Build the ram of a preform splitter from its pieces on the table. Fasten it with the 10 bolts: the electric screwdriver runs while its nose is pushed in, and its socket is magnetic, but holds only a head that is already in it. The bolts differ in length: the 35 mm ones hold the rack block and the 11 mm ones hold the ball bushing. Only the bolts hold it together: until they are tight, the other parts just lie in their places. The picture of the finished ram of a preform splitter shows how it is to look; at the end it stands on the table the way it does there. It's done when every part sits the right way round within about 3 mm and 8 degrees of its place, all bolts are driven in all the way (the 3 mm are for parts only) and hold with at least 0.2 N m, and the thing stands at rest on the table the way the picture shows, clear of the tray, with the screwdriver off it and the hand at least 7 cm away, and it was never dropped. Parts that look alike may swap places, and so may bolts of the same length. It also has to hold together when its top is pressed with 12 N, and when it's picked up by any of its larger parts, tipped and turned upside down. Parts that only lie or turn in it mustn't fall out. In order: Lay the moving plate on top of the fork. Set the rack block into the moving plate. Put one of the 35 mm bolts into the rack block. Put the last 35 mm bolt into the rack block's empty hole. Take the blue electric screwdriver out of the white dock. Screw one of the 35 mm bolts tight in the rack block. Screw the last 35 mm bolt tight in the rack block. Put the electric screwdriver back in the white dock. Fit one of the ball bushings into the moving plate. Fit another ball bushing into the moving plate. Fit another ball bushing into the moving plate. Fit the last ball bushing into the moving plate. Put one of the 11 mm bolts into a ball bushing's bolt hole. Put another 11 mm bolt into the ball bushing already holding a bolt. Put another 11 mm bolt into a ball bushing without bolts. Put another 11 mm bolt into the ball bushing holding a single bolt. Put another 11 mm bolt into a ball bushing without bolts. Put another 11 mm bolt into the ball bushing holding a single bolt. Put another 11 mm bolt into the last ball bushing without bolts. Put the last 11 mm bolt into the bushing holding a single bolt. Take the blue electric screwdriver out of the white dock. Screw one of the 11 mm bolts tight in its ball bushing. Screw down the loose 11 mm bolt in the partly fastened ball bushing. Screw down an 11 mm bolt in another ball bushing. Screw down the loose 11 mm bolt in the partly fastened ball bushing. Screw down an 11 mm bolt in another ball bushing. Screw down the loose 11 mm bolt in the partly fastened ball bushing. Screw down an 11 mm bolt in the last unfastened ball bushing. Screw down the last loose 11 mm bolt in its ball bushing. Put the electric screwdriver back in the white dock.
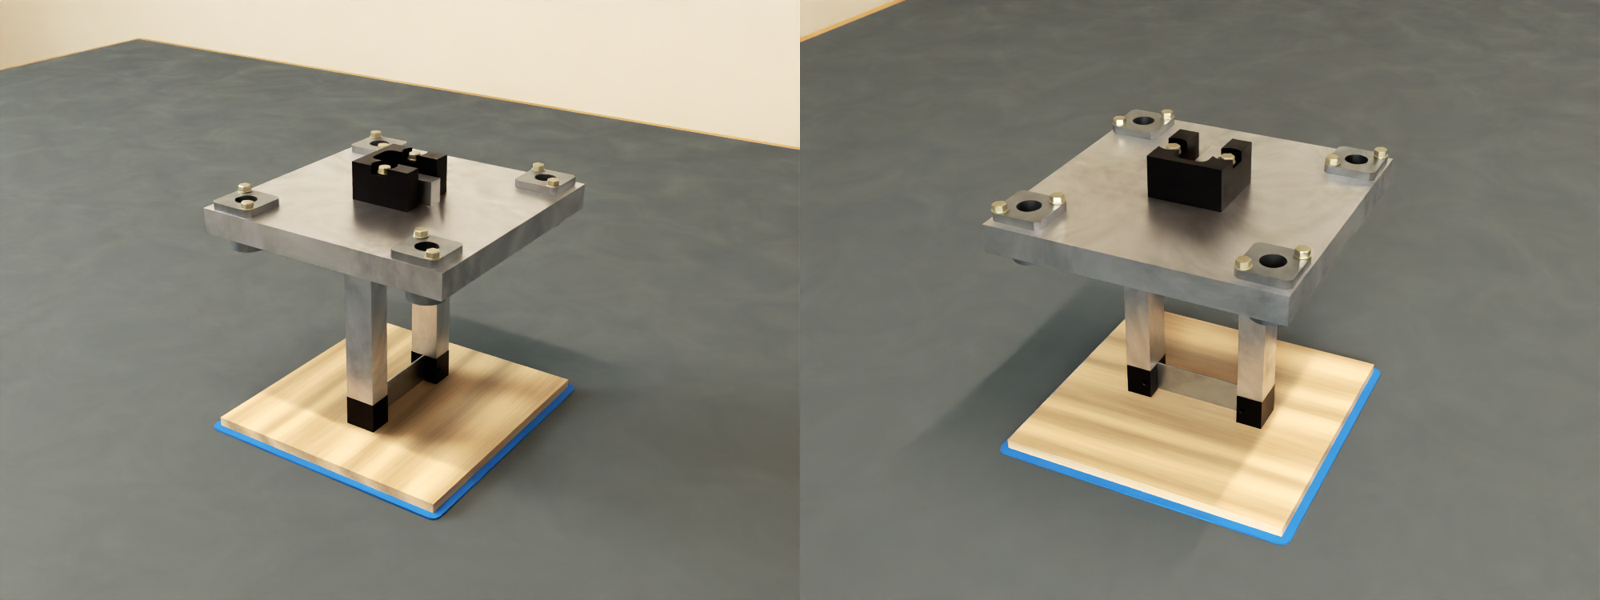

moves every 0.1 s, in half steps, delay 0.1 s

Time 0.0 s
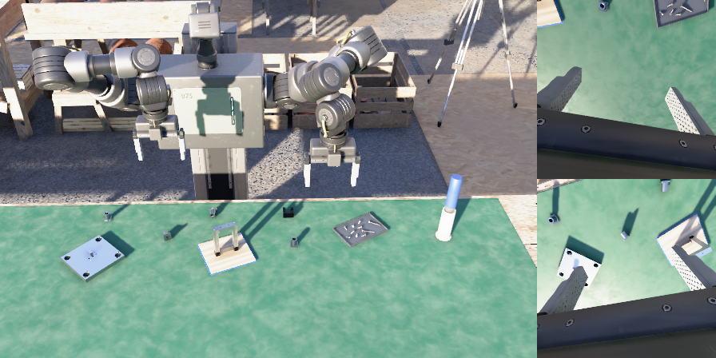C536 R422725580500600500600500502110e360655581 L539721543500600500600500502110e562651600

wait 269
B500500501
R504500499500498500500 L506500505500498500500 B500500511
R516500495500494500500 L524500517500494500500 B500500527
R535500493500490500500 L547500534500490500500 B500500540
R542498495500490500500 L554500539498490501500 B500500541
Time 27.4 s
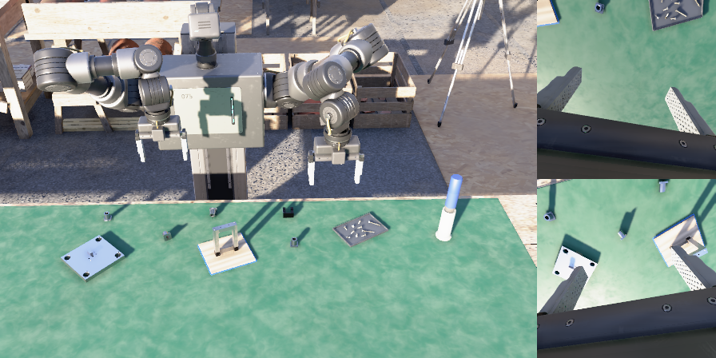C536 R425725579501600500600499507110e364655578 L544721547500600500600500507110e566651605

L531500524 B500500529
R490500500500502500500 L488498491500502500500
R460502501500508500500 L453498463502510499500
R454502500499510498500 L444498455502510499500
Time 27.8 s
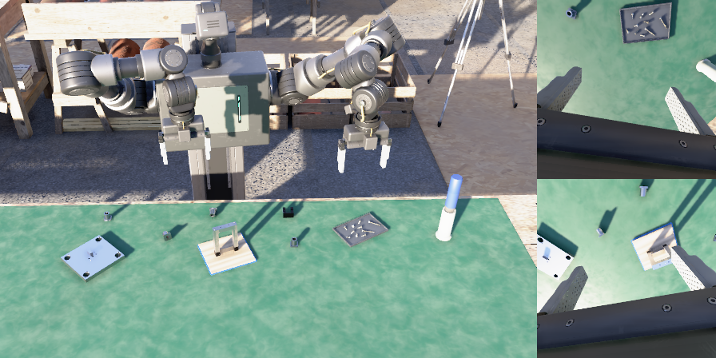C536 R439724578500600500598500519110e376654571 L562721561499600499598501519110e576652620

R471500502500508500500 L467500470502508499500
R494498505500504500500 L493500491
L503500500
hold
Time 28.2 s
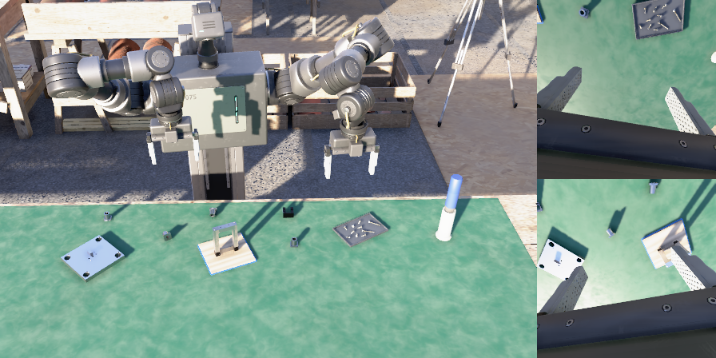C536 R432725578500600500599500513110e371655572 L553721554500600501599500513110e570651613

hold
hold
hold
hold
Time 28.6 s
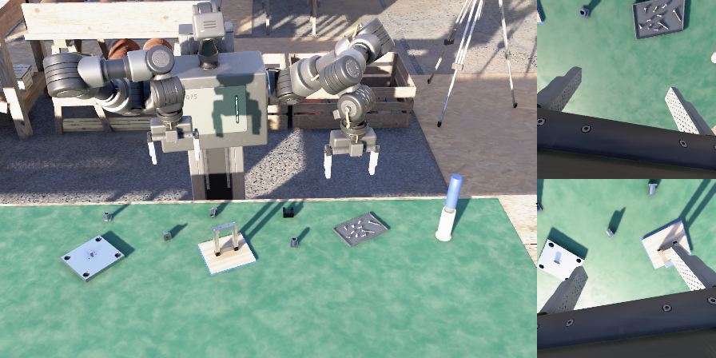C536 R432725578500600500599500513110e371655572 L553721554500600501599500513110e570651613

hold
hold
hold
hold
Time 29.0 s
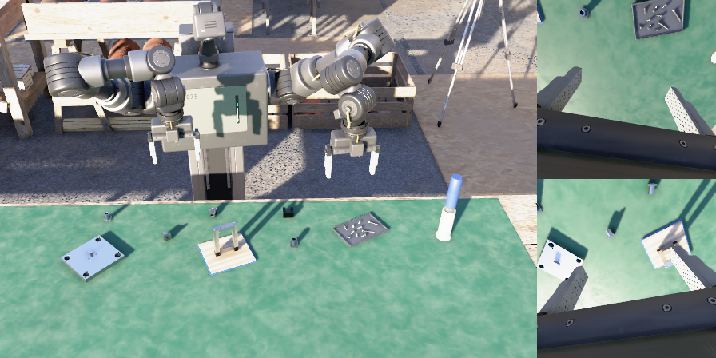C536 R432725578500600500599500513110e371655572 L553721554500600501599500513110e570651613

hold
hold
Re501494494 Le506494498
R500502500
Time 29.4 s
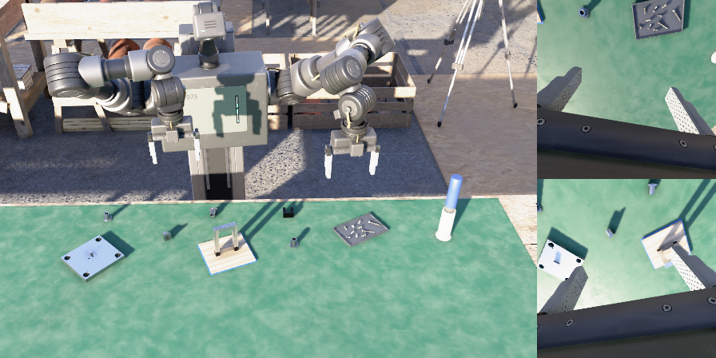C536 R432725578500600500599500513110e371655572 L554721554500600501599500513110e570651613

R500502500e501490489 L500502500e512488496
hold
Re503488488 Le512486496
Re503490485 Le514486495
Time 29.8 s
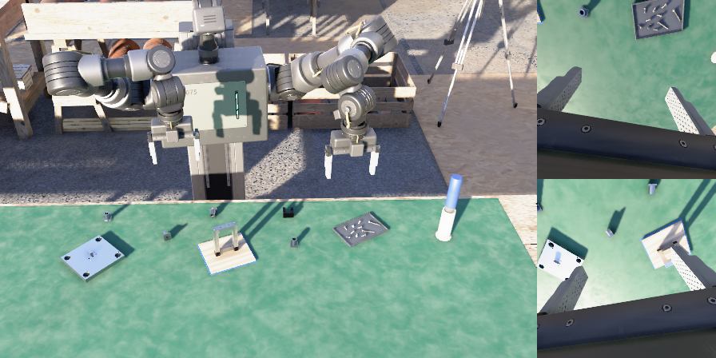C536 R432725578500600500599500513110e371653570 L554721554500600501599500513110e571649613

hold
Re505488484 Le514484495
Re505486484 Le515482493
Re507482479 Le517476492
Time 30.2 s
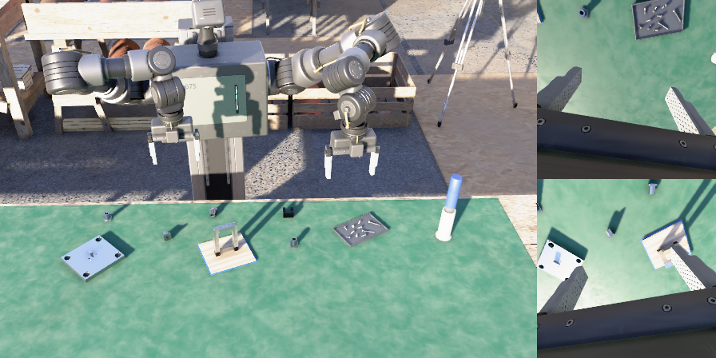C536 R432725578500600500599500513110e372652568 L553721554500600501599500513110e573647612

Re507486479 Le515480491
R500502500e508486481 Le514478492
Re509486483 Le513480490
Re509486483 Le513478490
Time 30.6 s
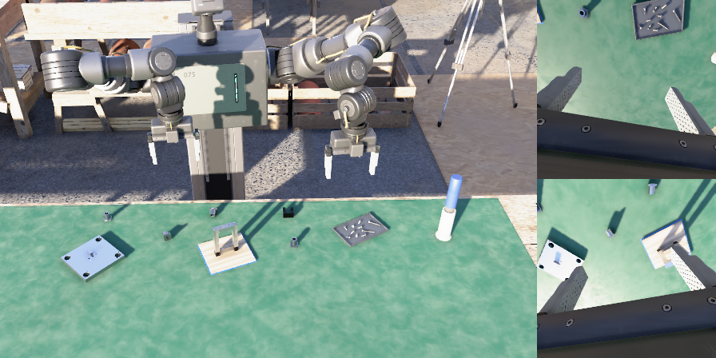C536 R432725578500600500599500513110e373648564 L553721554500600501599500513110e576642610

Re509486483 Le510478490
Re509486483 Le510476490
Re509488483 Le510478490
Re511488484 Le510478490
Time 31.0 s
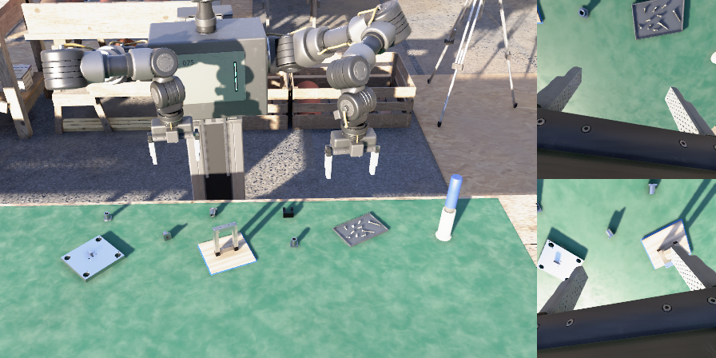C536 R432725578500600500599500513110e375645560 L553721554500600501599500513110e578637608

Re509488485 Le509478488
Re509488485 Le507478489
Le506478488
Le506478488
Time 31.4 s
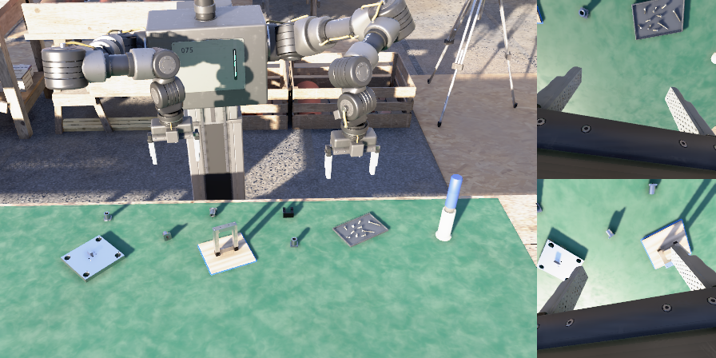C536 R432725578500600500599500513110e377643557 L554721554500600501599500513110e580633606

Le504478489
Le504480489
Le504482489
R500498500 Le503482490
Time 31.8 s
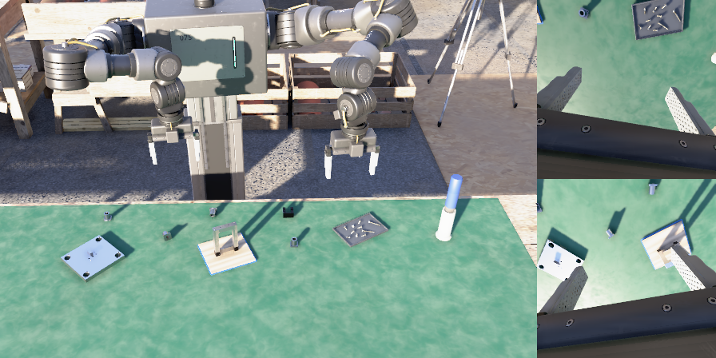C536 R432725578500600500599500513110e379641555 L553721554500600501599500513110e581628604

Le503482490
hold
Le501484492
hold
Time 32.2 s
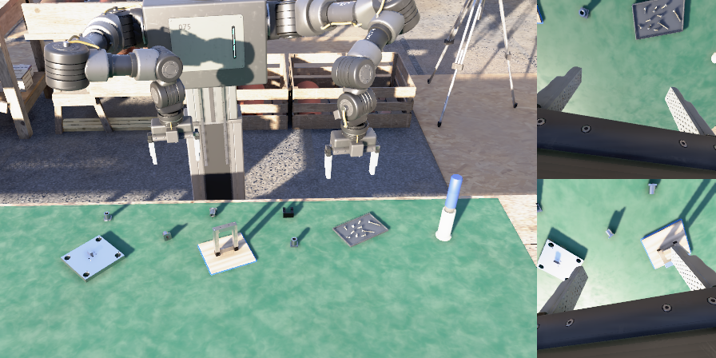C536 R432725578500600500599500513110e380640553 L553721554500600501599500513110e581625602

R500496500 Le501482492
L498500501
Le501484492
hold
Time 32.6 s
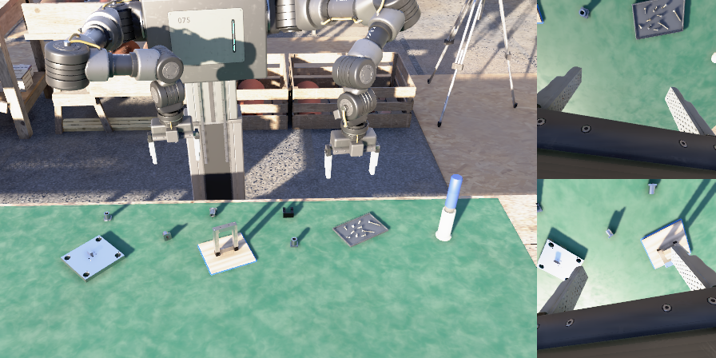C536 R432725578500600500599500513110e380639553 L553721554500600501599500513110e581622600

L500496500
Le502494496
R500496500
hold
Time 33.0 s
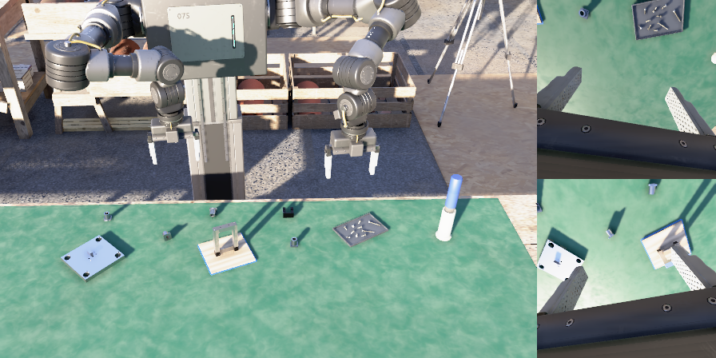C536 R432725578500600500599500513110e381639553 L553721554500600501599500513110e581621600

hold
hold
hold
L500498500
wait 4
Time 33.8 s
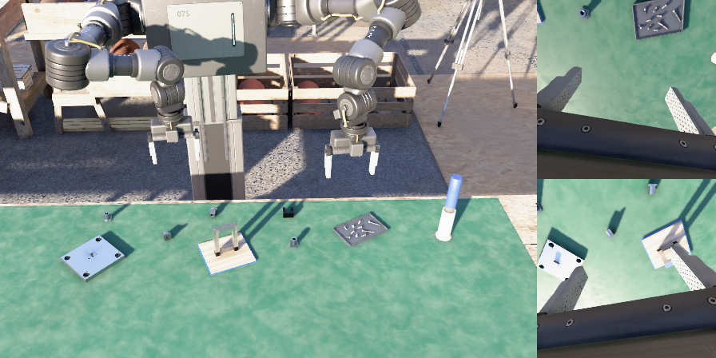C536 R432725578500600500599500513110e381639552 L553721554500600501599500513110e581621599

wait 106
R500500500500500500497
R493504498500506500500e496494501 L491506502500504500500
R484510495500516500492e487486503 L479518506500510500500e501524492
R473516488500528500500e477480503 L462536509500518500500e502550486
R466520486500534500494e469482506 L444556516500526500500
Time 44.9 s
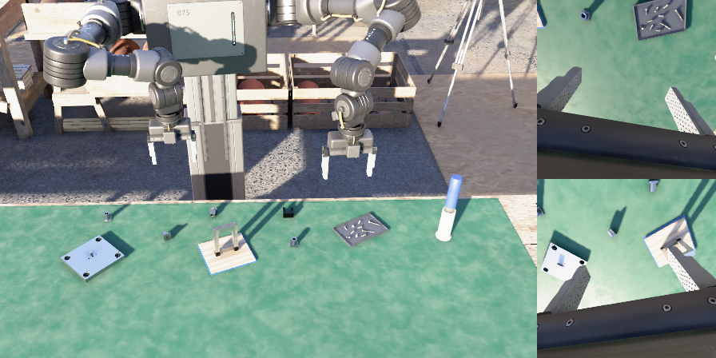C536 R430726577500600500600500506102e380637553 L551723555500600501600500509110e581622598

R462520484500538500500 L432566517500532500500
R459522484500540500495e457506506 L426570519500536500500
R459520484500540500500 L425566518500536500500
R461524485500540500495 L426570519500534500500
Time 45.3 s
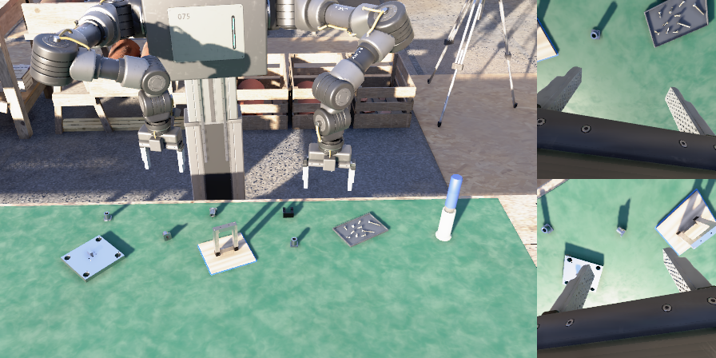C536 R423730574500600500598500479091e373636554 L537736558500600501599500486110e577633593

R462524487500540500500 L439558517498528501500
R462522484500540500495 L454542513498520501500
R462520484500538500500 L475522507500512500500
R461522485500538500495 L490510503
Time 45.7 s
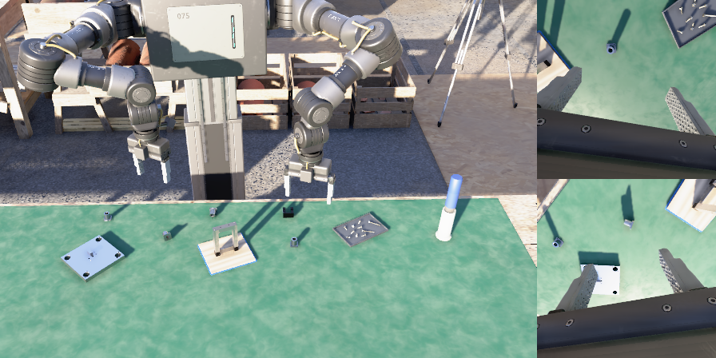C536 R415735570500600500588500453081e364640555 L526747561500600500595500468110e570641586

R461524485500540500500 L498502501
R461524485500540500495
R463522485500538500500
R462522484498540501495e464510515
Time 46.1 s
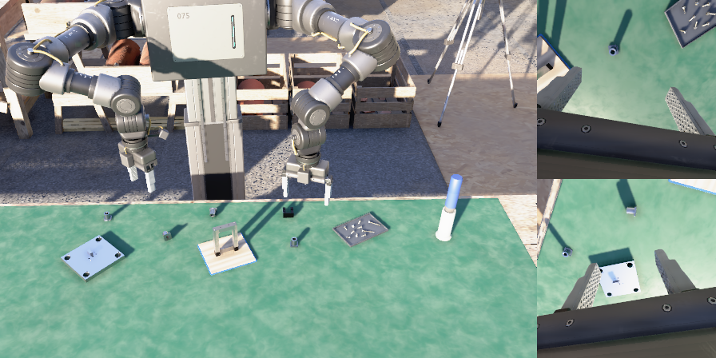C536 R407740567500600500572500431071e354644558 L525748561500600501594500467110e568642585

R462522484498540501500
R463522485500538500495
R462524487500538500500
R462522484499540498495
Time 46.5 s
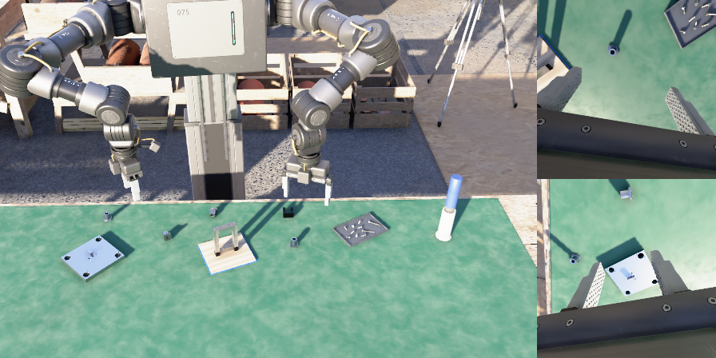C536 R400745564500600500550500413061e347647561 L525748561500600501594500467110e568642585

R462522484500540500500
R462522484500540500495
R462522484498538501500
R462522484498538501495
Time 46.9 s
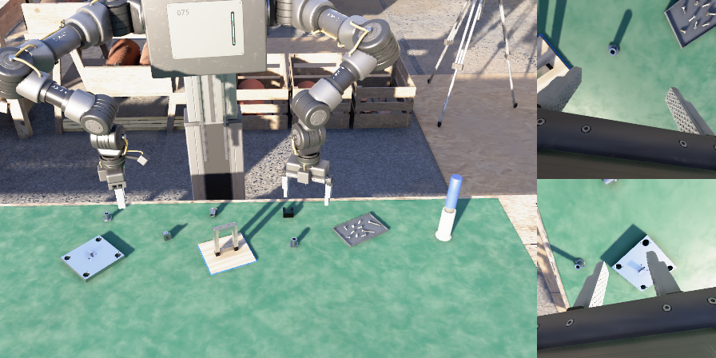C536 R392749561500600500524500403051e340650565 L525748561500600501594500467110e568642585

R461522485500540500500
R462522484500540500495
R462522484500540500500
R462522484500538500495
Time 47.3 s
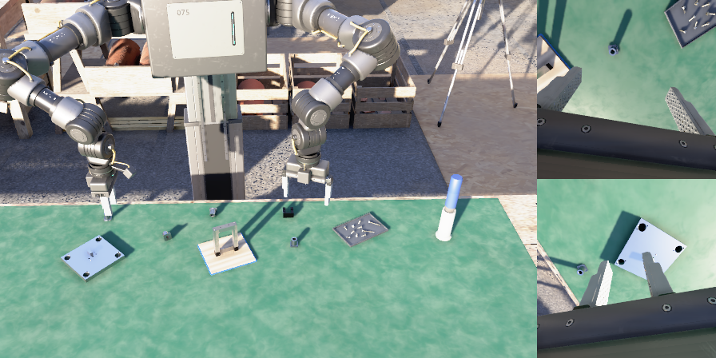C536 R384754557500600500496500400041e334653569 L525748561500600501594500467110e568642585

R461522485500538500500e478506517
R461522485498540501495
R462522487498540501500
R463522485499540498495
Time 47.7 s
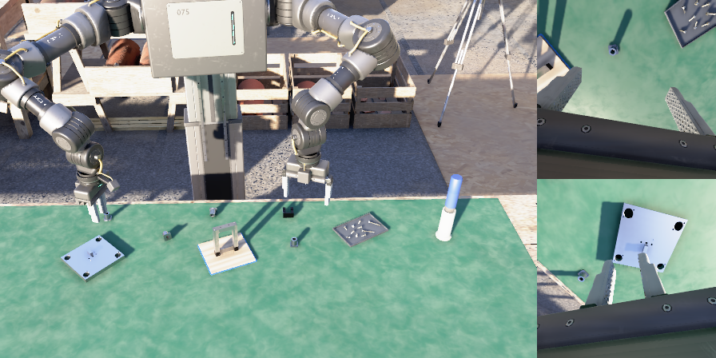C536 R376758554499600500468500405031e330655572 L525748561500600501594500467110e568641585

R462522484499538498500
R461524485500538500496
R465530487500536500500
R470540488500534500500
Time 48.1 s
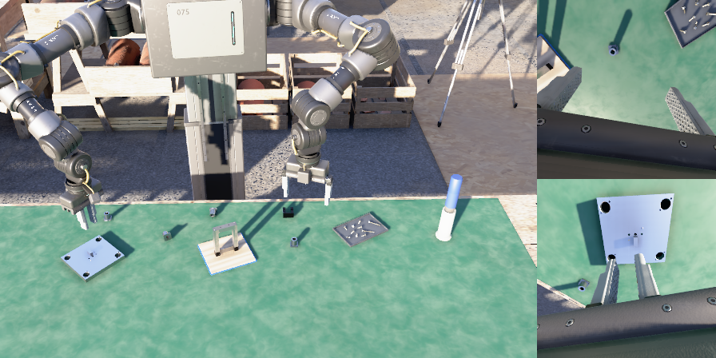C536 R368763551500600500444500417022e326658576 L525748561500600501594500467110e568641585

R478544492498524501500
R491542495
R499528498
R500514500500500500500
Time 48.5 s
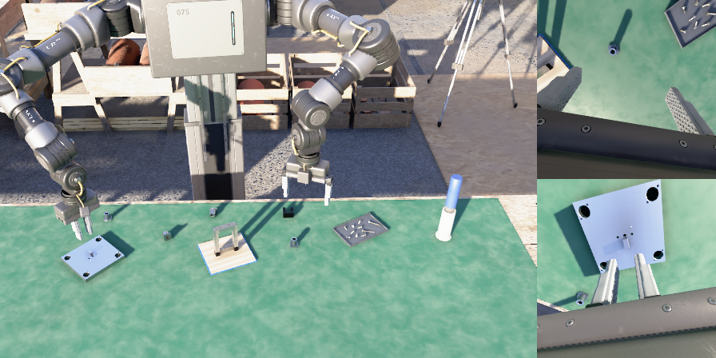C536 R365772550500600500433500426022e326663577 L525748561500600501594500467110e568641585

hold
hold
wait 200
R500502500
R500514500
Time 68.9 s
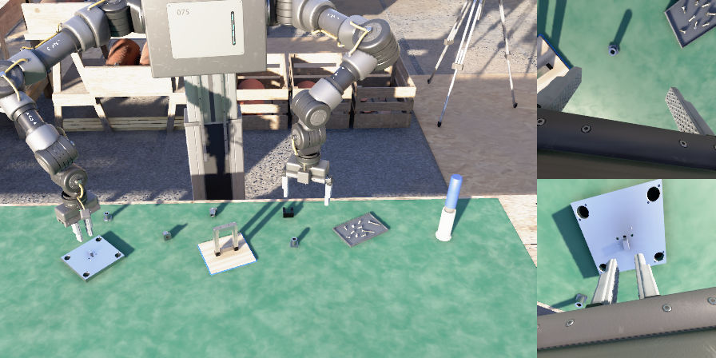C536 R364773550500600500433500426022e326664577 L525748561500600501594500467110e568641585

R500530500
R502548499
R502556499499502498500
R502552499
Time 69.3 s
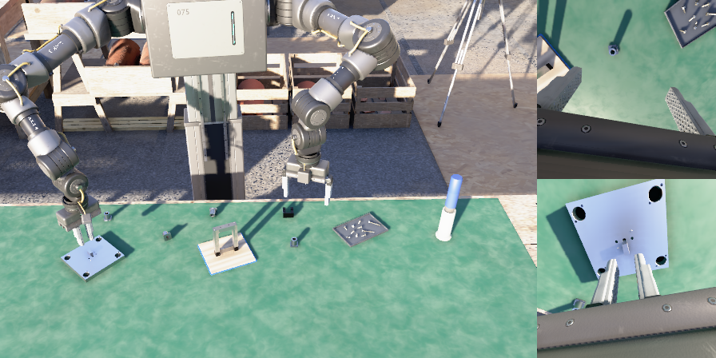C536 R364778549500600500433500426022e328667577 L525748561500600501594500467110e568641585

R500542500
R502532499500500500500
R498522501
R500510500
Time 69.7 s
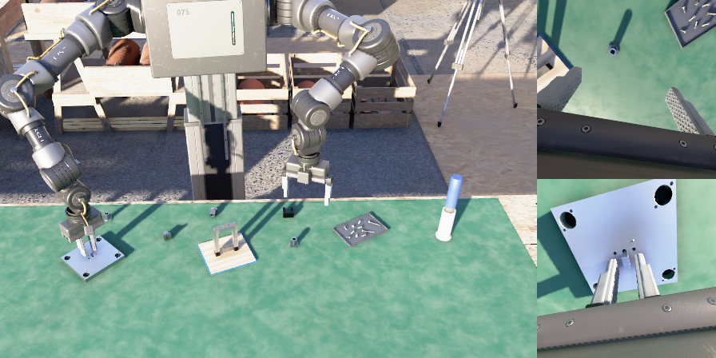C536 R365788549500600500432500426022e332673576 L525748561500600501594500467110e568641585

hold
hold
R500500500500500500478
hold
hold
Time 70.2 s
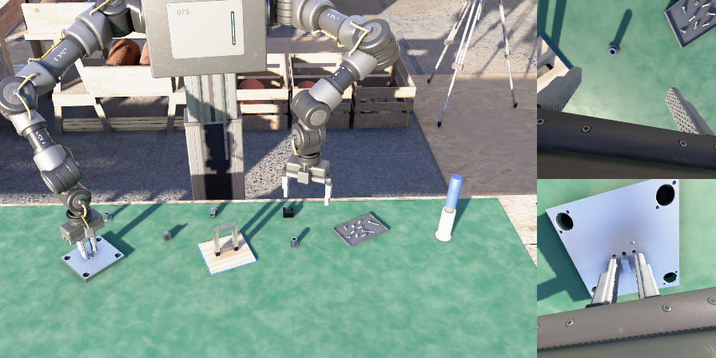C536 R365789549500600500432500426022e332674576 L525748561500600501594500467110e568641585

hold
hold
hold
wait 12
R500486500 L498502504500508500500
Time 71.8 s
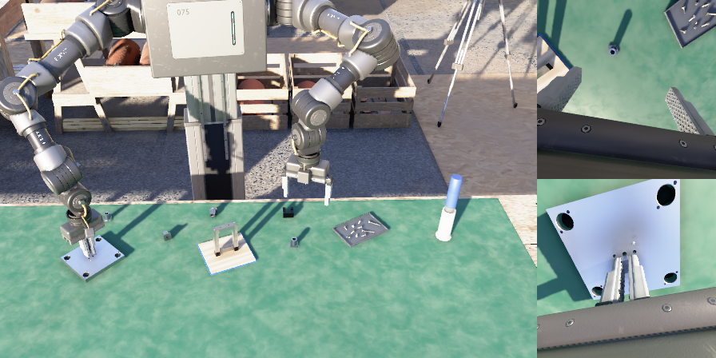C536 R365789549500600500432500426008e332674576 L525748561500600501594500467110e568641585

R500470500 L497504510500518500495
R506448498 L497506515500530500500e506514505
R511430501 L496508518498536501492
R530430499500504500500 L496510521498538501500
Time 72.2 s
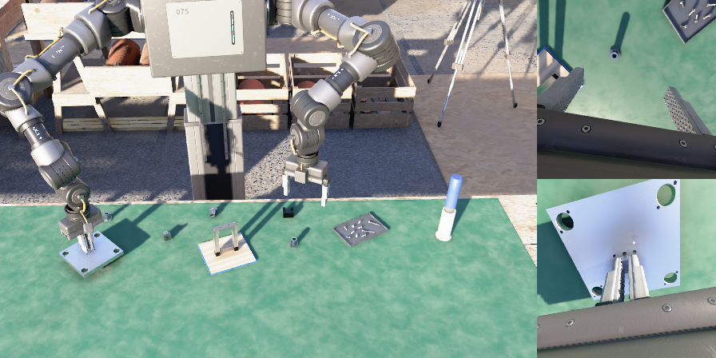C536 R365782549500600500432500426008e331671576 L524749563500600501589500453102e568643585

R551446501500508500500 L496512521500540500496
R573460496500512500500 L493508521500540500500
R583470493500514500500 L494510518500540500497
R589474494500514500500 L495510519500540500500
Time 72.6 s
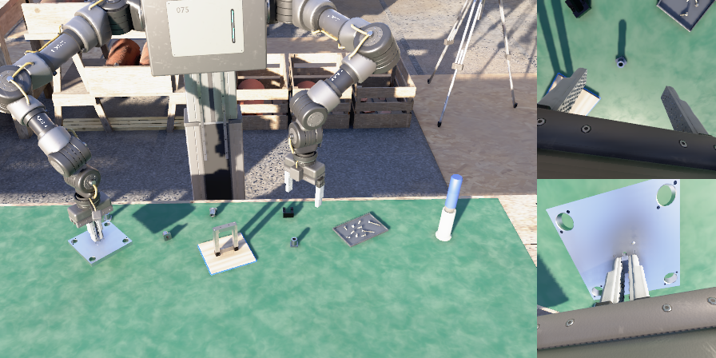C536 R376772549500600500428500431008e332666573 L523751567500600500572500431095e569644585

R590474496499514498500 L495510519500540500497
R589474497499514498500 L494510522500538500500e505518504
R589474497500514500500e565500462 L493510523500538500497e508526507
R588474495500514500500 L493510521500540500500
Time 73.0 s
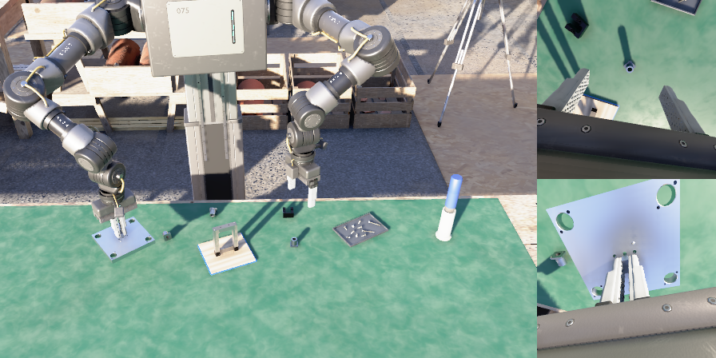C536 R394768548500600500421500439008e343667567 L522753571500600500550500414089e568646585

R591474493500514500500 L494508518500540500497
R590476496500514500500 L493510521500540500500
R590474496499514498500 L494508522500540500497
R588472495499514498500 L494508522500540500500
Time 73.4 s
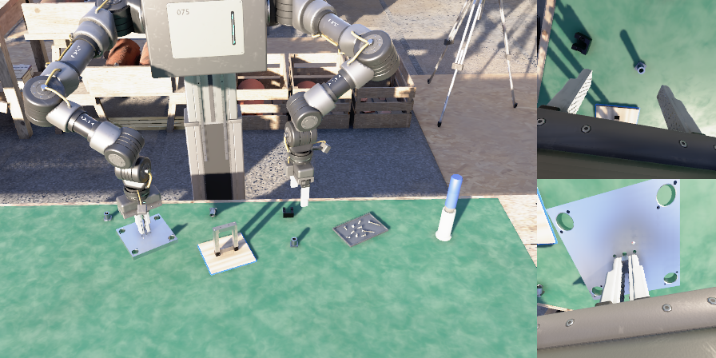C536 R412764546500600500415500447008e358667560 L520755575500600500524500403083e569649586

R588474495499514498500 L494508522500538500497
R588476495500514500500 L493510521500538500500
R583478496500514500500e581484483 L495510519500538500496
R568480496500510500500 L492510519501540502500e501516502
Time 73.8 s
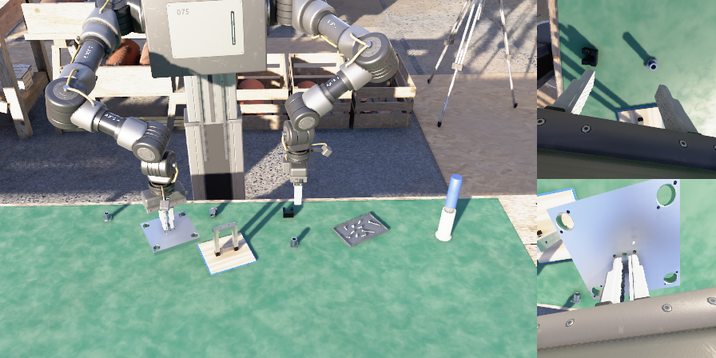C536 R430759545500600500410500456008e373667556 L519757579500600500497500400076e568650585

R547484499499508498500e548484493 L492508519500540500497e505522506
R526490500 L493508521500540500500
L493508521500540500497
L493512521500538500500
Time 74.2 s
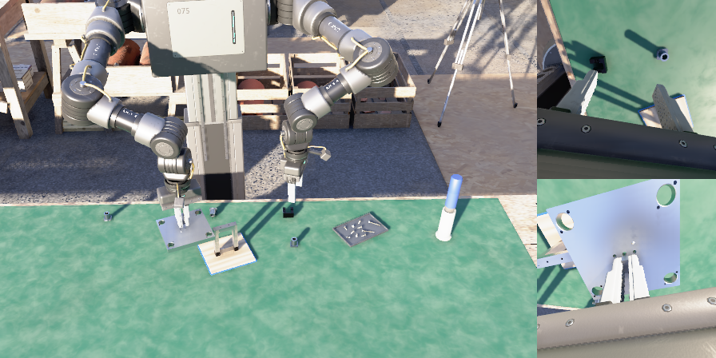C536 R438757545501600500408500461008e384663555 L518759582500600501469500405070e568654586

L494508518500538500497
L495510519500538500500
L494510522500540500497
L494510522500540500500
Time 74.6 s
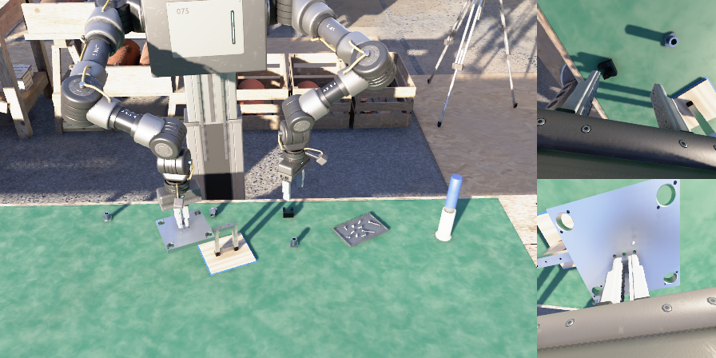C536 R438757545501600500408501461008e383664555 L517761586500600501444501417064e568656586

L493508521500540500497
L492508519500540500500
L492510519500540500497
L493510521500540500500
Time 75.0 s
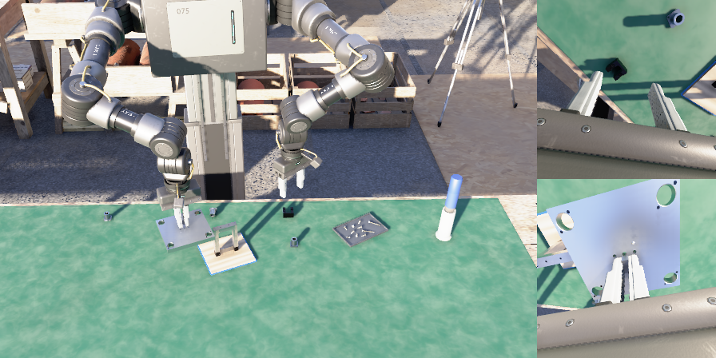C536 R438757545501600500408501461008e383664555 L515763590500600501423501437058e566658585

L493508521500538500496
L493508521500538500500e503526508
L493510521498540501497
L496512521500540500500
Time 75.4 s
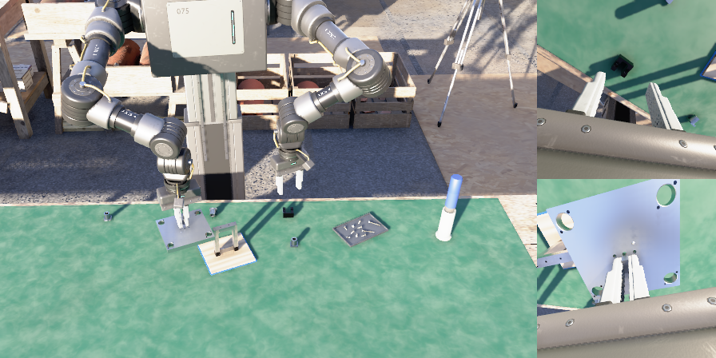C536 R438757545501600500408501461008e383664555 L514765594500600501408500460051e565661585

L495514519500538500500
L494522518500538500500
L494530518500536500500
L497536512500524500500
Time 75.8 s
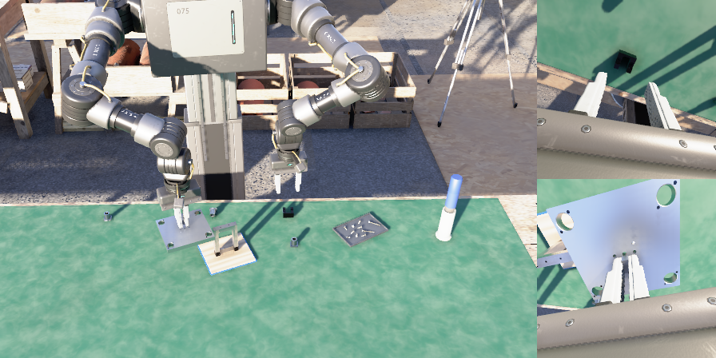C536 R438757545501600500408501461008e383664555 L513769598500600501401500487051e565666586

L498536507500510500503
L501526502
hold
L500500500498500501494
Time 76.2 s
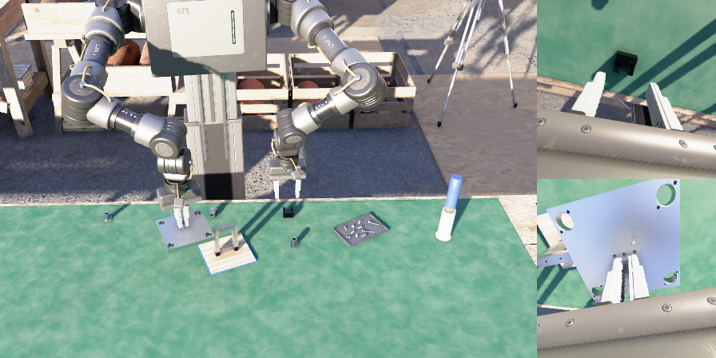C536 R438757545501600500408501461008e383664555 L513775599500600501400500494054e563671587

L498498501
hold
hold
hold
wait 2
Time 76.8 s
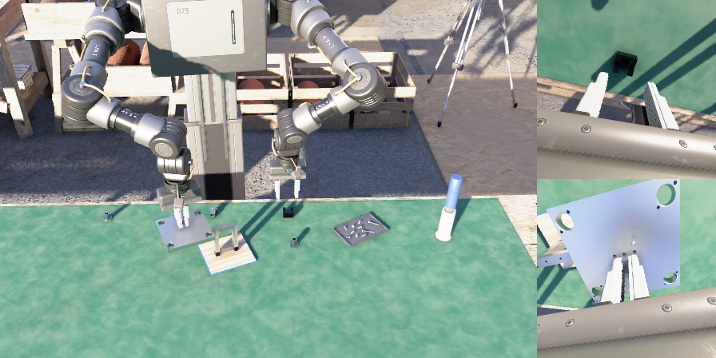C536 R438757545501600500408501461008e383664555 L512775599500600501400500494048e564671588

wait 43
R501494502
R512494506
R526496510
R544498517
R553498522498502501500
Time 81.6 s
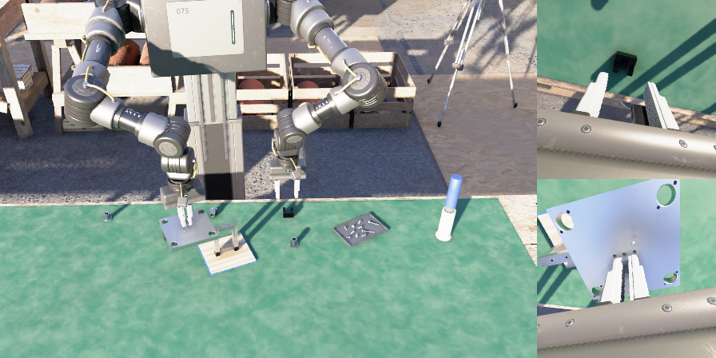C536 R441757546501600500408500461008e386664555 L512775599500600501400500494048e564671588

R561498526e563492499
R561500526
R560498525500500500500e562492505
R557498524
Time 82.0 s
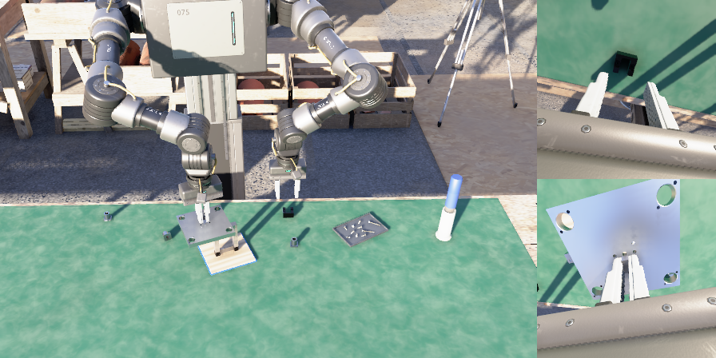C536 R453758551500600499408500462008e397664555 L513775599500600500400500494048e564672587

R557498524
R550502525
R534506517
R515512509
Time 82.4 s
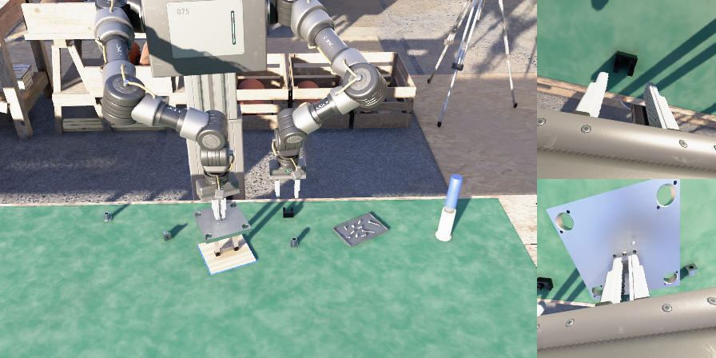C536 R464759556500600500408500461008e408665557 L513775599500600501400500494048e564671588

R504510502
hold
hold
hold
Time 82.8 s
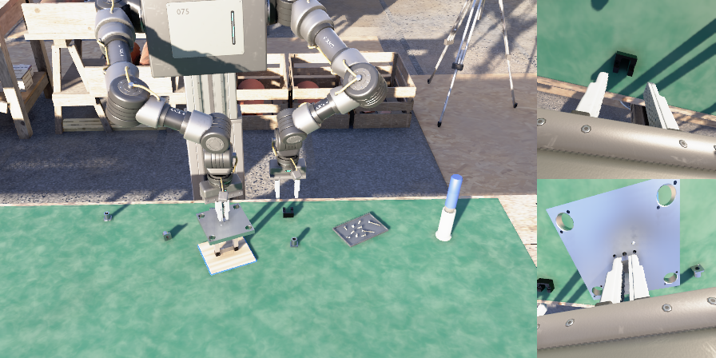C536 R465761556500600500408500461008e411666558 L512775599500600501400500494048e564671588

hold
hold
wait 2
R498498501
R498498501
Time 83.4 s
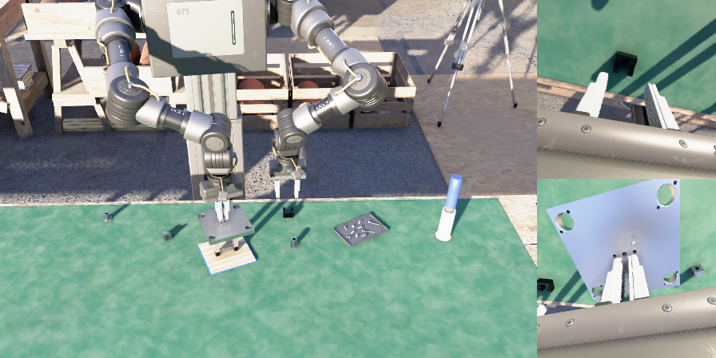C536 R465761556500600500408500461008e411666558 L512775599500600500400500494048e564671588

R498500501
hold
hold
R500498500
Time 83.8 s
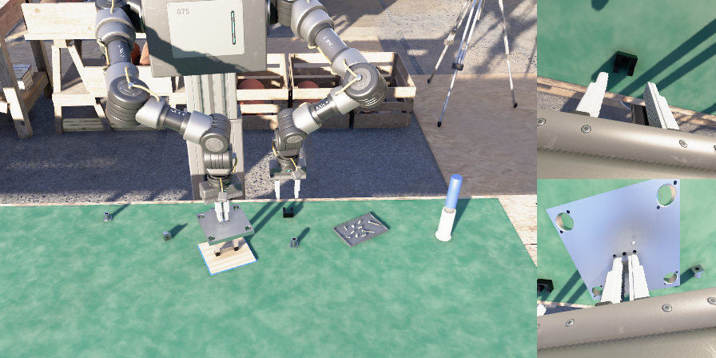C536 R465762556500600500408500461008e410667558 L513775599500600500400500494048e564671588

hold
R500500500
R501500502
R500500503
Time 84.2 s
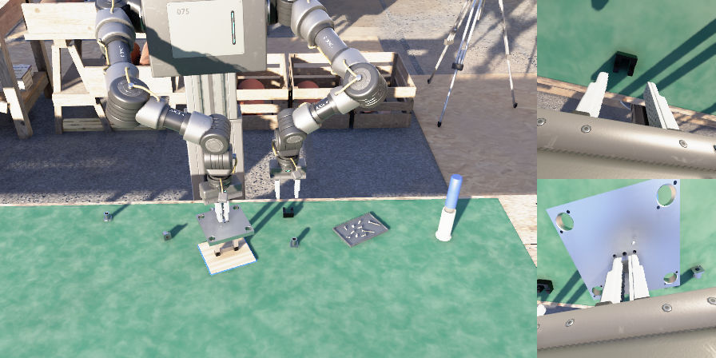C536 R465762556500600500408500461008e411667558 L513775599500600500400500494048e564671588

R501500502
hold
hold
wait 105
R500504500500500500515
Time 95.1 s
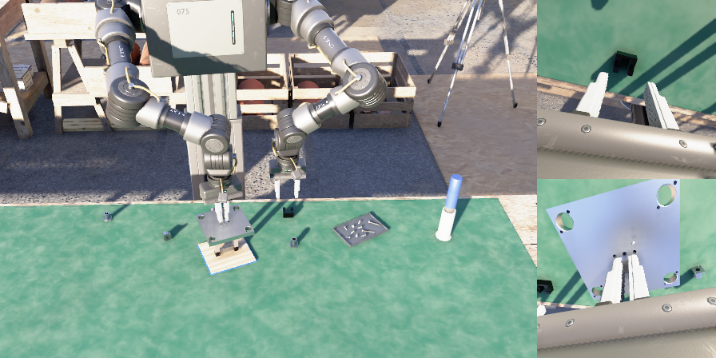C536 R465762556500600499408500462008e411667558 L512775599500600500400500494048e564671588

hold
hold
R500502500
R498498501 L500506500
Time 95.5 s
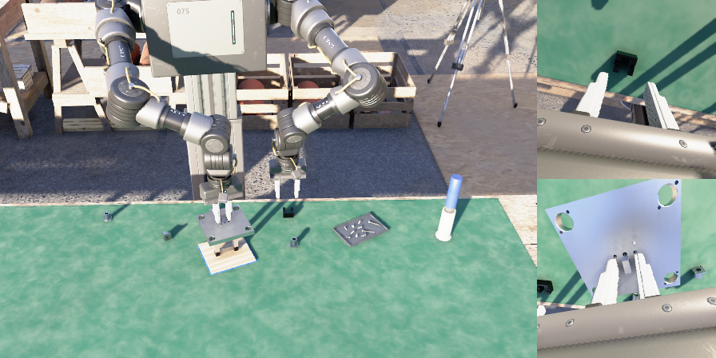C536 R465762556500600499408500461022e411667559 L512775599500600500400500494048e564671588

R498488501 L502518499
R499474498 L503534498500502500500
R500460500 L506550498e506546524
R500456500e497466490 L504558499500502500500e509558531
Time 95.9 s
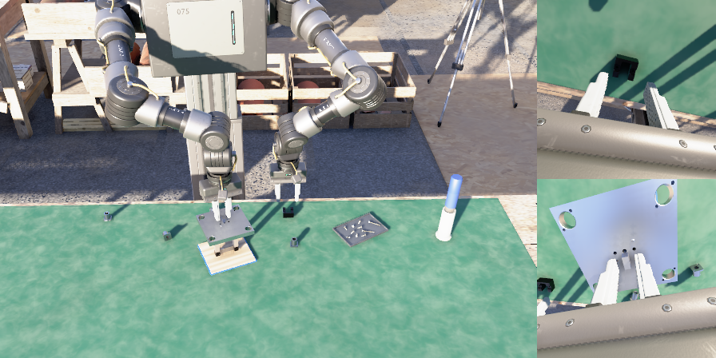C536 R465759556500600499408500462023e410666558 L513779599500600501400500495048e564674589

R500464500 L503554500
R500476500e502472496 L502540499
L502530499
L500522500
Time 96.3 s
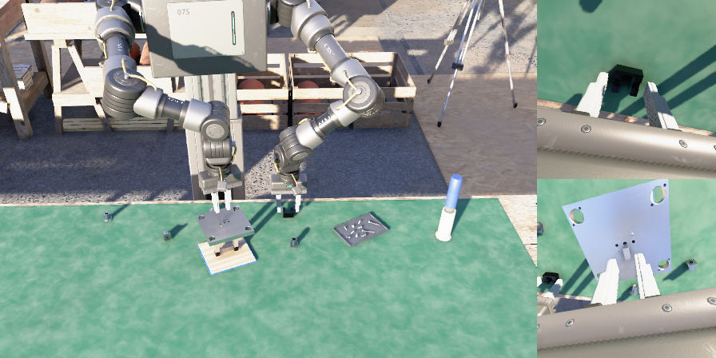C536 R465752556500600499408500462023e410660556 L513789598500600501400500496048e565683593

hold
hold
hold
L500500500500500500460
L500500500500500500460
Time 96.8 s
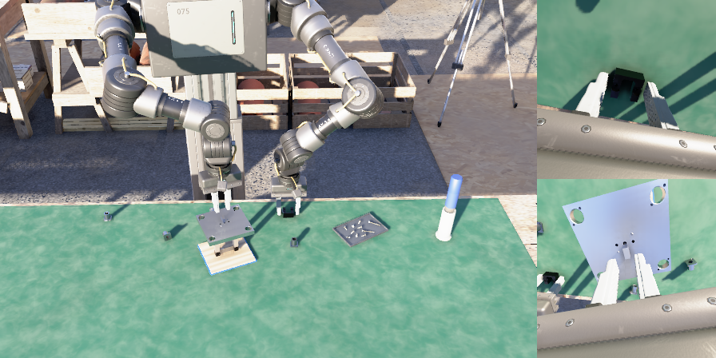C536 R465753556500600499408500462023e410659556 L513792598500600501400500496048e564685594

L500500500500500500460
L500500500500500500460
L500500500500500500490
L500500500500500500490
L500500500500500500490
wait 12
R493498501 L500492500
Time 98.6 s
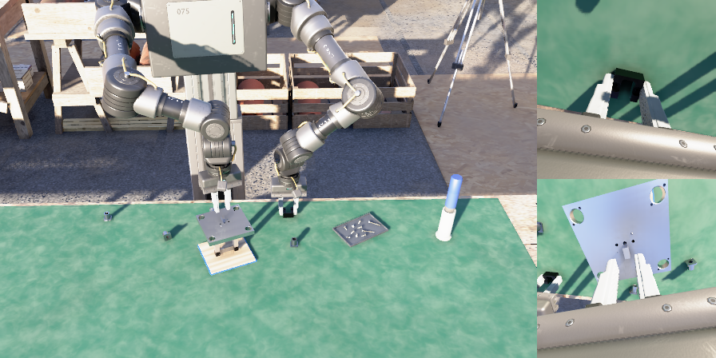C536 R465753556500600499408500462023e410659556 L513792598500600501400500496034e564685594

R479496499 L500478500
R456494499 L499458498
R432490497 L495438496
R414488496e424470483 L488430491502498499500
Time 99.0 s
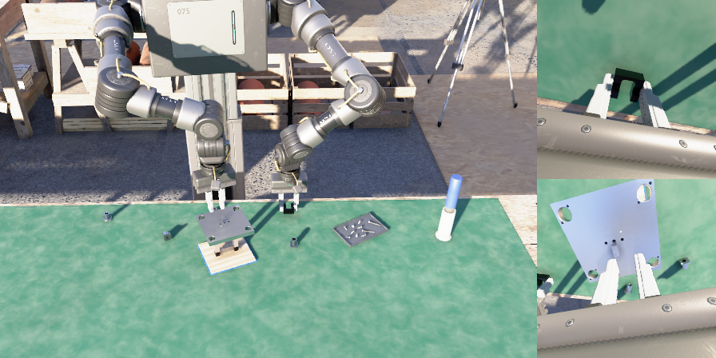C536 R459752556500600499408500461023e406659555 L514786598499600500400499496034e565682593

R402486495 L477430480500496497500
R396486497e407468491 L465438469502494499500
R398486499 L456440460500490500500
R398486499 L449440454500488500500
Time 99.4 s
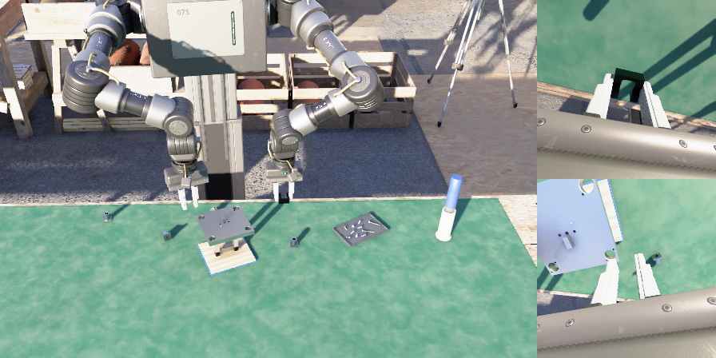C536 R440749555500600499408500462023e388653553 L509772593500600501400500492034e563674587

R399486500 L443438450500488500500
R398486499 L443436446500488500500
R400488499 L441438447500488500500
R401486496 L440438445500488500500e440448465
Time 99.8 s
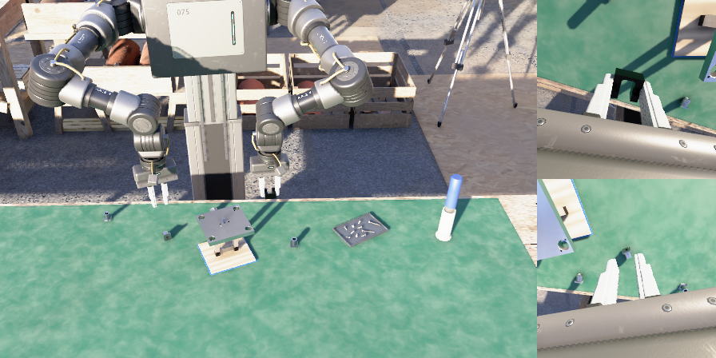C536 R419746555500600499408500462023e367650554 L497760583500600500401500484034e553665580

R401486496501502502500e409478530 L437440442500488500500
R402486498 L436446438500486500500
R406486497 L434458438500486500500e432458477
R418488498 L431474437500486500500e423462479
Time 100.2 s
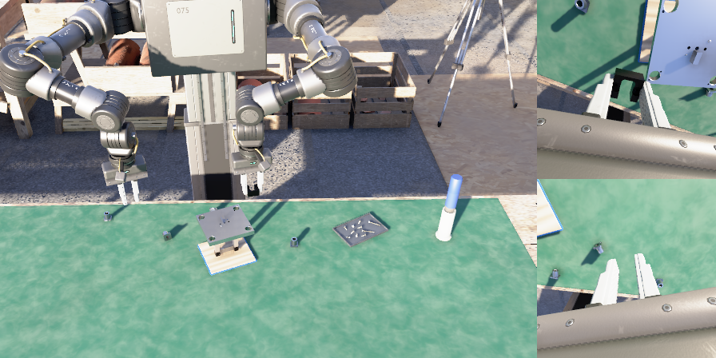C536 R399743554500600500407500462023e348646560 L485748571500600501403500474034e541654574

R442488497 L428488434500486500500
R466494499 L432506436500486500500
R484500499 L440526443498486501500
L457532455497490500500
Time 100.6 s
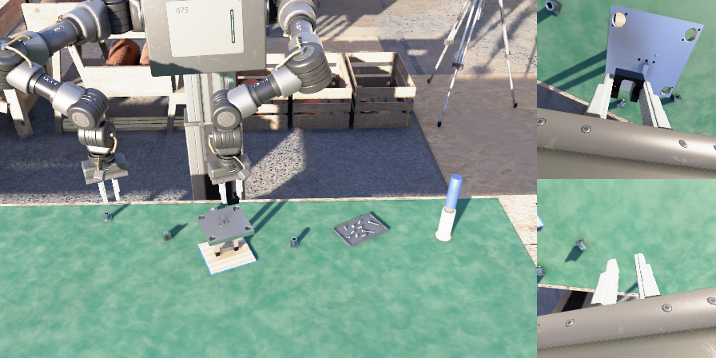C536 R388742554500600500407500462023e337644567 L470747558500600502406501465034e525651570

L479536476497494500500
L494528495
L501514502
hold
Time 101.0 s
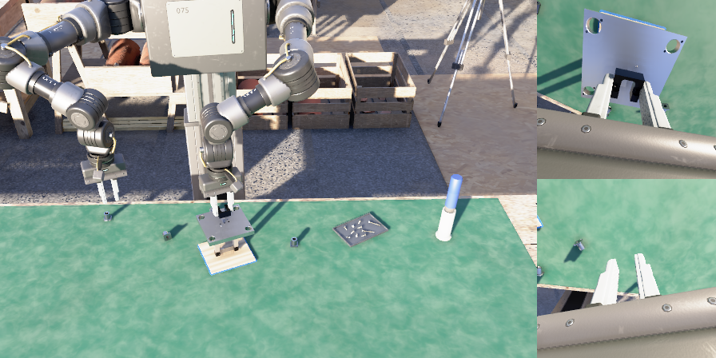C536 R388742554500600500407500462023e336644567 L466753553500600500408500461034e517655570

hold
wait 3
L501500502
hold
hold
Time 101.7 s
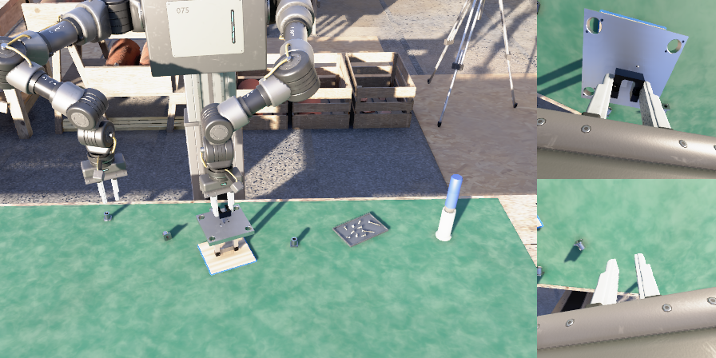C536 R388742554500600500407499462023e336644567 L466754554500600500408500461034e517656570

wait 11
L500500500
L500508500
L500518500
L502524499501500502500
L500526497
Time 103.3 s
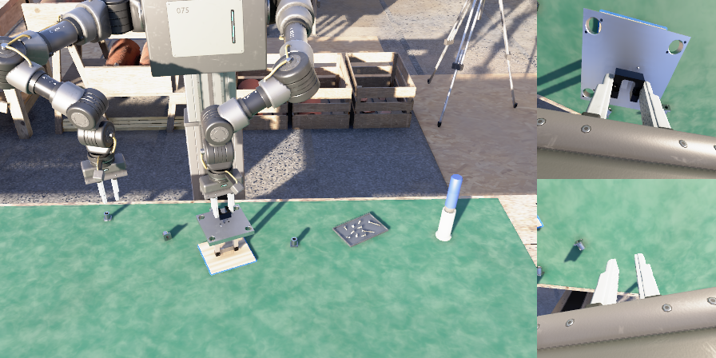C536 R388742554500600500407500462023e336644567 L466755554500600500408500461034e516657571

L500522500
L498518501
L500508500
hold
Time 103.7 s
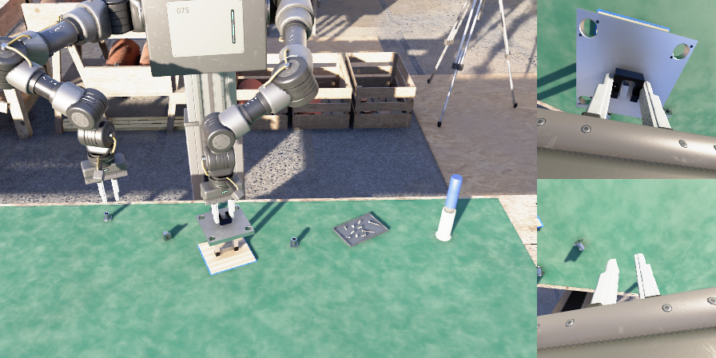C536 R388742554500600500407499462023e336644567 L466760553500600501408500461034e516661571

hold
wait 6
L500500503
L500502503
hold
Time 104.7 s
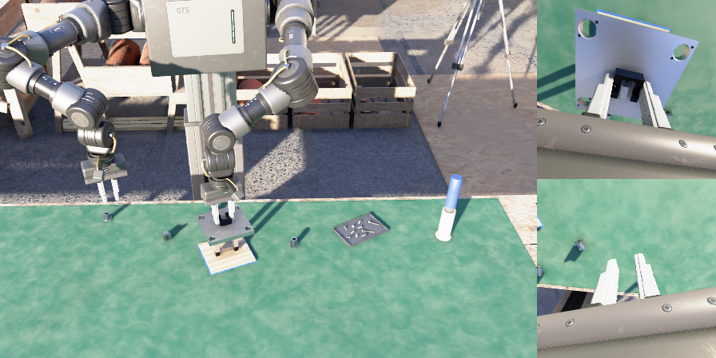C536 R388742554500600500407500462023e336644567 L466761553500600501408500461034e516661571

L500502500
L500502500
L500502500
L500502500
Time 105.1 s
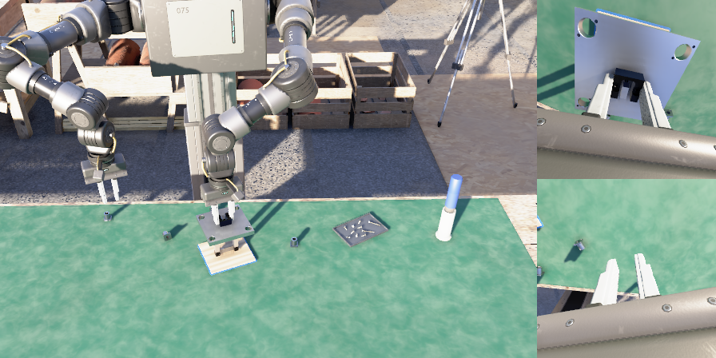C536 R388742554500600500407500462023e336644567 L466761554500600501408500461034e516661571

L500502500
L501504502
hold
hold
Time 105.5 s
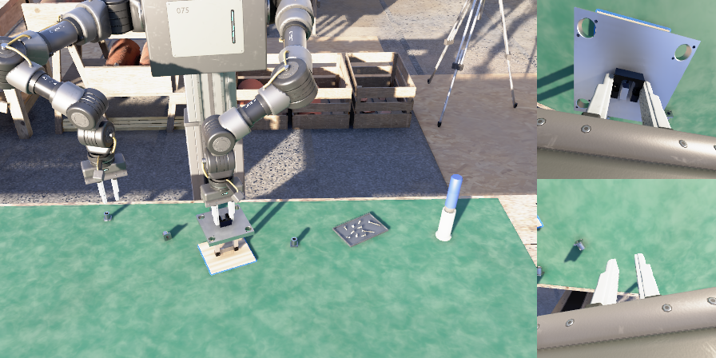C536 R388742554500600500407500462023e336644567 L466762553500600501408500461034e516662571

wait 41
L500502500500500500514
L500502500500500500512
hold
hold
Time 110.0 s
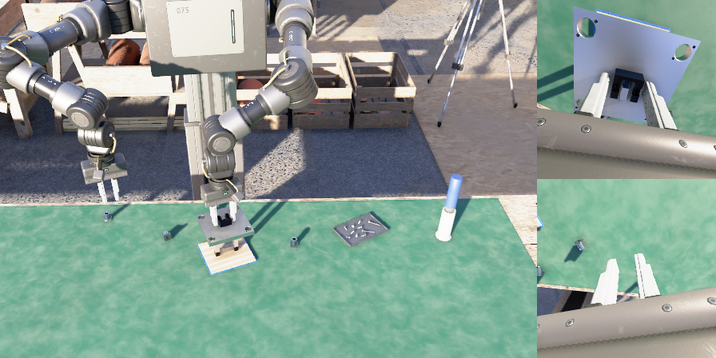C536 R388742554500600500407499462023e336644567 L466762554500600500408500461048e516662571

L501492502
L501476502
L508458501500498500500
L521444504500494500500
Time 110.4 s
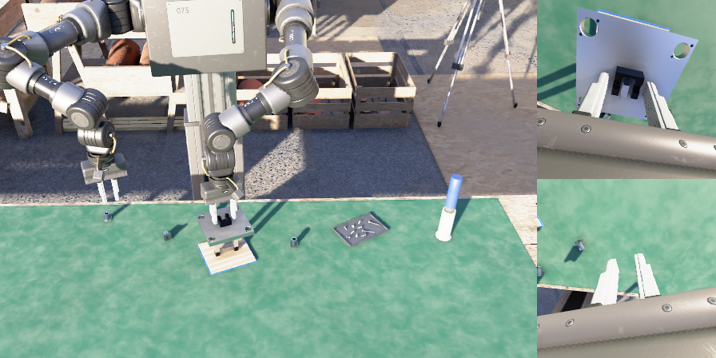C536 R388742554500600500407500462023e336644567 L466759554499600500408500461046e516661571

L545450508500488500500
L567470514500482500500
L590492518502474499503
L600500521502472499500
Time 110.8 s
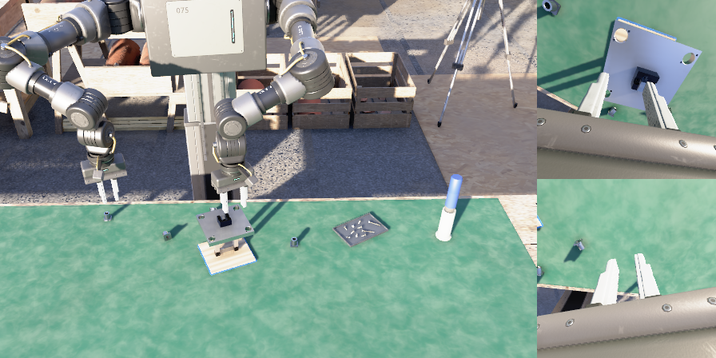C536 R388742554500600500407500462023e336644567 L476751556500600500412500452046e526655571

L604506523502470499496e594498520
L605512524500470497500
L604518523499470498489
L603522521500472500500
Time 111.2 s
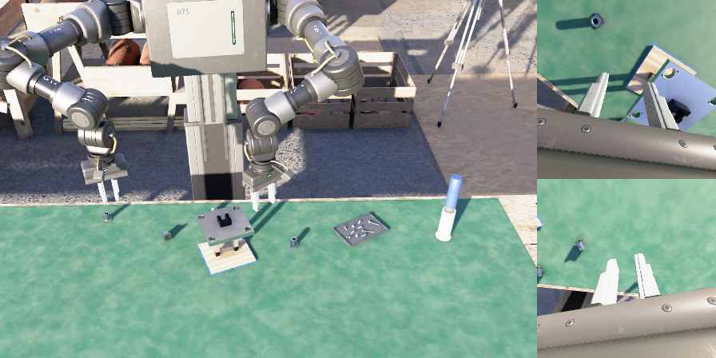C536 R388742554500600500407500462023e336644567 L497752560501600500424501435040e546655575

L604526523500470500496
L601528523502472499500
L598528522500472497495e572508547
L597530521499472498500
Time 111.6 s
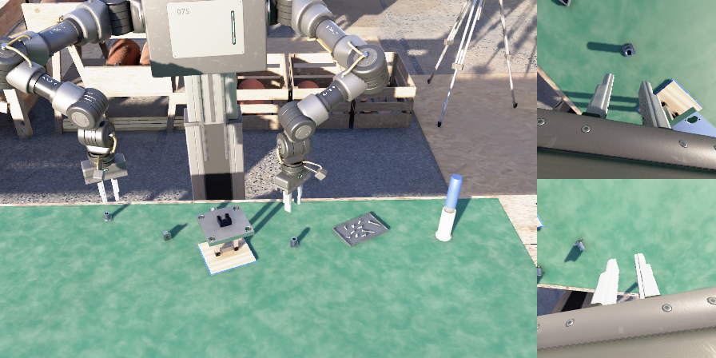C536 R388742554500600500407500462023e336644567 L518758565501600501439501421029e564658584

L596532522499472498494
L600536524499470498500
L598532522499472498495
L601534523499472498500e556508555
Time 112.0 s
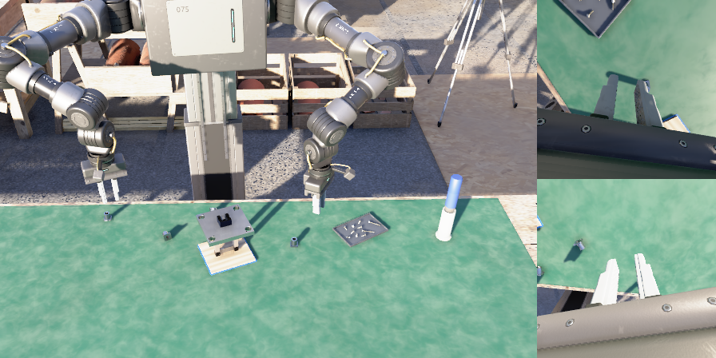C536 R388742554500600500407500462023e336644567 L538764569502600500456501410018e578660595

L601534523500472500495
L597532521500470500500
L592534520499472498496
L587542521499474498500
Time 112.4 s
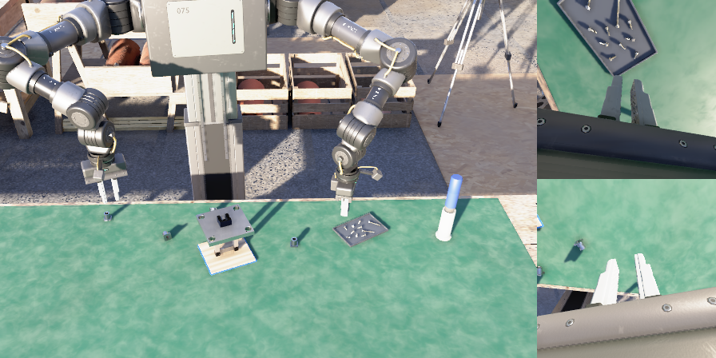C536 R388742554500600500407500462023e336644567 L558771573502600501476501403008e588662606

L567544514497482500500
L536542507499490498500
L508532504
L498518501
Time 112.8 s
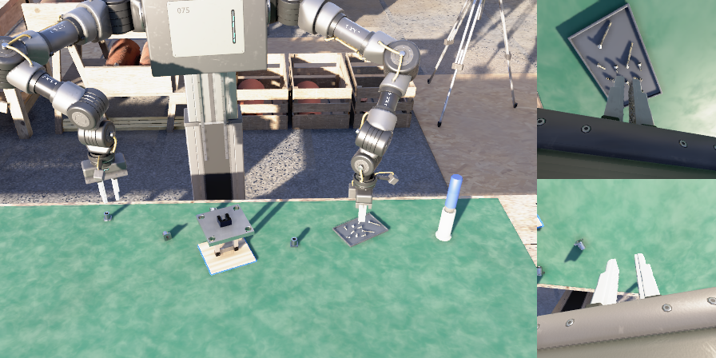C536 R388742554500600500407499462023e336644567 L569780576503600500486501401008e592667613

hold
hold
hold
hold
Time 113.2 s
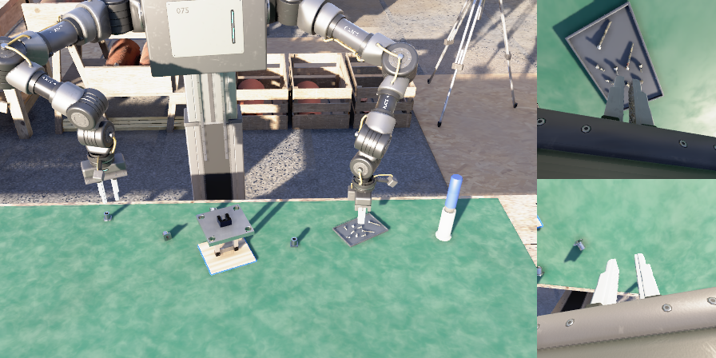C536 R388742554500600500407500462023e336644567 L569781576503600500486501401008e591668613

hold
hold
hold
hold
hold
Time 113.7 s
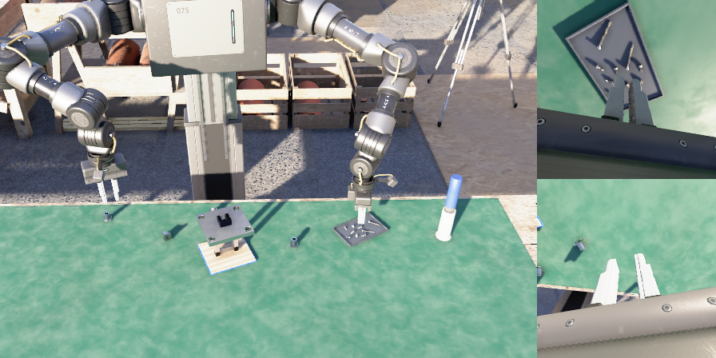C536 R388742554500600500407499462023e336644567 L569781576503600500486501401008e591668613

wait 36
L500500500
L503504500
L506506498
L507508499
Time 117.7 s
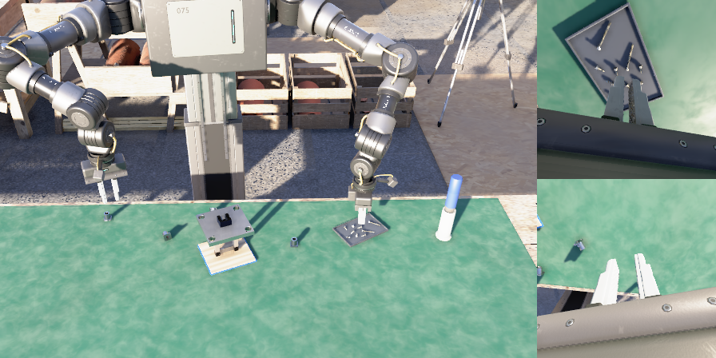C536 R388742554500600500407499462023e336644567 L570782576503600500486501401008e591668613

L509508498
L508508501e499500498
L507508499498498501500
L509508498
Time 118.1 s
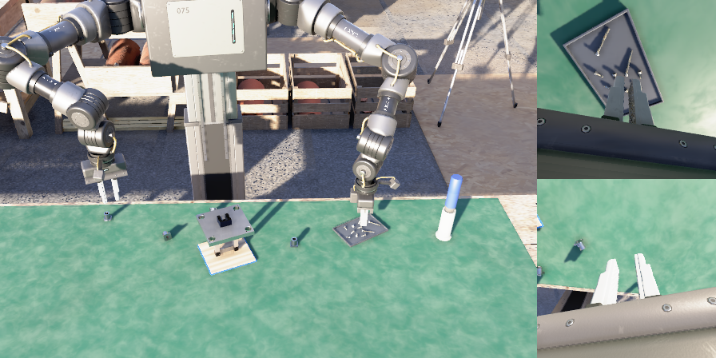C536 R388742554500600500407499462023e336644567 L571783576503600500486501401008e591669612

L510510500
L507508499
L507508499
L509508498
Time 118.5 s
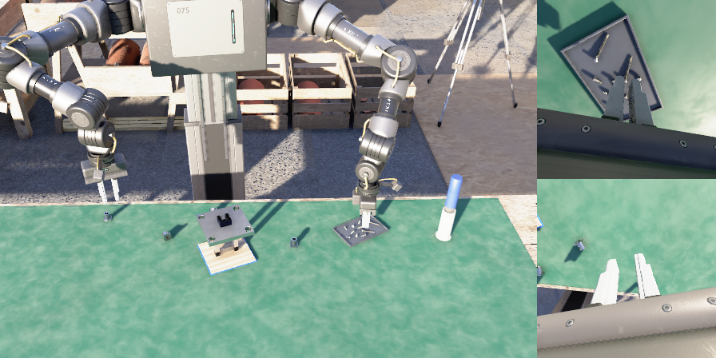C536 R388742554500600500407499462023e336644567 L573785576503600500487500401008e591670613

L510508500
L507508499
L507508499
L509508498
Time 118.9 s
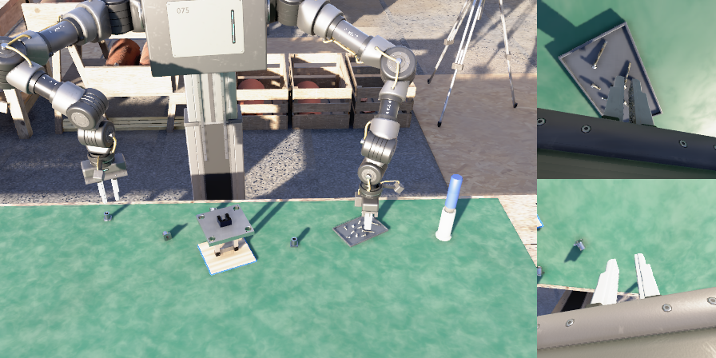C536 R388742554500600500407499462023e336644567 L575787575503600500487500401008e590671613

L509508498
L507510499
L506510501
L503510500
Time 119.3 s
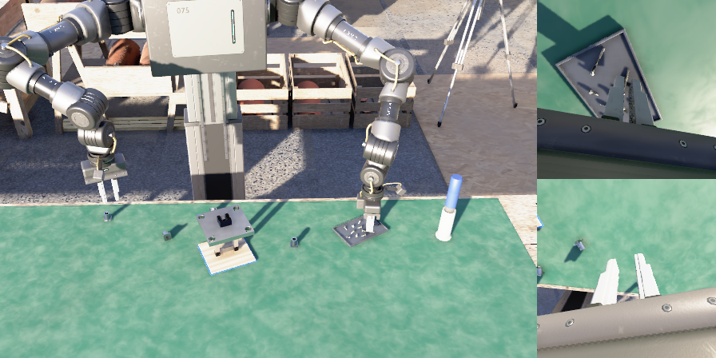C536 R388742554500600500407499462023e336644567 L576789575503600500487500401008e590672613

L502510499
L502512499
L500510500
L498508501
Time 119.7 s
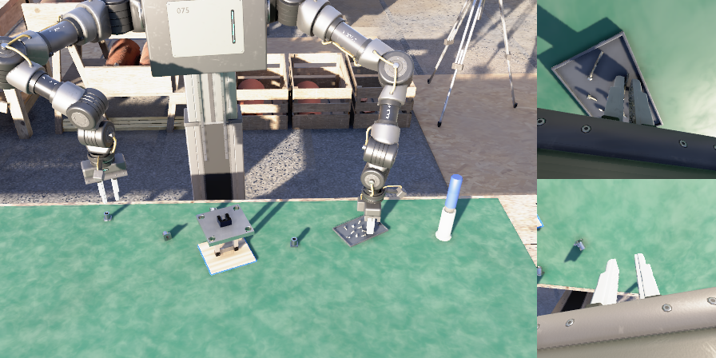C536 R388742554500600500407499462023e336644567 L577791575503600500487500401008e589673612

L500504500
L501502502
L500502500
hold
L500502500
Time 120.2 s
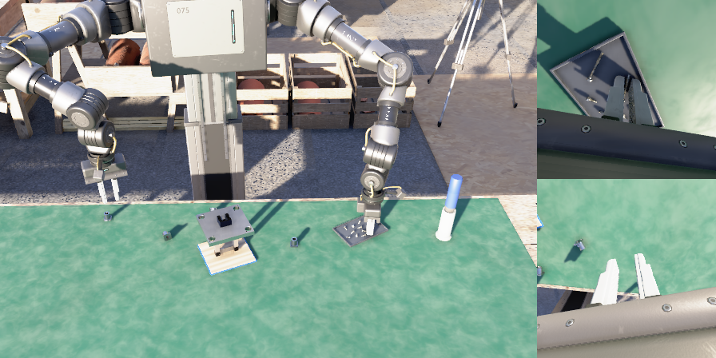C536 R388742554500600500407499462023e336644567 L577792575503600500487500401008e589674612

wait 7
L500502500500500500492
hold
hold
hold
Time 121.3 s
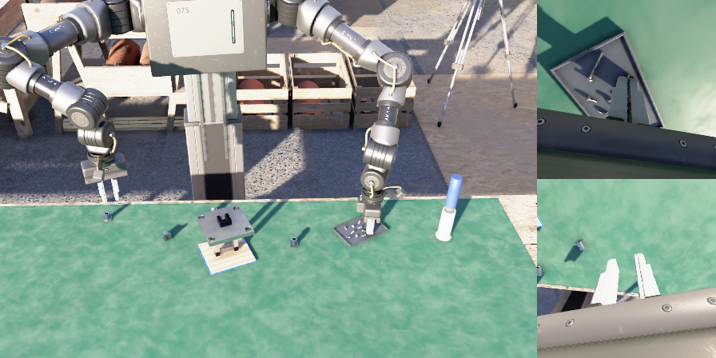C536 R388742554500600500407500462023e336644567 L577792575503600500487500401002e589674612

R504500499502498499503 L500498500
R519500498502490493503 L502482499
R536498500500482487495 L499464498
R551498501501474482500 L488446497500498503500
R560496502500470480494 L471438495499498506500e516460501
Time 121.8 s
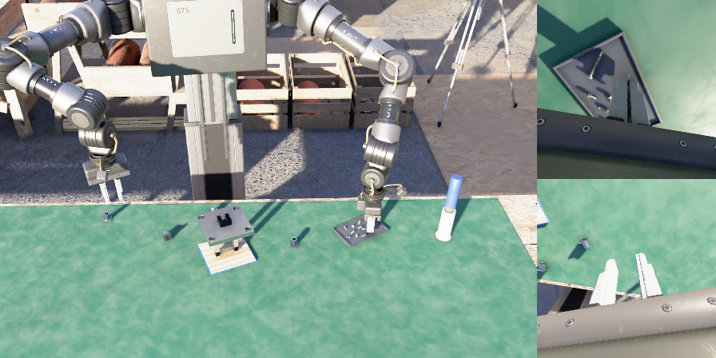C536 R391742554504600501410504456026e337644567 L577789575503600499487500401002e590672613

R563496499498468478500 L449446489499496508500
R564498498497466477500 L428460485500496513500
R564498498496466475500 L410468482501494517500
R564498498496468475500 L399468477499492518500
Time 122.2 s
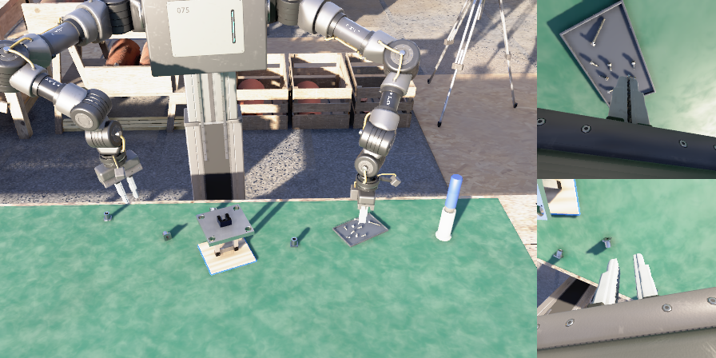C536 R404741554518598502423515438020e338647566 L567778573497600499490498401002e592666613

R564496501494470476500 L394466478499492518500
R564496501493470475503 L396466480498492520500e484496477
R564496501492470476500e509514495 L394466478499492521500
R563496496490470475497 L396468480500492520500
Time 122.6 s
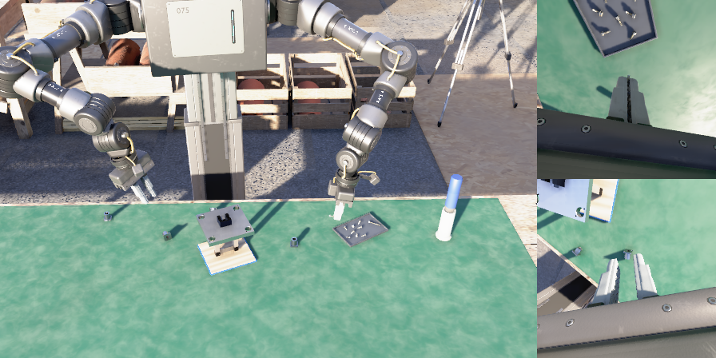C536 R417741554533594505442524422020e340650565 L547771569485599497495496400002e589666609

R562496498489470476500 L396468480500494520500
R563496499489470476500 L394468478500494520500
R563496499486472475500 L393468480500492520500
R563494499486472475493 L394466481500492520500e469504471
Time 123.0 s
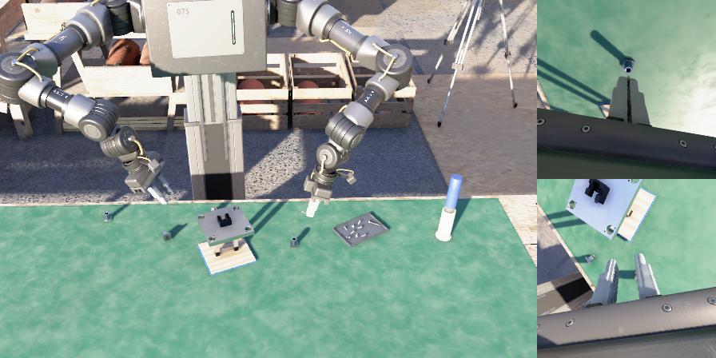C536 R430740553547588507465526410023e342654564 L525765565471596496501496400002e585667603

R564494501485472474500 L396464480500492520500
R563494499485474474497 L397464479500494520500
R563496499483476475500 L396466480500494520500
R563494499482476474500 L396464480500494520500
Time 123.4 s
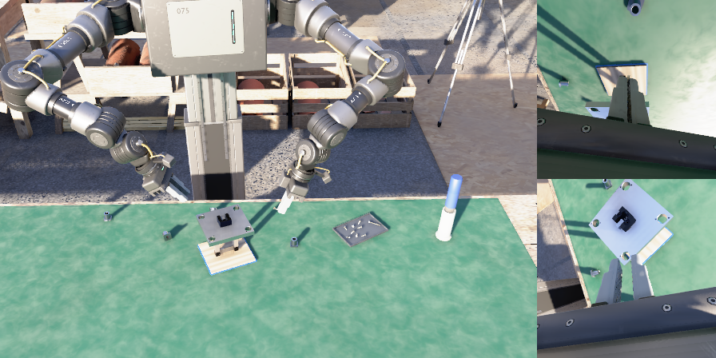C536 R443739553561579508487520403014e346659563 L504758560459591495507497400002e578668597

R563494499480476475500e522522496 L398466480500492520500
R563496499480478475500 L407468481501494517500
R565502502483482478500 L428474485501496514500
R561514503485486481503 L453484491502498509500
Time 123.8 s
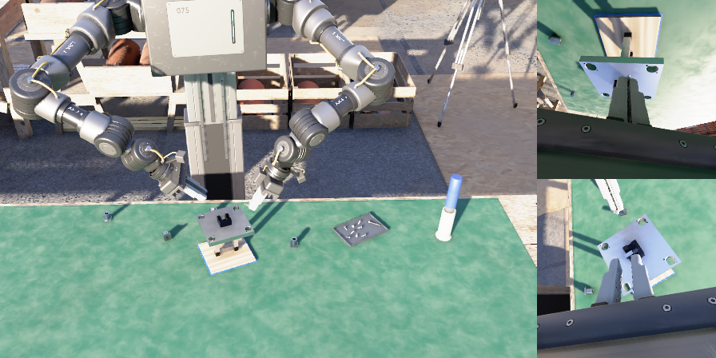C536 R456738553572569510507507401014e351664562 L484751556448585493512499401002e570671592

R551520503 L476492496501498504500
R536520505496496495500
R518512504499500498496
hold
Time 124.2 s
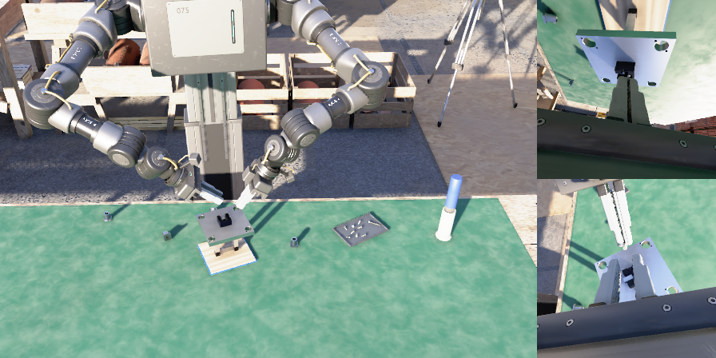C536 R466741553577563511514500401017e358670561 L477749555444583493513500401002e567672590

hold
hold
hold
hold
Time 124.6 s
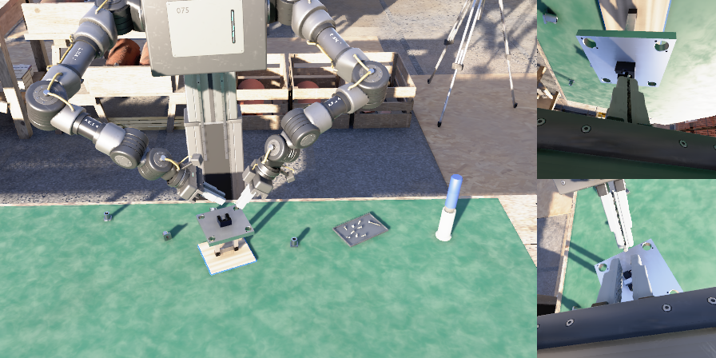C536 R467742554577563510514500401013e358671562 L477749555444583493513500401002e567672590

hold
hold
hold
hold
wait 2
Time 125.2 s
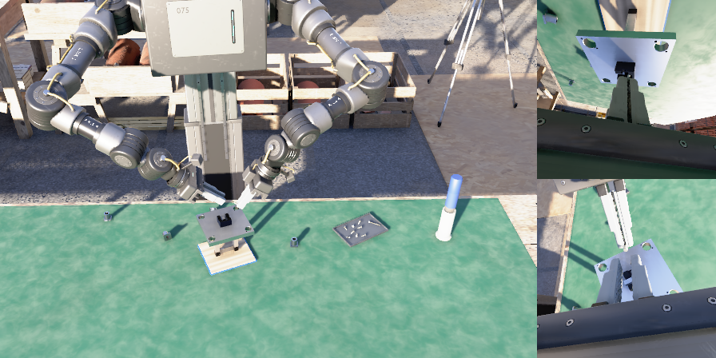C536 R467742554577563510514500401013e358671562 L477749555444583493513500401002e567672590

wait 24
R504502499
R513510500
R520516502
R524520504
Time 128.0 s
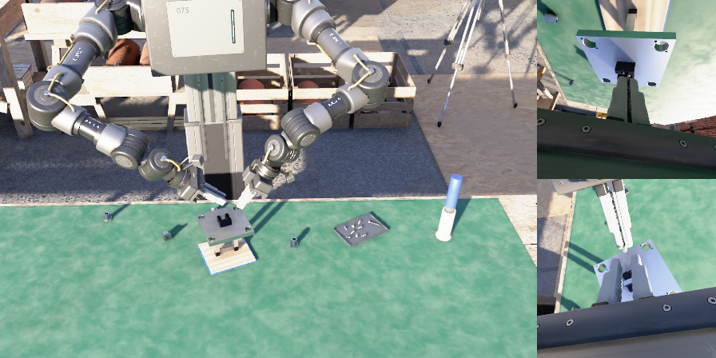C536 R468742554577563510513500401013e359671561 L477749555444583493513500401002e567672590

R522518503
R517514502
R510508503
R503504500
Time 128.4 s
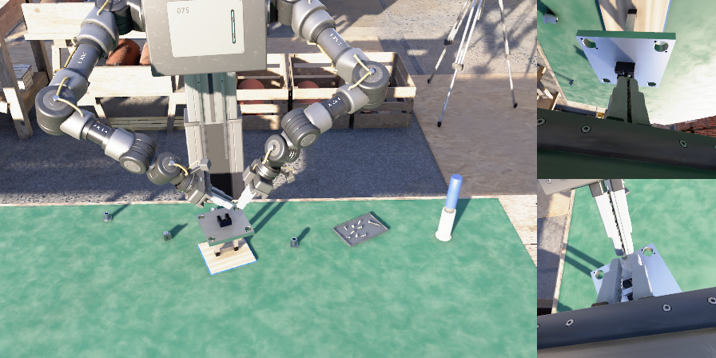C536 R472746554577563511514500401013e364674561 L477749555444583493513500401002e567672590

hold
hold
R500498500500500500487
hold
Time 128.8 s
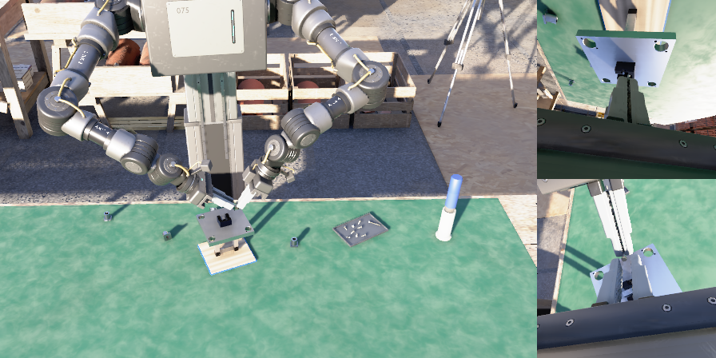C536 R472747554577563510514500401013e364675561 L477749555444583493513500401002e567672590

hold
hold
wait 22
L501500502500500500515
L501500502500500500508
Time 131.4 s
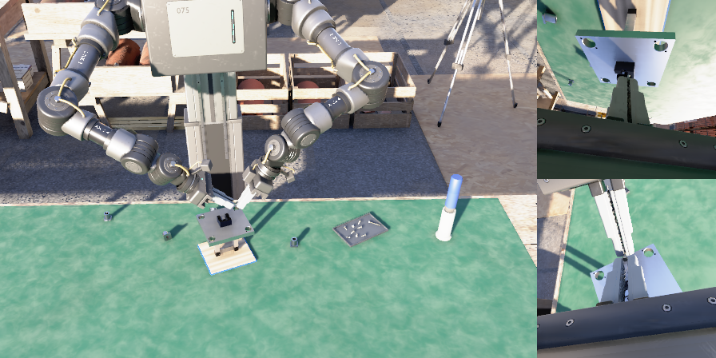C536 R472746554577563511514500401006e364675561 L477749555444583493513500401002e567672590

hold
hold
L503494500
L511482501
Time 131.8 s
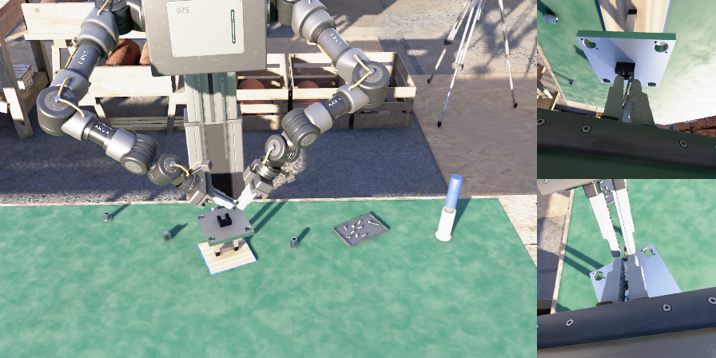C536 R472746554577563510513500401006e364675561 L478749555444583493513500401009e567672590

R496496501 L526476505499502498500e522474506
R487484500498500501500 L547484512497504492500
R483474498494498505500 L567502521493508485500
R484476499484492512500 L581518529491510479500
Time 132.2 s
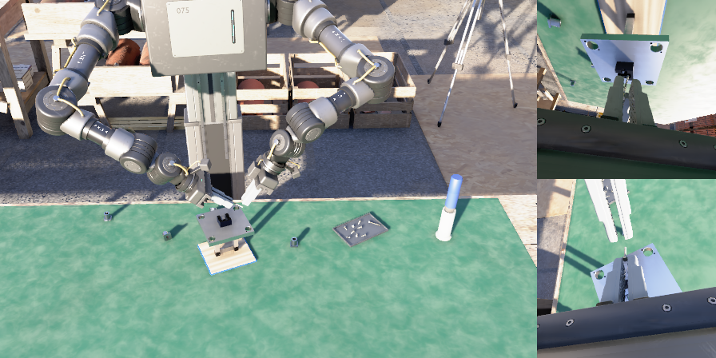C536 R471745554577563510513499401006e363674561 L483746556446584493512499401009e571668592

R490486500475486520500 L591530533492512476500
R497494500470484523500 L597536533492514473500
R501500502471484525500 L600536534493514472500e532484525
R503502500471484525500 L597534533493514472500
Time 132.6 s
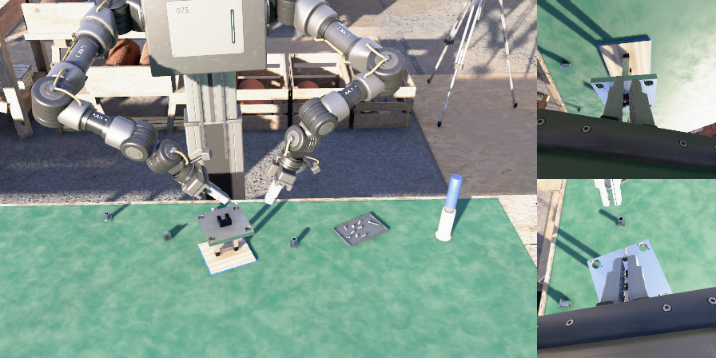C536 R469742554569572505522486403006e365666558 L501751562460591491503492400009e579666597

R500502500474484525500 L597534533493514472500
R500502500474482525500 L597536536495516474500
R500502503475482527500e563454484 L598534535496516472500
R502500503477482528500 L597534533496514472500e524492524
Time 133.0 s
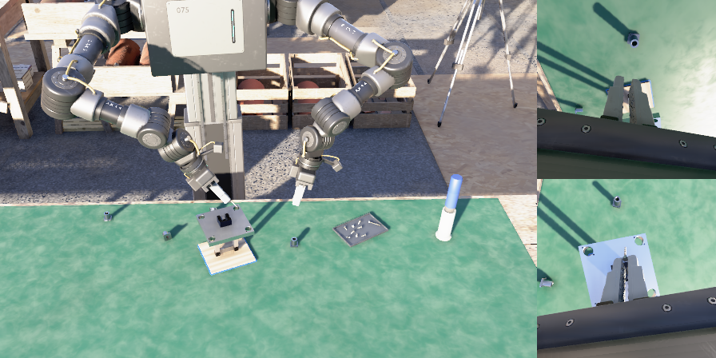C536 R469742554555583498536473411006e374658554 L520758569476597490491487401009e585664603

R501500502477480528500 L599532532496514472500
R500500500479480529500 L599532532496516472500
R500500500481480528500 L598532535498516471500
R498500501482478529500 L598532535501516472500
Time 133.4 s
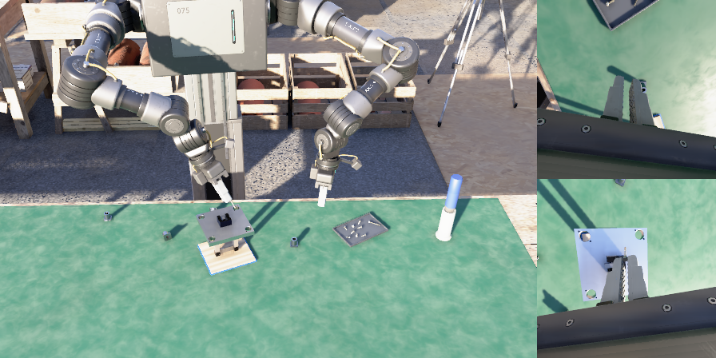C536 R469743554539591490554468422006e388649552 L540765576494599489478488403009e591663609

R500500503482478529500 L600530534501514472500
R501498502483478531500 L600532534501516472500e515502526
R501500502485478532500 L595534535502514473500
R500498503486478531500 L587538531502514476500
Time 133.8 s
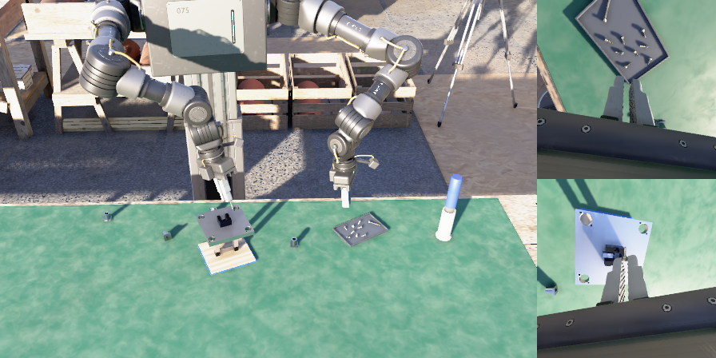C536 R469743554522596483571472435006e404643554 L560771583512599489465494406009e594664616

R500500503489478531500 L568542526502510480500
R498500501489478531500 L537542515500506487500
R498502501490478533500e571504526 L511534504
R498506501490478533500
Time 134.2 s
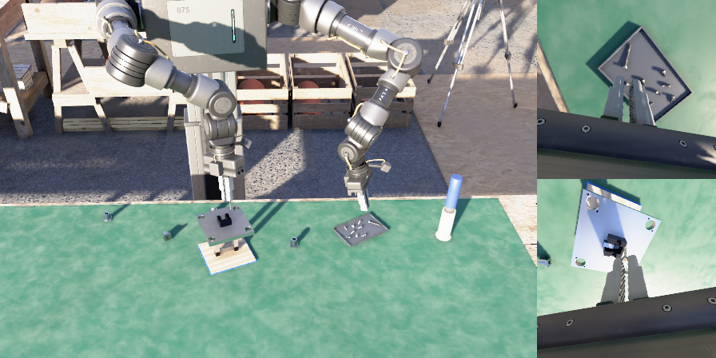C536 R470742555504597477585484449006e420639558 L574779588524596489458500409009e595667619

R500514503494480528500e559520527 L499504498
R500524503496488518500 Le499496496
R498526501499496508500
R499514498
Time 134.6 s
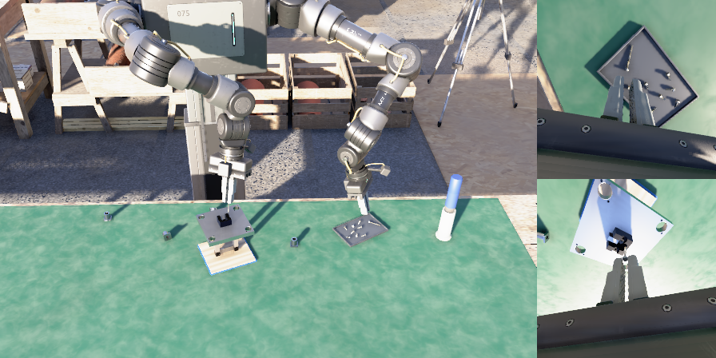C536 R469745555489595472592499461006e431642563 L575782588525596489458500409009e595670619

hold
hold
L500500500
hold
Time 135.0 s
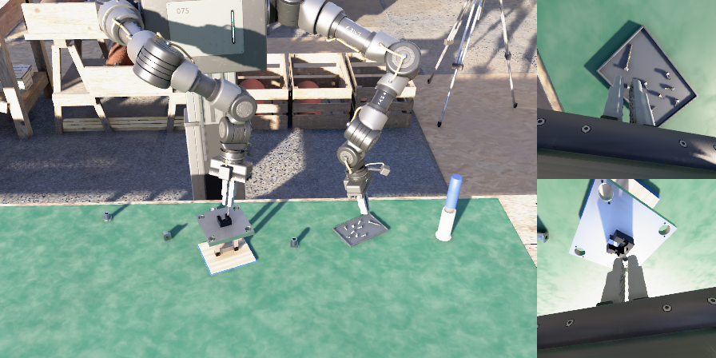C536 R469747555488595471592500462006e432643563 L574782588525596489458500409009e595669618

hold
hold
hold
hold
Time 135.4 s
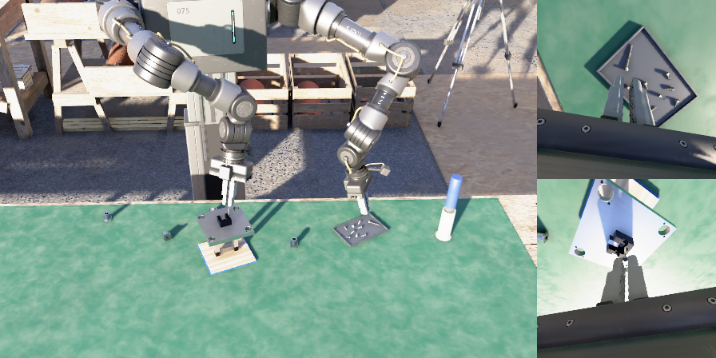C536 R469747555488595471592500462006e432643563 L574782588525596489458500409009e595669618

hold
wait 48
R498502501
R498504501498498501500 L502502499
R498506501496498501500 L506506498499500498500
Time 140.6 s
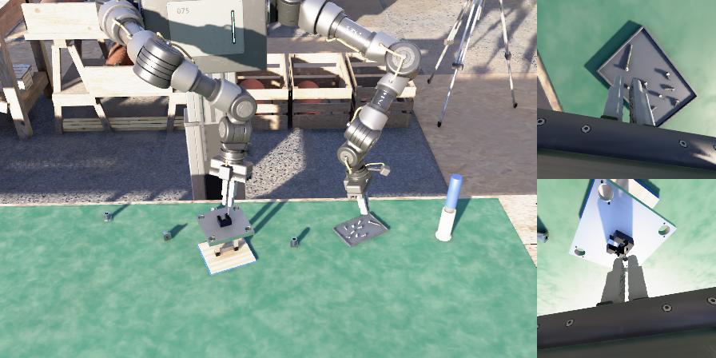C536 R469747555488595471592500462006e432643563 L574782588525596489458500409009e595669618

R500508500 L508508497498500497500
R500508500 L509508495498500494500
R500508500 L509508495
R499508498 L508508497499500496500
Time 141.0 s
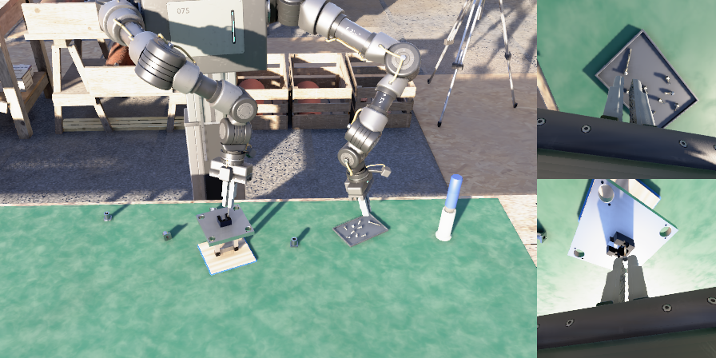C536 R469749555488594469593500462006e433644564 L576783587527596487458500409009e594670618

R499506498 L509508498498500497500
R500506500 L508508497498500497500
R500504503 L510508497499500496500
R501504504 L509508495498500494500
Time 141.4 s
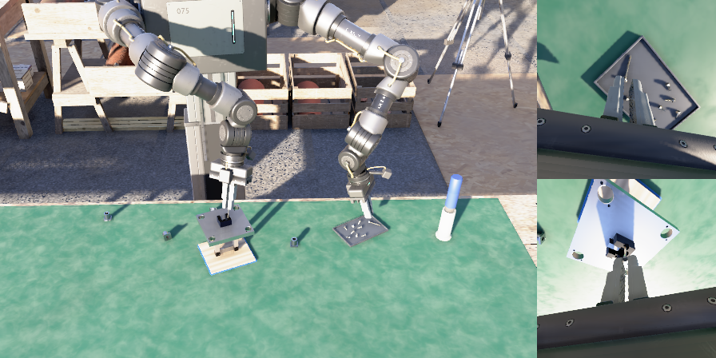C536 R469750555488594469593500462006e433646564 L578785587529595486458500409009e594671618

R501504504 L509508495
L508506497498500497500
L504504499
hold
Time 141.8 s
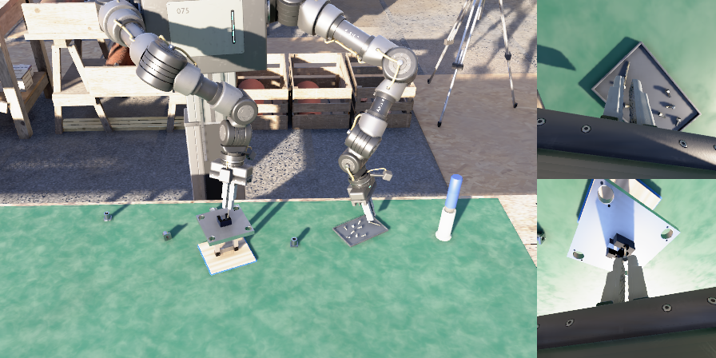C536 R469750555488594469593499462006e433646564 L580787586532594485458500409009e593672617

hold
R501504504
hold
hold
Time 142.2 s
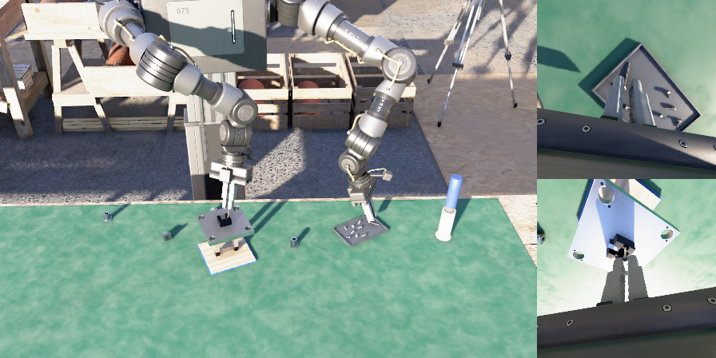C536 R469750555488594469593499462006e434646564 L580787586532593485458500409009e593673617

R500502500
hold
L503500498499498498500
L506504495499498496500
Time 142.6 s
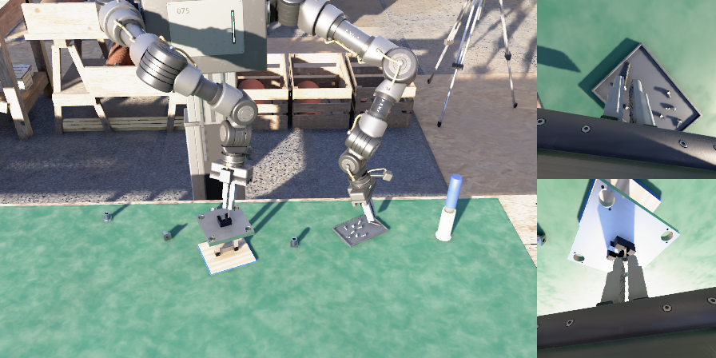C536 R469751555488594470593500462006e433646564 L580787586532593485458500409009e593672617

L508508497499498496500
R501500502 L508510497499500496500
L506510498
R500500503502500499500 L503510498499500498500
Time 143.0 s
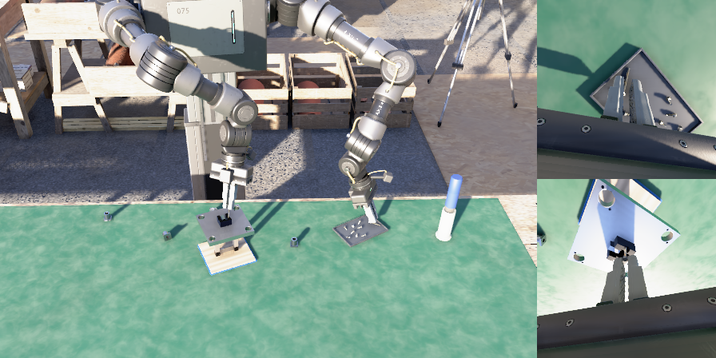C536 R469751556488594469593500462006e434646564 L581789585535592485459500409009e592674617

R498502501506500498500e483510491 L500510500
R500502500509500495500 L498510501
R500502497515500493500e464516483 L498508501
R499502496518500494500 L500506500
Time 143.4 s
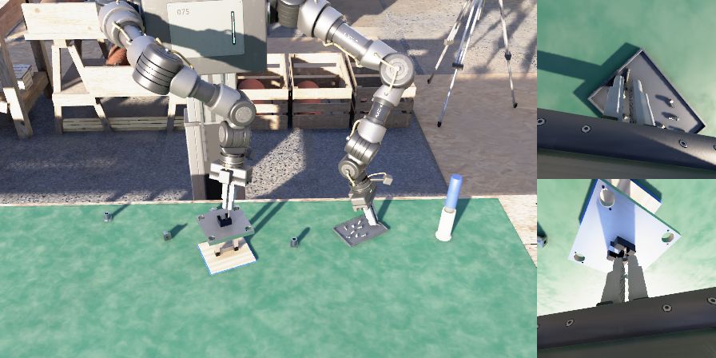C536 R469751555490596473593500462006e431647563 L582791585536592484459500409009e591676616

R496504495519500492500e455514482 L500506500
R496504495518500491500
R496504495518500491500
R498506494519500492500
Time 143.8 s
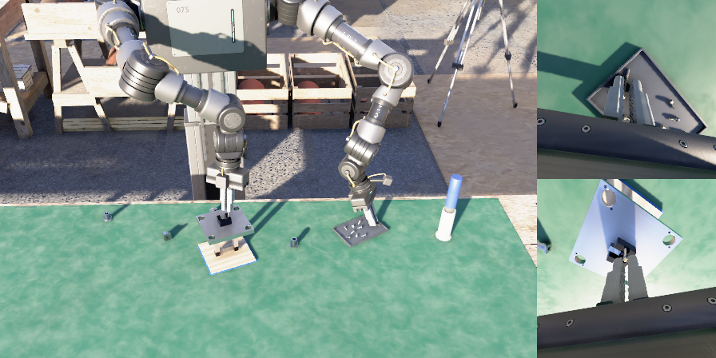C536 R469752554495599486593499462006e423650559 L582791585536592484459500409009e590676616

R499508496516500495500
R499510496512500496500
R500510497508500497500
R499510498505500496500
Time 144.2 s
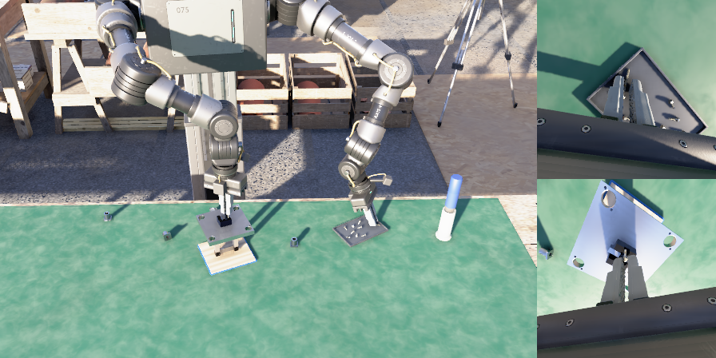C536 R468753553499600496593500462006e418651558 L582791585536592484459500409009e590676616

R500510500
R500512500
R500512500
R500510500
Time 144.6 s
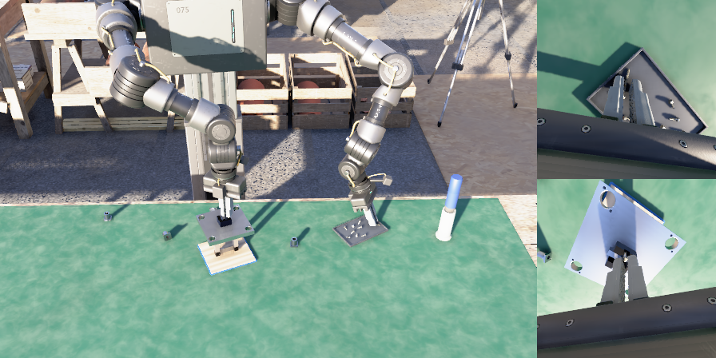C536 R468756553500600498593499462006e417653558 L582791585536592484459500409009e590676616

R500510500
R500510500
hold
hold
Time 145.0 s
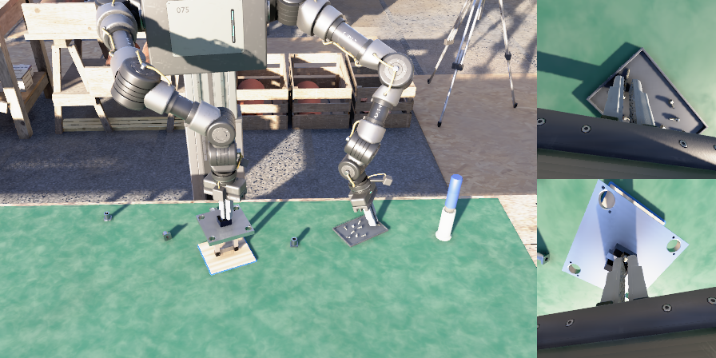C536 R468758553500600497593499462006e418655558 L582791585536592484459500409009e590676616

hold
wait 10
R501500502501500502514 L500504500500500500491
R501500502501500502507
hold
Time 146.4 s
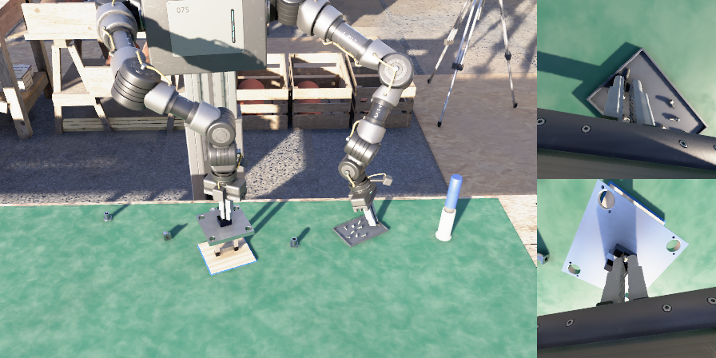C536 R468758553500600497593499462006e418655558 L582791585536592484459500409009e590676616

R501500502502500499500
hold
hold
R499494498 L501496502
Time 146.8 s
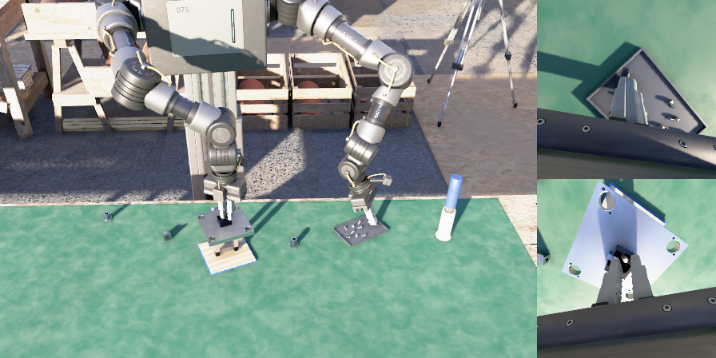C536 R468758553500600498593499462013e418655558 L581791584536592484459500409000e590676616

R499480498 L501480502
R499464498500506497500 L498460497
R498456501501516492500 L485444494498498504500
R496458501503526488500 L465442491499496508500
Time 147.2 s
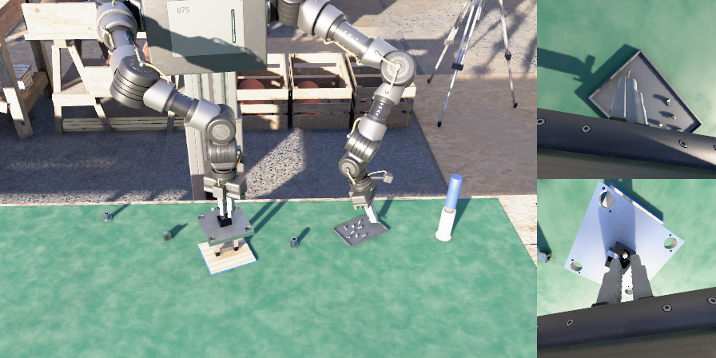C536 R469754553500600498592499461013e416652557 L582787584536592484459500409000e592673617

R493468501505530484500 L446452486499494516500e503472488
R494476499506532482500 L427464478499492521500
R494480499508534484500 L411470473498488524500
R497482500508534484500 L401472471499486528500
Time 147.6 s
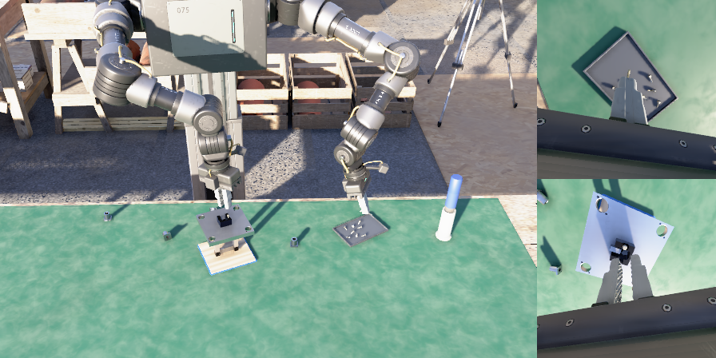C536 R468747553511599500582491443013e406650554 L572777582527595484463495407000e593668615

R496482501508534484500 L398474470499486528500
R494482502509532483500 L399472472501488527500
R496480501511532484500 L398470473502488529500e478494469
R493482501511532484500 L398470473502488529500
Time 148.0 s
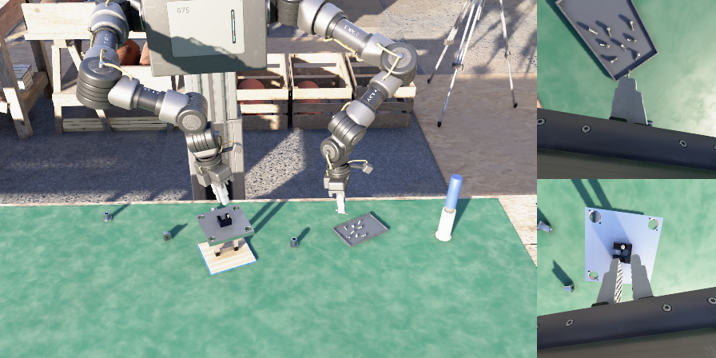C536 R467743553522597501565486425013e395652553 L551772576510598485474488404000e590667610

R496482501513532485500 L398472470502486529500
R497484502515530483500 L399472472502486529500
R498482501515530483500 L399470472503488530500e475500471
R497484502516530485500 L399468472505488529500
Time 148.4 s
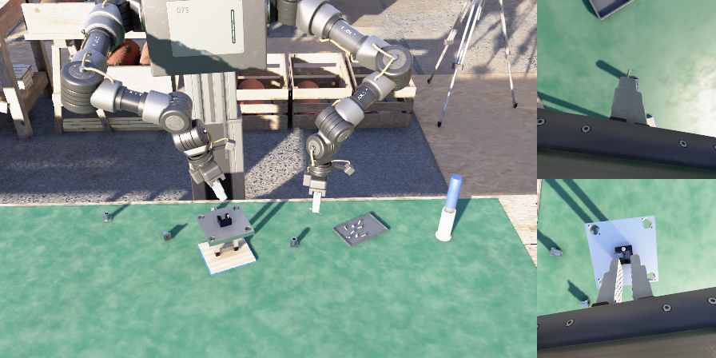C536 R466739553533594504545488411013e385654553 L531766570491599487486486402000e585667604

R496484501516532485500 L397468471507488528500
R500490500516530485500 L398468473507486528500
R506498501516528485500 L398470473507488528500
R511510504514522489500 L399468472507488528500
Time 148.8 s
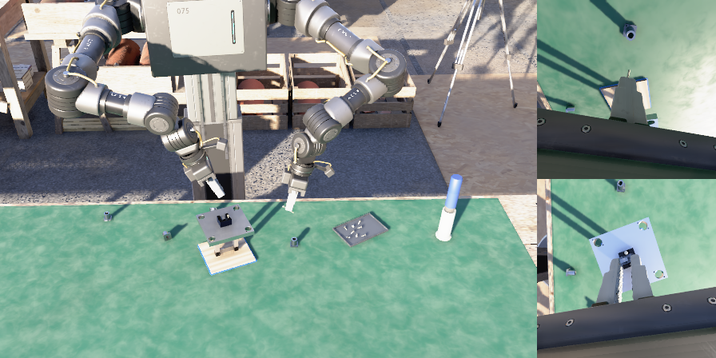C536 R465736553544589505523494403013e376658554 L510759564473596489497488401000e579668598

R515520503 L401468471508488529500e465510474
R514524502 L401468471509488528500
R508514501 L405470473510490525500
L417472478508490524500
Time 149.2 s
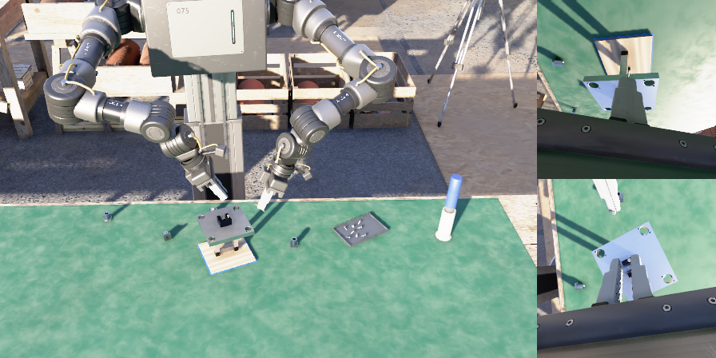C536 R468739554549587507513500401013e375663555 L490753558456589492508494400000e571670592

L439478484506492518500
L463486491503496510500
L484494495
L496500498500500503500
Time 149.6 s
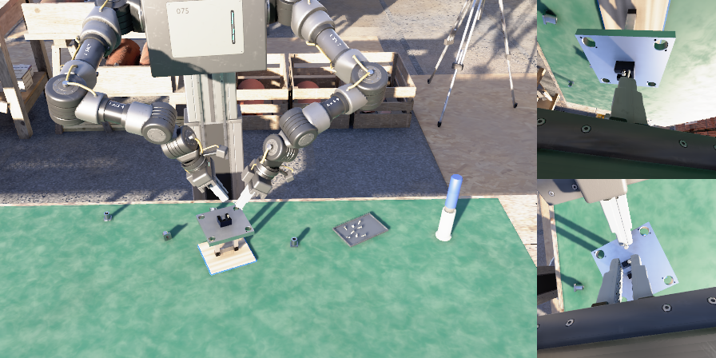C536 R468740554549587506514500401013e375664555 L476748555445583493513501401000e566673589

hold
L501500502
hold
hold
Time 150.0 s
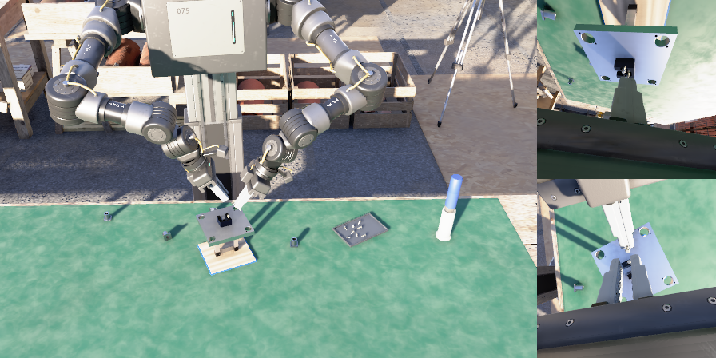C536 R468740554549587506514500401013e375664555 L476748554444583493513501401000e566674590

hold
L500500500
hold
hold
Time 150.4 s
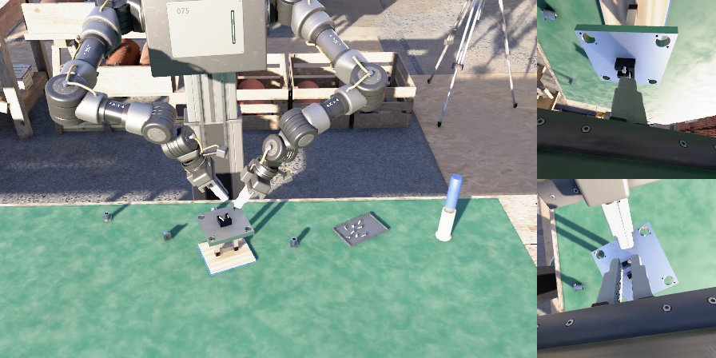C536 R468740554549587506514500401013e375664555 L476748555444583493513501401000e566674590

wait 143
R500500500500500500527 L500500500500500500534
hold
hold
hold
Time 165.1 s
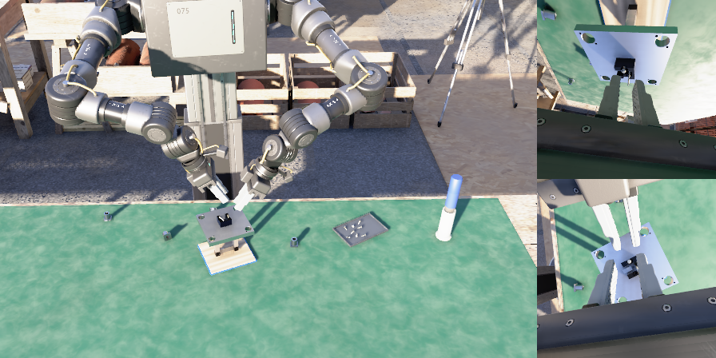C536 R468740554549587506514500401034e375664555 L476748554444583493513501401025e566674590

hold
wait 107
R498500501500500500496
R489498499 L500498500494508499500
R475496497500500500488 L498498501487516500503
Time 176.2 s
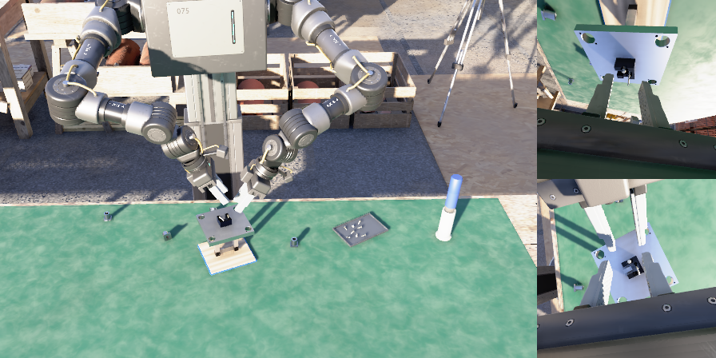C536 R468740554549587506514500401038e375664555 L476748554444583493513501401034e566674590

R455494494 L498498501481524502500
R437494494500500500491 L498498501478528502497
R427492491 L498496501476530501500
R427492491500500500496 L497496500473530501500
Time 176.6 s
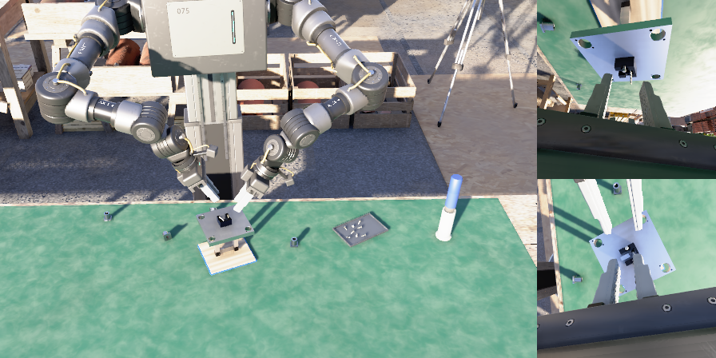C536 R460739553549587506514499401017e367662557 L476748555443582492498489401037e567673590

R442494494 L499496498473530501500e508490504
R459496496 L500496500474530502500
R482498499 L500496500476530501500
R493500501 L500500500474530500500
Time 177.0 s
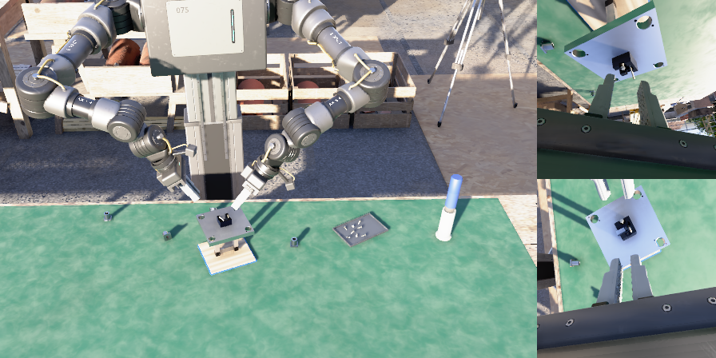C536 R448737552549587506513499401013e356660559 L475747554440579490478471407031e568672591

L499496498473530501503
L497496500473528501496
L497496500473528501500
L498498501472528499500
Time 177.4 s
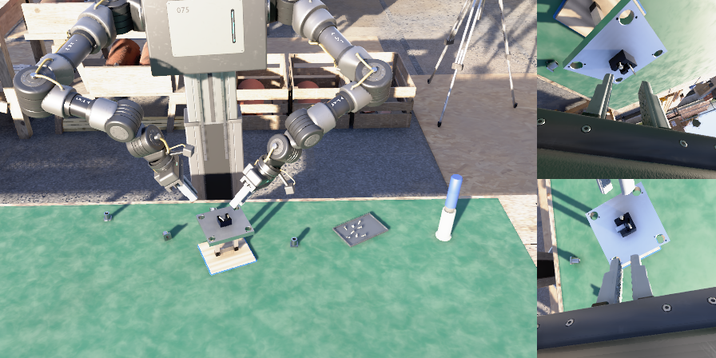C536 R447738552549587506514499401013e355660560 L475747554437577488460455421034e569671592

L500496500472528499500
L500496500472528499500
L499496498472528499500
L497498500472528499500
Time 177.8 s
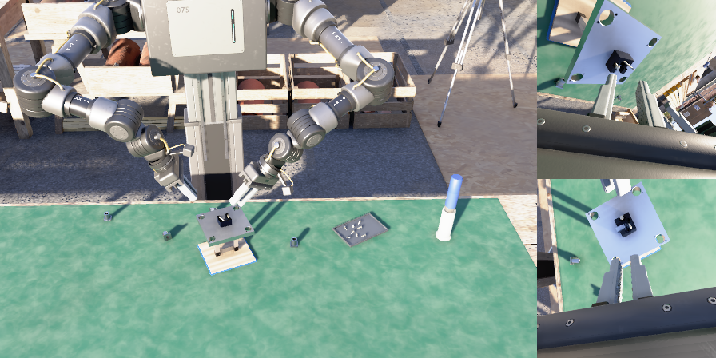C536 R447738552549587506514499401013e355660560 L475746554435575485445441441027e571671593

L497498500473528498503
L498496501472528499497e504492499
L500496500470526498500
L500498500470526498496
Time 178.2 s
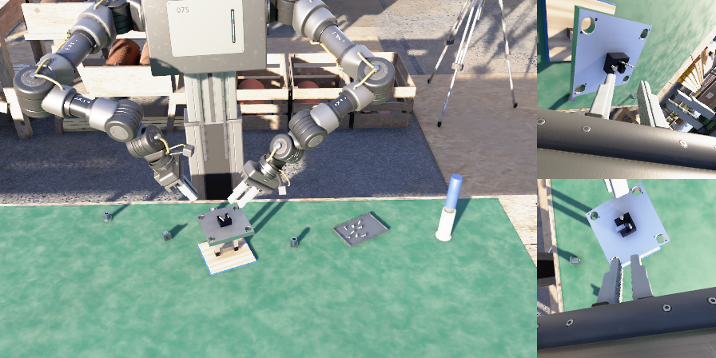C536 R447738552549587506514499401013e355660560 L474745554433572484435432466026e572670593

L499496498472526499500
L498496501472526499500
L498496501470526498500
L498498501469526496500
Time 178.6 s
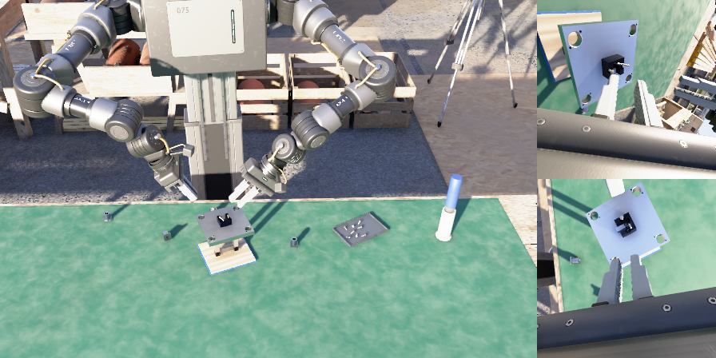C536 R447737552549587506514499401013e355660560 L474745554430569482431428493022e573670594

L499496498469526496500
L499496498470526498503
L499496498470524498500
L498498501470524498497
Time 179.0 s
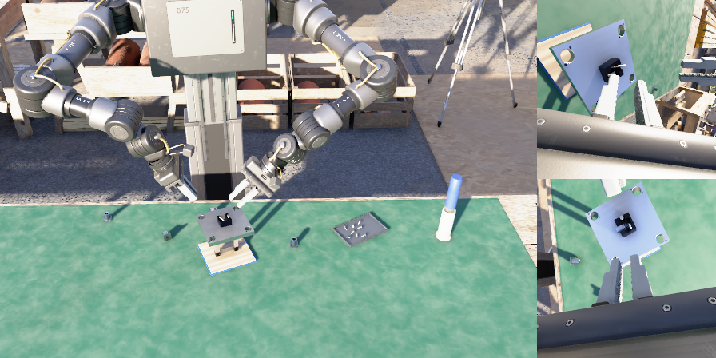C536 R447738552549587506514499401013e355660560 L474744554428567480430432521022e574670594

L498496501468524497500
L498496501468524497493
L500498500469524496500
L499498498469524496500e500494497
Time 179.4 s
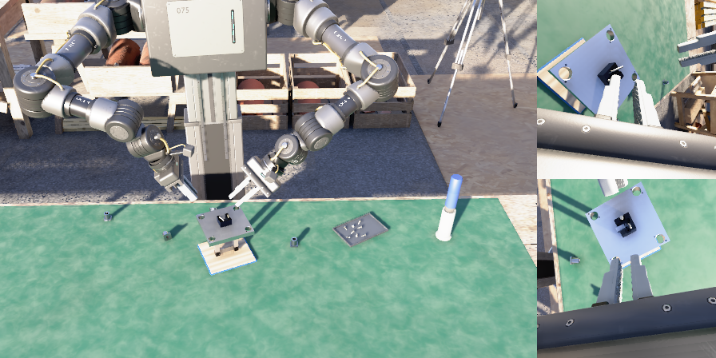C536 R447738552549587506514499401013e355660560 L473744554426564478435441547018e575670595

L499496498468522495500
L499496498466522496500
L500498500468522497500
L500498500469524496497
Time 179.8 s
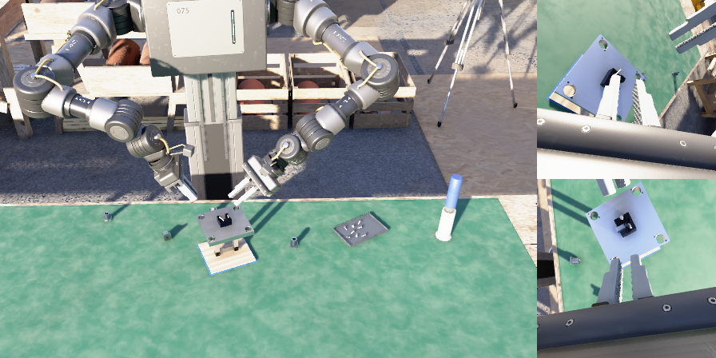C536 R447738552549587506514500401013e355660560 L473743554424561476443456569018e575669595

L498496501468522495500
L497496500466522496496
L497498500468522495506
L497500500468522495500
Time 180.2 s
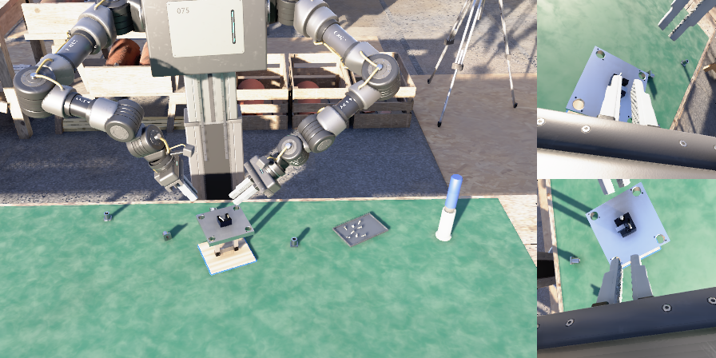C536 R447738552549587506514499401013e355660560 L473742554422558475454476586014e576669596

L493508498468520495500
L489522499472516497500
L485528497483510498500
L486530495
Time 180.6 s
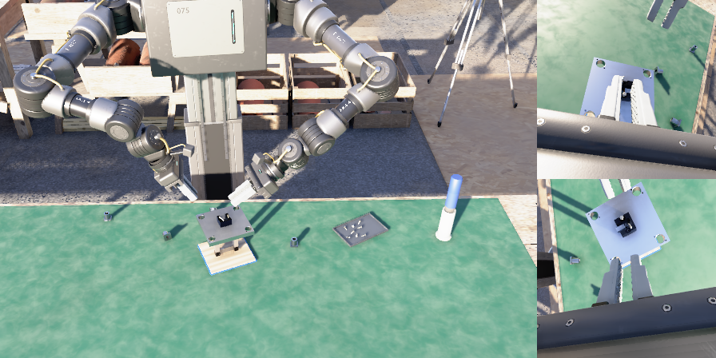C536 R447737552549587506514499401013e355660560 L472744553421555474467497594013e574671595

L490520497
hold
hold
hold
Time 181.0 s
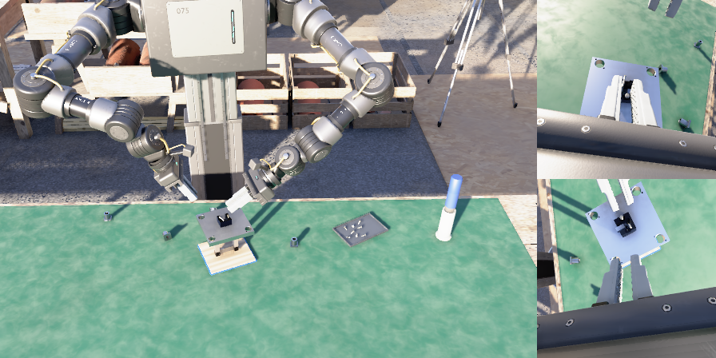C536 R447738552549587506514500401013e355660560 L470748553420554474468500595013e572675595

hold
hold
hold
hold
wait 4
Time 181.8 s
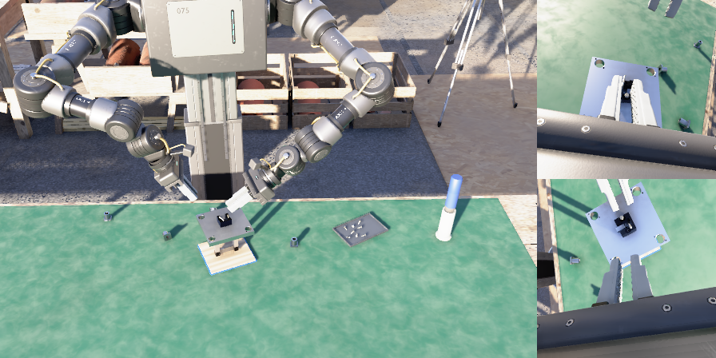C536 R447738552549587506514499401013e355660560 L470748553420554473468500595013e572675595

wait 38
L500500500
L499502498
L496504498499500498500e491496492
L493506498
L492508496500500497500
R500500500 L490510497
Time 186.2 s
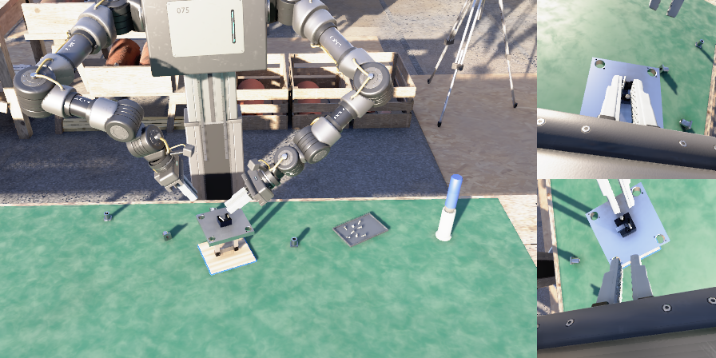C536 R447737552549587506514499401013e355660560 L469749552421555473468500595013e571674594

L492508496
L493508498
L493506498500502497500
L492506499
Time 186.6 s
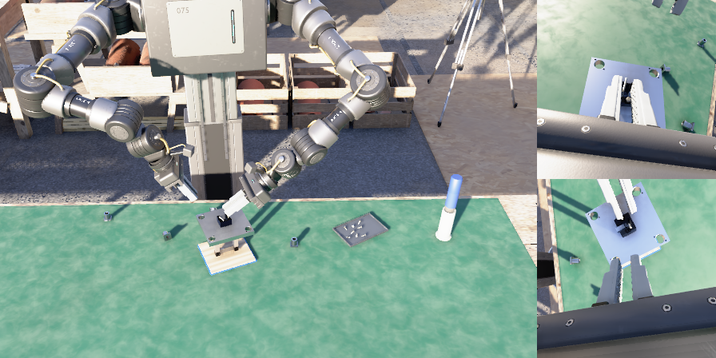C536 R447737552549587506514499401013e355660560 L467751552421556474468500595013e569675593

L490506497
L492508496
L493508498
L493506498
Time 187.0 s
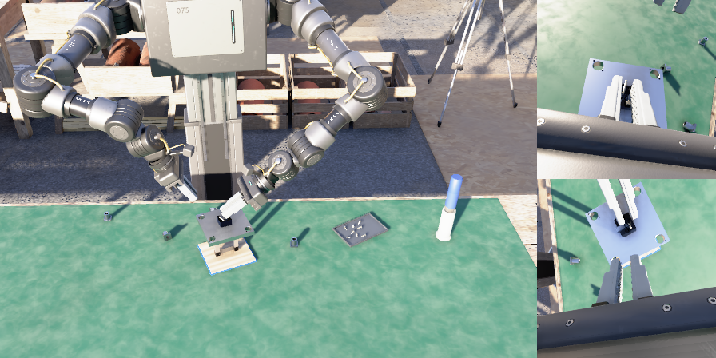C536 R447737552549587506514499401013e355660560 L466753551422557474469500595013e566676591

L492506499502500499500
L492506496
L493506498
L494506499
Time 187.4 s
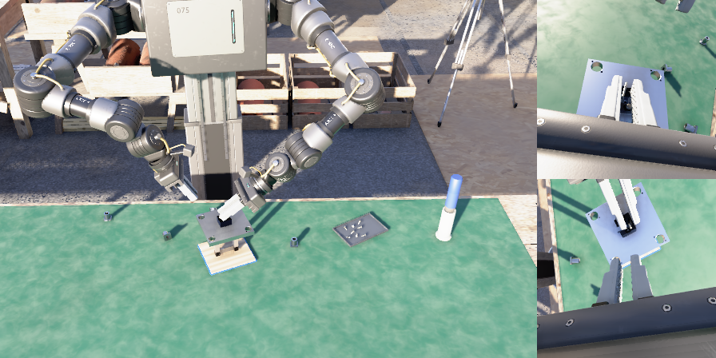C536 R447737552549587506514499401013e355660560 L464754551422557475469500595013e565677591

L494506499
L493504498
L493504498
hold
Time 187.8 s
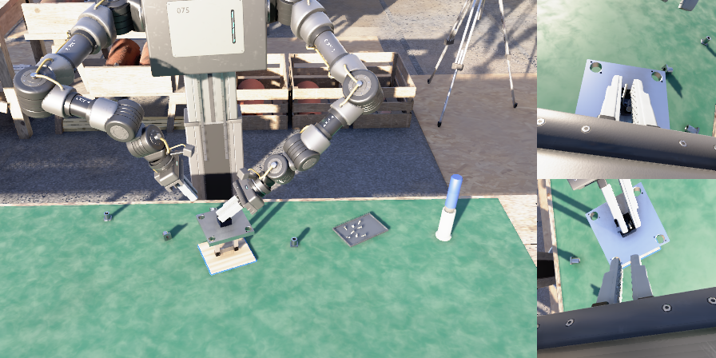C536 R447737552549587506514499401013e355660560 L463755550422557475469500595013e563678590

hold
hold
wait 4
L500500500499500498487
hold
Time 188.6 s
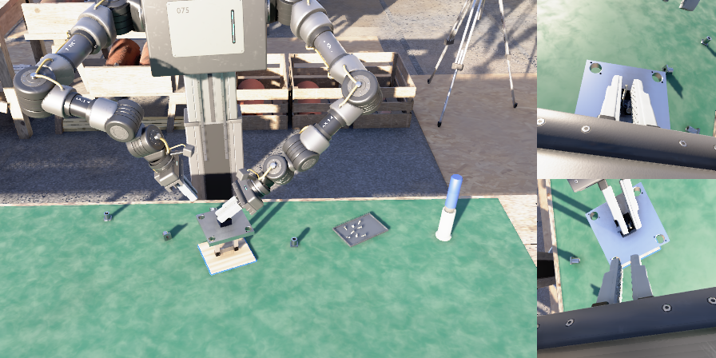C536 R447737552549587506514499401013e355660560 L462755550422557475469500595013e563678590

hold
hold
hold
hold
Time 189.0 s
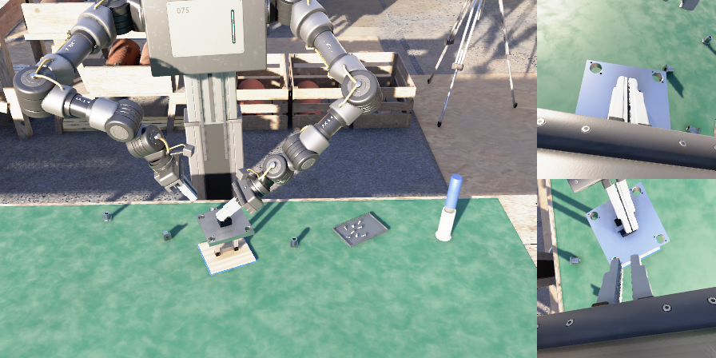C536 R447737552549587506514499401013e355660560 L462755550422558474469500595001e563678590

hold
hold
hold
hold
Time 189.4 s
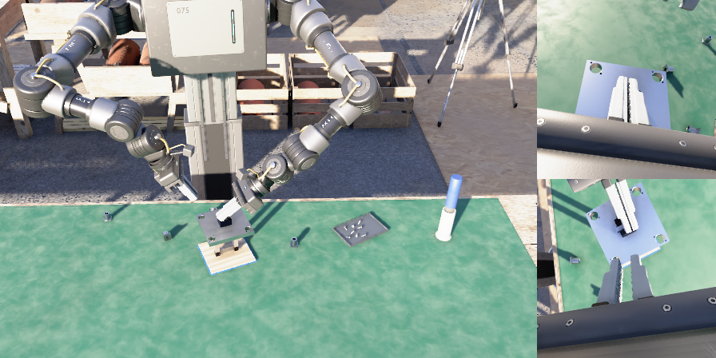C536 R447737552549587506514499401013e355660560 L462755550422558474469500595002e563678590

hold
hold
hold
L500496500
L497492500
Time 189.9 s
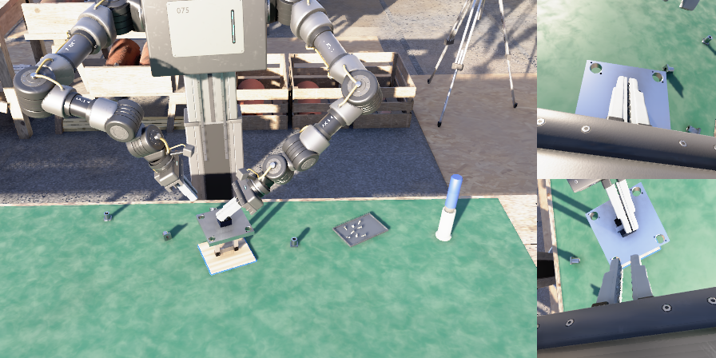C536 R447737552549587506514499401013e355660560 L462755550422558474469500595002e563678590

L497488500
L496488501
L498488501
L498490501
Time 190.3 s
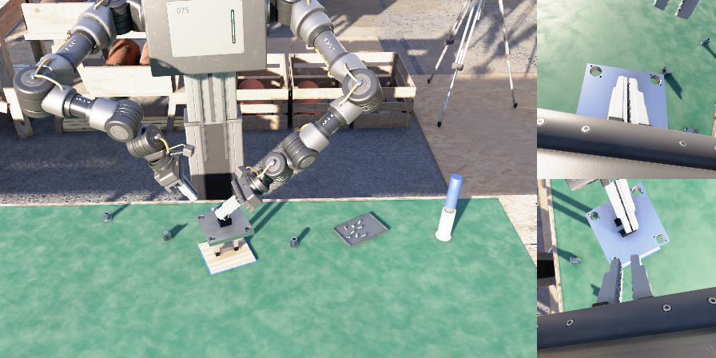C536 R447737552549587506514499401013e355660560 L462753550422558474469501595002e563677590

L500488500
L500488500
L500488500
L498488501
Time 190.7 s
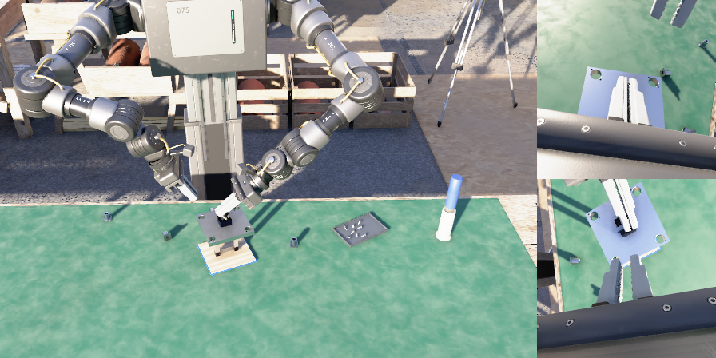C536 R447737552549587506514499401013e355660560 L462751550422558474469500595002e564675589

L498488501
L500488500
hold
hold
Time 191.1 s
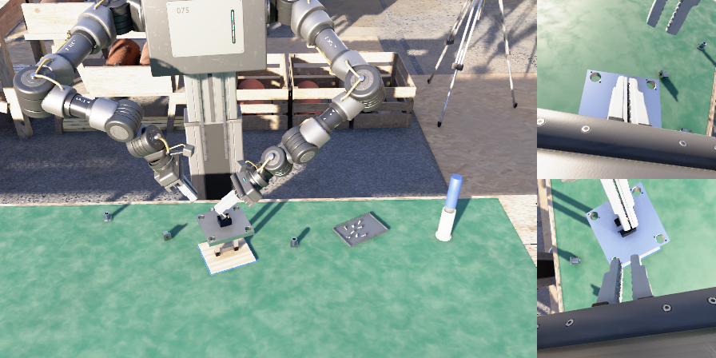C536 R447737552549587506514499401013e355660560 L462749550422558474469500595002e564674589

hold
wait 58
L506494501
L514482502
L521474504504498502500
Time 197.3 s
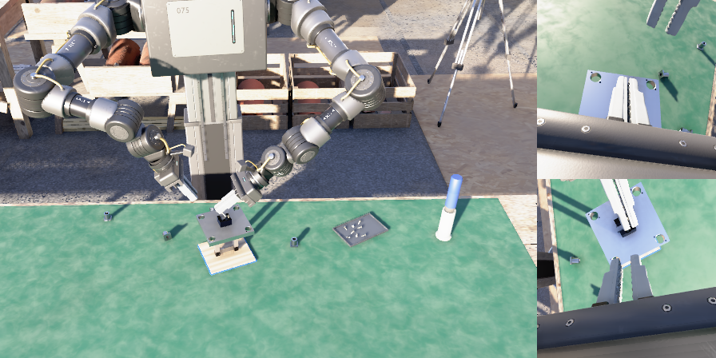C536 R447737552549587506514499401013e355660560 L462748550422558474469500595002e565674589

L524474504514492505500
L521482504524486504500
L514492502529480505500
L507500502532478505500
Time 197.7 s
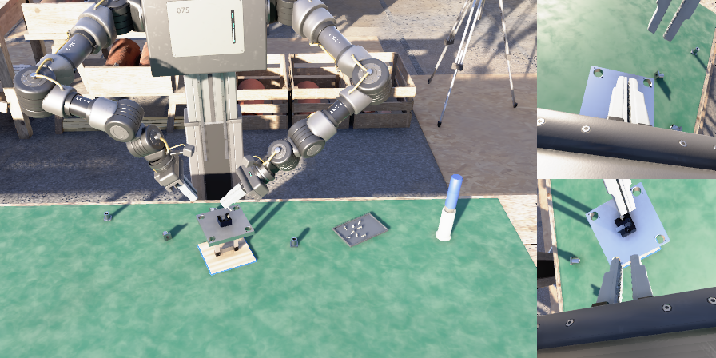C536 R447737552549587506514499401013e355660560 L467744551422558475464492593002e569670591

L507504502532478505500
L507504502532478505500
L507504502534476504500e499496498
L505504504532476503500
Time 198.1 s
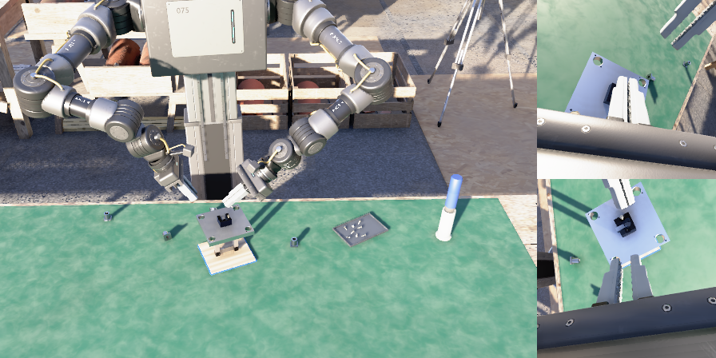C536 R447738552549587506514500401013e355660560 L468744551424561477451470582002e570671592

L506502501531476504500
L505504504531476504500
L507504502531476504500
L507502502531476504500
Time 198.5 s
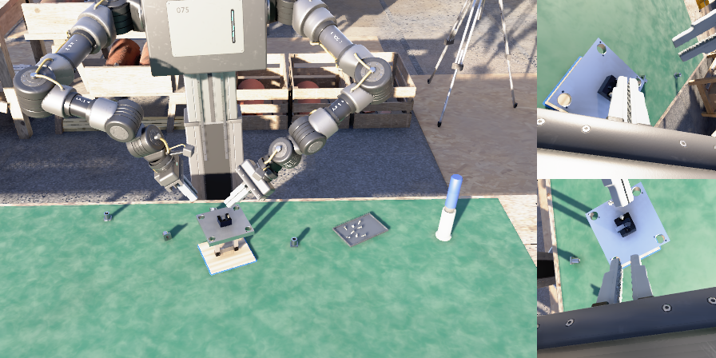C536 R447738552549587506514499401013e355660560 L469745552426564478440452563002e570670592

L506502501531476504500
L504502502531476504500
L505504504531474504500
L507504502531474504500
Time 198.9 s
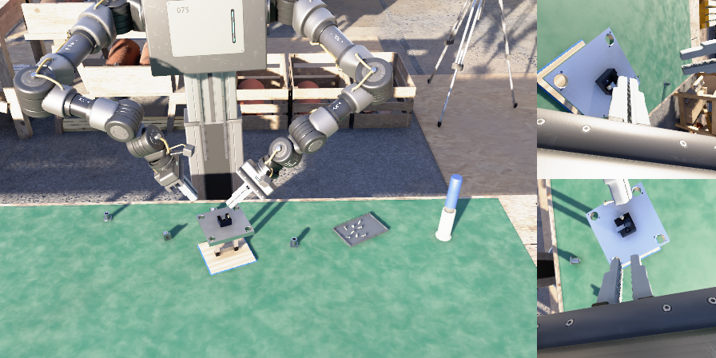C536 R447737552549587506514499401013e355660560 L470745552428566480432438540002e570671592

L507504502531474504500
L507504502530474502500
L507504502530474502500
L504502502530474502500e499496496
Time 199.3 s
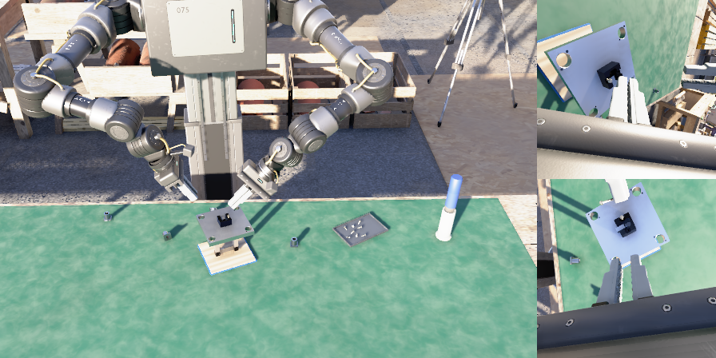C536 R447737552549587506514499401013e355660560 L472746553430569481429431513002e571672593

L505504504530474502500
L505502504530474502500
L507502502530474502500
L507502502530472502500
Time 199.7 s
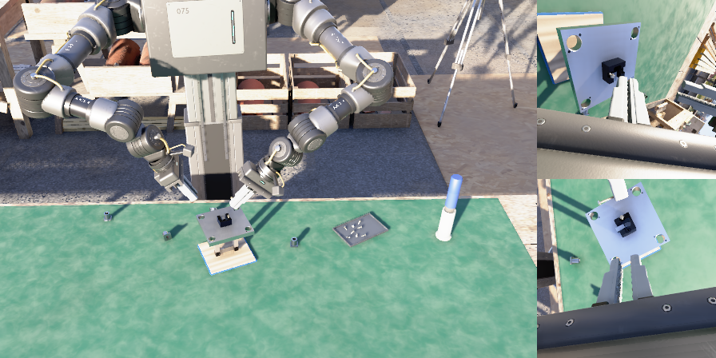C536 R447737552549587506514500401013e355660560 L473747553432571483430430485002e571672592

L507504502528472501500
L507504502527472502500
L506504501527472502500
L507504502528472501500
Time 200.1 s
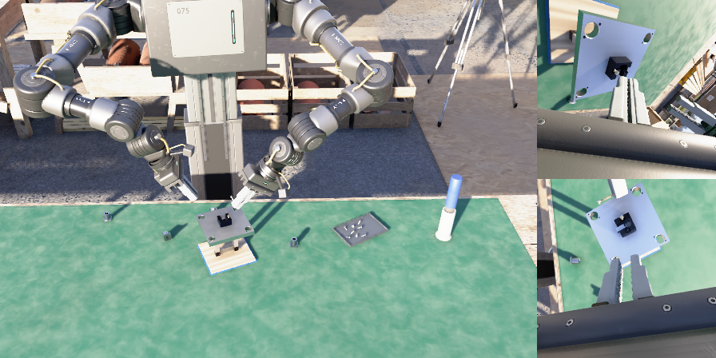C536 R447737552549587506514499401013e355660560 L474748553434574485437435458002e571673593

L505504504528472501500
L505502504528472501500
L505504504527470502500
L507502502526470500500
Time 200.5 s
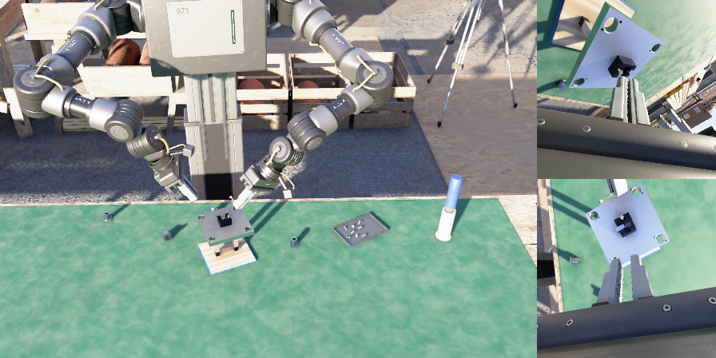C536 R447737552549587506514499401013e355660560 L476748554436576487448445434002e570674593

L507502502526470500500e498496497
R506500501501500494500 L507502502527472499500
R514500502502500486500 L506504501527472499500
R525502503504502476500 L504504502526470500500
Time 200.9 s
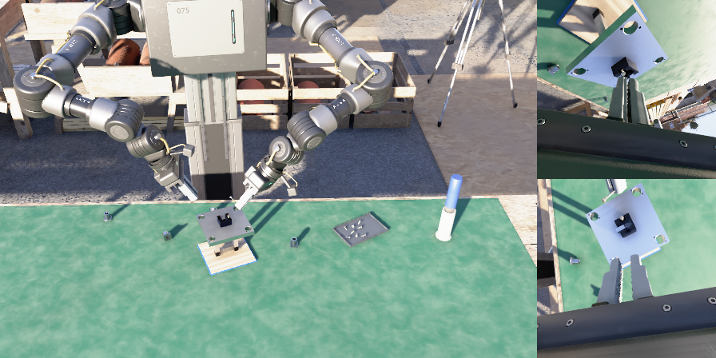C536 R448737552550586506514499401013e355661560 L477749554439578488465460416002e570673593

R534502504504500469500 L505504504526470500500
R539502505505500464500 L507504502526470500500
R542500505505500464500 L507502502524470499500
R545506506506502465500 L507504502526468498500
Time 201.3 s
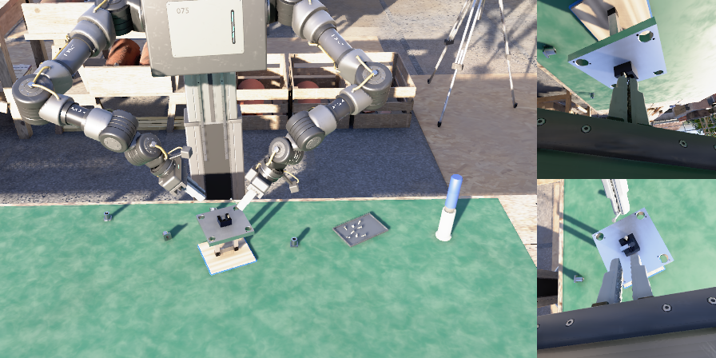C536 R454738552566575509513500401013e351669563 L478750555441580490484476404002e569674593

R549512505504502469500 L506502501524468499500
R548520506503500478500 L507504502523472500500
R539520505 L507504502520476500500
R526514505 L504502502514484499500
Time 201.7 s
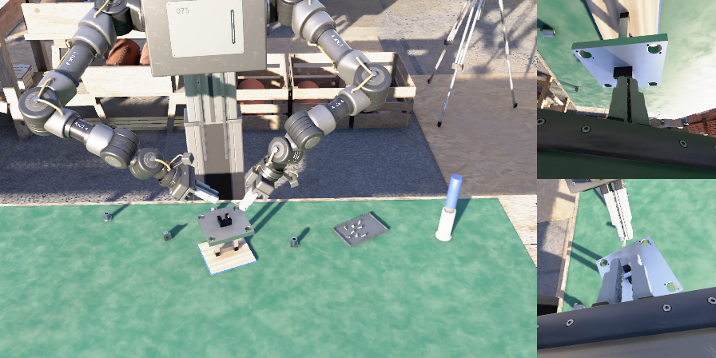C536 R463740553580559510513500401013e352679567 L479750555444582492505493400002e569675593

hold
R503502500
R497500500 L498498501500500500500
L500500500
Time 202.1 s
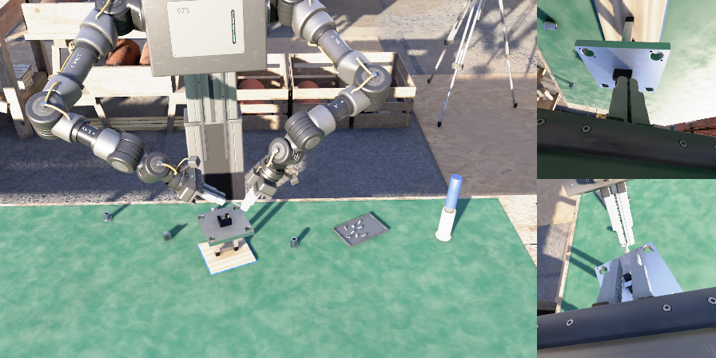C536 R467742554581558511513500401013e355681567 L480751555445583493512500401002e568676592

hold
hold
hold
hold
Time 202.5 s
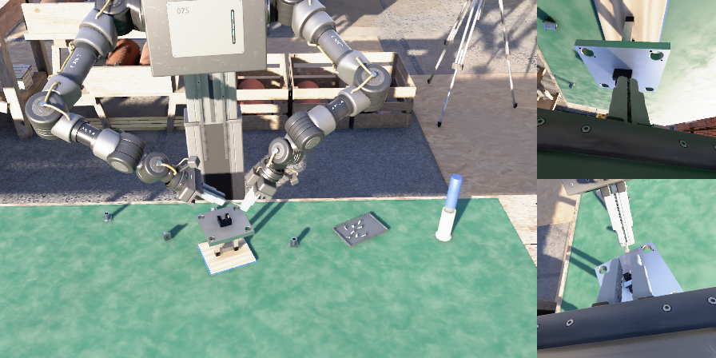C536 R467742554581558511513500401013e355681567 L480751555445583493513500401002e568676592

hold
R500500500
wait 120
R506504501
R513512500
R520518502
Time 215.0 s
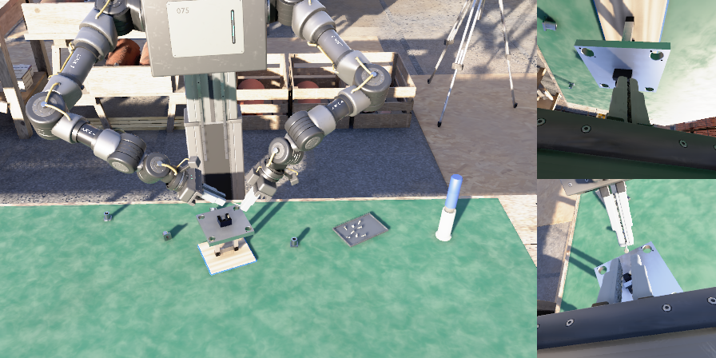C536 R467743554581558511513500401013e355681567 L480751555445583493513500401002e568676592

R524522502
R522518503
R517512502
R508506501
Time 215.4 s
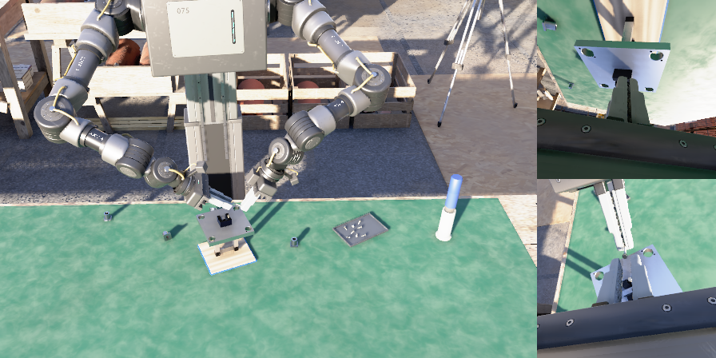C536 R472747554581558511513500401013e360684567 L480751555445583493513500401002e568676592

R503502500
R500500500
R500500500500500500487
R500500500
hold
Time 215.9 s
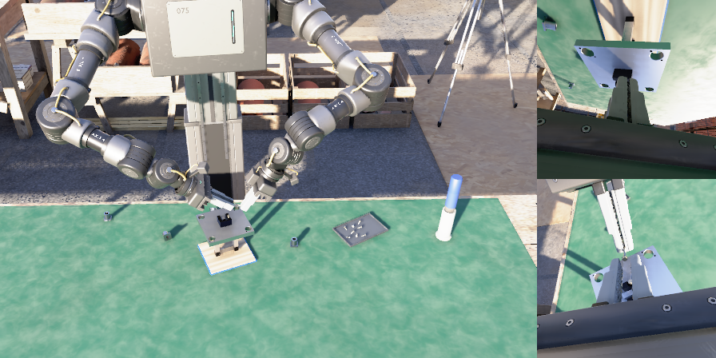C536 R472747554581558511513500401013e361685567 L480751555445583493513500401002e568676592

hold
hold
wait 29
L500500500500500500514
L500500500500500500508
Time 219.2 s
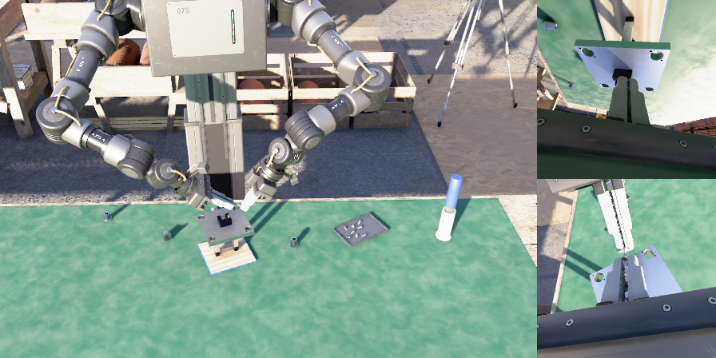C536 R472747554581558511513500401006e361685567 L480751555445583493513500401002e568676592

hold
hold
hold
hold
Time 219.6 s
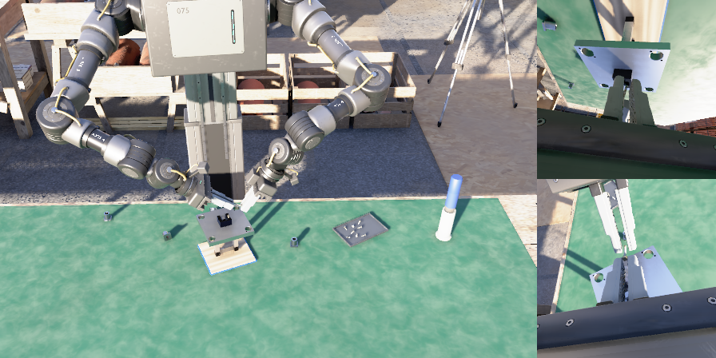C536 R473747554581558511513500401006e361685567 L480751555445583493513500401009e568676592

L504492502
L512480503
R496494501 L528470503499502498505
R486484498e485482497 L551470506495508496500
R479476496494498505500 L573474509491516492500
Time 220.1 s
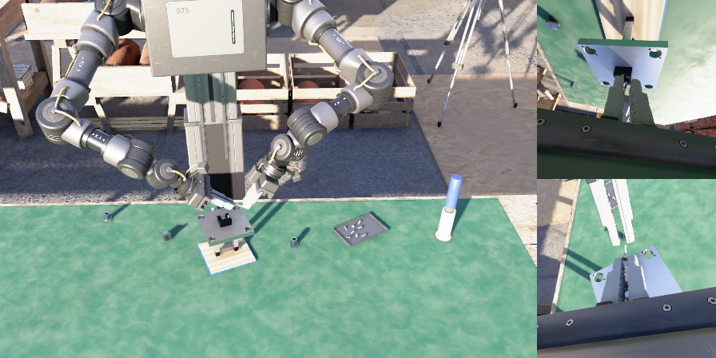C536 R472747554581558511513500401006e360685567 L483748555445583493512500401013e571673593

R479480496483494514500 L591482513489522489500
R486488498474490518500 L601486513486526485503e553454532
R492494499472488522500 L607486513486528485500
R497500500471488525500 L607484510486528485503
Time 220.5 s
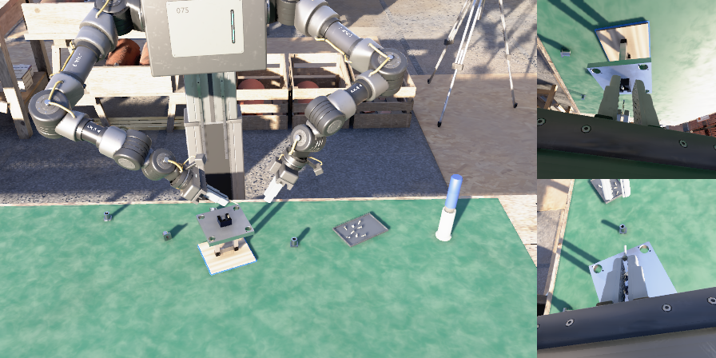C536 R468743553576565507517491402006e358678564 L500744558450586493498491400017e581666599

R499500498471488525500 L609484509487528487500
R497502500471486525500 L609486509489530486504
R497500500474484525500 L607486510489530486500
R494502499475484527500 L607486510489530486503e534462537
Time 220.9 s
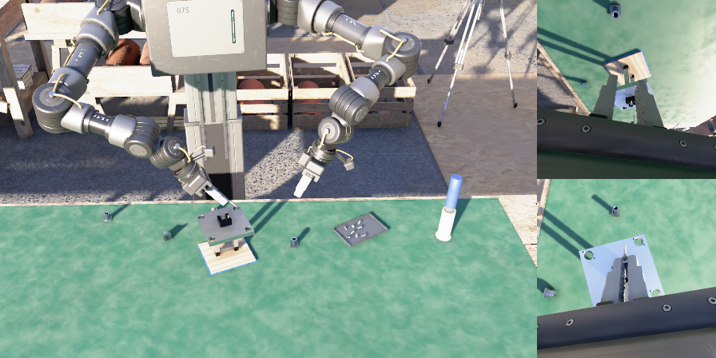C536 R468743553564577499528475407006e364671560 L522740560457590494477483404024e590658607

R496500498475484527500 L607486510489530486500
R497500500477484526500 L605486512491530485503
R496500498478482527500 L605486512491530485500
R494500499479482529500 L605484512492530486504
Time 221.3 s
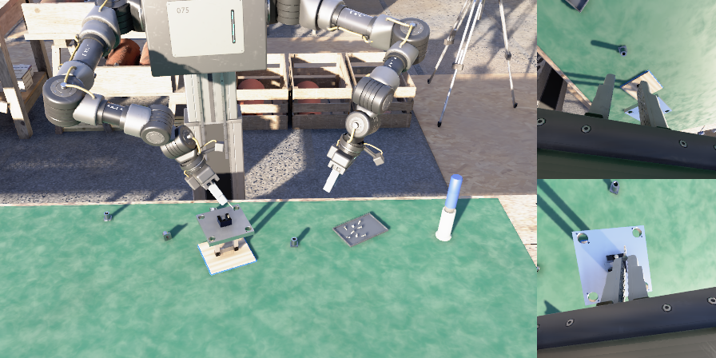C536 R467743553549586491544466417006e373664556 L543737562465594495455479413030e597651615

R494500499479482529500 L608484512492532486500
R494500499482482529500 L608486512492532486503
R494498499483482531500 L607486510495532486500e513474523
R494498499483482531500 L606486509495530486503
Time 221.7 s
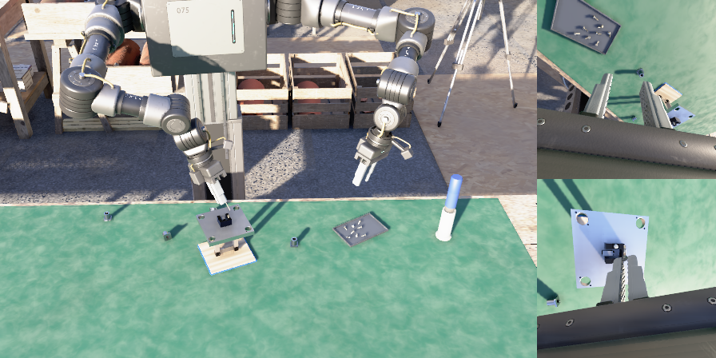C536 R466743553533593484561466429006e386657553 L565734564473596496435479427037e601646622

R494498499485480532500 L607484508495532486500
R496496498486480531500 L607482510496532485504
R496498501489480531500 L607484513496532485500
R496500501489480531500 L608484512496532485503e502478503
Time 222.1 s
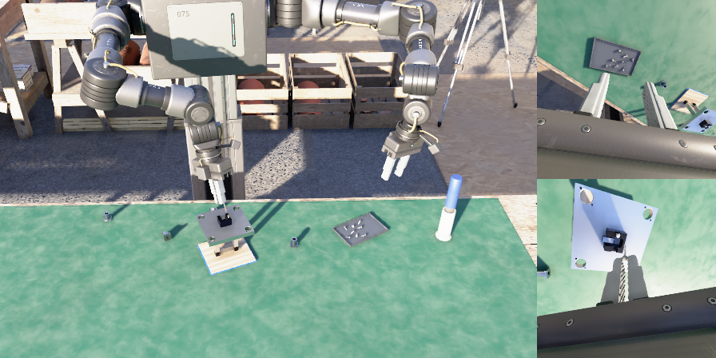C536 R465743552515596477577474442006e401651553 L587731566481598498419483444044e603642626

R496500501490480533500e583470519 L608484512499532486500
R496502501490480533500 L604484510499532486503
R493508501493482533500 L604486510499532486500e494488489
R494510499494484528500 L606482509499532486503
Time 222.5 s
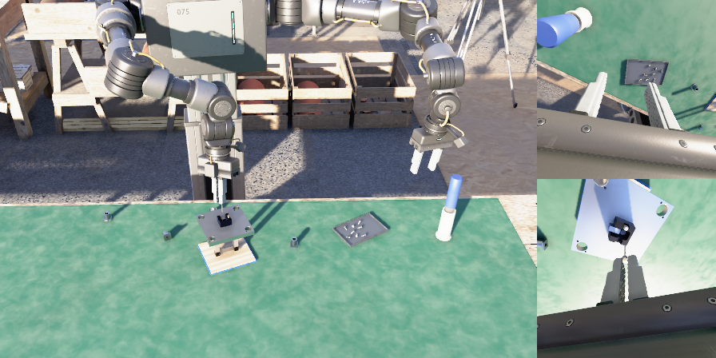C536 R464744553497596471588489455006e417646557 L609728569490599499407490464050e603640626

R496524501496490518500 L604486510500532487500
R497526500 L584498510501526489500
L549518505501516492500
L518526501
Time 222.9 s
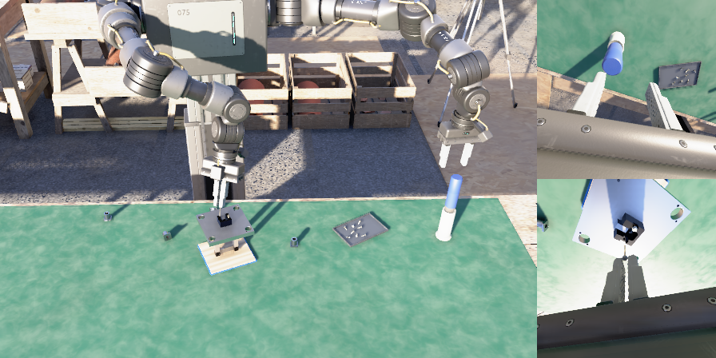C536 R463747552486594467592500462006e426648560 L630726571498600500401498484053e601638621

R498500501
L501504502
hold
L500500500
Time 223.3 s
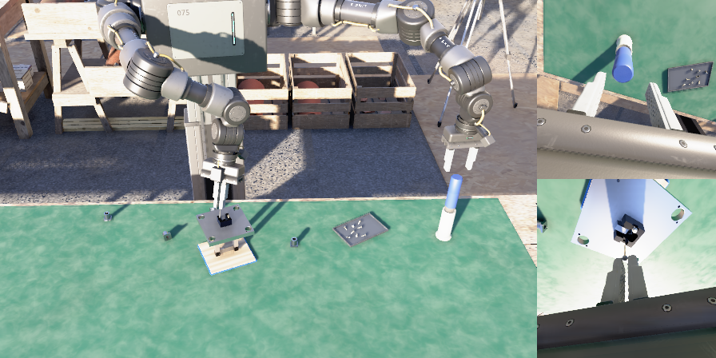C536 R463748552487594467592500462006e425649560 L632729571499600500401499487053e600640620

hold
hold
hold
hold
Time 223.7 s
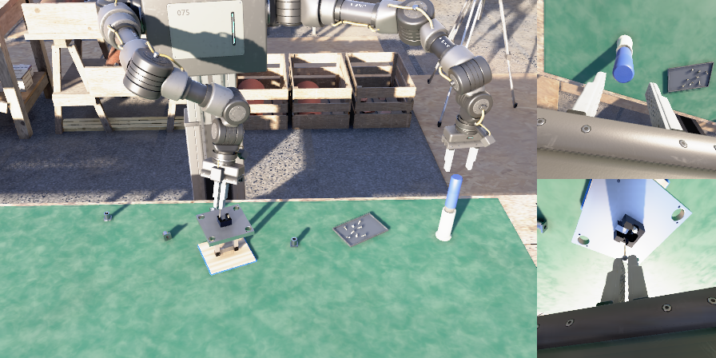C536 R463748552487594467592500462006e425649560 L632729571500600500401500487053e600640620

hold
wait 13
R500502500502500499500
R500504500505500496500
R499506498506500495500
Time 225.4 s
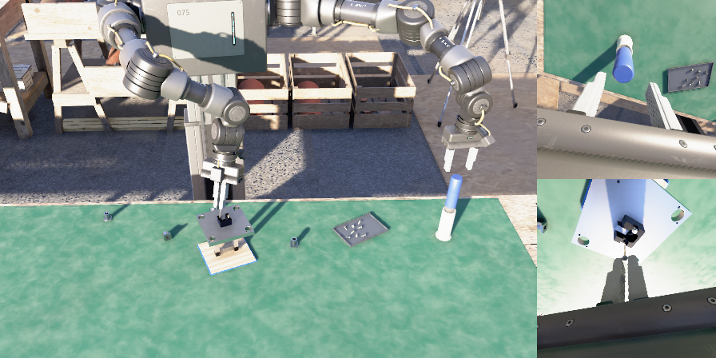C536 R463748552487594468592500462006e425649560 L632729571500600500401500487053e600640620

R499508498
R500508500
R501508502
R501508502
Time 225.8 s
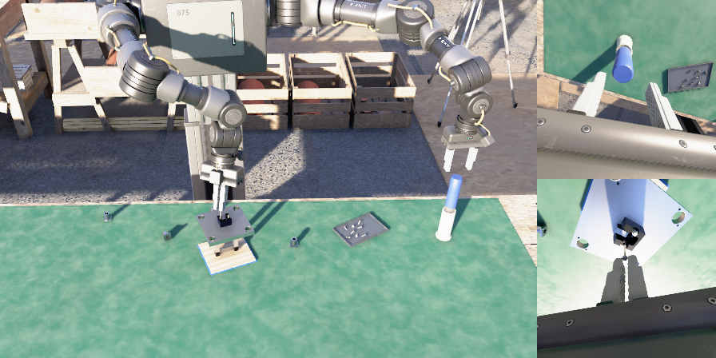C536 R463749552489595470592499462006e423650559 L632729571500600500401500487053e600640620

hold
R498504501
R500504503
hold
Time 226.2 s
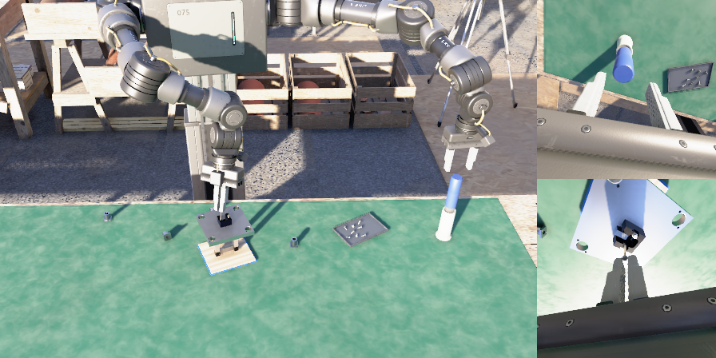C536 R464750552489595470592499462006e423651560 L632729571500600500401500487053e600640620

R501506504
hold
hold
hold
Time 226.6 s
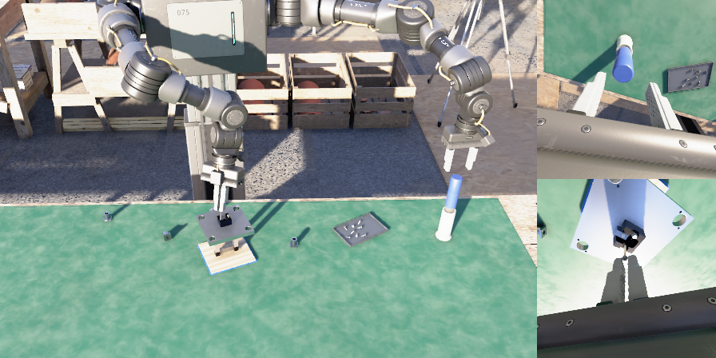C536 R464750553489595469592499462006e424651560 L632729571500600500401500487053e600640620

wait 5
R500504503
hold
hold
hold
R501504504
R501504504504498499500
R500506503508498497500
R500506500512500496500
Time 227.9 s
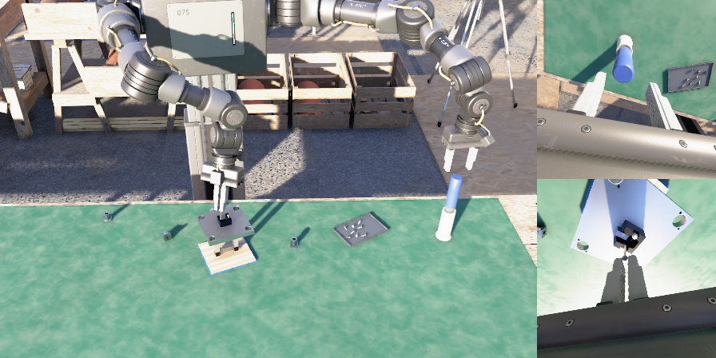C536 R464750553489595470593499463006e424651560 L632729571500600500401500487053e600640620

R498506497515502493500
R496508495518500494500
R496508495519500492500
R496510495519500492500
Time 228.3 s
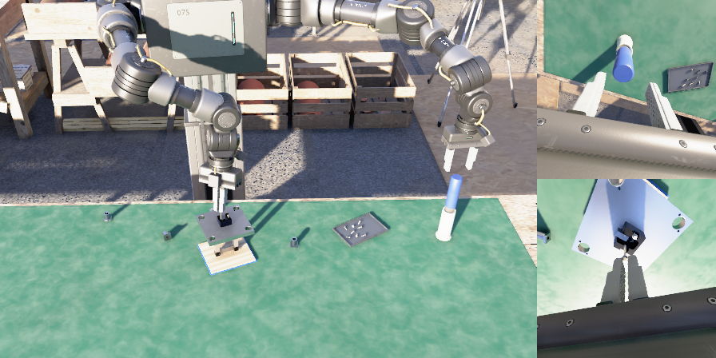C536 R463750552493598481593499462006e418651558 L632729571500600500401500487053e600640620

R496512495519500492500
R496514495518500494500
R500500500498500501500
hold
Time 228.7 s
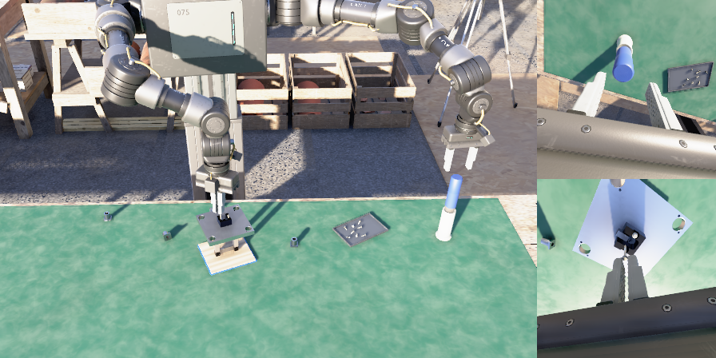C536 R463751551498600493592499462006e412651556 L632729572500600500401500487053e600640620

hold
hold
hold
hold
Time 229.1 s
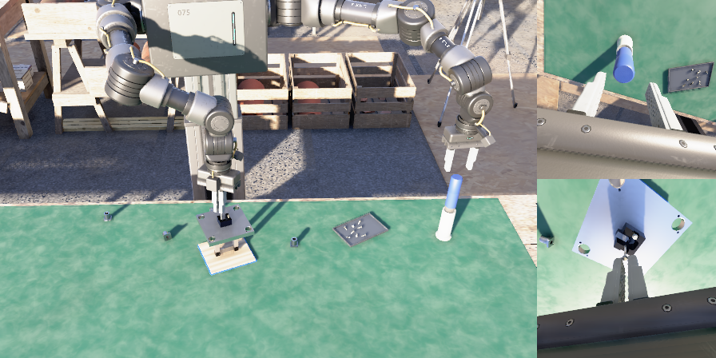C536 R463750552496599488593499462006e414651556 L632729571500600500401500487053e600640620

hold
hold
hold
hold
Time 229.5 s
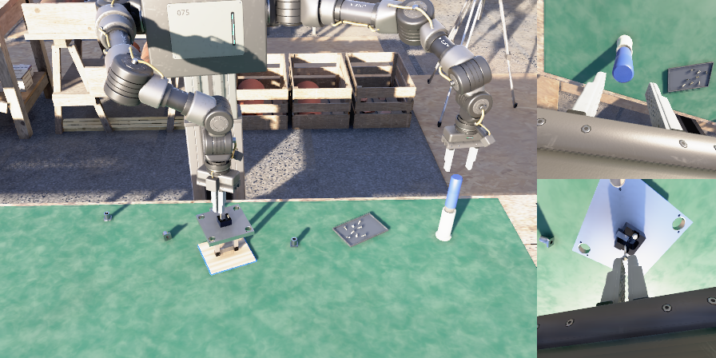C536 R463750551496599488593499462006e414651556 L632729571500600500401500487053e600640620

R500498500497500500500
R500494500494500502500
R498490501486500505500
R500488503481500508500
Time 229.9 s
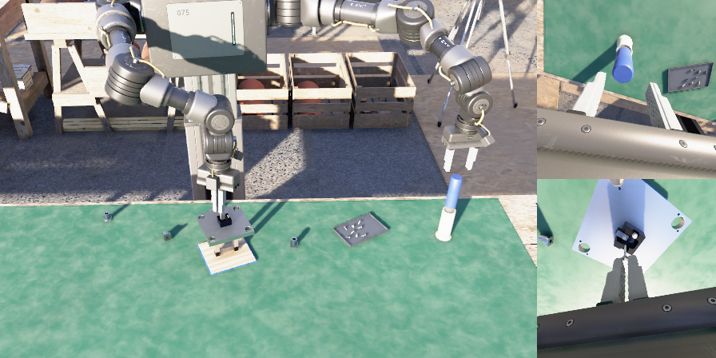C536 R463750551495599485593499462006e415650556 L632729571500600500401500487053e600640620

R502488506479500509500
R501490504481500508500
R500494503486500505500
R500498500492500503500
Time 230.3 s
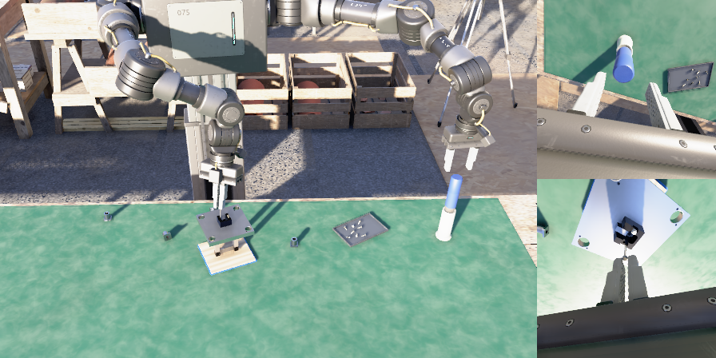C536 R463748552490595472593498462006e421649558 L632729571500600500401500487053e600640620

hold
hold
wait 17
R498500501502500499500
R498504501504500499500
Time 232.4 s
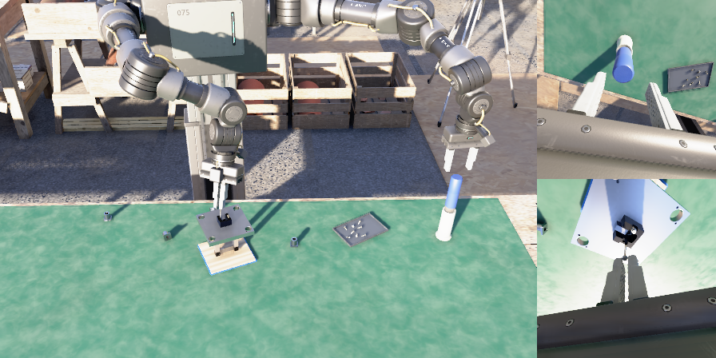C536 R463748552489595470593499462006e423648559 L632729571500600500401500487053e600640620

R497508500506502501500
R497508500
R498508501503500500500
R500508503
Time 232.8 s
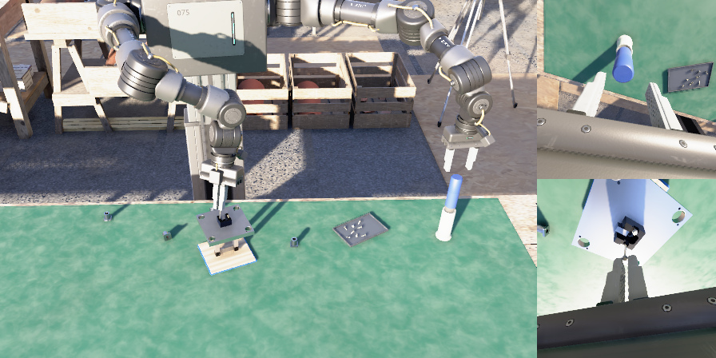C536 R463749552489596473592500461006e422649559 L632729571500600500401500487053e600640620

R500508503
R500506500
R500504500
R500504500
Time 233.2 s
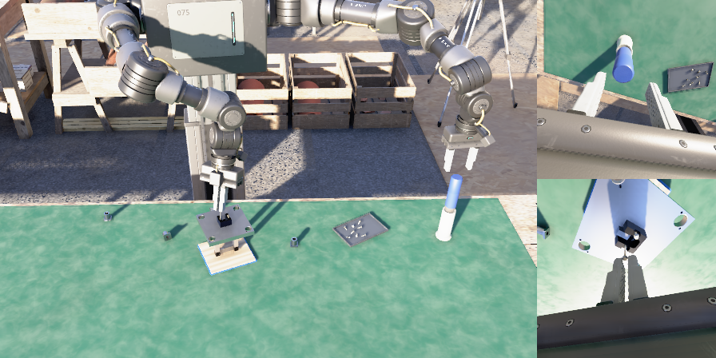C536 R463750552489596473592500462006e422650559 L632729571500600500401500487053e600640620

R500504503
R501504504
hold
hold
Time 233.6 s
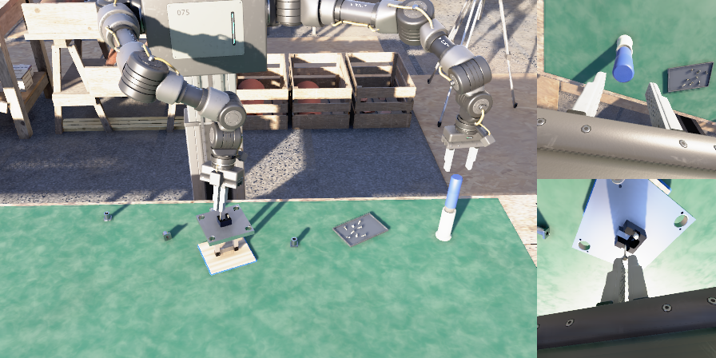C536 R463750553489596473592500462006e423651559 L632729571500600500401500487053e600640620

hold
hold
hold
hold
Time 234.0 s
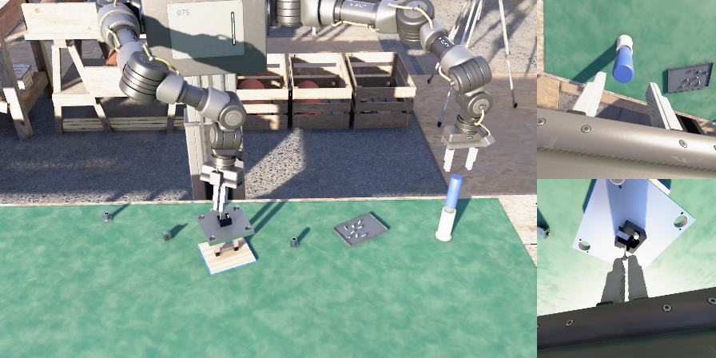C536 R463750553489596473592500462006e423651559 L632729571500600500401500487053e600640620

hold
hold
R501504502
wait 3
R502504503
R502506503503500498500
R501506502505500496500
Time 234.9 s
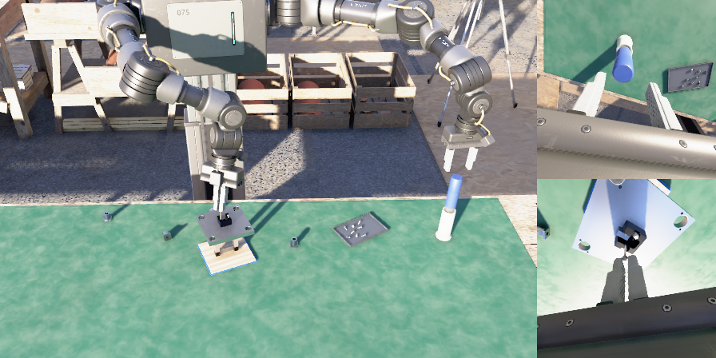C536 R463750553489596473592500462006e423651559 L632729571500600500401500487053e600640620

R499506498509500495500
R500506497514500495500
R499508496518500494500
R498508494519500492500
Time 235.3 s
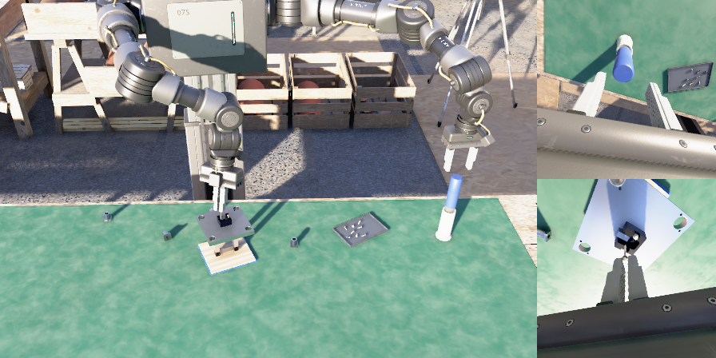C536 R463750553491597478592500462006e420651558 L632729571500600500401500487053e600640620

R498510494520500490500
R496512495518500491500
R496514495518500494500
R496516495516500495500
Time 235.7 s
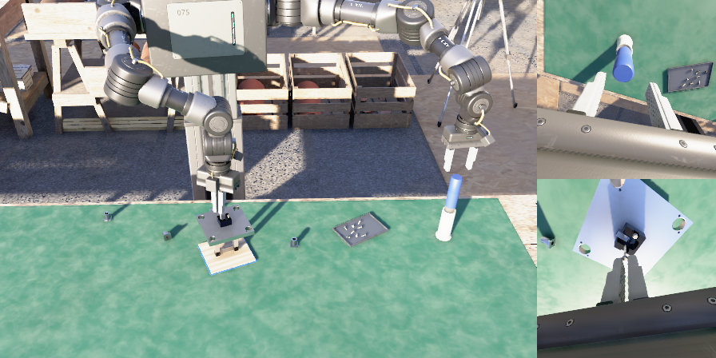C536 R463751551497600491592499462006e413651556 L632729571500600500401500487053e600640620

R500500500500500500500
hold
hold
R500500500
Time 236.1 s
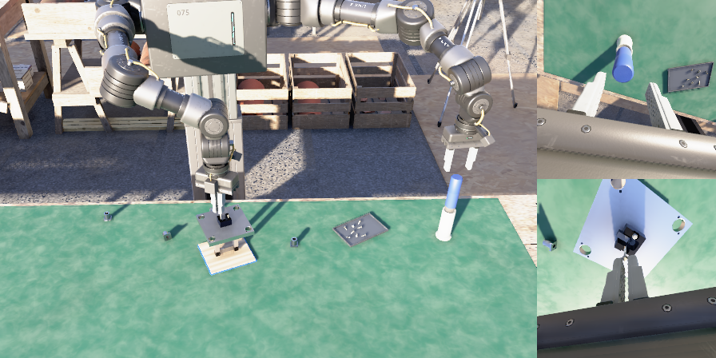C536 R463751551498600494592499462006e412651556 L632729571500600500401500487053e600640620

hold
hold
hold
hold
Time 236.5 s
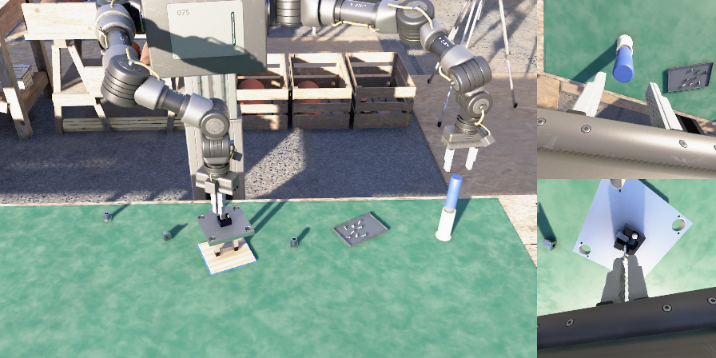C536 R463751551498600494592500462006e412651556 L632729571500600500401500487053e600640620

hold
hold
R500500500498500501500
R498494501492500503500
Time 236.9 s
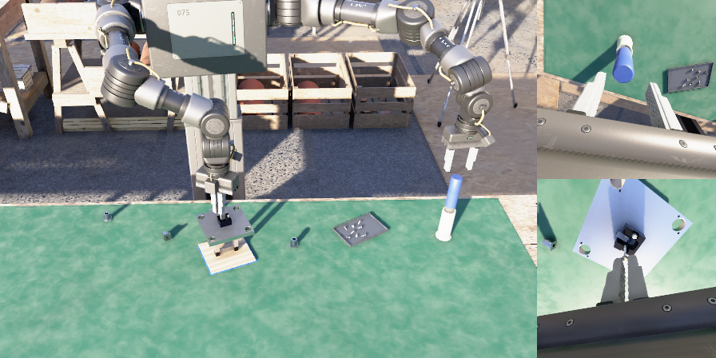C536 R463751551498600494592500462006e412651556 L632729571500600500401500487053e600640620

R500490503486500505500
R501488504478500507500
R501490504473500511500
R501492504476500511500
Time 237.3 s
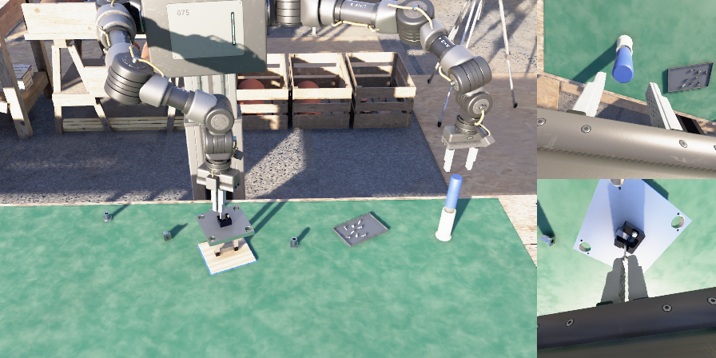C536 R463749551495599485592499462006e415650557 L632729571500600500401500487053e600640620

R501494504482500509500
hold
hold
hold
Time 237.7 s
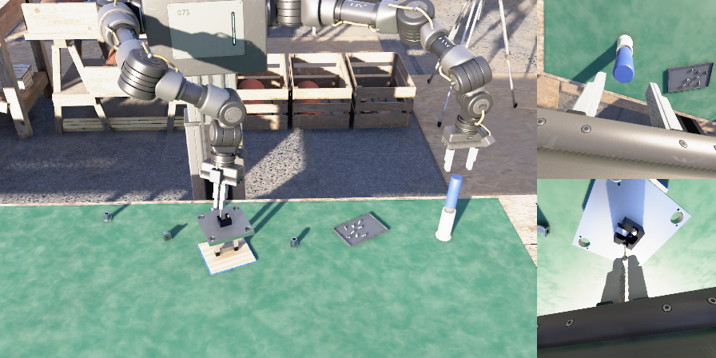C536 R464748552489595472592500462006e422649559 L632729571500600500401500487053e600640620

hold
hold
hold
hold
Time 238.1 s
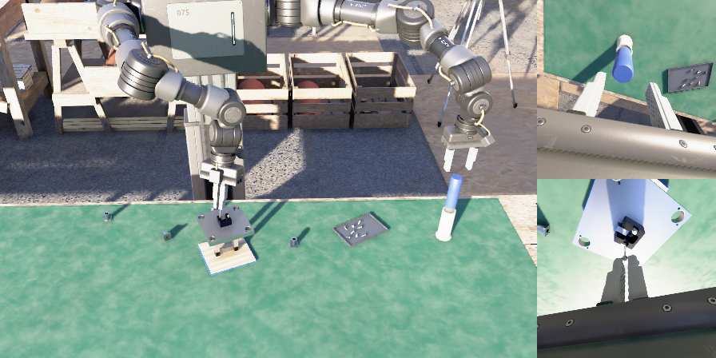C536 R463748552489596473592500462006e422649559 L632729571500600500401500487053e600640620

hold
hold
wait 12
R498502501
R498506501497500500500
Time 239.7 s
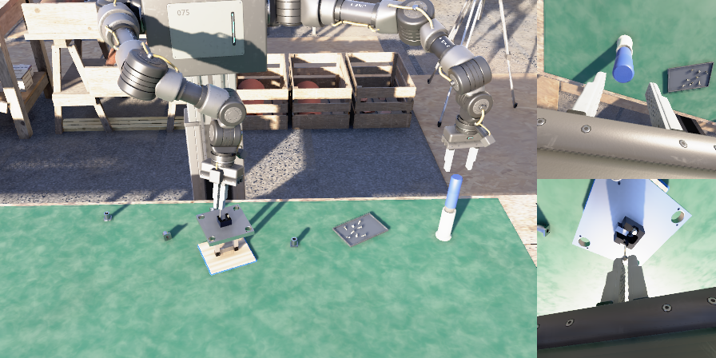C536 R463748552489596473592500462006e422649559 L632729571500600500401500487053e600640620

R498510501
R498510501
R497508500
R497508500
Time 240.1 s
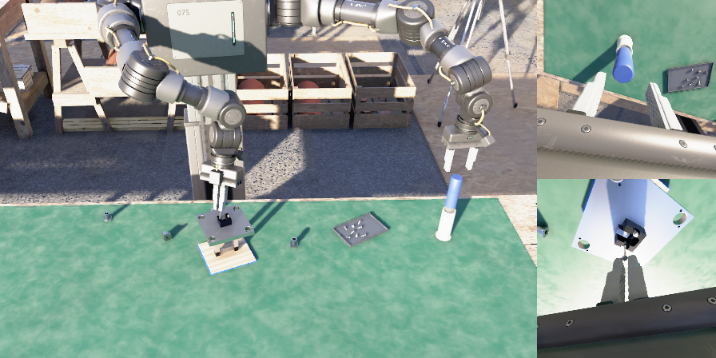C536 R463750552489595472592499462006e423650559 L632729571500600500401500487053e600640620

R500506500
R501504502
hold
R500500503
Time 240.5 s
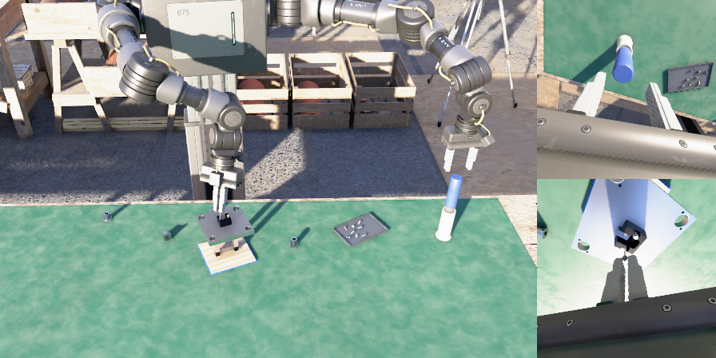C536 R463751552489595471592499462006e423651559 L632729571500600500401500487053e600640620

R501500504
hold
hold
hold
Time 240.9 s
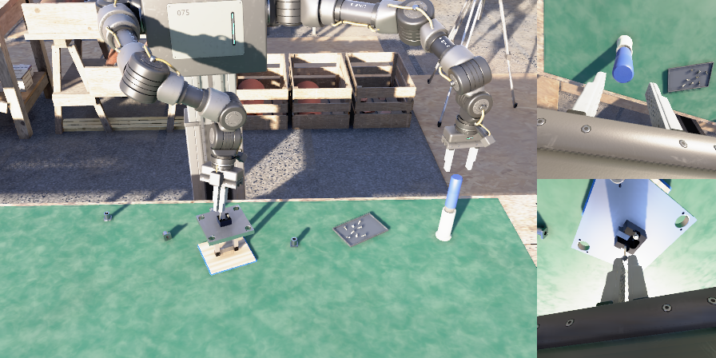C536 R463751553489595471592499462006e423651559 L632729571500600500401500487053e600640620

hold
hold
hold
hold
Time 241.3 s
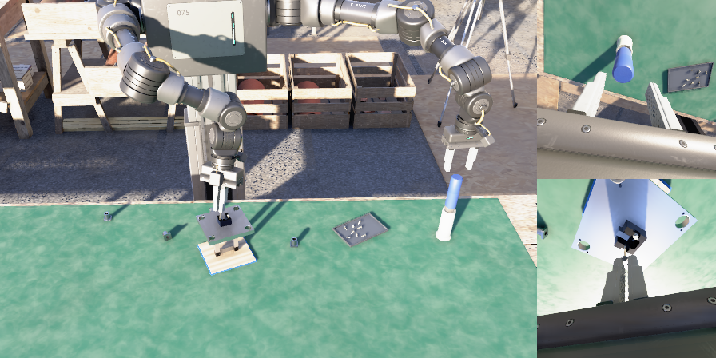C536 R463751553489595471592499462006e423651560 L632729571500600500401500487053e600640620

R501500502
R501500502502498499500
R502500503505498496500
R501500502509500495500
R502502499511500494500
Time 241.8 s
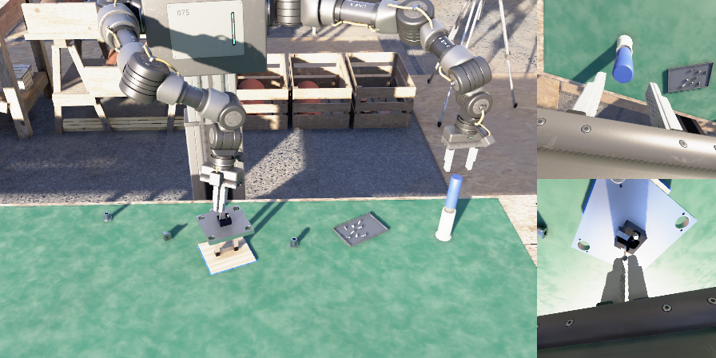C536 R463751553489595472593499463006e422651559 L632729571500600500401500487053e600640620

R500502497515500493500
R499502496518500491500
R501502494520500490500
R501504494518500491500
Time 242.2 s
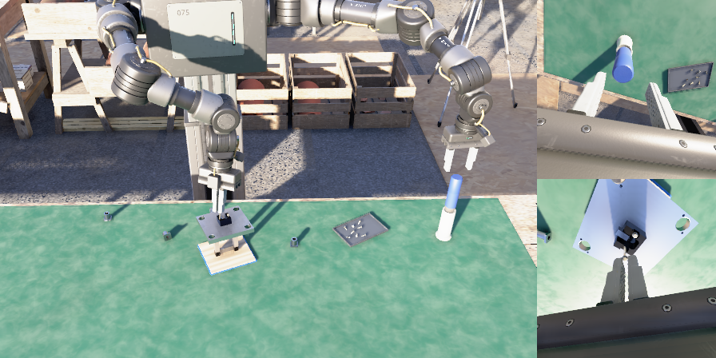C536 R463751552493598481593499462006e417651557 L632729571500600500401500487053e600640620

R499506496519500492500
R500508497518500494500
R500508497514500495500
R502510499511500494500
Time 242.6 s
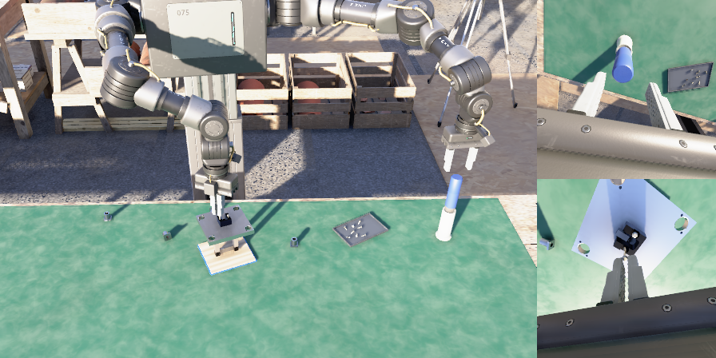C536 R462752551498600494593499462006e411652556 L632729571500600500401500487053e600640620

R500510500
R501512502505500496500
R501512502
R501512502
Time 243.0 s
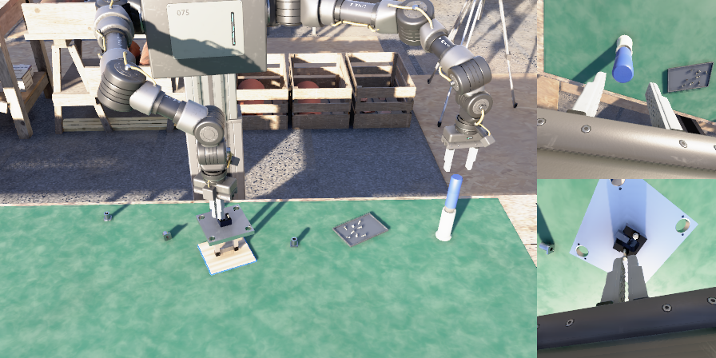C536 R462754550501600499593499462006e409654555 L632729571500600500401500487053e600640620

R501514502
R500518503
R500498500
R501488502
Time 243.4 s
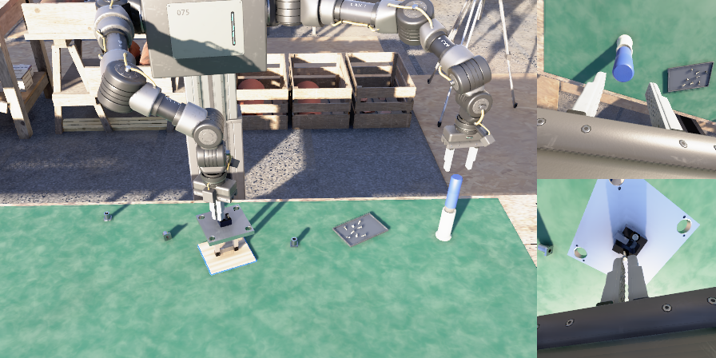C536 R462756550502600499592498462006e409656556 L632729571500600500401500487053e600640620

hold
hold
hold
hold
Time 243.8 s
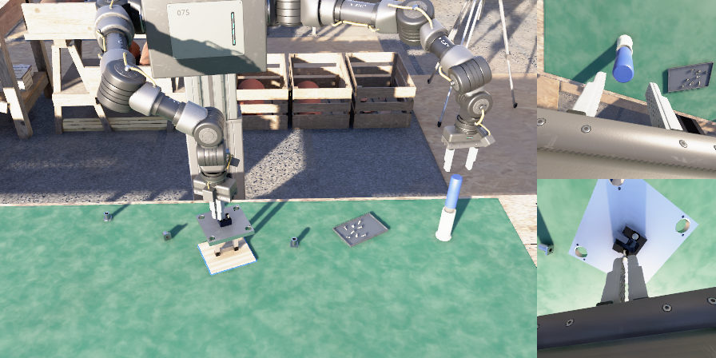C536 R463755550501600499592498462006e409655555 L632729571500600500401500487053e600640620

hold
hold
hold
hold
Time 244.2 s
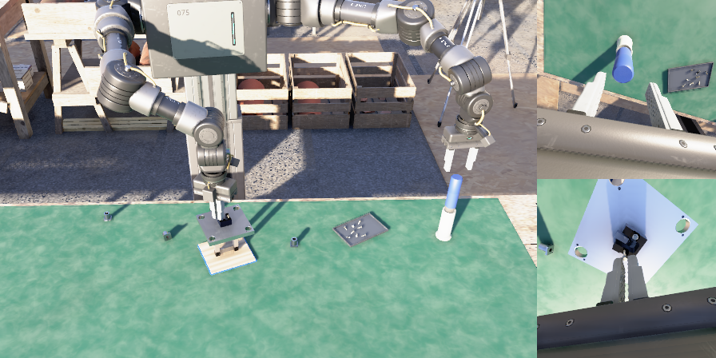C536 R463755550501600500592499462006e409654555 L632729571500600500401500487053e600640620

R500494503
R500486503
R500478503500500500500
R500474503498500501500
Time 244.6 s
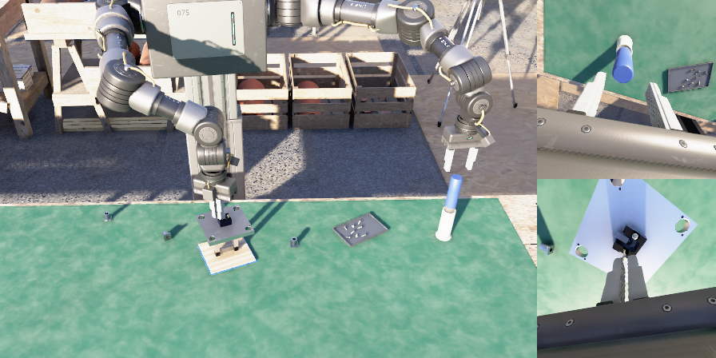C536 R463754550502600499592498462006e409654555 L632729571500600500401500487053e600640620

R500478503491500505500
R501486504482500509500
R502492509474500512500
R502492509470500513500
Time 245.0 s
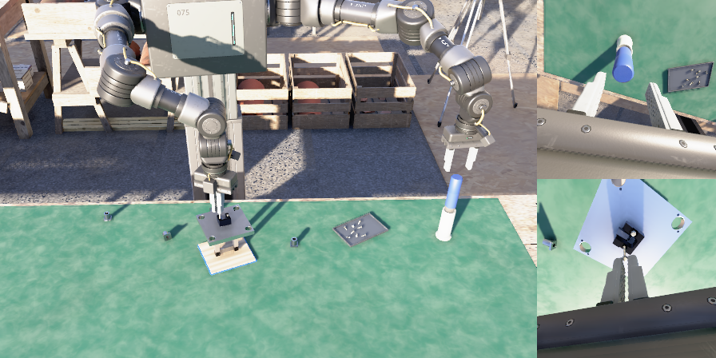C536 R463750551499600493593499462006e411650555 L632729571500600500401500487053e600640620

R503492508471500512500
R502492506477500510500
R501494504485500507500
hold
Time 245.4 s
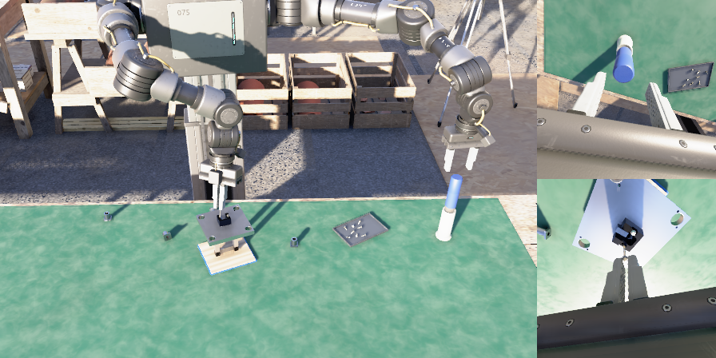C536 R463748552490596475593499462006e421649558 L632729571500600500401500487053e600640620

hold
hold
hold
hold
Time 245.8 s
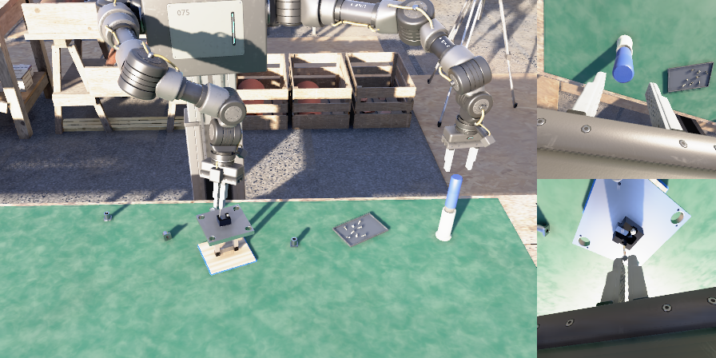C536 R463748553489595472593499462006e422648559 L632729571500600500401500487053e600640620

hold
hold
hold
hold
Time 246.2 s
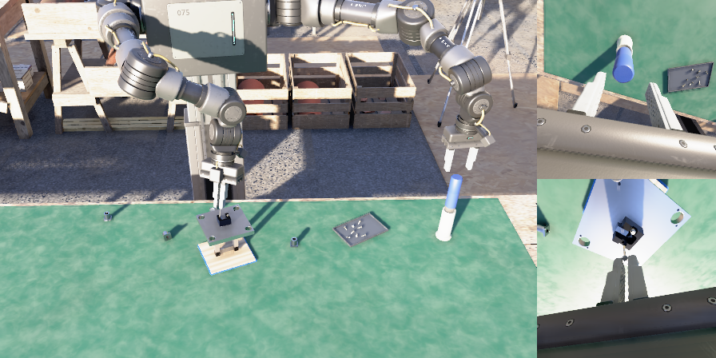C536 R463748553489595472593499462006e422648559 L632729571500600500401500487053e600640620

hold
hold
hold
hold
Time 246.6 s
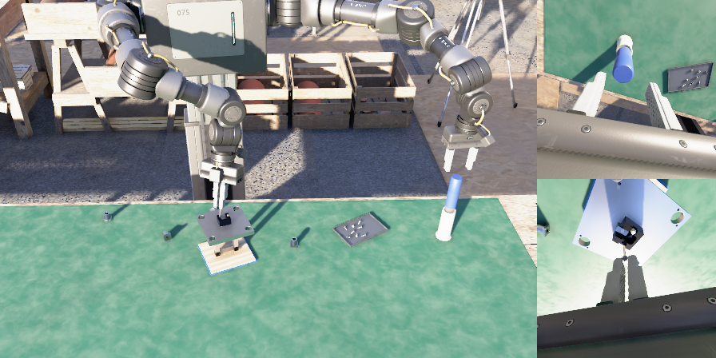C536 R463748553489595472593499462006e422648559 L632729571500600500401500487053e600640620

hold
hold
hold
hold
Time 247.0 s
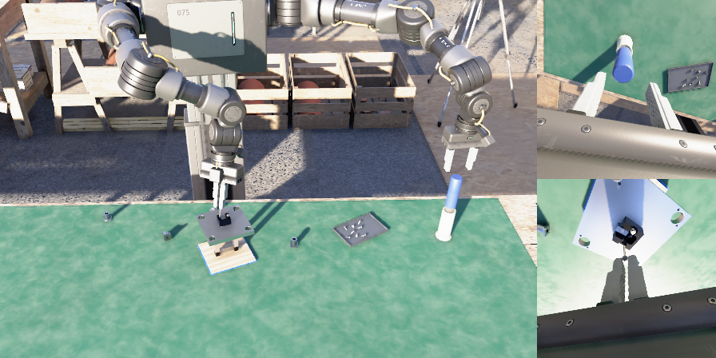C536 R463748553489595472593499462006e422648559 L632729571500600500401500487053e600640620

hold
hold
hold
R498504501493500501500
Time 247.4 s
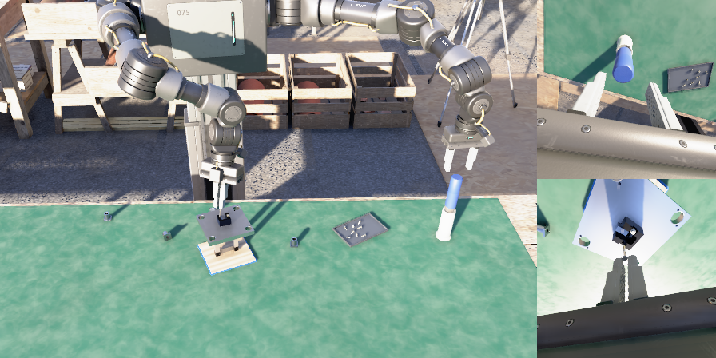C536 R463748553489595472593499462006e422648559 L632729571500600500401500487053e600640620

R498506501486500498500
R501510502486498498500
R500510500
R500510500
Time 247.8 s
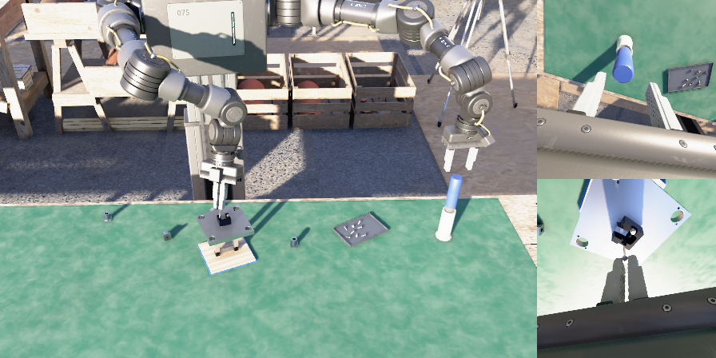C536 R463749553490593465593496463006e424649560 L632729571500600500401500487053e600640620

R499508498
R500506500
hold
R500504503
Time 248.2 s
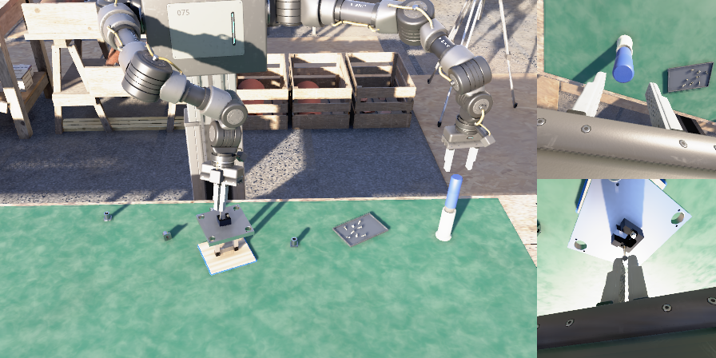C536 R463750552490593464593496463006e425651560 L632729571500600500401500487053e600640620

R501506504
hold
hold
hold
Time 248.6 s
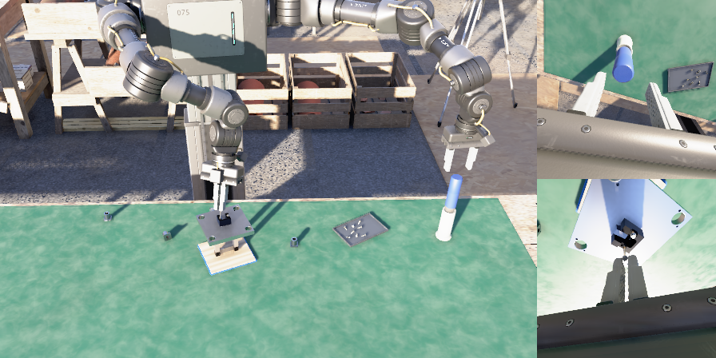C536 R463750553490593464593496463006e425651560 L632729571500600500401500487053e600640620

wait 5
R501504504
hold
hold
R502504506
hold
R502504506504500499500
R501504504508500497500
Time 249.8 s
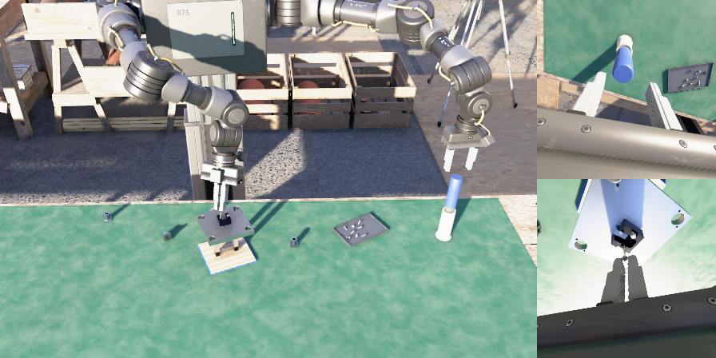C536 R464750553490593464593496463006e425651560 L632729571500600500401500487053e600640620

R500506500512500496500
R499506498516500495500
R498506497519500492500
R496508495519500492500
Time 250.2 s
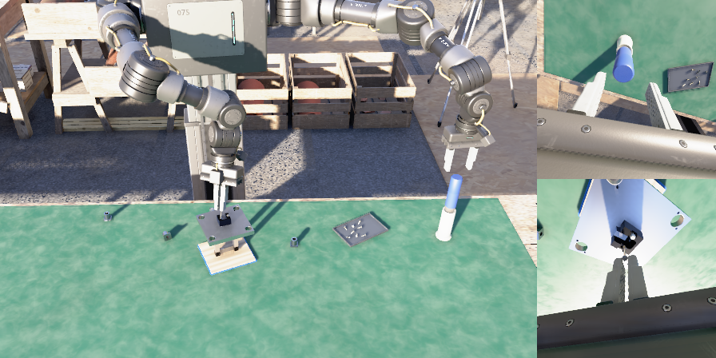C536 R464750553492595469593496463006e422650559 L632729571500600500401500487053e600640620

R496508495521500491500
R495512496519500492500
R495514496518500494500
R496518498515500493500
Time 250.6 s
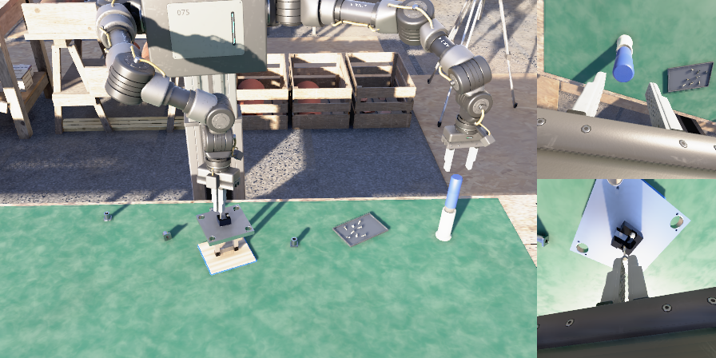C536 R463750552498598482592496462006e414650556 L632729571500600500401500487053e600640620

R498520497514500495500
R500500500497500502500
hold
hold
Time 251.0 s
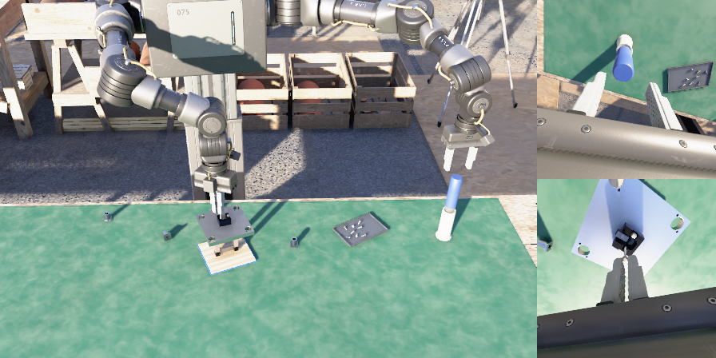C536 R463751551500599489592496462006e411651555 L632729572500600500401500487053e600640620

hold
hold
hold
hold
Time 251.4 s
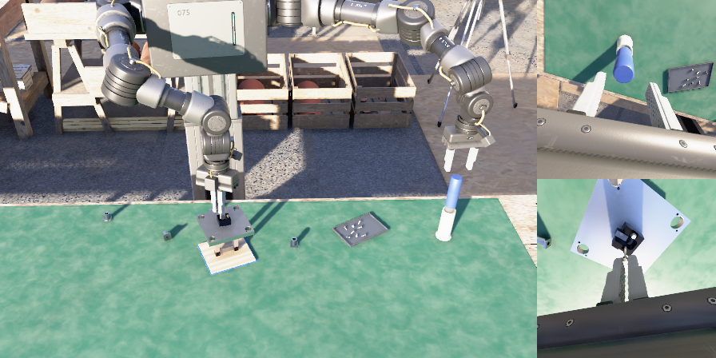C536 R463750551499599486592496462006e412651556 L632729571500600500401500487053e600640620

hold
hold
hold
R500498500497500500500
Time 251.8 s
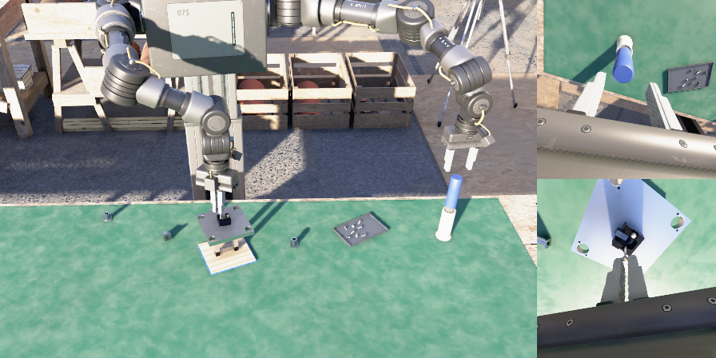C536 R463750551499599486592496462006e412651556 L632729571500600500401500487053e600640620

R498492501491500502500
R500488503485500507500
R501488507477498510500
R501490507474500512500
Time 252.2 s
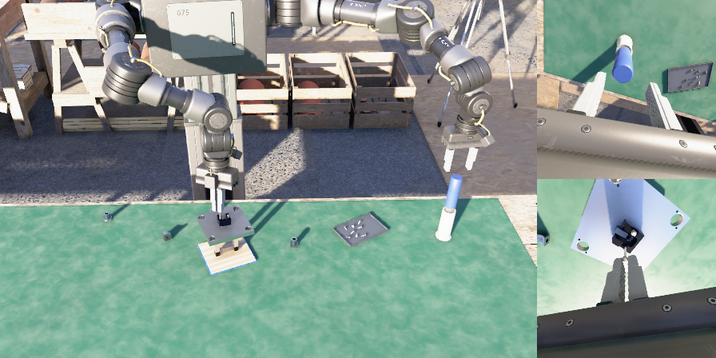C536 R463749551497598481592495462006e414649556 L632729571500600500401500487053e600640620

R501492507477500510500
R501494504482500506500
hold
hold
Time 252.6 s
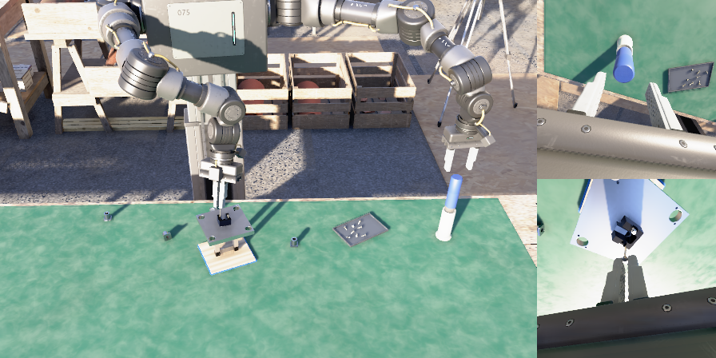C536 R463747553491594466593496463006e423648559 L632729571500600500401500487053e600640620

R499500498
hold
hold
hold
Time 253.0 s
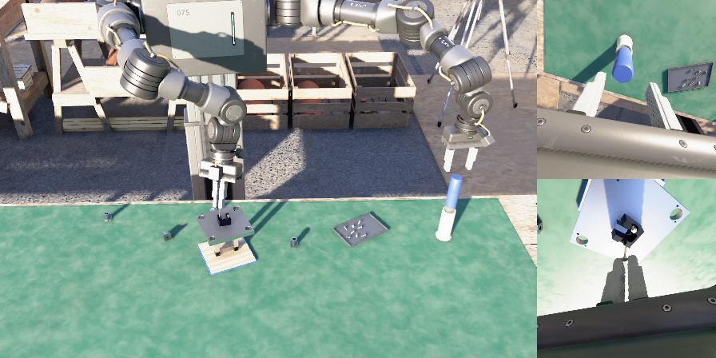C536 R463747553491593465593495463006e424648560 L632729571500600500401500487053e600640620

hold
hold
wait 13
R500500500506500501500
R502504499514502502500
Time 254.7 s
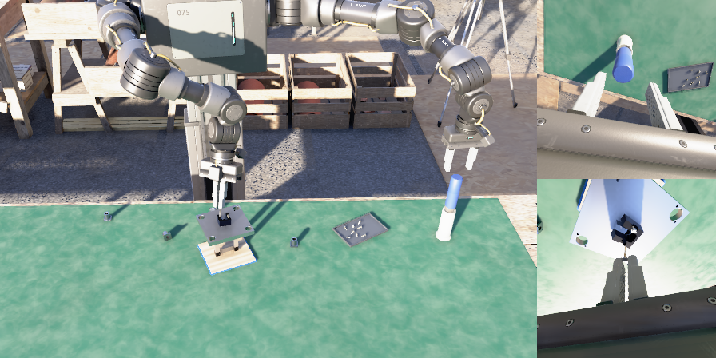C536 R463747553491593465593495463006e424648560 L632729571500600500401500487053e600640620

R502506499513502500500
R500508500507502499500
R498510501
R498510501
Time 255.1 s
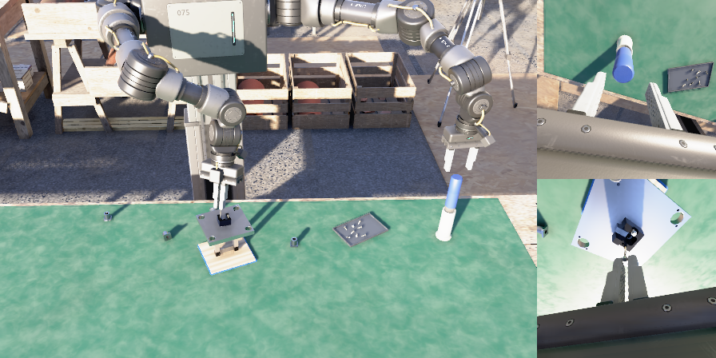C536 R463748552490595472592498462006e422649559 L632729571500600500401500487053e600640620

R500508503
R498506501
R498504501
R498504501
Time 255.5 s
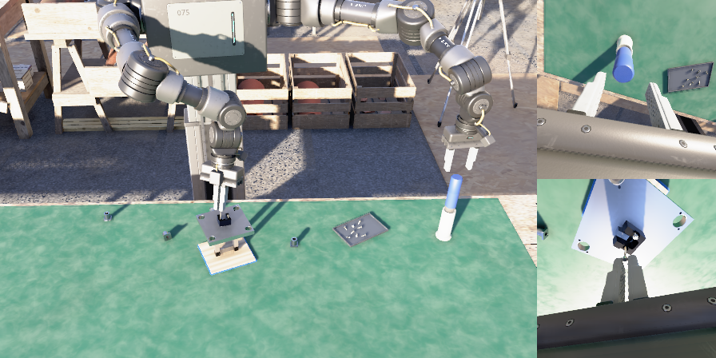C536 R463750553490595472592499462006e422650559 L632729571500600500401500487053e600640620

R501502504
hold
hold
hold
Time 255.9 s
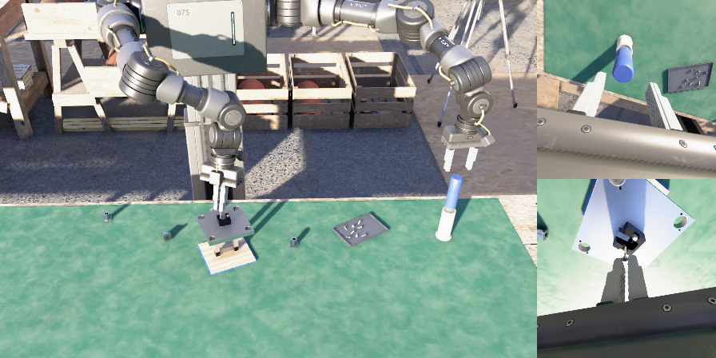C536 R463750553490595471592498462006e423651559 L632729571500600500401500487053e600640620

hold
R500502500
hold
hold
hold
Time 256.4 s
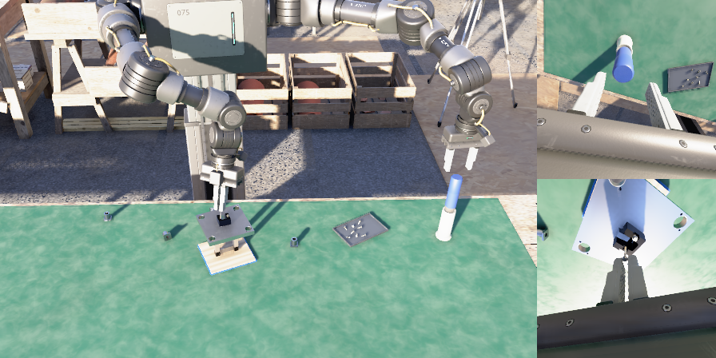C536 R463750553490595471592498462006e423651559 L632729571500600500401500487053e600640620

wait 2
R500504500
hold
R501504502
R501504502503498500500
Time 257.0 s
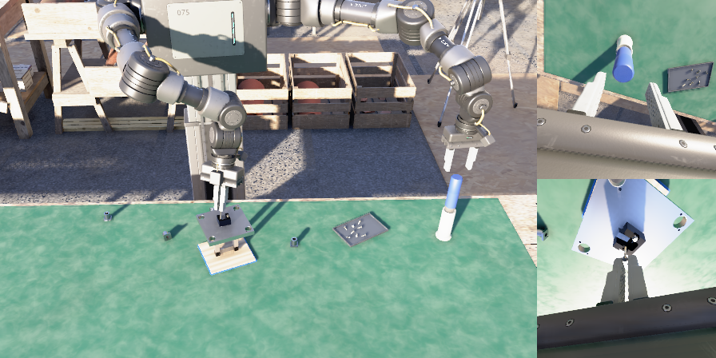C536 R463751553490595471592498462006e423651559 L632729571500600500401500487053e600640620

R501506502504498499500
R502506499508500497500
R500506497511500494500
R498508497515500493500
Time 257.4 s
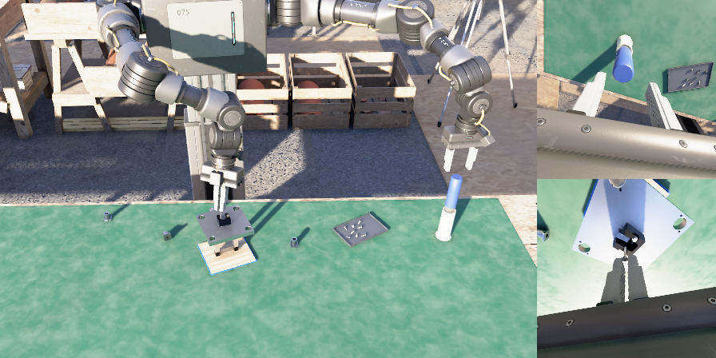C536 R464751553490596474592499462006e422651559 L632729571500600500401500487053e600640620

R496508495517500492500
R496508495519500492500
R496510495519500492500
R495512494519500492500
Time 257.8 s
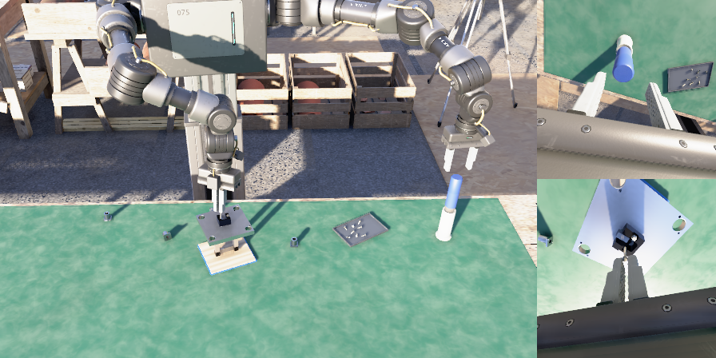C536 R463751552496599486593499462006e416651557 L632729571500600500401500487053e600640620

R496516495518500494500
R496518495515500493500
R500500500497500500500
R500500500492500503500
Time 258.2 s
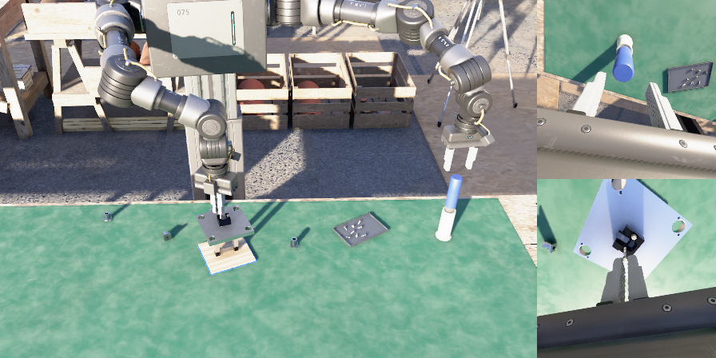C536 R463751551501600497592498462006e410652555 L632729572500600500401500487053e600640620

hold
hold
hold
hold
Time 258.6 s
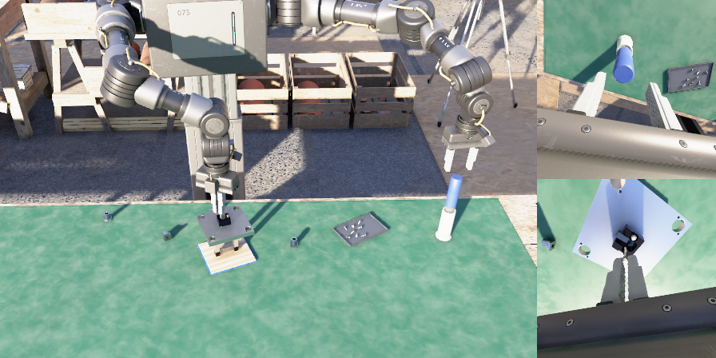C536 R463751551499600493593499462006e411651556 L632729571500600500401500487053e600640620

hold
hold
hold
hold
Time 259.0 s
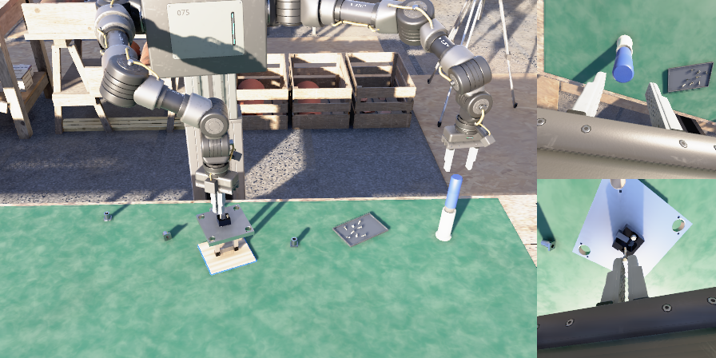C536 R463751551499600493592498462006e411651556 L632729571500600500401500487053e600640620

hold
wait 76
R500500500 L497498500
R500496500 L489490499
R500490500 L473484498
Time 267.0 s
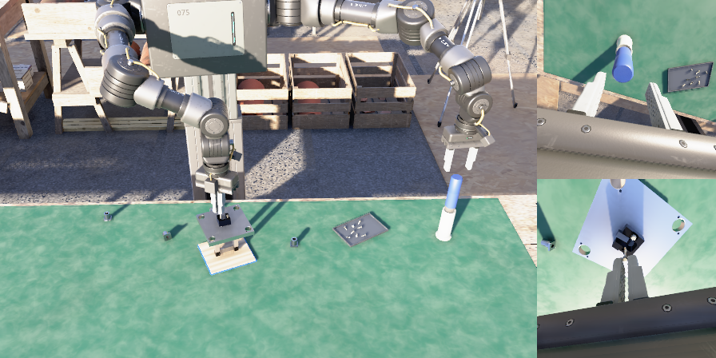C536 R463751551499600493592499462006e411651556 L632729571500600500401500487053e600640620

R500486500 L445492495500498500500
R498482501 L418504493500496500500
R494476499 L400510489500494500500
R488472497 L397510489
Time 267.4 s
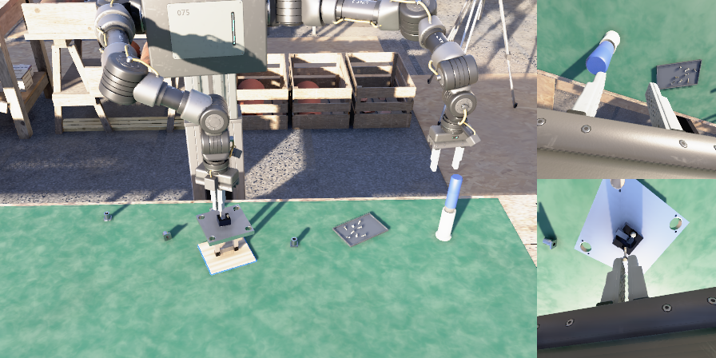C536 R463748551499600493593498462006e411649555 L620728570500600500401500485053e602638624

R472480494 L395512488500496500500
R457490490 L396512490500494500503
R442500487 L396512490
R435504485 L395510488500496503500e488500474
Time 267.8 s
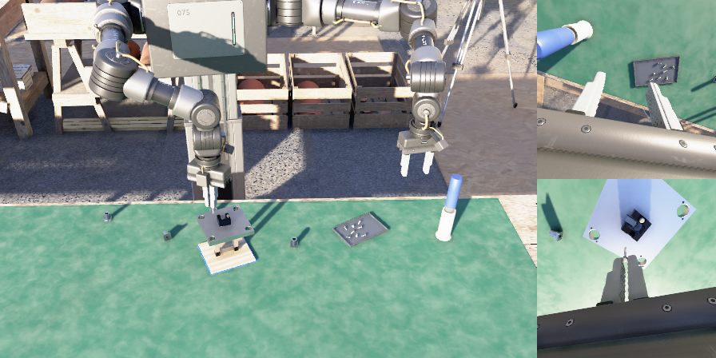C536 R457744550499600493592498462006e406646554 L599731568501600500402501481056e602639624

R432506484 L394510491501496502496
R429504484 L394510491501494502495
R431506486 L397512491
R432504484 L397512489498496501500
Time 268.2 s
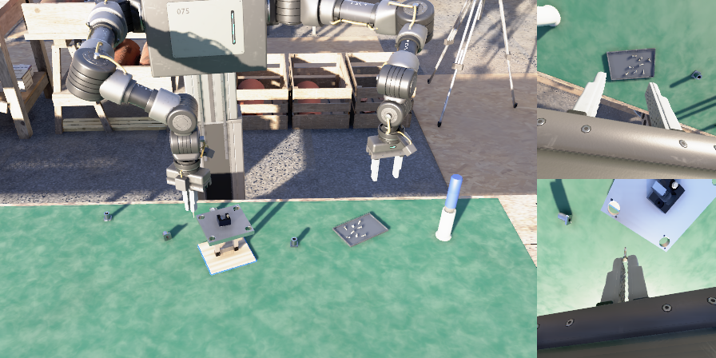C536 R443745547499600493592498462006e393645552 L577733566500600501403500478051e599640618

R434504483 L398512486498496501500e467504447
R432504484 L399512487500494500500
R431506486 L396510487
R431508486 L396512490500496500500
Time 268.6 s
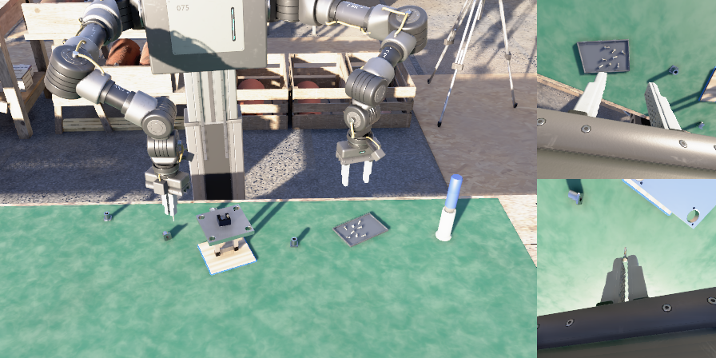C536 R429746543499600493593499462006e381644552 L557735563500600500403500474051e592641608

R431502483 L396510490501496502503
R435502485 L396510490501494502500e440510440
R446504489 L395510488
R458502492 L393510490498496501495
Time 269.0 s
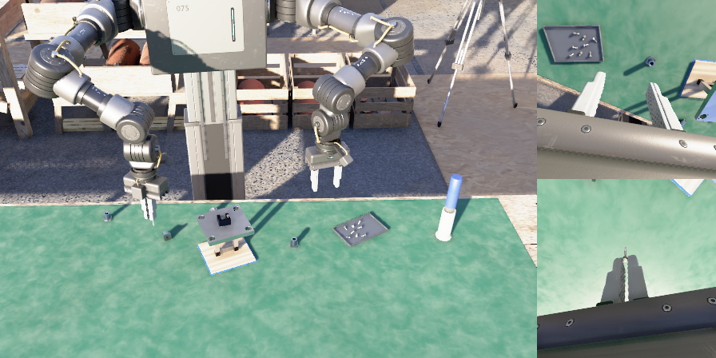C536 R416747540499600493592498462006e368644554 L536738561500600501404500471054e581644595

R476500496 L393512490498496501500
L399512490500494500500e420506446
L397512489e410490443
L397512489500496500500
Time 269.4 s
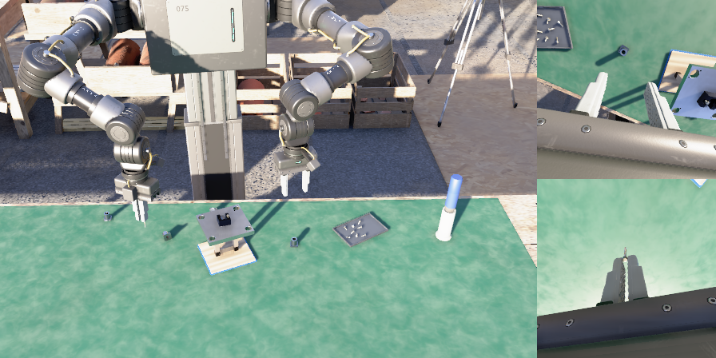C536 R412747539499600493592498462006e363643555 L514740559500600501405500468049e566647584

L399510490500496500500
L399508487500494500500
L399512490500494500503e407512468
Re502500499 L399512490
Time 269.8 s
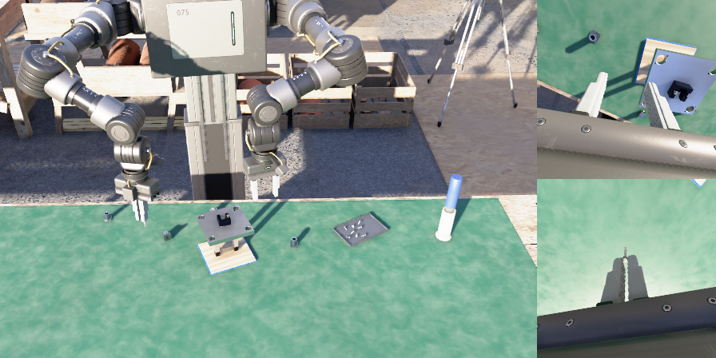C536 R412747539499600493592498462006e363644555 L493742556500600501406501465049e548648575

L397512489498496501495
L396510487498496501500
L410524492500496500500
L429530494
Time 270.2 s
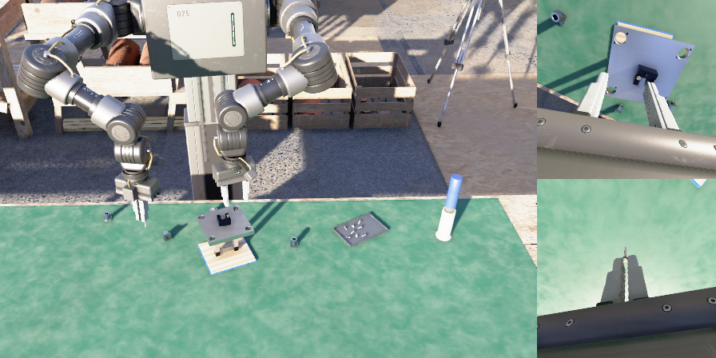C536 R412747539499600493592498462006e363644555 L473745554500600501407500462048e528650570

R500500500 L462536497498498501500
L489534499
L503520500
hold
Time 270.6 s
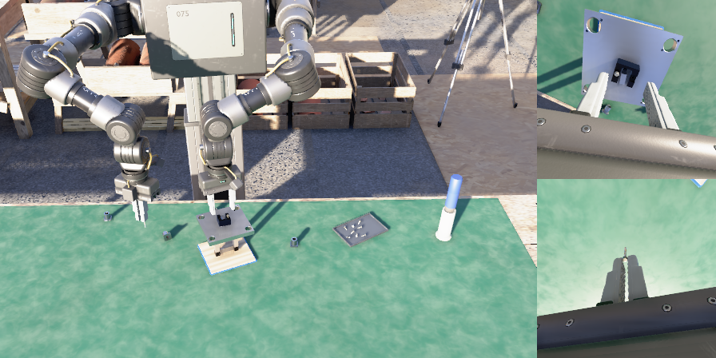C536 R412747539499600493592498462006e363644555 L466752553500600500408500461048e518656570

hold
hold
hold
hold
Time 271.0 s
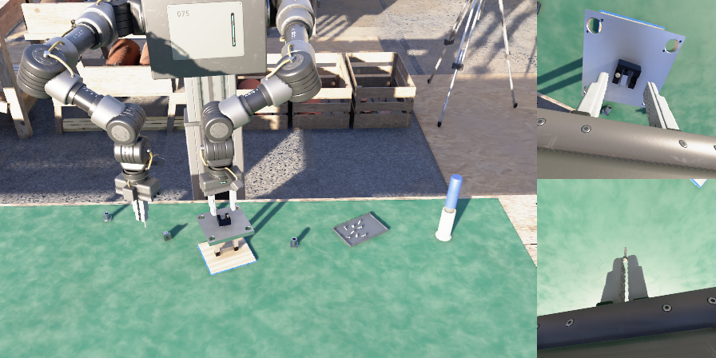C536 R412747539499600493592498462006e363644555 L466752553500600500408500461048e518656570

hold
hold
hold
hold
hold
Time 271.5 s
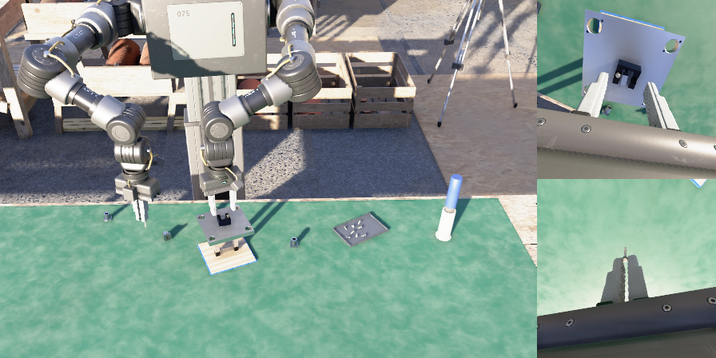C536 R412747539499600493592498462006e363644555 L466752553500600500408500461048e518656570

hold
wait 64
L500504500500500500503
L500514500
L500526500502500499495
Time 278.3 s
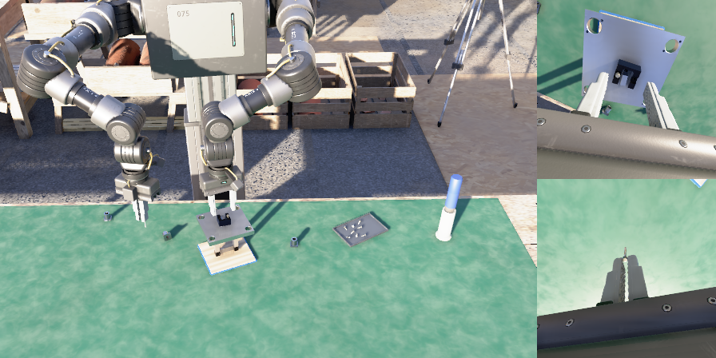C536 R412747539499600493592498462006e363644555 L466752553500600500408500461050e518656570

L502532499
L503532500500502500493
L503526500
L501518502
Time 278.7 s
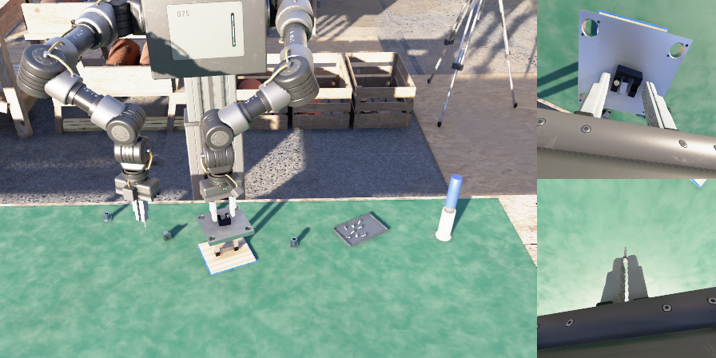C536 R412747539499600493592498462006e363644555 L466758553500600501408500462044e517660571

L500510500
hold
hold
hold
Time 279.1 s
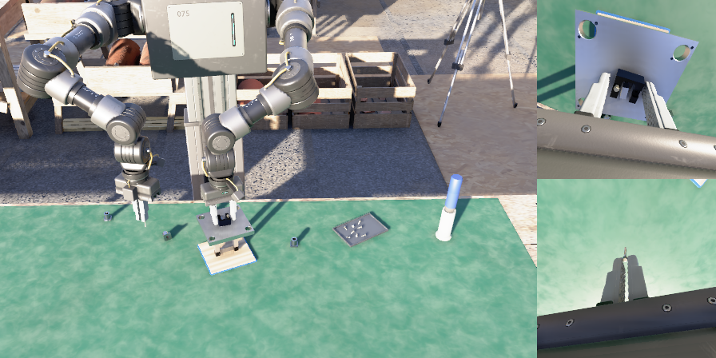C536 R412747539499600493592498462006e363644555 L466761553500600500407500462044e516662571

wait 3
L500500500500500500503
hold
L498500501500500500494
hold
hold
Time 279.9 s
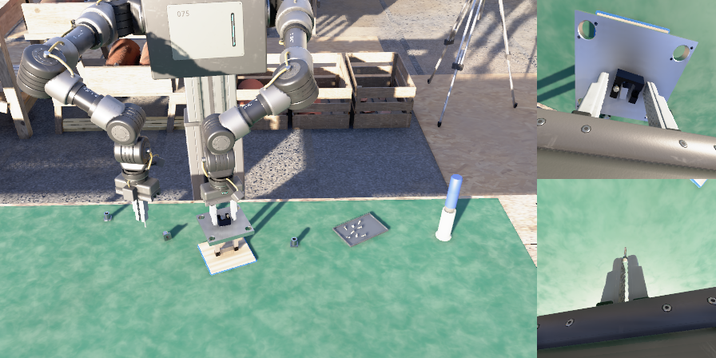C536 R412747539499600493592498462006e363644555 L466761553500600500407500462047e516662571

hold
L500500500500500500497
hold
hold
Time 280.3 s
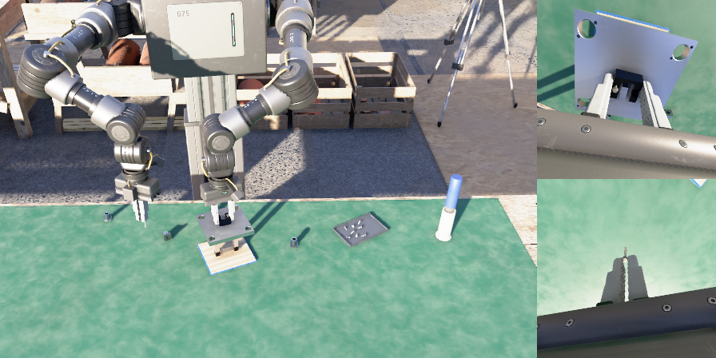C536 R412747539499600493592498462006e363644555 L466761553500600500407500462035e516662571

hold
hold
hold
hold
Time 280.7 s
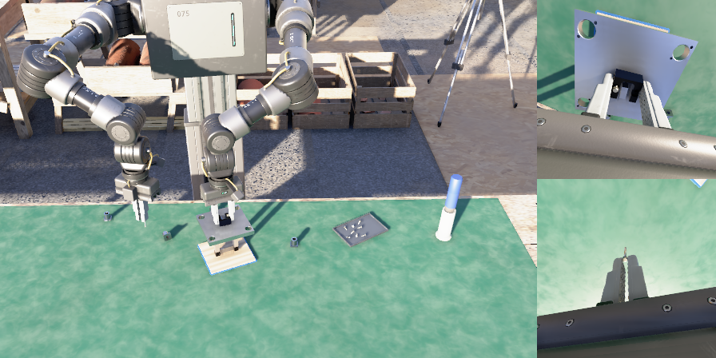C536 R412747539499600493592498462006e363644555 L466761553500600500407500462035e516662571

hold
L501500502500500500511
hold
hold
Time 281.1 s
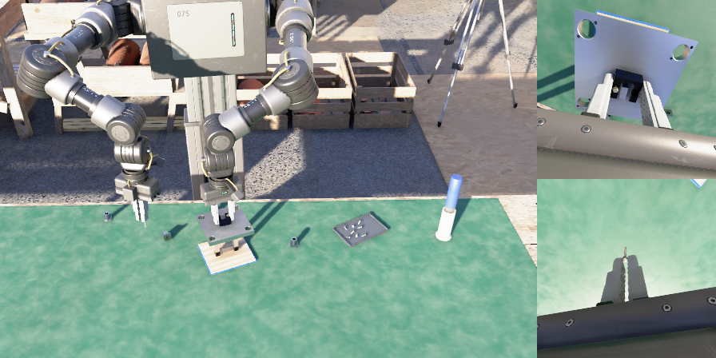C536 R412747539499600493592498462006e363644555 L466761553500600500407500462035e516662571

hold
hold
hold
hold
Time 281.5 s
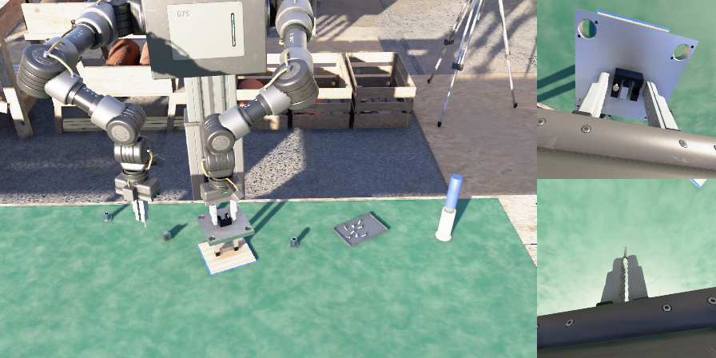C536 R412747539499600493592498462006e363644555 L466761553500600500407500462046e516662571

hold
hold
hold
hold
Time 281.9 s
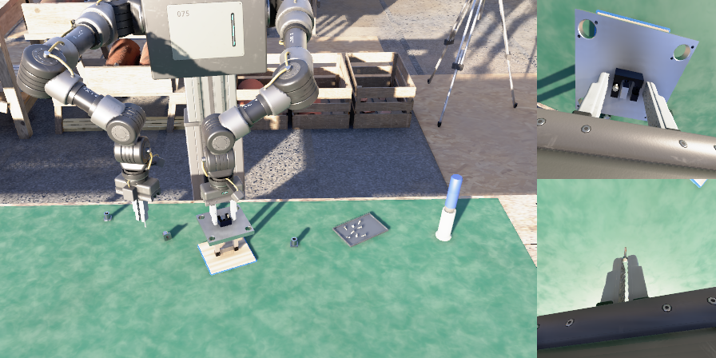C536 R412747539499600493592498462006e363644555 L466761553500600500407500462046e516662571

hold
hold
hold
hold
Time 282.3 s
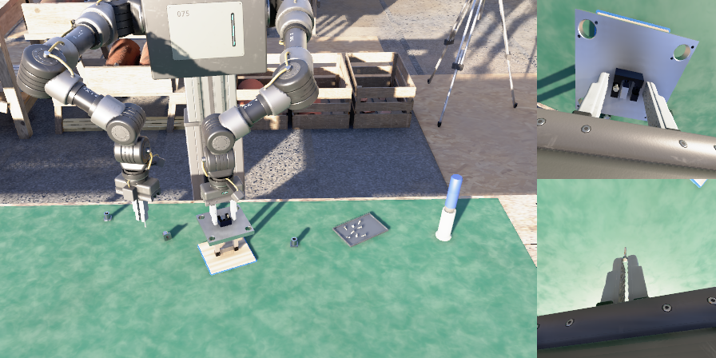C536 R412747539499600493592498462006e363644555 L466761553500600500407500462046e516662571

hold
hold
hold
hold
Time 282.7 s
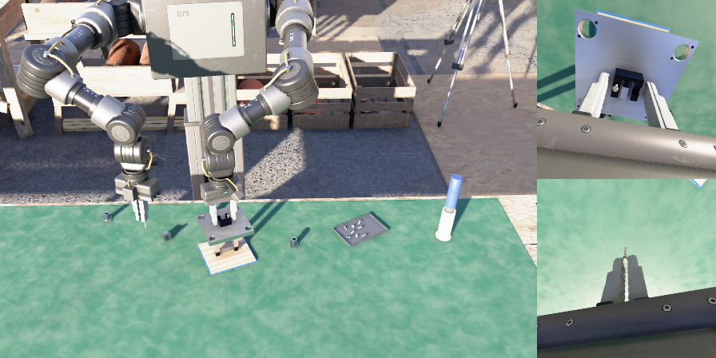C536 R412747539499600493592498462006e363644555 L466761553500600500407500462046e516662571

hold
hold
hold
hold
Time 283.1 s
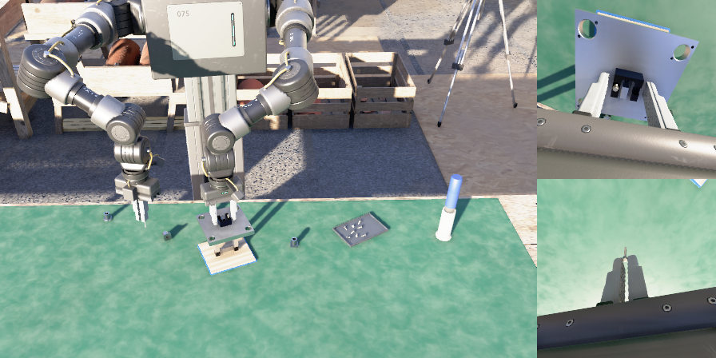C536 R412747539499600493592498462006e363644555 L466761553500600500407500462046e516662571

hold
hold
hold
hold
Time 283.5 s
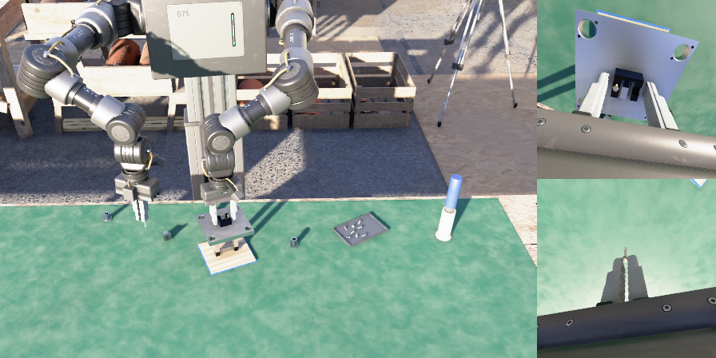C536 R412747539499600493592498462006e363644555 L466761553500600500407500462046e516662571

hold
hold
hold
hold
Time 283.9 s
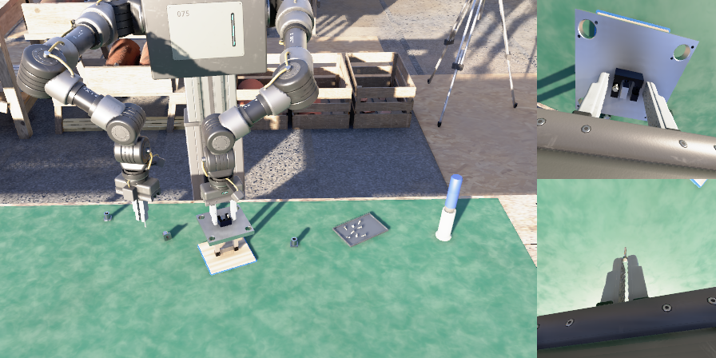C536 R412747539499600493592498462006e363644555 L466761553500600500407500462046e516662571

hold
hold
hold
hold
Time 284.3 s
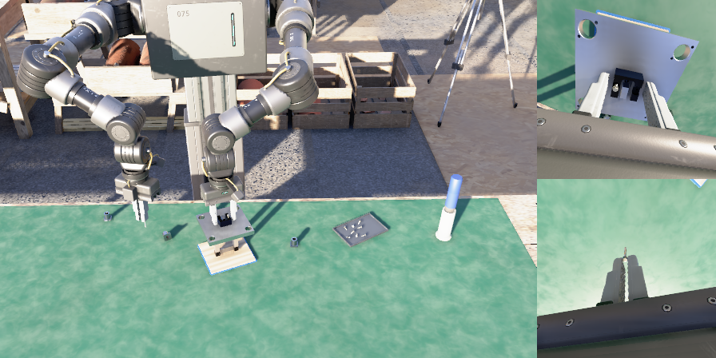C536 R412747539499600493592498462006e363644555 L466761553500600500407500462046e516662571

hold
hold
hold
hold
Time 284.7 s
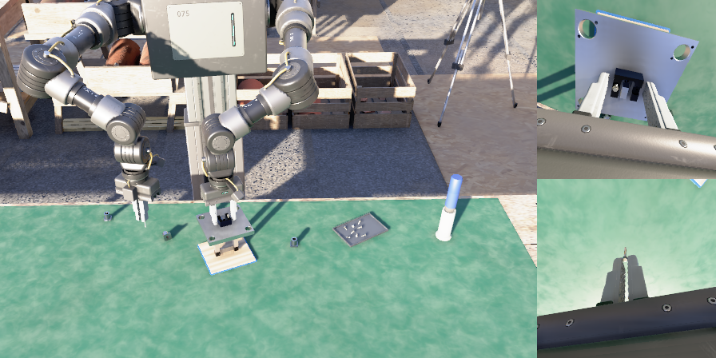C536 R412747539499600493592498462006e363644555 L466761553500600500407500462046e516662571

hold
hold
hold
hold
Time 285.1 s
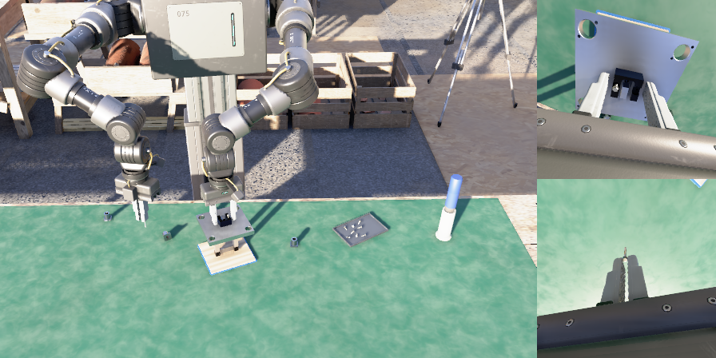C536 R412747539499600493592498462006e363644555 L466761553500600500407500462046e516662571

hold
hold
hold
hold
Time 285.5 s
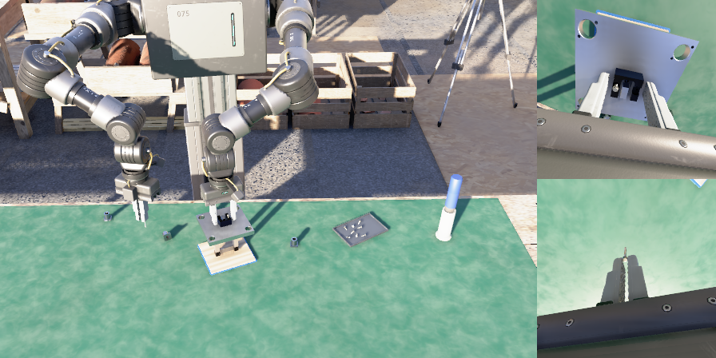C536 R412747539499600493592498462006e363644555 L466761553500600500407500462046e516662571

hold
hold
hold
hold
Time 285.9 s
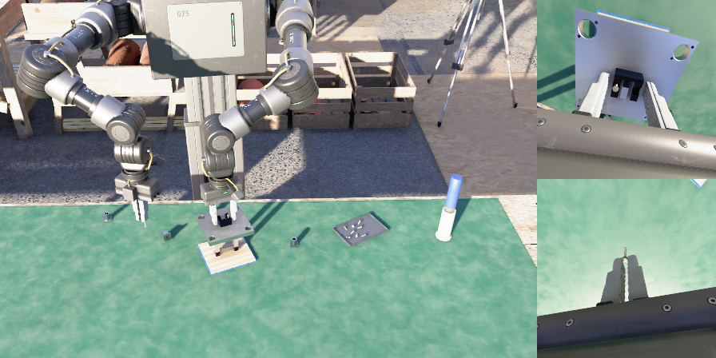C536 R412747539499600493592498462006e363644555 L466761553500600500407500462046e516662571

hold
hold
hold
hold
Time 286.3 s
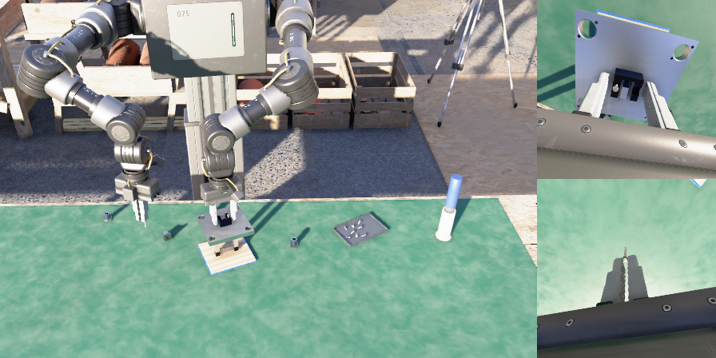C536 R412747539499600493592498462006e363644555 L466761553500600500407500462046e516662571

hold
hold
hold
hold
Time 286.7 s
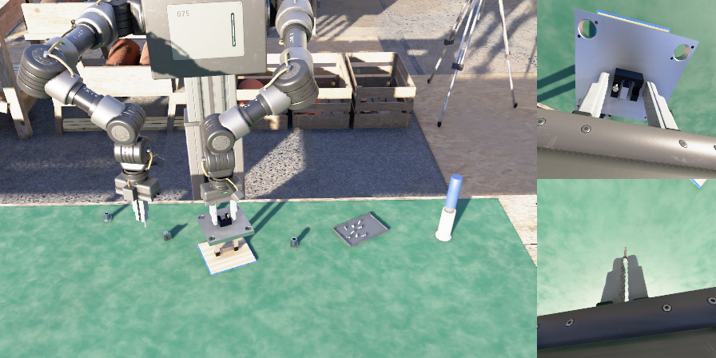C536 R412747539499600493592498462006e363644555 L466761553500600500407500462046e516662571

hold
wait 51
L500498500
hold
R500498500
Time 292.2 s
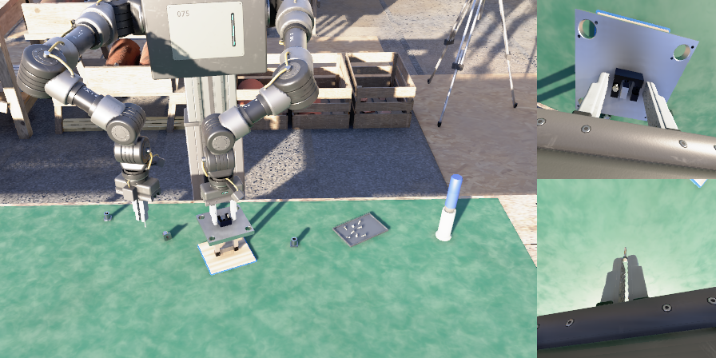C536 R412747539499600493592498462006e363644555 L466761553500600500407500462046e516662571

hold
Re496508501 L500498500e502506496
hold
Re494512502 Le506514495
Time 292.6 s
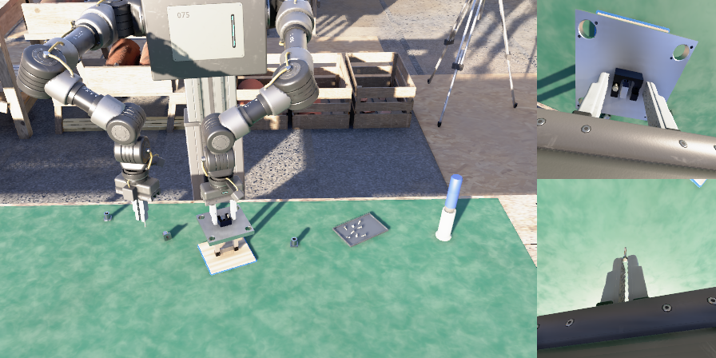C536 R412747539499600493592498462006e363644555 L466761553500600500407500462046e517662571

hold
Re494516505 Le506518495
R502496499 Le506514495
Le508518494
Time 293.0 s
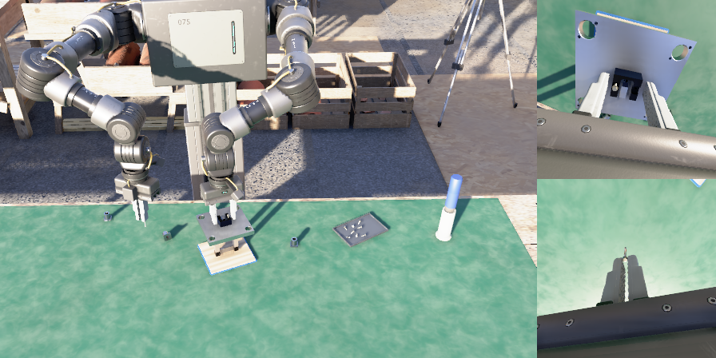C536 R412747539499600493592498462006e362646556 L466760553500600500408500462046e518664570

Le505514494
hold
Re496514508 Le505514496
Re496514511
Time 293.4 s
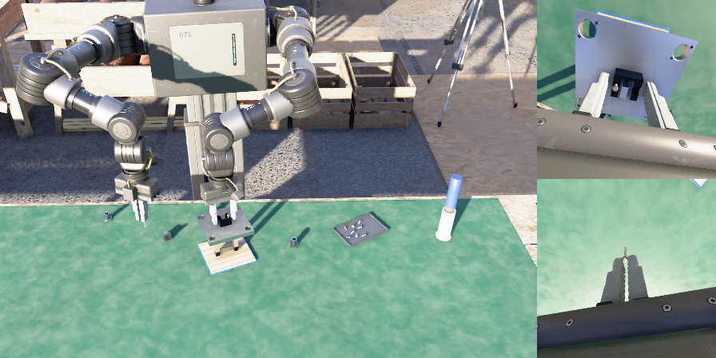C536 R412747539499600493593498462006e360650556 L466760553500600500407500462046e519668570

Re496518511
R500500500e497512512
Re499512511 L500500500
Re499510511
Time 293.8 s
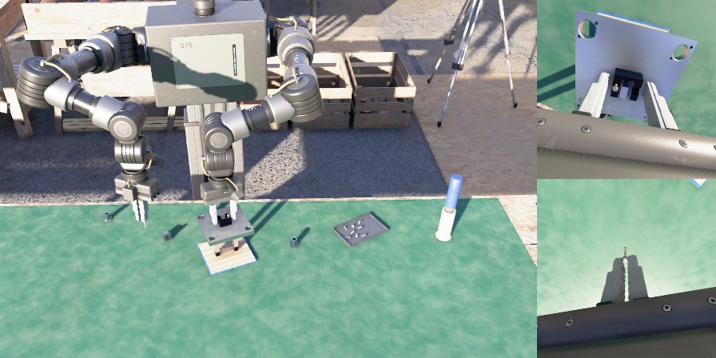C536 R412747539499600493592498462006e359652558 L466760553500600500407500462046e521671569

L500500500
Re501508507
Le496496501
R501504502e501508504
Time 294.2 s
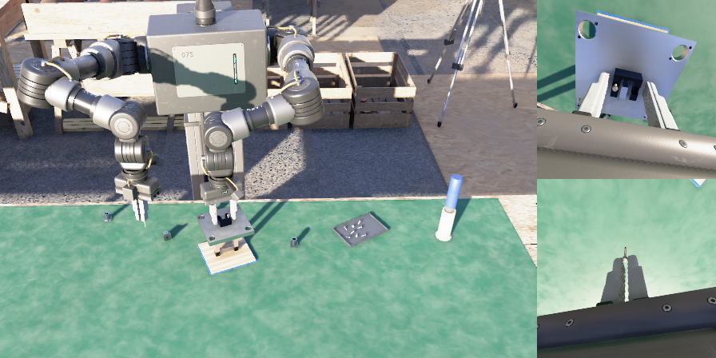C536 R412747539499600493592498462006e359654559 L466760553500600500408500462046e521673569

R502500499
hold
hold
hold
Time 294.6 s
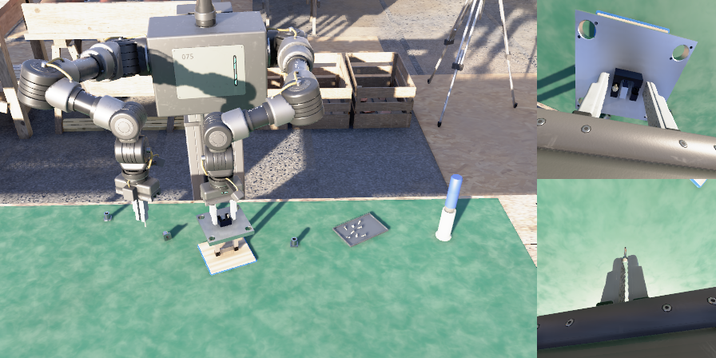C536 R412747539499600493592498462006e359655559 L466760553500600500407500462046e521673569

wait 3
L500498500
L501486502e497478500
L502470499500498500504e497454502
L505454494505496504500e505436506
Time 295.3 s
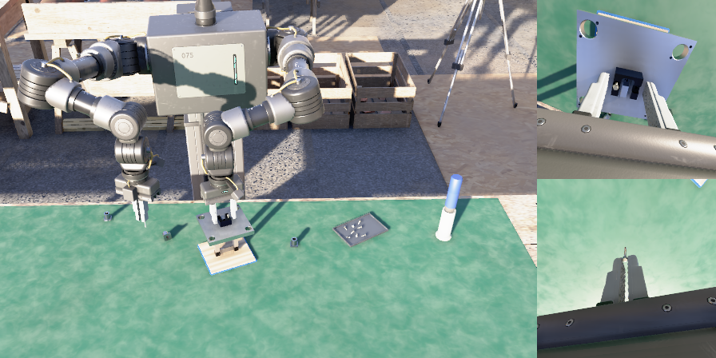C536 R412747539499600493592499462006e359654559 L466758553500600500407500462046e521672569

R500500503 L512454486512492509500e517442509
R504482499e506478505 L521462471519488515500
R512476503498500501500e519462505 L526488462526484520500
R540478509495500504500 L531506458530482522500
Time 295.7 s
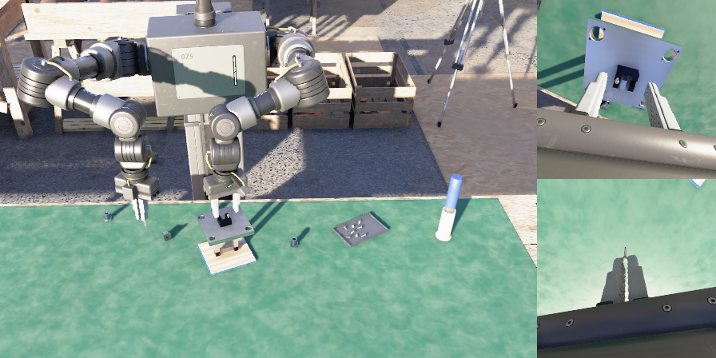C536 R412746539499600493592498462006e359653559 L469751549493599510410498456050e524661571

R566486517494500505500 L531510455530482522500
R584494520491500505500 L531512458530484519505
R590496524489500506500 L529510459532484518503
R587498524489500506500e606486493 L526510462532484518500
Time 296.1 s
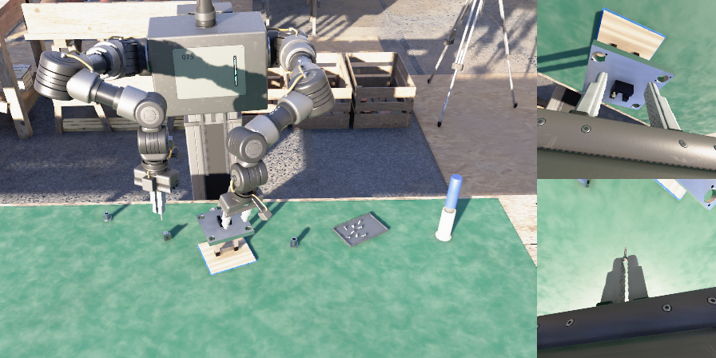C536 R426743543496599487592499462006e372648558 L475753541476593529417496445050e527668570

R586496522489500506500e613470506 L525508460531484517500e415534495
R588496522488500504500e615468514 L523506462527486515500
R591496526488500504500 L520500467521488511500e450542501
R592496524490500503500 L514498482515494506500
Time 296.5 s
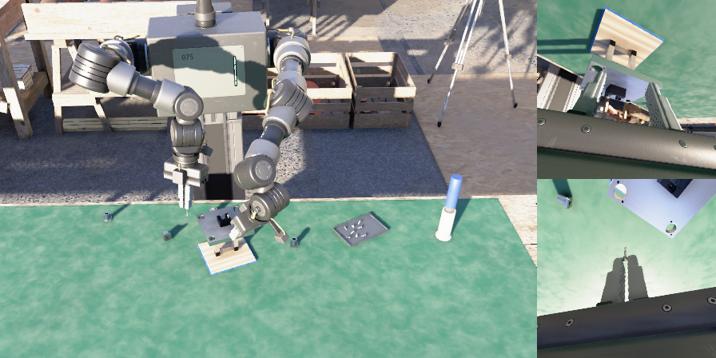C536 R443743547492598480592500462006e394644558 L480754533463582544423499436053e512675569

R591496523491500505500 L508500494507498502504
R580506519491500505500
R561518516492500503500
R535528509494500502500
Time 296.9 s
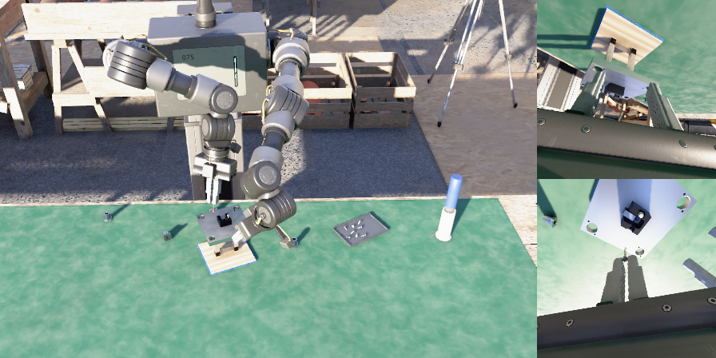C536 R461743552488596474592501462006e416644563 L482754531460579547424501435057e509679570

R512530503 L500500500500500500497
R500522500
R499510498
R500502500 L498500501
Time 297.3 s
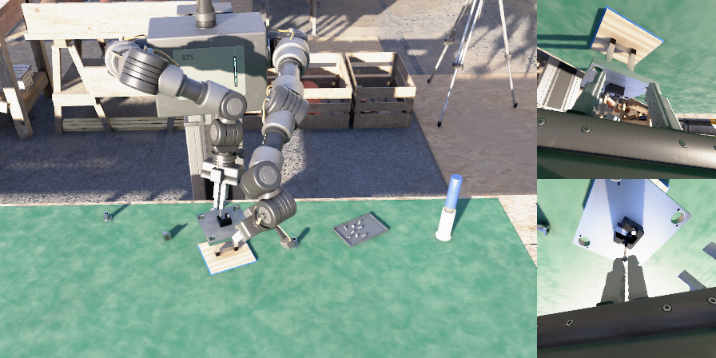C536 R464748552488595472592500462006e422648564 L482754531460579547424501435054e509679570

hold
hold
hold
hold
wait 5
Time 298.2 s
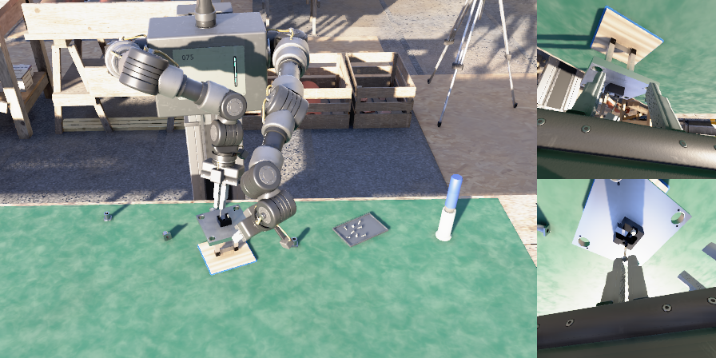C536 R464748552488595472592500462006e422649564 L481754531460579547424501435054e509679570

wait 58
R498502501497500500500
R497504502494500499500
R497506502494500499500
R498506501
R498508501
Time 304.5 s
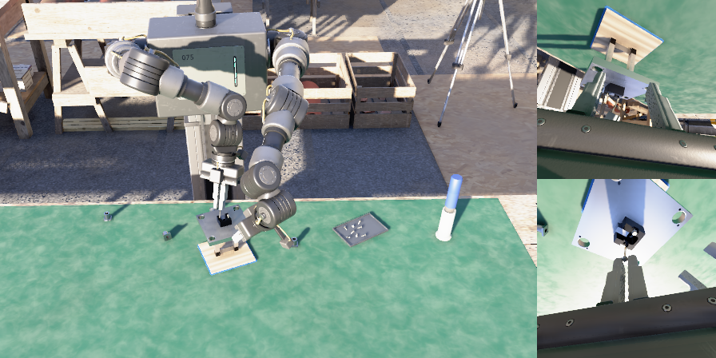C536 R463749553488594469592499462006e423649564 L481754531460579547424501435054e509679570

R498508501
R498508501
R500506500
R501504502
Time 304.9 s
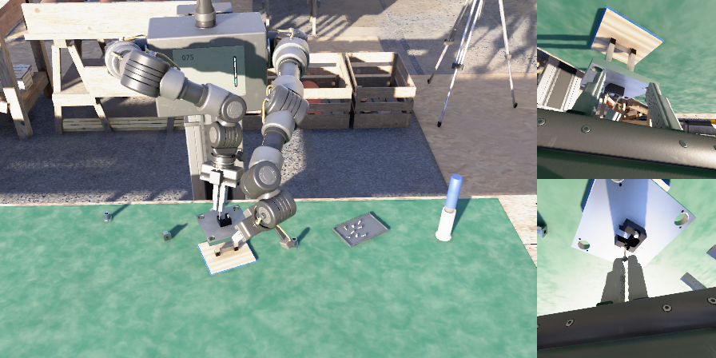C536 R463750553488594469592499462006e423650563 L481754531460579547424501435054e509679570

R501502502
R501502502
R500502503
hold
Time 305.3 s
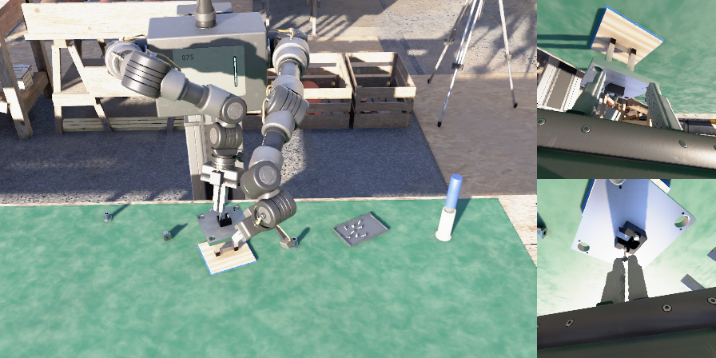C536 R463751553488594469592499462006e423651563 L482754531460579547424501435054e509679570

hold
hold
hold
hold
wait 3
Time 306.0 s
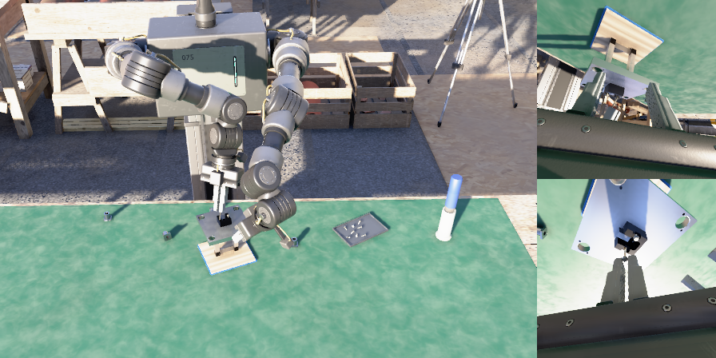C536 R463751553488594469592499462006e423651563 L481754531460579547424501435054e509679570

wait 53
R501500502
R501500502503500500500
R503500500504500499500
R502500499509500498500
R499500498512500496500
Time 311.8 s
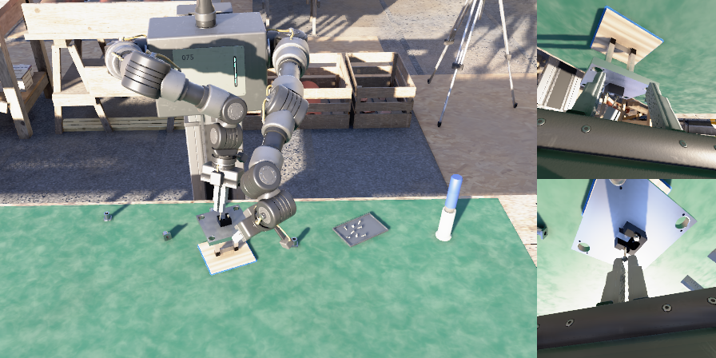C536 R463751553488595470592499462006e423651563 L481754531460579547424501435054e509679570

R498502497515500493500
R499502496517500492500
R498502494518500491500
R498502494518500491500
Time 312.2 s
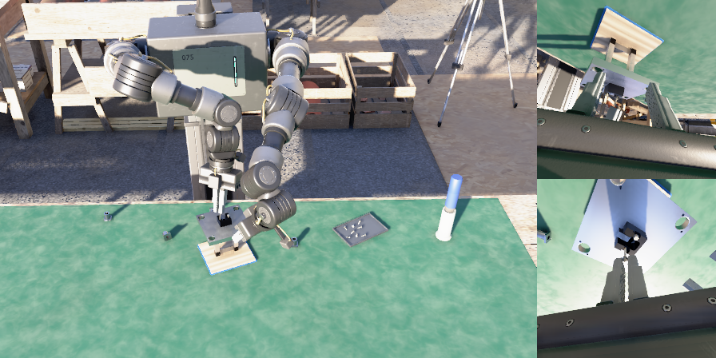C536 R463752552492598479592500462006e418652561 L481754531460579547424501435054e509679570

R499504496519500492500
R498506497518500494500
R498508497514500495500
R499510498509500495500
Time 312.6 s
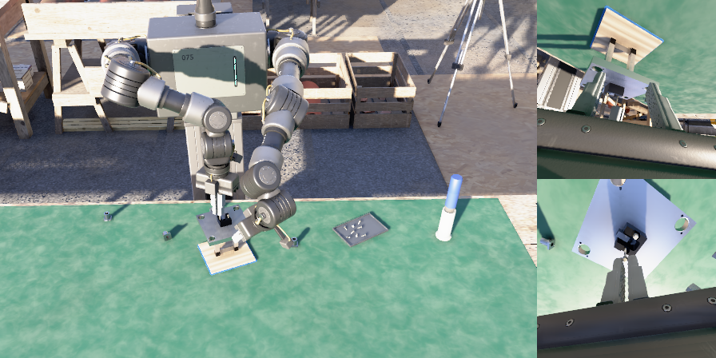C536 R463752551497600493592500462006e411654558 L481754531460579547424501435054e509679570

R499506498506500498500
R500502500
hold
hold
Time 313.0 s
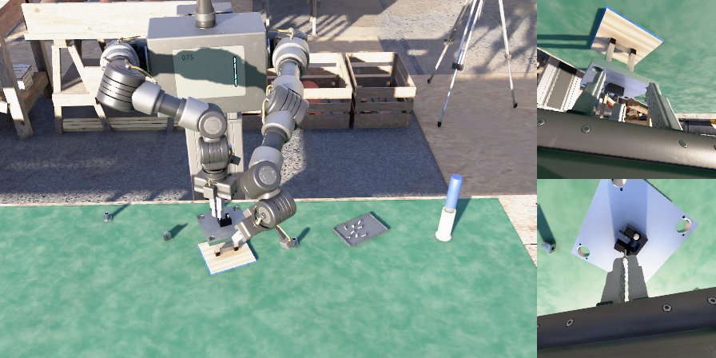C536 R462754551499600497592500462006e409656557 L481754531460579547424501435054e509679570

hold
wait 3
R500502500502500499500
R499504498
R500506500502500499500
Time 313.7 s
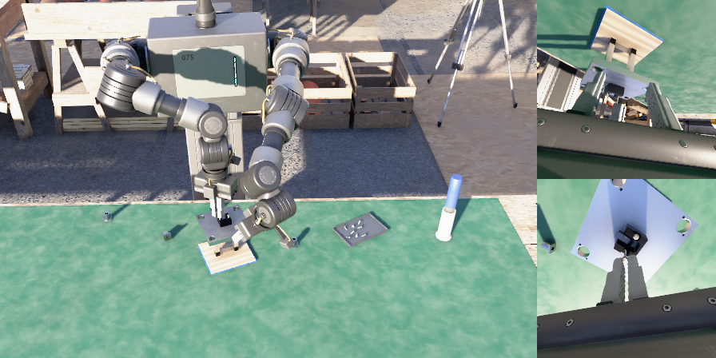C536 R462754551499600497592500462006e409656557 L481754531460579547424501435054e509679570

R500506500
R500506500
R500506500
R500506500
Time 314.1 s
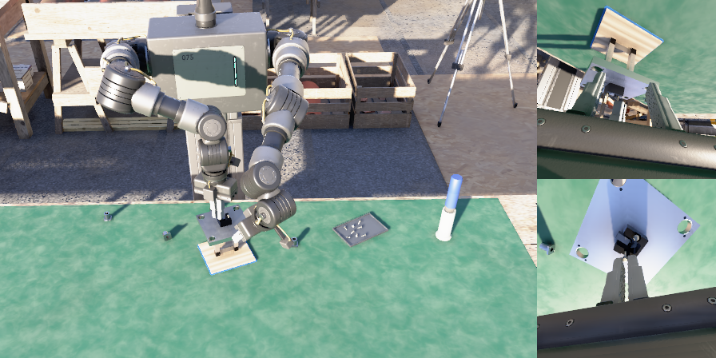C536 R462755551500600498592499462006e408657557 L481754531460579547424501435054e509679570

R500506500
R500508500
R500508500
R500508500
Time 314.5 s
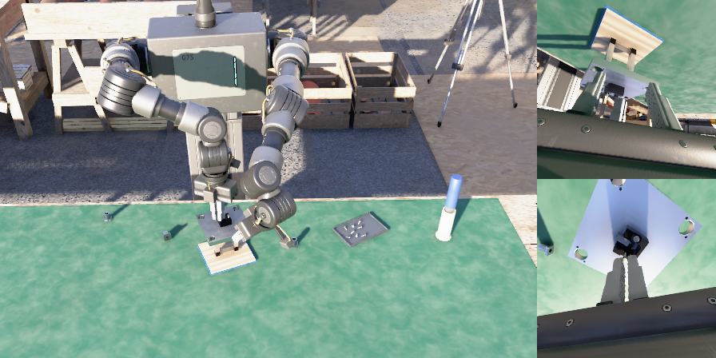C536 R462757550500600498592499462006e408658556 L481754531460579547424501435054e509679570

R500506500
hold
hold
hold
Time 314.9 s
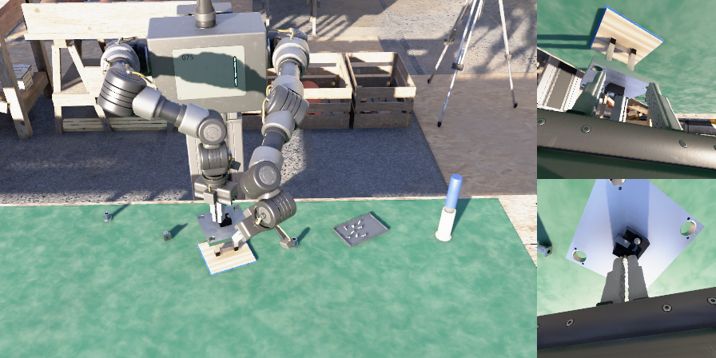C536 R462758550500600498592499462006e409659556 L481754531460579547424501435054e509679570

hold
hold
hold
hold
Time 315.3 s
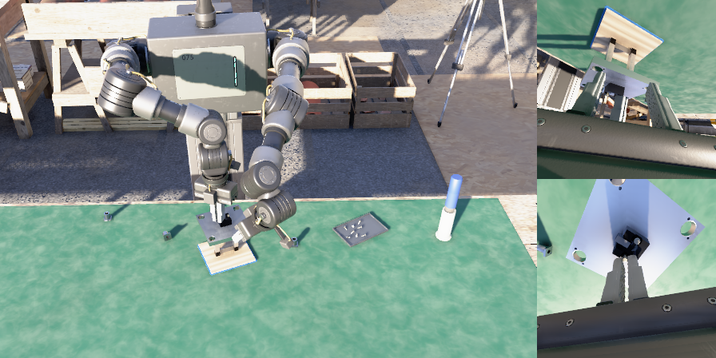C536 R462758550500600498592499462006e409659556 L481754531460579547424501435054e509679570

hold
hold
hold
hold
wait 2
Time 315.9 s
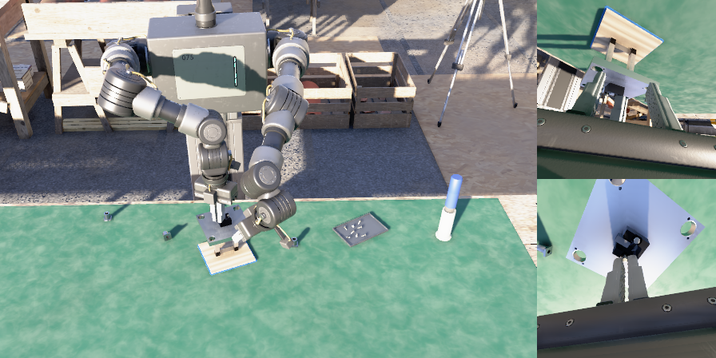C536 R462758550500600498592499462006e409659556 L481754531460579547424501435054e509679570

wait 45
R500500500500500500514
R500500500500500500507
hold
hold
hold
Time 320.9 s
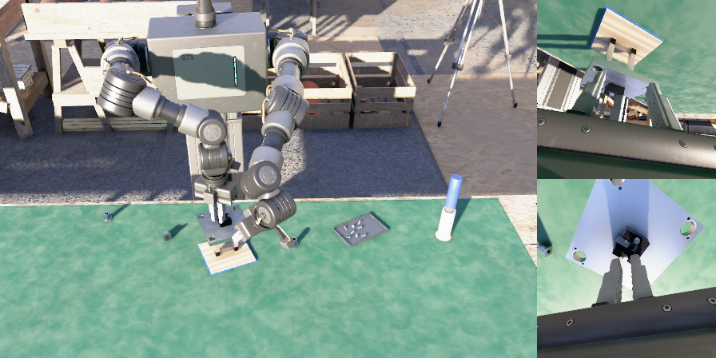C536 R462758550500600498592499462013e409659556 L481754531460579547424501435054e509679570

hold
hold
hold
hold
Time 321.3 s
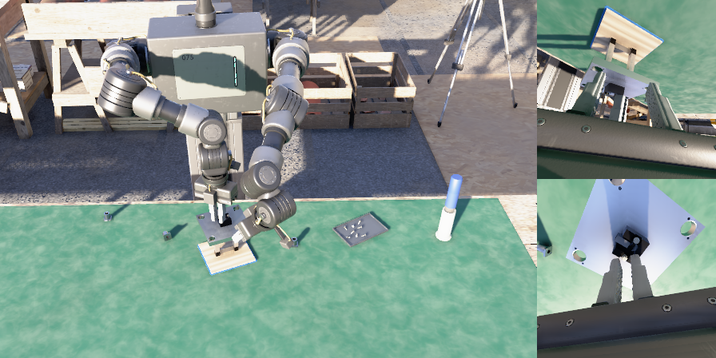C536 R462758550500600498592499462013e409659556 L481754531460579547424501435054e509679570

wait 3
R500494500 L500494500
R500484500e503478500 L500484500
R498468501 L500468500
R500454503e502452499 L500454500e503452500
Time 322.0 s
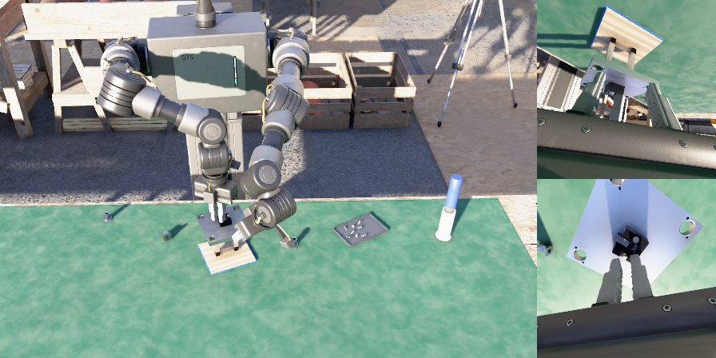C536 R462757550500600498592500462013e409658556 L481753531460579547424501435054e509678570

R500446503e502446499 L500446503e503442500
R502434499e503432498 L500434500e500432500
R500432500e502430496 L501434502e497430500
R500430500e502428493 L500430500e497426500
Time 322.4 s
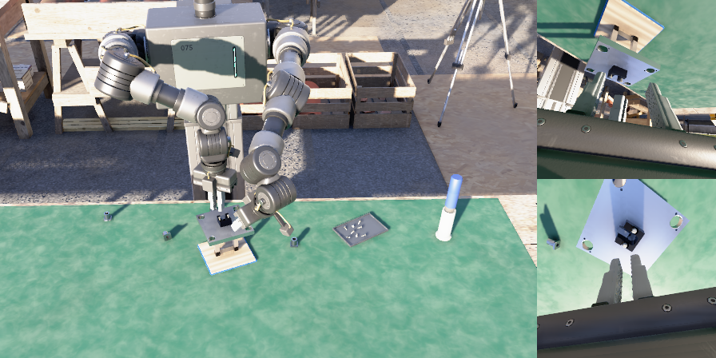C536 R462746551500600498592499462013e409647557 L481742531461579547424501435054e510667569

R500430500e501428492 L500430500e496424501
R500436500e503434490 L500434500e494428499
R500442500e503440488 L500444500e494436499
R498456501e505452486 L500456500e493446501
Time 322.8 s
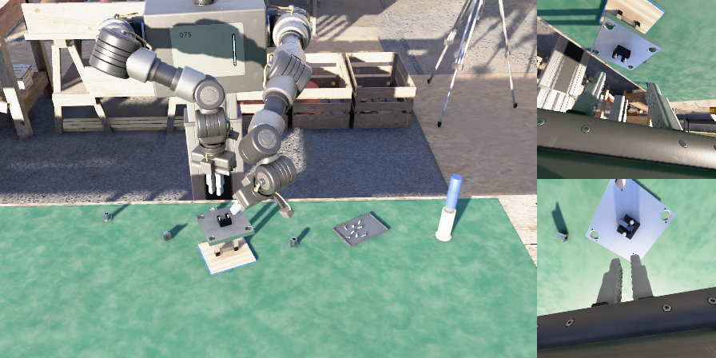C536 R462731550500600498592499462013e408633558 L481728531461579547424501435054e511653570

R500470500e505464486 L500470500e493460501
R500486500e505480486 L500484500e493474501
R500496500
hold
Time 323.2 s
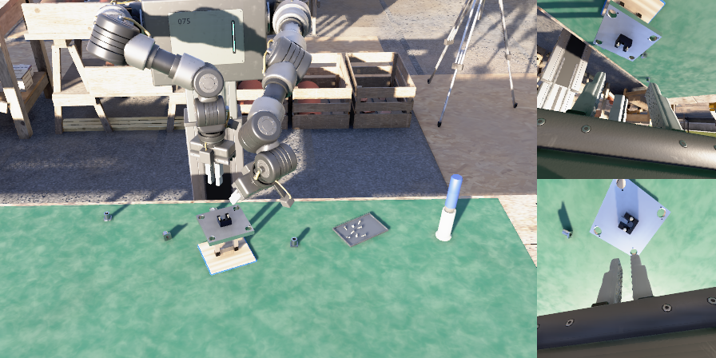C536 R462725550500600498592499462013e409626557 L481721531461579547424501435054e510646569

hold
hold
hold
hold
hold
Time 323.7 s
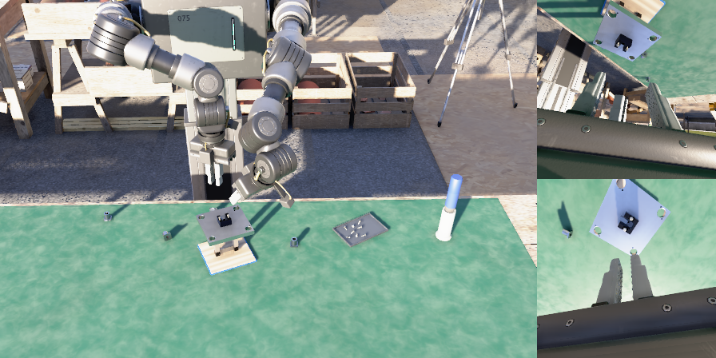C536 R462725550500600498592499462013e409626557 L481721531460579547424501435054e510646569

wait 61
R498502501500502500500 L504500502
R491508505500512500500 L521500507497502500500
R483516508499524498505 L541500511494502499500
R479522512499532498500 L568500518492504499500
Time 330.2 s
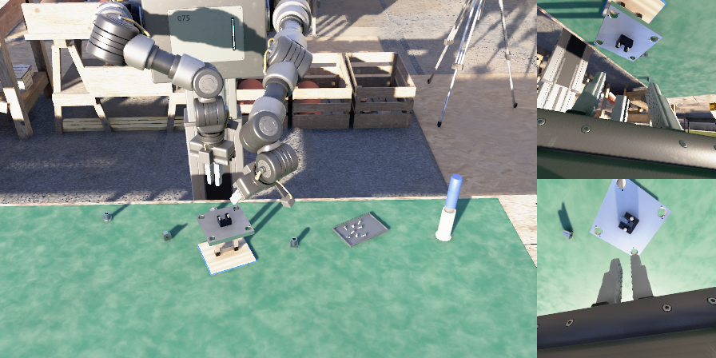C536 R462725551500600498591499459013e408626557 L483721532461579547424500435054e512645569

R475526514499538498503 L585502525488508497500
R474526515498540497500 L599502527486510495500
R471526515498540497500 L603502529486510495500
R471526515498540497500 L605502527486510495500
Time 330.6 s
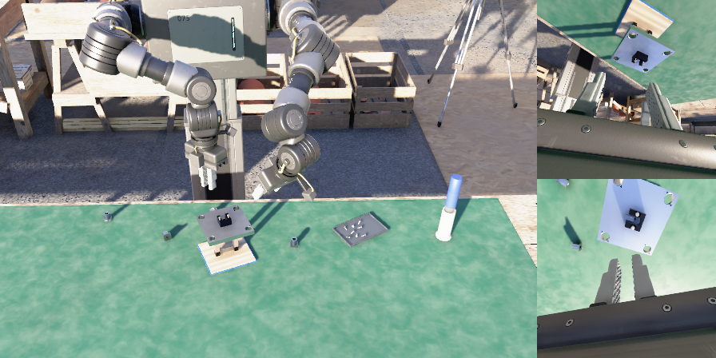C536 R457730553501600497578497437016e403631555 L499722536464583542421496439054e530638571

R470526513499540498503 L605502527486510495500
R471526515500540497500 L603502529488510497500e589484532
R471526512499540496504 L602504530488510497500
R471528515499538496500 L603502529488510494500
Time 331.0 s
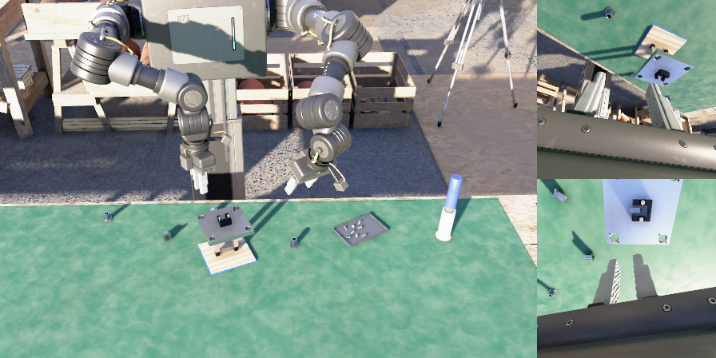C536 R451736556502600496557495418019e397636553 L520722542469588536417493445054e550633577

R471528515498540497500 L605502527488510494500e574488539
R471526515499540498500 L602502527488512494500
R473526514500540497500 L602502527488512494500
R471528515499540496500 L605502527488512494500e564492546
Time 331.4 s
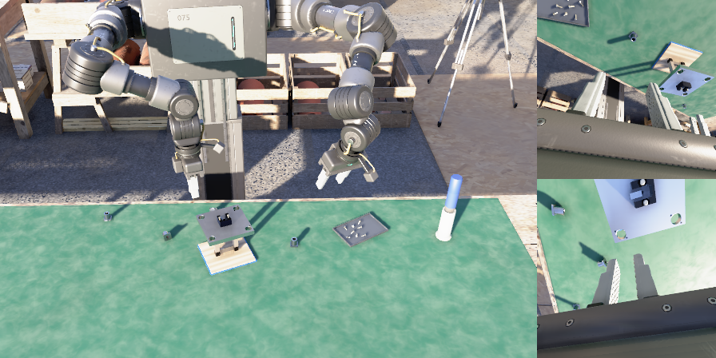C536 R445741559503600494532493405020e392642552 L541723547474592530413491452054e565631585

R471526515499538496504 L602502530488510494500
R471526515499538496500 L603502529488510494500
R473526514499540496500 L602500527487510493500e554502549
R471528515499540496500 L602502527488510491500
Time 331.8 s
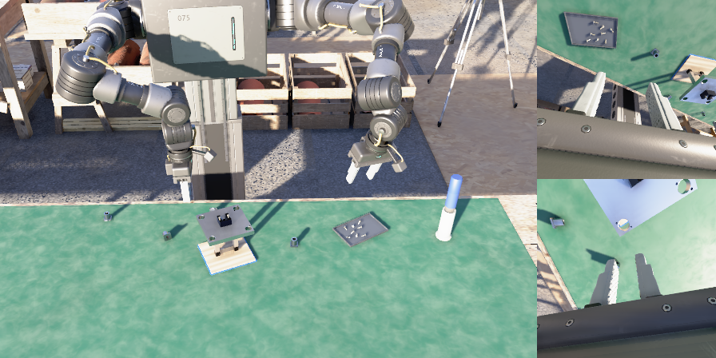C536 R439747562504600493504493400024e386647552 L562723553479595523409490460054e578629594

R471526512499540496500e476522501 L603502529489512493500
R471526512501538494500 L602502527489512493500e543504545
R470528513502540496503 L602504527488512494500e544516547
R471528515502540496500 L602502527489510493500
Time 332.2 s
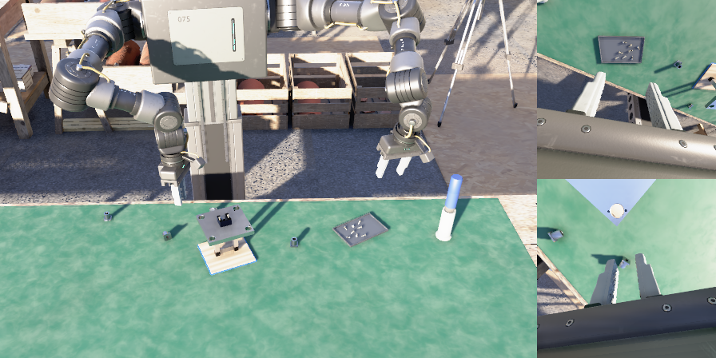C536 R434752564505599491476493403024e380653552 L583724558486598517406491468054e587630604

R474528515499540496505 L602502527489510493500
R473526514499540496500 L603500529488512491500e533512543
R470526513501538494500 L602502527488512491500
R470526513501538494500 L603502529490512490500e525518536
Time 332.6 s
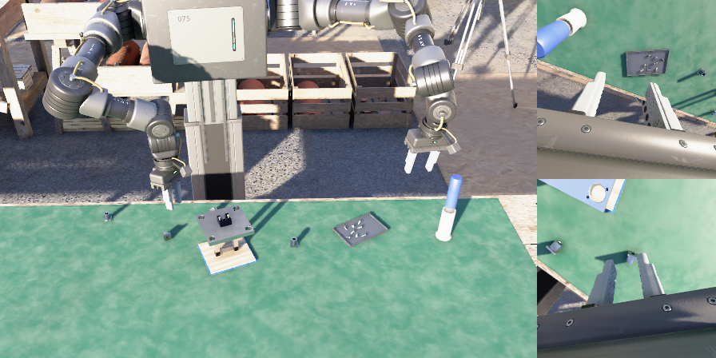C536 R428758567505599490449494414029e375659553 L604724564491599510403493476054e594632613

R471528515501540494500 L602504527490510490500
R473528514501540494500 L598506525491510492500
R473532514501538494503 L586510519491510492500e514524517
R474540512501536494500 L554522514
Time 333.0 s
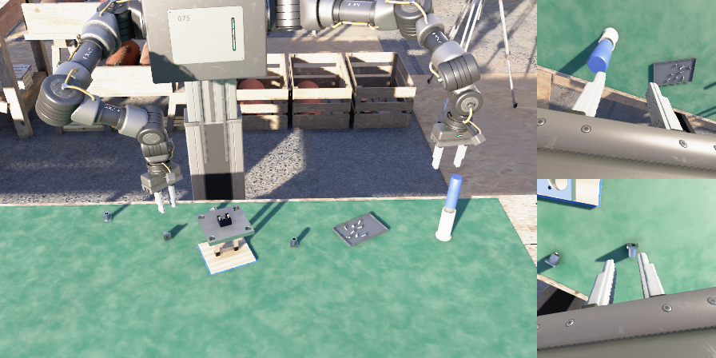C536 R422763570507599489427497431029e368665556 L625725569497600503401497484054e599636619

R479546509499530496500 L523528507
R486546505500516497500 L506520501
R494538502
R500522500
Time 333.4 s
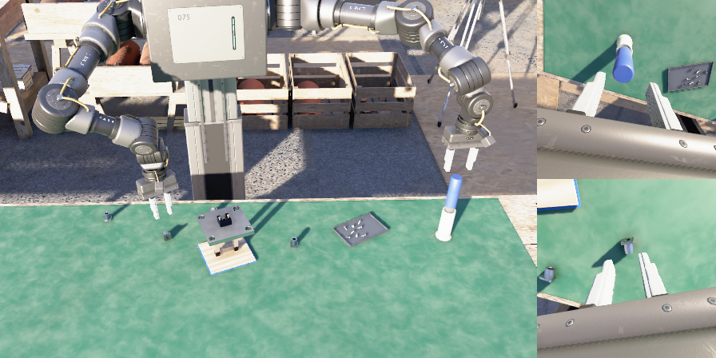C536 R418772572507599488415500447032e363673559 L632729571499600501401499487054e599640619

R500506500
hold
hold
hold
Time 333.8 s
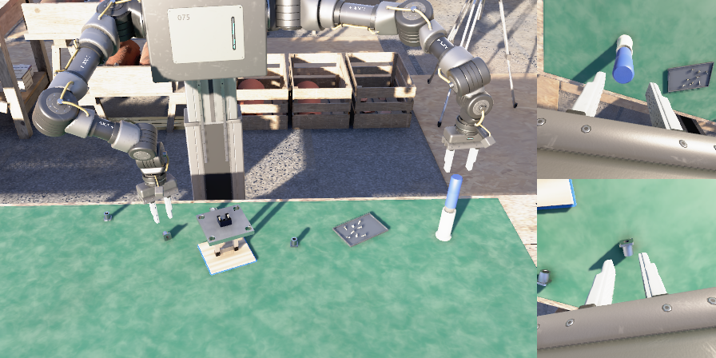C536 R418775572507599488415500447032e363675560 L632729571499600501401500487054e600640619

hold
hold
hold
hold
hold
R500500500
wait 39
L500504500
L500516500
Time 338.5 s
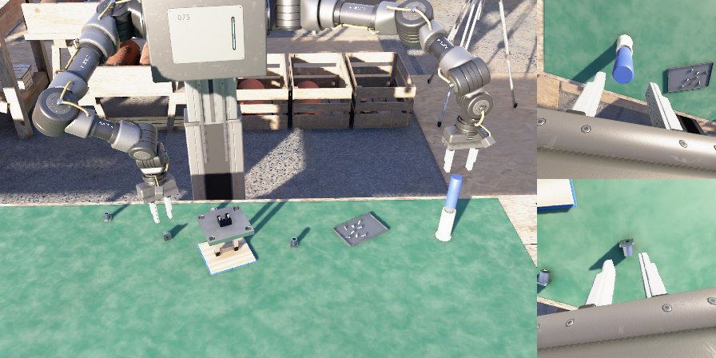C536 R418775572507599488415500447032e363675560 L632729571499600501401500487054e600640619

L501534502e503530500
Re503498498 L503554500499502498500
L506564501e499546496
L504564499
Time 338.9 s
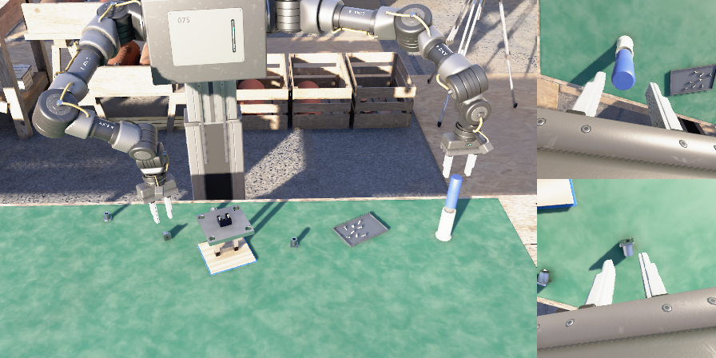C536 R418775572507599488415500447032e363675559 L633736571500600501401500487054e599645619

L504570505
L503554500e493542491
L501548502
L500536503
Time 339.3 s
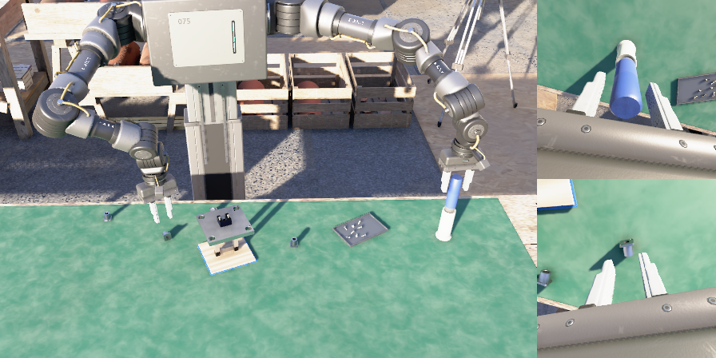C536 R418775572507599488415500447032e363675559 L633749571500600500401500487054e598654616

L500524500
L501512502
hold
hold
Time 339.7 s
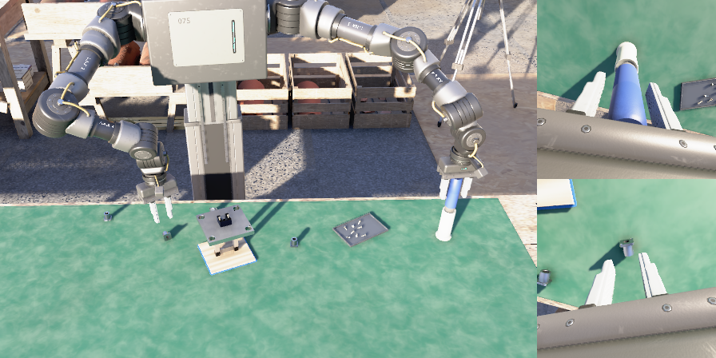C536 R418775572507599488415500447032e363675559 L634755571500600500401500487054e597658615

L500498500498500501460
L500498500498500501460
L500500500500500500460
L500500500500500500464
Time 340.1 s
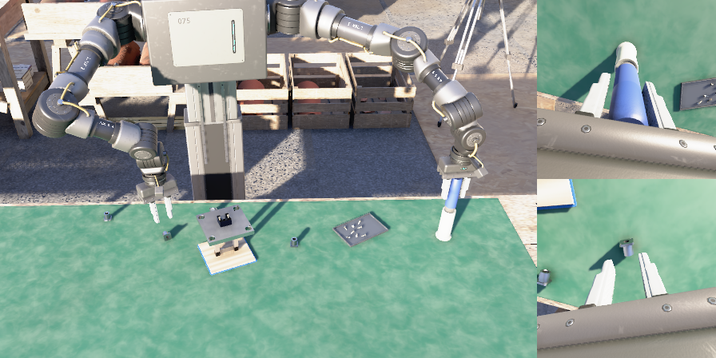C536 R418775572507599488415500447032e363675559 L634754572500600500401499487036e597658616

L500500500
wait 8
L500498500
L500486500
L500468500
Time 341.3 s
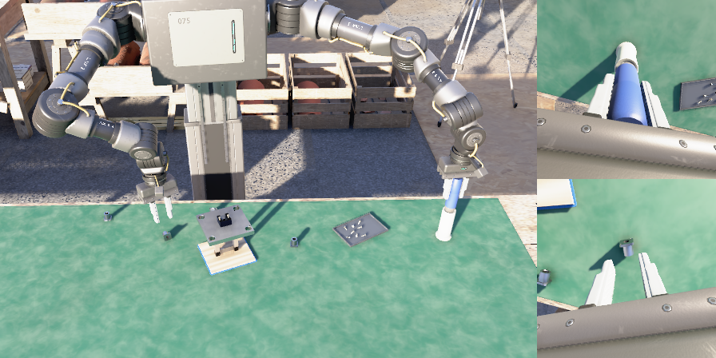C536 R418775572507599488415500447032e363675559 L633754572499600500401499487033e597658616

L498440501
L496416501
L496406501
L496406501
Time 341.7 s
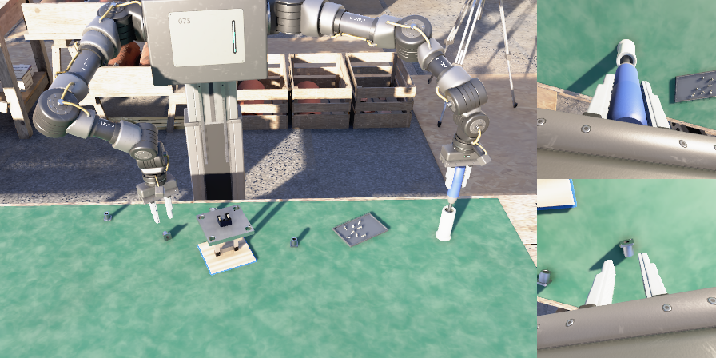C536 R418775572507599488415500447032e363675559 L633742571500600499401500487033e599651619

L489412499
L475420497
L448442495
L422464495
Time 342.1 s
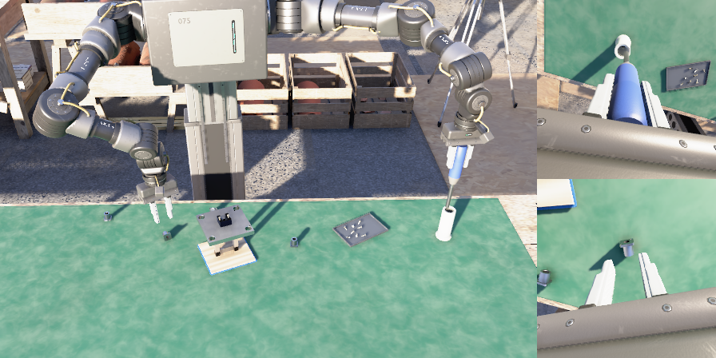C536 R418775572507599488415500447032e363675559 L630725571500600499401500487033e601641623

L405480493
L397486489500500500500e504480515
L396490490
L393488490
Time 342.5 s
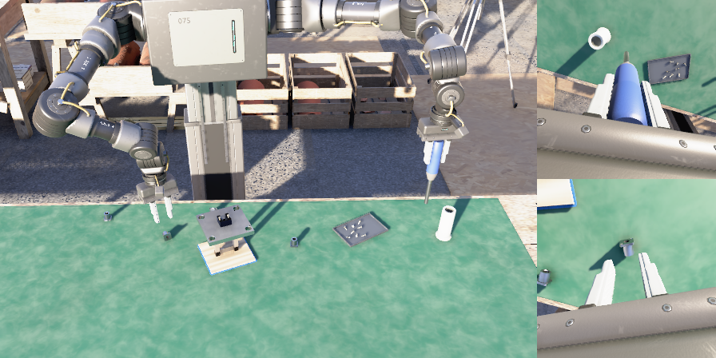C536 R418775572507599488415500447032e363675559 L611722569501600500401500487033e603638628

L394486491e493486491
L395486493e486472483
L397488494
L394488491
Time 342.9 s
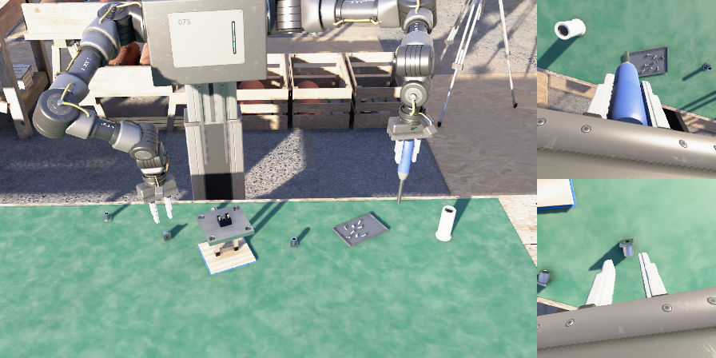C536 R418775572507599488415500447032e363675559 L591719568500600500401500487033e602634626

L396490490e478484462
L395490488
L394490491
L395488493498500501500e462470451
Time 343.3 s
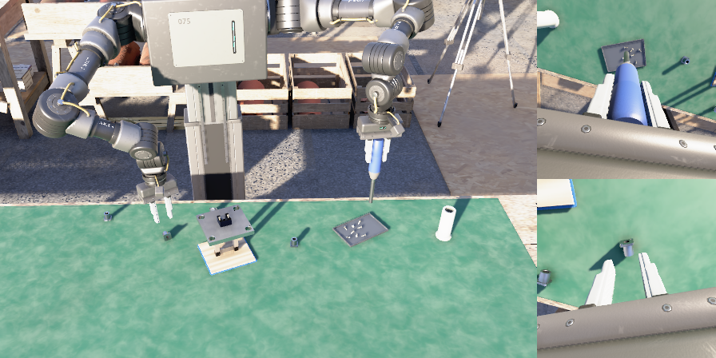C536 R418775572507599488415500447032e363675559 L570718566500600500401500487033e597631618

L394488494
L394486494e451470444
L397488494
L397488491
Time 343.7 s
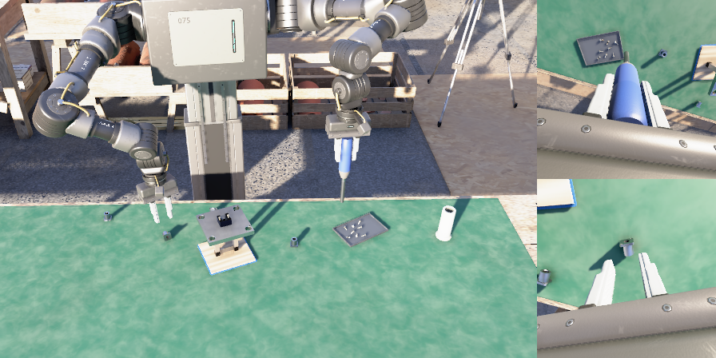C536 R418775572507599488415500447032e363675559 L549716565500600499401500487033e589626608

L395490493
L397488491e432484442
L397486491
L397486491
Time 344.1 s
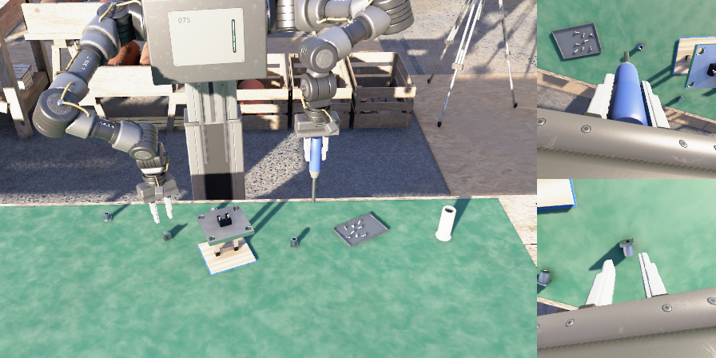C536 R418775572507599488415500447032e363675559 L528714563500600499401500487033e577623596

L395486493
L397486491e417486455
L400488492
L400490492
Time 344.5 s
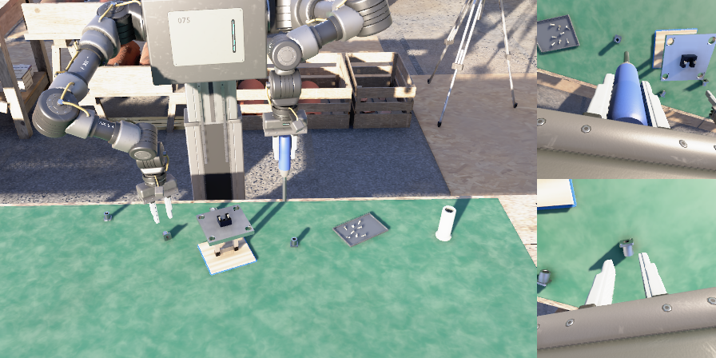C536 R418775572507599488415500447032e363675559 L507712561500600499401500487033e561620586

L404494491
L414502494
L445514497
L477524500
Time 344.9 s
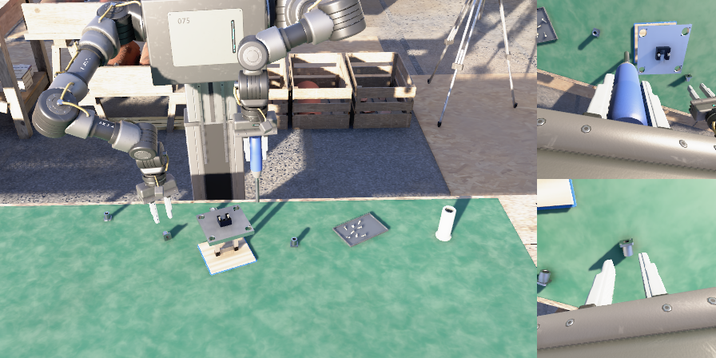C536 R418775572507599488415500447032e363675559 L488712559500600499401500487033e544620578

L500520500
hold
hold
hold
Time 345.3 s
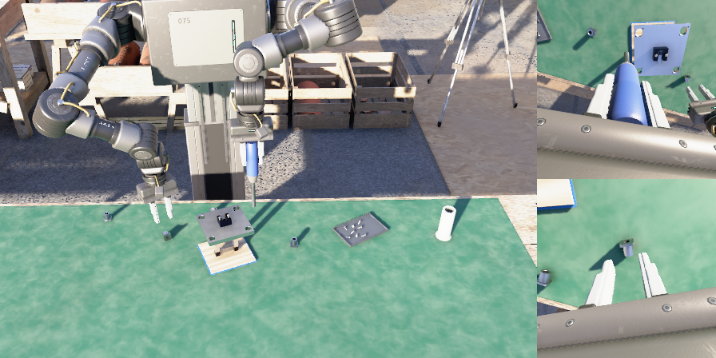C536 R418775572507599488415500447032e363675559 L488715559500600499401500487033e541623576

hold
L498498501
hold
hold
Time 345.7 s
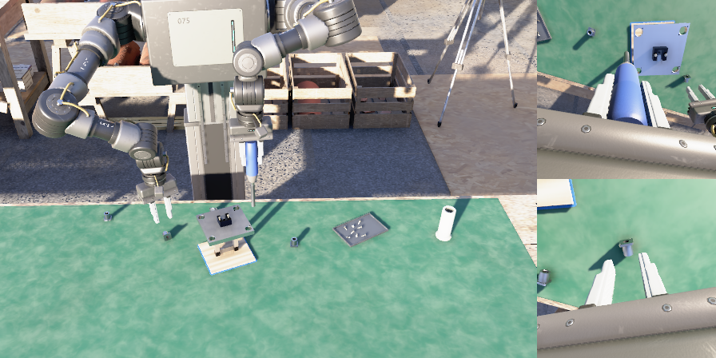C536 R418775572507599488415500447032e363675559 L487715559500600499401500487033e541623577

hold
hold
hold
hold
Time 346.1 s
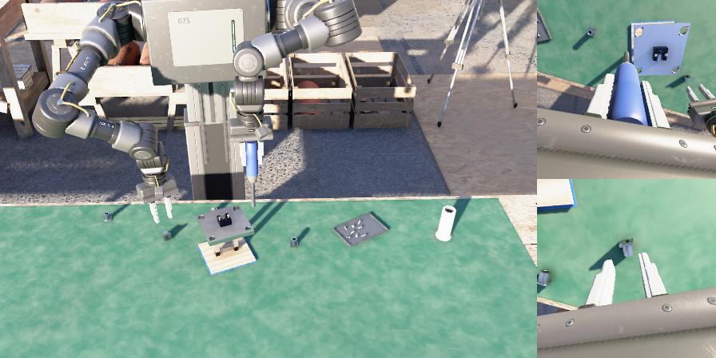C536 R418775572507599488415500447032e363675559 L487715559500600499401500487033e541623576

hold
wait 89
L494498499
L480498498499500498500e476494496
L462500494
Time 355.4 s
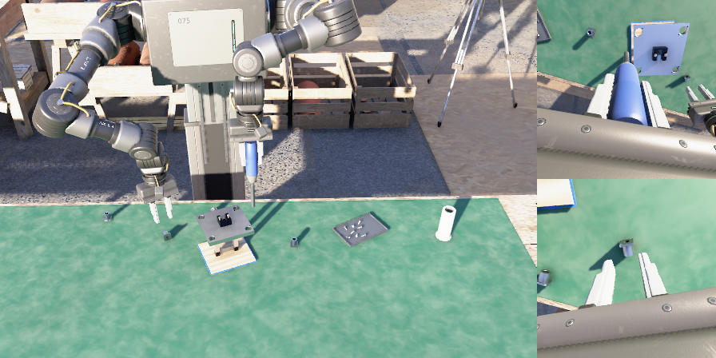C536 R418775572507599488415500447032e363675559 L487715559500600499401500487033e541623576

L443500489
L432502487499500498500
L429504487
L443508491497500500500
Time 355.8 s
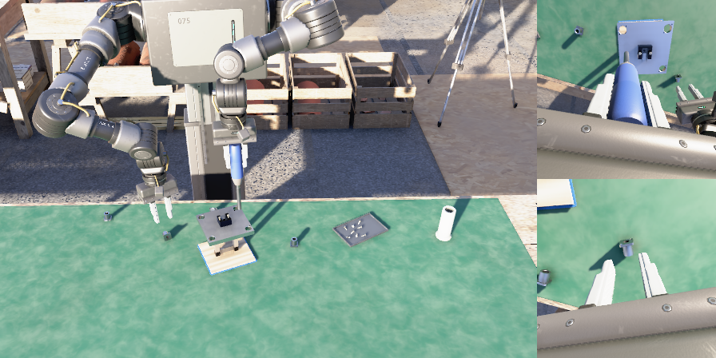C536 R418775572507599488415500447032e363675559 L475716557502600498401501487033e530623574

L466516496
L489518499
L500510500
hold
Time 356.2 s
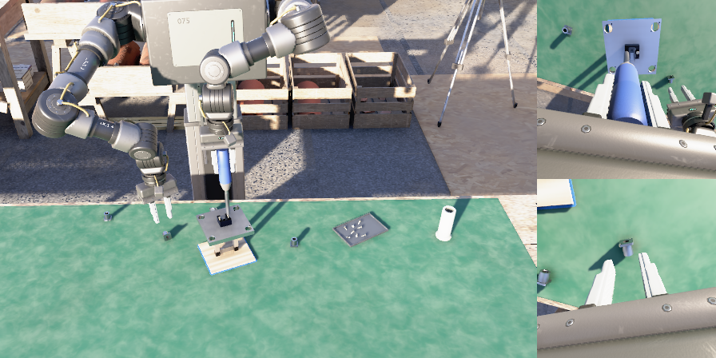C536 R418775572507599488415500447032e363675559 L469719556502600497401501487033e522626572

hold
hold
hold
hold
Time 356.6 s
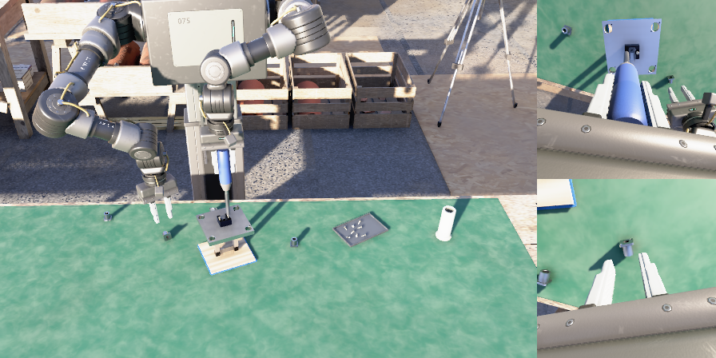C536 R418775572507599488415500447032e363675559 L469719556502600497401501487033e522626572

hold
hold
hold
hold
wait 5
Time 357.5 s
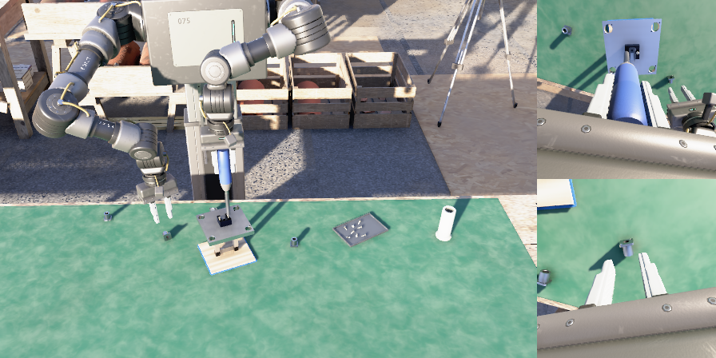C536 R418775572507599488415500447032e363675559 L469719556502600497401501487033e522626572

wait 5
L500500503
L501500504498500501500
L501502504
hold
L500502500
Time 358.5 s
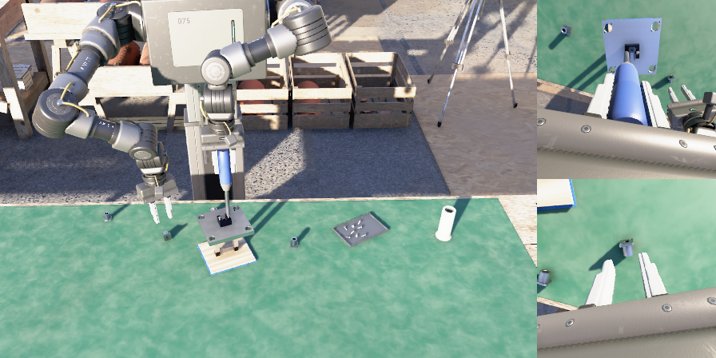C536 R418775572507599488415500447032e363675559 L469720556501600497401501487033e523627572

L500502500
L500504500
L500506500
L502508499
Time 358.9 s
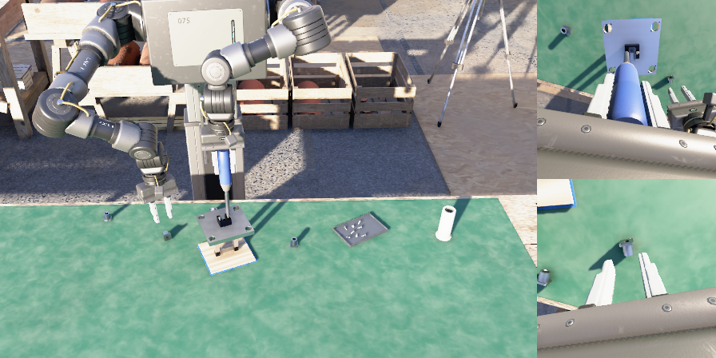C536 R418775572507599488415500447032e363675559 L469720556501600497401501487033e523627572

L502510499
L500510500
L500512500
hold
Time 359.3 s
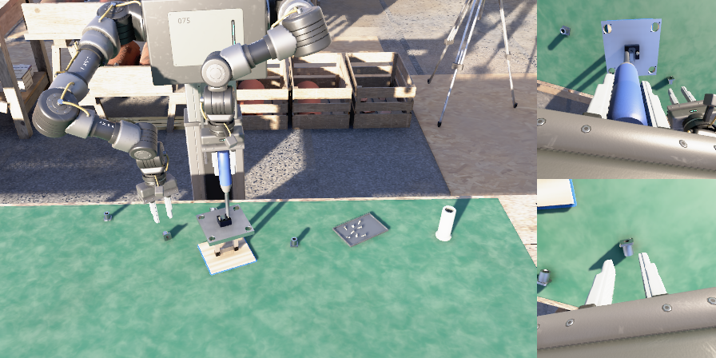C536 R418775572507599488415500447032e363675559 L469721556501600496401500487033e523628572

hold
hold
L501508502
hold
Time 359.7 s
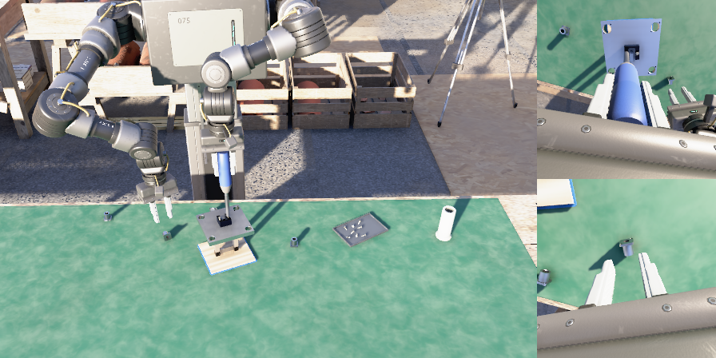C536 R418775572507599488415500447032e363675559 L469721556501600496401500487033e522628572

hold
hold
hold
hold
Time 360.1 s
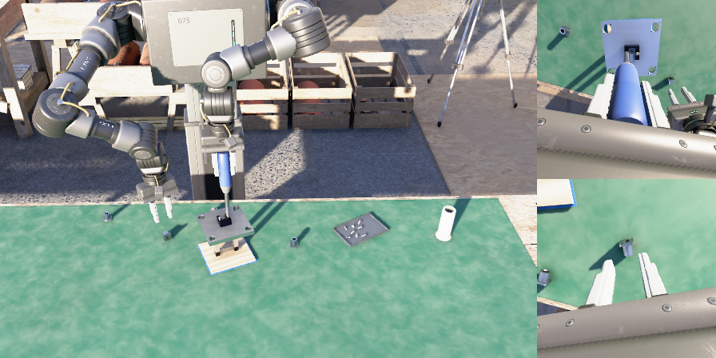C536 R418775572507599488415500447032e363675559 L469721556501600496401500487033e522628572

hold
L503508500
hold
hold
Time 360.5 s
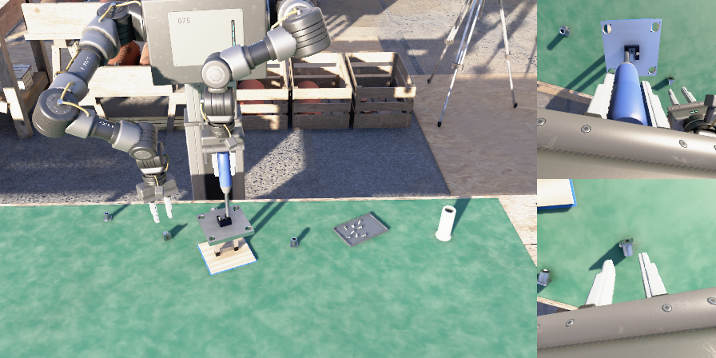C536 R418775572507599488415500447032e363675559 L469722556501600496401500487033e523628572

L500508500
hold
hold
hold
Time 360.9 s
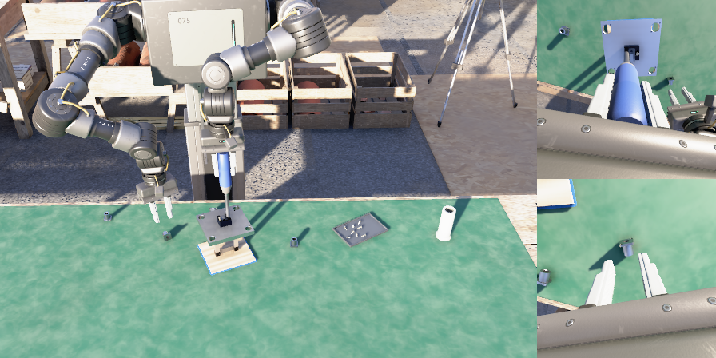C536 R418775572507599488415500447032e363675559 L469722556501600496401501487033e522628572

hold
L503508500
hold
hold
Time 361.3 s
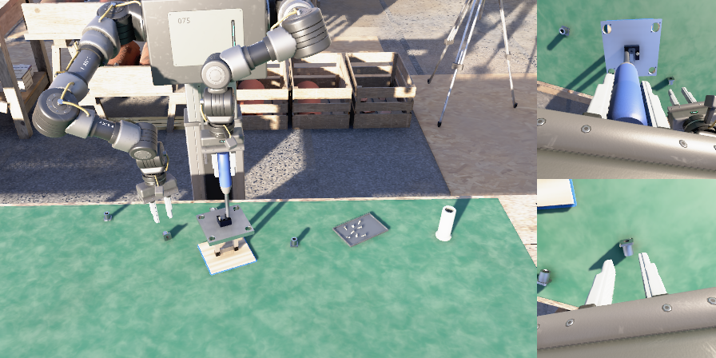C536 R418775572507599488415500447032e363675559 L469722556501600496401500487033e522628572

hold
hold
hold
L501508502
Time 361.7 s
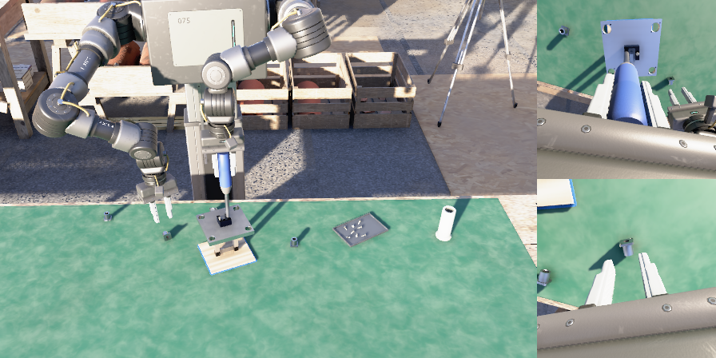C536 R418775572507599488415500447032e363675559 L469722556501600496401500487033e523629572

hold
hold
L503508500
hold
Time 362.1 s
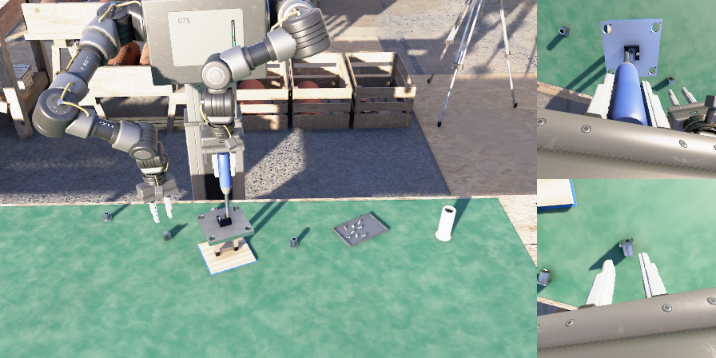C536 R418775572507599488415500447032e363675559 L469722556501600496401500487033e522629572

hold
hold
L500508500
hold
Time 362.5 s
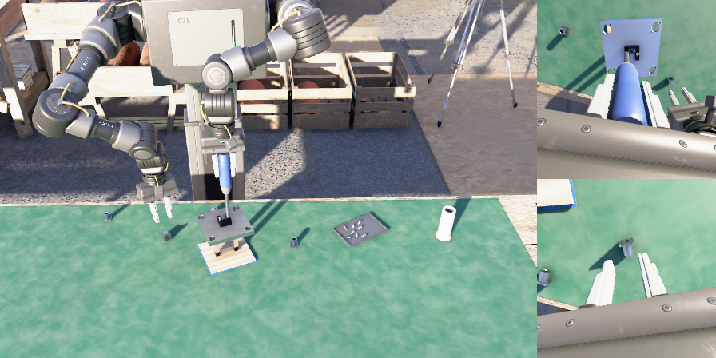C536 R418775572507599488415500447032e363675559 L469722556501600496401500487033e523629572

L501508502e497500500
hold
L501508502
hold
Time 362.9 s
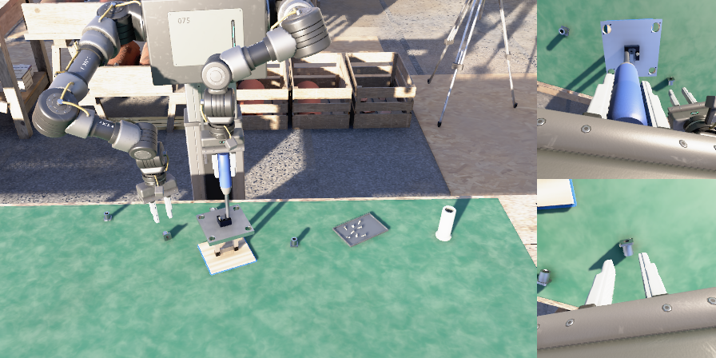C536 R418775572507599488415500447032e363675559 L469722556501600496401500487033e522628572

hold
hold
hold
L501508502
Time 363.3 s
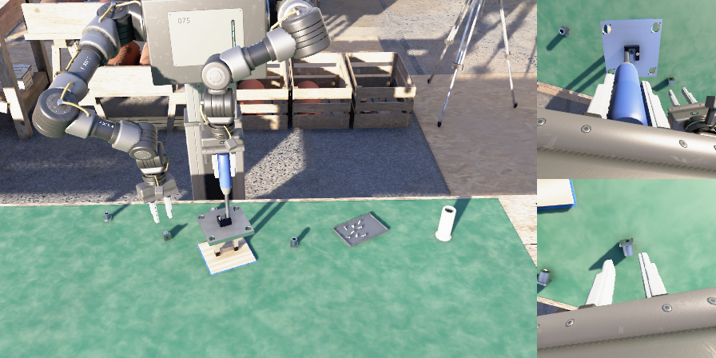C536 R418775572507599488415500447032e363675559 L469722556501600496401500487033e522628572

hold
hold
hold
L500508500
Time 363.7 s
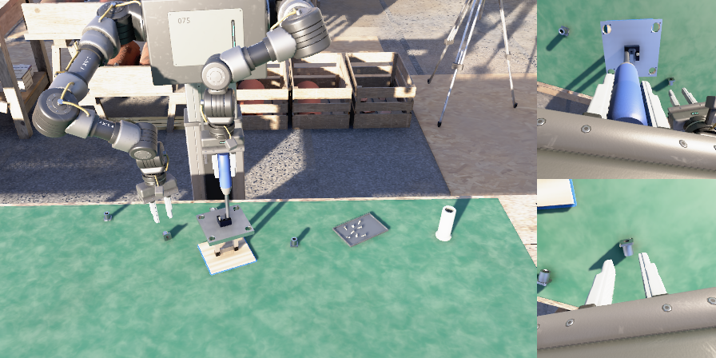C536 R418775572507599488415500447032e363675559 L469723556501600496401500487033e522628572

hold
L501510502
hold
hold
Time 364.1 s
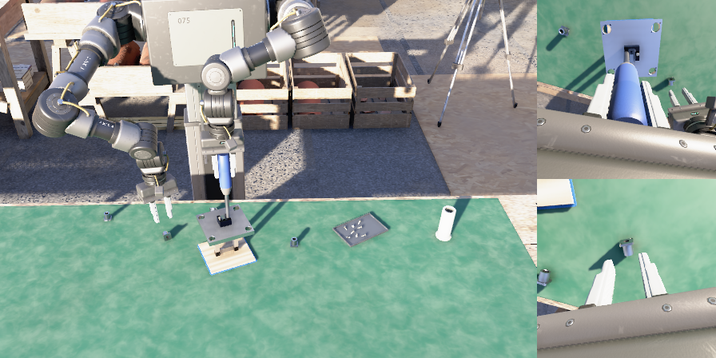C536 R418775572507599488415500447032e363675559 L469723556501600496401500487033e522629572

hold
hold
hold
hold
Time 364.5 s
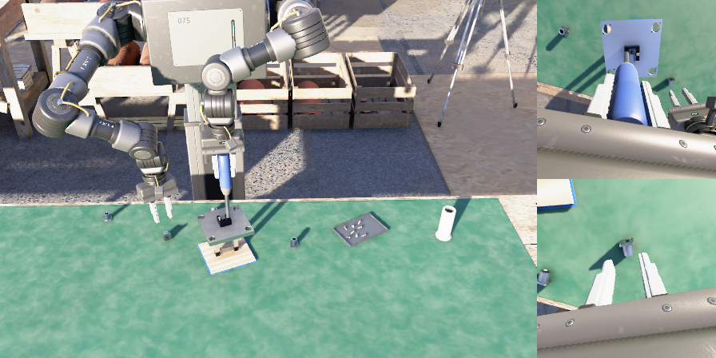C536 R418775572507599488415500447032e363675559 L469723556501600496401500487033e522629572

L501508502
hold
L500508500
hold
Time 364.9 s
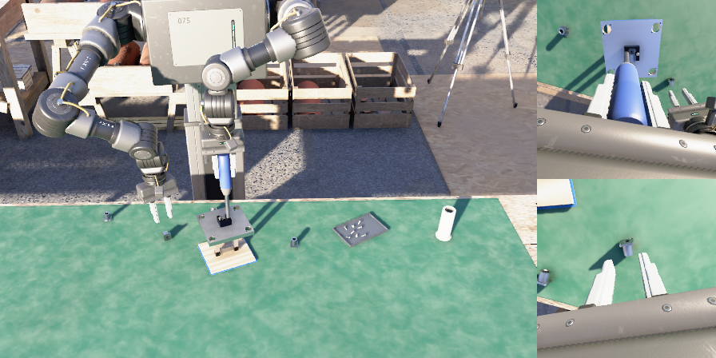C536 R418775572507599488415500447032e363675559 L469723556501600496401500487033e522629572

hold
hold
L501508502
hold
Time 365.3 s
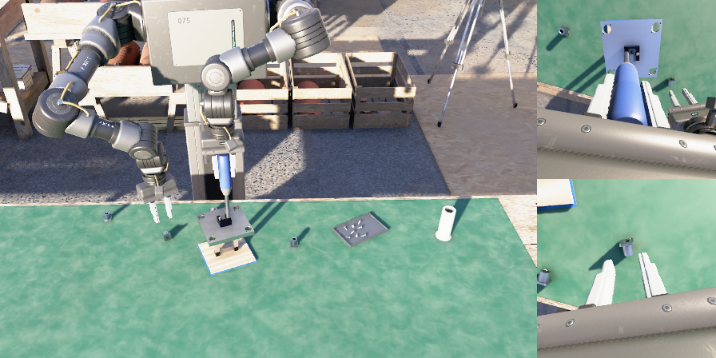C536 R418775572507599488415500447032e363675559 L469723556501600496401501487033e522629572

hold
hold
hold
hold
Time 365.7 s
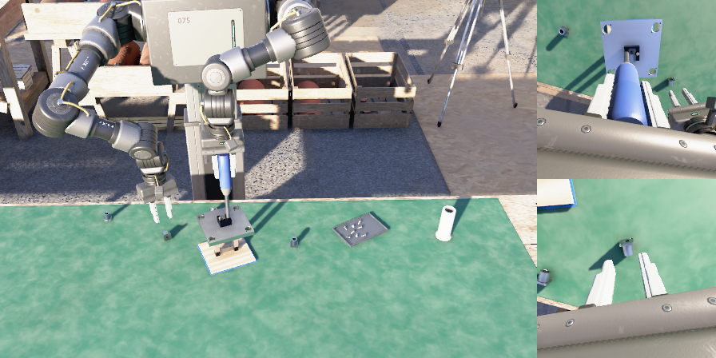C536 R418775572507599488415500447032e363675559 L469723556501600496401501487033e522629572

hold
hold
hold
hold
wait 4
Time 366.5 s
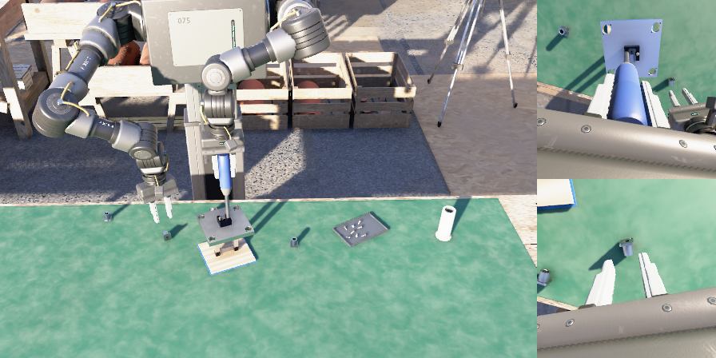C536 R418775572507599488415500447032e363675559 L469723556501600496401501487033e522629572

hold
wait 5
L500506500
L500496500
L500486500
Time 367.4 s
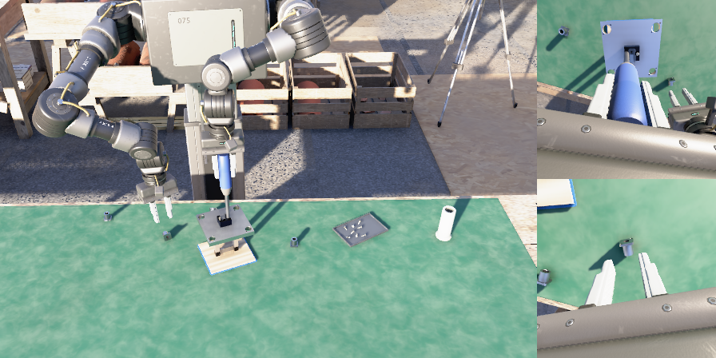C536 R418775572507599488415500447032e363675559 L469723556501600496401501487033e522629572

L498478501
L492470496
L476470486503500500500
L466482479506500501500
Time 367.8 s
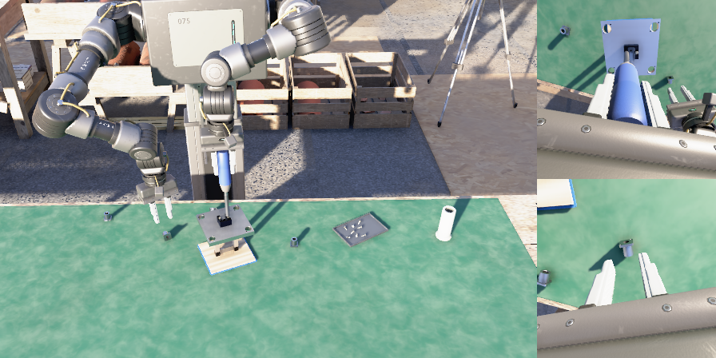C536 R418775572507599488415500447032e363675559 L468719555501600497401500487033e522626572

L471502482
L487514490
L498512497
hold
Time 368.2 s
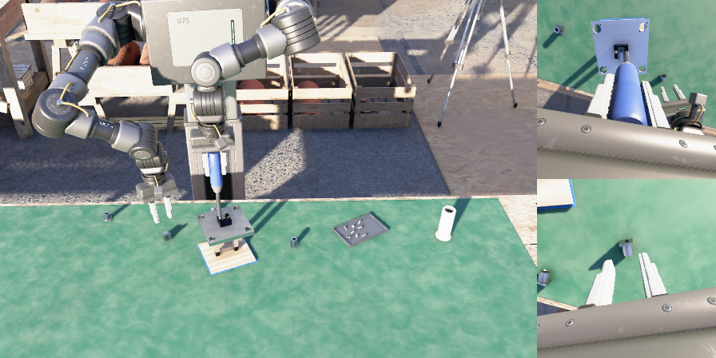C536 R418775572507599488415500447032e363675559 L463719552501600500401501487033e516627572

hold
hold
hold
hold
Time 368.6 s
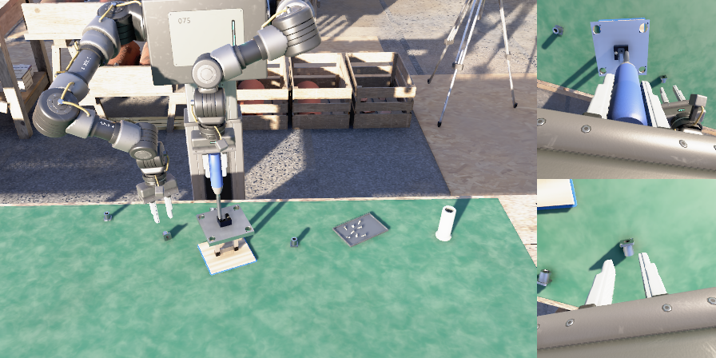C536 R418775572507599488415500447032e363675559 L463719552501600499401500487033e516627572

hold
hold
hold
hold
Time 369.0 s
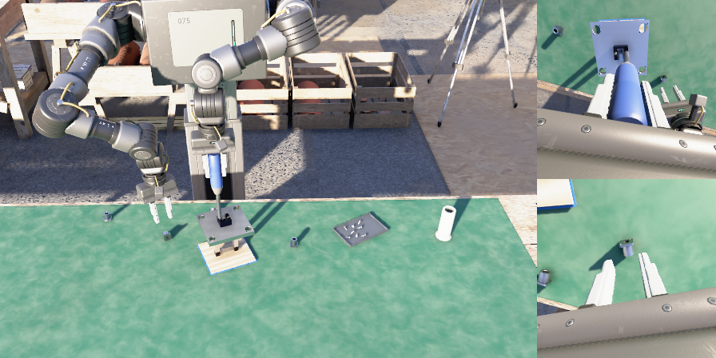C536 R418775572507599488415500447032e363675559 L463719552501600499401500487033e516627572

hold
hold
hold
hold
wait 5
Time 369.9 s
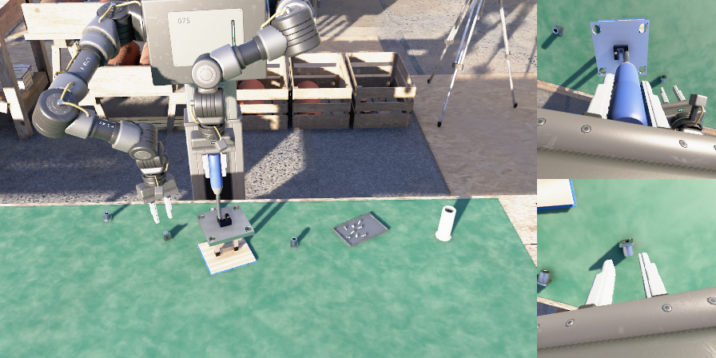C536 R418775572507599488415500447032e363675559 L463719552501600499401501487033e516627572

L502498503501500502500
L502500503
L502500503
L501502502
hold
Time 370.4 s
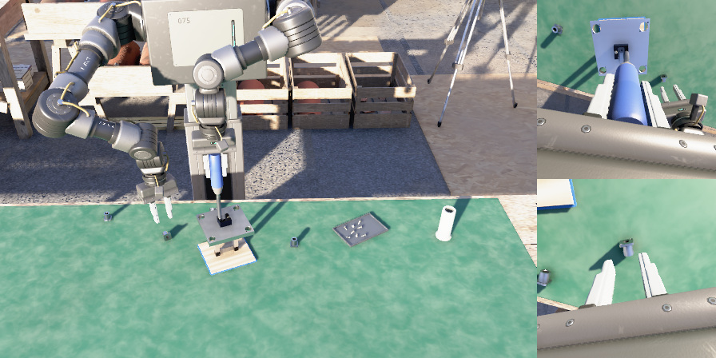C536 R418775572507599488415500447032e363675559 L463720552500600500401500487033e517628572

L500504500
L500506500
L500508500
L500510500
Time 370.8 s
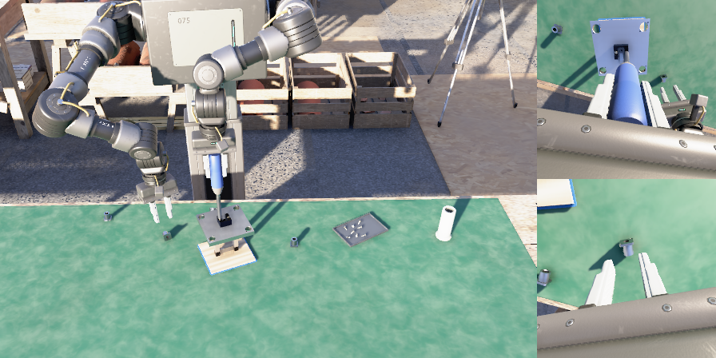C536 R418775572507599488415500447032e363675559 L463720552500600500401500487033e517628572

L500510500
L498510501
L500510503
L502510503
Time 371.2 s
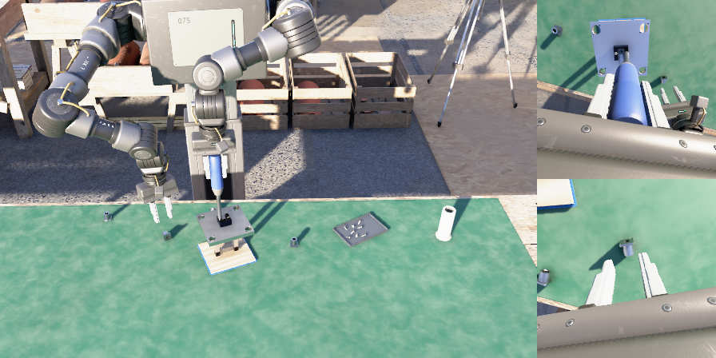C536 R418775572507599488415500447032e363675559 L463721552500600499401500487033e517628572

L503510500
hold
hold
hold
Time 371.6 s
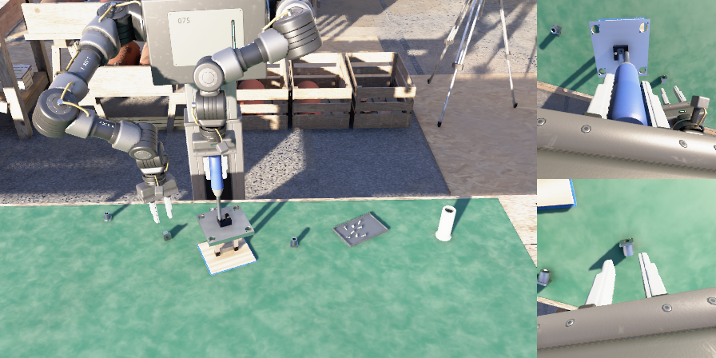C536 R418775572507599488415500447032e363675559 L463721552500600499401500487033e517629571

hold
L501508502
hold
hold
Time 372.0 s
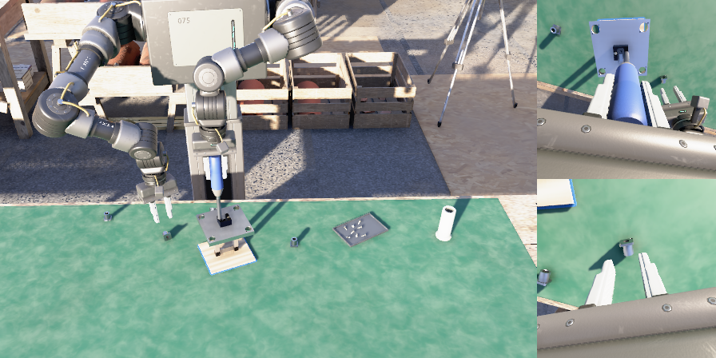C536 R418775572507599488415500447032e363675559 L463721552500600499401500487033e517629571

hold
hold
hold
L501508502
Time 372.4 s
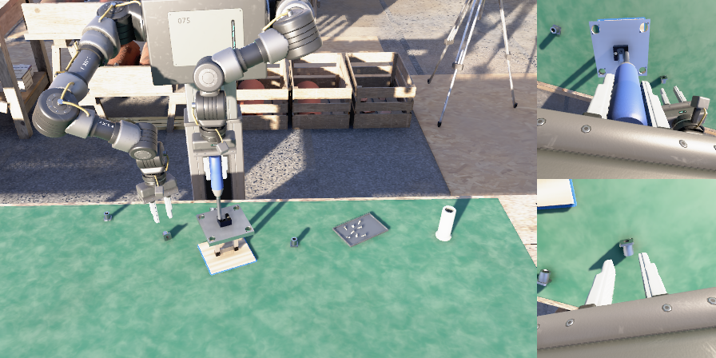C536 R418775572507599488415500447032e363675559 L463721552500600499401500487033e517629571

hold
hold
hold
hold
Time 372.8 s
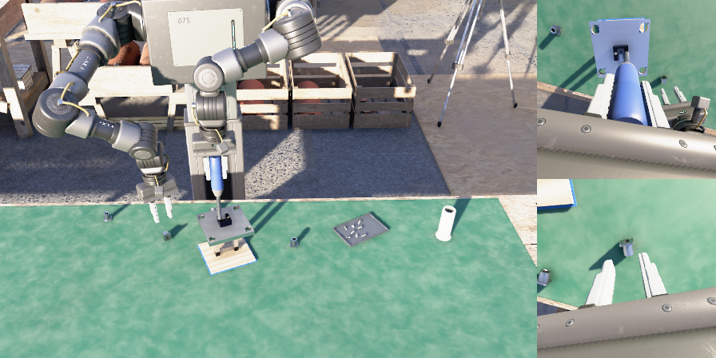C536 R418775572507599488415500447032e363675559 L463722552500600499401500487033e517629571

L501508502
hold
hold
hold
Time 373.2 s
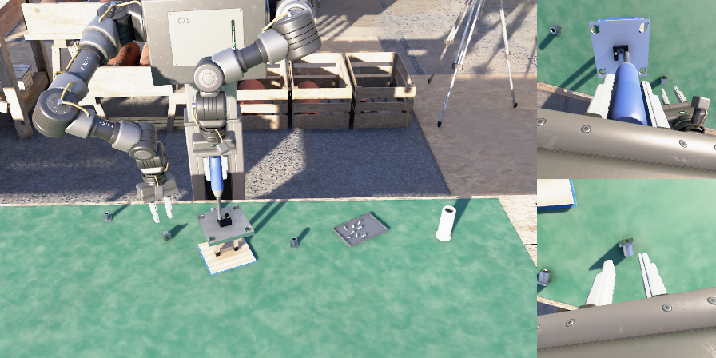C536 R418775572507599488415500447032e363675559 L463722552500600499401500487033e517629571

L501508502
hold
hold
L500508500
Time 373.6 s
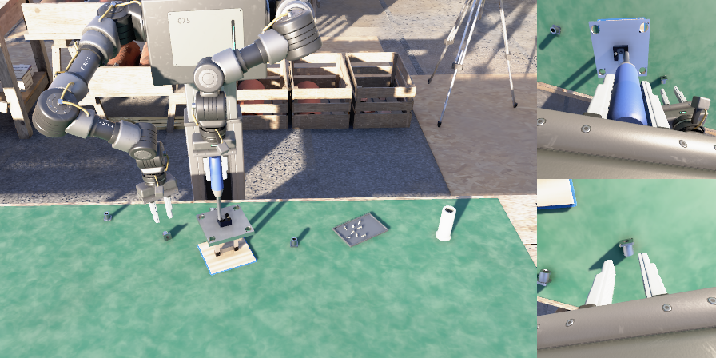C536 R418775572507599488415500447032e363675559 L463722552500600499401500487033e517629571

hold
hold
L501508502
hold
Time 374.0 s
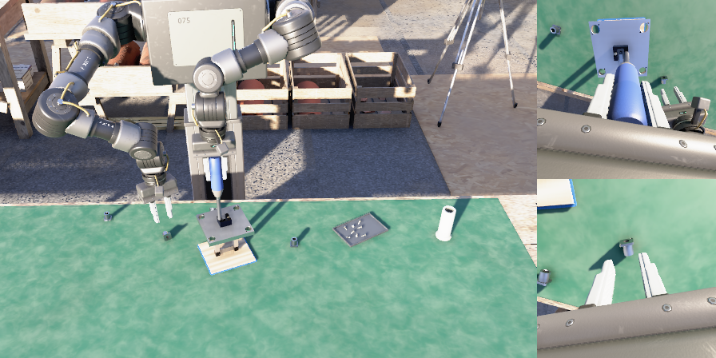C536 R418775572507599488415500447032e363675559 L463722552500600500401500487033e517630571

hold
L501508502
hold
hold
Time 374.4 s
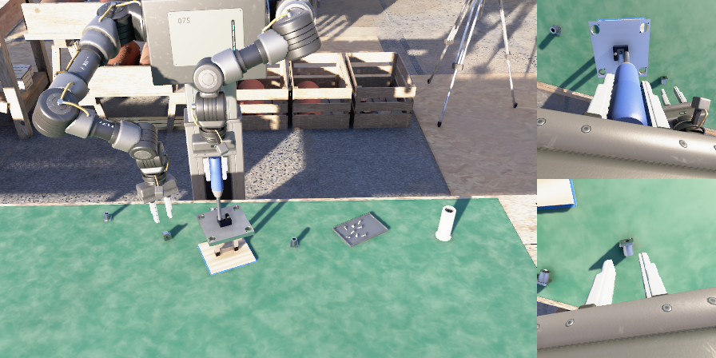C536 R418775572507599488415500447032e363675559 L463722552500600499401500487033e517630571

L501508502
hold
hold
hold
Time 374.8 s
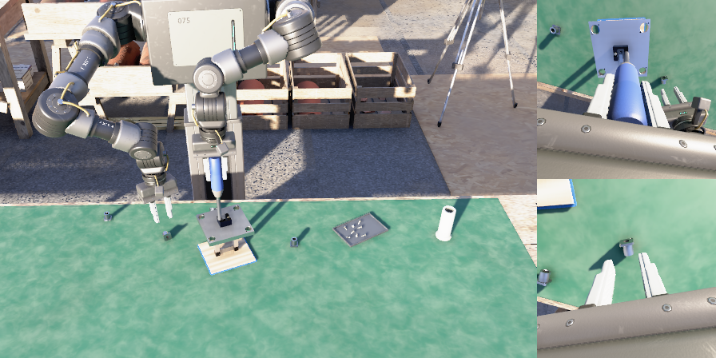C536 R418775572507599488415500447032e363675559 L463722552500600499401500487033e517630571

L501508502
hold
hold
L501508502
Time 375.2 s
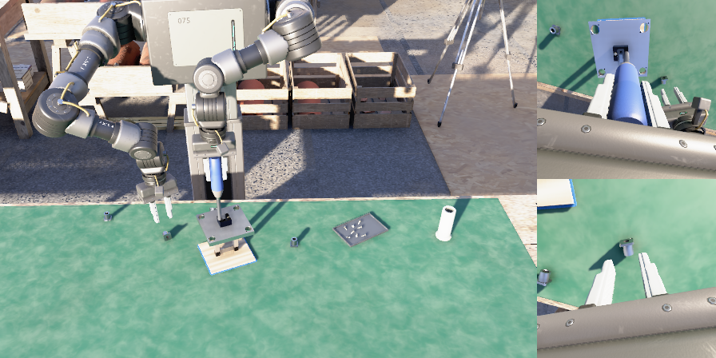C536 R418775572507599488415500447032e363675559 L463722552500600499401500487033e517630571

hold
hold
L501510502
hold
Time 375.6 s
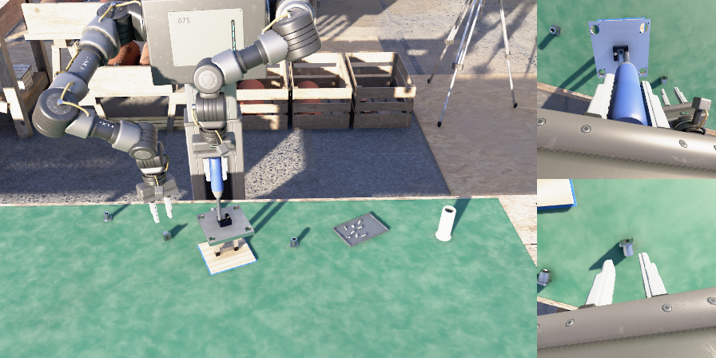C536 R418775572507599488415500447032e363675559 L463723552500600499401500487033e517630571

hold
hold
hold
hold
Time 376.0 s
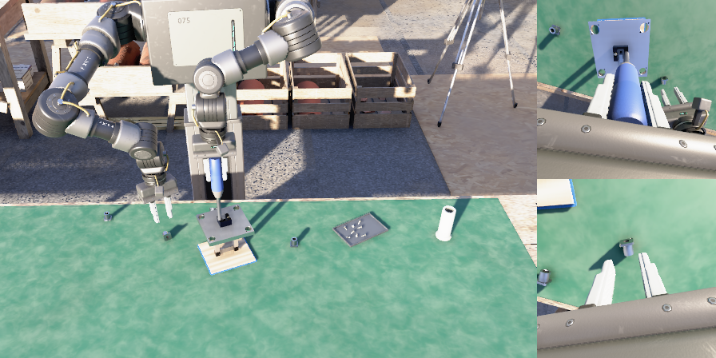C536 R418775572507599488415500447032e363675559 L463723552500600499401500487033e517630571

hold
L501508502
hold
L501510502
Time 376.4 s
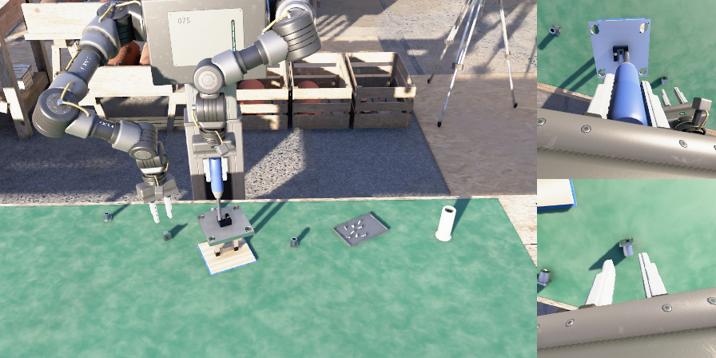C536 R418775572507599488415500447032e363675559 L463723552500600499401500487033e517630571

hold
hold
hold
hold
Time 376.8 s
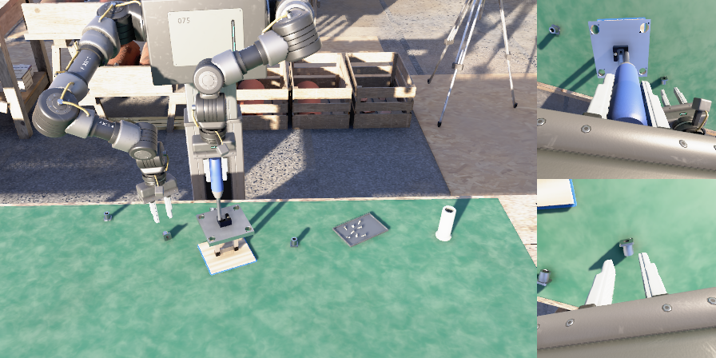C536 R418775572507599488415500447032e363675559 L463723552500600499401500487033e517630571

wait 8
L501506502
L501496502
L501486502
L508478501
L521472504
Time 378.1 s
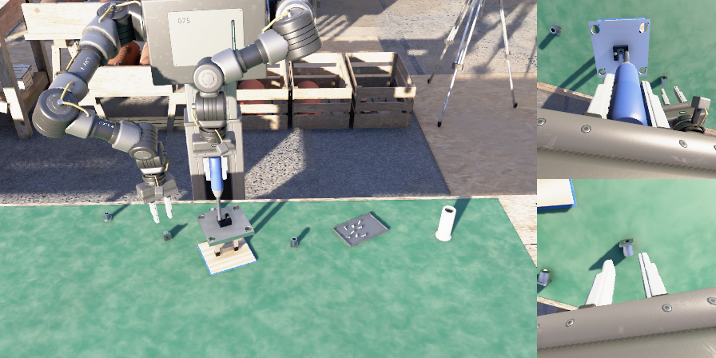C536 R418775572507599488415500447032e363675559 L463722552500600499401500487033e517629571

L549478508e546476507
L575490512
L598498512
L605502512
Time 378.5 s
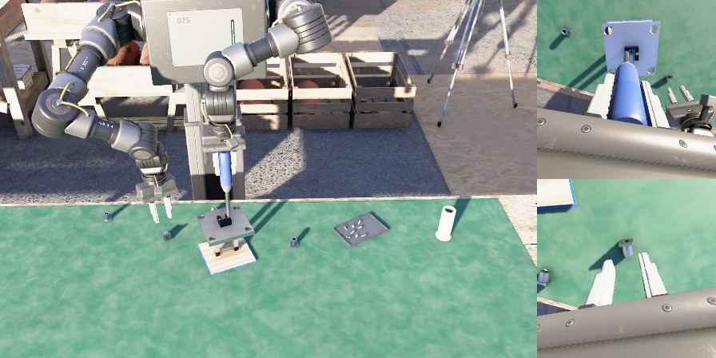C536 R418775572508599488415500447032e363675559 L472718553500600500401500487033e526626573

L607504510
L608502512e596496529
L607502513
L605502514
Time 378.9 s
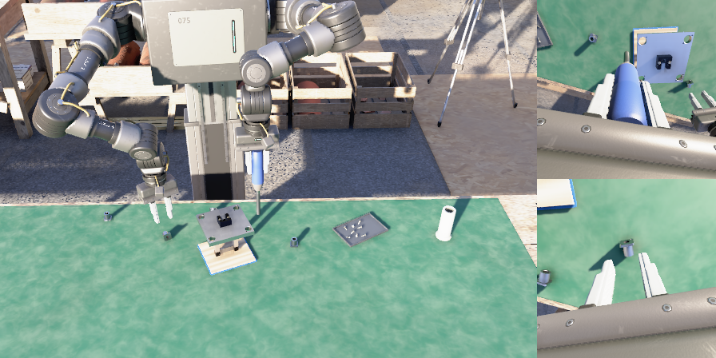C536 R418775572507599488415500447032e363675559 L494719556500600500401500487033e546626577

L607502513
L608500512e584496549
L607500513
L607502513
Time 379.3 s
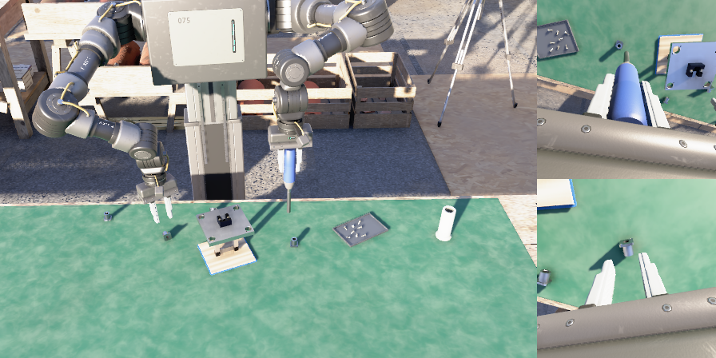C536 R418775572507599488415500447032e363675559 L515720558500600500401500487033e564626586

L608502515
L608504515e568504558
L607504513
L604504513
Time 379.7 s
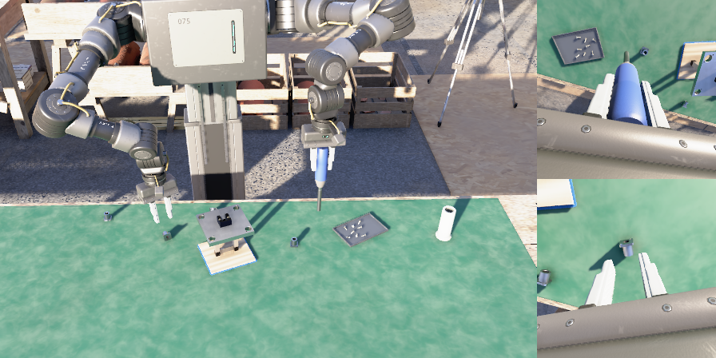C536 R418775572507599488415500447032e363675559 L537721561499600500401499487033e580627598

L604502513
L604500513
L605500512e540504555
L605500512
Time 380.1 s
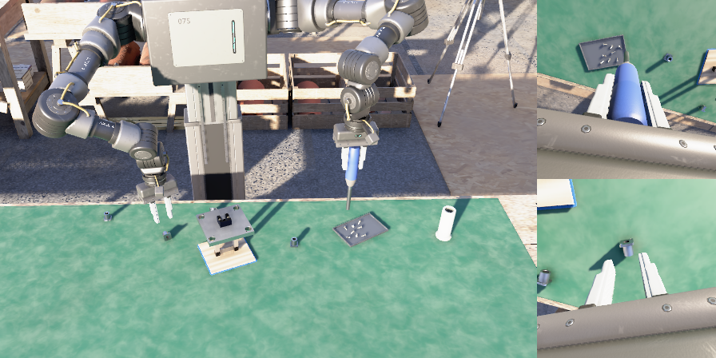C536 R418775572507599488415500447032e363675559 L559722564499600500401499487033e591629610

L605500512
L607500513
L605500512
L605500512e515502529
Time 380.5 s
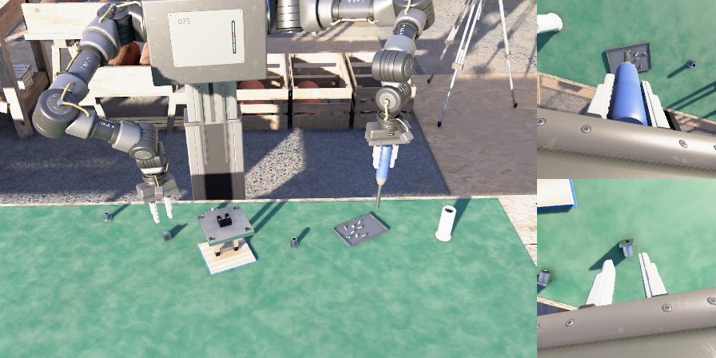C536 R418775572507599488415500447032e363675559 L581722566499600500401499487033e598631620

L605500512502500499500
L604500510
L605502512e510520513
L607502513
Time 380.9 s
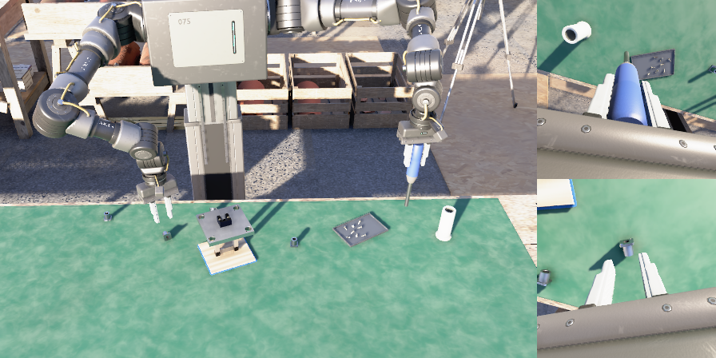C536 R418775572507599488415500447032e363675559 L602723568499600501401499487033e601632625

L608502515
L603504511
L586522509
L566546507e492550471
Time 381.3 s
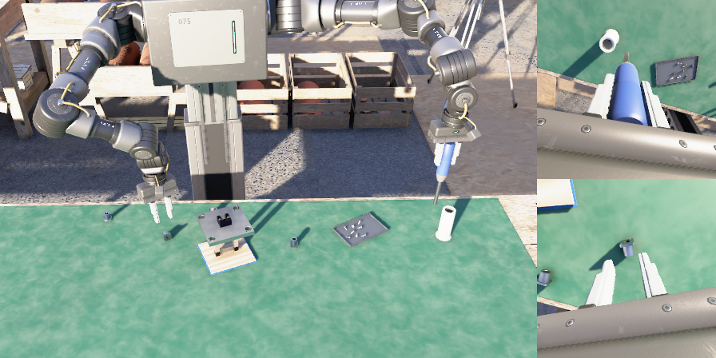C536 R418775572507599488415500447032e363675559 L624724571499600501401499487033e601636624

L538570503
L514582502
L499582498e495560486
L497572500
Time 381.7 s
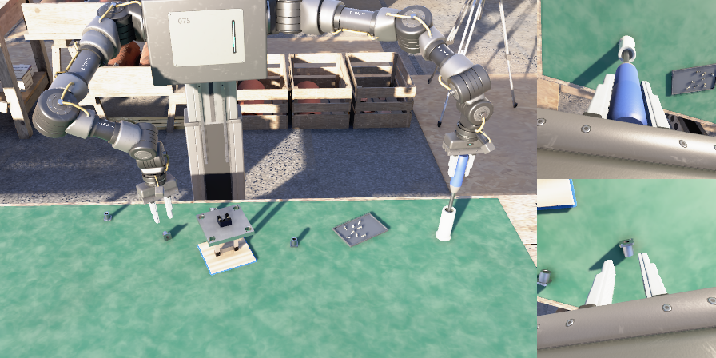C536 R418775572507599488415500447032e363675559 L634737572499600501401499487033e599646619

L497558500
L499542498
L497522500
hold
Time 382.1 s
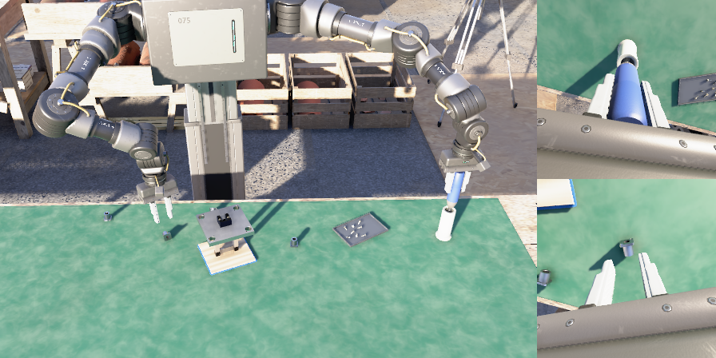C536 R418775572507599488415500447032e363675559 L634750572500600501401500487033e598656616

hold
hold
hold
hold
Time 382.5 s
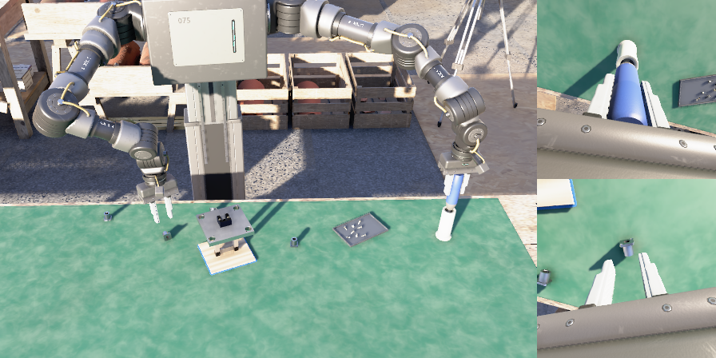C536 R418775572507599488415500447032e363675559 L634751572500600500401500487033e598656616

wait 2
L499498498
L499500498499500498500
L497504500
L498506501
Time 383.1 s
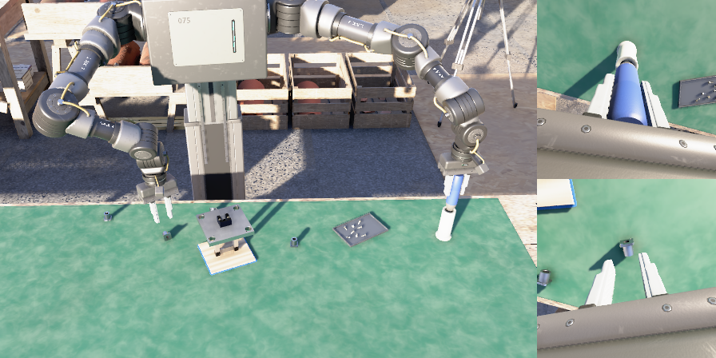C536 R418775572507599488415500447032e363675559 L634751571500600500401500487033e598656616

L498506501
L498506501
L500504500
L500504500
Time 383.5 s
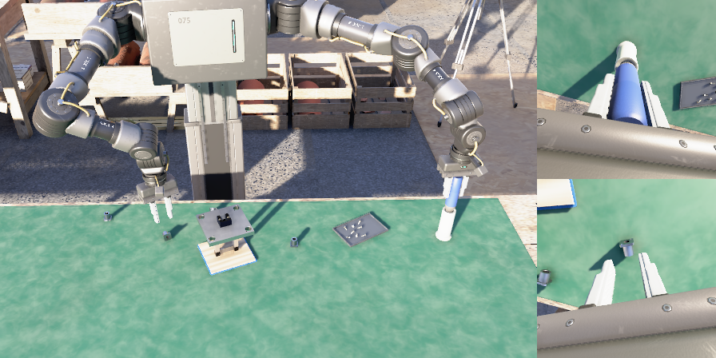C536 R418775572507599488415500447032e363675559 L633753572500600500401500487033e598657616

L500502500
L498502501
hold
hold
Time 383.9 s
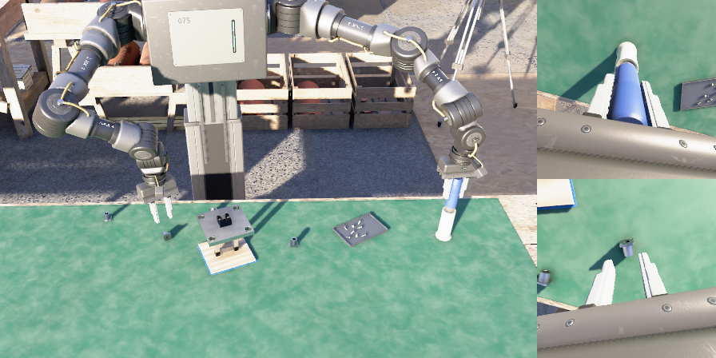C536 R418775572507599488415500447032e363675559 L633754572500600500401500487033e597658616

L500498500
hold
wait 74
L500500500500500500521
hold
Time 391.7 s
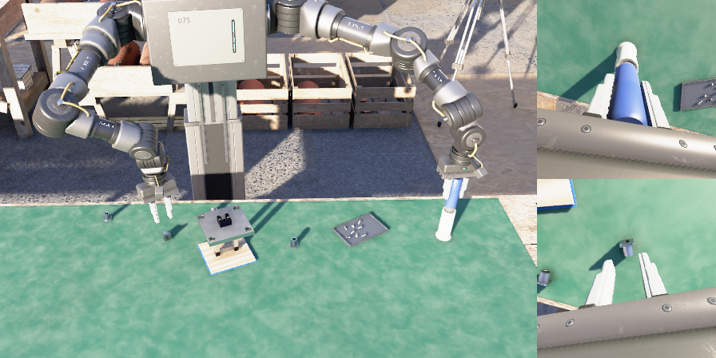C536 R418775572507599488415500447032e363675559 L633754572500600500401500487033e597659616

hold
hold
hold
R498508501 L498488501
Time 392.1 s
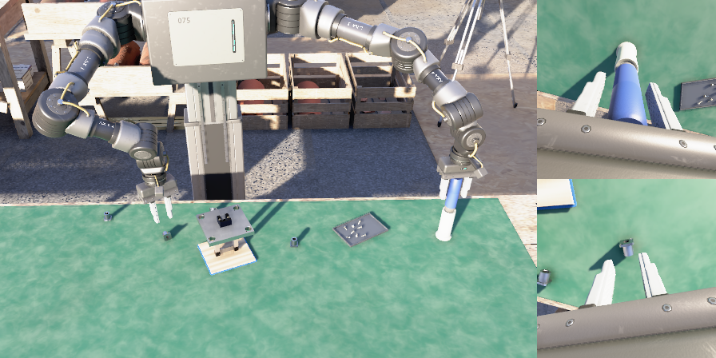C536 R418775572507599488415500447032e363675559 L633754571500600500401500487054e597659615

R498522501500502500500 L498472501
R497540502 L500448500
R495556504499502498500 L499426498
R495558504499502498500 L499416498
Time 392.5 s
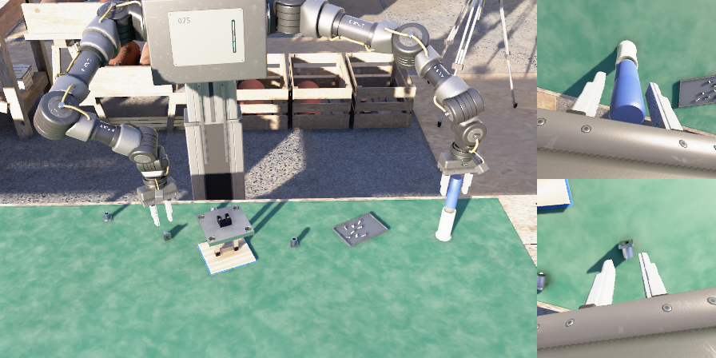C536 R418779572507599488415500448032e363678560 L634749572500600500401500487054e598655617

R497550502 L498414501
R500536500 L498428501
R502528499 L500448500
R500518500 L501472502
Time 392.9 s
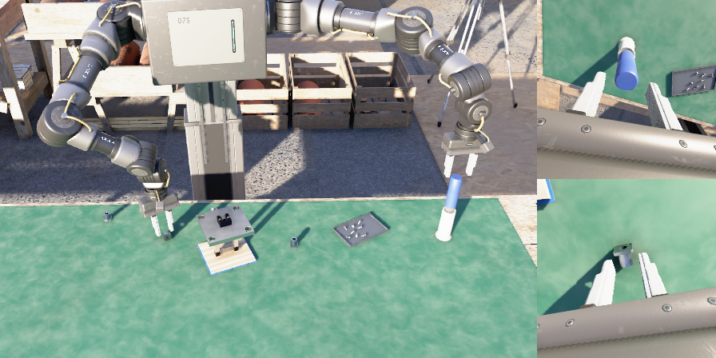C536 R417789572507599488414500449032e362686563 L633733571500600500401500487054e600645620

R500508500
hold
R501500502500500500468
hold
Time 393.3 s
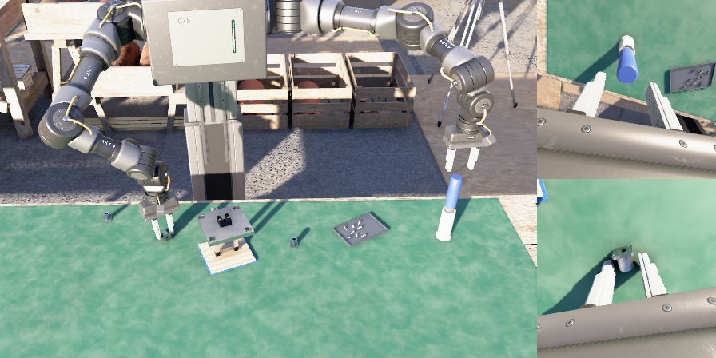C536 R417792572508599488414500449032e362687564 L633729572500600500401500487054e600644621

hold
hold
hold
hold
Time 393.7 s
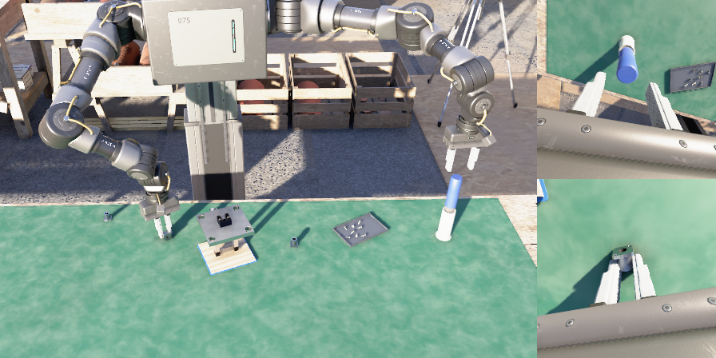C536 R417792573508599488414500449016e362688564 L633729572500600500401500487054e600644620

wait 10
R500496500 L497498500
R499482498 L483496498500502503500
R502462499 L466492496498504507500
R506440501499498498500e504460482 L439488494499508511500
R514428505498496497500 L415482492498510517500
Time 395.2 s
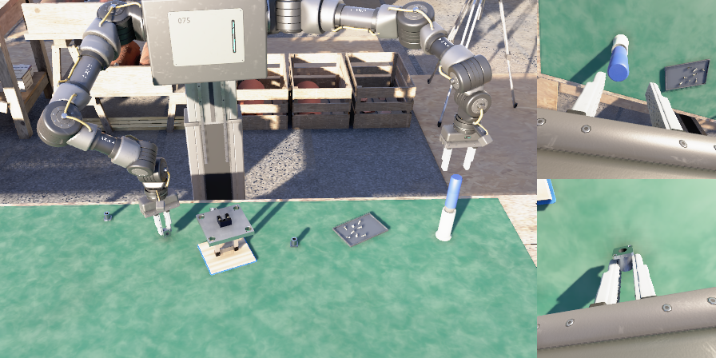C536 R418787572508599487414500449016e362685563 L629728571497600499401497489054e601643622

R528428513495488494500 L401482491498510520500
R546432520493482491500 L396482490496510521500e509486521
R561436526489476489500 L394486491496512521500
R573436529485472487500 L394490491496512521503
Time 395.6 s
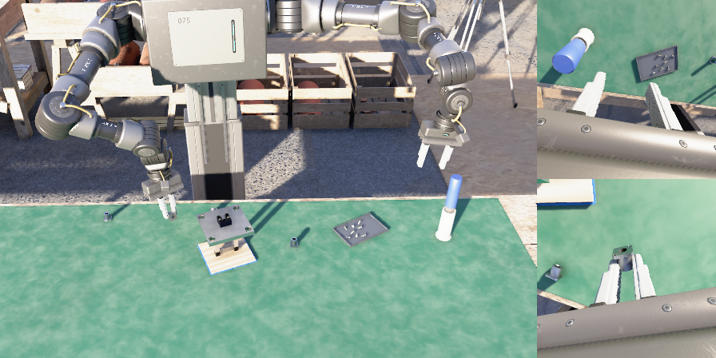C536 R424772575514598484420502441016e364677559 L609725569485599498401485497054e603641626

R582440525482468486500e565480480 L394496491496512521500
R588442512481468485500 L394500491494512522493
R591450500481468485500 L391502491494512522500
R591456490479468486500 L391504491494512522494
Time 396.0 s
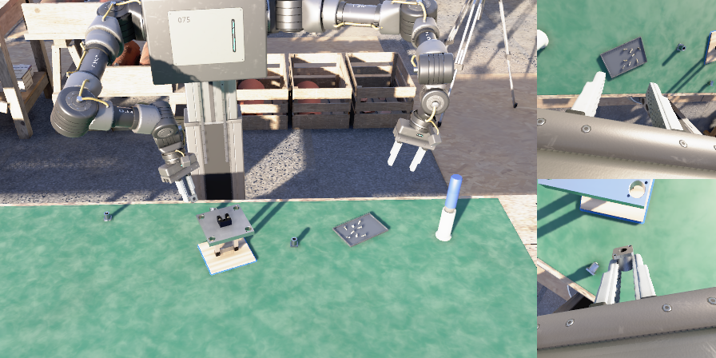C536 R441760579528593477434501425016e376673556 L588724567471596497404471506050e604642629

R591462477476468486500e535498496 L389504490492512522500
R591468470476470486500 L391504491492510522500e499512496
R592472462476470486500e507514502 L391506491493510521500
R592474456473470485500 L390508489492510522496e493512485
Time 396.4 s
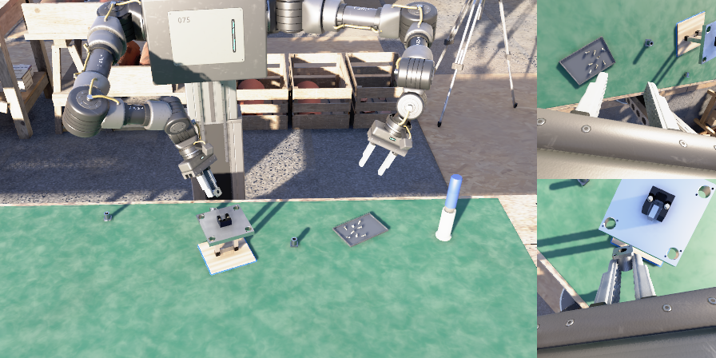C536 R460753574542586470452493412016e384672555 L566725565458590495410459514048e604645629

R593480450472470487500e505524504 L391514491492510522500
R595474443470472488500 L393504487492510522500e492516481
R593482450473474488500 L395512493492510522500
R589476451473476488500 L396506490492510522496
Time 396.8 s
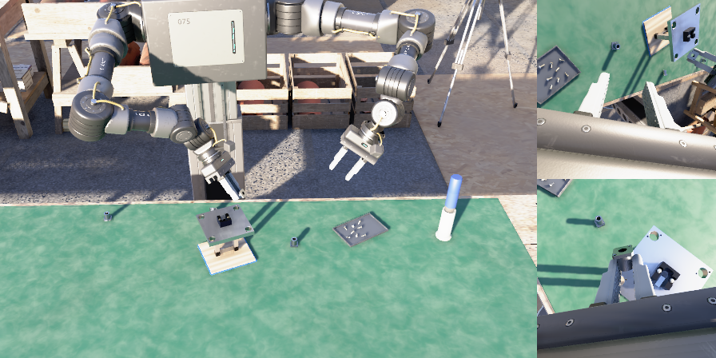C536 R479749565555575465470478407016e386675556 L545727563445583494418448523044e603649625

R569480462477482490500 L394508491490510520500
R546488474482488494500 L393508490490510520500
R522494486 L391508491489508521500
R506498495496498498500 L396510490489508521497e477532467
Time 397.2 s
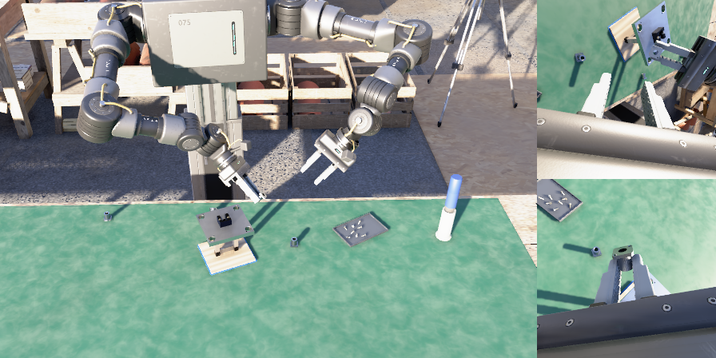C536 R492745558563567461479466408016e391677556 L523728561434574493428439532040e600655619

L406516490491506517500
L420522489493504511500
L442528494496502505500
L464526495
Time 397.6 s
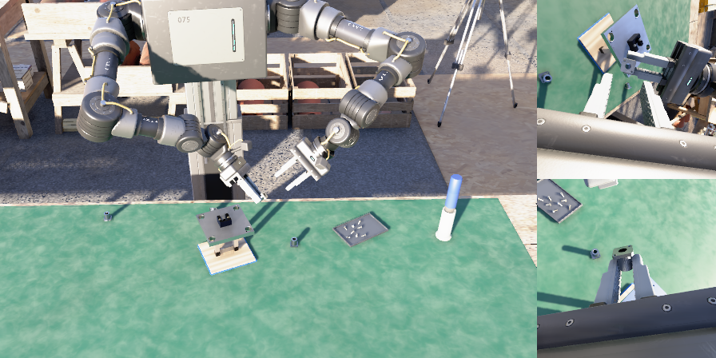C536 R492745557564566461479466408016e391677556 L506732559426567492436434539037e594661612

L483516498
L494506499
hold
hold
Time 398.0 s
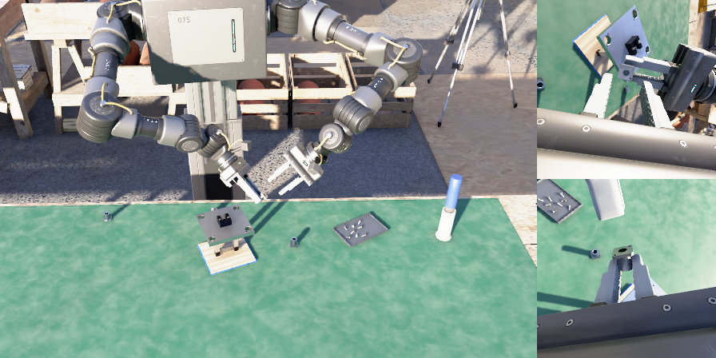C536 R492745557564566461479466408016e391677556 L502735559426567492436434539037e592664609

hold
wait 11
L498502501
L490510500500498503500
L480520500500496503500
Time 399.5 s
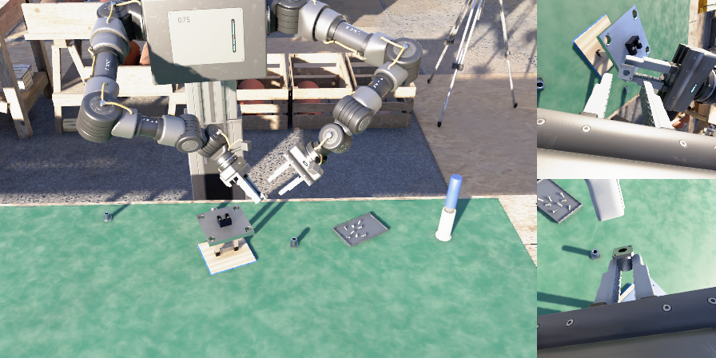C536 R492745557564566461479466408016e391677556 L502735559426567492436434539037e592664609

L471528502501496502500
L467530503501496502500
L470526501
L479520499
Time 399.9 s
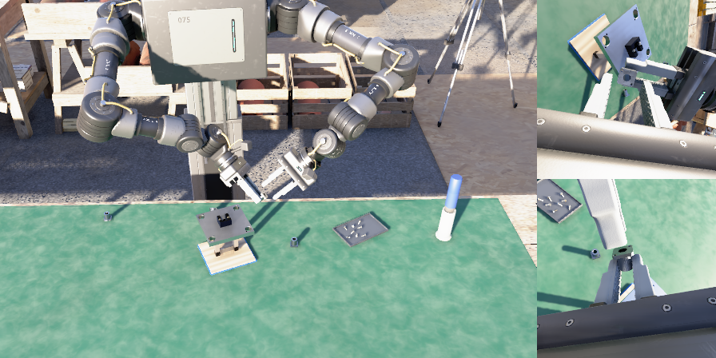C536 R492745557564566461479466408016e391677556 L497740559425565491436432537037e590669608

L489508499
hold
hold
L500500500500498500463
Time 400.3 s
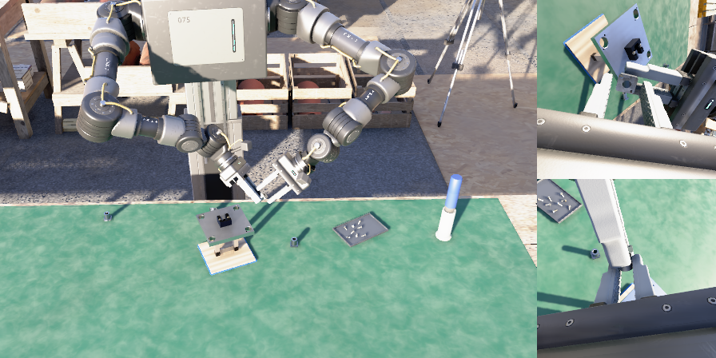C536 R492745557564566461479466408016e391677556 L494742559425565490436432537037e588671606

hold
hold
hold
hold
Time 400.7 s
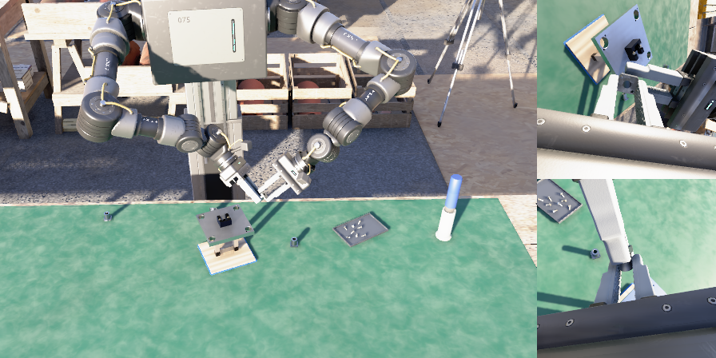C536 R492745557564566461479466408016e391677556 L494742559425565490436432536023e588671607

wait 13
R500500500500500500515
R500500500500500500514
hold
hold
hold
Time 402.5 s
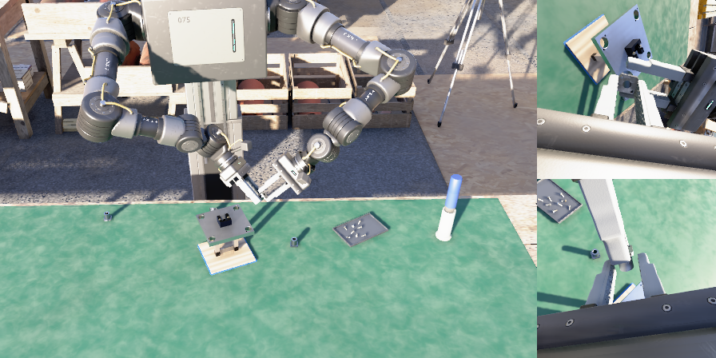C536 R492745557564566461479466408030e391677556 L494742559425565490436432536023e588671607

R491490505
R480480513
R467474523499494506500
R456476532497490512500
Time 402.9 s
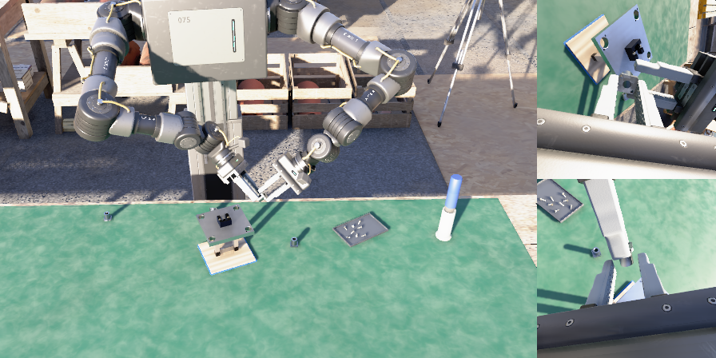C536 R490743559564566461480466408030e389676556 L494742559425565490436432536023e588671607

R457488533495482519500e501454489 L508492501498502497500
R463506534493476523500 L517484499495504496500
R469518532494472528500 L514488495489510489500
R472524529494472528500 L500498490482516481500
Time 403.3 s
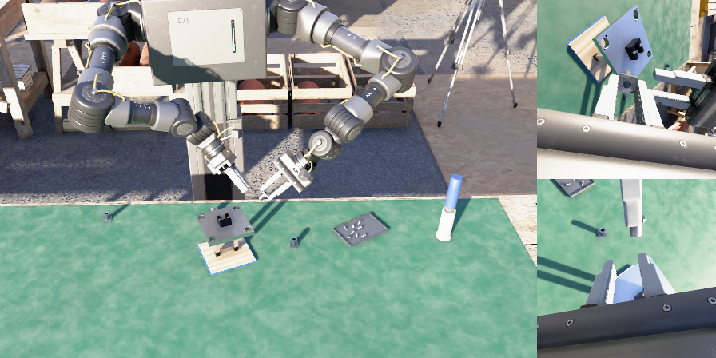C536 R482742566559573467497460408030e388668554 L496740559426566489435434539023e589670607

R472526527494472528500 L487508487479522476500
R471526525494470528500 L481512485478522474500e467478455
R472524527495470526500 L479514483478524474500
R474524528497470525500 L481514485480524475500
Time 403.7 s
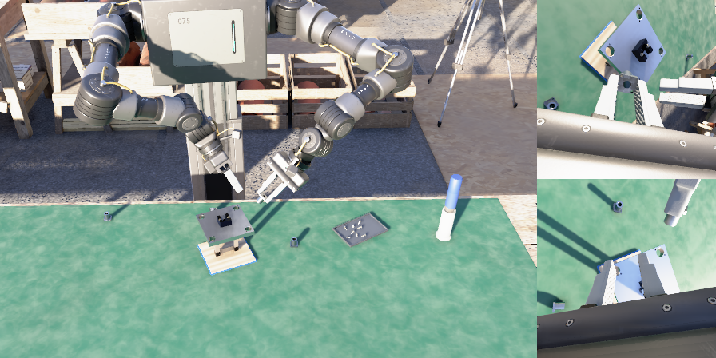C536 R476747571551582474524458412030e394663553 L494742556436576489433453557023e585666601

R475522530497468525500 L482514484480524475500
R474524528498468524500 L483514485483524475500
R472524527500466523500 L481514485483526475500
R472524527500466523500 L481514485483528475500
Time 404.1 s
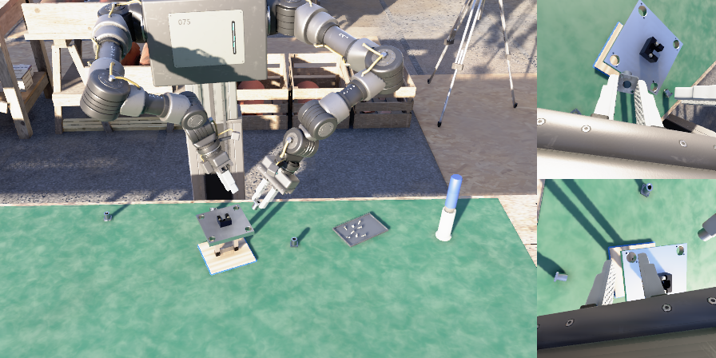C536 R471752577541590483549463421030e399660553 L490745553448585489438472574023e576662592

R472522527502466522500e525486503 L482516486485528474500
R474522528500466520500 L483514485488528474500
R474522528502466519500 L482520486488528474500
R474524528505464519500 L482524486488528474500
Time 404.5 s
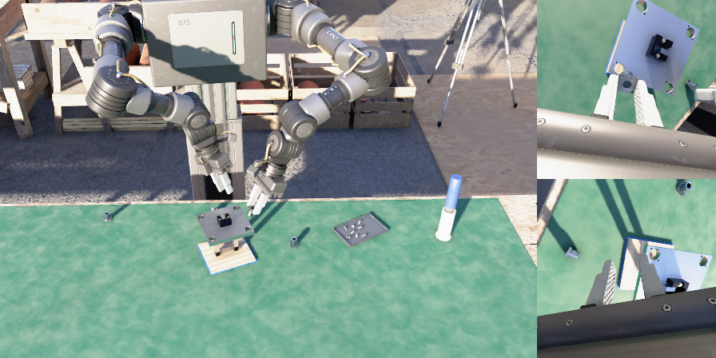C536 R465756582530595492572472436030e403658554 L487749550462592489451490587023e565659583

R472522527505466519500 L487532490491520482500
R471522528505464516500 L494534495495510491500
R475522530505464516500 L500526500
R478522530508464517504
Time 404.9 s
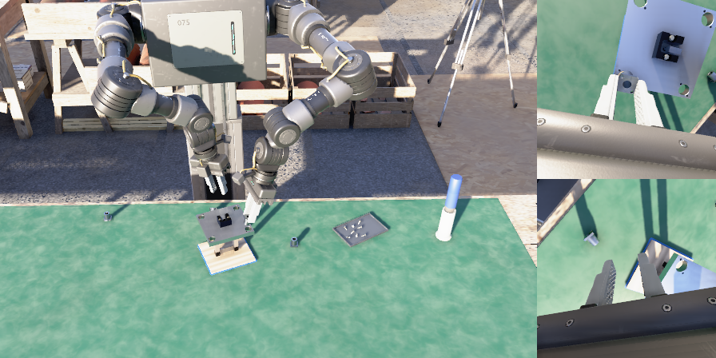C536 R460761588519598501588483456030e406658554 L484755548471595488462500592023e555659578

R477522528508464517500
R472524529508464514500
R472532527510466513497
R474542522510470510500e517524509
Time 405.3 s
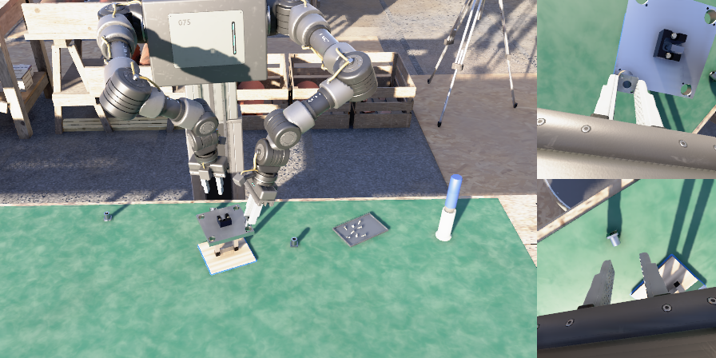C536 R455766594507599510598495479034e411660556 L485755548470595488462500592023e555660578

R487544515508480507500
R495540506 L500500500
R498528501
R500510500
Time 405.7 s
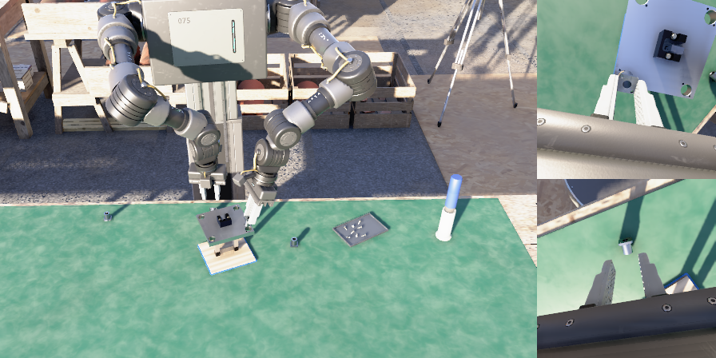C536 R452775596501599515600500491032e413665557 L484756548470595488461500592023e555660578

hold
hold
hold
hold
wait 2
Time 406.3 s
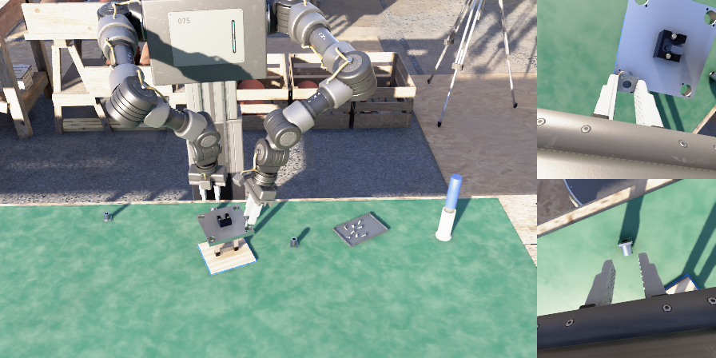C536 R452775596501599515600500491032e413667557 L484755548470595488461500592023e555660578

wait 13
L500502500
L502506499500500503500
L503508498
L503508498500500503500
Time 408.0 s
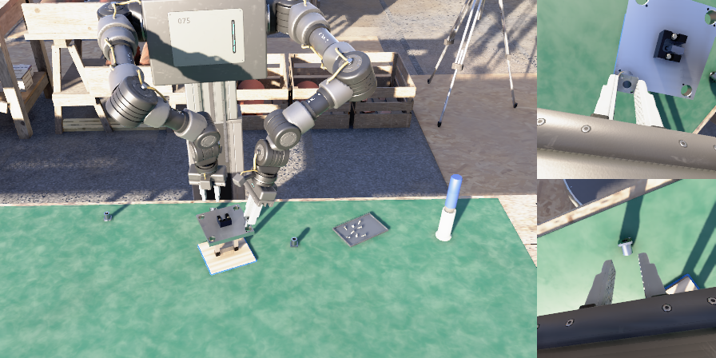C536 R452775596501599515600500491032e413667557 L484756548470595488462500592023e555660578

L502508499
L500508500
L500506500
L501504502
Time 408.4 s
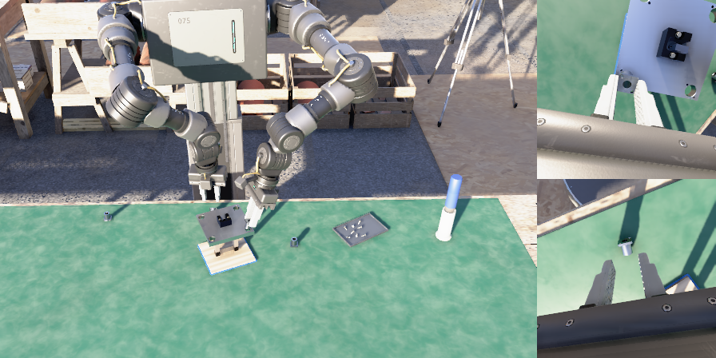C536 R452775596501599515600500491032e413667557 L485758547469594488462499592023e556662579

L502504503500500497500
L501502502504500492500
L498500501506500485500
L497498500508500481500
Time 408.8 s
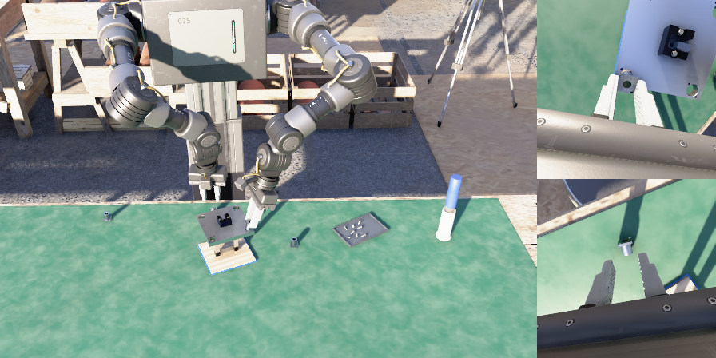C536 R452775596501599515600500491032e413667557 L485759548471595488462499592023e554662578

L497500500508500478500
L497500500510500477500
L497500500508500478500
L497502500508500481500
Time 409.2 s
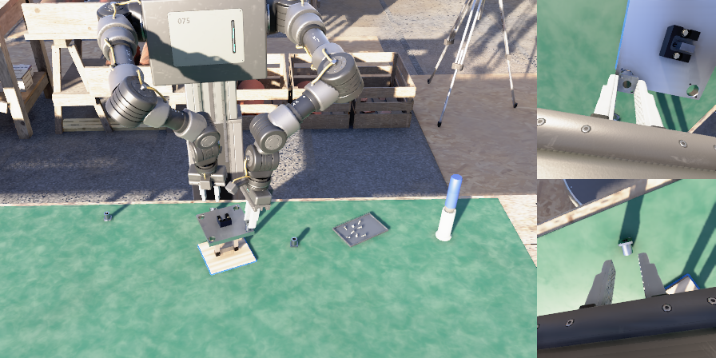C536 R452775596501599515600500491032e413667557 L485759547484599494462499592023e544659574

L497504500505500486500
L497506500504500489500
L500508500502500493500
R500500500 L500510500502500496500
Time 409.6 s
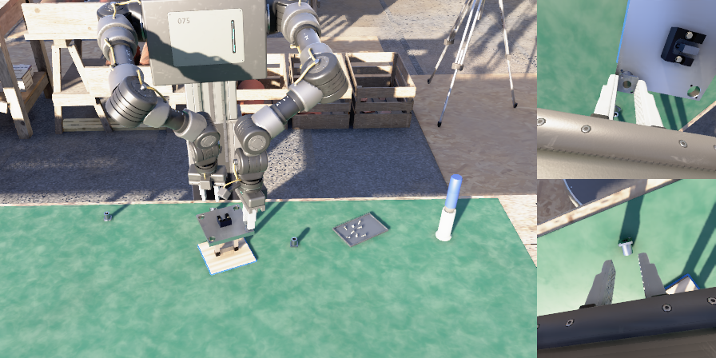C536 R452775596501599515600500491032e413667557 L484759547495600499461500592023e534658571

L500510500
L500508500
L500508500
L500508500
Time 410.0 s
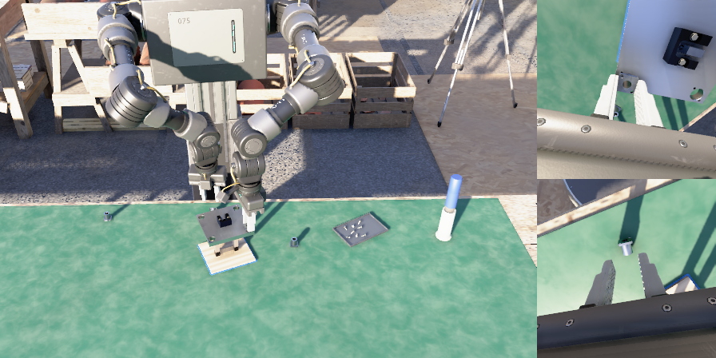C536 R452775596501599515600500491032e413667557 L484762547497600500461499592023e532659571

L500506500
L500506500
hold
hold
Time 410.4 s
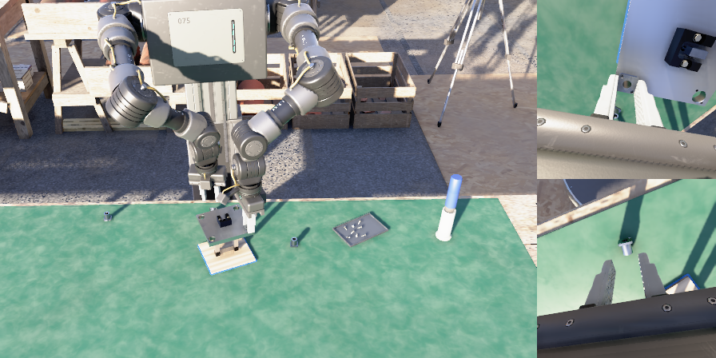C536 R452775596501599515600500491032e413667557 L484763547497600499461499592023e532660571

hold
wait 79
L500504500500500500515
L500504500500500500510
hold
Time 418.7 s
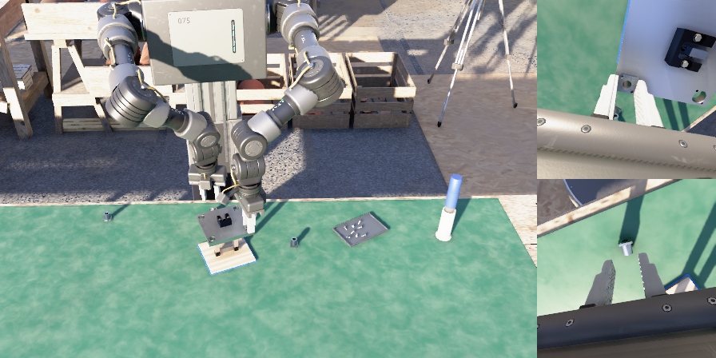C536 R452775596501599515600500491032e413667557 L484763547497600499461500592024e532660571

hold
hold
hold
R500502500 L500500500
R500514500 L500492500
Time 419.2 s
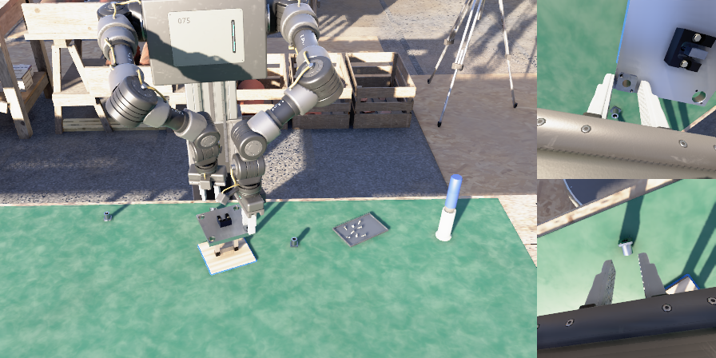C536 R452775596501599515600500491032e413667557 L484763547497600499461500592032e532660571

R500528500 L500478500
R500546500 L500460500
R498556501 L500450500
R498554501497498500500 L500456500
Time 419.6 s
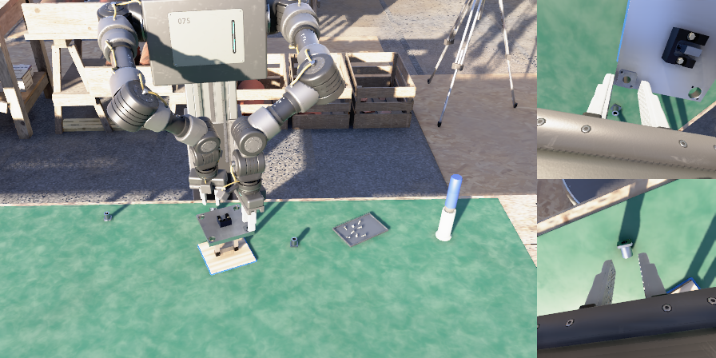C536 R452780596501599515600500491032e413671558 L484759547497600499461500592033e533657571

R498544501e494544512 L500468500
R500534500
R499524498500502500500e485532507 L500496500
R500512500
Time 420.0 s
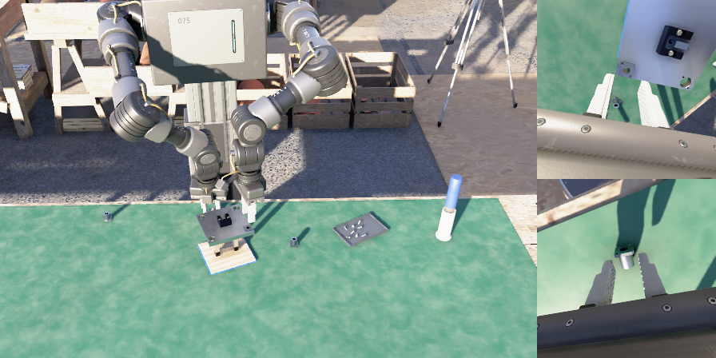C536 R452790596501599514600500492032e413680561 L484752547497600499461500592033e534653571

hold
hold
R500500500500500500468
hold
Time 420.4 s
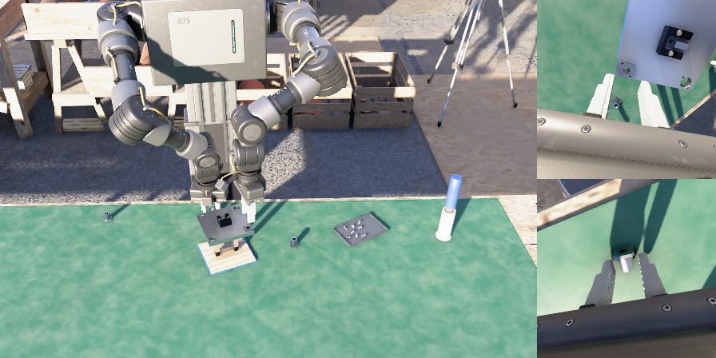C536 R452791596501599514600500491032e412682561 L484752547497600499461500592033e534653571

hold
hold
hold
hold
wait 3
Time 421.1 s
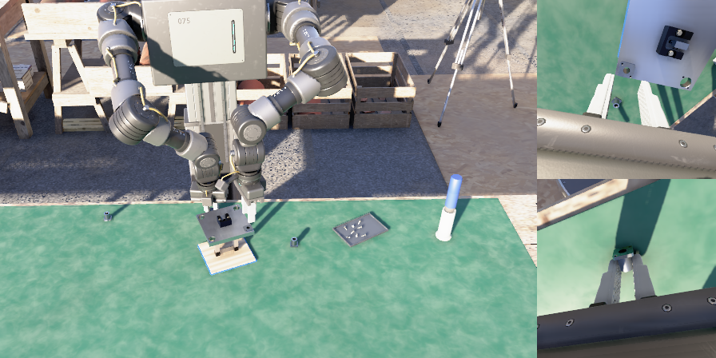C536 R452791596501599514600500491016e412682561 L484752547497600499461500592033e534653571

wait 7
R500498500
R500486500 L491494505499494506500
R500468500 L481490512496486511504
R499446498499504498500 L474486518494476515500e528498506
R494432495499508496500 L467482523495472519500
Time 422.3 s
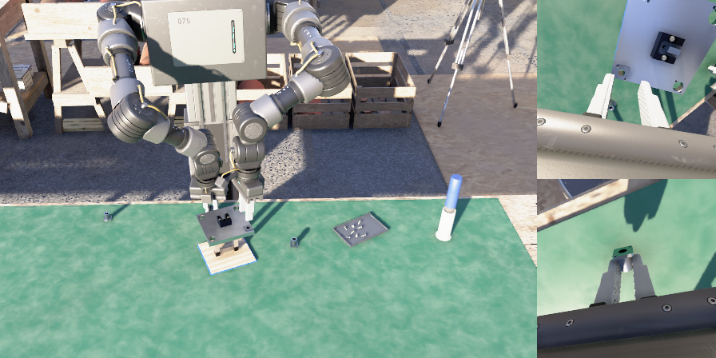C536 R452787596502599514600500491016e411680560 L482751549493600497456499590033e536653571

R489432486497518490500 L464480525494470522500
R483444478496528485500 L462480527496470521505
R481456472498534481500 L461480525497470522505
R478462469497536480500 L458480525498470524505
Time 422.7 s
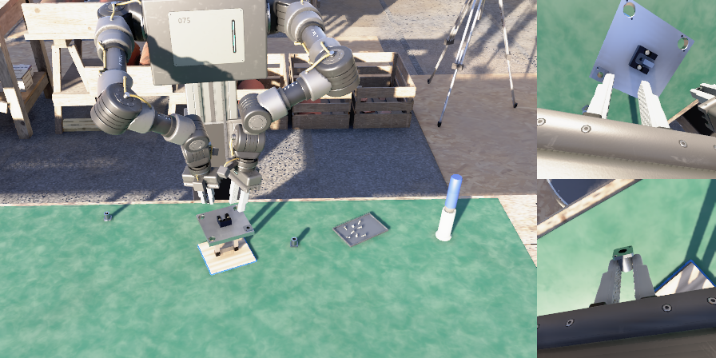C536 R449774593511599511597492476016e403671556 L474747554480597491438495578038e542654573

R479468470498534478500 L461482525498470524497
R481468469498534478500 L461480525498470524500
R481470469501534479500 L464478525500470526500
R478470469503534478500 L464478525502472526500
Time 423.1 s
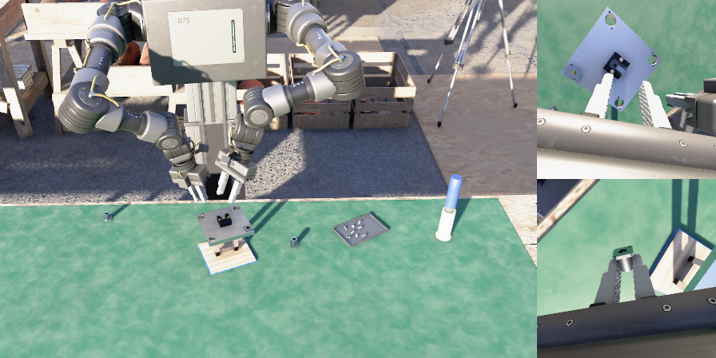C536 R445768587527596505586478454016e383669554 L467743559466593484425484564035e547658575

R479468470503534478500 L462478527502472526500
R479468470504534476500 L462478527504472528500
R479468470506532475500 L462478527504474528500
R478468469507532477500 L466480524505474526505
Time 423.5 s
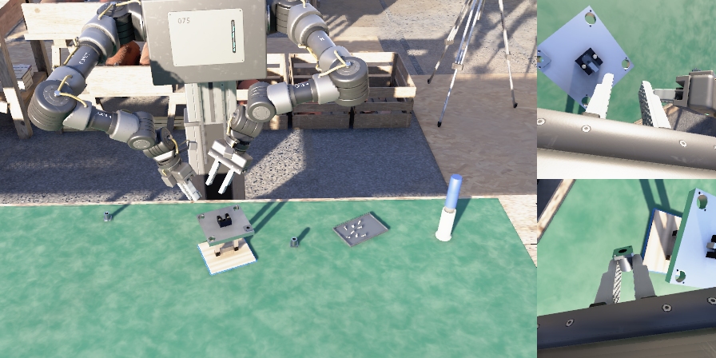C536 R441761580543590499568467434016e363669557 L459738564454586478418468547035e551663577

R479468470509532475500 L464480525507474528500
R481468469509530475500 L464478525508476529500
R479468470510530474500 L464478525508478529500
R481466469510530474500 L463480524509478528500
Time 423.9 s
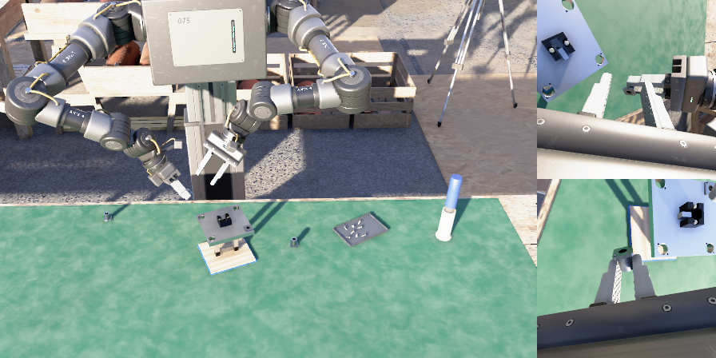C536 R437755574557582493546462420016e344670565 L452734569442577472419450530040e554670580

R481468472512528473500 L458488520508478527500e496544511
R479466470512526473500 L454498513507480525500
R479470473512524476500e448496541 L457510503505488516503
R483474478510520480500 L468518495
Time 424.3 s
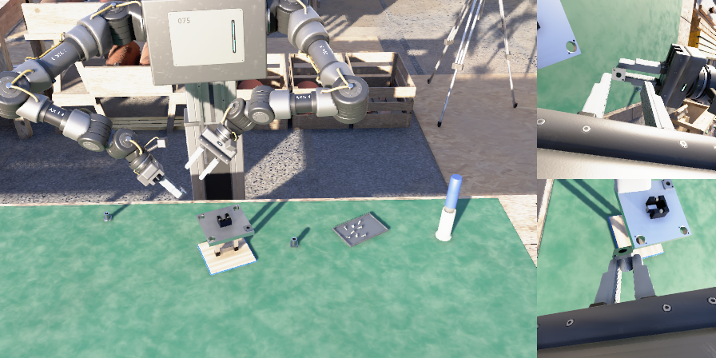C536 R433748568569571487522463410016e329670575 L443732572434567467426435516040e553679582

R490486487507512487500 L481514492
R496496495 L495508496500500500495
hold
hold
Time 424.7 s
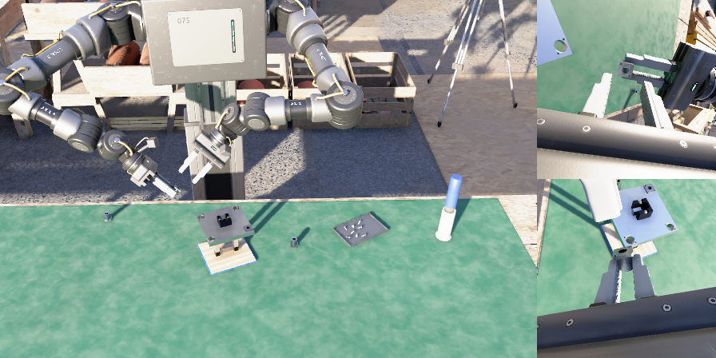C536 R431745566573567485512466407016e324670579 L440735571433567467427434515038e550684583

hold
hold
hold
R500498500
hold
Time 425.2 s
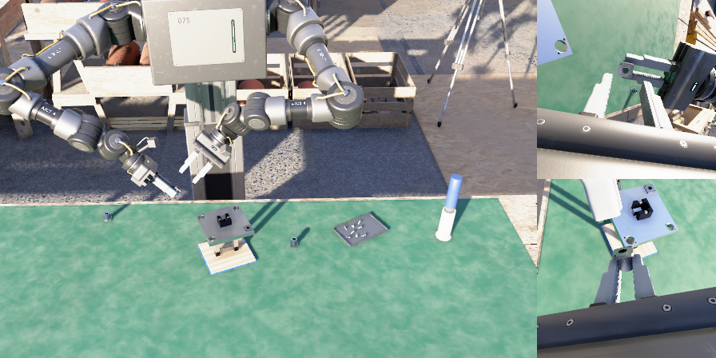C536 R431745566573567485512466407016e324670579 L440735571433567467427434515038e550684583

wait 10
R500500500
hold
hold
L495506496
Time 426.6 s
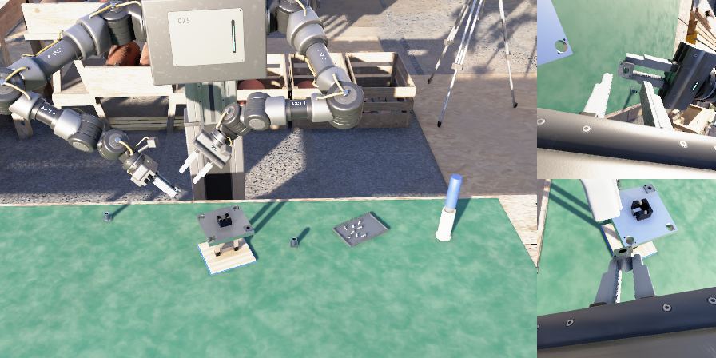C536 R431745566573567485512466407016e324670579 L440735571433567467427434515038e550684583

L485514491
L477524487500498503500
L472530487
L473530488501498502500
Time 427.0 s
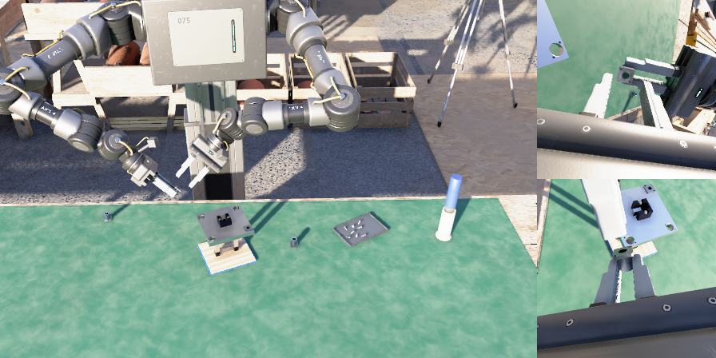C536 R431745566573567485512466407016e324670579 L436738569433566467427433514038e548687583

L479522489
L486514495
L496506498
hold
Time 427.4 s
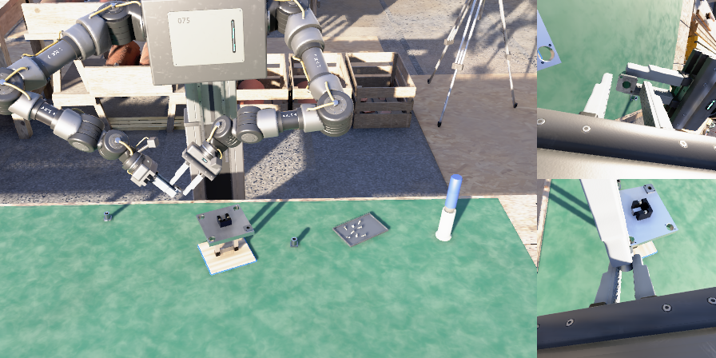C536 R431745566573567485512466407016e324670579 L432742567433566467427433514038e544691584

L500498500500500500462
hold
L500500500
hold
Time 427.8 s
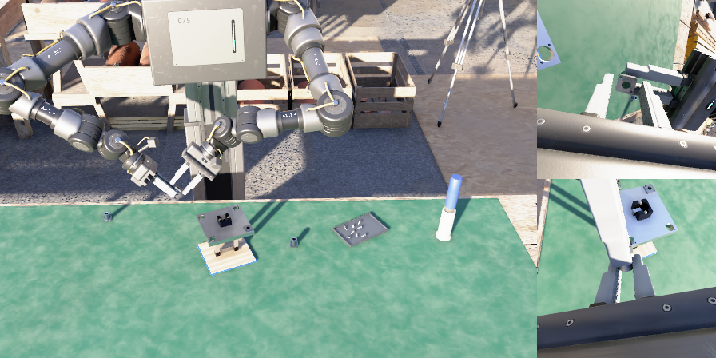C536 R431745566573567485512466407016e324670579 L432742567433566467427433514028e544691584

hold
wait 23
R500500500500500500514
hold
hold
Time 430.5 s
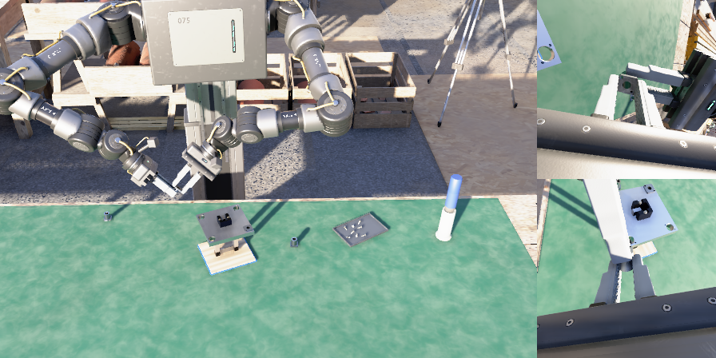C536 R431745566573567485512466407016e324670579 L433742567433566467427433513023e544691584

hold
R498498501
R490492503
R479482506
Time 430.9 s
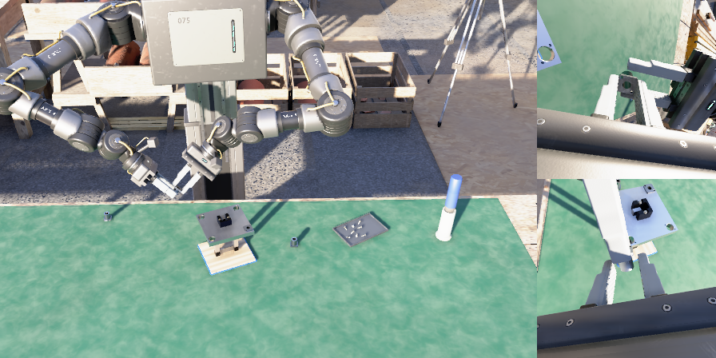C536 R431745566573567485512466407030e324670579 L433742567433566467427433514023e544691584

R465474510501500502500
R448474515502500506500 L501498502
R439490522503500513500 L509490505499500498500
R434510529506502521500 L523484510498502497500
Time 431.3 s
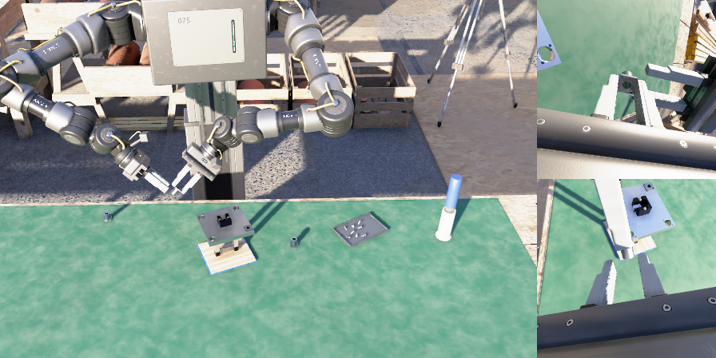C536 R424741567572568485513466407030e318665584 L433742567433566467427433514023e544691584

R429528535509502528500 L537486509493512491500
R423540537509502534500e489478509 L545496506488520481500
R418546541510502535500 L546506504486526475500
R412548540509504538500 L544510504486526473500
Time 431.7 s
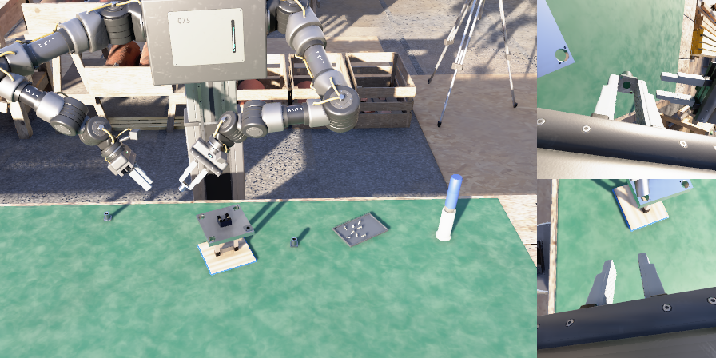C536 R409745574559580488517474405030e313661589 L439740569435569468424439522023e548686583

R412546540509504538500e495502506 L541512504486528473500
R414546542509504538500 L540512502488528474500
R412544543509504538500 L541510501489528476500
R412544543509504538504 L543510500489528476500e501458489
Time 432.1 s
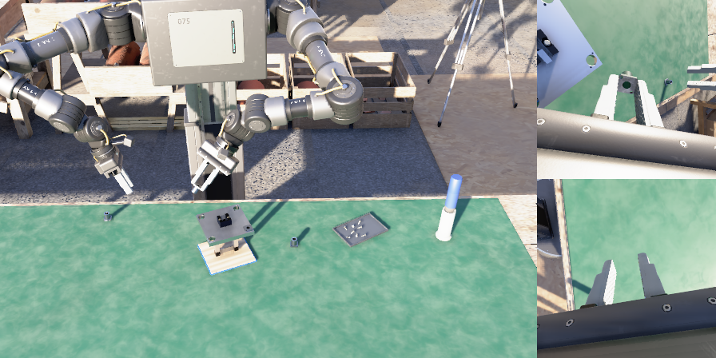C536 R392755582536593492520484403030e311660591 L448742570443577473421456542023e550678580

R414544542509504538500e508516494 L542512502489530476500
R415546541508504537500e509530495 L542510502489532476500
R427550534506504531497 L542510502490532477500
R444556526504502525500 L542512502492532476500
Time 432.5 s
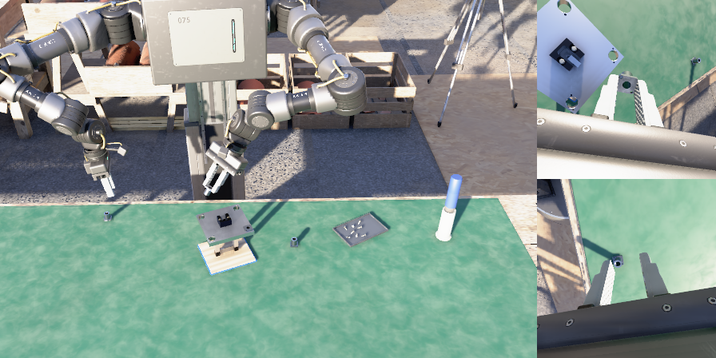C536 R374763591512599498519496402034e312663591 L456745570451584477426473562023e551670579

R471550515504500515500 L541510501493532478500
R489540506 L542512502494532479500
R500524500 L542512502494532479500
L542512502494532479500
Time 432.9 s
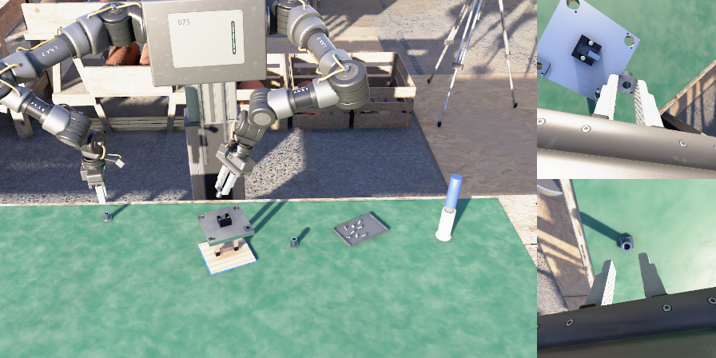C536 R367773594500600500519500402032e314669589 L465747570460590483439488578023e552665578

L541516501496534478500
L540524502498532481500
L527530502497522487500
L514532502e497512502
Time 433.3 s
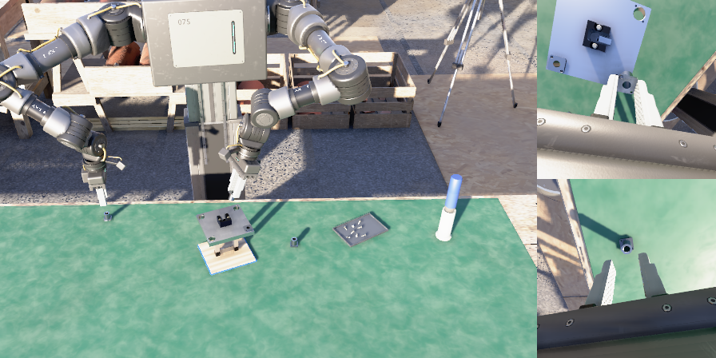C536 R367775594500600500519500402032e315670589 L473751571470594488458498591023e552662577

L501522502
L500508500500500500500
hold
L500498500
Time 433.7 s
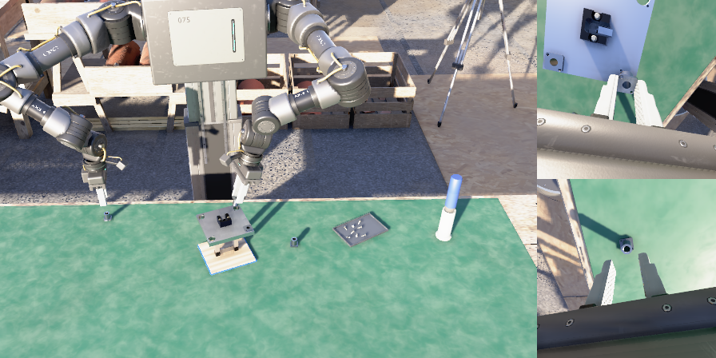C536 R367775594500600500519500402032e315670589 L475755571472595488461500592023e551664577

hold
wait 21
L500506500
L500510500503500500500
L498512501
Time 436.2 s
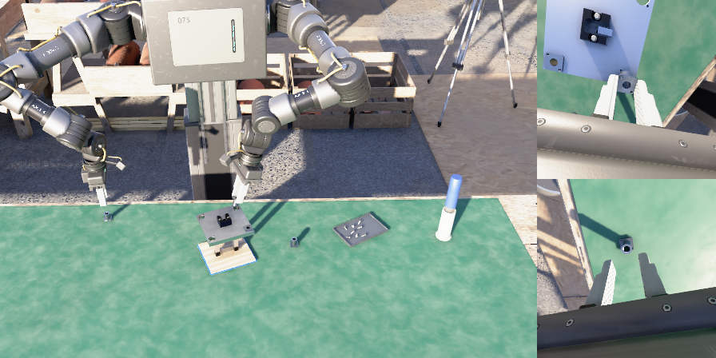C536 R367775594500600500519500402032e315669589 L475755571472595489461500592023e551664577

L500510500
L501510502
L501508502
L501506502
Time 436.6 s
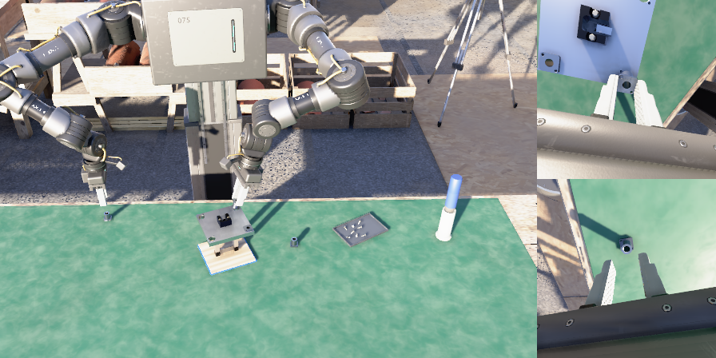C536 R367775594500600500519500402032e315669589 L475758571471595490461498592023e551666578

L503502500
L504502502502500493500
L501500502506500488500
L498500501506500482500
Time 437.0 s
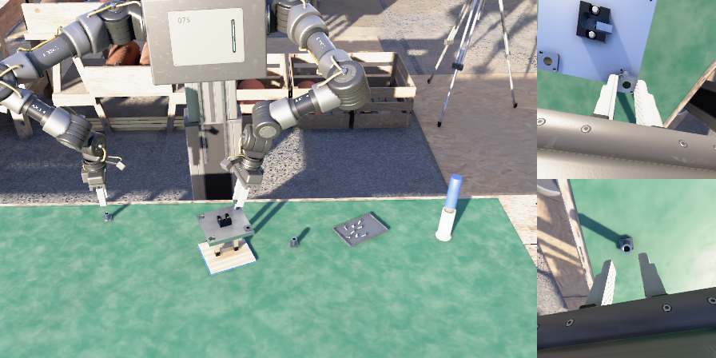C536 R367775594500600500519500402032e315669589 L475759571473596490461499592023e551666577

R498500501 L497500500508500478500
L497500500510500477500
L497500500508500478500
L497502500508500481500
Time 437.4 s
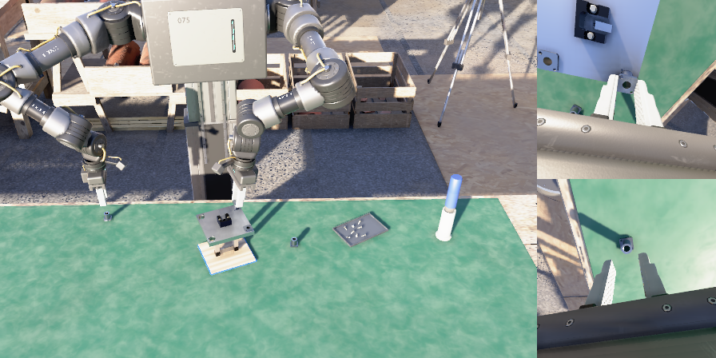C536 R367775594500600500519500402032e315669589 L475759571486599496461499592023e539663573

L497504500506502485500
L497506500506500488500
L497506500504500492500
L498508501
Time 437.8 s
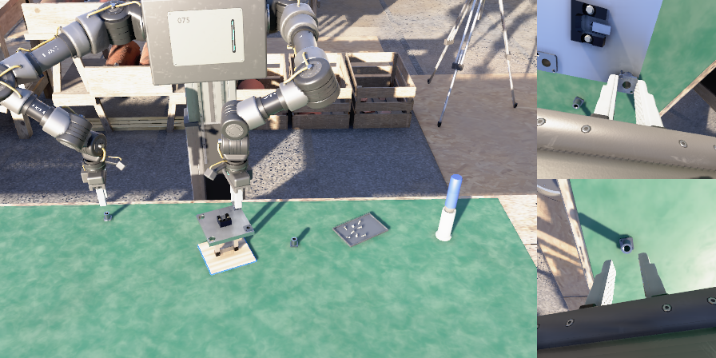C536 R367775594500600500519500402032e315669589 L474759570498600501461499592023e529661571

L498510501
L498510501500500500500
L498510501
L500508500
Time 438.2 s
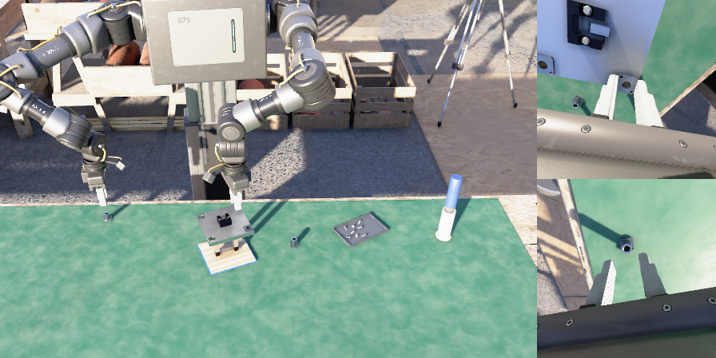C536 R367775594500600500519500402032e315669589 L474761570500600501461499592023e527662571

L500508500
L500506500
L500506500
hold
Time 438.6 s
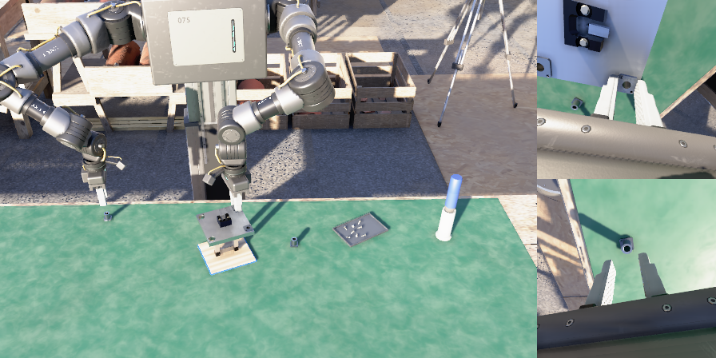C536 R367775594500600500519500402032e315669589 L474763570500600502461499592023e527664571

hold
hold
hold
hold
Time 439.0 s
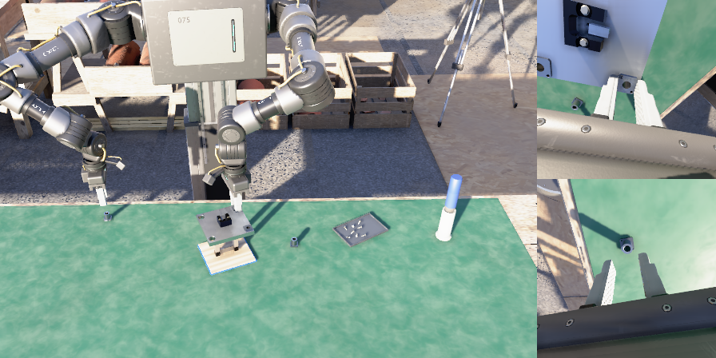C536 R367775594500600500519500402032e315669589 L474763570500600501461499592023e527664571

hold
hold
hold
hold
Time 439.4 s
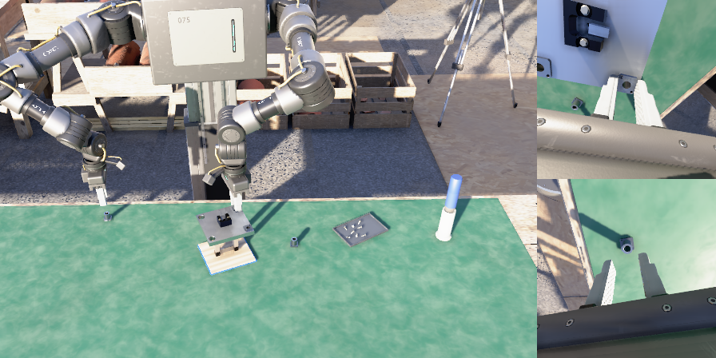C536 R367774594500600500519500402032e315669589 L474763570500600501461499592023e527664571

hold
hold
hold
hold
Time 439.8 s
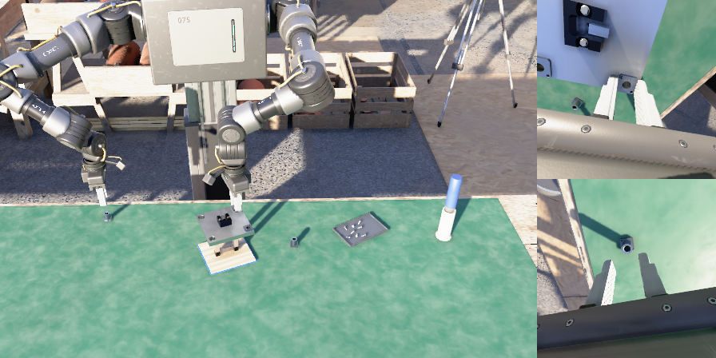C536 R367774594500600500519500402032e315669589 L474763570500600501461499592023e527664571

hold
hold
hold
hold
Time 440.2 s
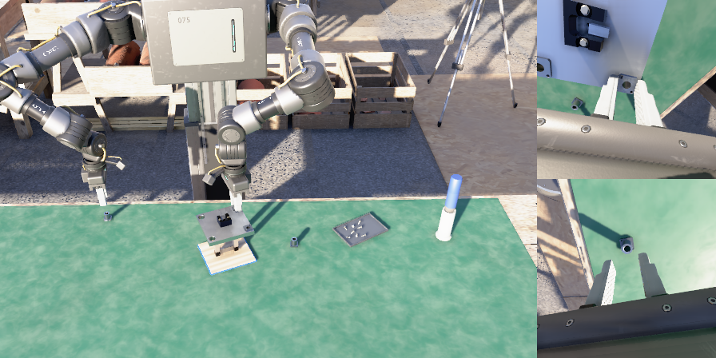C536 R367774594500600500519500402032e315669589 L474763570500600501461499592023e527664571

hold
hold
hold
hold
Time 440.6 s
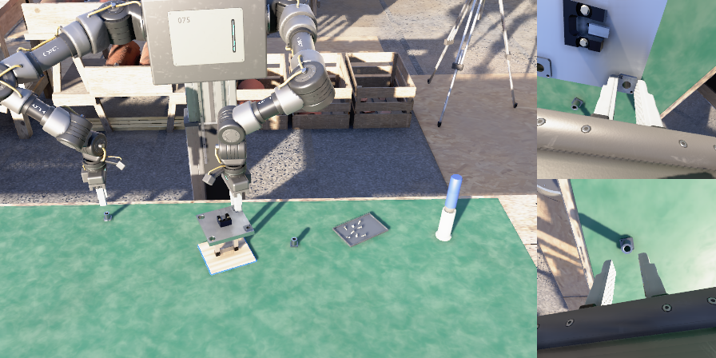C536 R367774594500600500519500402032e315669589 L474763570500600501461499592023e527664571

hold
hold
hold
hold
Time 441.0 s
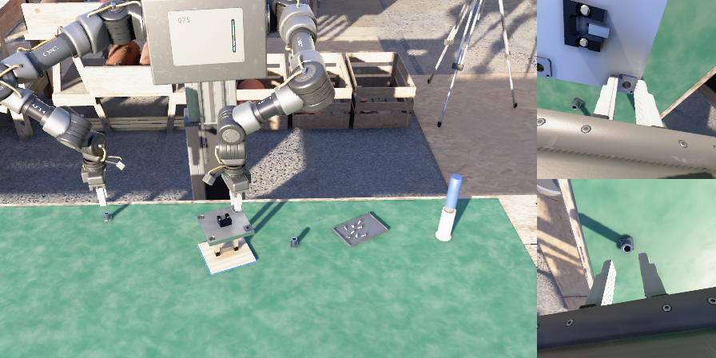C536 R367774594500600500519500402032e315669589 L474763570500600501461499592023e527664571

hold
hold
hold
hold
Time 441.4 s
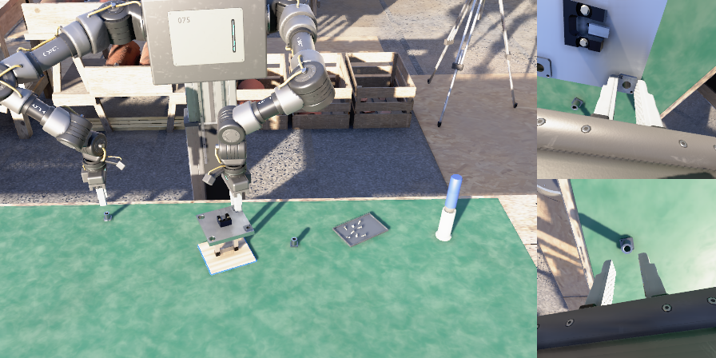C536 R367774594500600500519500402032e315669589 L474763570500600501461499592023e527664571

hold
hold
hold
hold
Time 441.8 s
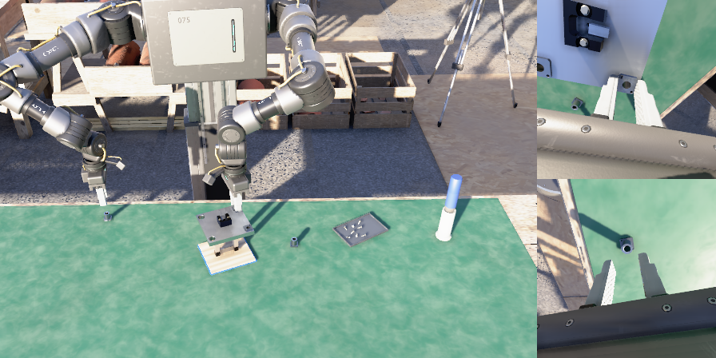C536 R367774594500600500519500402032e315669589 L474763570500600501461499592023e527664571

hold
hold
hold
hold
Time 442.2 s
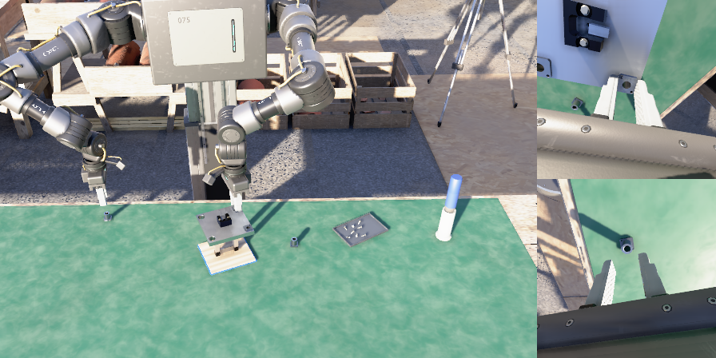C536 R367774594500600500519500402032e315669589 L474763570500600501461499592023e527664571

hold
hold
hold
hold
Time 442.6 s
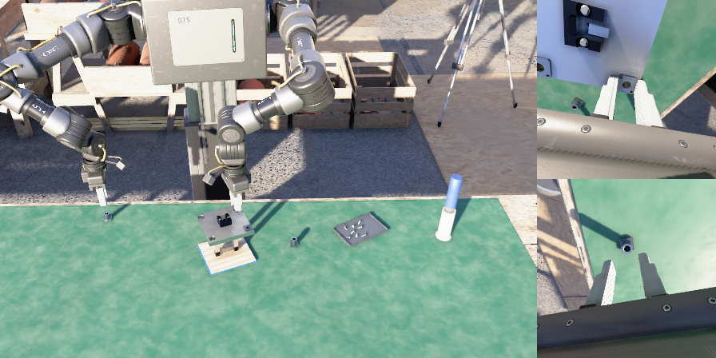C536 R367774594500600500519500402032e315669589 L474763570500600501461499592023e527664571

hold
hold
hold
hold
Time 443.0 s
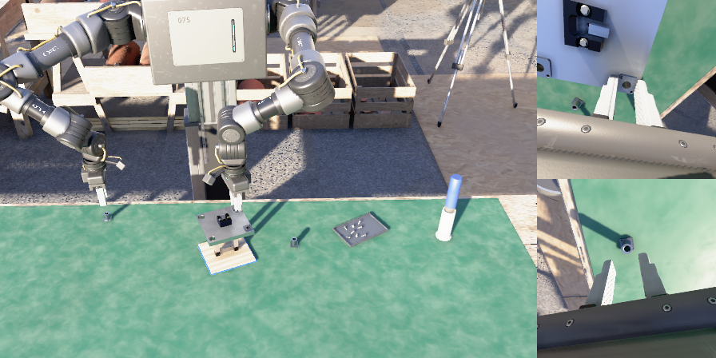C536 R367774594500600500519500402032e315669589 L474763570500600501461499592023e527664571

hold
hold
hold
hold
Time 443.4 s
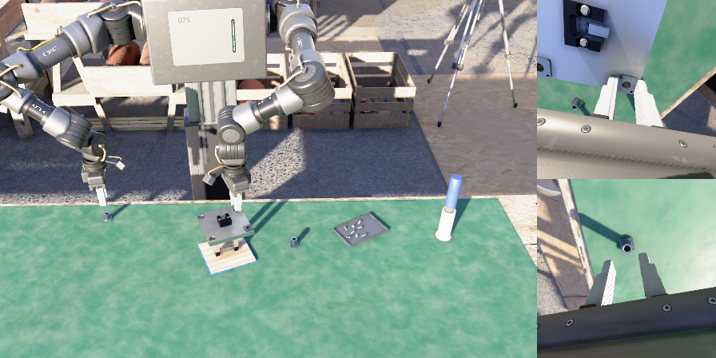C536 R367774594500600500519500402032e315669589 L474763570500600501461499592023e527664571

hold
hold
hold
hold
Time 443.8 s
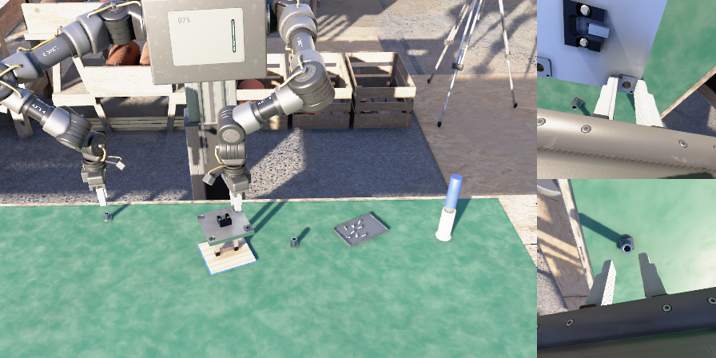C536 R367774594500600500519500402032e315669589 L474763570500600501461499592023e527664571

hold
hold
hold
hold
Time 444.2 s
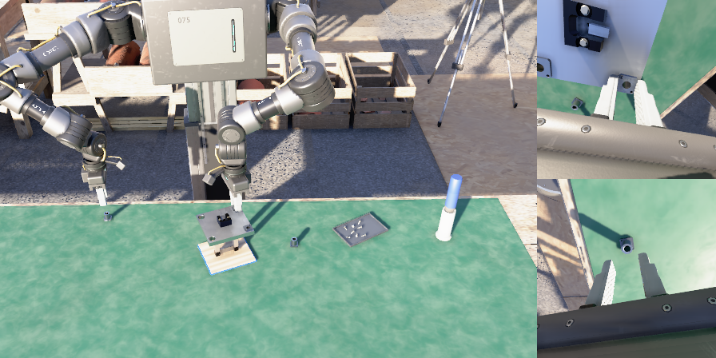C536 R367774594500600500519500402032e315669589 L474763570500600501461499592023e527664571

hold
hold
hold
hold
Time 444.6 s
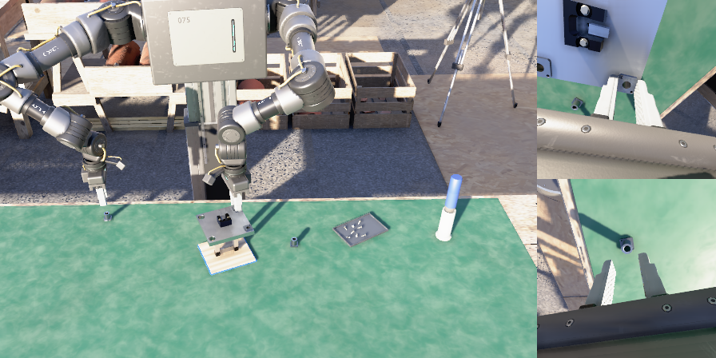C536 R367774594500600500519500402032e315669589 L474763570500600501461499592023e527664571

hold
hold
hold
hold
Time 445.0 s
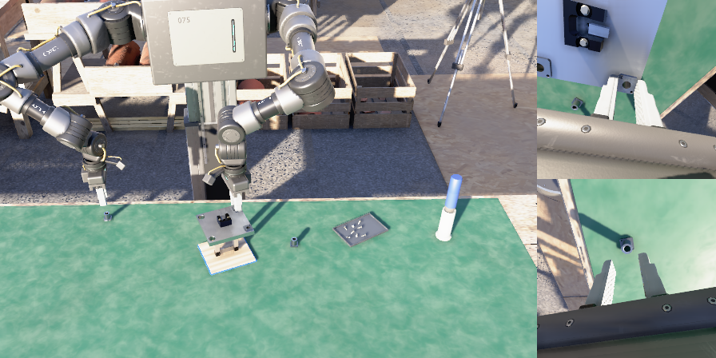C536 R367774594500600500519500402032e315669589 L474763570500600501461499592023e527664571

hold
hold
hold
hold
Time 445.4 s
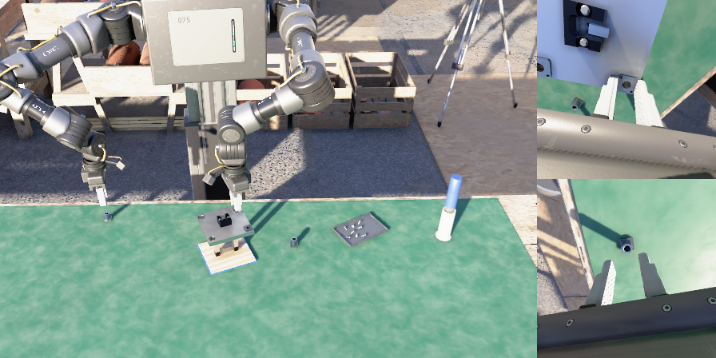C536 R367774594500600500519500402032e315669589 L474763570500600501461499592023e527664571

hold
hold
hold
hold
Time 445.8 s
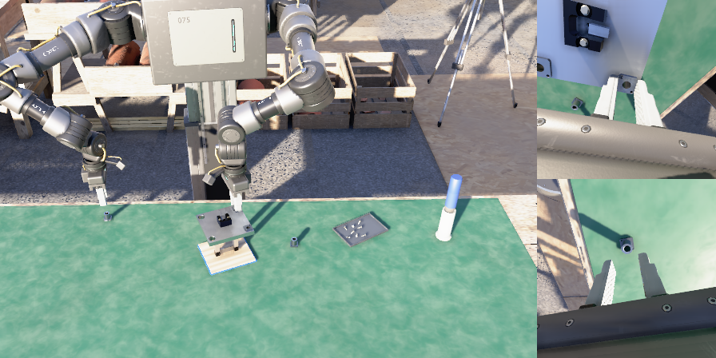C536 R367774594500600500519500402032e315669589 L474763570500600501461499592023e527664571

hold
hold
hold
hold
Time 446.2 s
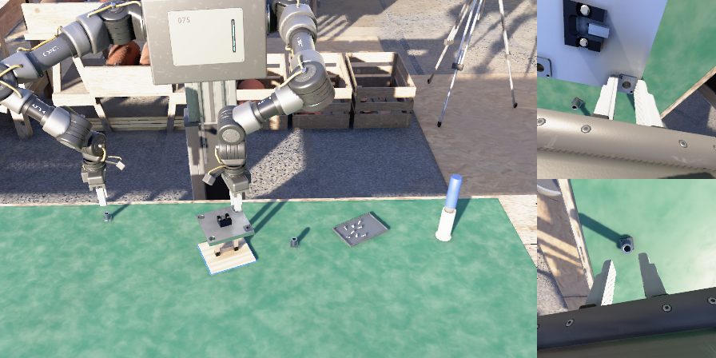C536 R367774594500600500519500402032e315669589 L474763570500600501461499592023e527664571

hold
hold
hold
hold
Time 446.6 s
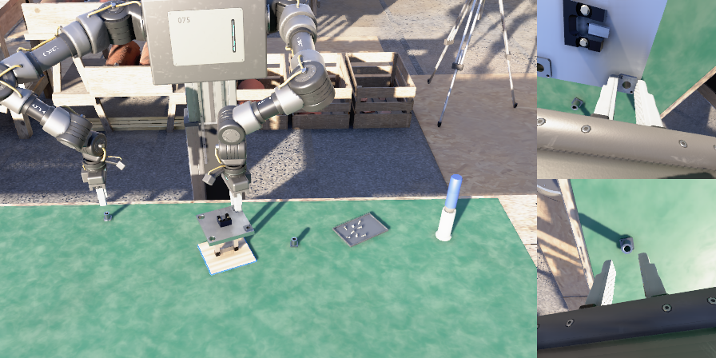C536 R367774594500600500519500402032e315669589 L474763570500600501461499592023e527664571

hold
L500504500500500500514
L500504500500500500510
hold
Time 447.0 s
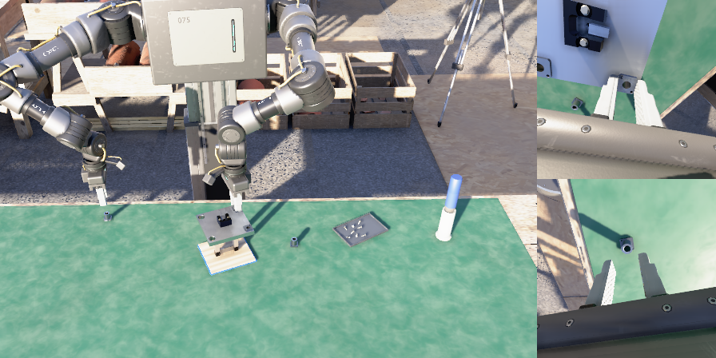C536 R367774594500600500519500402032e315669589 L474763570500600501461499592023e527664571

hold
hold
R500510497500502500500 L502494496
R499522498498504501500 L502482496
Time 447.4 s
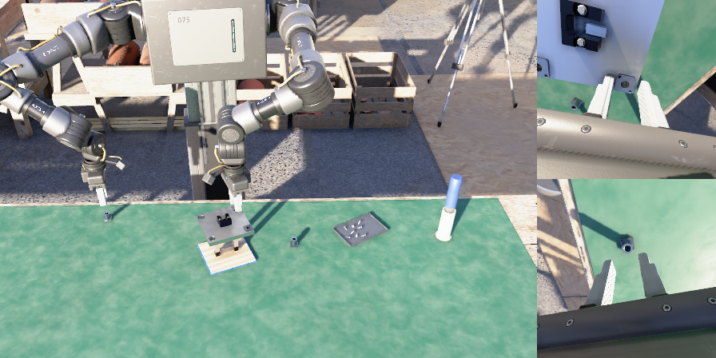C536 R367774594500600500519500402032e315669589 L474763571500600501461499592032e527664571

R499540498498508501500 L502466499
R498554501500510500500 L501454502
R498556501 L500454500
R498546501500504500500 L500464500
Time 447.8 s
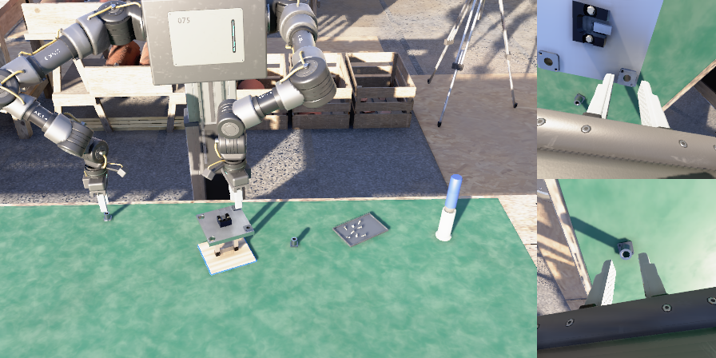C536 R367782594500600500514500401032e316674589 L474757570500600501461499592033e528659571

R500536500 L500480500
R500526500
R500516500
hold
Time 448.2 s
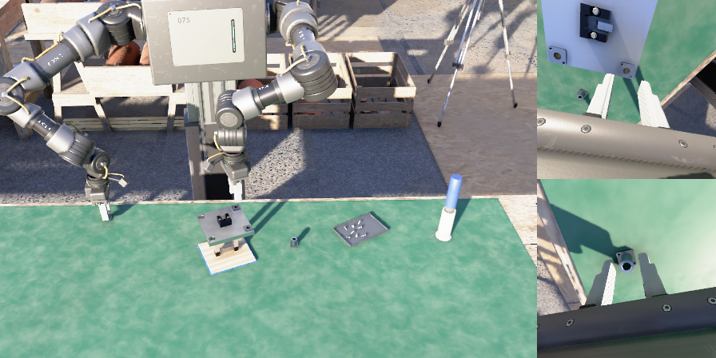C536 R366790594500600500512500401032e318679589 L474752570500600501461499592033e528656570

hold
R500500500500500500468
hold
hold
hold
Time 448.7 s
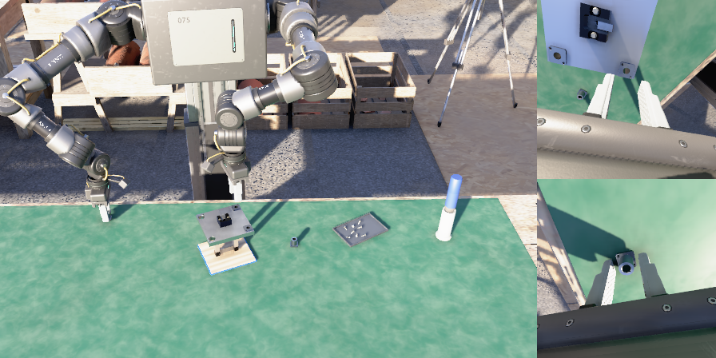C536 R366791594500600500512500401032e318680590 L474752570500600501461499592033e528656570

hold
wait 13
R500498500
R500486500 L496496498498502507500
R502470499 L489492496492504516504
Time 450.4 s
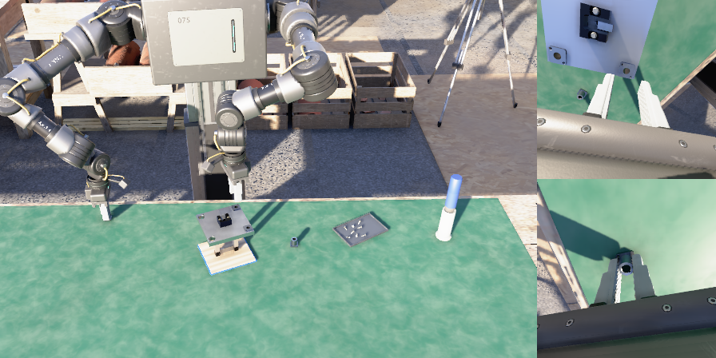C536 R366791594500600500512500401016e318680590 L474752570500600501461499592033e528656570

R506448498500502497500 L484488492486508524500
R514430495504504495500 L483486491482510529500
R527430486507506487500 L481484489482510532500e568510516
R542440475513510477500 L479484489480510533500
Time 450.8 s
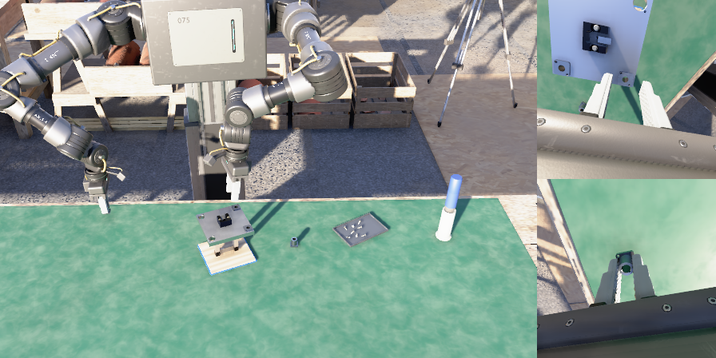C536 R367781594502600501511500401016e315674590 L471750569486599493466501594037e537657572

R551450468518514471500 L479484489480510533500
R557456463521516468500 L476482488479510534500
R560462463523516467500e504478492 L479482489479510534500
R562462462523516467500 L479482489477510533503
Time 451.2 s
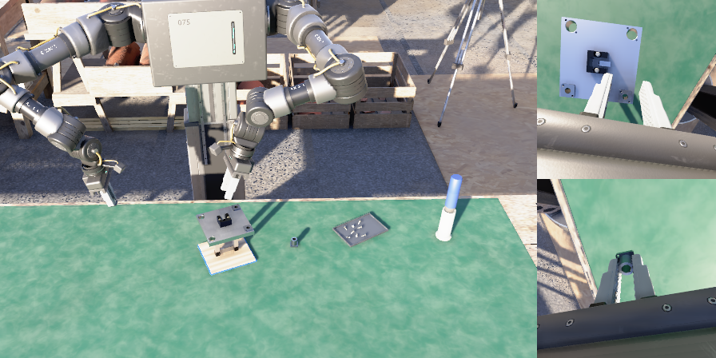C536 R377771588520597511503510401016e313668591 L466747567463591482472507596037e551662577

R559462462524516469500 L480480488476508531500
R557462463522516470500 L480482490476508531500
R557460463525516470500 L480478490475508532496
R557460463525514470500 L480480490475508532500
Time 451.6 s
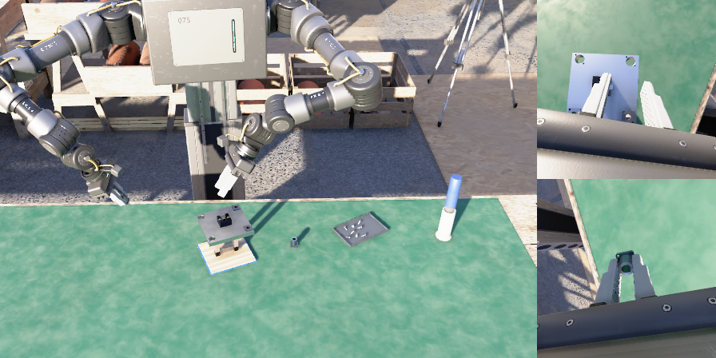C536 R389763580542588522496526404016e315666588 L462743564443577471475517595040e563672585

R557460463526512472500 L483478491475506532500
R557458463526512472500 L483480491475506532500
R557458463528512471500 L481478492473506531500
R556458464528512471500 L480478490473506531500
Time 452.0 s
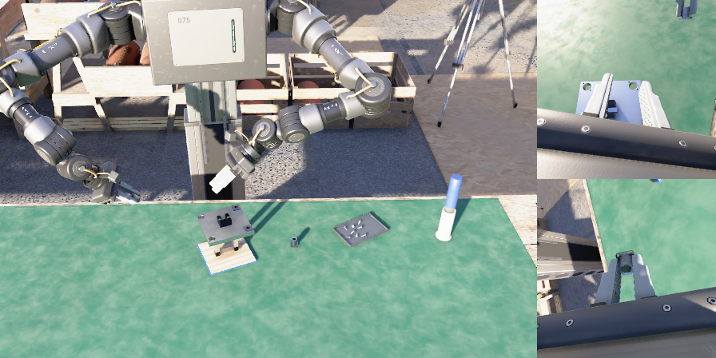C536 R401754572561572532494545411016e319667584 L458738562426556463474528592036e572684596

R556458464529510472500 L480476490472504532500
R556458464529510472500 L483476491472502532500
R556458461529508472500 L483476491471502531504
R553458461530508474500 L480476490472502529500e483546521
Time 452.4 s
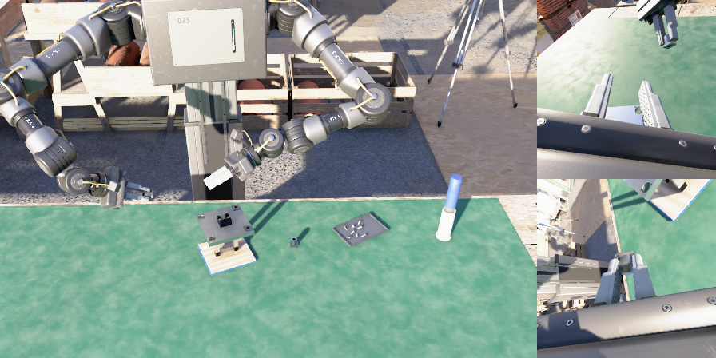C536 R412746565576551540499563422016e325672579 L454733560416532456470540587036e573696605

R552458462530506474500 L473478488474502528500
R552458462532506473500 L466478486474502528500
R550456461532504473500 L464484483482502522500
R550456461533504474500 L465492484
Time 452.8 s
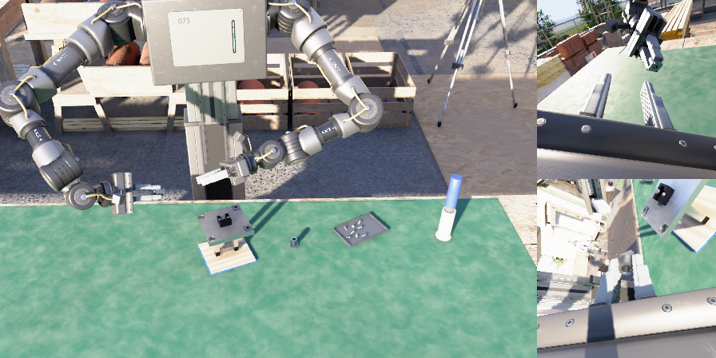C536 R423737557585527545509577437016e333679575 L449729558411506454462549579040e568705608

R546460464528504478500 L475498487
R538468473521502481500
R522480486513500487500 L497500500500498500503
R509490495
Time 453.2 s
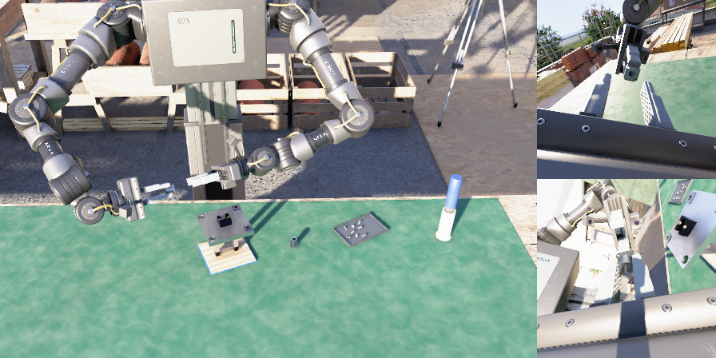C536 R432729550588504546521586454016e342686572 L444728555411500454460550577040e563708606

L500500503500500500495
hold
L500500500
hold
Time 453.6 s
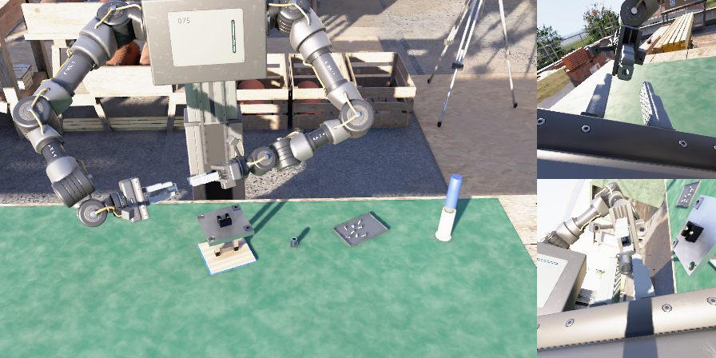C536 R433728549588500547523587456016e343687572 L444728555411500454460550577038e563708606

R500500500
hold
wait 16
L496500498
L487500493
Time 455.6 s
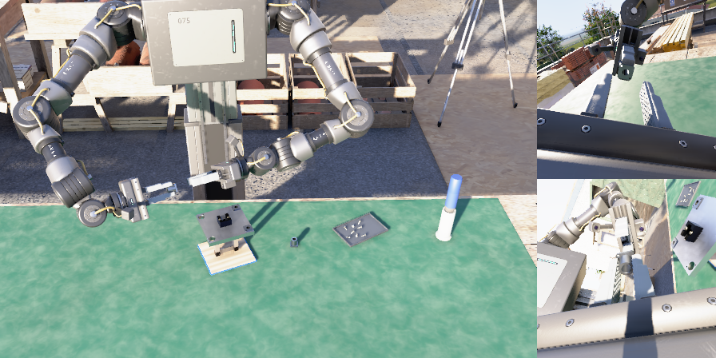C536 R433728549588500547523587456016e343687572 L444728555411500454460550577038e563708606

L475500484498498501500
L464500480
L461502480
L466500483
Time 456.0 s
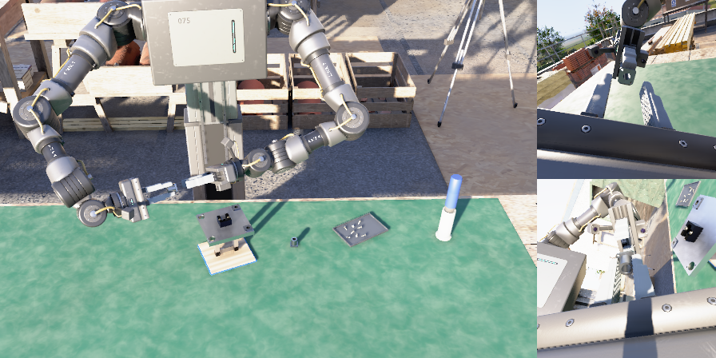C536 R433728549588500547523587456016e343687572 L440728552412499453459550576038e558710604

L477500487
hold
hold
L503498500500500500462
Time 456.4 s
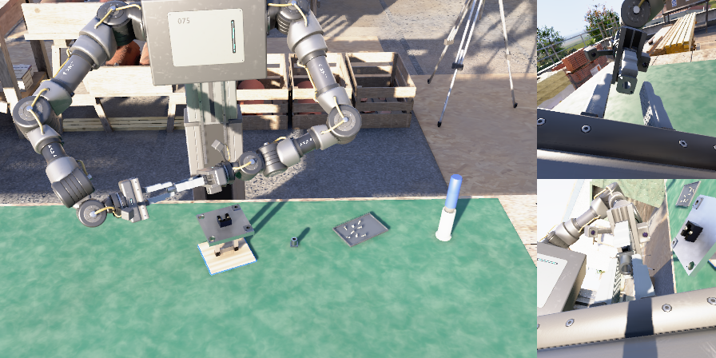C536 R433728549588500547523587456016e343687572 L434728550412499453459550576038e553710602

L500498500
hold
hold
hold
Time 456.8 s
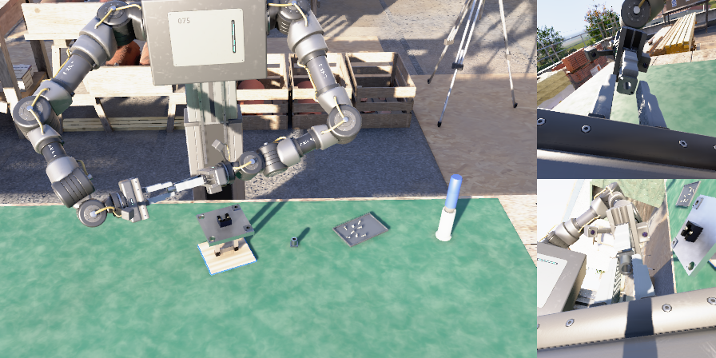C536 R433728549588500547523587456016e343687572 L434728550411499453459550576023e553710602

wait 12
R500500500501500502500
hold
hold
hold
hold
R500500500500500500515
R500500500500500500514
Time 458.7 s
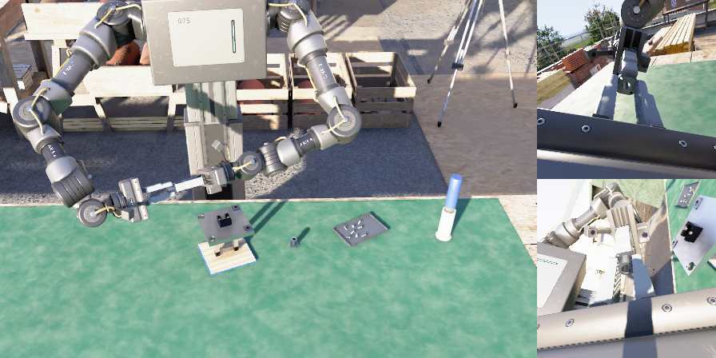C536 R433728549588501547523587456016e343687572 L434728550411499453459550577023e553710602

hold
hold
R495498496
R483498491
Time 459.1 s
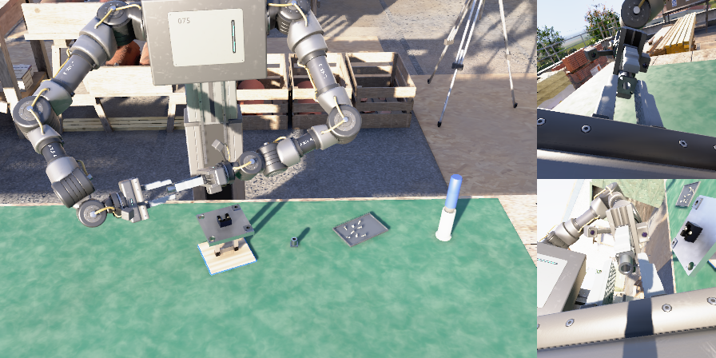C536 R433728549588500547523587456030e344687572 L435728550412499453459550576023e553710602

R465500484501502504500
R450504481500502513500
R446506486497500522500 L507502502
R454510496496500531500 L522504508503500498500
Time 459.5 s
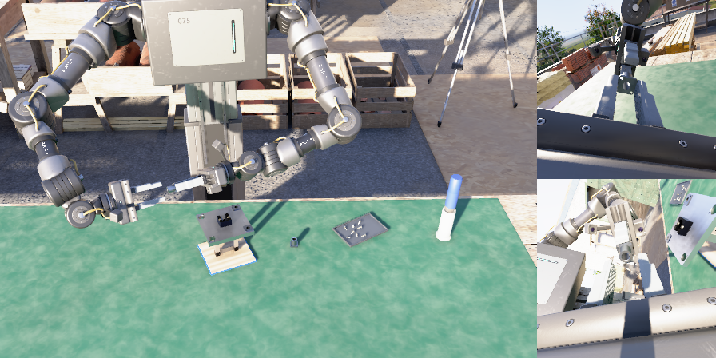C536 R425729546589506546518588456030e342684571 L435728550412499453459550576023e553710602

R464512503495502536500 L532508508508500491500
R469514506495502539500 L533514500519500482500
R471514508495502539500 L528522491526500475500
R472514509494504538500 L521526484531498471500
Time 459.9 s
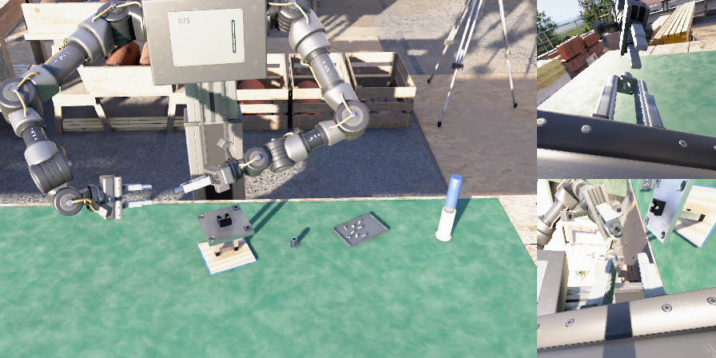C536 R418731546585529544494588453030e336674571 L440730550412511454463546581023e559707602

R472514509494506538500 L519526482531498471500
R472514509495506539500 L518524484531498471500
R473512508494506538500 L519524485531498471500e496434455
R473510508494508538500 L521524484531496471500
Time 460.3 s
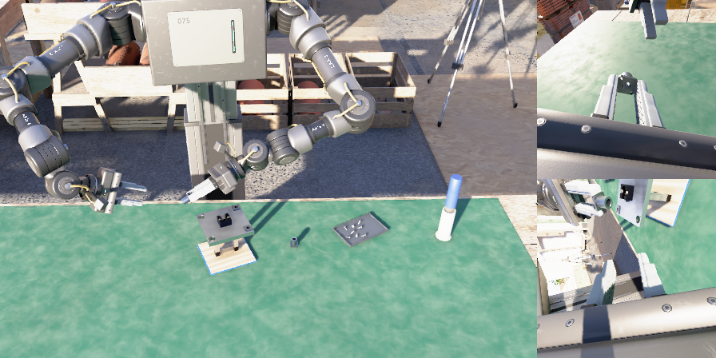C536 R412734548576552539470581450030e331666572 L444736547417537458470535589023e561696595

R471512508494508538500 L522524483529494469500
R471512508492508539500 L521524484528494471500
R472510507491510537500 L521522484528492471500
R472510507491510537500 L523522484529492469500
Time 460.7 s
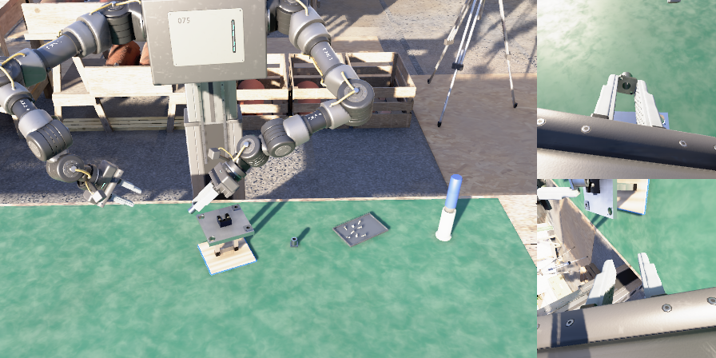C536 R406737550561572532447567449030e328660574 L449741543429561465472522594023e558684586

R472510509491510537500 L526520485528490468500
R472510509490510536500e502472496 L525520486527490469500
R471510508490512536500 L523522484525490468500
R469508506489514534500 L522522486525490468500
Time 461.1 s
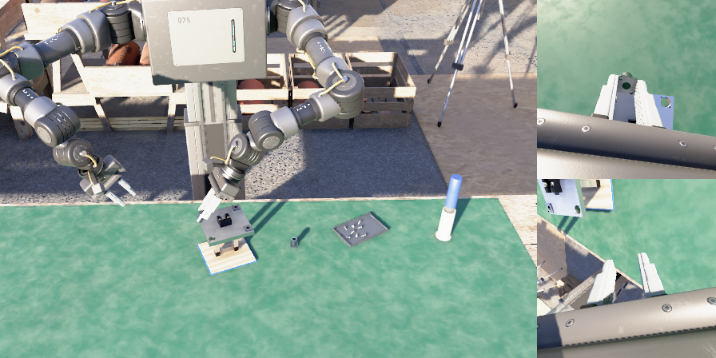C536 R400739551543588522428548450030e327655574 L454745540446580474469509595023e549673579

R469508506489514534500 L523524487525490468500
R469508506489512534500 L525528486524490469500
R469508506487512535500 L521532488519490472500
R469506506486514534500 L515536493511494484500
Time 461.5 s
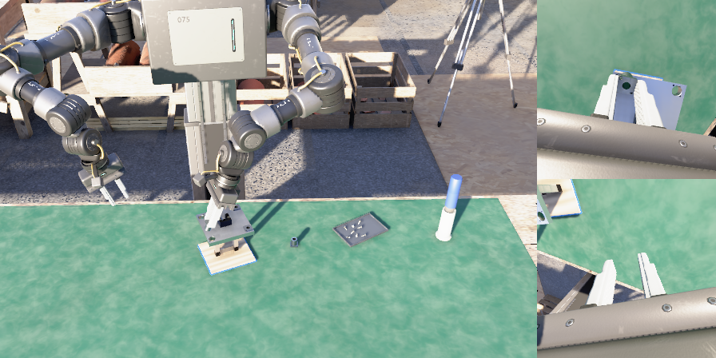C536 R394740552522597512414525455030e329651572 L458751537467593486463500593023e536667573

R472504507486514531500 L506530498502498493500
R478504507488510527500 L504518502
R485502504490506520500 L500504503500500500500
R491500502
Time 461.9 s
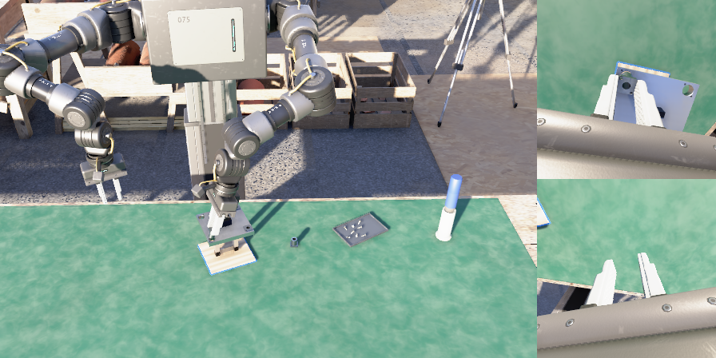C536 R389741553502600501408503461030e333649569 L460756537472595488462500592023e530668572

hold
hold
hold
hold
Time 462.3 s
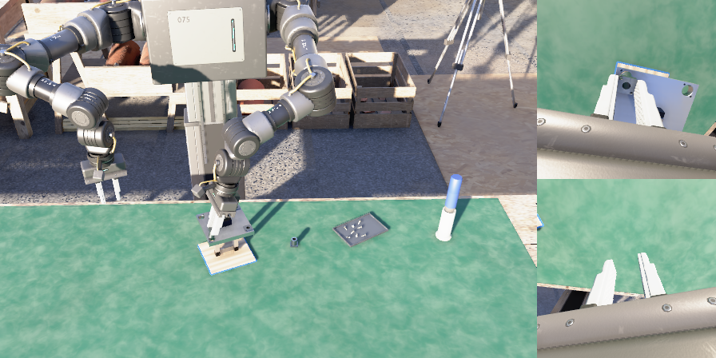C536 R388741553500600500408500462030e335649568 L460756537472595489462500592023e530668572

hold
hold
hold
hold
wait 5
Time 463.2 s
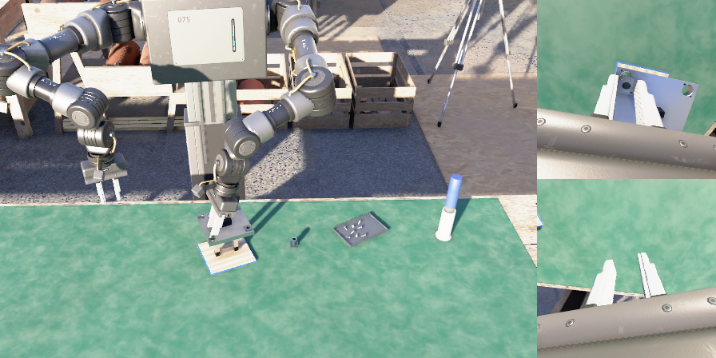C536 R388741553500600500408500461030e335649568 L460755537472595489462500592023e530668572

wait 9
L498500501496500501500
L498500501492498503500
L498504501
L500508500
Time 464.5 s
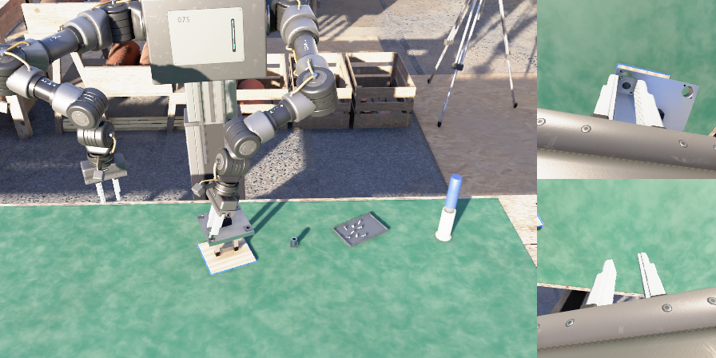C536 R388741553500600500408500461030e335649568 L459756537471595485461502592023e531668573

L500510500
L500508500
L501504502
L503504500
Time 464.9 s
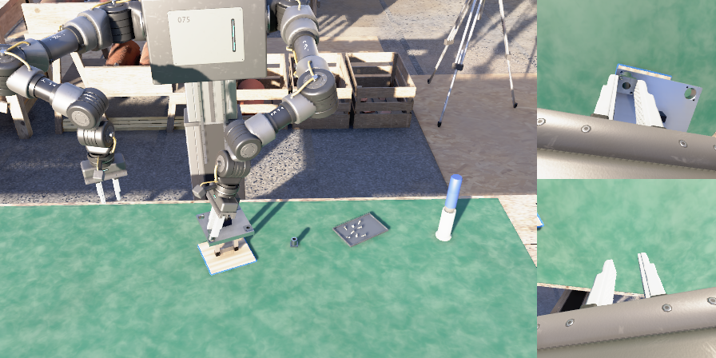C536 R388741553500600500408500461030e335649568 L459757537471594485461502592023e531670573

L503502500501500494500
L501500502504500489500
L497498500506500482500
L494500499508500478500
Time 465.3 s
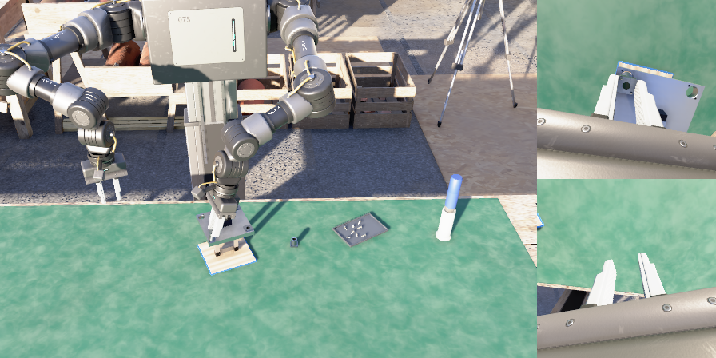C536 R388741554500600500408500461030e335649568 L460758537475596487461502592023e529669572

L494502499510500477500
L496502498510500477500
L496502498508500481500
L496502498506500485500
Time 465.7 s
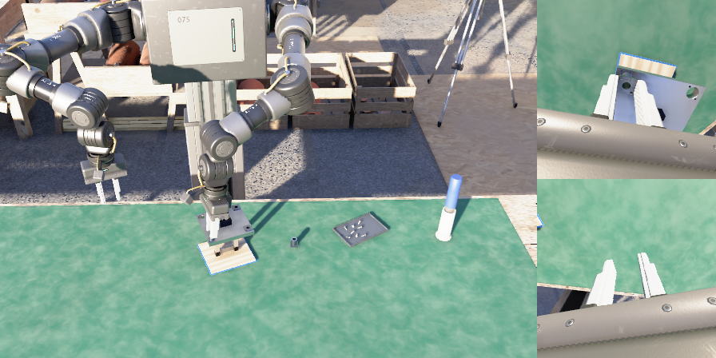C536 R388741553500600500408500461030e335649568 L459758537491599494461502592023e515666571

L496504498503500488500
L496506498503500490500
L499508498
L499510498
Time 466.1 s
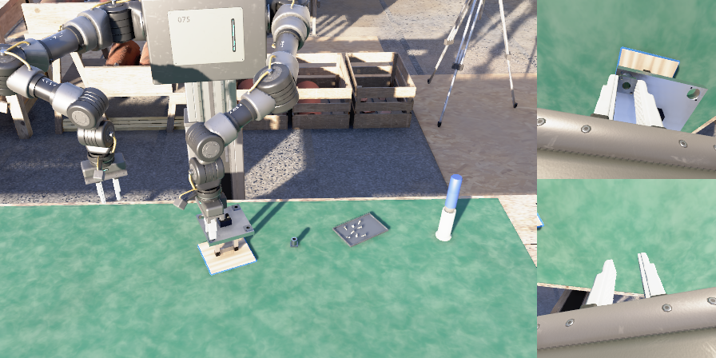C536 R388741554500600500408500461030e335649568 L458759536499600497461502592023e504665572

L499512498
L499512498
L499514498
L499516498
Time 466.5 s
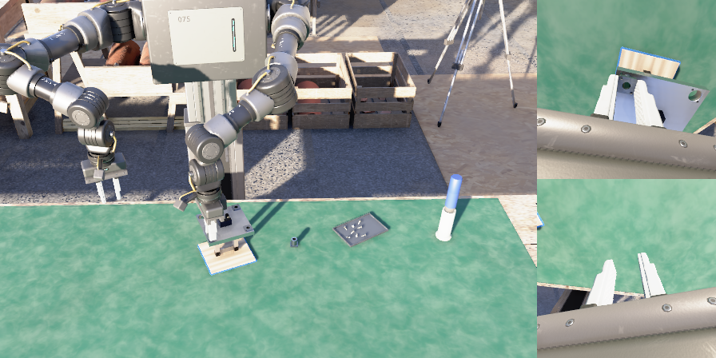C536 R388741554500600500408500461030e335649568 L458760537499600497461502592023e503666572

L499510498
L499506498
hold
hold
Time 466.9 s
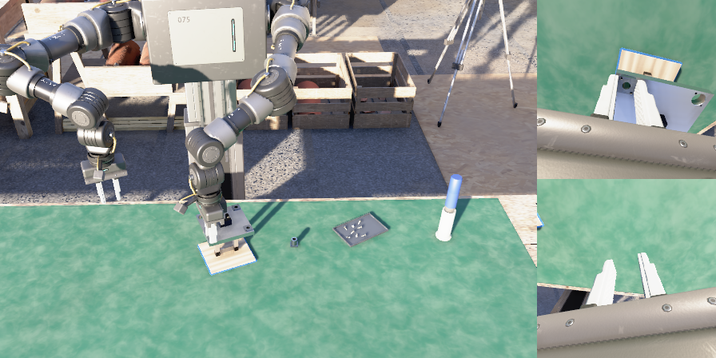C536 R388741554500600500408500461030e335649568 L458763536499600497461502592023e502668572

hold
hold
hold
hold
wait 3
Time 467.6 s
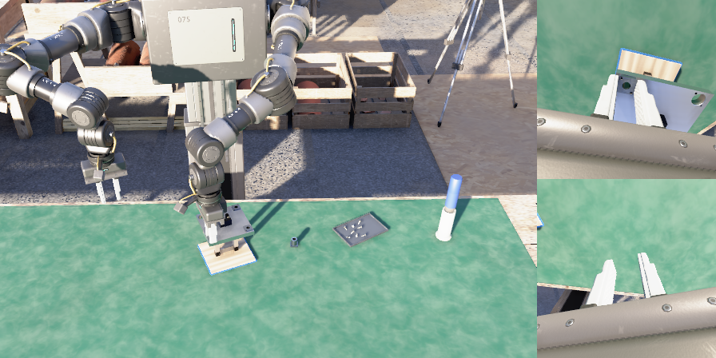C536 R388741554500600500408500461030e335649568 L458763536499600497461502592023e502668572

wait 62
L499502498500500500515
L499502498500500500510
hold
hold
L500500500498500501500
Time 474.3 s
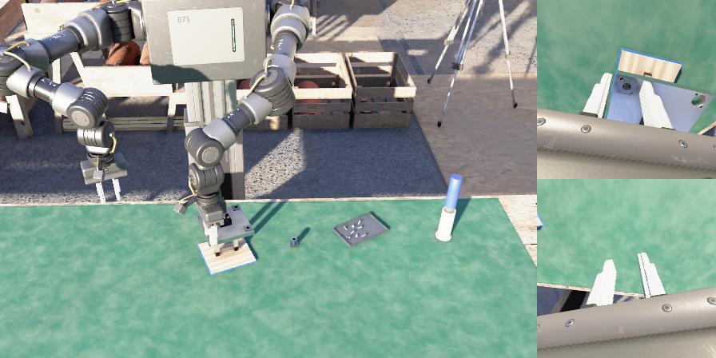C536 R388741553500600500408500461030e335649568 L458763536499600497461502592038e502668572

hold
hold
hold
L500494500
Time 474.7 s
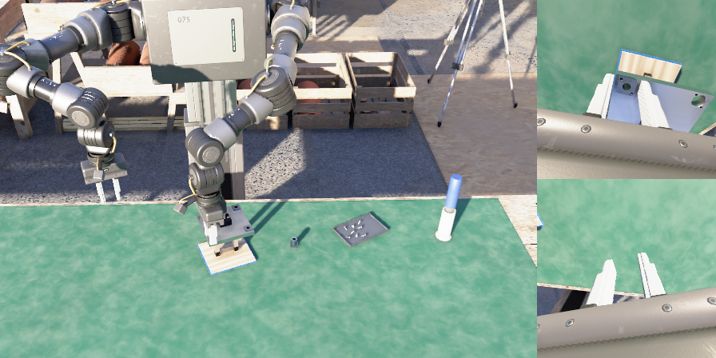C536 R388741554500600500408500461030e335649568 L458763536499600497462502592033e502668572

L500480500
L504462502
L513444507500498500500
L530440512500496500500
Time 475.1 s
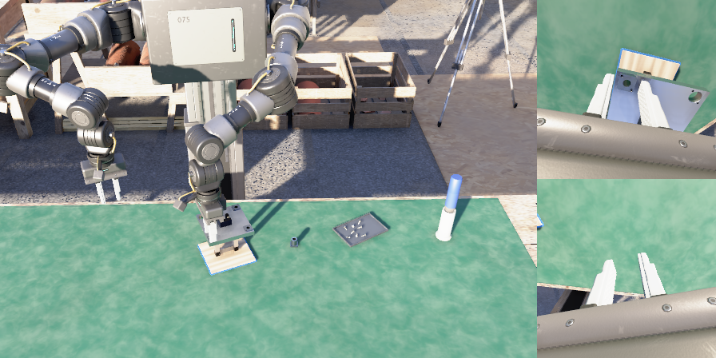C536 R388741553500600500408500461030e335649568 L458759536499600497461502592033e504665572

L554452524502492499500e570452489
Re502494499 L574468533503490500500
L588478541503488500500
L592484540503486500500
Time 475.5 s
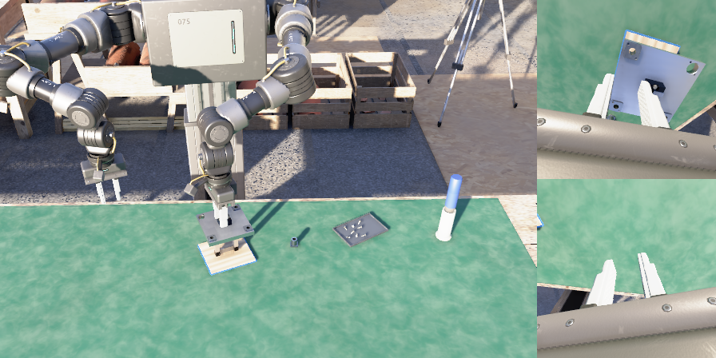C536 R388742554500600500408500462030e334649568 L468749541499600497457503590033e517657570

L594500543504486499500
L594508539503486500500
L592524540502486499500
L588536538502486499500
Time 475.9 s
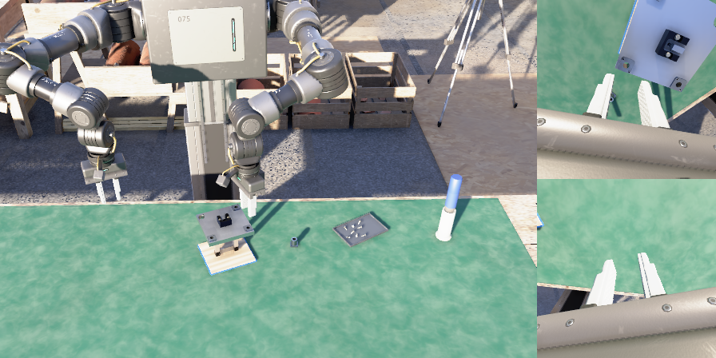C536 R388741554500600500408500461030e335648568 L487748549499600498448501586033e538655572

L584548536504488499500
L580554534503488500500
L577560537502488499500
L571560533502490499500
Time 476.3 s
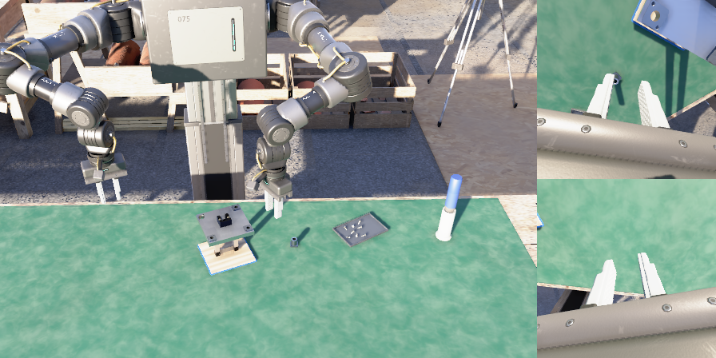C536 R388741554500600500408500461030e335648568 L504757556500600500441500581033e554661578

L558562526502492499500
L542560518500494500500
L520550510
L507536502
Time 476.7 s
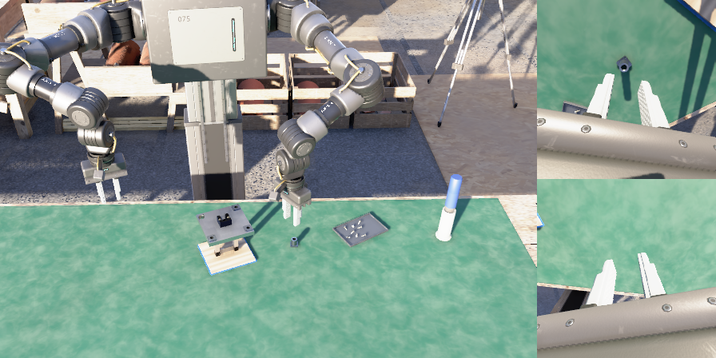C536 R388741554500600500408500461030e335648568 L516770562500600500436500577033e563669584

L500518500
hold
hold
hold
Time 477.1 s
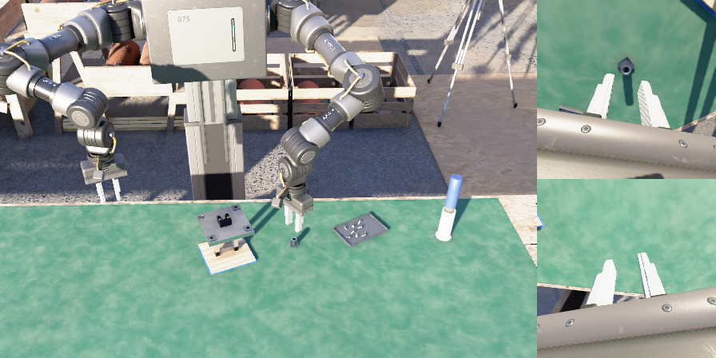C536 R388741553500600500408500461030e335648568 L517774562500600500436500577033e563672585

hold
hold
hold
hold
hold
L500500500
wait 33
L500508500500498500500
L501520502500496500500
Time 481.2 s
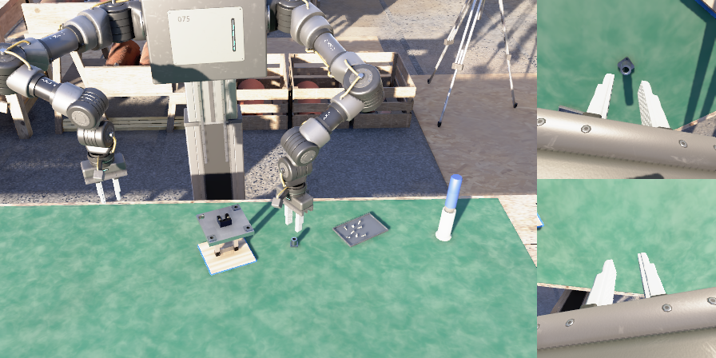C536 R388741553500600500408500461030e335648568 L517774562500600500436500577033e563672585

L504538502500494500500
L504552502500490500500
L501558502500490500500
L501550502500494500500
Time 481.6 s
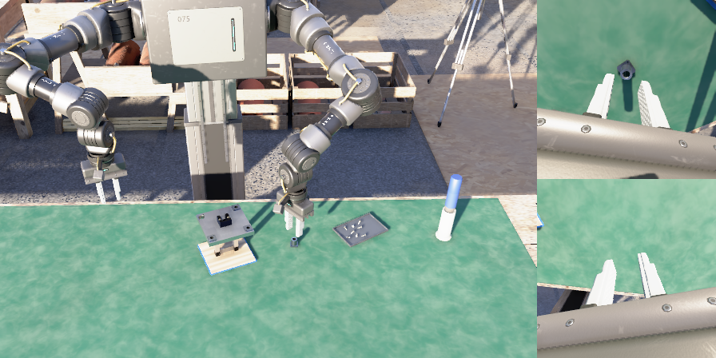C536 R388741554500600500408500461030e335648568 L517781562500600500432500574033e561677586

L500538500
L501528502
L500518500
hold
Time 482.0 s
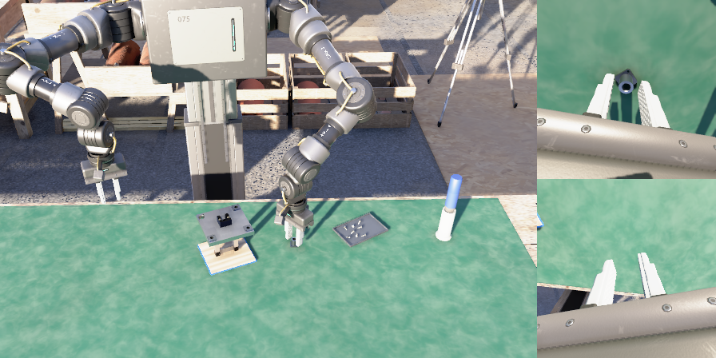C536 R388741553500600500408500461030e335648568 L517790562500600501431499572033e559683587

hold
L498498501500500500467
hold
L500500500
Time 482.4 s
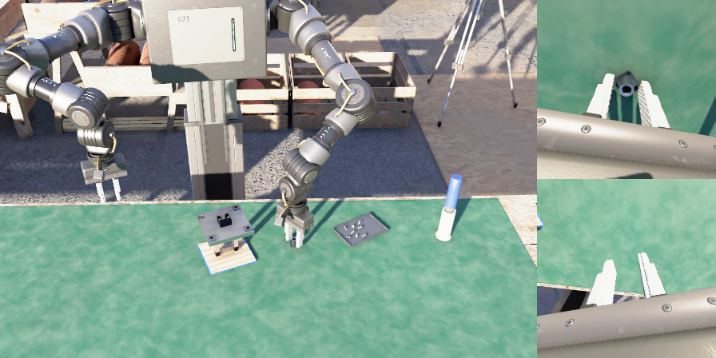C536 R388741553500600500408500461030e335648568 L517791562500600501431500572027e559683587

hold
hold
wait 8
R504498502499500496500 L501492502
R511498504497500487500 L501476502
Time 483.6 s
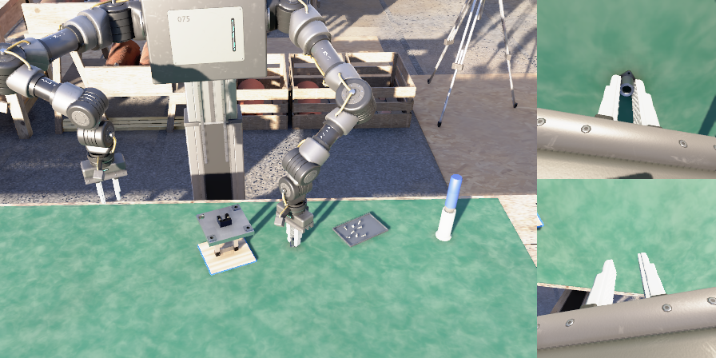C536 R388741554500600500408500461030e335648568 L517791562500600501431500572017e559683587

R517496509494498476500 L497454500
R521494514493496468500 L490434500501498504500
R522492516492496463504 L478424502503496510500
R525492516491496462500 L462424504505492519500
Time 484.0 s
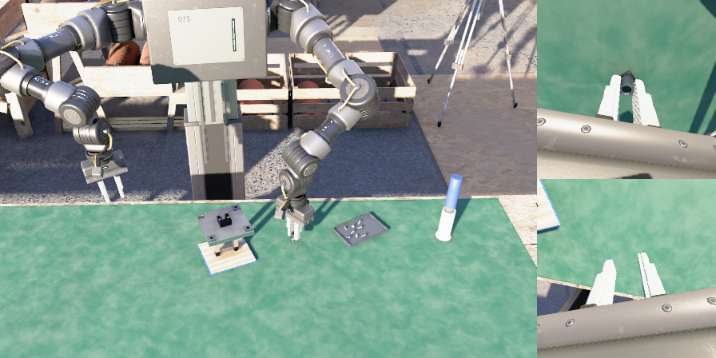C536 R391741555514599497409512460030e327650573 L517783563499600500430499572017e561678587

R527492515489496463500 L450432504508490527500
R528492516491496462500 L437434504510488533500
R527490515489496460500 L431436506513488536500
R527490515489496460500 L427436507513486536500
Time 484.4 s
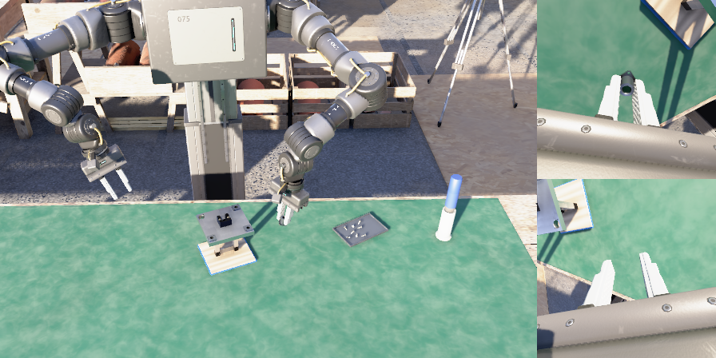C536 R397739558539592491416532456034e315655585 L507768563482598504427484566017e567672588

R525488516488496461500 L428436505514486537500
R525488516488498461500 L428438505514488537500e515496509
R524488514489498463500 L430442504515488536500
R525488513491496462500 L430446504515488536500
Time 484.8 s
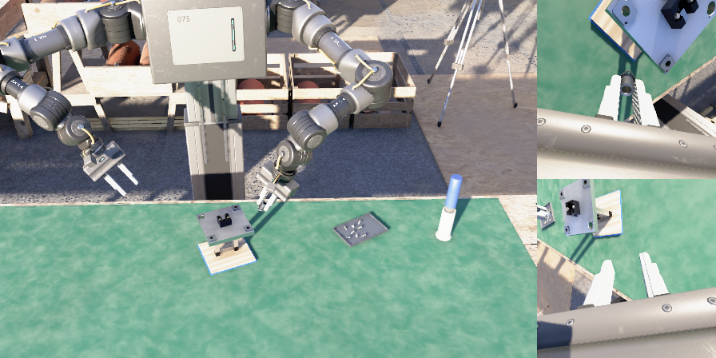C536 R402737561562577486428549451034e307660597 L492755564457590510428459557017e570671590

R525488513489496460500 L428450505517488538500
R522488516488498461500 L428456505518490536500
R521486517488498461504 L428458505518490536500
R521486517488498461500 L428462505518490536500
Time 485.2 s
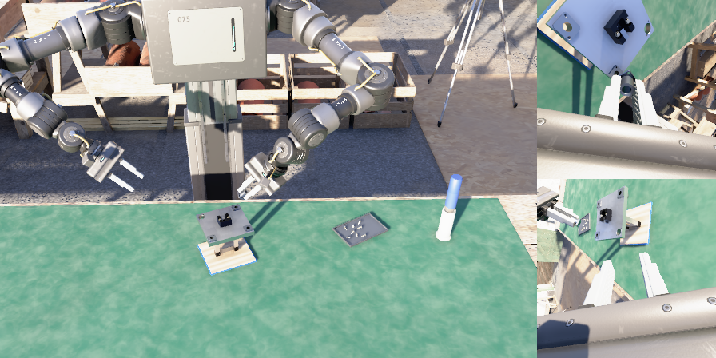C536 R407735564580557483444562445034e304664605 L478745565436575516437437545017e570675591

R522486516488498461500 L432466504517490535500
R524486514488500461500e507528502 L434470503518490536500
R524484514486500463500 L433472502520492535500
R524486514487500464500 L431476503520492535500
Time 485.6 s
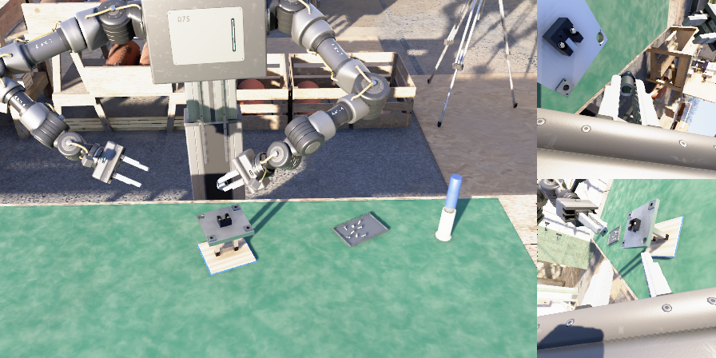C536 R411732567592532480462570439038e304669607 L463737566418554519453418532017e567683593

R527488515487500464500 L431478503520494535500
R534486511489500466500 L432478504520494535500
R541488506491500472500 L434476503523494536500
R541494501 L437478504523496536500
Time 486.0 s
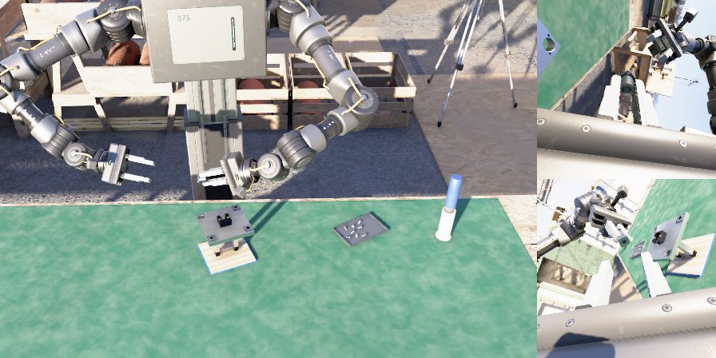C536 R417729570597507478480571433038e307678606 L449732567407530522474405518017e560694594

R532500495 L441480503520498532500
R518500496 L448482502517498528500
L461488502513498520500
L483494501
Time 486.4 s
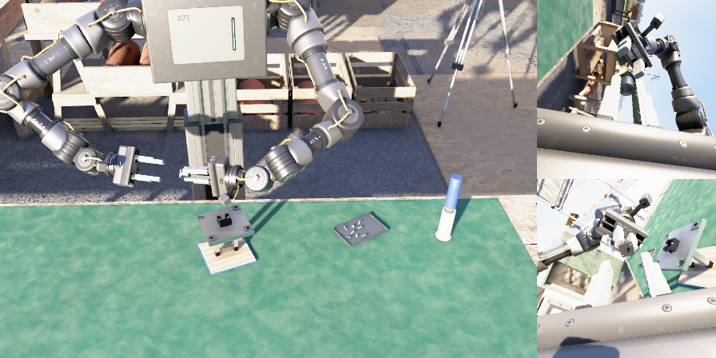C536 R423728569598500478484571431038e311684604 L437728567403505522496400503017e550704597

L496498501
hold
hold
hold
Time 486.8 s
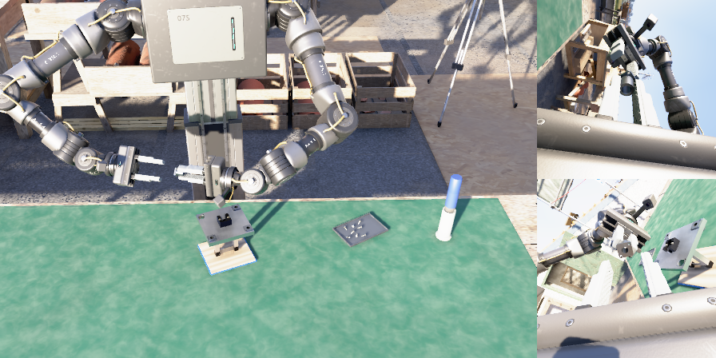C536 R423728570598500478484571431038e311684604 L435728567402500522500400500017e548707597

hold
hold
hold
hold
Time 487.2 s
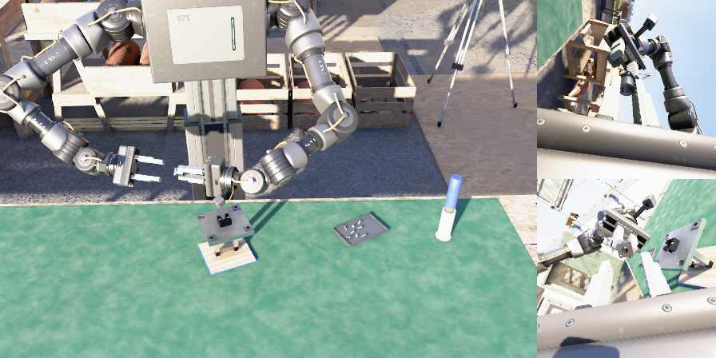C536 R423728570598500478484571431038e311684604 L435728567402500522500400500017e548706597

hold
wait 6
R510498500
R525498496500498497500
R539496492
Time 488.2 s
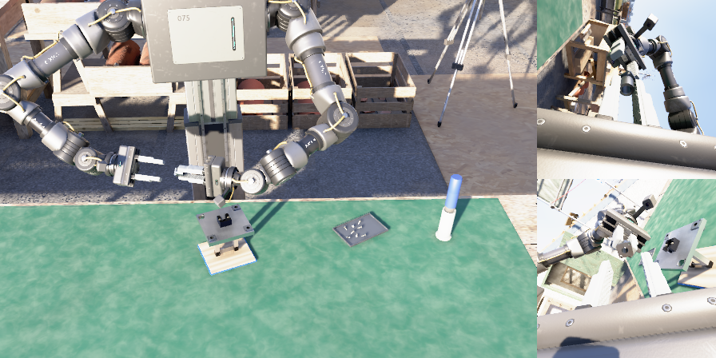C536 R423728570598500478484571431038e311684603 L435728567402500522500400500017e548706597

R545496490500498497500
R542496492e523516472
R531500494
R518500496
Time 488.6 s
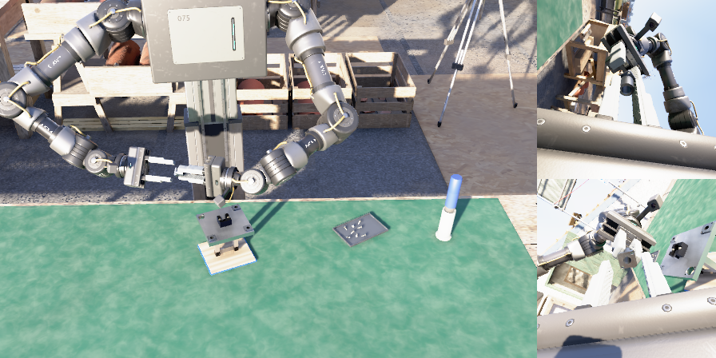C536 R432727568598499479487571431038e316688599 L435728567402500522500400500017e548707597

hold
R501500502
R501500502500500500462
hold
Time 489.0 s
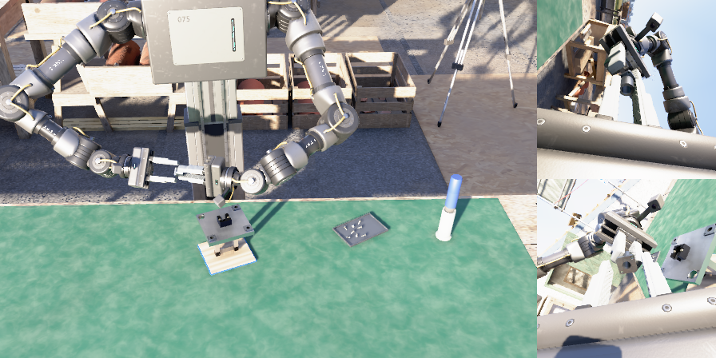C536 R434727567598499479487571431038e317689597 L435728567402500522500400500017e548707597

R500500500
hold
hold
hold
hold
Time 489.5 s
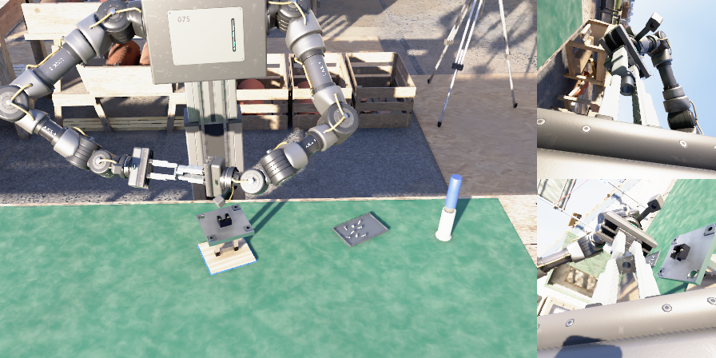C536 R434727567598499479487572431023e318689597 L435728567402500522500400500017e548707597

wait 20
L502500499500500500515
L502500499500500500513
hold
hold
L503500500
L516500498
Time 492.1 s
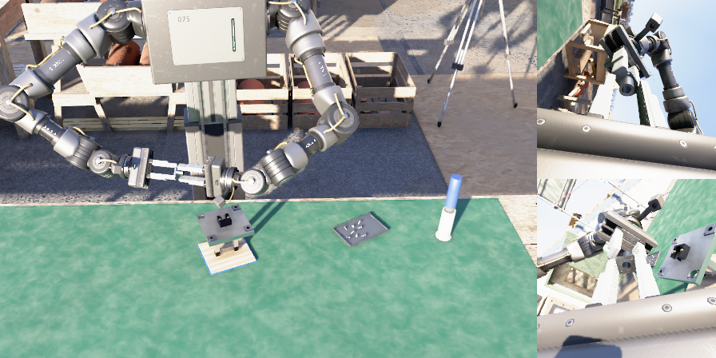C536 R434727567598499479487572431023e317689597 L435728567402500522500400500030e548707597

L533500494
L554502491499500498500
R498500501 L569508492495500494503
R487502503500500503500 L578518495490500487500
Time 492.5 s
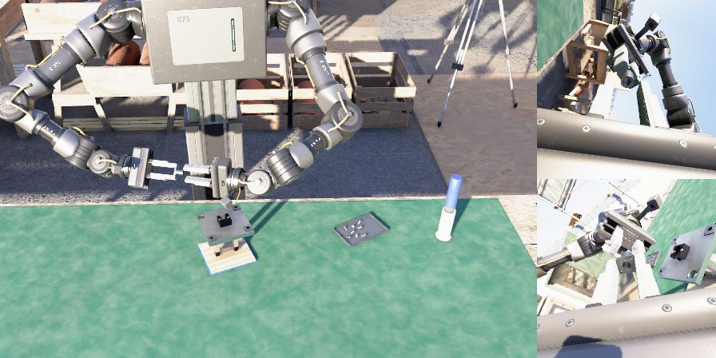C536 R434727567598499479487572431023e317689597 L441728566402501522500400500030e552706598

R478504504501502507500 L580526501485500481497
R486510501502506519500 L582534507482502474500
R502518496505508529500 L589538510478502469492
R517522492507508538500 L594542510476504466500
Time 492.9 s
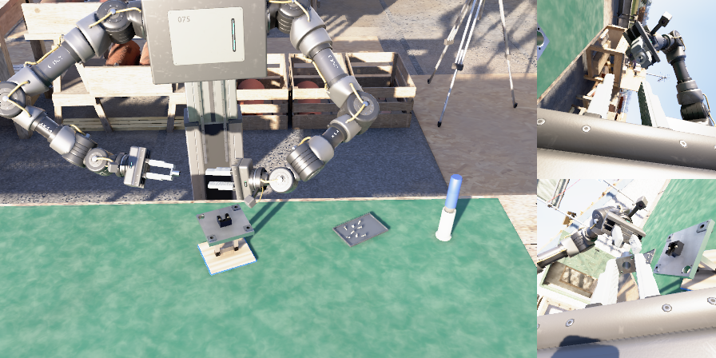C536 R431729568597504478481571432023e315686599 L457733566403515521487401510032e564699600

R523524490507510538500 L597542511477504467500
R523524490507510538500 L599542509477506467500
R521522491507510538500 L597542511479506466496
R519520492507508538500 L597540511479508466500
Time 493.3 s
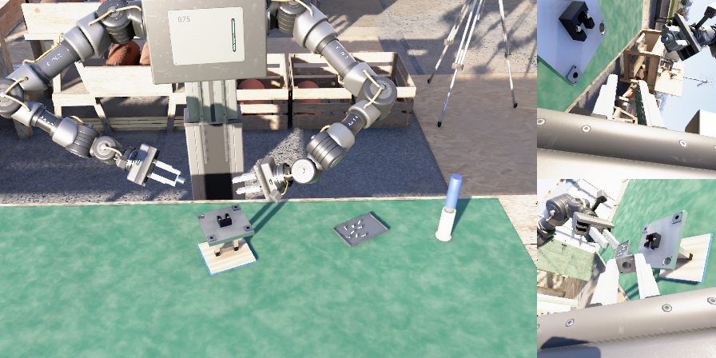C536 R435734566591530472459566437023e316683594 L477742568410540519465410526025e576688603

R518522494507508538500 L598542512479508466500e538450513
R519524492507508538500 L600544511479510466500
R519522492507510538500e559474429 L599542509480510465496
R521522494507510538500 L599540509480510465500
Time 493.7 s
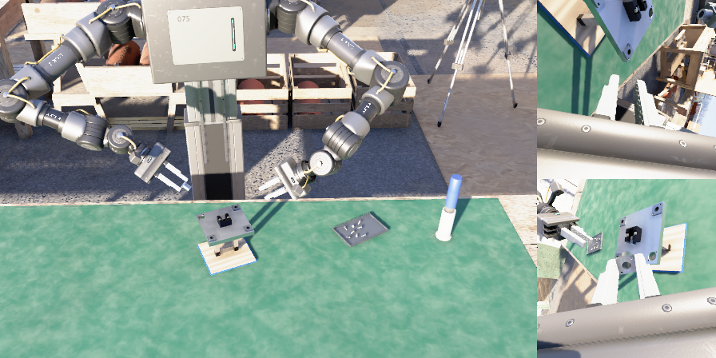C536 R439738564578554469439555443023e323681585 L497750570423562515448425541021e584678606

R519520492507508538500 L599536509483510465500
R518520494508508539500 L603538509483512465500
R517520492508508539500 L601538510483514465496
R517520492508508539500 L601538510483514465500
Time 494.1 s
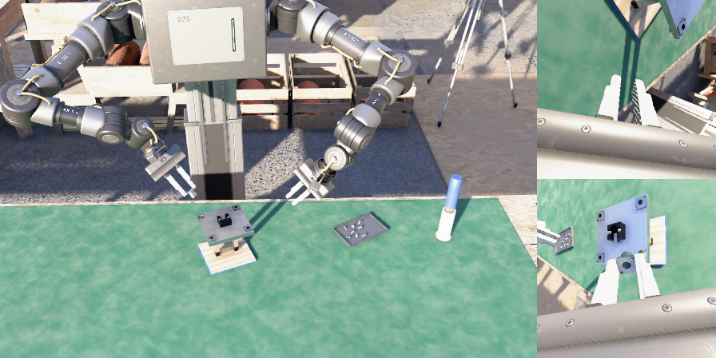C536 R443742563560573468424540450023e340673568 L517758572442581511435446554017e590672610

R515520493508510539500 L601536510485514464500
R515520493506510541500 L602536507486512463500
R515520493506510541500 L602536507486514463497e510484510
R514526495508508539500 L603536509487514464506
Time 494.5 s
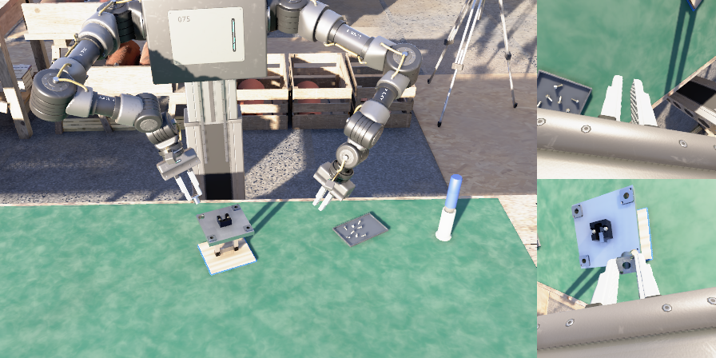C536 R446746561537587468413521456023e370659554 L538766574464593506431469565013e593669613

R512532496508508537500 L603536509489514463508
R507536499507506525500 L596542509490514465500
R503532500e541512504 L583546509491512469500
R497522502 L549544505495508481500e496516501
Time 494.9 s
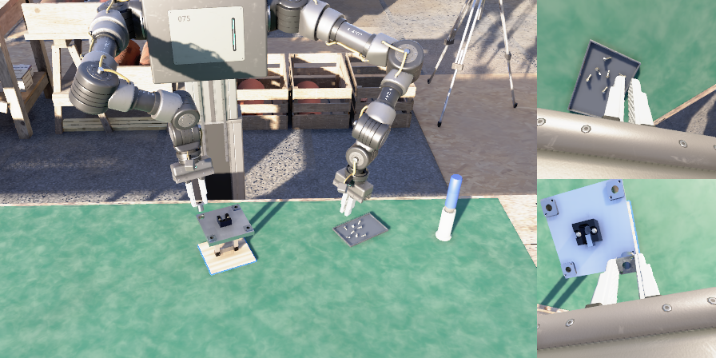C536 R449752560514595471408501461023e394654553 L559774576488599500433492574007e595668616

R498508501500500500500 L518538501
L500520497
L500514503
hold
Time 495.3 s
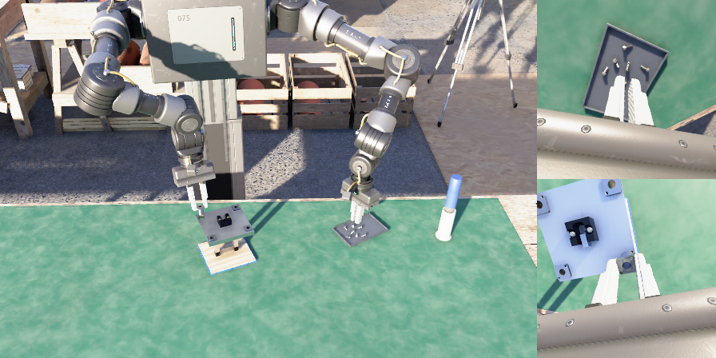C536 R449755560512595471408500461023e396656553 L565781576497600499435499576007e594671615

hold
hold
hold
hold
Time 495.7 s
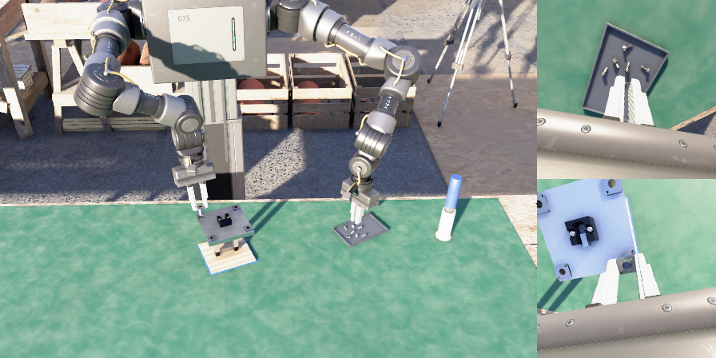C536 R449755560512595471408500461023e396655553 L565782576497600498435499576007e594671615

hold
hold
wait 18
R498502501
R498506501
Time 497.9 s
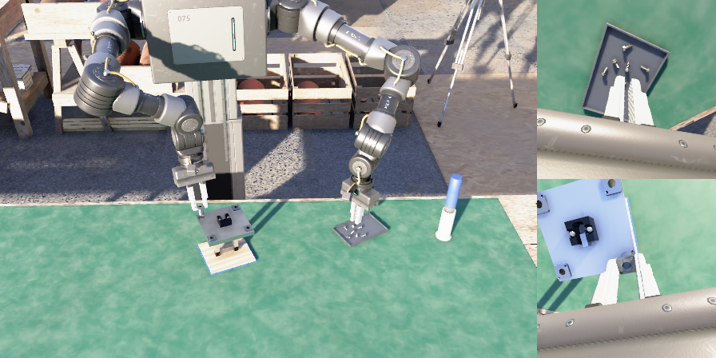C536 R449755560512595471408500461023e396655553 L565781576497600498435499576007e594671615

R498510501
R498510501
R498510501
R498508501
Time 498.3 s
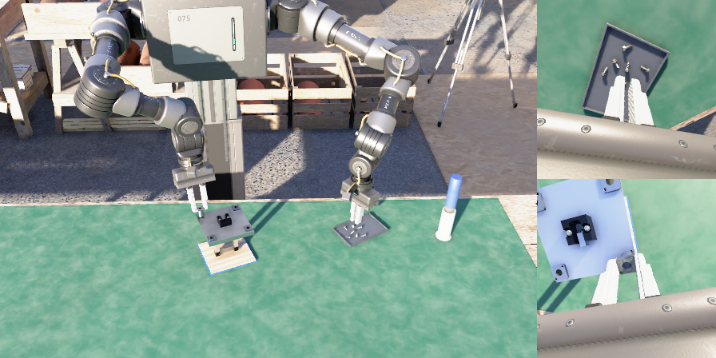C536 R448757560512595471408500461023e396657553 L565781576497600498435499576007e594671615

R501508502
R500506503
R500504503502500499500
R498502501506500501500
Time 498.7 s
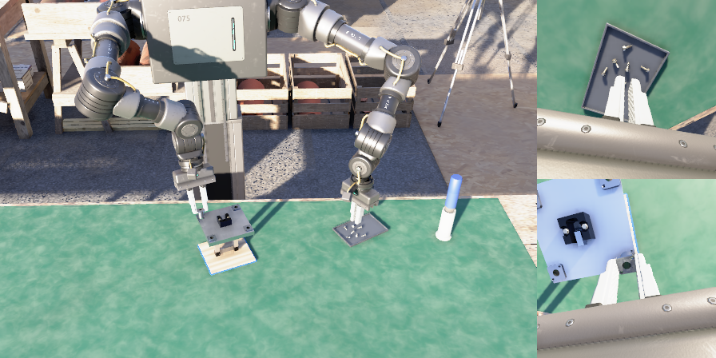C536 R448758561512595471408500461023e396659553 L565781576497600498435499576007e594671615

R500500500511500504500
R499500498518500506500
R499500498522500508500
R500500497523500510500
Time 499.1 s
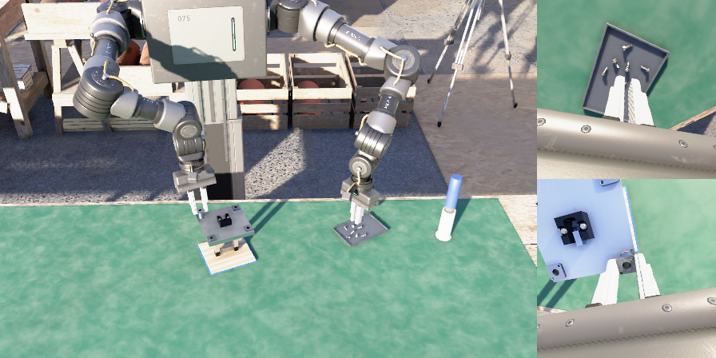C536 R448759561510598480408501461023e395658553 L565782576497600498435499576007e594671615

R500502497521500511500
R500502497517500509500
R500504497513500507500
R499506498511500504500
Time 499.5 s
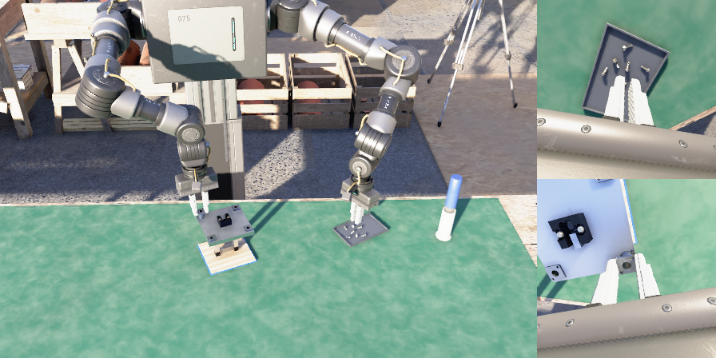C536 R449759560503600495408501461023e396657553 L565781576497600498435499576007e594671615

R499508498507500502500
R499510498504500502500
R499510498
R499510498
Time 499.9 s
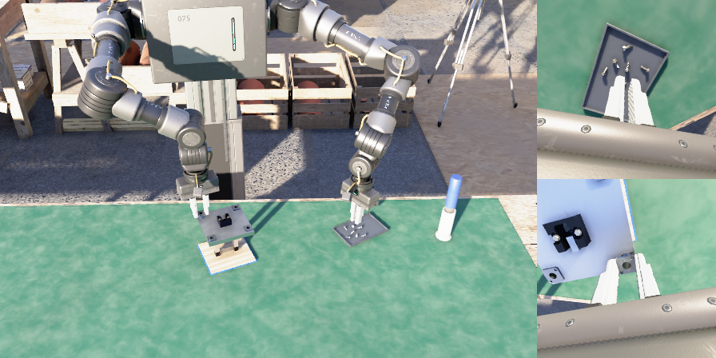C536 R449761560501600500408501462023e397658553 L565781576497600498435499576007e594671615

R499510498
R499514498
R499516498
R499500498
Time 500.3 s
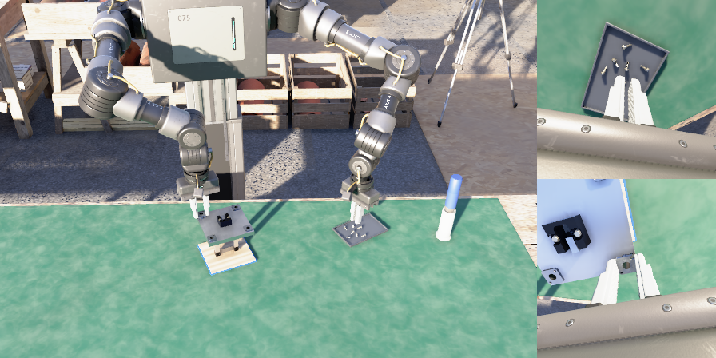C536 R449761560501600500408500462023e398659553 L565781576497600498435499576007e594671615

hold
hold
hold
hold
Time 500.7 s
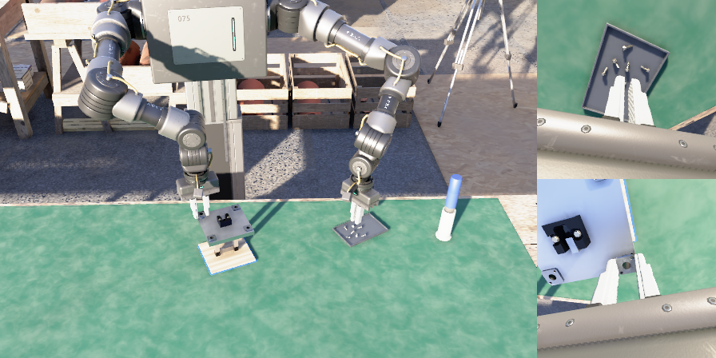C536 R449761560501600500408501462023e397659553 L565781576497600498435499576007e594671615

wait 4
R497500500
hold
R497502500
R497504500
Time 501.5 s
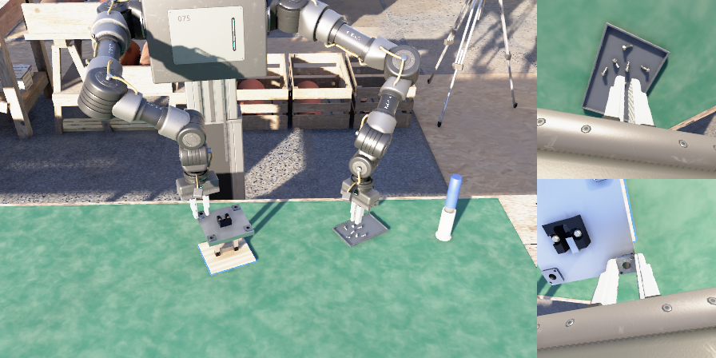C536 R449761560501600500408501461023e397659553 L565781576497600498435499576007e594671615

R497506500
R497506500
R497508500
R497508500
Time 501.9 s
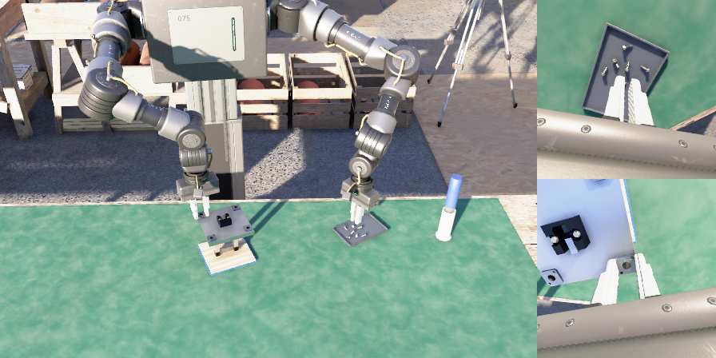C536 R449762560501600500408501461023e397659553 L565781576497600498435499576007e594671615

R497508500
R497506500
R497506500
hold
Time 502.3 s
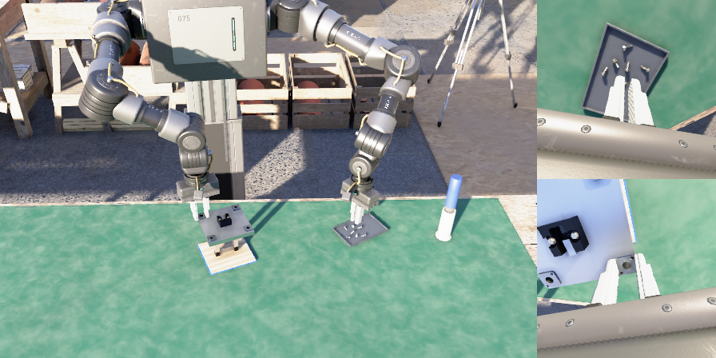C536 R449763560501600500408501461023e397660553 L565781576497600498435499576007e594671615

hold
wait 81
L499504498
L496506498
L494508495
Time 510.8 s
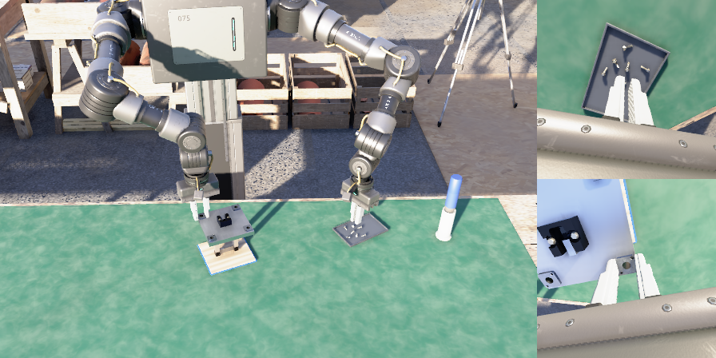C536 R449763560501600500408501461023e398660553 L565782576497600498435499576007e594672615

L494508495
L495510494
L495510496
L494510495
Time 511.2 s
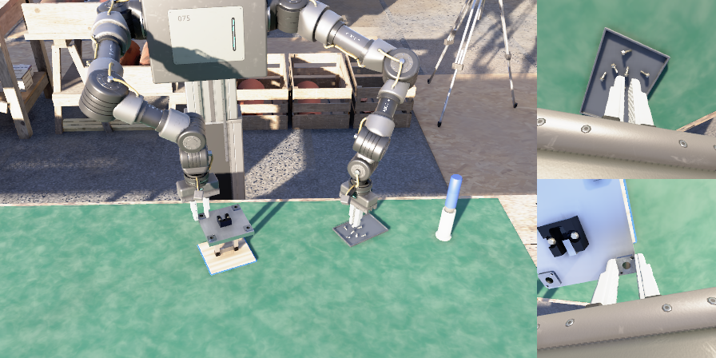C536 R449763560501600500408501461023e398660553 L564784575497600498435499576007e593673614

L495510496
L496510495
L495510496
L494510495
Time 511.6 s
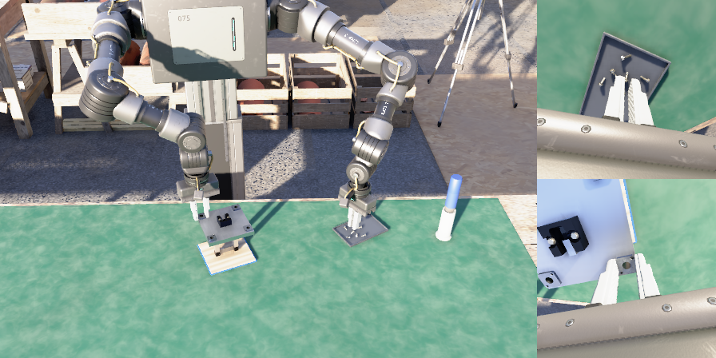C536 R449763560501600500408501461023e398660553 L563786574497600498435499576007e591674613

L494510495
L496508495499500498500
L495508496
L495510496
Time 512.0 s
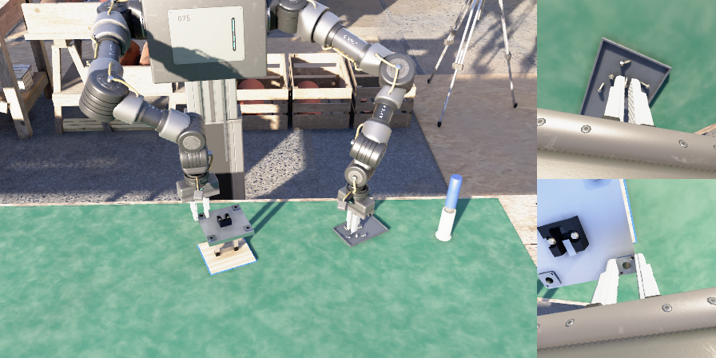C536 R449763560501600500408501461023e398660553 L562788574497600498435500576007e590676612

L495510496
L498510497
L499510498
L499510498
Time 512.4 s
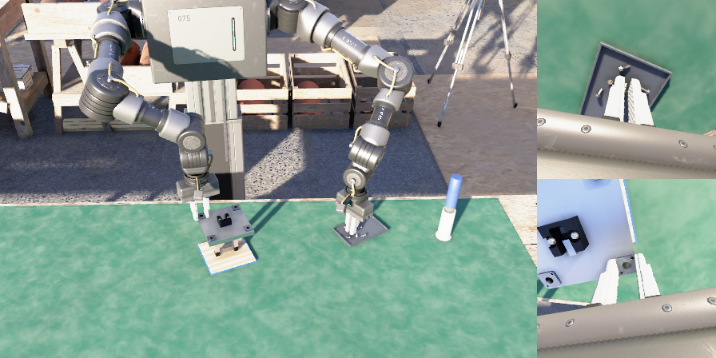C536 R449763560501600500408501461023e398660553 L562790573497600498435500576007e589677611

L499510498
L499508498
hold
L500502500
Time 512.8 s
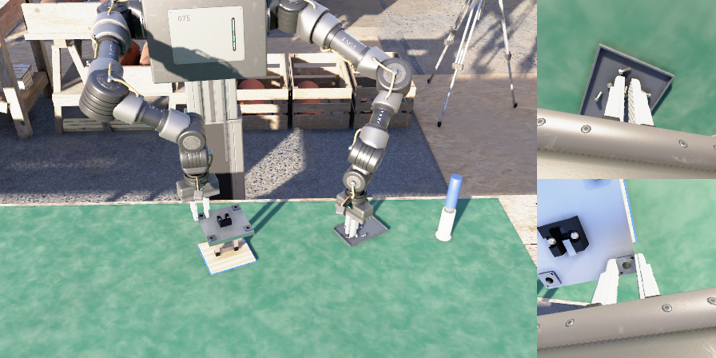C536 R449763560501600500408501461023e398660553 L561792573497600498435500576007e588679611

L500502500
hold
hold
L497502500
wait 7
R497504500500500500514 L499502498500500500493
R497504500500500500510
hold
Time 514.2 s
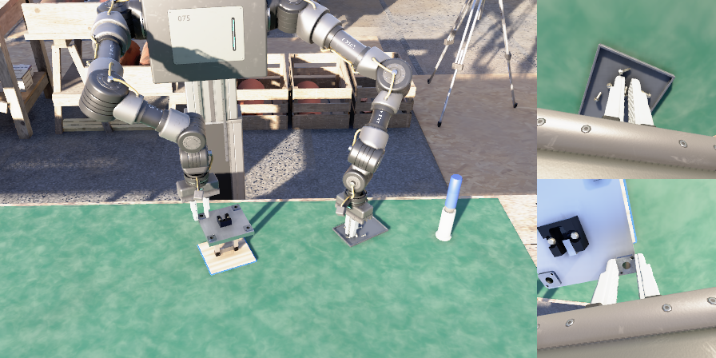C536 R449763560501600500408501461023e398660553 L561792573498600498435500576007e588679611

hold
R501498502 L500496500
R498484501 L501480502
R501464502502498499500 L496460501501496502500
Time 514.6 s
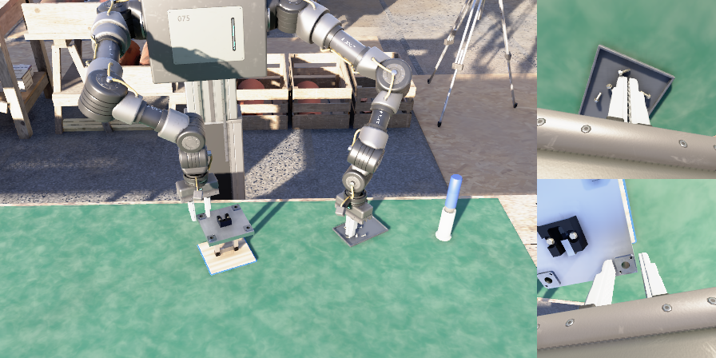C536 R449763560501600500408501461033e397660553 L561792573498600498435500576002e588679610

R504448502501488494500 L486442501501488504500
R507446502499480488497 L474442500501478504500
R508458504499472483507 L464452495501470507500
R510470503500468480505 L456468496502464509500
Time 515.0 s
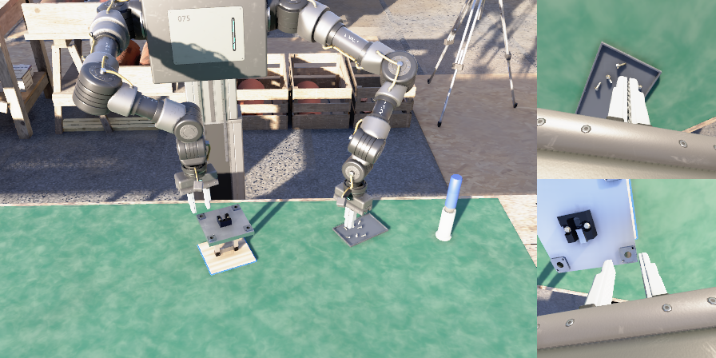C536 R449754560505600500411504455033e394654553 L559782573496600498429499571002e591674612

R511478501500464480500 L452476494503460510500
R511482501497466480506 L452482494503460510500
R512482503497466480500 L454484496503462510500
R511482504496466478500 L454482496503460510500
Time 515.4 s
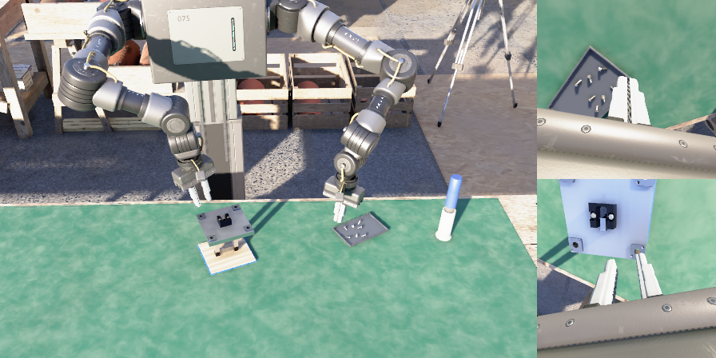C536 R452749560518598501425515435026e386651552 L550776572490599497413493550002e591673612

R512484503494466479500e461496502 L451482495506460511500
R512486503494466479497 L451482495506462511500
R514484502491468479500 L451484495506462511500
R511484501490468477500 L454484496506462511500
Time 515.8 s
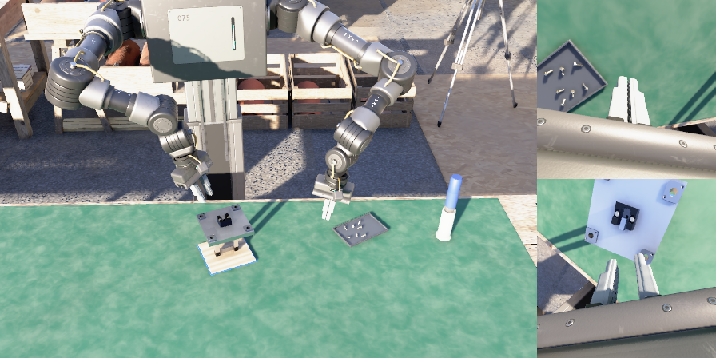C536 R454745561531595504446521419023e378651553 L540773571484599497404485524002e589674610

R511484504490468477500 L454482496506462511500
R511484504488468479496 L452482497509462511500
R511484504487470477500 L452482497509462511500e490502487
R512484503486470478500 L454482496509462511500
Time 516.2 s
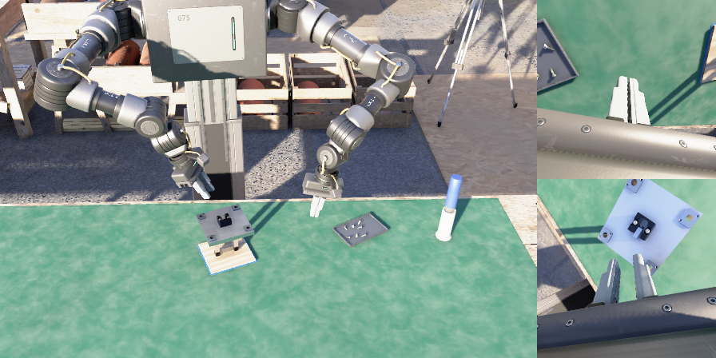C536 R456742562544590505469521407019e370652554 L531769570477597496403477496002e588676609

R511486501486470478500 L455482494509462511500
R512486503483472478496 L452482494510462510500
R512488503483472478500 L454484496510462510500
R515490503483472478500 L454482496511462511500
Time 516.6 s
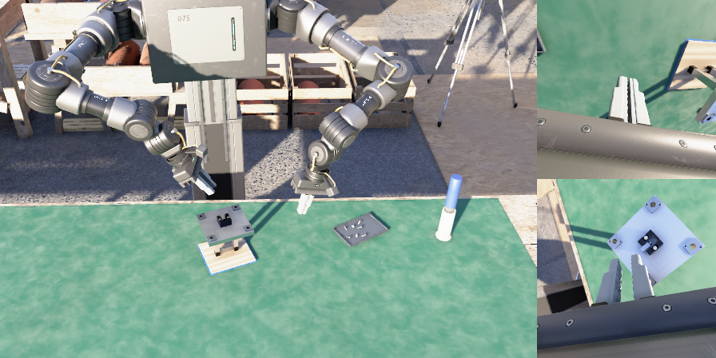C536 R459739562556582507492514401015e363655555 L521766569471596496409471469002e586677607

R521496504483474478500 L454482496511462511500
R526504505485480481500e498524504 L454480496513464510500
R528516506491488489500 L454482496513464510500
R524520504496496495503 L454482496514464512500
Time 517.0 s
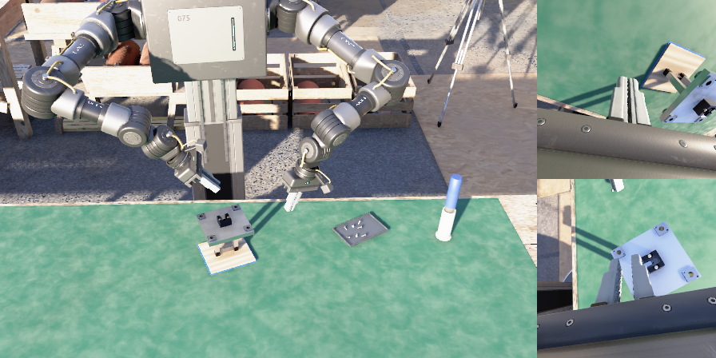C536 R463738563566574508511501401015e360660557 L511762568466594495423469444002e583678605

R512514503 L454482496514464512500
L454482496514464512500
L451482495514464512500
R498500501500500500495 L452482497514464512500
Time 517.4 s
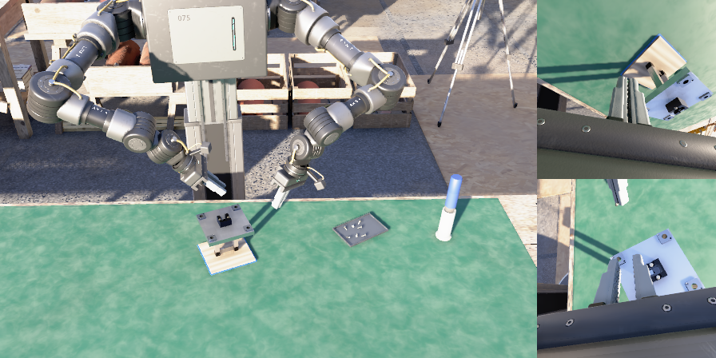C536 R466741563568573508513500401018e363662557 L502758567460591495443471423002e580680602

R500500500 L452480497516464511500
L455482497517464512500
R500500500500500500506 L454482496517466512500e482504484
R500500500 L455482494519466511500
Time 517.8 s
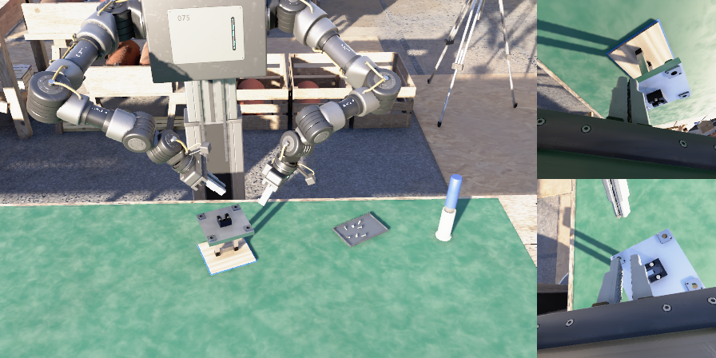C536 R466741563568573508513500401013e363662557 L492755566454589494467477408002e576683600

L455478494519466511500
L452480497519466511500
L452480497519468511500
L455482497519468511500
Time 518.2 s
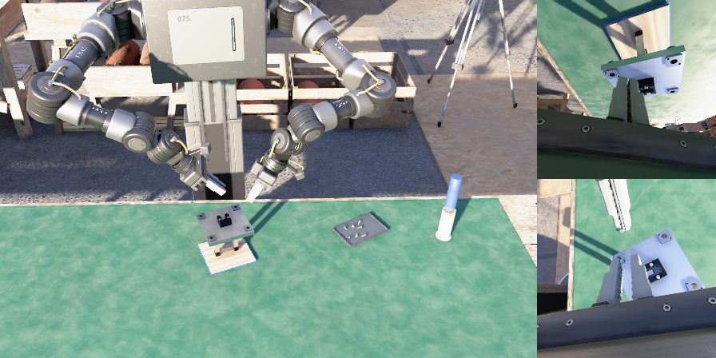C536 R466741563568573508513500401013e363663557 L483751565449586493492487401002e573684597

L464484495516472511500
L473490498512480509500
L486494498506490505500
hold
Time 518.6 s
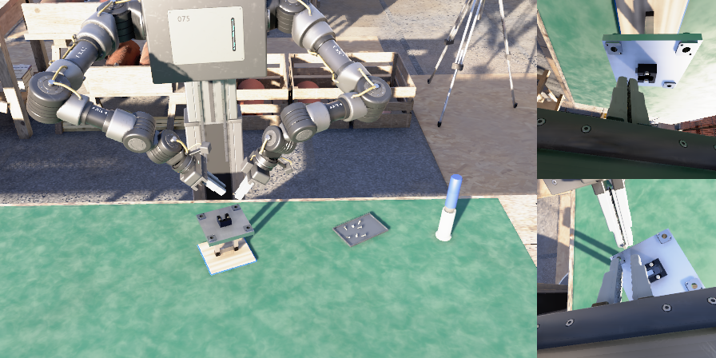C536 R466741563568573508513500401013e363663557 L475748564444583493511499401002e569686596

hold
hold
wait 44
R504504502
R511512501
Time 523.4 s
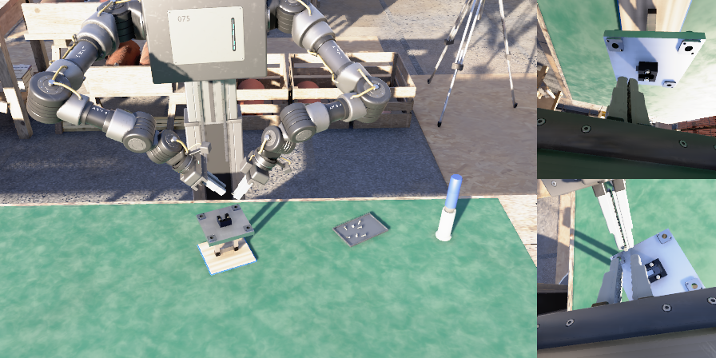C536 R466741563568573508513500401013e363663557 L475747564444582493513500401002e569687596

R518518501
R521522501
R518520501
R512514503
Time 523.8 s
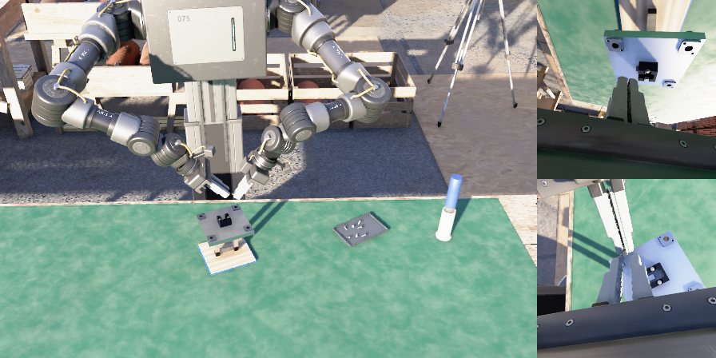C536 R469744563568573508513500401013e366665556 L475747564444582493513500401002e569687596

R506506501
hold
hold
R501500502500500500487
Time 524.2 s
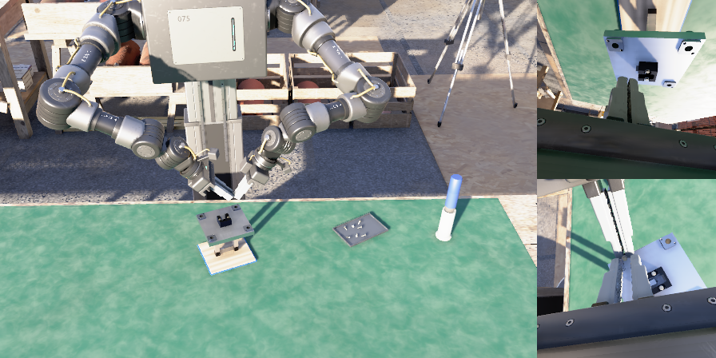C536 R471746564568573508513500401013e368667556 L475747564444582493513500401002e569687596

hold
hold
hold
hold
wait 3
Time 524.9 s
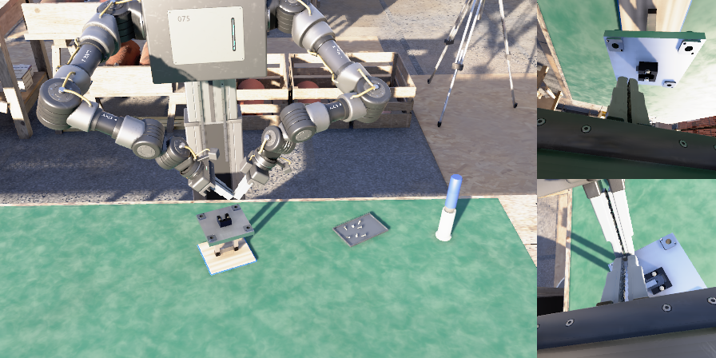C536 R471746564568573508513500401006e368667556 L475747564444582493513500401002e569687596

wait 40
L498500501500500500515
L498500501500500500508
hold
hold
hold
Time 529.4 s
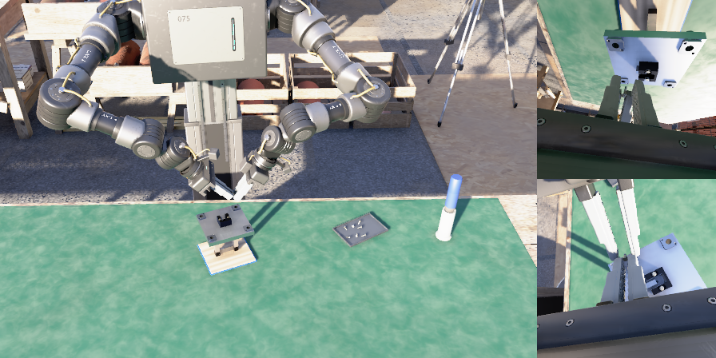C536 R471746564568573508513500401006e368667556 L475747564444582493513500401011e569687596

hold
L508496501
L522488503
R496494498501500502500 L543490507496504495500
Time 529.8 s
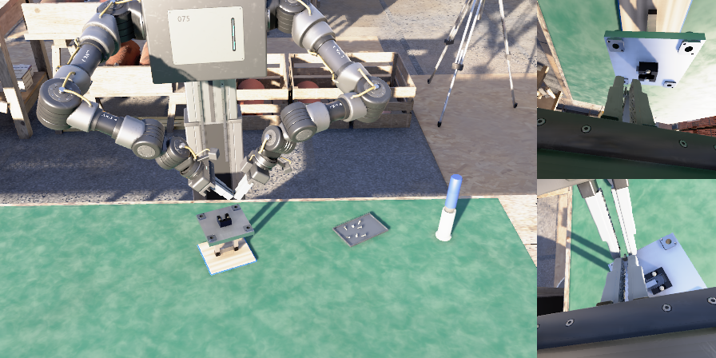C536 R471746564568573508513500401006e368667556 L476747564444583493513500401009e569686596

R494484495504502505500 L560502512493514491500
R500482490510506513500 L572516515488522484500
R511494484517510522500 L578524515485528481500
R518508481522512528500 L579530517484530479500
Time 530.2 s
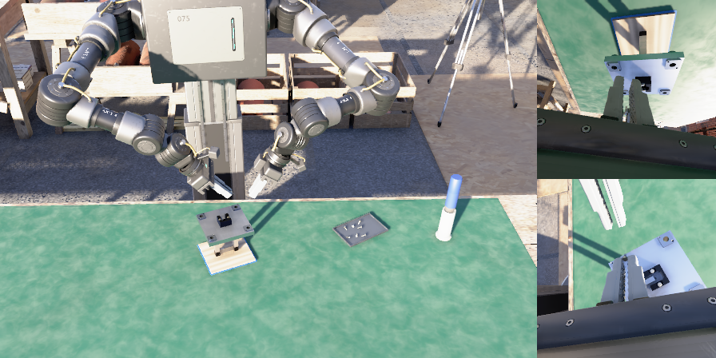C536 R471744563564576510510505401006e369664555 L488748567450586493502493400009e576683599

R521514478522514531500 L579532517484532479500
R522514480522514531500 L579532517485534481500
R521512478520514532500 L576530517487534480500
R520512480517516532500 L576530519488534479500e525482519
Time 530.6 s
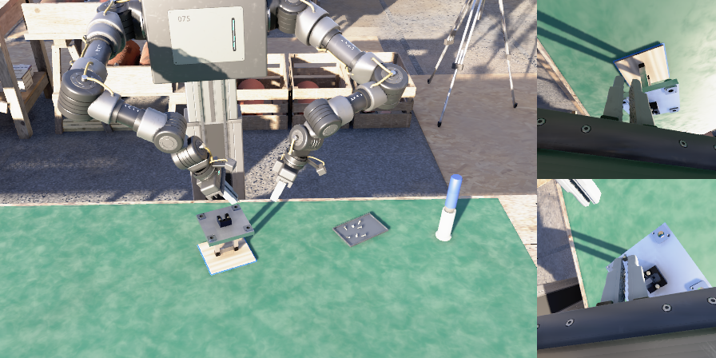C536 R475747558548586518498522402006e384659553 L504754570460592494477484404009e582681605

R520514480516516533500 L578530518488534479500
R521514478516518533500 L581532516490534480500
R523514477514518535500 L581532516491534479500
R521518478511516534500 L581532516492534481500
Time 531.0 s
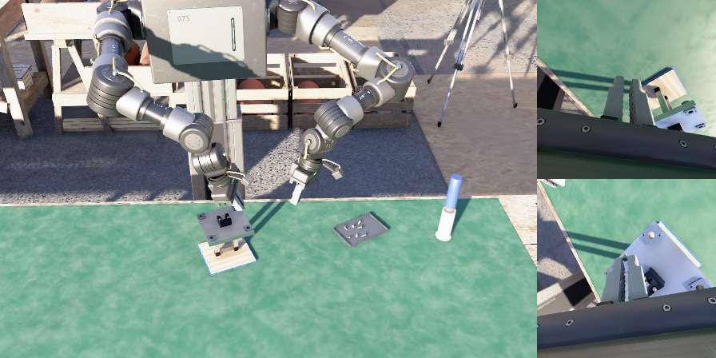C536 R479749554530592524480531407006e403657554 L520761574472596495453481414009e587678609

R520524480511516534500 L578530515492536481500
R515528486508514527500 L578530518494536479500
R508532494504508515500 L578530518496536478500
R500528497499502506500 L576530517497534480500
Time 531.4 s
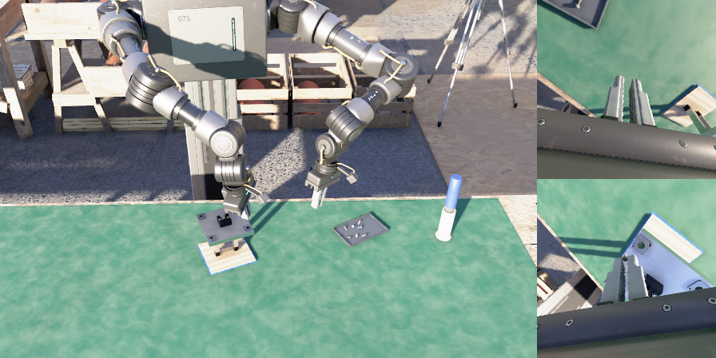C536 R483754550513595529464532412006e425658561 L536767577485599495431486429009e591677614

L576530517498536481500
L575532518498536481500
R500500500 L572540517501534482500e508498514
L555544513501524484500
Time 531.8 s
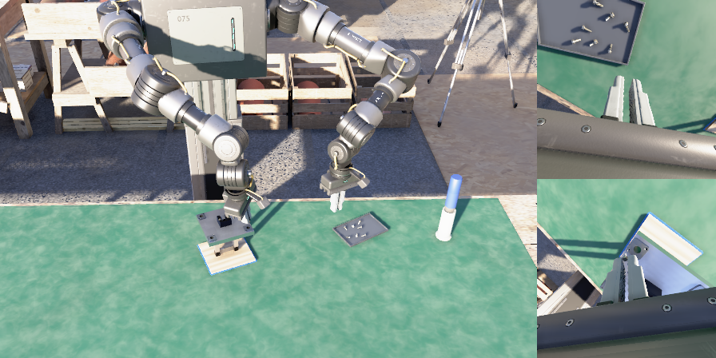C536 R483757550512595529463531412006e428661563 L551774580497600496414495450009e594677619

L531542504499514493500
L507532502
hold
hold
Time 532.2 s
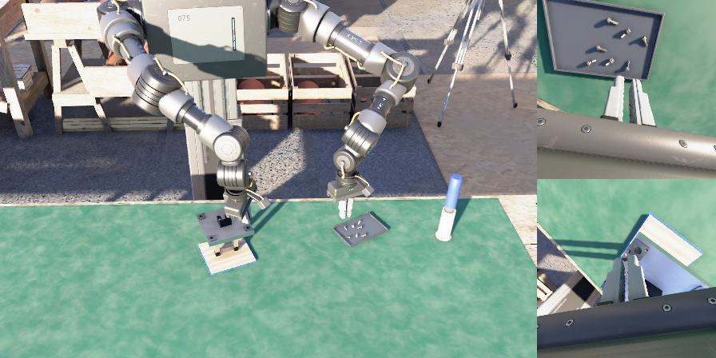C536 R483757550512595529464531412006e429661563 L557782582501600497409499458009e594679620

L500498500
hold
hold
hold
hold
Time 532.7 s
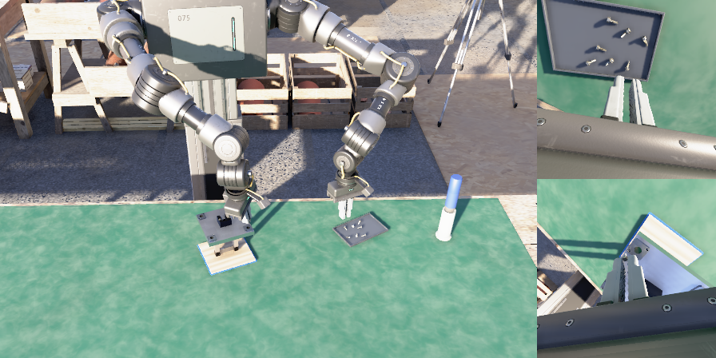C536 R483757550512595529464531412006e429661563 L557781582501600496410499457009e594679620

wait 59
L499500498
R500504500 L500504497
R500508500 L501508494
R500510500 L504510495
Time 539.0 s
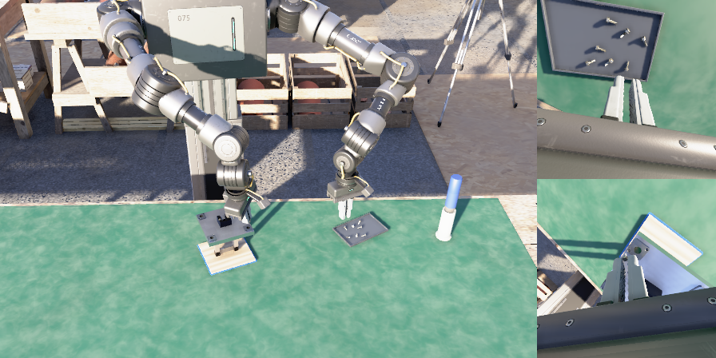C536 R483757550512595529464531412006e429661563 L557782581501600496410499457009e594679620

R500508500 L502508493
R500508500498500501500 L502508493502502499500
R500506500 L502508493
R499504498 L504510495
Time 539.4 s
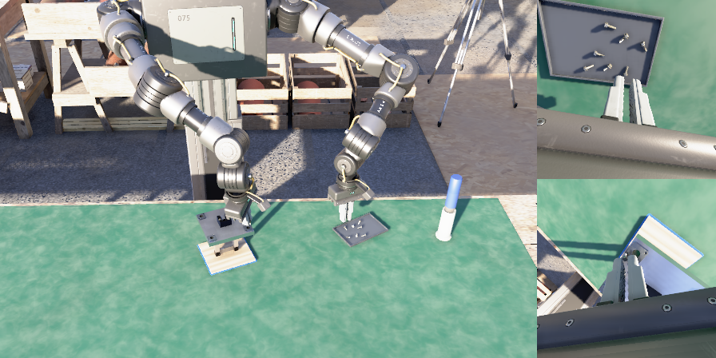C536 R483759550511595529464531412006e429662563 L558784580501600497409500458009e593680619

R498502497 L504510495
R498502497 L504510495
L501508494
L500504497
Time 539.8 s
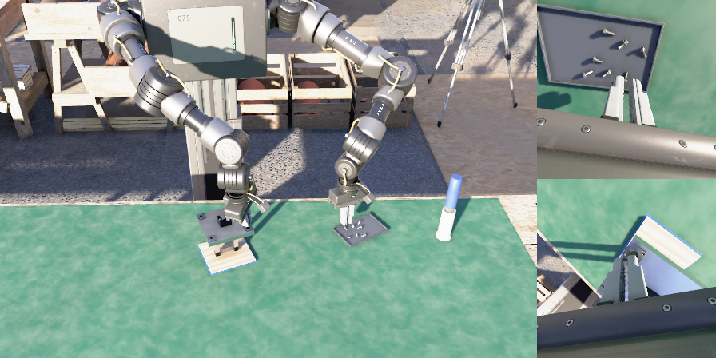C536 R483760550511595528463530412006e430663564 L558786579501600497409500458009e592681618

hold
hold
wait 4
L500502500
R499502498497500500500 L500506497500502500500
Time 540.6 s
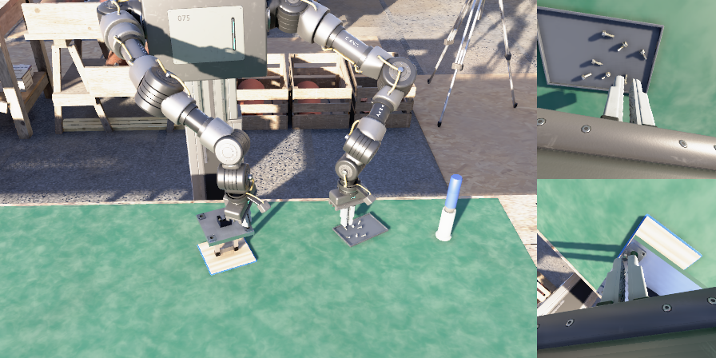C536 R483760550511595528463530412006e430663564 L559786578501600497409500458009e591681618

R500502500496500501500 L502510496
R500502500492500503500 L501510494
R500500500488500504500 L501510494
R498502501485500507500 L502510493
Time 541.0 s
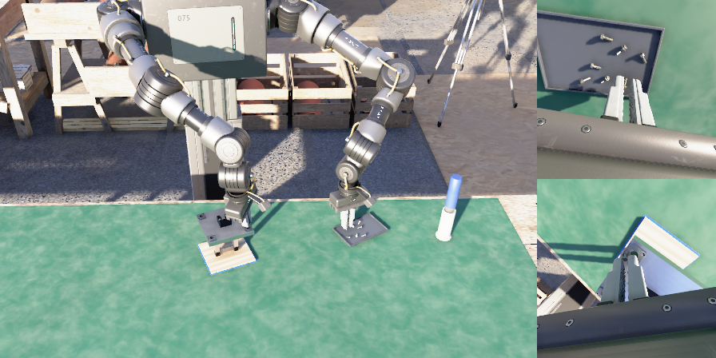C536 R483760550510596524463526411006e430663564 L559788577501600497409500459009e591682617

R500502503482500506500 L502510496
R500502503481500508500 L500510497
R500502503482500506500 L500510500
R501500502483500508500 L500510500
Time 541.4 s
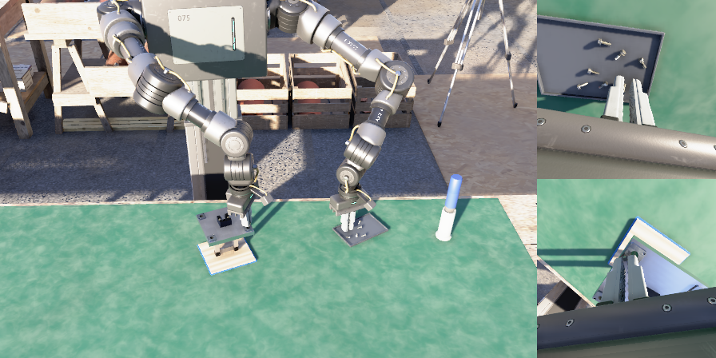C536 R483761550505599512462513408006e429660563 L559790577501600497409500459009e590683617

R501500502486500505500 L500510500
R501502502491500505500e505506504 L500508500
R498502501494500502500
L500502500
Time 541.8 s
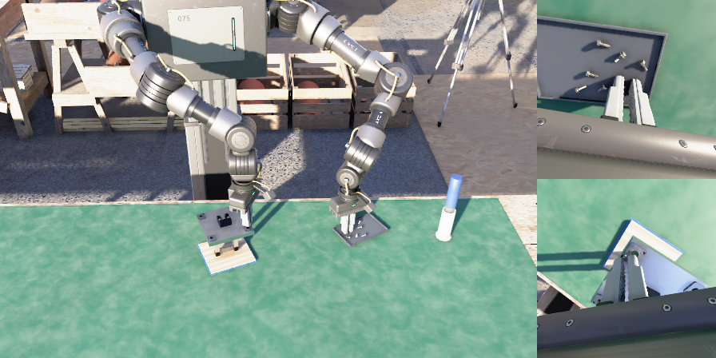C536 R483761550502600503462504408006e431660564 L559792577501600497409500459009e589685616

hold
hold
hold
hold
hold
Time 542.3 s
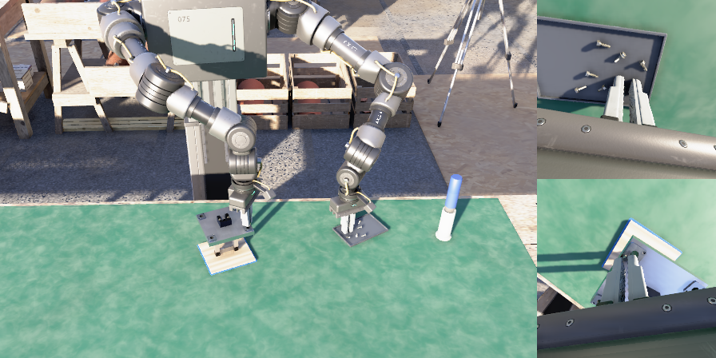C536 R483761550502600503462503408006e431660564 L559792577501600497409500459009e589685617

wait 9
R500500500500500500514 L500502500500500500491
R500500500500500500507
hold
hold
hold
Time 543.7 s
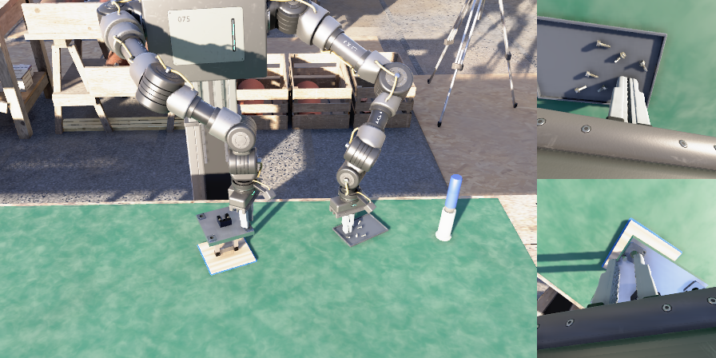C536 R483761550502600503462503408020e431660564 L559792577501600497409500459002e589685617

hold
R500494500 L500496500
R500478500 L500480500
R494464502500496497500 L494462499
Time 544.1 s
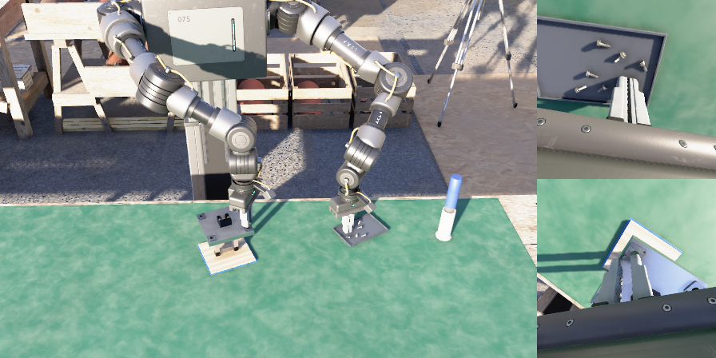C536 R483761550502600503462503408013e431660564 L559792577501600497409500459002e589685617

R486454508500490487500 L487444500500496503500
R477454513501486479500 L472440497499488506500e509468495
R469462516501482472500 L451448492500480510500
R466472519501478469500 L434460490500474513500
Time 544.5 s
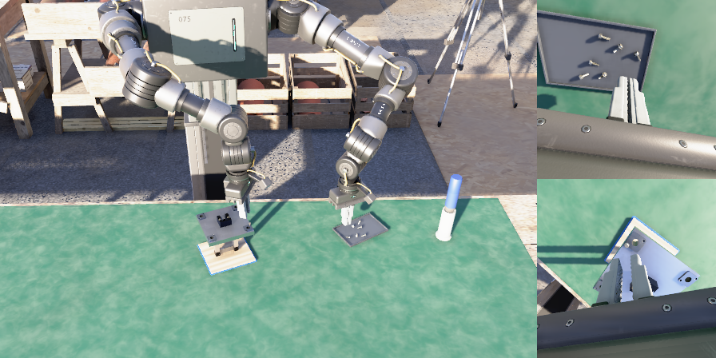C536 R481752552509600503467506406013e421654558 L557782576499600496410498456002e592680617

R466476519500478467500 L426466489502470516500
R468472517499478466500 L422466487502466519500
R469472519499478466500 L420468489504466518500
R468474520497480467500 L421470490504466518500
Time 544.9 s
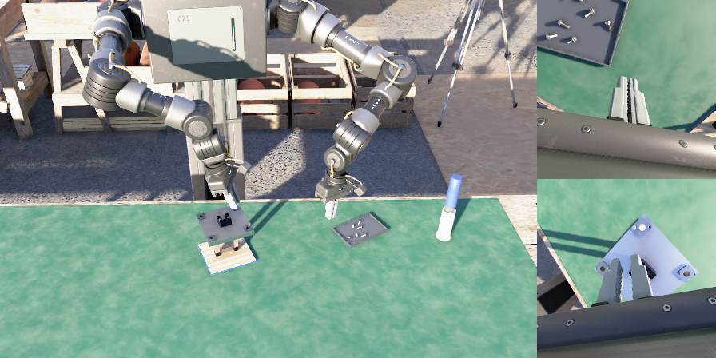C536 R474747555530595505484510402013e398652553 L543775574490599496422490438002e590679614

R468474520494480467500 L419470490505466519500
R466474519494482467500 L421470490506468518500
R466472519491482466500 L420470489506468518500
R472476519491482466500 L420470489506468518500
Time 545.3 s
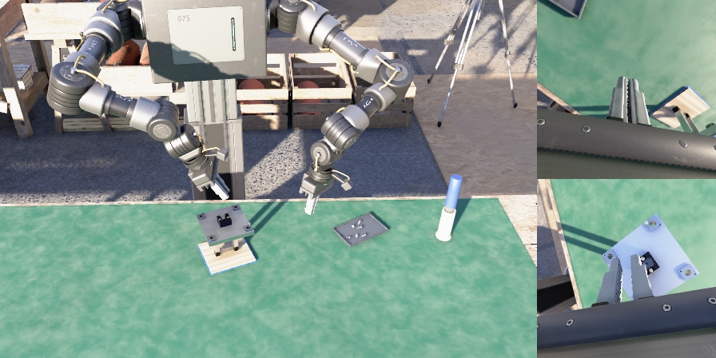C536 R468741559550586507500508400013e376655553 L527768572479598496441484421002e587681610

R482488519491484469500 L420470489508468519500e478506479
R497502515493488475500 L422470487509468518500
R513516510 L422470487510468520500
R519520505 L423470489512468519500
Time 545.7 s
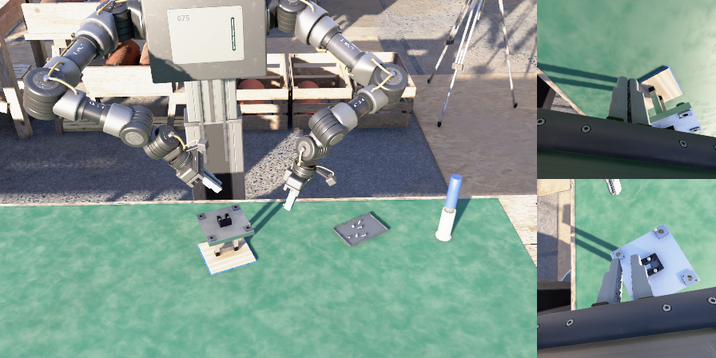C536 R464738563567574508512501401013e360661557 L510762569468595495463482409002e582682606

L423470489512468519500
R504504499500500500500 L423468489512470519500
L420468491512470519500
L419466490515470519500
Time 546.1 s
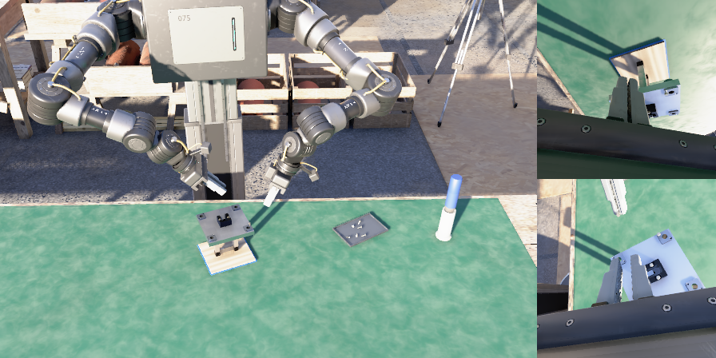C536 R466741563568573509513500401013e362664557 L495756567457590494486487402002e576685601

R498500501 L421468490515472519500
L433470489514476517500e471506479
L447478491511480514500
L467486493507488509500
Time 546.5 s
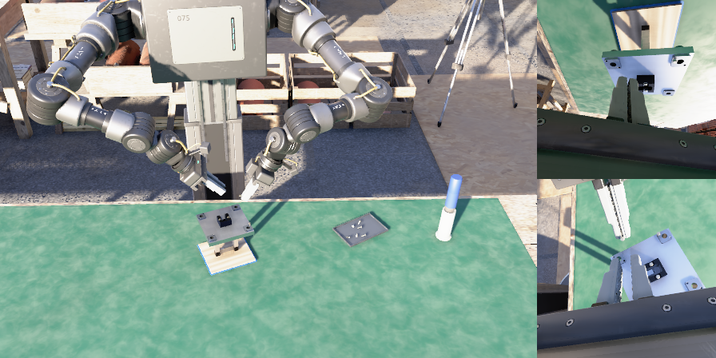C536 R466741563568573509513500401013e362664557 L479750565447585494507497400002e570688597

hold
hold
L501500502
hold
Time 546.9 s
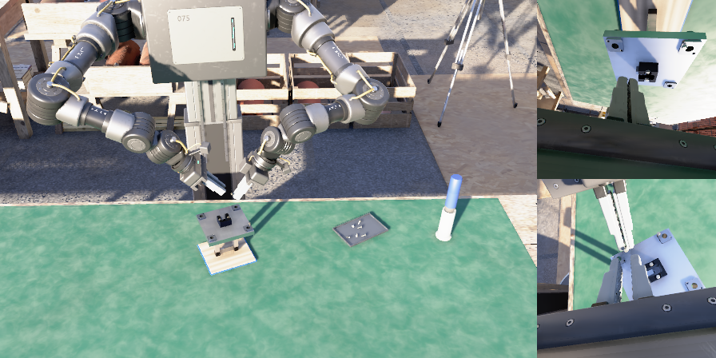C536 R466741563568573509513500401013e362664557 L474748564444583493512500401002e568688596

hold
hold
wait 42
R506506501
R511514501
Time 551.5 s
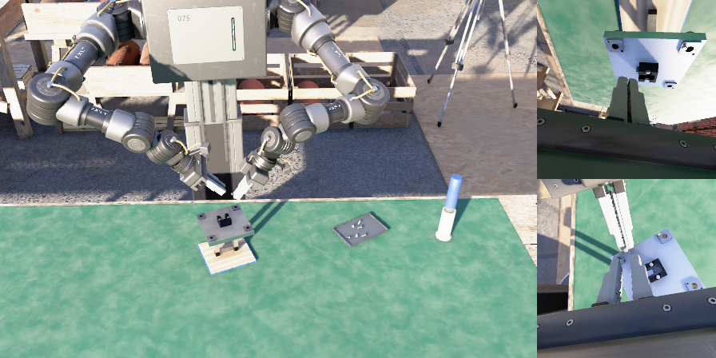C536 R466741563568573509513500401013e362664557 L475748564444583493512500401002e568688596

R520522502
R521524501
R517520502
R511514501
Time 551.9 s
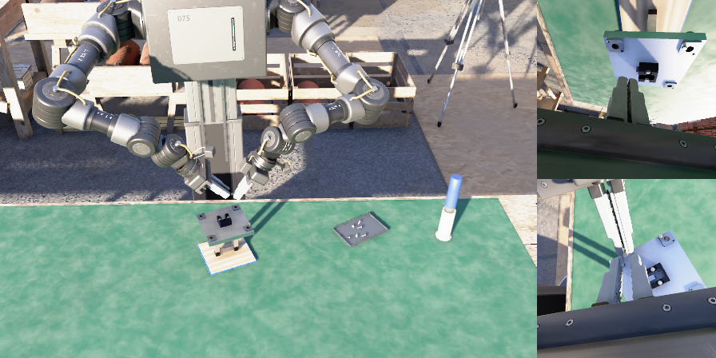C536 R469745564568573509513500401013e365667557 L475748564444583493512500401002e568688596

R506506501
hold
hold
R500500500500500500487
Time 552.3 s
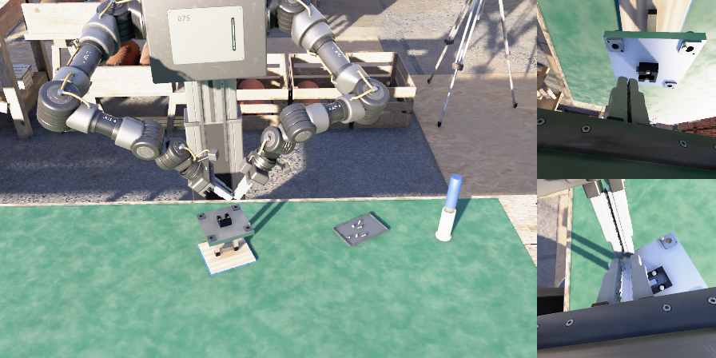C536 R471746564568573509513500401013e367669557 L475748564444583493512500401002e568688596

hold
hold
hold
hold
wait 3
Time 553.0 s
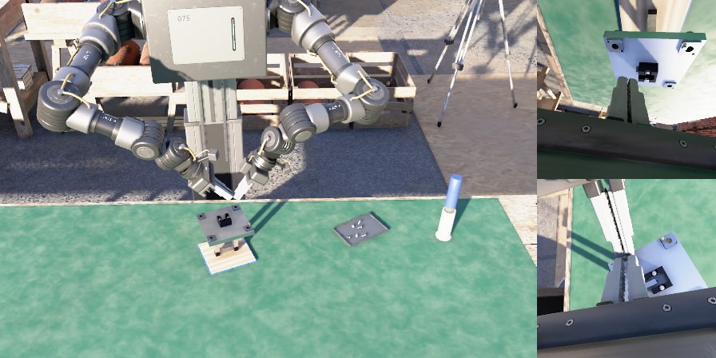C536 R471747564568573509513500401006e367669557 L475748564444583493512500401002e568688596

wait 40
L500500500500500500514
L500500500500500500508
hold
hold
L503498500
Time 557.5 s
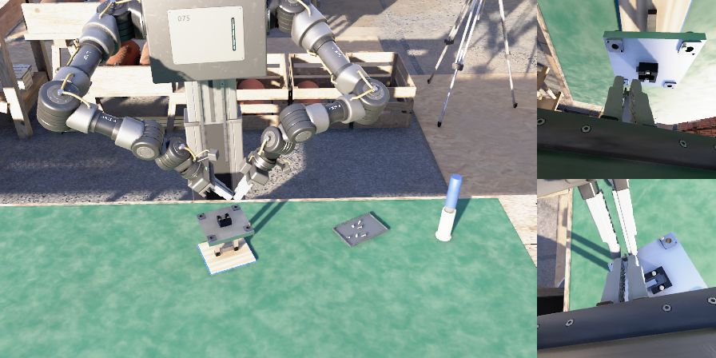C536 R471747564568573509513500401006e367669557 L475748564444583493512500401009e568688596

L515492503502498499500
R498496501 L534486504503496498500
R496486498502500503500 L555492505508488497500
R495480491506502508500 L568506506514480492500
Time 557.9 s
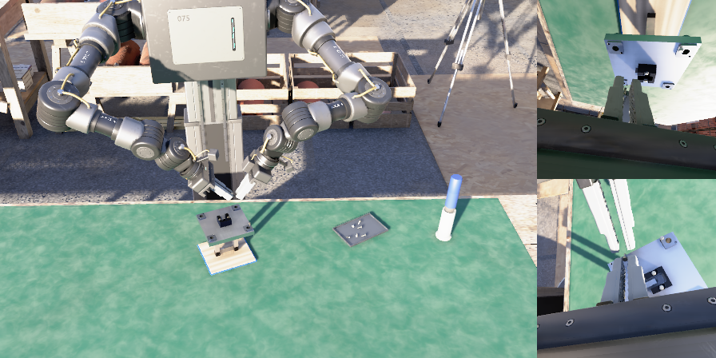C536 R471746564568573509513500401006e367669557 L478746565445583494513501401009e570687597

R504488482514508517500 L575518505520472490500
R513504475520512525500 L572524502521470488500
R519512470522514531500 L572526502521468488500
R519514470520514532500 L572526502520466487500
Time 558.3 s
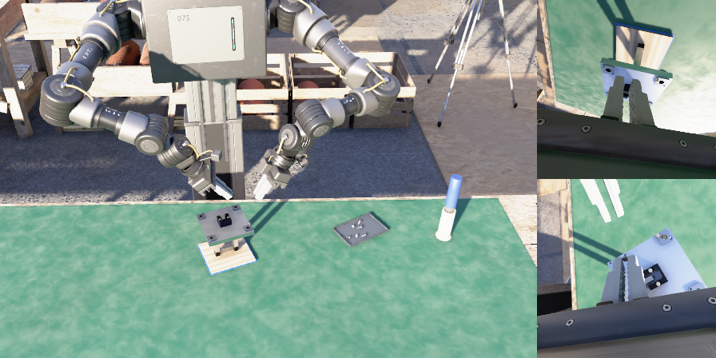C536 R471744561560579512508510401006e373663555 L492749566451587495531511405009e577685602

R519512470519516534500 L574526503520464487500
R516514472519516534500 L572526505519466488500
R516514472517516532500 L571524503517466486500
R517514469516516533500 L572524502517466486500
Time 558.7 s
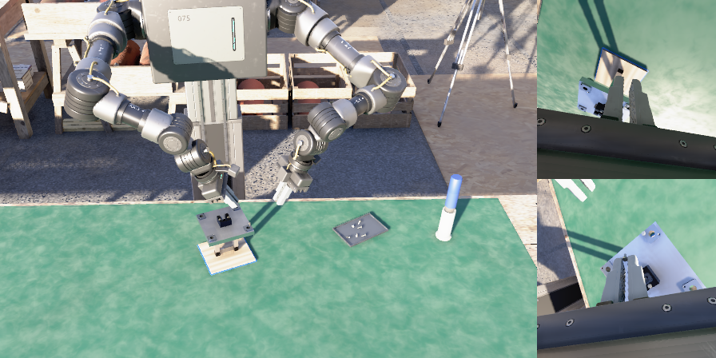C536 R475747554543588519493524403006e390659553 L507754566460592497553520418009e581684606

R518514468514516535500 L574526501516464485500e518488514
R517514469513518536500 L572526502515464486500
R516520472511518534500 L572524505515464486500
R516524475509516531500 L572524505513464487500
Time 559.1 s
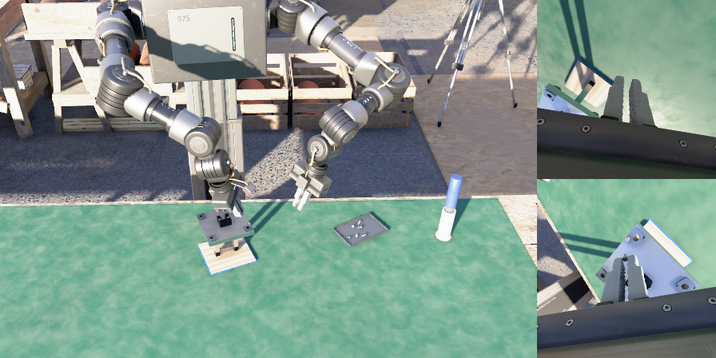C536 R478750548524594526475531408006e411657556 L521760566469595498574523437009e585682609

R511530484503510520500 L571524503512464486500e514490512
R507530492 L571524503511462484500e512480506
R499522498 L570522502511462484500
R497508500500500500500 L567522501509464485500
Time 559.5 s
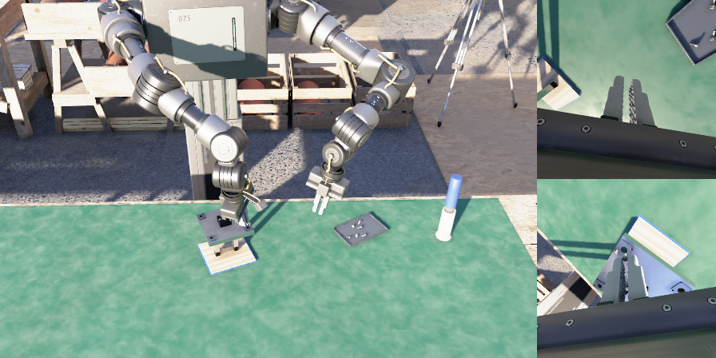C536 R481756545512595528464530412006e429661563 L536765567479598500590519460009e588680611

L569526504509464485500
L572524505506462485500
L574524503506462485500
R500500500 L571526500506464485500
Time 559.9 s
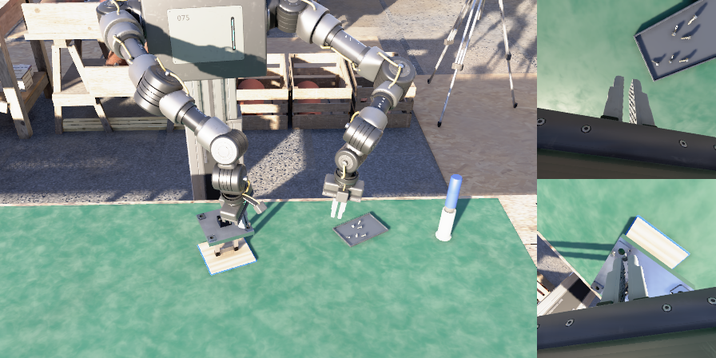C536 R481757545512595528464530412006e430662564 L550770568489599502598512486009e589680613

L568532500505464484500
L560538502503468485500
L535542503501480492500
L514538502
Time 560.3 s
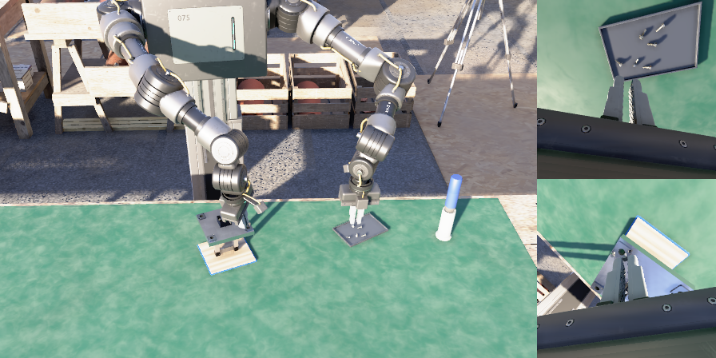C536 R481757545512595528464530412006e430662564 L564776568498600504599501511009e589682614

L501522502
L500506500
hold
hold
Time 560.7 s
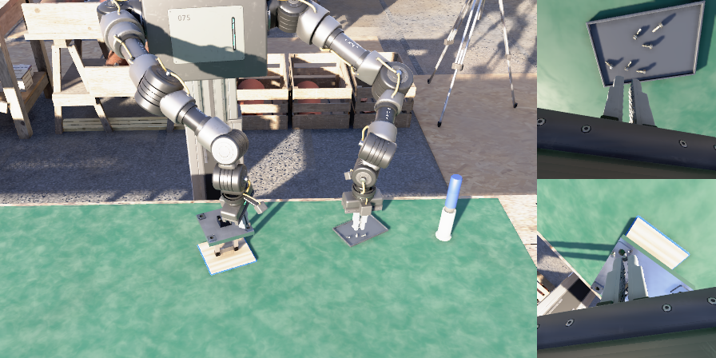C536 R481757545512595528464530412006e430662564 L566781568499600504599500515009e588684615

hold
L500500500
hold
hold
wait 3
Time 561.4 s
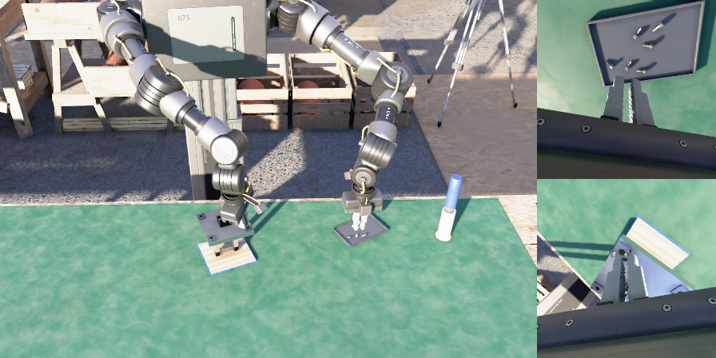C536 R481757545512595528464530412006e430662564 L566781568499600504599500515009e588684615

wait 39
R498504501501500502500 L500504503
R497510500 L499506506
R499512498501498502500 L499508508
R500510500 L499510508
R500508500 L499510508e502500499
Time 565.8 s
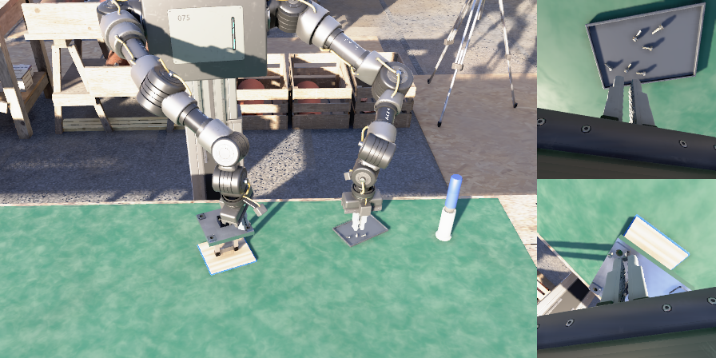C536 R480758545511595529464531412006e432663565 L566782569499600504599500515009e588685615

L499510508
R497504500 L499508506
R498502497 L499510506
L499510506
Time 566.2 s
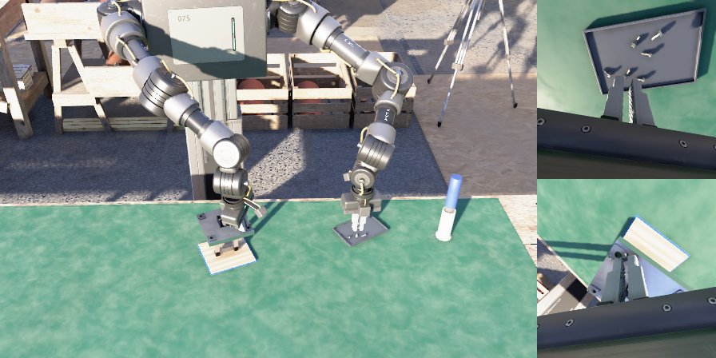C536 R480760544510595529464531412006e432664565 L566784571499600504599500515009e588685616

R500502497 L499508506
L499504506
hold
hold
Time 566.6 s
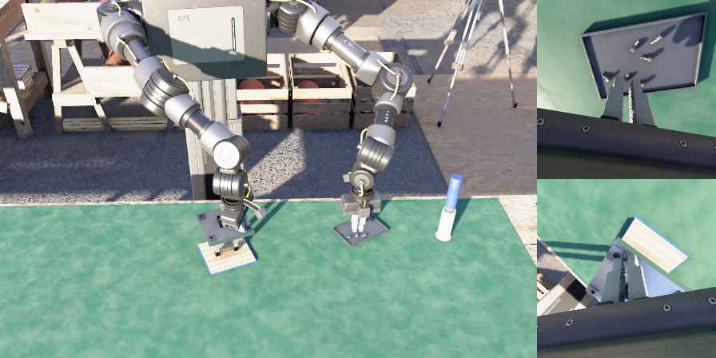C536 R480760544510595529464531412006e433665566 L566786572499600504599500515009e589686616

hold
hold
hold
hold
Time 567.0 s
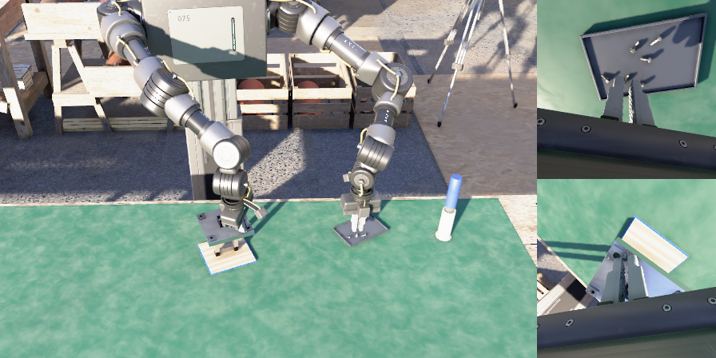C536 R480760544510595529464531412006e433665566 L566786572499600504599500515009e589686616

L500500500
R498500501 L498504501
R497500500497500500500 L500508503500498500500
R498502501494500502500 L499510506
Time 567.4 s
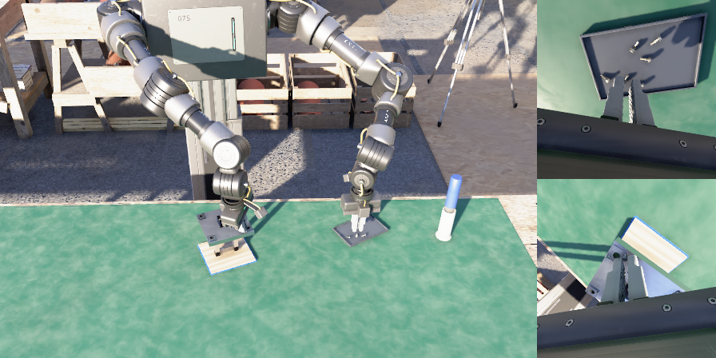C536 R480760544510595529464531412006e433665566 L566786572499600504599500515009e589686616

R498502501489500506500 L499510506
R498502501485500507500 L499510506
R498502501483500508500 L499512506
R500502500482500506500 L500512503
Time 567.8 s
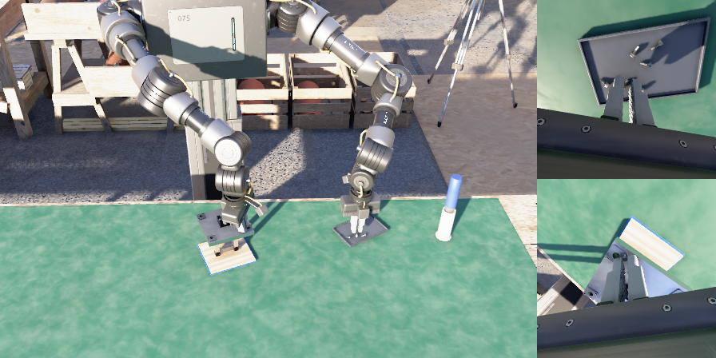C536 R480760544507597522463523410006e431663564 L566788573499600504599500515009e588687617

R500502500482500506500 L500512503
R500500500482500506500 L498510501
R501500502485500507500 L498508501
R501502502488500504500 L500506500
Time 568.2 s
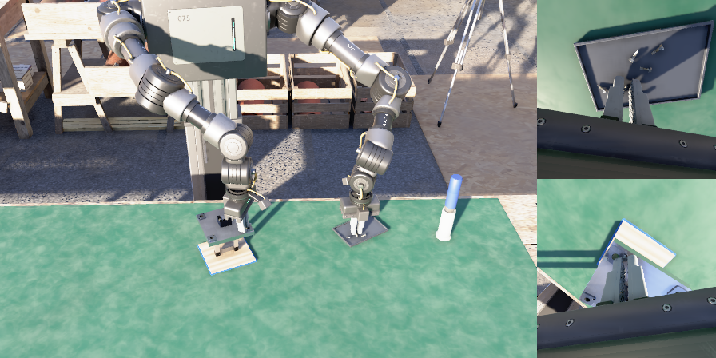C536 R480761545503600509462510408006e431661564 L566791574499600504599500515009e588688617

R498502501492500503500 L502506499
L500504500
hold
L498502501
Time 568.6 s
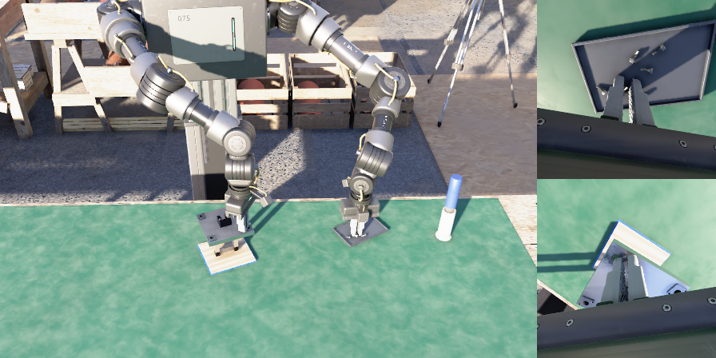C536 R480761545500600503462503407006e431660564 L566792573499600504599500515009e587689617

hold
hold
hold
hold
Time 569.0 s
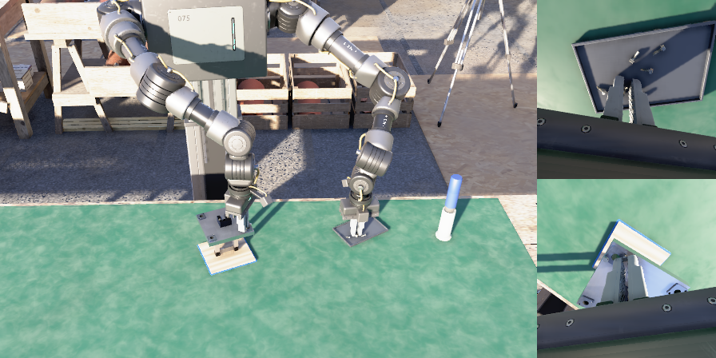C536 R480761545500600503462503407006e431660564 L566792573499600504599500515009e587689617

hold
hold
hold
hold
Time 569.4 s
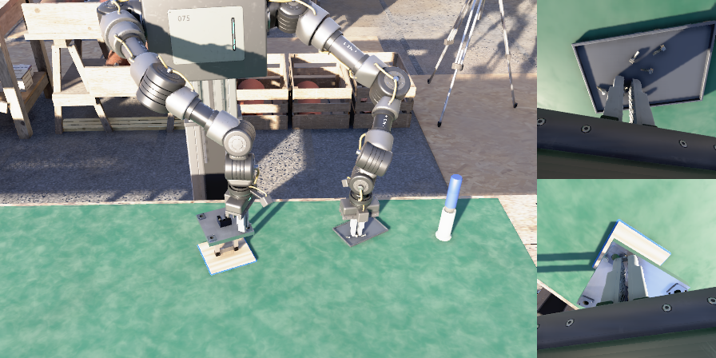C536 R480761545500600503462503407006e431660564 L566792573499600504599500515009e587689617

hold
hold
hold
R500500500500500500514 L500502500500500500491
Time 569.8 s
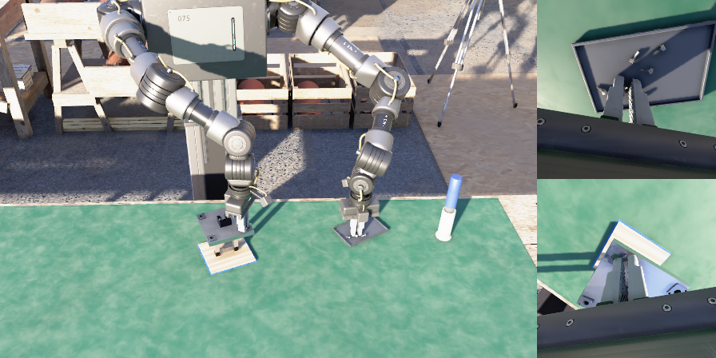C536 R480761545500600503462503407006e431660564 L566792573499600504599500515009e587689617

R500500500500500500507
hold
hold
R500498500 L498500501
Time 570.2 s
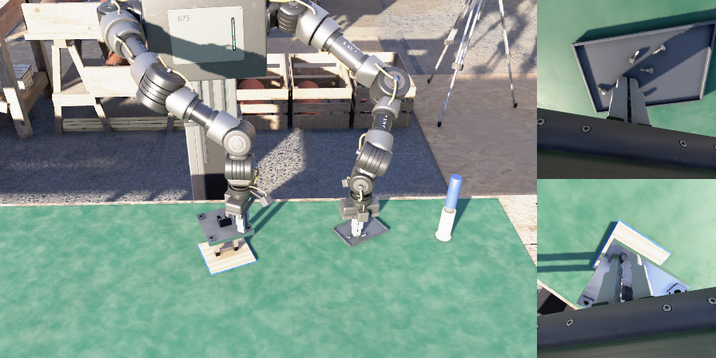C536 R480761545500600503462503407013e431660564 L566792573499600504599500515001e587689617

R500486500 L498486501
R498470501499500498500 L498468501
R493458508500494490500 L490448497498506501500
R484452515501488482500 L476438498498512504500
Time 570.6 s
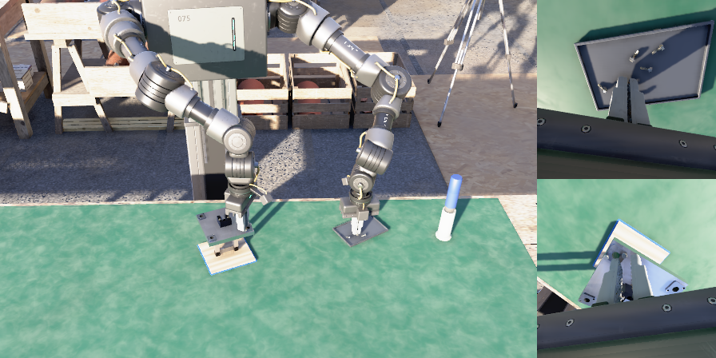C536 R480758545500600503462503407013e430658563 L566789573499600504599500515002e588688618

R473456521502482473500 L455442497499522508500
R468466525501480469500 L437456494499530511500
R470474526500478467500 L425466492497536515500
R472474527500478467500 L424472491494536515500e494490482
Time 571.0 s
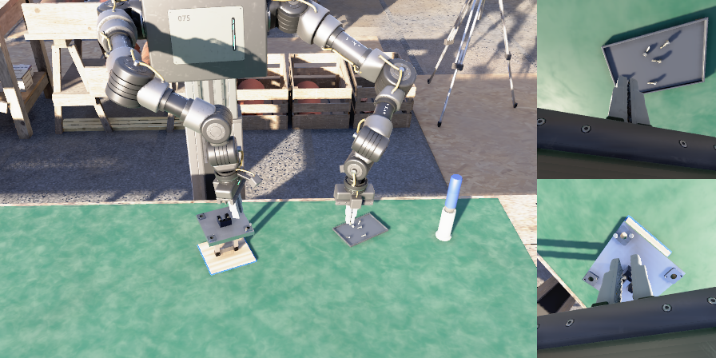C536 R476750549516599504474508404013e411652555 L558778573495600502600505501002e590683617

R474474528497480467500 L425474492494536515500
R472474529497480467500 L425474492494538515500
R471474528497480467500 L424474493491538515500
R470472526494480467500 L423474492491536515500
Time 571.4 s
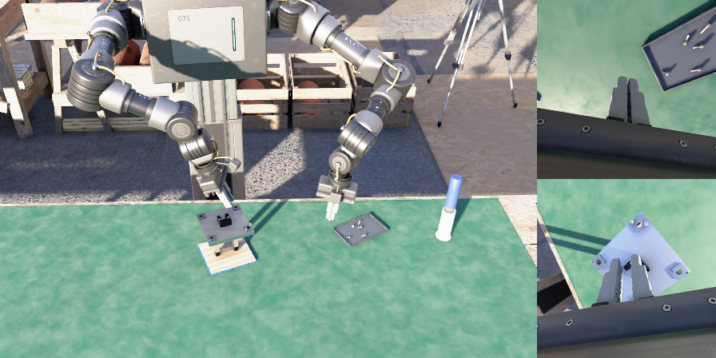C536 R470745554537593506490510401013e389652552 L542773571485599501596515475002e589682614

R470472526493482465500 L425474492490536513500
R472474527491482466500 L424472491488536514500
R481484525491484469500 L425470492488536514500
R492494526492486471500 L424470493488536514500
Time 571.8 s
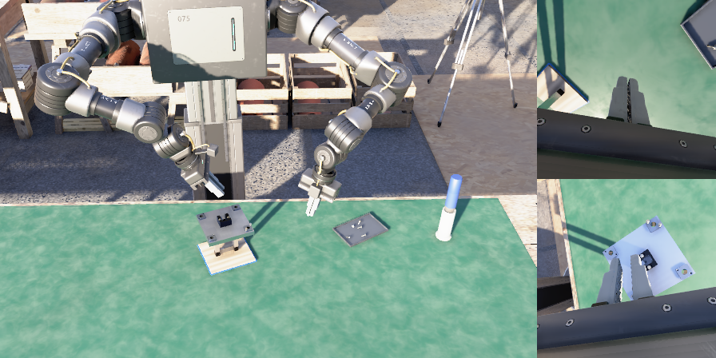C536 R464739559557582508506506400013e368656554 L527767569476597499584521450002e586682610

R508510519495490481500 L427472494485536514500
R517520509 L427472494485536514500
R516518505 L425472492484534512500
R508508501500500500500 L425474492483534514500e479498476
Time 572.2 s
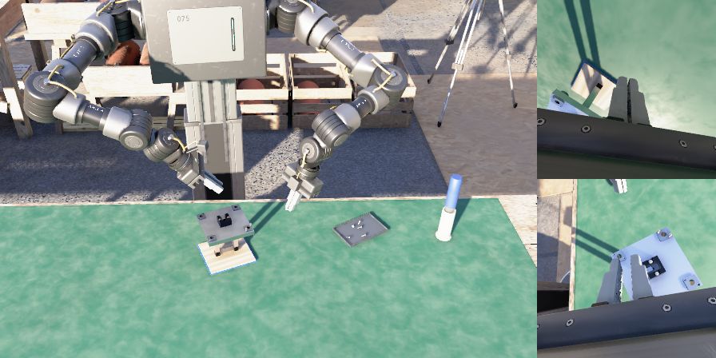C536 R465740563567573509514500401013e361663557 L511761568466594497566522428002e582683606

L423474492483534514500
L423472492481534512500
L423472492481534512500
L425472492480534513500
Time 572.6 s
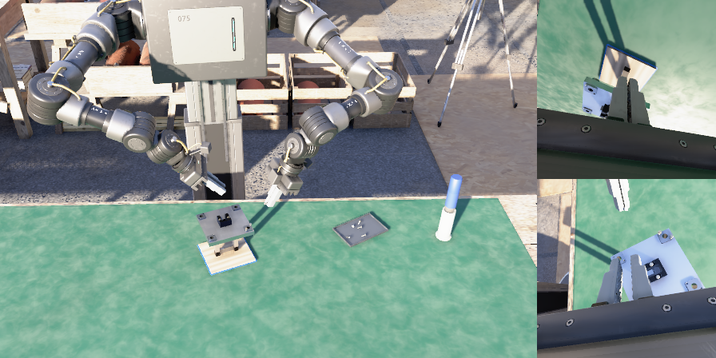C536 R466741563567573509514500401013e362664557 L496756566457590495545517412002e577683601

L427472494480532513500
L428470495479530512500
L439474497482526509500
L451480495485520507500
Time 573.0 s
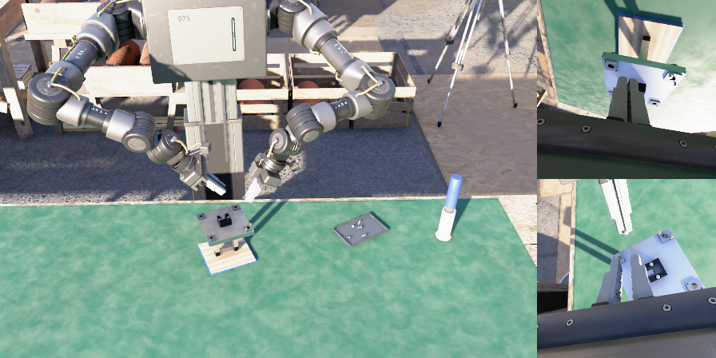C536 R466741563567573509513500401013e362664557 L481750565448585494523507403002e571685597

L472490497491512505500
hold
hold
hold
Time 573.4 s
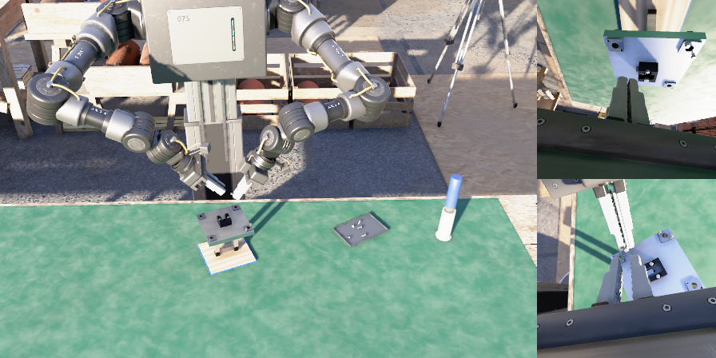C536 R466741563567573509513500401013e362664557 L474748564445583493513500401002e569685595

hold
hold
hold
hold
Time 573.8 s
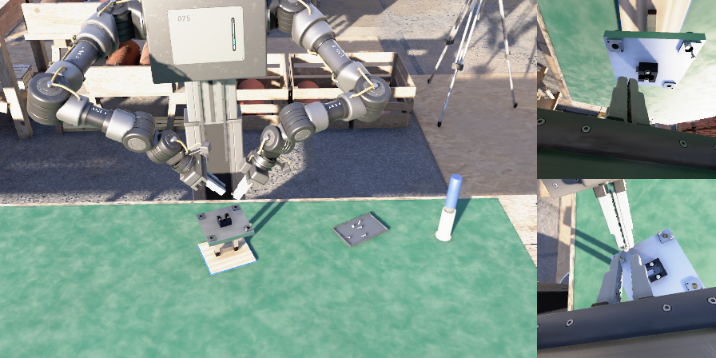C536 R466741563567573509513500401013e362664557 L475748564445583493513500401002e569685595

R500500500
hold
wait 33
R503504500
R510510503
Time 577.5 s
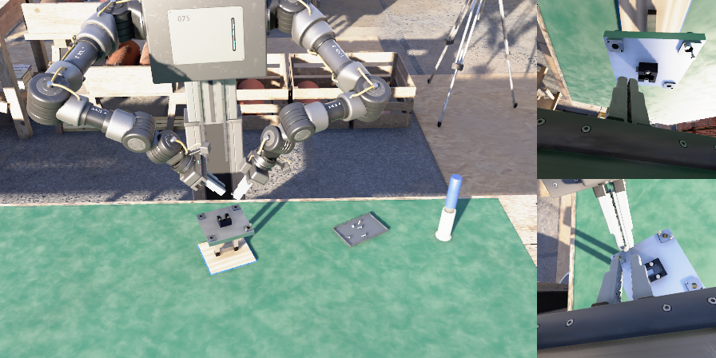C536 R466741563567573509513500401013e362664557 L475748564445583493513500401002e569685595

R517518502
R521520501
R520520500
R514514502
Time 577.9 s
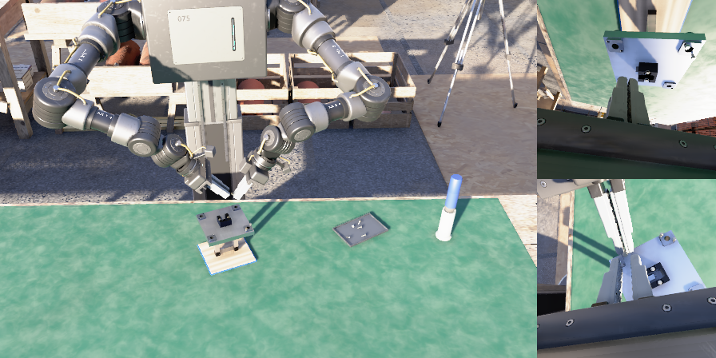C536 R469744564567573509514500401013e365666557 L475748564445583493513500401002e569685595

R508508501
hold
hold
R498500501500500500487
hold
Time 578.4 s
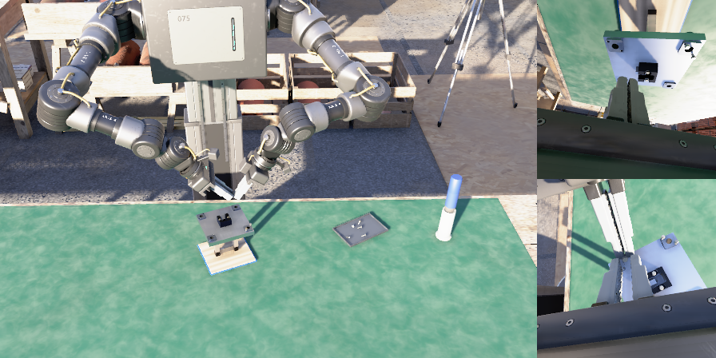C536 R471746564567573509514500401013e367668556 L475748564445583493513500401002e569685595

hold
R500500500
hold
hold
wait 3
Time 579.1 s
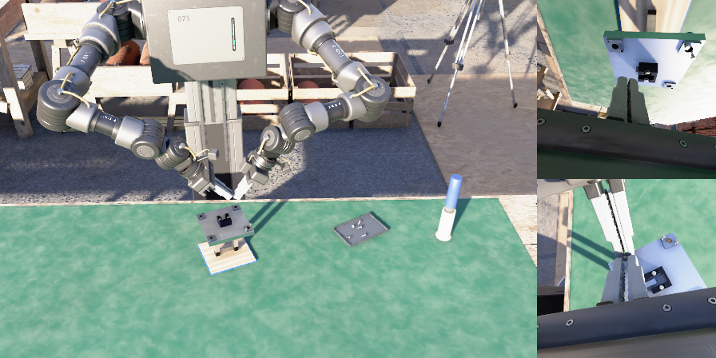C536 R471746564567573509514500401006e367668557 L475748564445583493513500401002e569685595

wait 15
L500498500500500500514
L500498500500500500508
hold
hold
hold
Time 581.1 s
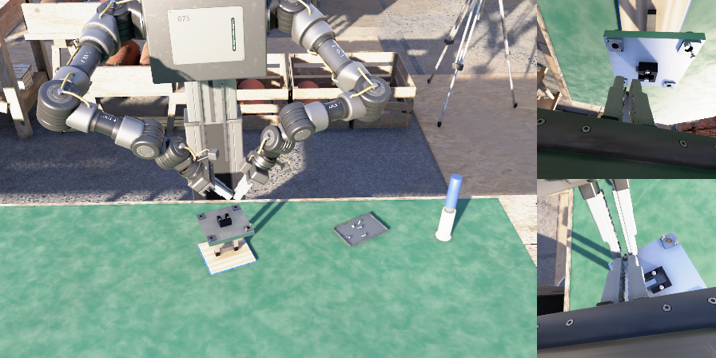C536 R471746564567573509514500401006e367668557 L475747564445583493513500401009e569685595

hold
L504498502
L517492502
R498496501 L532488505497504500500
R496488501501500502500e499480496 L548492506491514495500
R492484503502498509500 L553502507484526492500
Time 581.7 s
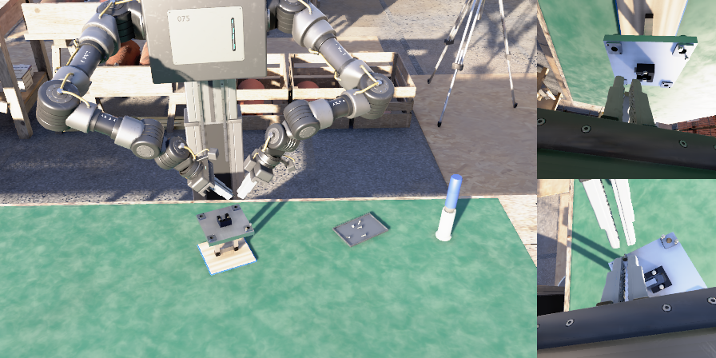C536 R471746564567573509514500401006e367668557 L479746565445583493511499401009e571684596

R496492508505496519500 L552510505483532491500
R501506512509496528500 L546514504481534489500
R505516514511494534500 L544514501481534489500
R507518515510494535500 L542514502480534490500e519482511
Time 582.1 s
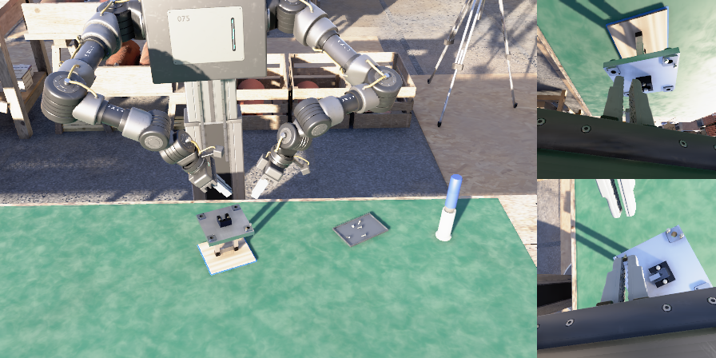C536 R470745565556581514515507401006e373661554 L489748566449586494488486402009e577681599

R507518515510494535500 L542514502481534489500
R507518515510494535500 L544514504481534489500
R505518514507494535500 L544514504483534491500
R505520514507496535500 L544514504483534491500
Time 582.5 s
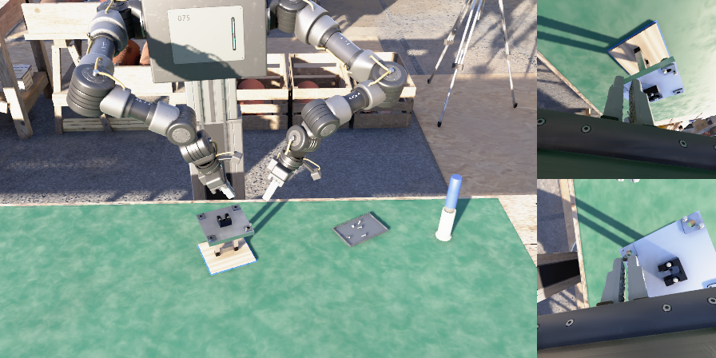C536 R471749568534591523517518403006e391656553 L498751566454588494464475410009e581678602

R503526513507496535500 L544514504484534489500
R504528512507496528500 L545514503484534489500
R501530507504498518500 L545514503484536489500
R498528501 L544514504485536491500
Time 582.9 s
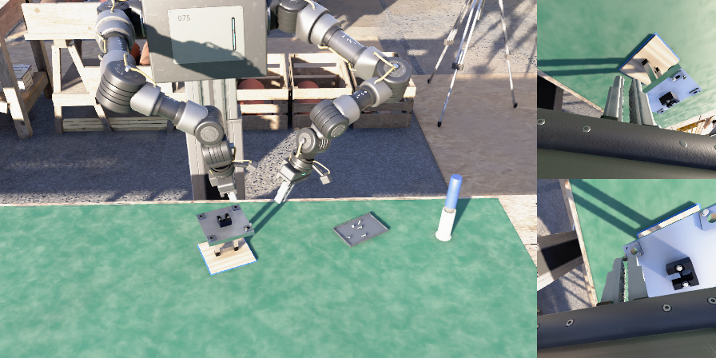C536 R472754571513595528515526405006e409655555 L507754567458591494442468425009e584676605

R497516500 L541514504487536490500
L542514502487536490500
L542514502487536490500
R501500502 L545514503487536490500
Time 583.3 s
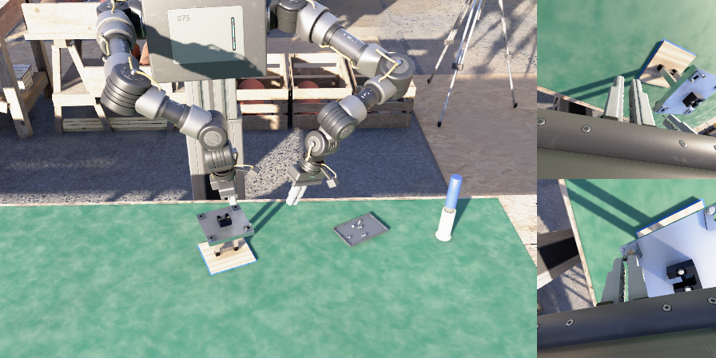C536 R472757571511595528514526404006e412657556 L516757568463593495423466446009e587674607

L544514504487538490500
L544514504487538490500
L542514502488538491500
L544514504488536491500
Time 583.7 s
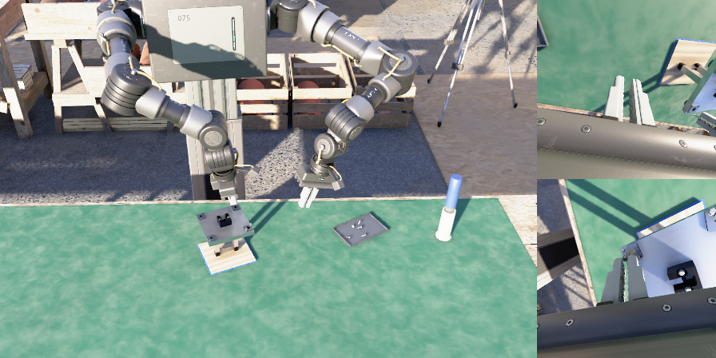C536 R472757571511595528514526404006e412657556 L525760568468595496409468472009e589673609

L544514504490536490500
L545512503490538490500
L545512503490538490500e509486505
L542514502491538492500
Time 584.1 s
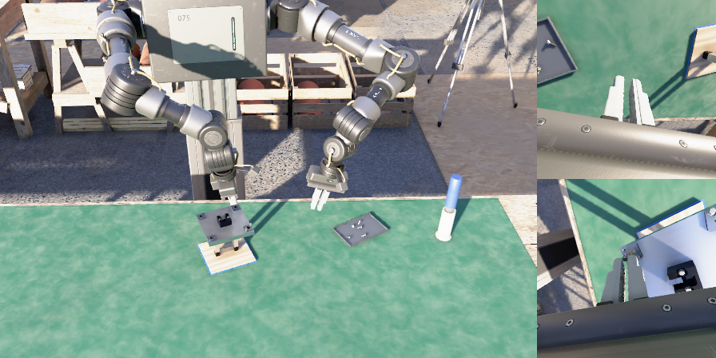C536 R472757571511595528514526404006e412657556 L534762569473596497404473499009e591671611

L542514502491538492500
L542514502493538491500
L544514504493538491500
R500500500 L544514504493538491500
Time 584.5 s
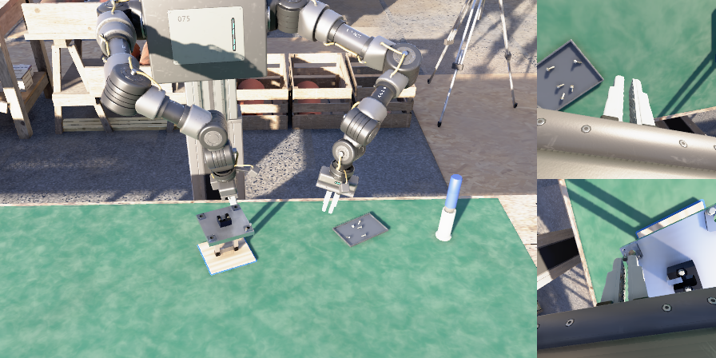C536 R472757571512595528514526404006e412657556 L543765569478598497406480527009e593669613

L544514504493538491500
L544514504493538491500
L544514504494538492500
L542512502495538491500
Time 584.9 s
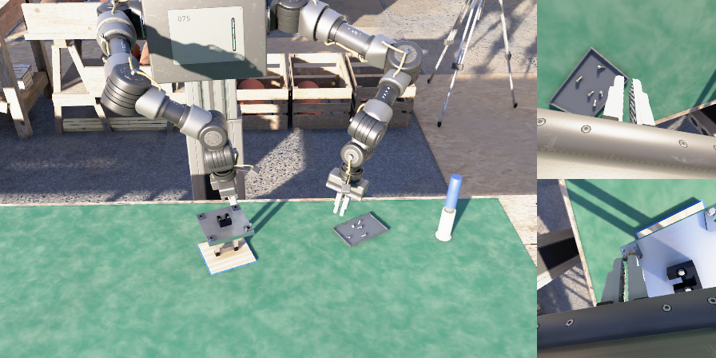C536 R472757571512595528514526404006e412657556 L552768570484599497415487552009e594668614

L545512503495538491500
L544512504495540491500
L544512504497540492500
L544512504497540492500
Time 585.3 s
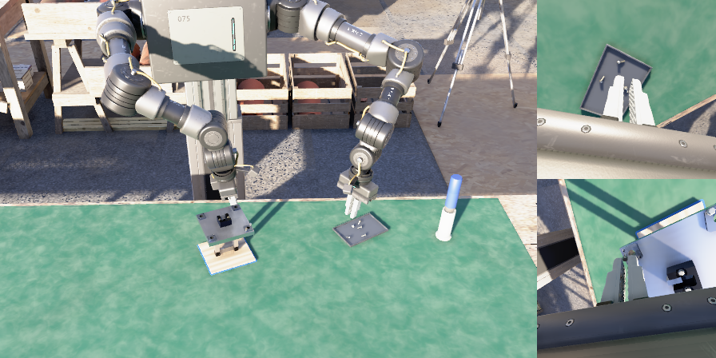C536 R472757571512595528514526404006e412657556 L561771571489599498433494574009e595668615

L545514503497538492500
L544518504498538491500e500494497
L541524504498538491500
L535530503499534493500
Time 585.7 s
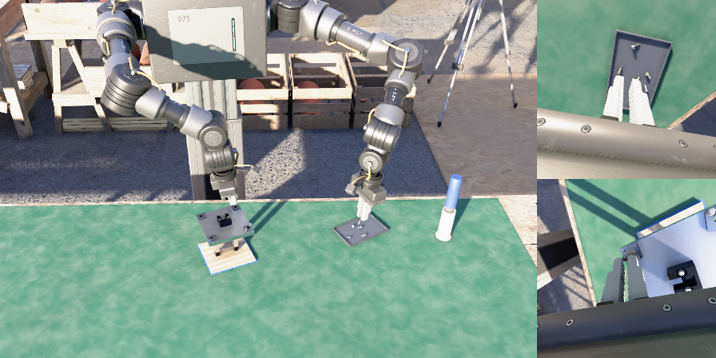C536 R472757571511595528514526404006e412657556 L570774572494600499455498589009e595667616

L522536503499520496500
L508534501
L501520502
hold
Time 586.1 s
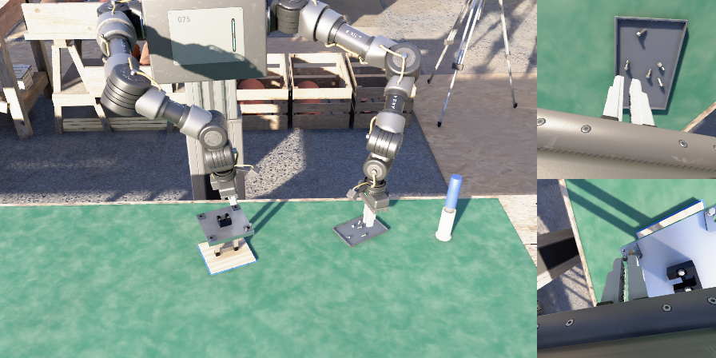C536 R472757571511595528514526404006e412657556 L574781572496600499466499594009e594669614

hold
hold
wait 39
R500502503500498500500 L497504500
R502506506500498503500 L496508498
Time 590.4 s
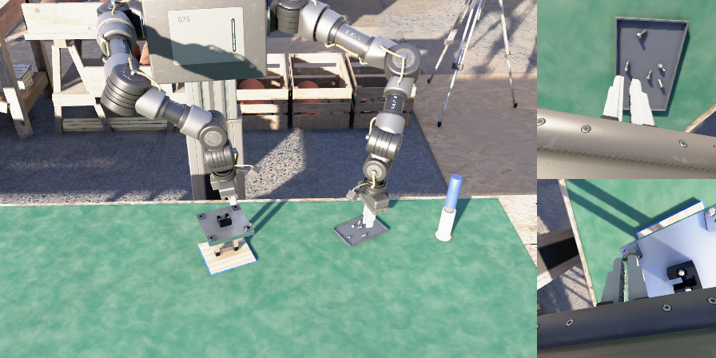C536 R472757571511595528514526404006e412657556 L574781572496600499466500594009e594670614

R503508508500498503500 L493510498
R505508506 L495508496
R501506504 L496508498
R500506503 L493508498
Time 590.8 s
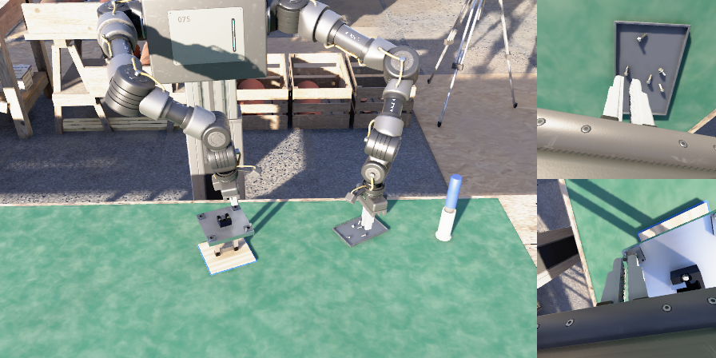C536 R473759572510596528515526405006e414658556 L573783571496600499466500594009e593671613

R500506503 L492510499
L492510496
R500502500 L495510496499498498500
R500504497 L495510496
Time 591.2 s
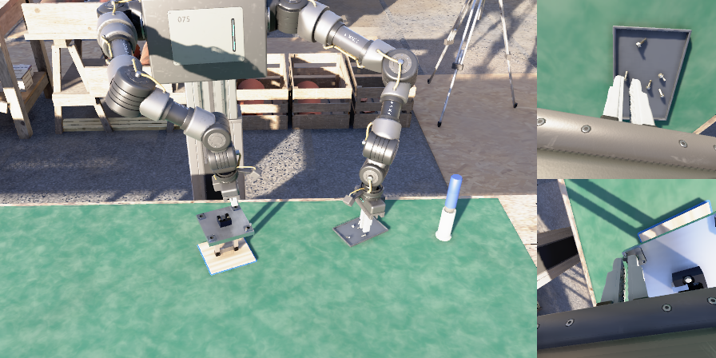C536 R473760573510596528515526405006e414659557 L571785571496600499466500594009e592673612

R499504496 L493508498
L495508496502500499500
L496506498
R499502498
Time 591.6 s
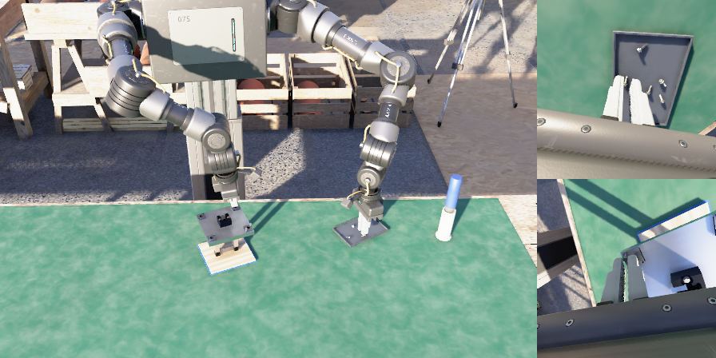C536 R473760572510596528515526405006e414659557 L570787570497600499465500594009e590674611

hold
hold
hold
hold
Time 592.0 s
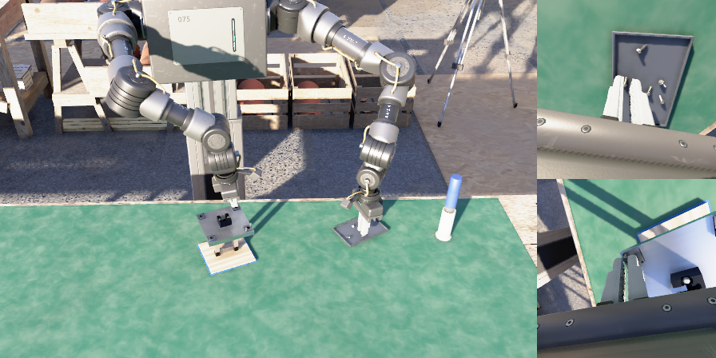C536 R473760572510596528515526405006e414659557 L570787570497600499465500594009e590674611

hold
hold
R499500498498500501500 L499502498498500501500
R499500498497500502500 L496506498498498501500
R499500498494500502500 L496510498
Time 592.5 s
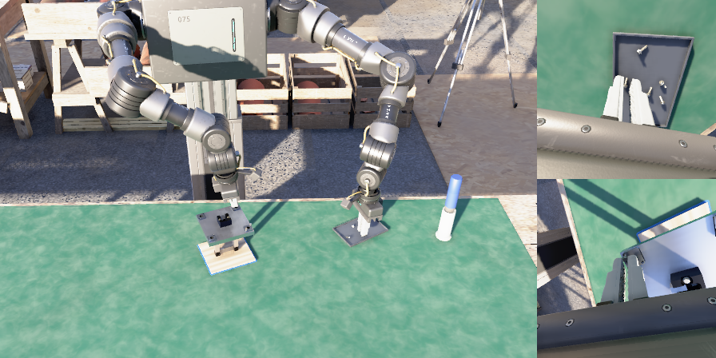C536 R473760572510596528515526405006e414659557 L570787570497600499465500594009e590674611

R499502498490500503500 L495512496
R500502500486500505500 L496510498
R498502501483500508500 L497510500
R498502501482500509500 L500510500
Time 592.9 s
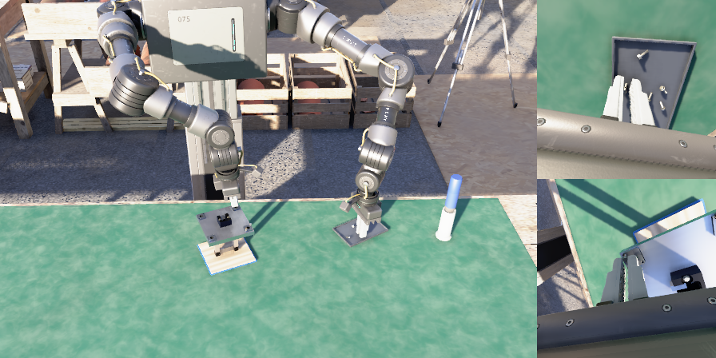C536 R473760572507598520514519403006e416658557 L569790570497600499464500593009e589676610

R498502501481500508500 L500510500
R500502500482500506500 L500508500
R500502500485500507500 L499506498
R500502500489500506500 L499504498
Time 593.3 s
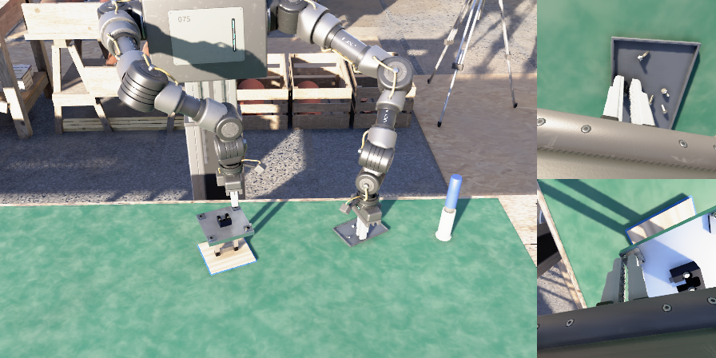C536 R473761573502600507514507401006e421656559 L569792570497600499464500593009e588677610

R500502500491500505500
L500502500
Re498506501
hold
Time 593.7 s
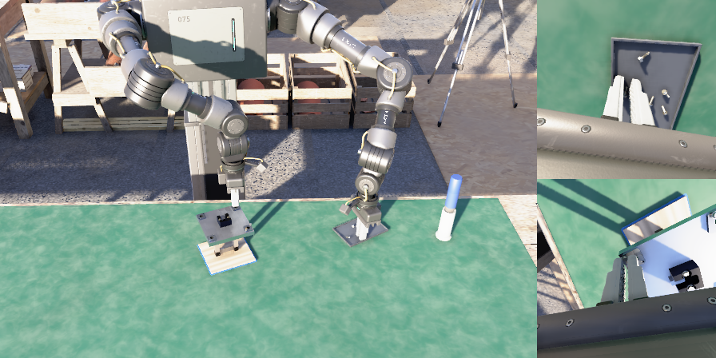C536 R473761573499600502514502401006e425656560 L569792570497600498464500593009e588678610

hold
hold
hold
hold
hold
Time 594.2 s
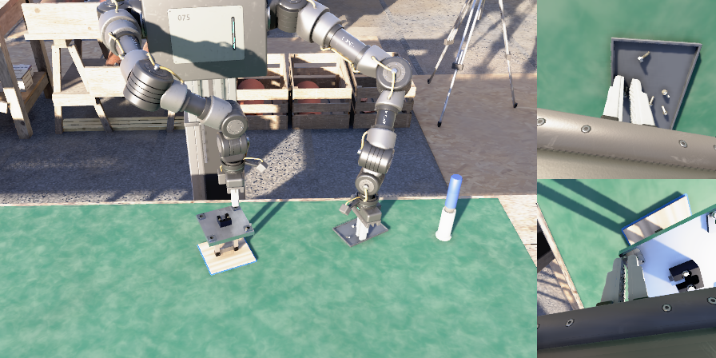C536 R473761573499600502514502401006e424657560 L569792570497600499464500593009e588677610

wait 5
R500500500500500500514 L499502498500500500491
R500500500500500500507
hold
hold
R500500500 L500502500
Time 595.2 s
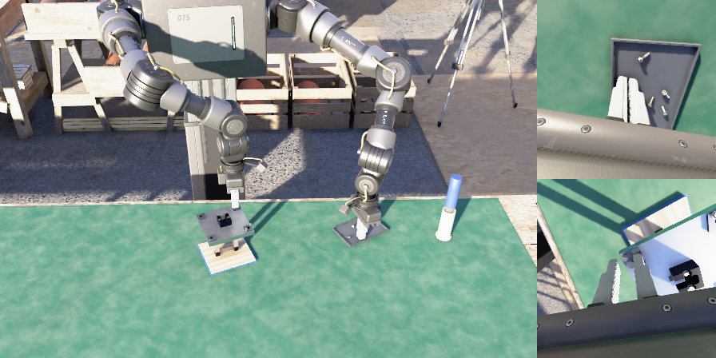C536 R473761573499600502513502401013e424657560 L569792570497600499464500593001e588677610

hold
R500494500 L500494500
R500480500 L500478500
R498464497499500496500 L497460500501496502500
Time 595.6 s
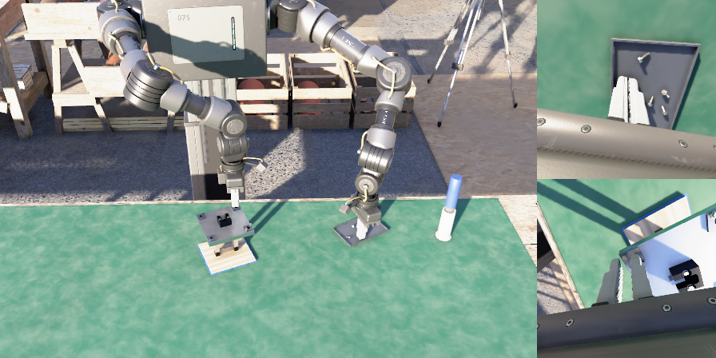C536 R473760573499600502513502401013e424656560 L569791570497600499464500593001e588677610

R492452493502500486500 L486444501500488503500
R486450488503500475500 L474444500501478504500
R479458483504500466500 L462454497501468507500
R478466482503500462500 L454468496502462509500
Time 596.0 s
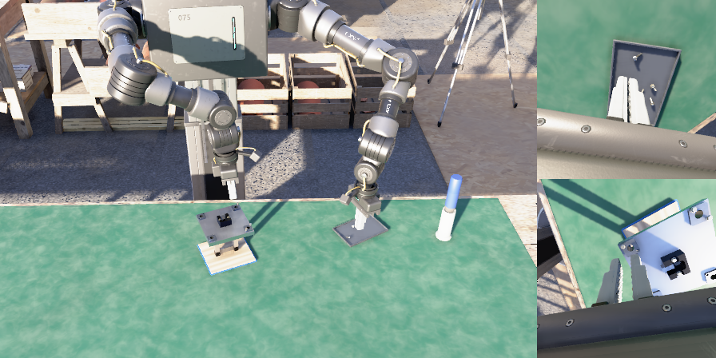C536 R472751571511599503514502401013e415651556 L566781569494600498454499589002e591672612

R478470482505500461500 L452478497503460508500
R479470483506500462500 L453484498503460508500
R479468483505500464500 L453486498505460509500
R479468483503502462500 L456484499503460510500
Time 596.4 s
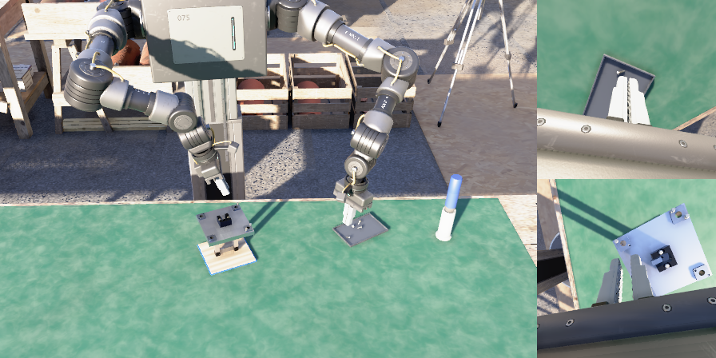C536 R467745567537593506514501401013e390652552 L556777569490599498431494573002e591671612

R479468483505502461500 L455482497505460509500
R482472484505500461500 L455484497505460509500
R492482486505500464500 L452484497505460509500
R504498489502500470500 L453484498507460509500
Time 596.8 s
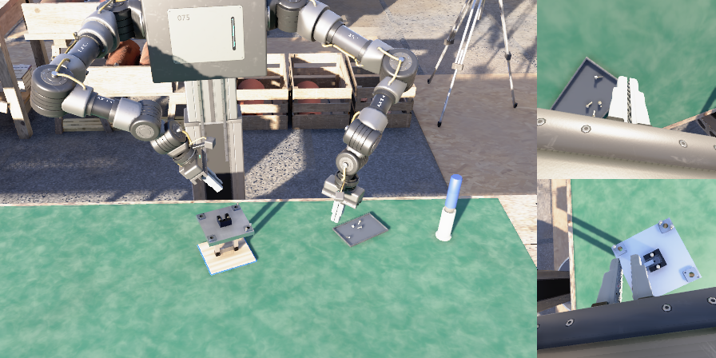C536 R463738564560580508514500401013e367657555 L547773568484599497414487550002e591672611

R518512496 L455484497507460509500
R521518501501500494500 L456486499507462509500
R515514503 L455484497507462509500
L453484498507462509500
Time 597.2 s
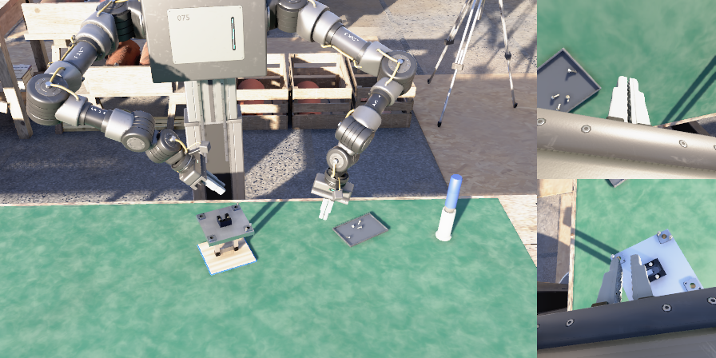C536 R466741563568573509514500401013e361664557 L538770568478598497405480524002e590674610

L452484500509462508500e493502491
L452484500510460510500
L455482497510460510500
L455482497510460510500
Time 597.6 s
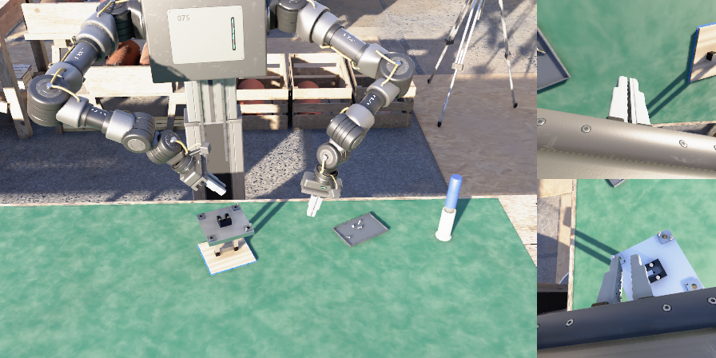C536 R466741563568573509513500401013e362665557 L528767567473596496404473496002e588675609

L455484497510462510500
L455486497510462510500
L452484497513462510500
L452482497513462510500
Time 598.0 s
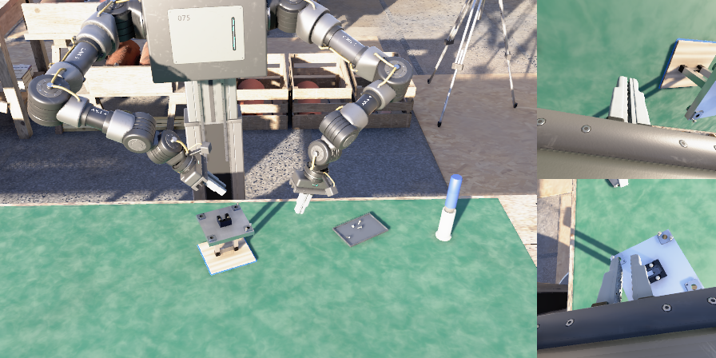C536 R466741563568573509513500401013e362665557 L519764567468595495411468468002e586677607

L455484497513462510500
L456484499513462510500
L456484499513464510500
L455484497515464509500
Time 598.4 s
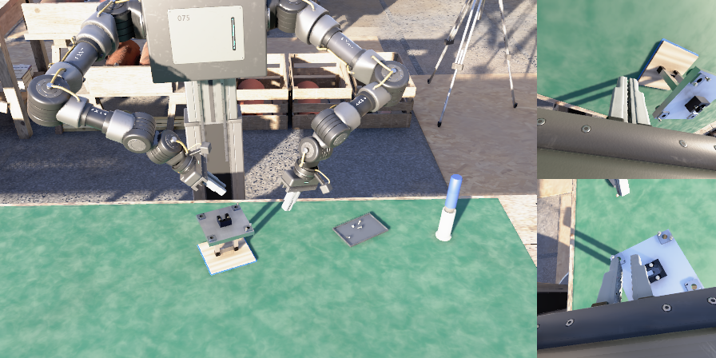C536 R466741563568573509513500401013e362665557 L509760566463593495425467442002e583679605

L455484497516464511500
L452484497516464511500e485504484
L453484498516464511500
L453482498516464511500
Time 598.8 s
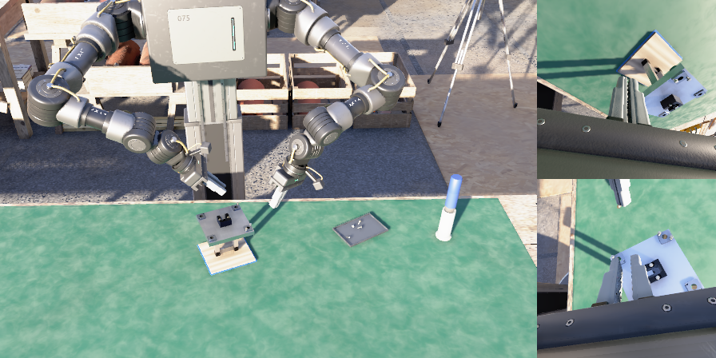C536 R466741563568573509513500401013e362665557 L500757566458590495445470422002e580681603

L453480498516464511500
L453482498519464511500
L455484497519464511500
L455484497519464511500
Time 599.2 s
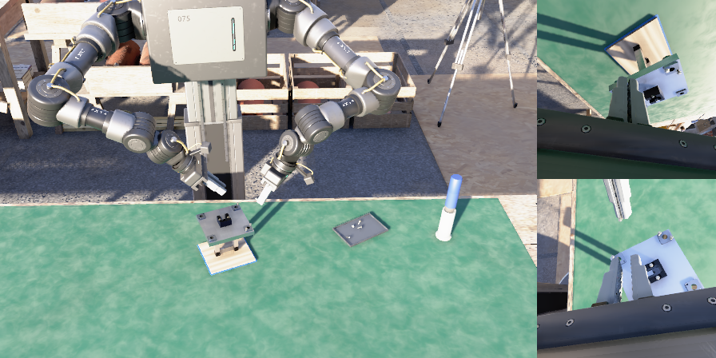C536 R466741563568573509513500401013e362665557 L491753565453588494469477408002e576683600

L455484497519466511500
L453484498520466510500
L455484497520466510500
L456484499519468511500
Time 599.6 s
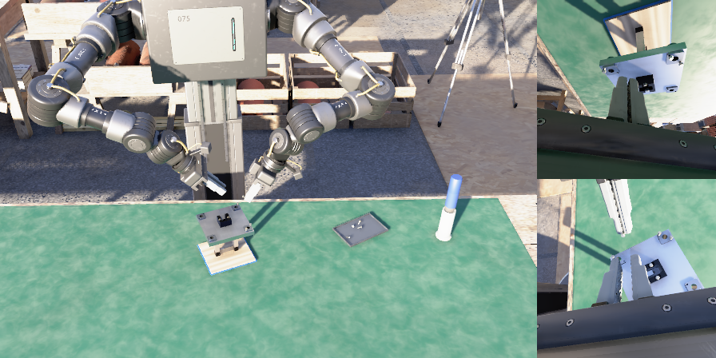C536 R466741563568573509513500401013e362665557 L482750565448585494494489401002e572685597

L463486498517472509500
L473490498513480507500
L486494498
L496498498501496502500
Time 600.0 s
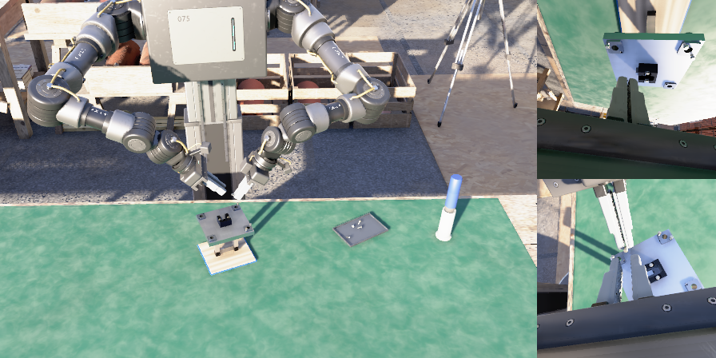C536 R466741563568573509513500401013e362665557 L475748564444583494512500401002e568687596

L500498500
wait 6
L500500500
hold
hold
hold
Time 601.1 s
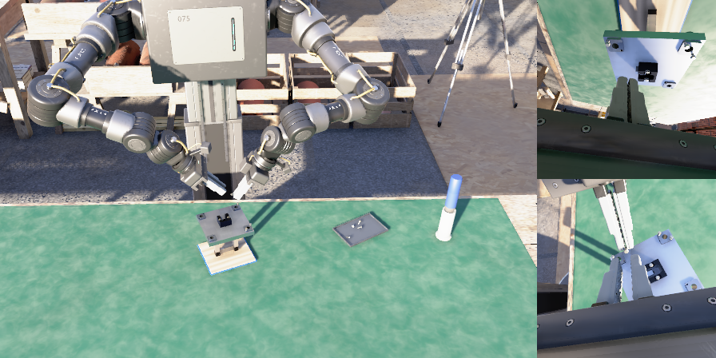C536 R466741563568573509513500401013e362665557 L475748564444583493513500401002e568688596

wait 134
R503504500
R508512501
R514520502e518508496
R517524502
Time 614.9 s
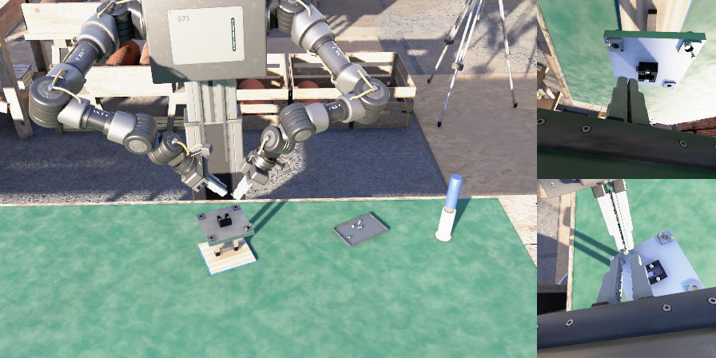C536 R467742563568573509514500401013e362666557 L475748564444583493513500401002e568688596

R517522502
R512516503
R508508501
hold
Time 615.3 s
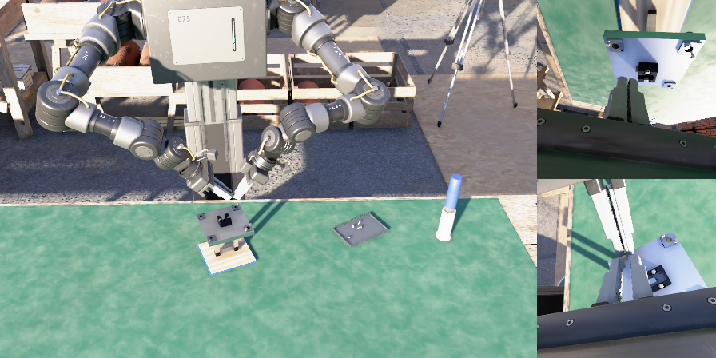C536 R470746564568573509514500401013e366669557 L475748564444583493513500401002e568688596

R500500500
R500500500500500500487
hold
hold
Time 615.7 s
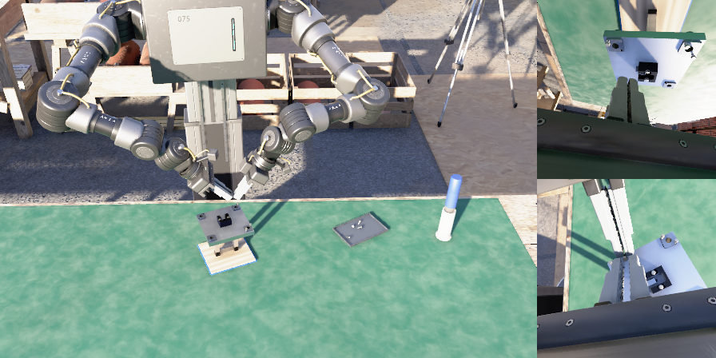C536 R471747564568573509514500401007e367669557 L475748564444583493513500401002e568688596

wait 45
L500500500500500500514
L500500500500500500508
hold
hold
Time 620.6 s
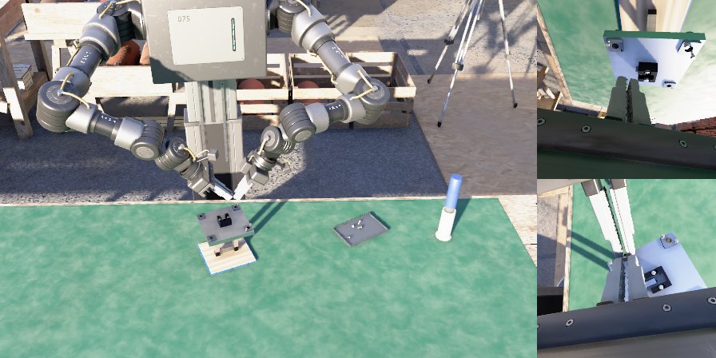C536 R471747564568573509514500401006e367669557 L475748564444583493513500401010e568688596

R498500501 L501498502
L515492503
R498498501 L531486504502498499500
R494490499501500504500 L551490506506492495500
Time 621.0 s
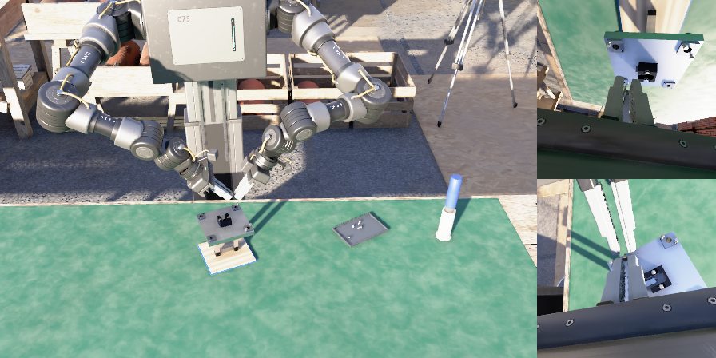C536 R470747564568573509514500401006e367669557 L476747564444583493513501401009e569687596

R490482500503500508500 L564502511514488492500
R494488502509502518500 L574516513521482488500
R498502507514502527500 L577526511525476486500
R502508506516504533500 L577530511525474483500
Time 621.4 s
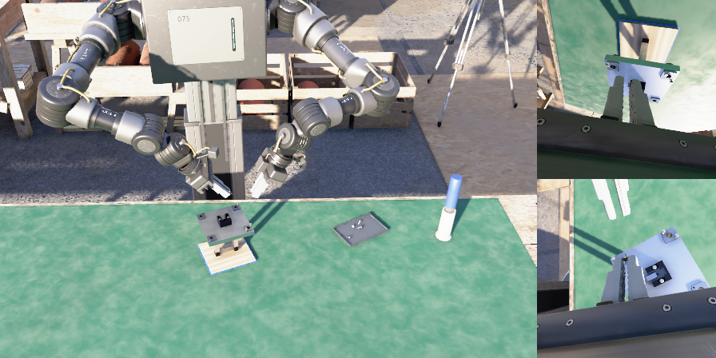C536 R469744564561578512512505401006e368665556 L489748567450587497523510403009e575684600

R504512505515504536500 L580532511524474482500e517484509
R504514505515504536500 L577530514524472482500
R503514508513504536500 L577530514524472482500
R502514509513506536500 L577530514522472480500e515478503
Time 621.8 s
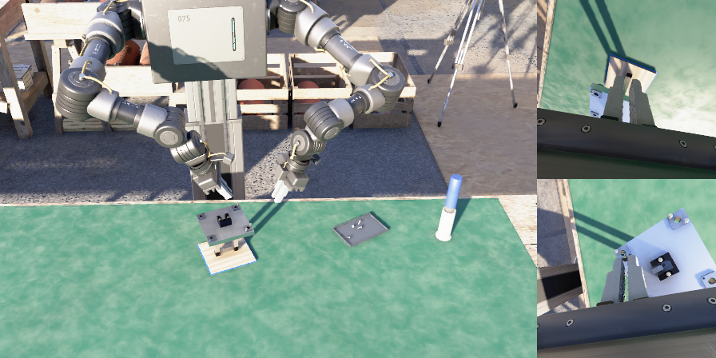C536 R470747565542589520507519402006e383658553 L505754569461592504543522412009e579681602

R502512506510506535500 L577530511520472480500
R504514505510506535500 L577528511520472480500e510476500
R504514505510506535500 L575530512520472480500e508474497
R502518506508504537500 L577528511517472479500
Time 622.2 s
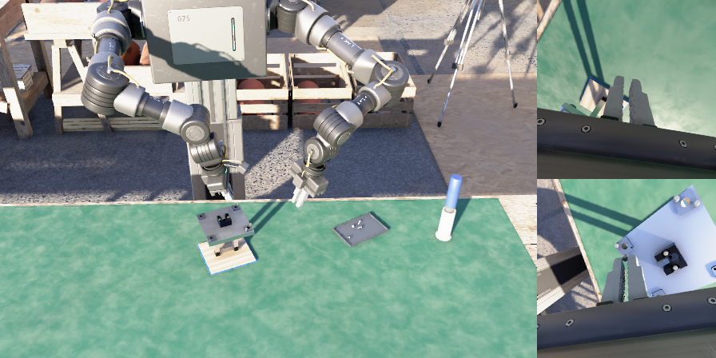C536 R470750566520595526497527404006e400655553 L521760571473596511563526427009e582678603

R502524506507504535500 L577528514516470478500e506482498
R501528504504504522500 L575526512514470476500e504480495
R500528503502502509500 L577526511514470476503
R497520500 L577528511513472475503e498488494
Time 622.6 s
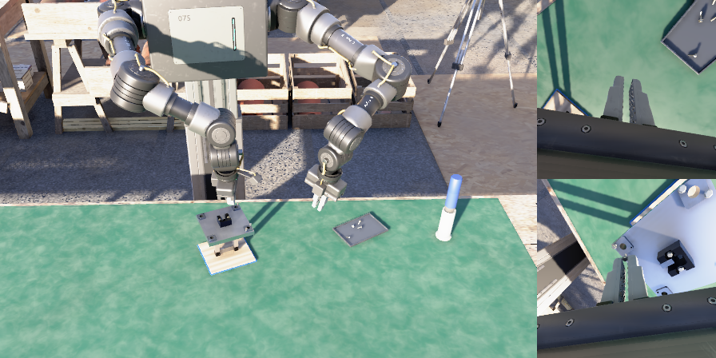C536 R471755567502596530489530405006e416656557 L537766574485597517580522444009e584673603

L574528511512472476503
L574528511510472474497e495496494
L578530515510470474500e494496492
L575534512509472475500e490498487
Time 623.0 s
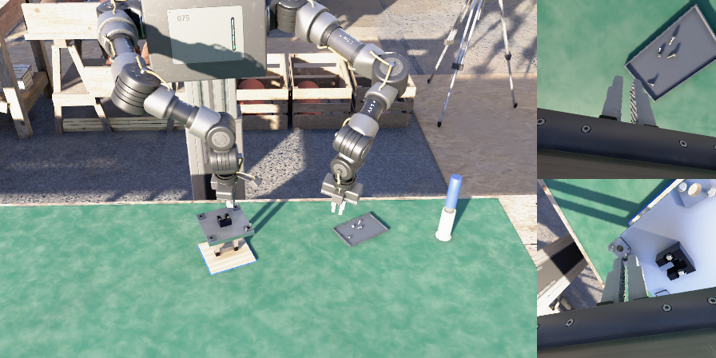C536 R471757567502596530489530405006e417658558 L552772576497597524593511464007e583672602

R500500500 L566540510506476478500
L539542505503486485500
L515536503
L501524502
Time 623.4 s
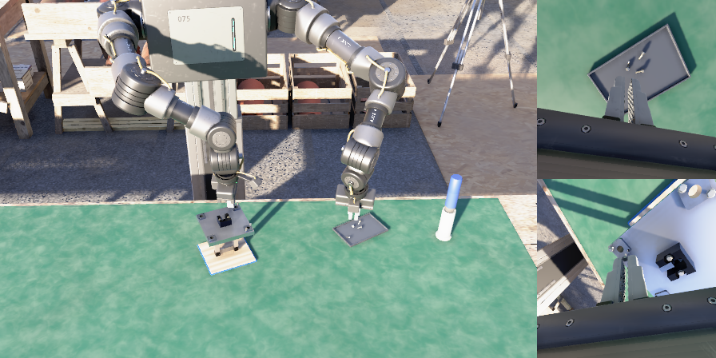C536 R471757567502596530489530405006e417658558 L563780578506596528597501478007e581674600

L500510500
hold
hold
hold
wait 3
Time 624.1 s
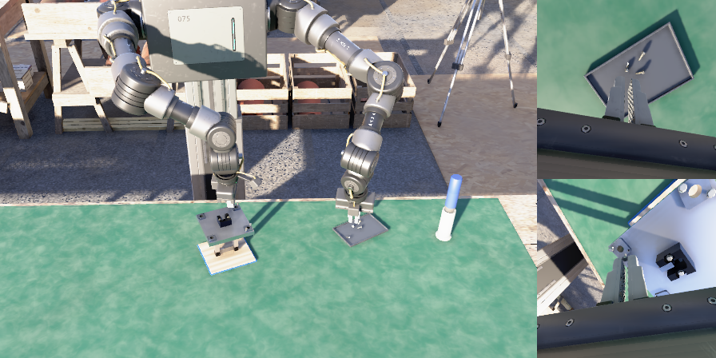C536 R471757567502596530489530405006e417658558 L564782578506596528597500477007e580676600

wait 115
R498504501501504489500 L501502504500498500500
R498506501504506479500 L501504507
R497508500504506482500 L501506507
R497508500 L498506507
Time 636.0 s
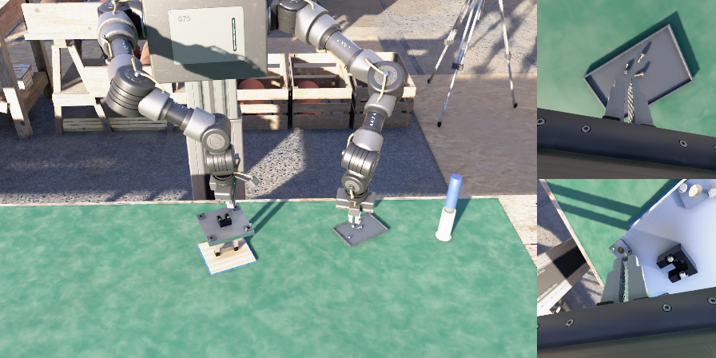C536 R471757567509595530489531406006e412659556 L564783579506596528598500478007e580677600

R501508502 L502508509
R503506500 L506508511500498500500
R501506502 L506508511
R498506501 L502508509
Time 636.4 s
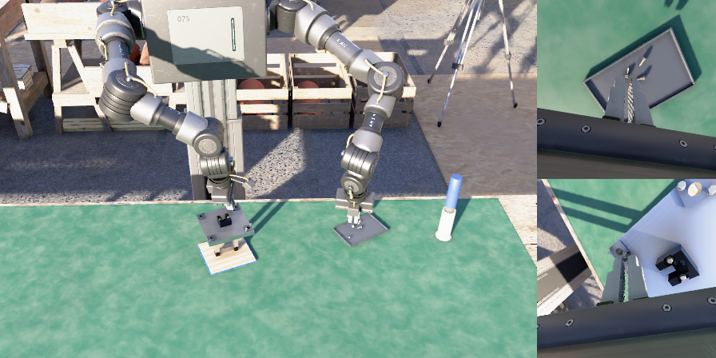C536 R471759567513594531489533406006e409661556 L564784580506596528598500479007e581677601

R497504500 L499506508
R498502497 L500506510500498500500
L503508510
R500502497 L503508508
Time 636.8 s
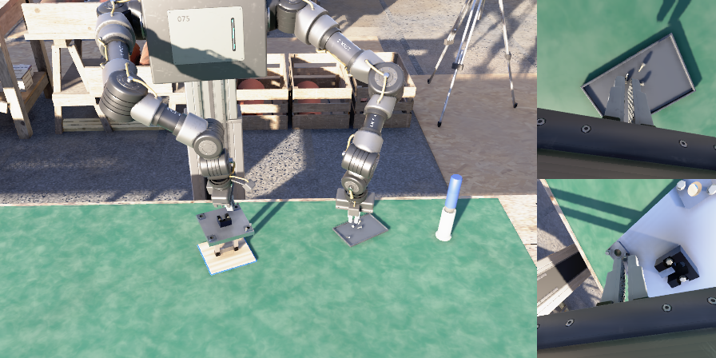C536 R470760567513594531489533406006e409662556 L564786582506596528598500479007e581678602

L501504504
hold
L498500501
hold
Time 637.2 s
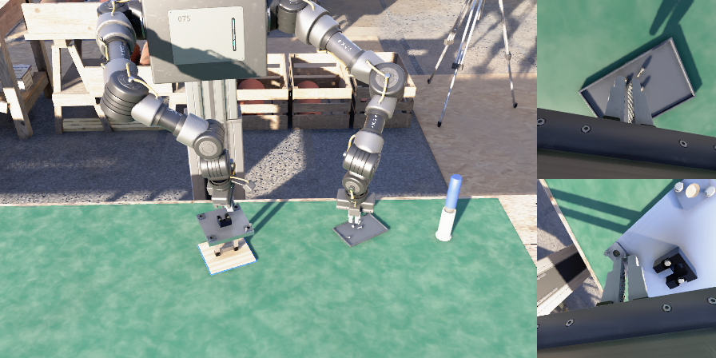C536 R470760567512594531489533406006e410662556 L565787583505596528598500480007e582679603

hold
hold
hold
hold
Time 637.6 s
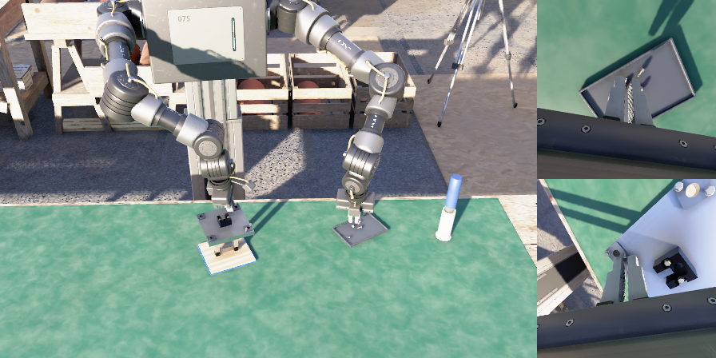C536 R470760567512594531489533406006e410662556 L565787583505596528598500480007e582679603

L500502503
R500500500497500500500 L502506506498498501500
R498502501492500503500 L502510509
R498502501488500504500 L502510509
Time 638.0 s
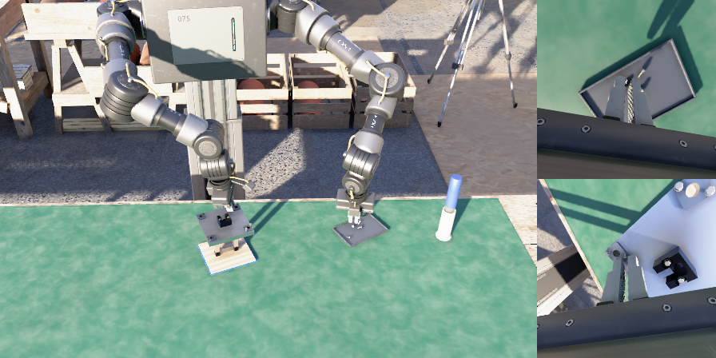C536 R470760567513594531489532406006e409662556 L565787584505596527598500480007e582679604

R501502502486500505500 L501510504
R501500502485500507500 L501510502
R501502502483500508500 L500510500
R500502503481500508500 L500510500
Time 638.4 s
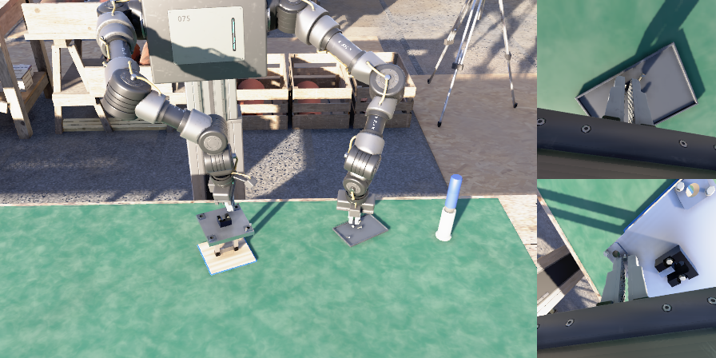C536 R471760567509597522488523403006e412660556 L565789585505596527598501481007e582681605

R500502503482500506500 L500508500
R501500502485500507500 L497506500
R501500502489500506500 L497504500
R500500500491500505500
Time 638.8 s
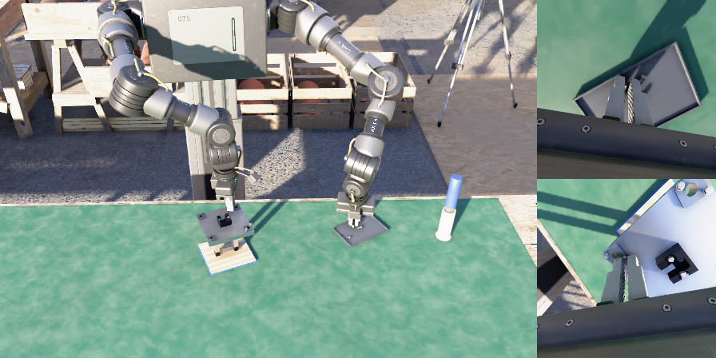C536 R471761568504599510487510401006e416659557 L565791585505596527598501481007e581682604

L501502502
R500500500
hold
hold
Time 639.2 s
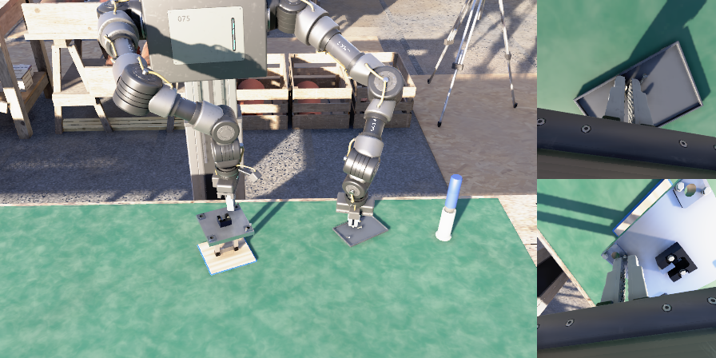C536 R471761568502600506487506401006e418658558 L565791585505596527598501481007e581682604

hold
hold
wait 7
R500500500500500500515 L501502502500500500493
R500500500500500500507
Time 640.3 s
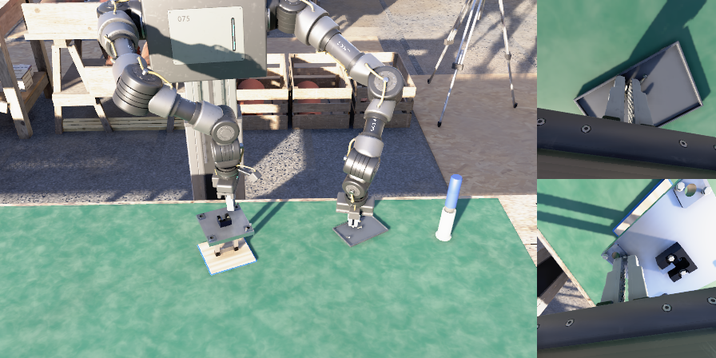C536 R471761568502600506487506401006e418658558 L565791585505596527598501481007e581682604

hold
hold
hold
hold
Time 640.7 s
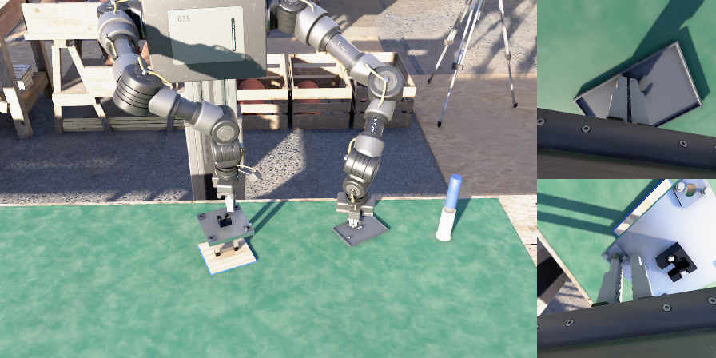C536 R471761568502600506487506401013e418658558 L565791585505596527598501481002e581682605

R500496500 L500496500
R498484501 L500482500
R497468500500498497500 L497464500e512472499
R496452498500494490500 L486446498500504503500
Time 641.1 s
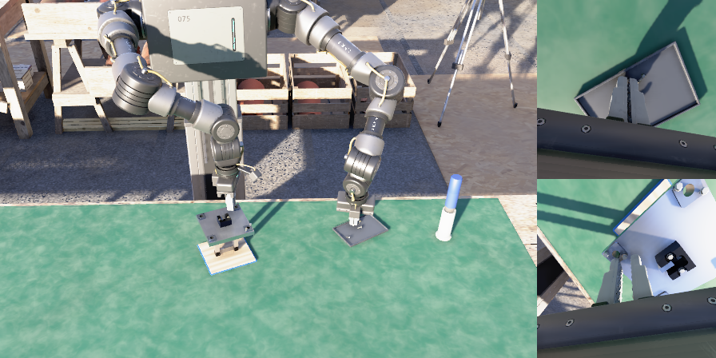C536 R471759568502600506487506401013e418658558 L565789585505596527598501481002e582681605

R491444495499492483500 L471438495498510507500
R484446492499488476500 L450446491495518514500
R483452491499486470500 L433458486493524521500
R483456491499484466500 L422468482493526523500
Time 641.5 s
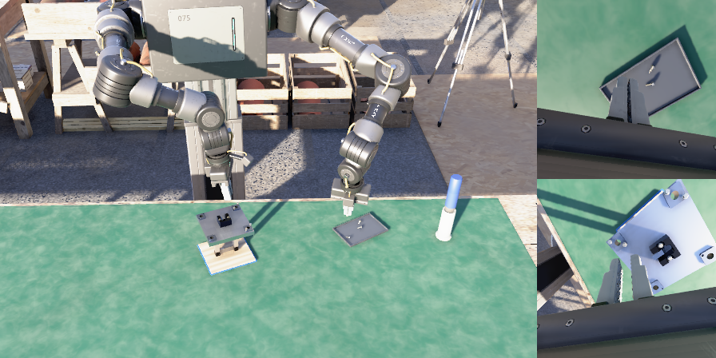C536 R469748567515599506495506400013e407651554 L558778583501597524596506472002e585674605

R484454489497484467500 L417470481491528525500
R483456491495486468500e401488496 L415472482490530526500
R487458490494486467500 L414470481487530525500e494488489
R494474492495486468500 L417470481486530524500
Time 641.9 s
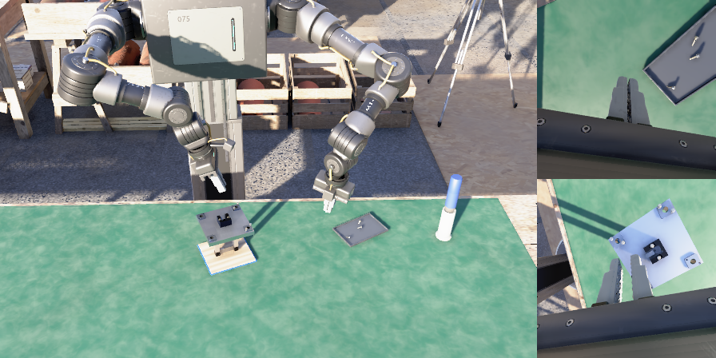C536 R465739564537593506506504400013e387648552 L541772580488598519586519452002e585672604

R502490493496490475500 L414468481486530524500
R509514498499494486500 L415472482484530522500
R516520501 L416470480484530522500
R511516501 L420472481483530521500
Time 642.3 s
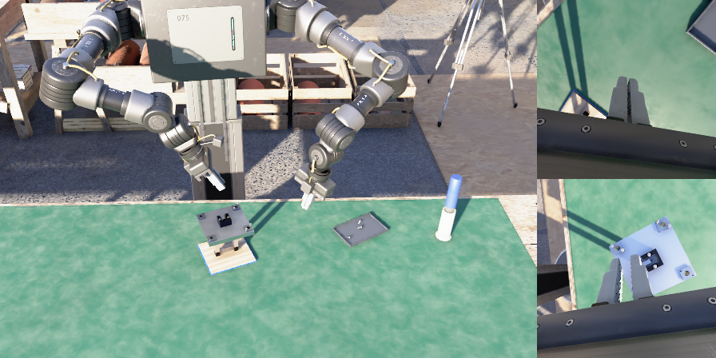C536 R466738563550587507513500401013e375651553 L524766576476596512570525433002e583671601

L417470481482530522500
L417470481480528520500e484498482
L414468481479528519500
L414468481478528517500
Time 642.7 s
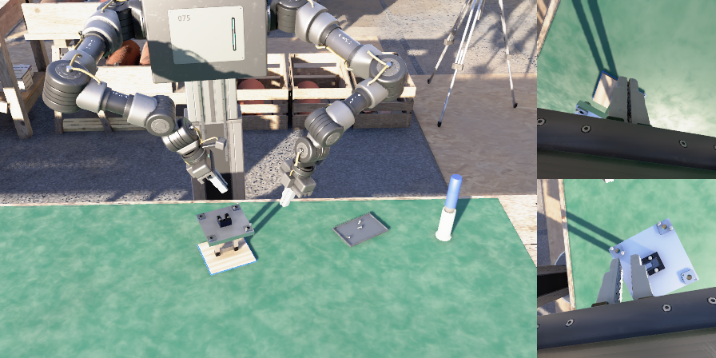C536 R467740564550587507513500401013e376653553 L507760572464593506551524417002e580671598

L415468482476528518500
L417470481476528518500
R501500502 L418470480476526518500
L418468480475526517500e473502478
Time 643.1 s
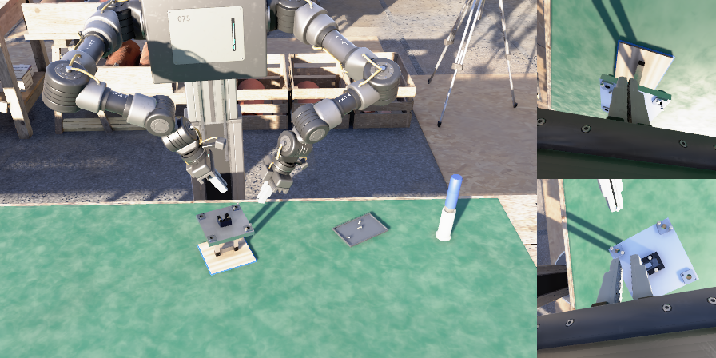C536 R467740564550587507513500401013e376653553 L490754568454589499530515406002e575672594

L424470483475524514500
L437476488480518510500
L458484492486512508500
L481492495
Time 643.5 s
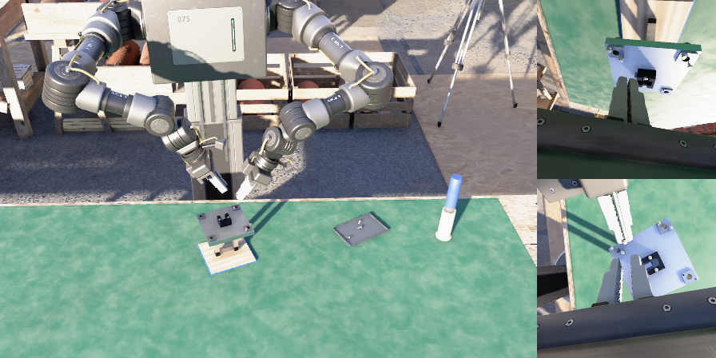C536 R467740564550587507513500401013e376653553 L476748565446584494515502401002e570673590

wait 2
L500500500
hold
R500500500
hold
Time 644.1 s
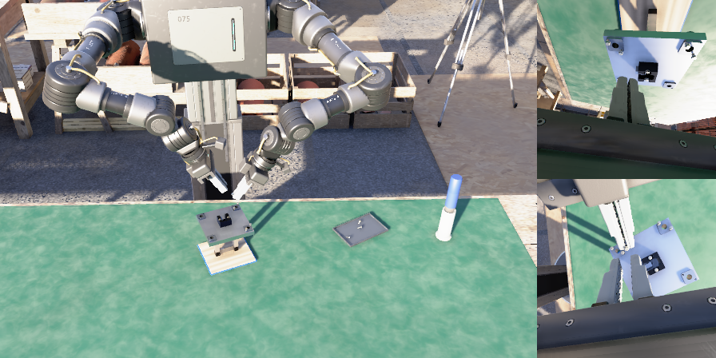C536 R467740564550587507513500401013e376653553 L474748564444583493513501401002e569673590

hold
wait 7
R500502500
R506510501
R510520500
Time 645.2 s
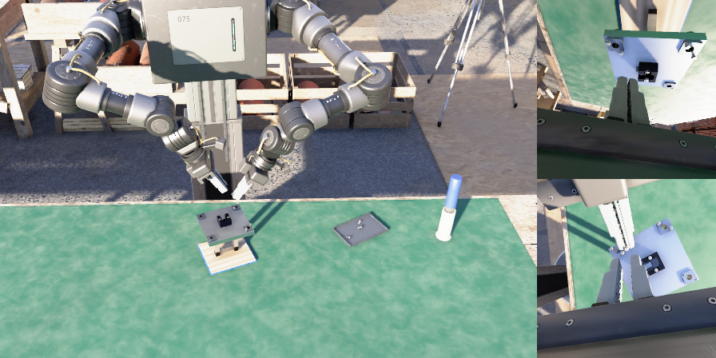C536 R467740564550587507513500401013e376654553 L474748564444583493513501401002e569673590

R514526499
R514526499
R513520500
R508514501
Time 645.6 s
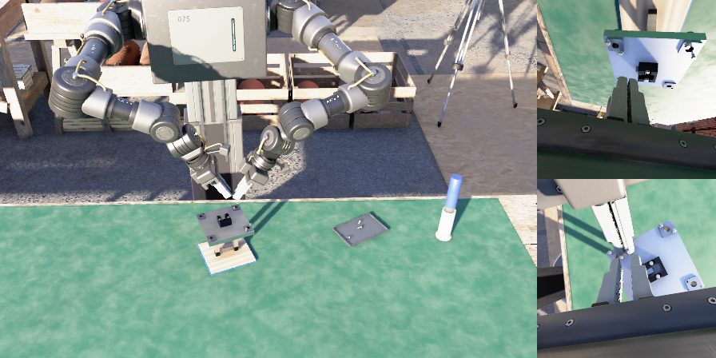C536 R470745564549587507513500401013e379657553 L474748564444583493513501401002e569673590

hold
hold
R500500500500500500487
hold
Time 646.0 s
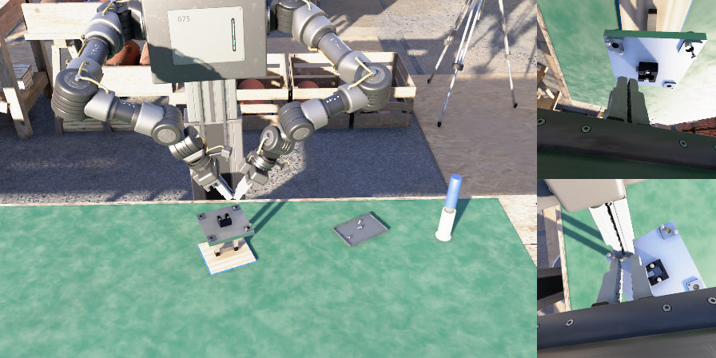C536 R471746564550587507513500401013e380659553 L474748564444583493513501401002e569673590

hold
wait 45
L500500500500500500515
L500500500500500500508
hold
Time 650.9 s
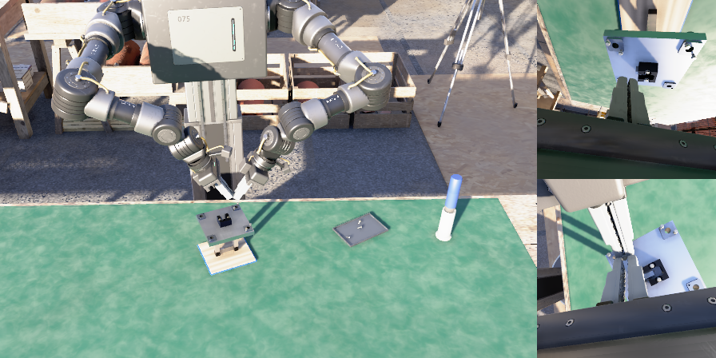C536 R471746564550587507513500401006e380659553 L474748564444583493513501401002e569673590

hold
L504498502
L516492505498502501500
R497496500498500501500 L532488505496506498500
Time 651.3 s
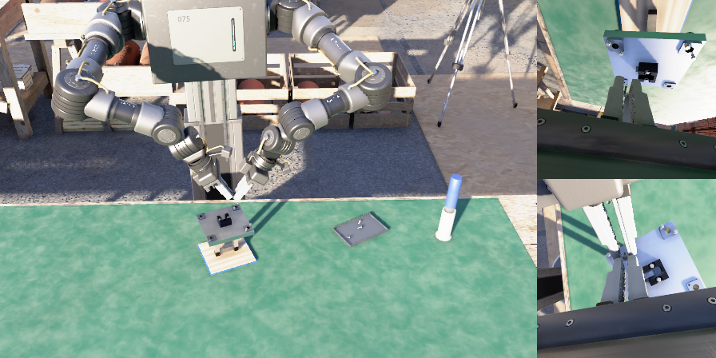C536 R471746564550587507513500401006e380659553 L475748564444583493513501401009e569673590

R494484495497500502500 L546492507489516496500
R489478489495502509500 L549502508484526492500
R482490474489502519500 L547510509481532489500
R479506460484504528500 L543512510481534489500
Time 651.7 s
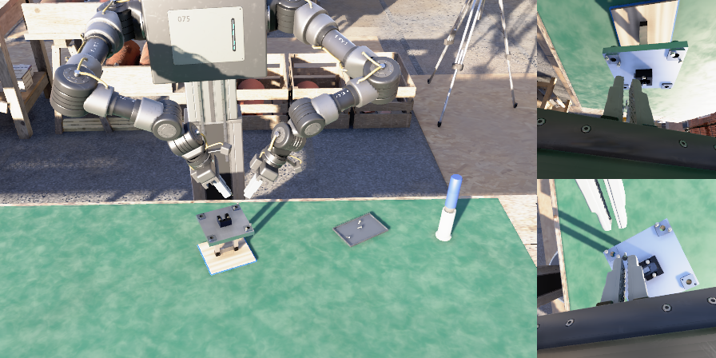C536 R469743562546589504513498401006e380656553 L484747565446584493500492400009e575671593

R478516452480504533500 L542512508481534489500
R479518453480504536500 L543512507481534492500e517484512
R479516453480504536500 L542514508483534491500
R477516454480504536500 L542514508483532491500
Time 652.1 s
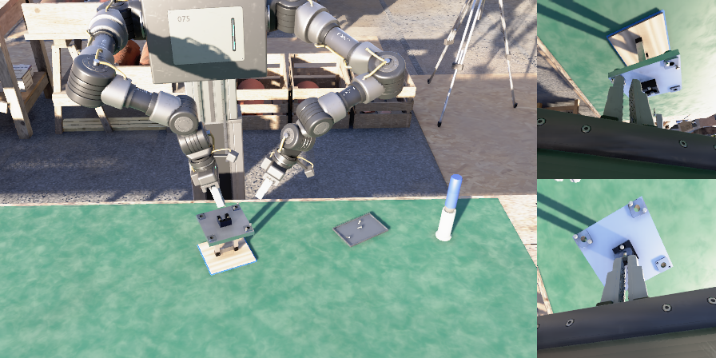C536 R464747553525596491512488401006e392649552 L492749567451587494475480405009e579668596

R477516454480504536500 L541514506483532491500
R477518454480504536500 L541514506483534491500
R478522456480504533500 L541514506484536489500
R482528464484504528500e565526518 L542514508484536489500
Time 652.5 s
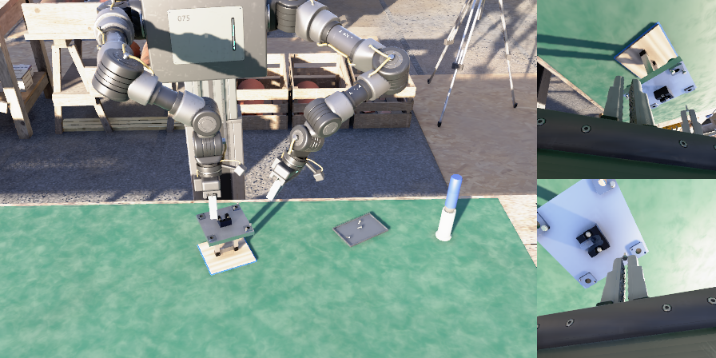C536 R460750543500597477513477404006e409647555 L501752569455589495452471417009e582666599

R488532479491502517500e535540513 L542512508484534489500e514488512
R494532492496500508500 L540514509485534491500
L539510505485536491500
R497510502 L539518511487536490500
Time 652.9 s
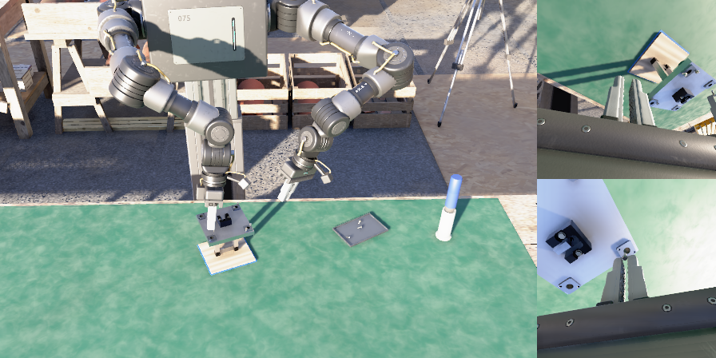C536 R458756539489595472515473405006e417652557 L509755570460591495432467435009e585664601

L542512505485536491500
L543512507485536491500
L542512508485536491500
L539512508487536490500
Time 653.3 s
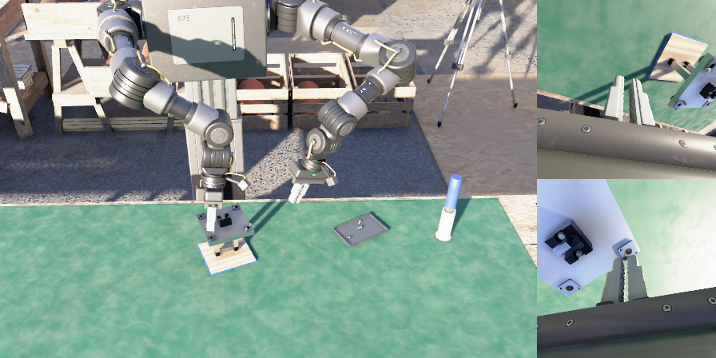C536 R458756539490595471515473405006e417653557 L518758572464593496416466459009e587663604

L539514508488536491500
L539514505488536491500
R500500500 L541514506490536490500e508488507
L543512507490538490500
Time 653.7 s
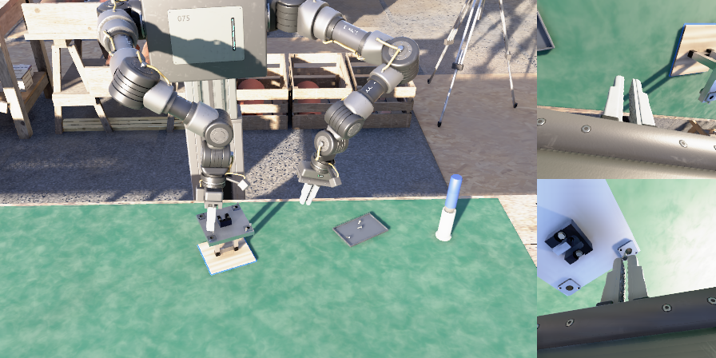C536 R458756539490595471515473405006e417653557 L526761573469595496406469484009e590662606

L541512506490538490500
L539514508491538492500
L540514509491538492500
L542512508491536492500
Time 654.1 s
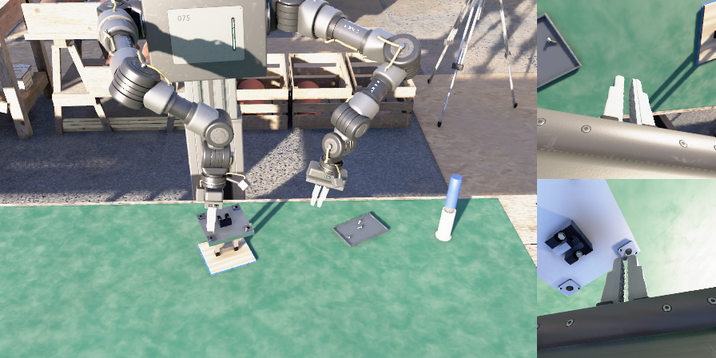C536 R458756539490595471515473405006e417653557 L534763574474597497404475512009e591660608

L543512507491538492500
L543514507493538491500
L541512506493538491500
L542512508493538491500
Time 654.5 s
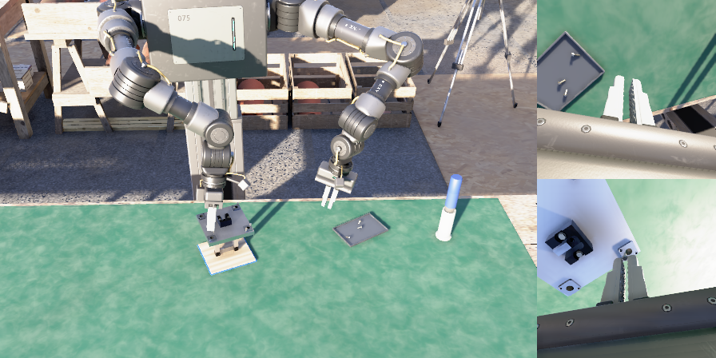C536 R458756539490595471515473405006e417653557 L543766576479598498410482539009e593660610

L542512508494538492500
L542514508494538492500e508506514
L542514508494538492500
L542514508495538491500
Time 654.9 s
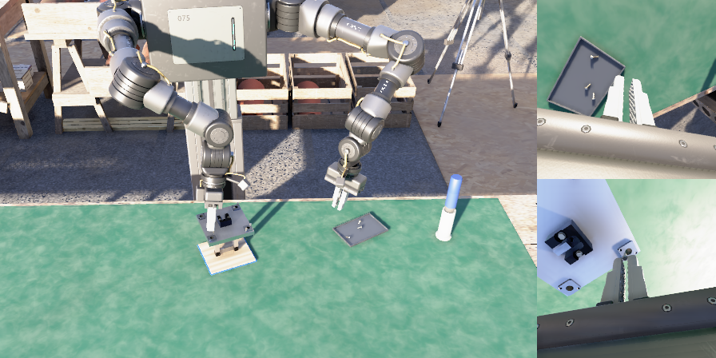C536 R458756539490595471515473405006e417653557 L551769577484599498423489562009e595659612

L539512508497538492500
L539512508497538492500e506504511
L542512508497538492500
L542512508497538492500e508512517
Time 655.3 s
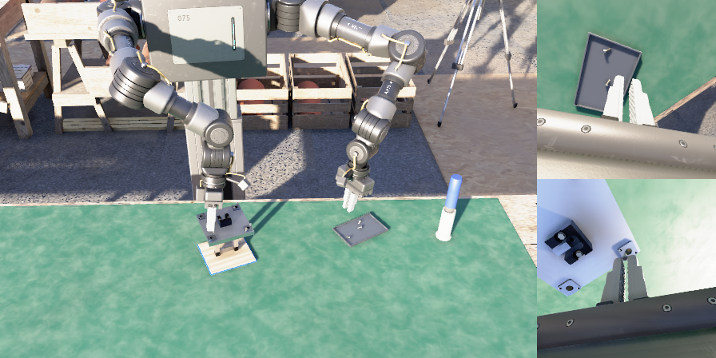C536 R458756539490595471515473405006e417653557 L560771579489599499442495581009e596660615

L541512506497540492500
L540516509498538491500
L540522509498538491500
L533530507499534493500
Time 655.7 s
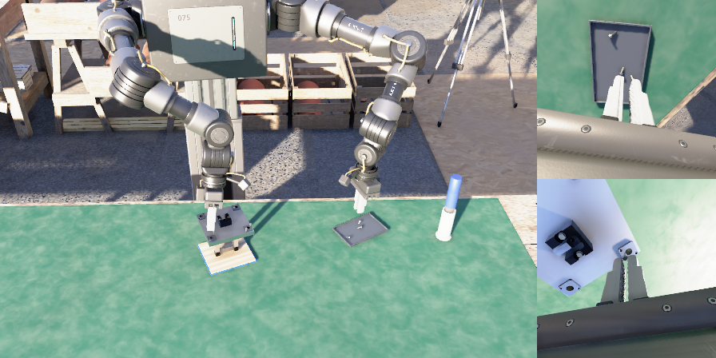C536 R458756539490595471515473405006e417653557 L568774581494600499466499594009e597661617

L521534504499520496500
L508534501
hold
L500506500
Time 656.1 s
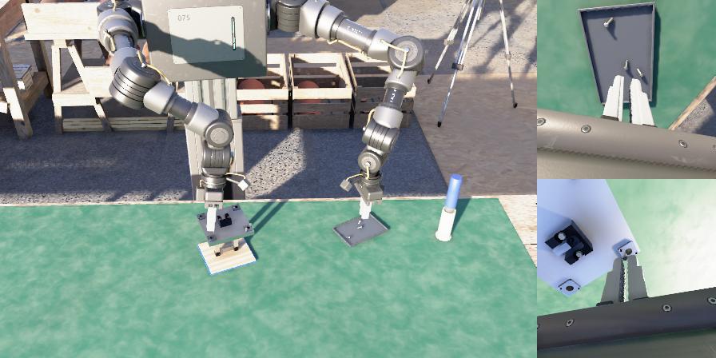C536 R458756539490595471515473405006e417653557 L572781581497600500478500598009e596664616

hold
hold
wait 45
R498504501501502502500 L497504500
R498506501502502503500 L494508499
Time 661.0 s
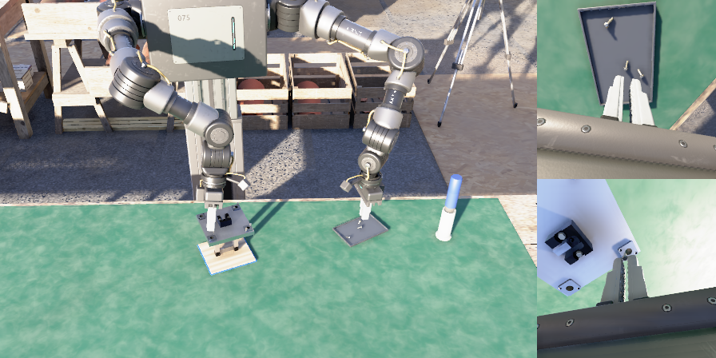C536 R458756539490595471515473405006e417653557 L572781581497600499478500597009e596665616

R498508501 L493510498
R500508500 L493510498
R498508501 L493510498500498500500
R498508501 L493510498
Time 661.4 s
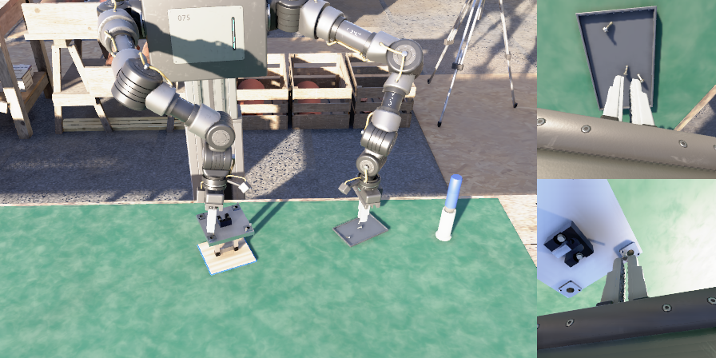C536 R458758539488595473515474404006e418655558 L571783581497600499478500597009e595666615

R498506501 L495508496
R500504500 L495508496
R501504502 L493510498
L493510498500498500500
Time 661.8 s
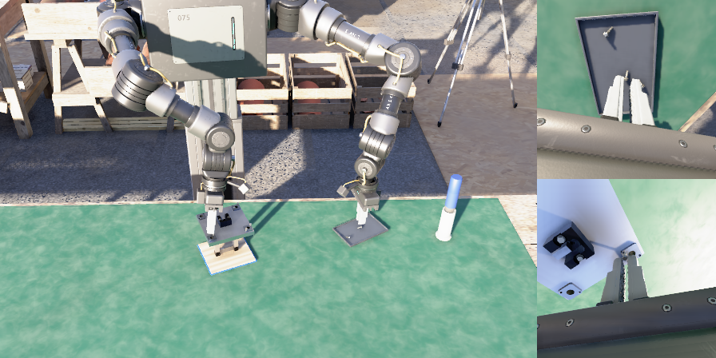C536 R458759539488595472515474405006e418655558 L569785580497600499477500597009e594668614

R500504503 L493510498
R500504503 L494508499
hold
L499500498
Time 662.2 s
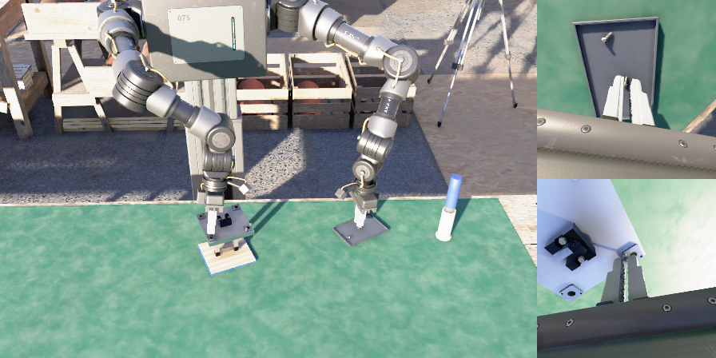C536 R458760540488595472515474405006e419656558 L568787580497600499476500597009e593670613

hold
hold
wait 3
L498500501
R501500502502500499500 L497504500
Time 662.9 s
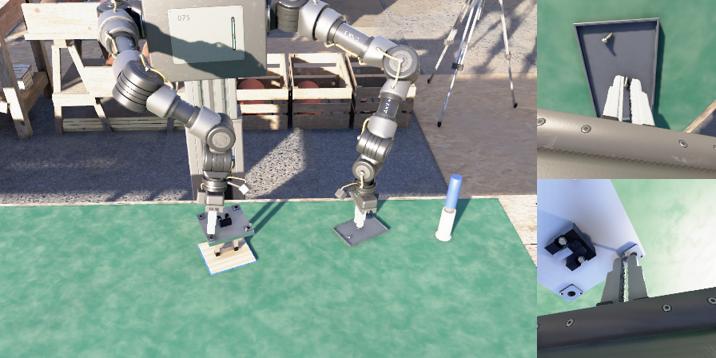C536 R458760540488595472515474405006e419656558 L568787580497600499476500597009e593670613

R501500502504500499500 L494508499
R500500500508500497500 L494510499
R500502500509500495500 L494510499500498500500
R500502500514500495500 L497510500
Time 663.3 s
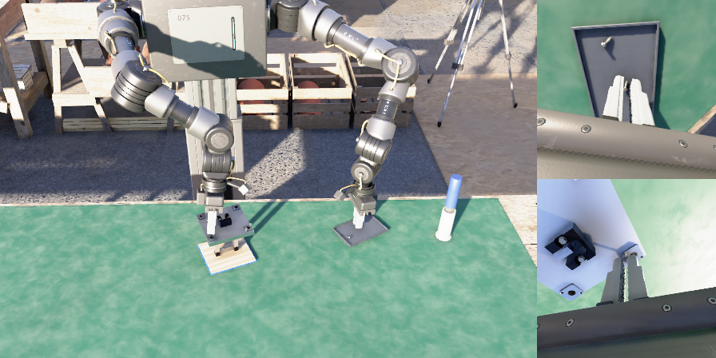C536 R458760540489596476514477404006e418656558 L567789579497600499476500597009e592671612

R500502500517500492500 L497510500
R499504498519500492500 L500512500
R499504498519500492500 L500510500
R499502498517500492500 L501508502
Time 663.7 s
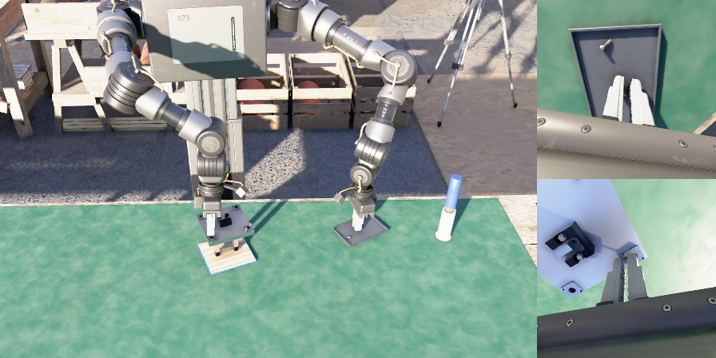C536 R458760539494599487514488402006e413656556 L567791579497600499475500597009e591672612

R500500500514500492500 L500506500
R500502500511500494500
R497502500510500497500
L500502500
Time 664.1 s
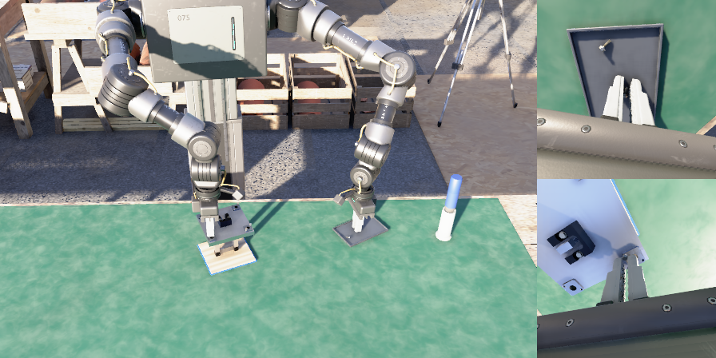C536 R458761539498600497513497401006e410657555 L567792579497600499475500597009e590673611

R500500500
hold
hold
hold
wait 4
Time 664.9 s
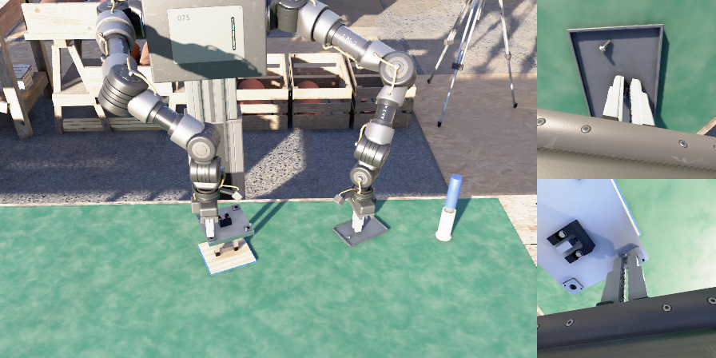C536 R458761539499600498513499401006e410657555 L567792579497600499475500597009e590673611

hold
hold
hold
R500500500500500500514 L501502502500500500491
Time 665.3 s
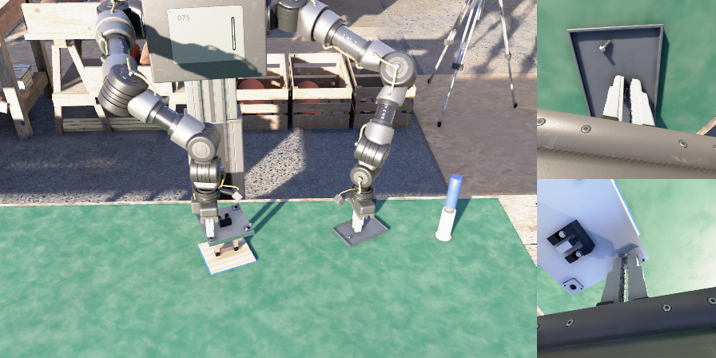C536 R458761539499600498513499401006e410657555 L567792579497600499475500597009e590673611

R500500500500500500507
hold
hold
hold
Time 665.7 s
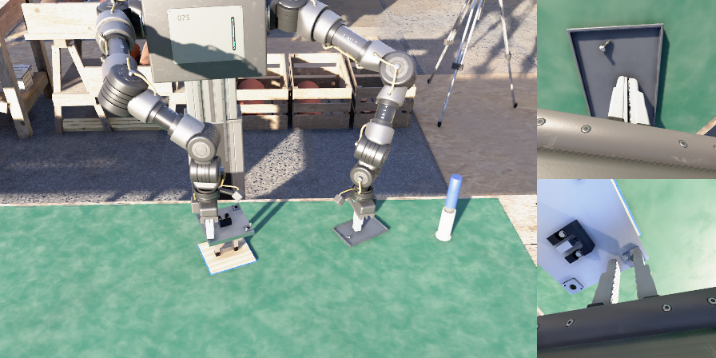C536 R458761539499600498513499401020e410657555 L567792579497600499475500597001e590673611

hold
hold
hold
hold
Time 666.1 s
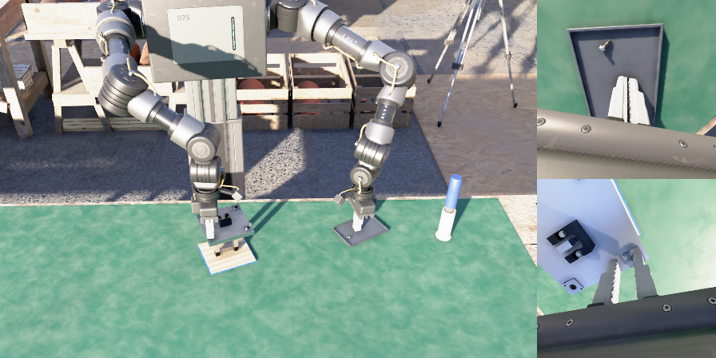C536 R458761539499600498513499401013e410657555 L567792579497600499475500597002e590673611

R500490500 L498492501
R500476500 L498474501
R501460507499500493500 L494454499501494502500
R503450520504500482500 L486442498501486504500
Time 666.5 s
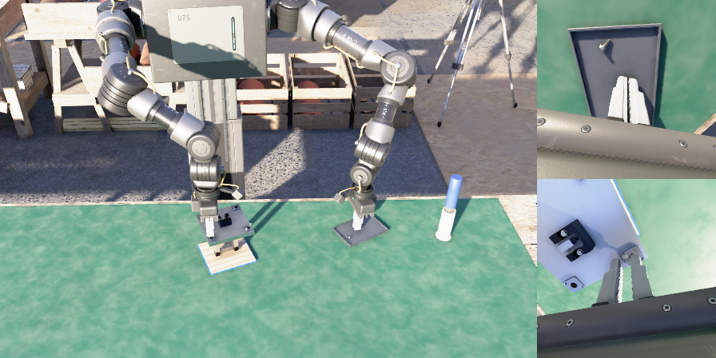C536 R458759539499600498513499401013e409656555 L567790579497600499475500597002e591672612

R503452530505500471500 L472446497501476504500
R504462538506500465500 L459458494502466506500
R504468540506500462500 L457474493503462508500
R506470541508500461500 L457482493502460509500
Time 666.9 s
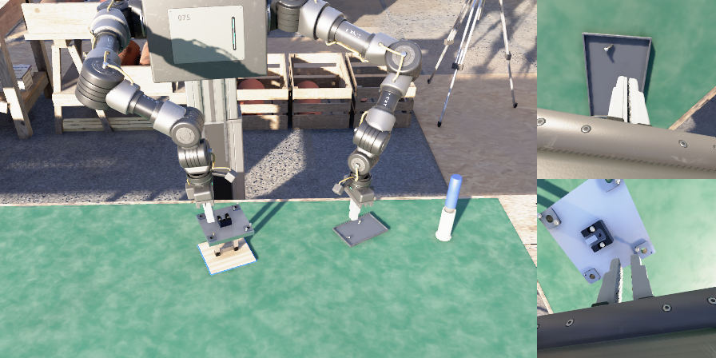C536 R459750544516599500513498401013e394652552 L562780579494600499460498592002e594667613

R508468542506500459500 L457484493502460509500
R507468545506500459500 L458484495503460508500
R506466543506500459500 L457484493505460509500
R505470542506500462500 L457486493505460509500
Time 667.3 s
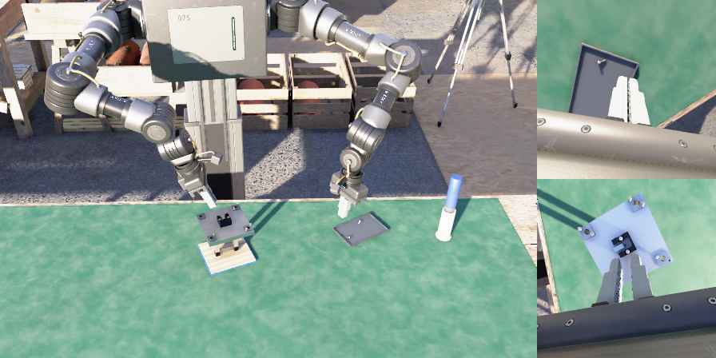C536 R460743553542591504513499401013e374655553 L553776577488599499436494577002e593667613

R511476540506500462500 L458486495505462509500
R521488540506498465500 L458486495505462509500
R526502530505498474500 L458486495506460508500
R528516516 L457484493506460508500
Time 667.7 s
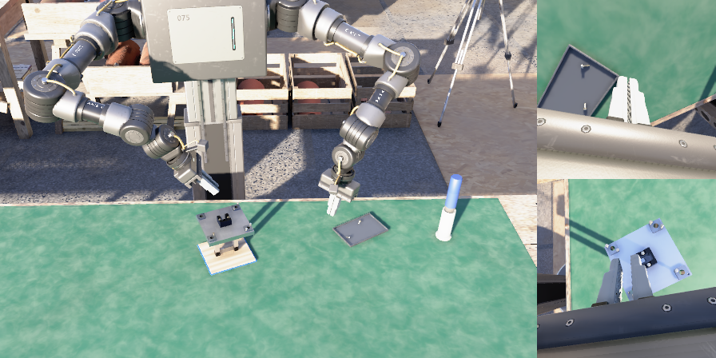C536 R462738561564577508513500401013e359664558 L545773576483598498418487556002e593668612

R519518505 L455484492506462508500
L458486492507462509500
R503502500 L458486492509462508500e492500486
L457484493509460508500
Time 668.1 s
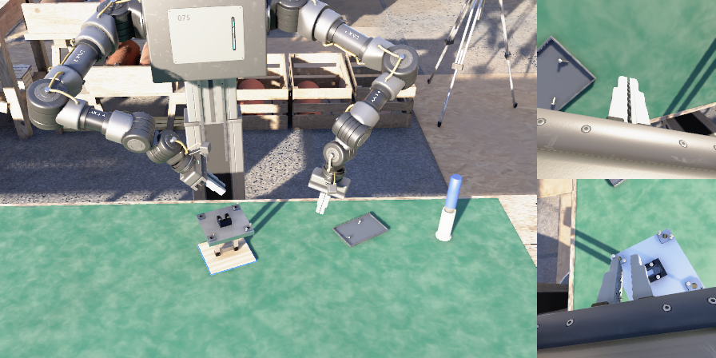C536 R466741563568573509513500401013e360669559 L536770574478597497407480531002e591670610

L457484493509462508500
L457484493510462510500
L458484492510462510500
L458484492510462510500
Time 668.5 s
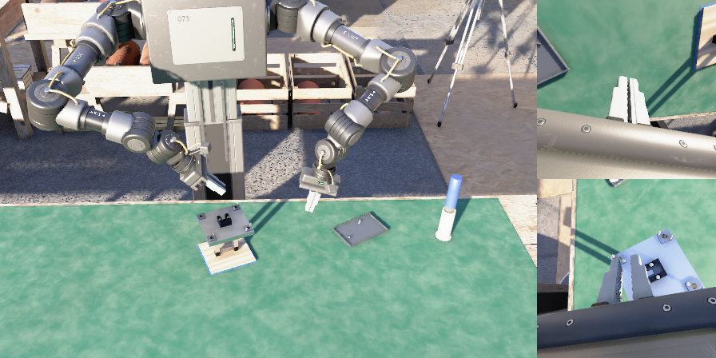C536 R466741563568573509513500401013e360669558 L527767573473596497404473503002e589670608

L457484493510462510500
L455484494512462509500
L455484494512462509500
L458484495512462509500
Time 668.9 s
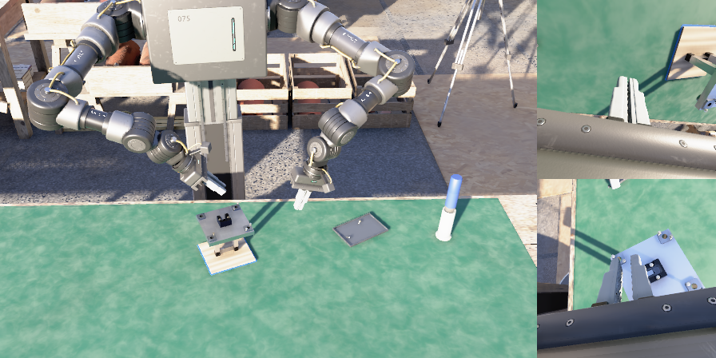C536 R466741563568573509513500401013e360669558 L518764571468595496409468475002e587672606

L458484495513462510500
L457484493513464510500
L457486493513464510500e485502484
L457486493515464509500
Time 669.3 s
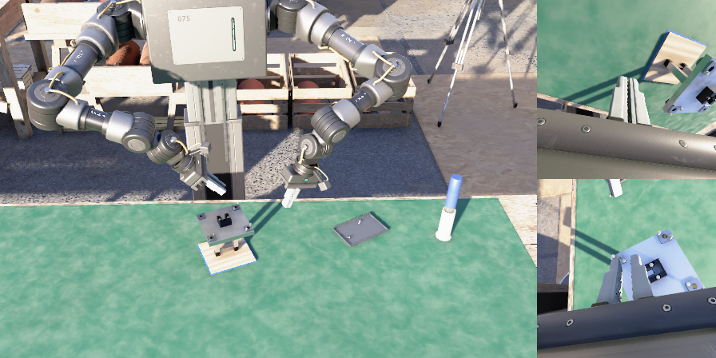C536 R466741563568573509513500401013e360669558 L510761570463593495421466449002e584674604

L458484492516462511500
L458484492516464511500
L458484492516464511500
L457484493515464509500
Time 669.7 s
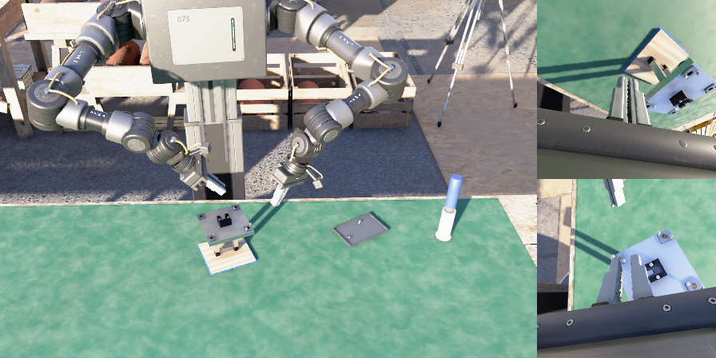C536 R466741563568573509513500401013e360669558 L501758569458591495440468427002e581675601

L457484493517464509500
L457484493517464509500
L457484493517464509500
L458484495517466509500
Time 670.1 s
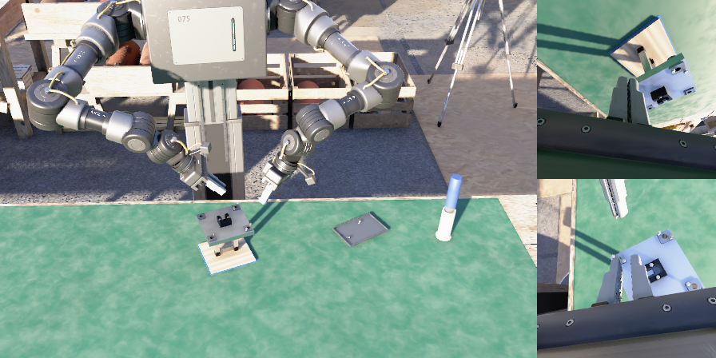C536 R466741563568573509513500401013e360669558 L492754567454588494463474411002e578677598

L457484493519466511500
L457484493519466511500
L457484493519466511500
L458484495519466511500
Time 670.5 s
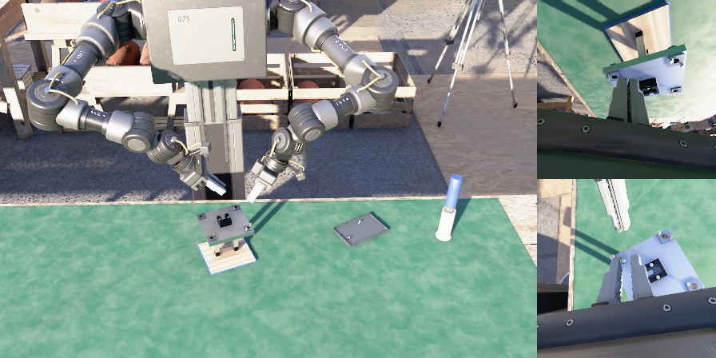C536 R466741563568573509513500401013e360669558 L484751566449586494487485402002e574679596

L459484494519468511500
L466486496516474508500
L479492496511484504500
L489496499
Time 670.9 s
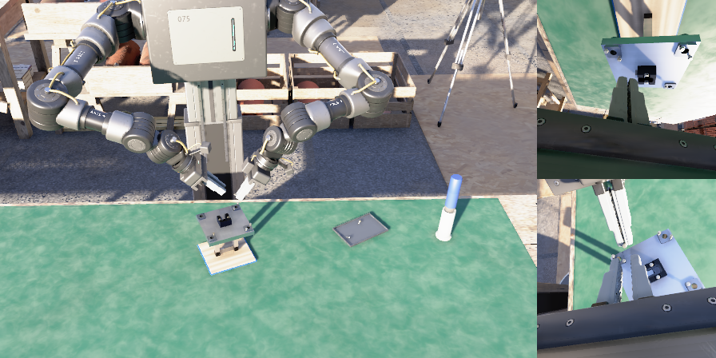C536 R466741563568573509513500401013e360669558 L476748564445583493510498400002e570682594

L497500500501498502500
hold
L503500500
hold
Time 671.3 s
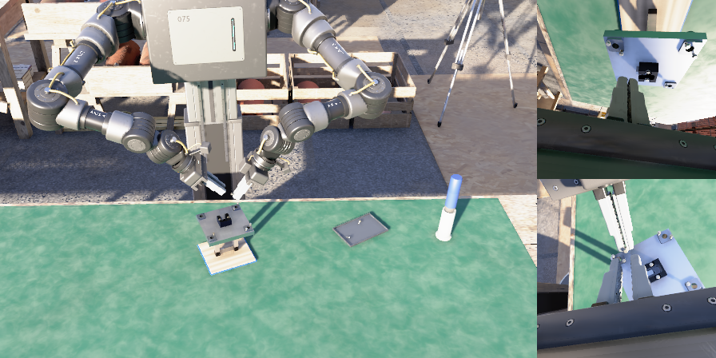C536 R466741563568573509513500401013e360669558 L474748564444583493513500401002e569682593

hold
hold
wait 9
R503504500
R511512501
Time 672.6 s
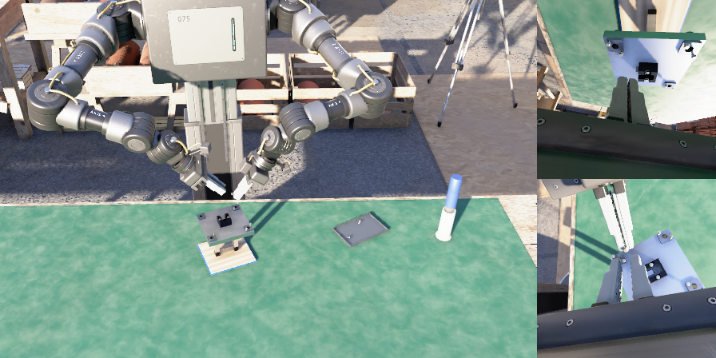C536 R466741563568573509513500401013e360669558 L475748564444583493513500401002e569682593

R517520502
R518524501
R517520502
R512514503
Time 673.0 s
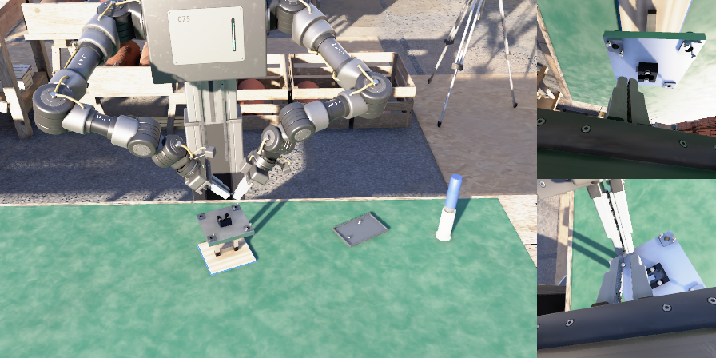C536 R469745564568573509513500401013e363672558 L475748564444583493513500401002e569682593

R506506501
R503502500
R501500502500500500487
hold
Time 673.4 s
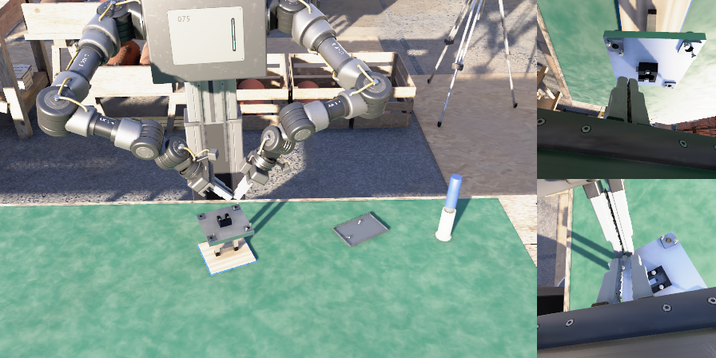C536 R471746564568573509513500401013e365673558 L475748564444583493513500401002e569682593

hold
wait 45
L500500500500500500514
L500500500500500500508
hold
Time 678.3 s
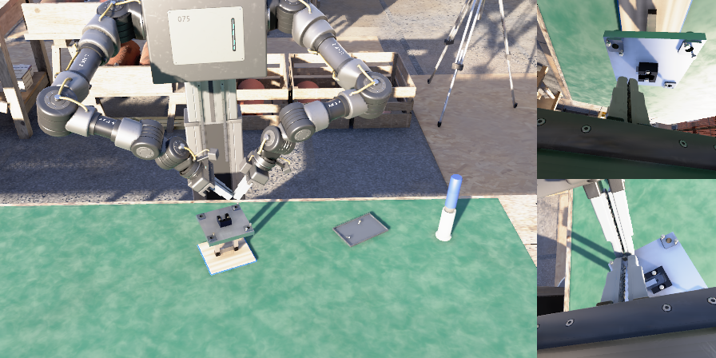C536 R471746564568573509513500401006e365673558 L475748564444583493513500401005e569682593

hold
hold
L510494503
L524488504
R495492496 L543488507495508496500
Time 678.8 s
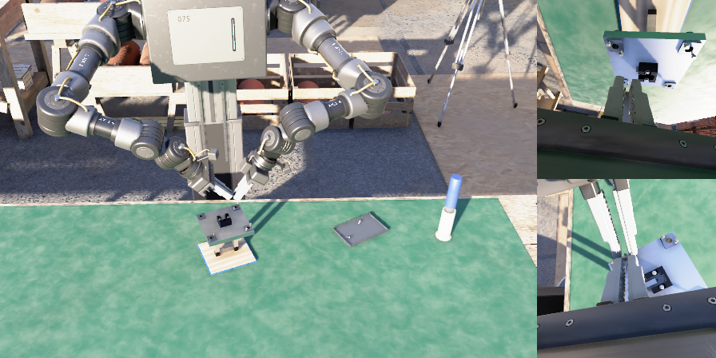C536 R471746564568573509513500401006e365673558 L475747564444583493513500401009e570682594

R488480494500500503500 L557496511488518491500e536474520
R482484476504498512500 L559508515484528489500
R477500457508496524500 L555514515483530488500
R473516440510494533500 L554518514483532488500
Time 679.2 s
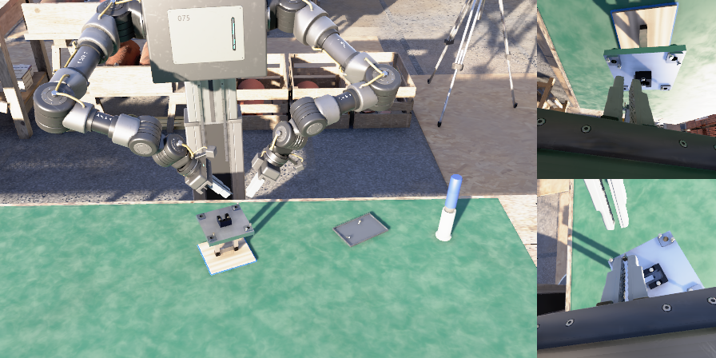C536 R469744562565575510514501401006e365669558 L485746566447585493502493400009e576677598

R472518435510494535500 L554518511481534489500
R471518434511494537500 L555518513483534488500
R471516437509494538500 L554518514483534488500
R470516435509494538500 L552518515483534488500
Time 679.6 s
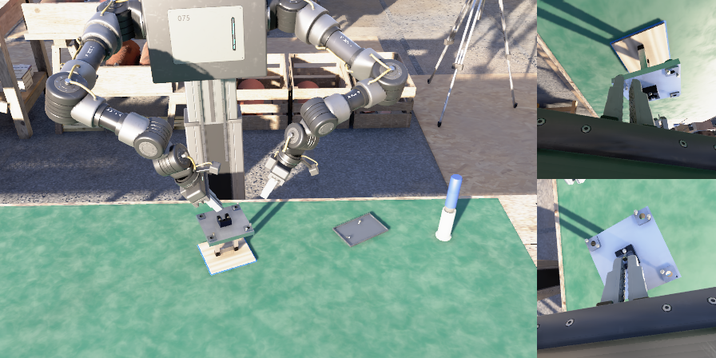C536 R463747549546587519516512402006e377661554 L496750569453588494478481404009e582676602

R471518437508494537500 L554518514483532488500
R472522438507494535500 L554518514485534487500
R474528444507494532500 L557518514486534488500e521484517
R482532461504496522500 L554518514487534487500
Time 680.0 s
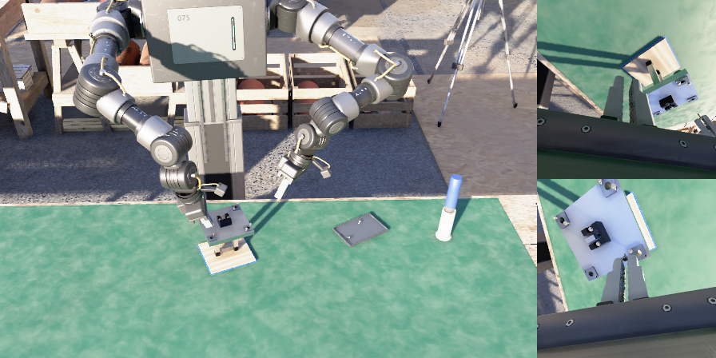C536 R457751536522594526516523404006e398656553 L507754572459591494454473415009e586674606

R494534482500498510500 L554516514487534487500
R498526497498500504500 L551514513487536487500
L551516513489536489500
L551518513489536489500
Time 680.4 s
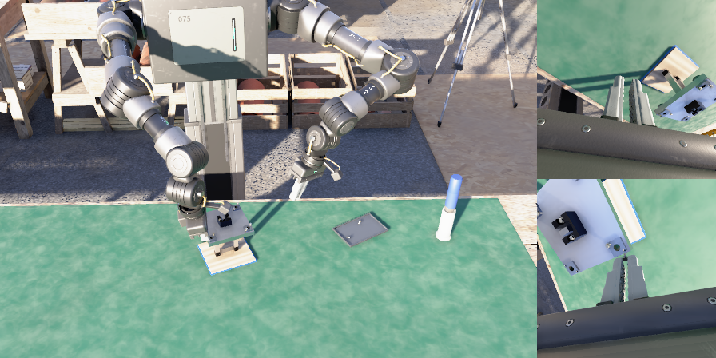C536 R455757531512595529514527405006e411660556 L518757575465594495433471432009e590671610

L554520514489534489500
L554518514489536489500
L554518517490536487500
R498500501 L551516516491536489500
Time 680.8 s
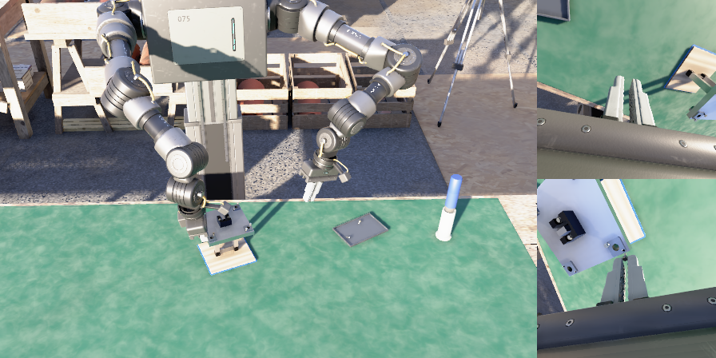C536 R455757531512595528514526405006e411660556 L529761577471596495416472454009e594670615

L552516515491536489500
L554516514493536488500
L554518514493536488500
L551516513493538488500e510488513
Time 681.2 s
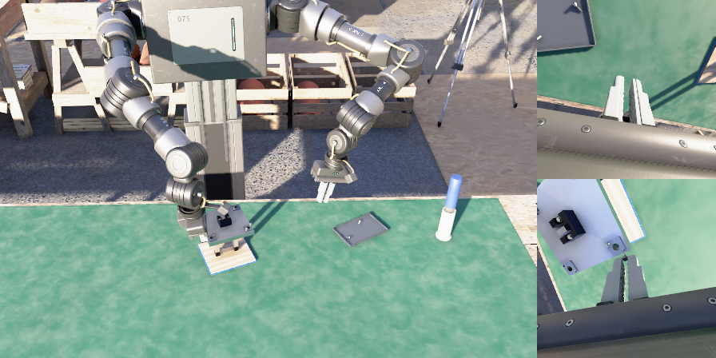C536 R455757531512595528514526405006e411660556 L540765580478597496405478479009e597669619

L552516515494538489500
L553516512494536489500
L551518513496536488500
L552518515496538488500
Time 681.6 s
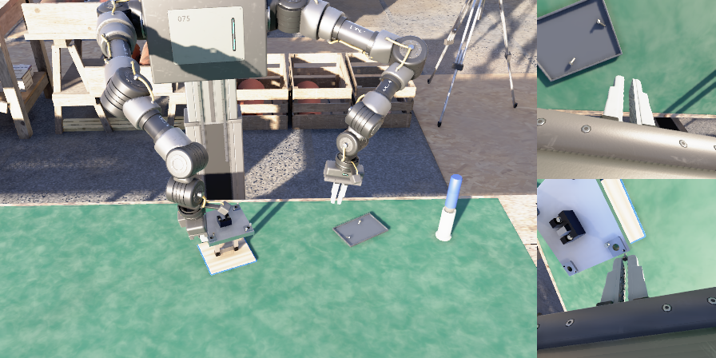C536 R455757531512595528514526405006e411660556 L551768583484599496401485505009e599667622

L554516514496538488500
L554516514497538490500
L553518512499538488500
L553524512499536488500
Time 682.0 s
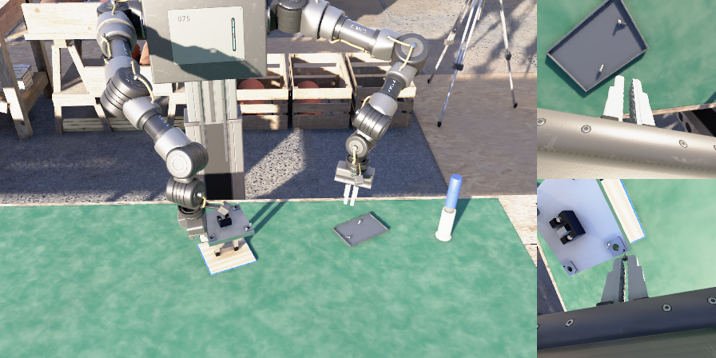C536 R455757531512595528514526405006e411660556 L561772586491600497406493532009e601667626

L550530512500534490500
L536534510499524493500
L516536505
L503526500
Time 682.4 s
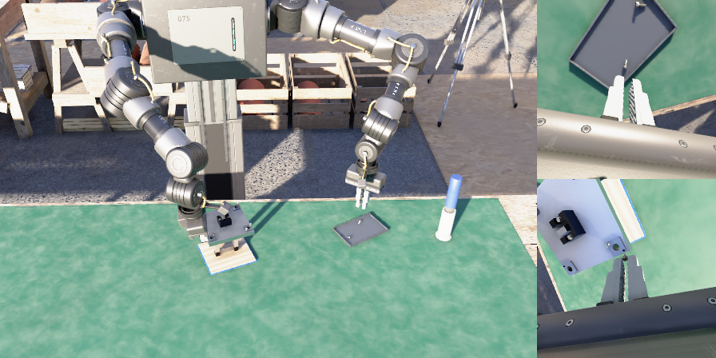C536 R455757531512595528514526405006e411660556 L571778588497600498415499553009e601668628

L497512500500500500500
hold
hold
hold
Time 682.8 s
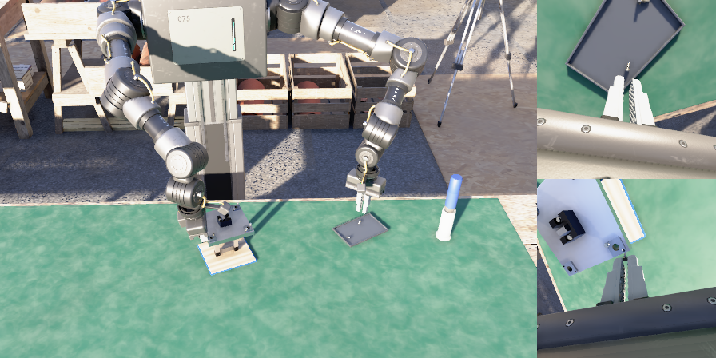C536 R455757531512595528514526405006e411660556 L571781588498600498416499554009e600670627

hold
hold
L500500500
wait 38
R500502503500500497500 L499502498
R501506507501502492500 L498506497
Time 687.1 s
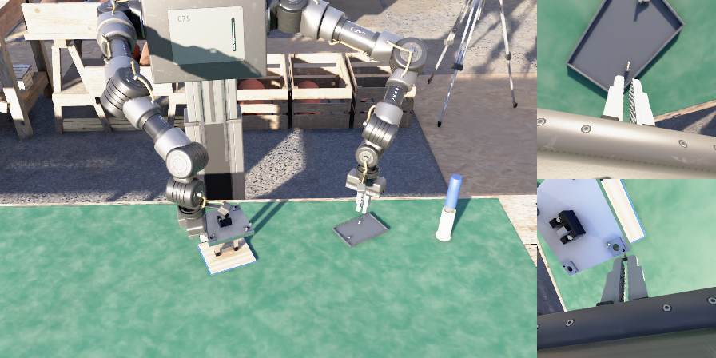C536 R455757531512595528514526405006e411660556 L571781588498600497416499554009e600670627

R502508509501502492500 L496508495
R501508507 L495510494
R502506506 L495510494
R502506503 L496510495
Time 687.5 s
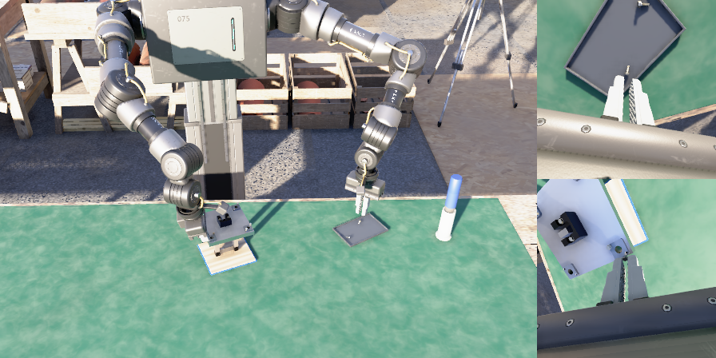C536 R455759533516594529515526405006e407661555 L571783587498600498416499554009e600671626

R501506502 L498510497
R500506500 L496510495
L496510495
R499504498 L495508494
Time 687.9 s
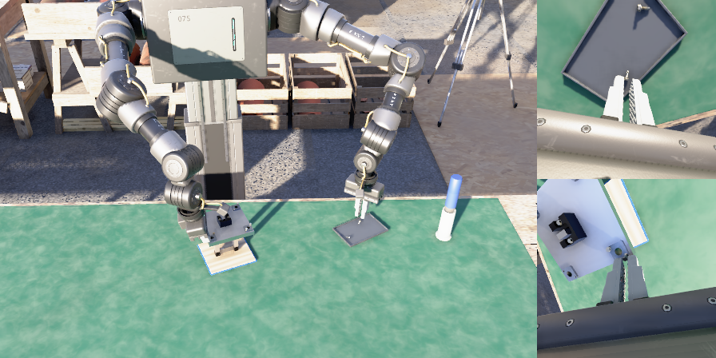C536 R455760533516594529515526405006e408662555 L570785586498600498416499554009e599673625

L496510495
R499504498 L496510495
L498508497
R499502498
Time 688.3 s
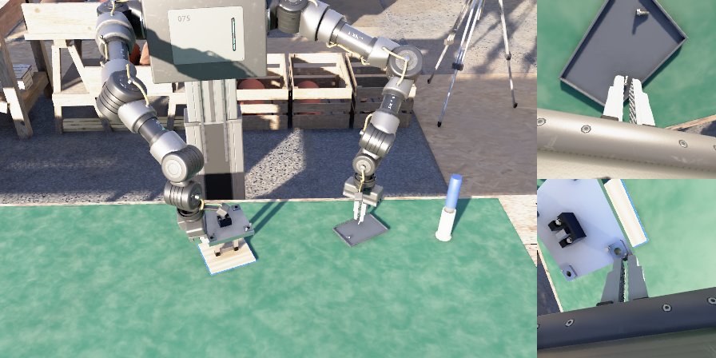C536 R455760533516594529515526405006e408662556 L569787585498600497416499554009e597674623

R499502498
hold
hold
hold
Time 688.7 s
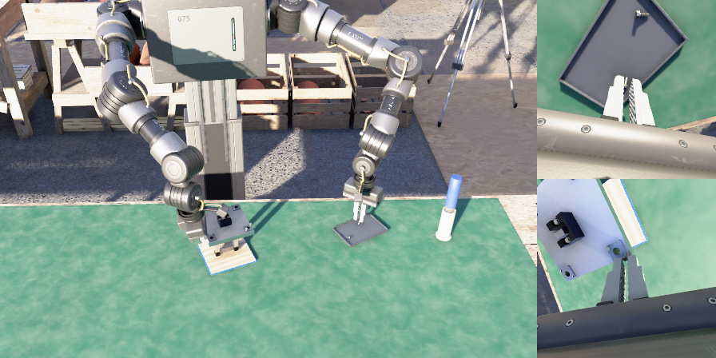C536 R455760533516594529515526405006e408662556 L569787585498600497416499554009e597675623

hold
R500500500
R500500500497500500500 L499502498499500498500
L496506495
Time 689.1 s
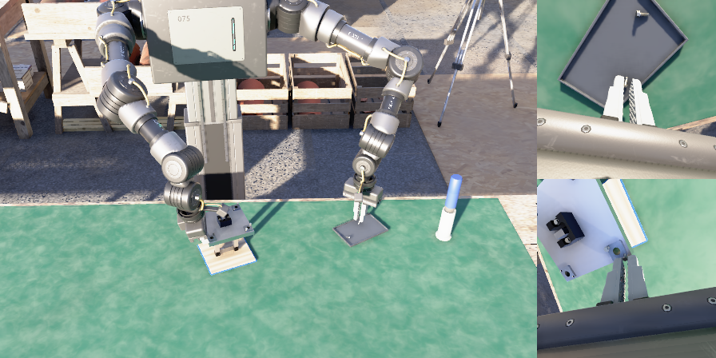C536 R455760533516595529515526405006e408662556 L569787585498600497416500554009e597675623

R500500500494500502500 L496508495
R501500502491500505500 L496510495
R501502502486500505500 L498510497
R501502502485500507500 L499512498
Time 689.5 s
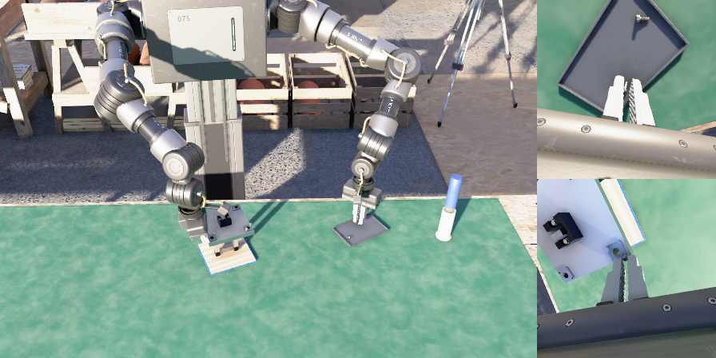C536 R455760533514596523514521403006e407661555 L569789584498600497416500554009e596676622

R501502502482500506500 L500510500
R501502502481500508500 L500510500
R500502503483500508500 L500508500
R500502503485500507500 L500506500
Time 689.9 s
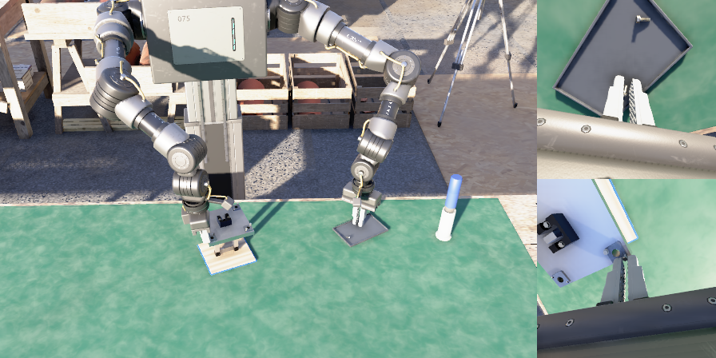C536 R456761533509599511513509401006e405659554 L569791584498600497416500554009e595677621

R498502501488500504500 L500504500e498496494
R500500500491500505500
R500500500
hold
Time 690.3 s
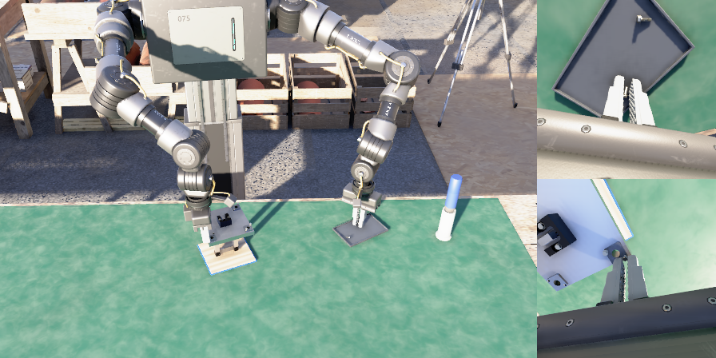C536 R456761533506600503513502401006e405658554 L569792584498600497416500554009e595677620

hold
hold
hold
hold
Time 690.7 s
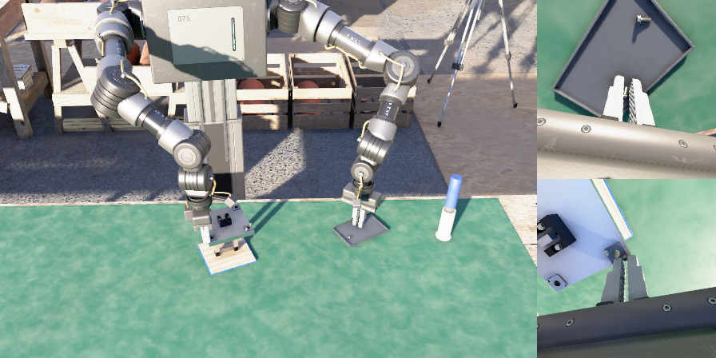C536 R456761533505600503513502401006e405658554 L569792584498600497416500554009e595677620

hold
hold
hold
hold
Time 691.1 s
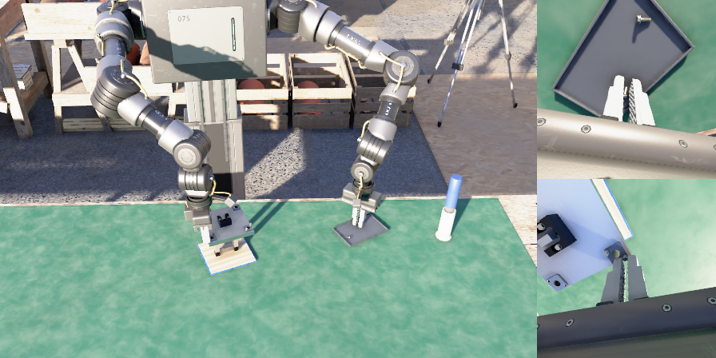C536 R456761533505600503513502401006e405658554 L569792584498600497416500554009e595677620

hold
hold
hold
R500500500499500498515 L500502500500500500491
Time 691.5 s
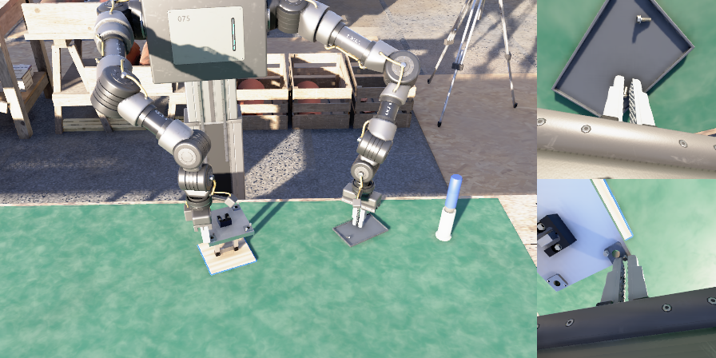C536 R456761533505600503513502401006e405658554 L569792584498600497416500554009e595677620

R500500500499500498507
R500500500500500500500
R500500500
R500492500 L500492500
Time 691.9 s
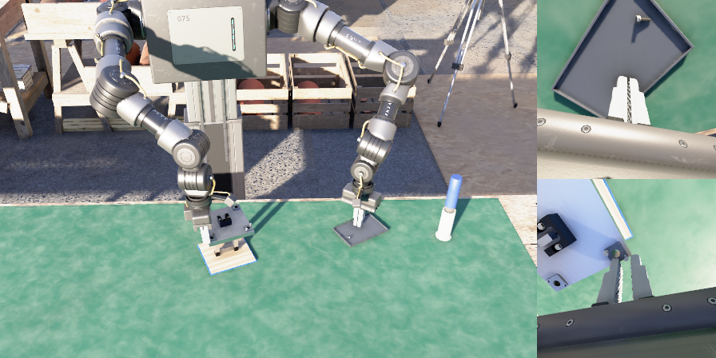C536 R456761533506600503513502401013e405658554 L569792584498600497416500554002e595677620

R500478500 L500476500
R501462507499500496500 L493456498498496501500
R502452522500500487500 L483440498500488503500
R504452535503500478500 L466442496502478506500
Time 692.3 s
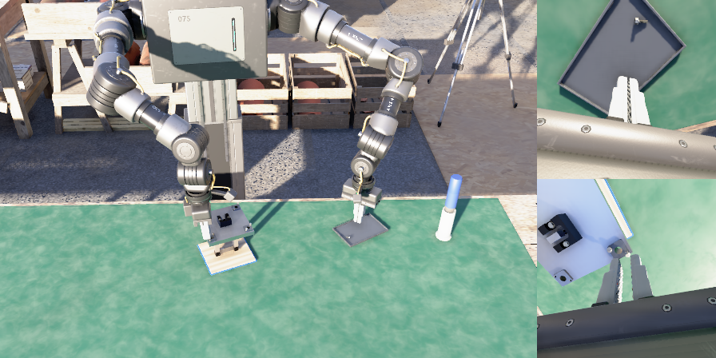C536 R456756534507600503513502401013e403655554 L568786584498600496415500552002e596674621

R507460545504500469500 L453454491502470509500
R509466551506500465500 L445470487501464512500
R512466554506500462500e403506502 L443476489503460513500
R513466556505500461500 L441480490504460512500
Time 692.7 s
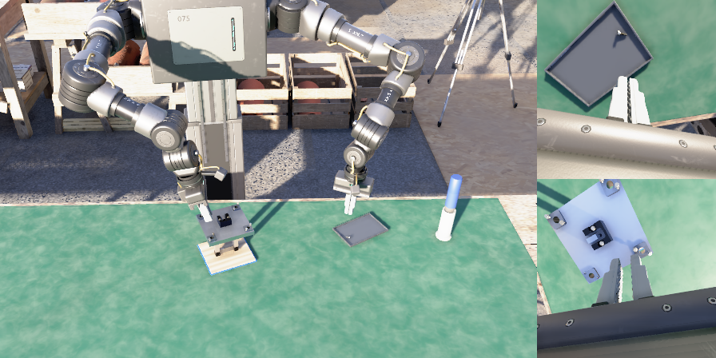C536 R457747543528596505513501401013e387653552 L559777582492600496406494532002e597671621

R511466557503500462500 L443480489504460512500
R510466555505500464500 L443480489504462512500
R510466555506500462500 L442480487504462512500e487500480
R515474552505500464500 L442480487506462511500
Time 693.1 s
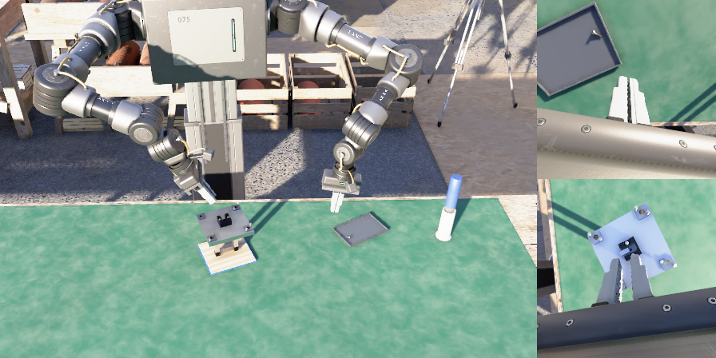C536 R460740555552585507514500401013e369656554 L547773580485599496401485505002e596672619

R523488546503500468500 L442480487507462512500
R529506533503500478500 L443482489507462512500
R528516519 L445480487507462512500
R522516508 L445480487507462512500
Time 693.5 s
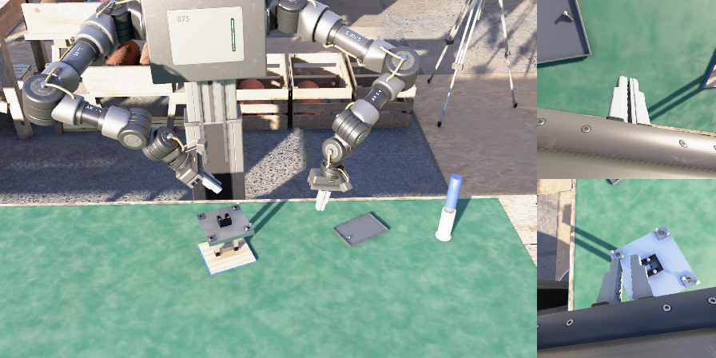C536 R464739563567573509513500401013e359665558 L535769577478598496405478477002e593673615

R511510501 L443480489510462513500
L440478488510462513500
R497500500 L440478488511462511500
L443480489511462511500
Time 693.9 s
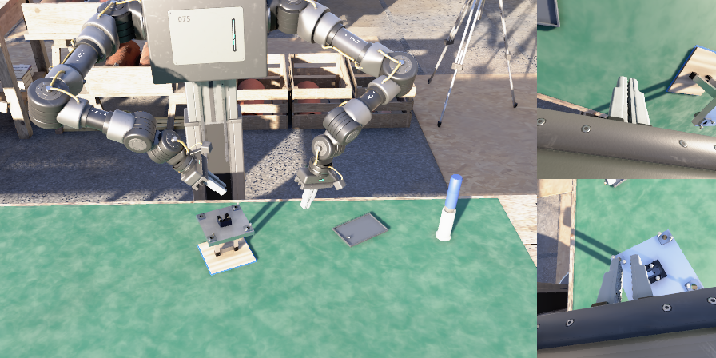C536 R466741563567573509513500401013e361667558 L524765575471596495417473451002e590675611

L443480489513462513500
L446480489513464513500
L445480487513464513500
L443480489513464513500e478504479
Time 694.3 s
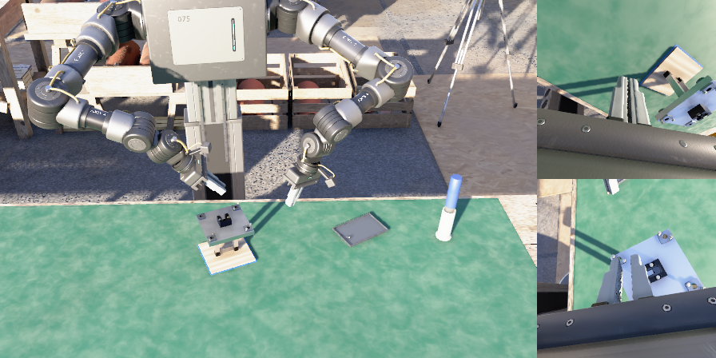C536 R466741563567573509513500401013e361667558 L512761572465593495435472429002e586677607

L440478488514464512500
L440478488514464512500
L441480490515464513500
L443480489515464513500
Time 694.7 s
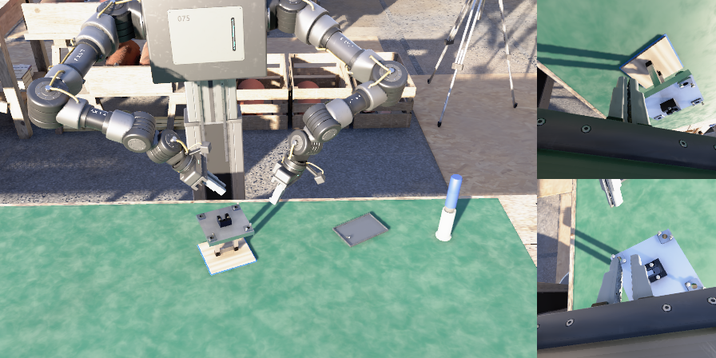C536 R466741563567573509513500401013e361667558 L500757570458591495458475413002e582678603

L445478487517464512500
L443478489517466512500
L443478489517466512500
L441478490518466514500
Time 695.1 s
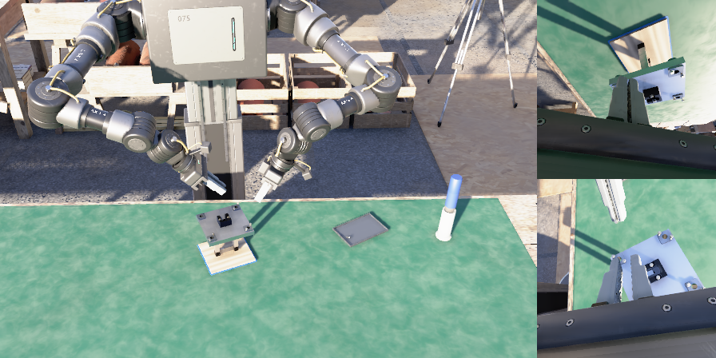C536 R466741563567573509513500401013e361667558 L489753567452587494483484403002e577680599

L443478489518466514500
L449482489517470512500
L456484489516474511500
L468488492513482507500
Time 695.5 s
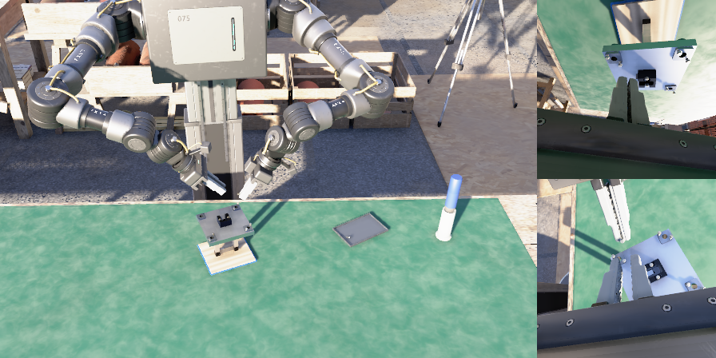C536 R466741563567573509513500401013e361667558 L478748565446584493507496400002e571683596

L485494497505492504500
hold
L501500502
hold
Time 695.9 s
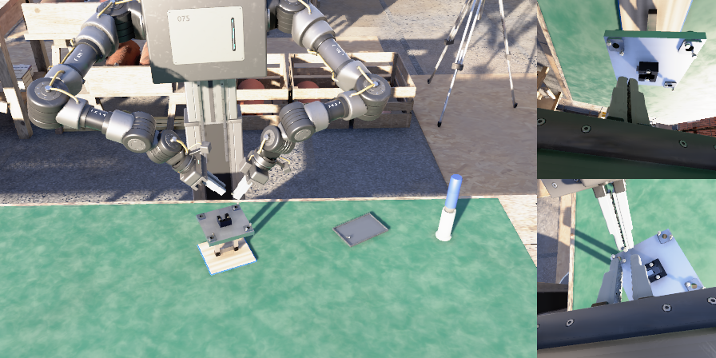C536 R466741563567573509513500401013e361667558 L475747564444583493512500401002e569684594

hold
hold
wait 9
R506504501
R511512501
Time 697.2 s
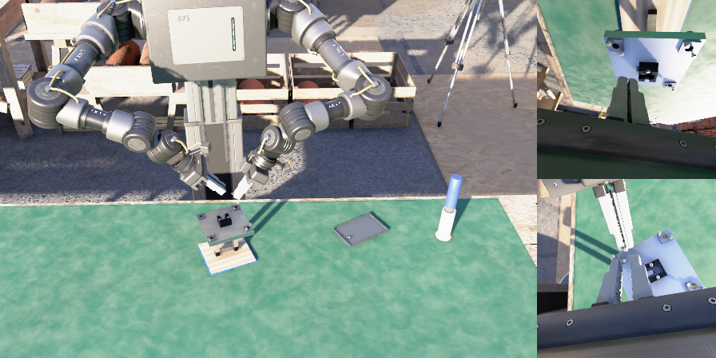C536 R466741563567573509513500401013e361667558 L475747564444583493512500401002e569684594

R518520501
R521522501
R520520502
R512514503
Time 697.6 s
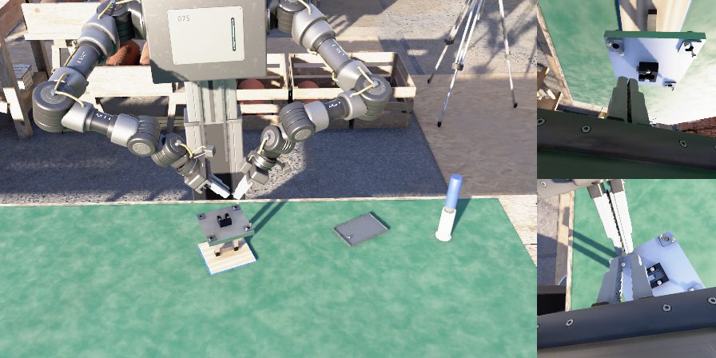C536 R469744564567573509513500401013e364670558 L475747564444583493512500401002e569684594

hold
R501502502
R500500500500500500487
hold
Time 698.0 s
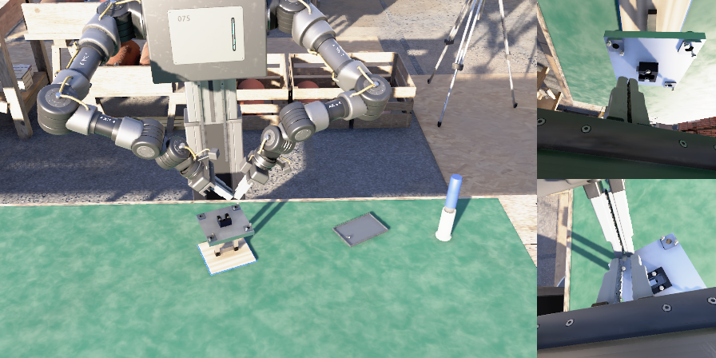C536 R471746564567573509513500401013e366672558 L475747564444583493512500401002e569684594

hold
hold
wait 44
L500500500500500500514
L500500500500500500508
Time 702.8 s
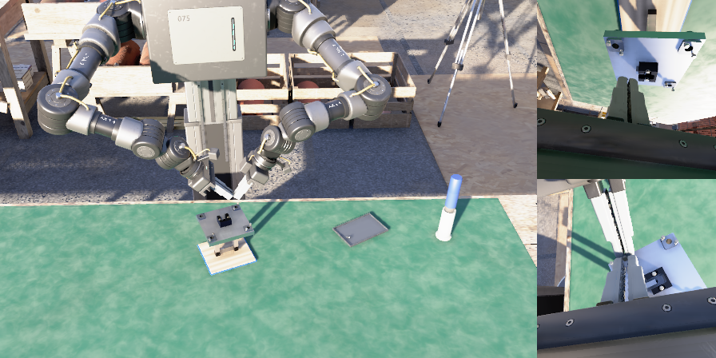C536 R471746564567573509514500401006e366672558 L475747564444583493512500401002e569684594

hold
hold
L504498502
L518490504
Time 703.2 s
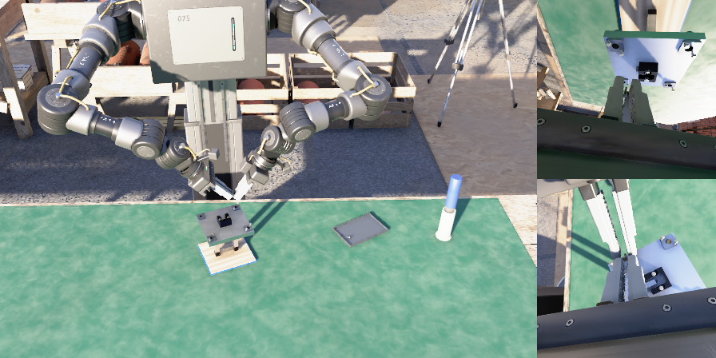C536 R471746564567573509513500401006e366672558 L475747564444583493512500401009e569684594

R498496501 L534486504496506498500e526478510
R491488502501500502500 L542492502491518495500
R482482499502498506500 L544500504484528492500
R469492496506496518500 L538508503481532492500
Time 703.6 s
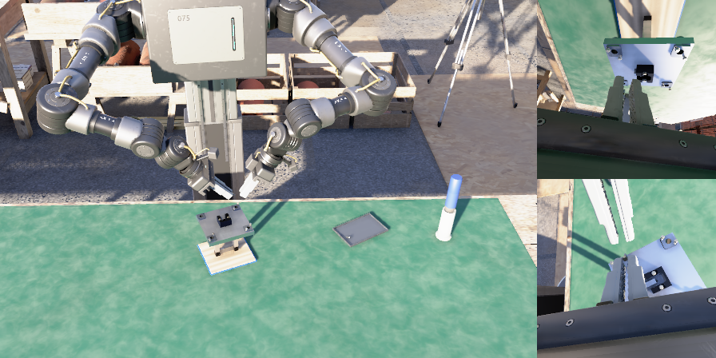C536 R470745564567574509513500401006e365671558 L480746565445584494507497400009e573681596

R459506494509494528500 L534510501480534490500
R457516493511494534500 L533512500480534490500
R457518493511494537500 L533512500480536490500
R457518493511494537500 L532512503480536490500
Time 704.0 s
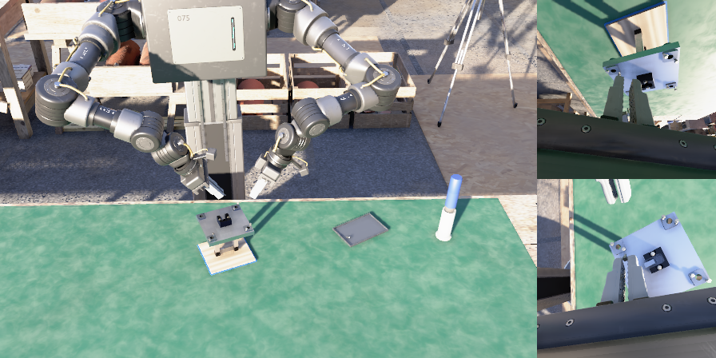C536 R463745563554583516516508402006e368663555 L488747565449586494483483403009e576678598

R457518493508494537500 L531512501481536492500
R455518494508494537500 L531512501483534491500
R456520496510494535500 L531512501483534491500
R459526494509496534500 L531512501483536491500
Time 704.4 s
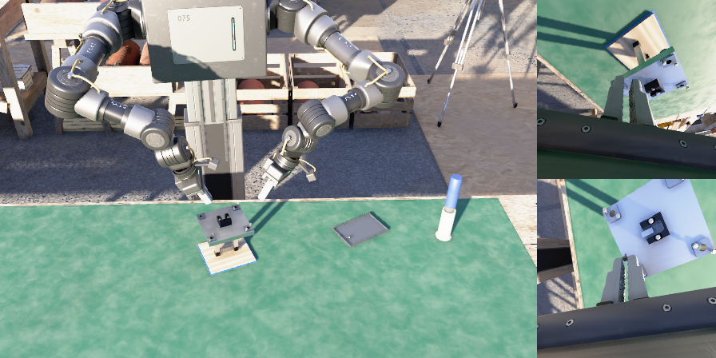C536 R454749561531592523516519403006e378657553 L494750566453588495458473413009e579677599

R465532494508496529500 L533512500483536491500
R479532496504498518500 L531512501483536491500
R492528499 L532512503483536491500e511486504
R498516501e508504501 L531512504484536489500
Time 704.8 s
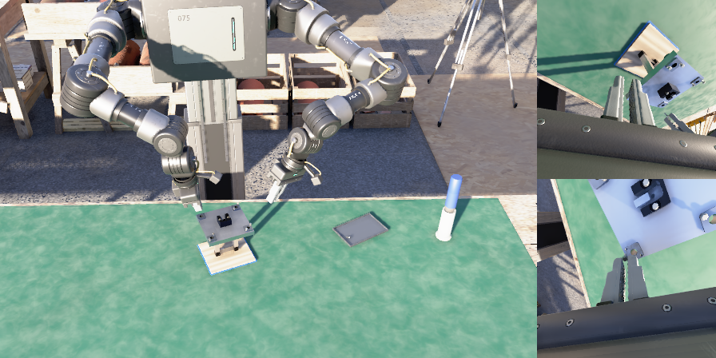C536 R448755560512595529514527405006e387656553 L501753566457590495436466431009e581675601

R500506500 L531512501485538491500
L531512501485538491500
L532514503485538491500
L531510501485538491500
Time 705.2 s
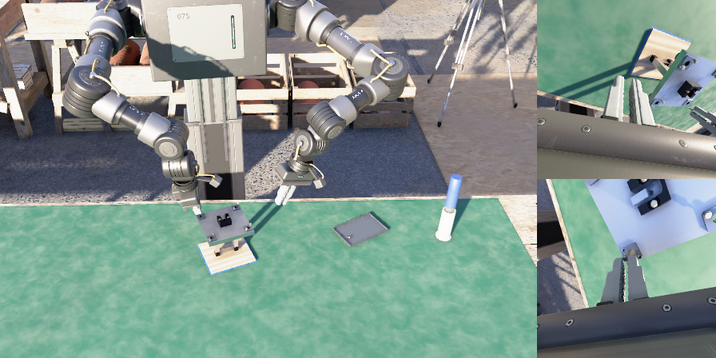C536 R447757560512595529514527405006e388657553 L507755566462592496419464454009e582672601

L531512501487536493500
L531512501487538493500
L531510501488538491500
L531510501487538490500
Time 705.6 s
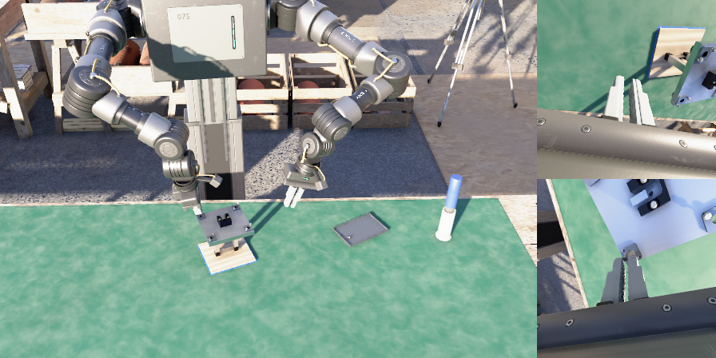C536 R447757560512595529514527405006e388657553 L514758566466594496408466481009e584671603

L531510501488538491500
L531512501488538491500
L532512503488538491500
L532512503489538493500
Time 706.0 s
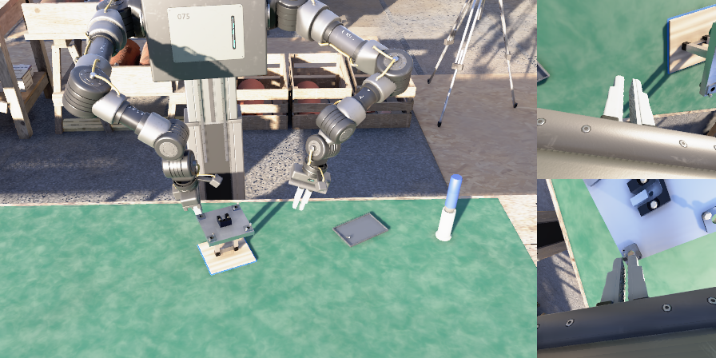C536 R447757560512595529514527405006e388657553 L520760566471596497405471510009e585669603

L534512501491540492500
L531512501491538492500
L530512499491540492500
L531512501491538492500
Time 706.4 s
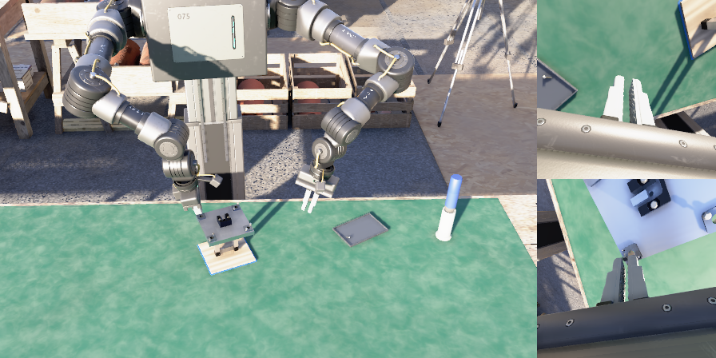C536 R447757560512595528514527405006e388657553 L527762567475597497410478537009e586668604

L531510501491538492500
L532510503491540492500
L531512501492540493500
L531512501494540492500
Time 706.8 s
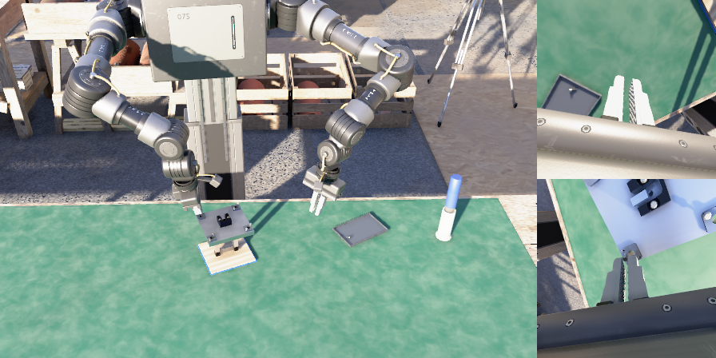C536 R447757560512595528514527405006e388657553 L533765567480598497423486562009e587667605

L531512501494540492500
L531510501494540492500
L533510500494540492500
L533510500494540492500
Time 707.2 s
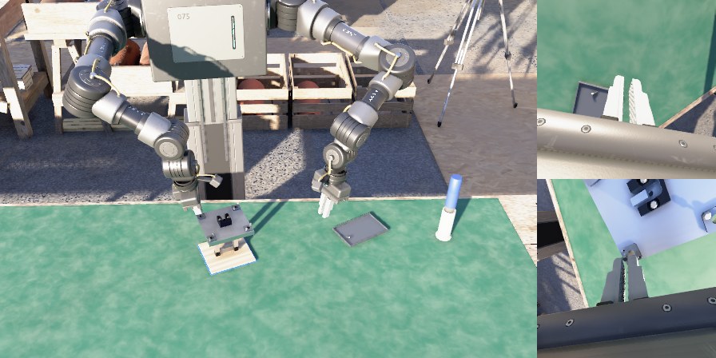C536 R447757560512595529514527405006e388657553 L540767567484599498443492582009e588666605

L531510501497540492500
L532512503497540492500
L530512502497540492500
L532512503497540492500e502490496
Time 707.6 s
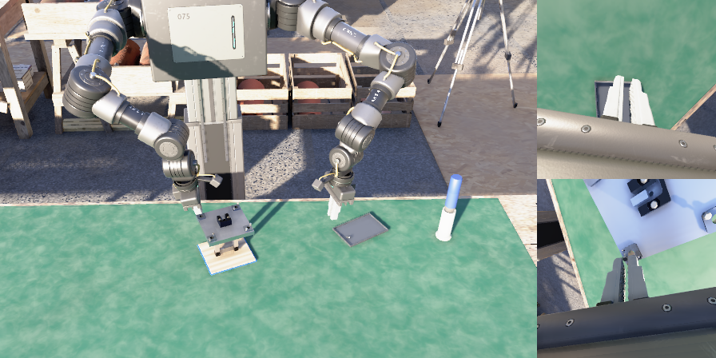C536 R447757560512595528514527405006e388657553 L546770567489599499468498595009e588665605

L531510501497540492500
L531510501498540494500
L531510501499540493500
L531514501499540493500
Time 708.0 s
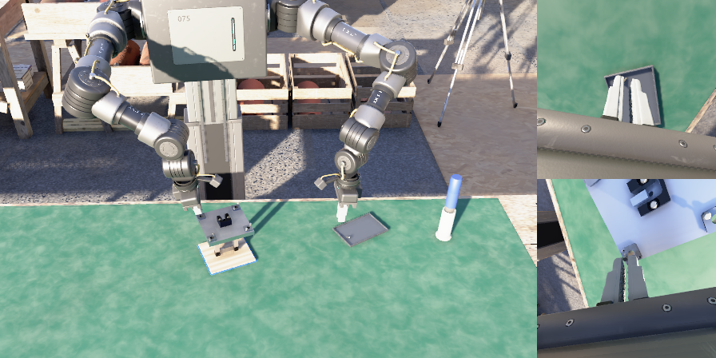C536 R447757560512595528514527405006e388657553 L553772567493600499497501600009e588664605

L531514501499540493500
L532520503499540493500
L527528502499534493500
L517536502499522496500
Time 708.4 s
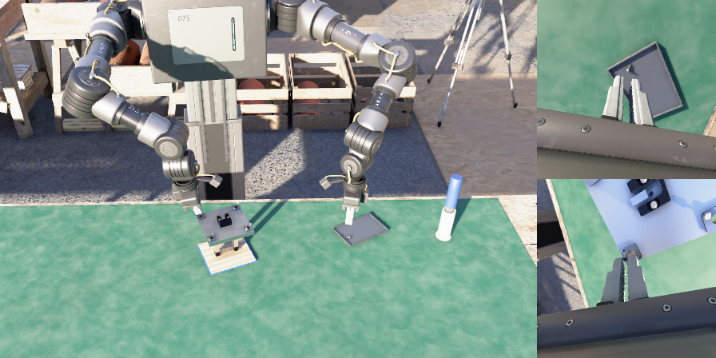C536 R447757560512595528514527405006e388657553 L559775568498600500525501597009e588664604

L506534501
L503522500500502500500
hold
hold
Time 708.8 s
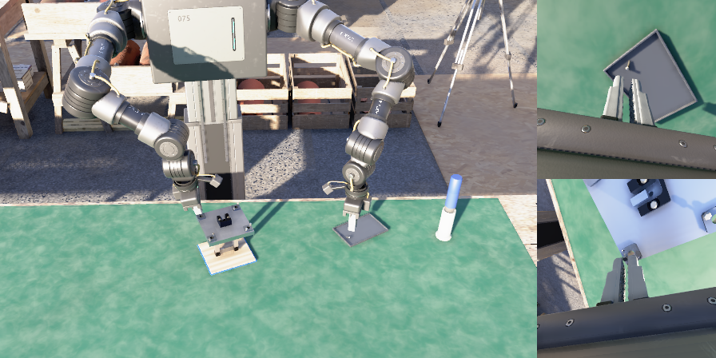C536 R447757560512595529514527405006e388657553 L562781568500600500534500594009e586667603

L498498501
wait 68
L500500500500500500504
L497502500
L496506501
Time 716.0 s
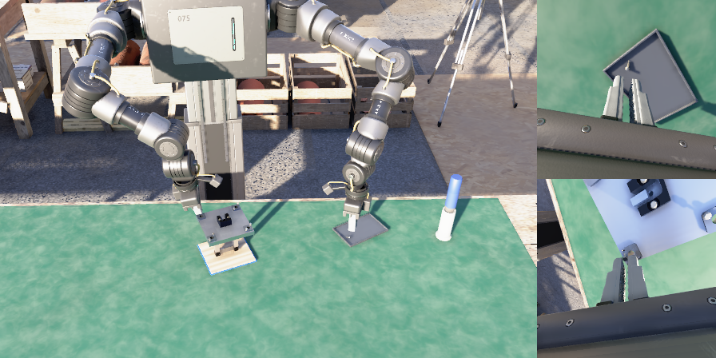C536 R447757560512595528514527405006e388657553 L562782568500600500534500594009e586667603

L496510501
L497510502500500500504
L496510501
L496510501
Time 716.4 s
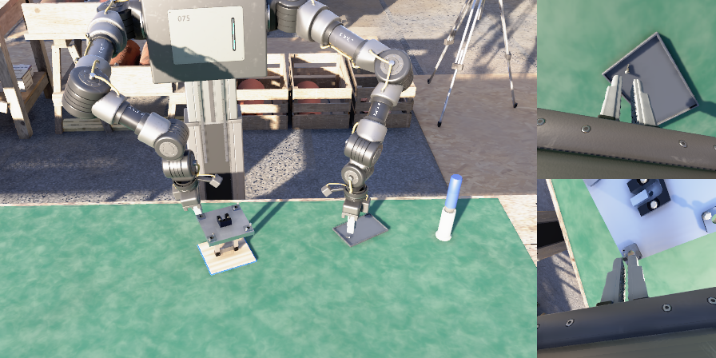C536 R447757560512595529514527405006e388657553 L561783568500600500534500594013e585669603

L496510501
L496510501
L496510501500502500503
L496508501
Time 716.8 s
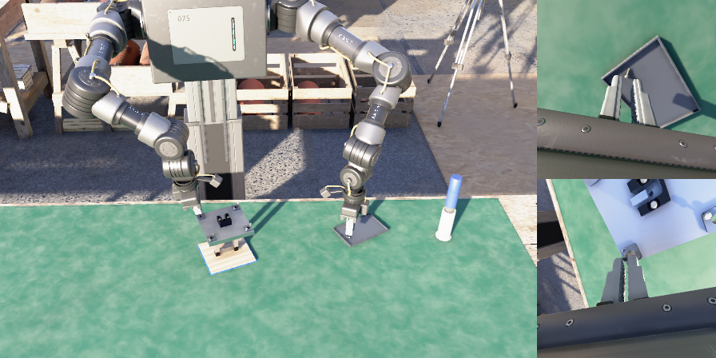C536 R447757560512595528514527405006e388657553 L560786568500600500534500594016e585670603

L497508502502500499494
L497510502
L497510502500500500500
L497510502
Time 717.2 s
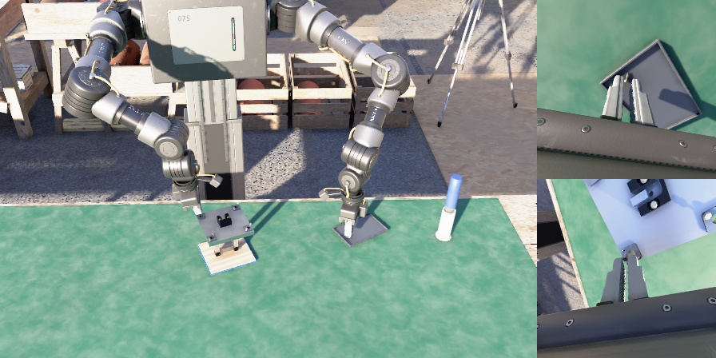C536 R447757560512595528514527405006e388657553 L559788568500600501535499594010e583672602

L498510501
L498510501
L499510498
L497508500
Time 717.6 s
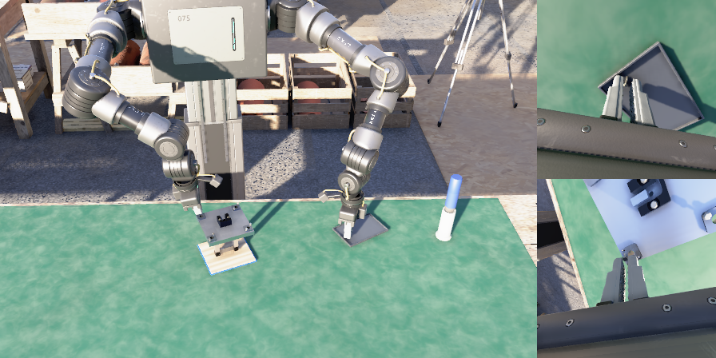C536 R447757560512595528514527405006e388657553 L559790569500600500535500594010e583673602

L498506501
L501506502
hold
hold
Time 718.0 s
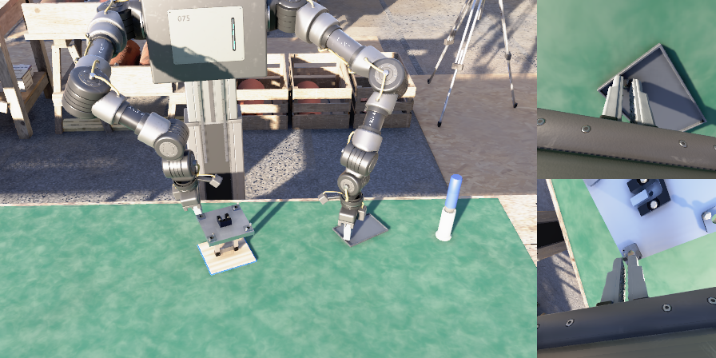C536 R447757560512595528514527405006e388657553 L559791569500600500535500594010e582674602

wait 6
L500500500500500500503
hold
hold
L499500498500500500495
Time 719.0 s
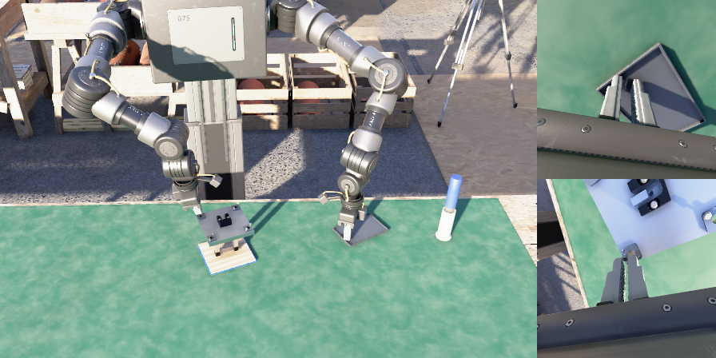C536 R447757560512595528514527405006e388657553 L559791569500600500535500594013e582674602

hold
hold
L498500501500500500497
hold
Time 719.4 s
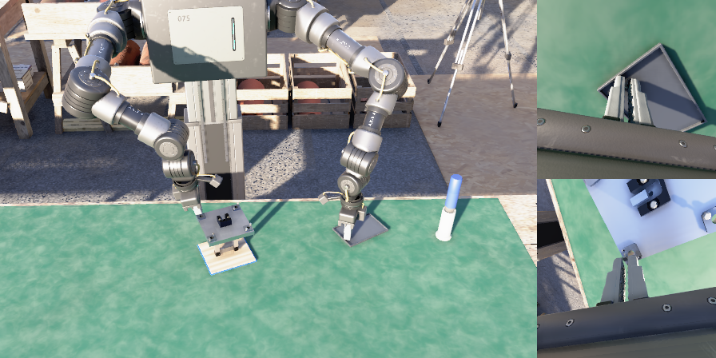C536 R447757560512595529514527405006e388657553 L559791569500600500535500594007e582674602

L500500500
L504500505
L500500500500500500505
hold
hold
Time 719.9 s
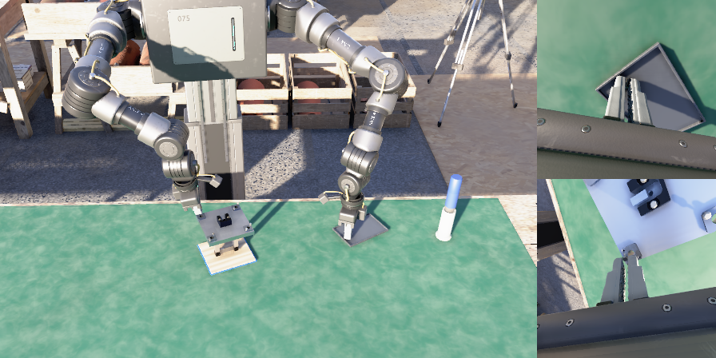C536 R447757560512595529514527405006e388657553 L559791569500600501535500594006e582674602

hold
L500500500500500500497
hold
hold
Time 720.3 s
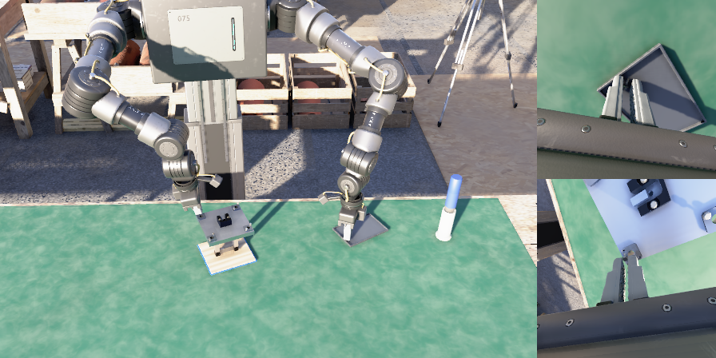C536 R447757560512595529514527405006e388657553 L559791569500600501535500594011e582674602

hold
hold
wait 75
L500494500500500500504
L500486500
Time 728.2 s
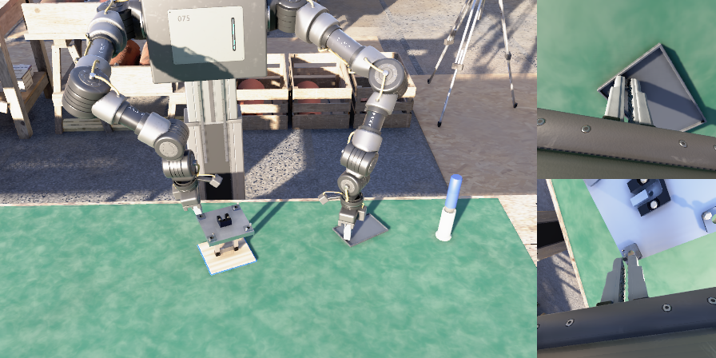C536 R447757560512595528514527405006e388657553 L559791569500600500535500594007e582674602

L504478499
L508474497
L511474494500498500500
L514476495
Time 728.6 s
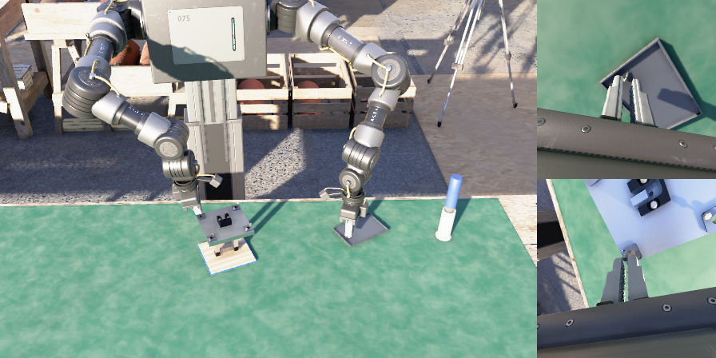C536 R447757560512595529514527405006e388657553 L560787568500600500535500594011e584672602

L510482497
hold
hold
hold
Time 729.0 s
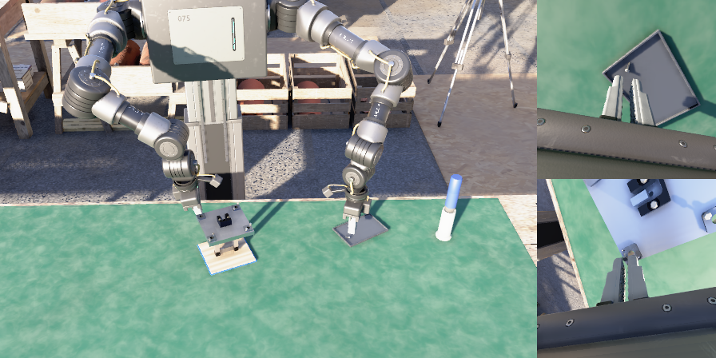C536 R447757560512595528514527405006e388657553 L562784568500600500534500594011e585669603

L500500500
hold
hold
hold
L500500500
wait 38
L500502500
L500506500500496500500
L500510500500494500500
L500512500500494500500
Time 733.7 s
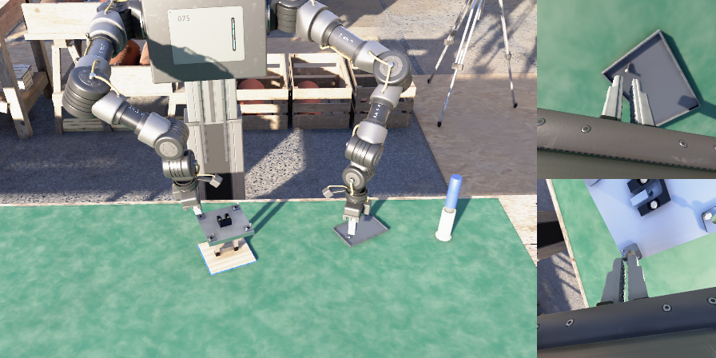C536 R447757560512595528514527405006e388657553 L562785568500600501533500595011e585670603

L500510500499494498500
L500510500499494498500
L500512500500494500500
L500512500500494500500
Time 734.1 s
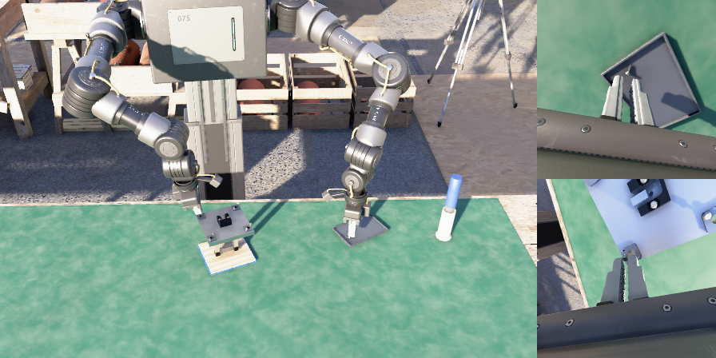C536 R447757560512595528514527405006e388657553 L562787568500600500529500596011e584671603

L500512500500494500500
L500510500
L498510501500498500500
L498510501
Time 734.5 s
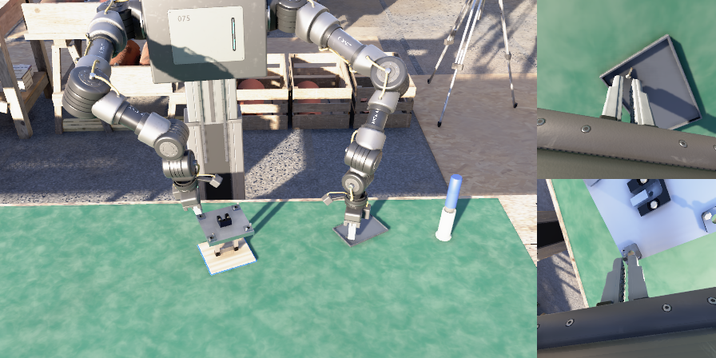C536 R447757560512595529514527405006e388657553 L562789568500600500525500597011e583673602

L498510501
L500510500
L500508500
hold
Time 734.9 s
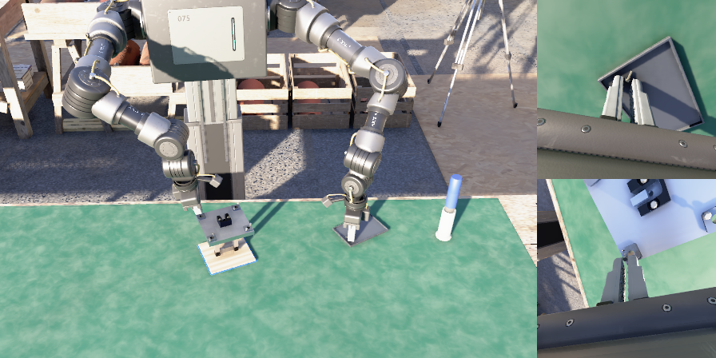C536 R447757560512595528514527405006e388657553 L562792568500600500525500597011e583675602

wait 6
L500500500500500500489
hold
hold
hold
hold
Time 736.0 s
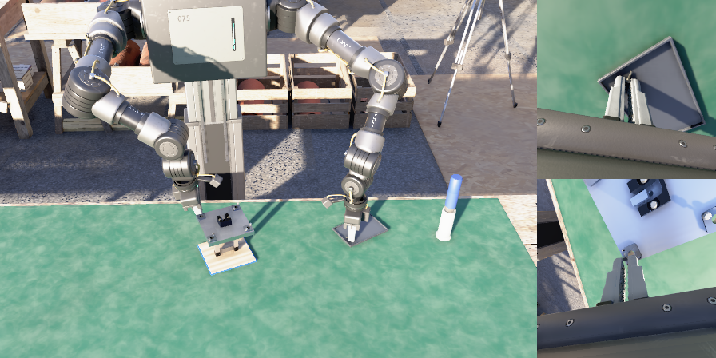C536 R447757560512595528514527405006e388657553 L562792568500600500525500597006e582675602

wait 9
L501498502500498500500
L502496503500492500500
L505496506500484500500
L509496511500474500500
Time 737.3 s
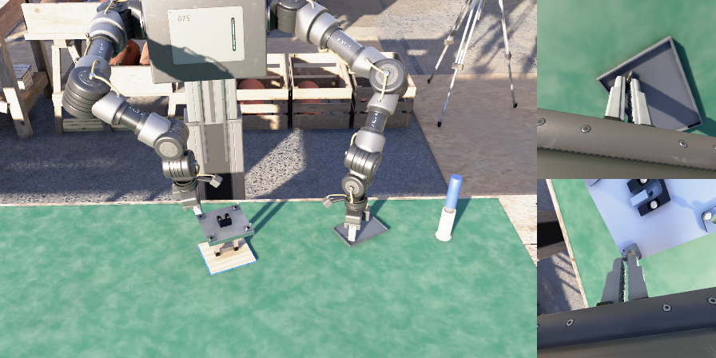C536 R447757560512595529514527405006e388657553 L562791568500600500522500598006e583675603

L512498516500466500500
L516500518500464500500
L514502517500468500500
L510502513500476500500
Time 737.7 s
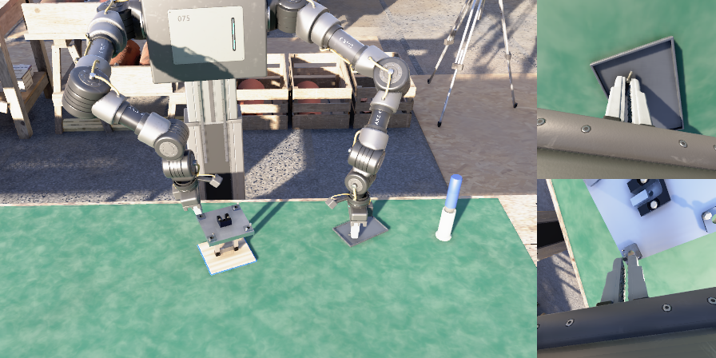C536 R447757560512595529514527405006e388657553 L565791571500600500499500600006e585676606

L505504506500486500515
L501502502500494500505
hold
hold
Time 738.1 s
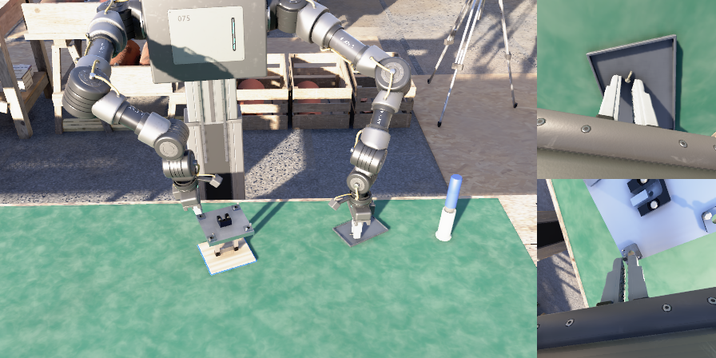C536 R447757560512595528514527405006e388657553 L566792572500600500490500599021e587676608

hold
hold
L500496500
L500486500
L500472500498500501500
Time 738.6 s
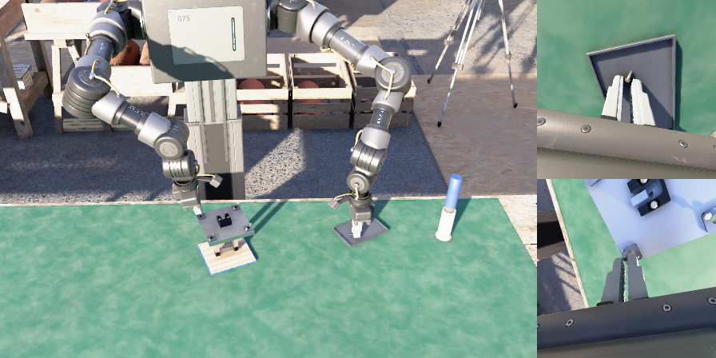C536 R447757560512595529514527405006e388657553 L566791572500600500490500599011e587676608

L497462500500500503503
L498458501499500506500
L498462501
L500472500500500503500
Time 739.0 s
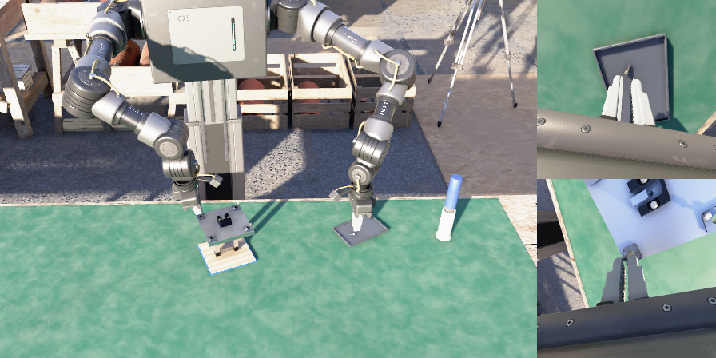C536 R447757560512595529514527405006e388657553 L565784572498600500490500600014e590672610

L497486500500500503495
L500496500
L500500500500500500500
hold
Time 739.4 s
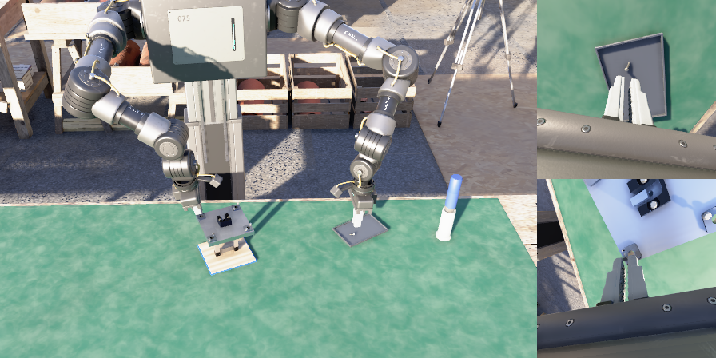C536 R447757560512595529514527405006e388657553 L565781572496600500490500600008e592670611

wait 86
R500502503 L498502501500502500500
R502506506502500499500 L496506501500504500500
R502508509 L494510499500506500500
R501508507 L493510501500508500500
R499506506 L493510501500508500500
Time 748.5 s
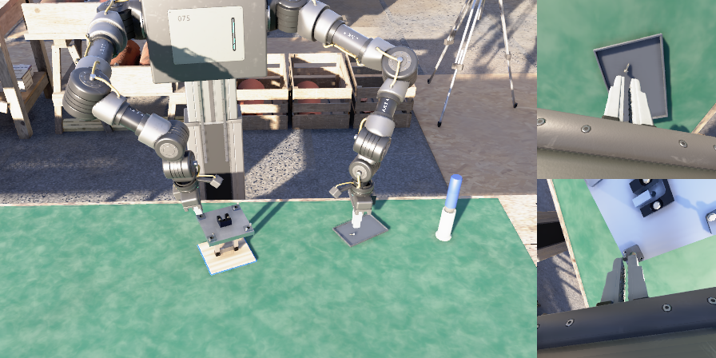C536 R448758561513595529514527405006e388658553 L565782572497600500492500600008e591670610

R501506504 L493508501500508500500
R501506504 L494508499500508500500
R501506504 L493510501500508500500
R500504500 L494510502500506500500
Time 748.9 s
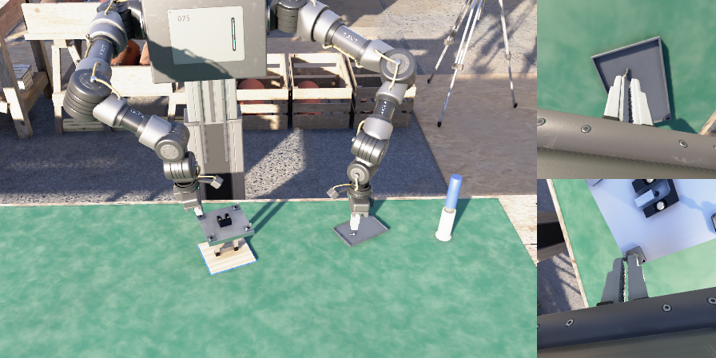C536 R448759562513595529514527405006e388659553 L563784572497600500498500600008e590671609

R499504498 L494510502500506500500
L493510501500508500500
R499504498 L492510499500508500500
hold
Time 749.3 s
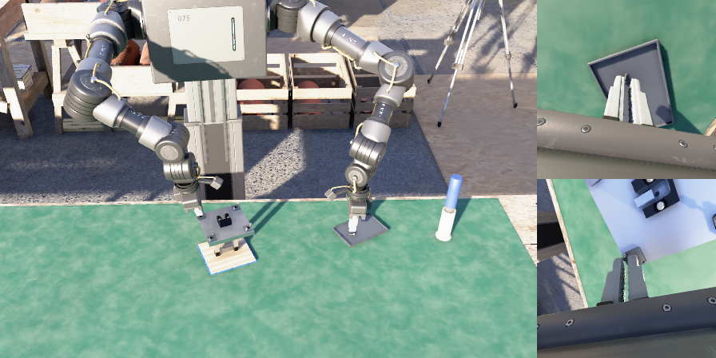C536 R448760562513595529515527405006e388660553 L562786573496600500503500600008e589673608

L499502498
hold
hold
hold
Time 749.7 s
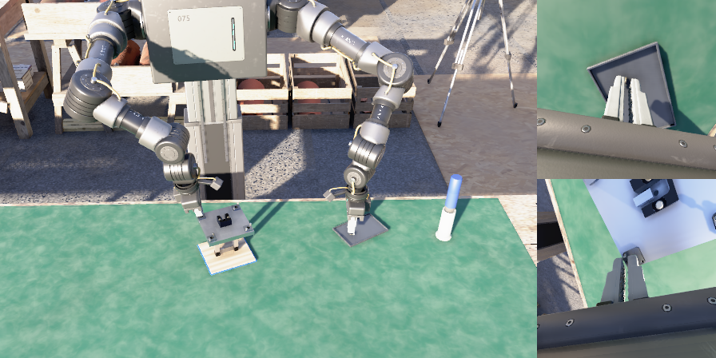C536 R448760562513595529514527405006e388660553 L561787572496600500505500600008e588673608

hold
hold
hold
R499500498 L497504500500504500500
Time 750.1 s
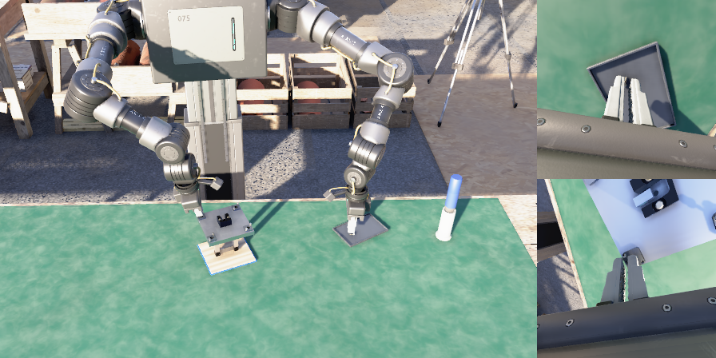C536 R448760562513595529514527405006e388660553 L561787572496600500505500600008e588673608

R499500498497500500500 L496508501500506500500
R499500498492500503500 L493510501500506500500
R500500500488500504500 L494510499500506500500
R500502500486500505500 L496512501
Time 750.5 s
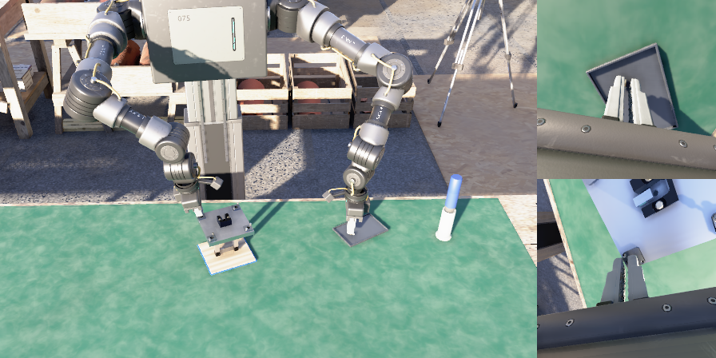C536 R448760562512595527514525404006e388660553 L561788572496600500508500600008e587674607

R498502501485500507500 L498512501
R500502500483500508500 L500512500
R500502500481500508500 L500510500
R500502500482500506500 L500508500
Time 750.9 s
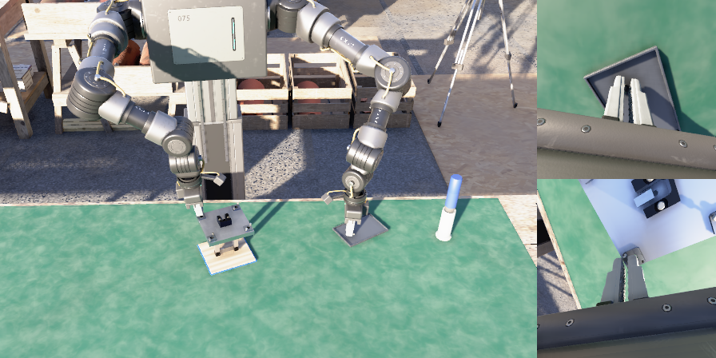C536 R448760562508598517513515402006e391658553 L560791572496600500510500600008e586676607

R500500500485500507500 L499504498
R500502500489500506500 L499504498
R500502500492500503500
hold
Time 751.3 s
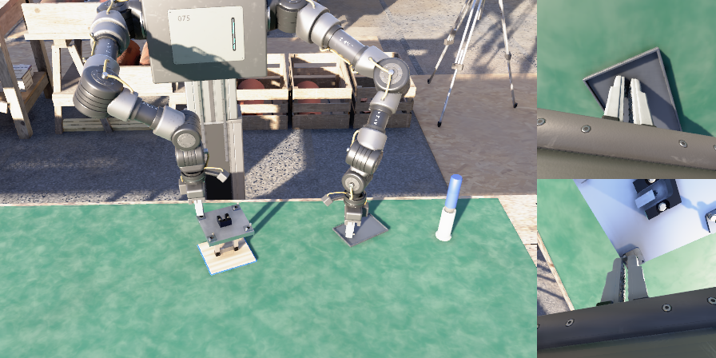C536 R448761562503600506513505401006e395657553 L560792572496600500510500600008e586677607

R500500500498500501500
R500500500
hold
hold
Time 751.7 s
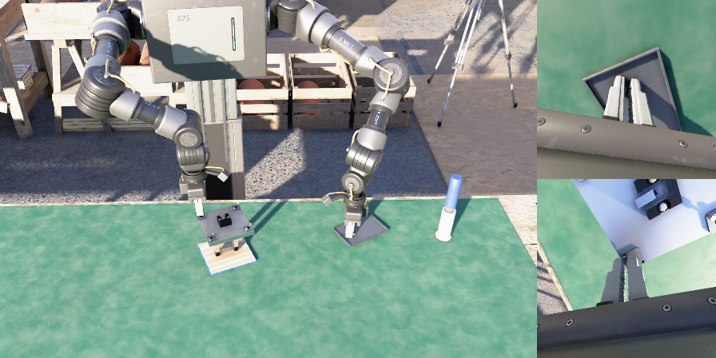C536 R448761562502600504513503401006e396657553 L560792572496600500510500600008e586677607

hold
hold
hold
hold
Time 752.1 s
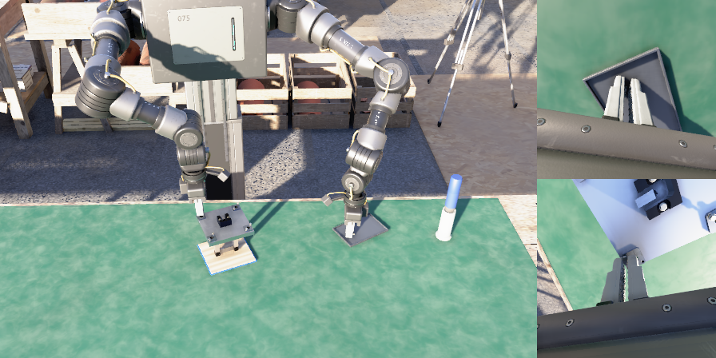C536 R448761562502600504513503401006e396657553 L560792572496600500510500600008e586677607

hold
hold
hold
hold
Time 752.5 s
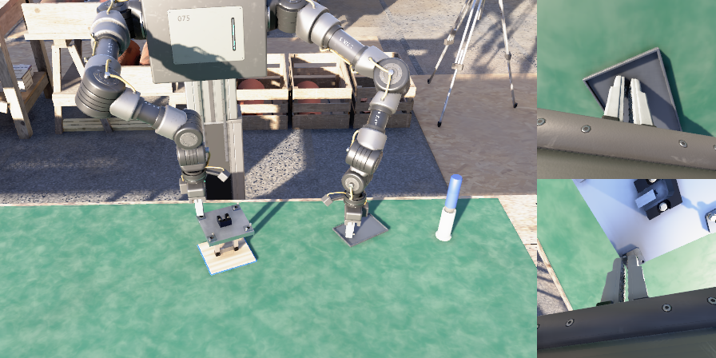C536 R448761562502600504513503401006e396657553 L560792572496600500510500600008e586677607

R500500500500500500514 L500502500500500500492
R500500500500500500507
hold
hold
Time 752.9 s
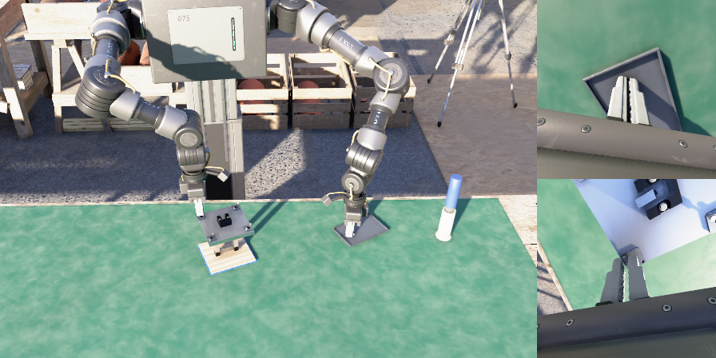C536 R448761562502600504513503401014e396657553 L560792572497600500510500600002e586677607

R500494500 L500494500
R500480500 L500480500
R503464500499500496500 L497460500501496502500
R508452501501500484500 L488446501501488502500
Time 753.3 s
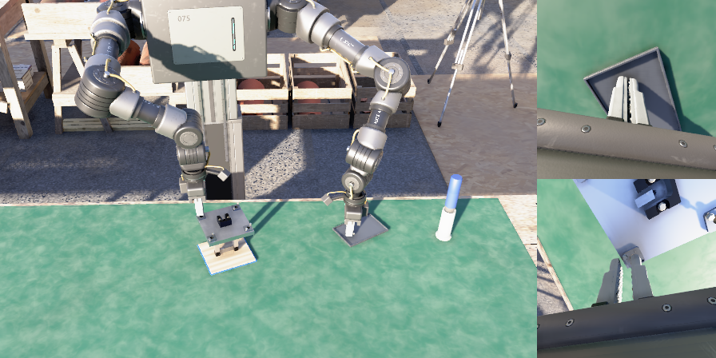C536 R448759562502600504513503401013e396656553 L560791572496600500510500600002e586676607

R514450502503500475500 L477446500502478503500
R518458501504500466500 L470456498501468504500
R521466501505500464500 L465470497502462506500
R523468500505500464500 L465480497503462508500
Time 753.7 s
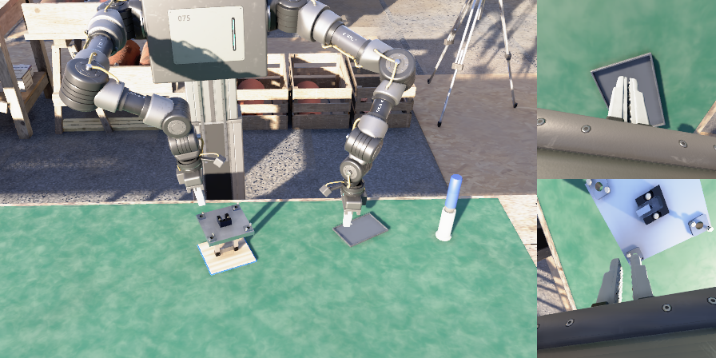C536 R451750563518598505514503401013e385652552 L557781572494600500496499600002e589670608

R526468500503500462500 L466486496503462508500e498496497
R526468500503502462500 L468488497503460508500
R524468502502502463500 L465486497502462506500
R524470502503500462500 L463486498503462508500
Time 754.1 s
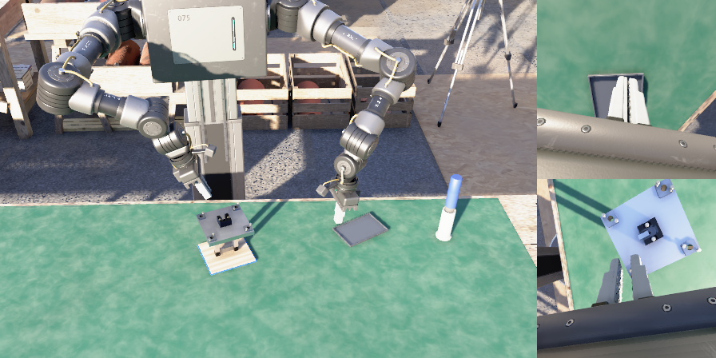C536 R456743562542590507514501401013e370655554 L550777571489599500469496595002e589670608

R526474500505500464500 L465486497503462508500
R534486501504500466500 L466488496505462506500
R537500502502502473500 L465488497505462506500
R532512503 L465488497506462508500
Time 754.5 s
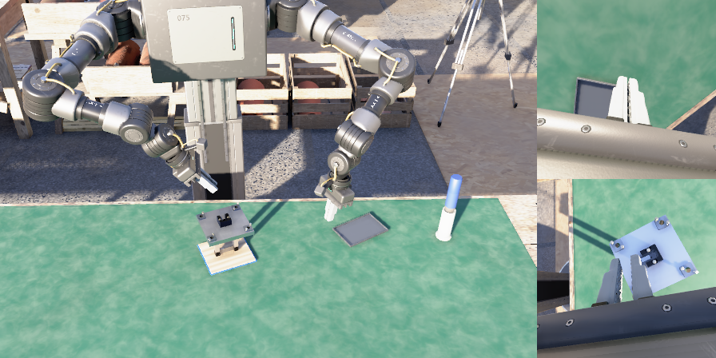C536 R461738563563577509513501401013e359663558 L542774571485599499445492583002e588671608

R521516501e516514498 L466486496506462508500
R511510501 L465486497506460508500
L465486497506462508500
L463488498508462507500
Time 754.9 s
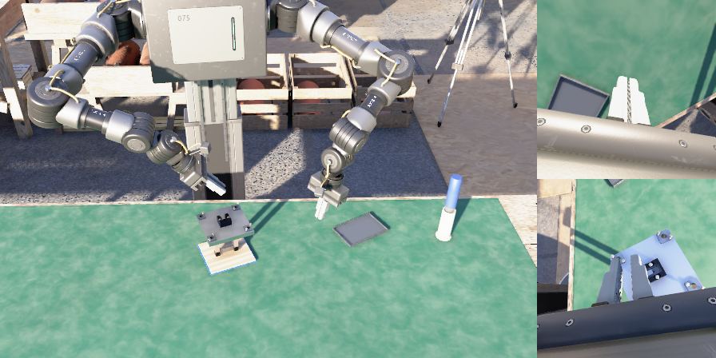C536 R466741563568573509513500401013e361667558 L535772570480598499425486564002e588672607

R498500501 L462486497508462507500
L465486497508462507500
L466486496509462508500
L468488497509462508500
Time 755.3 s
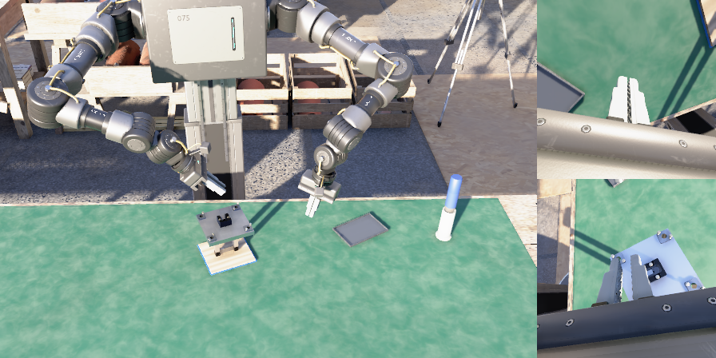C536 R466741563568573509513500401013e361667558 L528769569476597498411479541002e586674606

L465486497509462508500e494500492
L465486497509464508500
L465486497511464507500
L466486499511462507500
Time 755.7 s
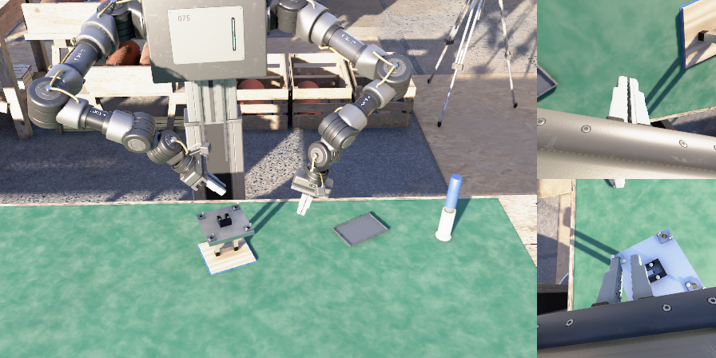C536 R466741563568573509513500401013e361667558 L521766569471596497405472514002e585674605

L465486497512462509500
L466486496512462509500
L466486496512464509500
L465486497512464509500
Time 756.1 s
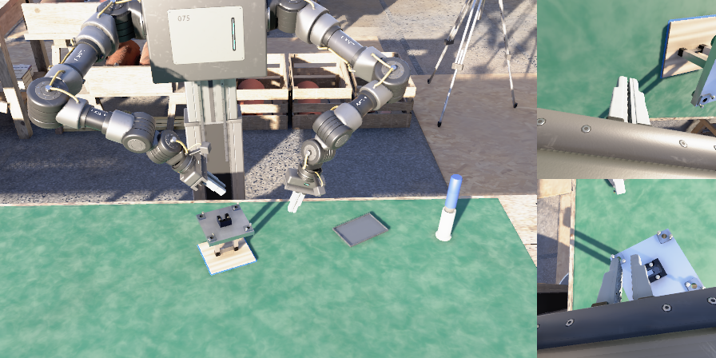C536 R466741563568573509513500401013e361667558 L514763568467594497407467487002e584676604

L465486497512464509500
L465486497513464507500
L465486497513464507500
L465486497515464509500
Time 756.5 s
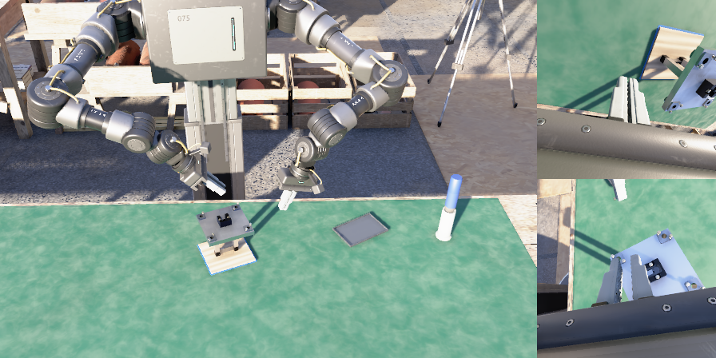C536 R466741563568573509513500401013e361667558 L507761567463593496416464460002e582678603

L466486496515464509500
L466486496515464509500
L465486497515464509500
L463486498515466509500
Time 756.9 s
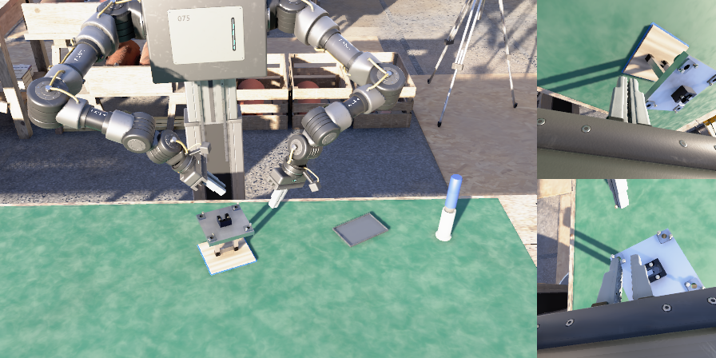C536 R466741563568573509513500401013e361667558 L500758566458591495431465437002e579680601

L464486500516466508500
L466486499517464509500
L465486497517464509500e487502490
L465486497517466509500
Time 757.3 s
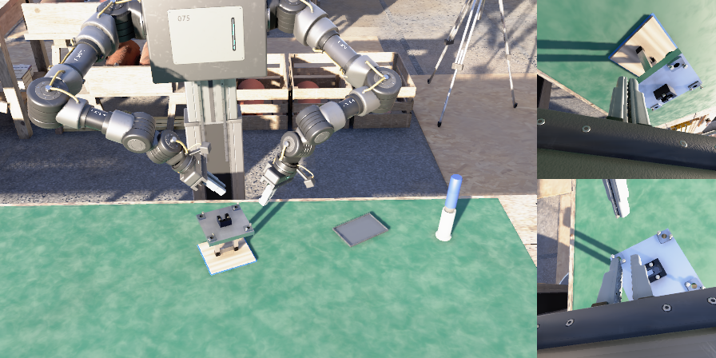C536 R466741563568573509513500401013e361667558 L493755566454589494451470418002e577682600

L466486496517466509500
R500500500 L466486496517466509500
L465484497517466509500
L466486499519468508500
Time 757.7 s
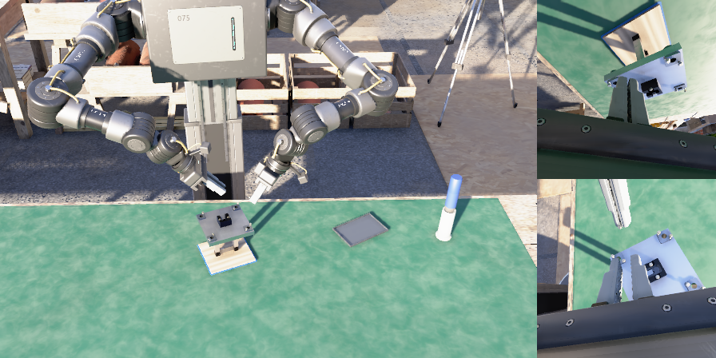C536 R466741563568573509513500401013e361667558 L486752565450586494475478406002e574683598

L466486499519468508500
L465486497520468510500
L468486497517470509500
L472488497516474508500
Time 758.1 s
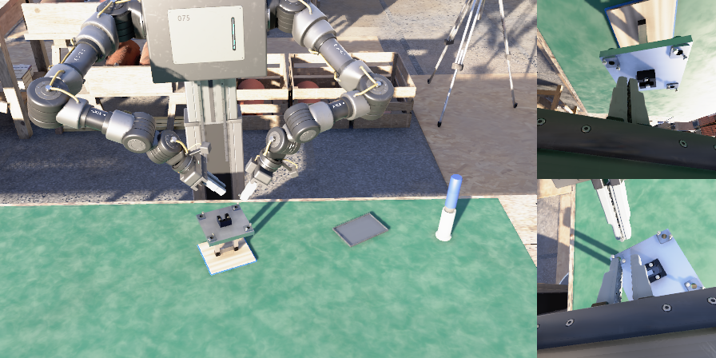C536 R466741563568573509513500401013e361667558 L479749565447584493498491400002e571685596

L482492499512480506500
L490496500
hold
L500500500
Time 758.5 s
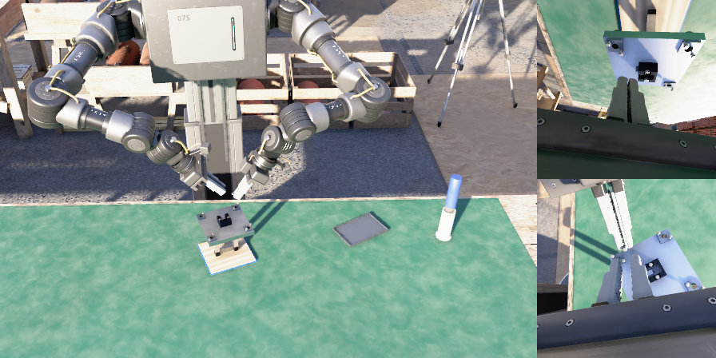C536 R466741563568573509513500401013e361667558 L475747564444583493513500401002e569686596

hold
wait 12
R503502500
R508508501
R514516502
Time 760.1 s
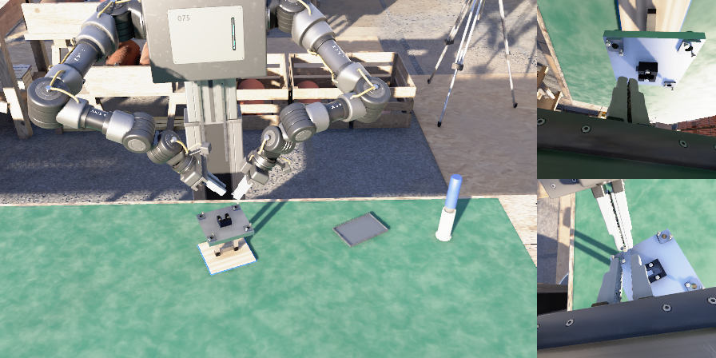C536 R466741563568573509513500401013e361667558 L475748564444583493513500401002e569687596

R518520504
R519522505
R515516503
R508510501
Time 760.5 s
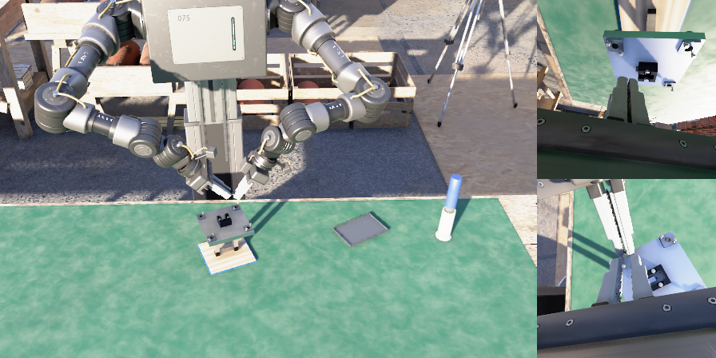C536 R470745564568573509513500401013e364670558 L475748564444583493513500401002e569687596

hold
R501502502
R500500500500500500487
hold
hold
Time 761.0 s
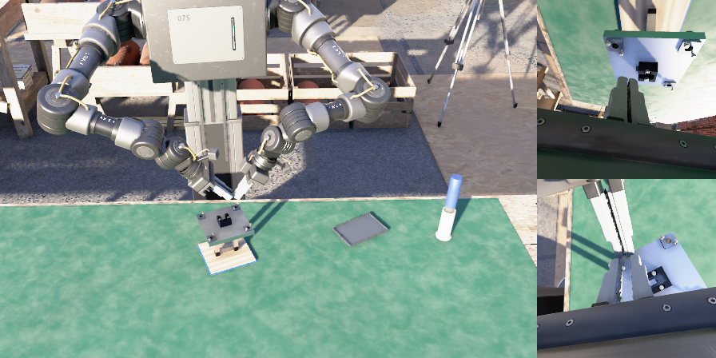C536 R471746564568573509513500401013e366671558 L475748564444583493513500401002e569687596

hold
hold
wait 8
R500500500500500500515
R500500500500500500507
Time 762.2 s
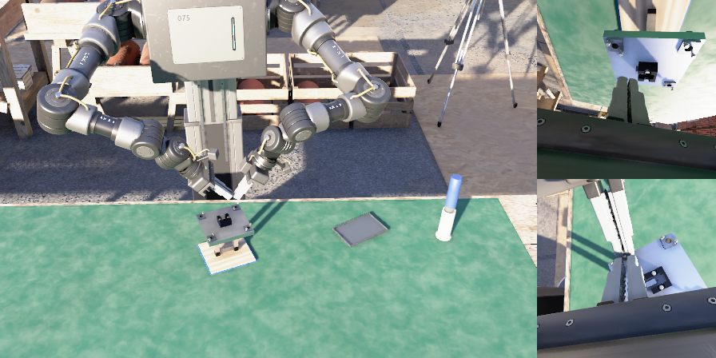C536 R471746564568573509513500401005e366671558 L475748564444583493513500401002e569687596

hold
hold
hold
hold
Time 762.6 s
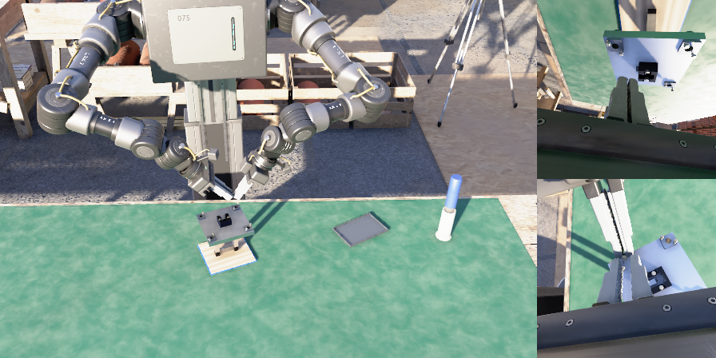C536 R471746564568573509513500401012e366671558 L475748564444583493513500401002e569687596

hold
R501502502
R501502502500500500488
hold
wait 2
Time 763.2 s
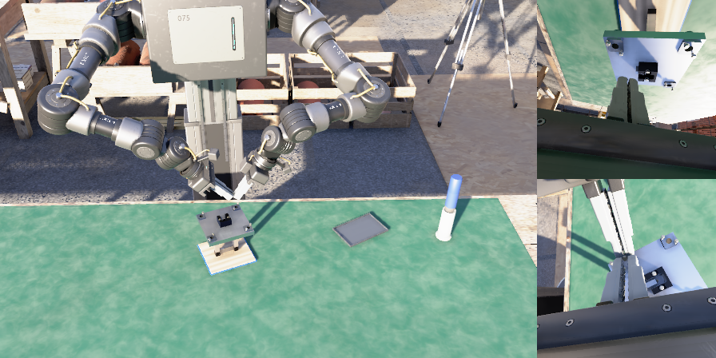C536 R471746564568573509513500401006e366672558 L475748564444583493513500401002e569687596

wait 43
L500500500500500500515
L500500500500500500508
hold
hold
hold
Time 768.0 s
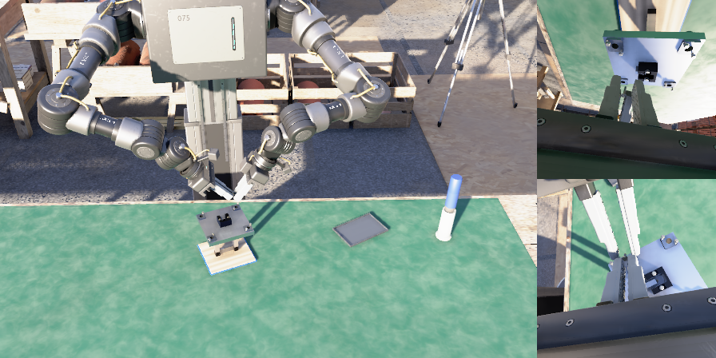C536 R471746564568573509513500401006e366672558 L475748564444583493513500401010e569687596

hold
L501498502
L512494503
R500498500 L528486503500500500504
R494490499 L546482504498504497500
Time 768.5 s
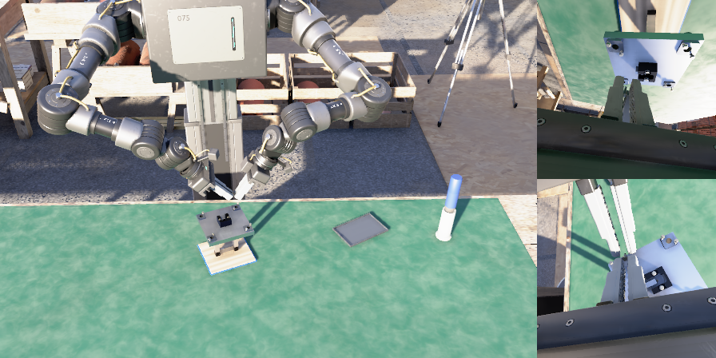C536 R471746564568573509513500401006e366672558 L476747565444583493513500401009e569686596

R486480498501498504500 L562482505495510494500
R471488492504496515500 L578484505491516492500
R459502486508494527500 L591486503489520489503
R451514482511494534500 L599488504487526487500
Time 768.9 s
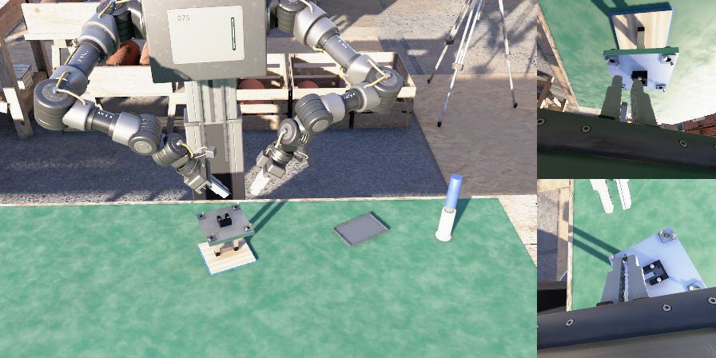C536 R467744563563577511514503401006e365668557 L490743565447585493505495400016e577681600

R451516482511494534500 L602490504487528487503e551456533
R451518482510494535500 L605490504486528485500
R452518484510494535500 L603488506486526485504
R451516482511494537500 L603486506489526486500
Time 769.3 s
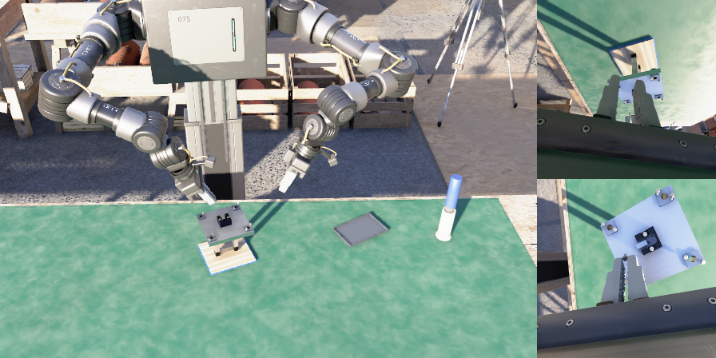C536 R457748559542588520517514402006e371660554 L510741566454589494485486402023e588673608

R451518482511494537500 L605488504490528487503
R454524483509494534500 L605488504490528487500
R458530485506494531500 L603488506489528486503
R471534489503496520500 L605486504489528486500
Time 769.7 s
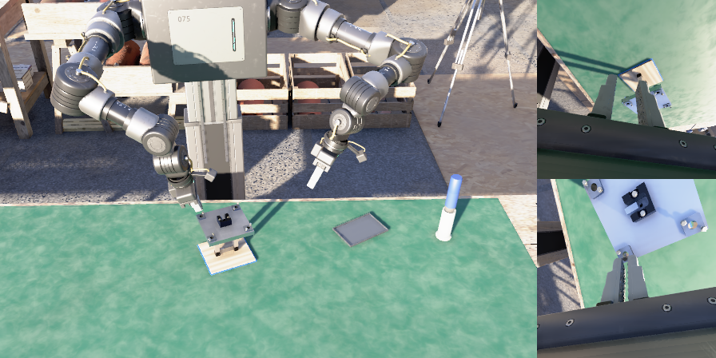C536 R447752556519594528516525404006e381655553 L532739567461592495465480408029e596666616

R488530497e526508500 L603486506492528486503
R497522502500500503500 L603486506492530486500e519460528
L602486504492530486503e517456525
L603488506495528486500e516460523
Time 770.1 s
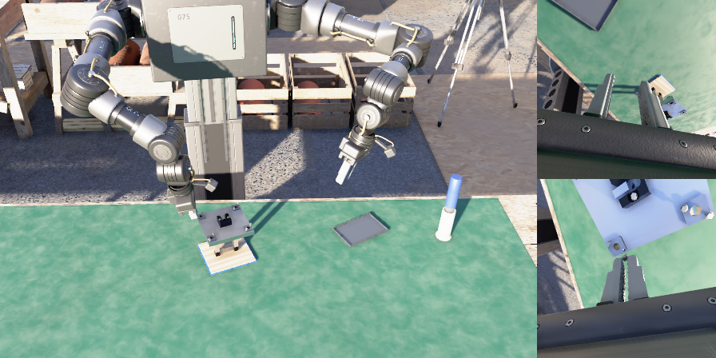C536 R445757555512595529515527405006e387656553 L553736568469595496445478419035e601659624

L605484504495530486503e513460520
L605486504495530486500e510464520
Re500494500 L601484503493530488503e507462515
L604484503495530486500e505462509
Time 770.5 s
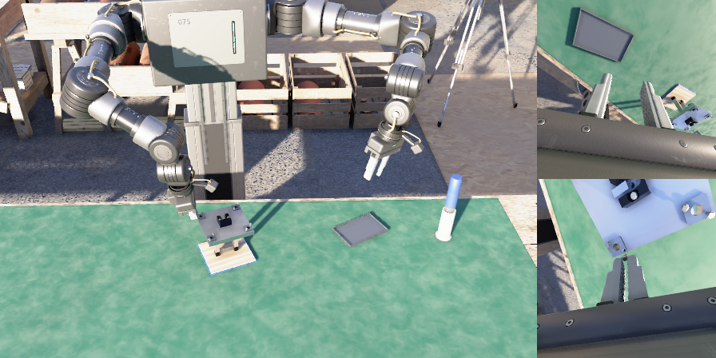C536 R445757555512595528515527405006e387657552 L575733569477597497428481433041e604651628

L602484504495530486503
L603492506496530485500e500474500
Re497504500 L604490503497530487504
L604486500497530487500e494474489
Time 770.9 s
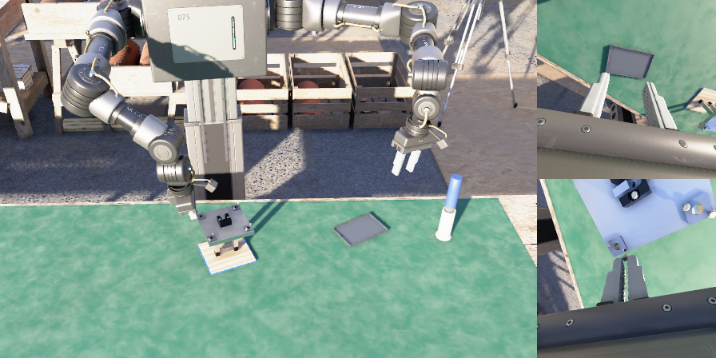C536 R445757555512595529515527405006e388656553 L596730570485599498414486451048e605645630

L605488504499530486500
L604480500499530486500
L603488506500530487505
L599490504500530487500
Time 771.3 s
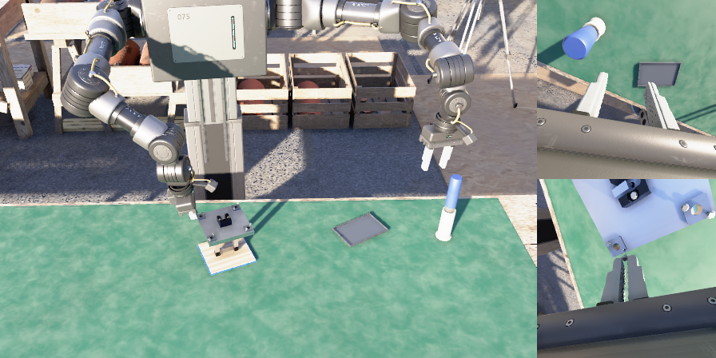C536 R445757555512595529515527405006e388656553 L617727571493600499405493470053e603641627

L594496503500528487500
L564510501500520490500
L530524499
L507522499
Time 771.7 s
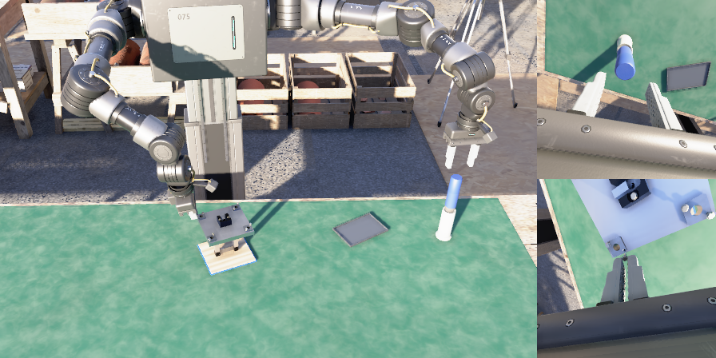C536 R445757555512595529515527405006e388656553 L633727571499600500401499487053e600641621

hold
L499502498
hold
hold
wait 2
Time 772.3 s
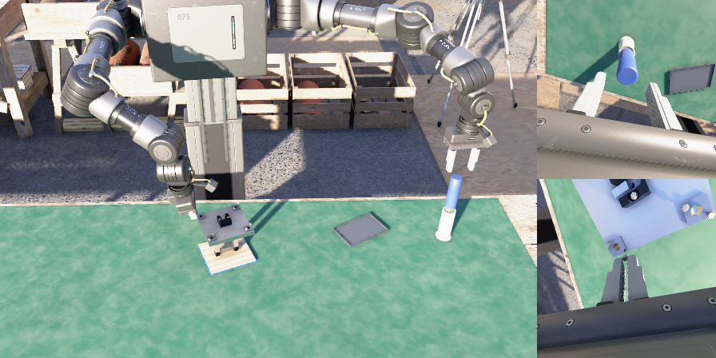C536 R445757555512595529515527405006e388656553 L634730571500600500401500487053e600643620

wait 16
R500500500502500499500
R501502502501502494500
R501506504501504492500
R501508507
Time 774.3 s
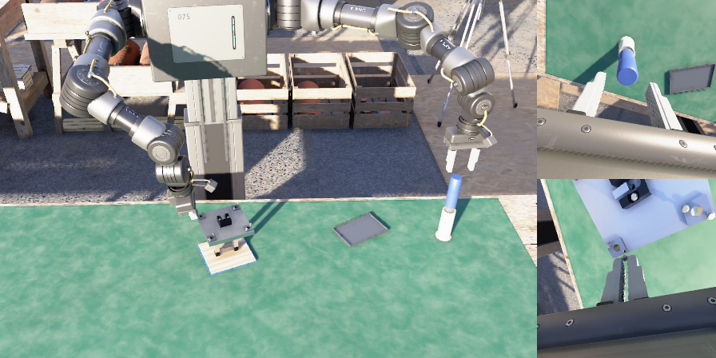C536 R445757555515595529515527405006e387656553 L634730571500600500401500487053e600643620

R502508506
R504508505
R502508503
R500506503
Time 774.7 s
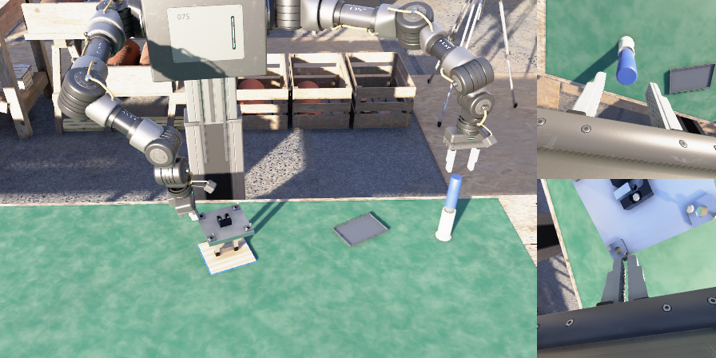C536 R445759556517594529515527405006e385658553 L634730571500600500401500487053e600643620

R498506501
R499504498 L498498501
hold
R499502498
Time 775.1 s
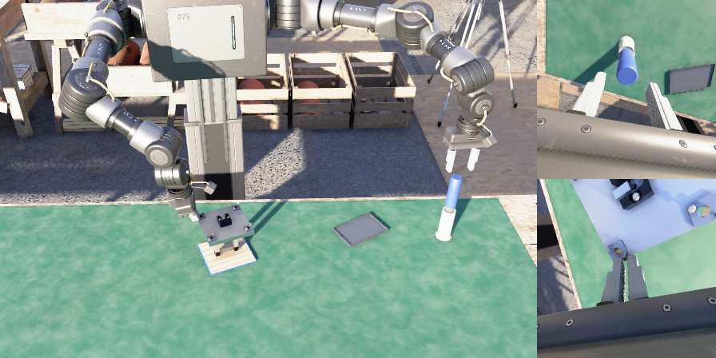C536 R445760556517594529515527405006e385659553 L634730571500600500401500487053e600643620

R500502497
hold
R499500498
hold
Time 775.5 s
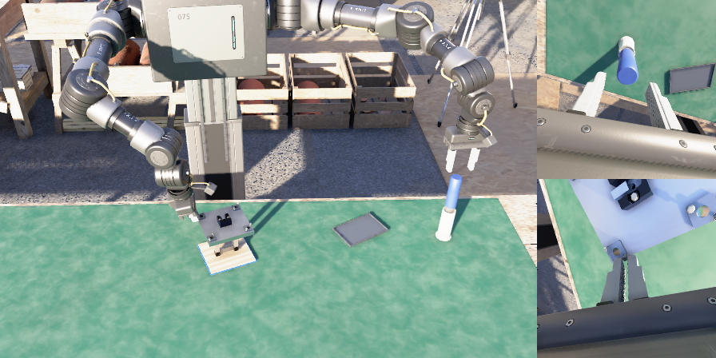C536 R445760556516594529515527405006e386659553 L634730571500600500401500487053e600643620

hold
hold
hold
hold
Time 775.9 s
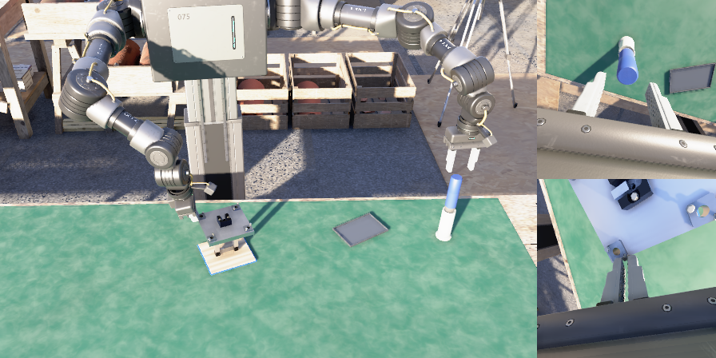C536 R445760556517594529515527405006e385659553 L634730571500600500401500487053e600643620

hold
R499500498498500501500
R499502498496500501500
R499502498492500503500
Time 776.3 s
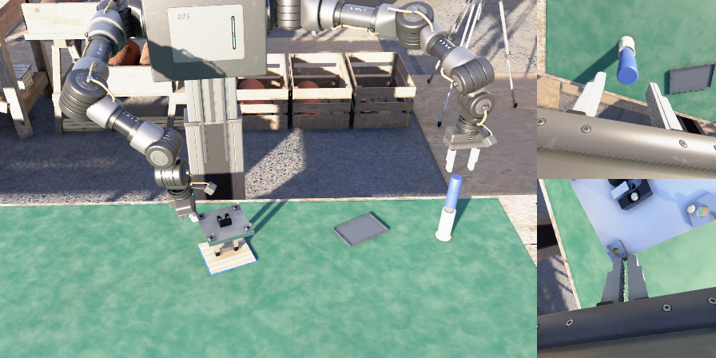C536 R445760556516594529515527405006e385659553 L634730571500600500401500487053e600643620

R499502498488500504500
R499502498483500508500
R500502500482500509500
R500502500482500509500
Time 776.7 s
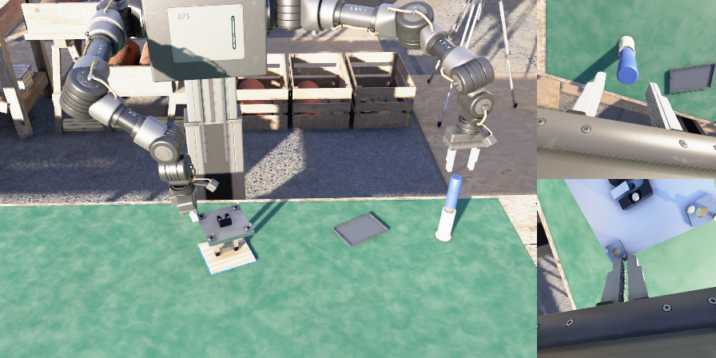C536 R445760556513597520514518403006e386658553 L634730571500600500401500487053e600643620

R500502500482500506500
R500502500482500506500
R500502500485500507500
R499502498491500505500
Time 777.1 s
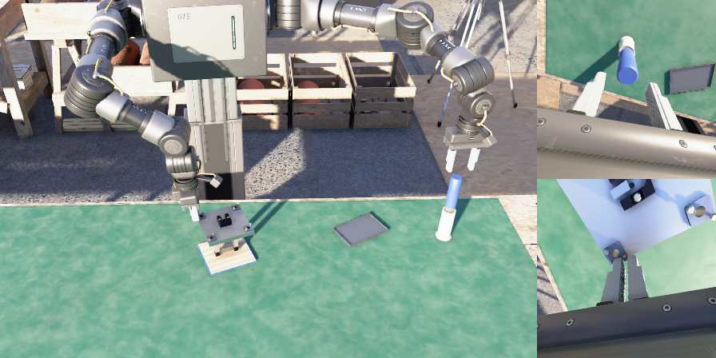C536 R446761556508599508513506401006e389657553 L634730571500600500401500487053e600643620

R497502500494500502500
hold
hold
hold
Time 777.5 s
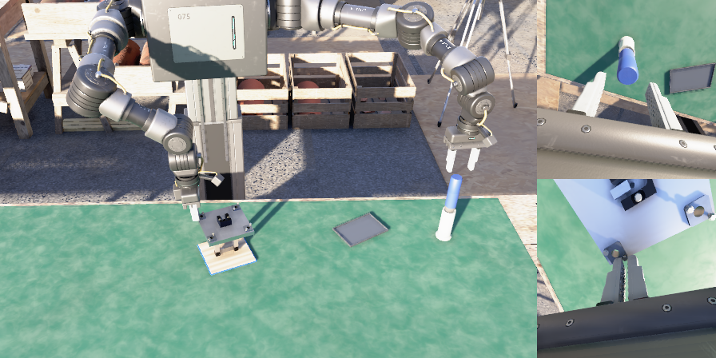C536 R446761557506600504513503401006e391657553 L634730571500600500401500487053e600643620

hold
hold
hold
hold
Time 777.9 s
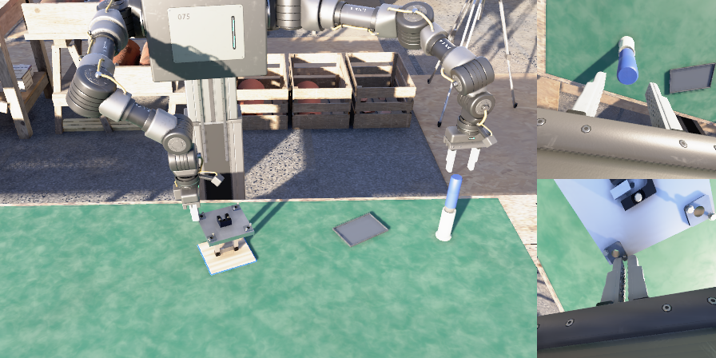C536 R446761557506600504513503401006e391657553 L634730571500600500401500487053e600643620

hold
hold
hold
hold
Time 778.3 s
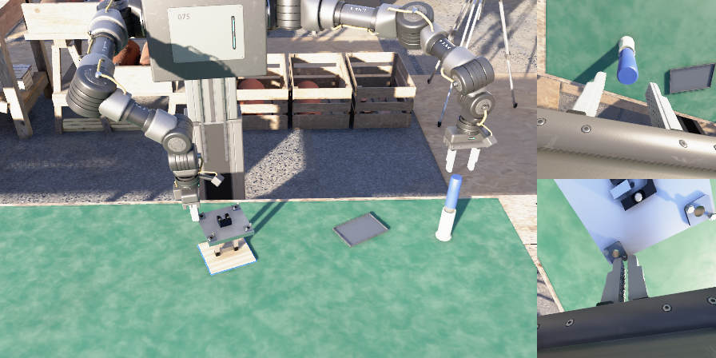C536 R446761557506600504513503401006e391657553 L634730571500600500401500487053e600643620

hold
hold
hold
hold
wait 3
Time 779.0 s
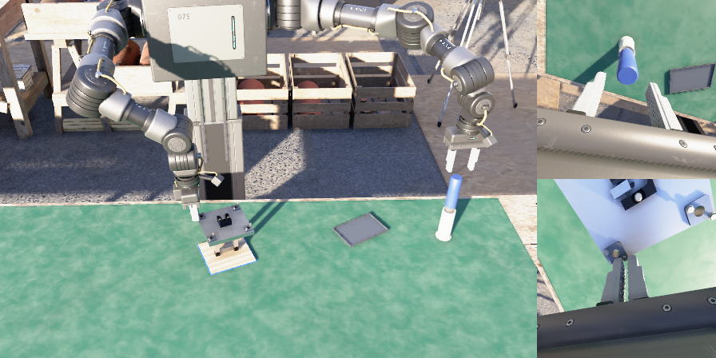C536 R446761557506600504513503401006e391657553 L634730571500600500401500487053e600643620

hold
hold
hold
hold
hold
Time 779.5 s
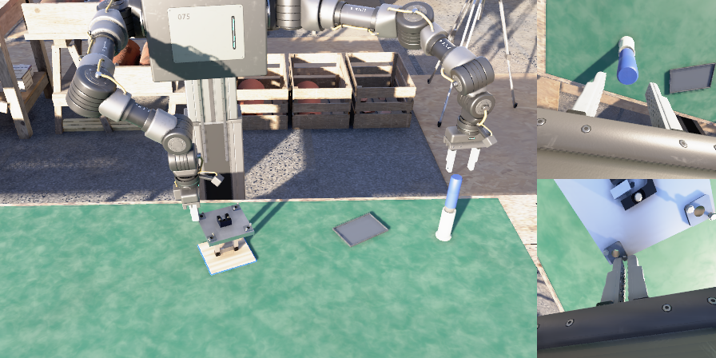C536 R446761557506600504513503401006e391657553 L634730571500600500401500487053e600643620

hold
hold
hold
hold
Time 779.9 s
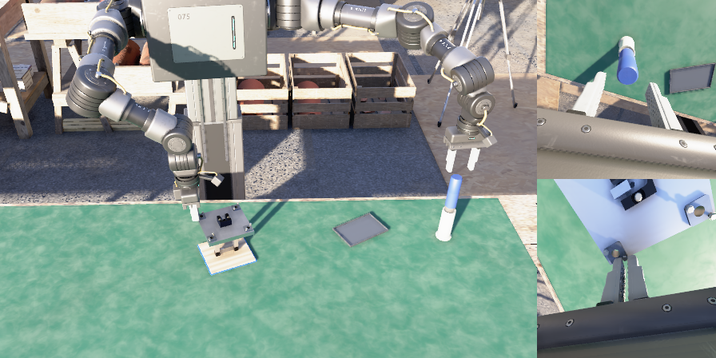C536 R446761557506600504513503401006e391657553 L634730571500600500401500487053e600643620

hold
hold
hold
hold
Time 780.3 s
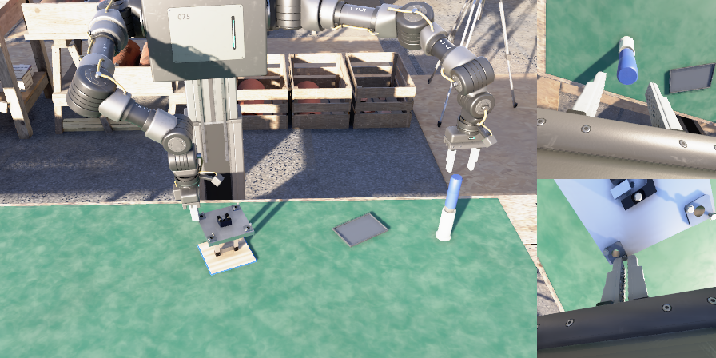C536 R445761557506600504513503401006e391657553 L634730571500600500401500487053e600643620

hold
hold
hold
hold
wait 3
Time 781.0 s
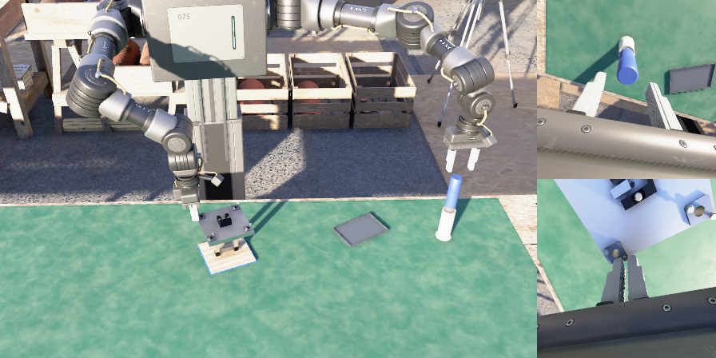C536 R445761557506600504513503401006e391657553 L634730571500600500401500487053e600643620

hold
hold
hold
hold
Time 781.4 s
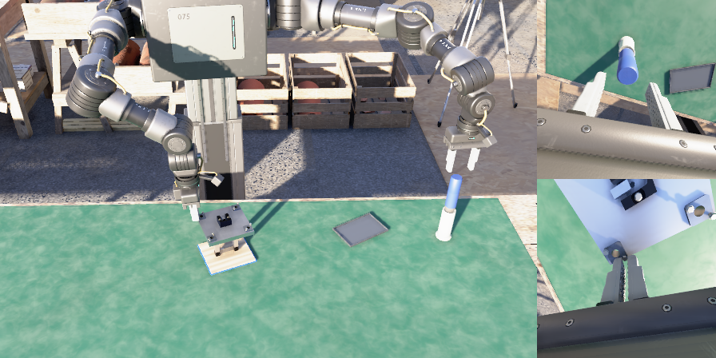C536 R445761557506600504513503401006e391657553 L634730571500600500401500487053e600643620

hold
hold
hold
hold
hold
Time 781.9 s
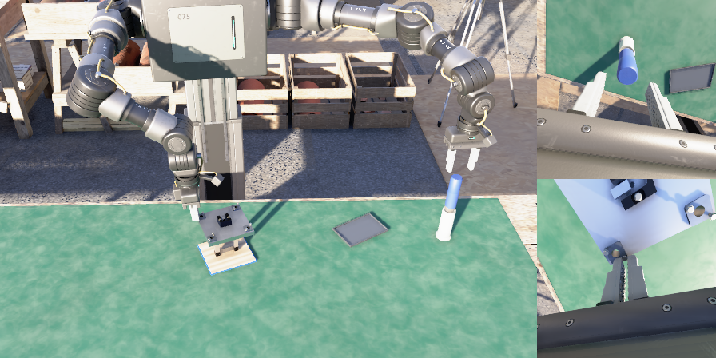C536 R445761557506600504513503401006e391657553 L634730571500600500401500487053e600643620

hold
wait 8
R499500498498500501514
R499500498498500501507
hold
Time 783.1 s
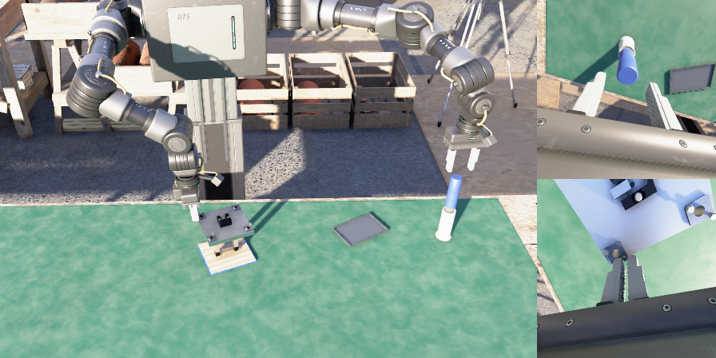C536 R445761557506600504513503401006e391657553 L634730571500600500401500487053e600643620

hold
hold
R501488502 L500510500
R501474502 L500522500
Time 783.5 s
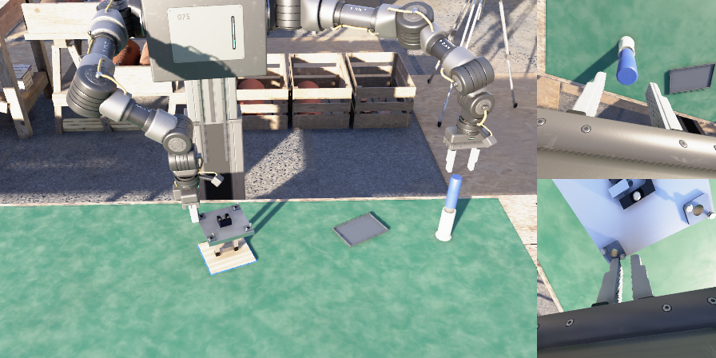C536 R445761556506600503513503401013e391656553 L634730571500600500401500487053e600643620

R501466502 L498542501
R500466500 L497558500500502500500
R500474500 L497568500
L497568500
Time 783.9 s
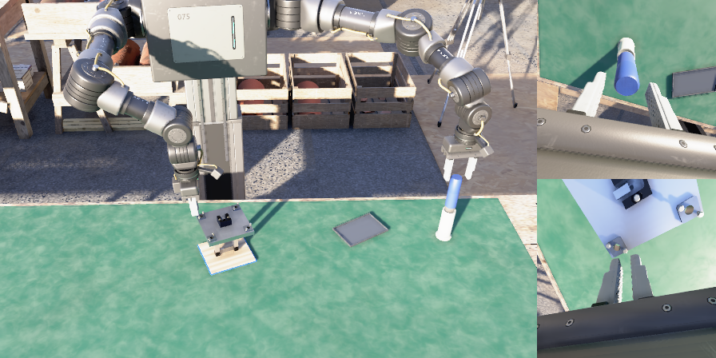C536 R445754556506600503513502401013e390652552 L633739571500600500401500487053e599647619

L498562501
L498554501
L500542500
L500530500500500500500
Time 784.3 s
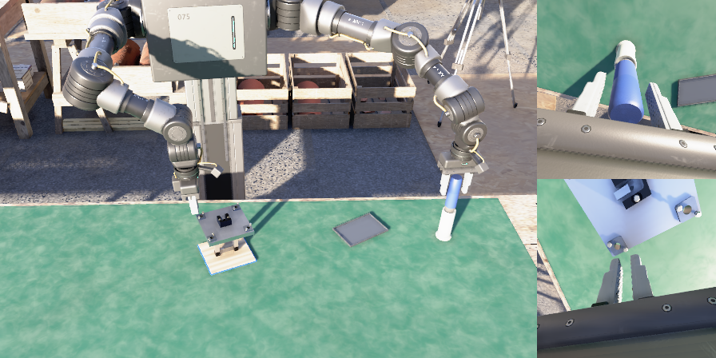C536 R446754556506600503513503401013e390651552 L633751571500600500401500488053e597655616

L500516500
hold
hold
L500498500500500500460
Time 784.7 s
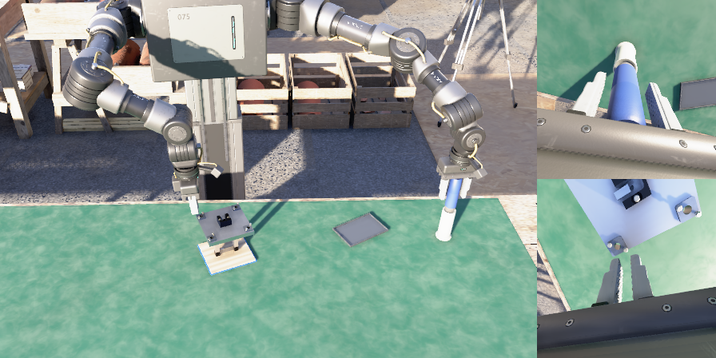C536 R446754556506600503513503401013e390651552 L633755571499600500401500488053e596658614

L500498500500500500460
L500500500500500500460
L500500500500500500461
L497500500500500500500
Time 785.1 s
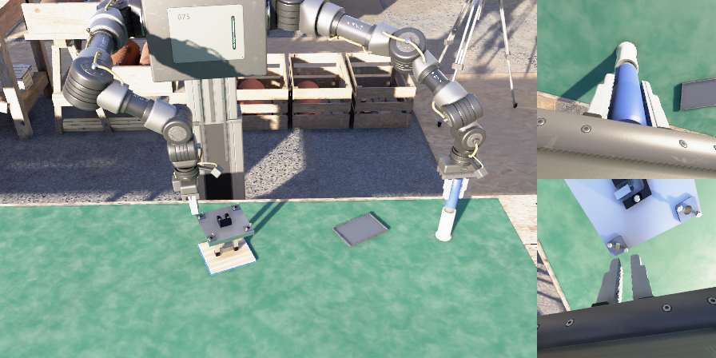C536 R446754557506600503513503401013e390651552 L633754571500600500401500487033e596658614

hold
hold
L497500500
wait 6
R494500499500502500500 L497496500
R482496499501512502500 L497480500
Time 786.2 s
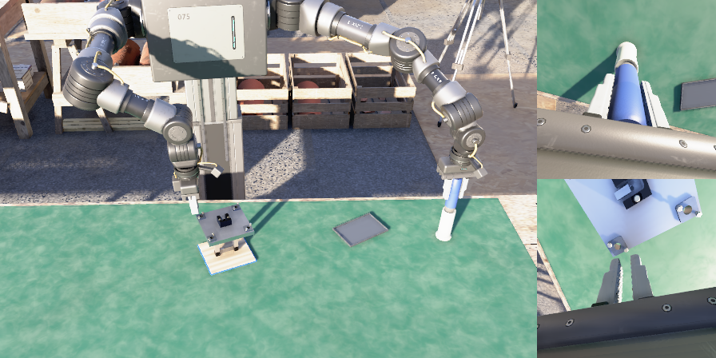C536 R446754557506600503513503401013e390651552 L633754571500600500401500487033e596658614

R466492499501522502500 L497458500
R450488498501532502500 L498430501
R439488500501536502500 L497410502
R435486498500540503500 L497400502
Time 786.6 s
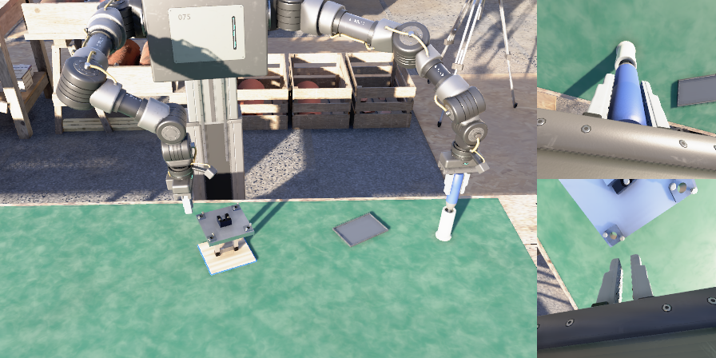C536 R440753556505600503500504400013e384651552 L633748571500600500401500488033e598653616

R438486498500540503500 L493404501
R439486497500540503500 L480414498
R439488497502540503500e443486509 L459428494
R436488496501540502500 L430454491e511470527
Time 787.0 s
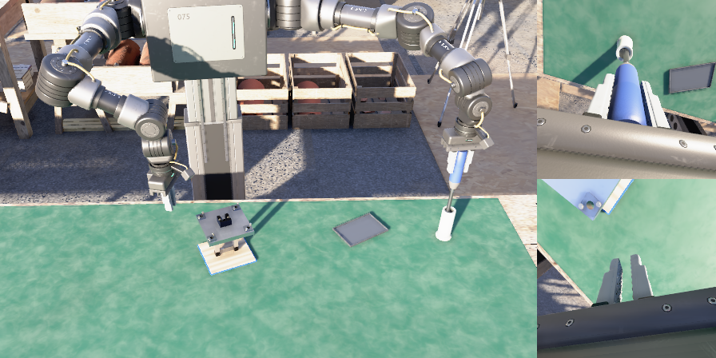C536 R427750555504600502472503404013e372649553 L632729571500600500401500487033e601642621

R435488498500540503500 L407476488
R438486498500538503500 L395484486e504474512
R438490498500540503500 L392490488
R439488497500540503500 L393490487e495482494
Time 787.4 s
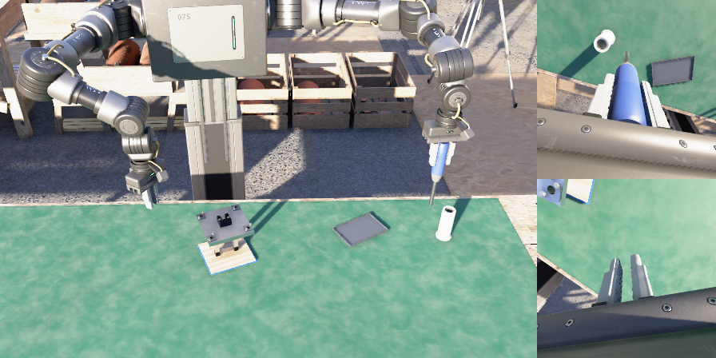C536 R415747555503600501446503416013e360646556 L615723569501600500401501487033e602637626

R438488498500540503500 L395494488e489480486
R439486500500538503500 L393490487
R438484498501538502500 L392488488
R438486498501540502500 L391488486
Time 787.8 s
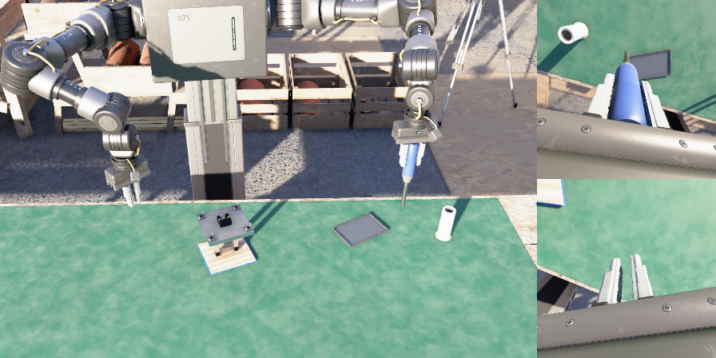C536 R402745554502600500425501434013e349645560 L594721566500600500401500487033e601634623

R439488497500538503500 L392490485e474482457
R448490498500532503500 L392490485e466470450
R460490498498526501500 L392490485
R477496500 L393490487e458480446
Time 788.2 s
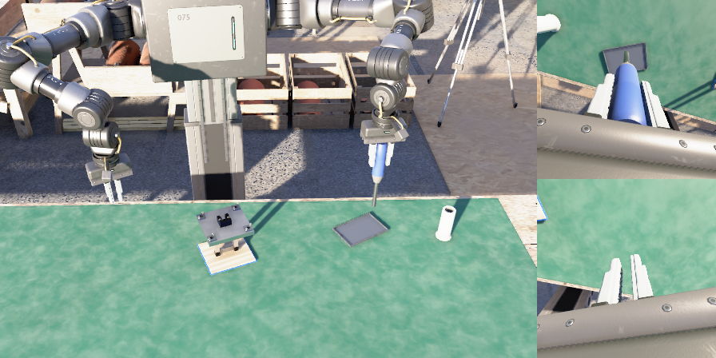C536 R390742554501600500410501456013e338643566 L572719563500600500401500487033e596630615

L393490487
L393488487
L392490488
L393490490
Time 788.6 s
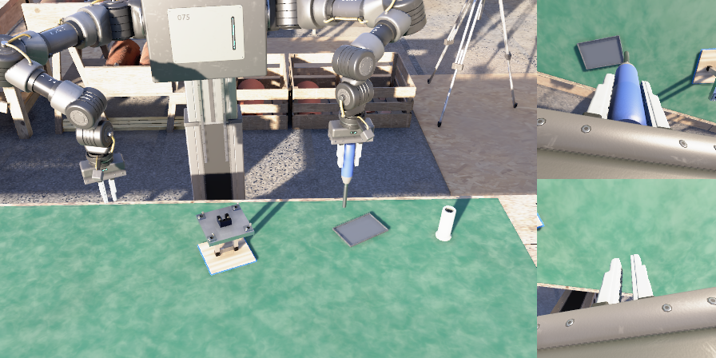C536 R388741553501600499408500461013e336643567 L550718561500600500401500487033e587627604

L393490490e435488442
L391488486
L391488484e421484445
L392490485e415472450
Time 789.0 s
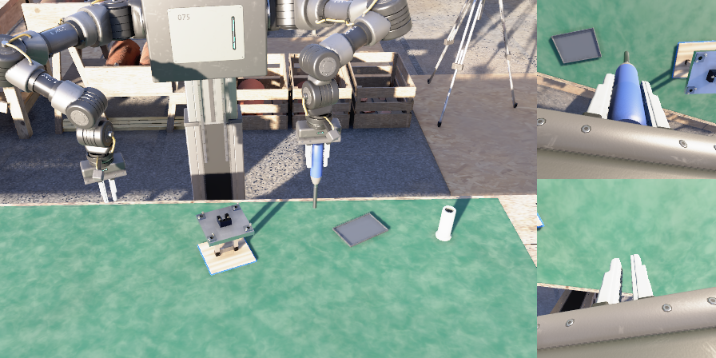C536 R388741553500600499408500461013e336643567 L528716558500600501401500487033e573625592

L396492487
L395490488e414484458
L396492490
R501498502 L400496489
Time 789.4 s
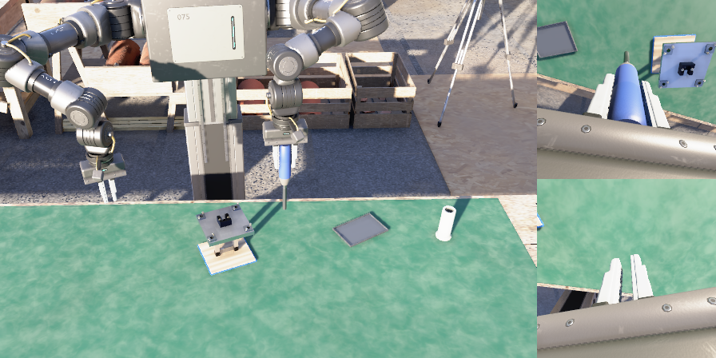C536 R387742553500600499408500461013e336643567 L507715555500600501401500487033e556621582

L415506488
L447518493
L482526499
L501520502
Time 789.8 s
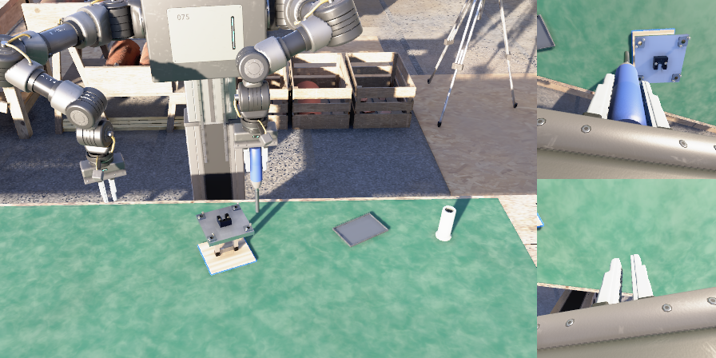C536 R387741553501600499408500461013e336643567 L489716553500600501401500487033e541623576

hold
hold
hold
hold
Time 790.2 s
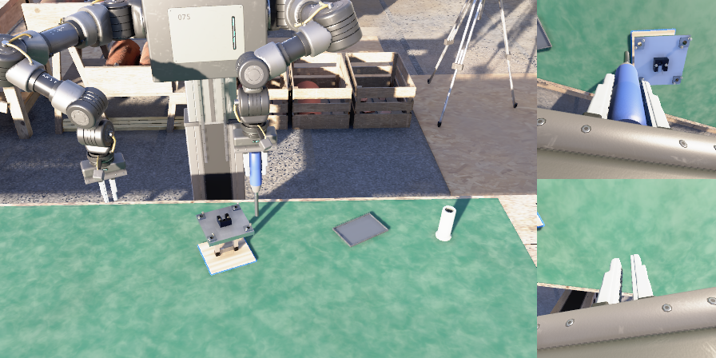C536 R388741554500600499408500461013e336643567 L490719553500600501401500487033e541625575

hold
hold
hold
hold
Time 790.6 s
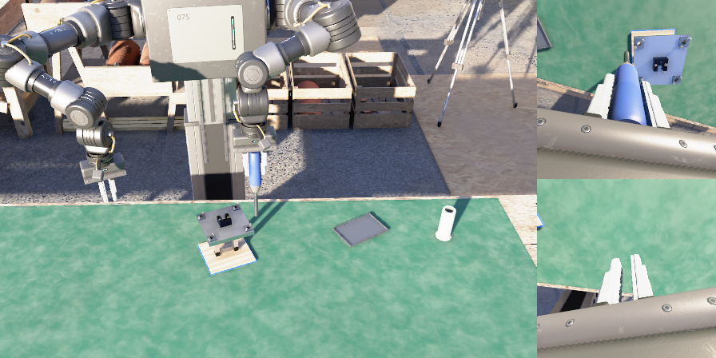C536 R388741553500600499408500461013e336643567 L489719553500600501401500487033e541625575

hold
hold
hold
hold
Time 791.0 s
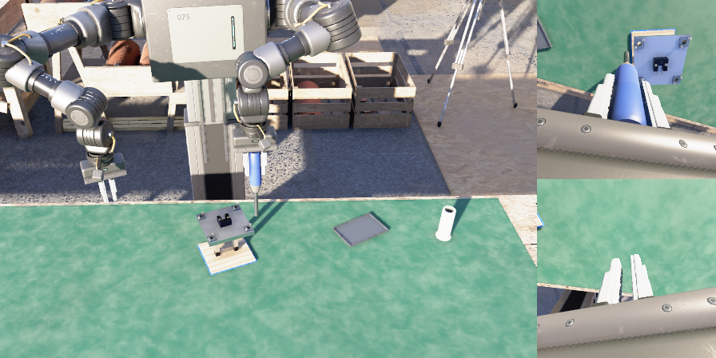C536 R388741554500600499408500461013e336643567 L489719553500600501401500487033e541625575

hold
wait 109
L496498498
L488500494
L480502488497500500500
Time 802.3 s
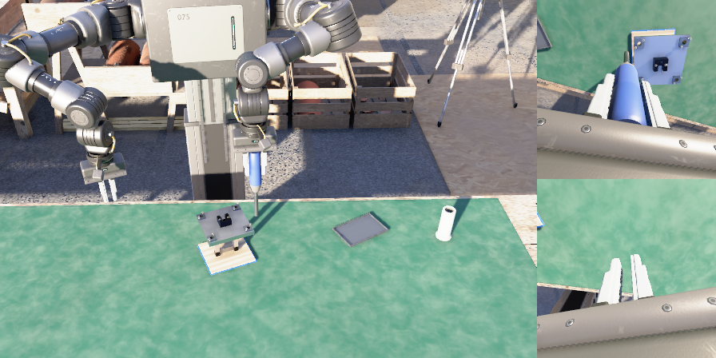C536 R388741554500600499408500461013e336643567 L489719553500600501401500487033e541625575

L475508484
L478512484e471504492
L487514493
L496512498
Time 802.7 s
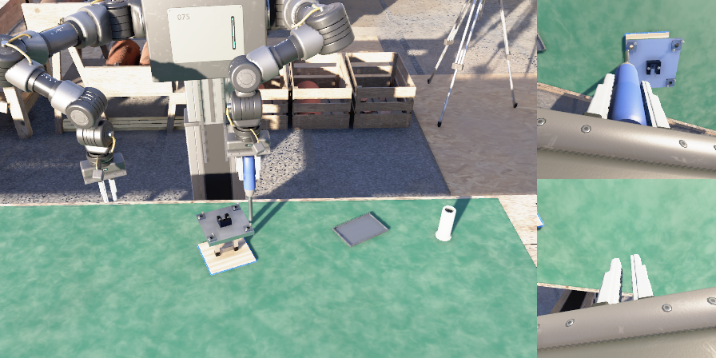C536 R388741554500600499408500461013e336642567 L485721550500600500401500487033e536626573

hold
hold
hold
hold
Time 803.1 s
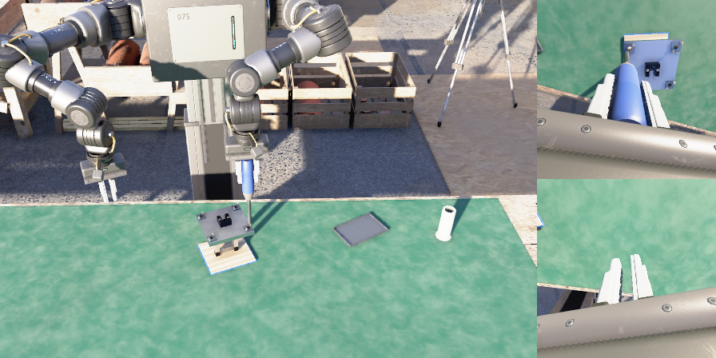C536 R388741554500600499408500461013e336642567 L485723550500600499401500487033e535627573

hold
hold
hold
hold
hold
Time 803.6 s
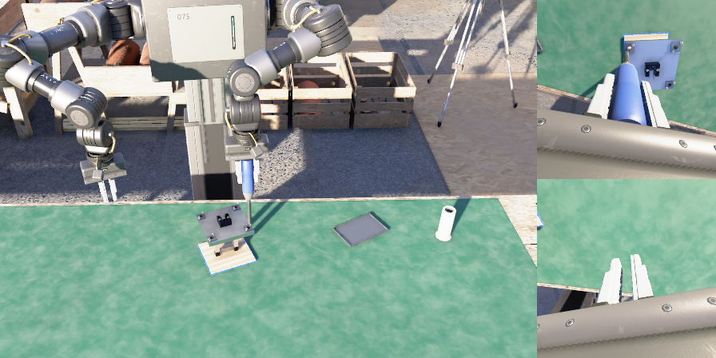C536 R388741554500600499408500461013e336642567 L485723550500600499401500487033e535627573

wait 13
L501500502
hold
L501500502
L501500502
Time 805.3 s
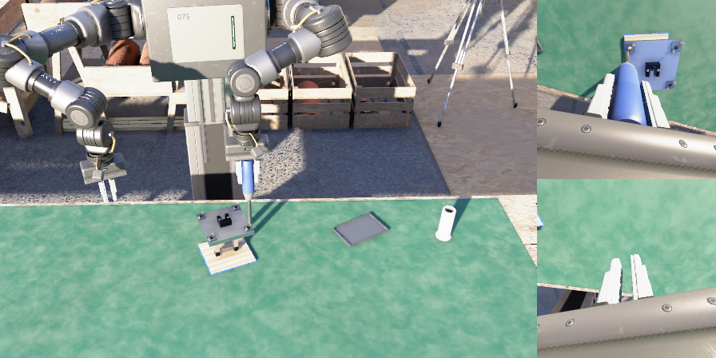C536 R388741553500600499408500461013e336642567 L485723550500600499401500487033e535628573

hold
L498500501
L497500502
hold
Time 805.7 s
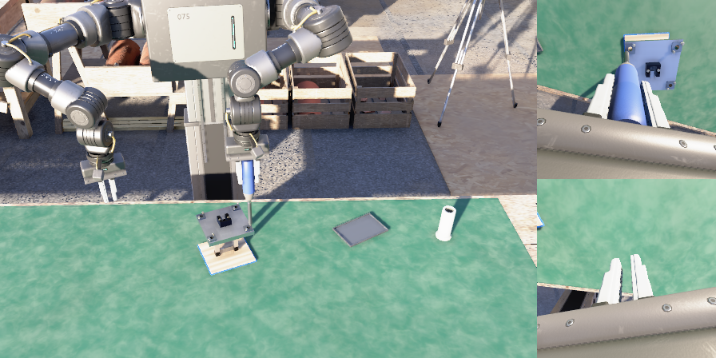C536 R388741554500600499408500461013e336642567 L485723550500600499401500487033e535628573

L498502504
hold
L500506503
L498508501
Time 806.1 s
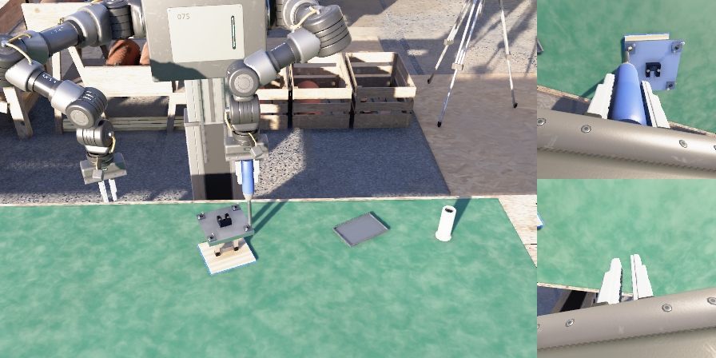C536 R388741554500600499408500461013e336642567 L485723550501600498401501487033e535628573

L498510501
L498508501
L498510501
hold
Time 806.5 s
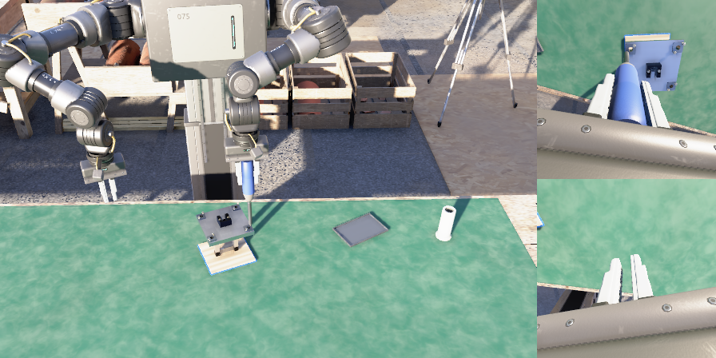C536 R388741554500600499408500461013e336642567 L485724550501600499401501487033e534628573

L500508500
hold
hold
L498508501
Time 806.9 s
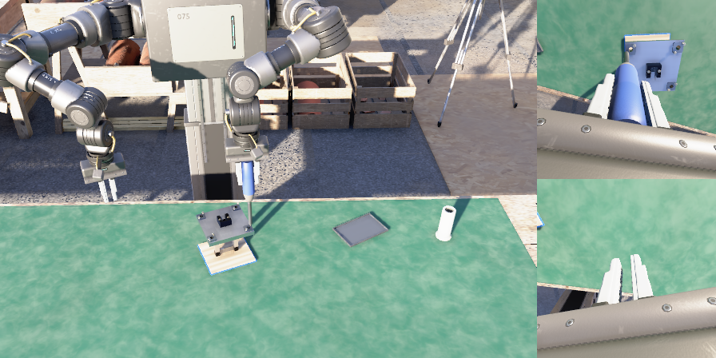C536 R388741554500600499408500461013e336642567 L485724550501600499401501487033e534629573

hold
hold
L497508500
L497510500
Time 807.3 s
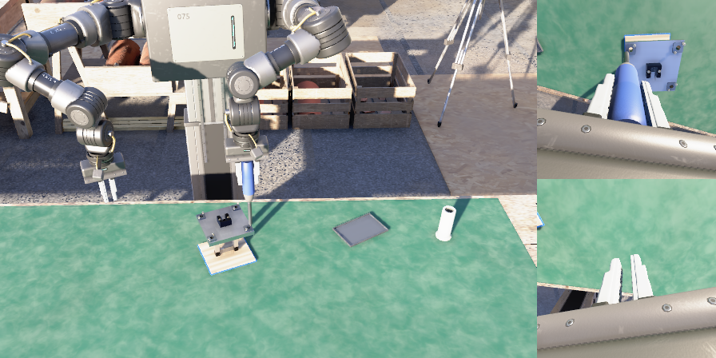C536 R388741554500600499408500461013e336642567 L485724550501600499401501487033e534629573

hold
L498510501500500503500
hold
hold
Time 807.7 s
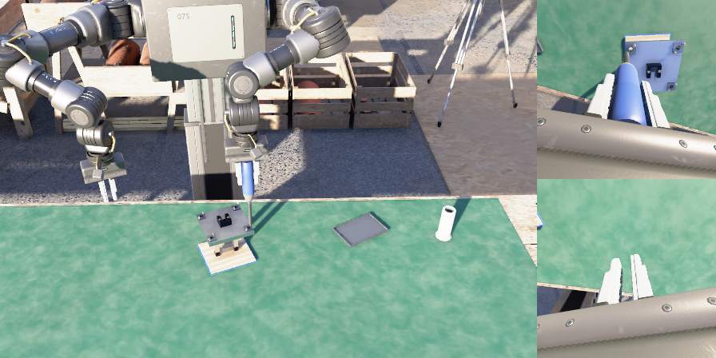C536 R388741554500600499408500461013e336642567 L485724550502600498401501487033e534629573

hold
hold
L498512501
L502510499
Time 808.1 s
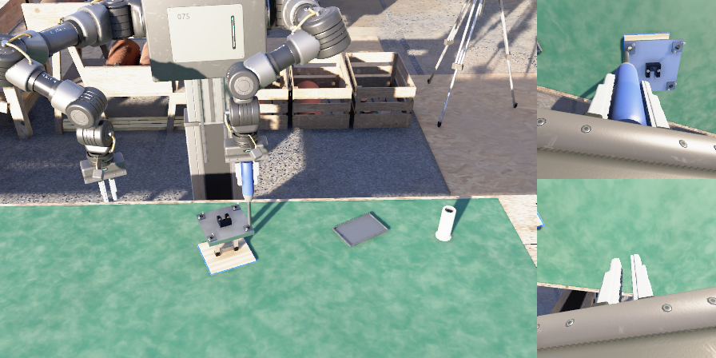C536 R388741554500600499408500461013e336642567 L484725550501600499401501487033e534629573

hold
hold
hold
hold
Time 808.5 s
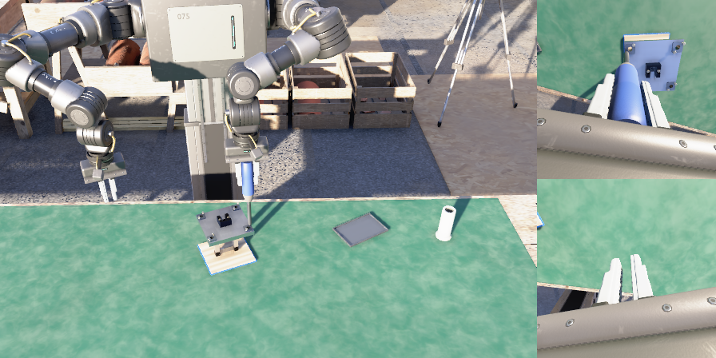C536 R388741554500600499408500461013e336642567 L484725550501600499401500487033e535629573

L500510500
hold
hold
hold
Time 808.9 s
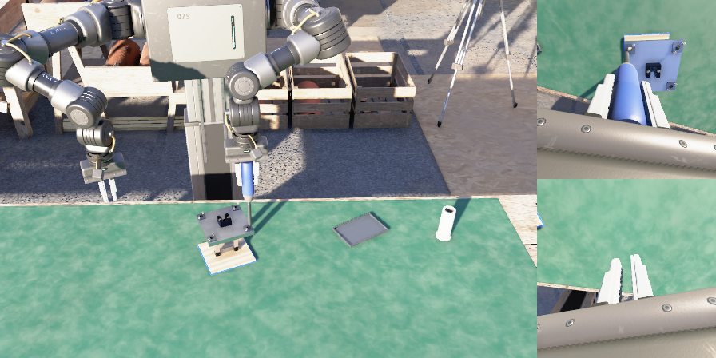C536 R388741554500600499408500461013e336642567 L484725550501600499401501487033e534629573

hold
hold
L502510499
hold
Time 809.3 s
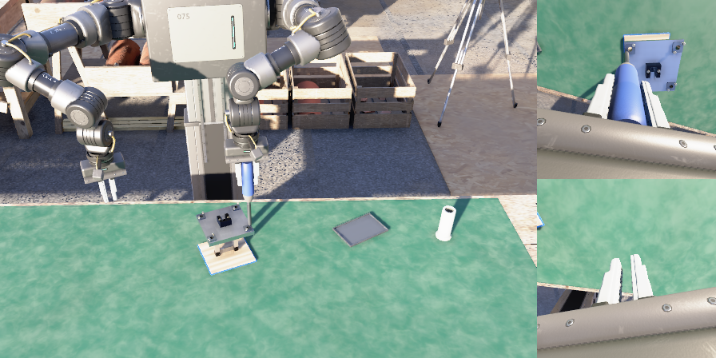C536 R388741554500600499408500461013e336642567 L484725550501600499401501487033e534629573

hold
hold
hold
L500510500
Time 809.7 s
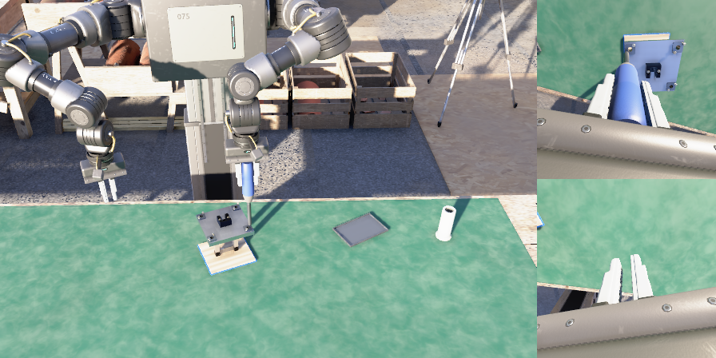C536 R388741554500600499408500461013e336642567 L484725550500600499401500487033e535629573

hold
hold
L502510499
hold
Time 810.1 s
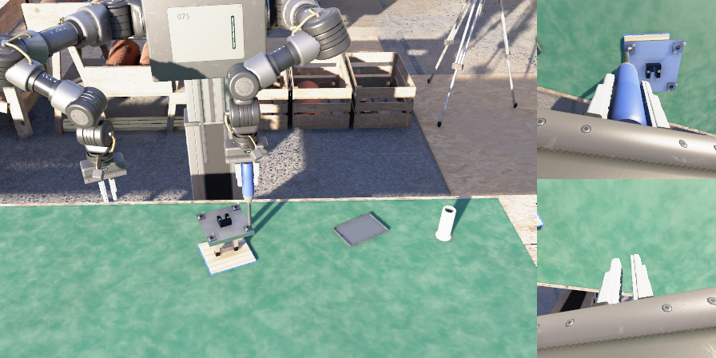C536 R388741554501600499408500461013e336642567 L484725550501600499401500487033e534629573

hold
hold
hold
hold
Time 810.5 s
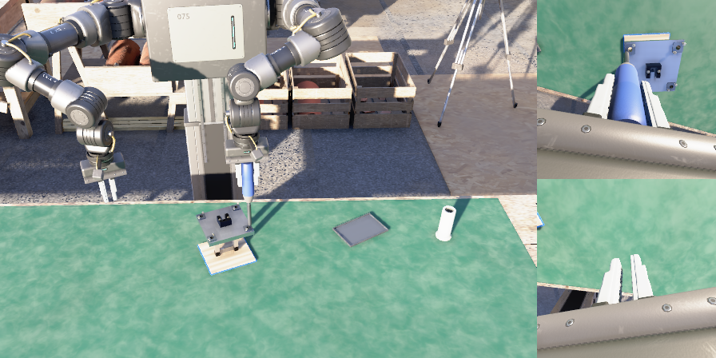C536 R388741554500600499408500461013e336642567 L484726550500600499401500487033e535630573

hold
hold
hold
hold
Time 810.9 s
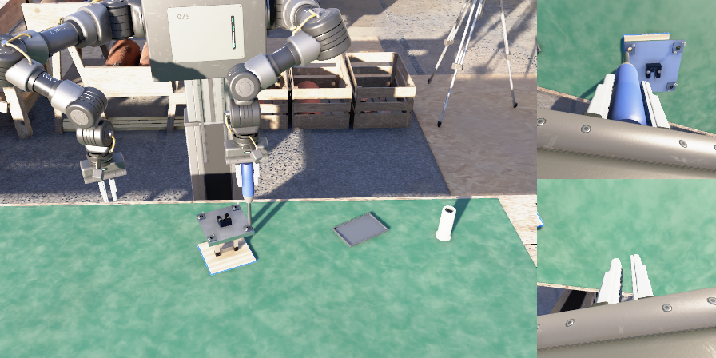C536 R388741554500600499408500461013e336642567 L484726550500600499401500487033e535630573

L500508500
hold
hold
hold
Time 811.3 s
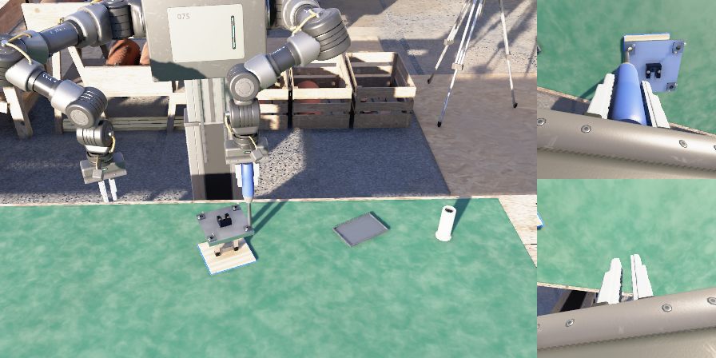C536 R388741554500600499408500461013e336642567 L484726550501600499401500487033e535630573

hold
hold
hold
L500508500
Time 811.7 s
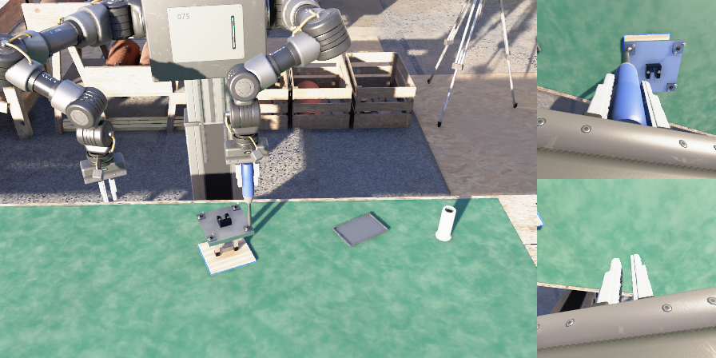C536 R388741554500600499408500461013e336642567 L484726550501600499401500487033e535630573

hold
hold
hold
hold
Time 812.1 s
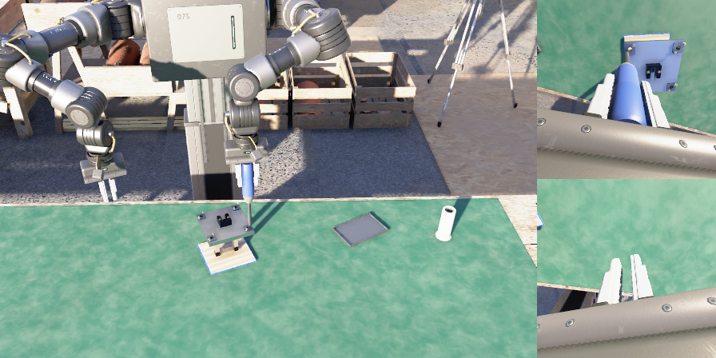C536 R388741554500600499408500461013e336642567 L484726550501600499401500487033e534630573

hold
hold
hold
hold
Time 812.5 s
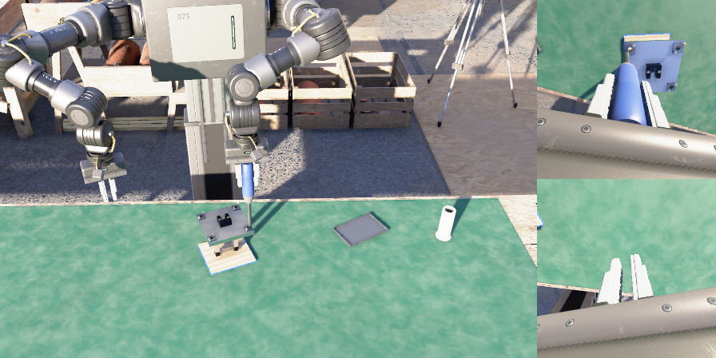C536 R388741554500600499408500461013e336642567 L484726550501600499401500487033e534630573

hold
hold
hold
hold
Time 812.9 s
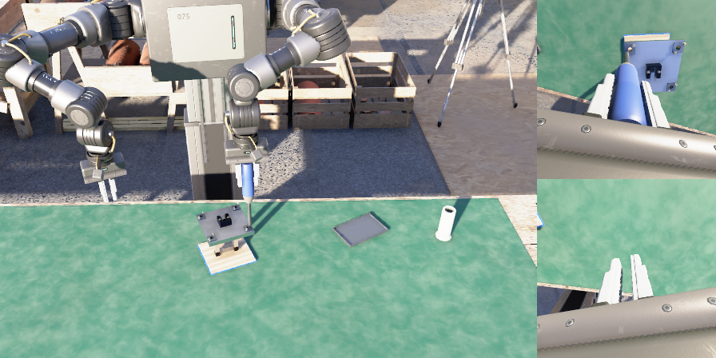C536 R388741554500600499408500461013e336642567 L484726550501600499401500487033e534630573

hold
hold
hold
hold
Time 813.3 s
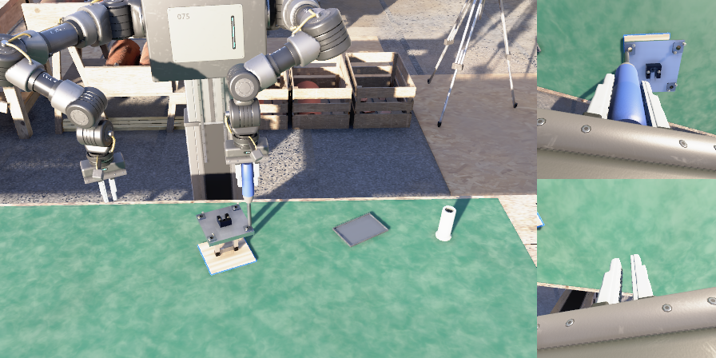C536 R388741554500600499408500461013e336642567 L484726550501600499401500487033e534630573

hold
hold
hold
hold
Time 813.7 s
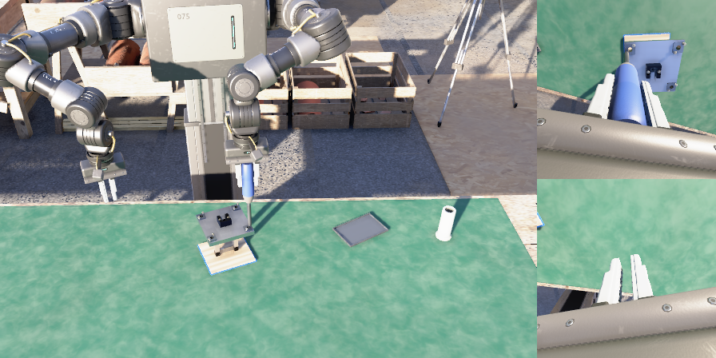C536 R388741554500600499408500461013e336642567 L484726550501600499401500487033e534630573

hold
hold
hold
hold
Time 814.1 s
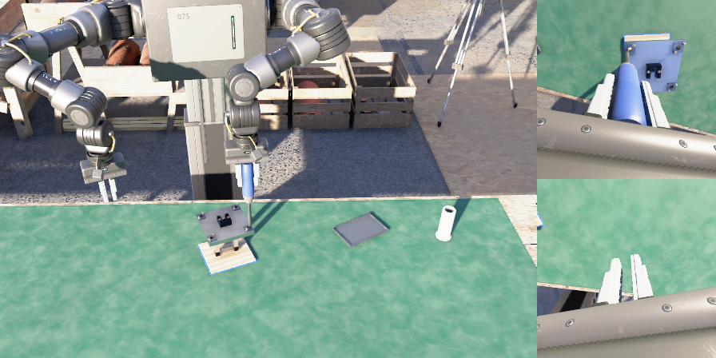C536 R388741554500600499408500461013e336642567 L484726550501600499401500487033e534630573

hold
hold
hold
hold
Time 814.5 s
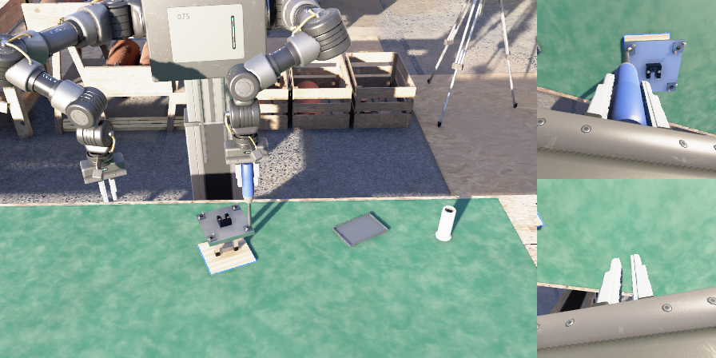C536 R388741554500600499408500461013e336642567 L484726550501600499401500487033e534630573

hold
hold
hold
hold
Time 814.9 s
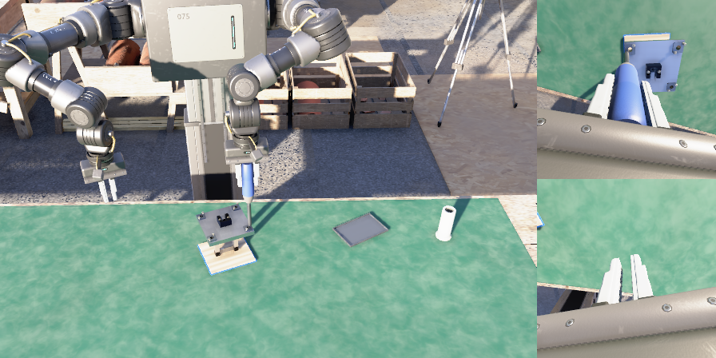C536 R388741554500600499408500461013e336642567 L484726550501600499401500487033e534630573

hold
hold
hold
hold
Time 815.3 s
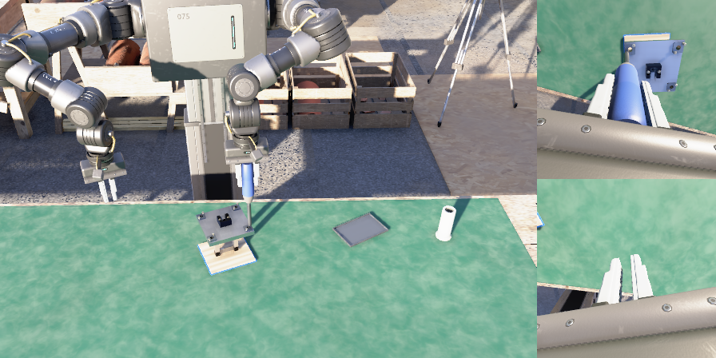C536 R388741554500600499408500461013e336642567 L484726550501600499401500487033e534630573

L500502500
L500492500
L502482499
L500476497
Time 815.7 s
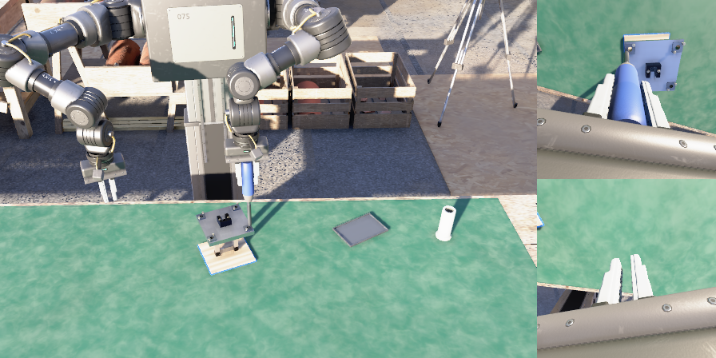C536 R388741554500600499408500461013e336642567 L484725550501600499401500487033e535629573

L495470484
L488476469
L488492469
L491510482
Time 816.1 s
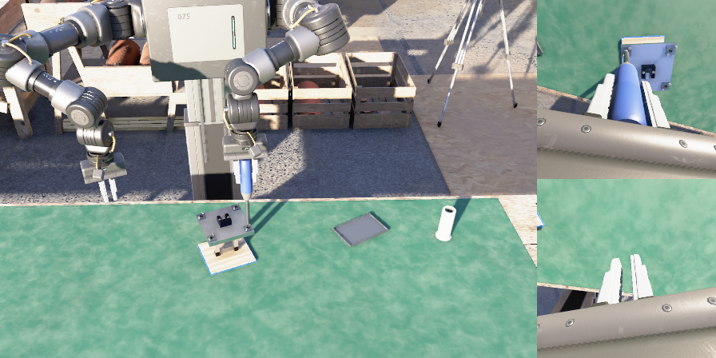C536 R388741554500600499408500461013e336642567 L483720546500600499401500487033e533627573

L498516494
hold
hold
hold
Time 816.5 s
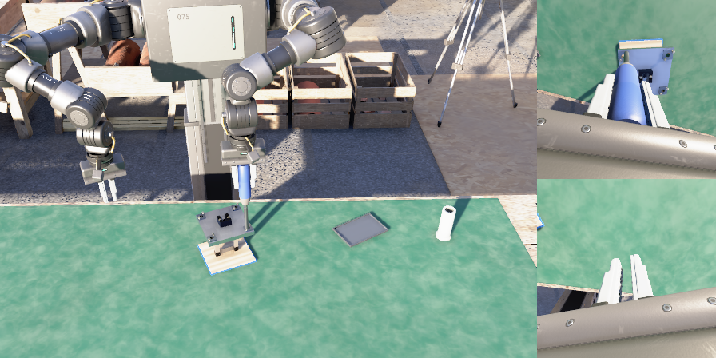C536 R388741553500600500408500461013e336642567 L483723544500600499401500487033e531628572

hold
hold
hold
L500498500
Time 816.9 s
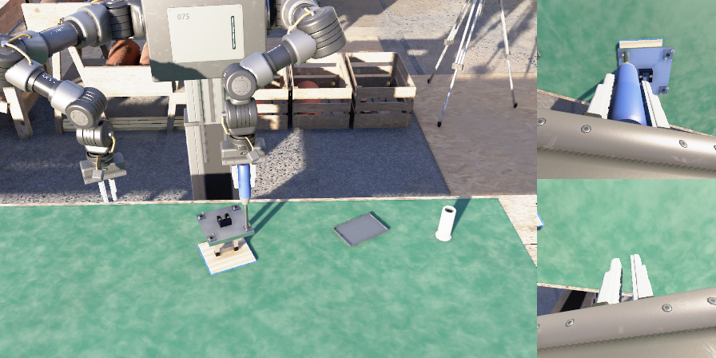C536 R388741553501600499408500461013e336642567 L482723544500600499401500487033e531628572

hold
hold
hold
hold
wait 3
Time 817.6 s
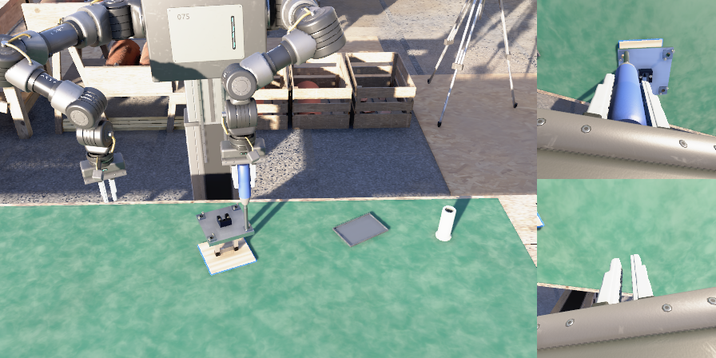C536 R388741553500600499408500461013e336642567 L482723544500600499401500487033e531628572

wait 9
L500500500
L500502500
hold
L500502500
hold
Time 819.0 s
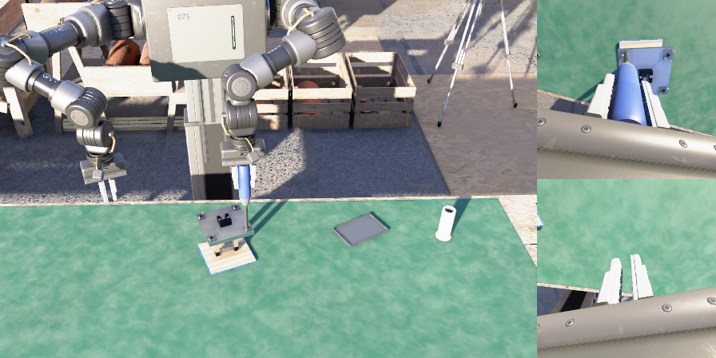C536 R388741554500600499408500461013e336642567 L482723544500600499401500487033e531629572

hold
L498504501
hold
L498506501
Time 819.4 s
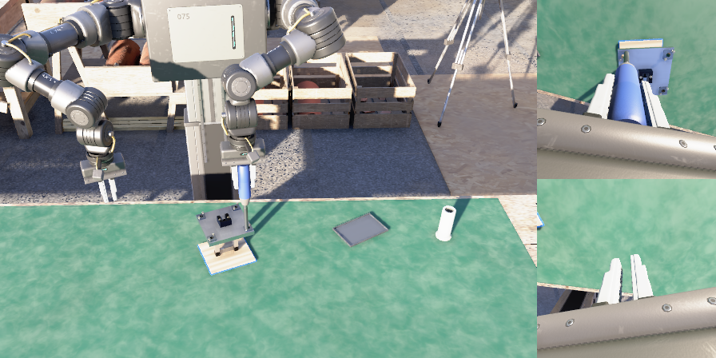C536 R388741554500600499408500461013e336642567 L482723544501600499401500487033e531629572

hold
L498508501
L500510500
L500510500
L500510500
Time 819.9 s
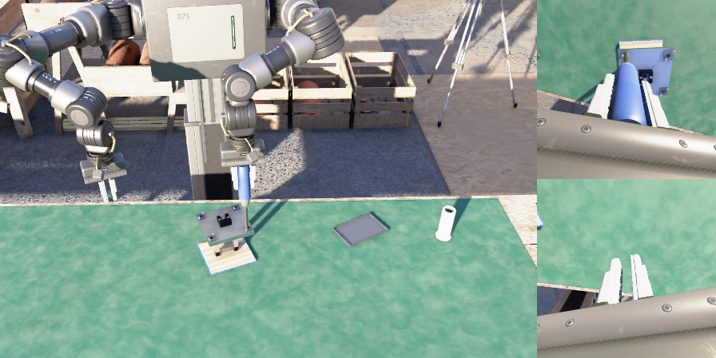C536 R388741554500600499408500461013e336642567 L482724544501600498401501487033e531629572

L500510500
L500510500
L500512500
hold
hold
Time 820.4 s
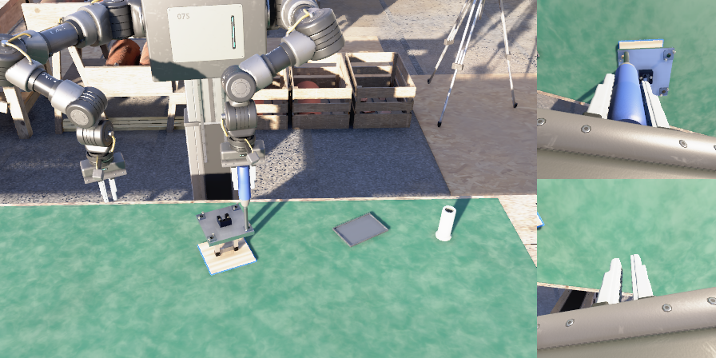C536 R388741554501600499408500461013e336642567 L482724544501600498401500487032e531629572

hold
hold
L500508500
hold
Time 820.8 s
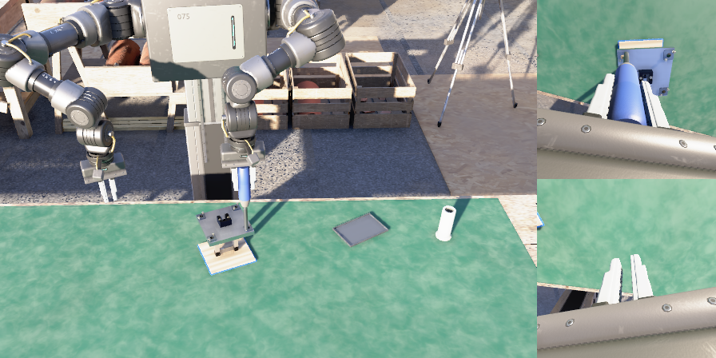C536 R388741554500600499408500461013e336642567 L482725544500600499401500487033e531630572

hold
L500510500
hold
hold
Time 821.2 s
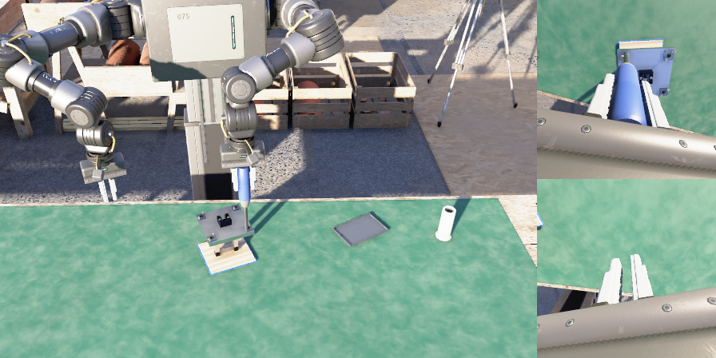C536 R388741554500600499408500461013e336642567 L482725544500600499401500487033e531630572

hold
hold
hold
hold
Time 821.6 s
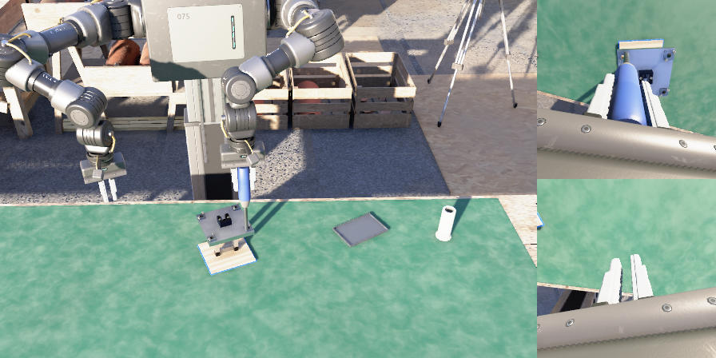C536 R388741554501600499408500461013e336642567 L482725544501600499401500487033e531630572

L500510500
hold
hold
hold
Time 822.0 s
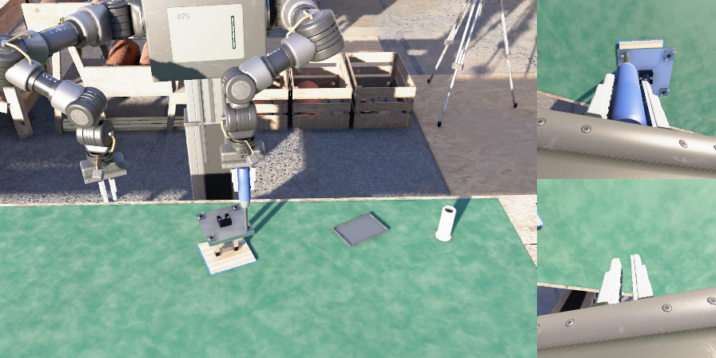C536 R388741554500600499408500461013e336642567 L482725544501600499401500487033e531630572

hold
hold
hold
L500510500
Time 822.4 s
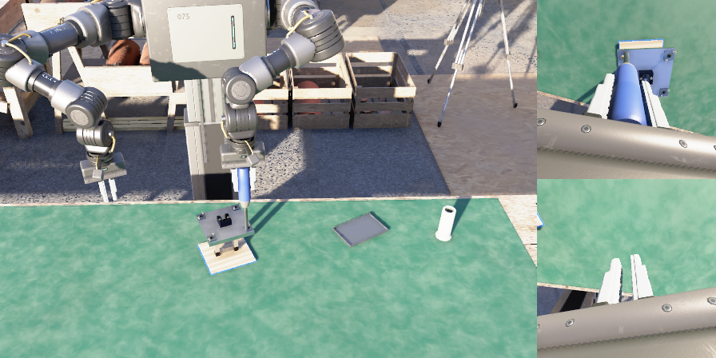C536 R388741554500600499408500461013e336642567 L482725544500600499401500487033e531630572

hold
hold
hold
hold
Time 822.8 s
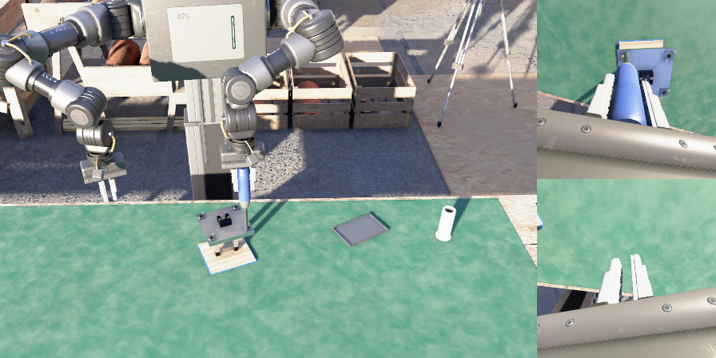C536 R388741554501600499408500461013e336642567 L482726544501600499401500487033e531630572

hold
hold
hold
L500510500
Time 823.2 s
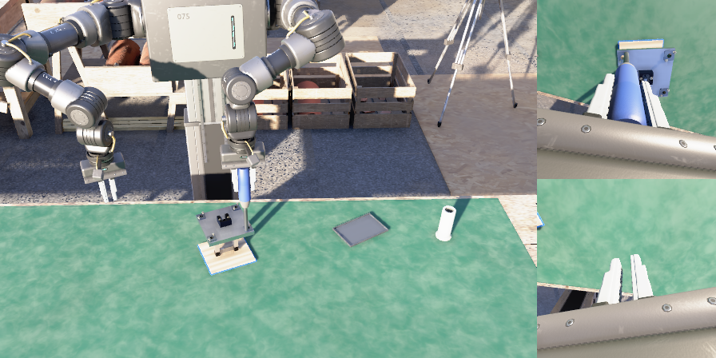C536 R388741554500600499408500461013e336642567 L482726544500600499401500487033e531631572

hold
hold
hold
L500510500
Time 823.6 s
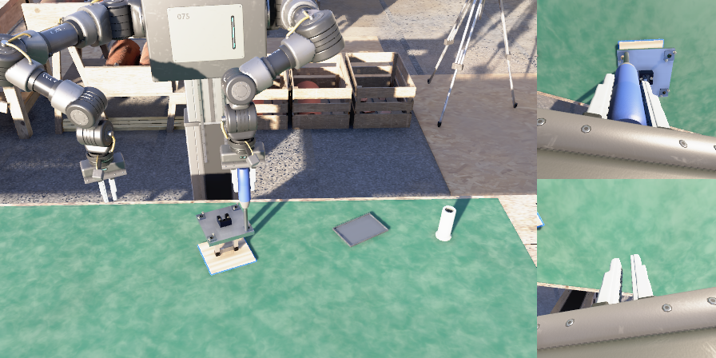C536 R388741554501600499408500461013e336642567 L482726544500600499401500487033e531631572

hold
hold
hold
hold
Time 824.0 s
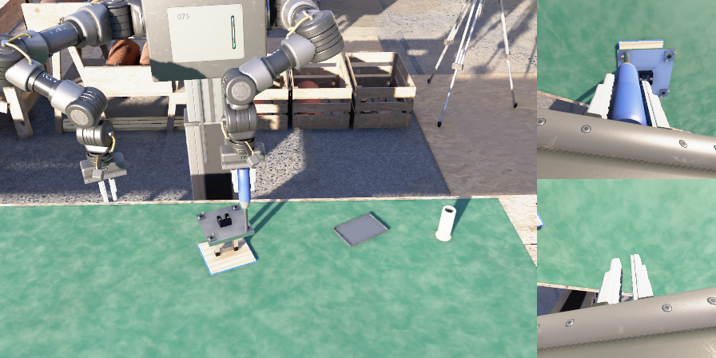C536 R388741554501600499408500461013e336642567 L482726544500600499401500486033e531631572

hold
hold
hold
hold
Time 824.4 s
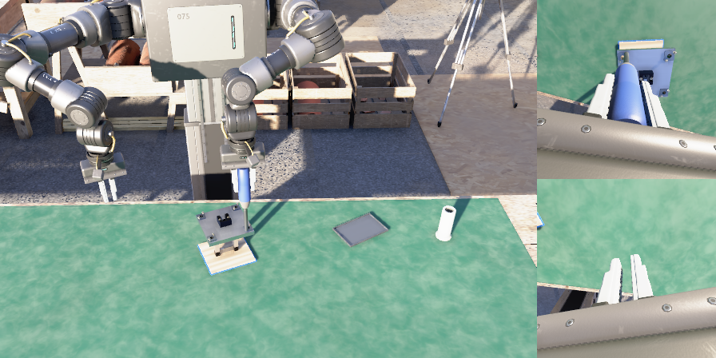C536 R388741554500600499408500461013e336642567 L482726544500600499401500487033e531631572

hold
hold
hold
hold
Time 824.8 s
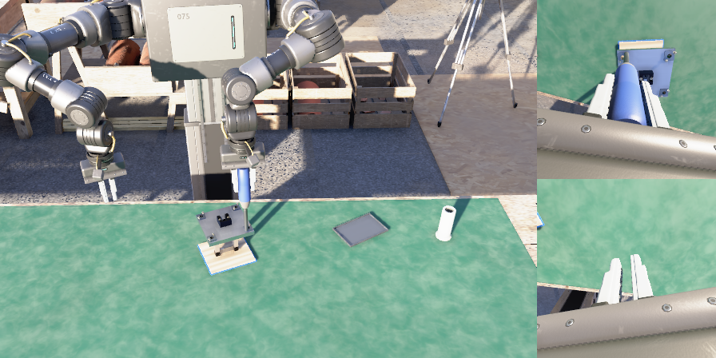C536 R388741554500600499408500461013e336642567 L482726544500600499401500487033e531631572

hold
hold
hold
hold
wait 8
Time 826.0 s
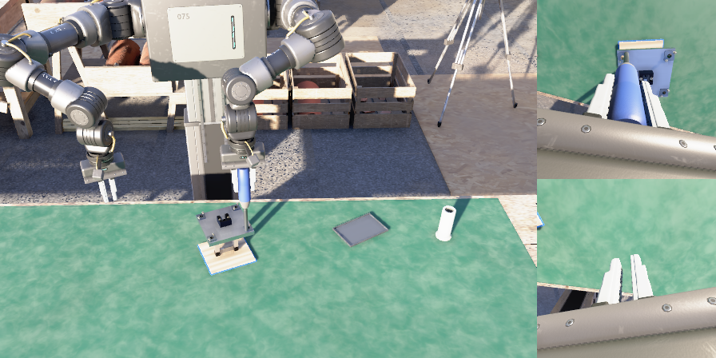C536 R388741554500600499408500461013e336642567 L482726544500600499401500487033e531631572

hold
hold
hold
hold
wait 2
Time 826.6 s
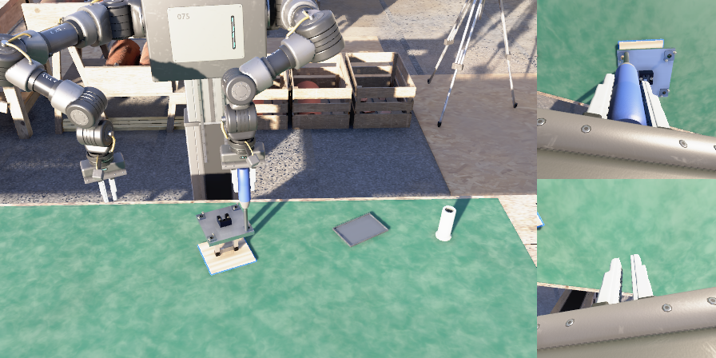C536 R388741554500600499408500461013e336642567 L482726544500600499401500487033e531631572

hold
hold
hold
hold
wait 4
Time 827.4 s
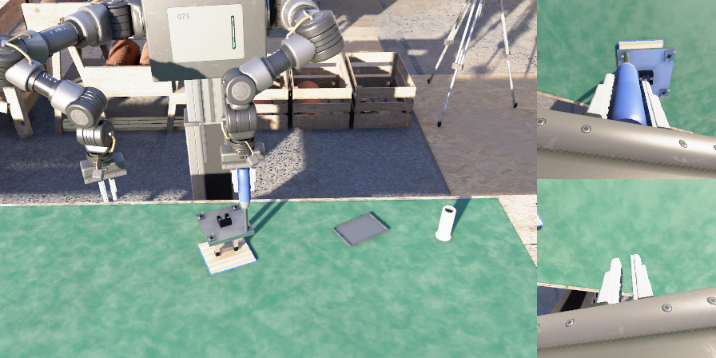C536 R388741554500600499408500461013e336642567 L482726544500600499401500487033e531631572

hold
hold
hold
hold
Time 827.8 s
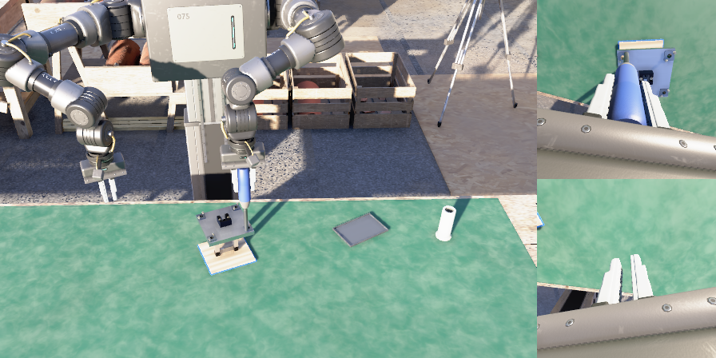C536 R388741554501600499408500461013e336642567 L482726544500600499401500487033e531631572

hold
hold
hold
hold
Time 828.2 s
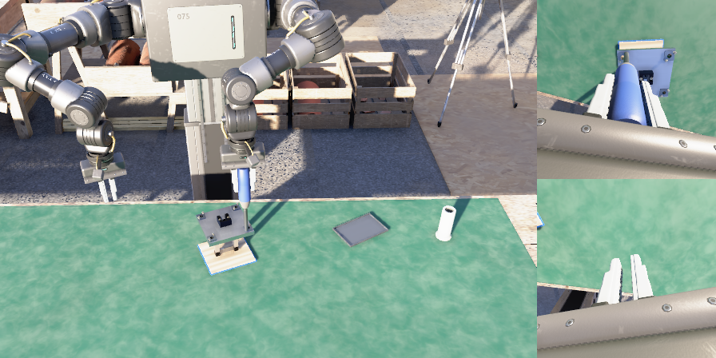C536 R388741554501600499408500461013e336642567 L482726544500600499401500487033e531631572

hold
hold
hold
hold
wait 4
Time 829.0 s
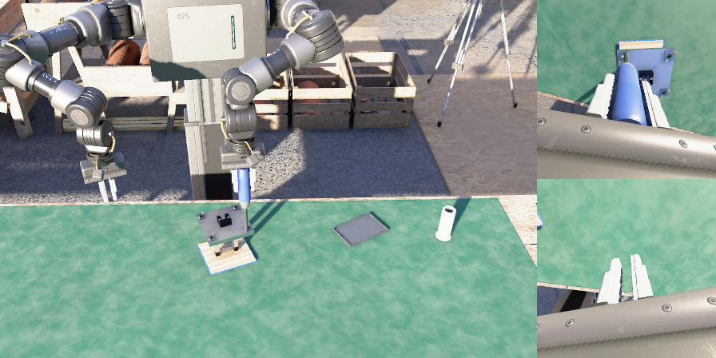C536 R388741554501600499408500461013e336642567 L482726544500600499401500487033e531631572

hold
hold
hold
hold
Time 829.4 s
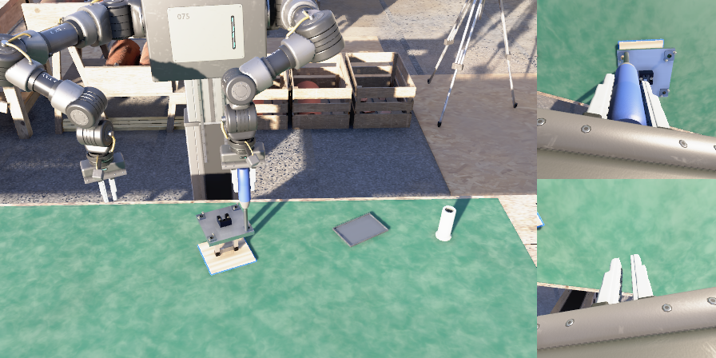C536 R388741554500600499408500461013e336642567 L482726544500600499401500487033e531631572

hold
hold
hold
hold
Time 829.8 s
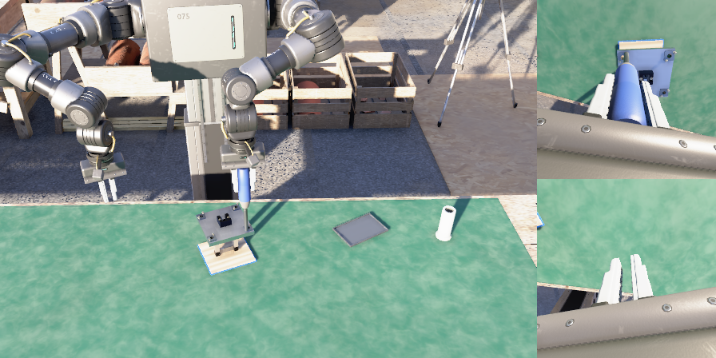C536 R388741554500600499408500461013e336642567 L482726544500600499401500487033e531631572

hold
hold
hold
hold
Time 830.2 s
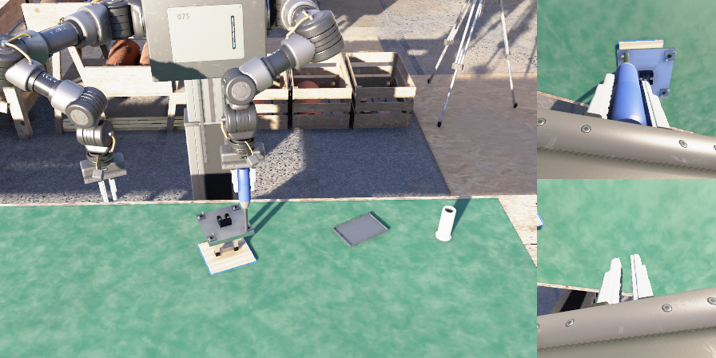C536 R388741554500600499408500461013e336642567 L482726544500600499401500487033e531631572

hold
hold
hold
hold
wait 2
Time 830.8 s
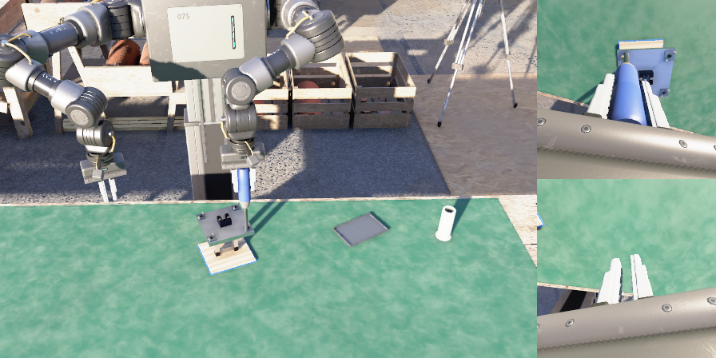C536 R388741554500600499408500461013e336642567 L482726544500600499401500487033e531631572

hold
hold
hold
hold
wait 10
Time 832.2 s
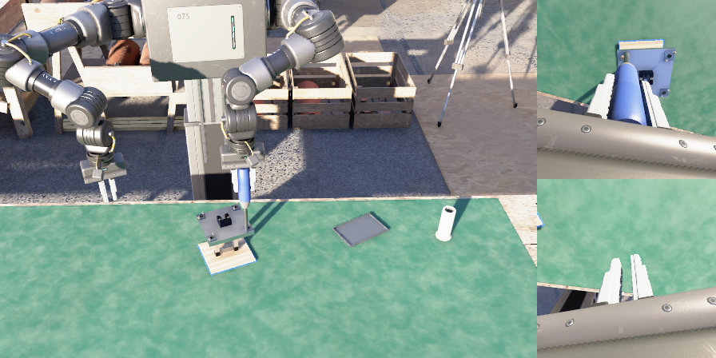C536 R388741554500600499408500461013e336642567 L482726544500600499401500487033e531631572

hold
hold
hold
hold
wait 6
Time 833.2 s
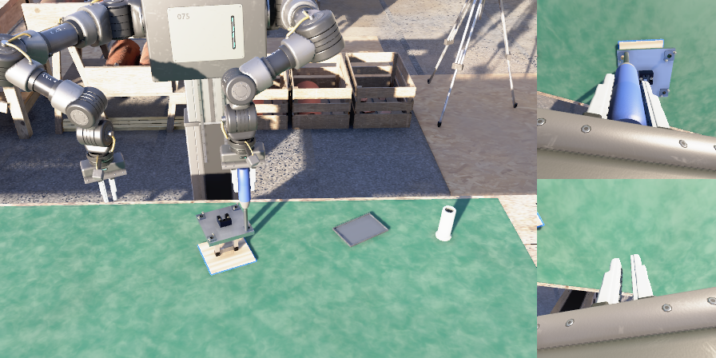C536 R388741554500600499408500461013e336642567 L482726544500600499401500487033e531631572

hold
hold
L500502500
L500492500
L500482500
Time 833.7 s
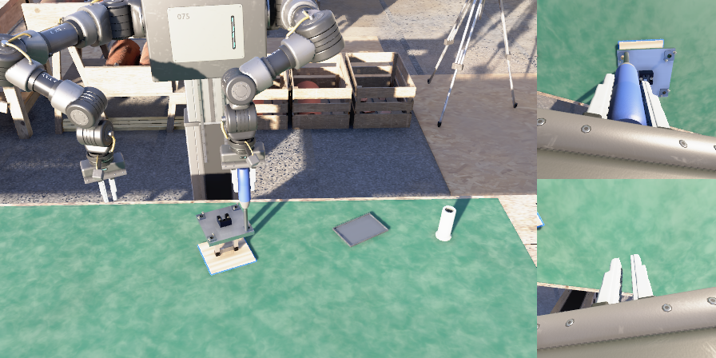C536 R388741554500600499408500461013e336642567 L482726544500600499401500487033e531631572

L497478500
L482474499
L460480501
L440488498
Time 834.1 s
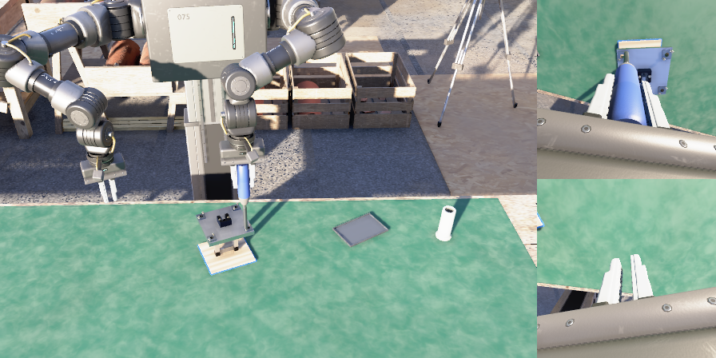C536 R388741553500600500408500461013e336642567 L481722544500600499401500487033e530628572

L431492493e436496496
L431494493
L432492494
L445492497
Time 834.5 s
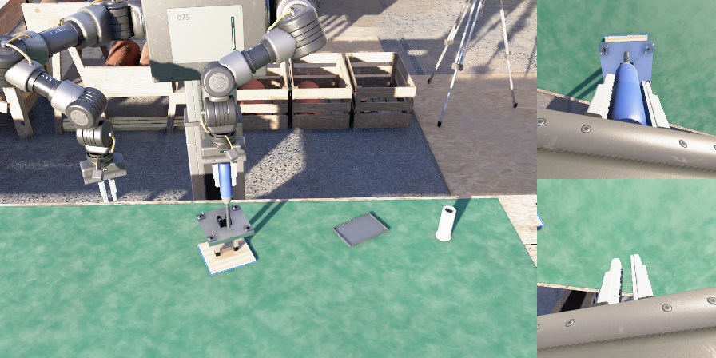C536 R387742554500600500408500461013e336643567 L468721543500600499401500487033e518628571

L460494498
L479496499
hold
hold
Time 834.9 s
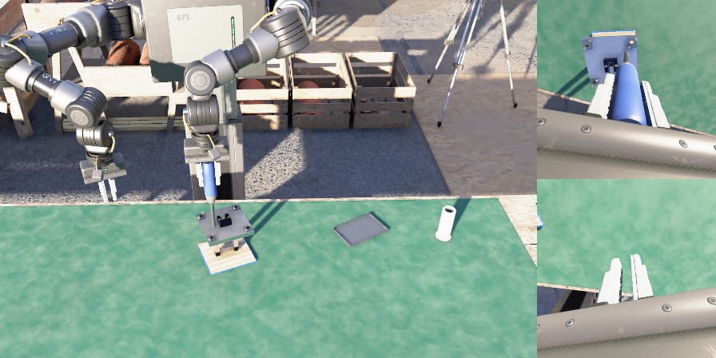C536 R388741554501600499408500461013e336643567 L459719542500600499401500487033e509628571

hold
hold
hold
hold
hold
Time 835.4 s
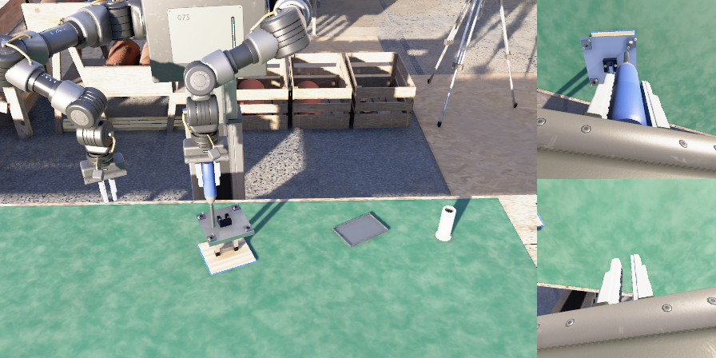C536 R388741554500600499408500461013e336643567 L459720542500600499401500487033e509628571

hold
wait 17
L499500493
L499502486
L498510484
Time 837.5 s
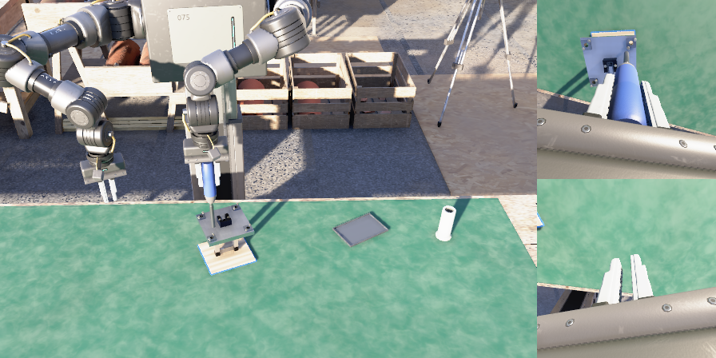C536 R388741554500600499408500461013e336643567 L459720542500600499401500487033e509628571

L500514490
L500514497
hold
hold
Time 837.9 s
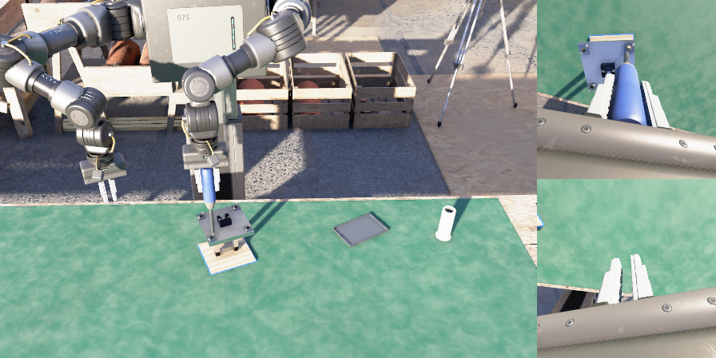C536 R388741553501600499408500461013e336643567 L459723539500600499401500487033e508631571

hold
hold
hold
hold
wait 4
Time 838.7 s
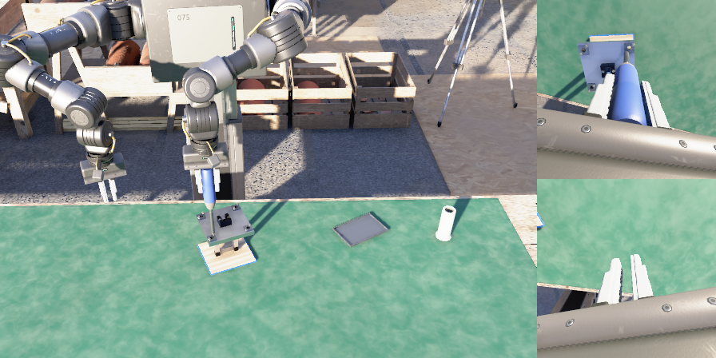C536 R388741553500600499408500461013e336643567 L459723540500600499401500487033e508631571

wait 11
L501498502501498502500
L501500502
hold
L502500499
L502500499
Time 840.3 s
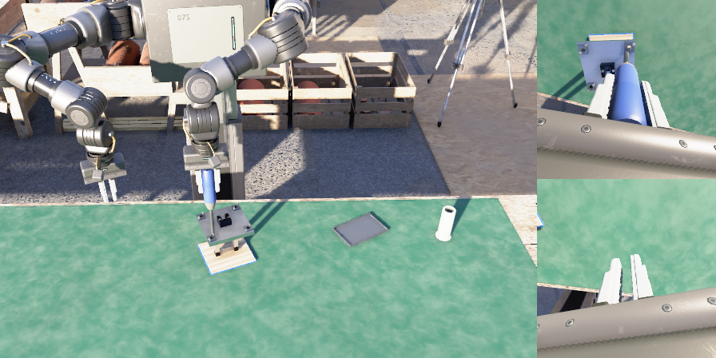C536 R388741553500600499408500461013e336643567 L459723540500600499401499486033e508631571

L501500502
L501500502
L503500500
L503502500
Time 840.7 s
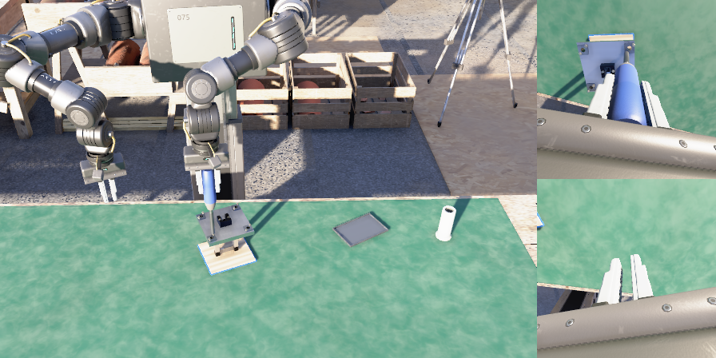C536 R388741554501600499408500461013e336643567 L459723539499600499401499486033e508631571

L504504502
hold
L503508500
hold
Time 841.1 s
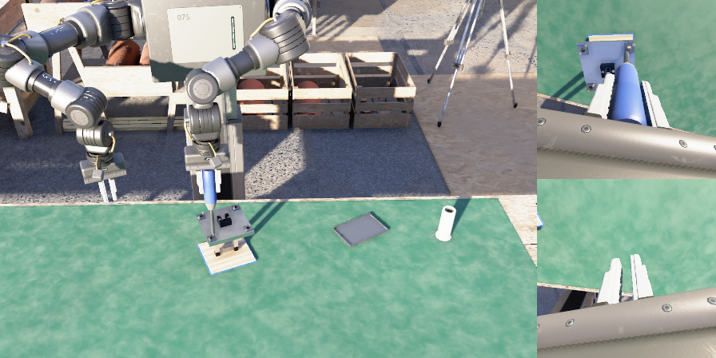C536 R388741554501600499408500461013e336643567 L460723540499600499401499486033e509631571

L501510502
hold
L501510502
hold
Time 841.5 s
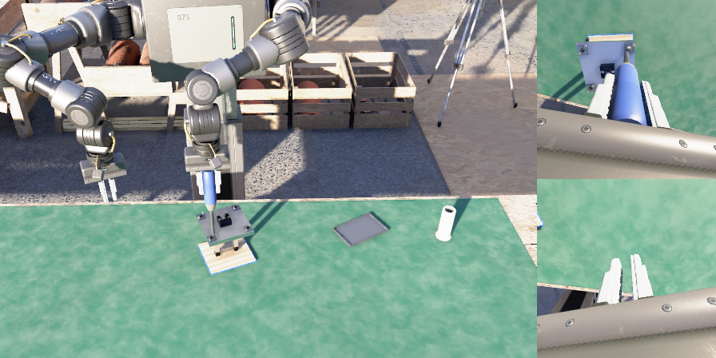C536 R388741554501600499408500461013e336643567 L460724540499600499401499486033e509632571

hold
hold
L500508500
L500510500
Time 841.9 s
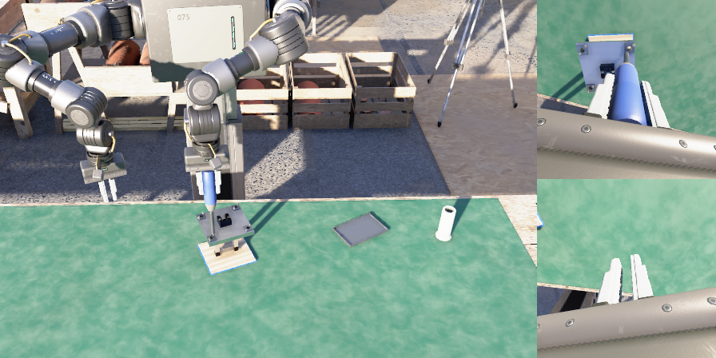C536 R388741554500600499408500461013e336643567 L460724540499600499401499486033e509632571

hold
L503510500
hold
hold
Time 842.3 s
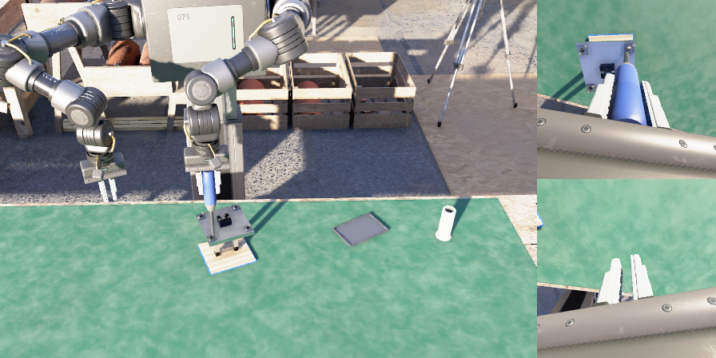C536 R388741554501600499408500461013e336643567 L460724540499600499401499486033e508632571

hold
hold
hold
hold
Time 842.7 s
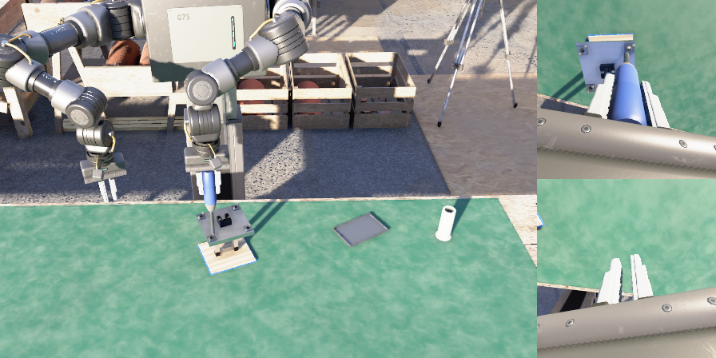C536 R388741554501600499408500461013e336643567 L460724540499600499401499486033e509632571

L503512500
hold
hold
hold
hold
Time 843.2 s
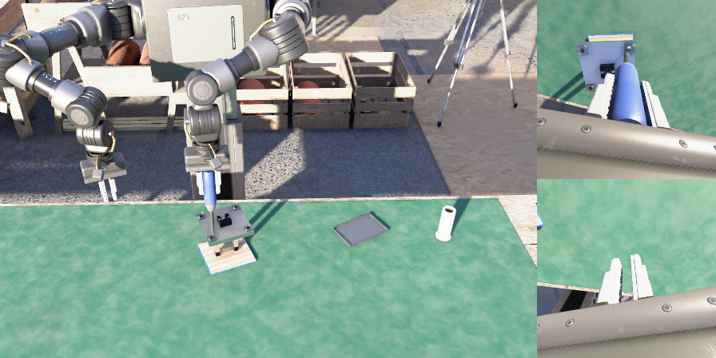C536 R388741554501600499408500461013e336643567 L460724540499600499401499486033e509632571

L503514500
hold
hold
L502500499
hold
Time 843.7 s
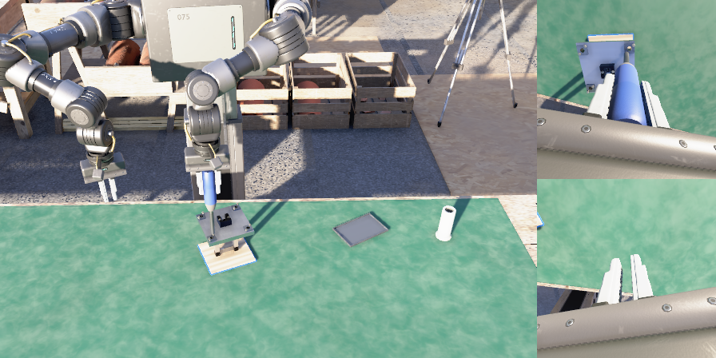C536 R388741554501600499408500461013e336643567 L460724540499600499401499486033e509632571

hold
hold
hold
hold
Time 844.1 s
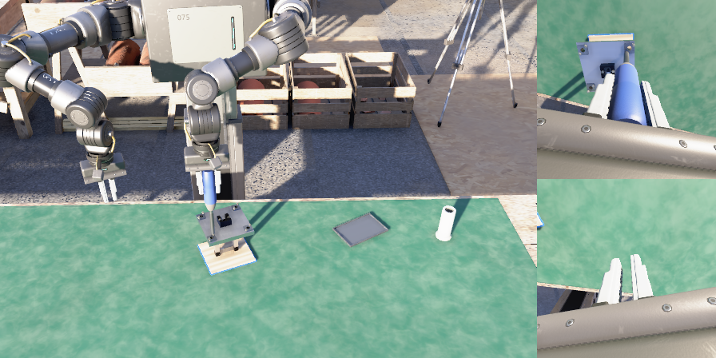C536 R388741554501600499408500461013e336643567 L460724539499600499401499486033e509632571

hold
hold
hold
hold
L503500500
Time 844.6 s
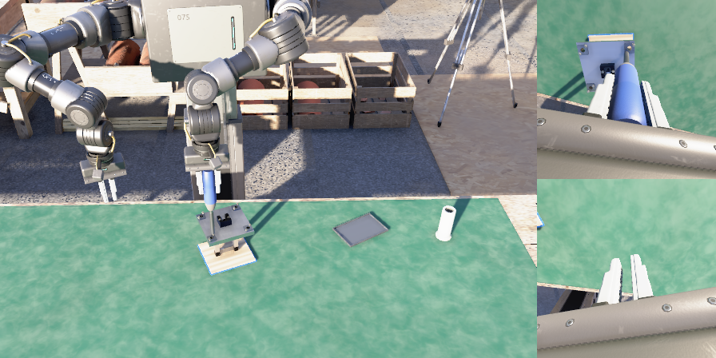C536 R388741554501600499408500461013e336643567 L460724539499600499401499486033e509632571

L503492500
L503484500
L501474502
L499474506
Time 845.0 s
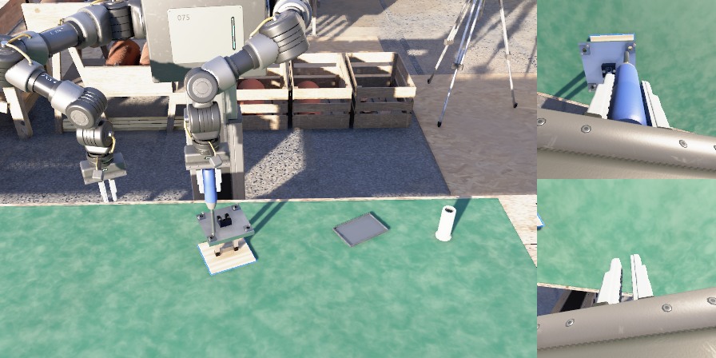C536 R388741553500600500408500461013e336643567 L460722539500600499401500486033e509631571

L497484515
L498496520
L500500513
L501500504
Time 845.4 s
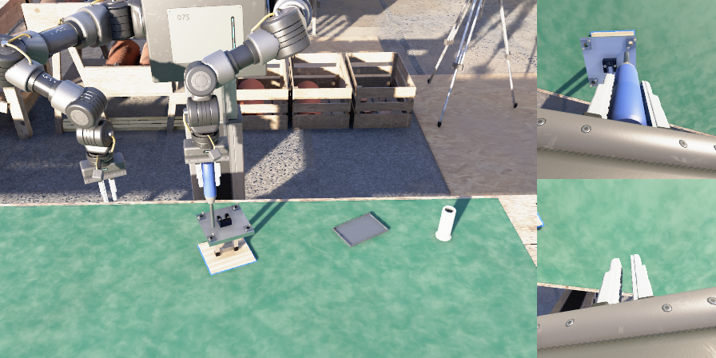C536 R388741554501600499408500461013e336643567 L460720542500600499401500486033e510629571

hold
hold
hold
hold
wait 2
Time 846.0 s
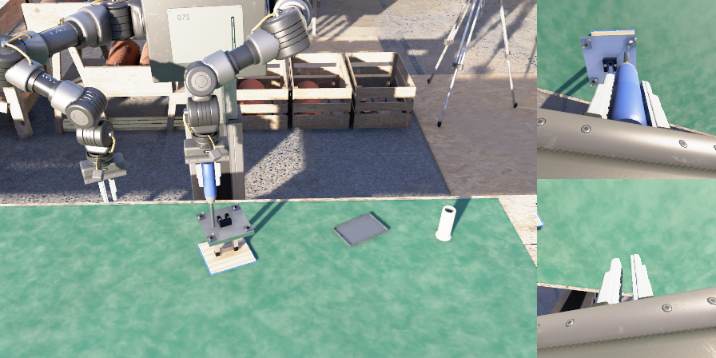C536 R388741553500600499408500461013e336643567 L460720542500600499401500486033e510629571

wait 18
L499500496
L499502486499502498500
L498508484
L497514490
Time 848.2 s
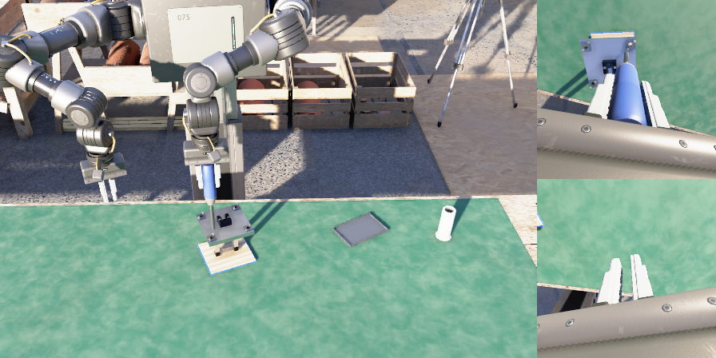C536 R388741554500600499408500461013e336643567 L460720540500600499401500487033e509629571

L499512498
hold
L501498502
hold
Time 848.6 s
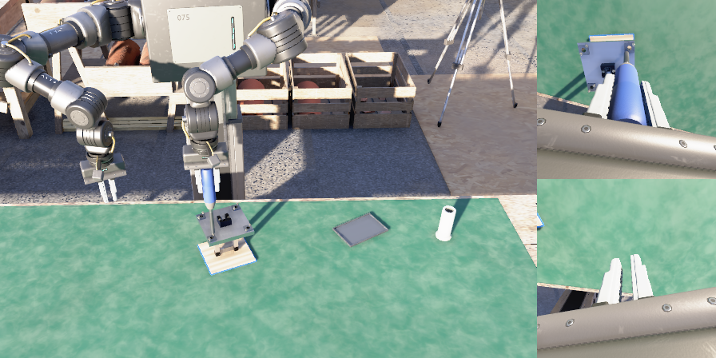C536 R388741553500600499408500461013e336643567 L459723540500600499401500487033e508631571

hold
hold
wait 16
L500500500
L500502500
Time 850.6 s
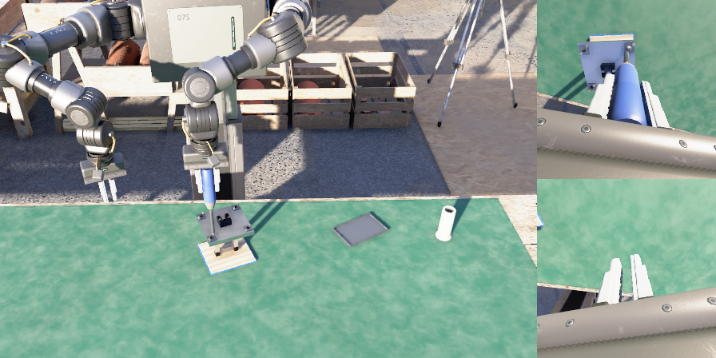C536 R388741554500600499408500461013e336643567 L459723540500600499401500487033e508631571

hold
L501500502
L501500502
hold
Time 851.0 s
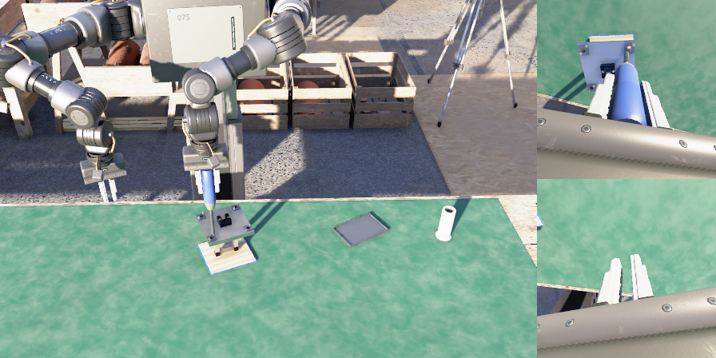C536 R388741553500600499408500461013e336643567 L459723540500600499401500487033e508631571

L503502500
hold
hold
L503504500
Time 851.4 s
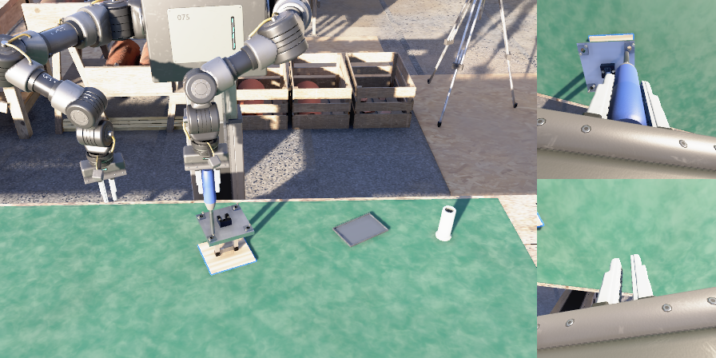C536 R388741554501600499408500461013e336643567 L459723540500600499401500487033e508632571

L503506500
L503508500
L503510500
L503510500
L503510500
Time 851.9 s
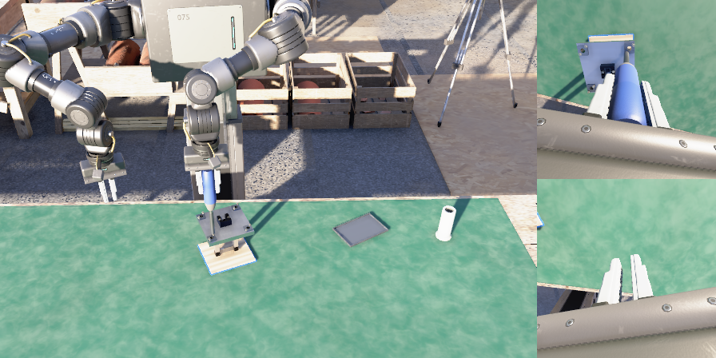C536 R388741554501600499408500461013e336643567 L459724540500600499401499487033e508632571

L503510500
hold
L502510499
hold
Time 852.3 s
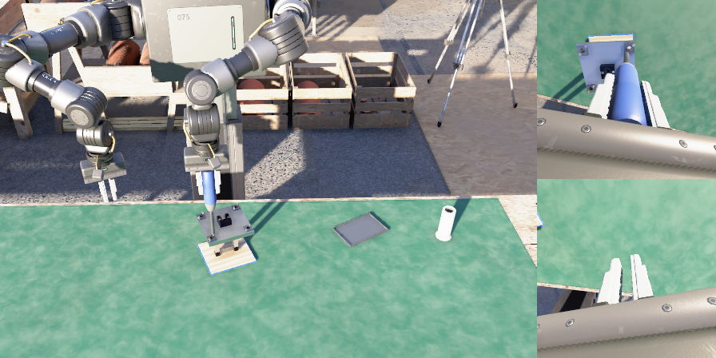C536 R388741554501600499408500461013e336643567 L459724540500600499401499487033e508632571

hold
hold
L503512500
hold
hold
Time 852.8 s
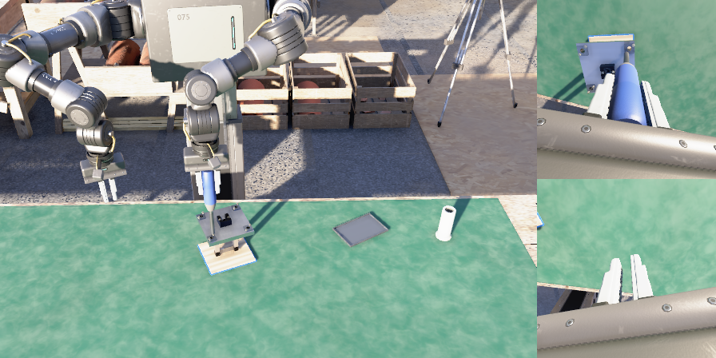C536 R388741554501600499408500461013e336643567 L459724540500600499401500487033e508632571

hold
hold
hold
hold
hold
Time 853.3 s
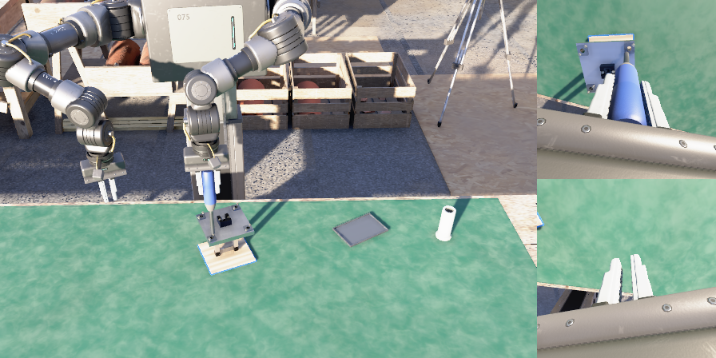C536 R388741554501600499408500461013e336643567 L459724540500600499401500487033e508632571

L502514499
hold
hold
L502500499
hold
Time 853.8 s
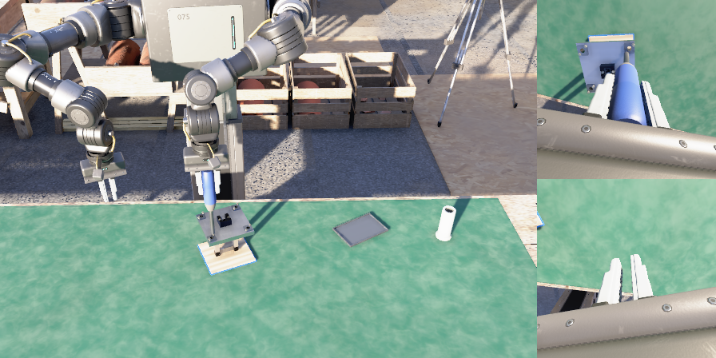C536 R388741554500600499408500461013e336643567 L459724540500600499401500487033e508632571

hold
hold
hold
hold
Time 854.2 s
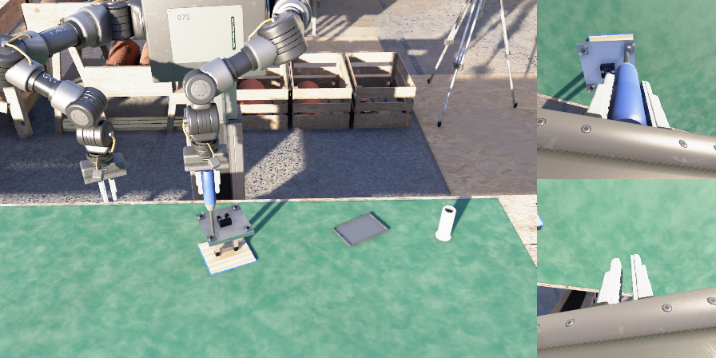C536 R388741554500600499408500461013e336643567 L459724540500600499401500487033e508632571

hold
hold
hold
L500500500
L502498499
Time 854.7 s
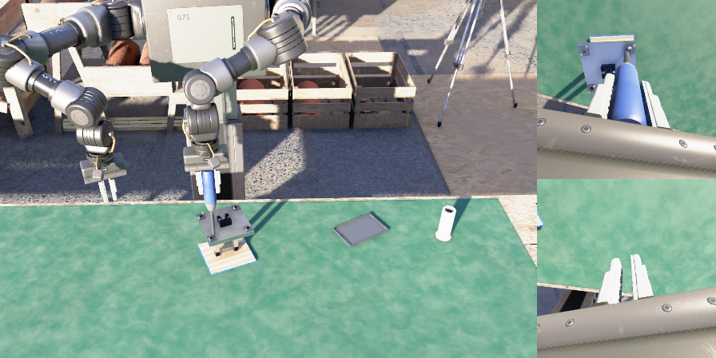C536 R388741554500600499408500461013e336643567 L460724540501600499401500487033e508632571

L502496499
hold
L503496500
hold
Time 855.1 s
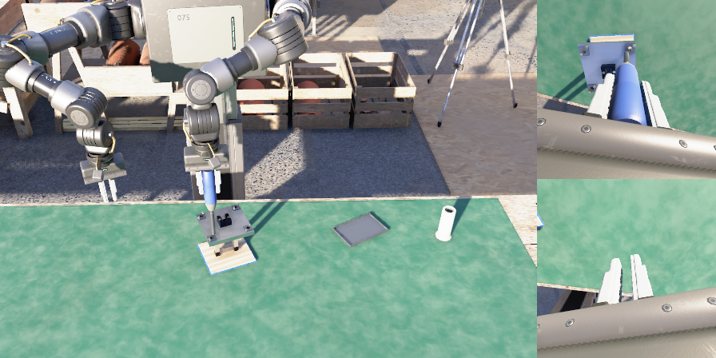C536 R388741553500600500408500461013e336643567 L460724539500600499401500487033e508632571

L503498500
L503500500
L501502502
L501504502
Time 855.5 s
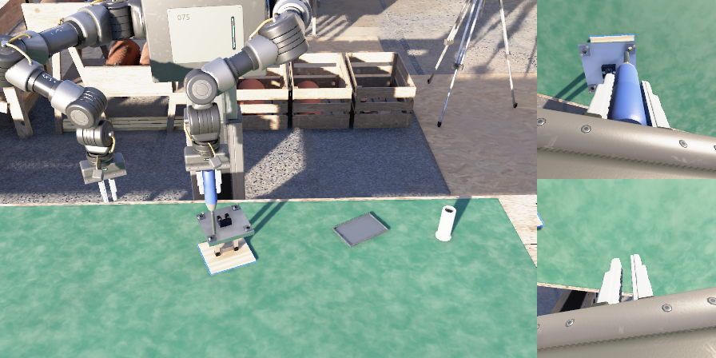C536 R388741554500600499408500461013e336643567 L460724539500600499401500487033e509632571

L501508502
L500510500
L500510500
L500510500
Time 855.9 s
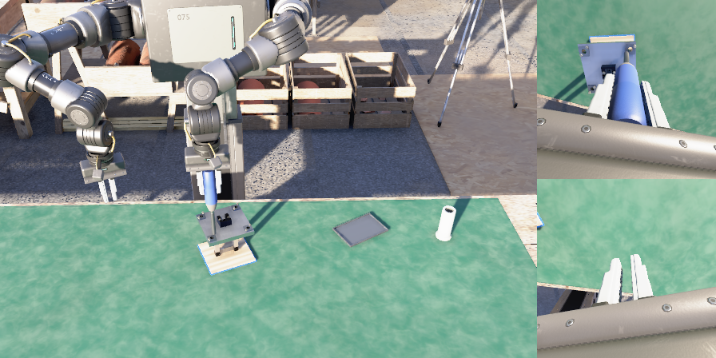C536 R388741554500600499408500461013e336643567 L460724539500600499401500487033e509632571

hold
L503508500
L503508500
hold
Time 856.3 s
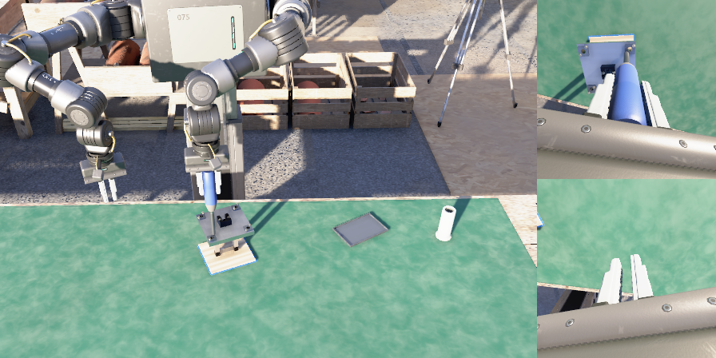C536 R388741554501600499408500461013e336643567 L460725540500600499401500487033e508633571

L502508499
hold
hold
hold
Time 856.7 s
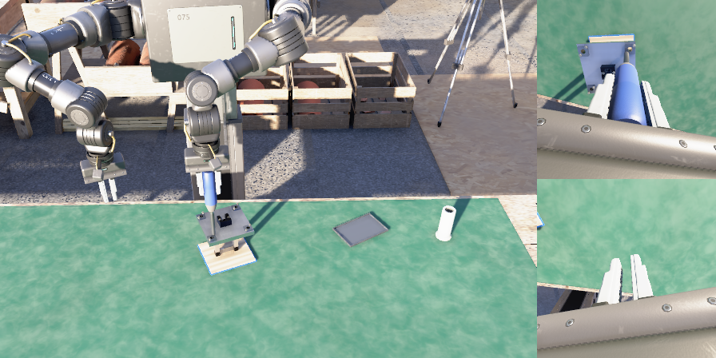C536 R388741554500600499408500461013e336643567 L460725539500600499401500487033e508633571

L503508500
hold
hold
L502508499
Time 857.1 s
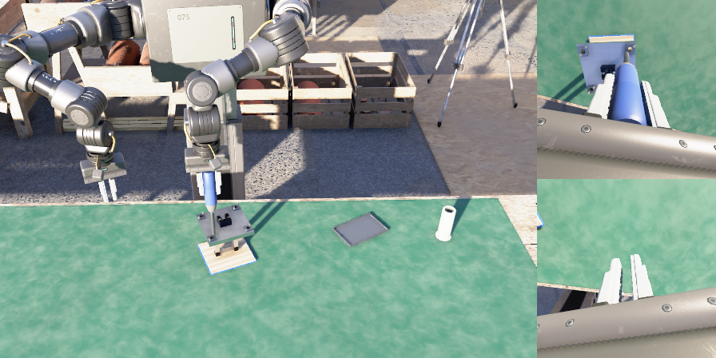C536 R388741554500600499408500461013e336643567 L460725540500600499401500487033e509633571

hold
hold
L501508502
hold
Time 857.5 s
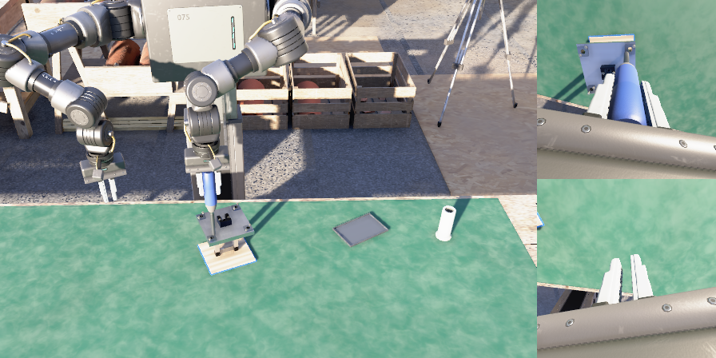C536 R388741554501600499408500461013e336643567 L460725539500600499401500487033e508633571

L503508500
L502508499
hold
L502508499
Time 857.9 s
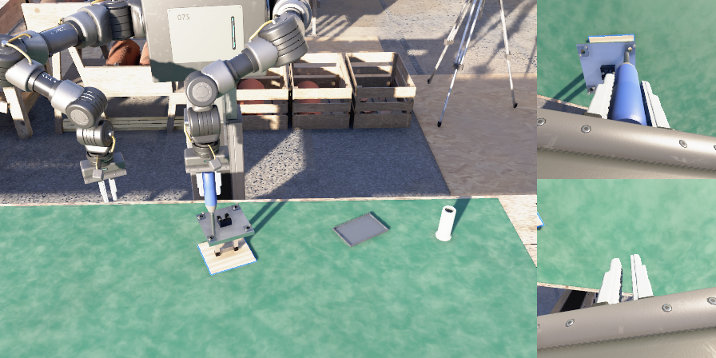C536 R388741554500600499408500461013e336643567 L460725539500600499401500487033e508633571

hold
L503508500
hold
hold
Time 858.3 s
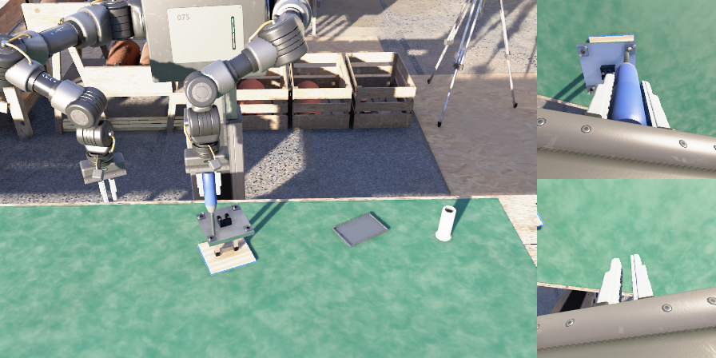C536 R388741554501600499408500461013e336643567 L460725540500600499401500487033e508633571

L502508499
hold
hold
L503510500
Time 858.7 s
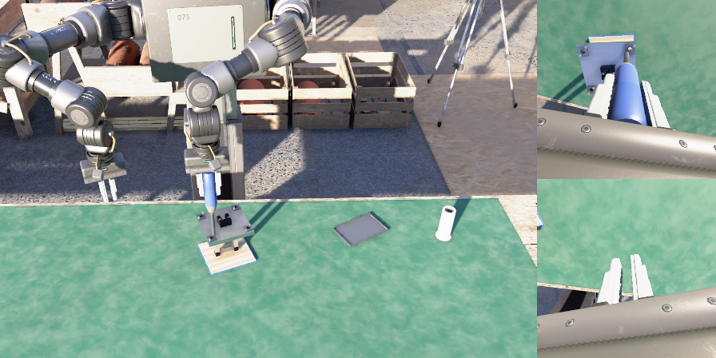C536 R388741554500600499408500461013e336643567 L460726539500600499401500487033e508633571

hold
hold
hold
hold
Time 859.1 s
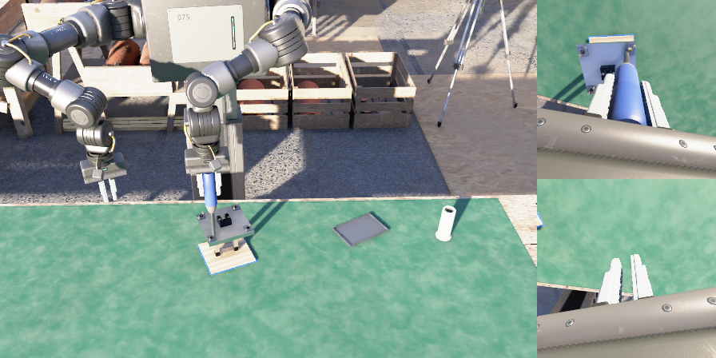C536 R388741554500600499408500461013e336643567 L460726540500600499401500487033e508633571

hold
hold
hold
L500510500
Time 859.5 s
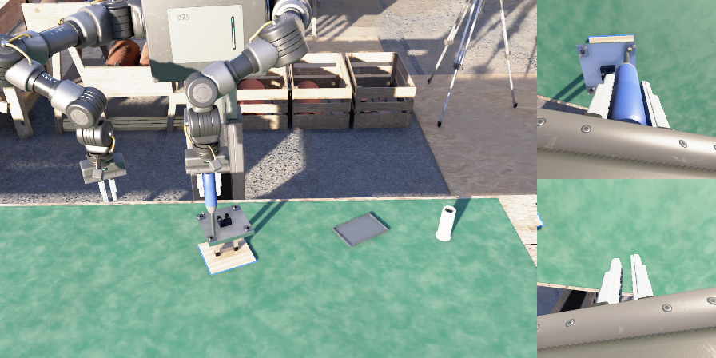C536 R388741554501600499408500461013e336643567 L460726539499600499401499487033e509633570

L500510500
hold
hold
hold
hold
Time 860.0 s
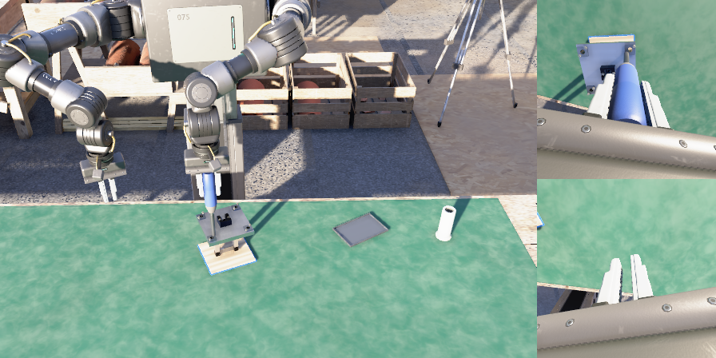C536 R388741554500600499408500461013e336643567 L460726539500600499401500487033e508633571

hold
hold
hold
hold
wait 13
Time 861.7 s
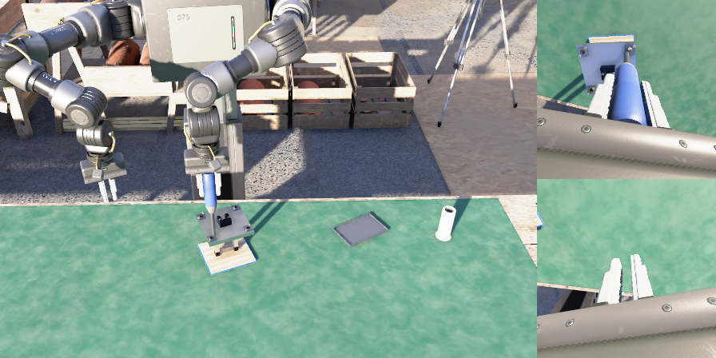C536 R388741554500600499408500461013e336643567 L460726539500600499401500487033e508633571

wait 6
L503508500
L502498499
L502488499
L502480499
L499474496
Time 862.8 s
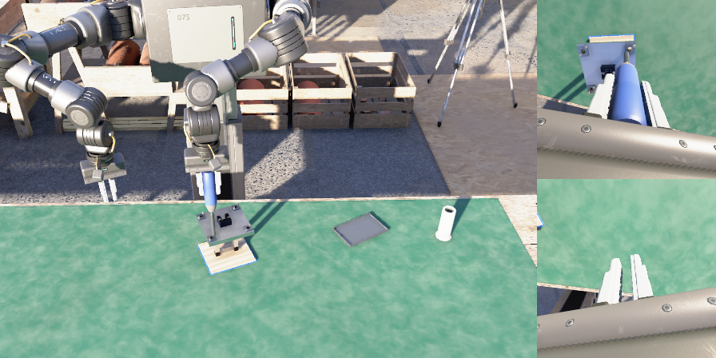C536 R388741554500600499408500461013e336643567 L460725539500600499401500487033e508633571

L492470481
L484482469
L486500473
L493514485
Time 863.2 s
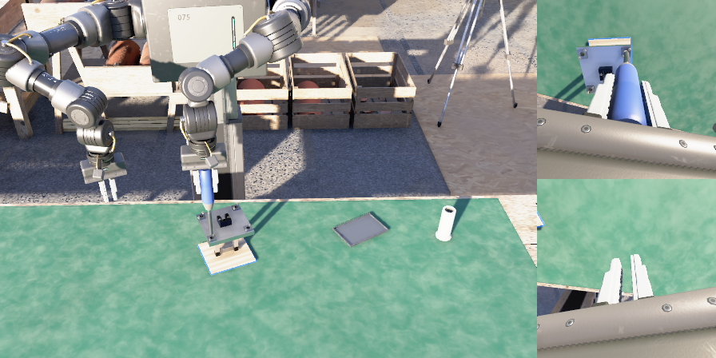C536 R388741554500600499408500461013e336643567 L458721535500600499401500487033e505631571

L499512496
hold
hold
hold
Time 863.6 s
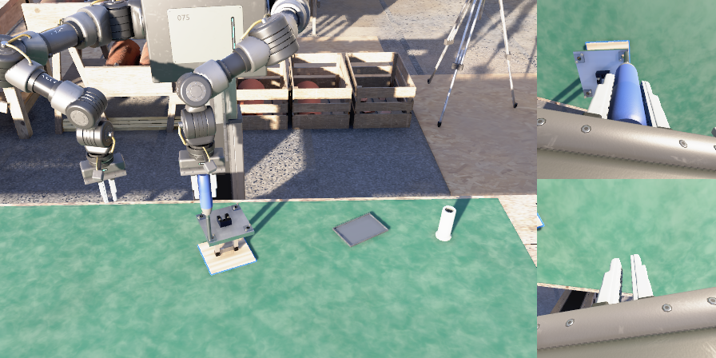C536 R388741553500600500408500461013e336643567 L458723534500600499401500487033e503632571

hold
hold
hold
hold
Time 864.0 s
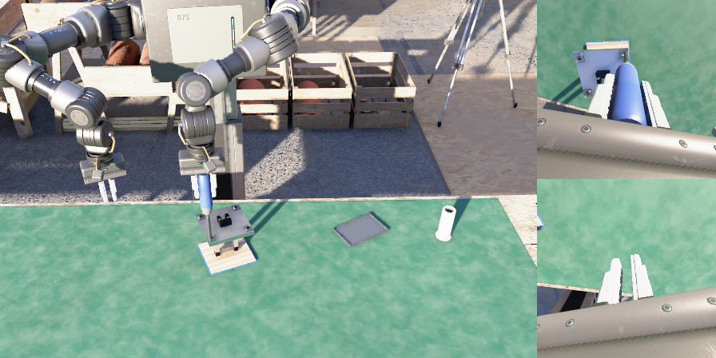C536 R387741553501600499408500461013e336643567 L457723534500600499401500487033e503632571

L501498502
hold
hold
hold
hold
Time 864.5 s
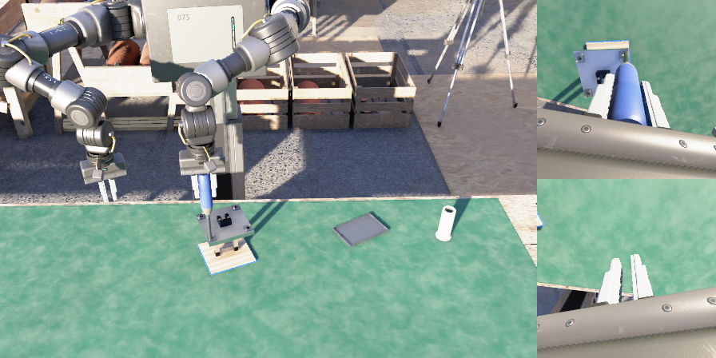C536 R388741554500600499408500461013e336643567 L458723534500600499401500487033e503632571

hold
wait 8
L498498501
L498500501
L498502501
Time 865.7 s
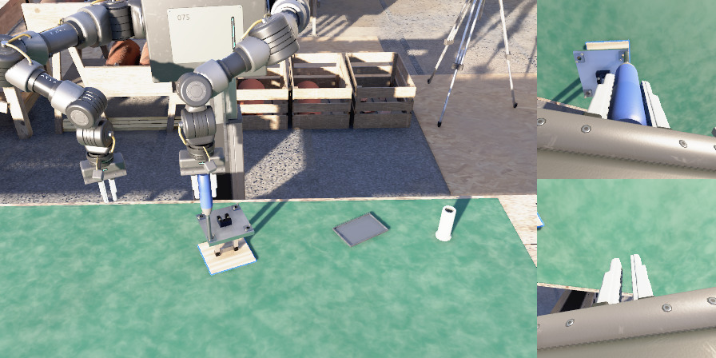C536 R388741553500600499408500461013e336643567 L458723534500600499401500487033e503632571

hold
L500502500
L501502502
L501504502
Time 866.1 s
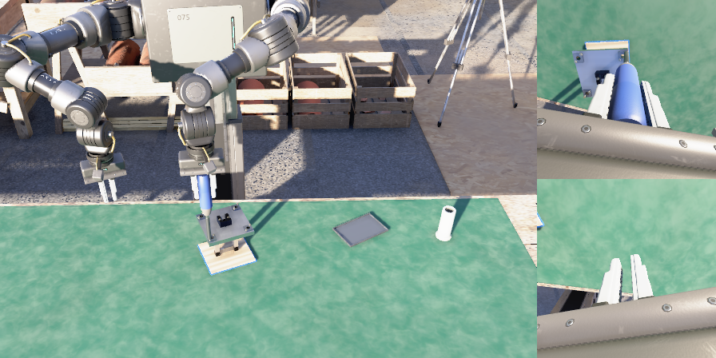C536 R388741554500600499408500461013e336643567 L457723534500600499401500487033e502633571

L502504499
L502506499
L500508500
L500508500
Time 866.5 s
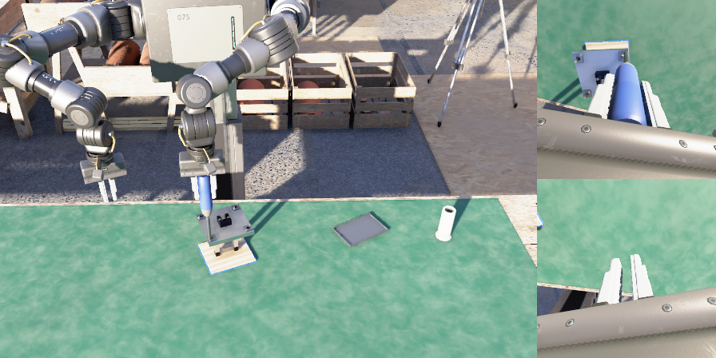C536 R388741554500600499408500461013e336643567 L457724534500600499401500487033e502633571

L502510499
hold
L502508499
hold
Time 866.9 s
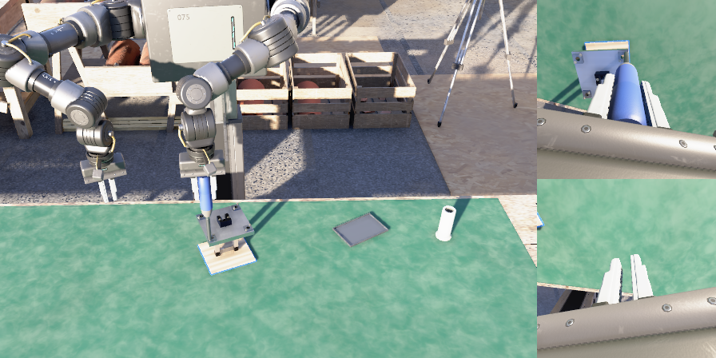C536 R388741554500600499408500461013e336643567 L457725534500600499401500487033e502634571

L500508500
hold
hold
L502508499
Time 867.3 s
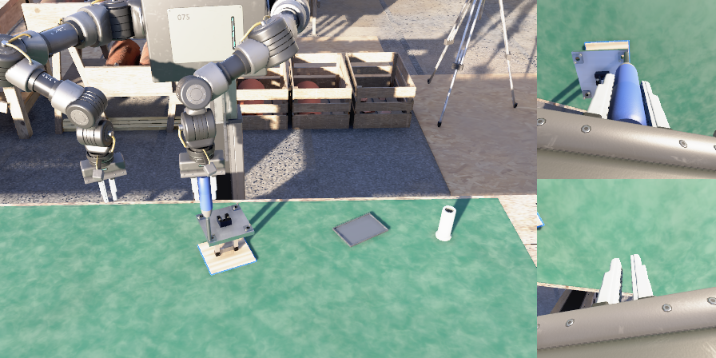C536 R388741554500600499408500461013e336643567 L457725534500600499401500487033e502634571

hold
hold
hold
L500508500
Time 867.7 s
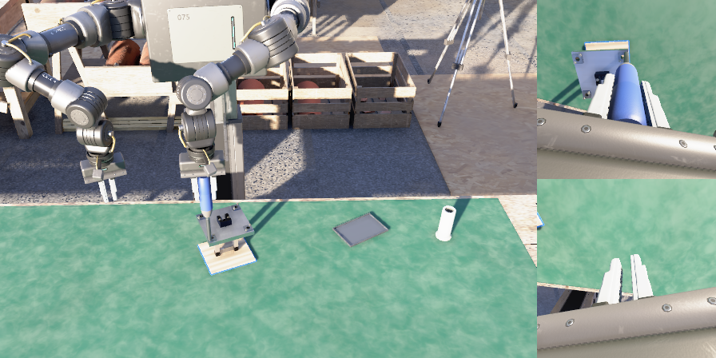C536 R388741554500600499408500461013e336643567 L457725534500600499401500487033e502634571

hold
hold
L502508499
hold
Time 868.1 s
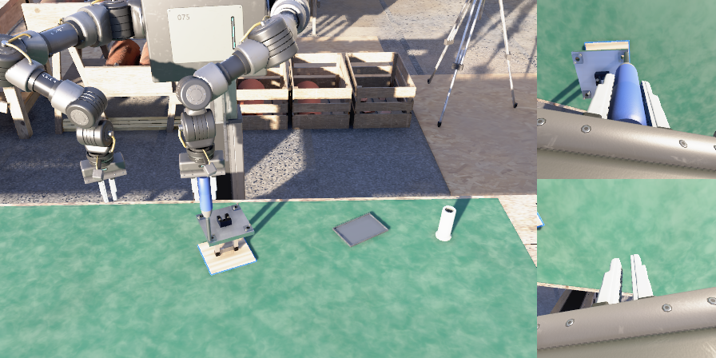C536 R388741554500600499408500461013e336643567 L457725534500600499401500487033e502634571

hold
hold
L500508500
hold
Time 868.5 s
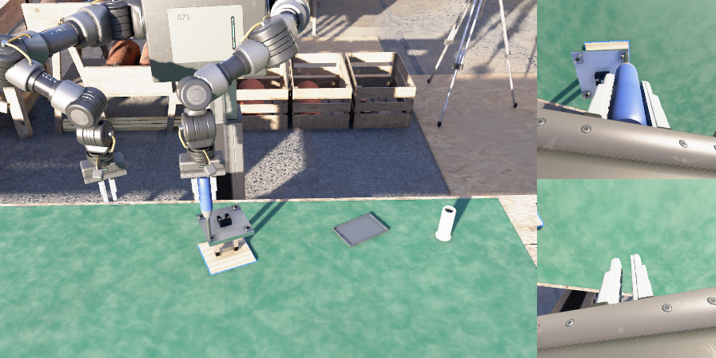C536 R388741554500600499408500461013e336643567 L457725534500600499401500487033e502634571

L500510500
hold
hold
L502508499
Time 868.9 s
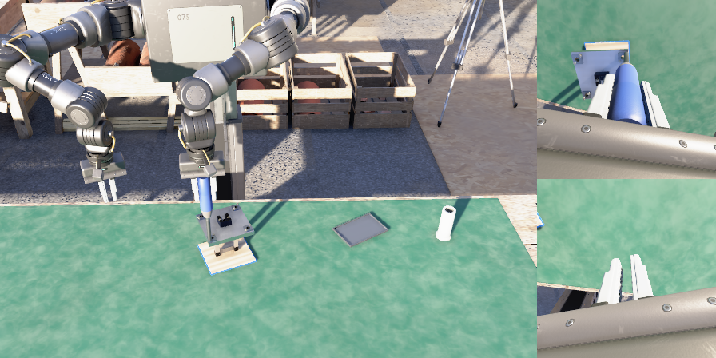C536 R388741554500600499408500461013e336643567 L457725534500600499401500487033e502634571

hold
hold
hold
hold
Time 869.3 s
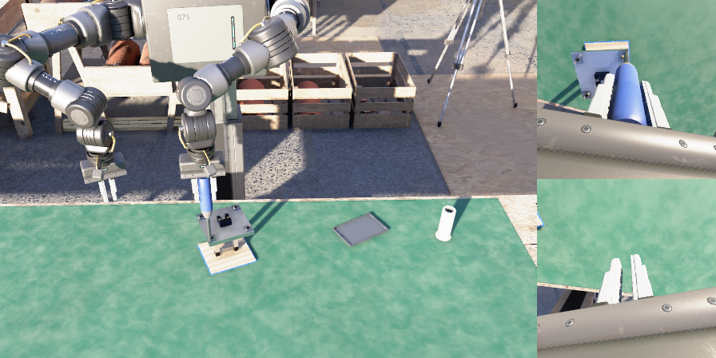C536 R388741554500600499408500461013e336643567 L457725534500600499401500487033e502635571

hold
L501510502
hold
hold
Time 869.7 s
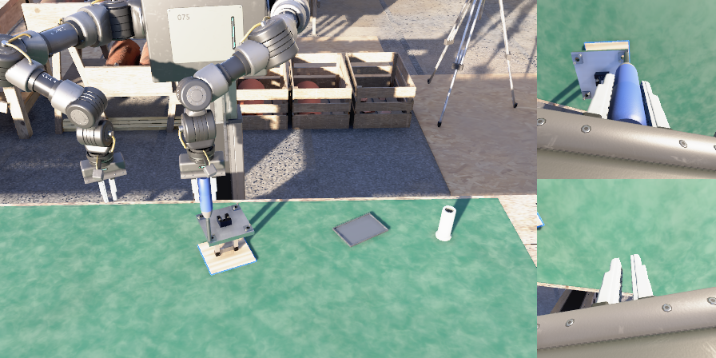C536 R388741554500600499408500461013e336643567 L457726534500600499401500487033e502635571

L502508499
hold
hold
hold
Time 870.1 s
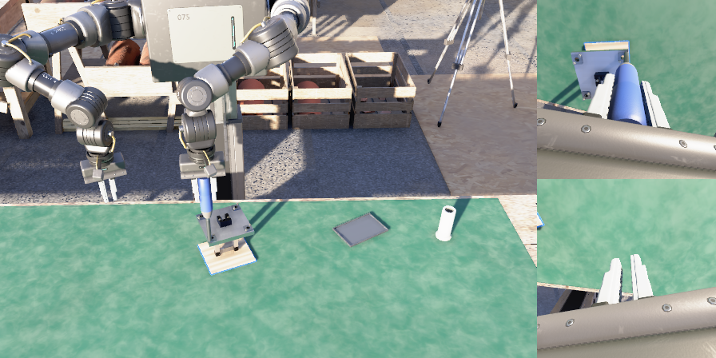C536 R388741554500600499408500461013e336643567 L457726534500600499401500487033e502635571

hold
hold
hold
hold
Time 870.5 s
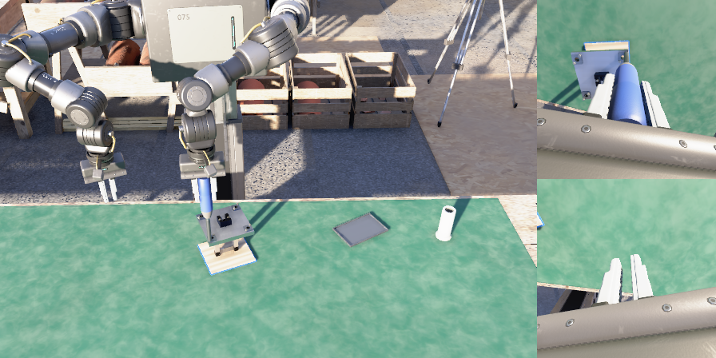C536 R388741554500600499408500461013e336643567 L457726534500600499401500487033e502635571

hold
hold
hold
hold
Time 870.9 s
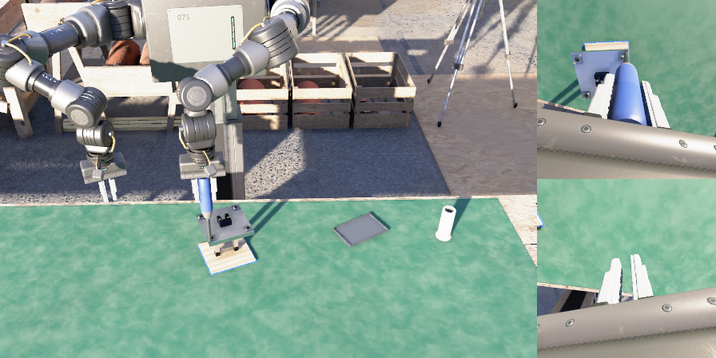C536 R388741554500600499408500461013e336643567 L457726534500600499401500487033e502635571

hold
hold
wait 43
L500500500
L500490500
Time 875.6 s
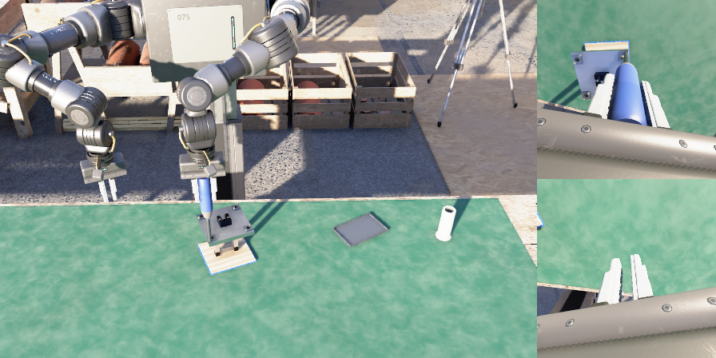C536 R388741554500600499408500461013e336643567 L457726534500600499401500487033e502635571

L500480503
L498474507
L489472529
L481484553
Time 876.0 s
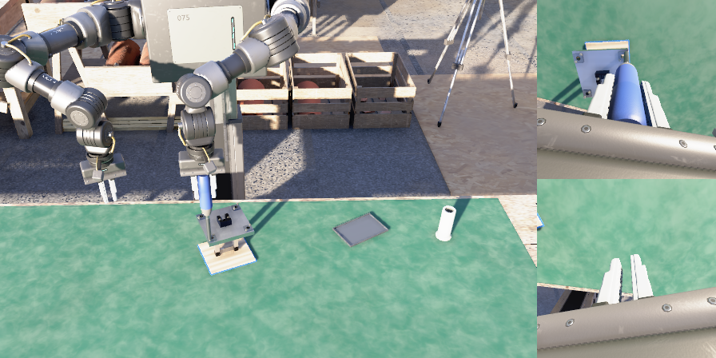C536 R388741553500600500408500461013e336643567 L457723534500600499401500487033e503632571

L474494571
L471496573
L473496572
L474496574e496492501
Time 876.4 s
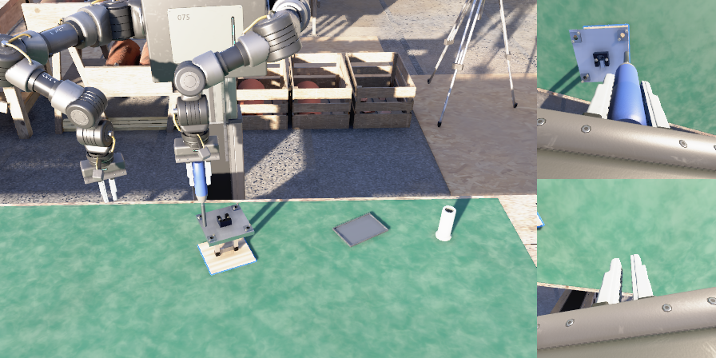C536 R388741554500600499408500461013e336643567 L452721546500600498401500487033e505631571

L478494560
L483494546e488486504
L491498527
L496498511
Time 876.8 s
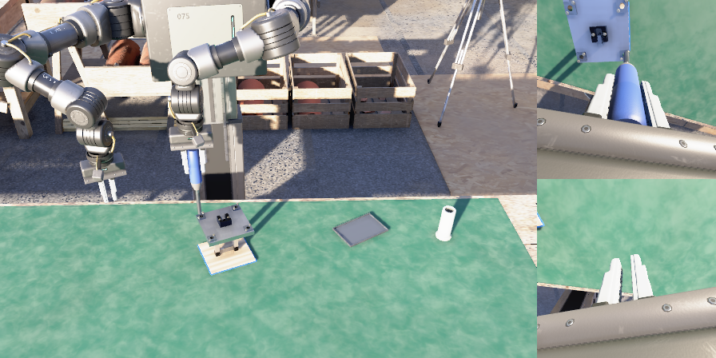C536 R388741554500600499408500461013e336642567 L448720559500600499401500487033e503629572

hold
hold
hold
hold
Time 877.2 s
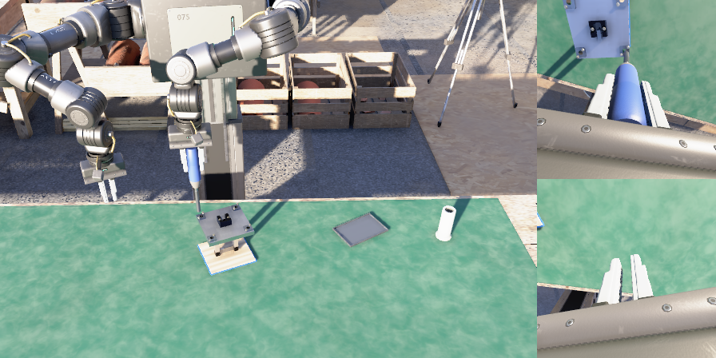C536 R388741553500600499408500461013e336642567 L447720560500600499401500487033e503629572

hold
hold
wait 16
L502498496
L502500486
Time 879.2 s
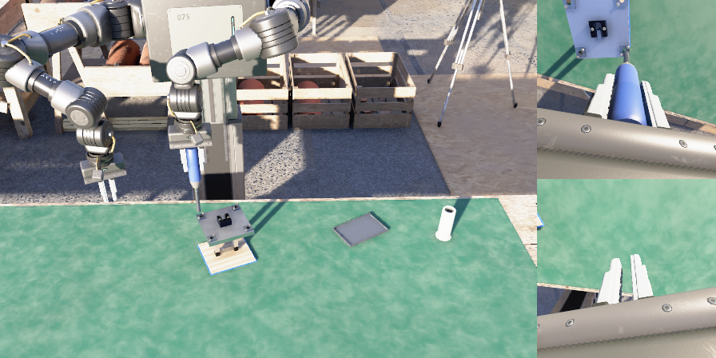C536 R388741554500600499408500461013e336643567 L447720560500600499401500487033e503629572

L501504482
L500512487
L501514494
L502508499
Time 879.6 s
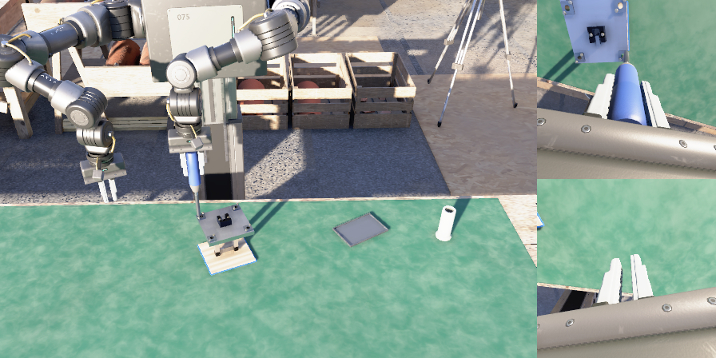C536 R388741553500600499408500461013e336643567 L447722557500600499401500487033e502630572

hold
hold
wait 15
L500498500501500502500
L500500500
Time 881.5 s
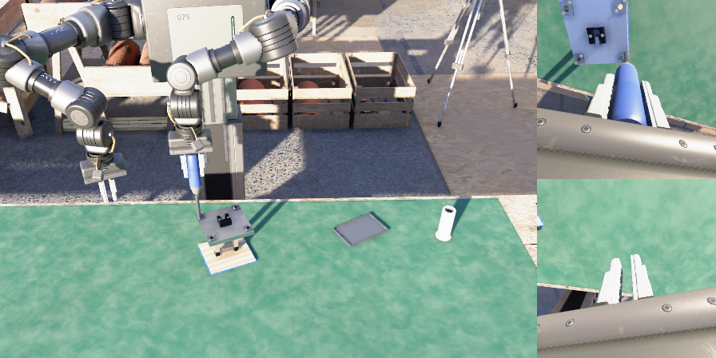C536 R388741554500600499408500461013e336643567 L448723557500600499401500487033e502631572

L500500500501498502500
L501502502
hold
hold
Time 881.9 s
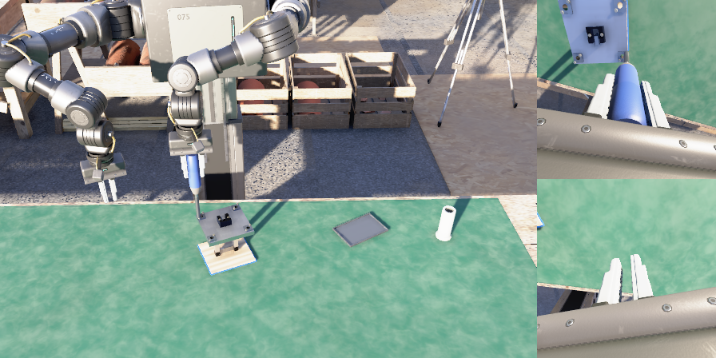C536 R388741554500600499408500461013e336643567 L448723557499600500401499486033e503631571

L500500500
hold
L501500502
L501502502
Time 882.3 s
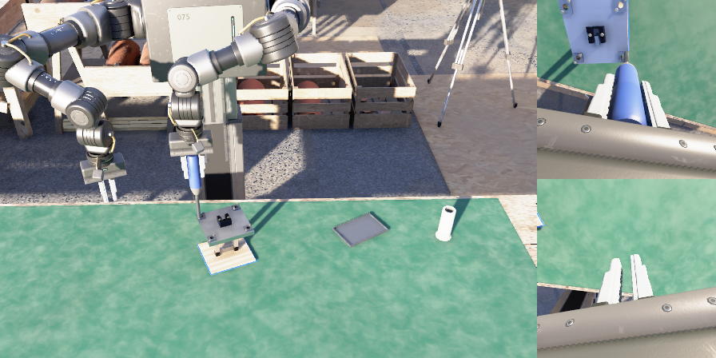C536 R388741554500600499408500461013e336643567 L448724557500600500401500486033e503632571

hold
L500506500
L500508500
L500508500
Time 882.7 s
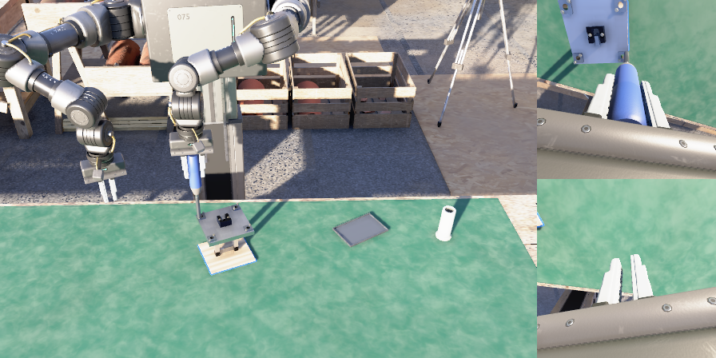C536 R388741554500600499408500461013e336643567 L448724557499600500401499486033e503632571

L500508500
L500508500
L500508500
L500508500
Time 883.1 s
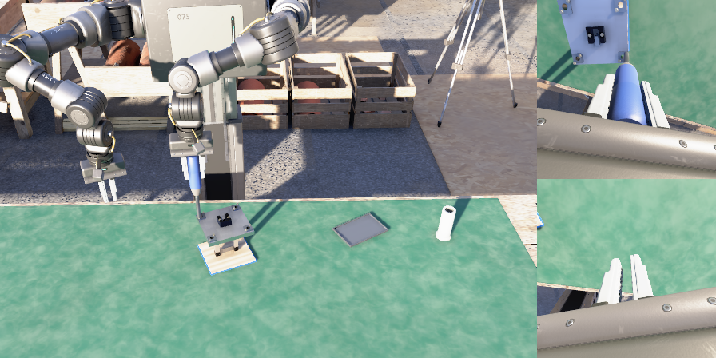C536 R388741554500600499408500461013e336643567 L448725557500600500401500486033e503632571

hold
L500508500
hold
hold
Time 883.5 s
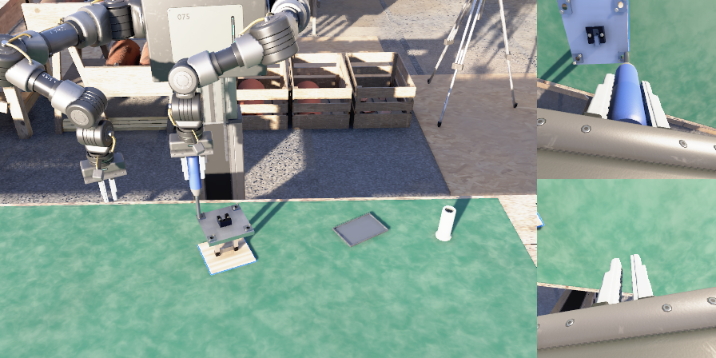C536 R388741554500600499408500461013e336643567 L448725557500600500401500486033e503632571

hold
hold
L500508500
hold
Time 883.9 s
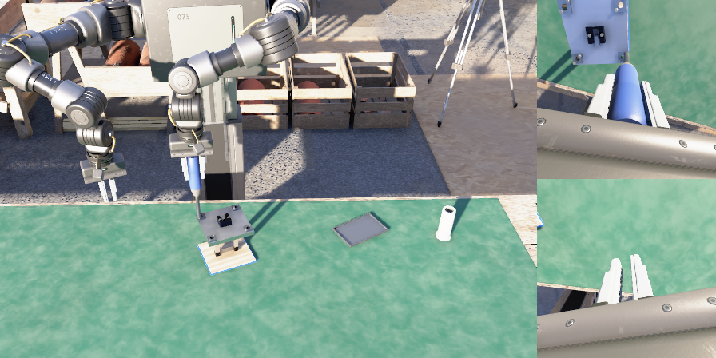C536 R388741554500600499408500461013e336643567 L448725557500600500401500486033e503632571

hold
L500508500
hold
hold
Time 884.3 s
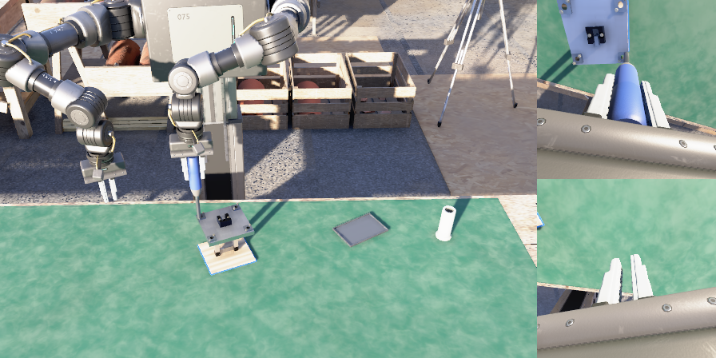C536 R388741554500600499408500461013e336643567 L448725557500600500401500486033e503633571

hold
L498508501
hold
hold
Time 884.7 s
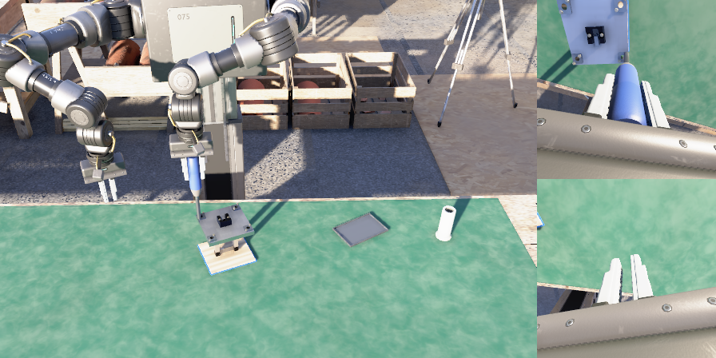C536 R388741554500600499408500461013e336643567 L448725557500600500401500486033e503633571

L500508500
hold
hold
L500508500
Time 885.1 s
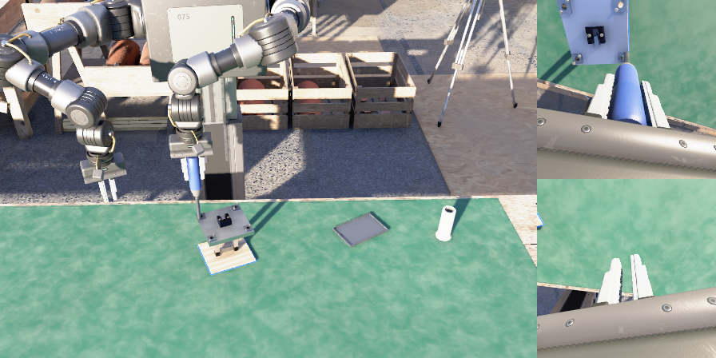C536 R388741554500600499408500461013e336643567 L448725557500600500401500486033e502633571

hold
L500508500
hold
L500508500
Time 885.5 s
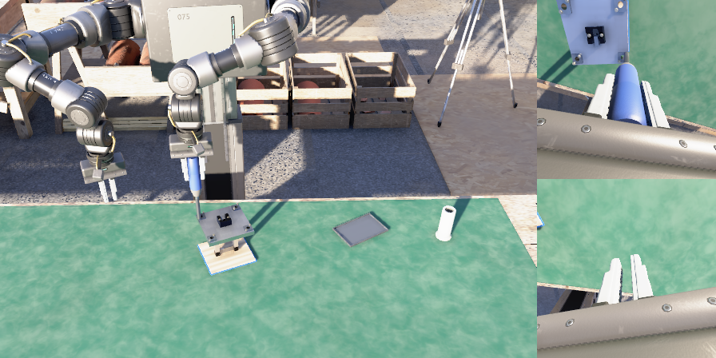C536 R388741554500600499408500461013e336643567 L448726557500600500401500486033e502633571

hold
L500508500
hold
L500508500
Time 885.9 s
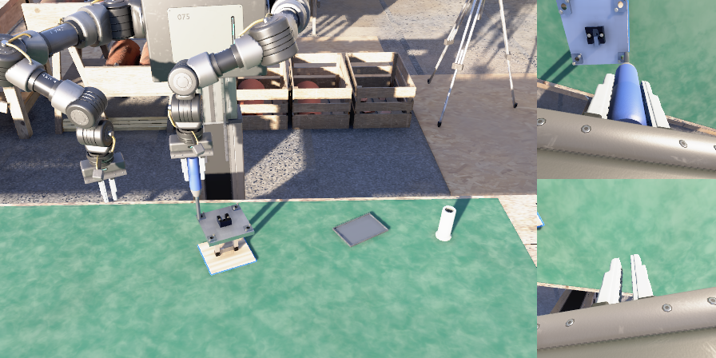C536 R388741554500600499408500461013e336643567 L448726557500600500401500486033e502633571

hold
L500510500
hold
hold
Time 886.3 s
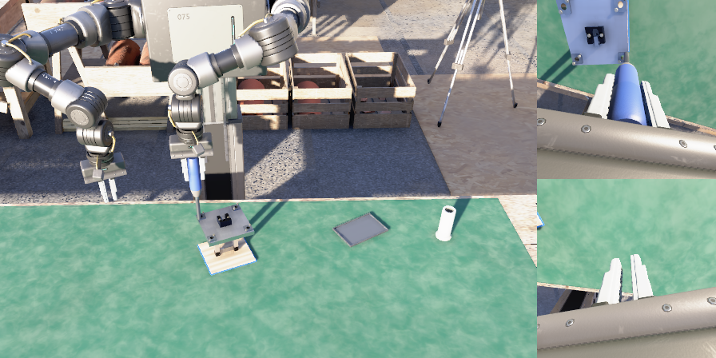C536 R388741554500600499408500461013e336643567 L448726557500600500401500486033e502633571

hold
hold
hold
hold
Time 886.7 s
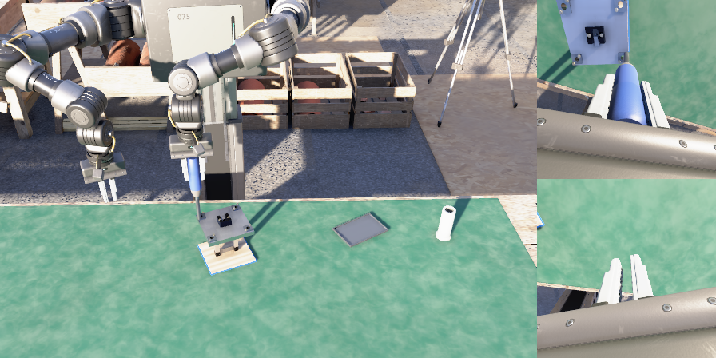C536 R388741554500600499408500461013e336643567 L448726557500600500401500486033e502633571

hold
hold
hold
hold
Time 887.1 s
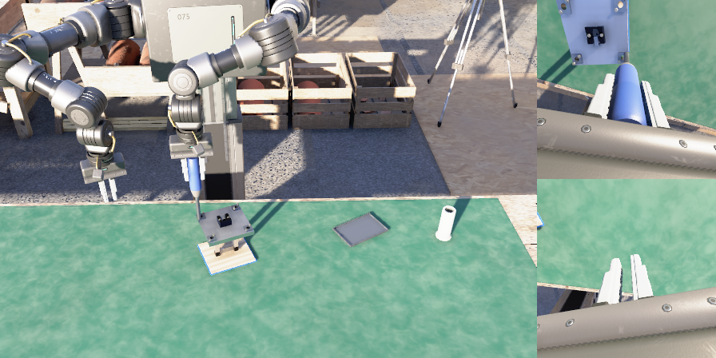C536 R388741554500600499408500461013e336643567 L448726557500600500401500486033e502633571

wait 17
L500506500
L500496500
L500486500
L498478501
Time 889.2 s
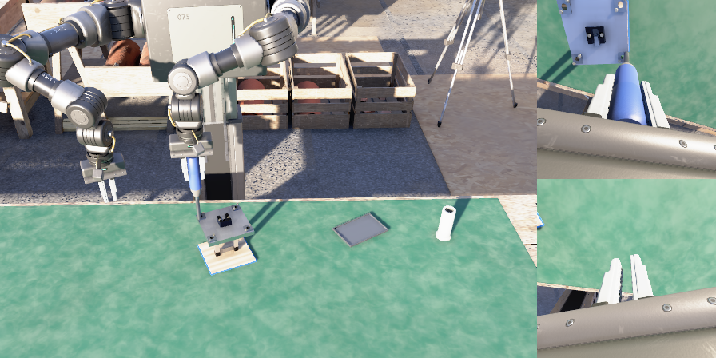C536 R388741554500600499408500461013e336643567 L448725557500600500401500486033e502633571

L500474510
L507474528
L510482543e517482502
L511488540
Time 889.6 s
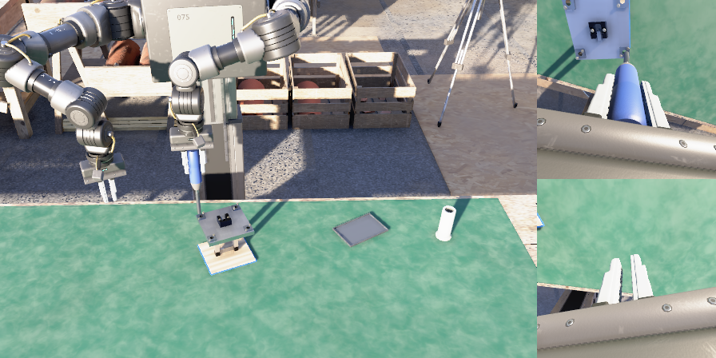C536 R388741553501600499408500461013e336642567 L448721560499600500401499487033e504630571

L508492529
hold
hold
hold
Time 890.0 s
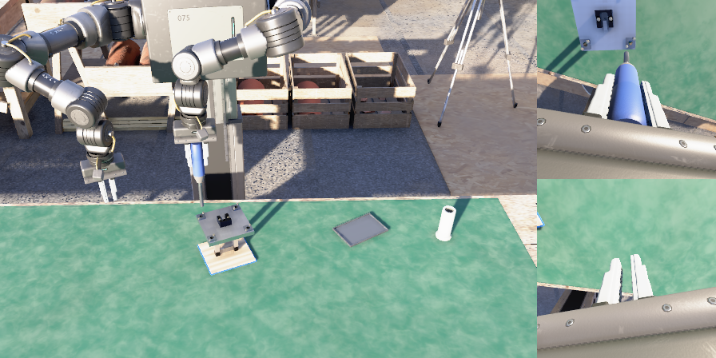C536 R388741554500600499408500461013e336643567 L450720565499600500401499486033e506628572

hold
hold
L501498502
hold
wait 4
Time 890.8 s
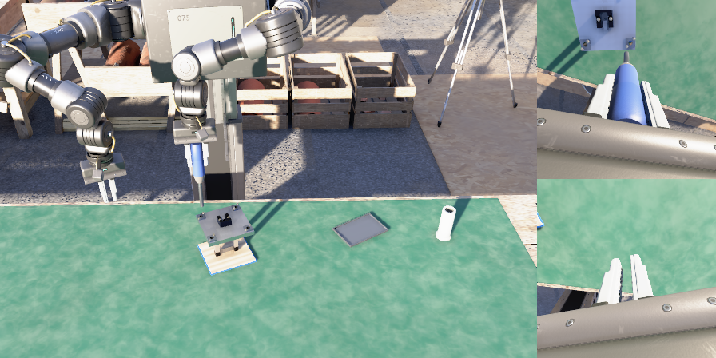C536 R388741554500600499408500461013e336643567 L449720565499600500401499486033e506628572

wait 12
L501500494500502500500
L503502485
L505508484
L504514489
L500514497
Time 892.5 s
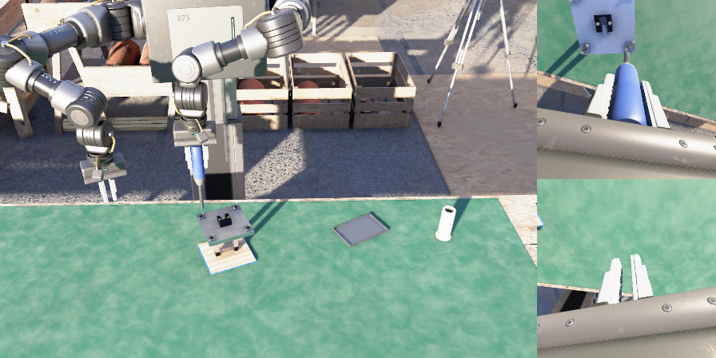C536 R388741554500600499408500461013e336643567 L450721563499600500401499487033e506629572

hold
hold
hold
hold
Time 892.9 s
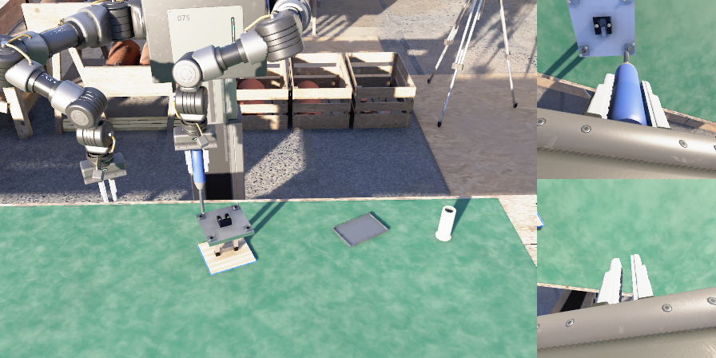C536 R388741554500600499408500461013e336643567 L450723562499600500401499487033e506630571

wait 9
L501498502
hold
hold
hold
hold
hold
hold
hold
L502498499
L503500498
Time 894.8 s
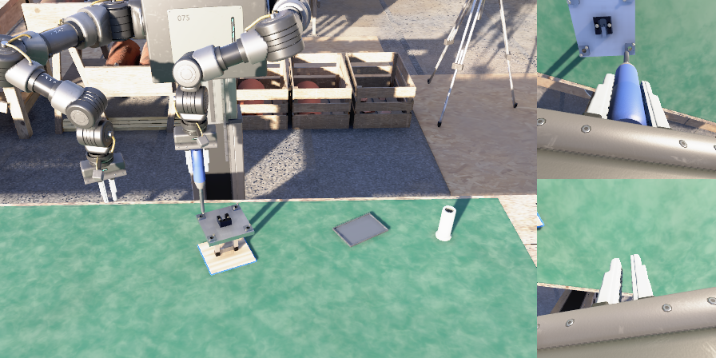C536 R388741554500600499408500461013e336643567 L450723562499600500401499487033e506630571

hold
L503502500
hold
L501500502
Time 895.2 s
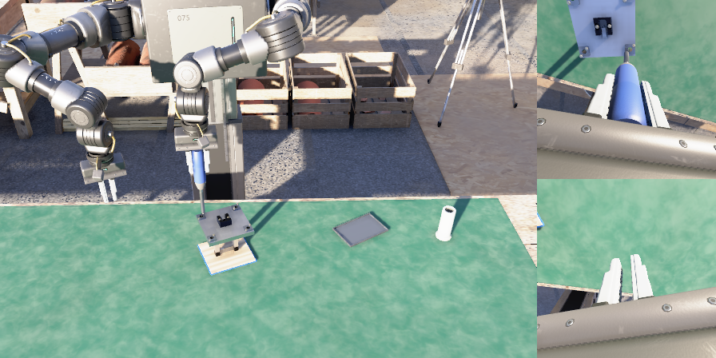C536 R388741554500600499408500461013e336643567 L450723562499600500401499487033e507631571

L498500501
hold
L498500501
L500500500
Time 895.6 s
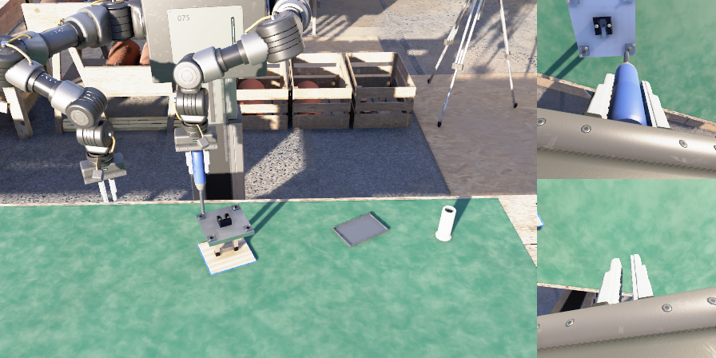C536 R388741554500600499408500461013e336643567 L450724562499600500401499487033e507631571

L500502500
L500504500
L500506500
L500508500
L500508500
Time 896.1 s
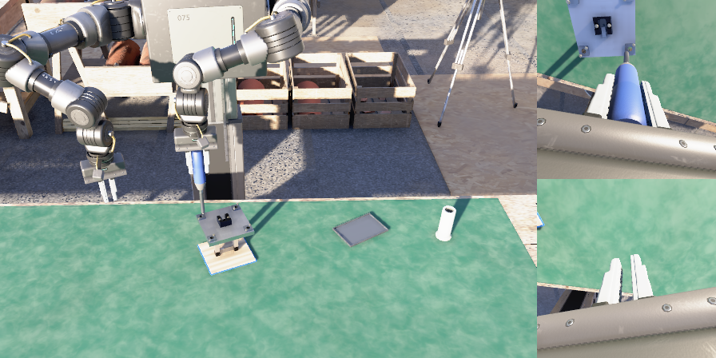C536 R388741554500600499408500461013e336643567 L450724562499600500401499487033e506631571

L500508500
L502508499500500500500
L503508500
hold
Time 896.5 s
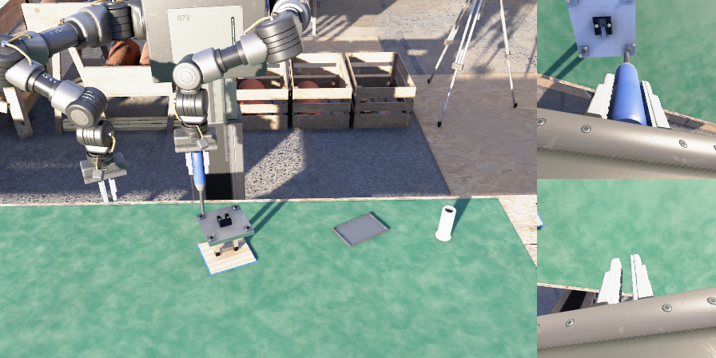C536 R388741554500600499408500461013e336643567 L450724562500600500401500487033e506632571

hold
L500508500
hold
hold
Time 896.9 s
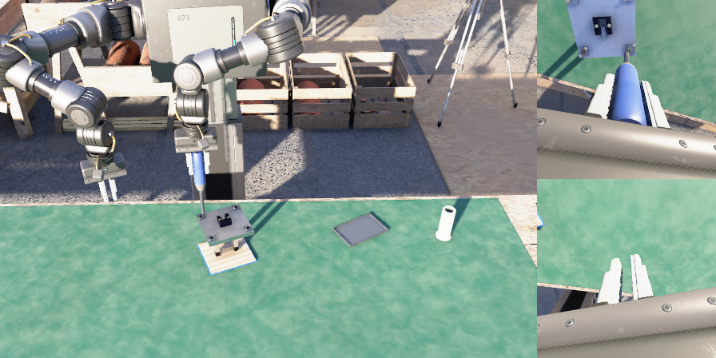C536 R388741554500600499408500461013e336643567 L450725562499600500401499487033e506632571

hold
hold
hold
L503508500
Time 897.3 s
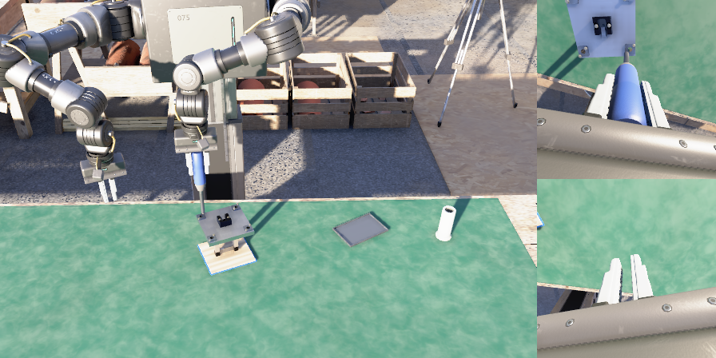C536 R388741554500600499408500461013e336643567 L450725562499600500401499487033e506632571

hold
hold
hold
L500508500
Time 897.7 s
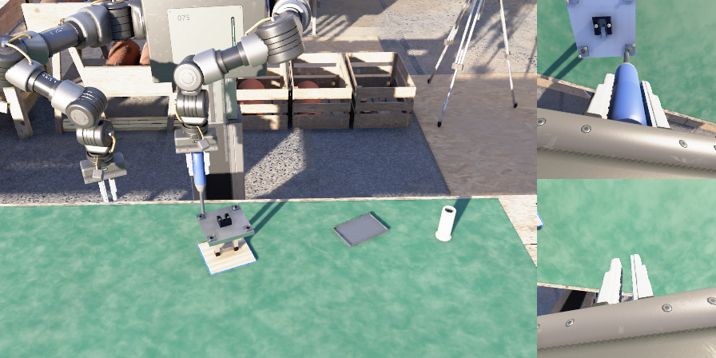C536 R388741554500600499408500461013e336643567 L450725562499600500401499487033e506632571

hold
hold
hold
L503508500
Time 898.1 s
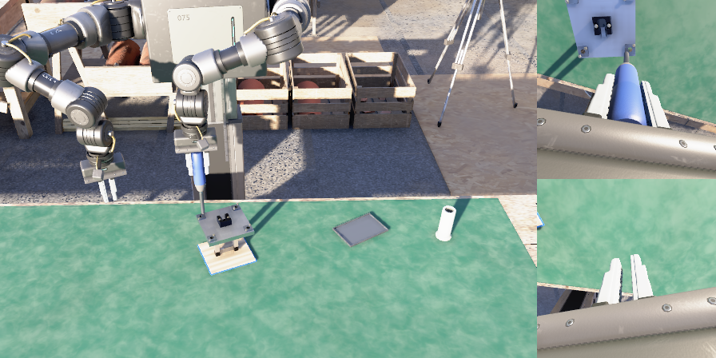C536 R388741554501600499408500461013e336643567 L450725562500600500401500487033e506632571

hold
L502508499
hold
L500508500
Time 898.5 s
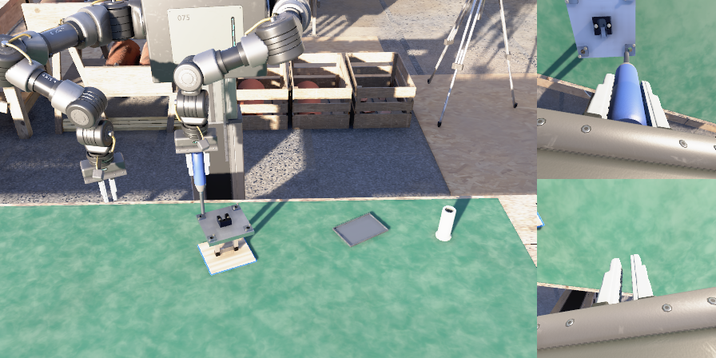C536 R388741554500600499408500461013e336643567 L450725562499600500401499487033e506632571

hold
hold
hold
L502508499
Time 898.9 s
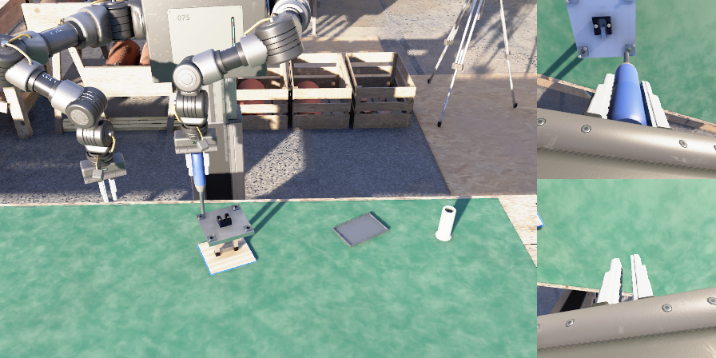C536 R388741554500600499408500461013e336643567 L450725562500600500401500487033e506632571

hold
hold
L503508500
hold
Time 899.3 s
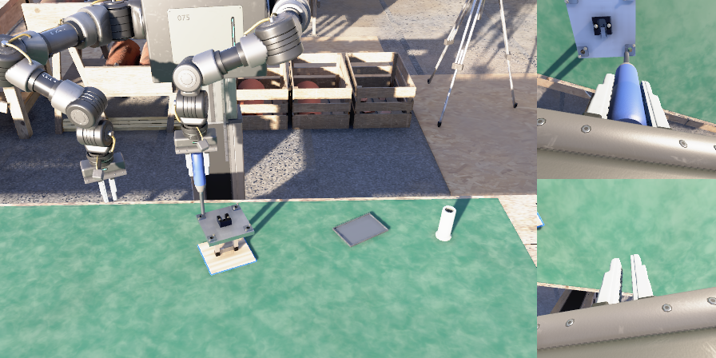C536 R388741554500600499408500461013e336643567 L450726562500600500401500487033e506633571

hold
L502508499
hold
hold
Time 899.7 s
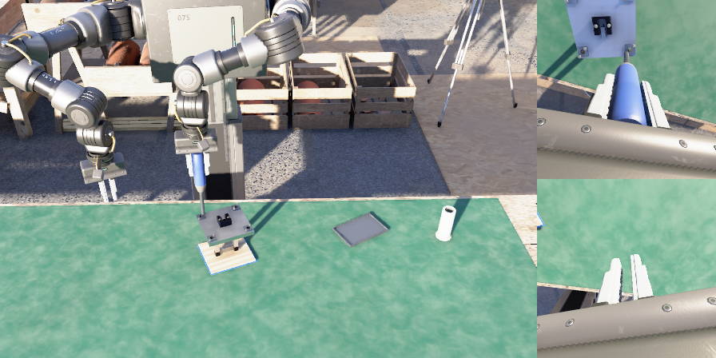C536 R388741554500600499408500461013e336643567 L450726562499600500401499487033e506633571

hold
hold
hold
hold
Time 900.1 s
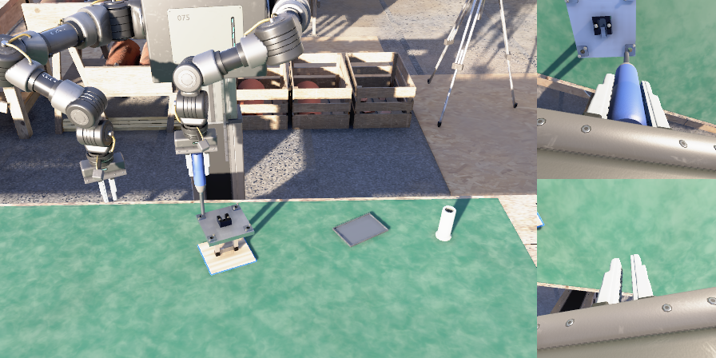C536 R388741554501600499408500461013e336643567 L450726562499600500401499486033e506633571

hold
hold
hold
hold
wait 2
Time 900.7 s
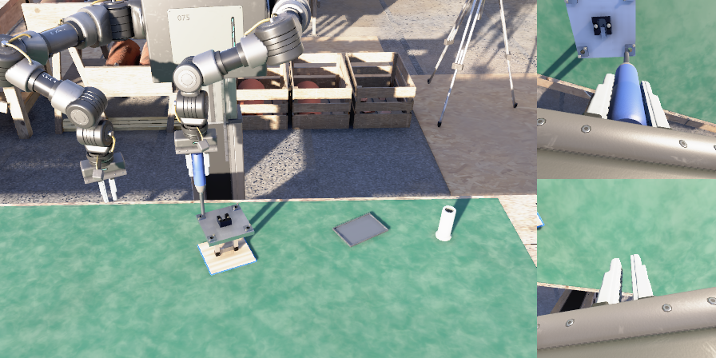C536 R388741554500600499408500461013e336643567 L450726562499600500401499487033e506633571

hold
hold
hold
hold
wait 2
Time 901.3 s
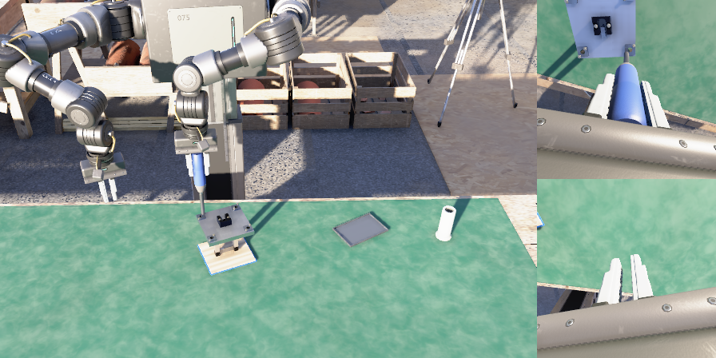C536 R388741554500600499408500461013e336643567 L450726562499600500401499487033e506633571

hold
hold
hold
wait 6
L502498499
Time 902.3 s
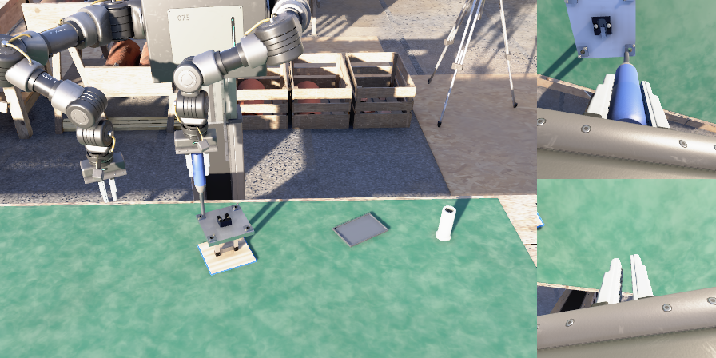C536 R388741554500600499408500461013e336643567 L450726562499600500401499487033e506633571

L502488499
L504480499
L508472501
L528472506
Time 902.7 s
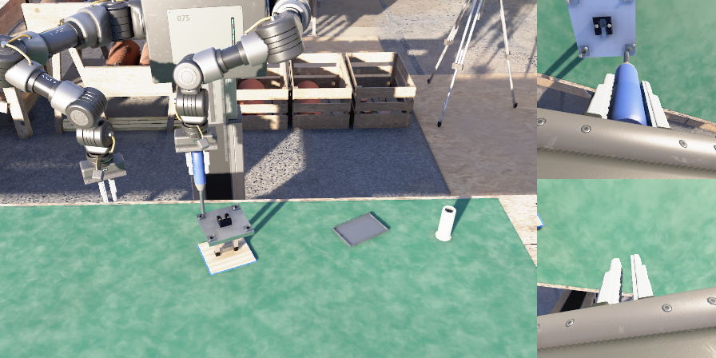C536 R388741553501600500408500461013e336643567 L451723562499600500401500487033e507632571

L549484515
L569494517
L576496517e572488502
L574496516
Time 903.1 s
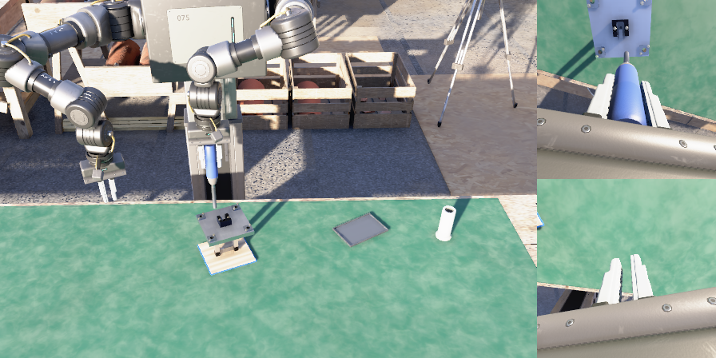C536 R388741554501600499408500461013e336643567 L461721565499600500401499487033e516629571

L568498518
L545506516
L522516508
L505514504
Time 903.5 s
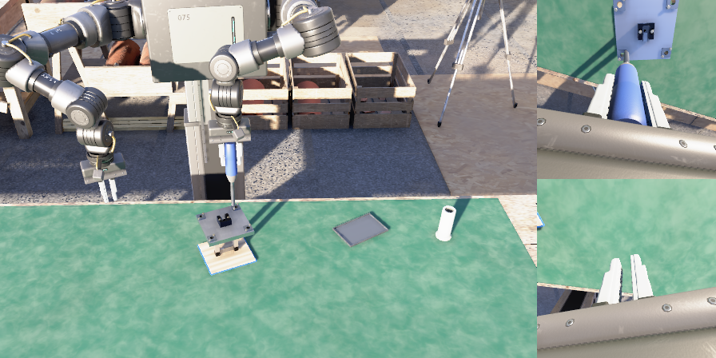C536 R388741554500600499408500461013e336643567 L473721568499600500401499487033e528628572

hold
hold
L500498500
hold
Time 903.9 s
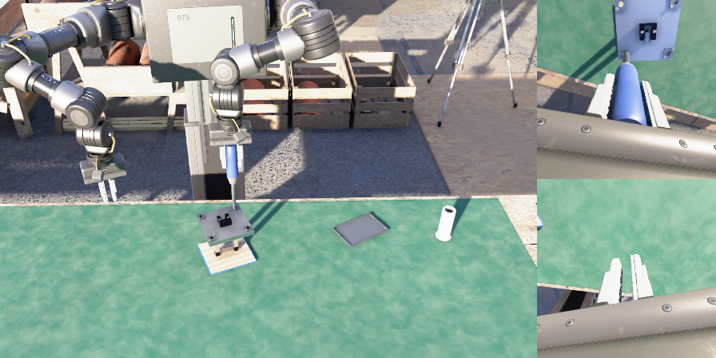C536 R388741553501600500408500461013e336643567 L473723568500600500401500487033e529629572

hold
hold
hold
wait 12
L500500500
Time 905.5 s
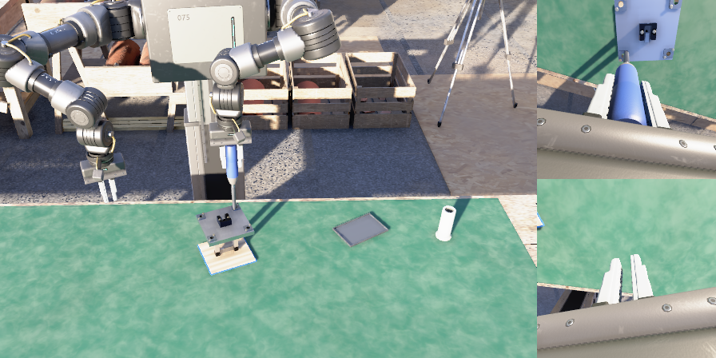C536 R388741554500600499408500461013e336643567 L473723568500600500401500487033e529629572

hold
L500500500
hold
L500502500
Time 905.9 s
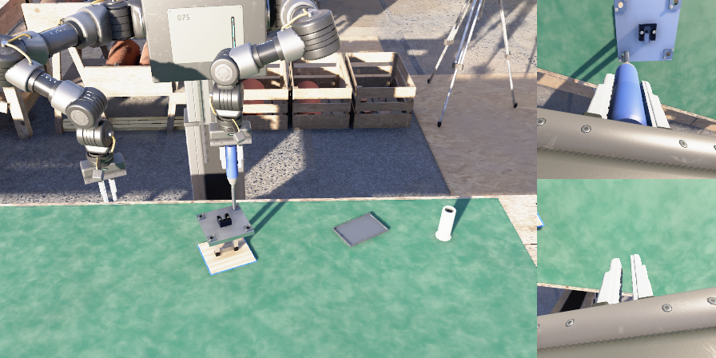C536 R388741554500600499408500461013e336643567 L473723568500600500401500487033e529629572

hold
L501504502
hold
L502504499
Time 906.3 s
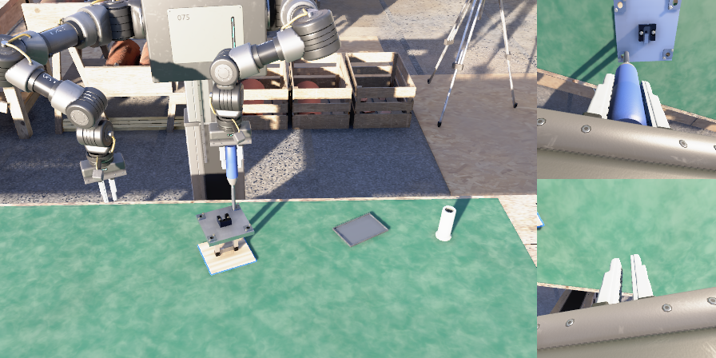C536 R388741554500600499408500461013e336643567 L473723567499600500401499487033e529630572

L502506499
L502508499
L501508502
L501510502
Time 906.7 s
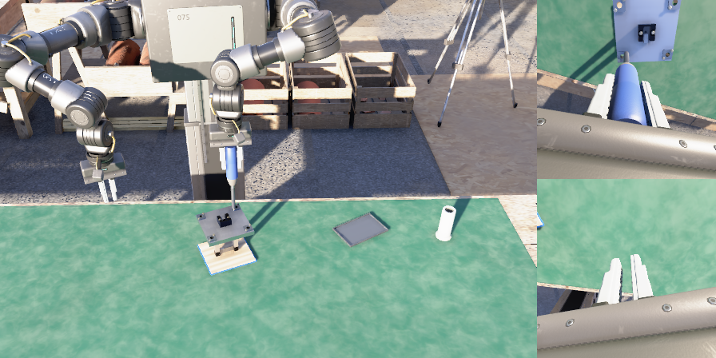C536 R388741554501600499408500461013e336643567 L473724567499600500401499487033e529630572

L501510502
L500508500
L500508500
hold
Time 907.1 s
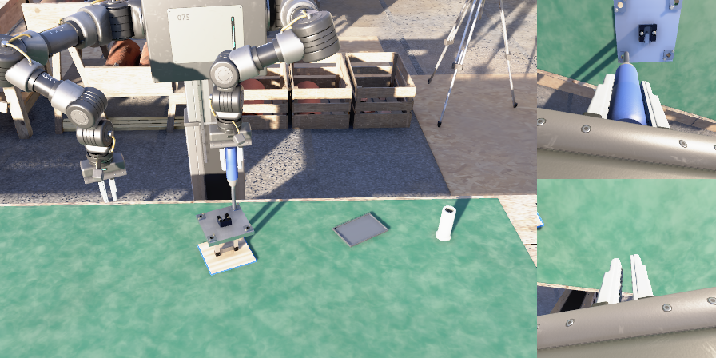C536 R388741554500600499408500461013e336643567 L473725567500600500401500487033e528631571

L501508502
hold
hold
L500508500
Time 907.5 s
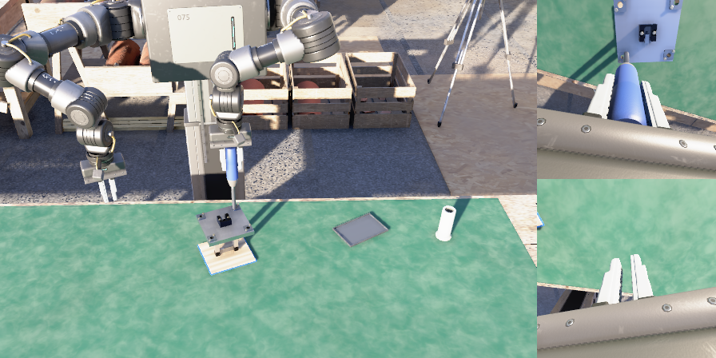C536 R388741554500600499408500461013e336643567 L473725567500600500401500487033e528631571

hold
hold
hold
hold
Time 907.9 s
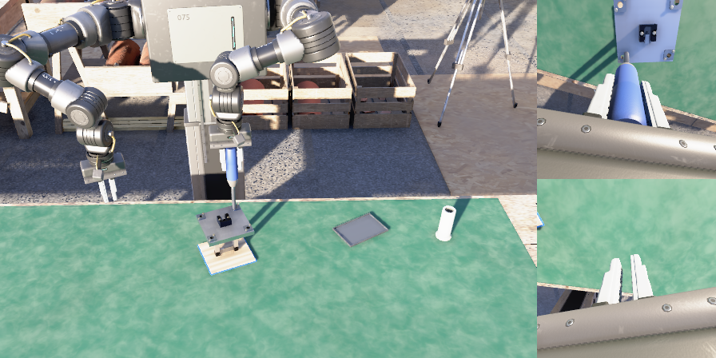C536 R388741554500600499408500461013e336643567 L473725567500600500401500487033e528631571

hold
hold
L500508500
hold
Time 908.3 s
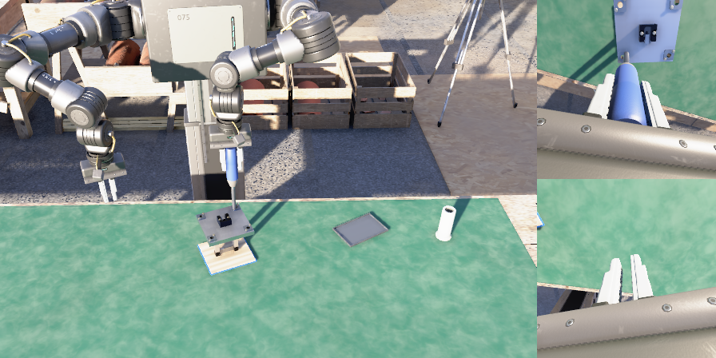C536 R388741554500600499408500461013e336643567 L473725567500600500401500487033e528631571

hold
hold
L500508500
hold
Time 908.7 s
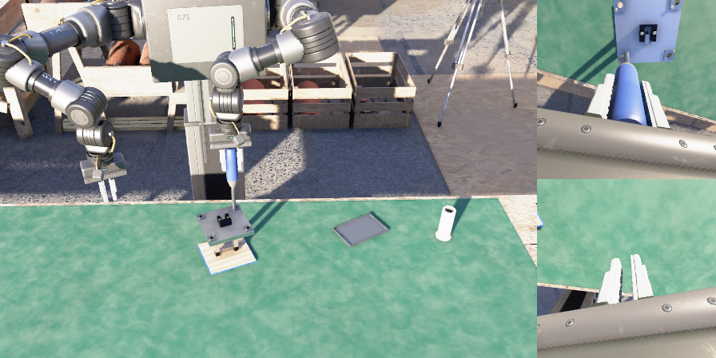C536 R388741554500600499408500461013e336643567 L473725567500600500401500487033e528631571

hold
hold
L501508502
hold
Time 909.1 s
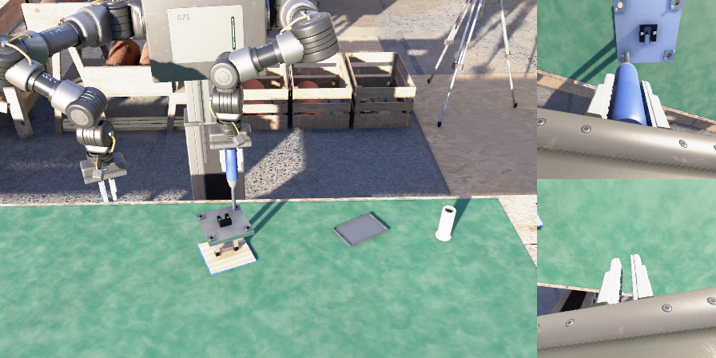C536 R388741554500600499408500461013e336643567 L473725567500600500401500487033e528631571

hold
L502508499
hold
L500508500
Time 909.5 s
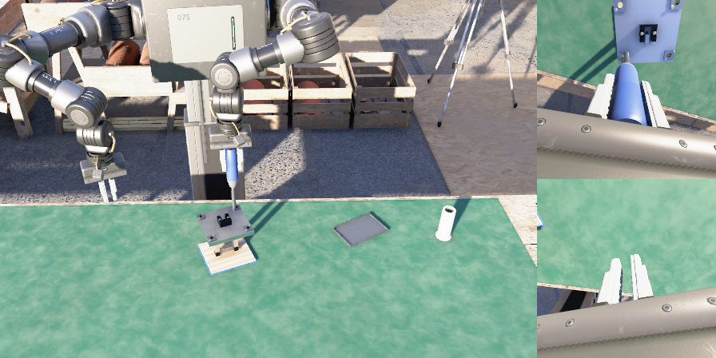C536 R388741554500600499408500461013e336643567 L473726567500600500401500487033e528631571

hold
hold
hold
hold
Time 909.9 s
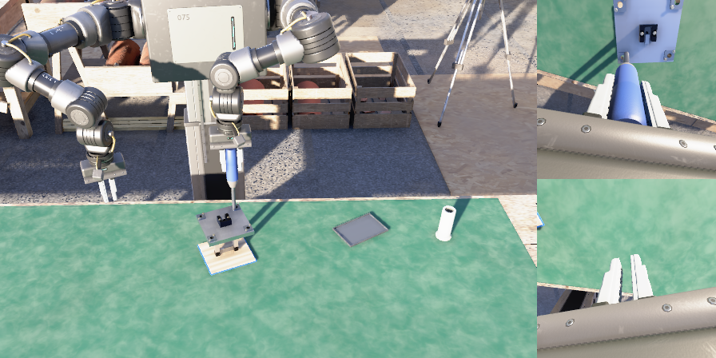C536 R388741554500600499408500461013e336643567 L473726567500600500401500487033e528631571

L500508500
hold
hold
L500508500
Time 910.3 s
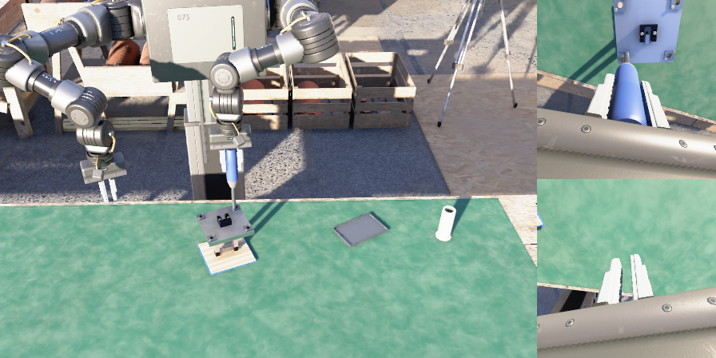C536 R388741554500600499408500461013e336643567 L473726567500600500401500487033e528632571

hold
L501510502
hold
hold
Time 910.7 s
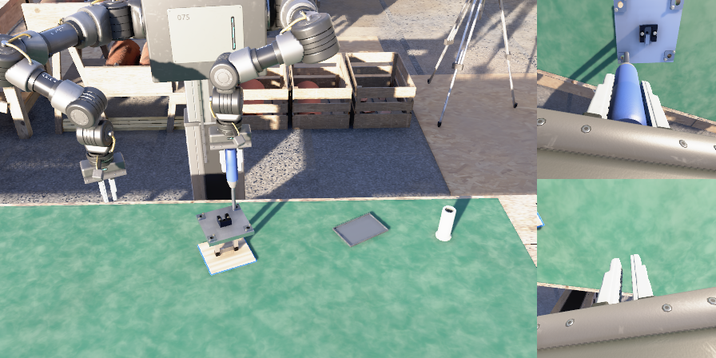C536 R388741554501600499408500461013e336643567 L473726567500600500401500487033e528632571

hold
hold
hold
hold
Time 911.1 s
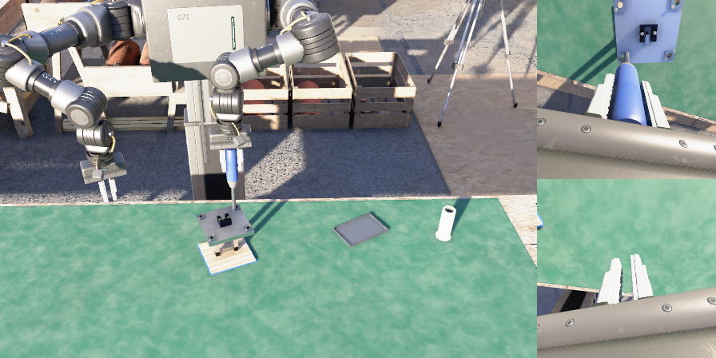C536 R388741554501600499408500461013e336643567 L473726567500600500401500487033e528632571

hold
hold
hold
hold
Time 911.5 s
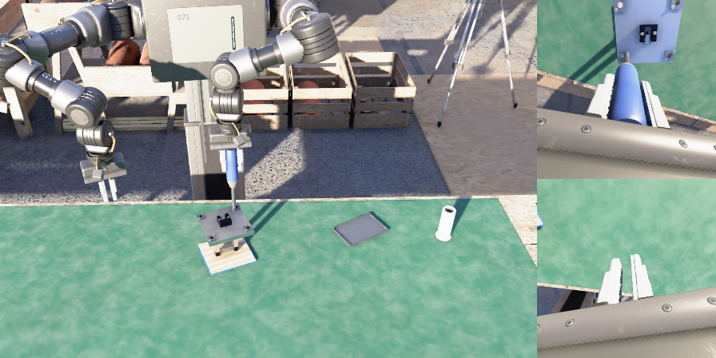C536 R388741554500600499408500461013e336643567 L473726567500600500401500487033e528632571

hold
hold
hold
hold
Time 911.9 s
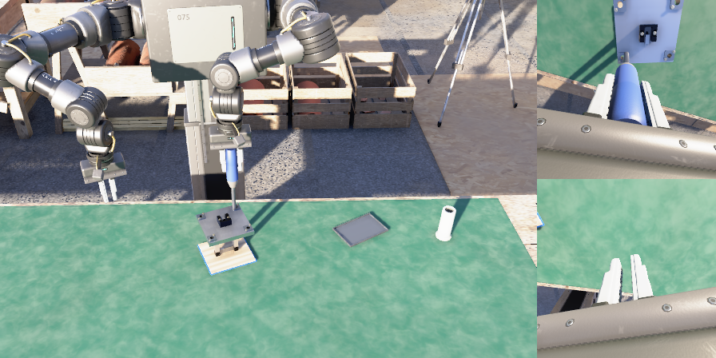C536 R388741554501600499408500461013e336643567 L473726567500600500401500487033e528632571

hold
hold
hold
hold
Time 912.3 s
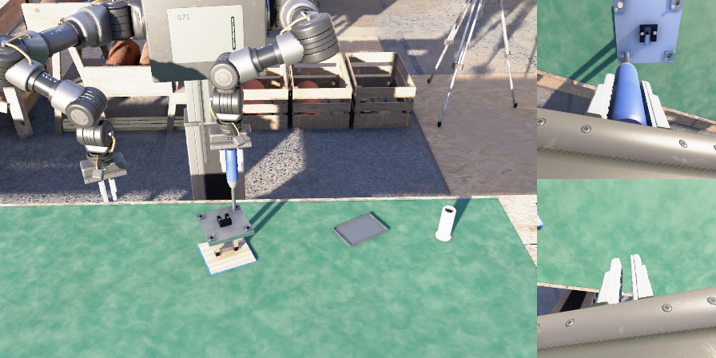C536 R388741554501600499408500461013e336643567 L473726567500600500401500487033e528632571

hold
hold
hold
L502506499
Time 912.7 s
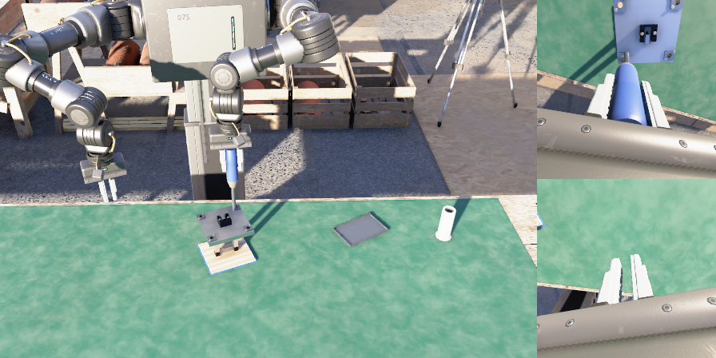C536 R388741554501600499408500461013e336643567 L473726567500600500401500487033e528632571

L502498499
L500488500
L501480502
L502474506
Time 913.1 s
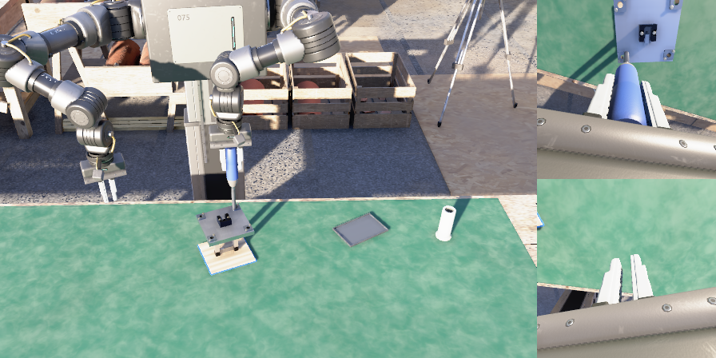C536 R388741553500600499408500461013e336643567 L473725567500600500401500487033e528631571

L506474524
L508480539
L508486542
L507490532e502486503
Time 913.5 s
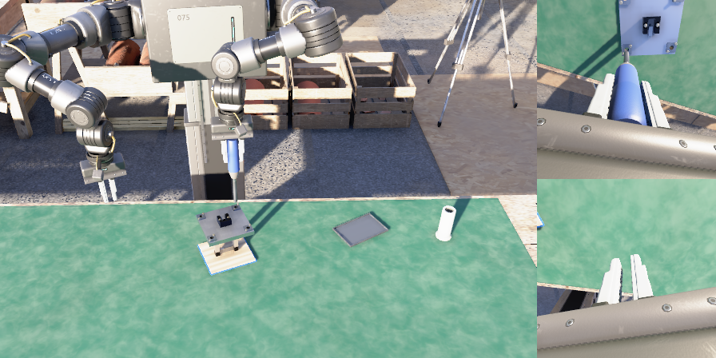C536 R388741554501600499408500461013e336643567 L474720572500600500401499487033e530628572

L505496519
L502498506
hold
hold
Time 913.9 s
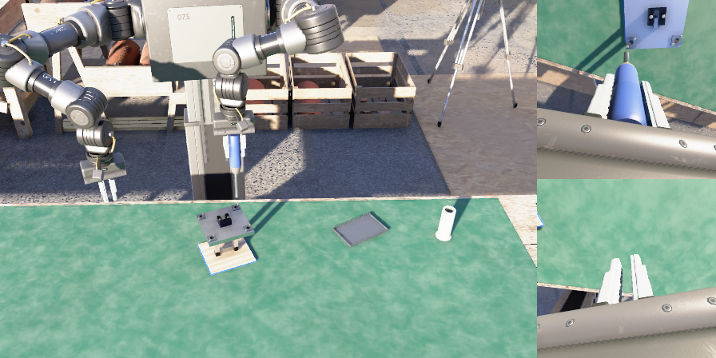C536 R388741553500600499408500461013e336642567 L475720576500600500401500487033e531626573

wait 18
L502498499
L501502489
L502506483
L503512488
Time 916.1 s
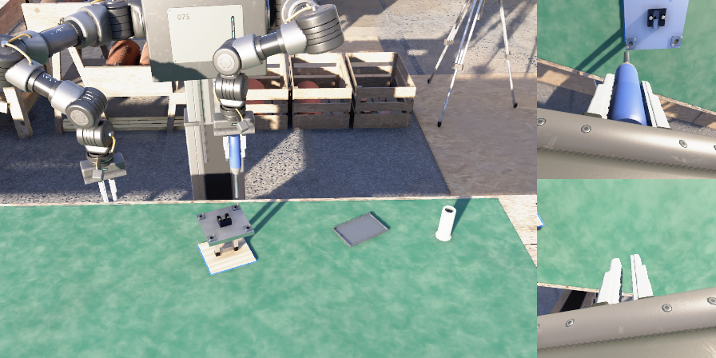C536 R388741554500600499408500461013e336643567 L475720575500600500401500487033e531626573

L502514496499500498500
L500510500
hold
hold
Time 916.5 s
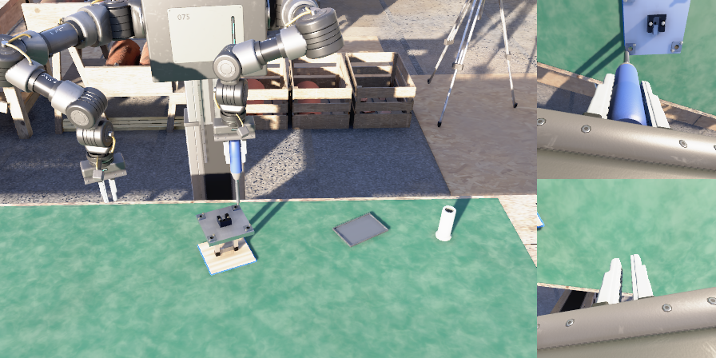C536 R388741553500600499408500461013e336643567 L475723573500600500401500487033e530629572

hold
hold
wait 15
L500498500
L500500500501500502500
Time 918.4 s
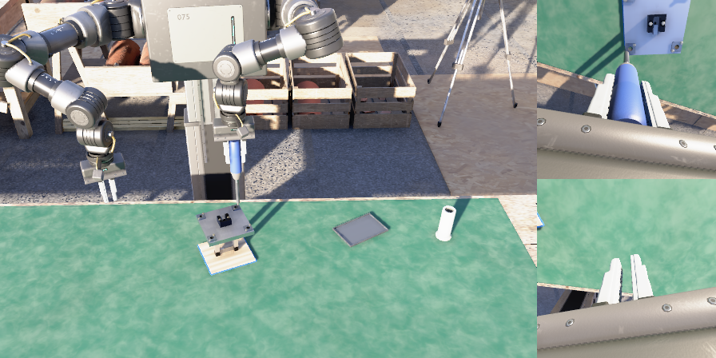C536 R388741554500600499408500461013e336643567 L475723573500600500401500487033e530629572

hold
L500500500
L500500500
hold
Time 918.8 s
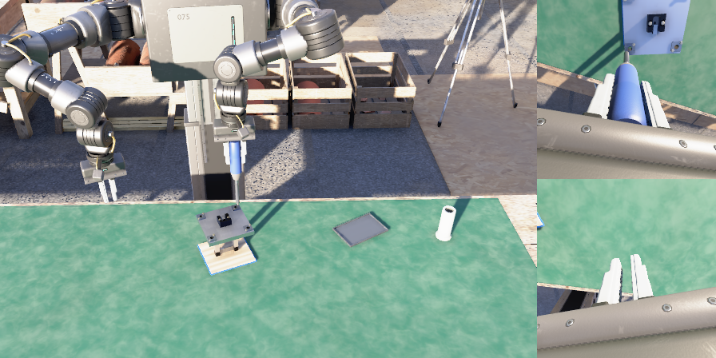C536 R388741554500600499408500461013e336643567 L475723573500600500401500487033e531629572

L498500501
L498502501
hold
L500504500
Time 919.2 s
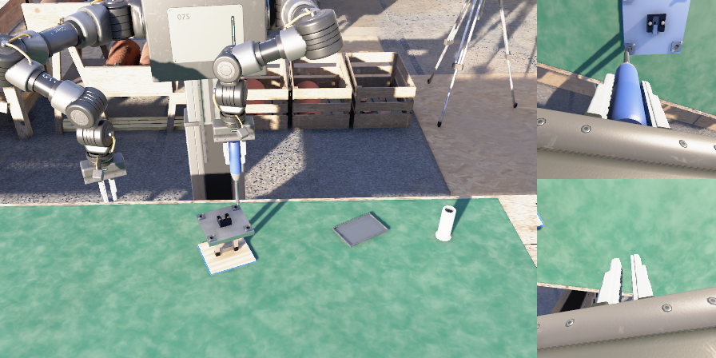C536 R388741554500600499408500461013e336642567 L475723573500600500401500487033e530629572

L500506500
L500508500
L501508502
L501510502
hold
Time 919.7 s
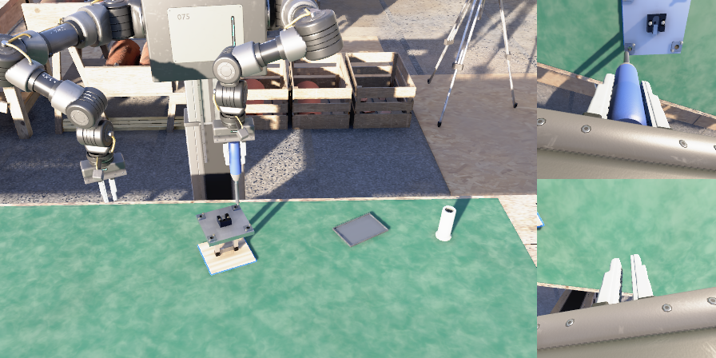C536 R388741554500600499408500461013e336643567 L475724573500600500401500487033e530630572

L500510500
L500508500
hold
hold
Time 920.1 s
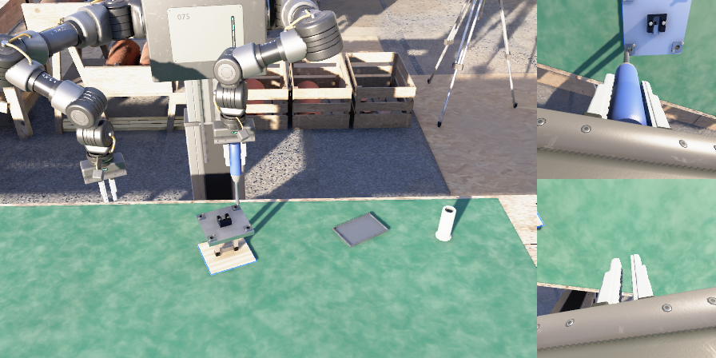C536 R388741554500600499408500461013e336643567 L475725573500600500401500487033e530630572

hold
L500508500
hold
hold
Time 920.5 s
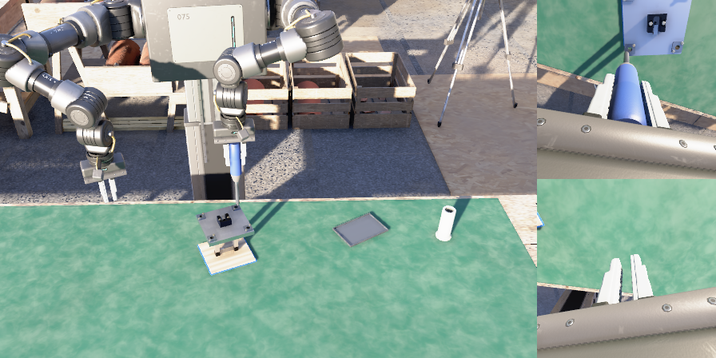C536 R388741554500600499408500461013e336643567 L475725573500600500401500487033e530630572

hold
hold
hold
L501508502
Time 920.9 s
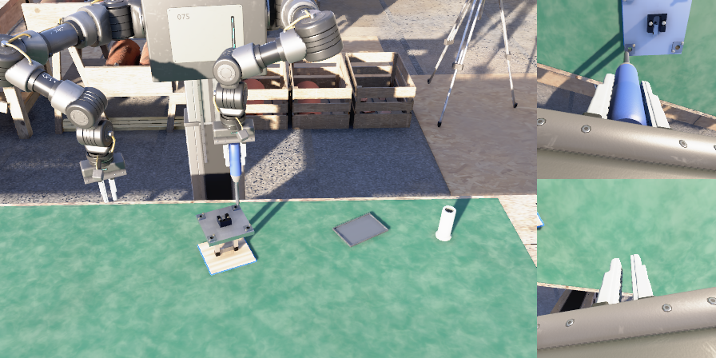C536 R388741554501600499408500461013e336643567 L475725573500600500401500487033e530631572

hold
hold
hold
L500508500
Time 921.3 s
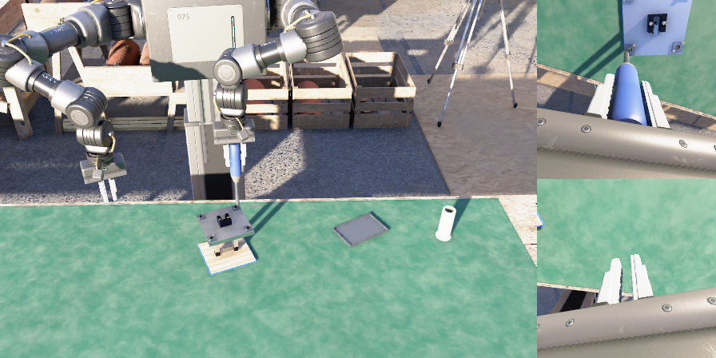C536 R388741554500600499408500461013e336643567 L475725573500600500401500487033e530631572

hold
hold
hold
hold
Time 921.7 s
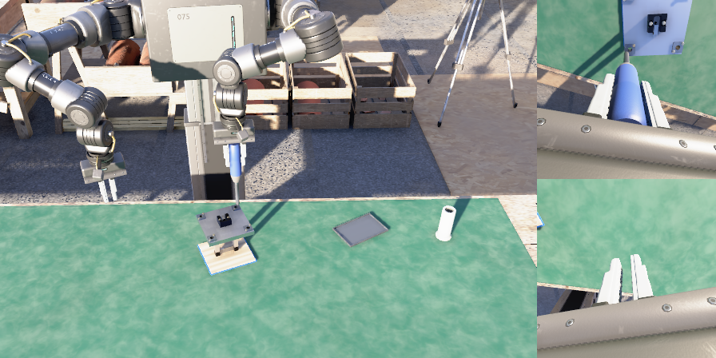C536 R388741554500600499408500461013e336643567 L475725573500600500401500487033e530631572

hold
hold
L500508500
hold
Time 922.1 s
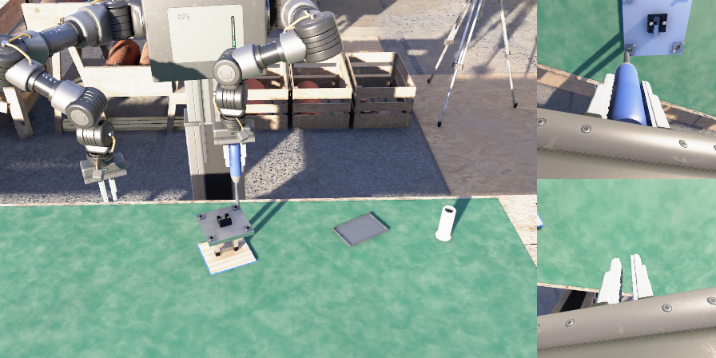C536 R388741554500600499408500461013e336643567 L475725573500600500401500487033e530631572

hold
hold
hold
L500508500
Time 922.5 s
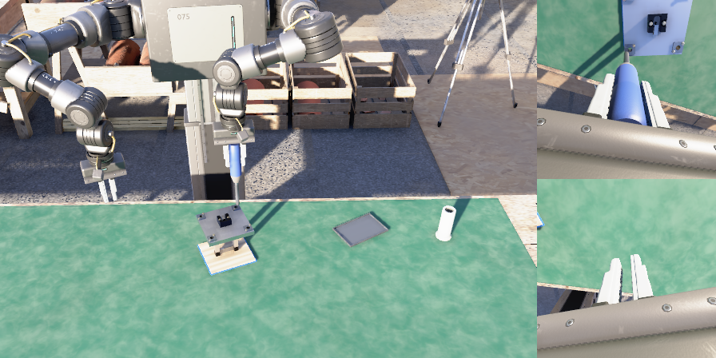C536 R388741554500600499408500461013e336643567 L475725573500600500401500487033e530631572

hold
hold
hold
hold
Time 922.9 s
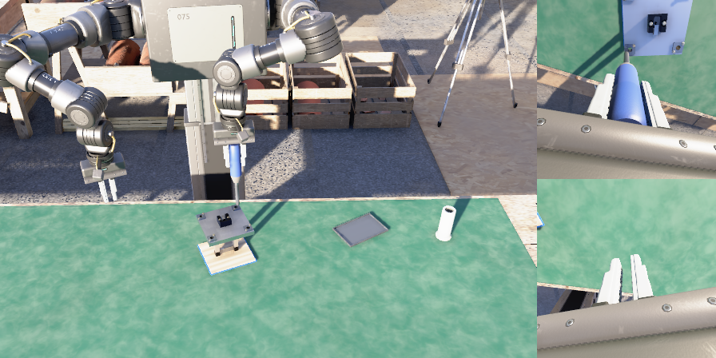C536 R388741554500600499408500461013e336643567 L475726573500600500401500487033e530631572

hold
L500508500
hold
hold
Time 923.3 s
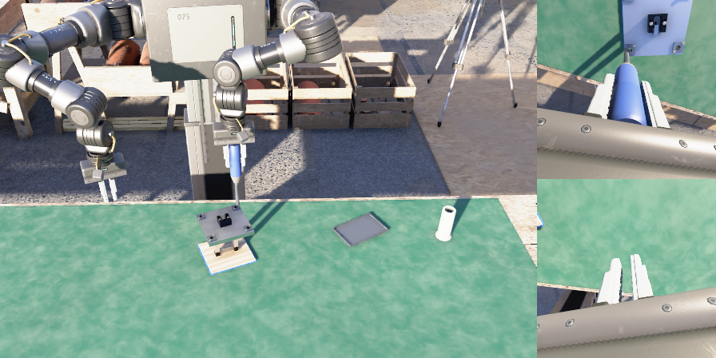C536 R388741554500600499408500461013e336643567 L475726573500600500401500487033e530631572

hold
L500508500
hold
hold
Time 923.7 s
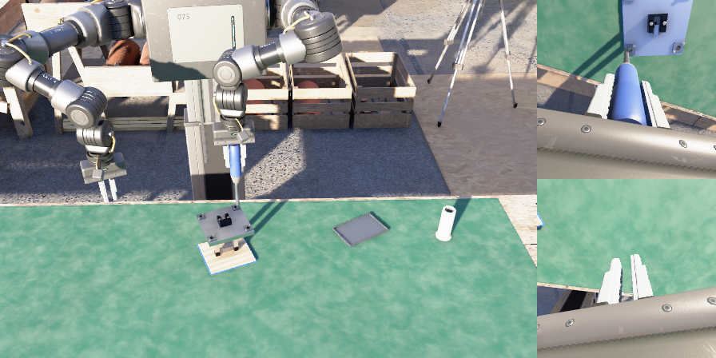C536 R388741554500600499408500461013e336643567 L475726573500600500401500487033e530631571

hold
hold
hold
hold
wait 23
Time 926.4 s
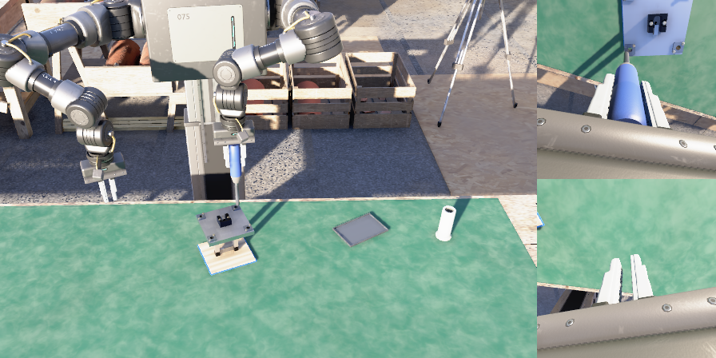C536 R388741554500600499408500461013e336643567 L475726573500600500401500487033e530631571

hold
hold
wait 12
L500506500
L500498500
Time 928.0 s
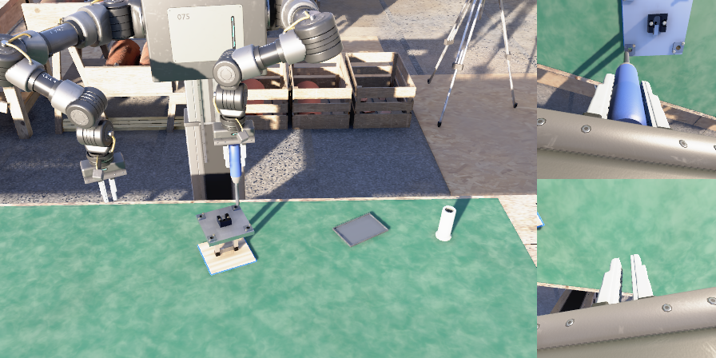C536 R388741554500600499408500461013e336643567 L475726573500600500401500487033e530631571

L502486499
L507478499
L516474501
L542478502
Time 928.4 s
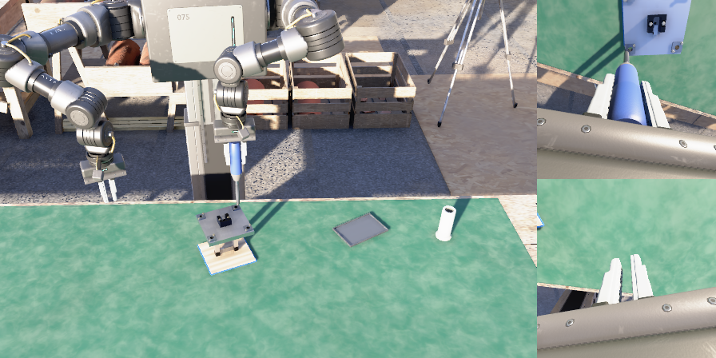C536 R388741553501600500408500461013e336643567 L476723573500600500401500487033e531630572

L572488502
L594498500e588494525
L606502499
L608502499
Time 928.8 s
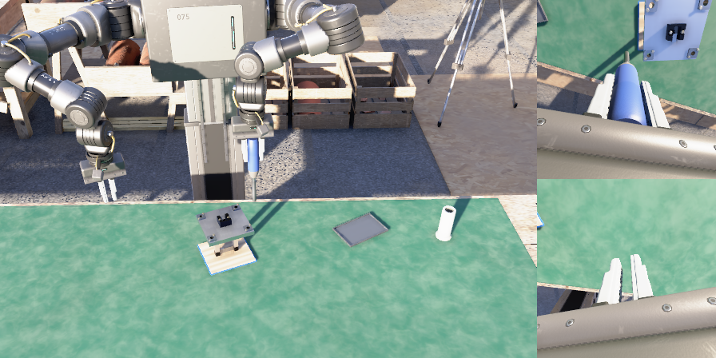C536 R388741554501600499408500461013e336642567 L490721573500600500401500487033e544628575

L608500499
L606500499e592498550
L606500499
L607500500
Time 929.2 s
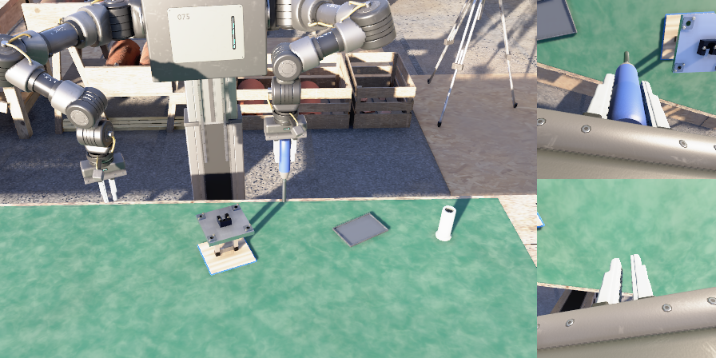C536 R388741553501600499408500461013e336642567 L512722572499600500401499487033e564628584

L608500502
L608500499
L606500499e566502565
L606500499500500497500
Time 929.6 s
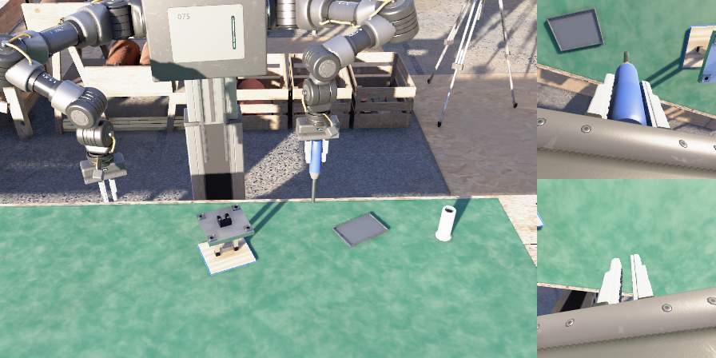C536 R388741554500600499408500461013e336642567 L534722572499600500401499487033e582629598

L606498499
L606498499
L606498499
L607500500
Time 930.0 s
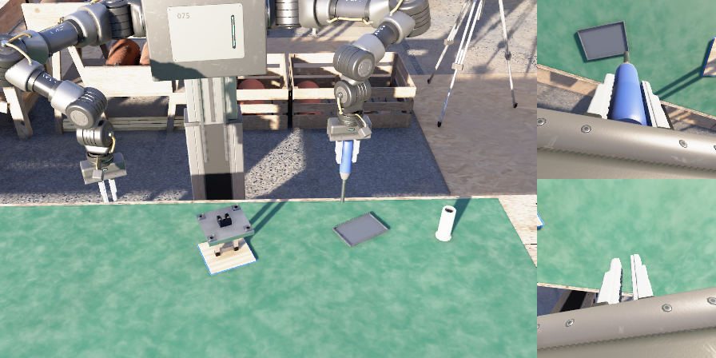C536 R388741554500600499408500461013e336642567 L556722572500600501401500487033e593630611

L605502502e530504555
L606500499
L606500499
L606498499
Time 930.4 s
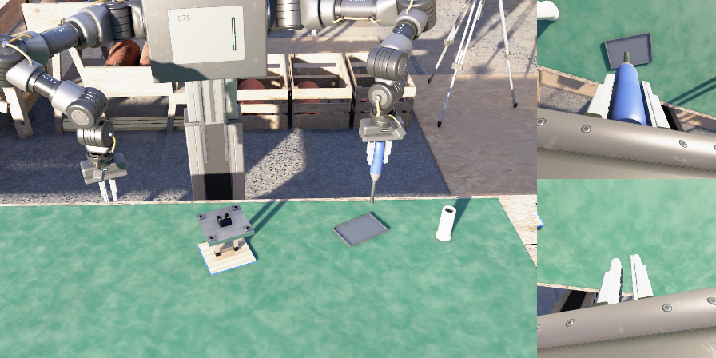C536 R388741554500600499408500461013e336643567 L577723572500600501401500487033e600632622

L608500499
L606498499
L606498499e503498508
L604498497
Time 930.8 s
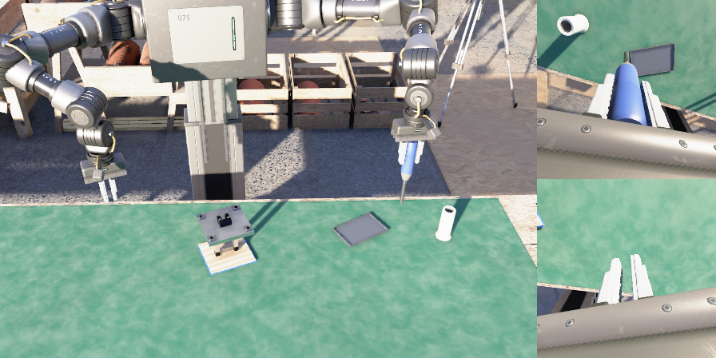C536 R388741554500600499408500461013e336643567 L600723572499600501401500487033e603634628

L604498497
L604500500
L603502499
L590522498
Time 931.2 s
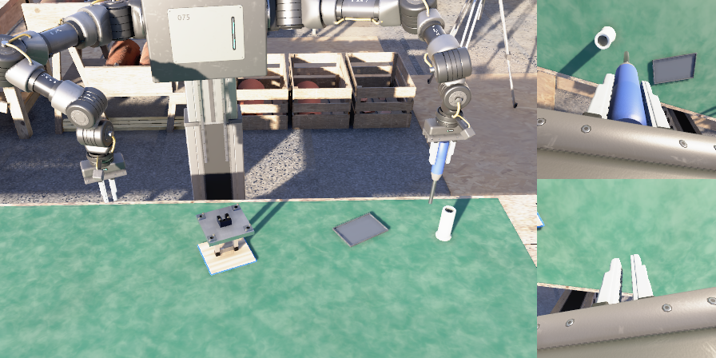C536 R388741554500600499408500461013e336643567 L621724572499600500401499487033e603634627

L570546499
L540568499e486560463
L514578499
L500582500
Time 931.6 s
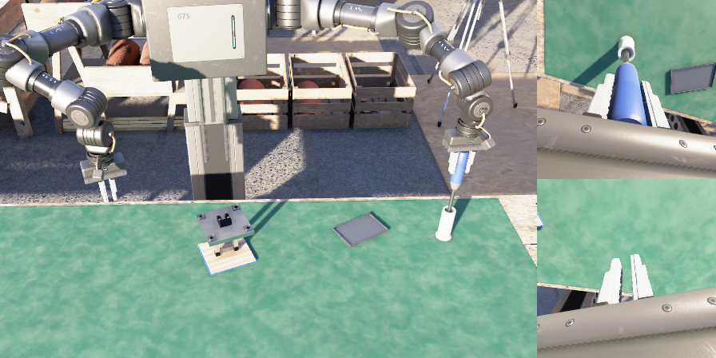C536 R388741553500600499408500461013e336642567 L634733571500600500401500487033e600642619

L496578501500500500500
L496560498
L497544500
L497524500
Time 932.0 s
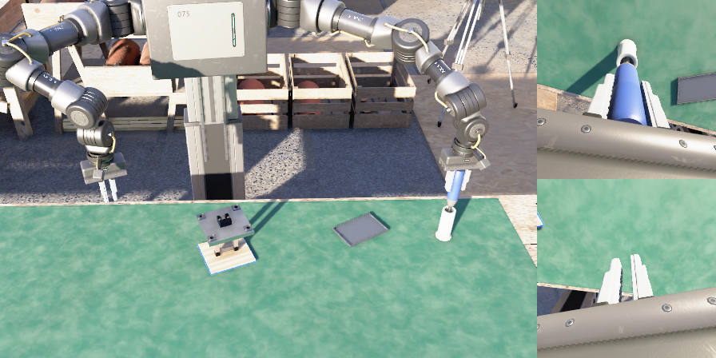C536 R388741554500600499408500461013e336642567 L634748571500600500401500487033e597652616

hold
hold
hold
hold
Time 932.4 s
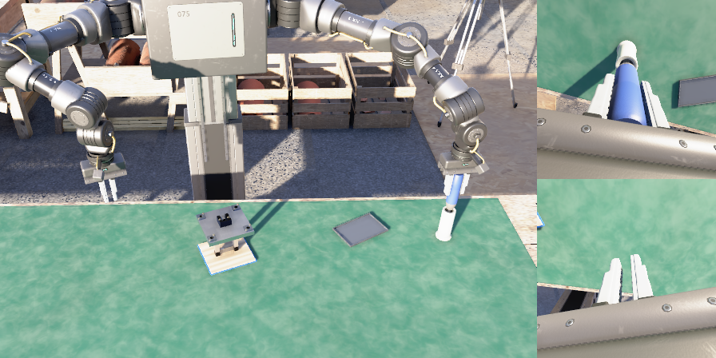C536 R388741554500600499408500461013e336642567 L633751571500600500401500487033e596655615

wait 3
L498500501
L497504500
L497506500
L499506498
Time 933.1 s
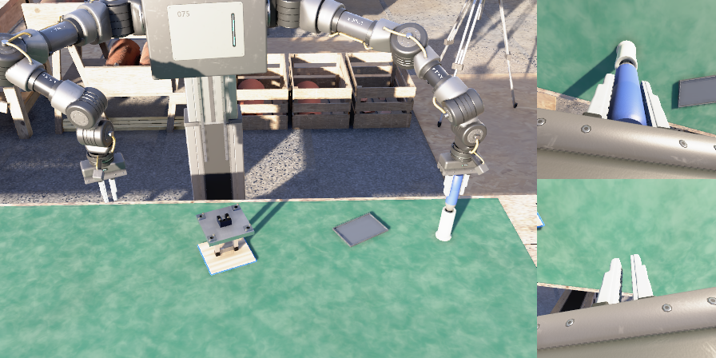C536 R388741554500600499408500461013e336642567 L633751571500600500401500487033e596655615

L500508500
L501508502
L500506503
L498504501
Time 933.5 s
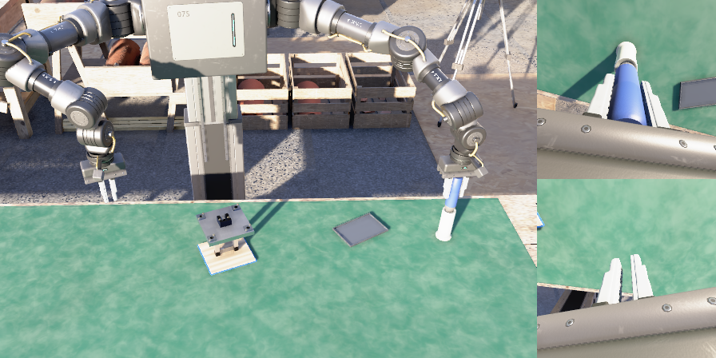C536 R388741554500600499408500461013e336642567 L633754571500600501401500487033e595657614

L498504501
hold
L498502501
hold
hold
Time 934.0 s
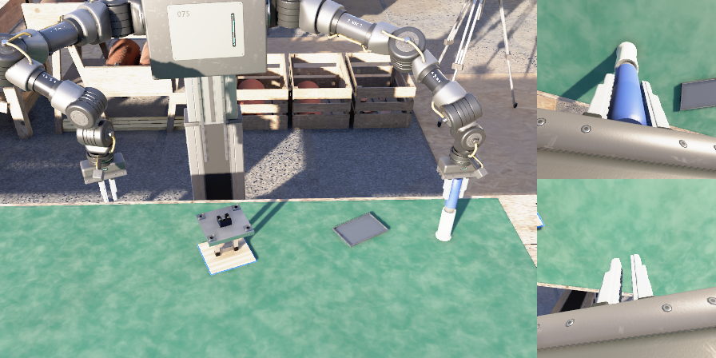C536 R388741554500600499408500461013e336642567 L633754571500600500401500487033e595658614

hold
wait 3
L497502500498500501521
hold
hold
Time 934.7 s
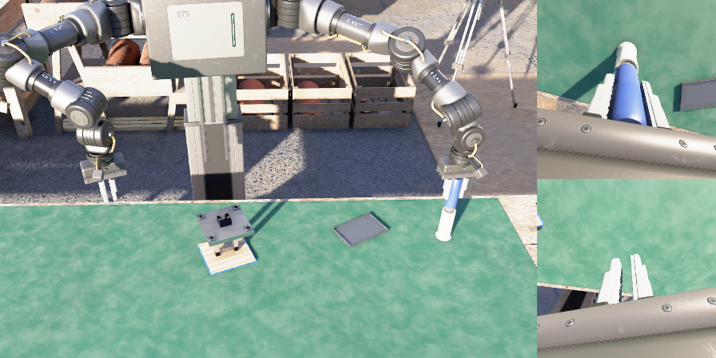C536 R388741554500600499408500461013e336642567 L633754571500600500401500487035e596658614

hold
L500494500
L501480502
L501462502
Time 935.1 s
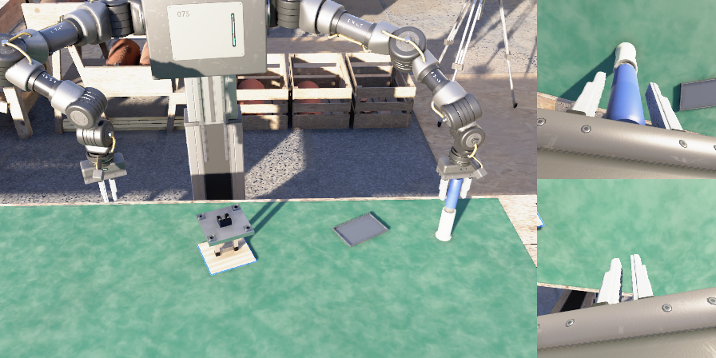C536 R388741554500600499408500461013e336642567 L633755571500600500401500487054e596657614

L500440500
L500426500
L500416500
L498416501
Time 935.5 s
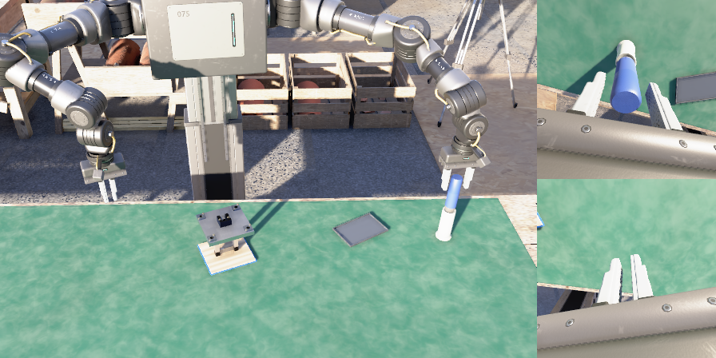C536 R388741554500600499408500461013e336642567 L633744571500600499401500487054e599650618

L498416501
L500424500
L500442500
L500462500
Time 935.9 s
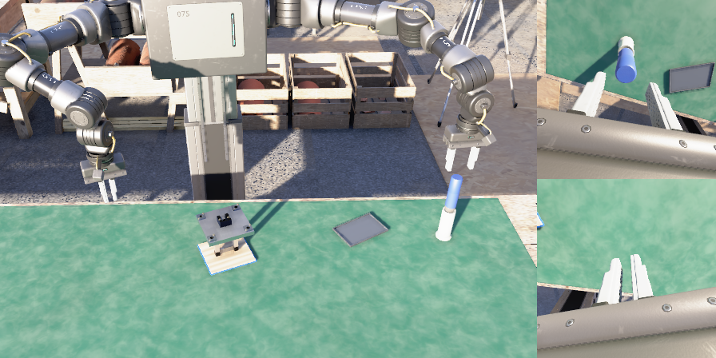C536 R388741554500600499408500461013e336642567 L633727571500600499401500487054e600640621

hold
hold
hold
L500500500
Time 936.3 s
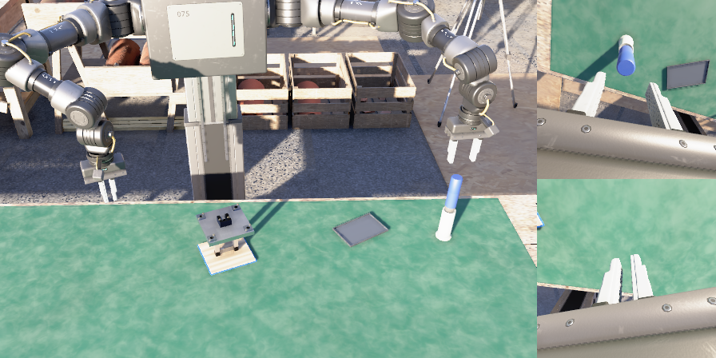C536 R388741554500600499408500461013e336642567 L633722571500600500401500487054e600638621

hold
hold
hold
hold
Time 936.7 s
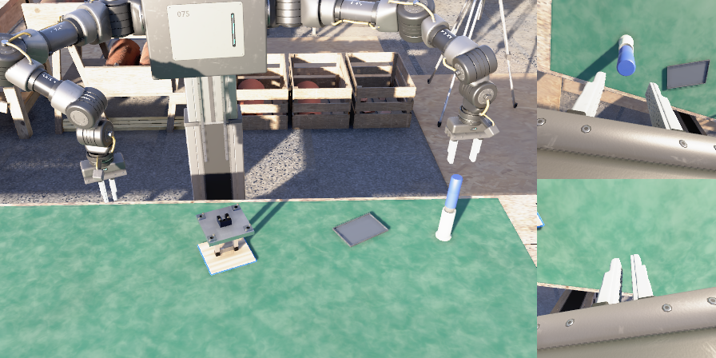C536 R388741554500600499408500461013e336642567 L633722571500600500401500487054e600638621

hold
hold
hold
hold
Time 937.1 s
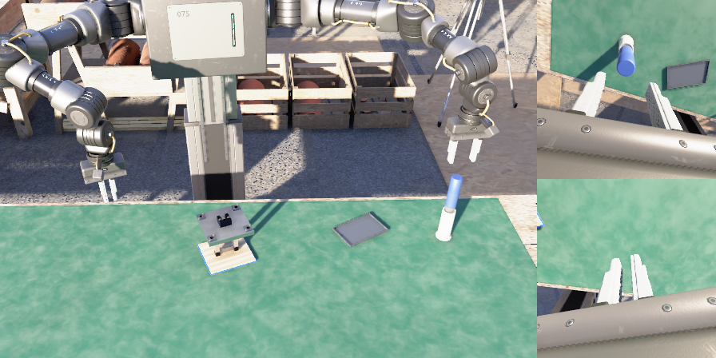C536 R388741554500600499408500461013e336642567 L633722571500600500401500487054e600638621

done
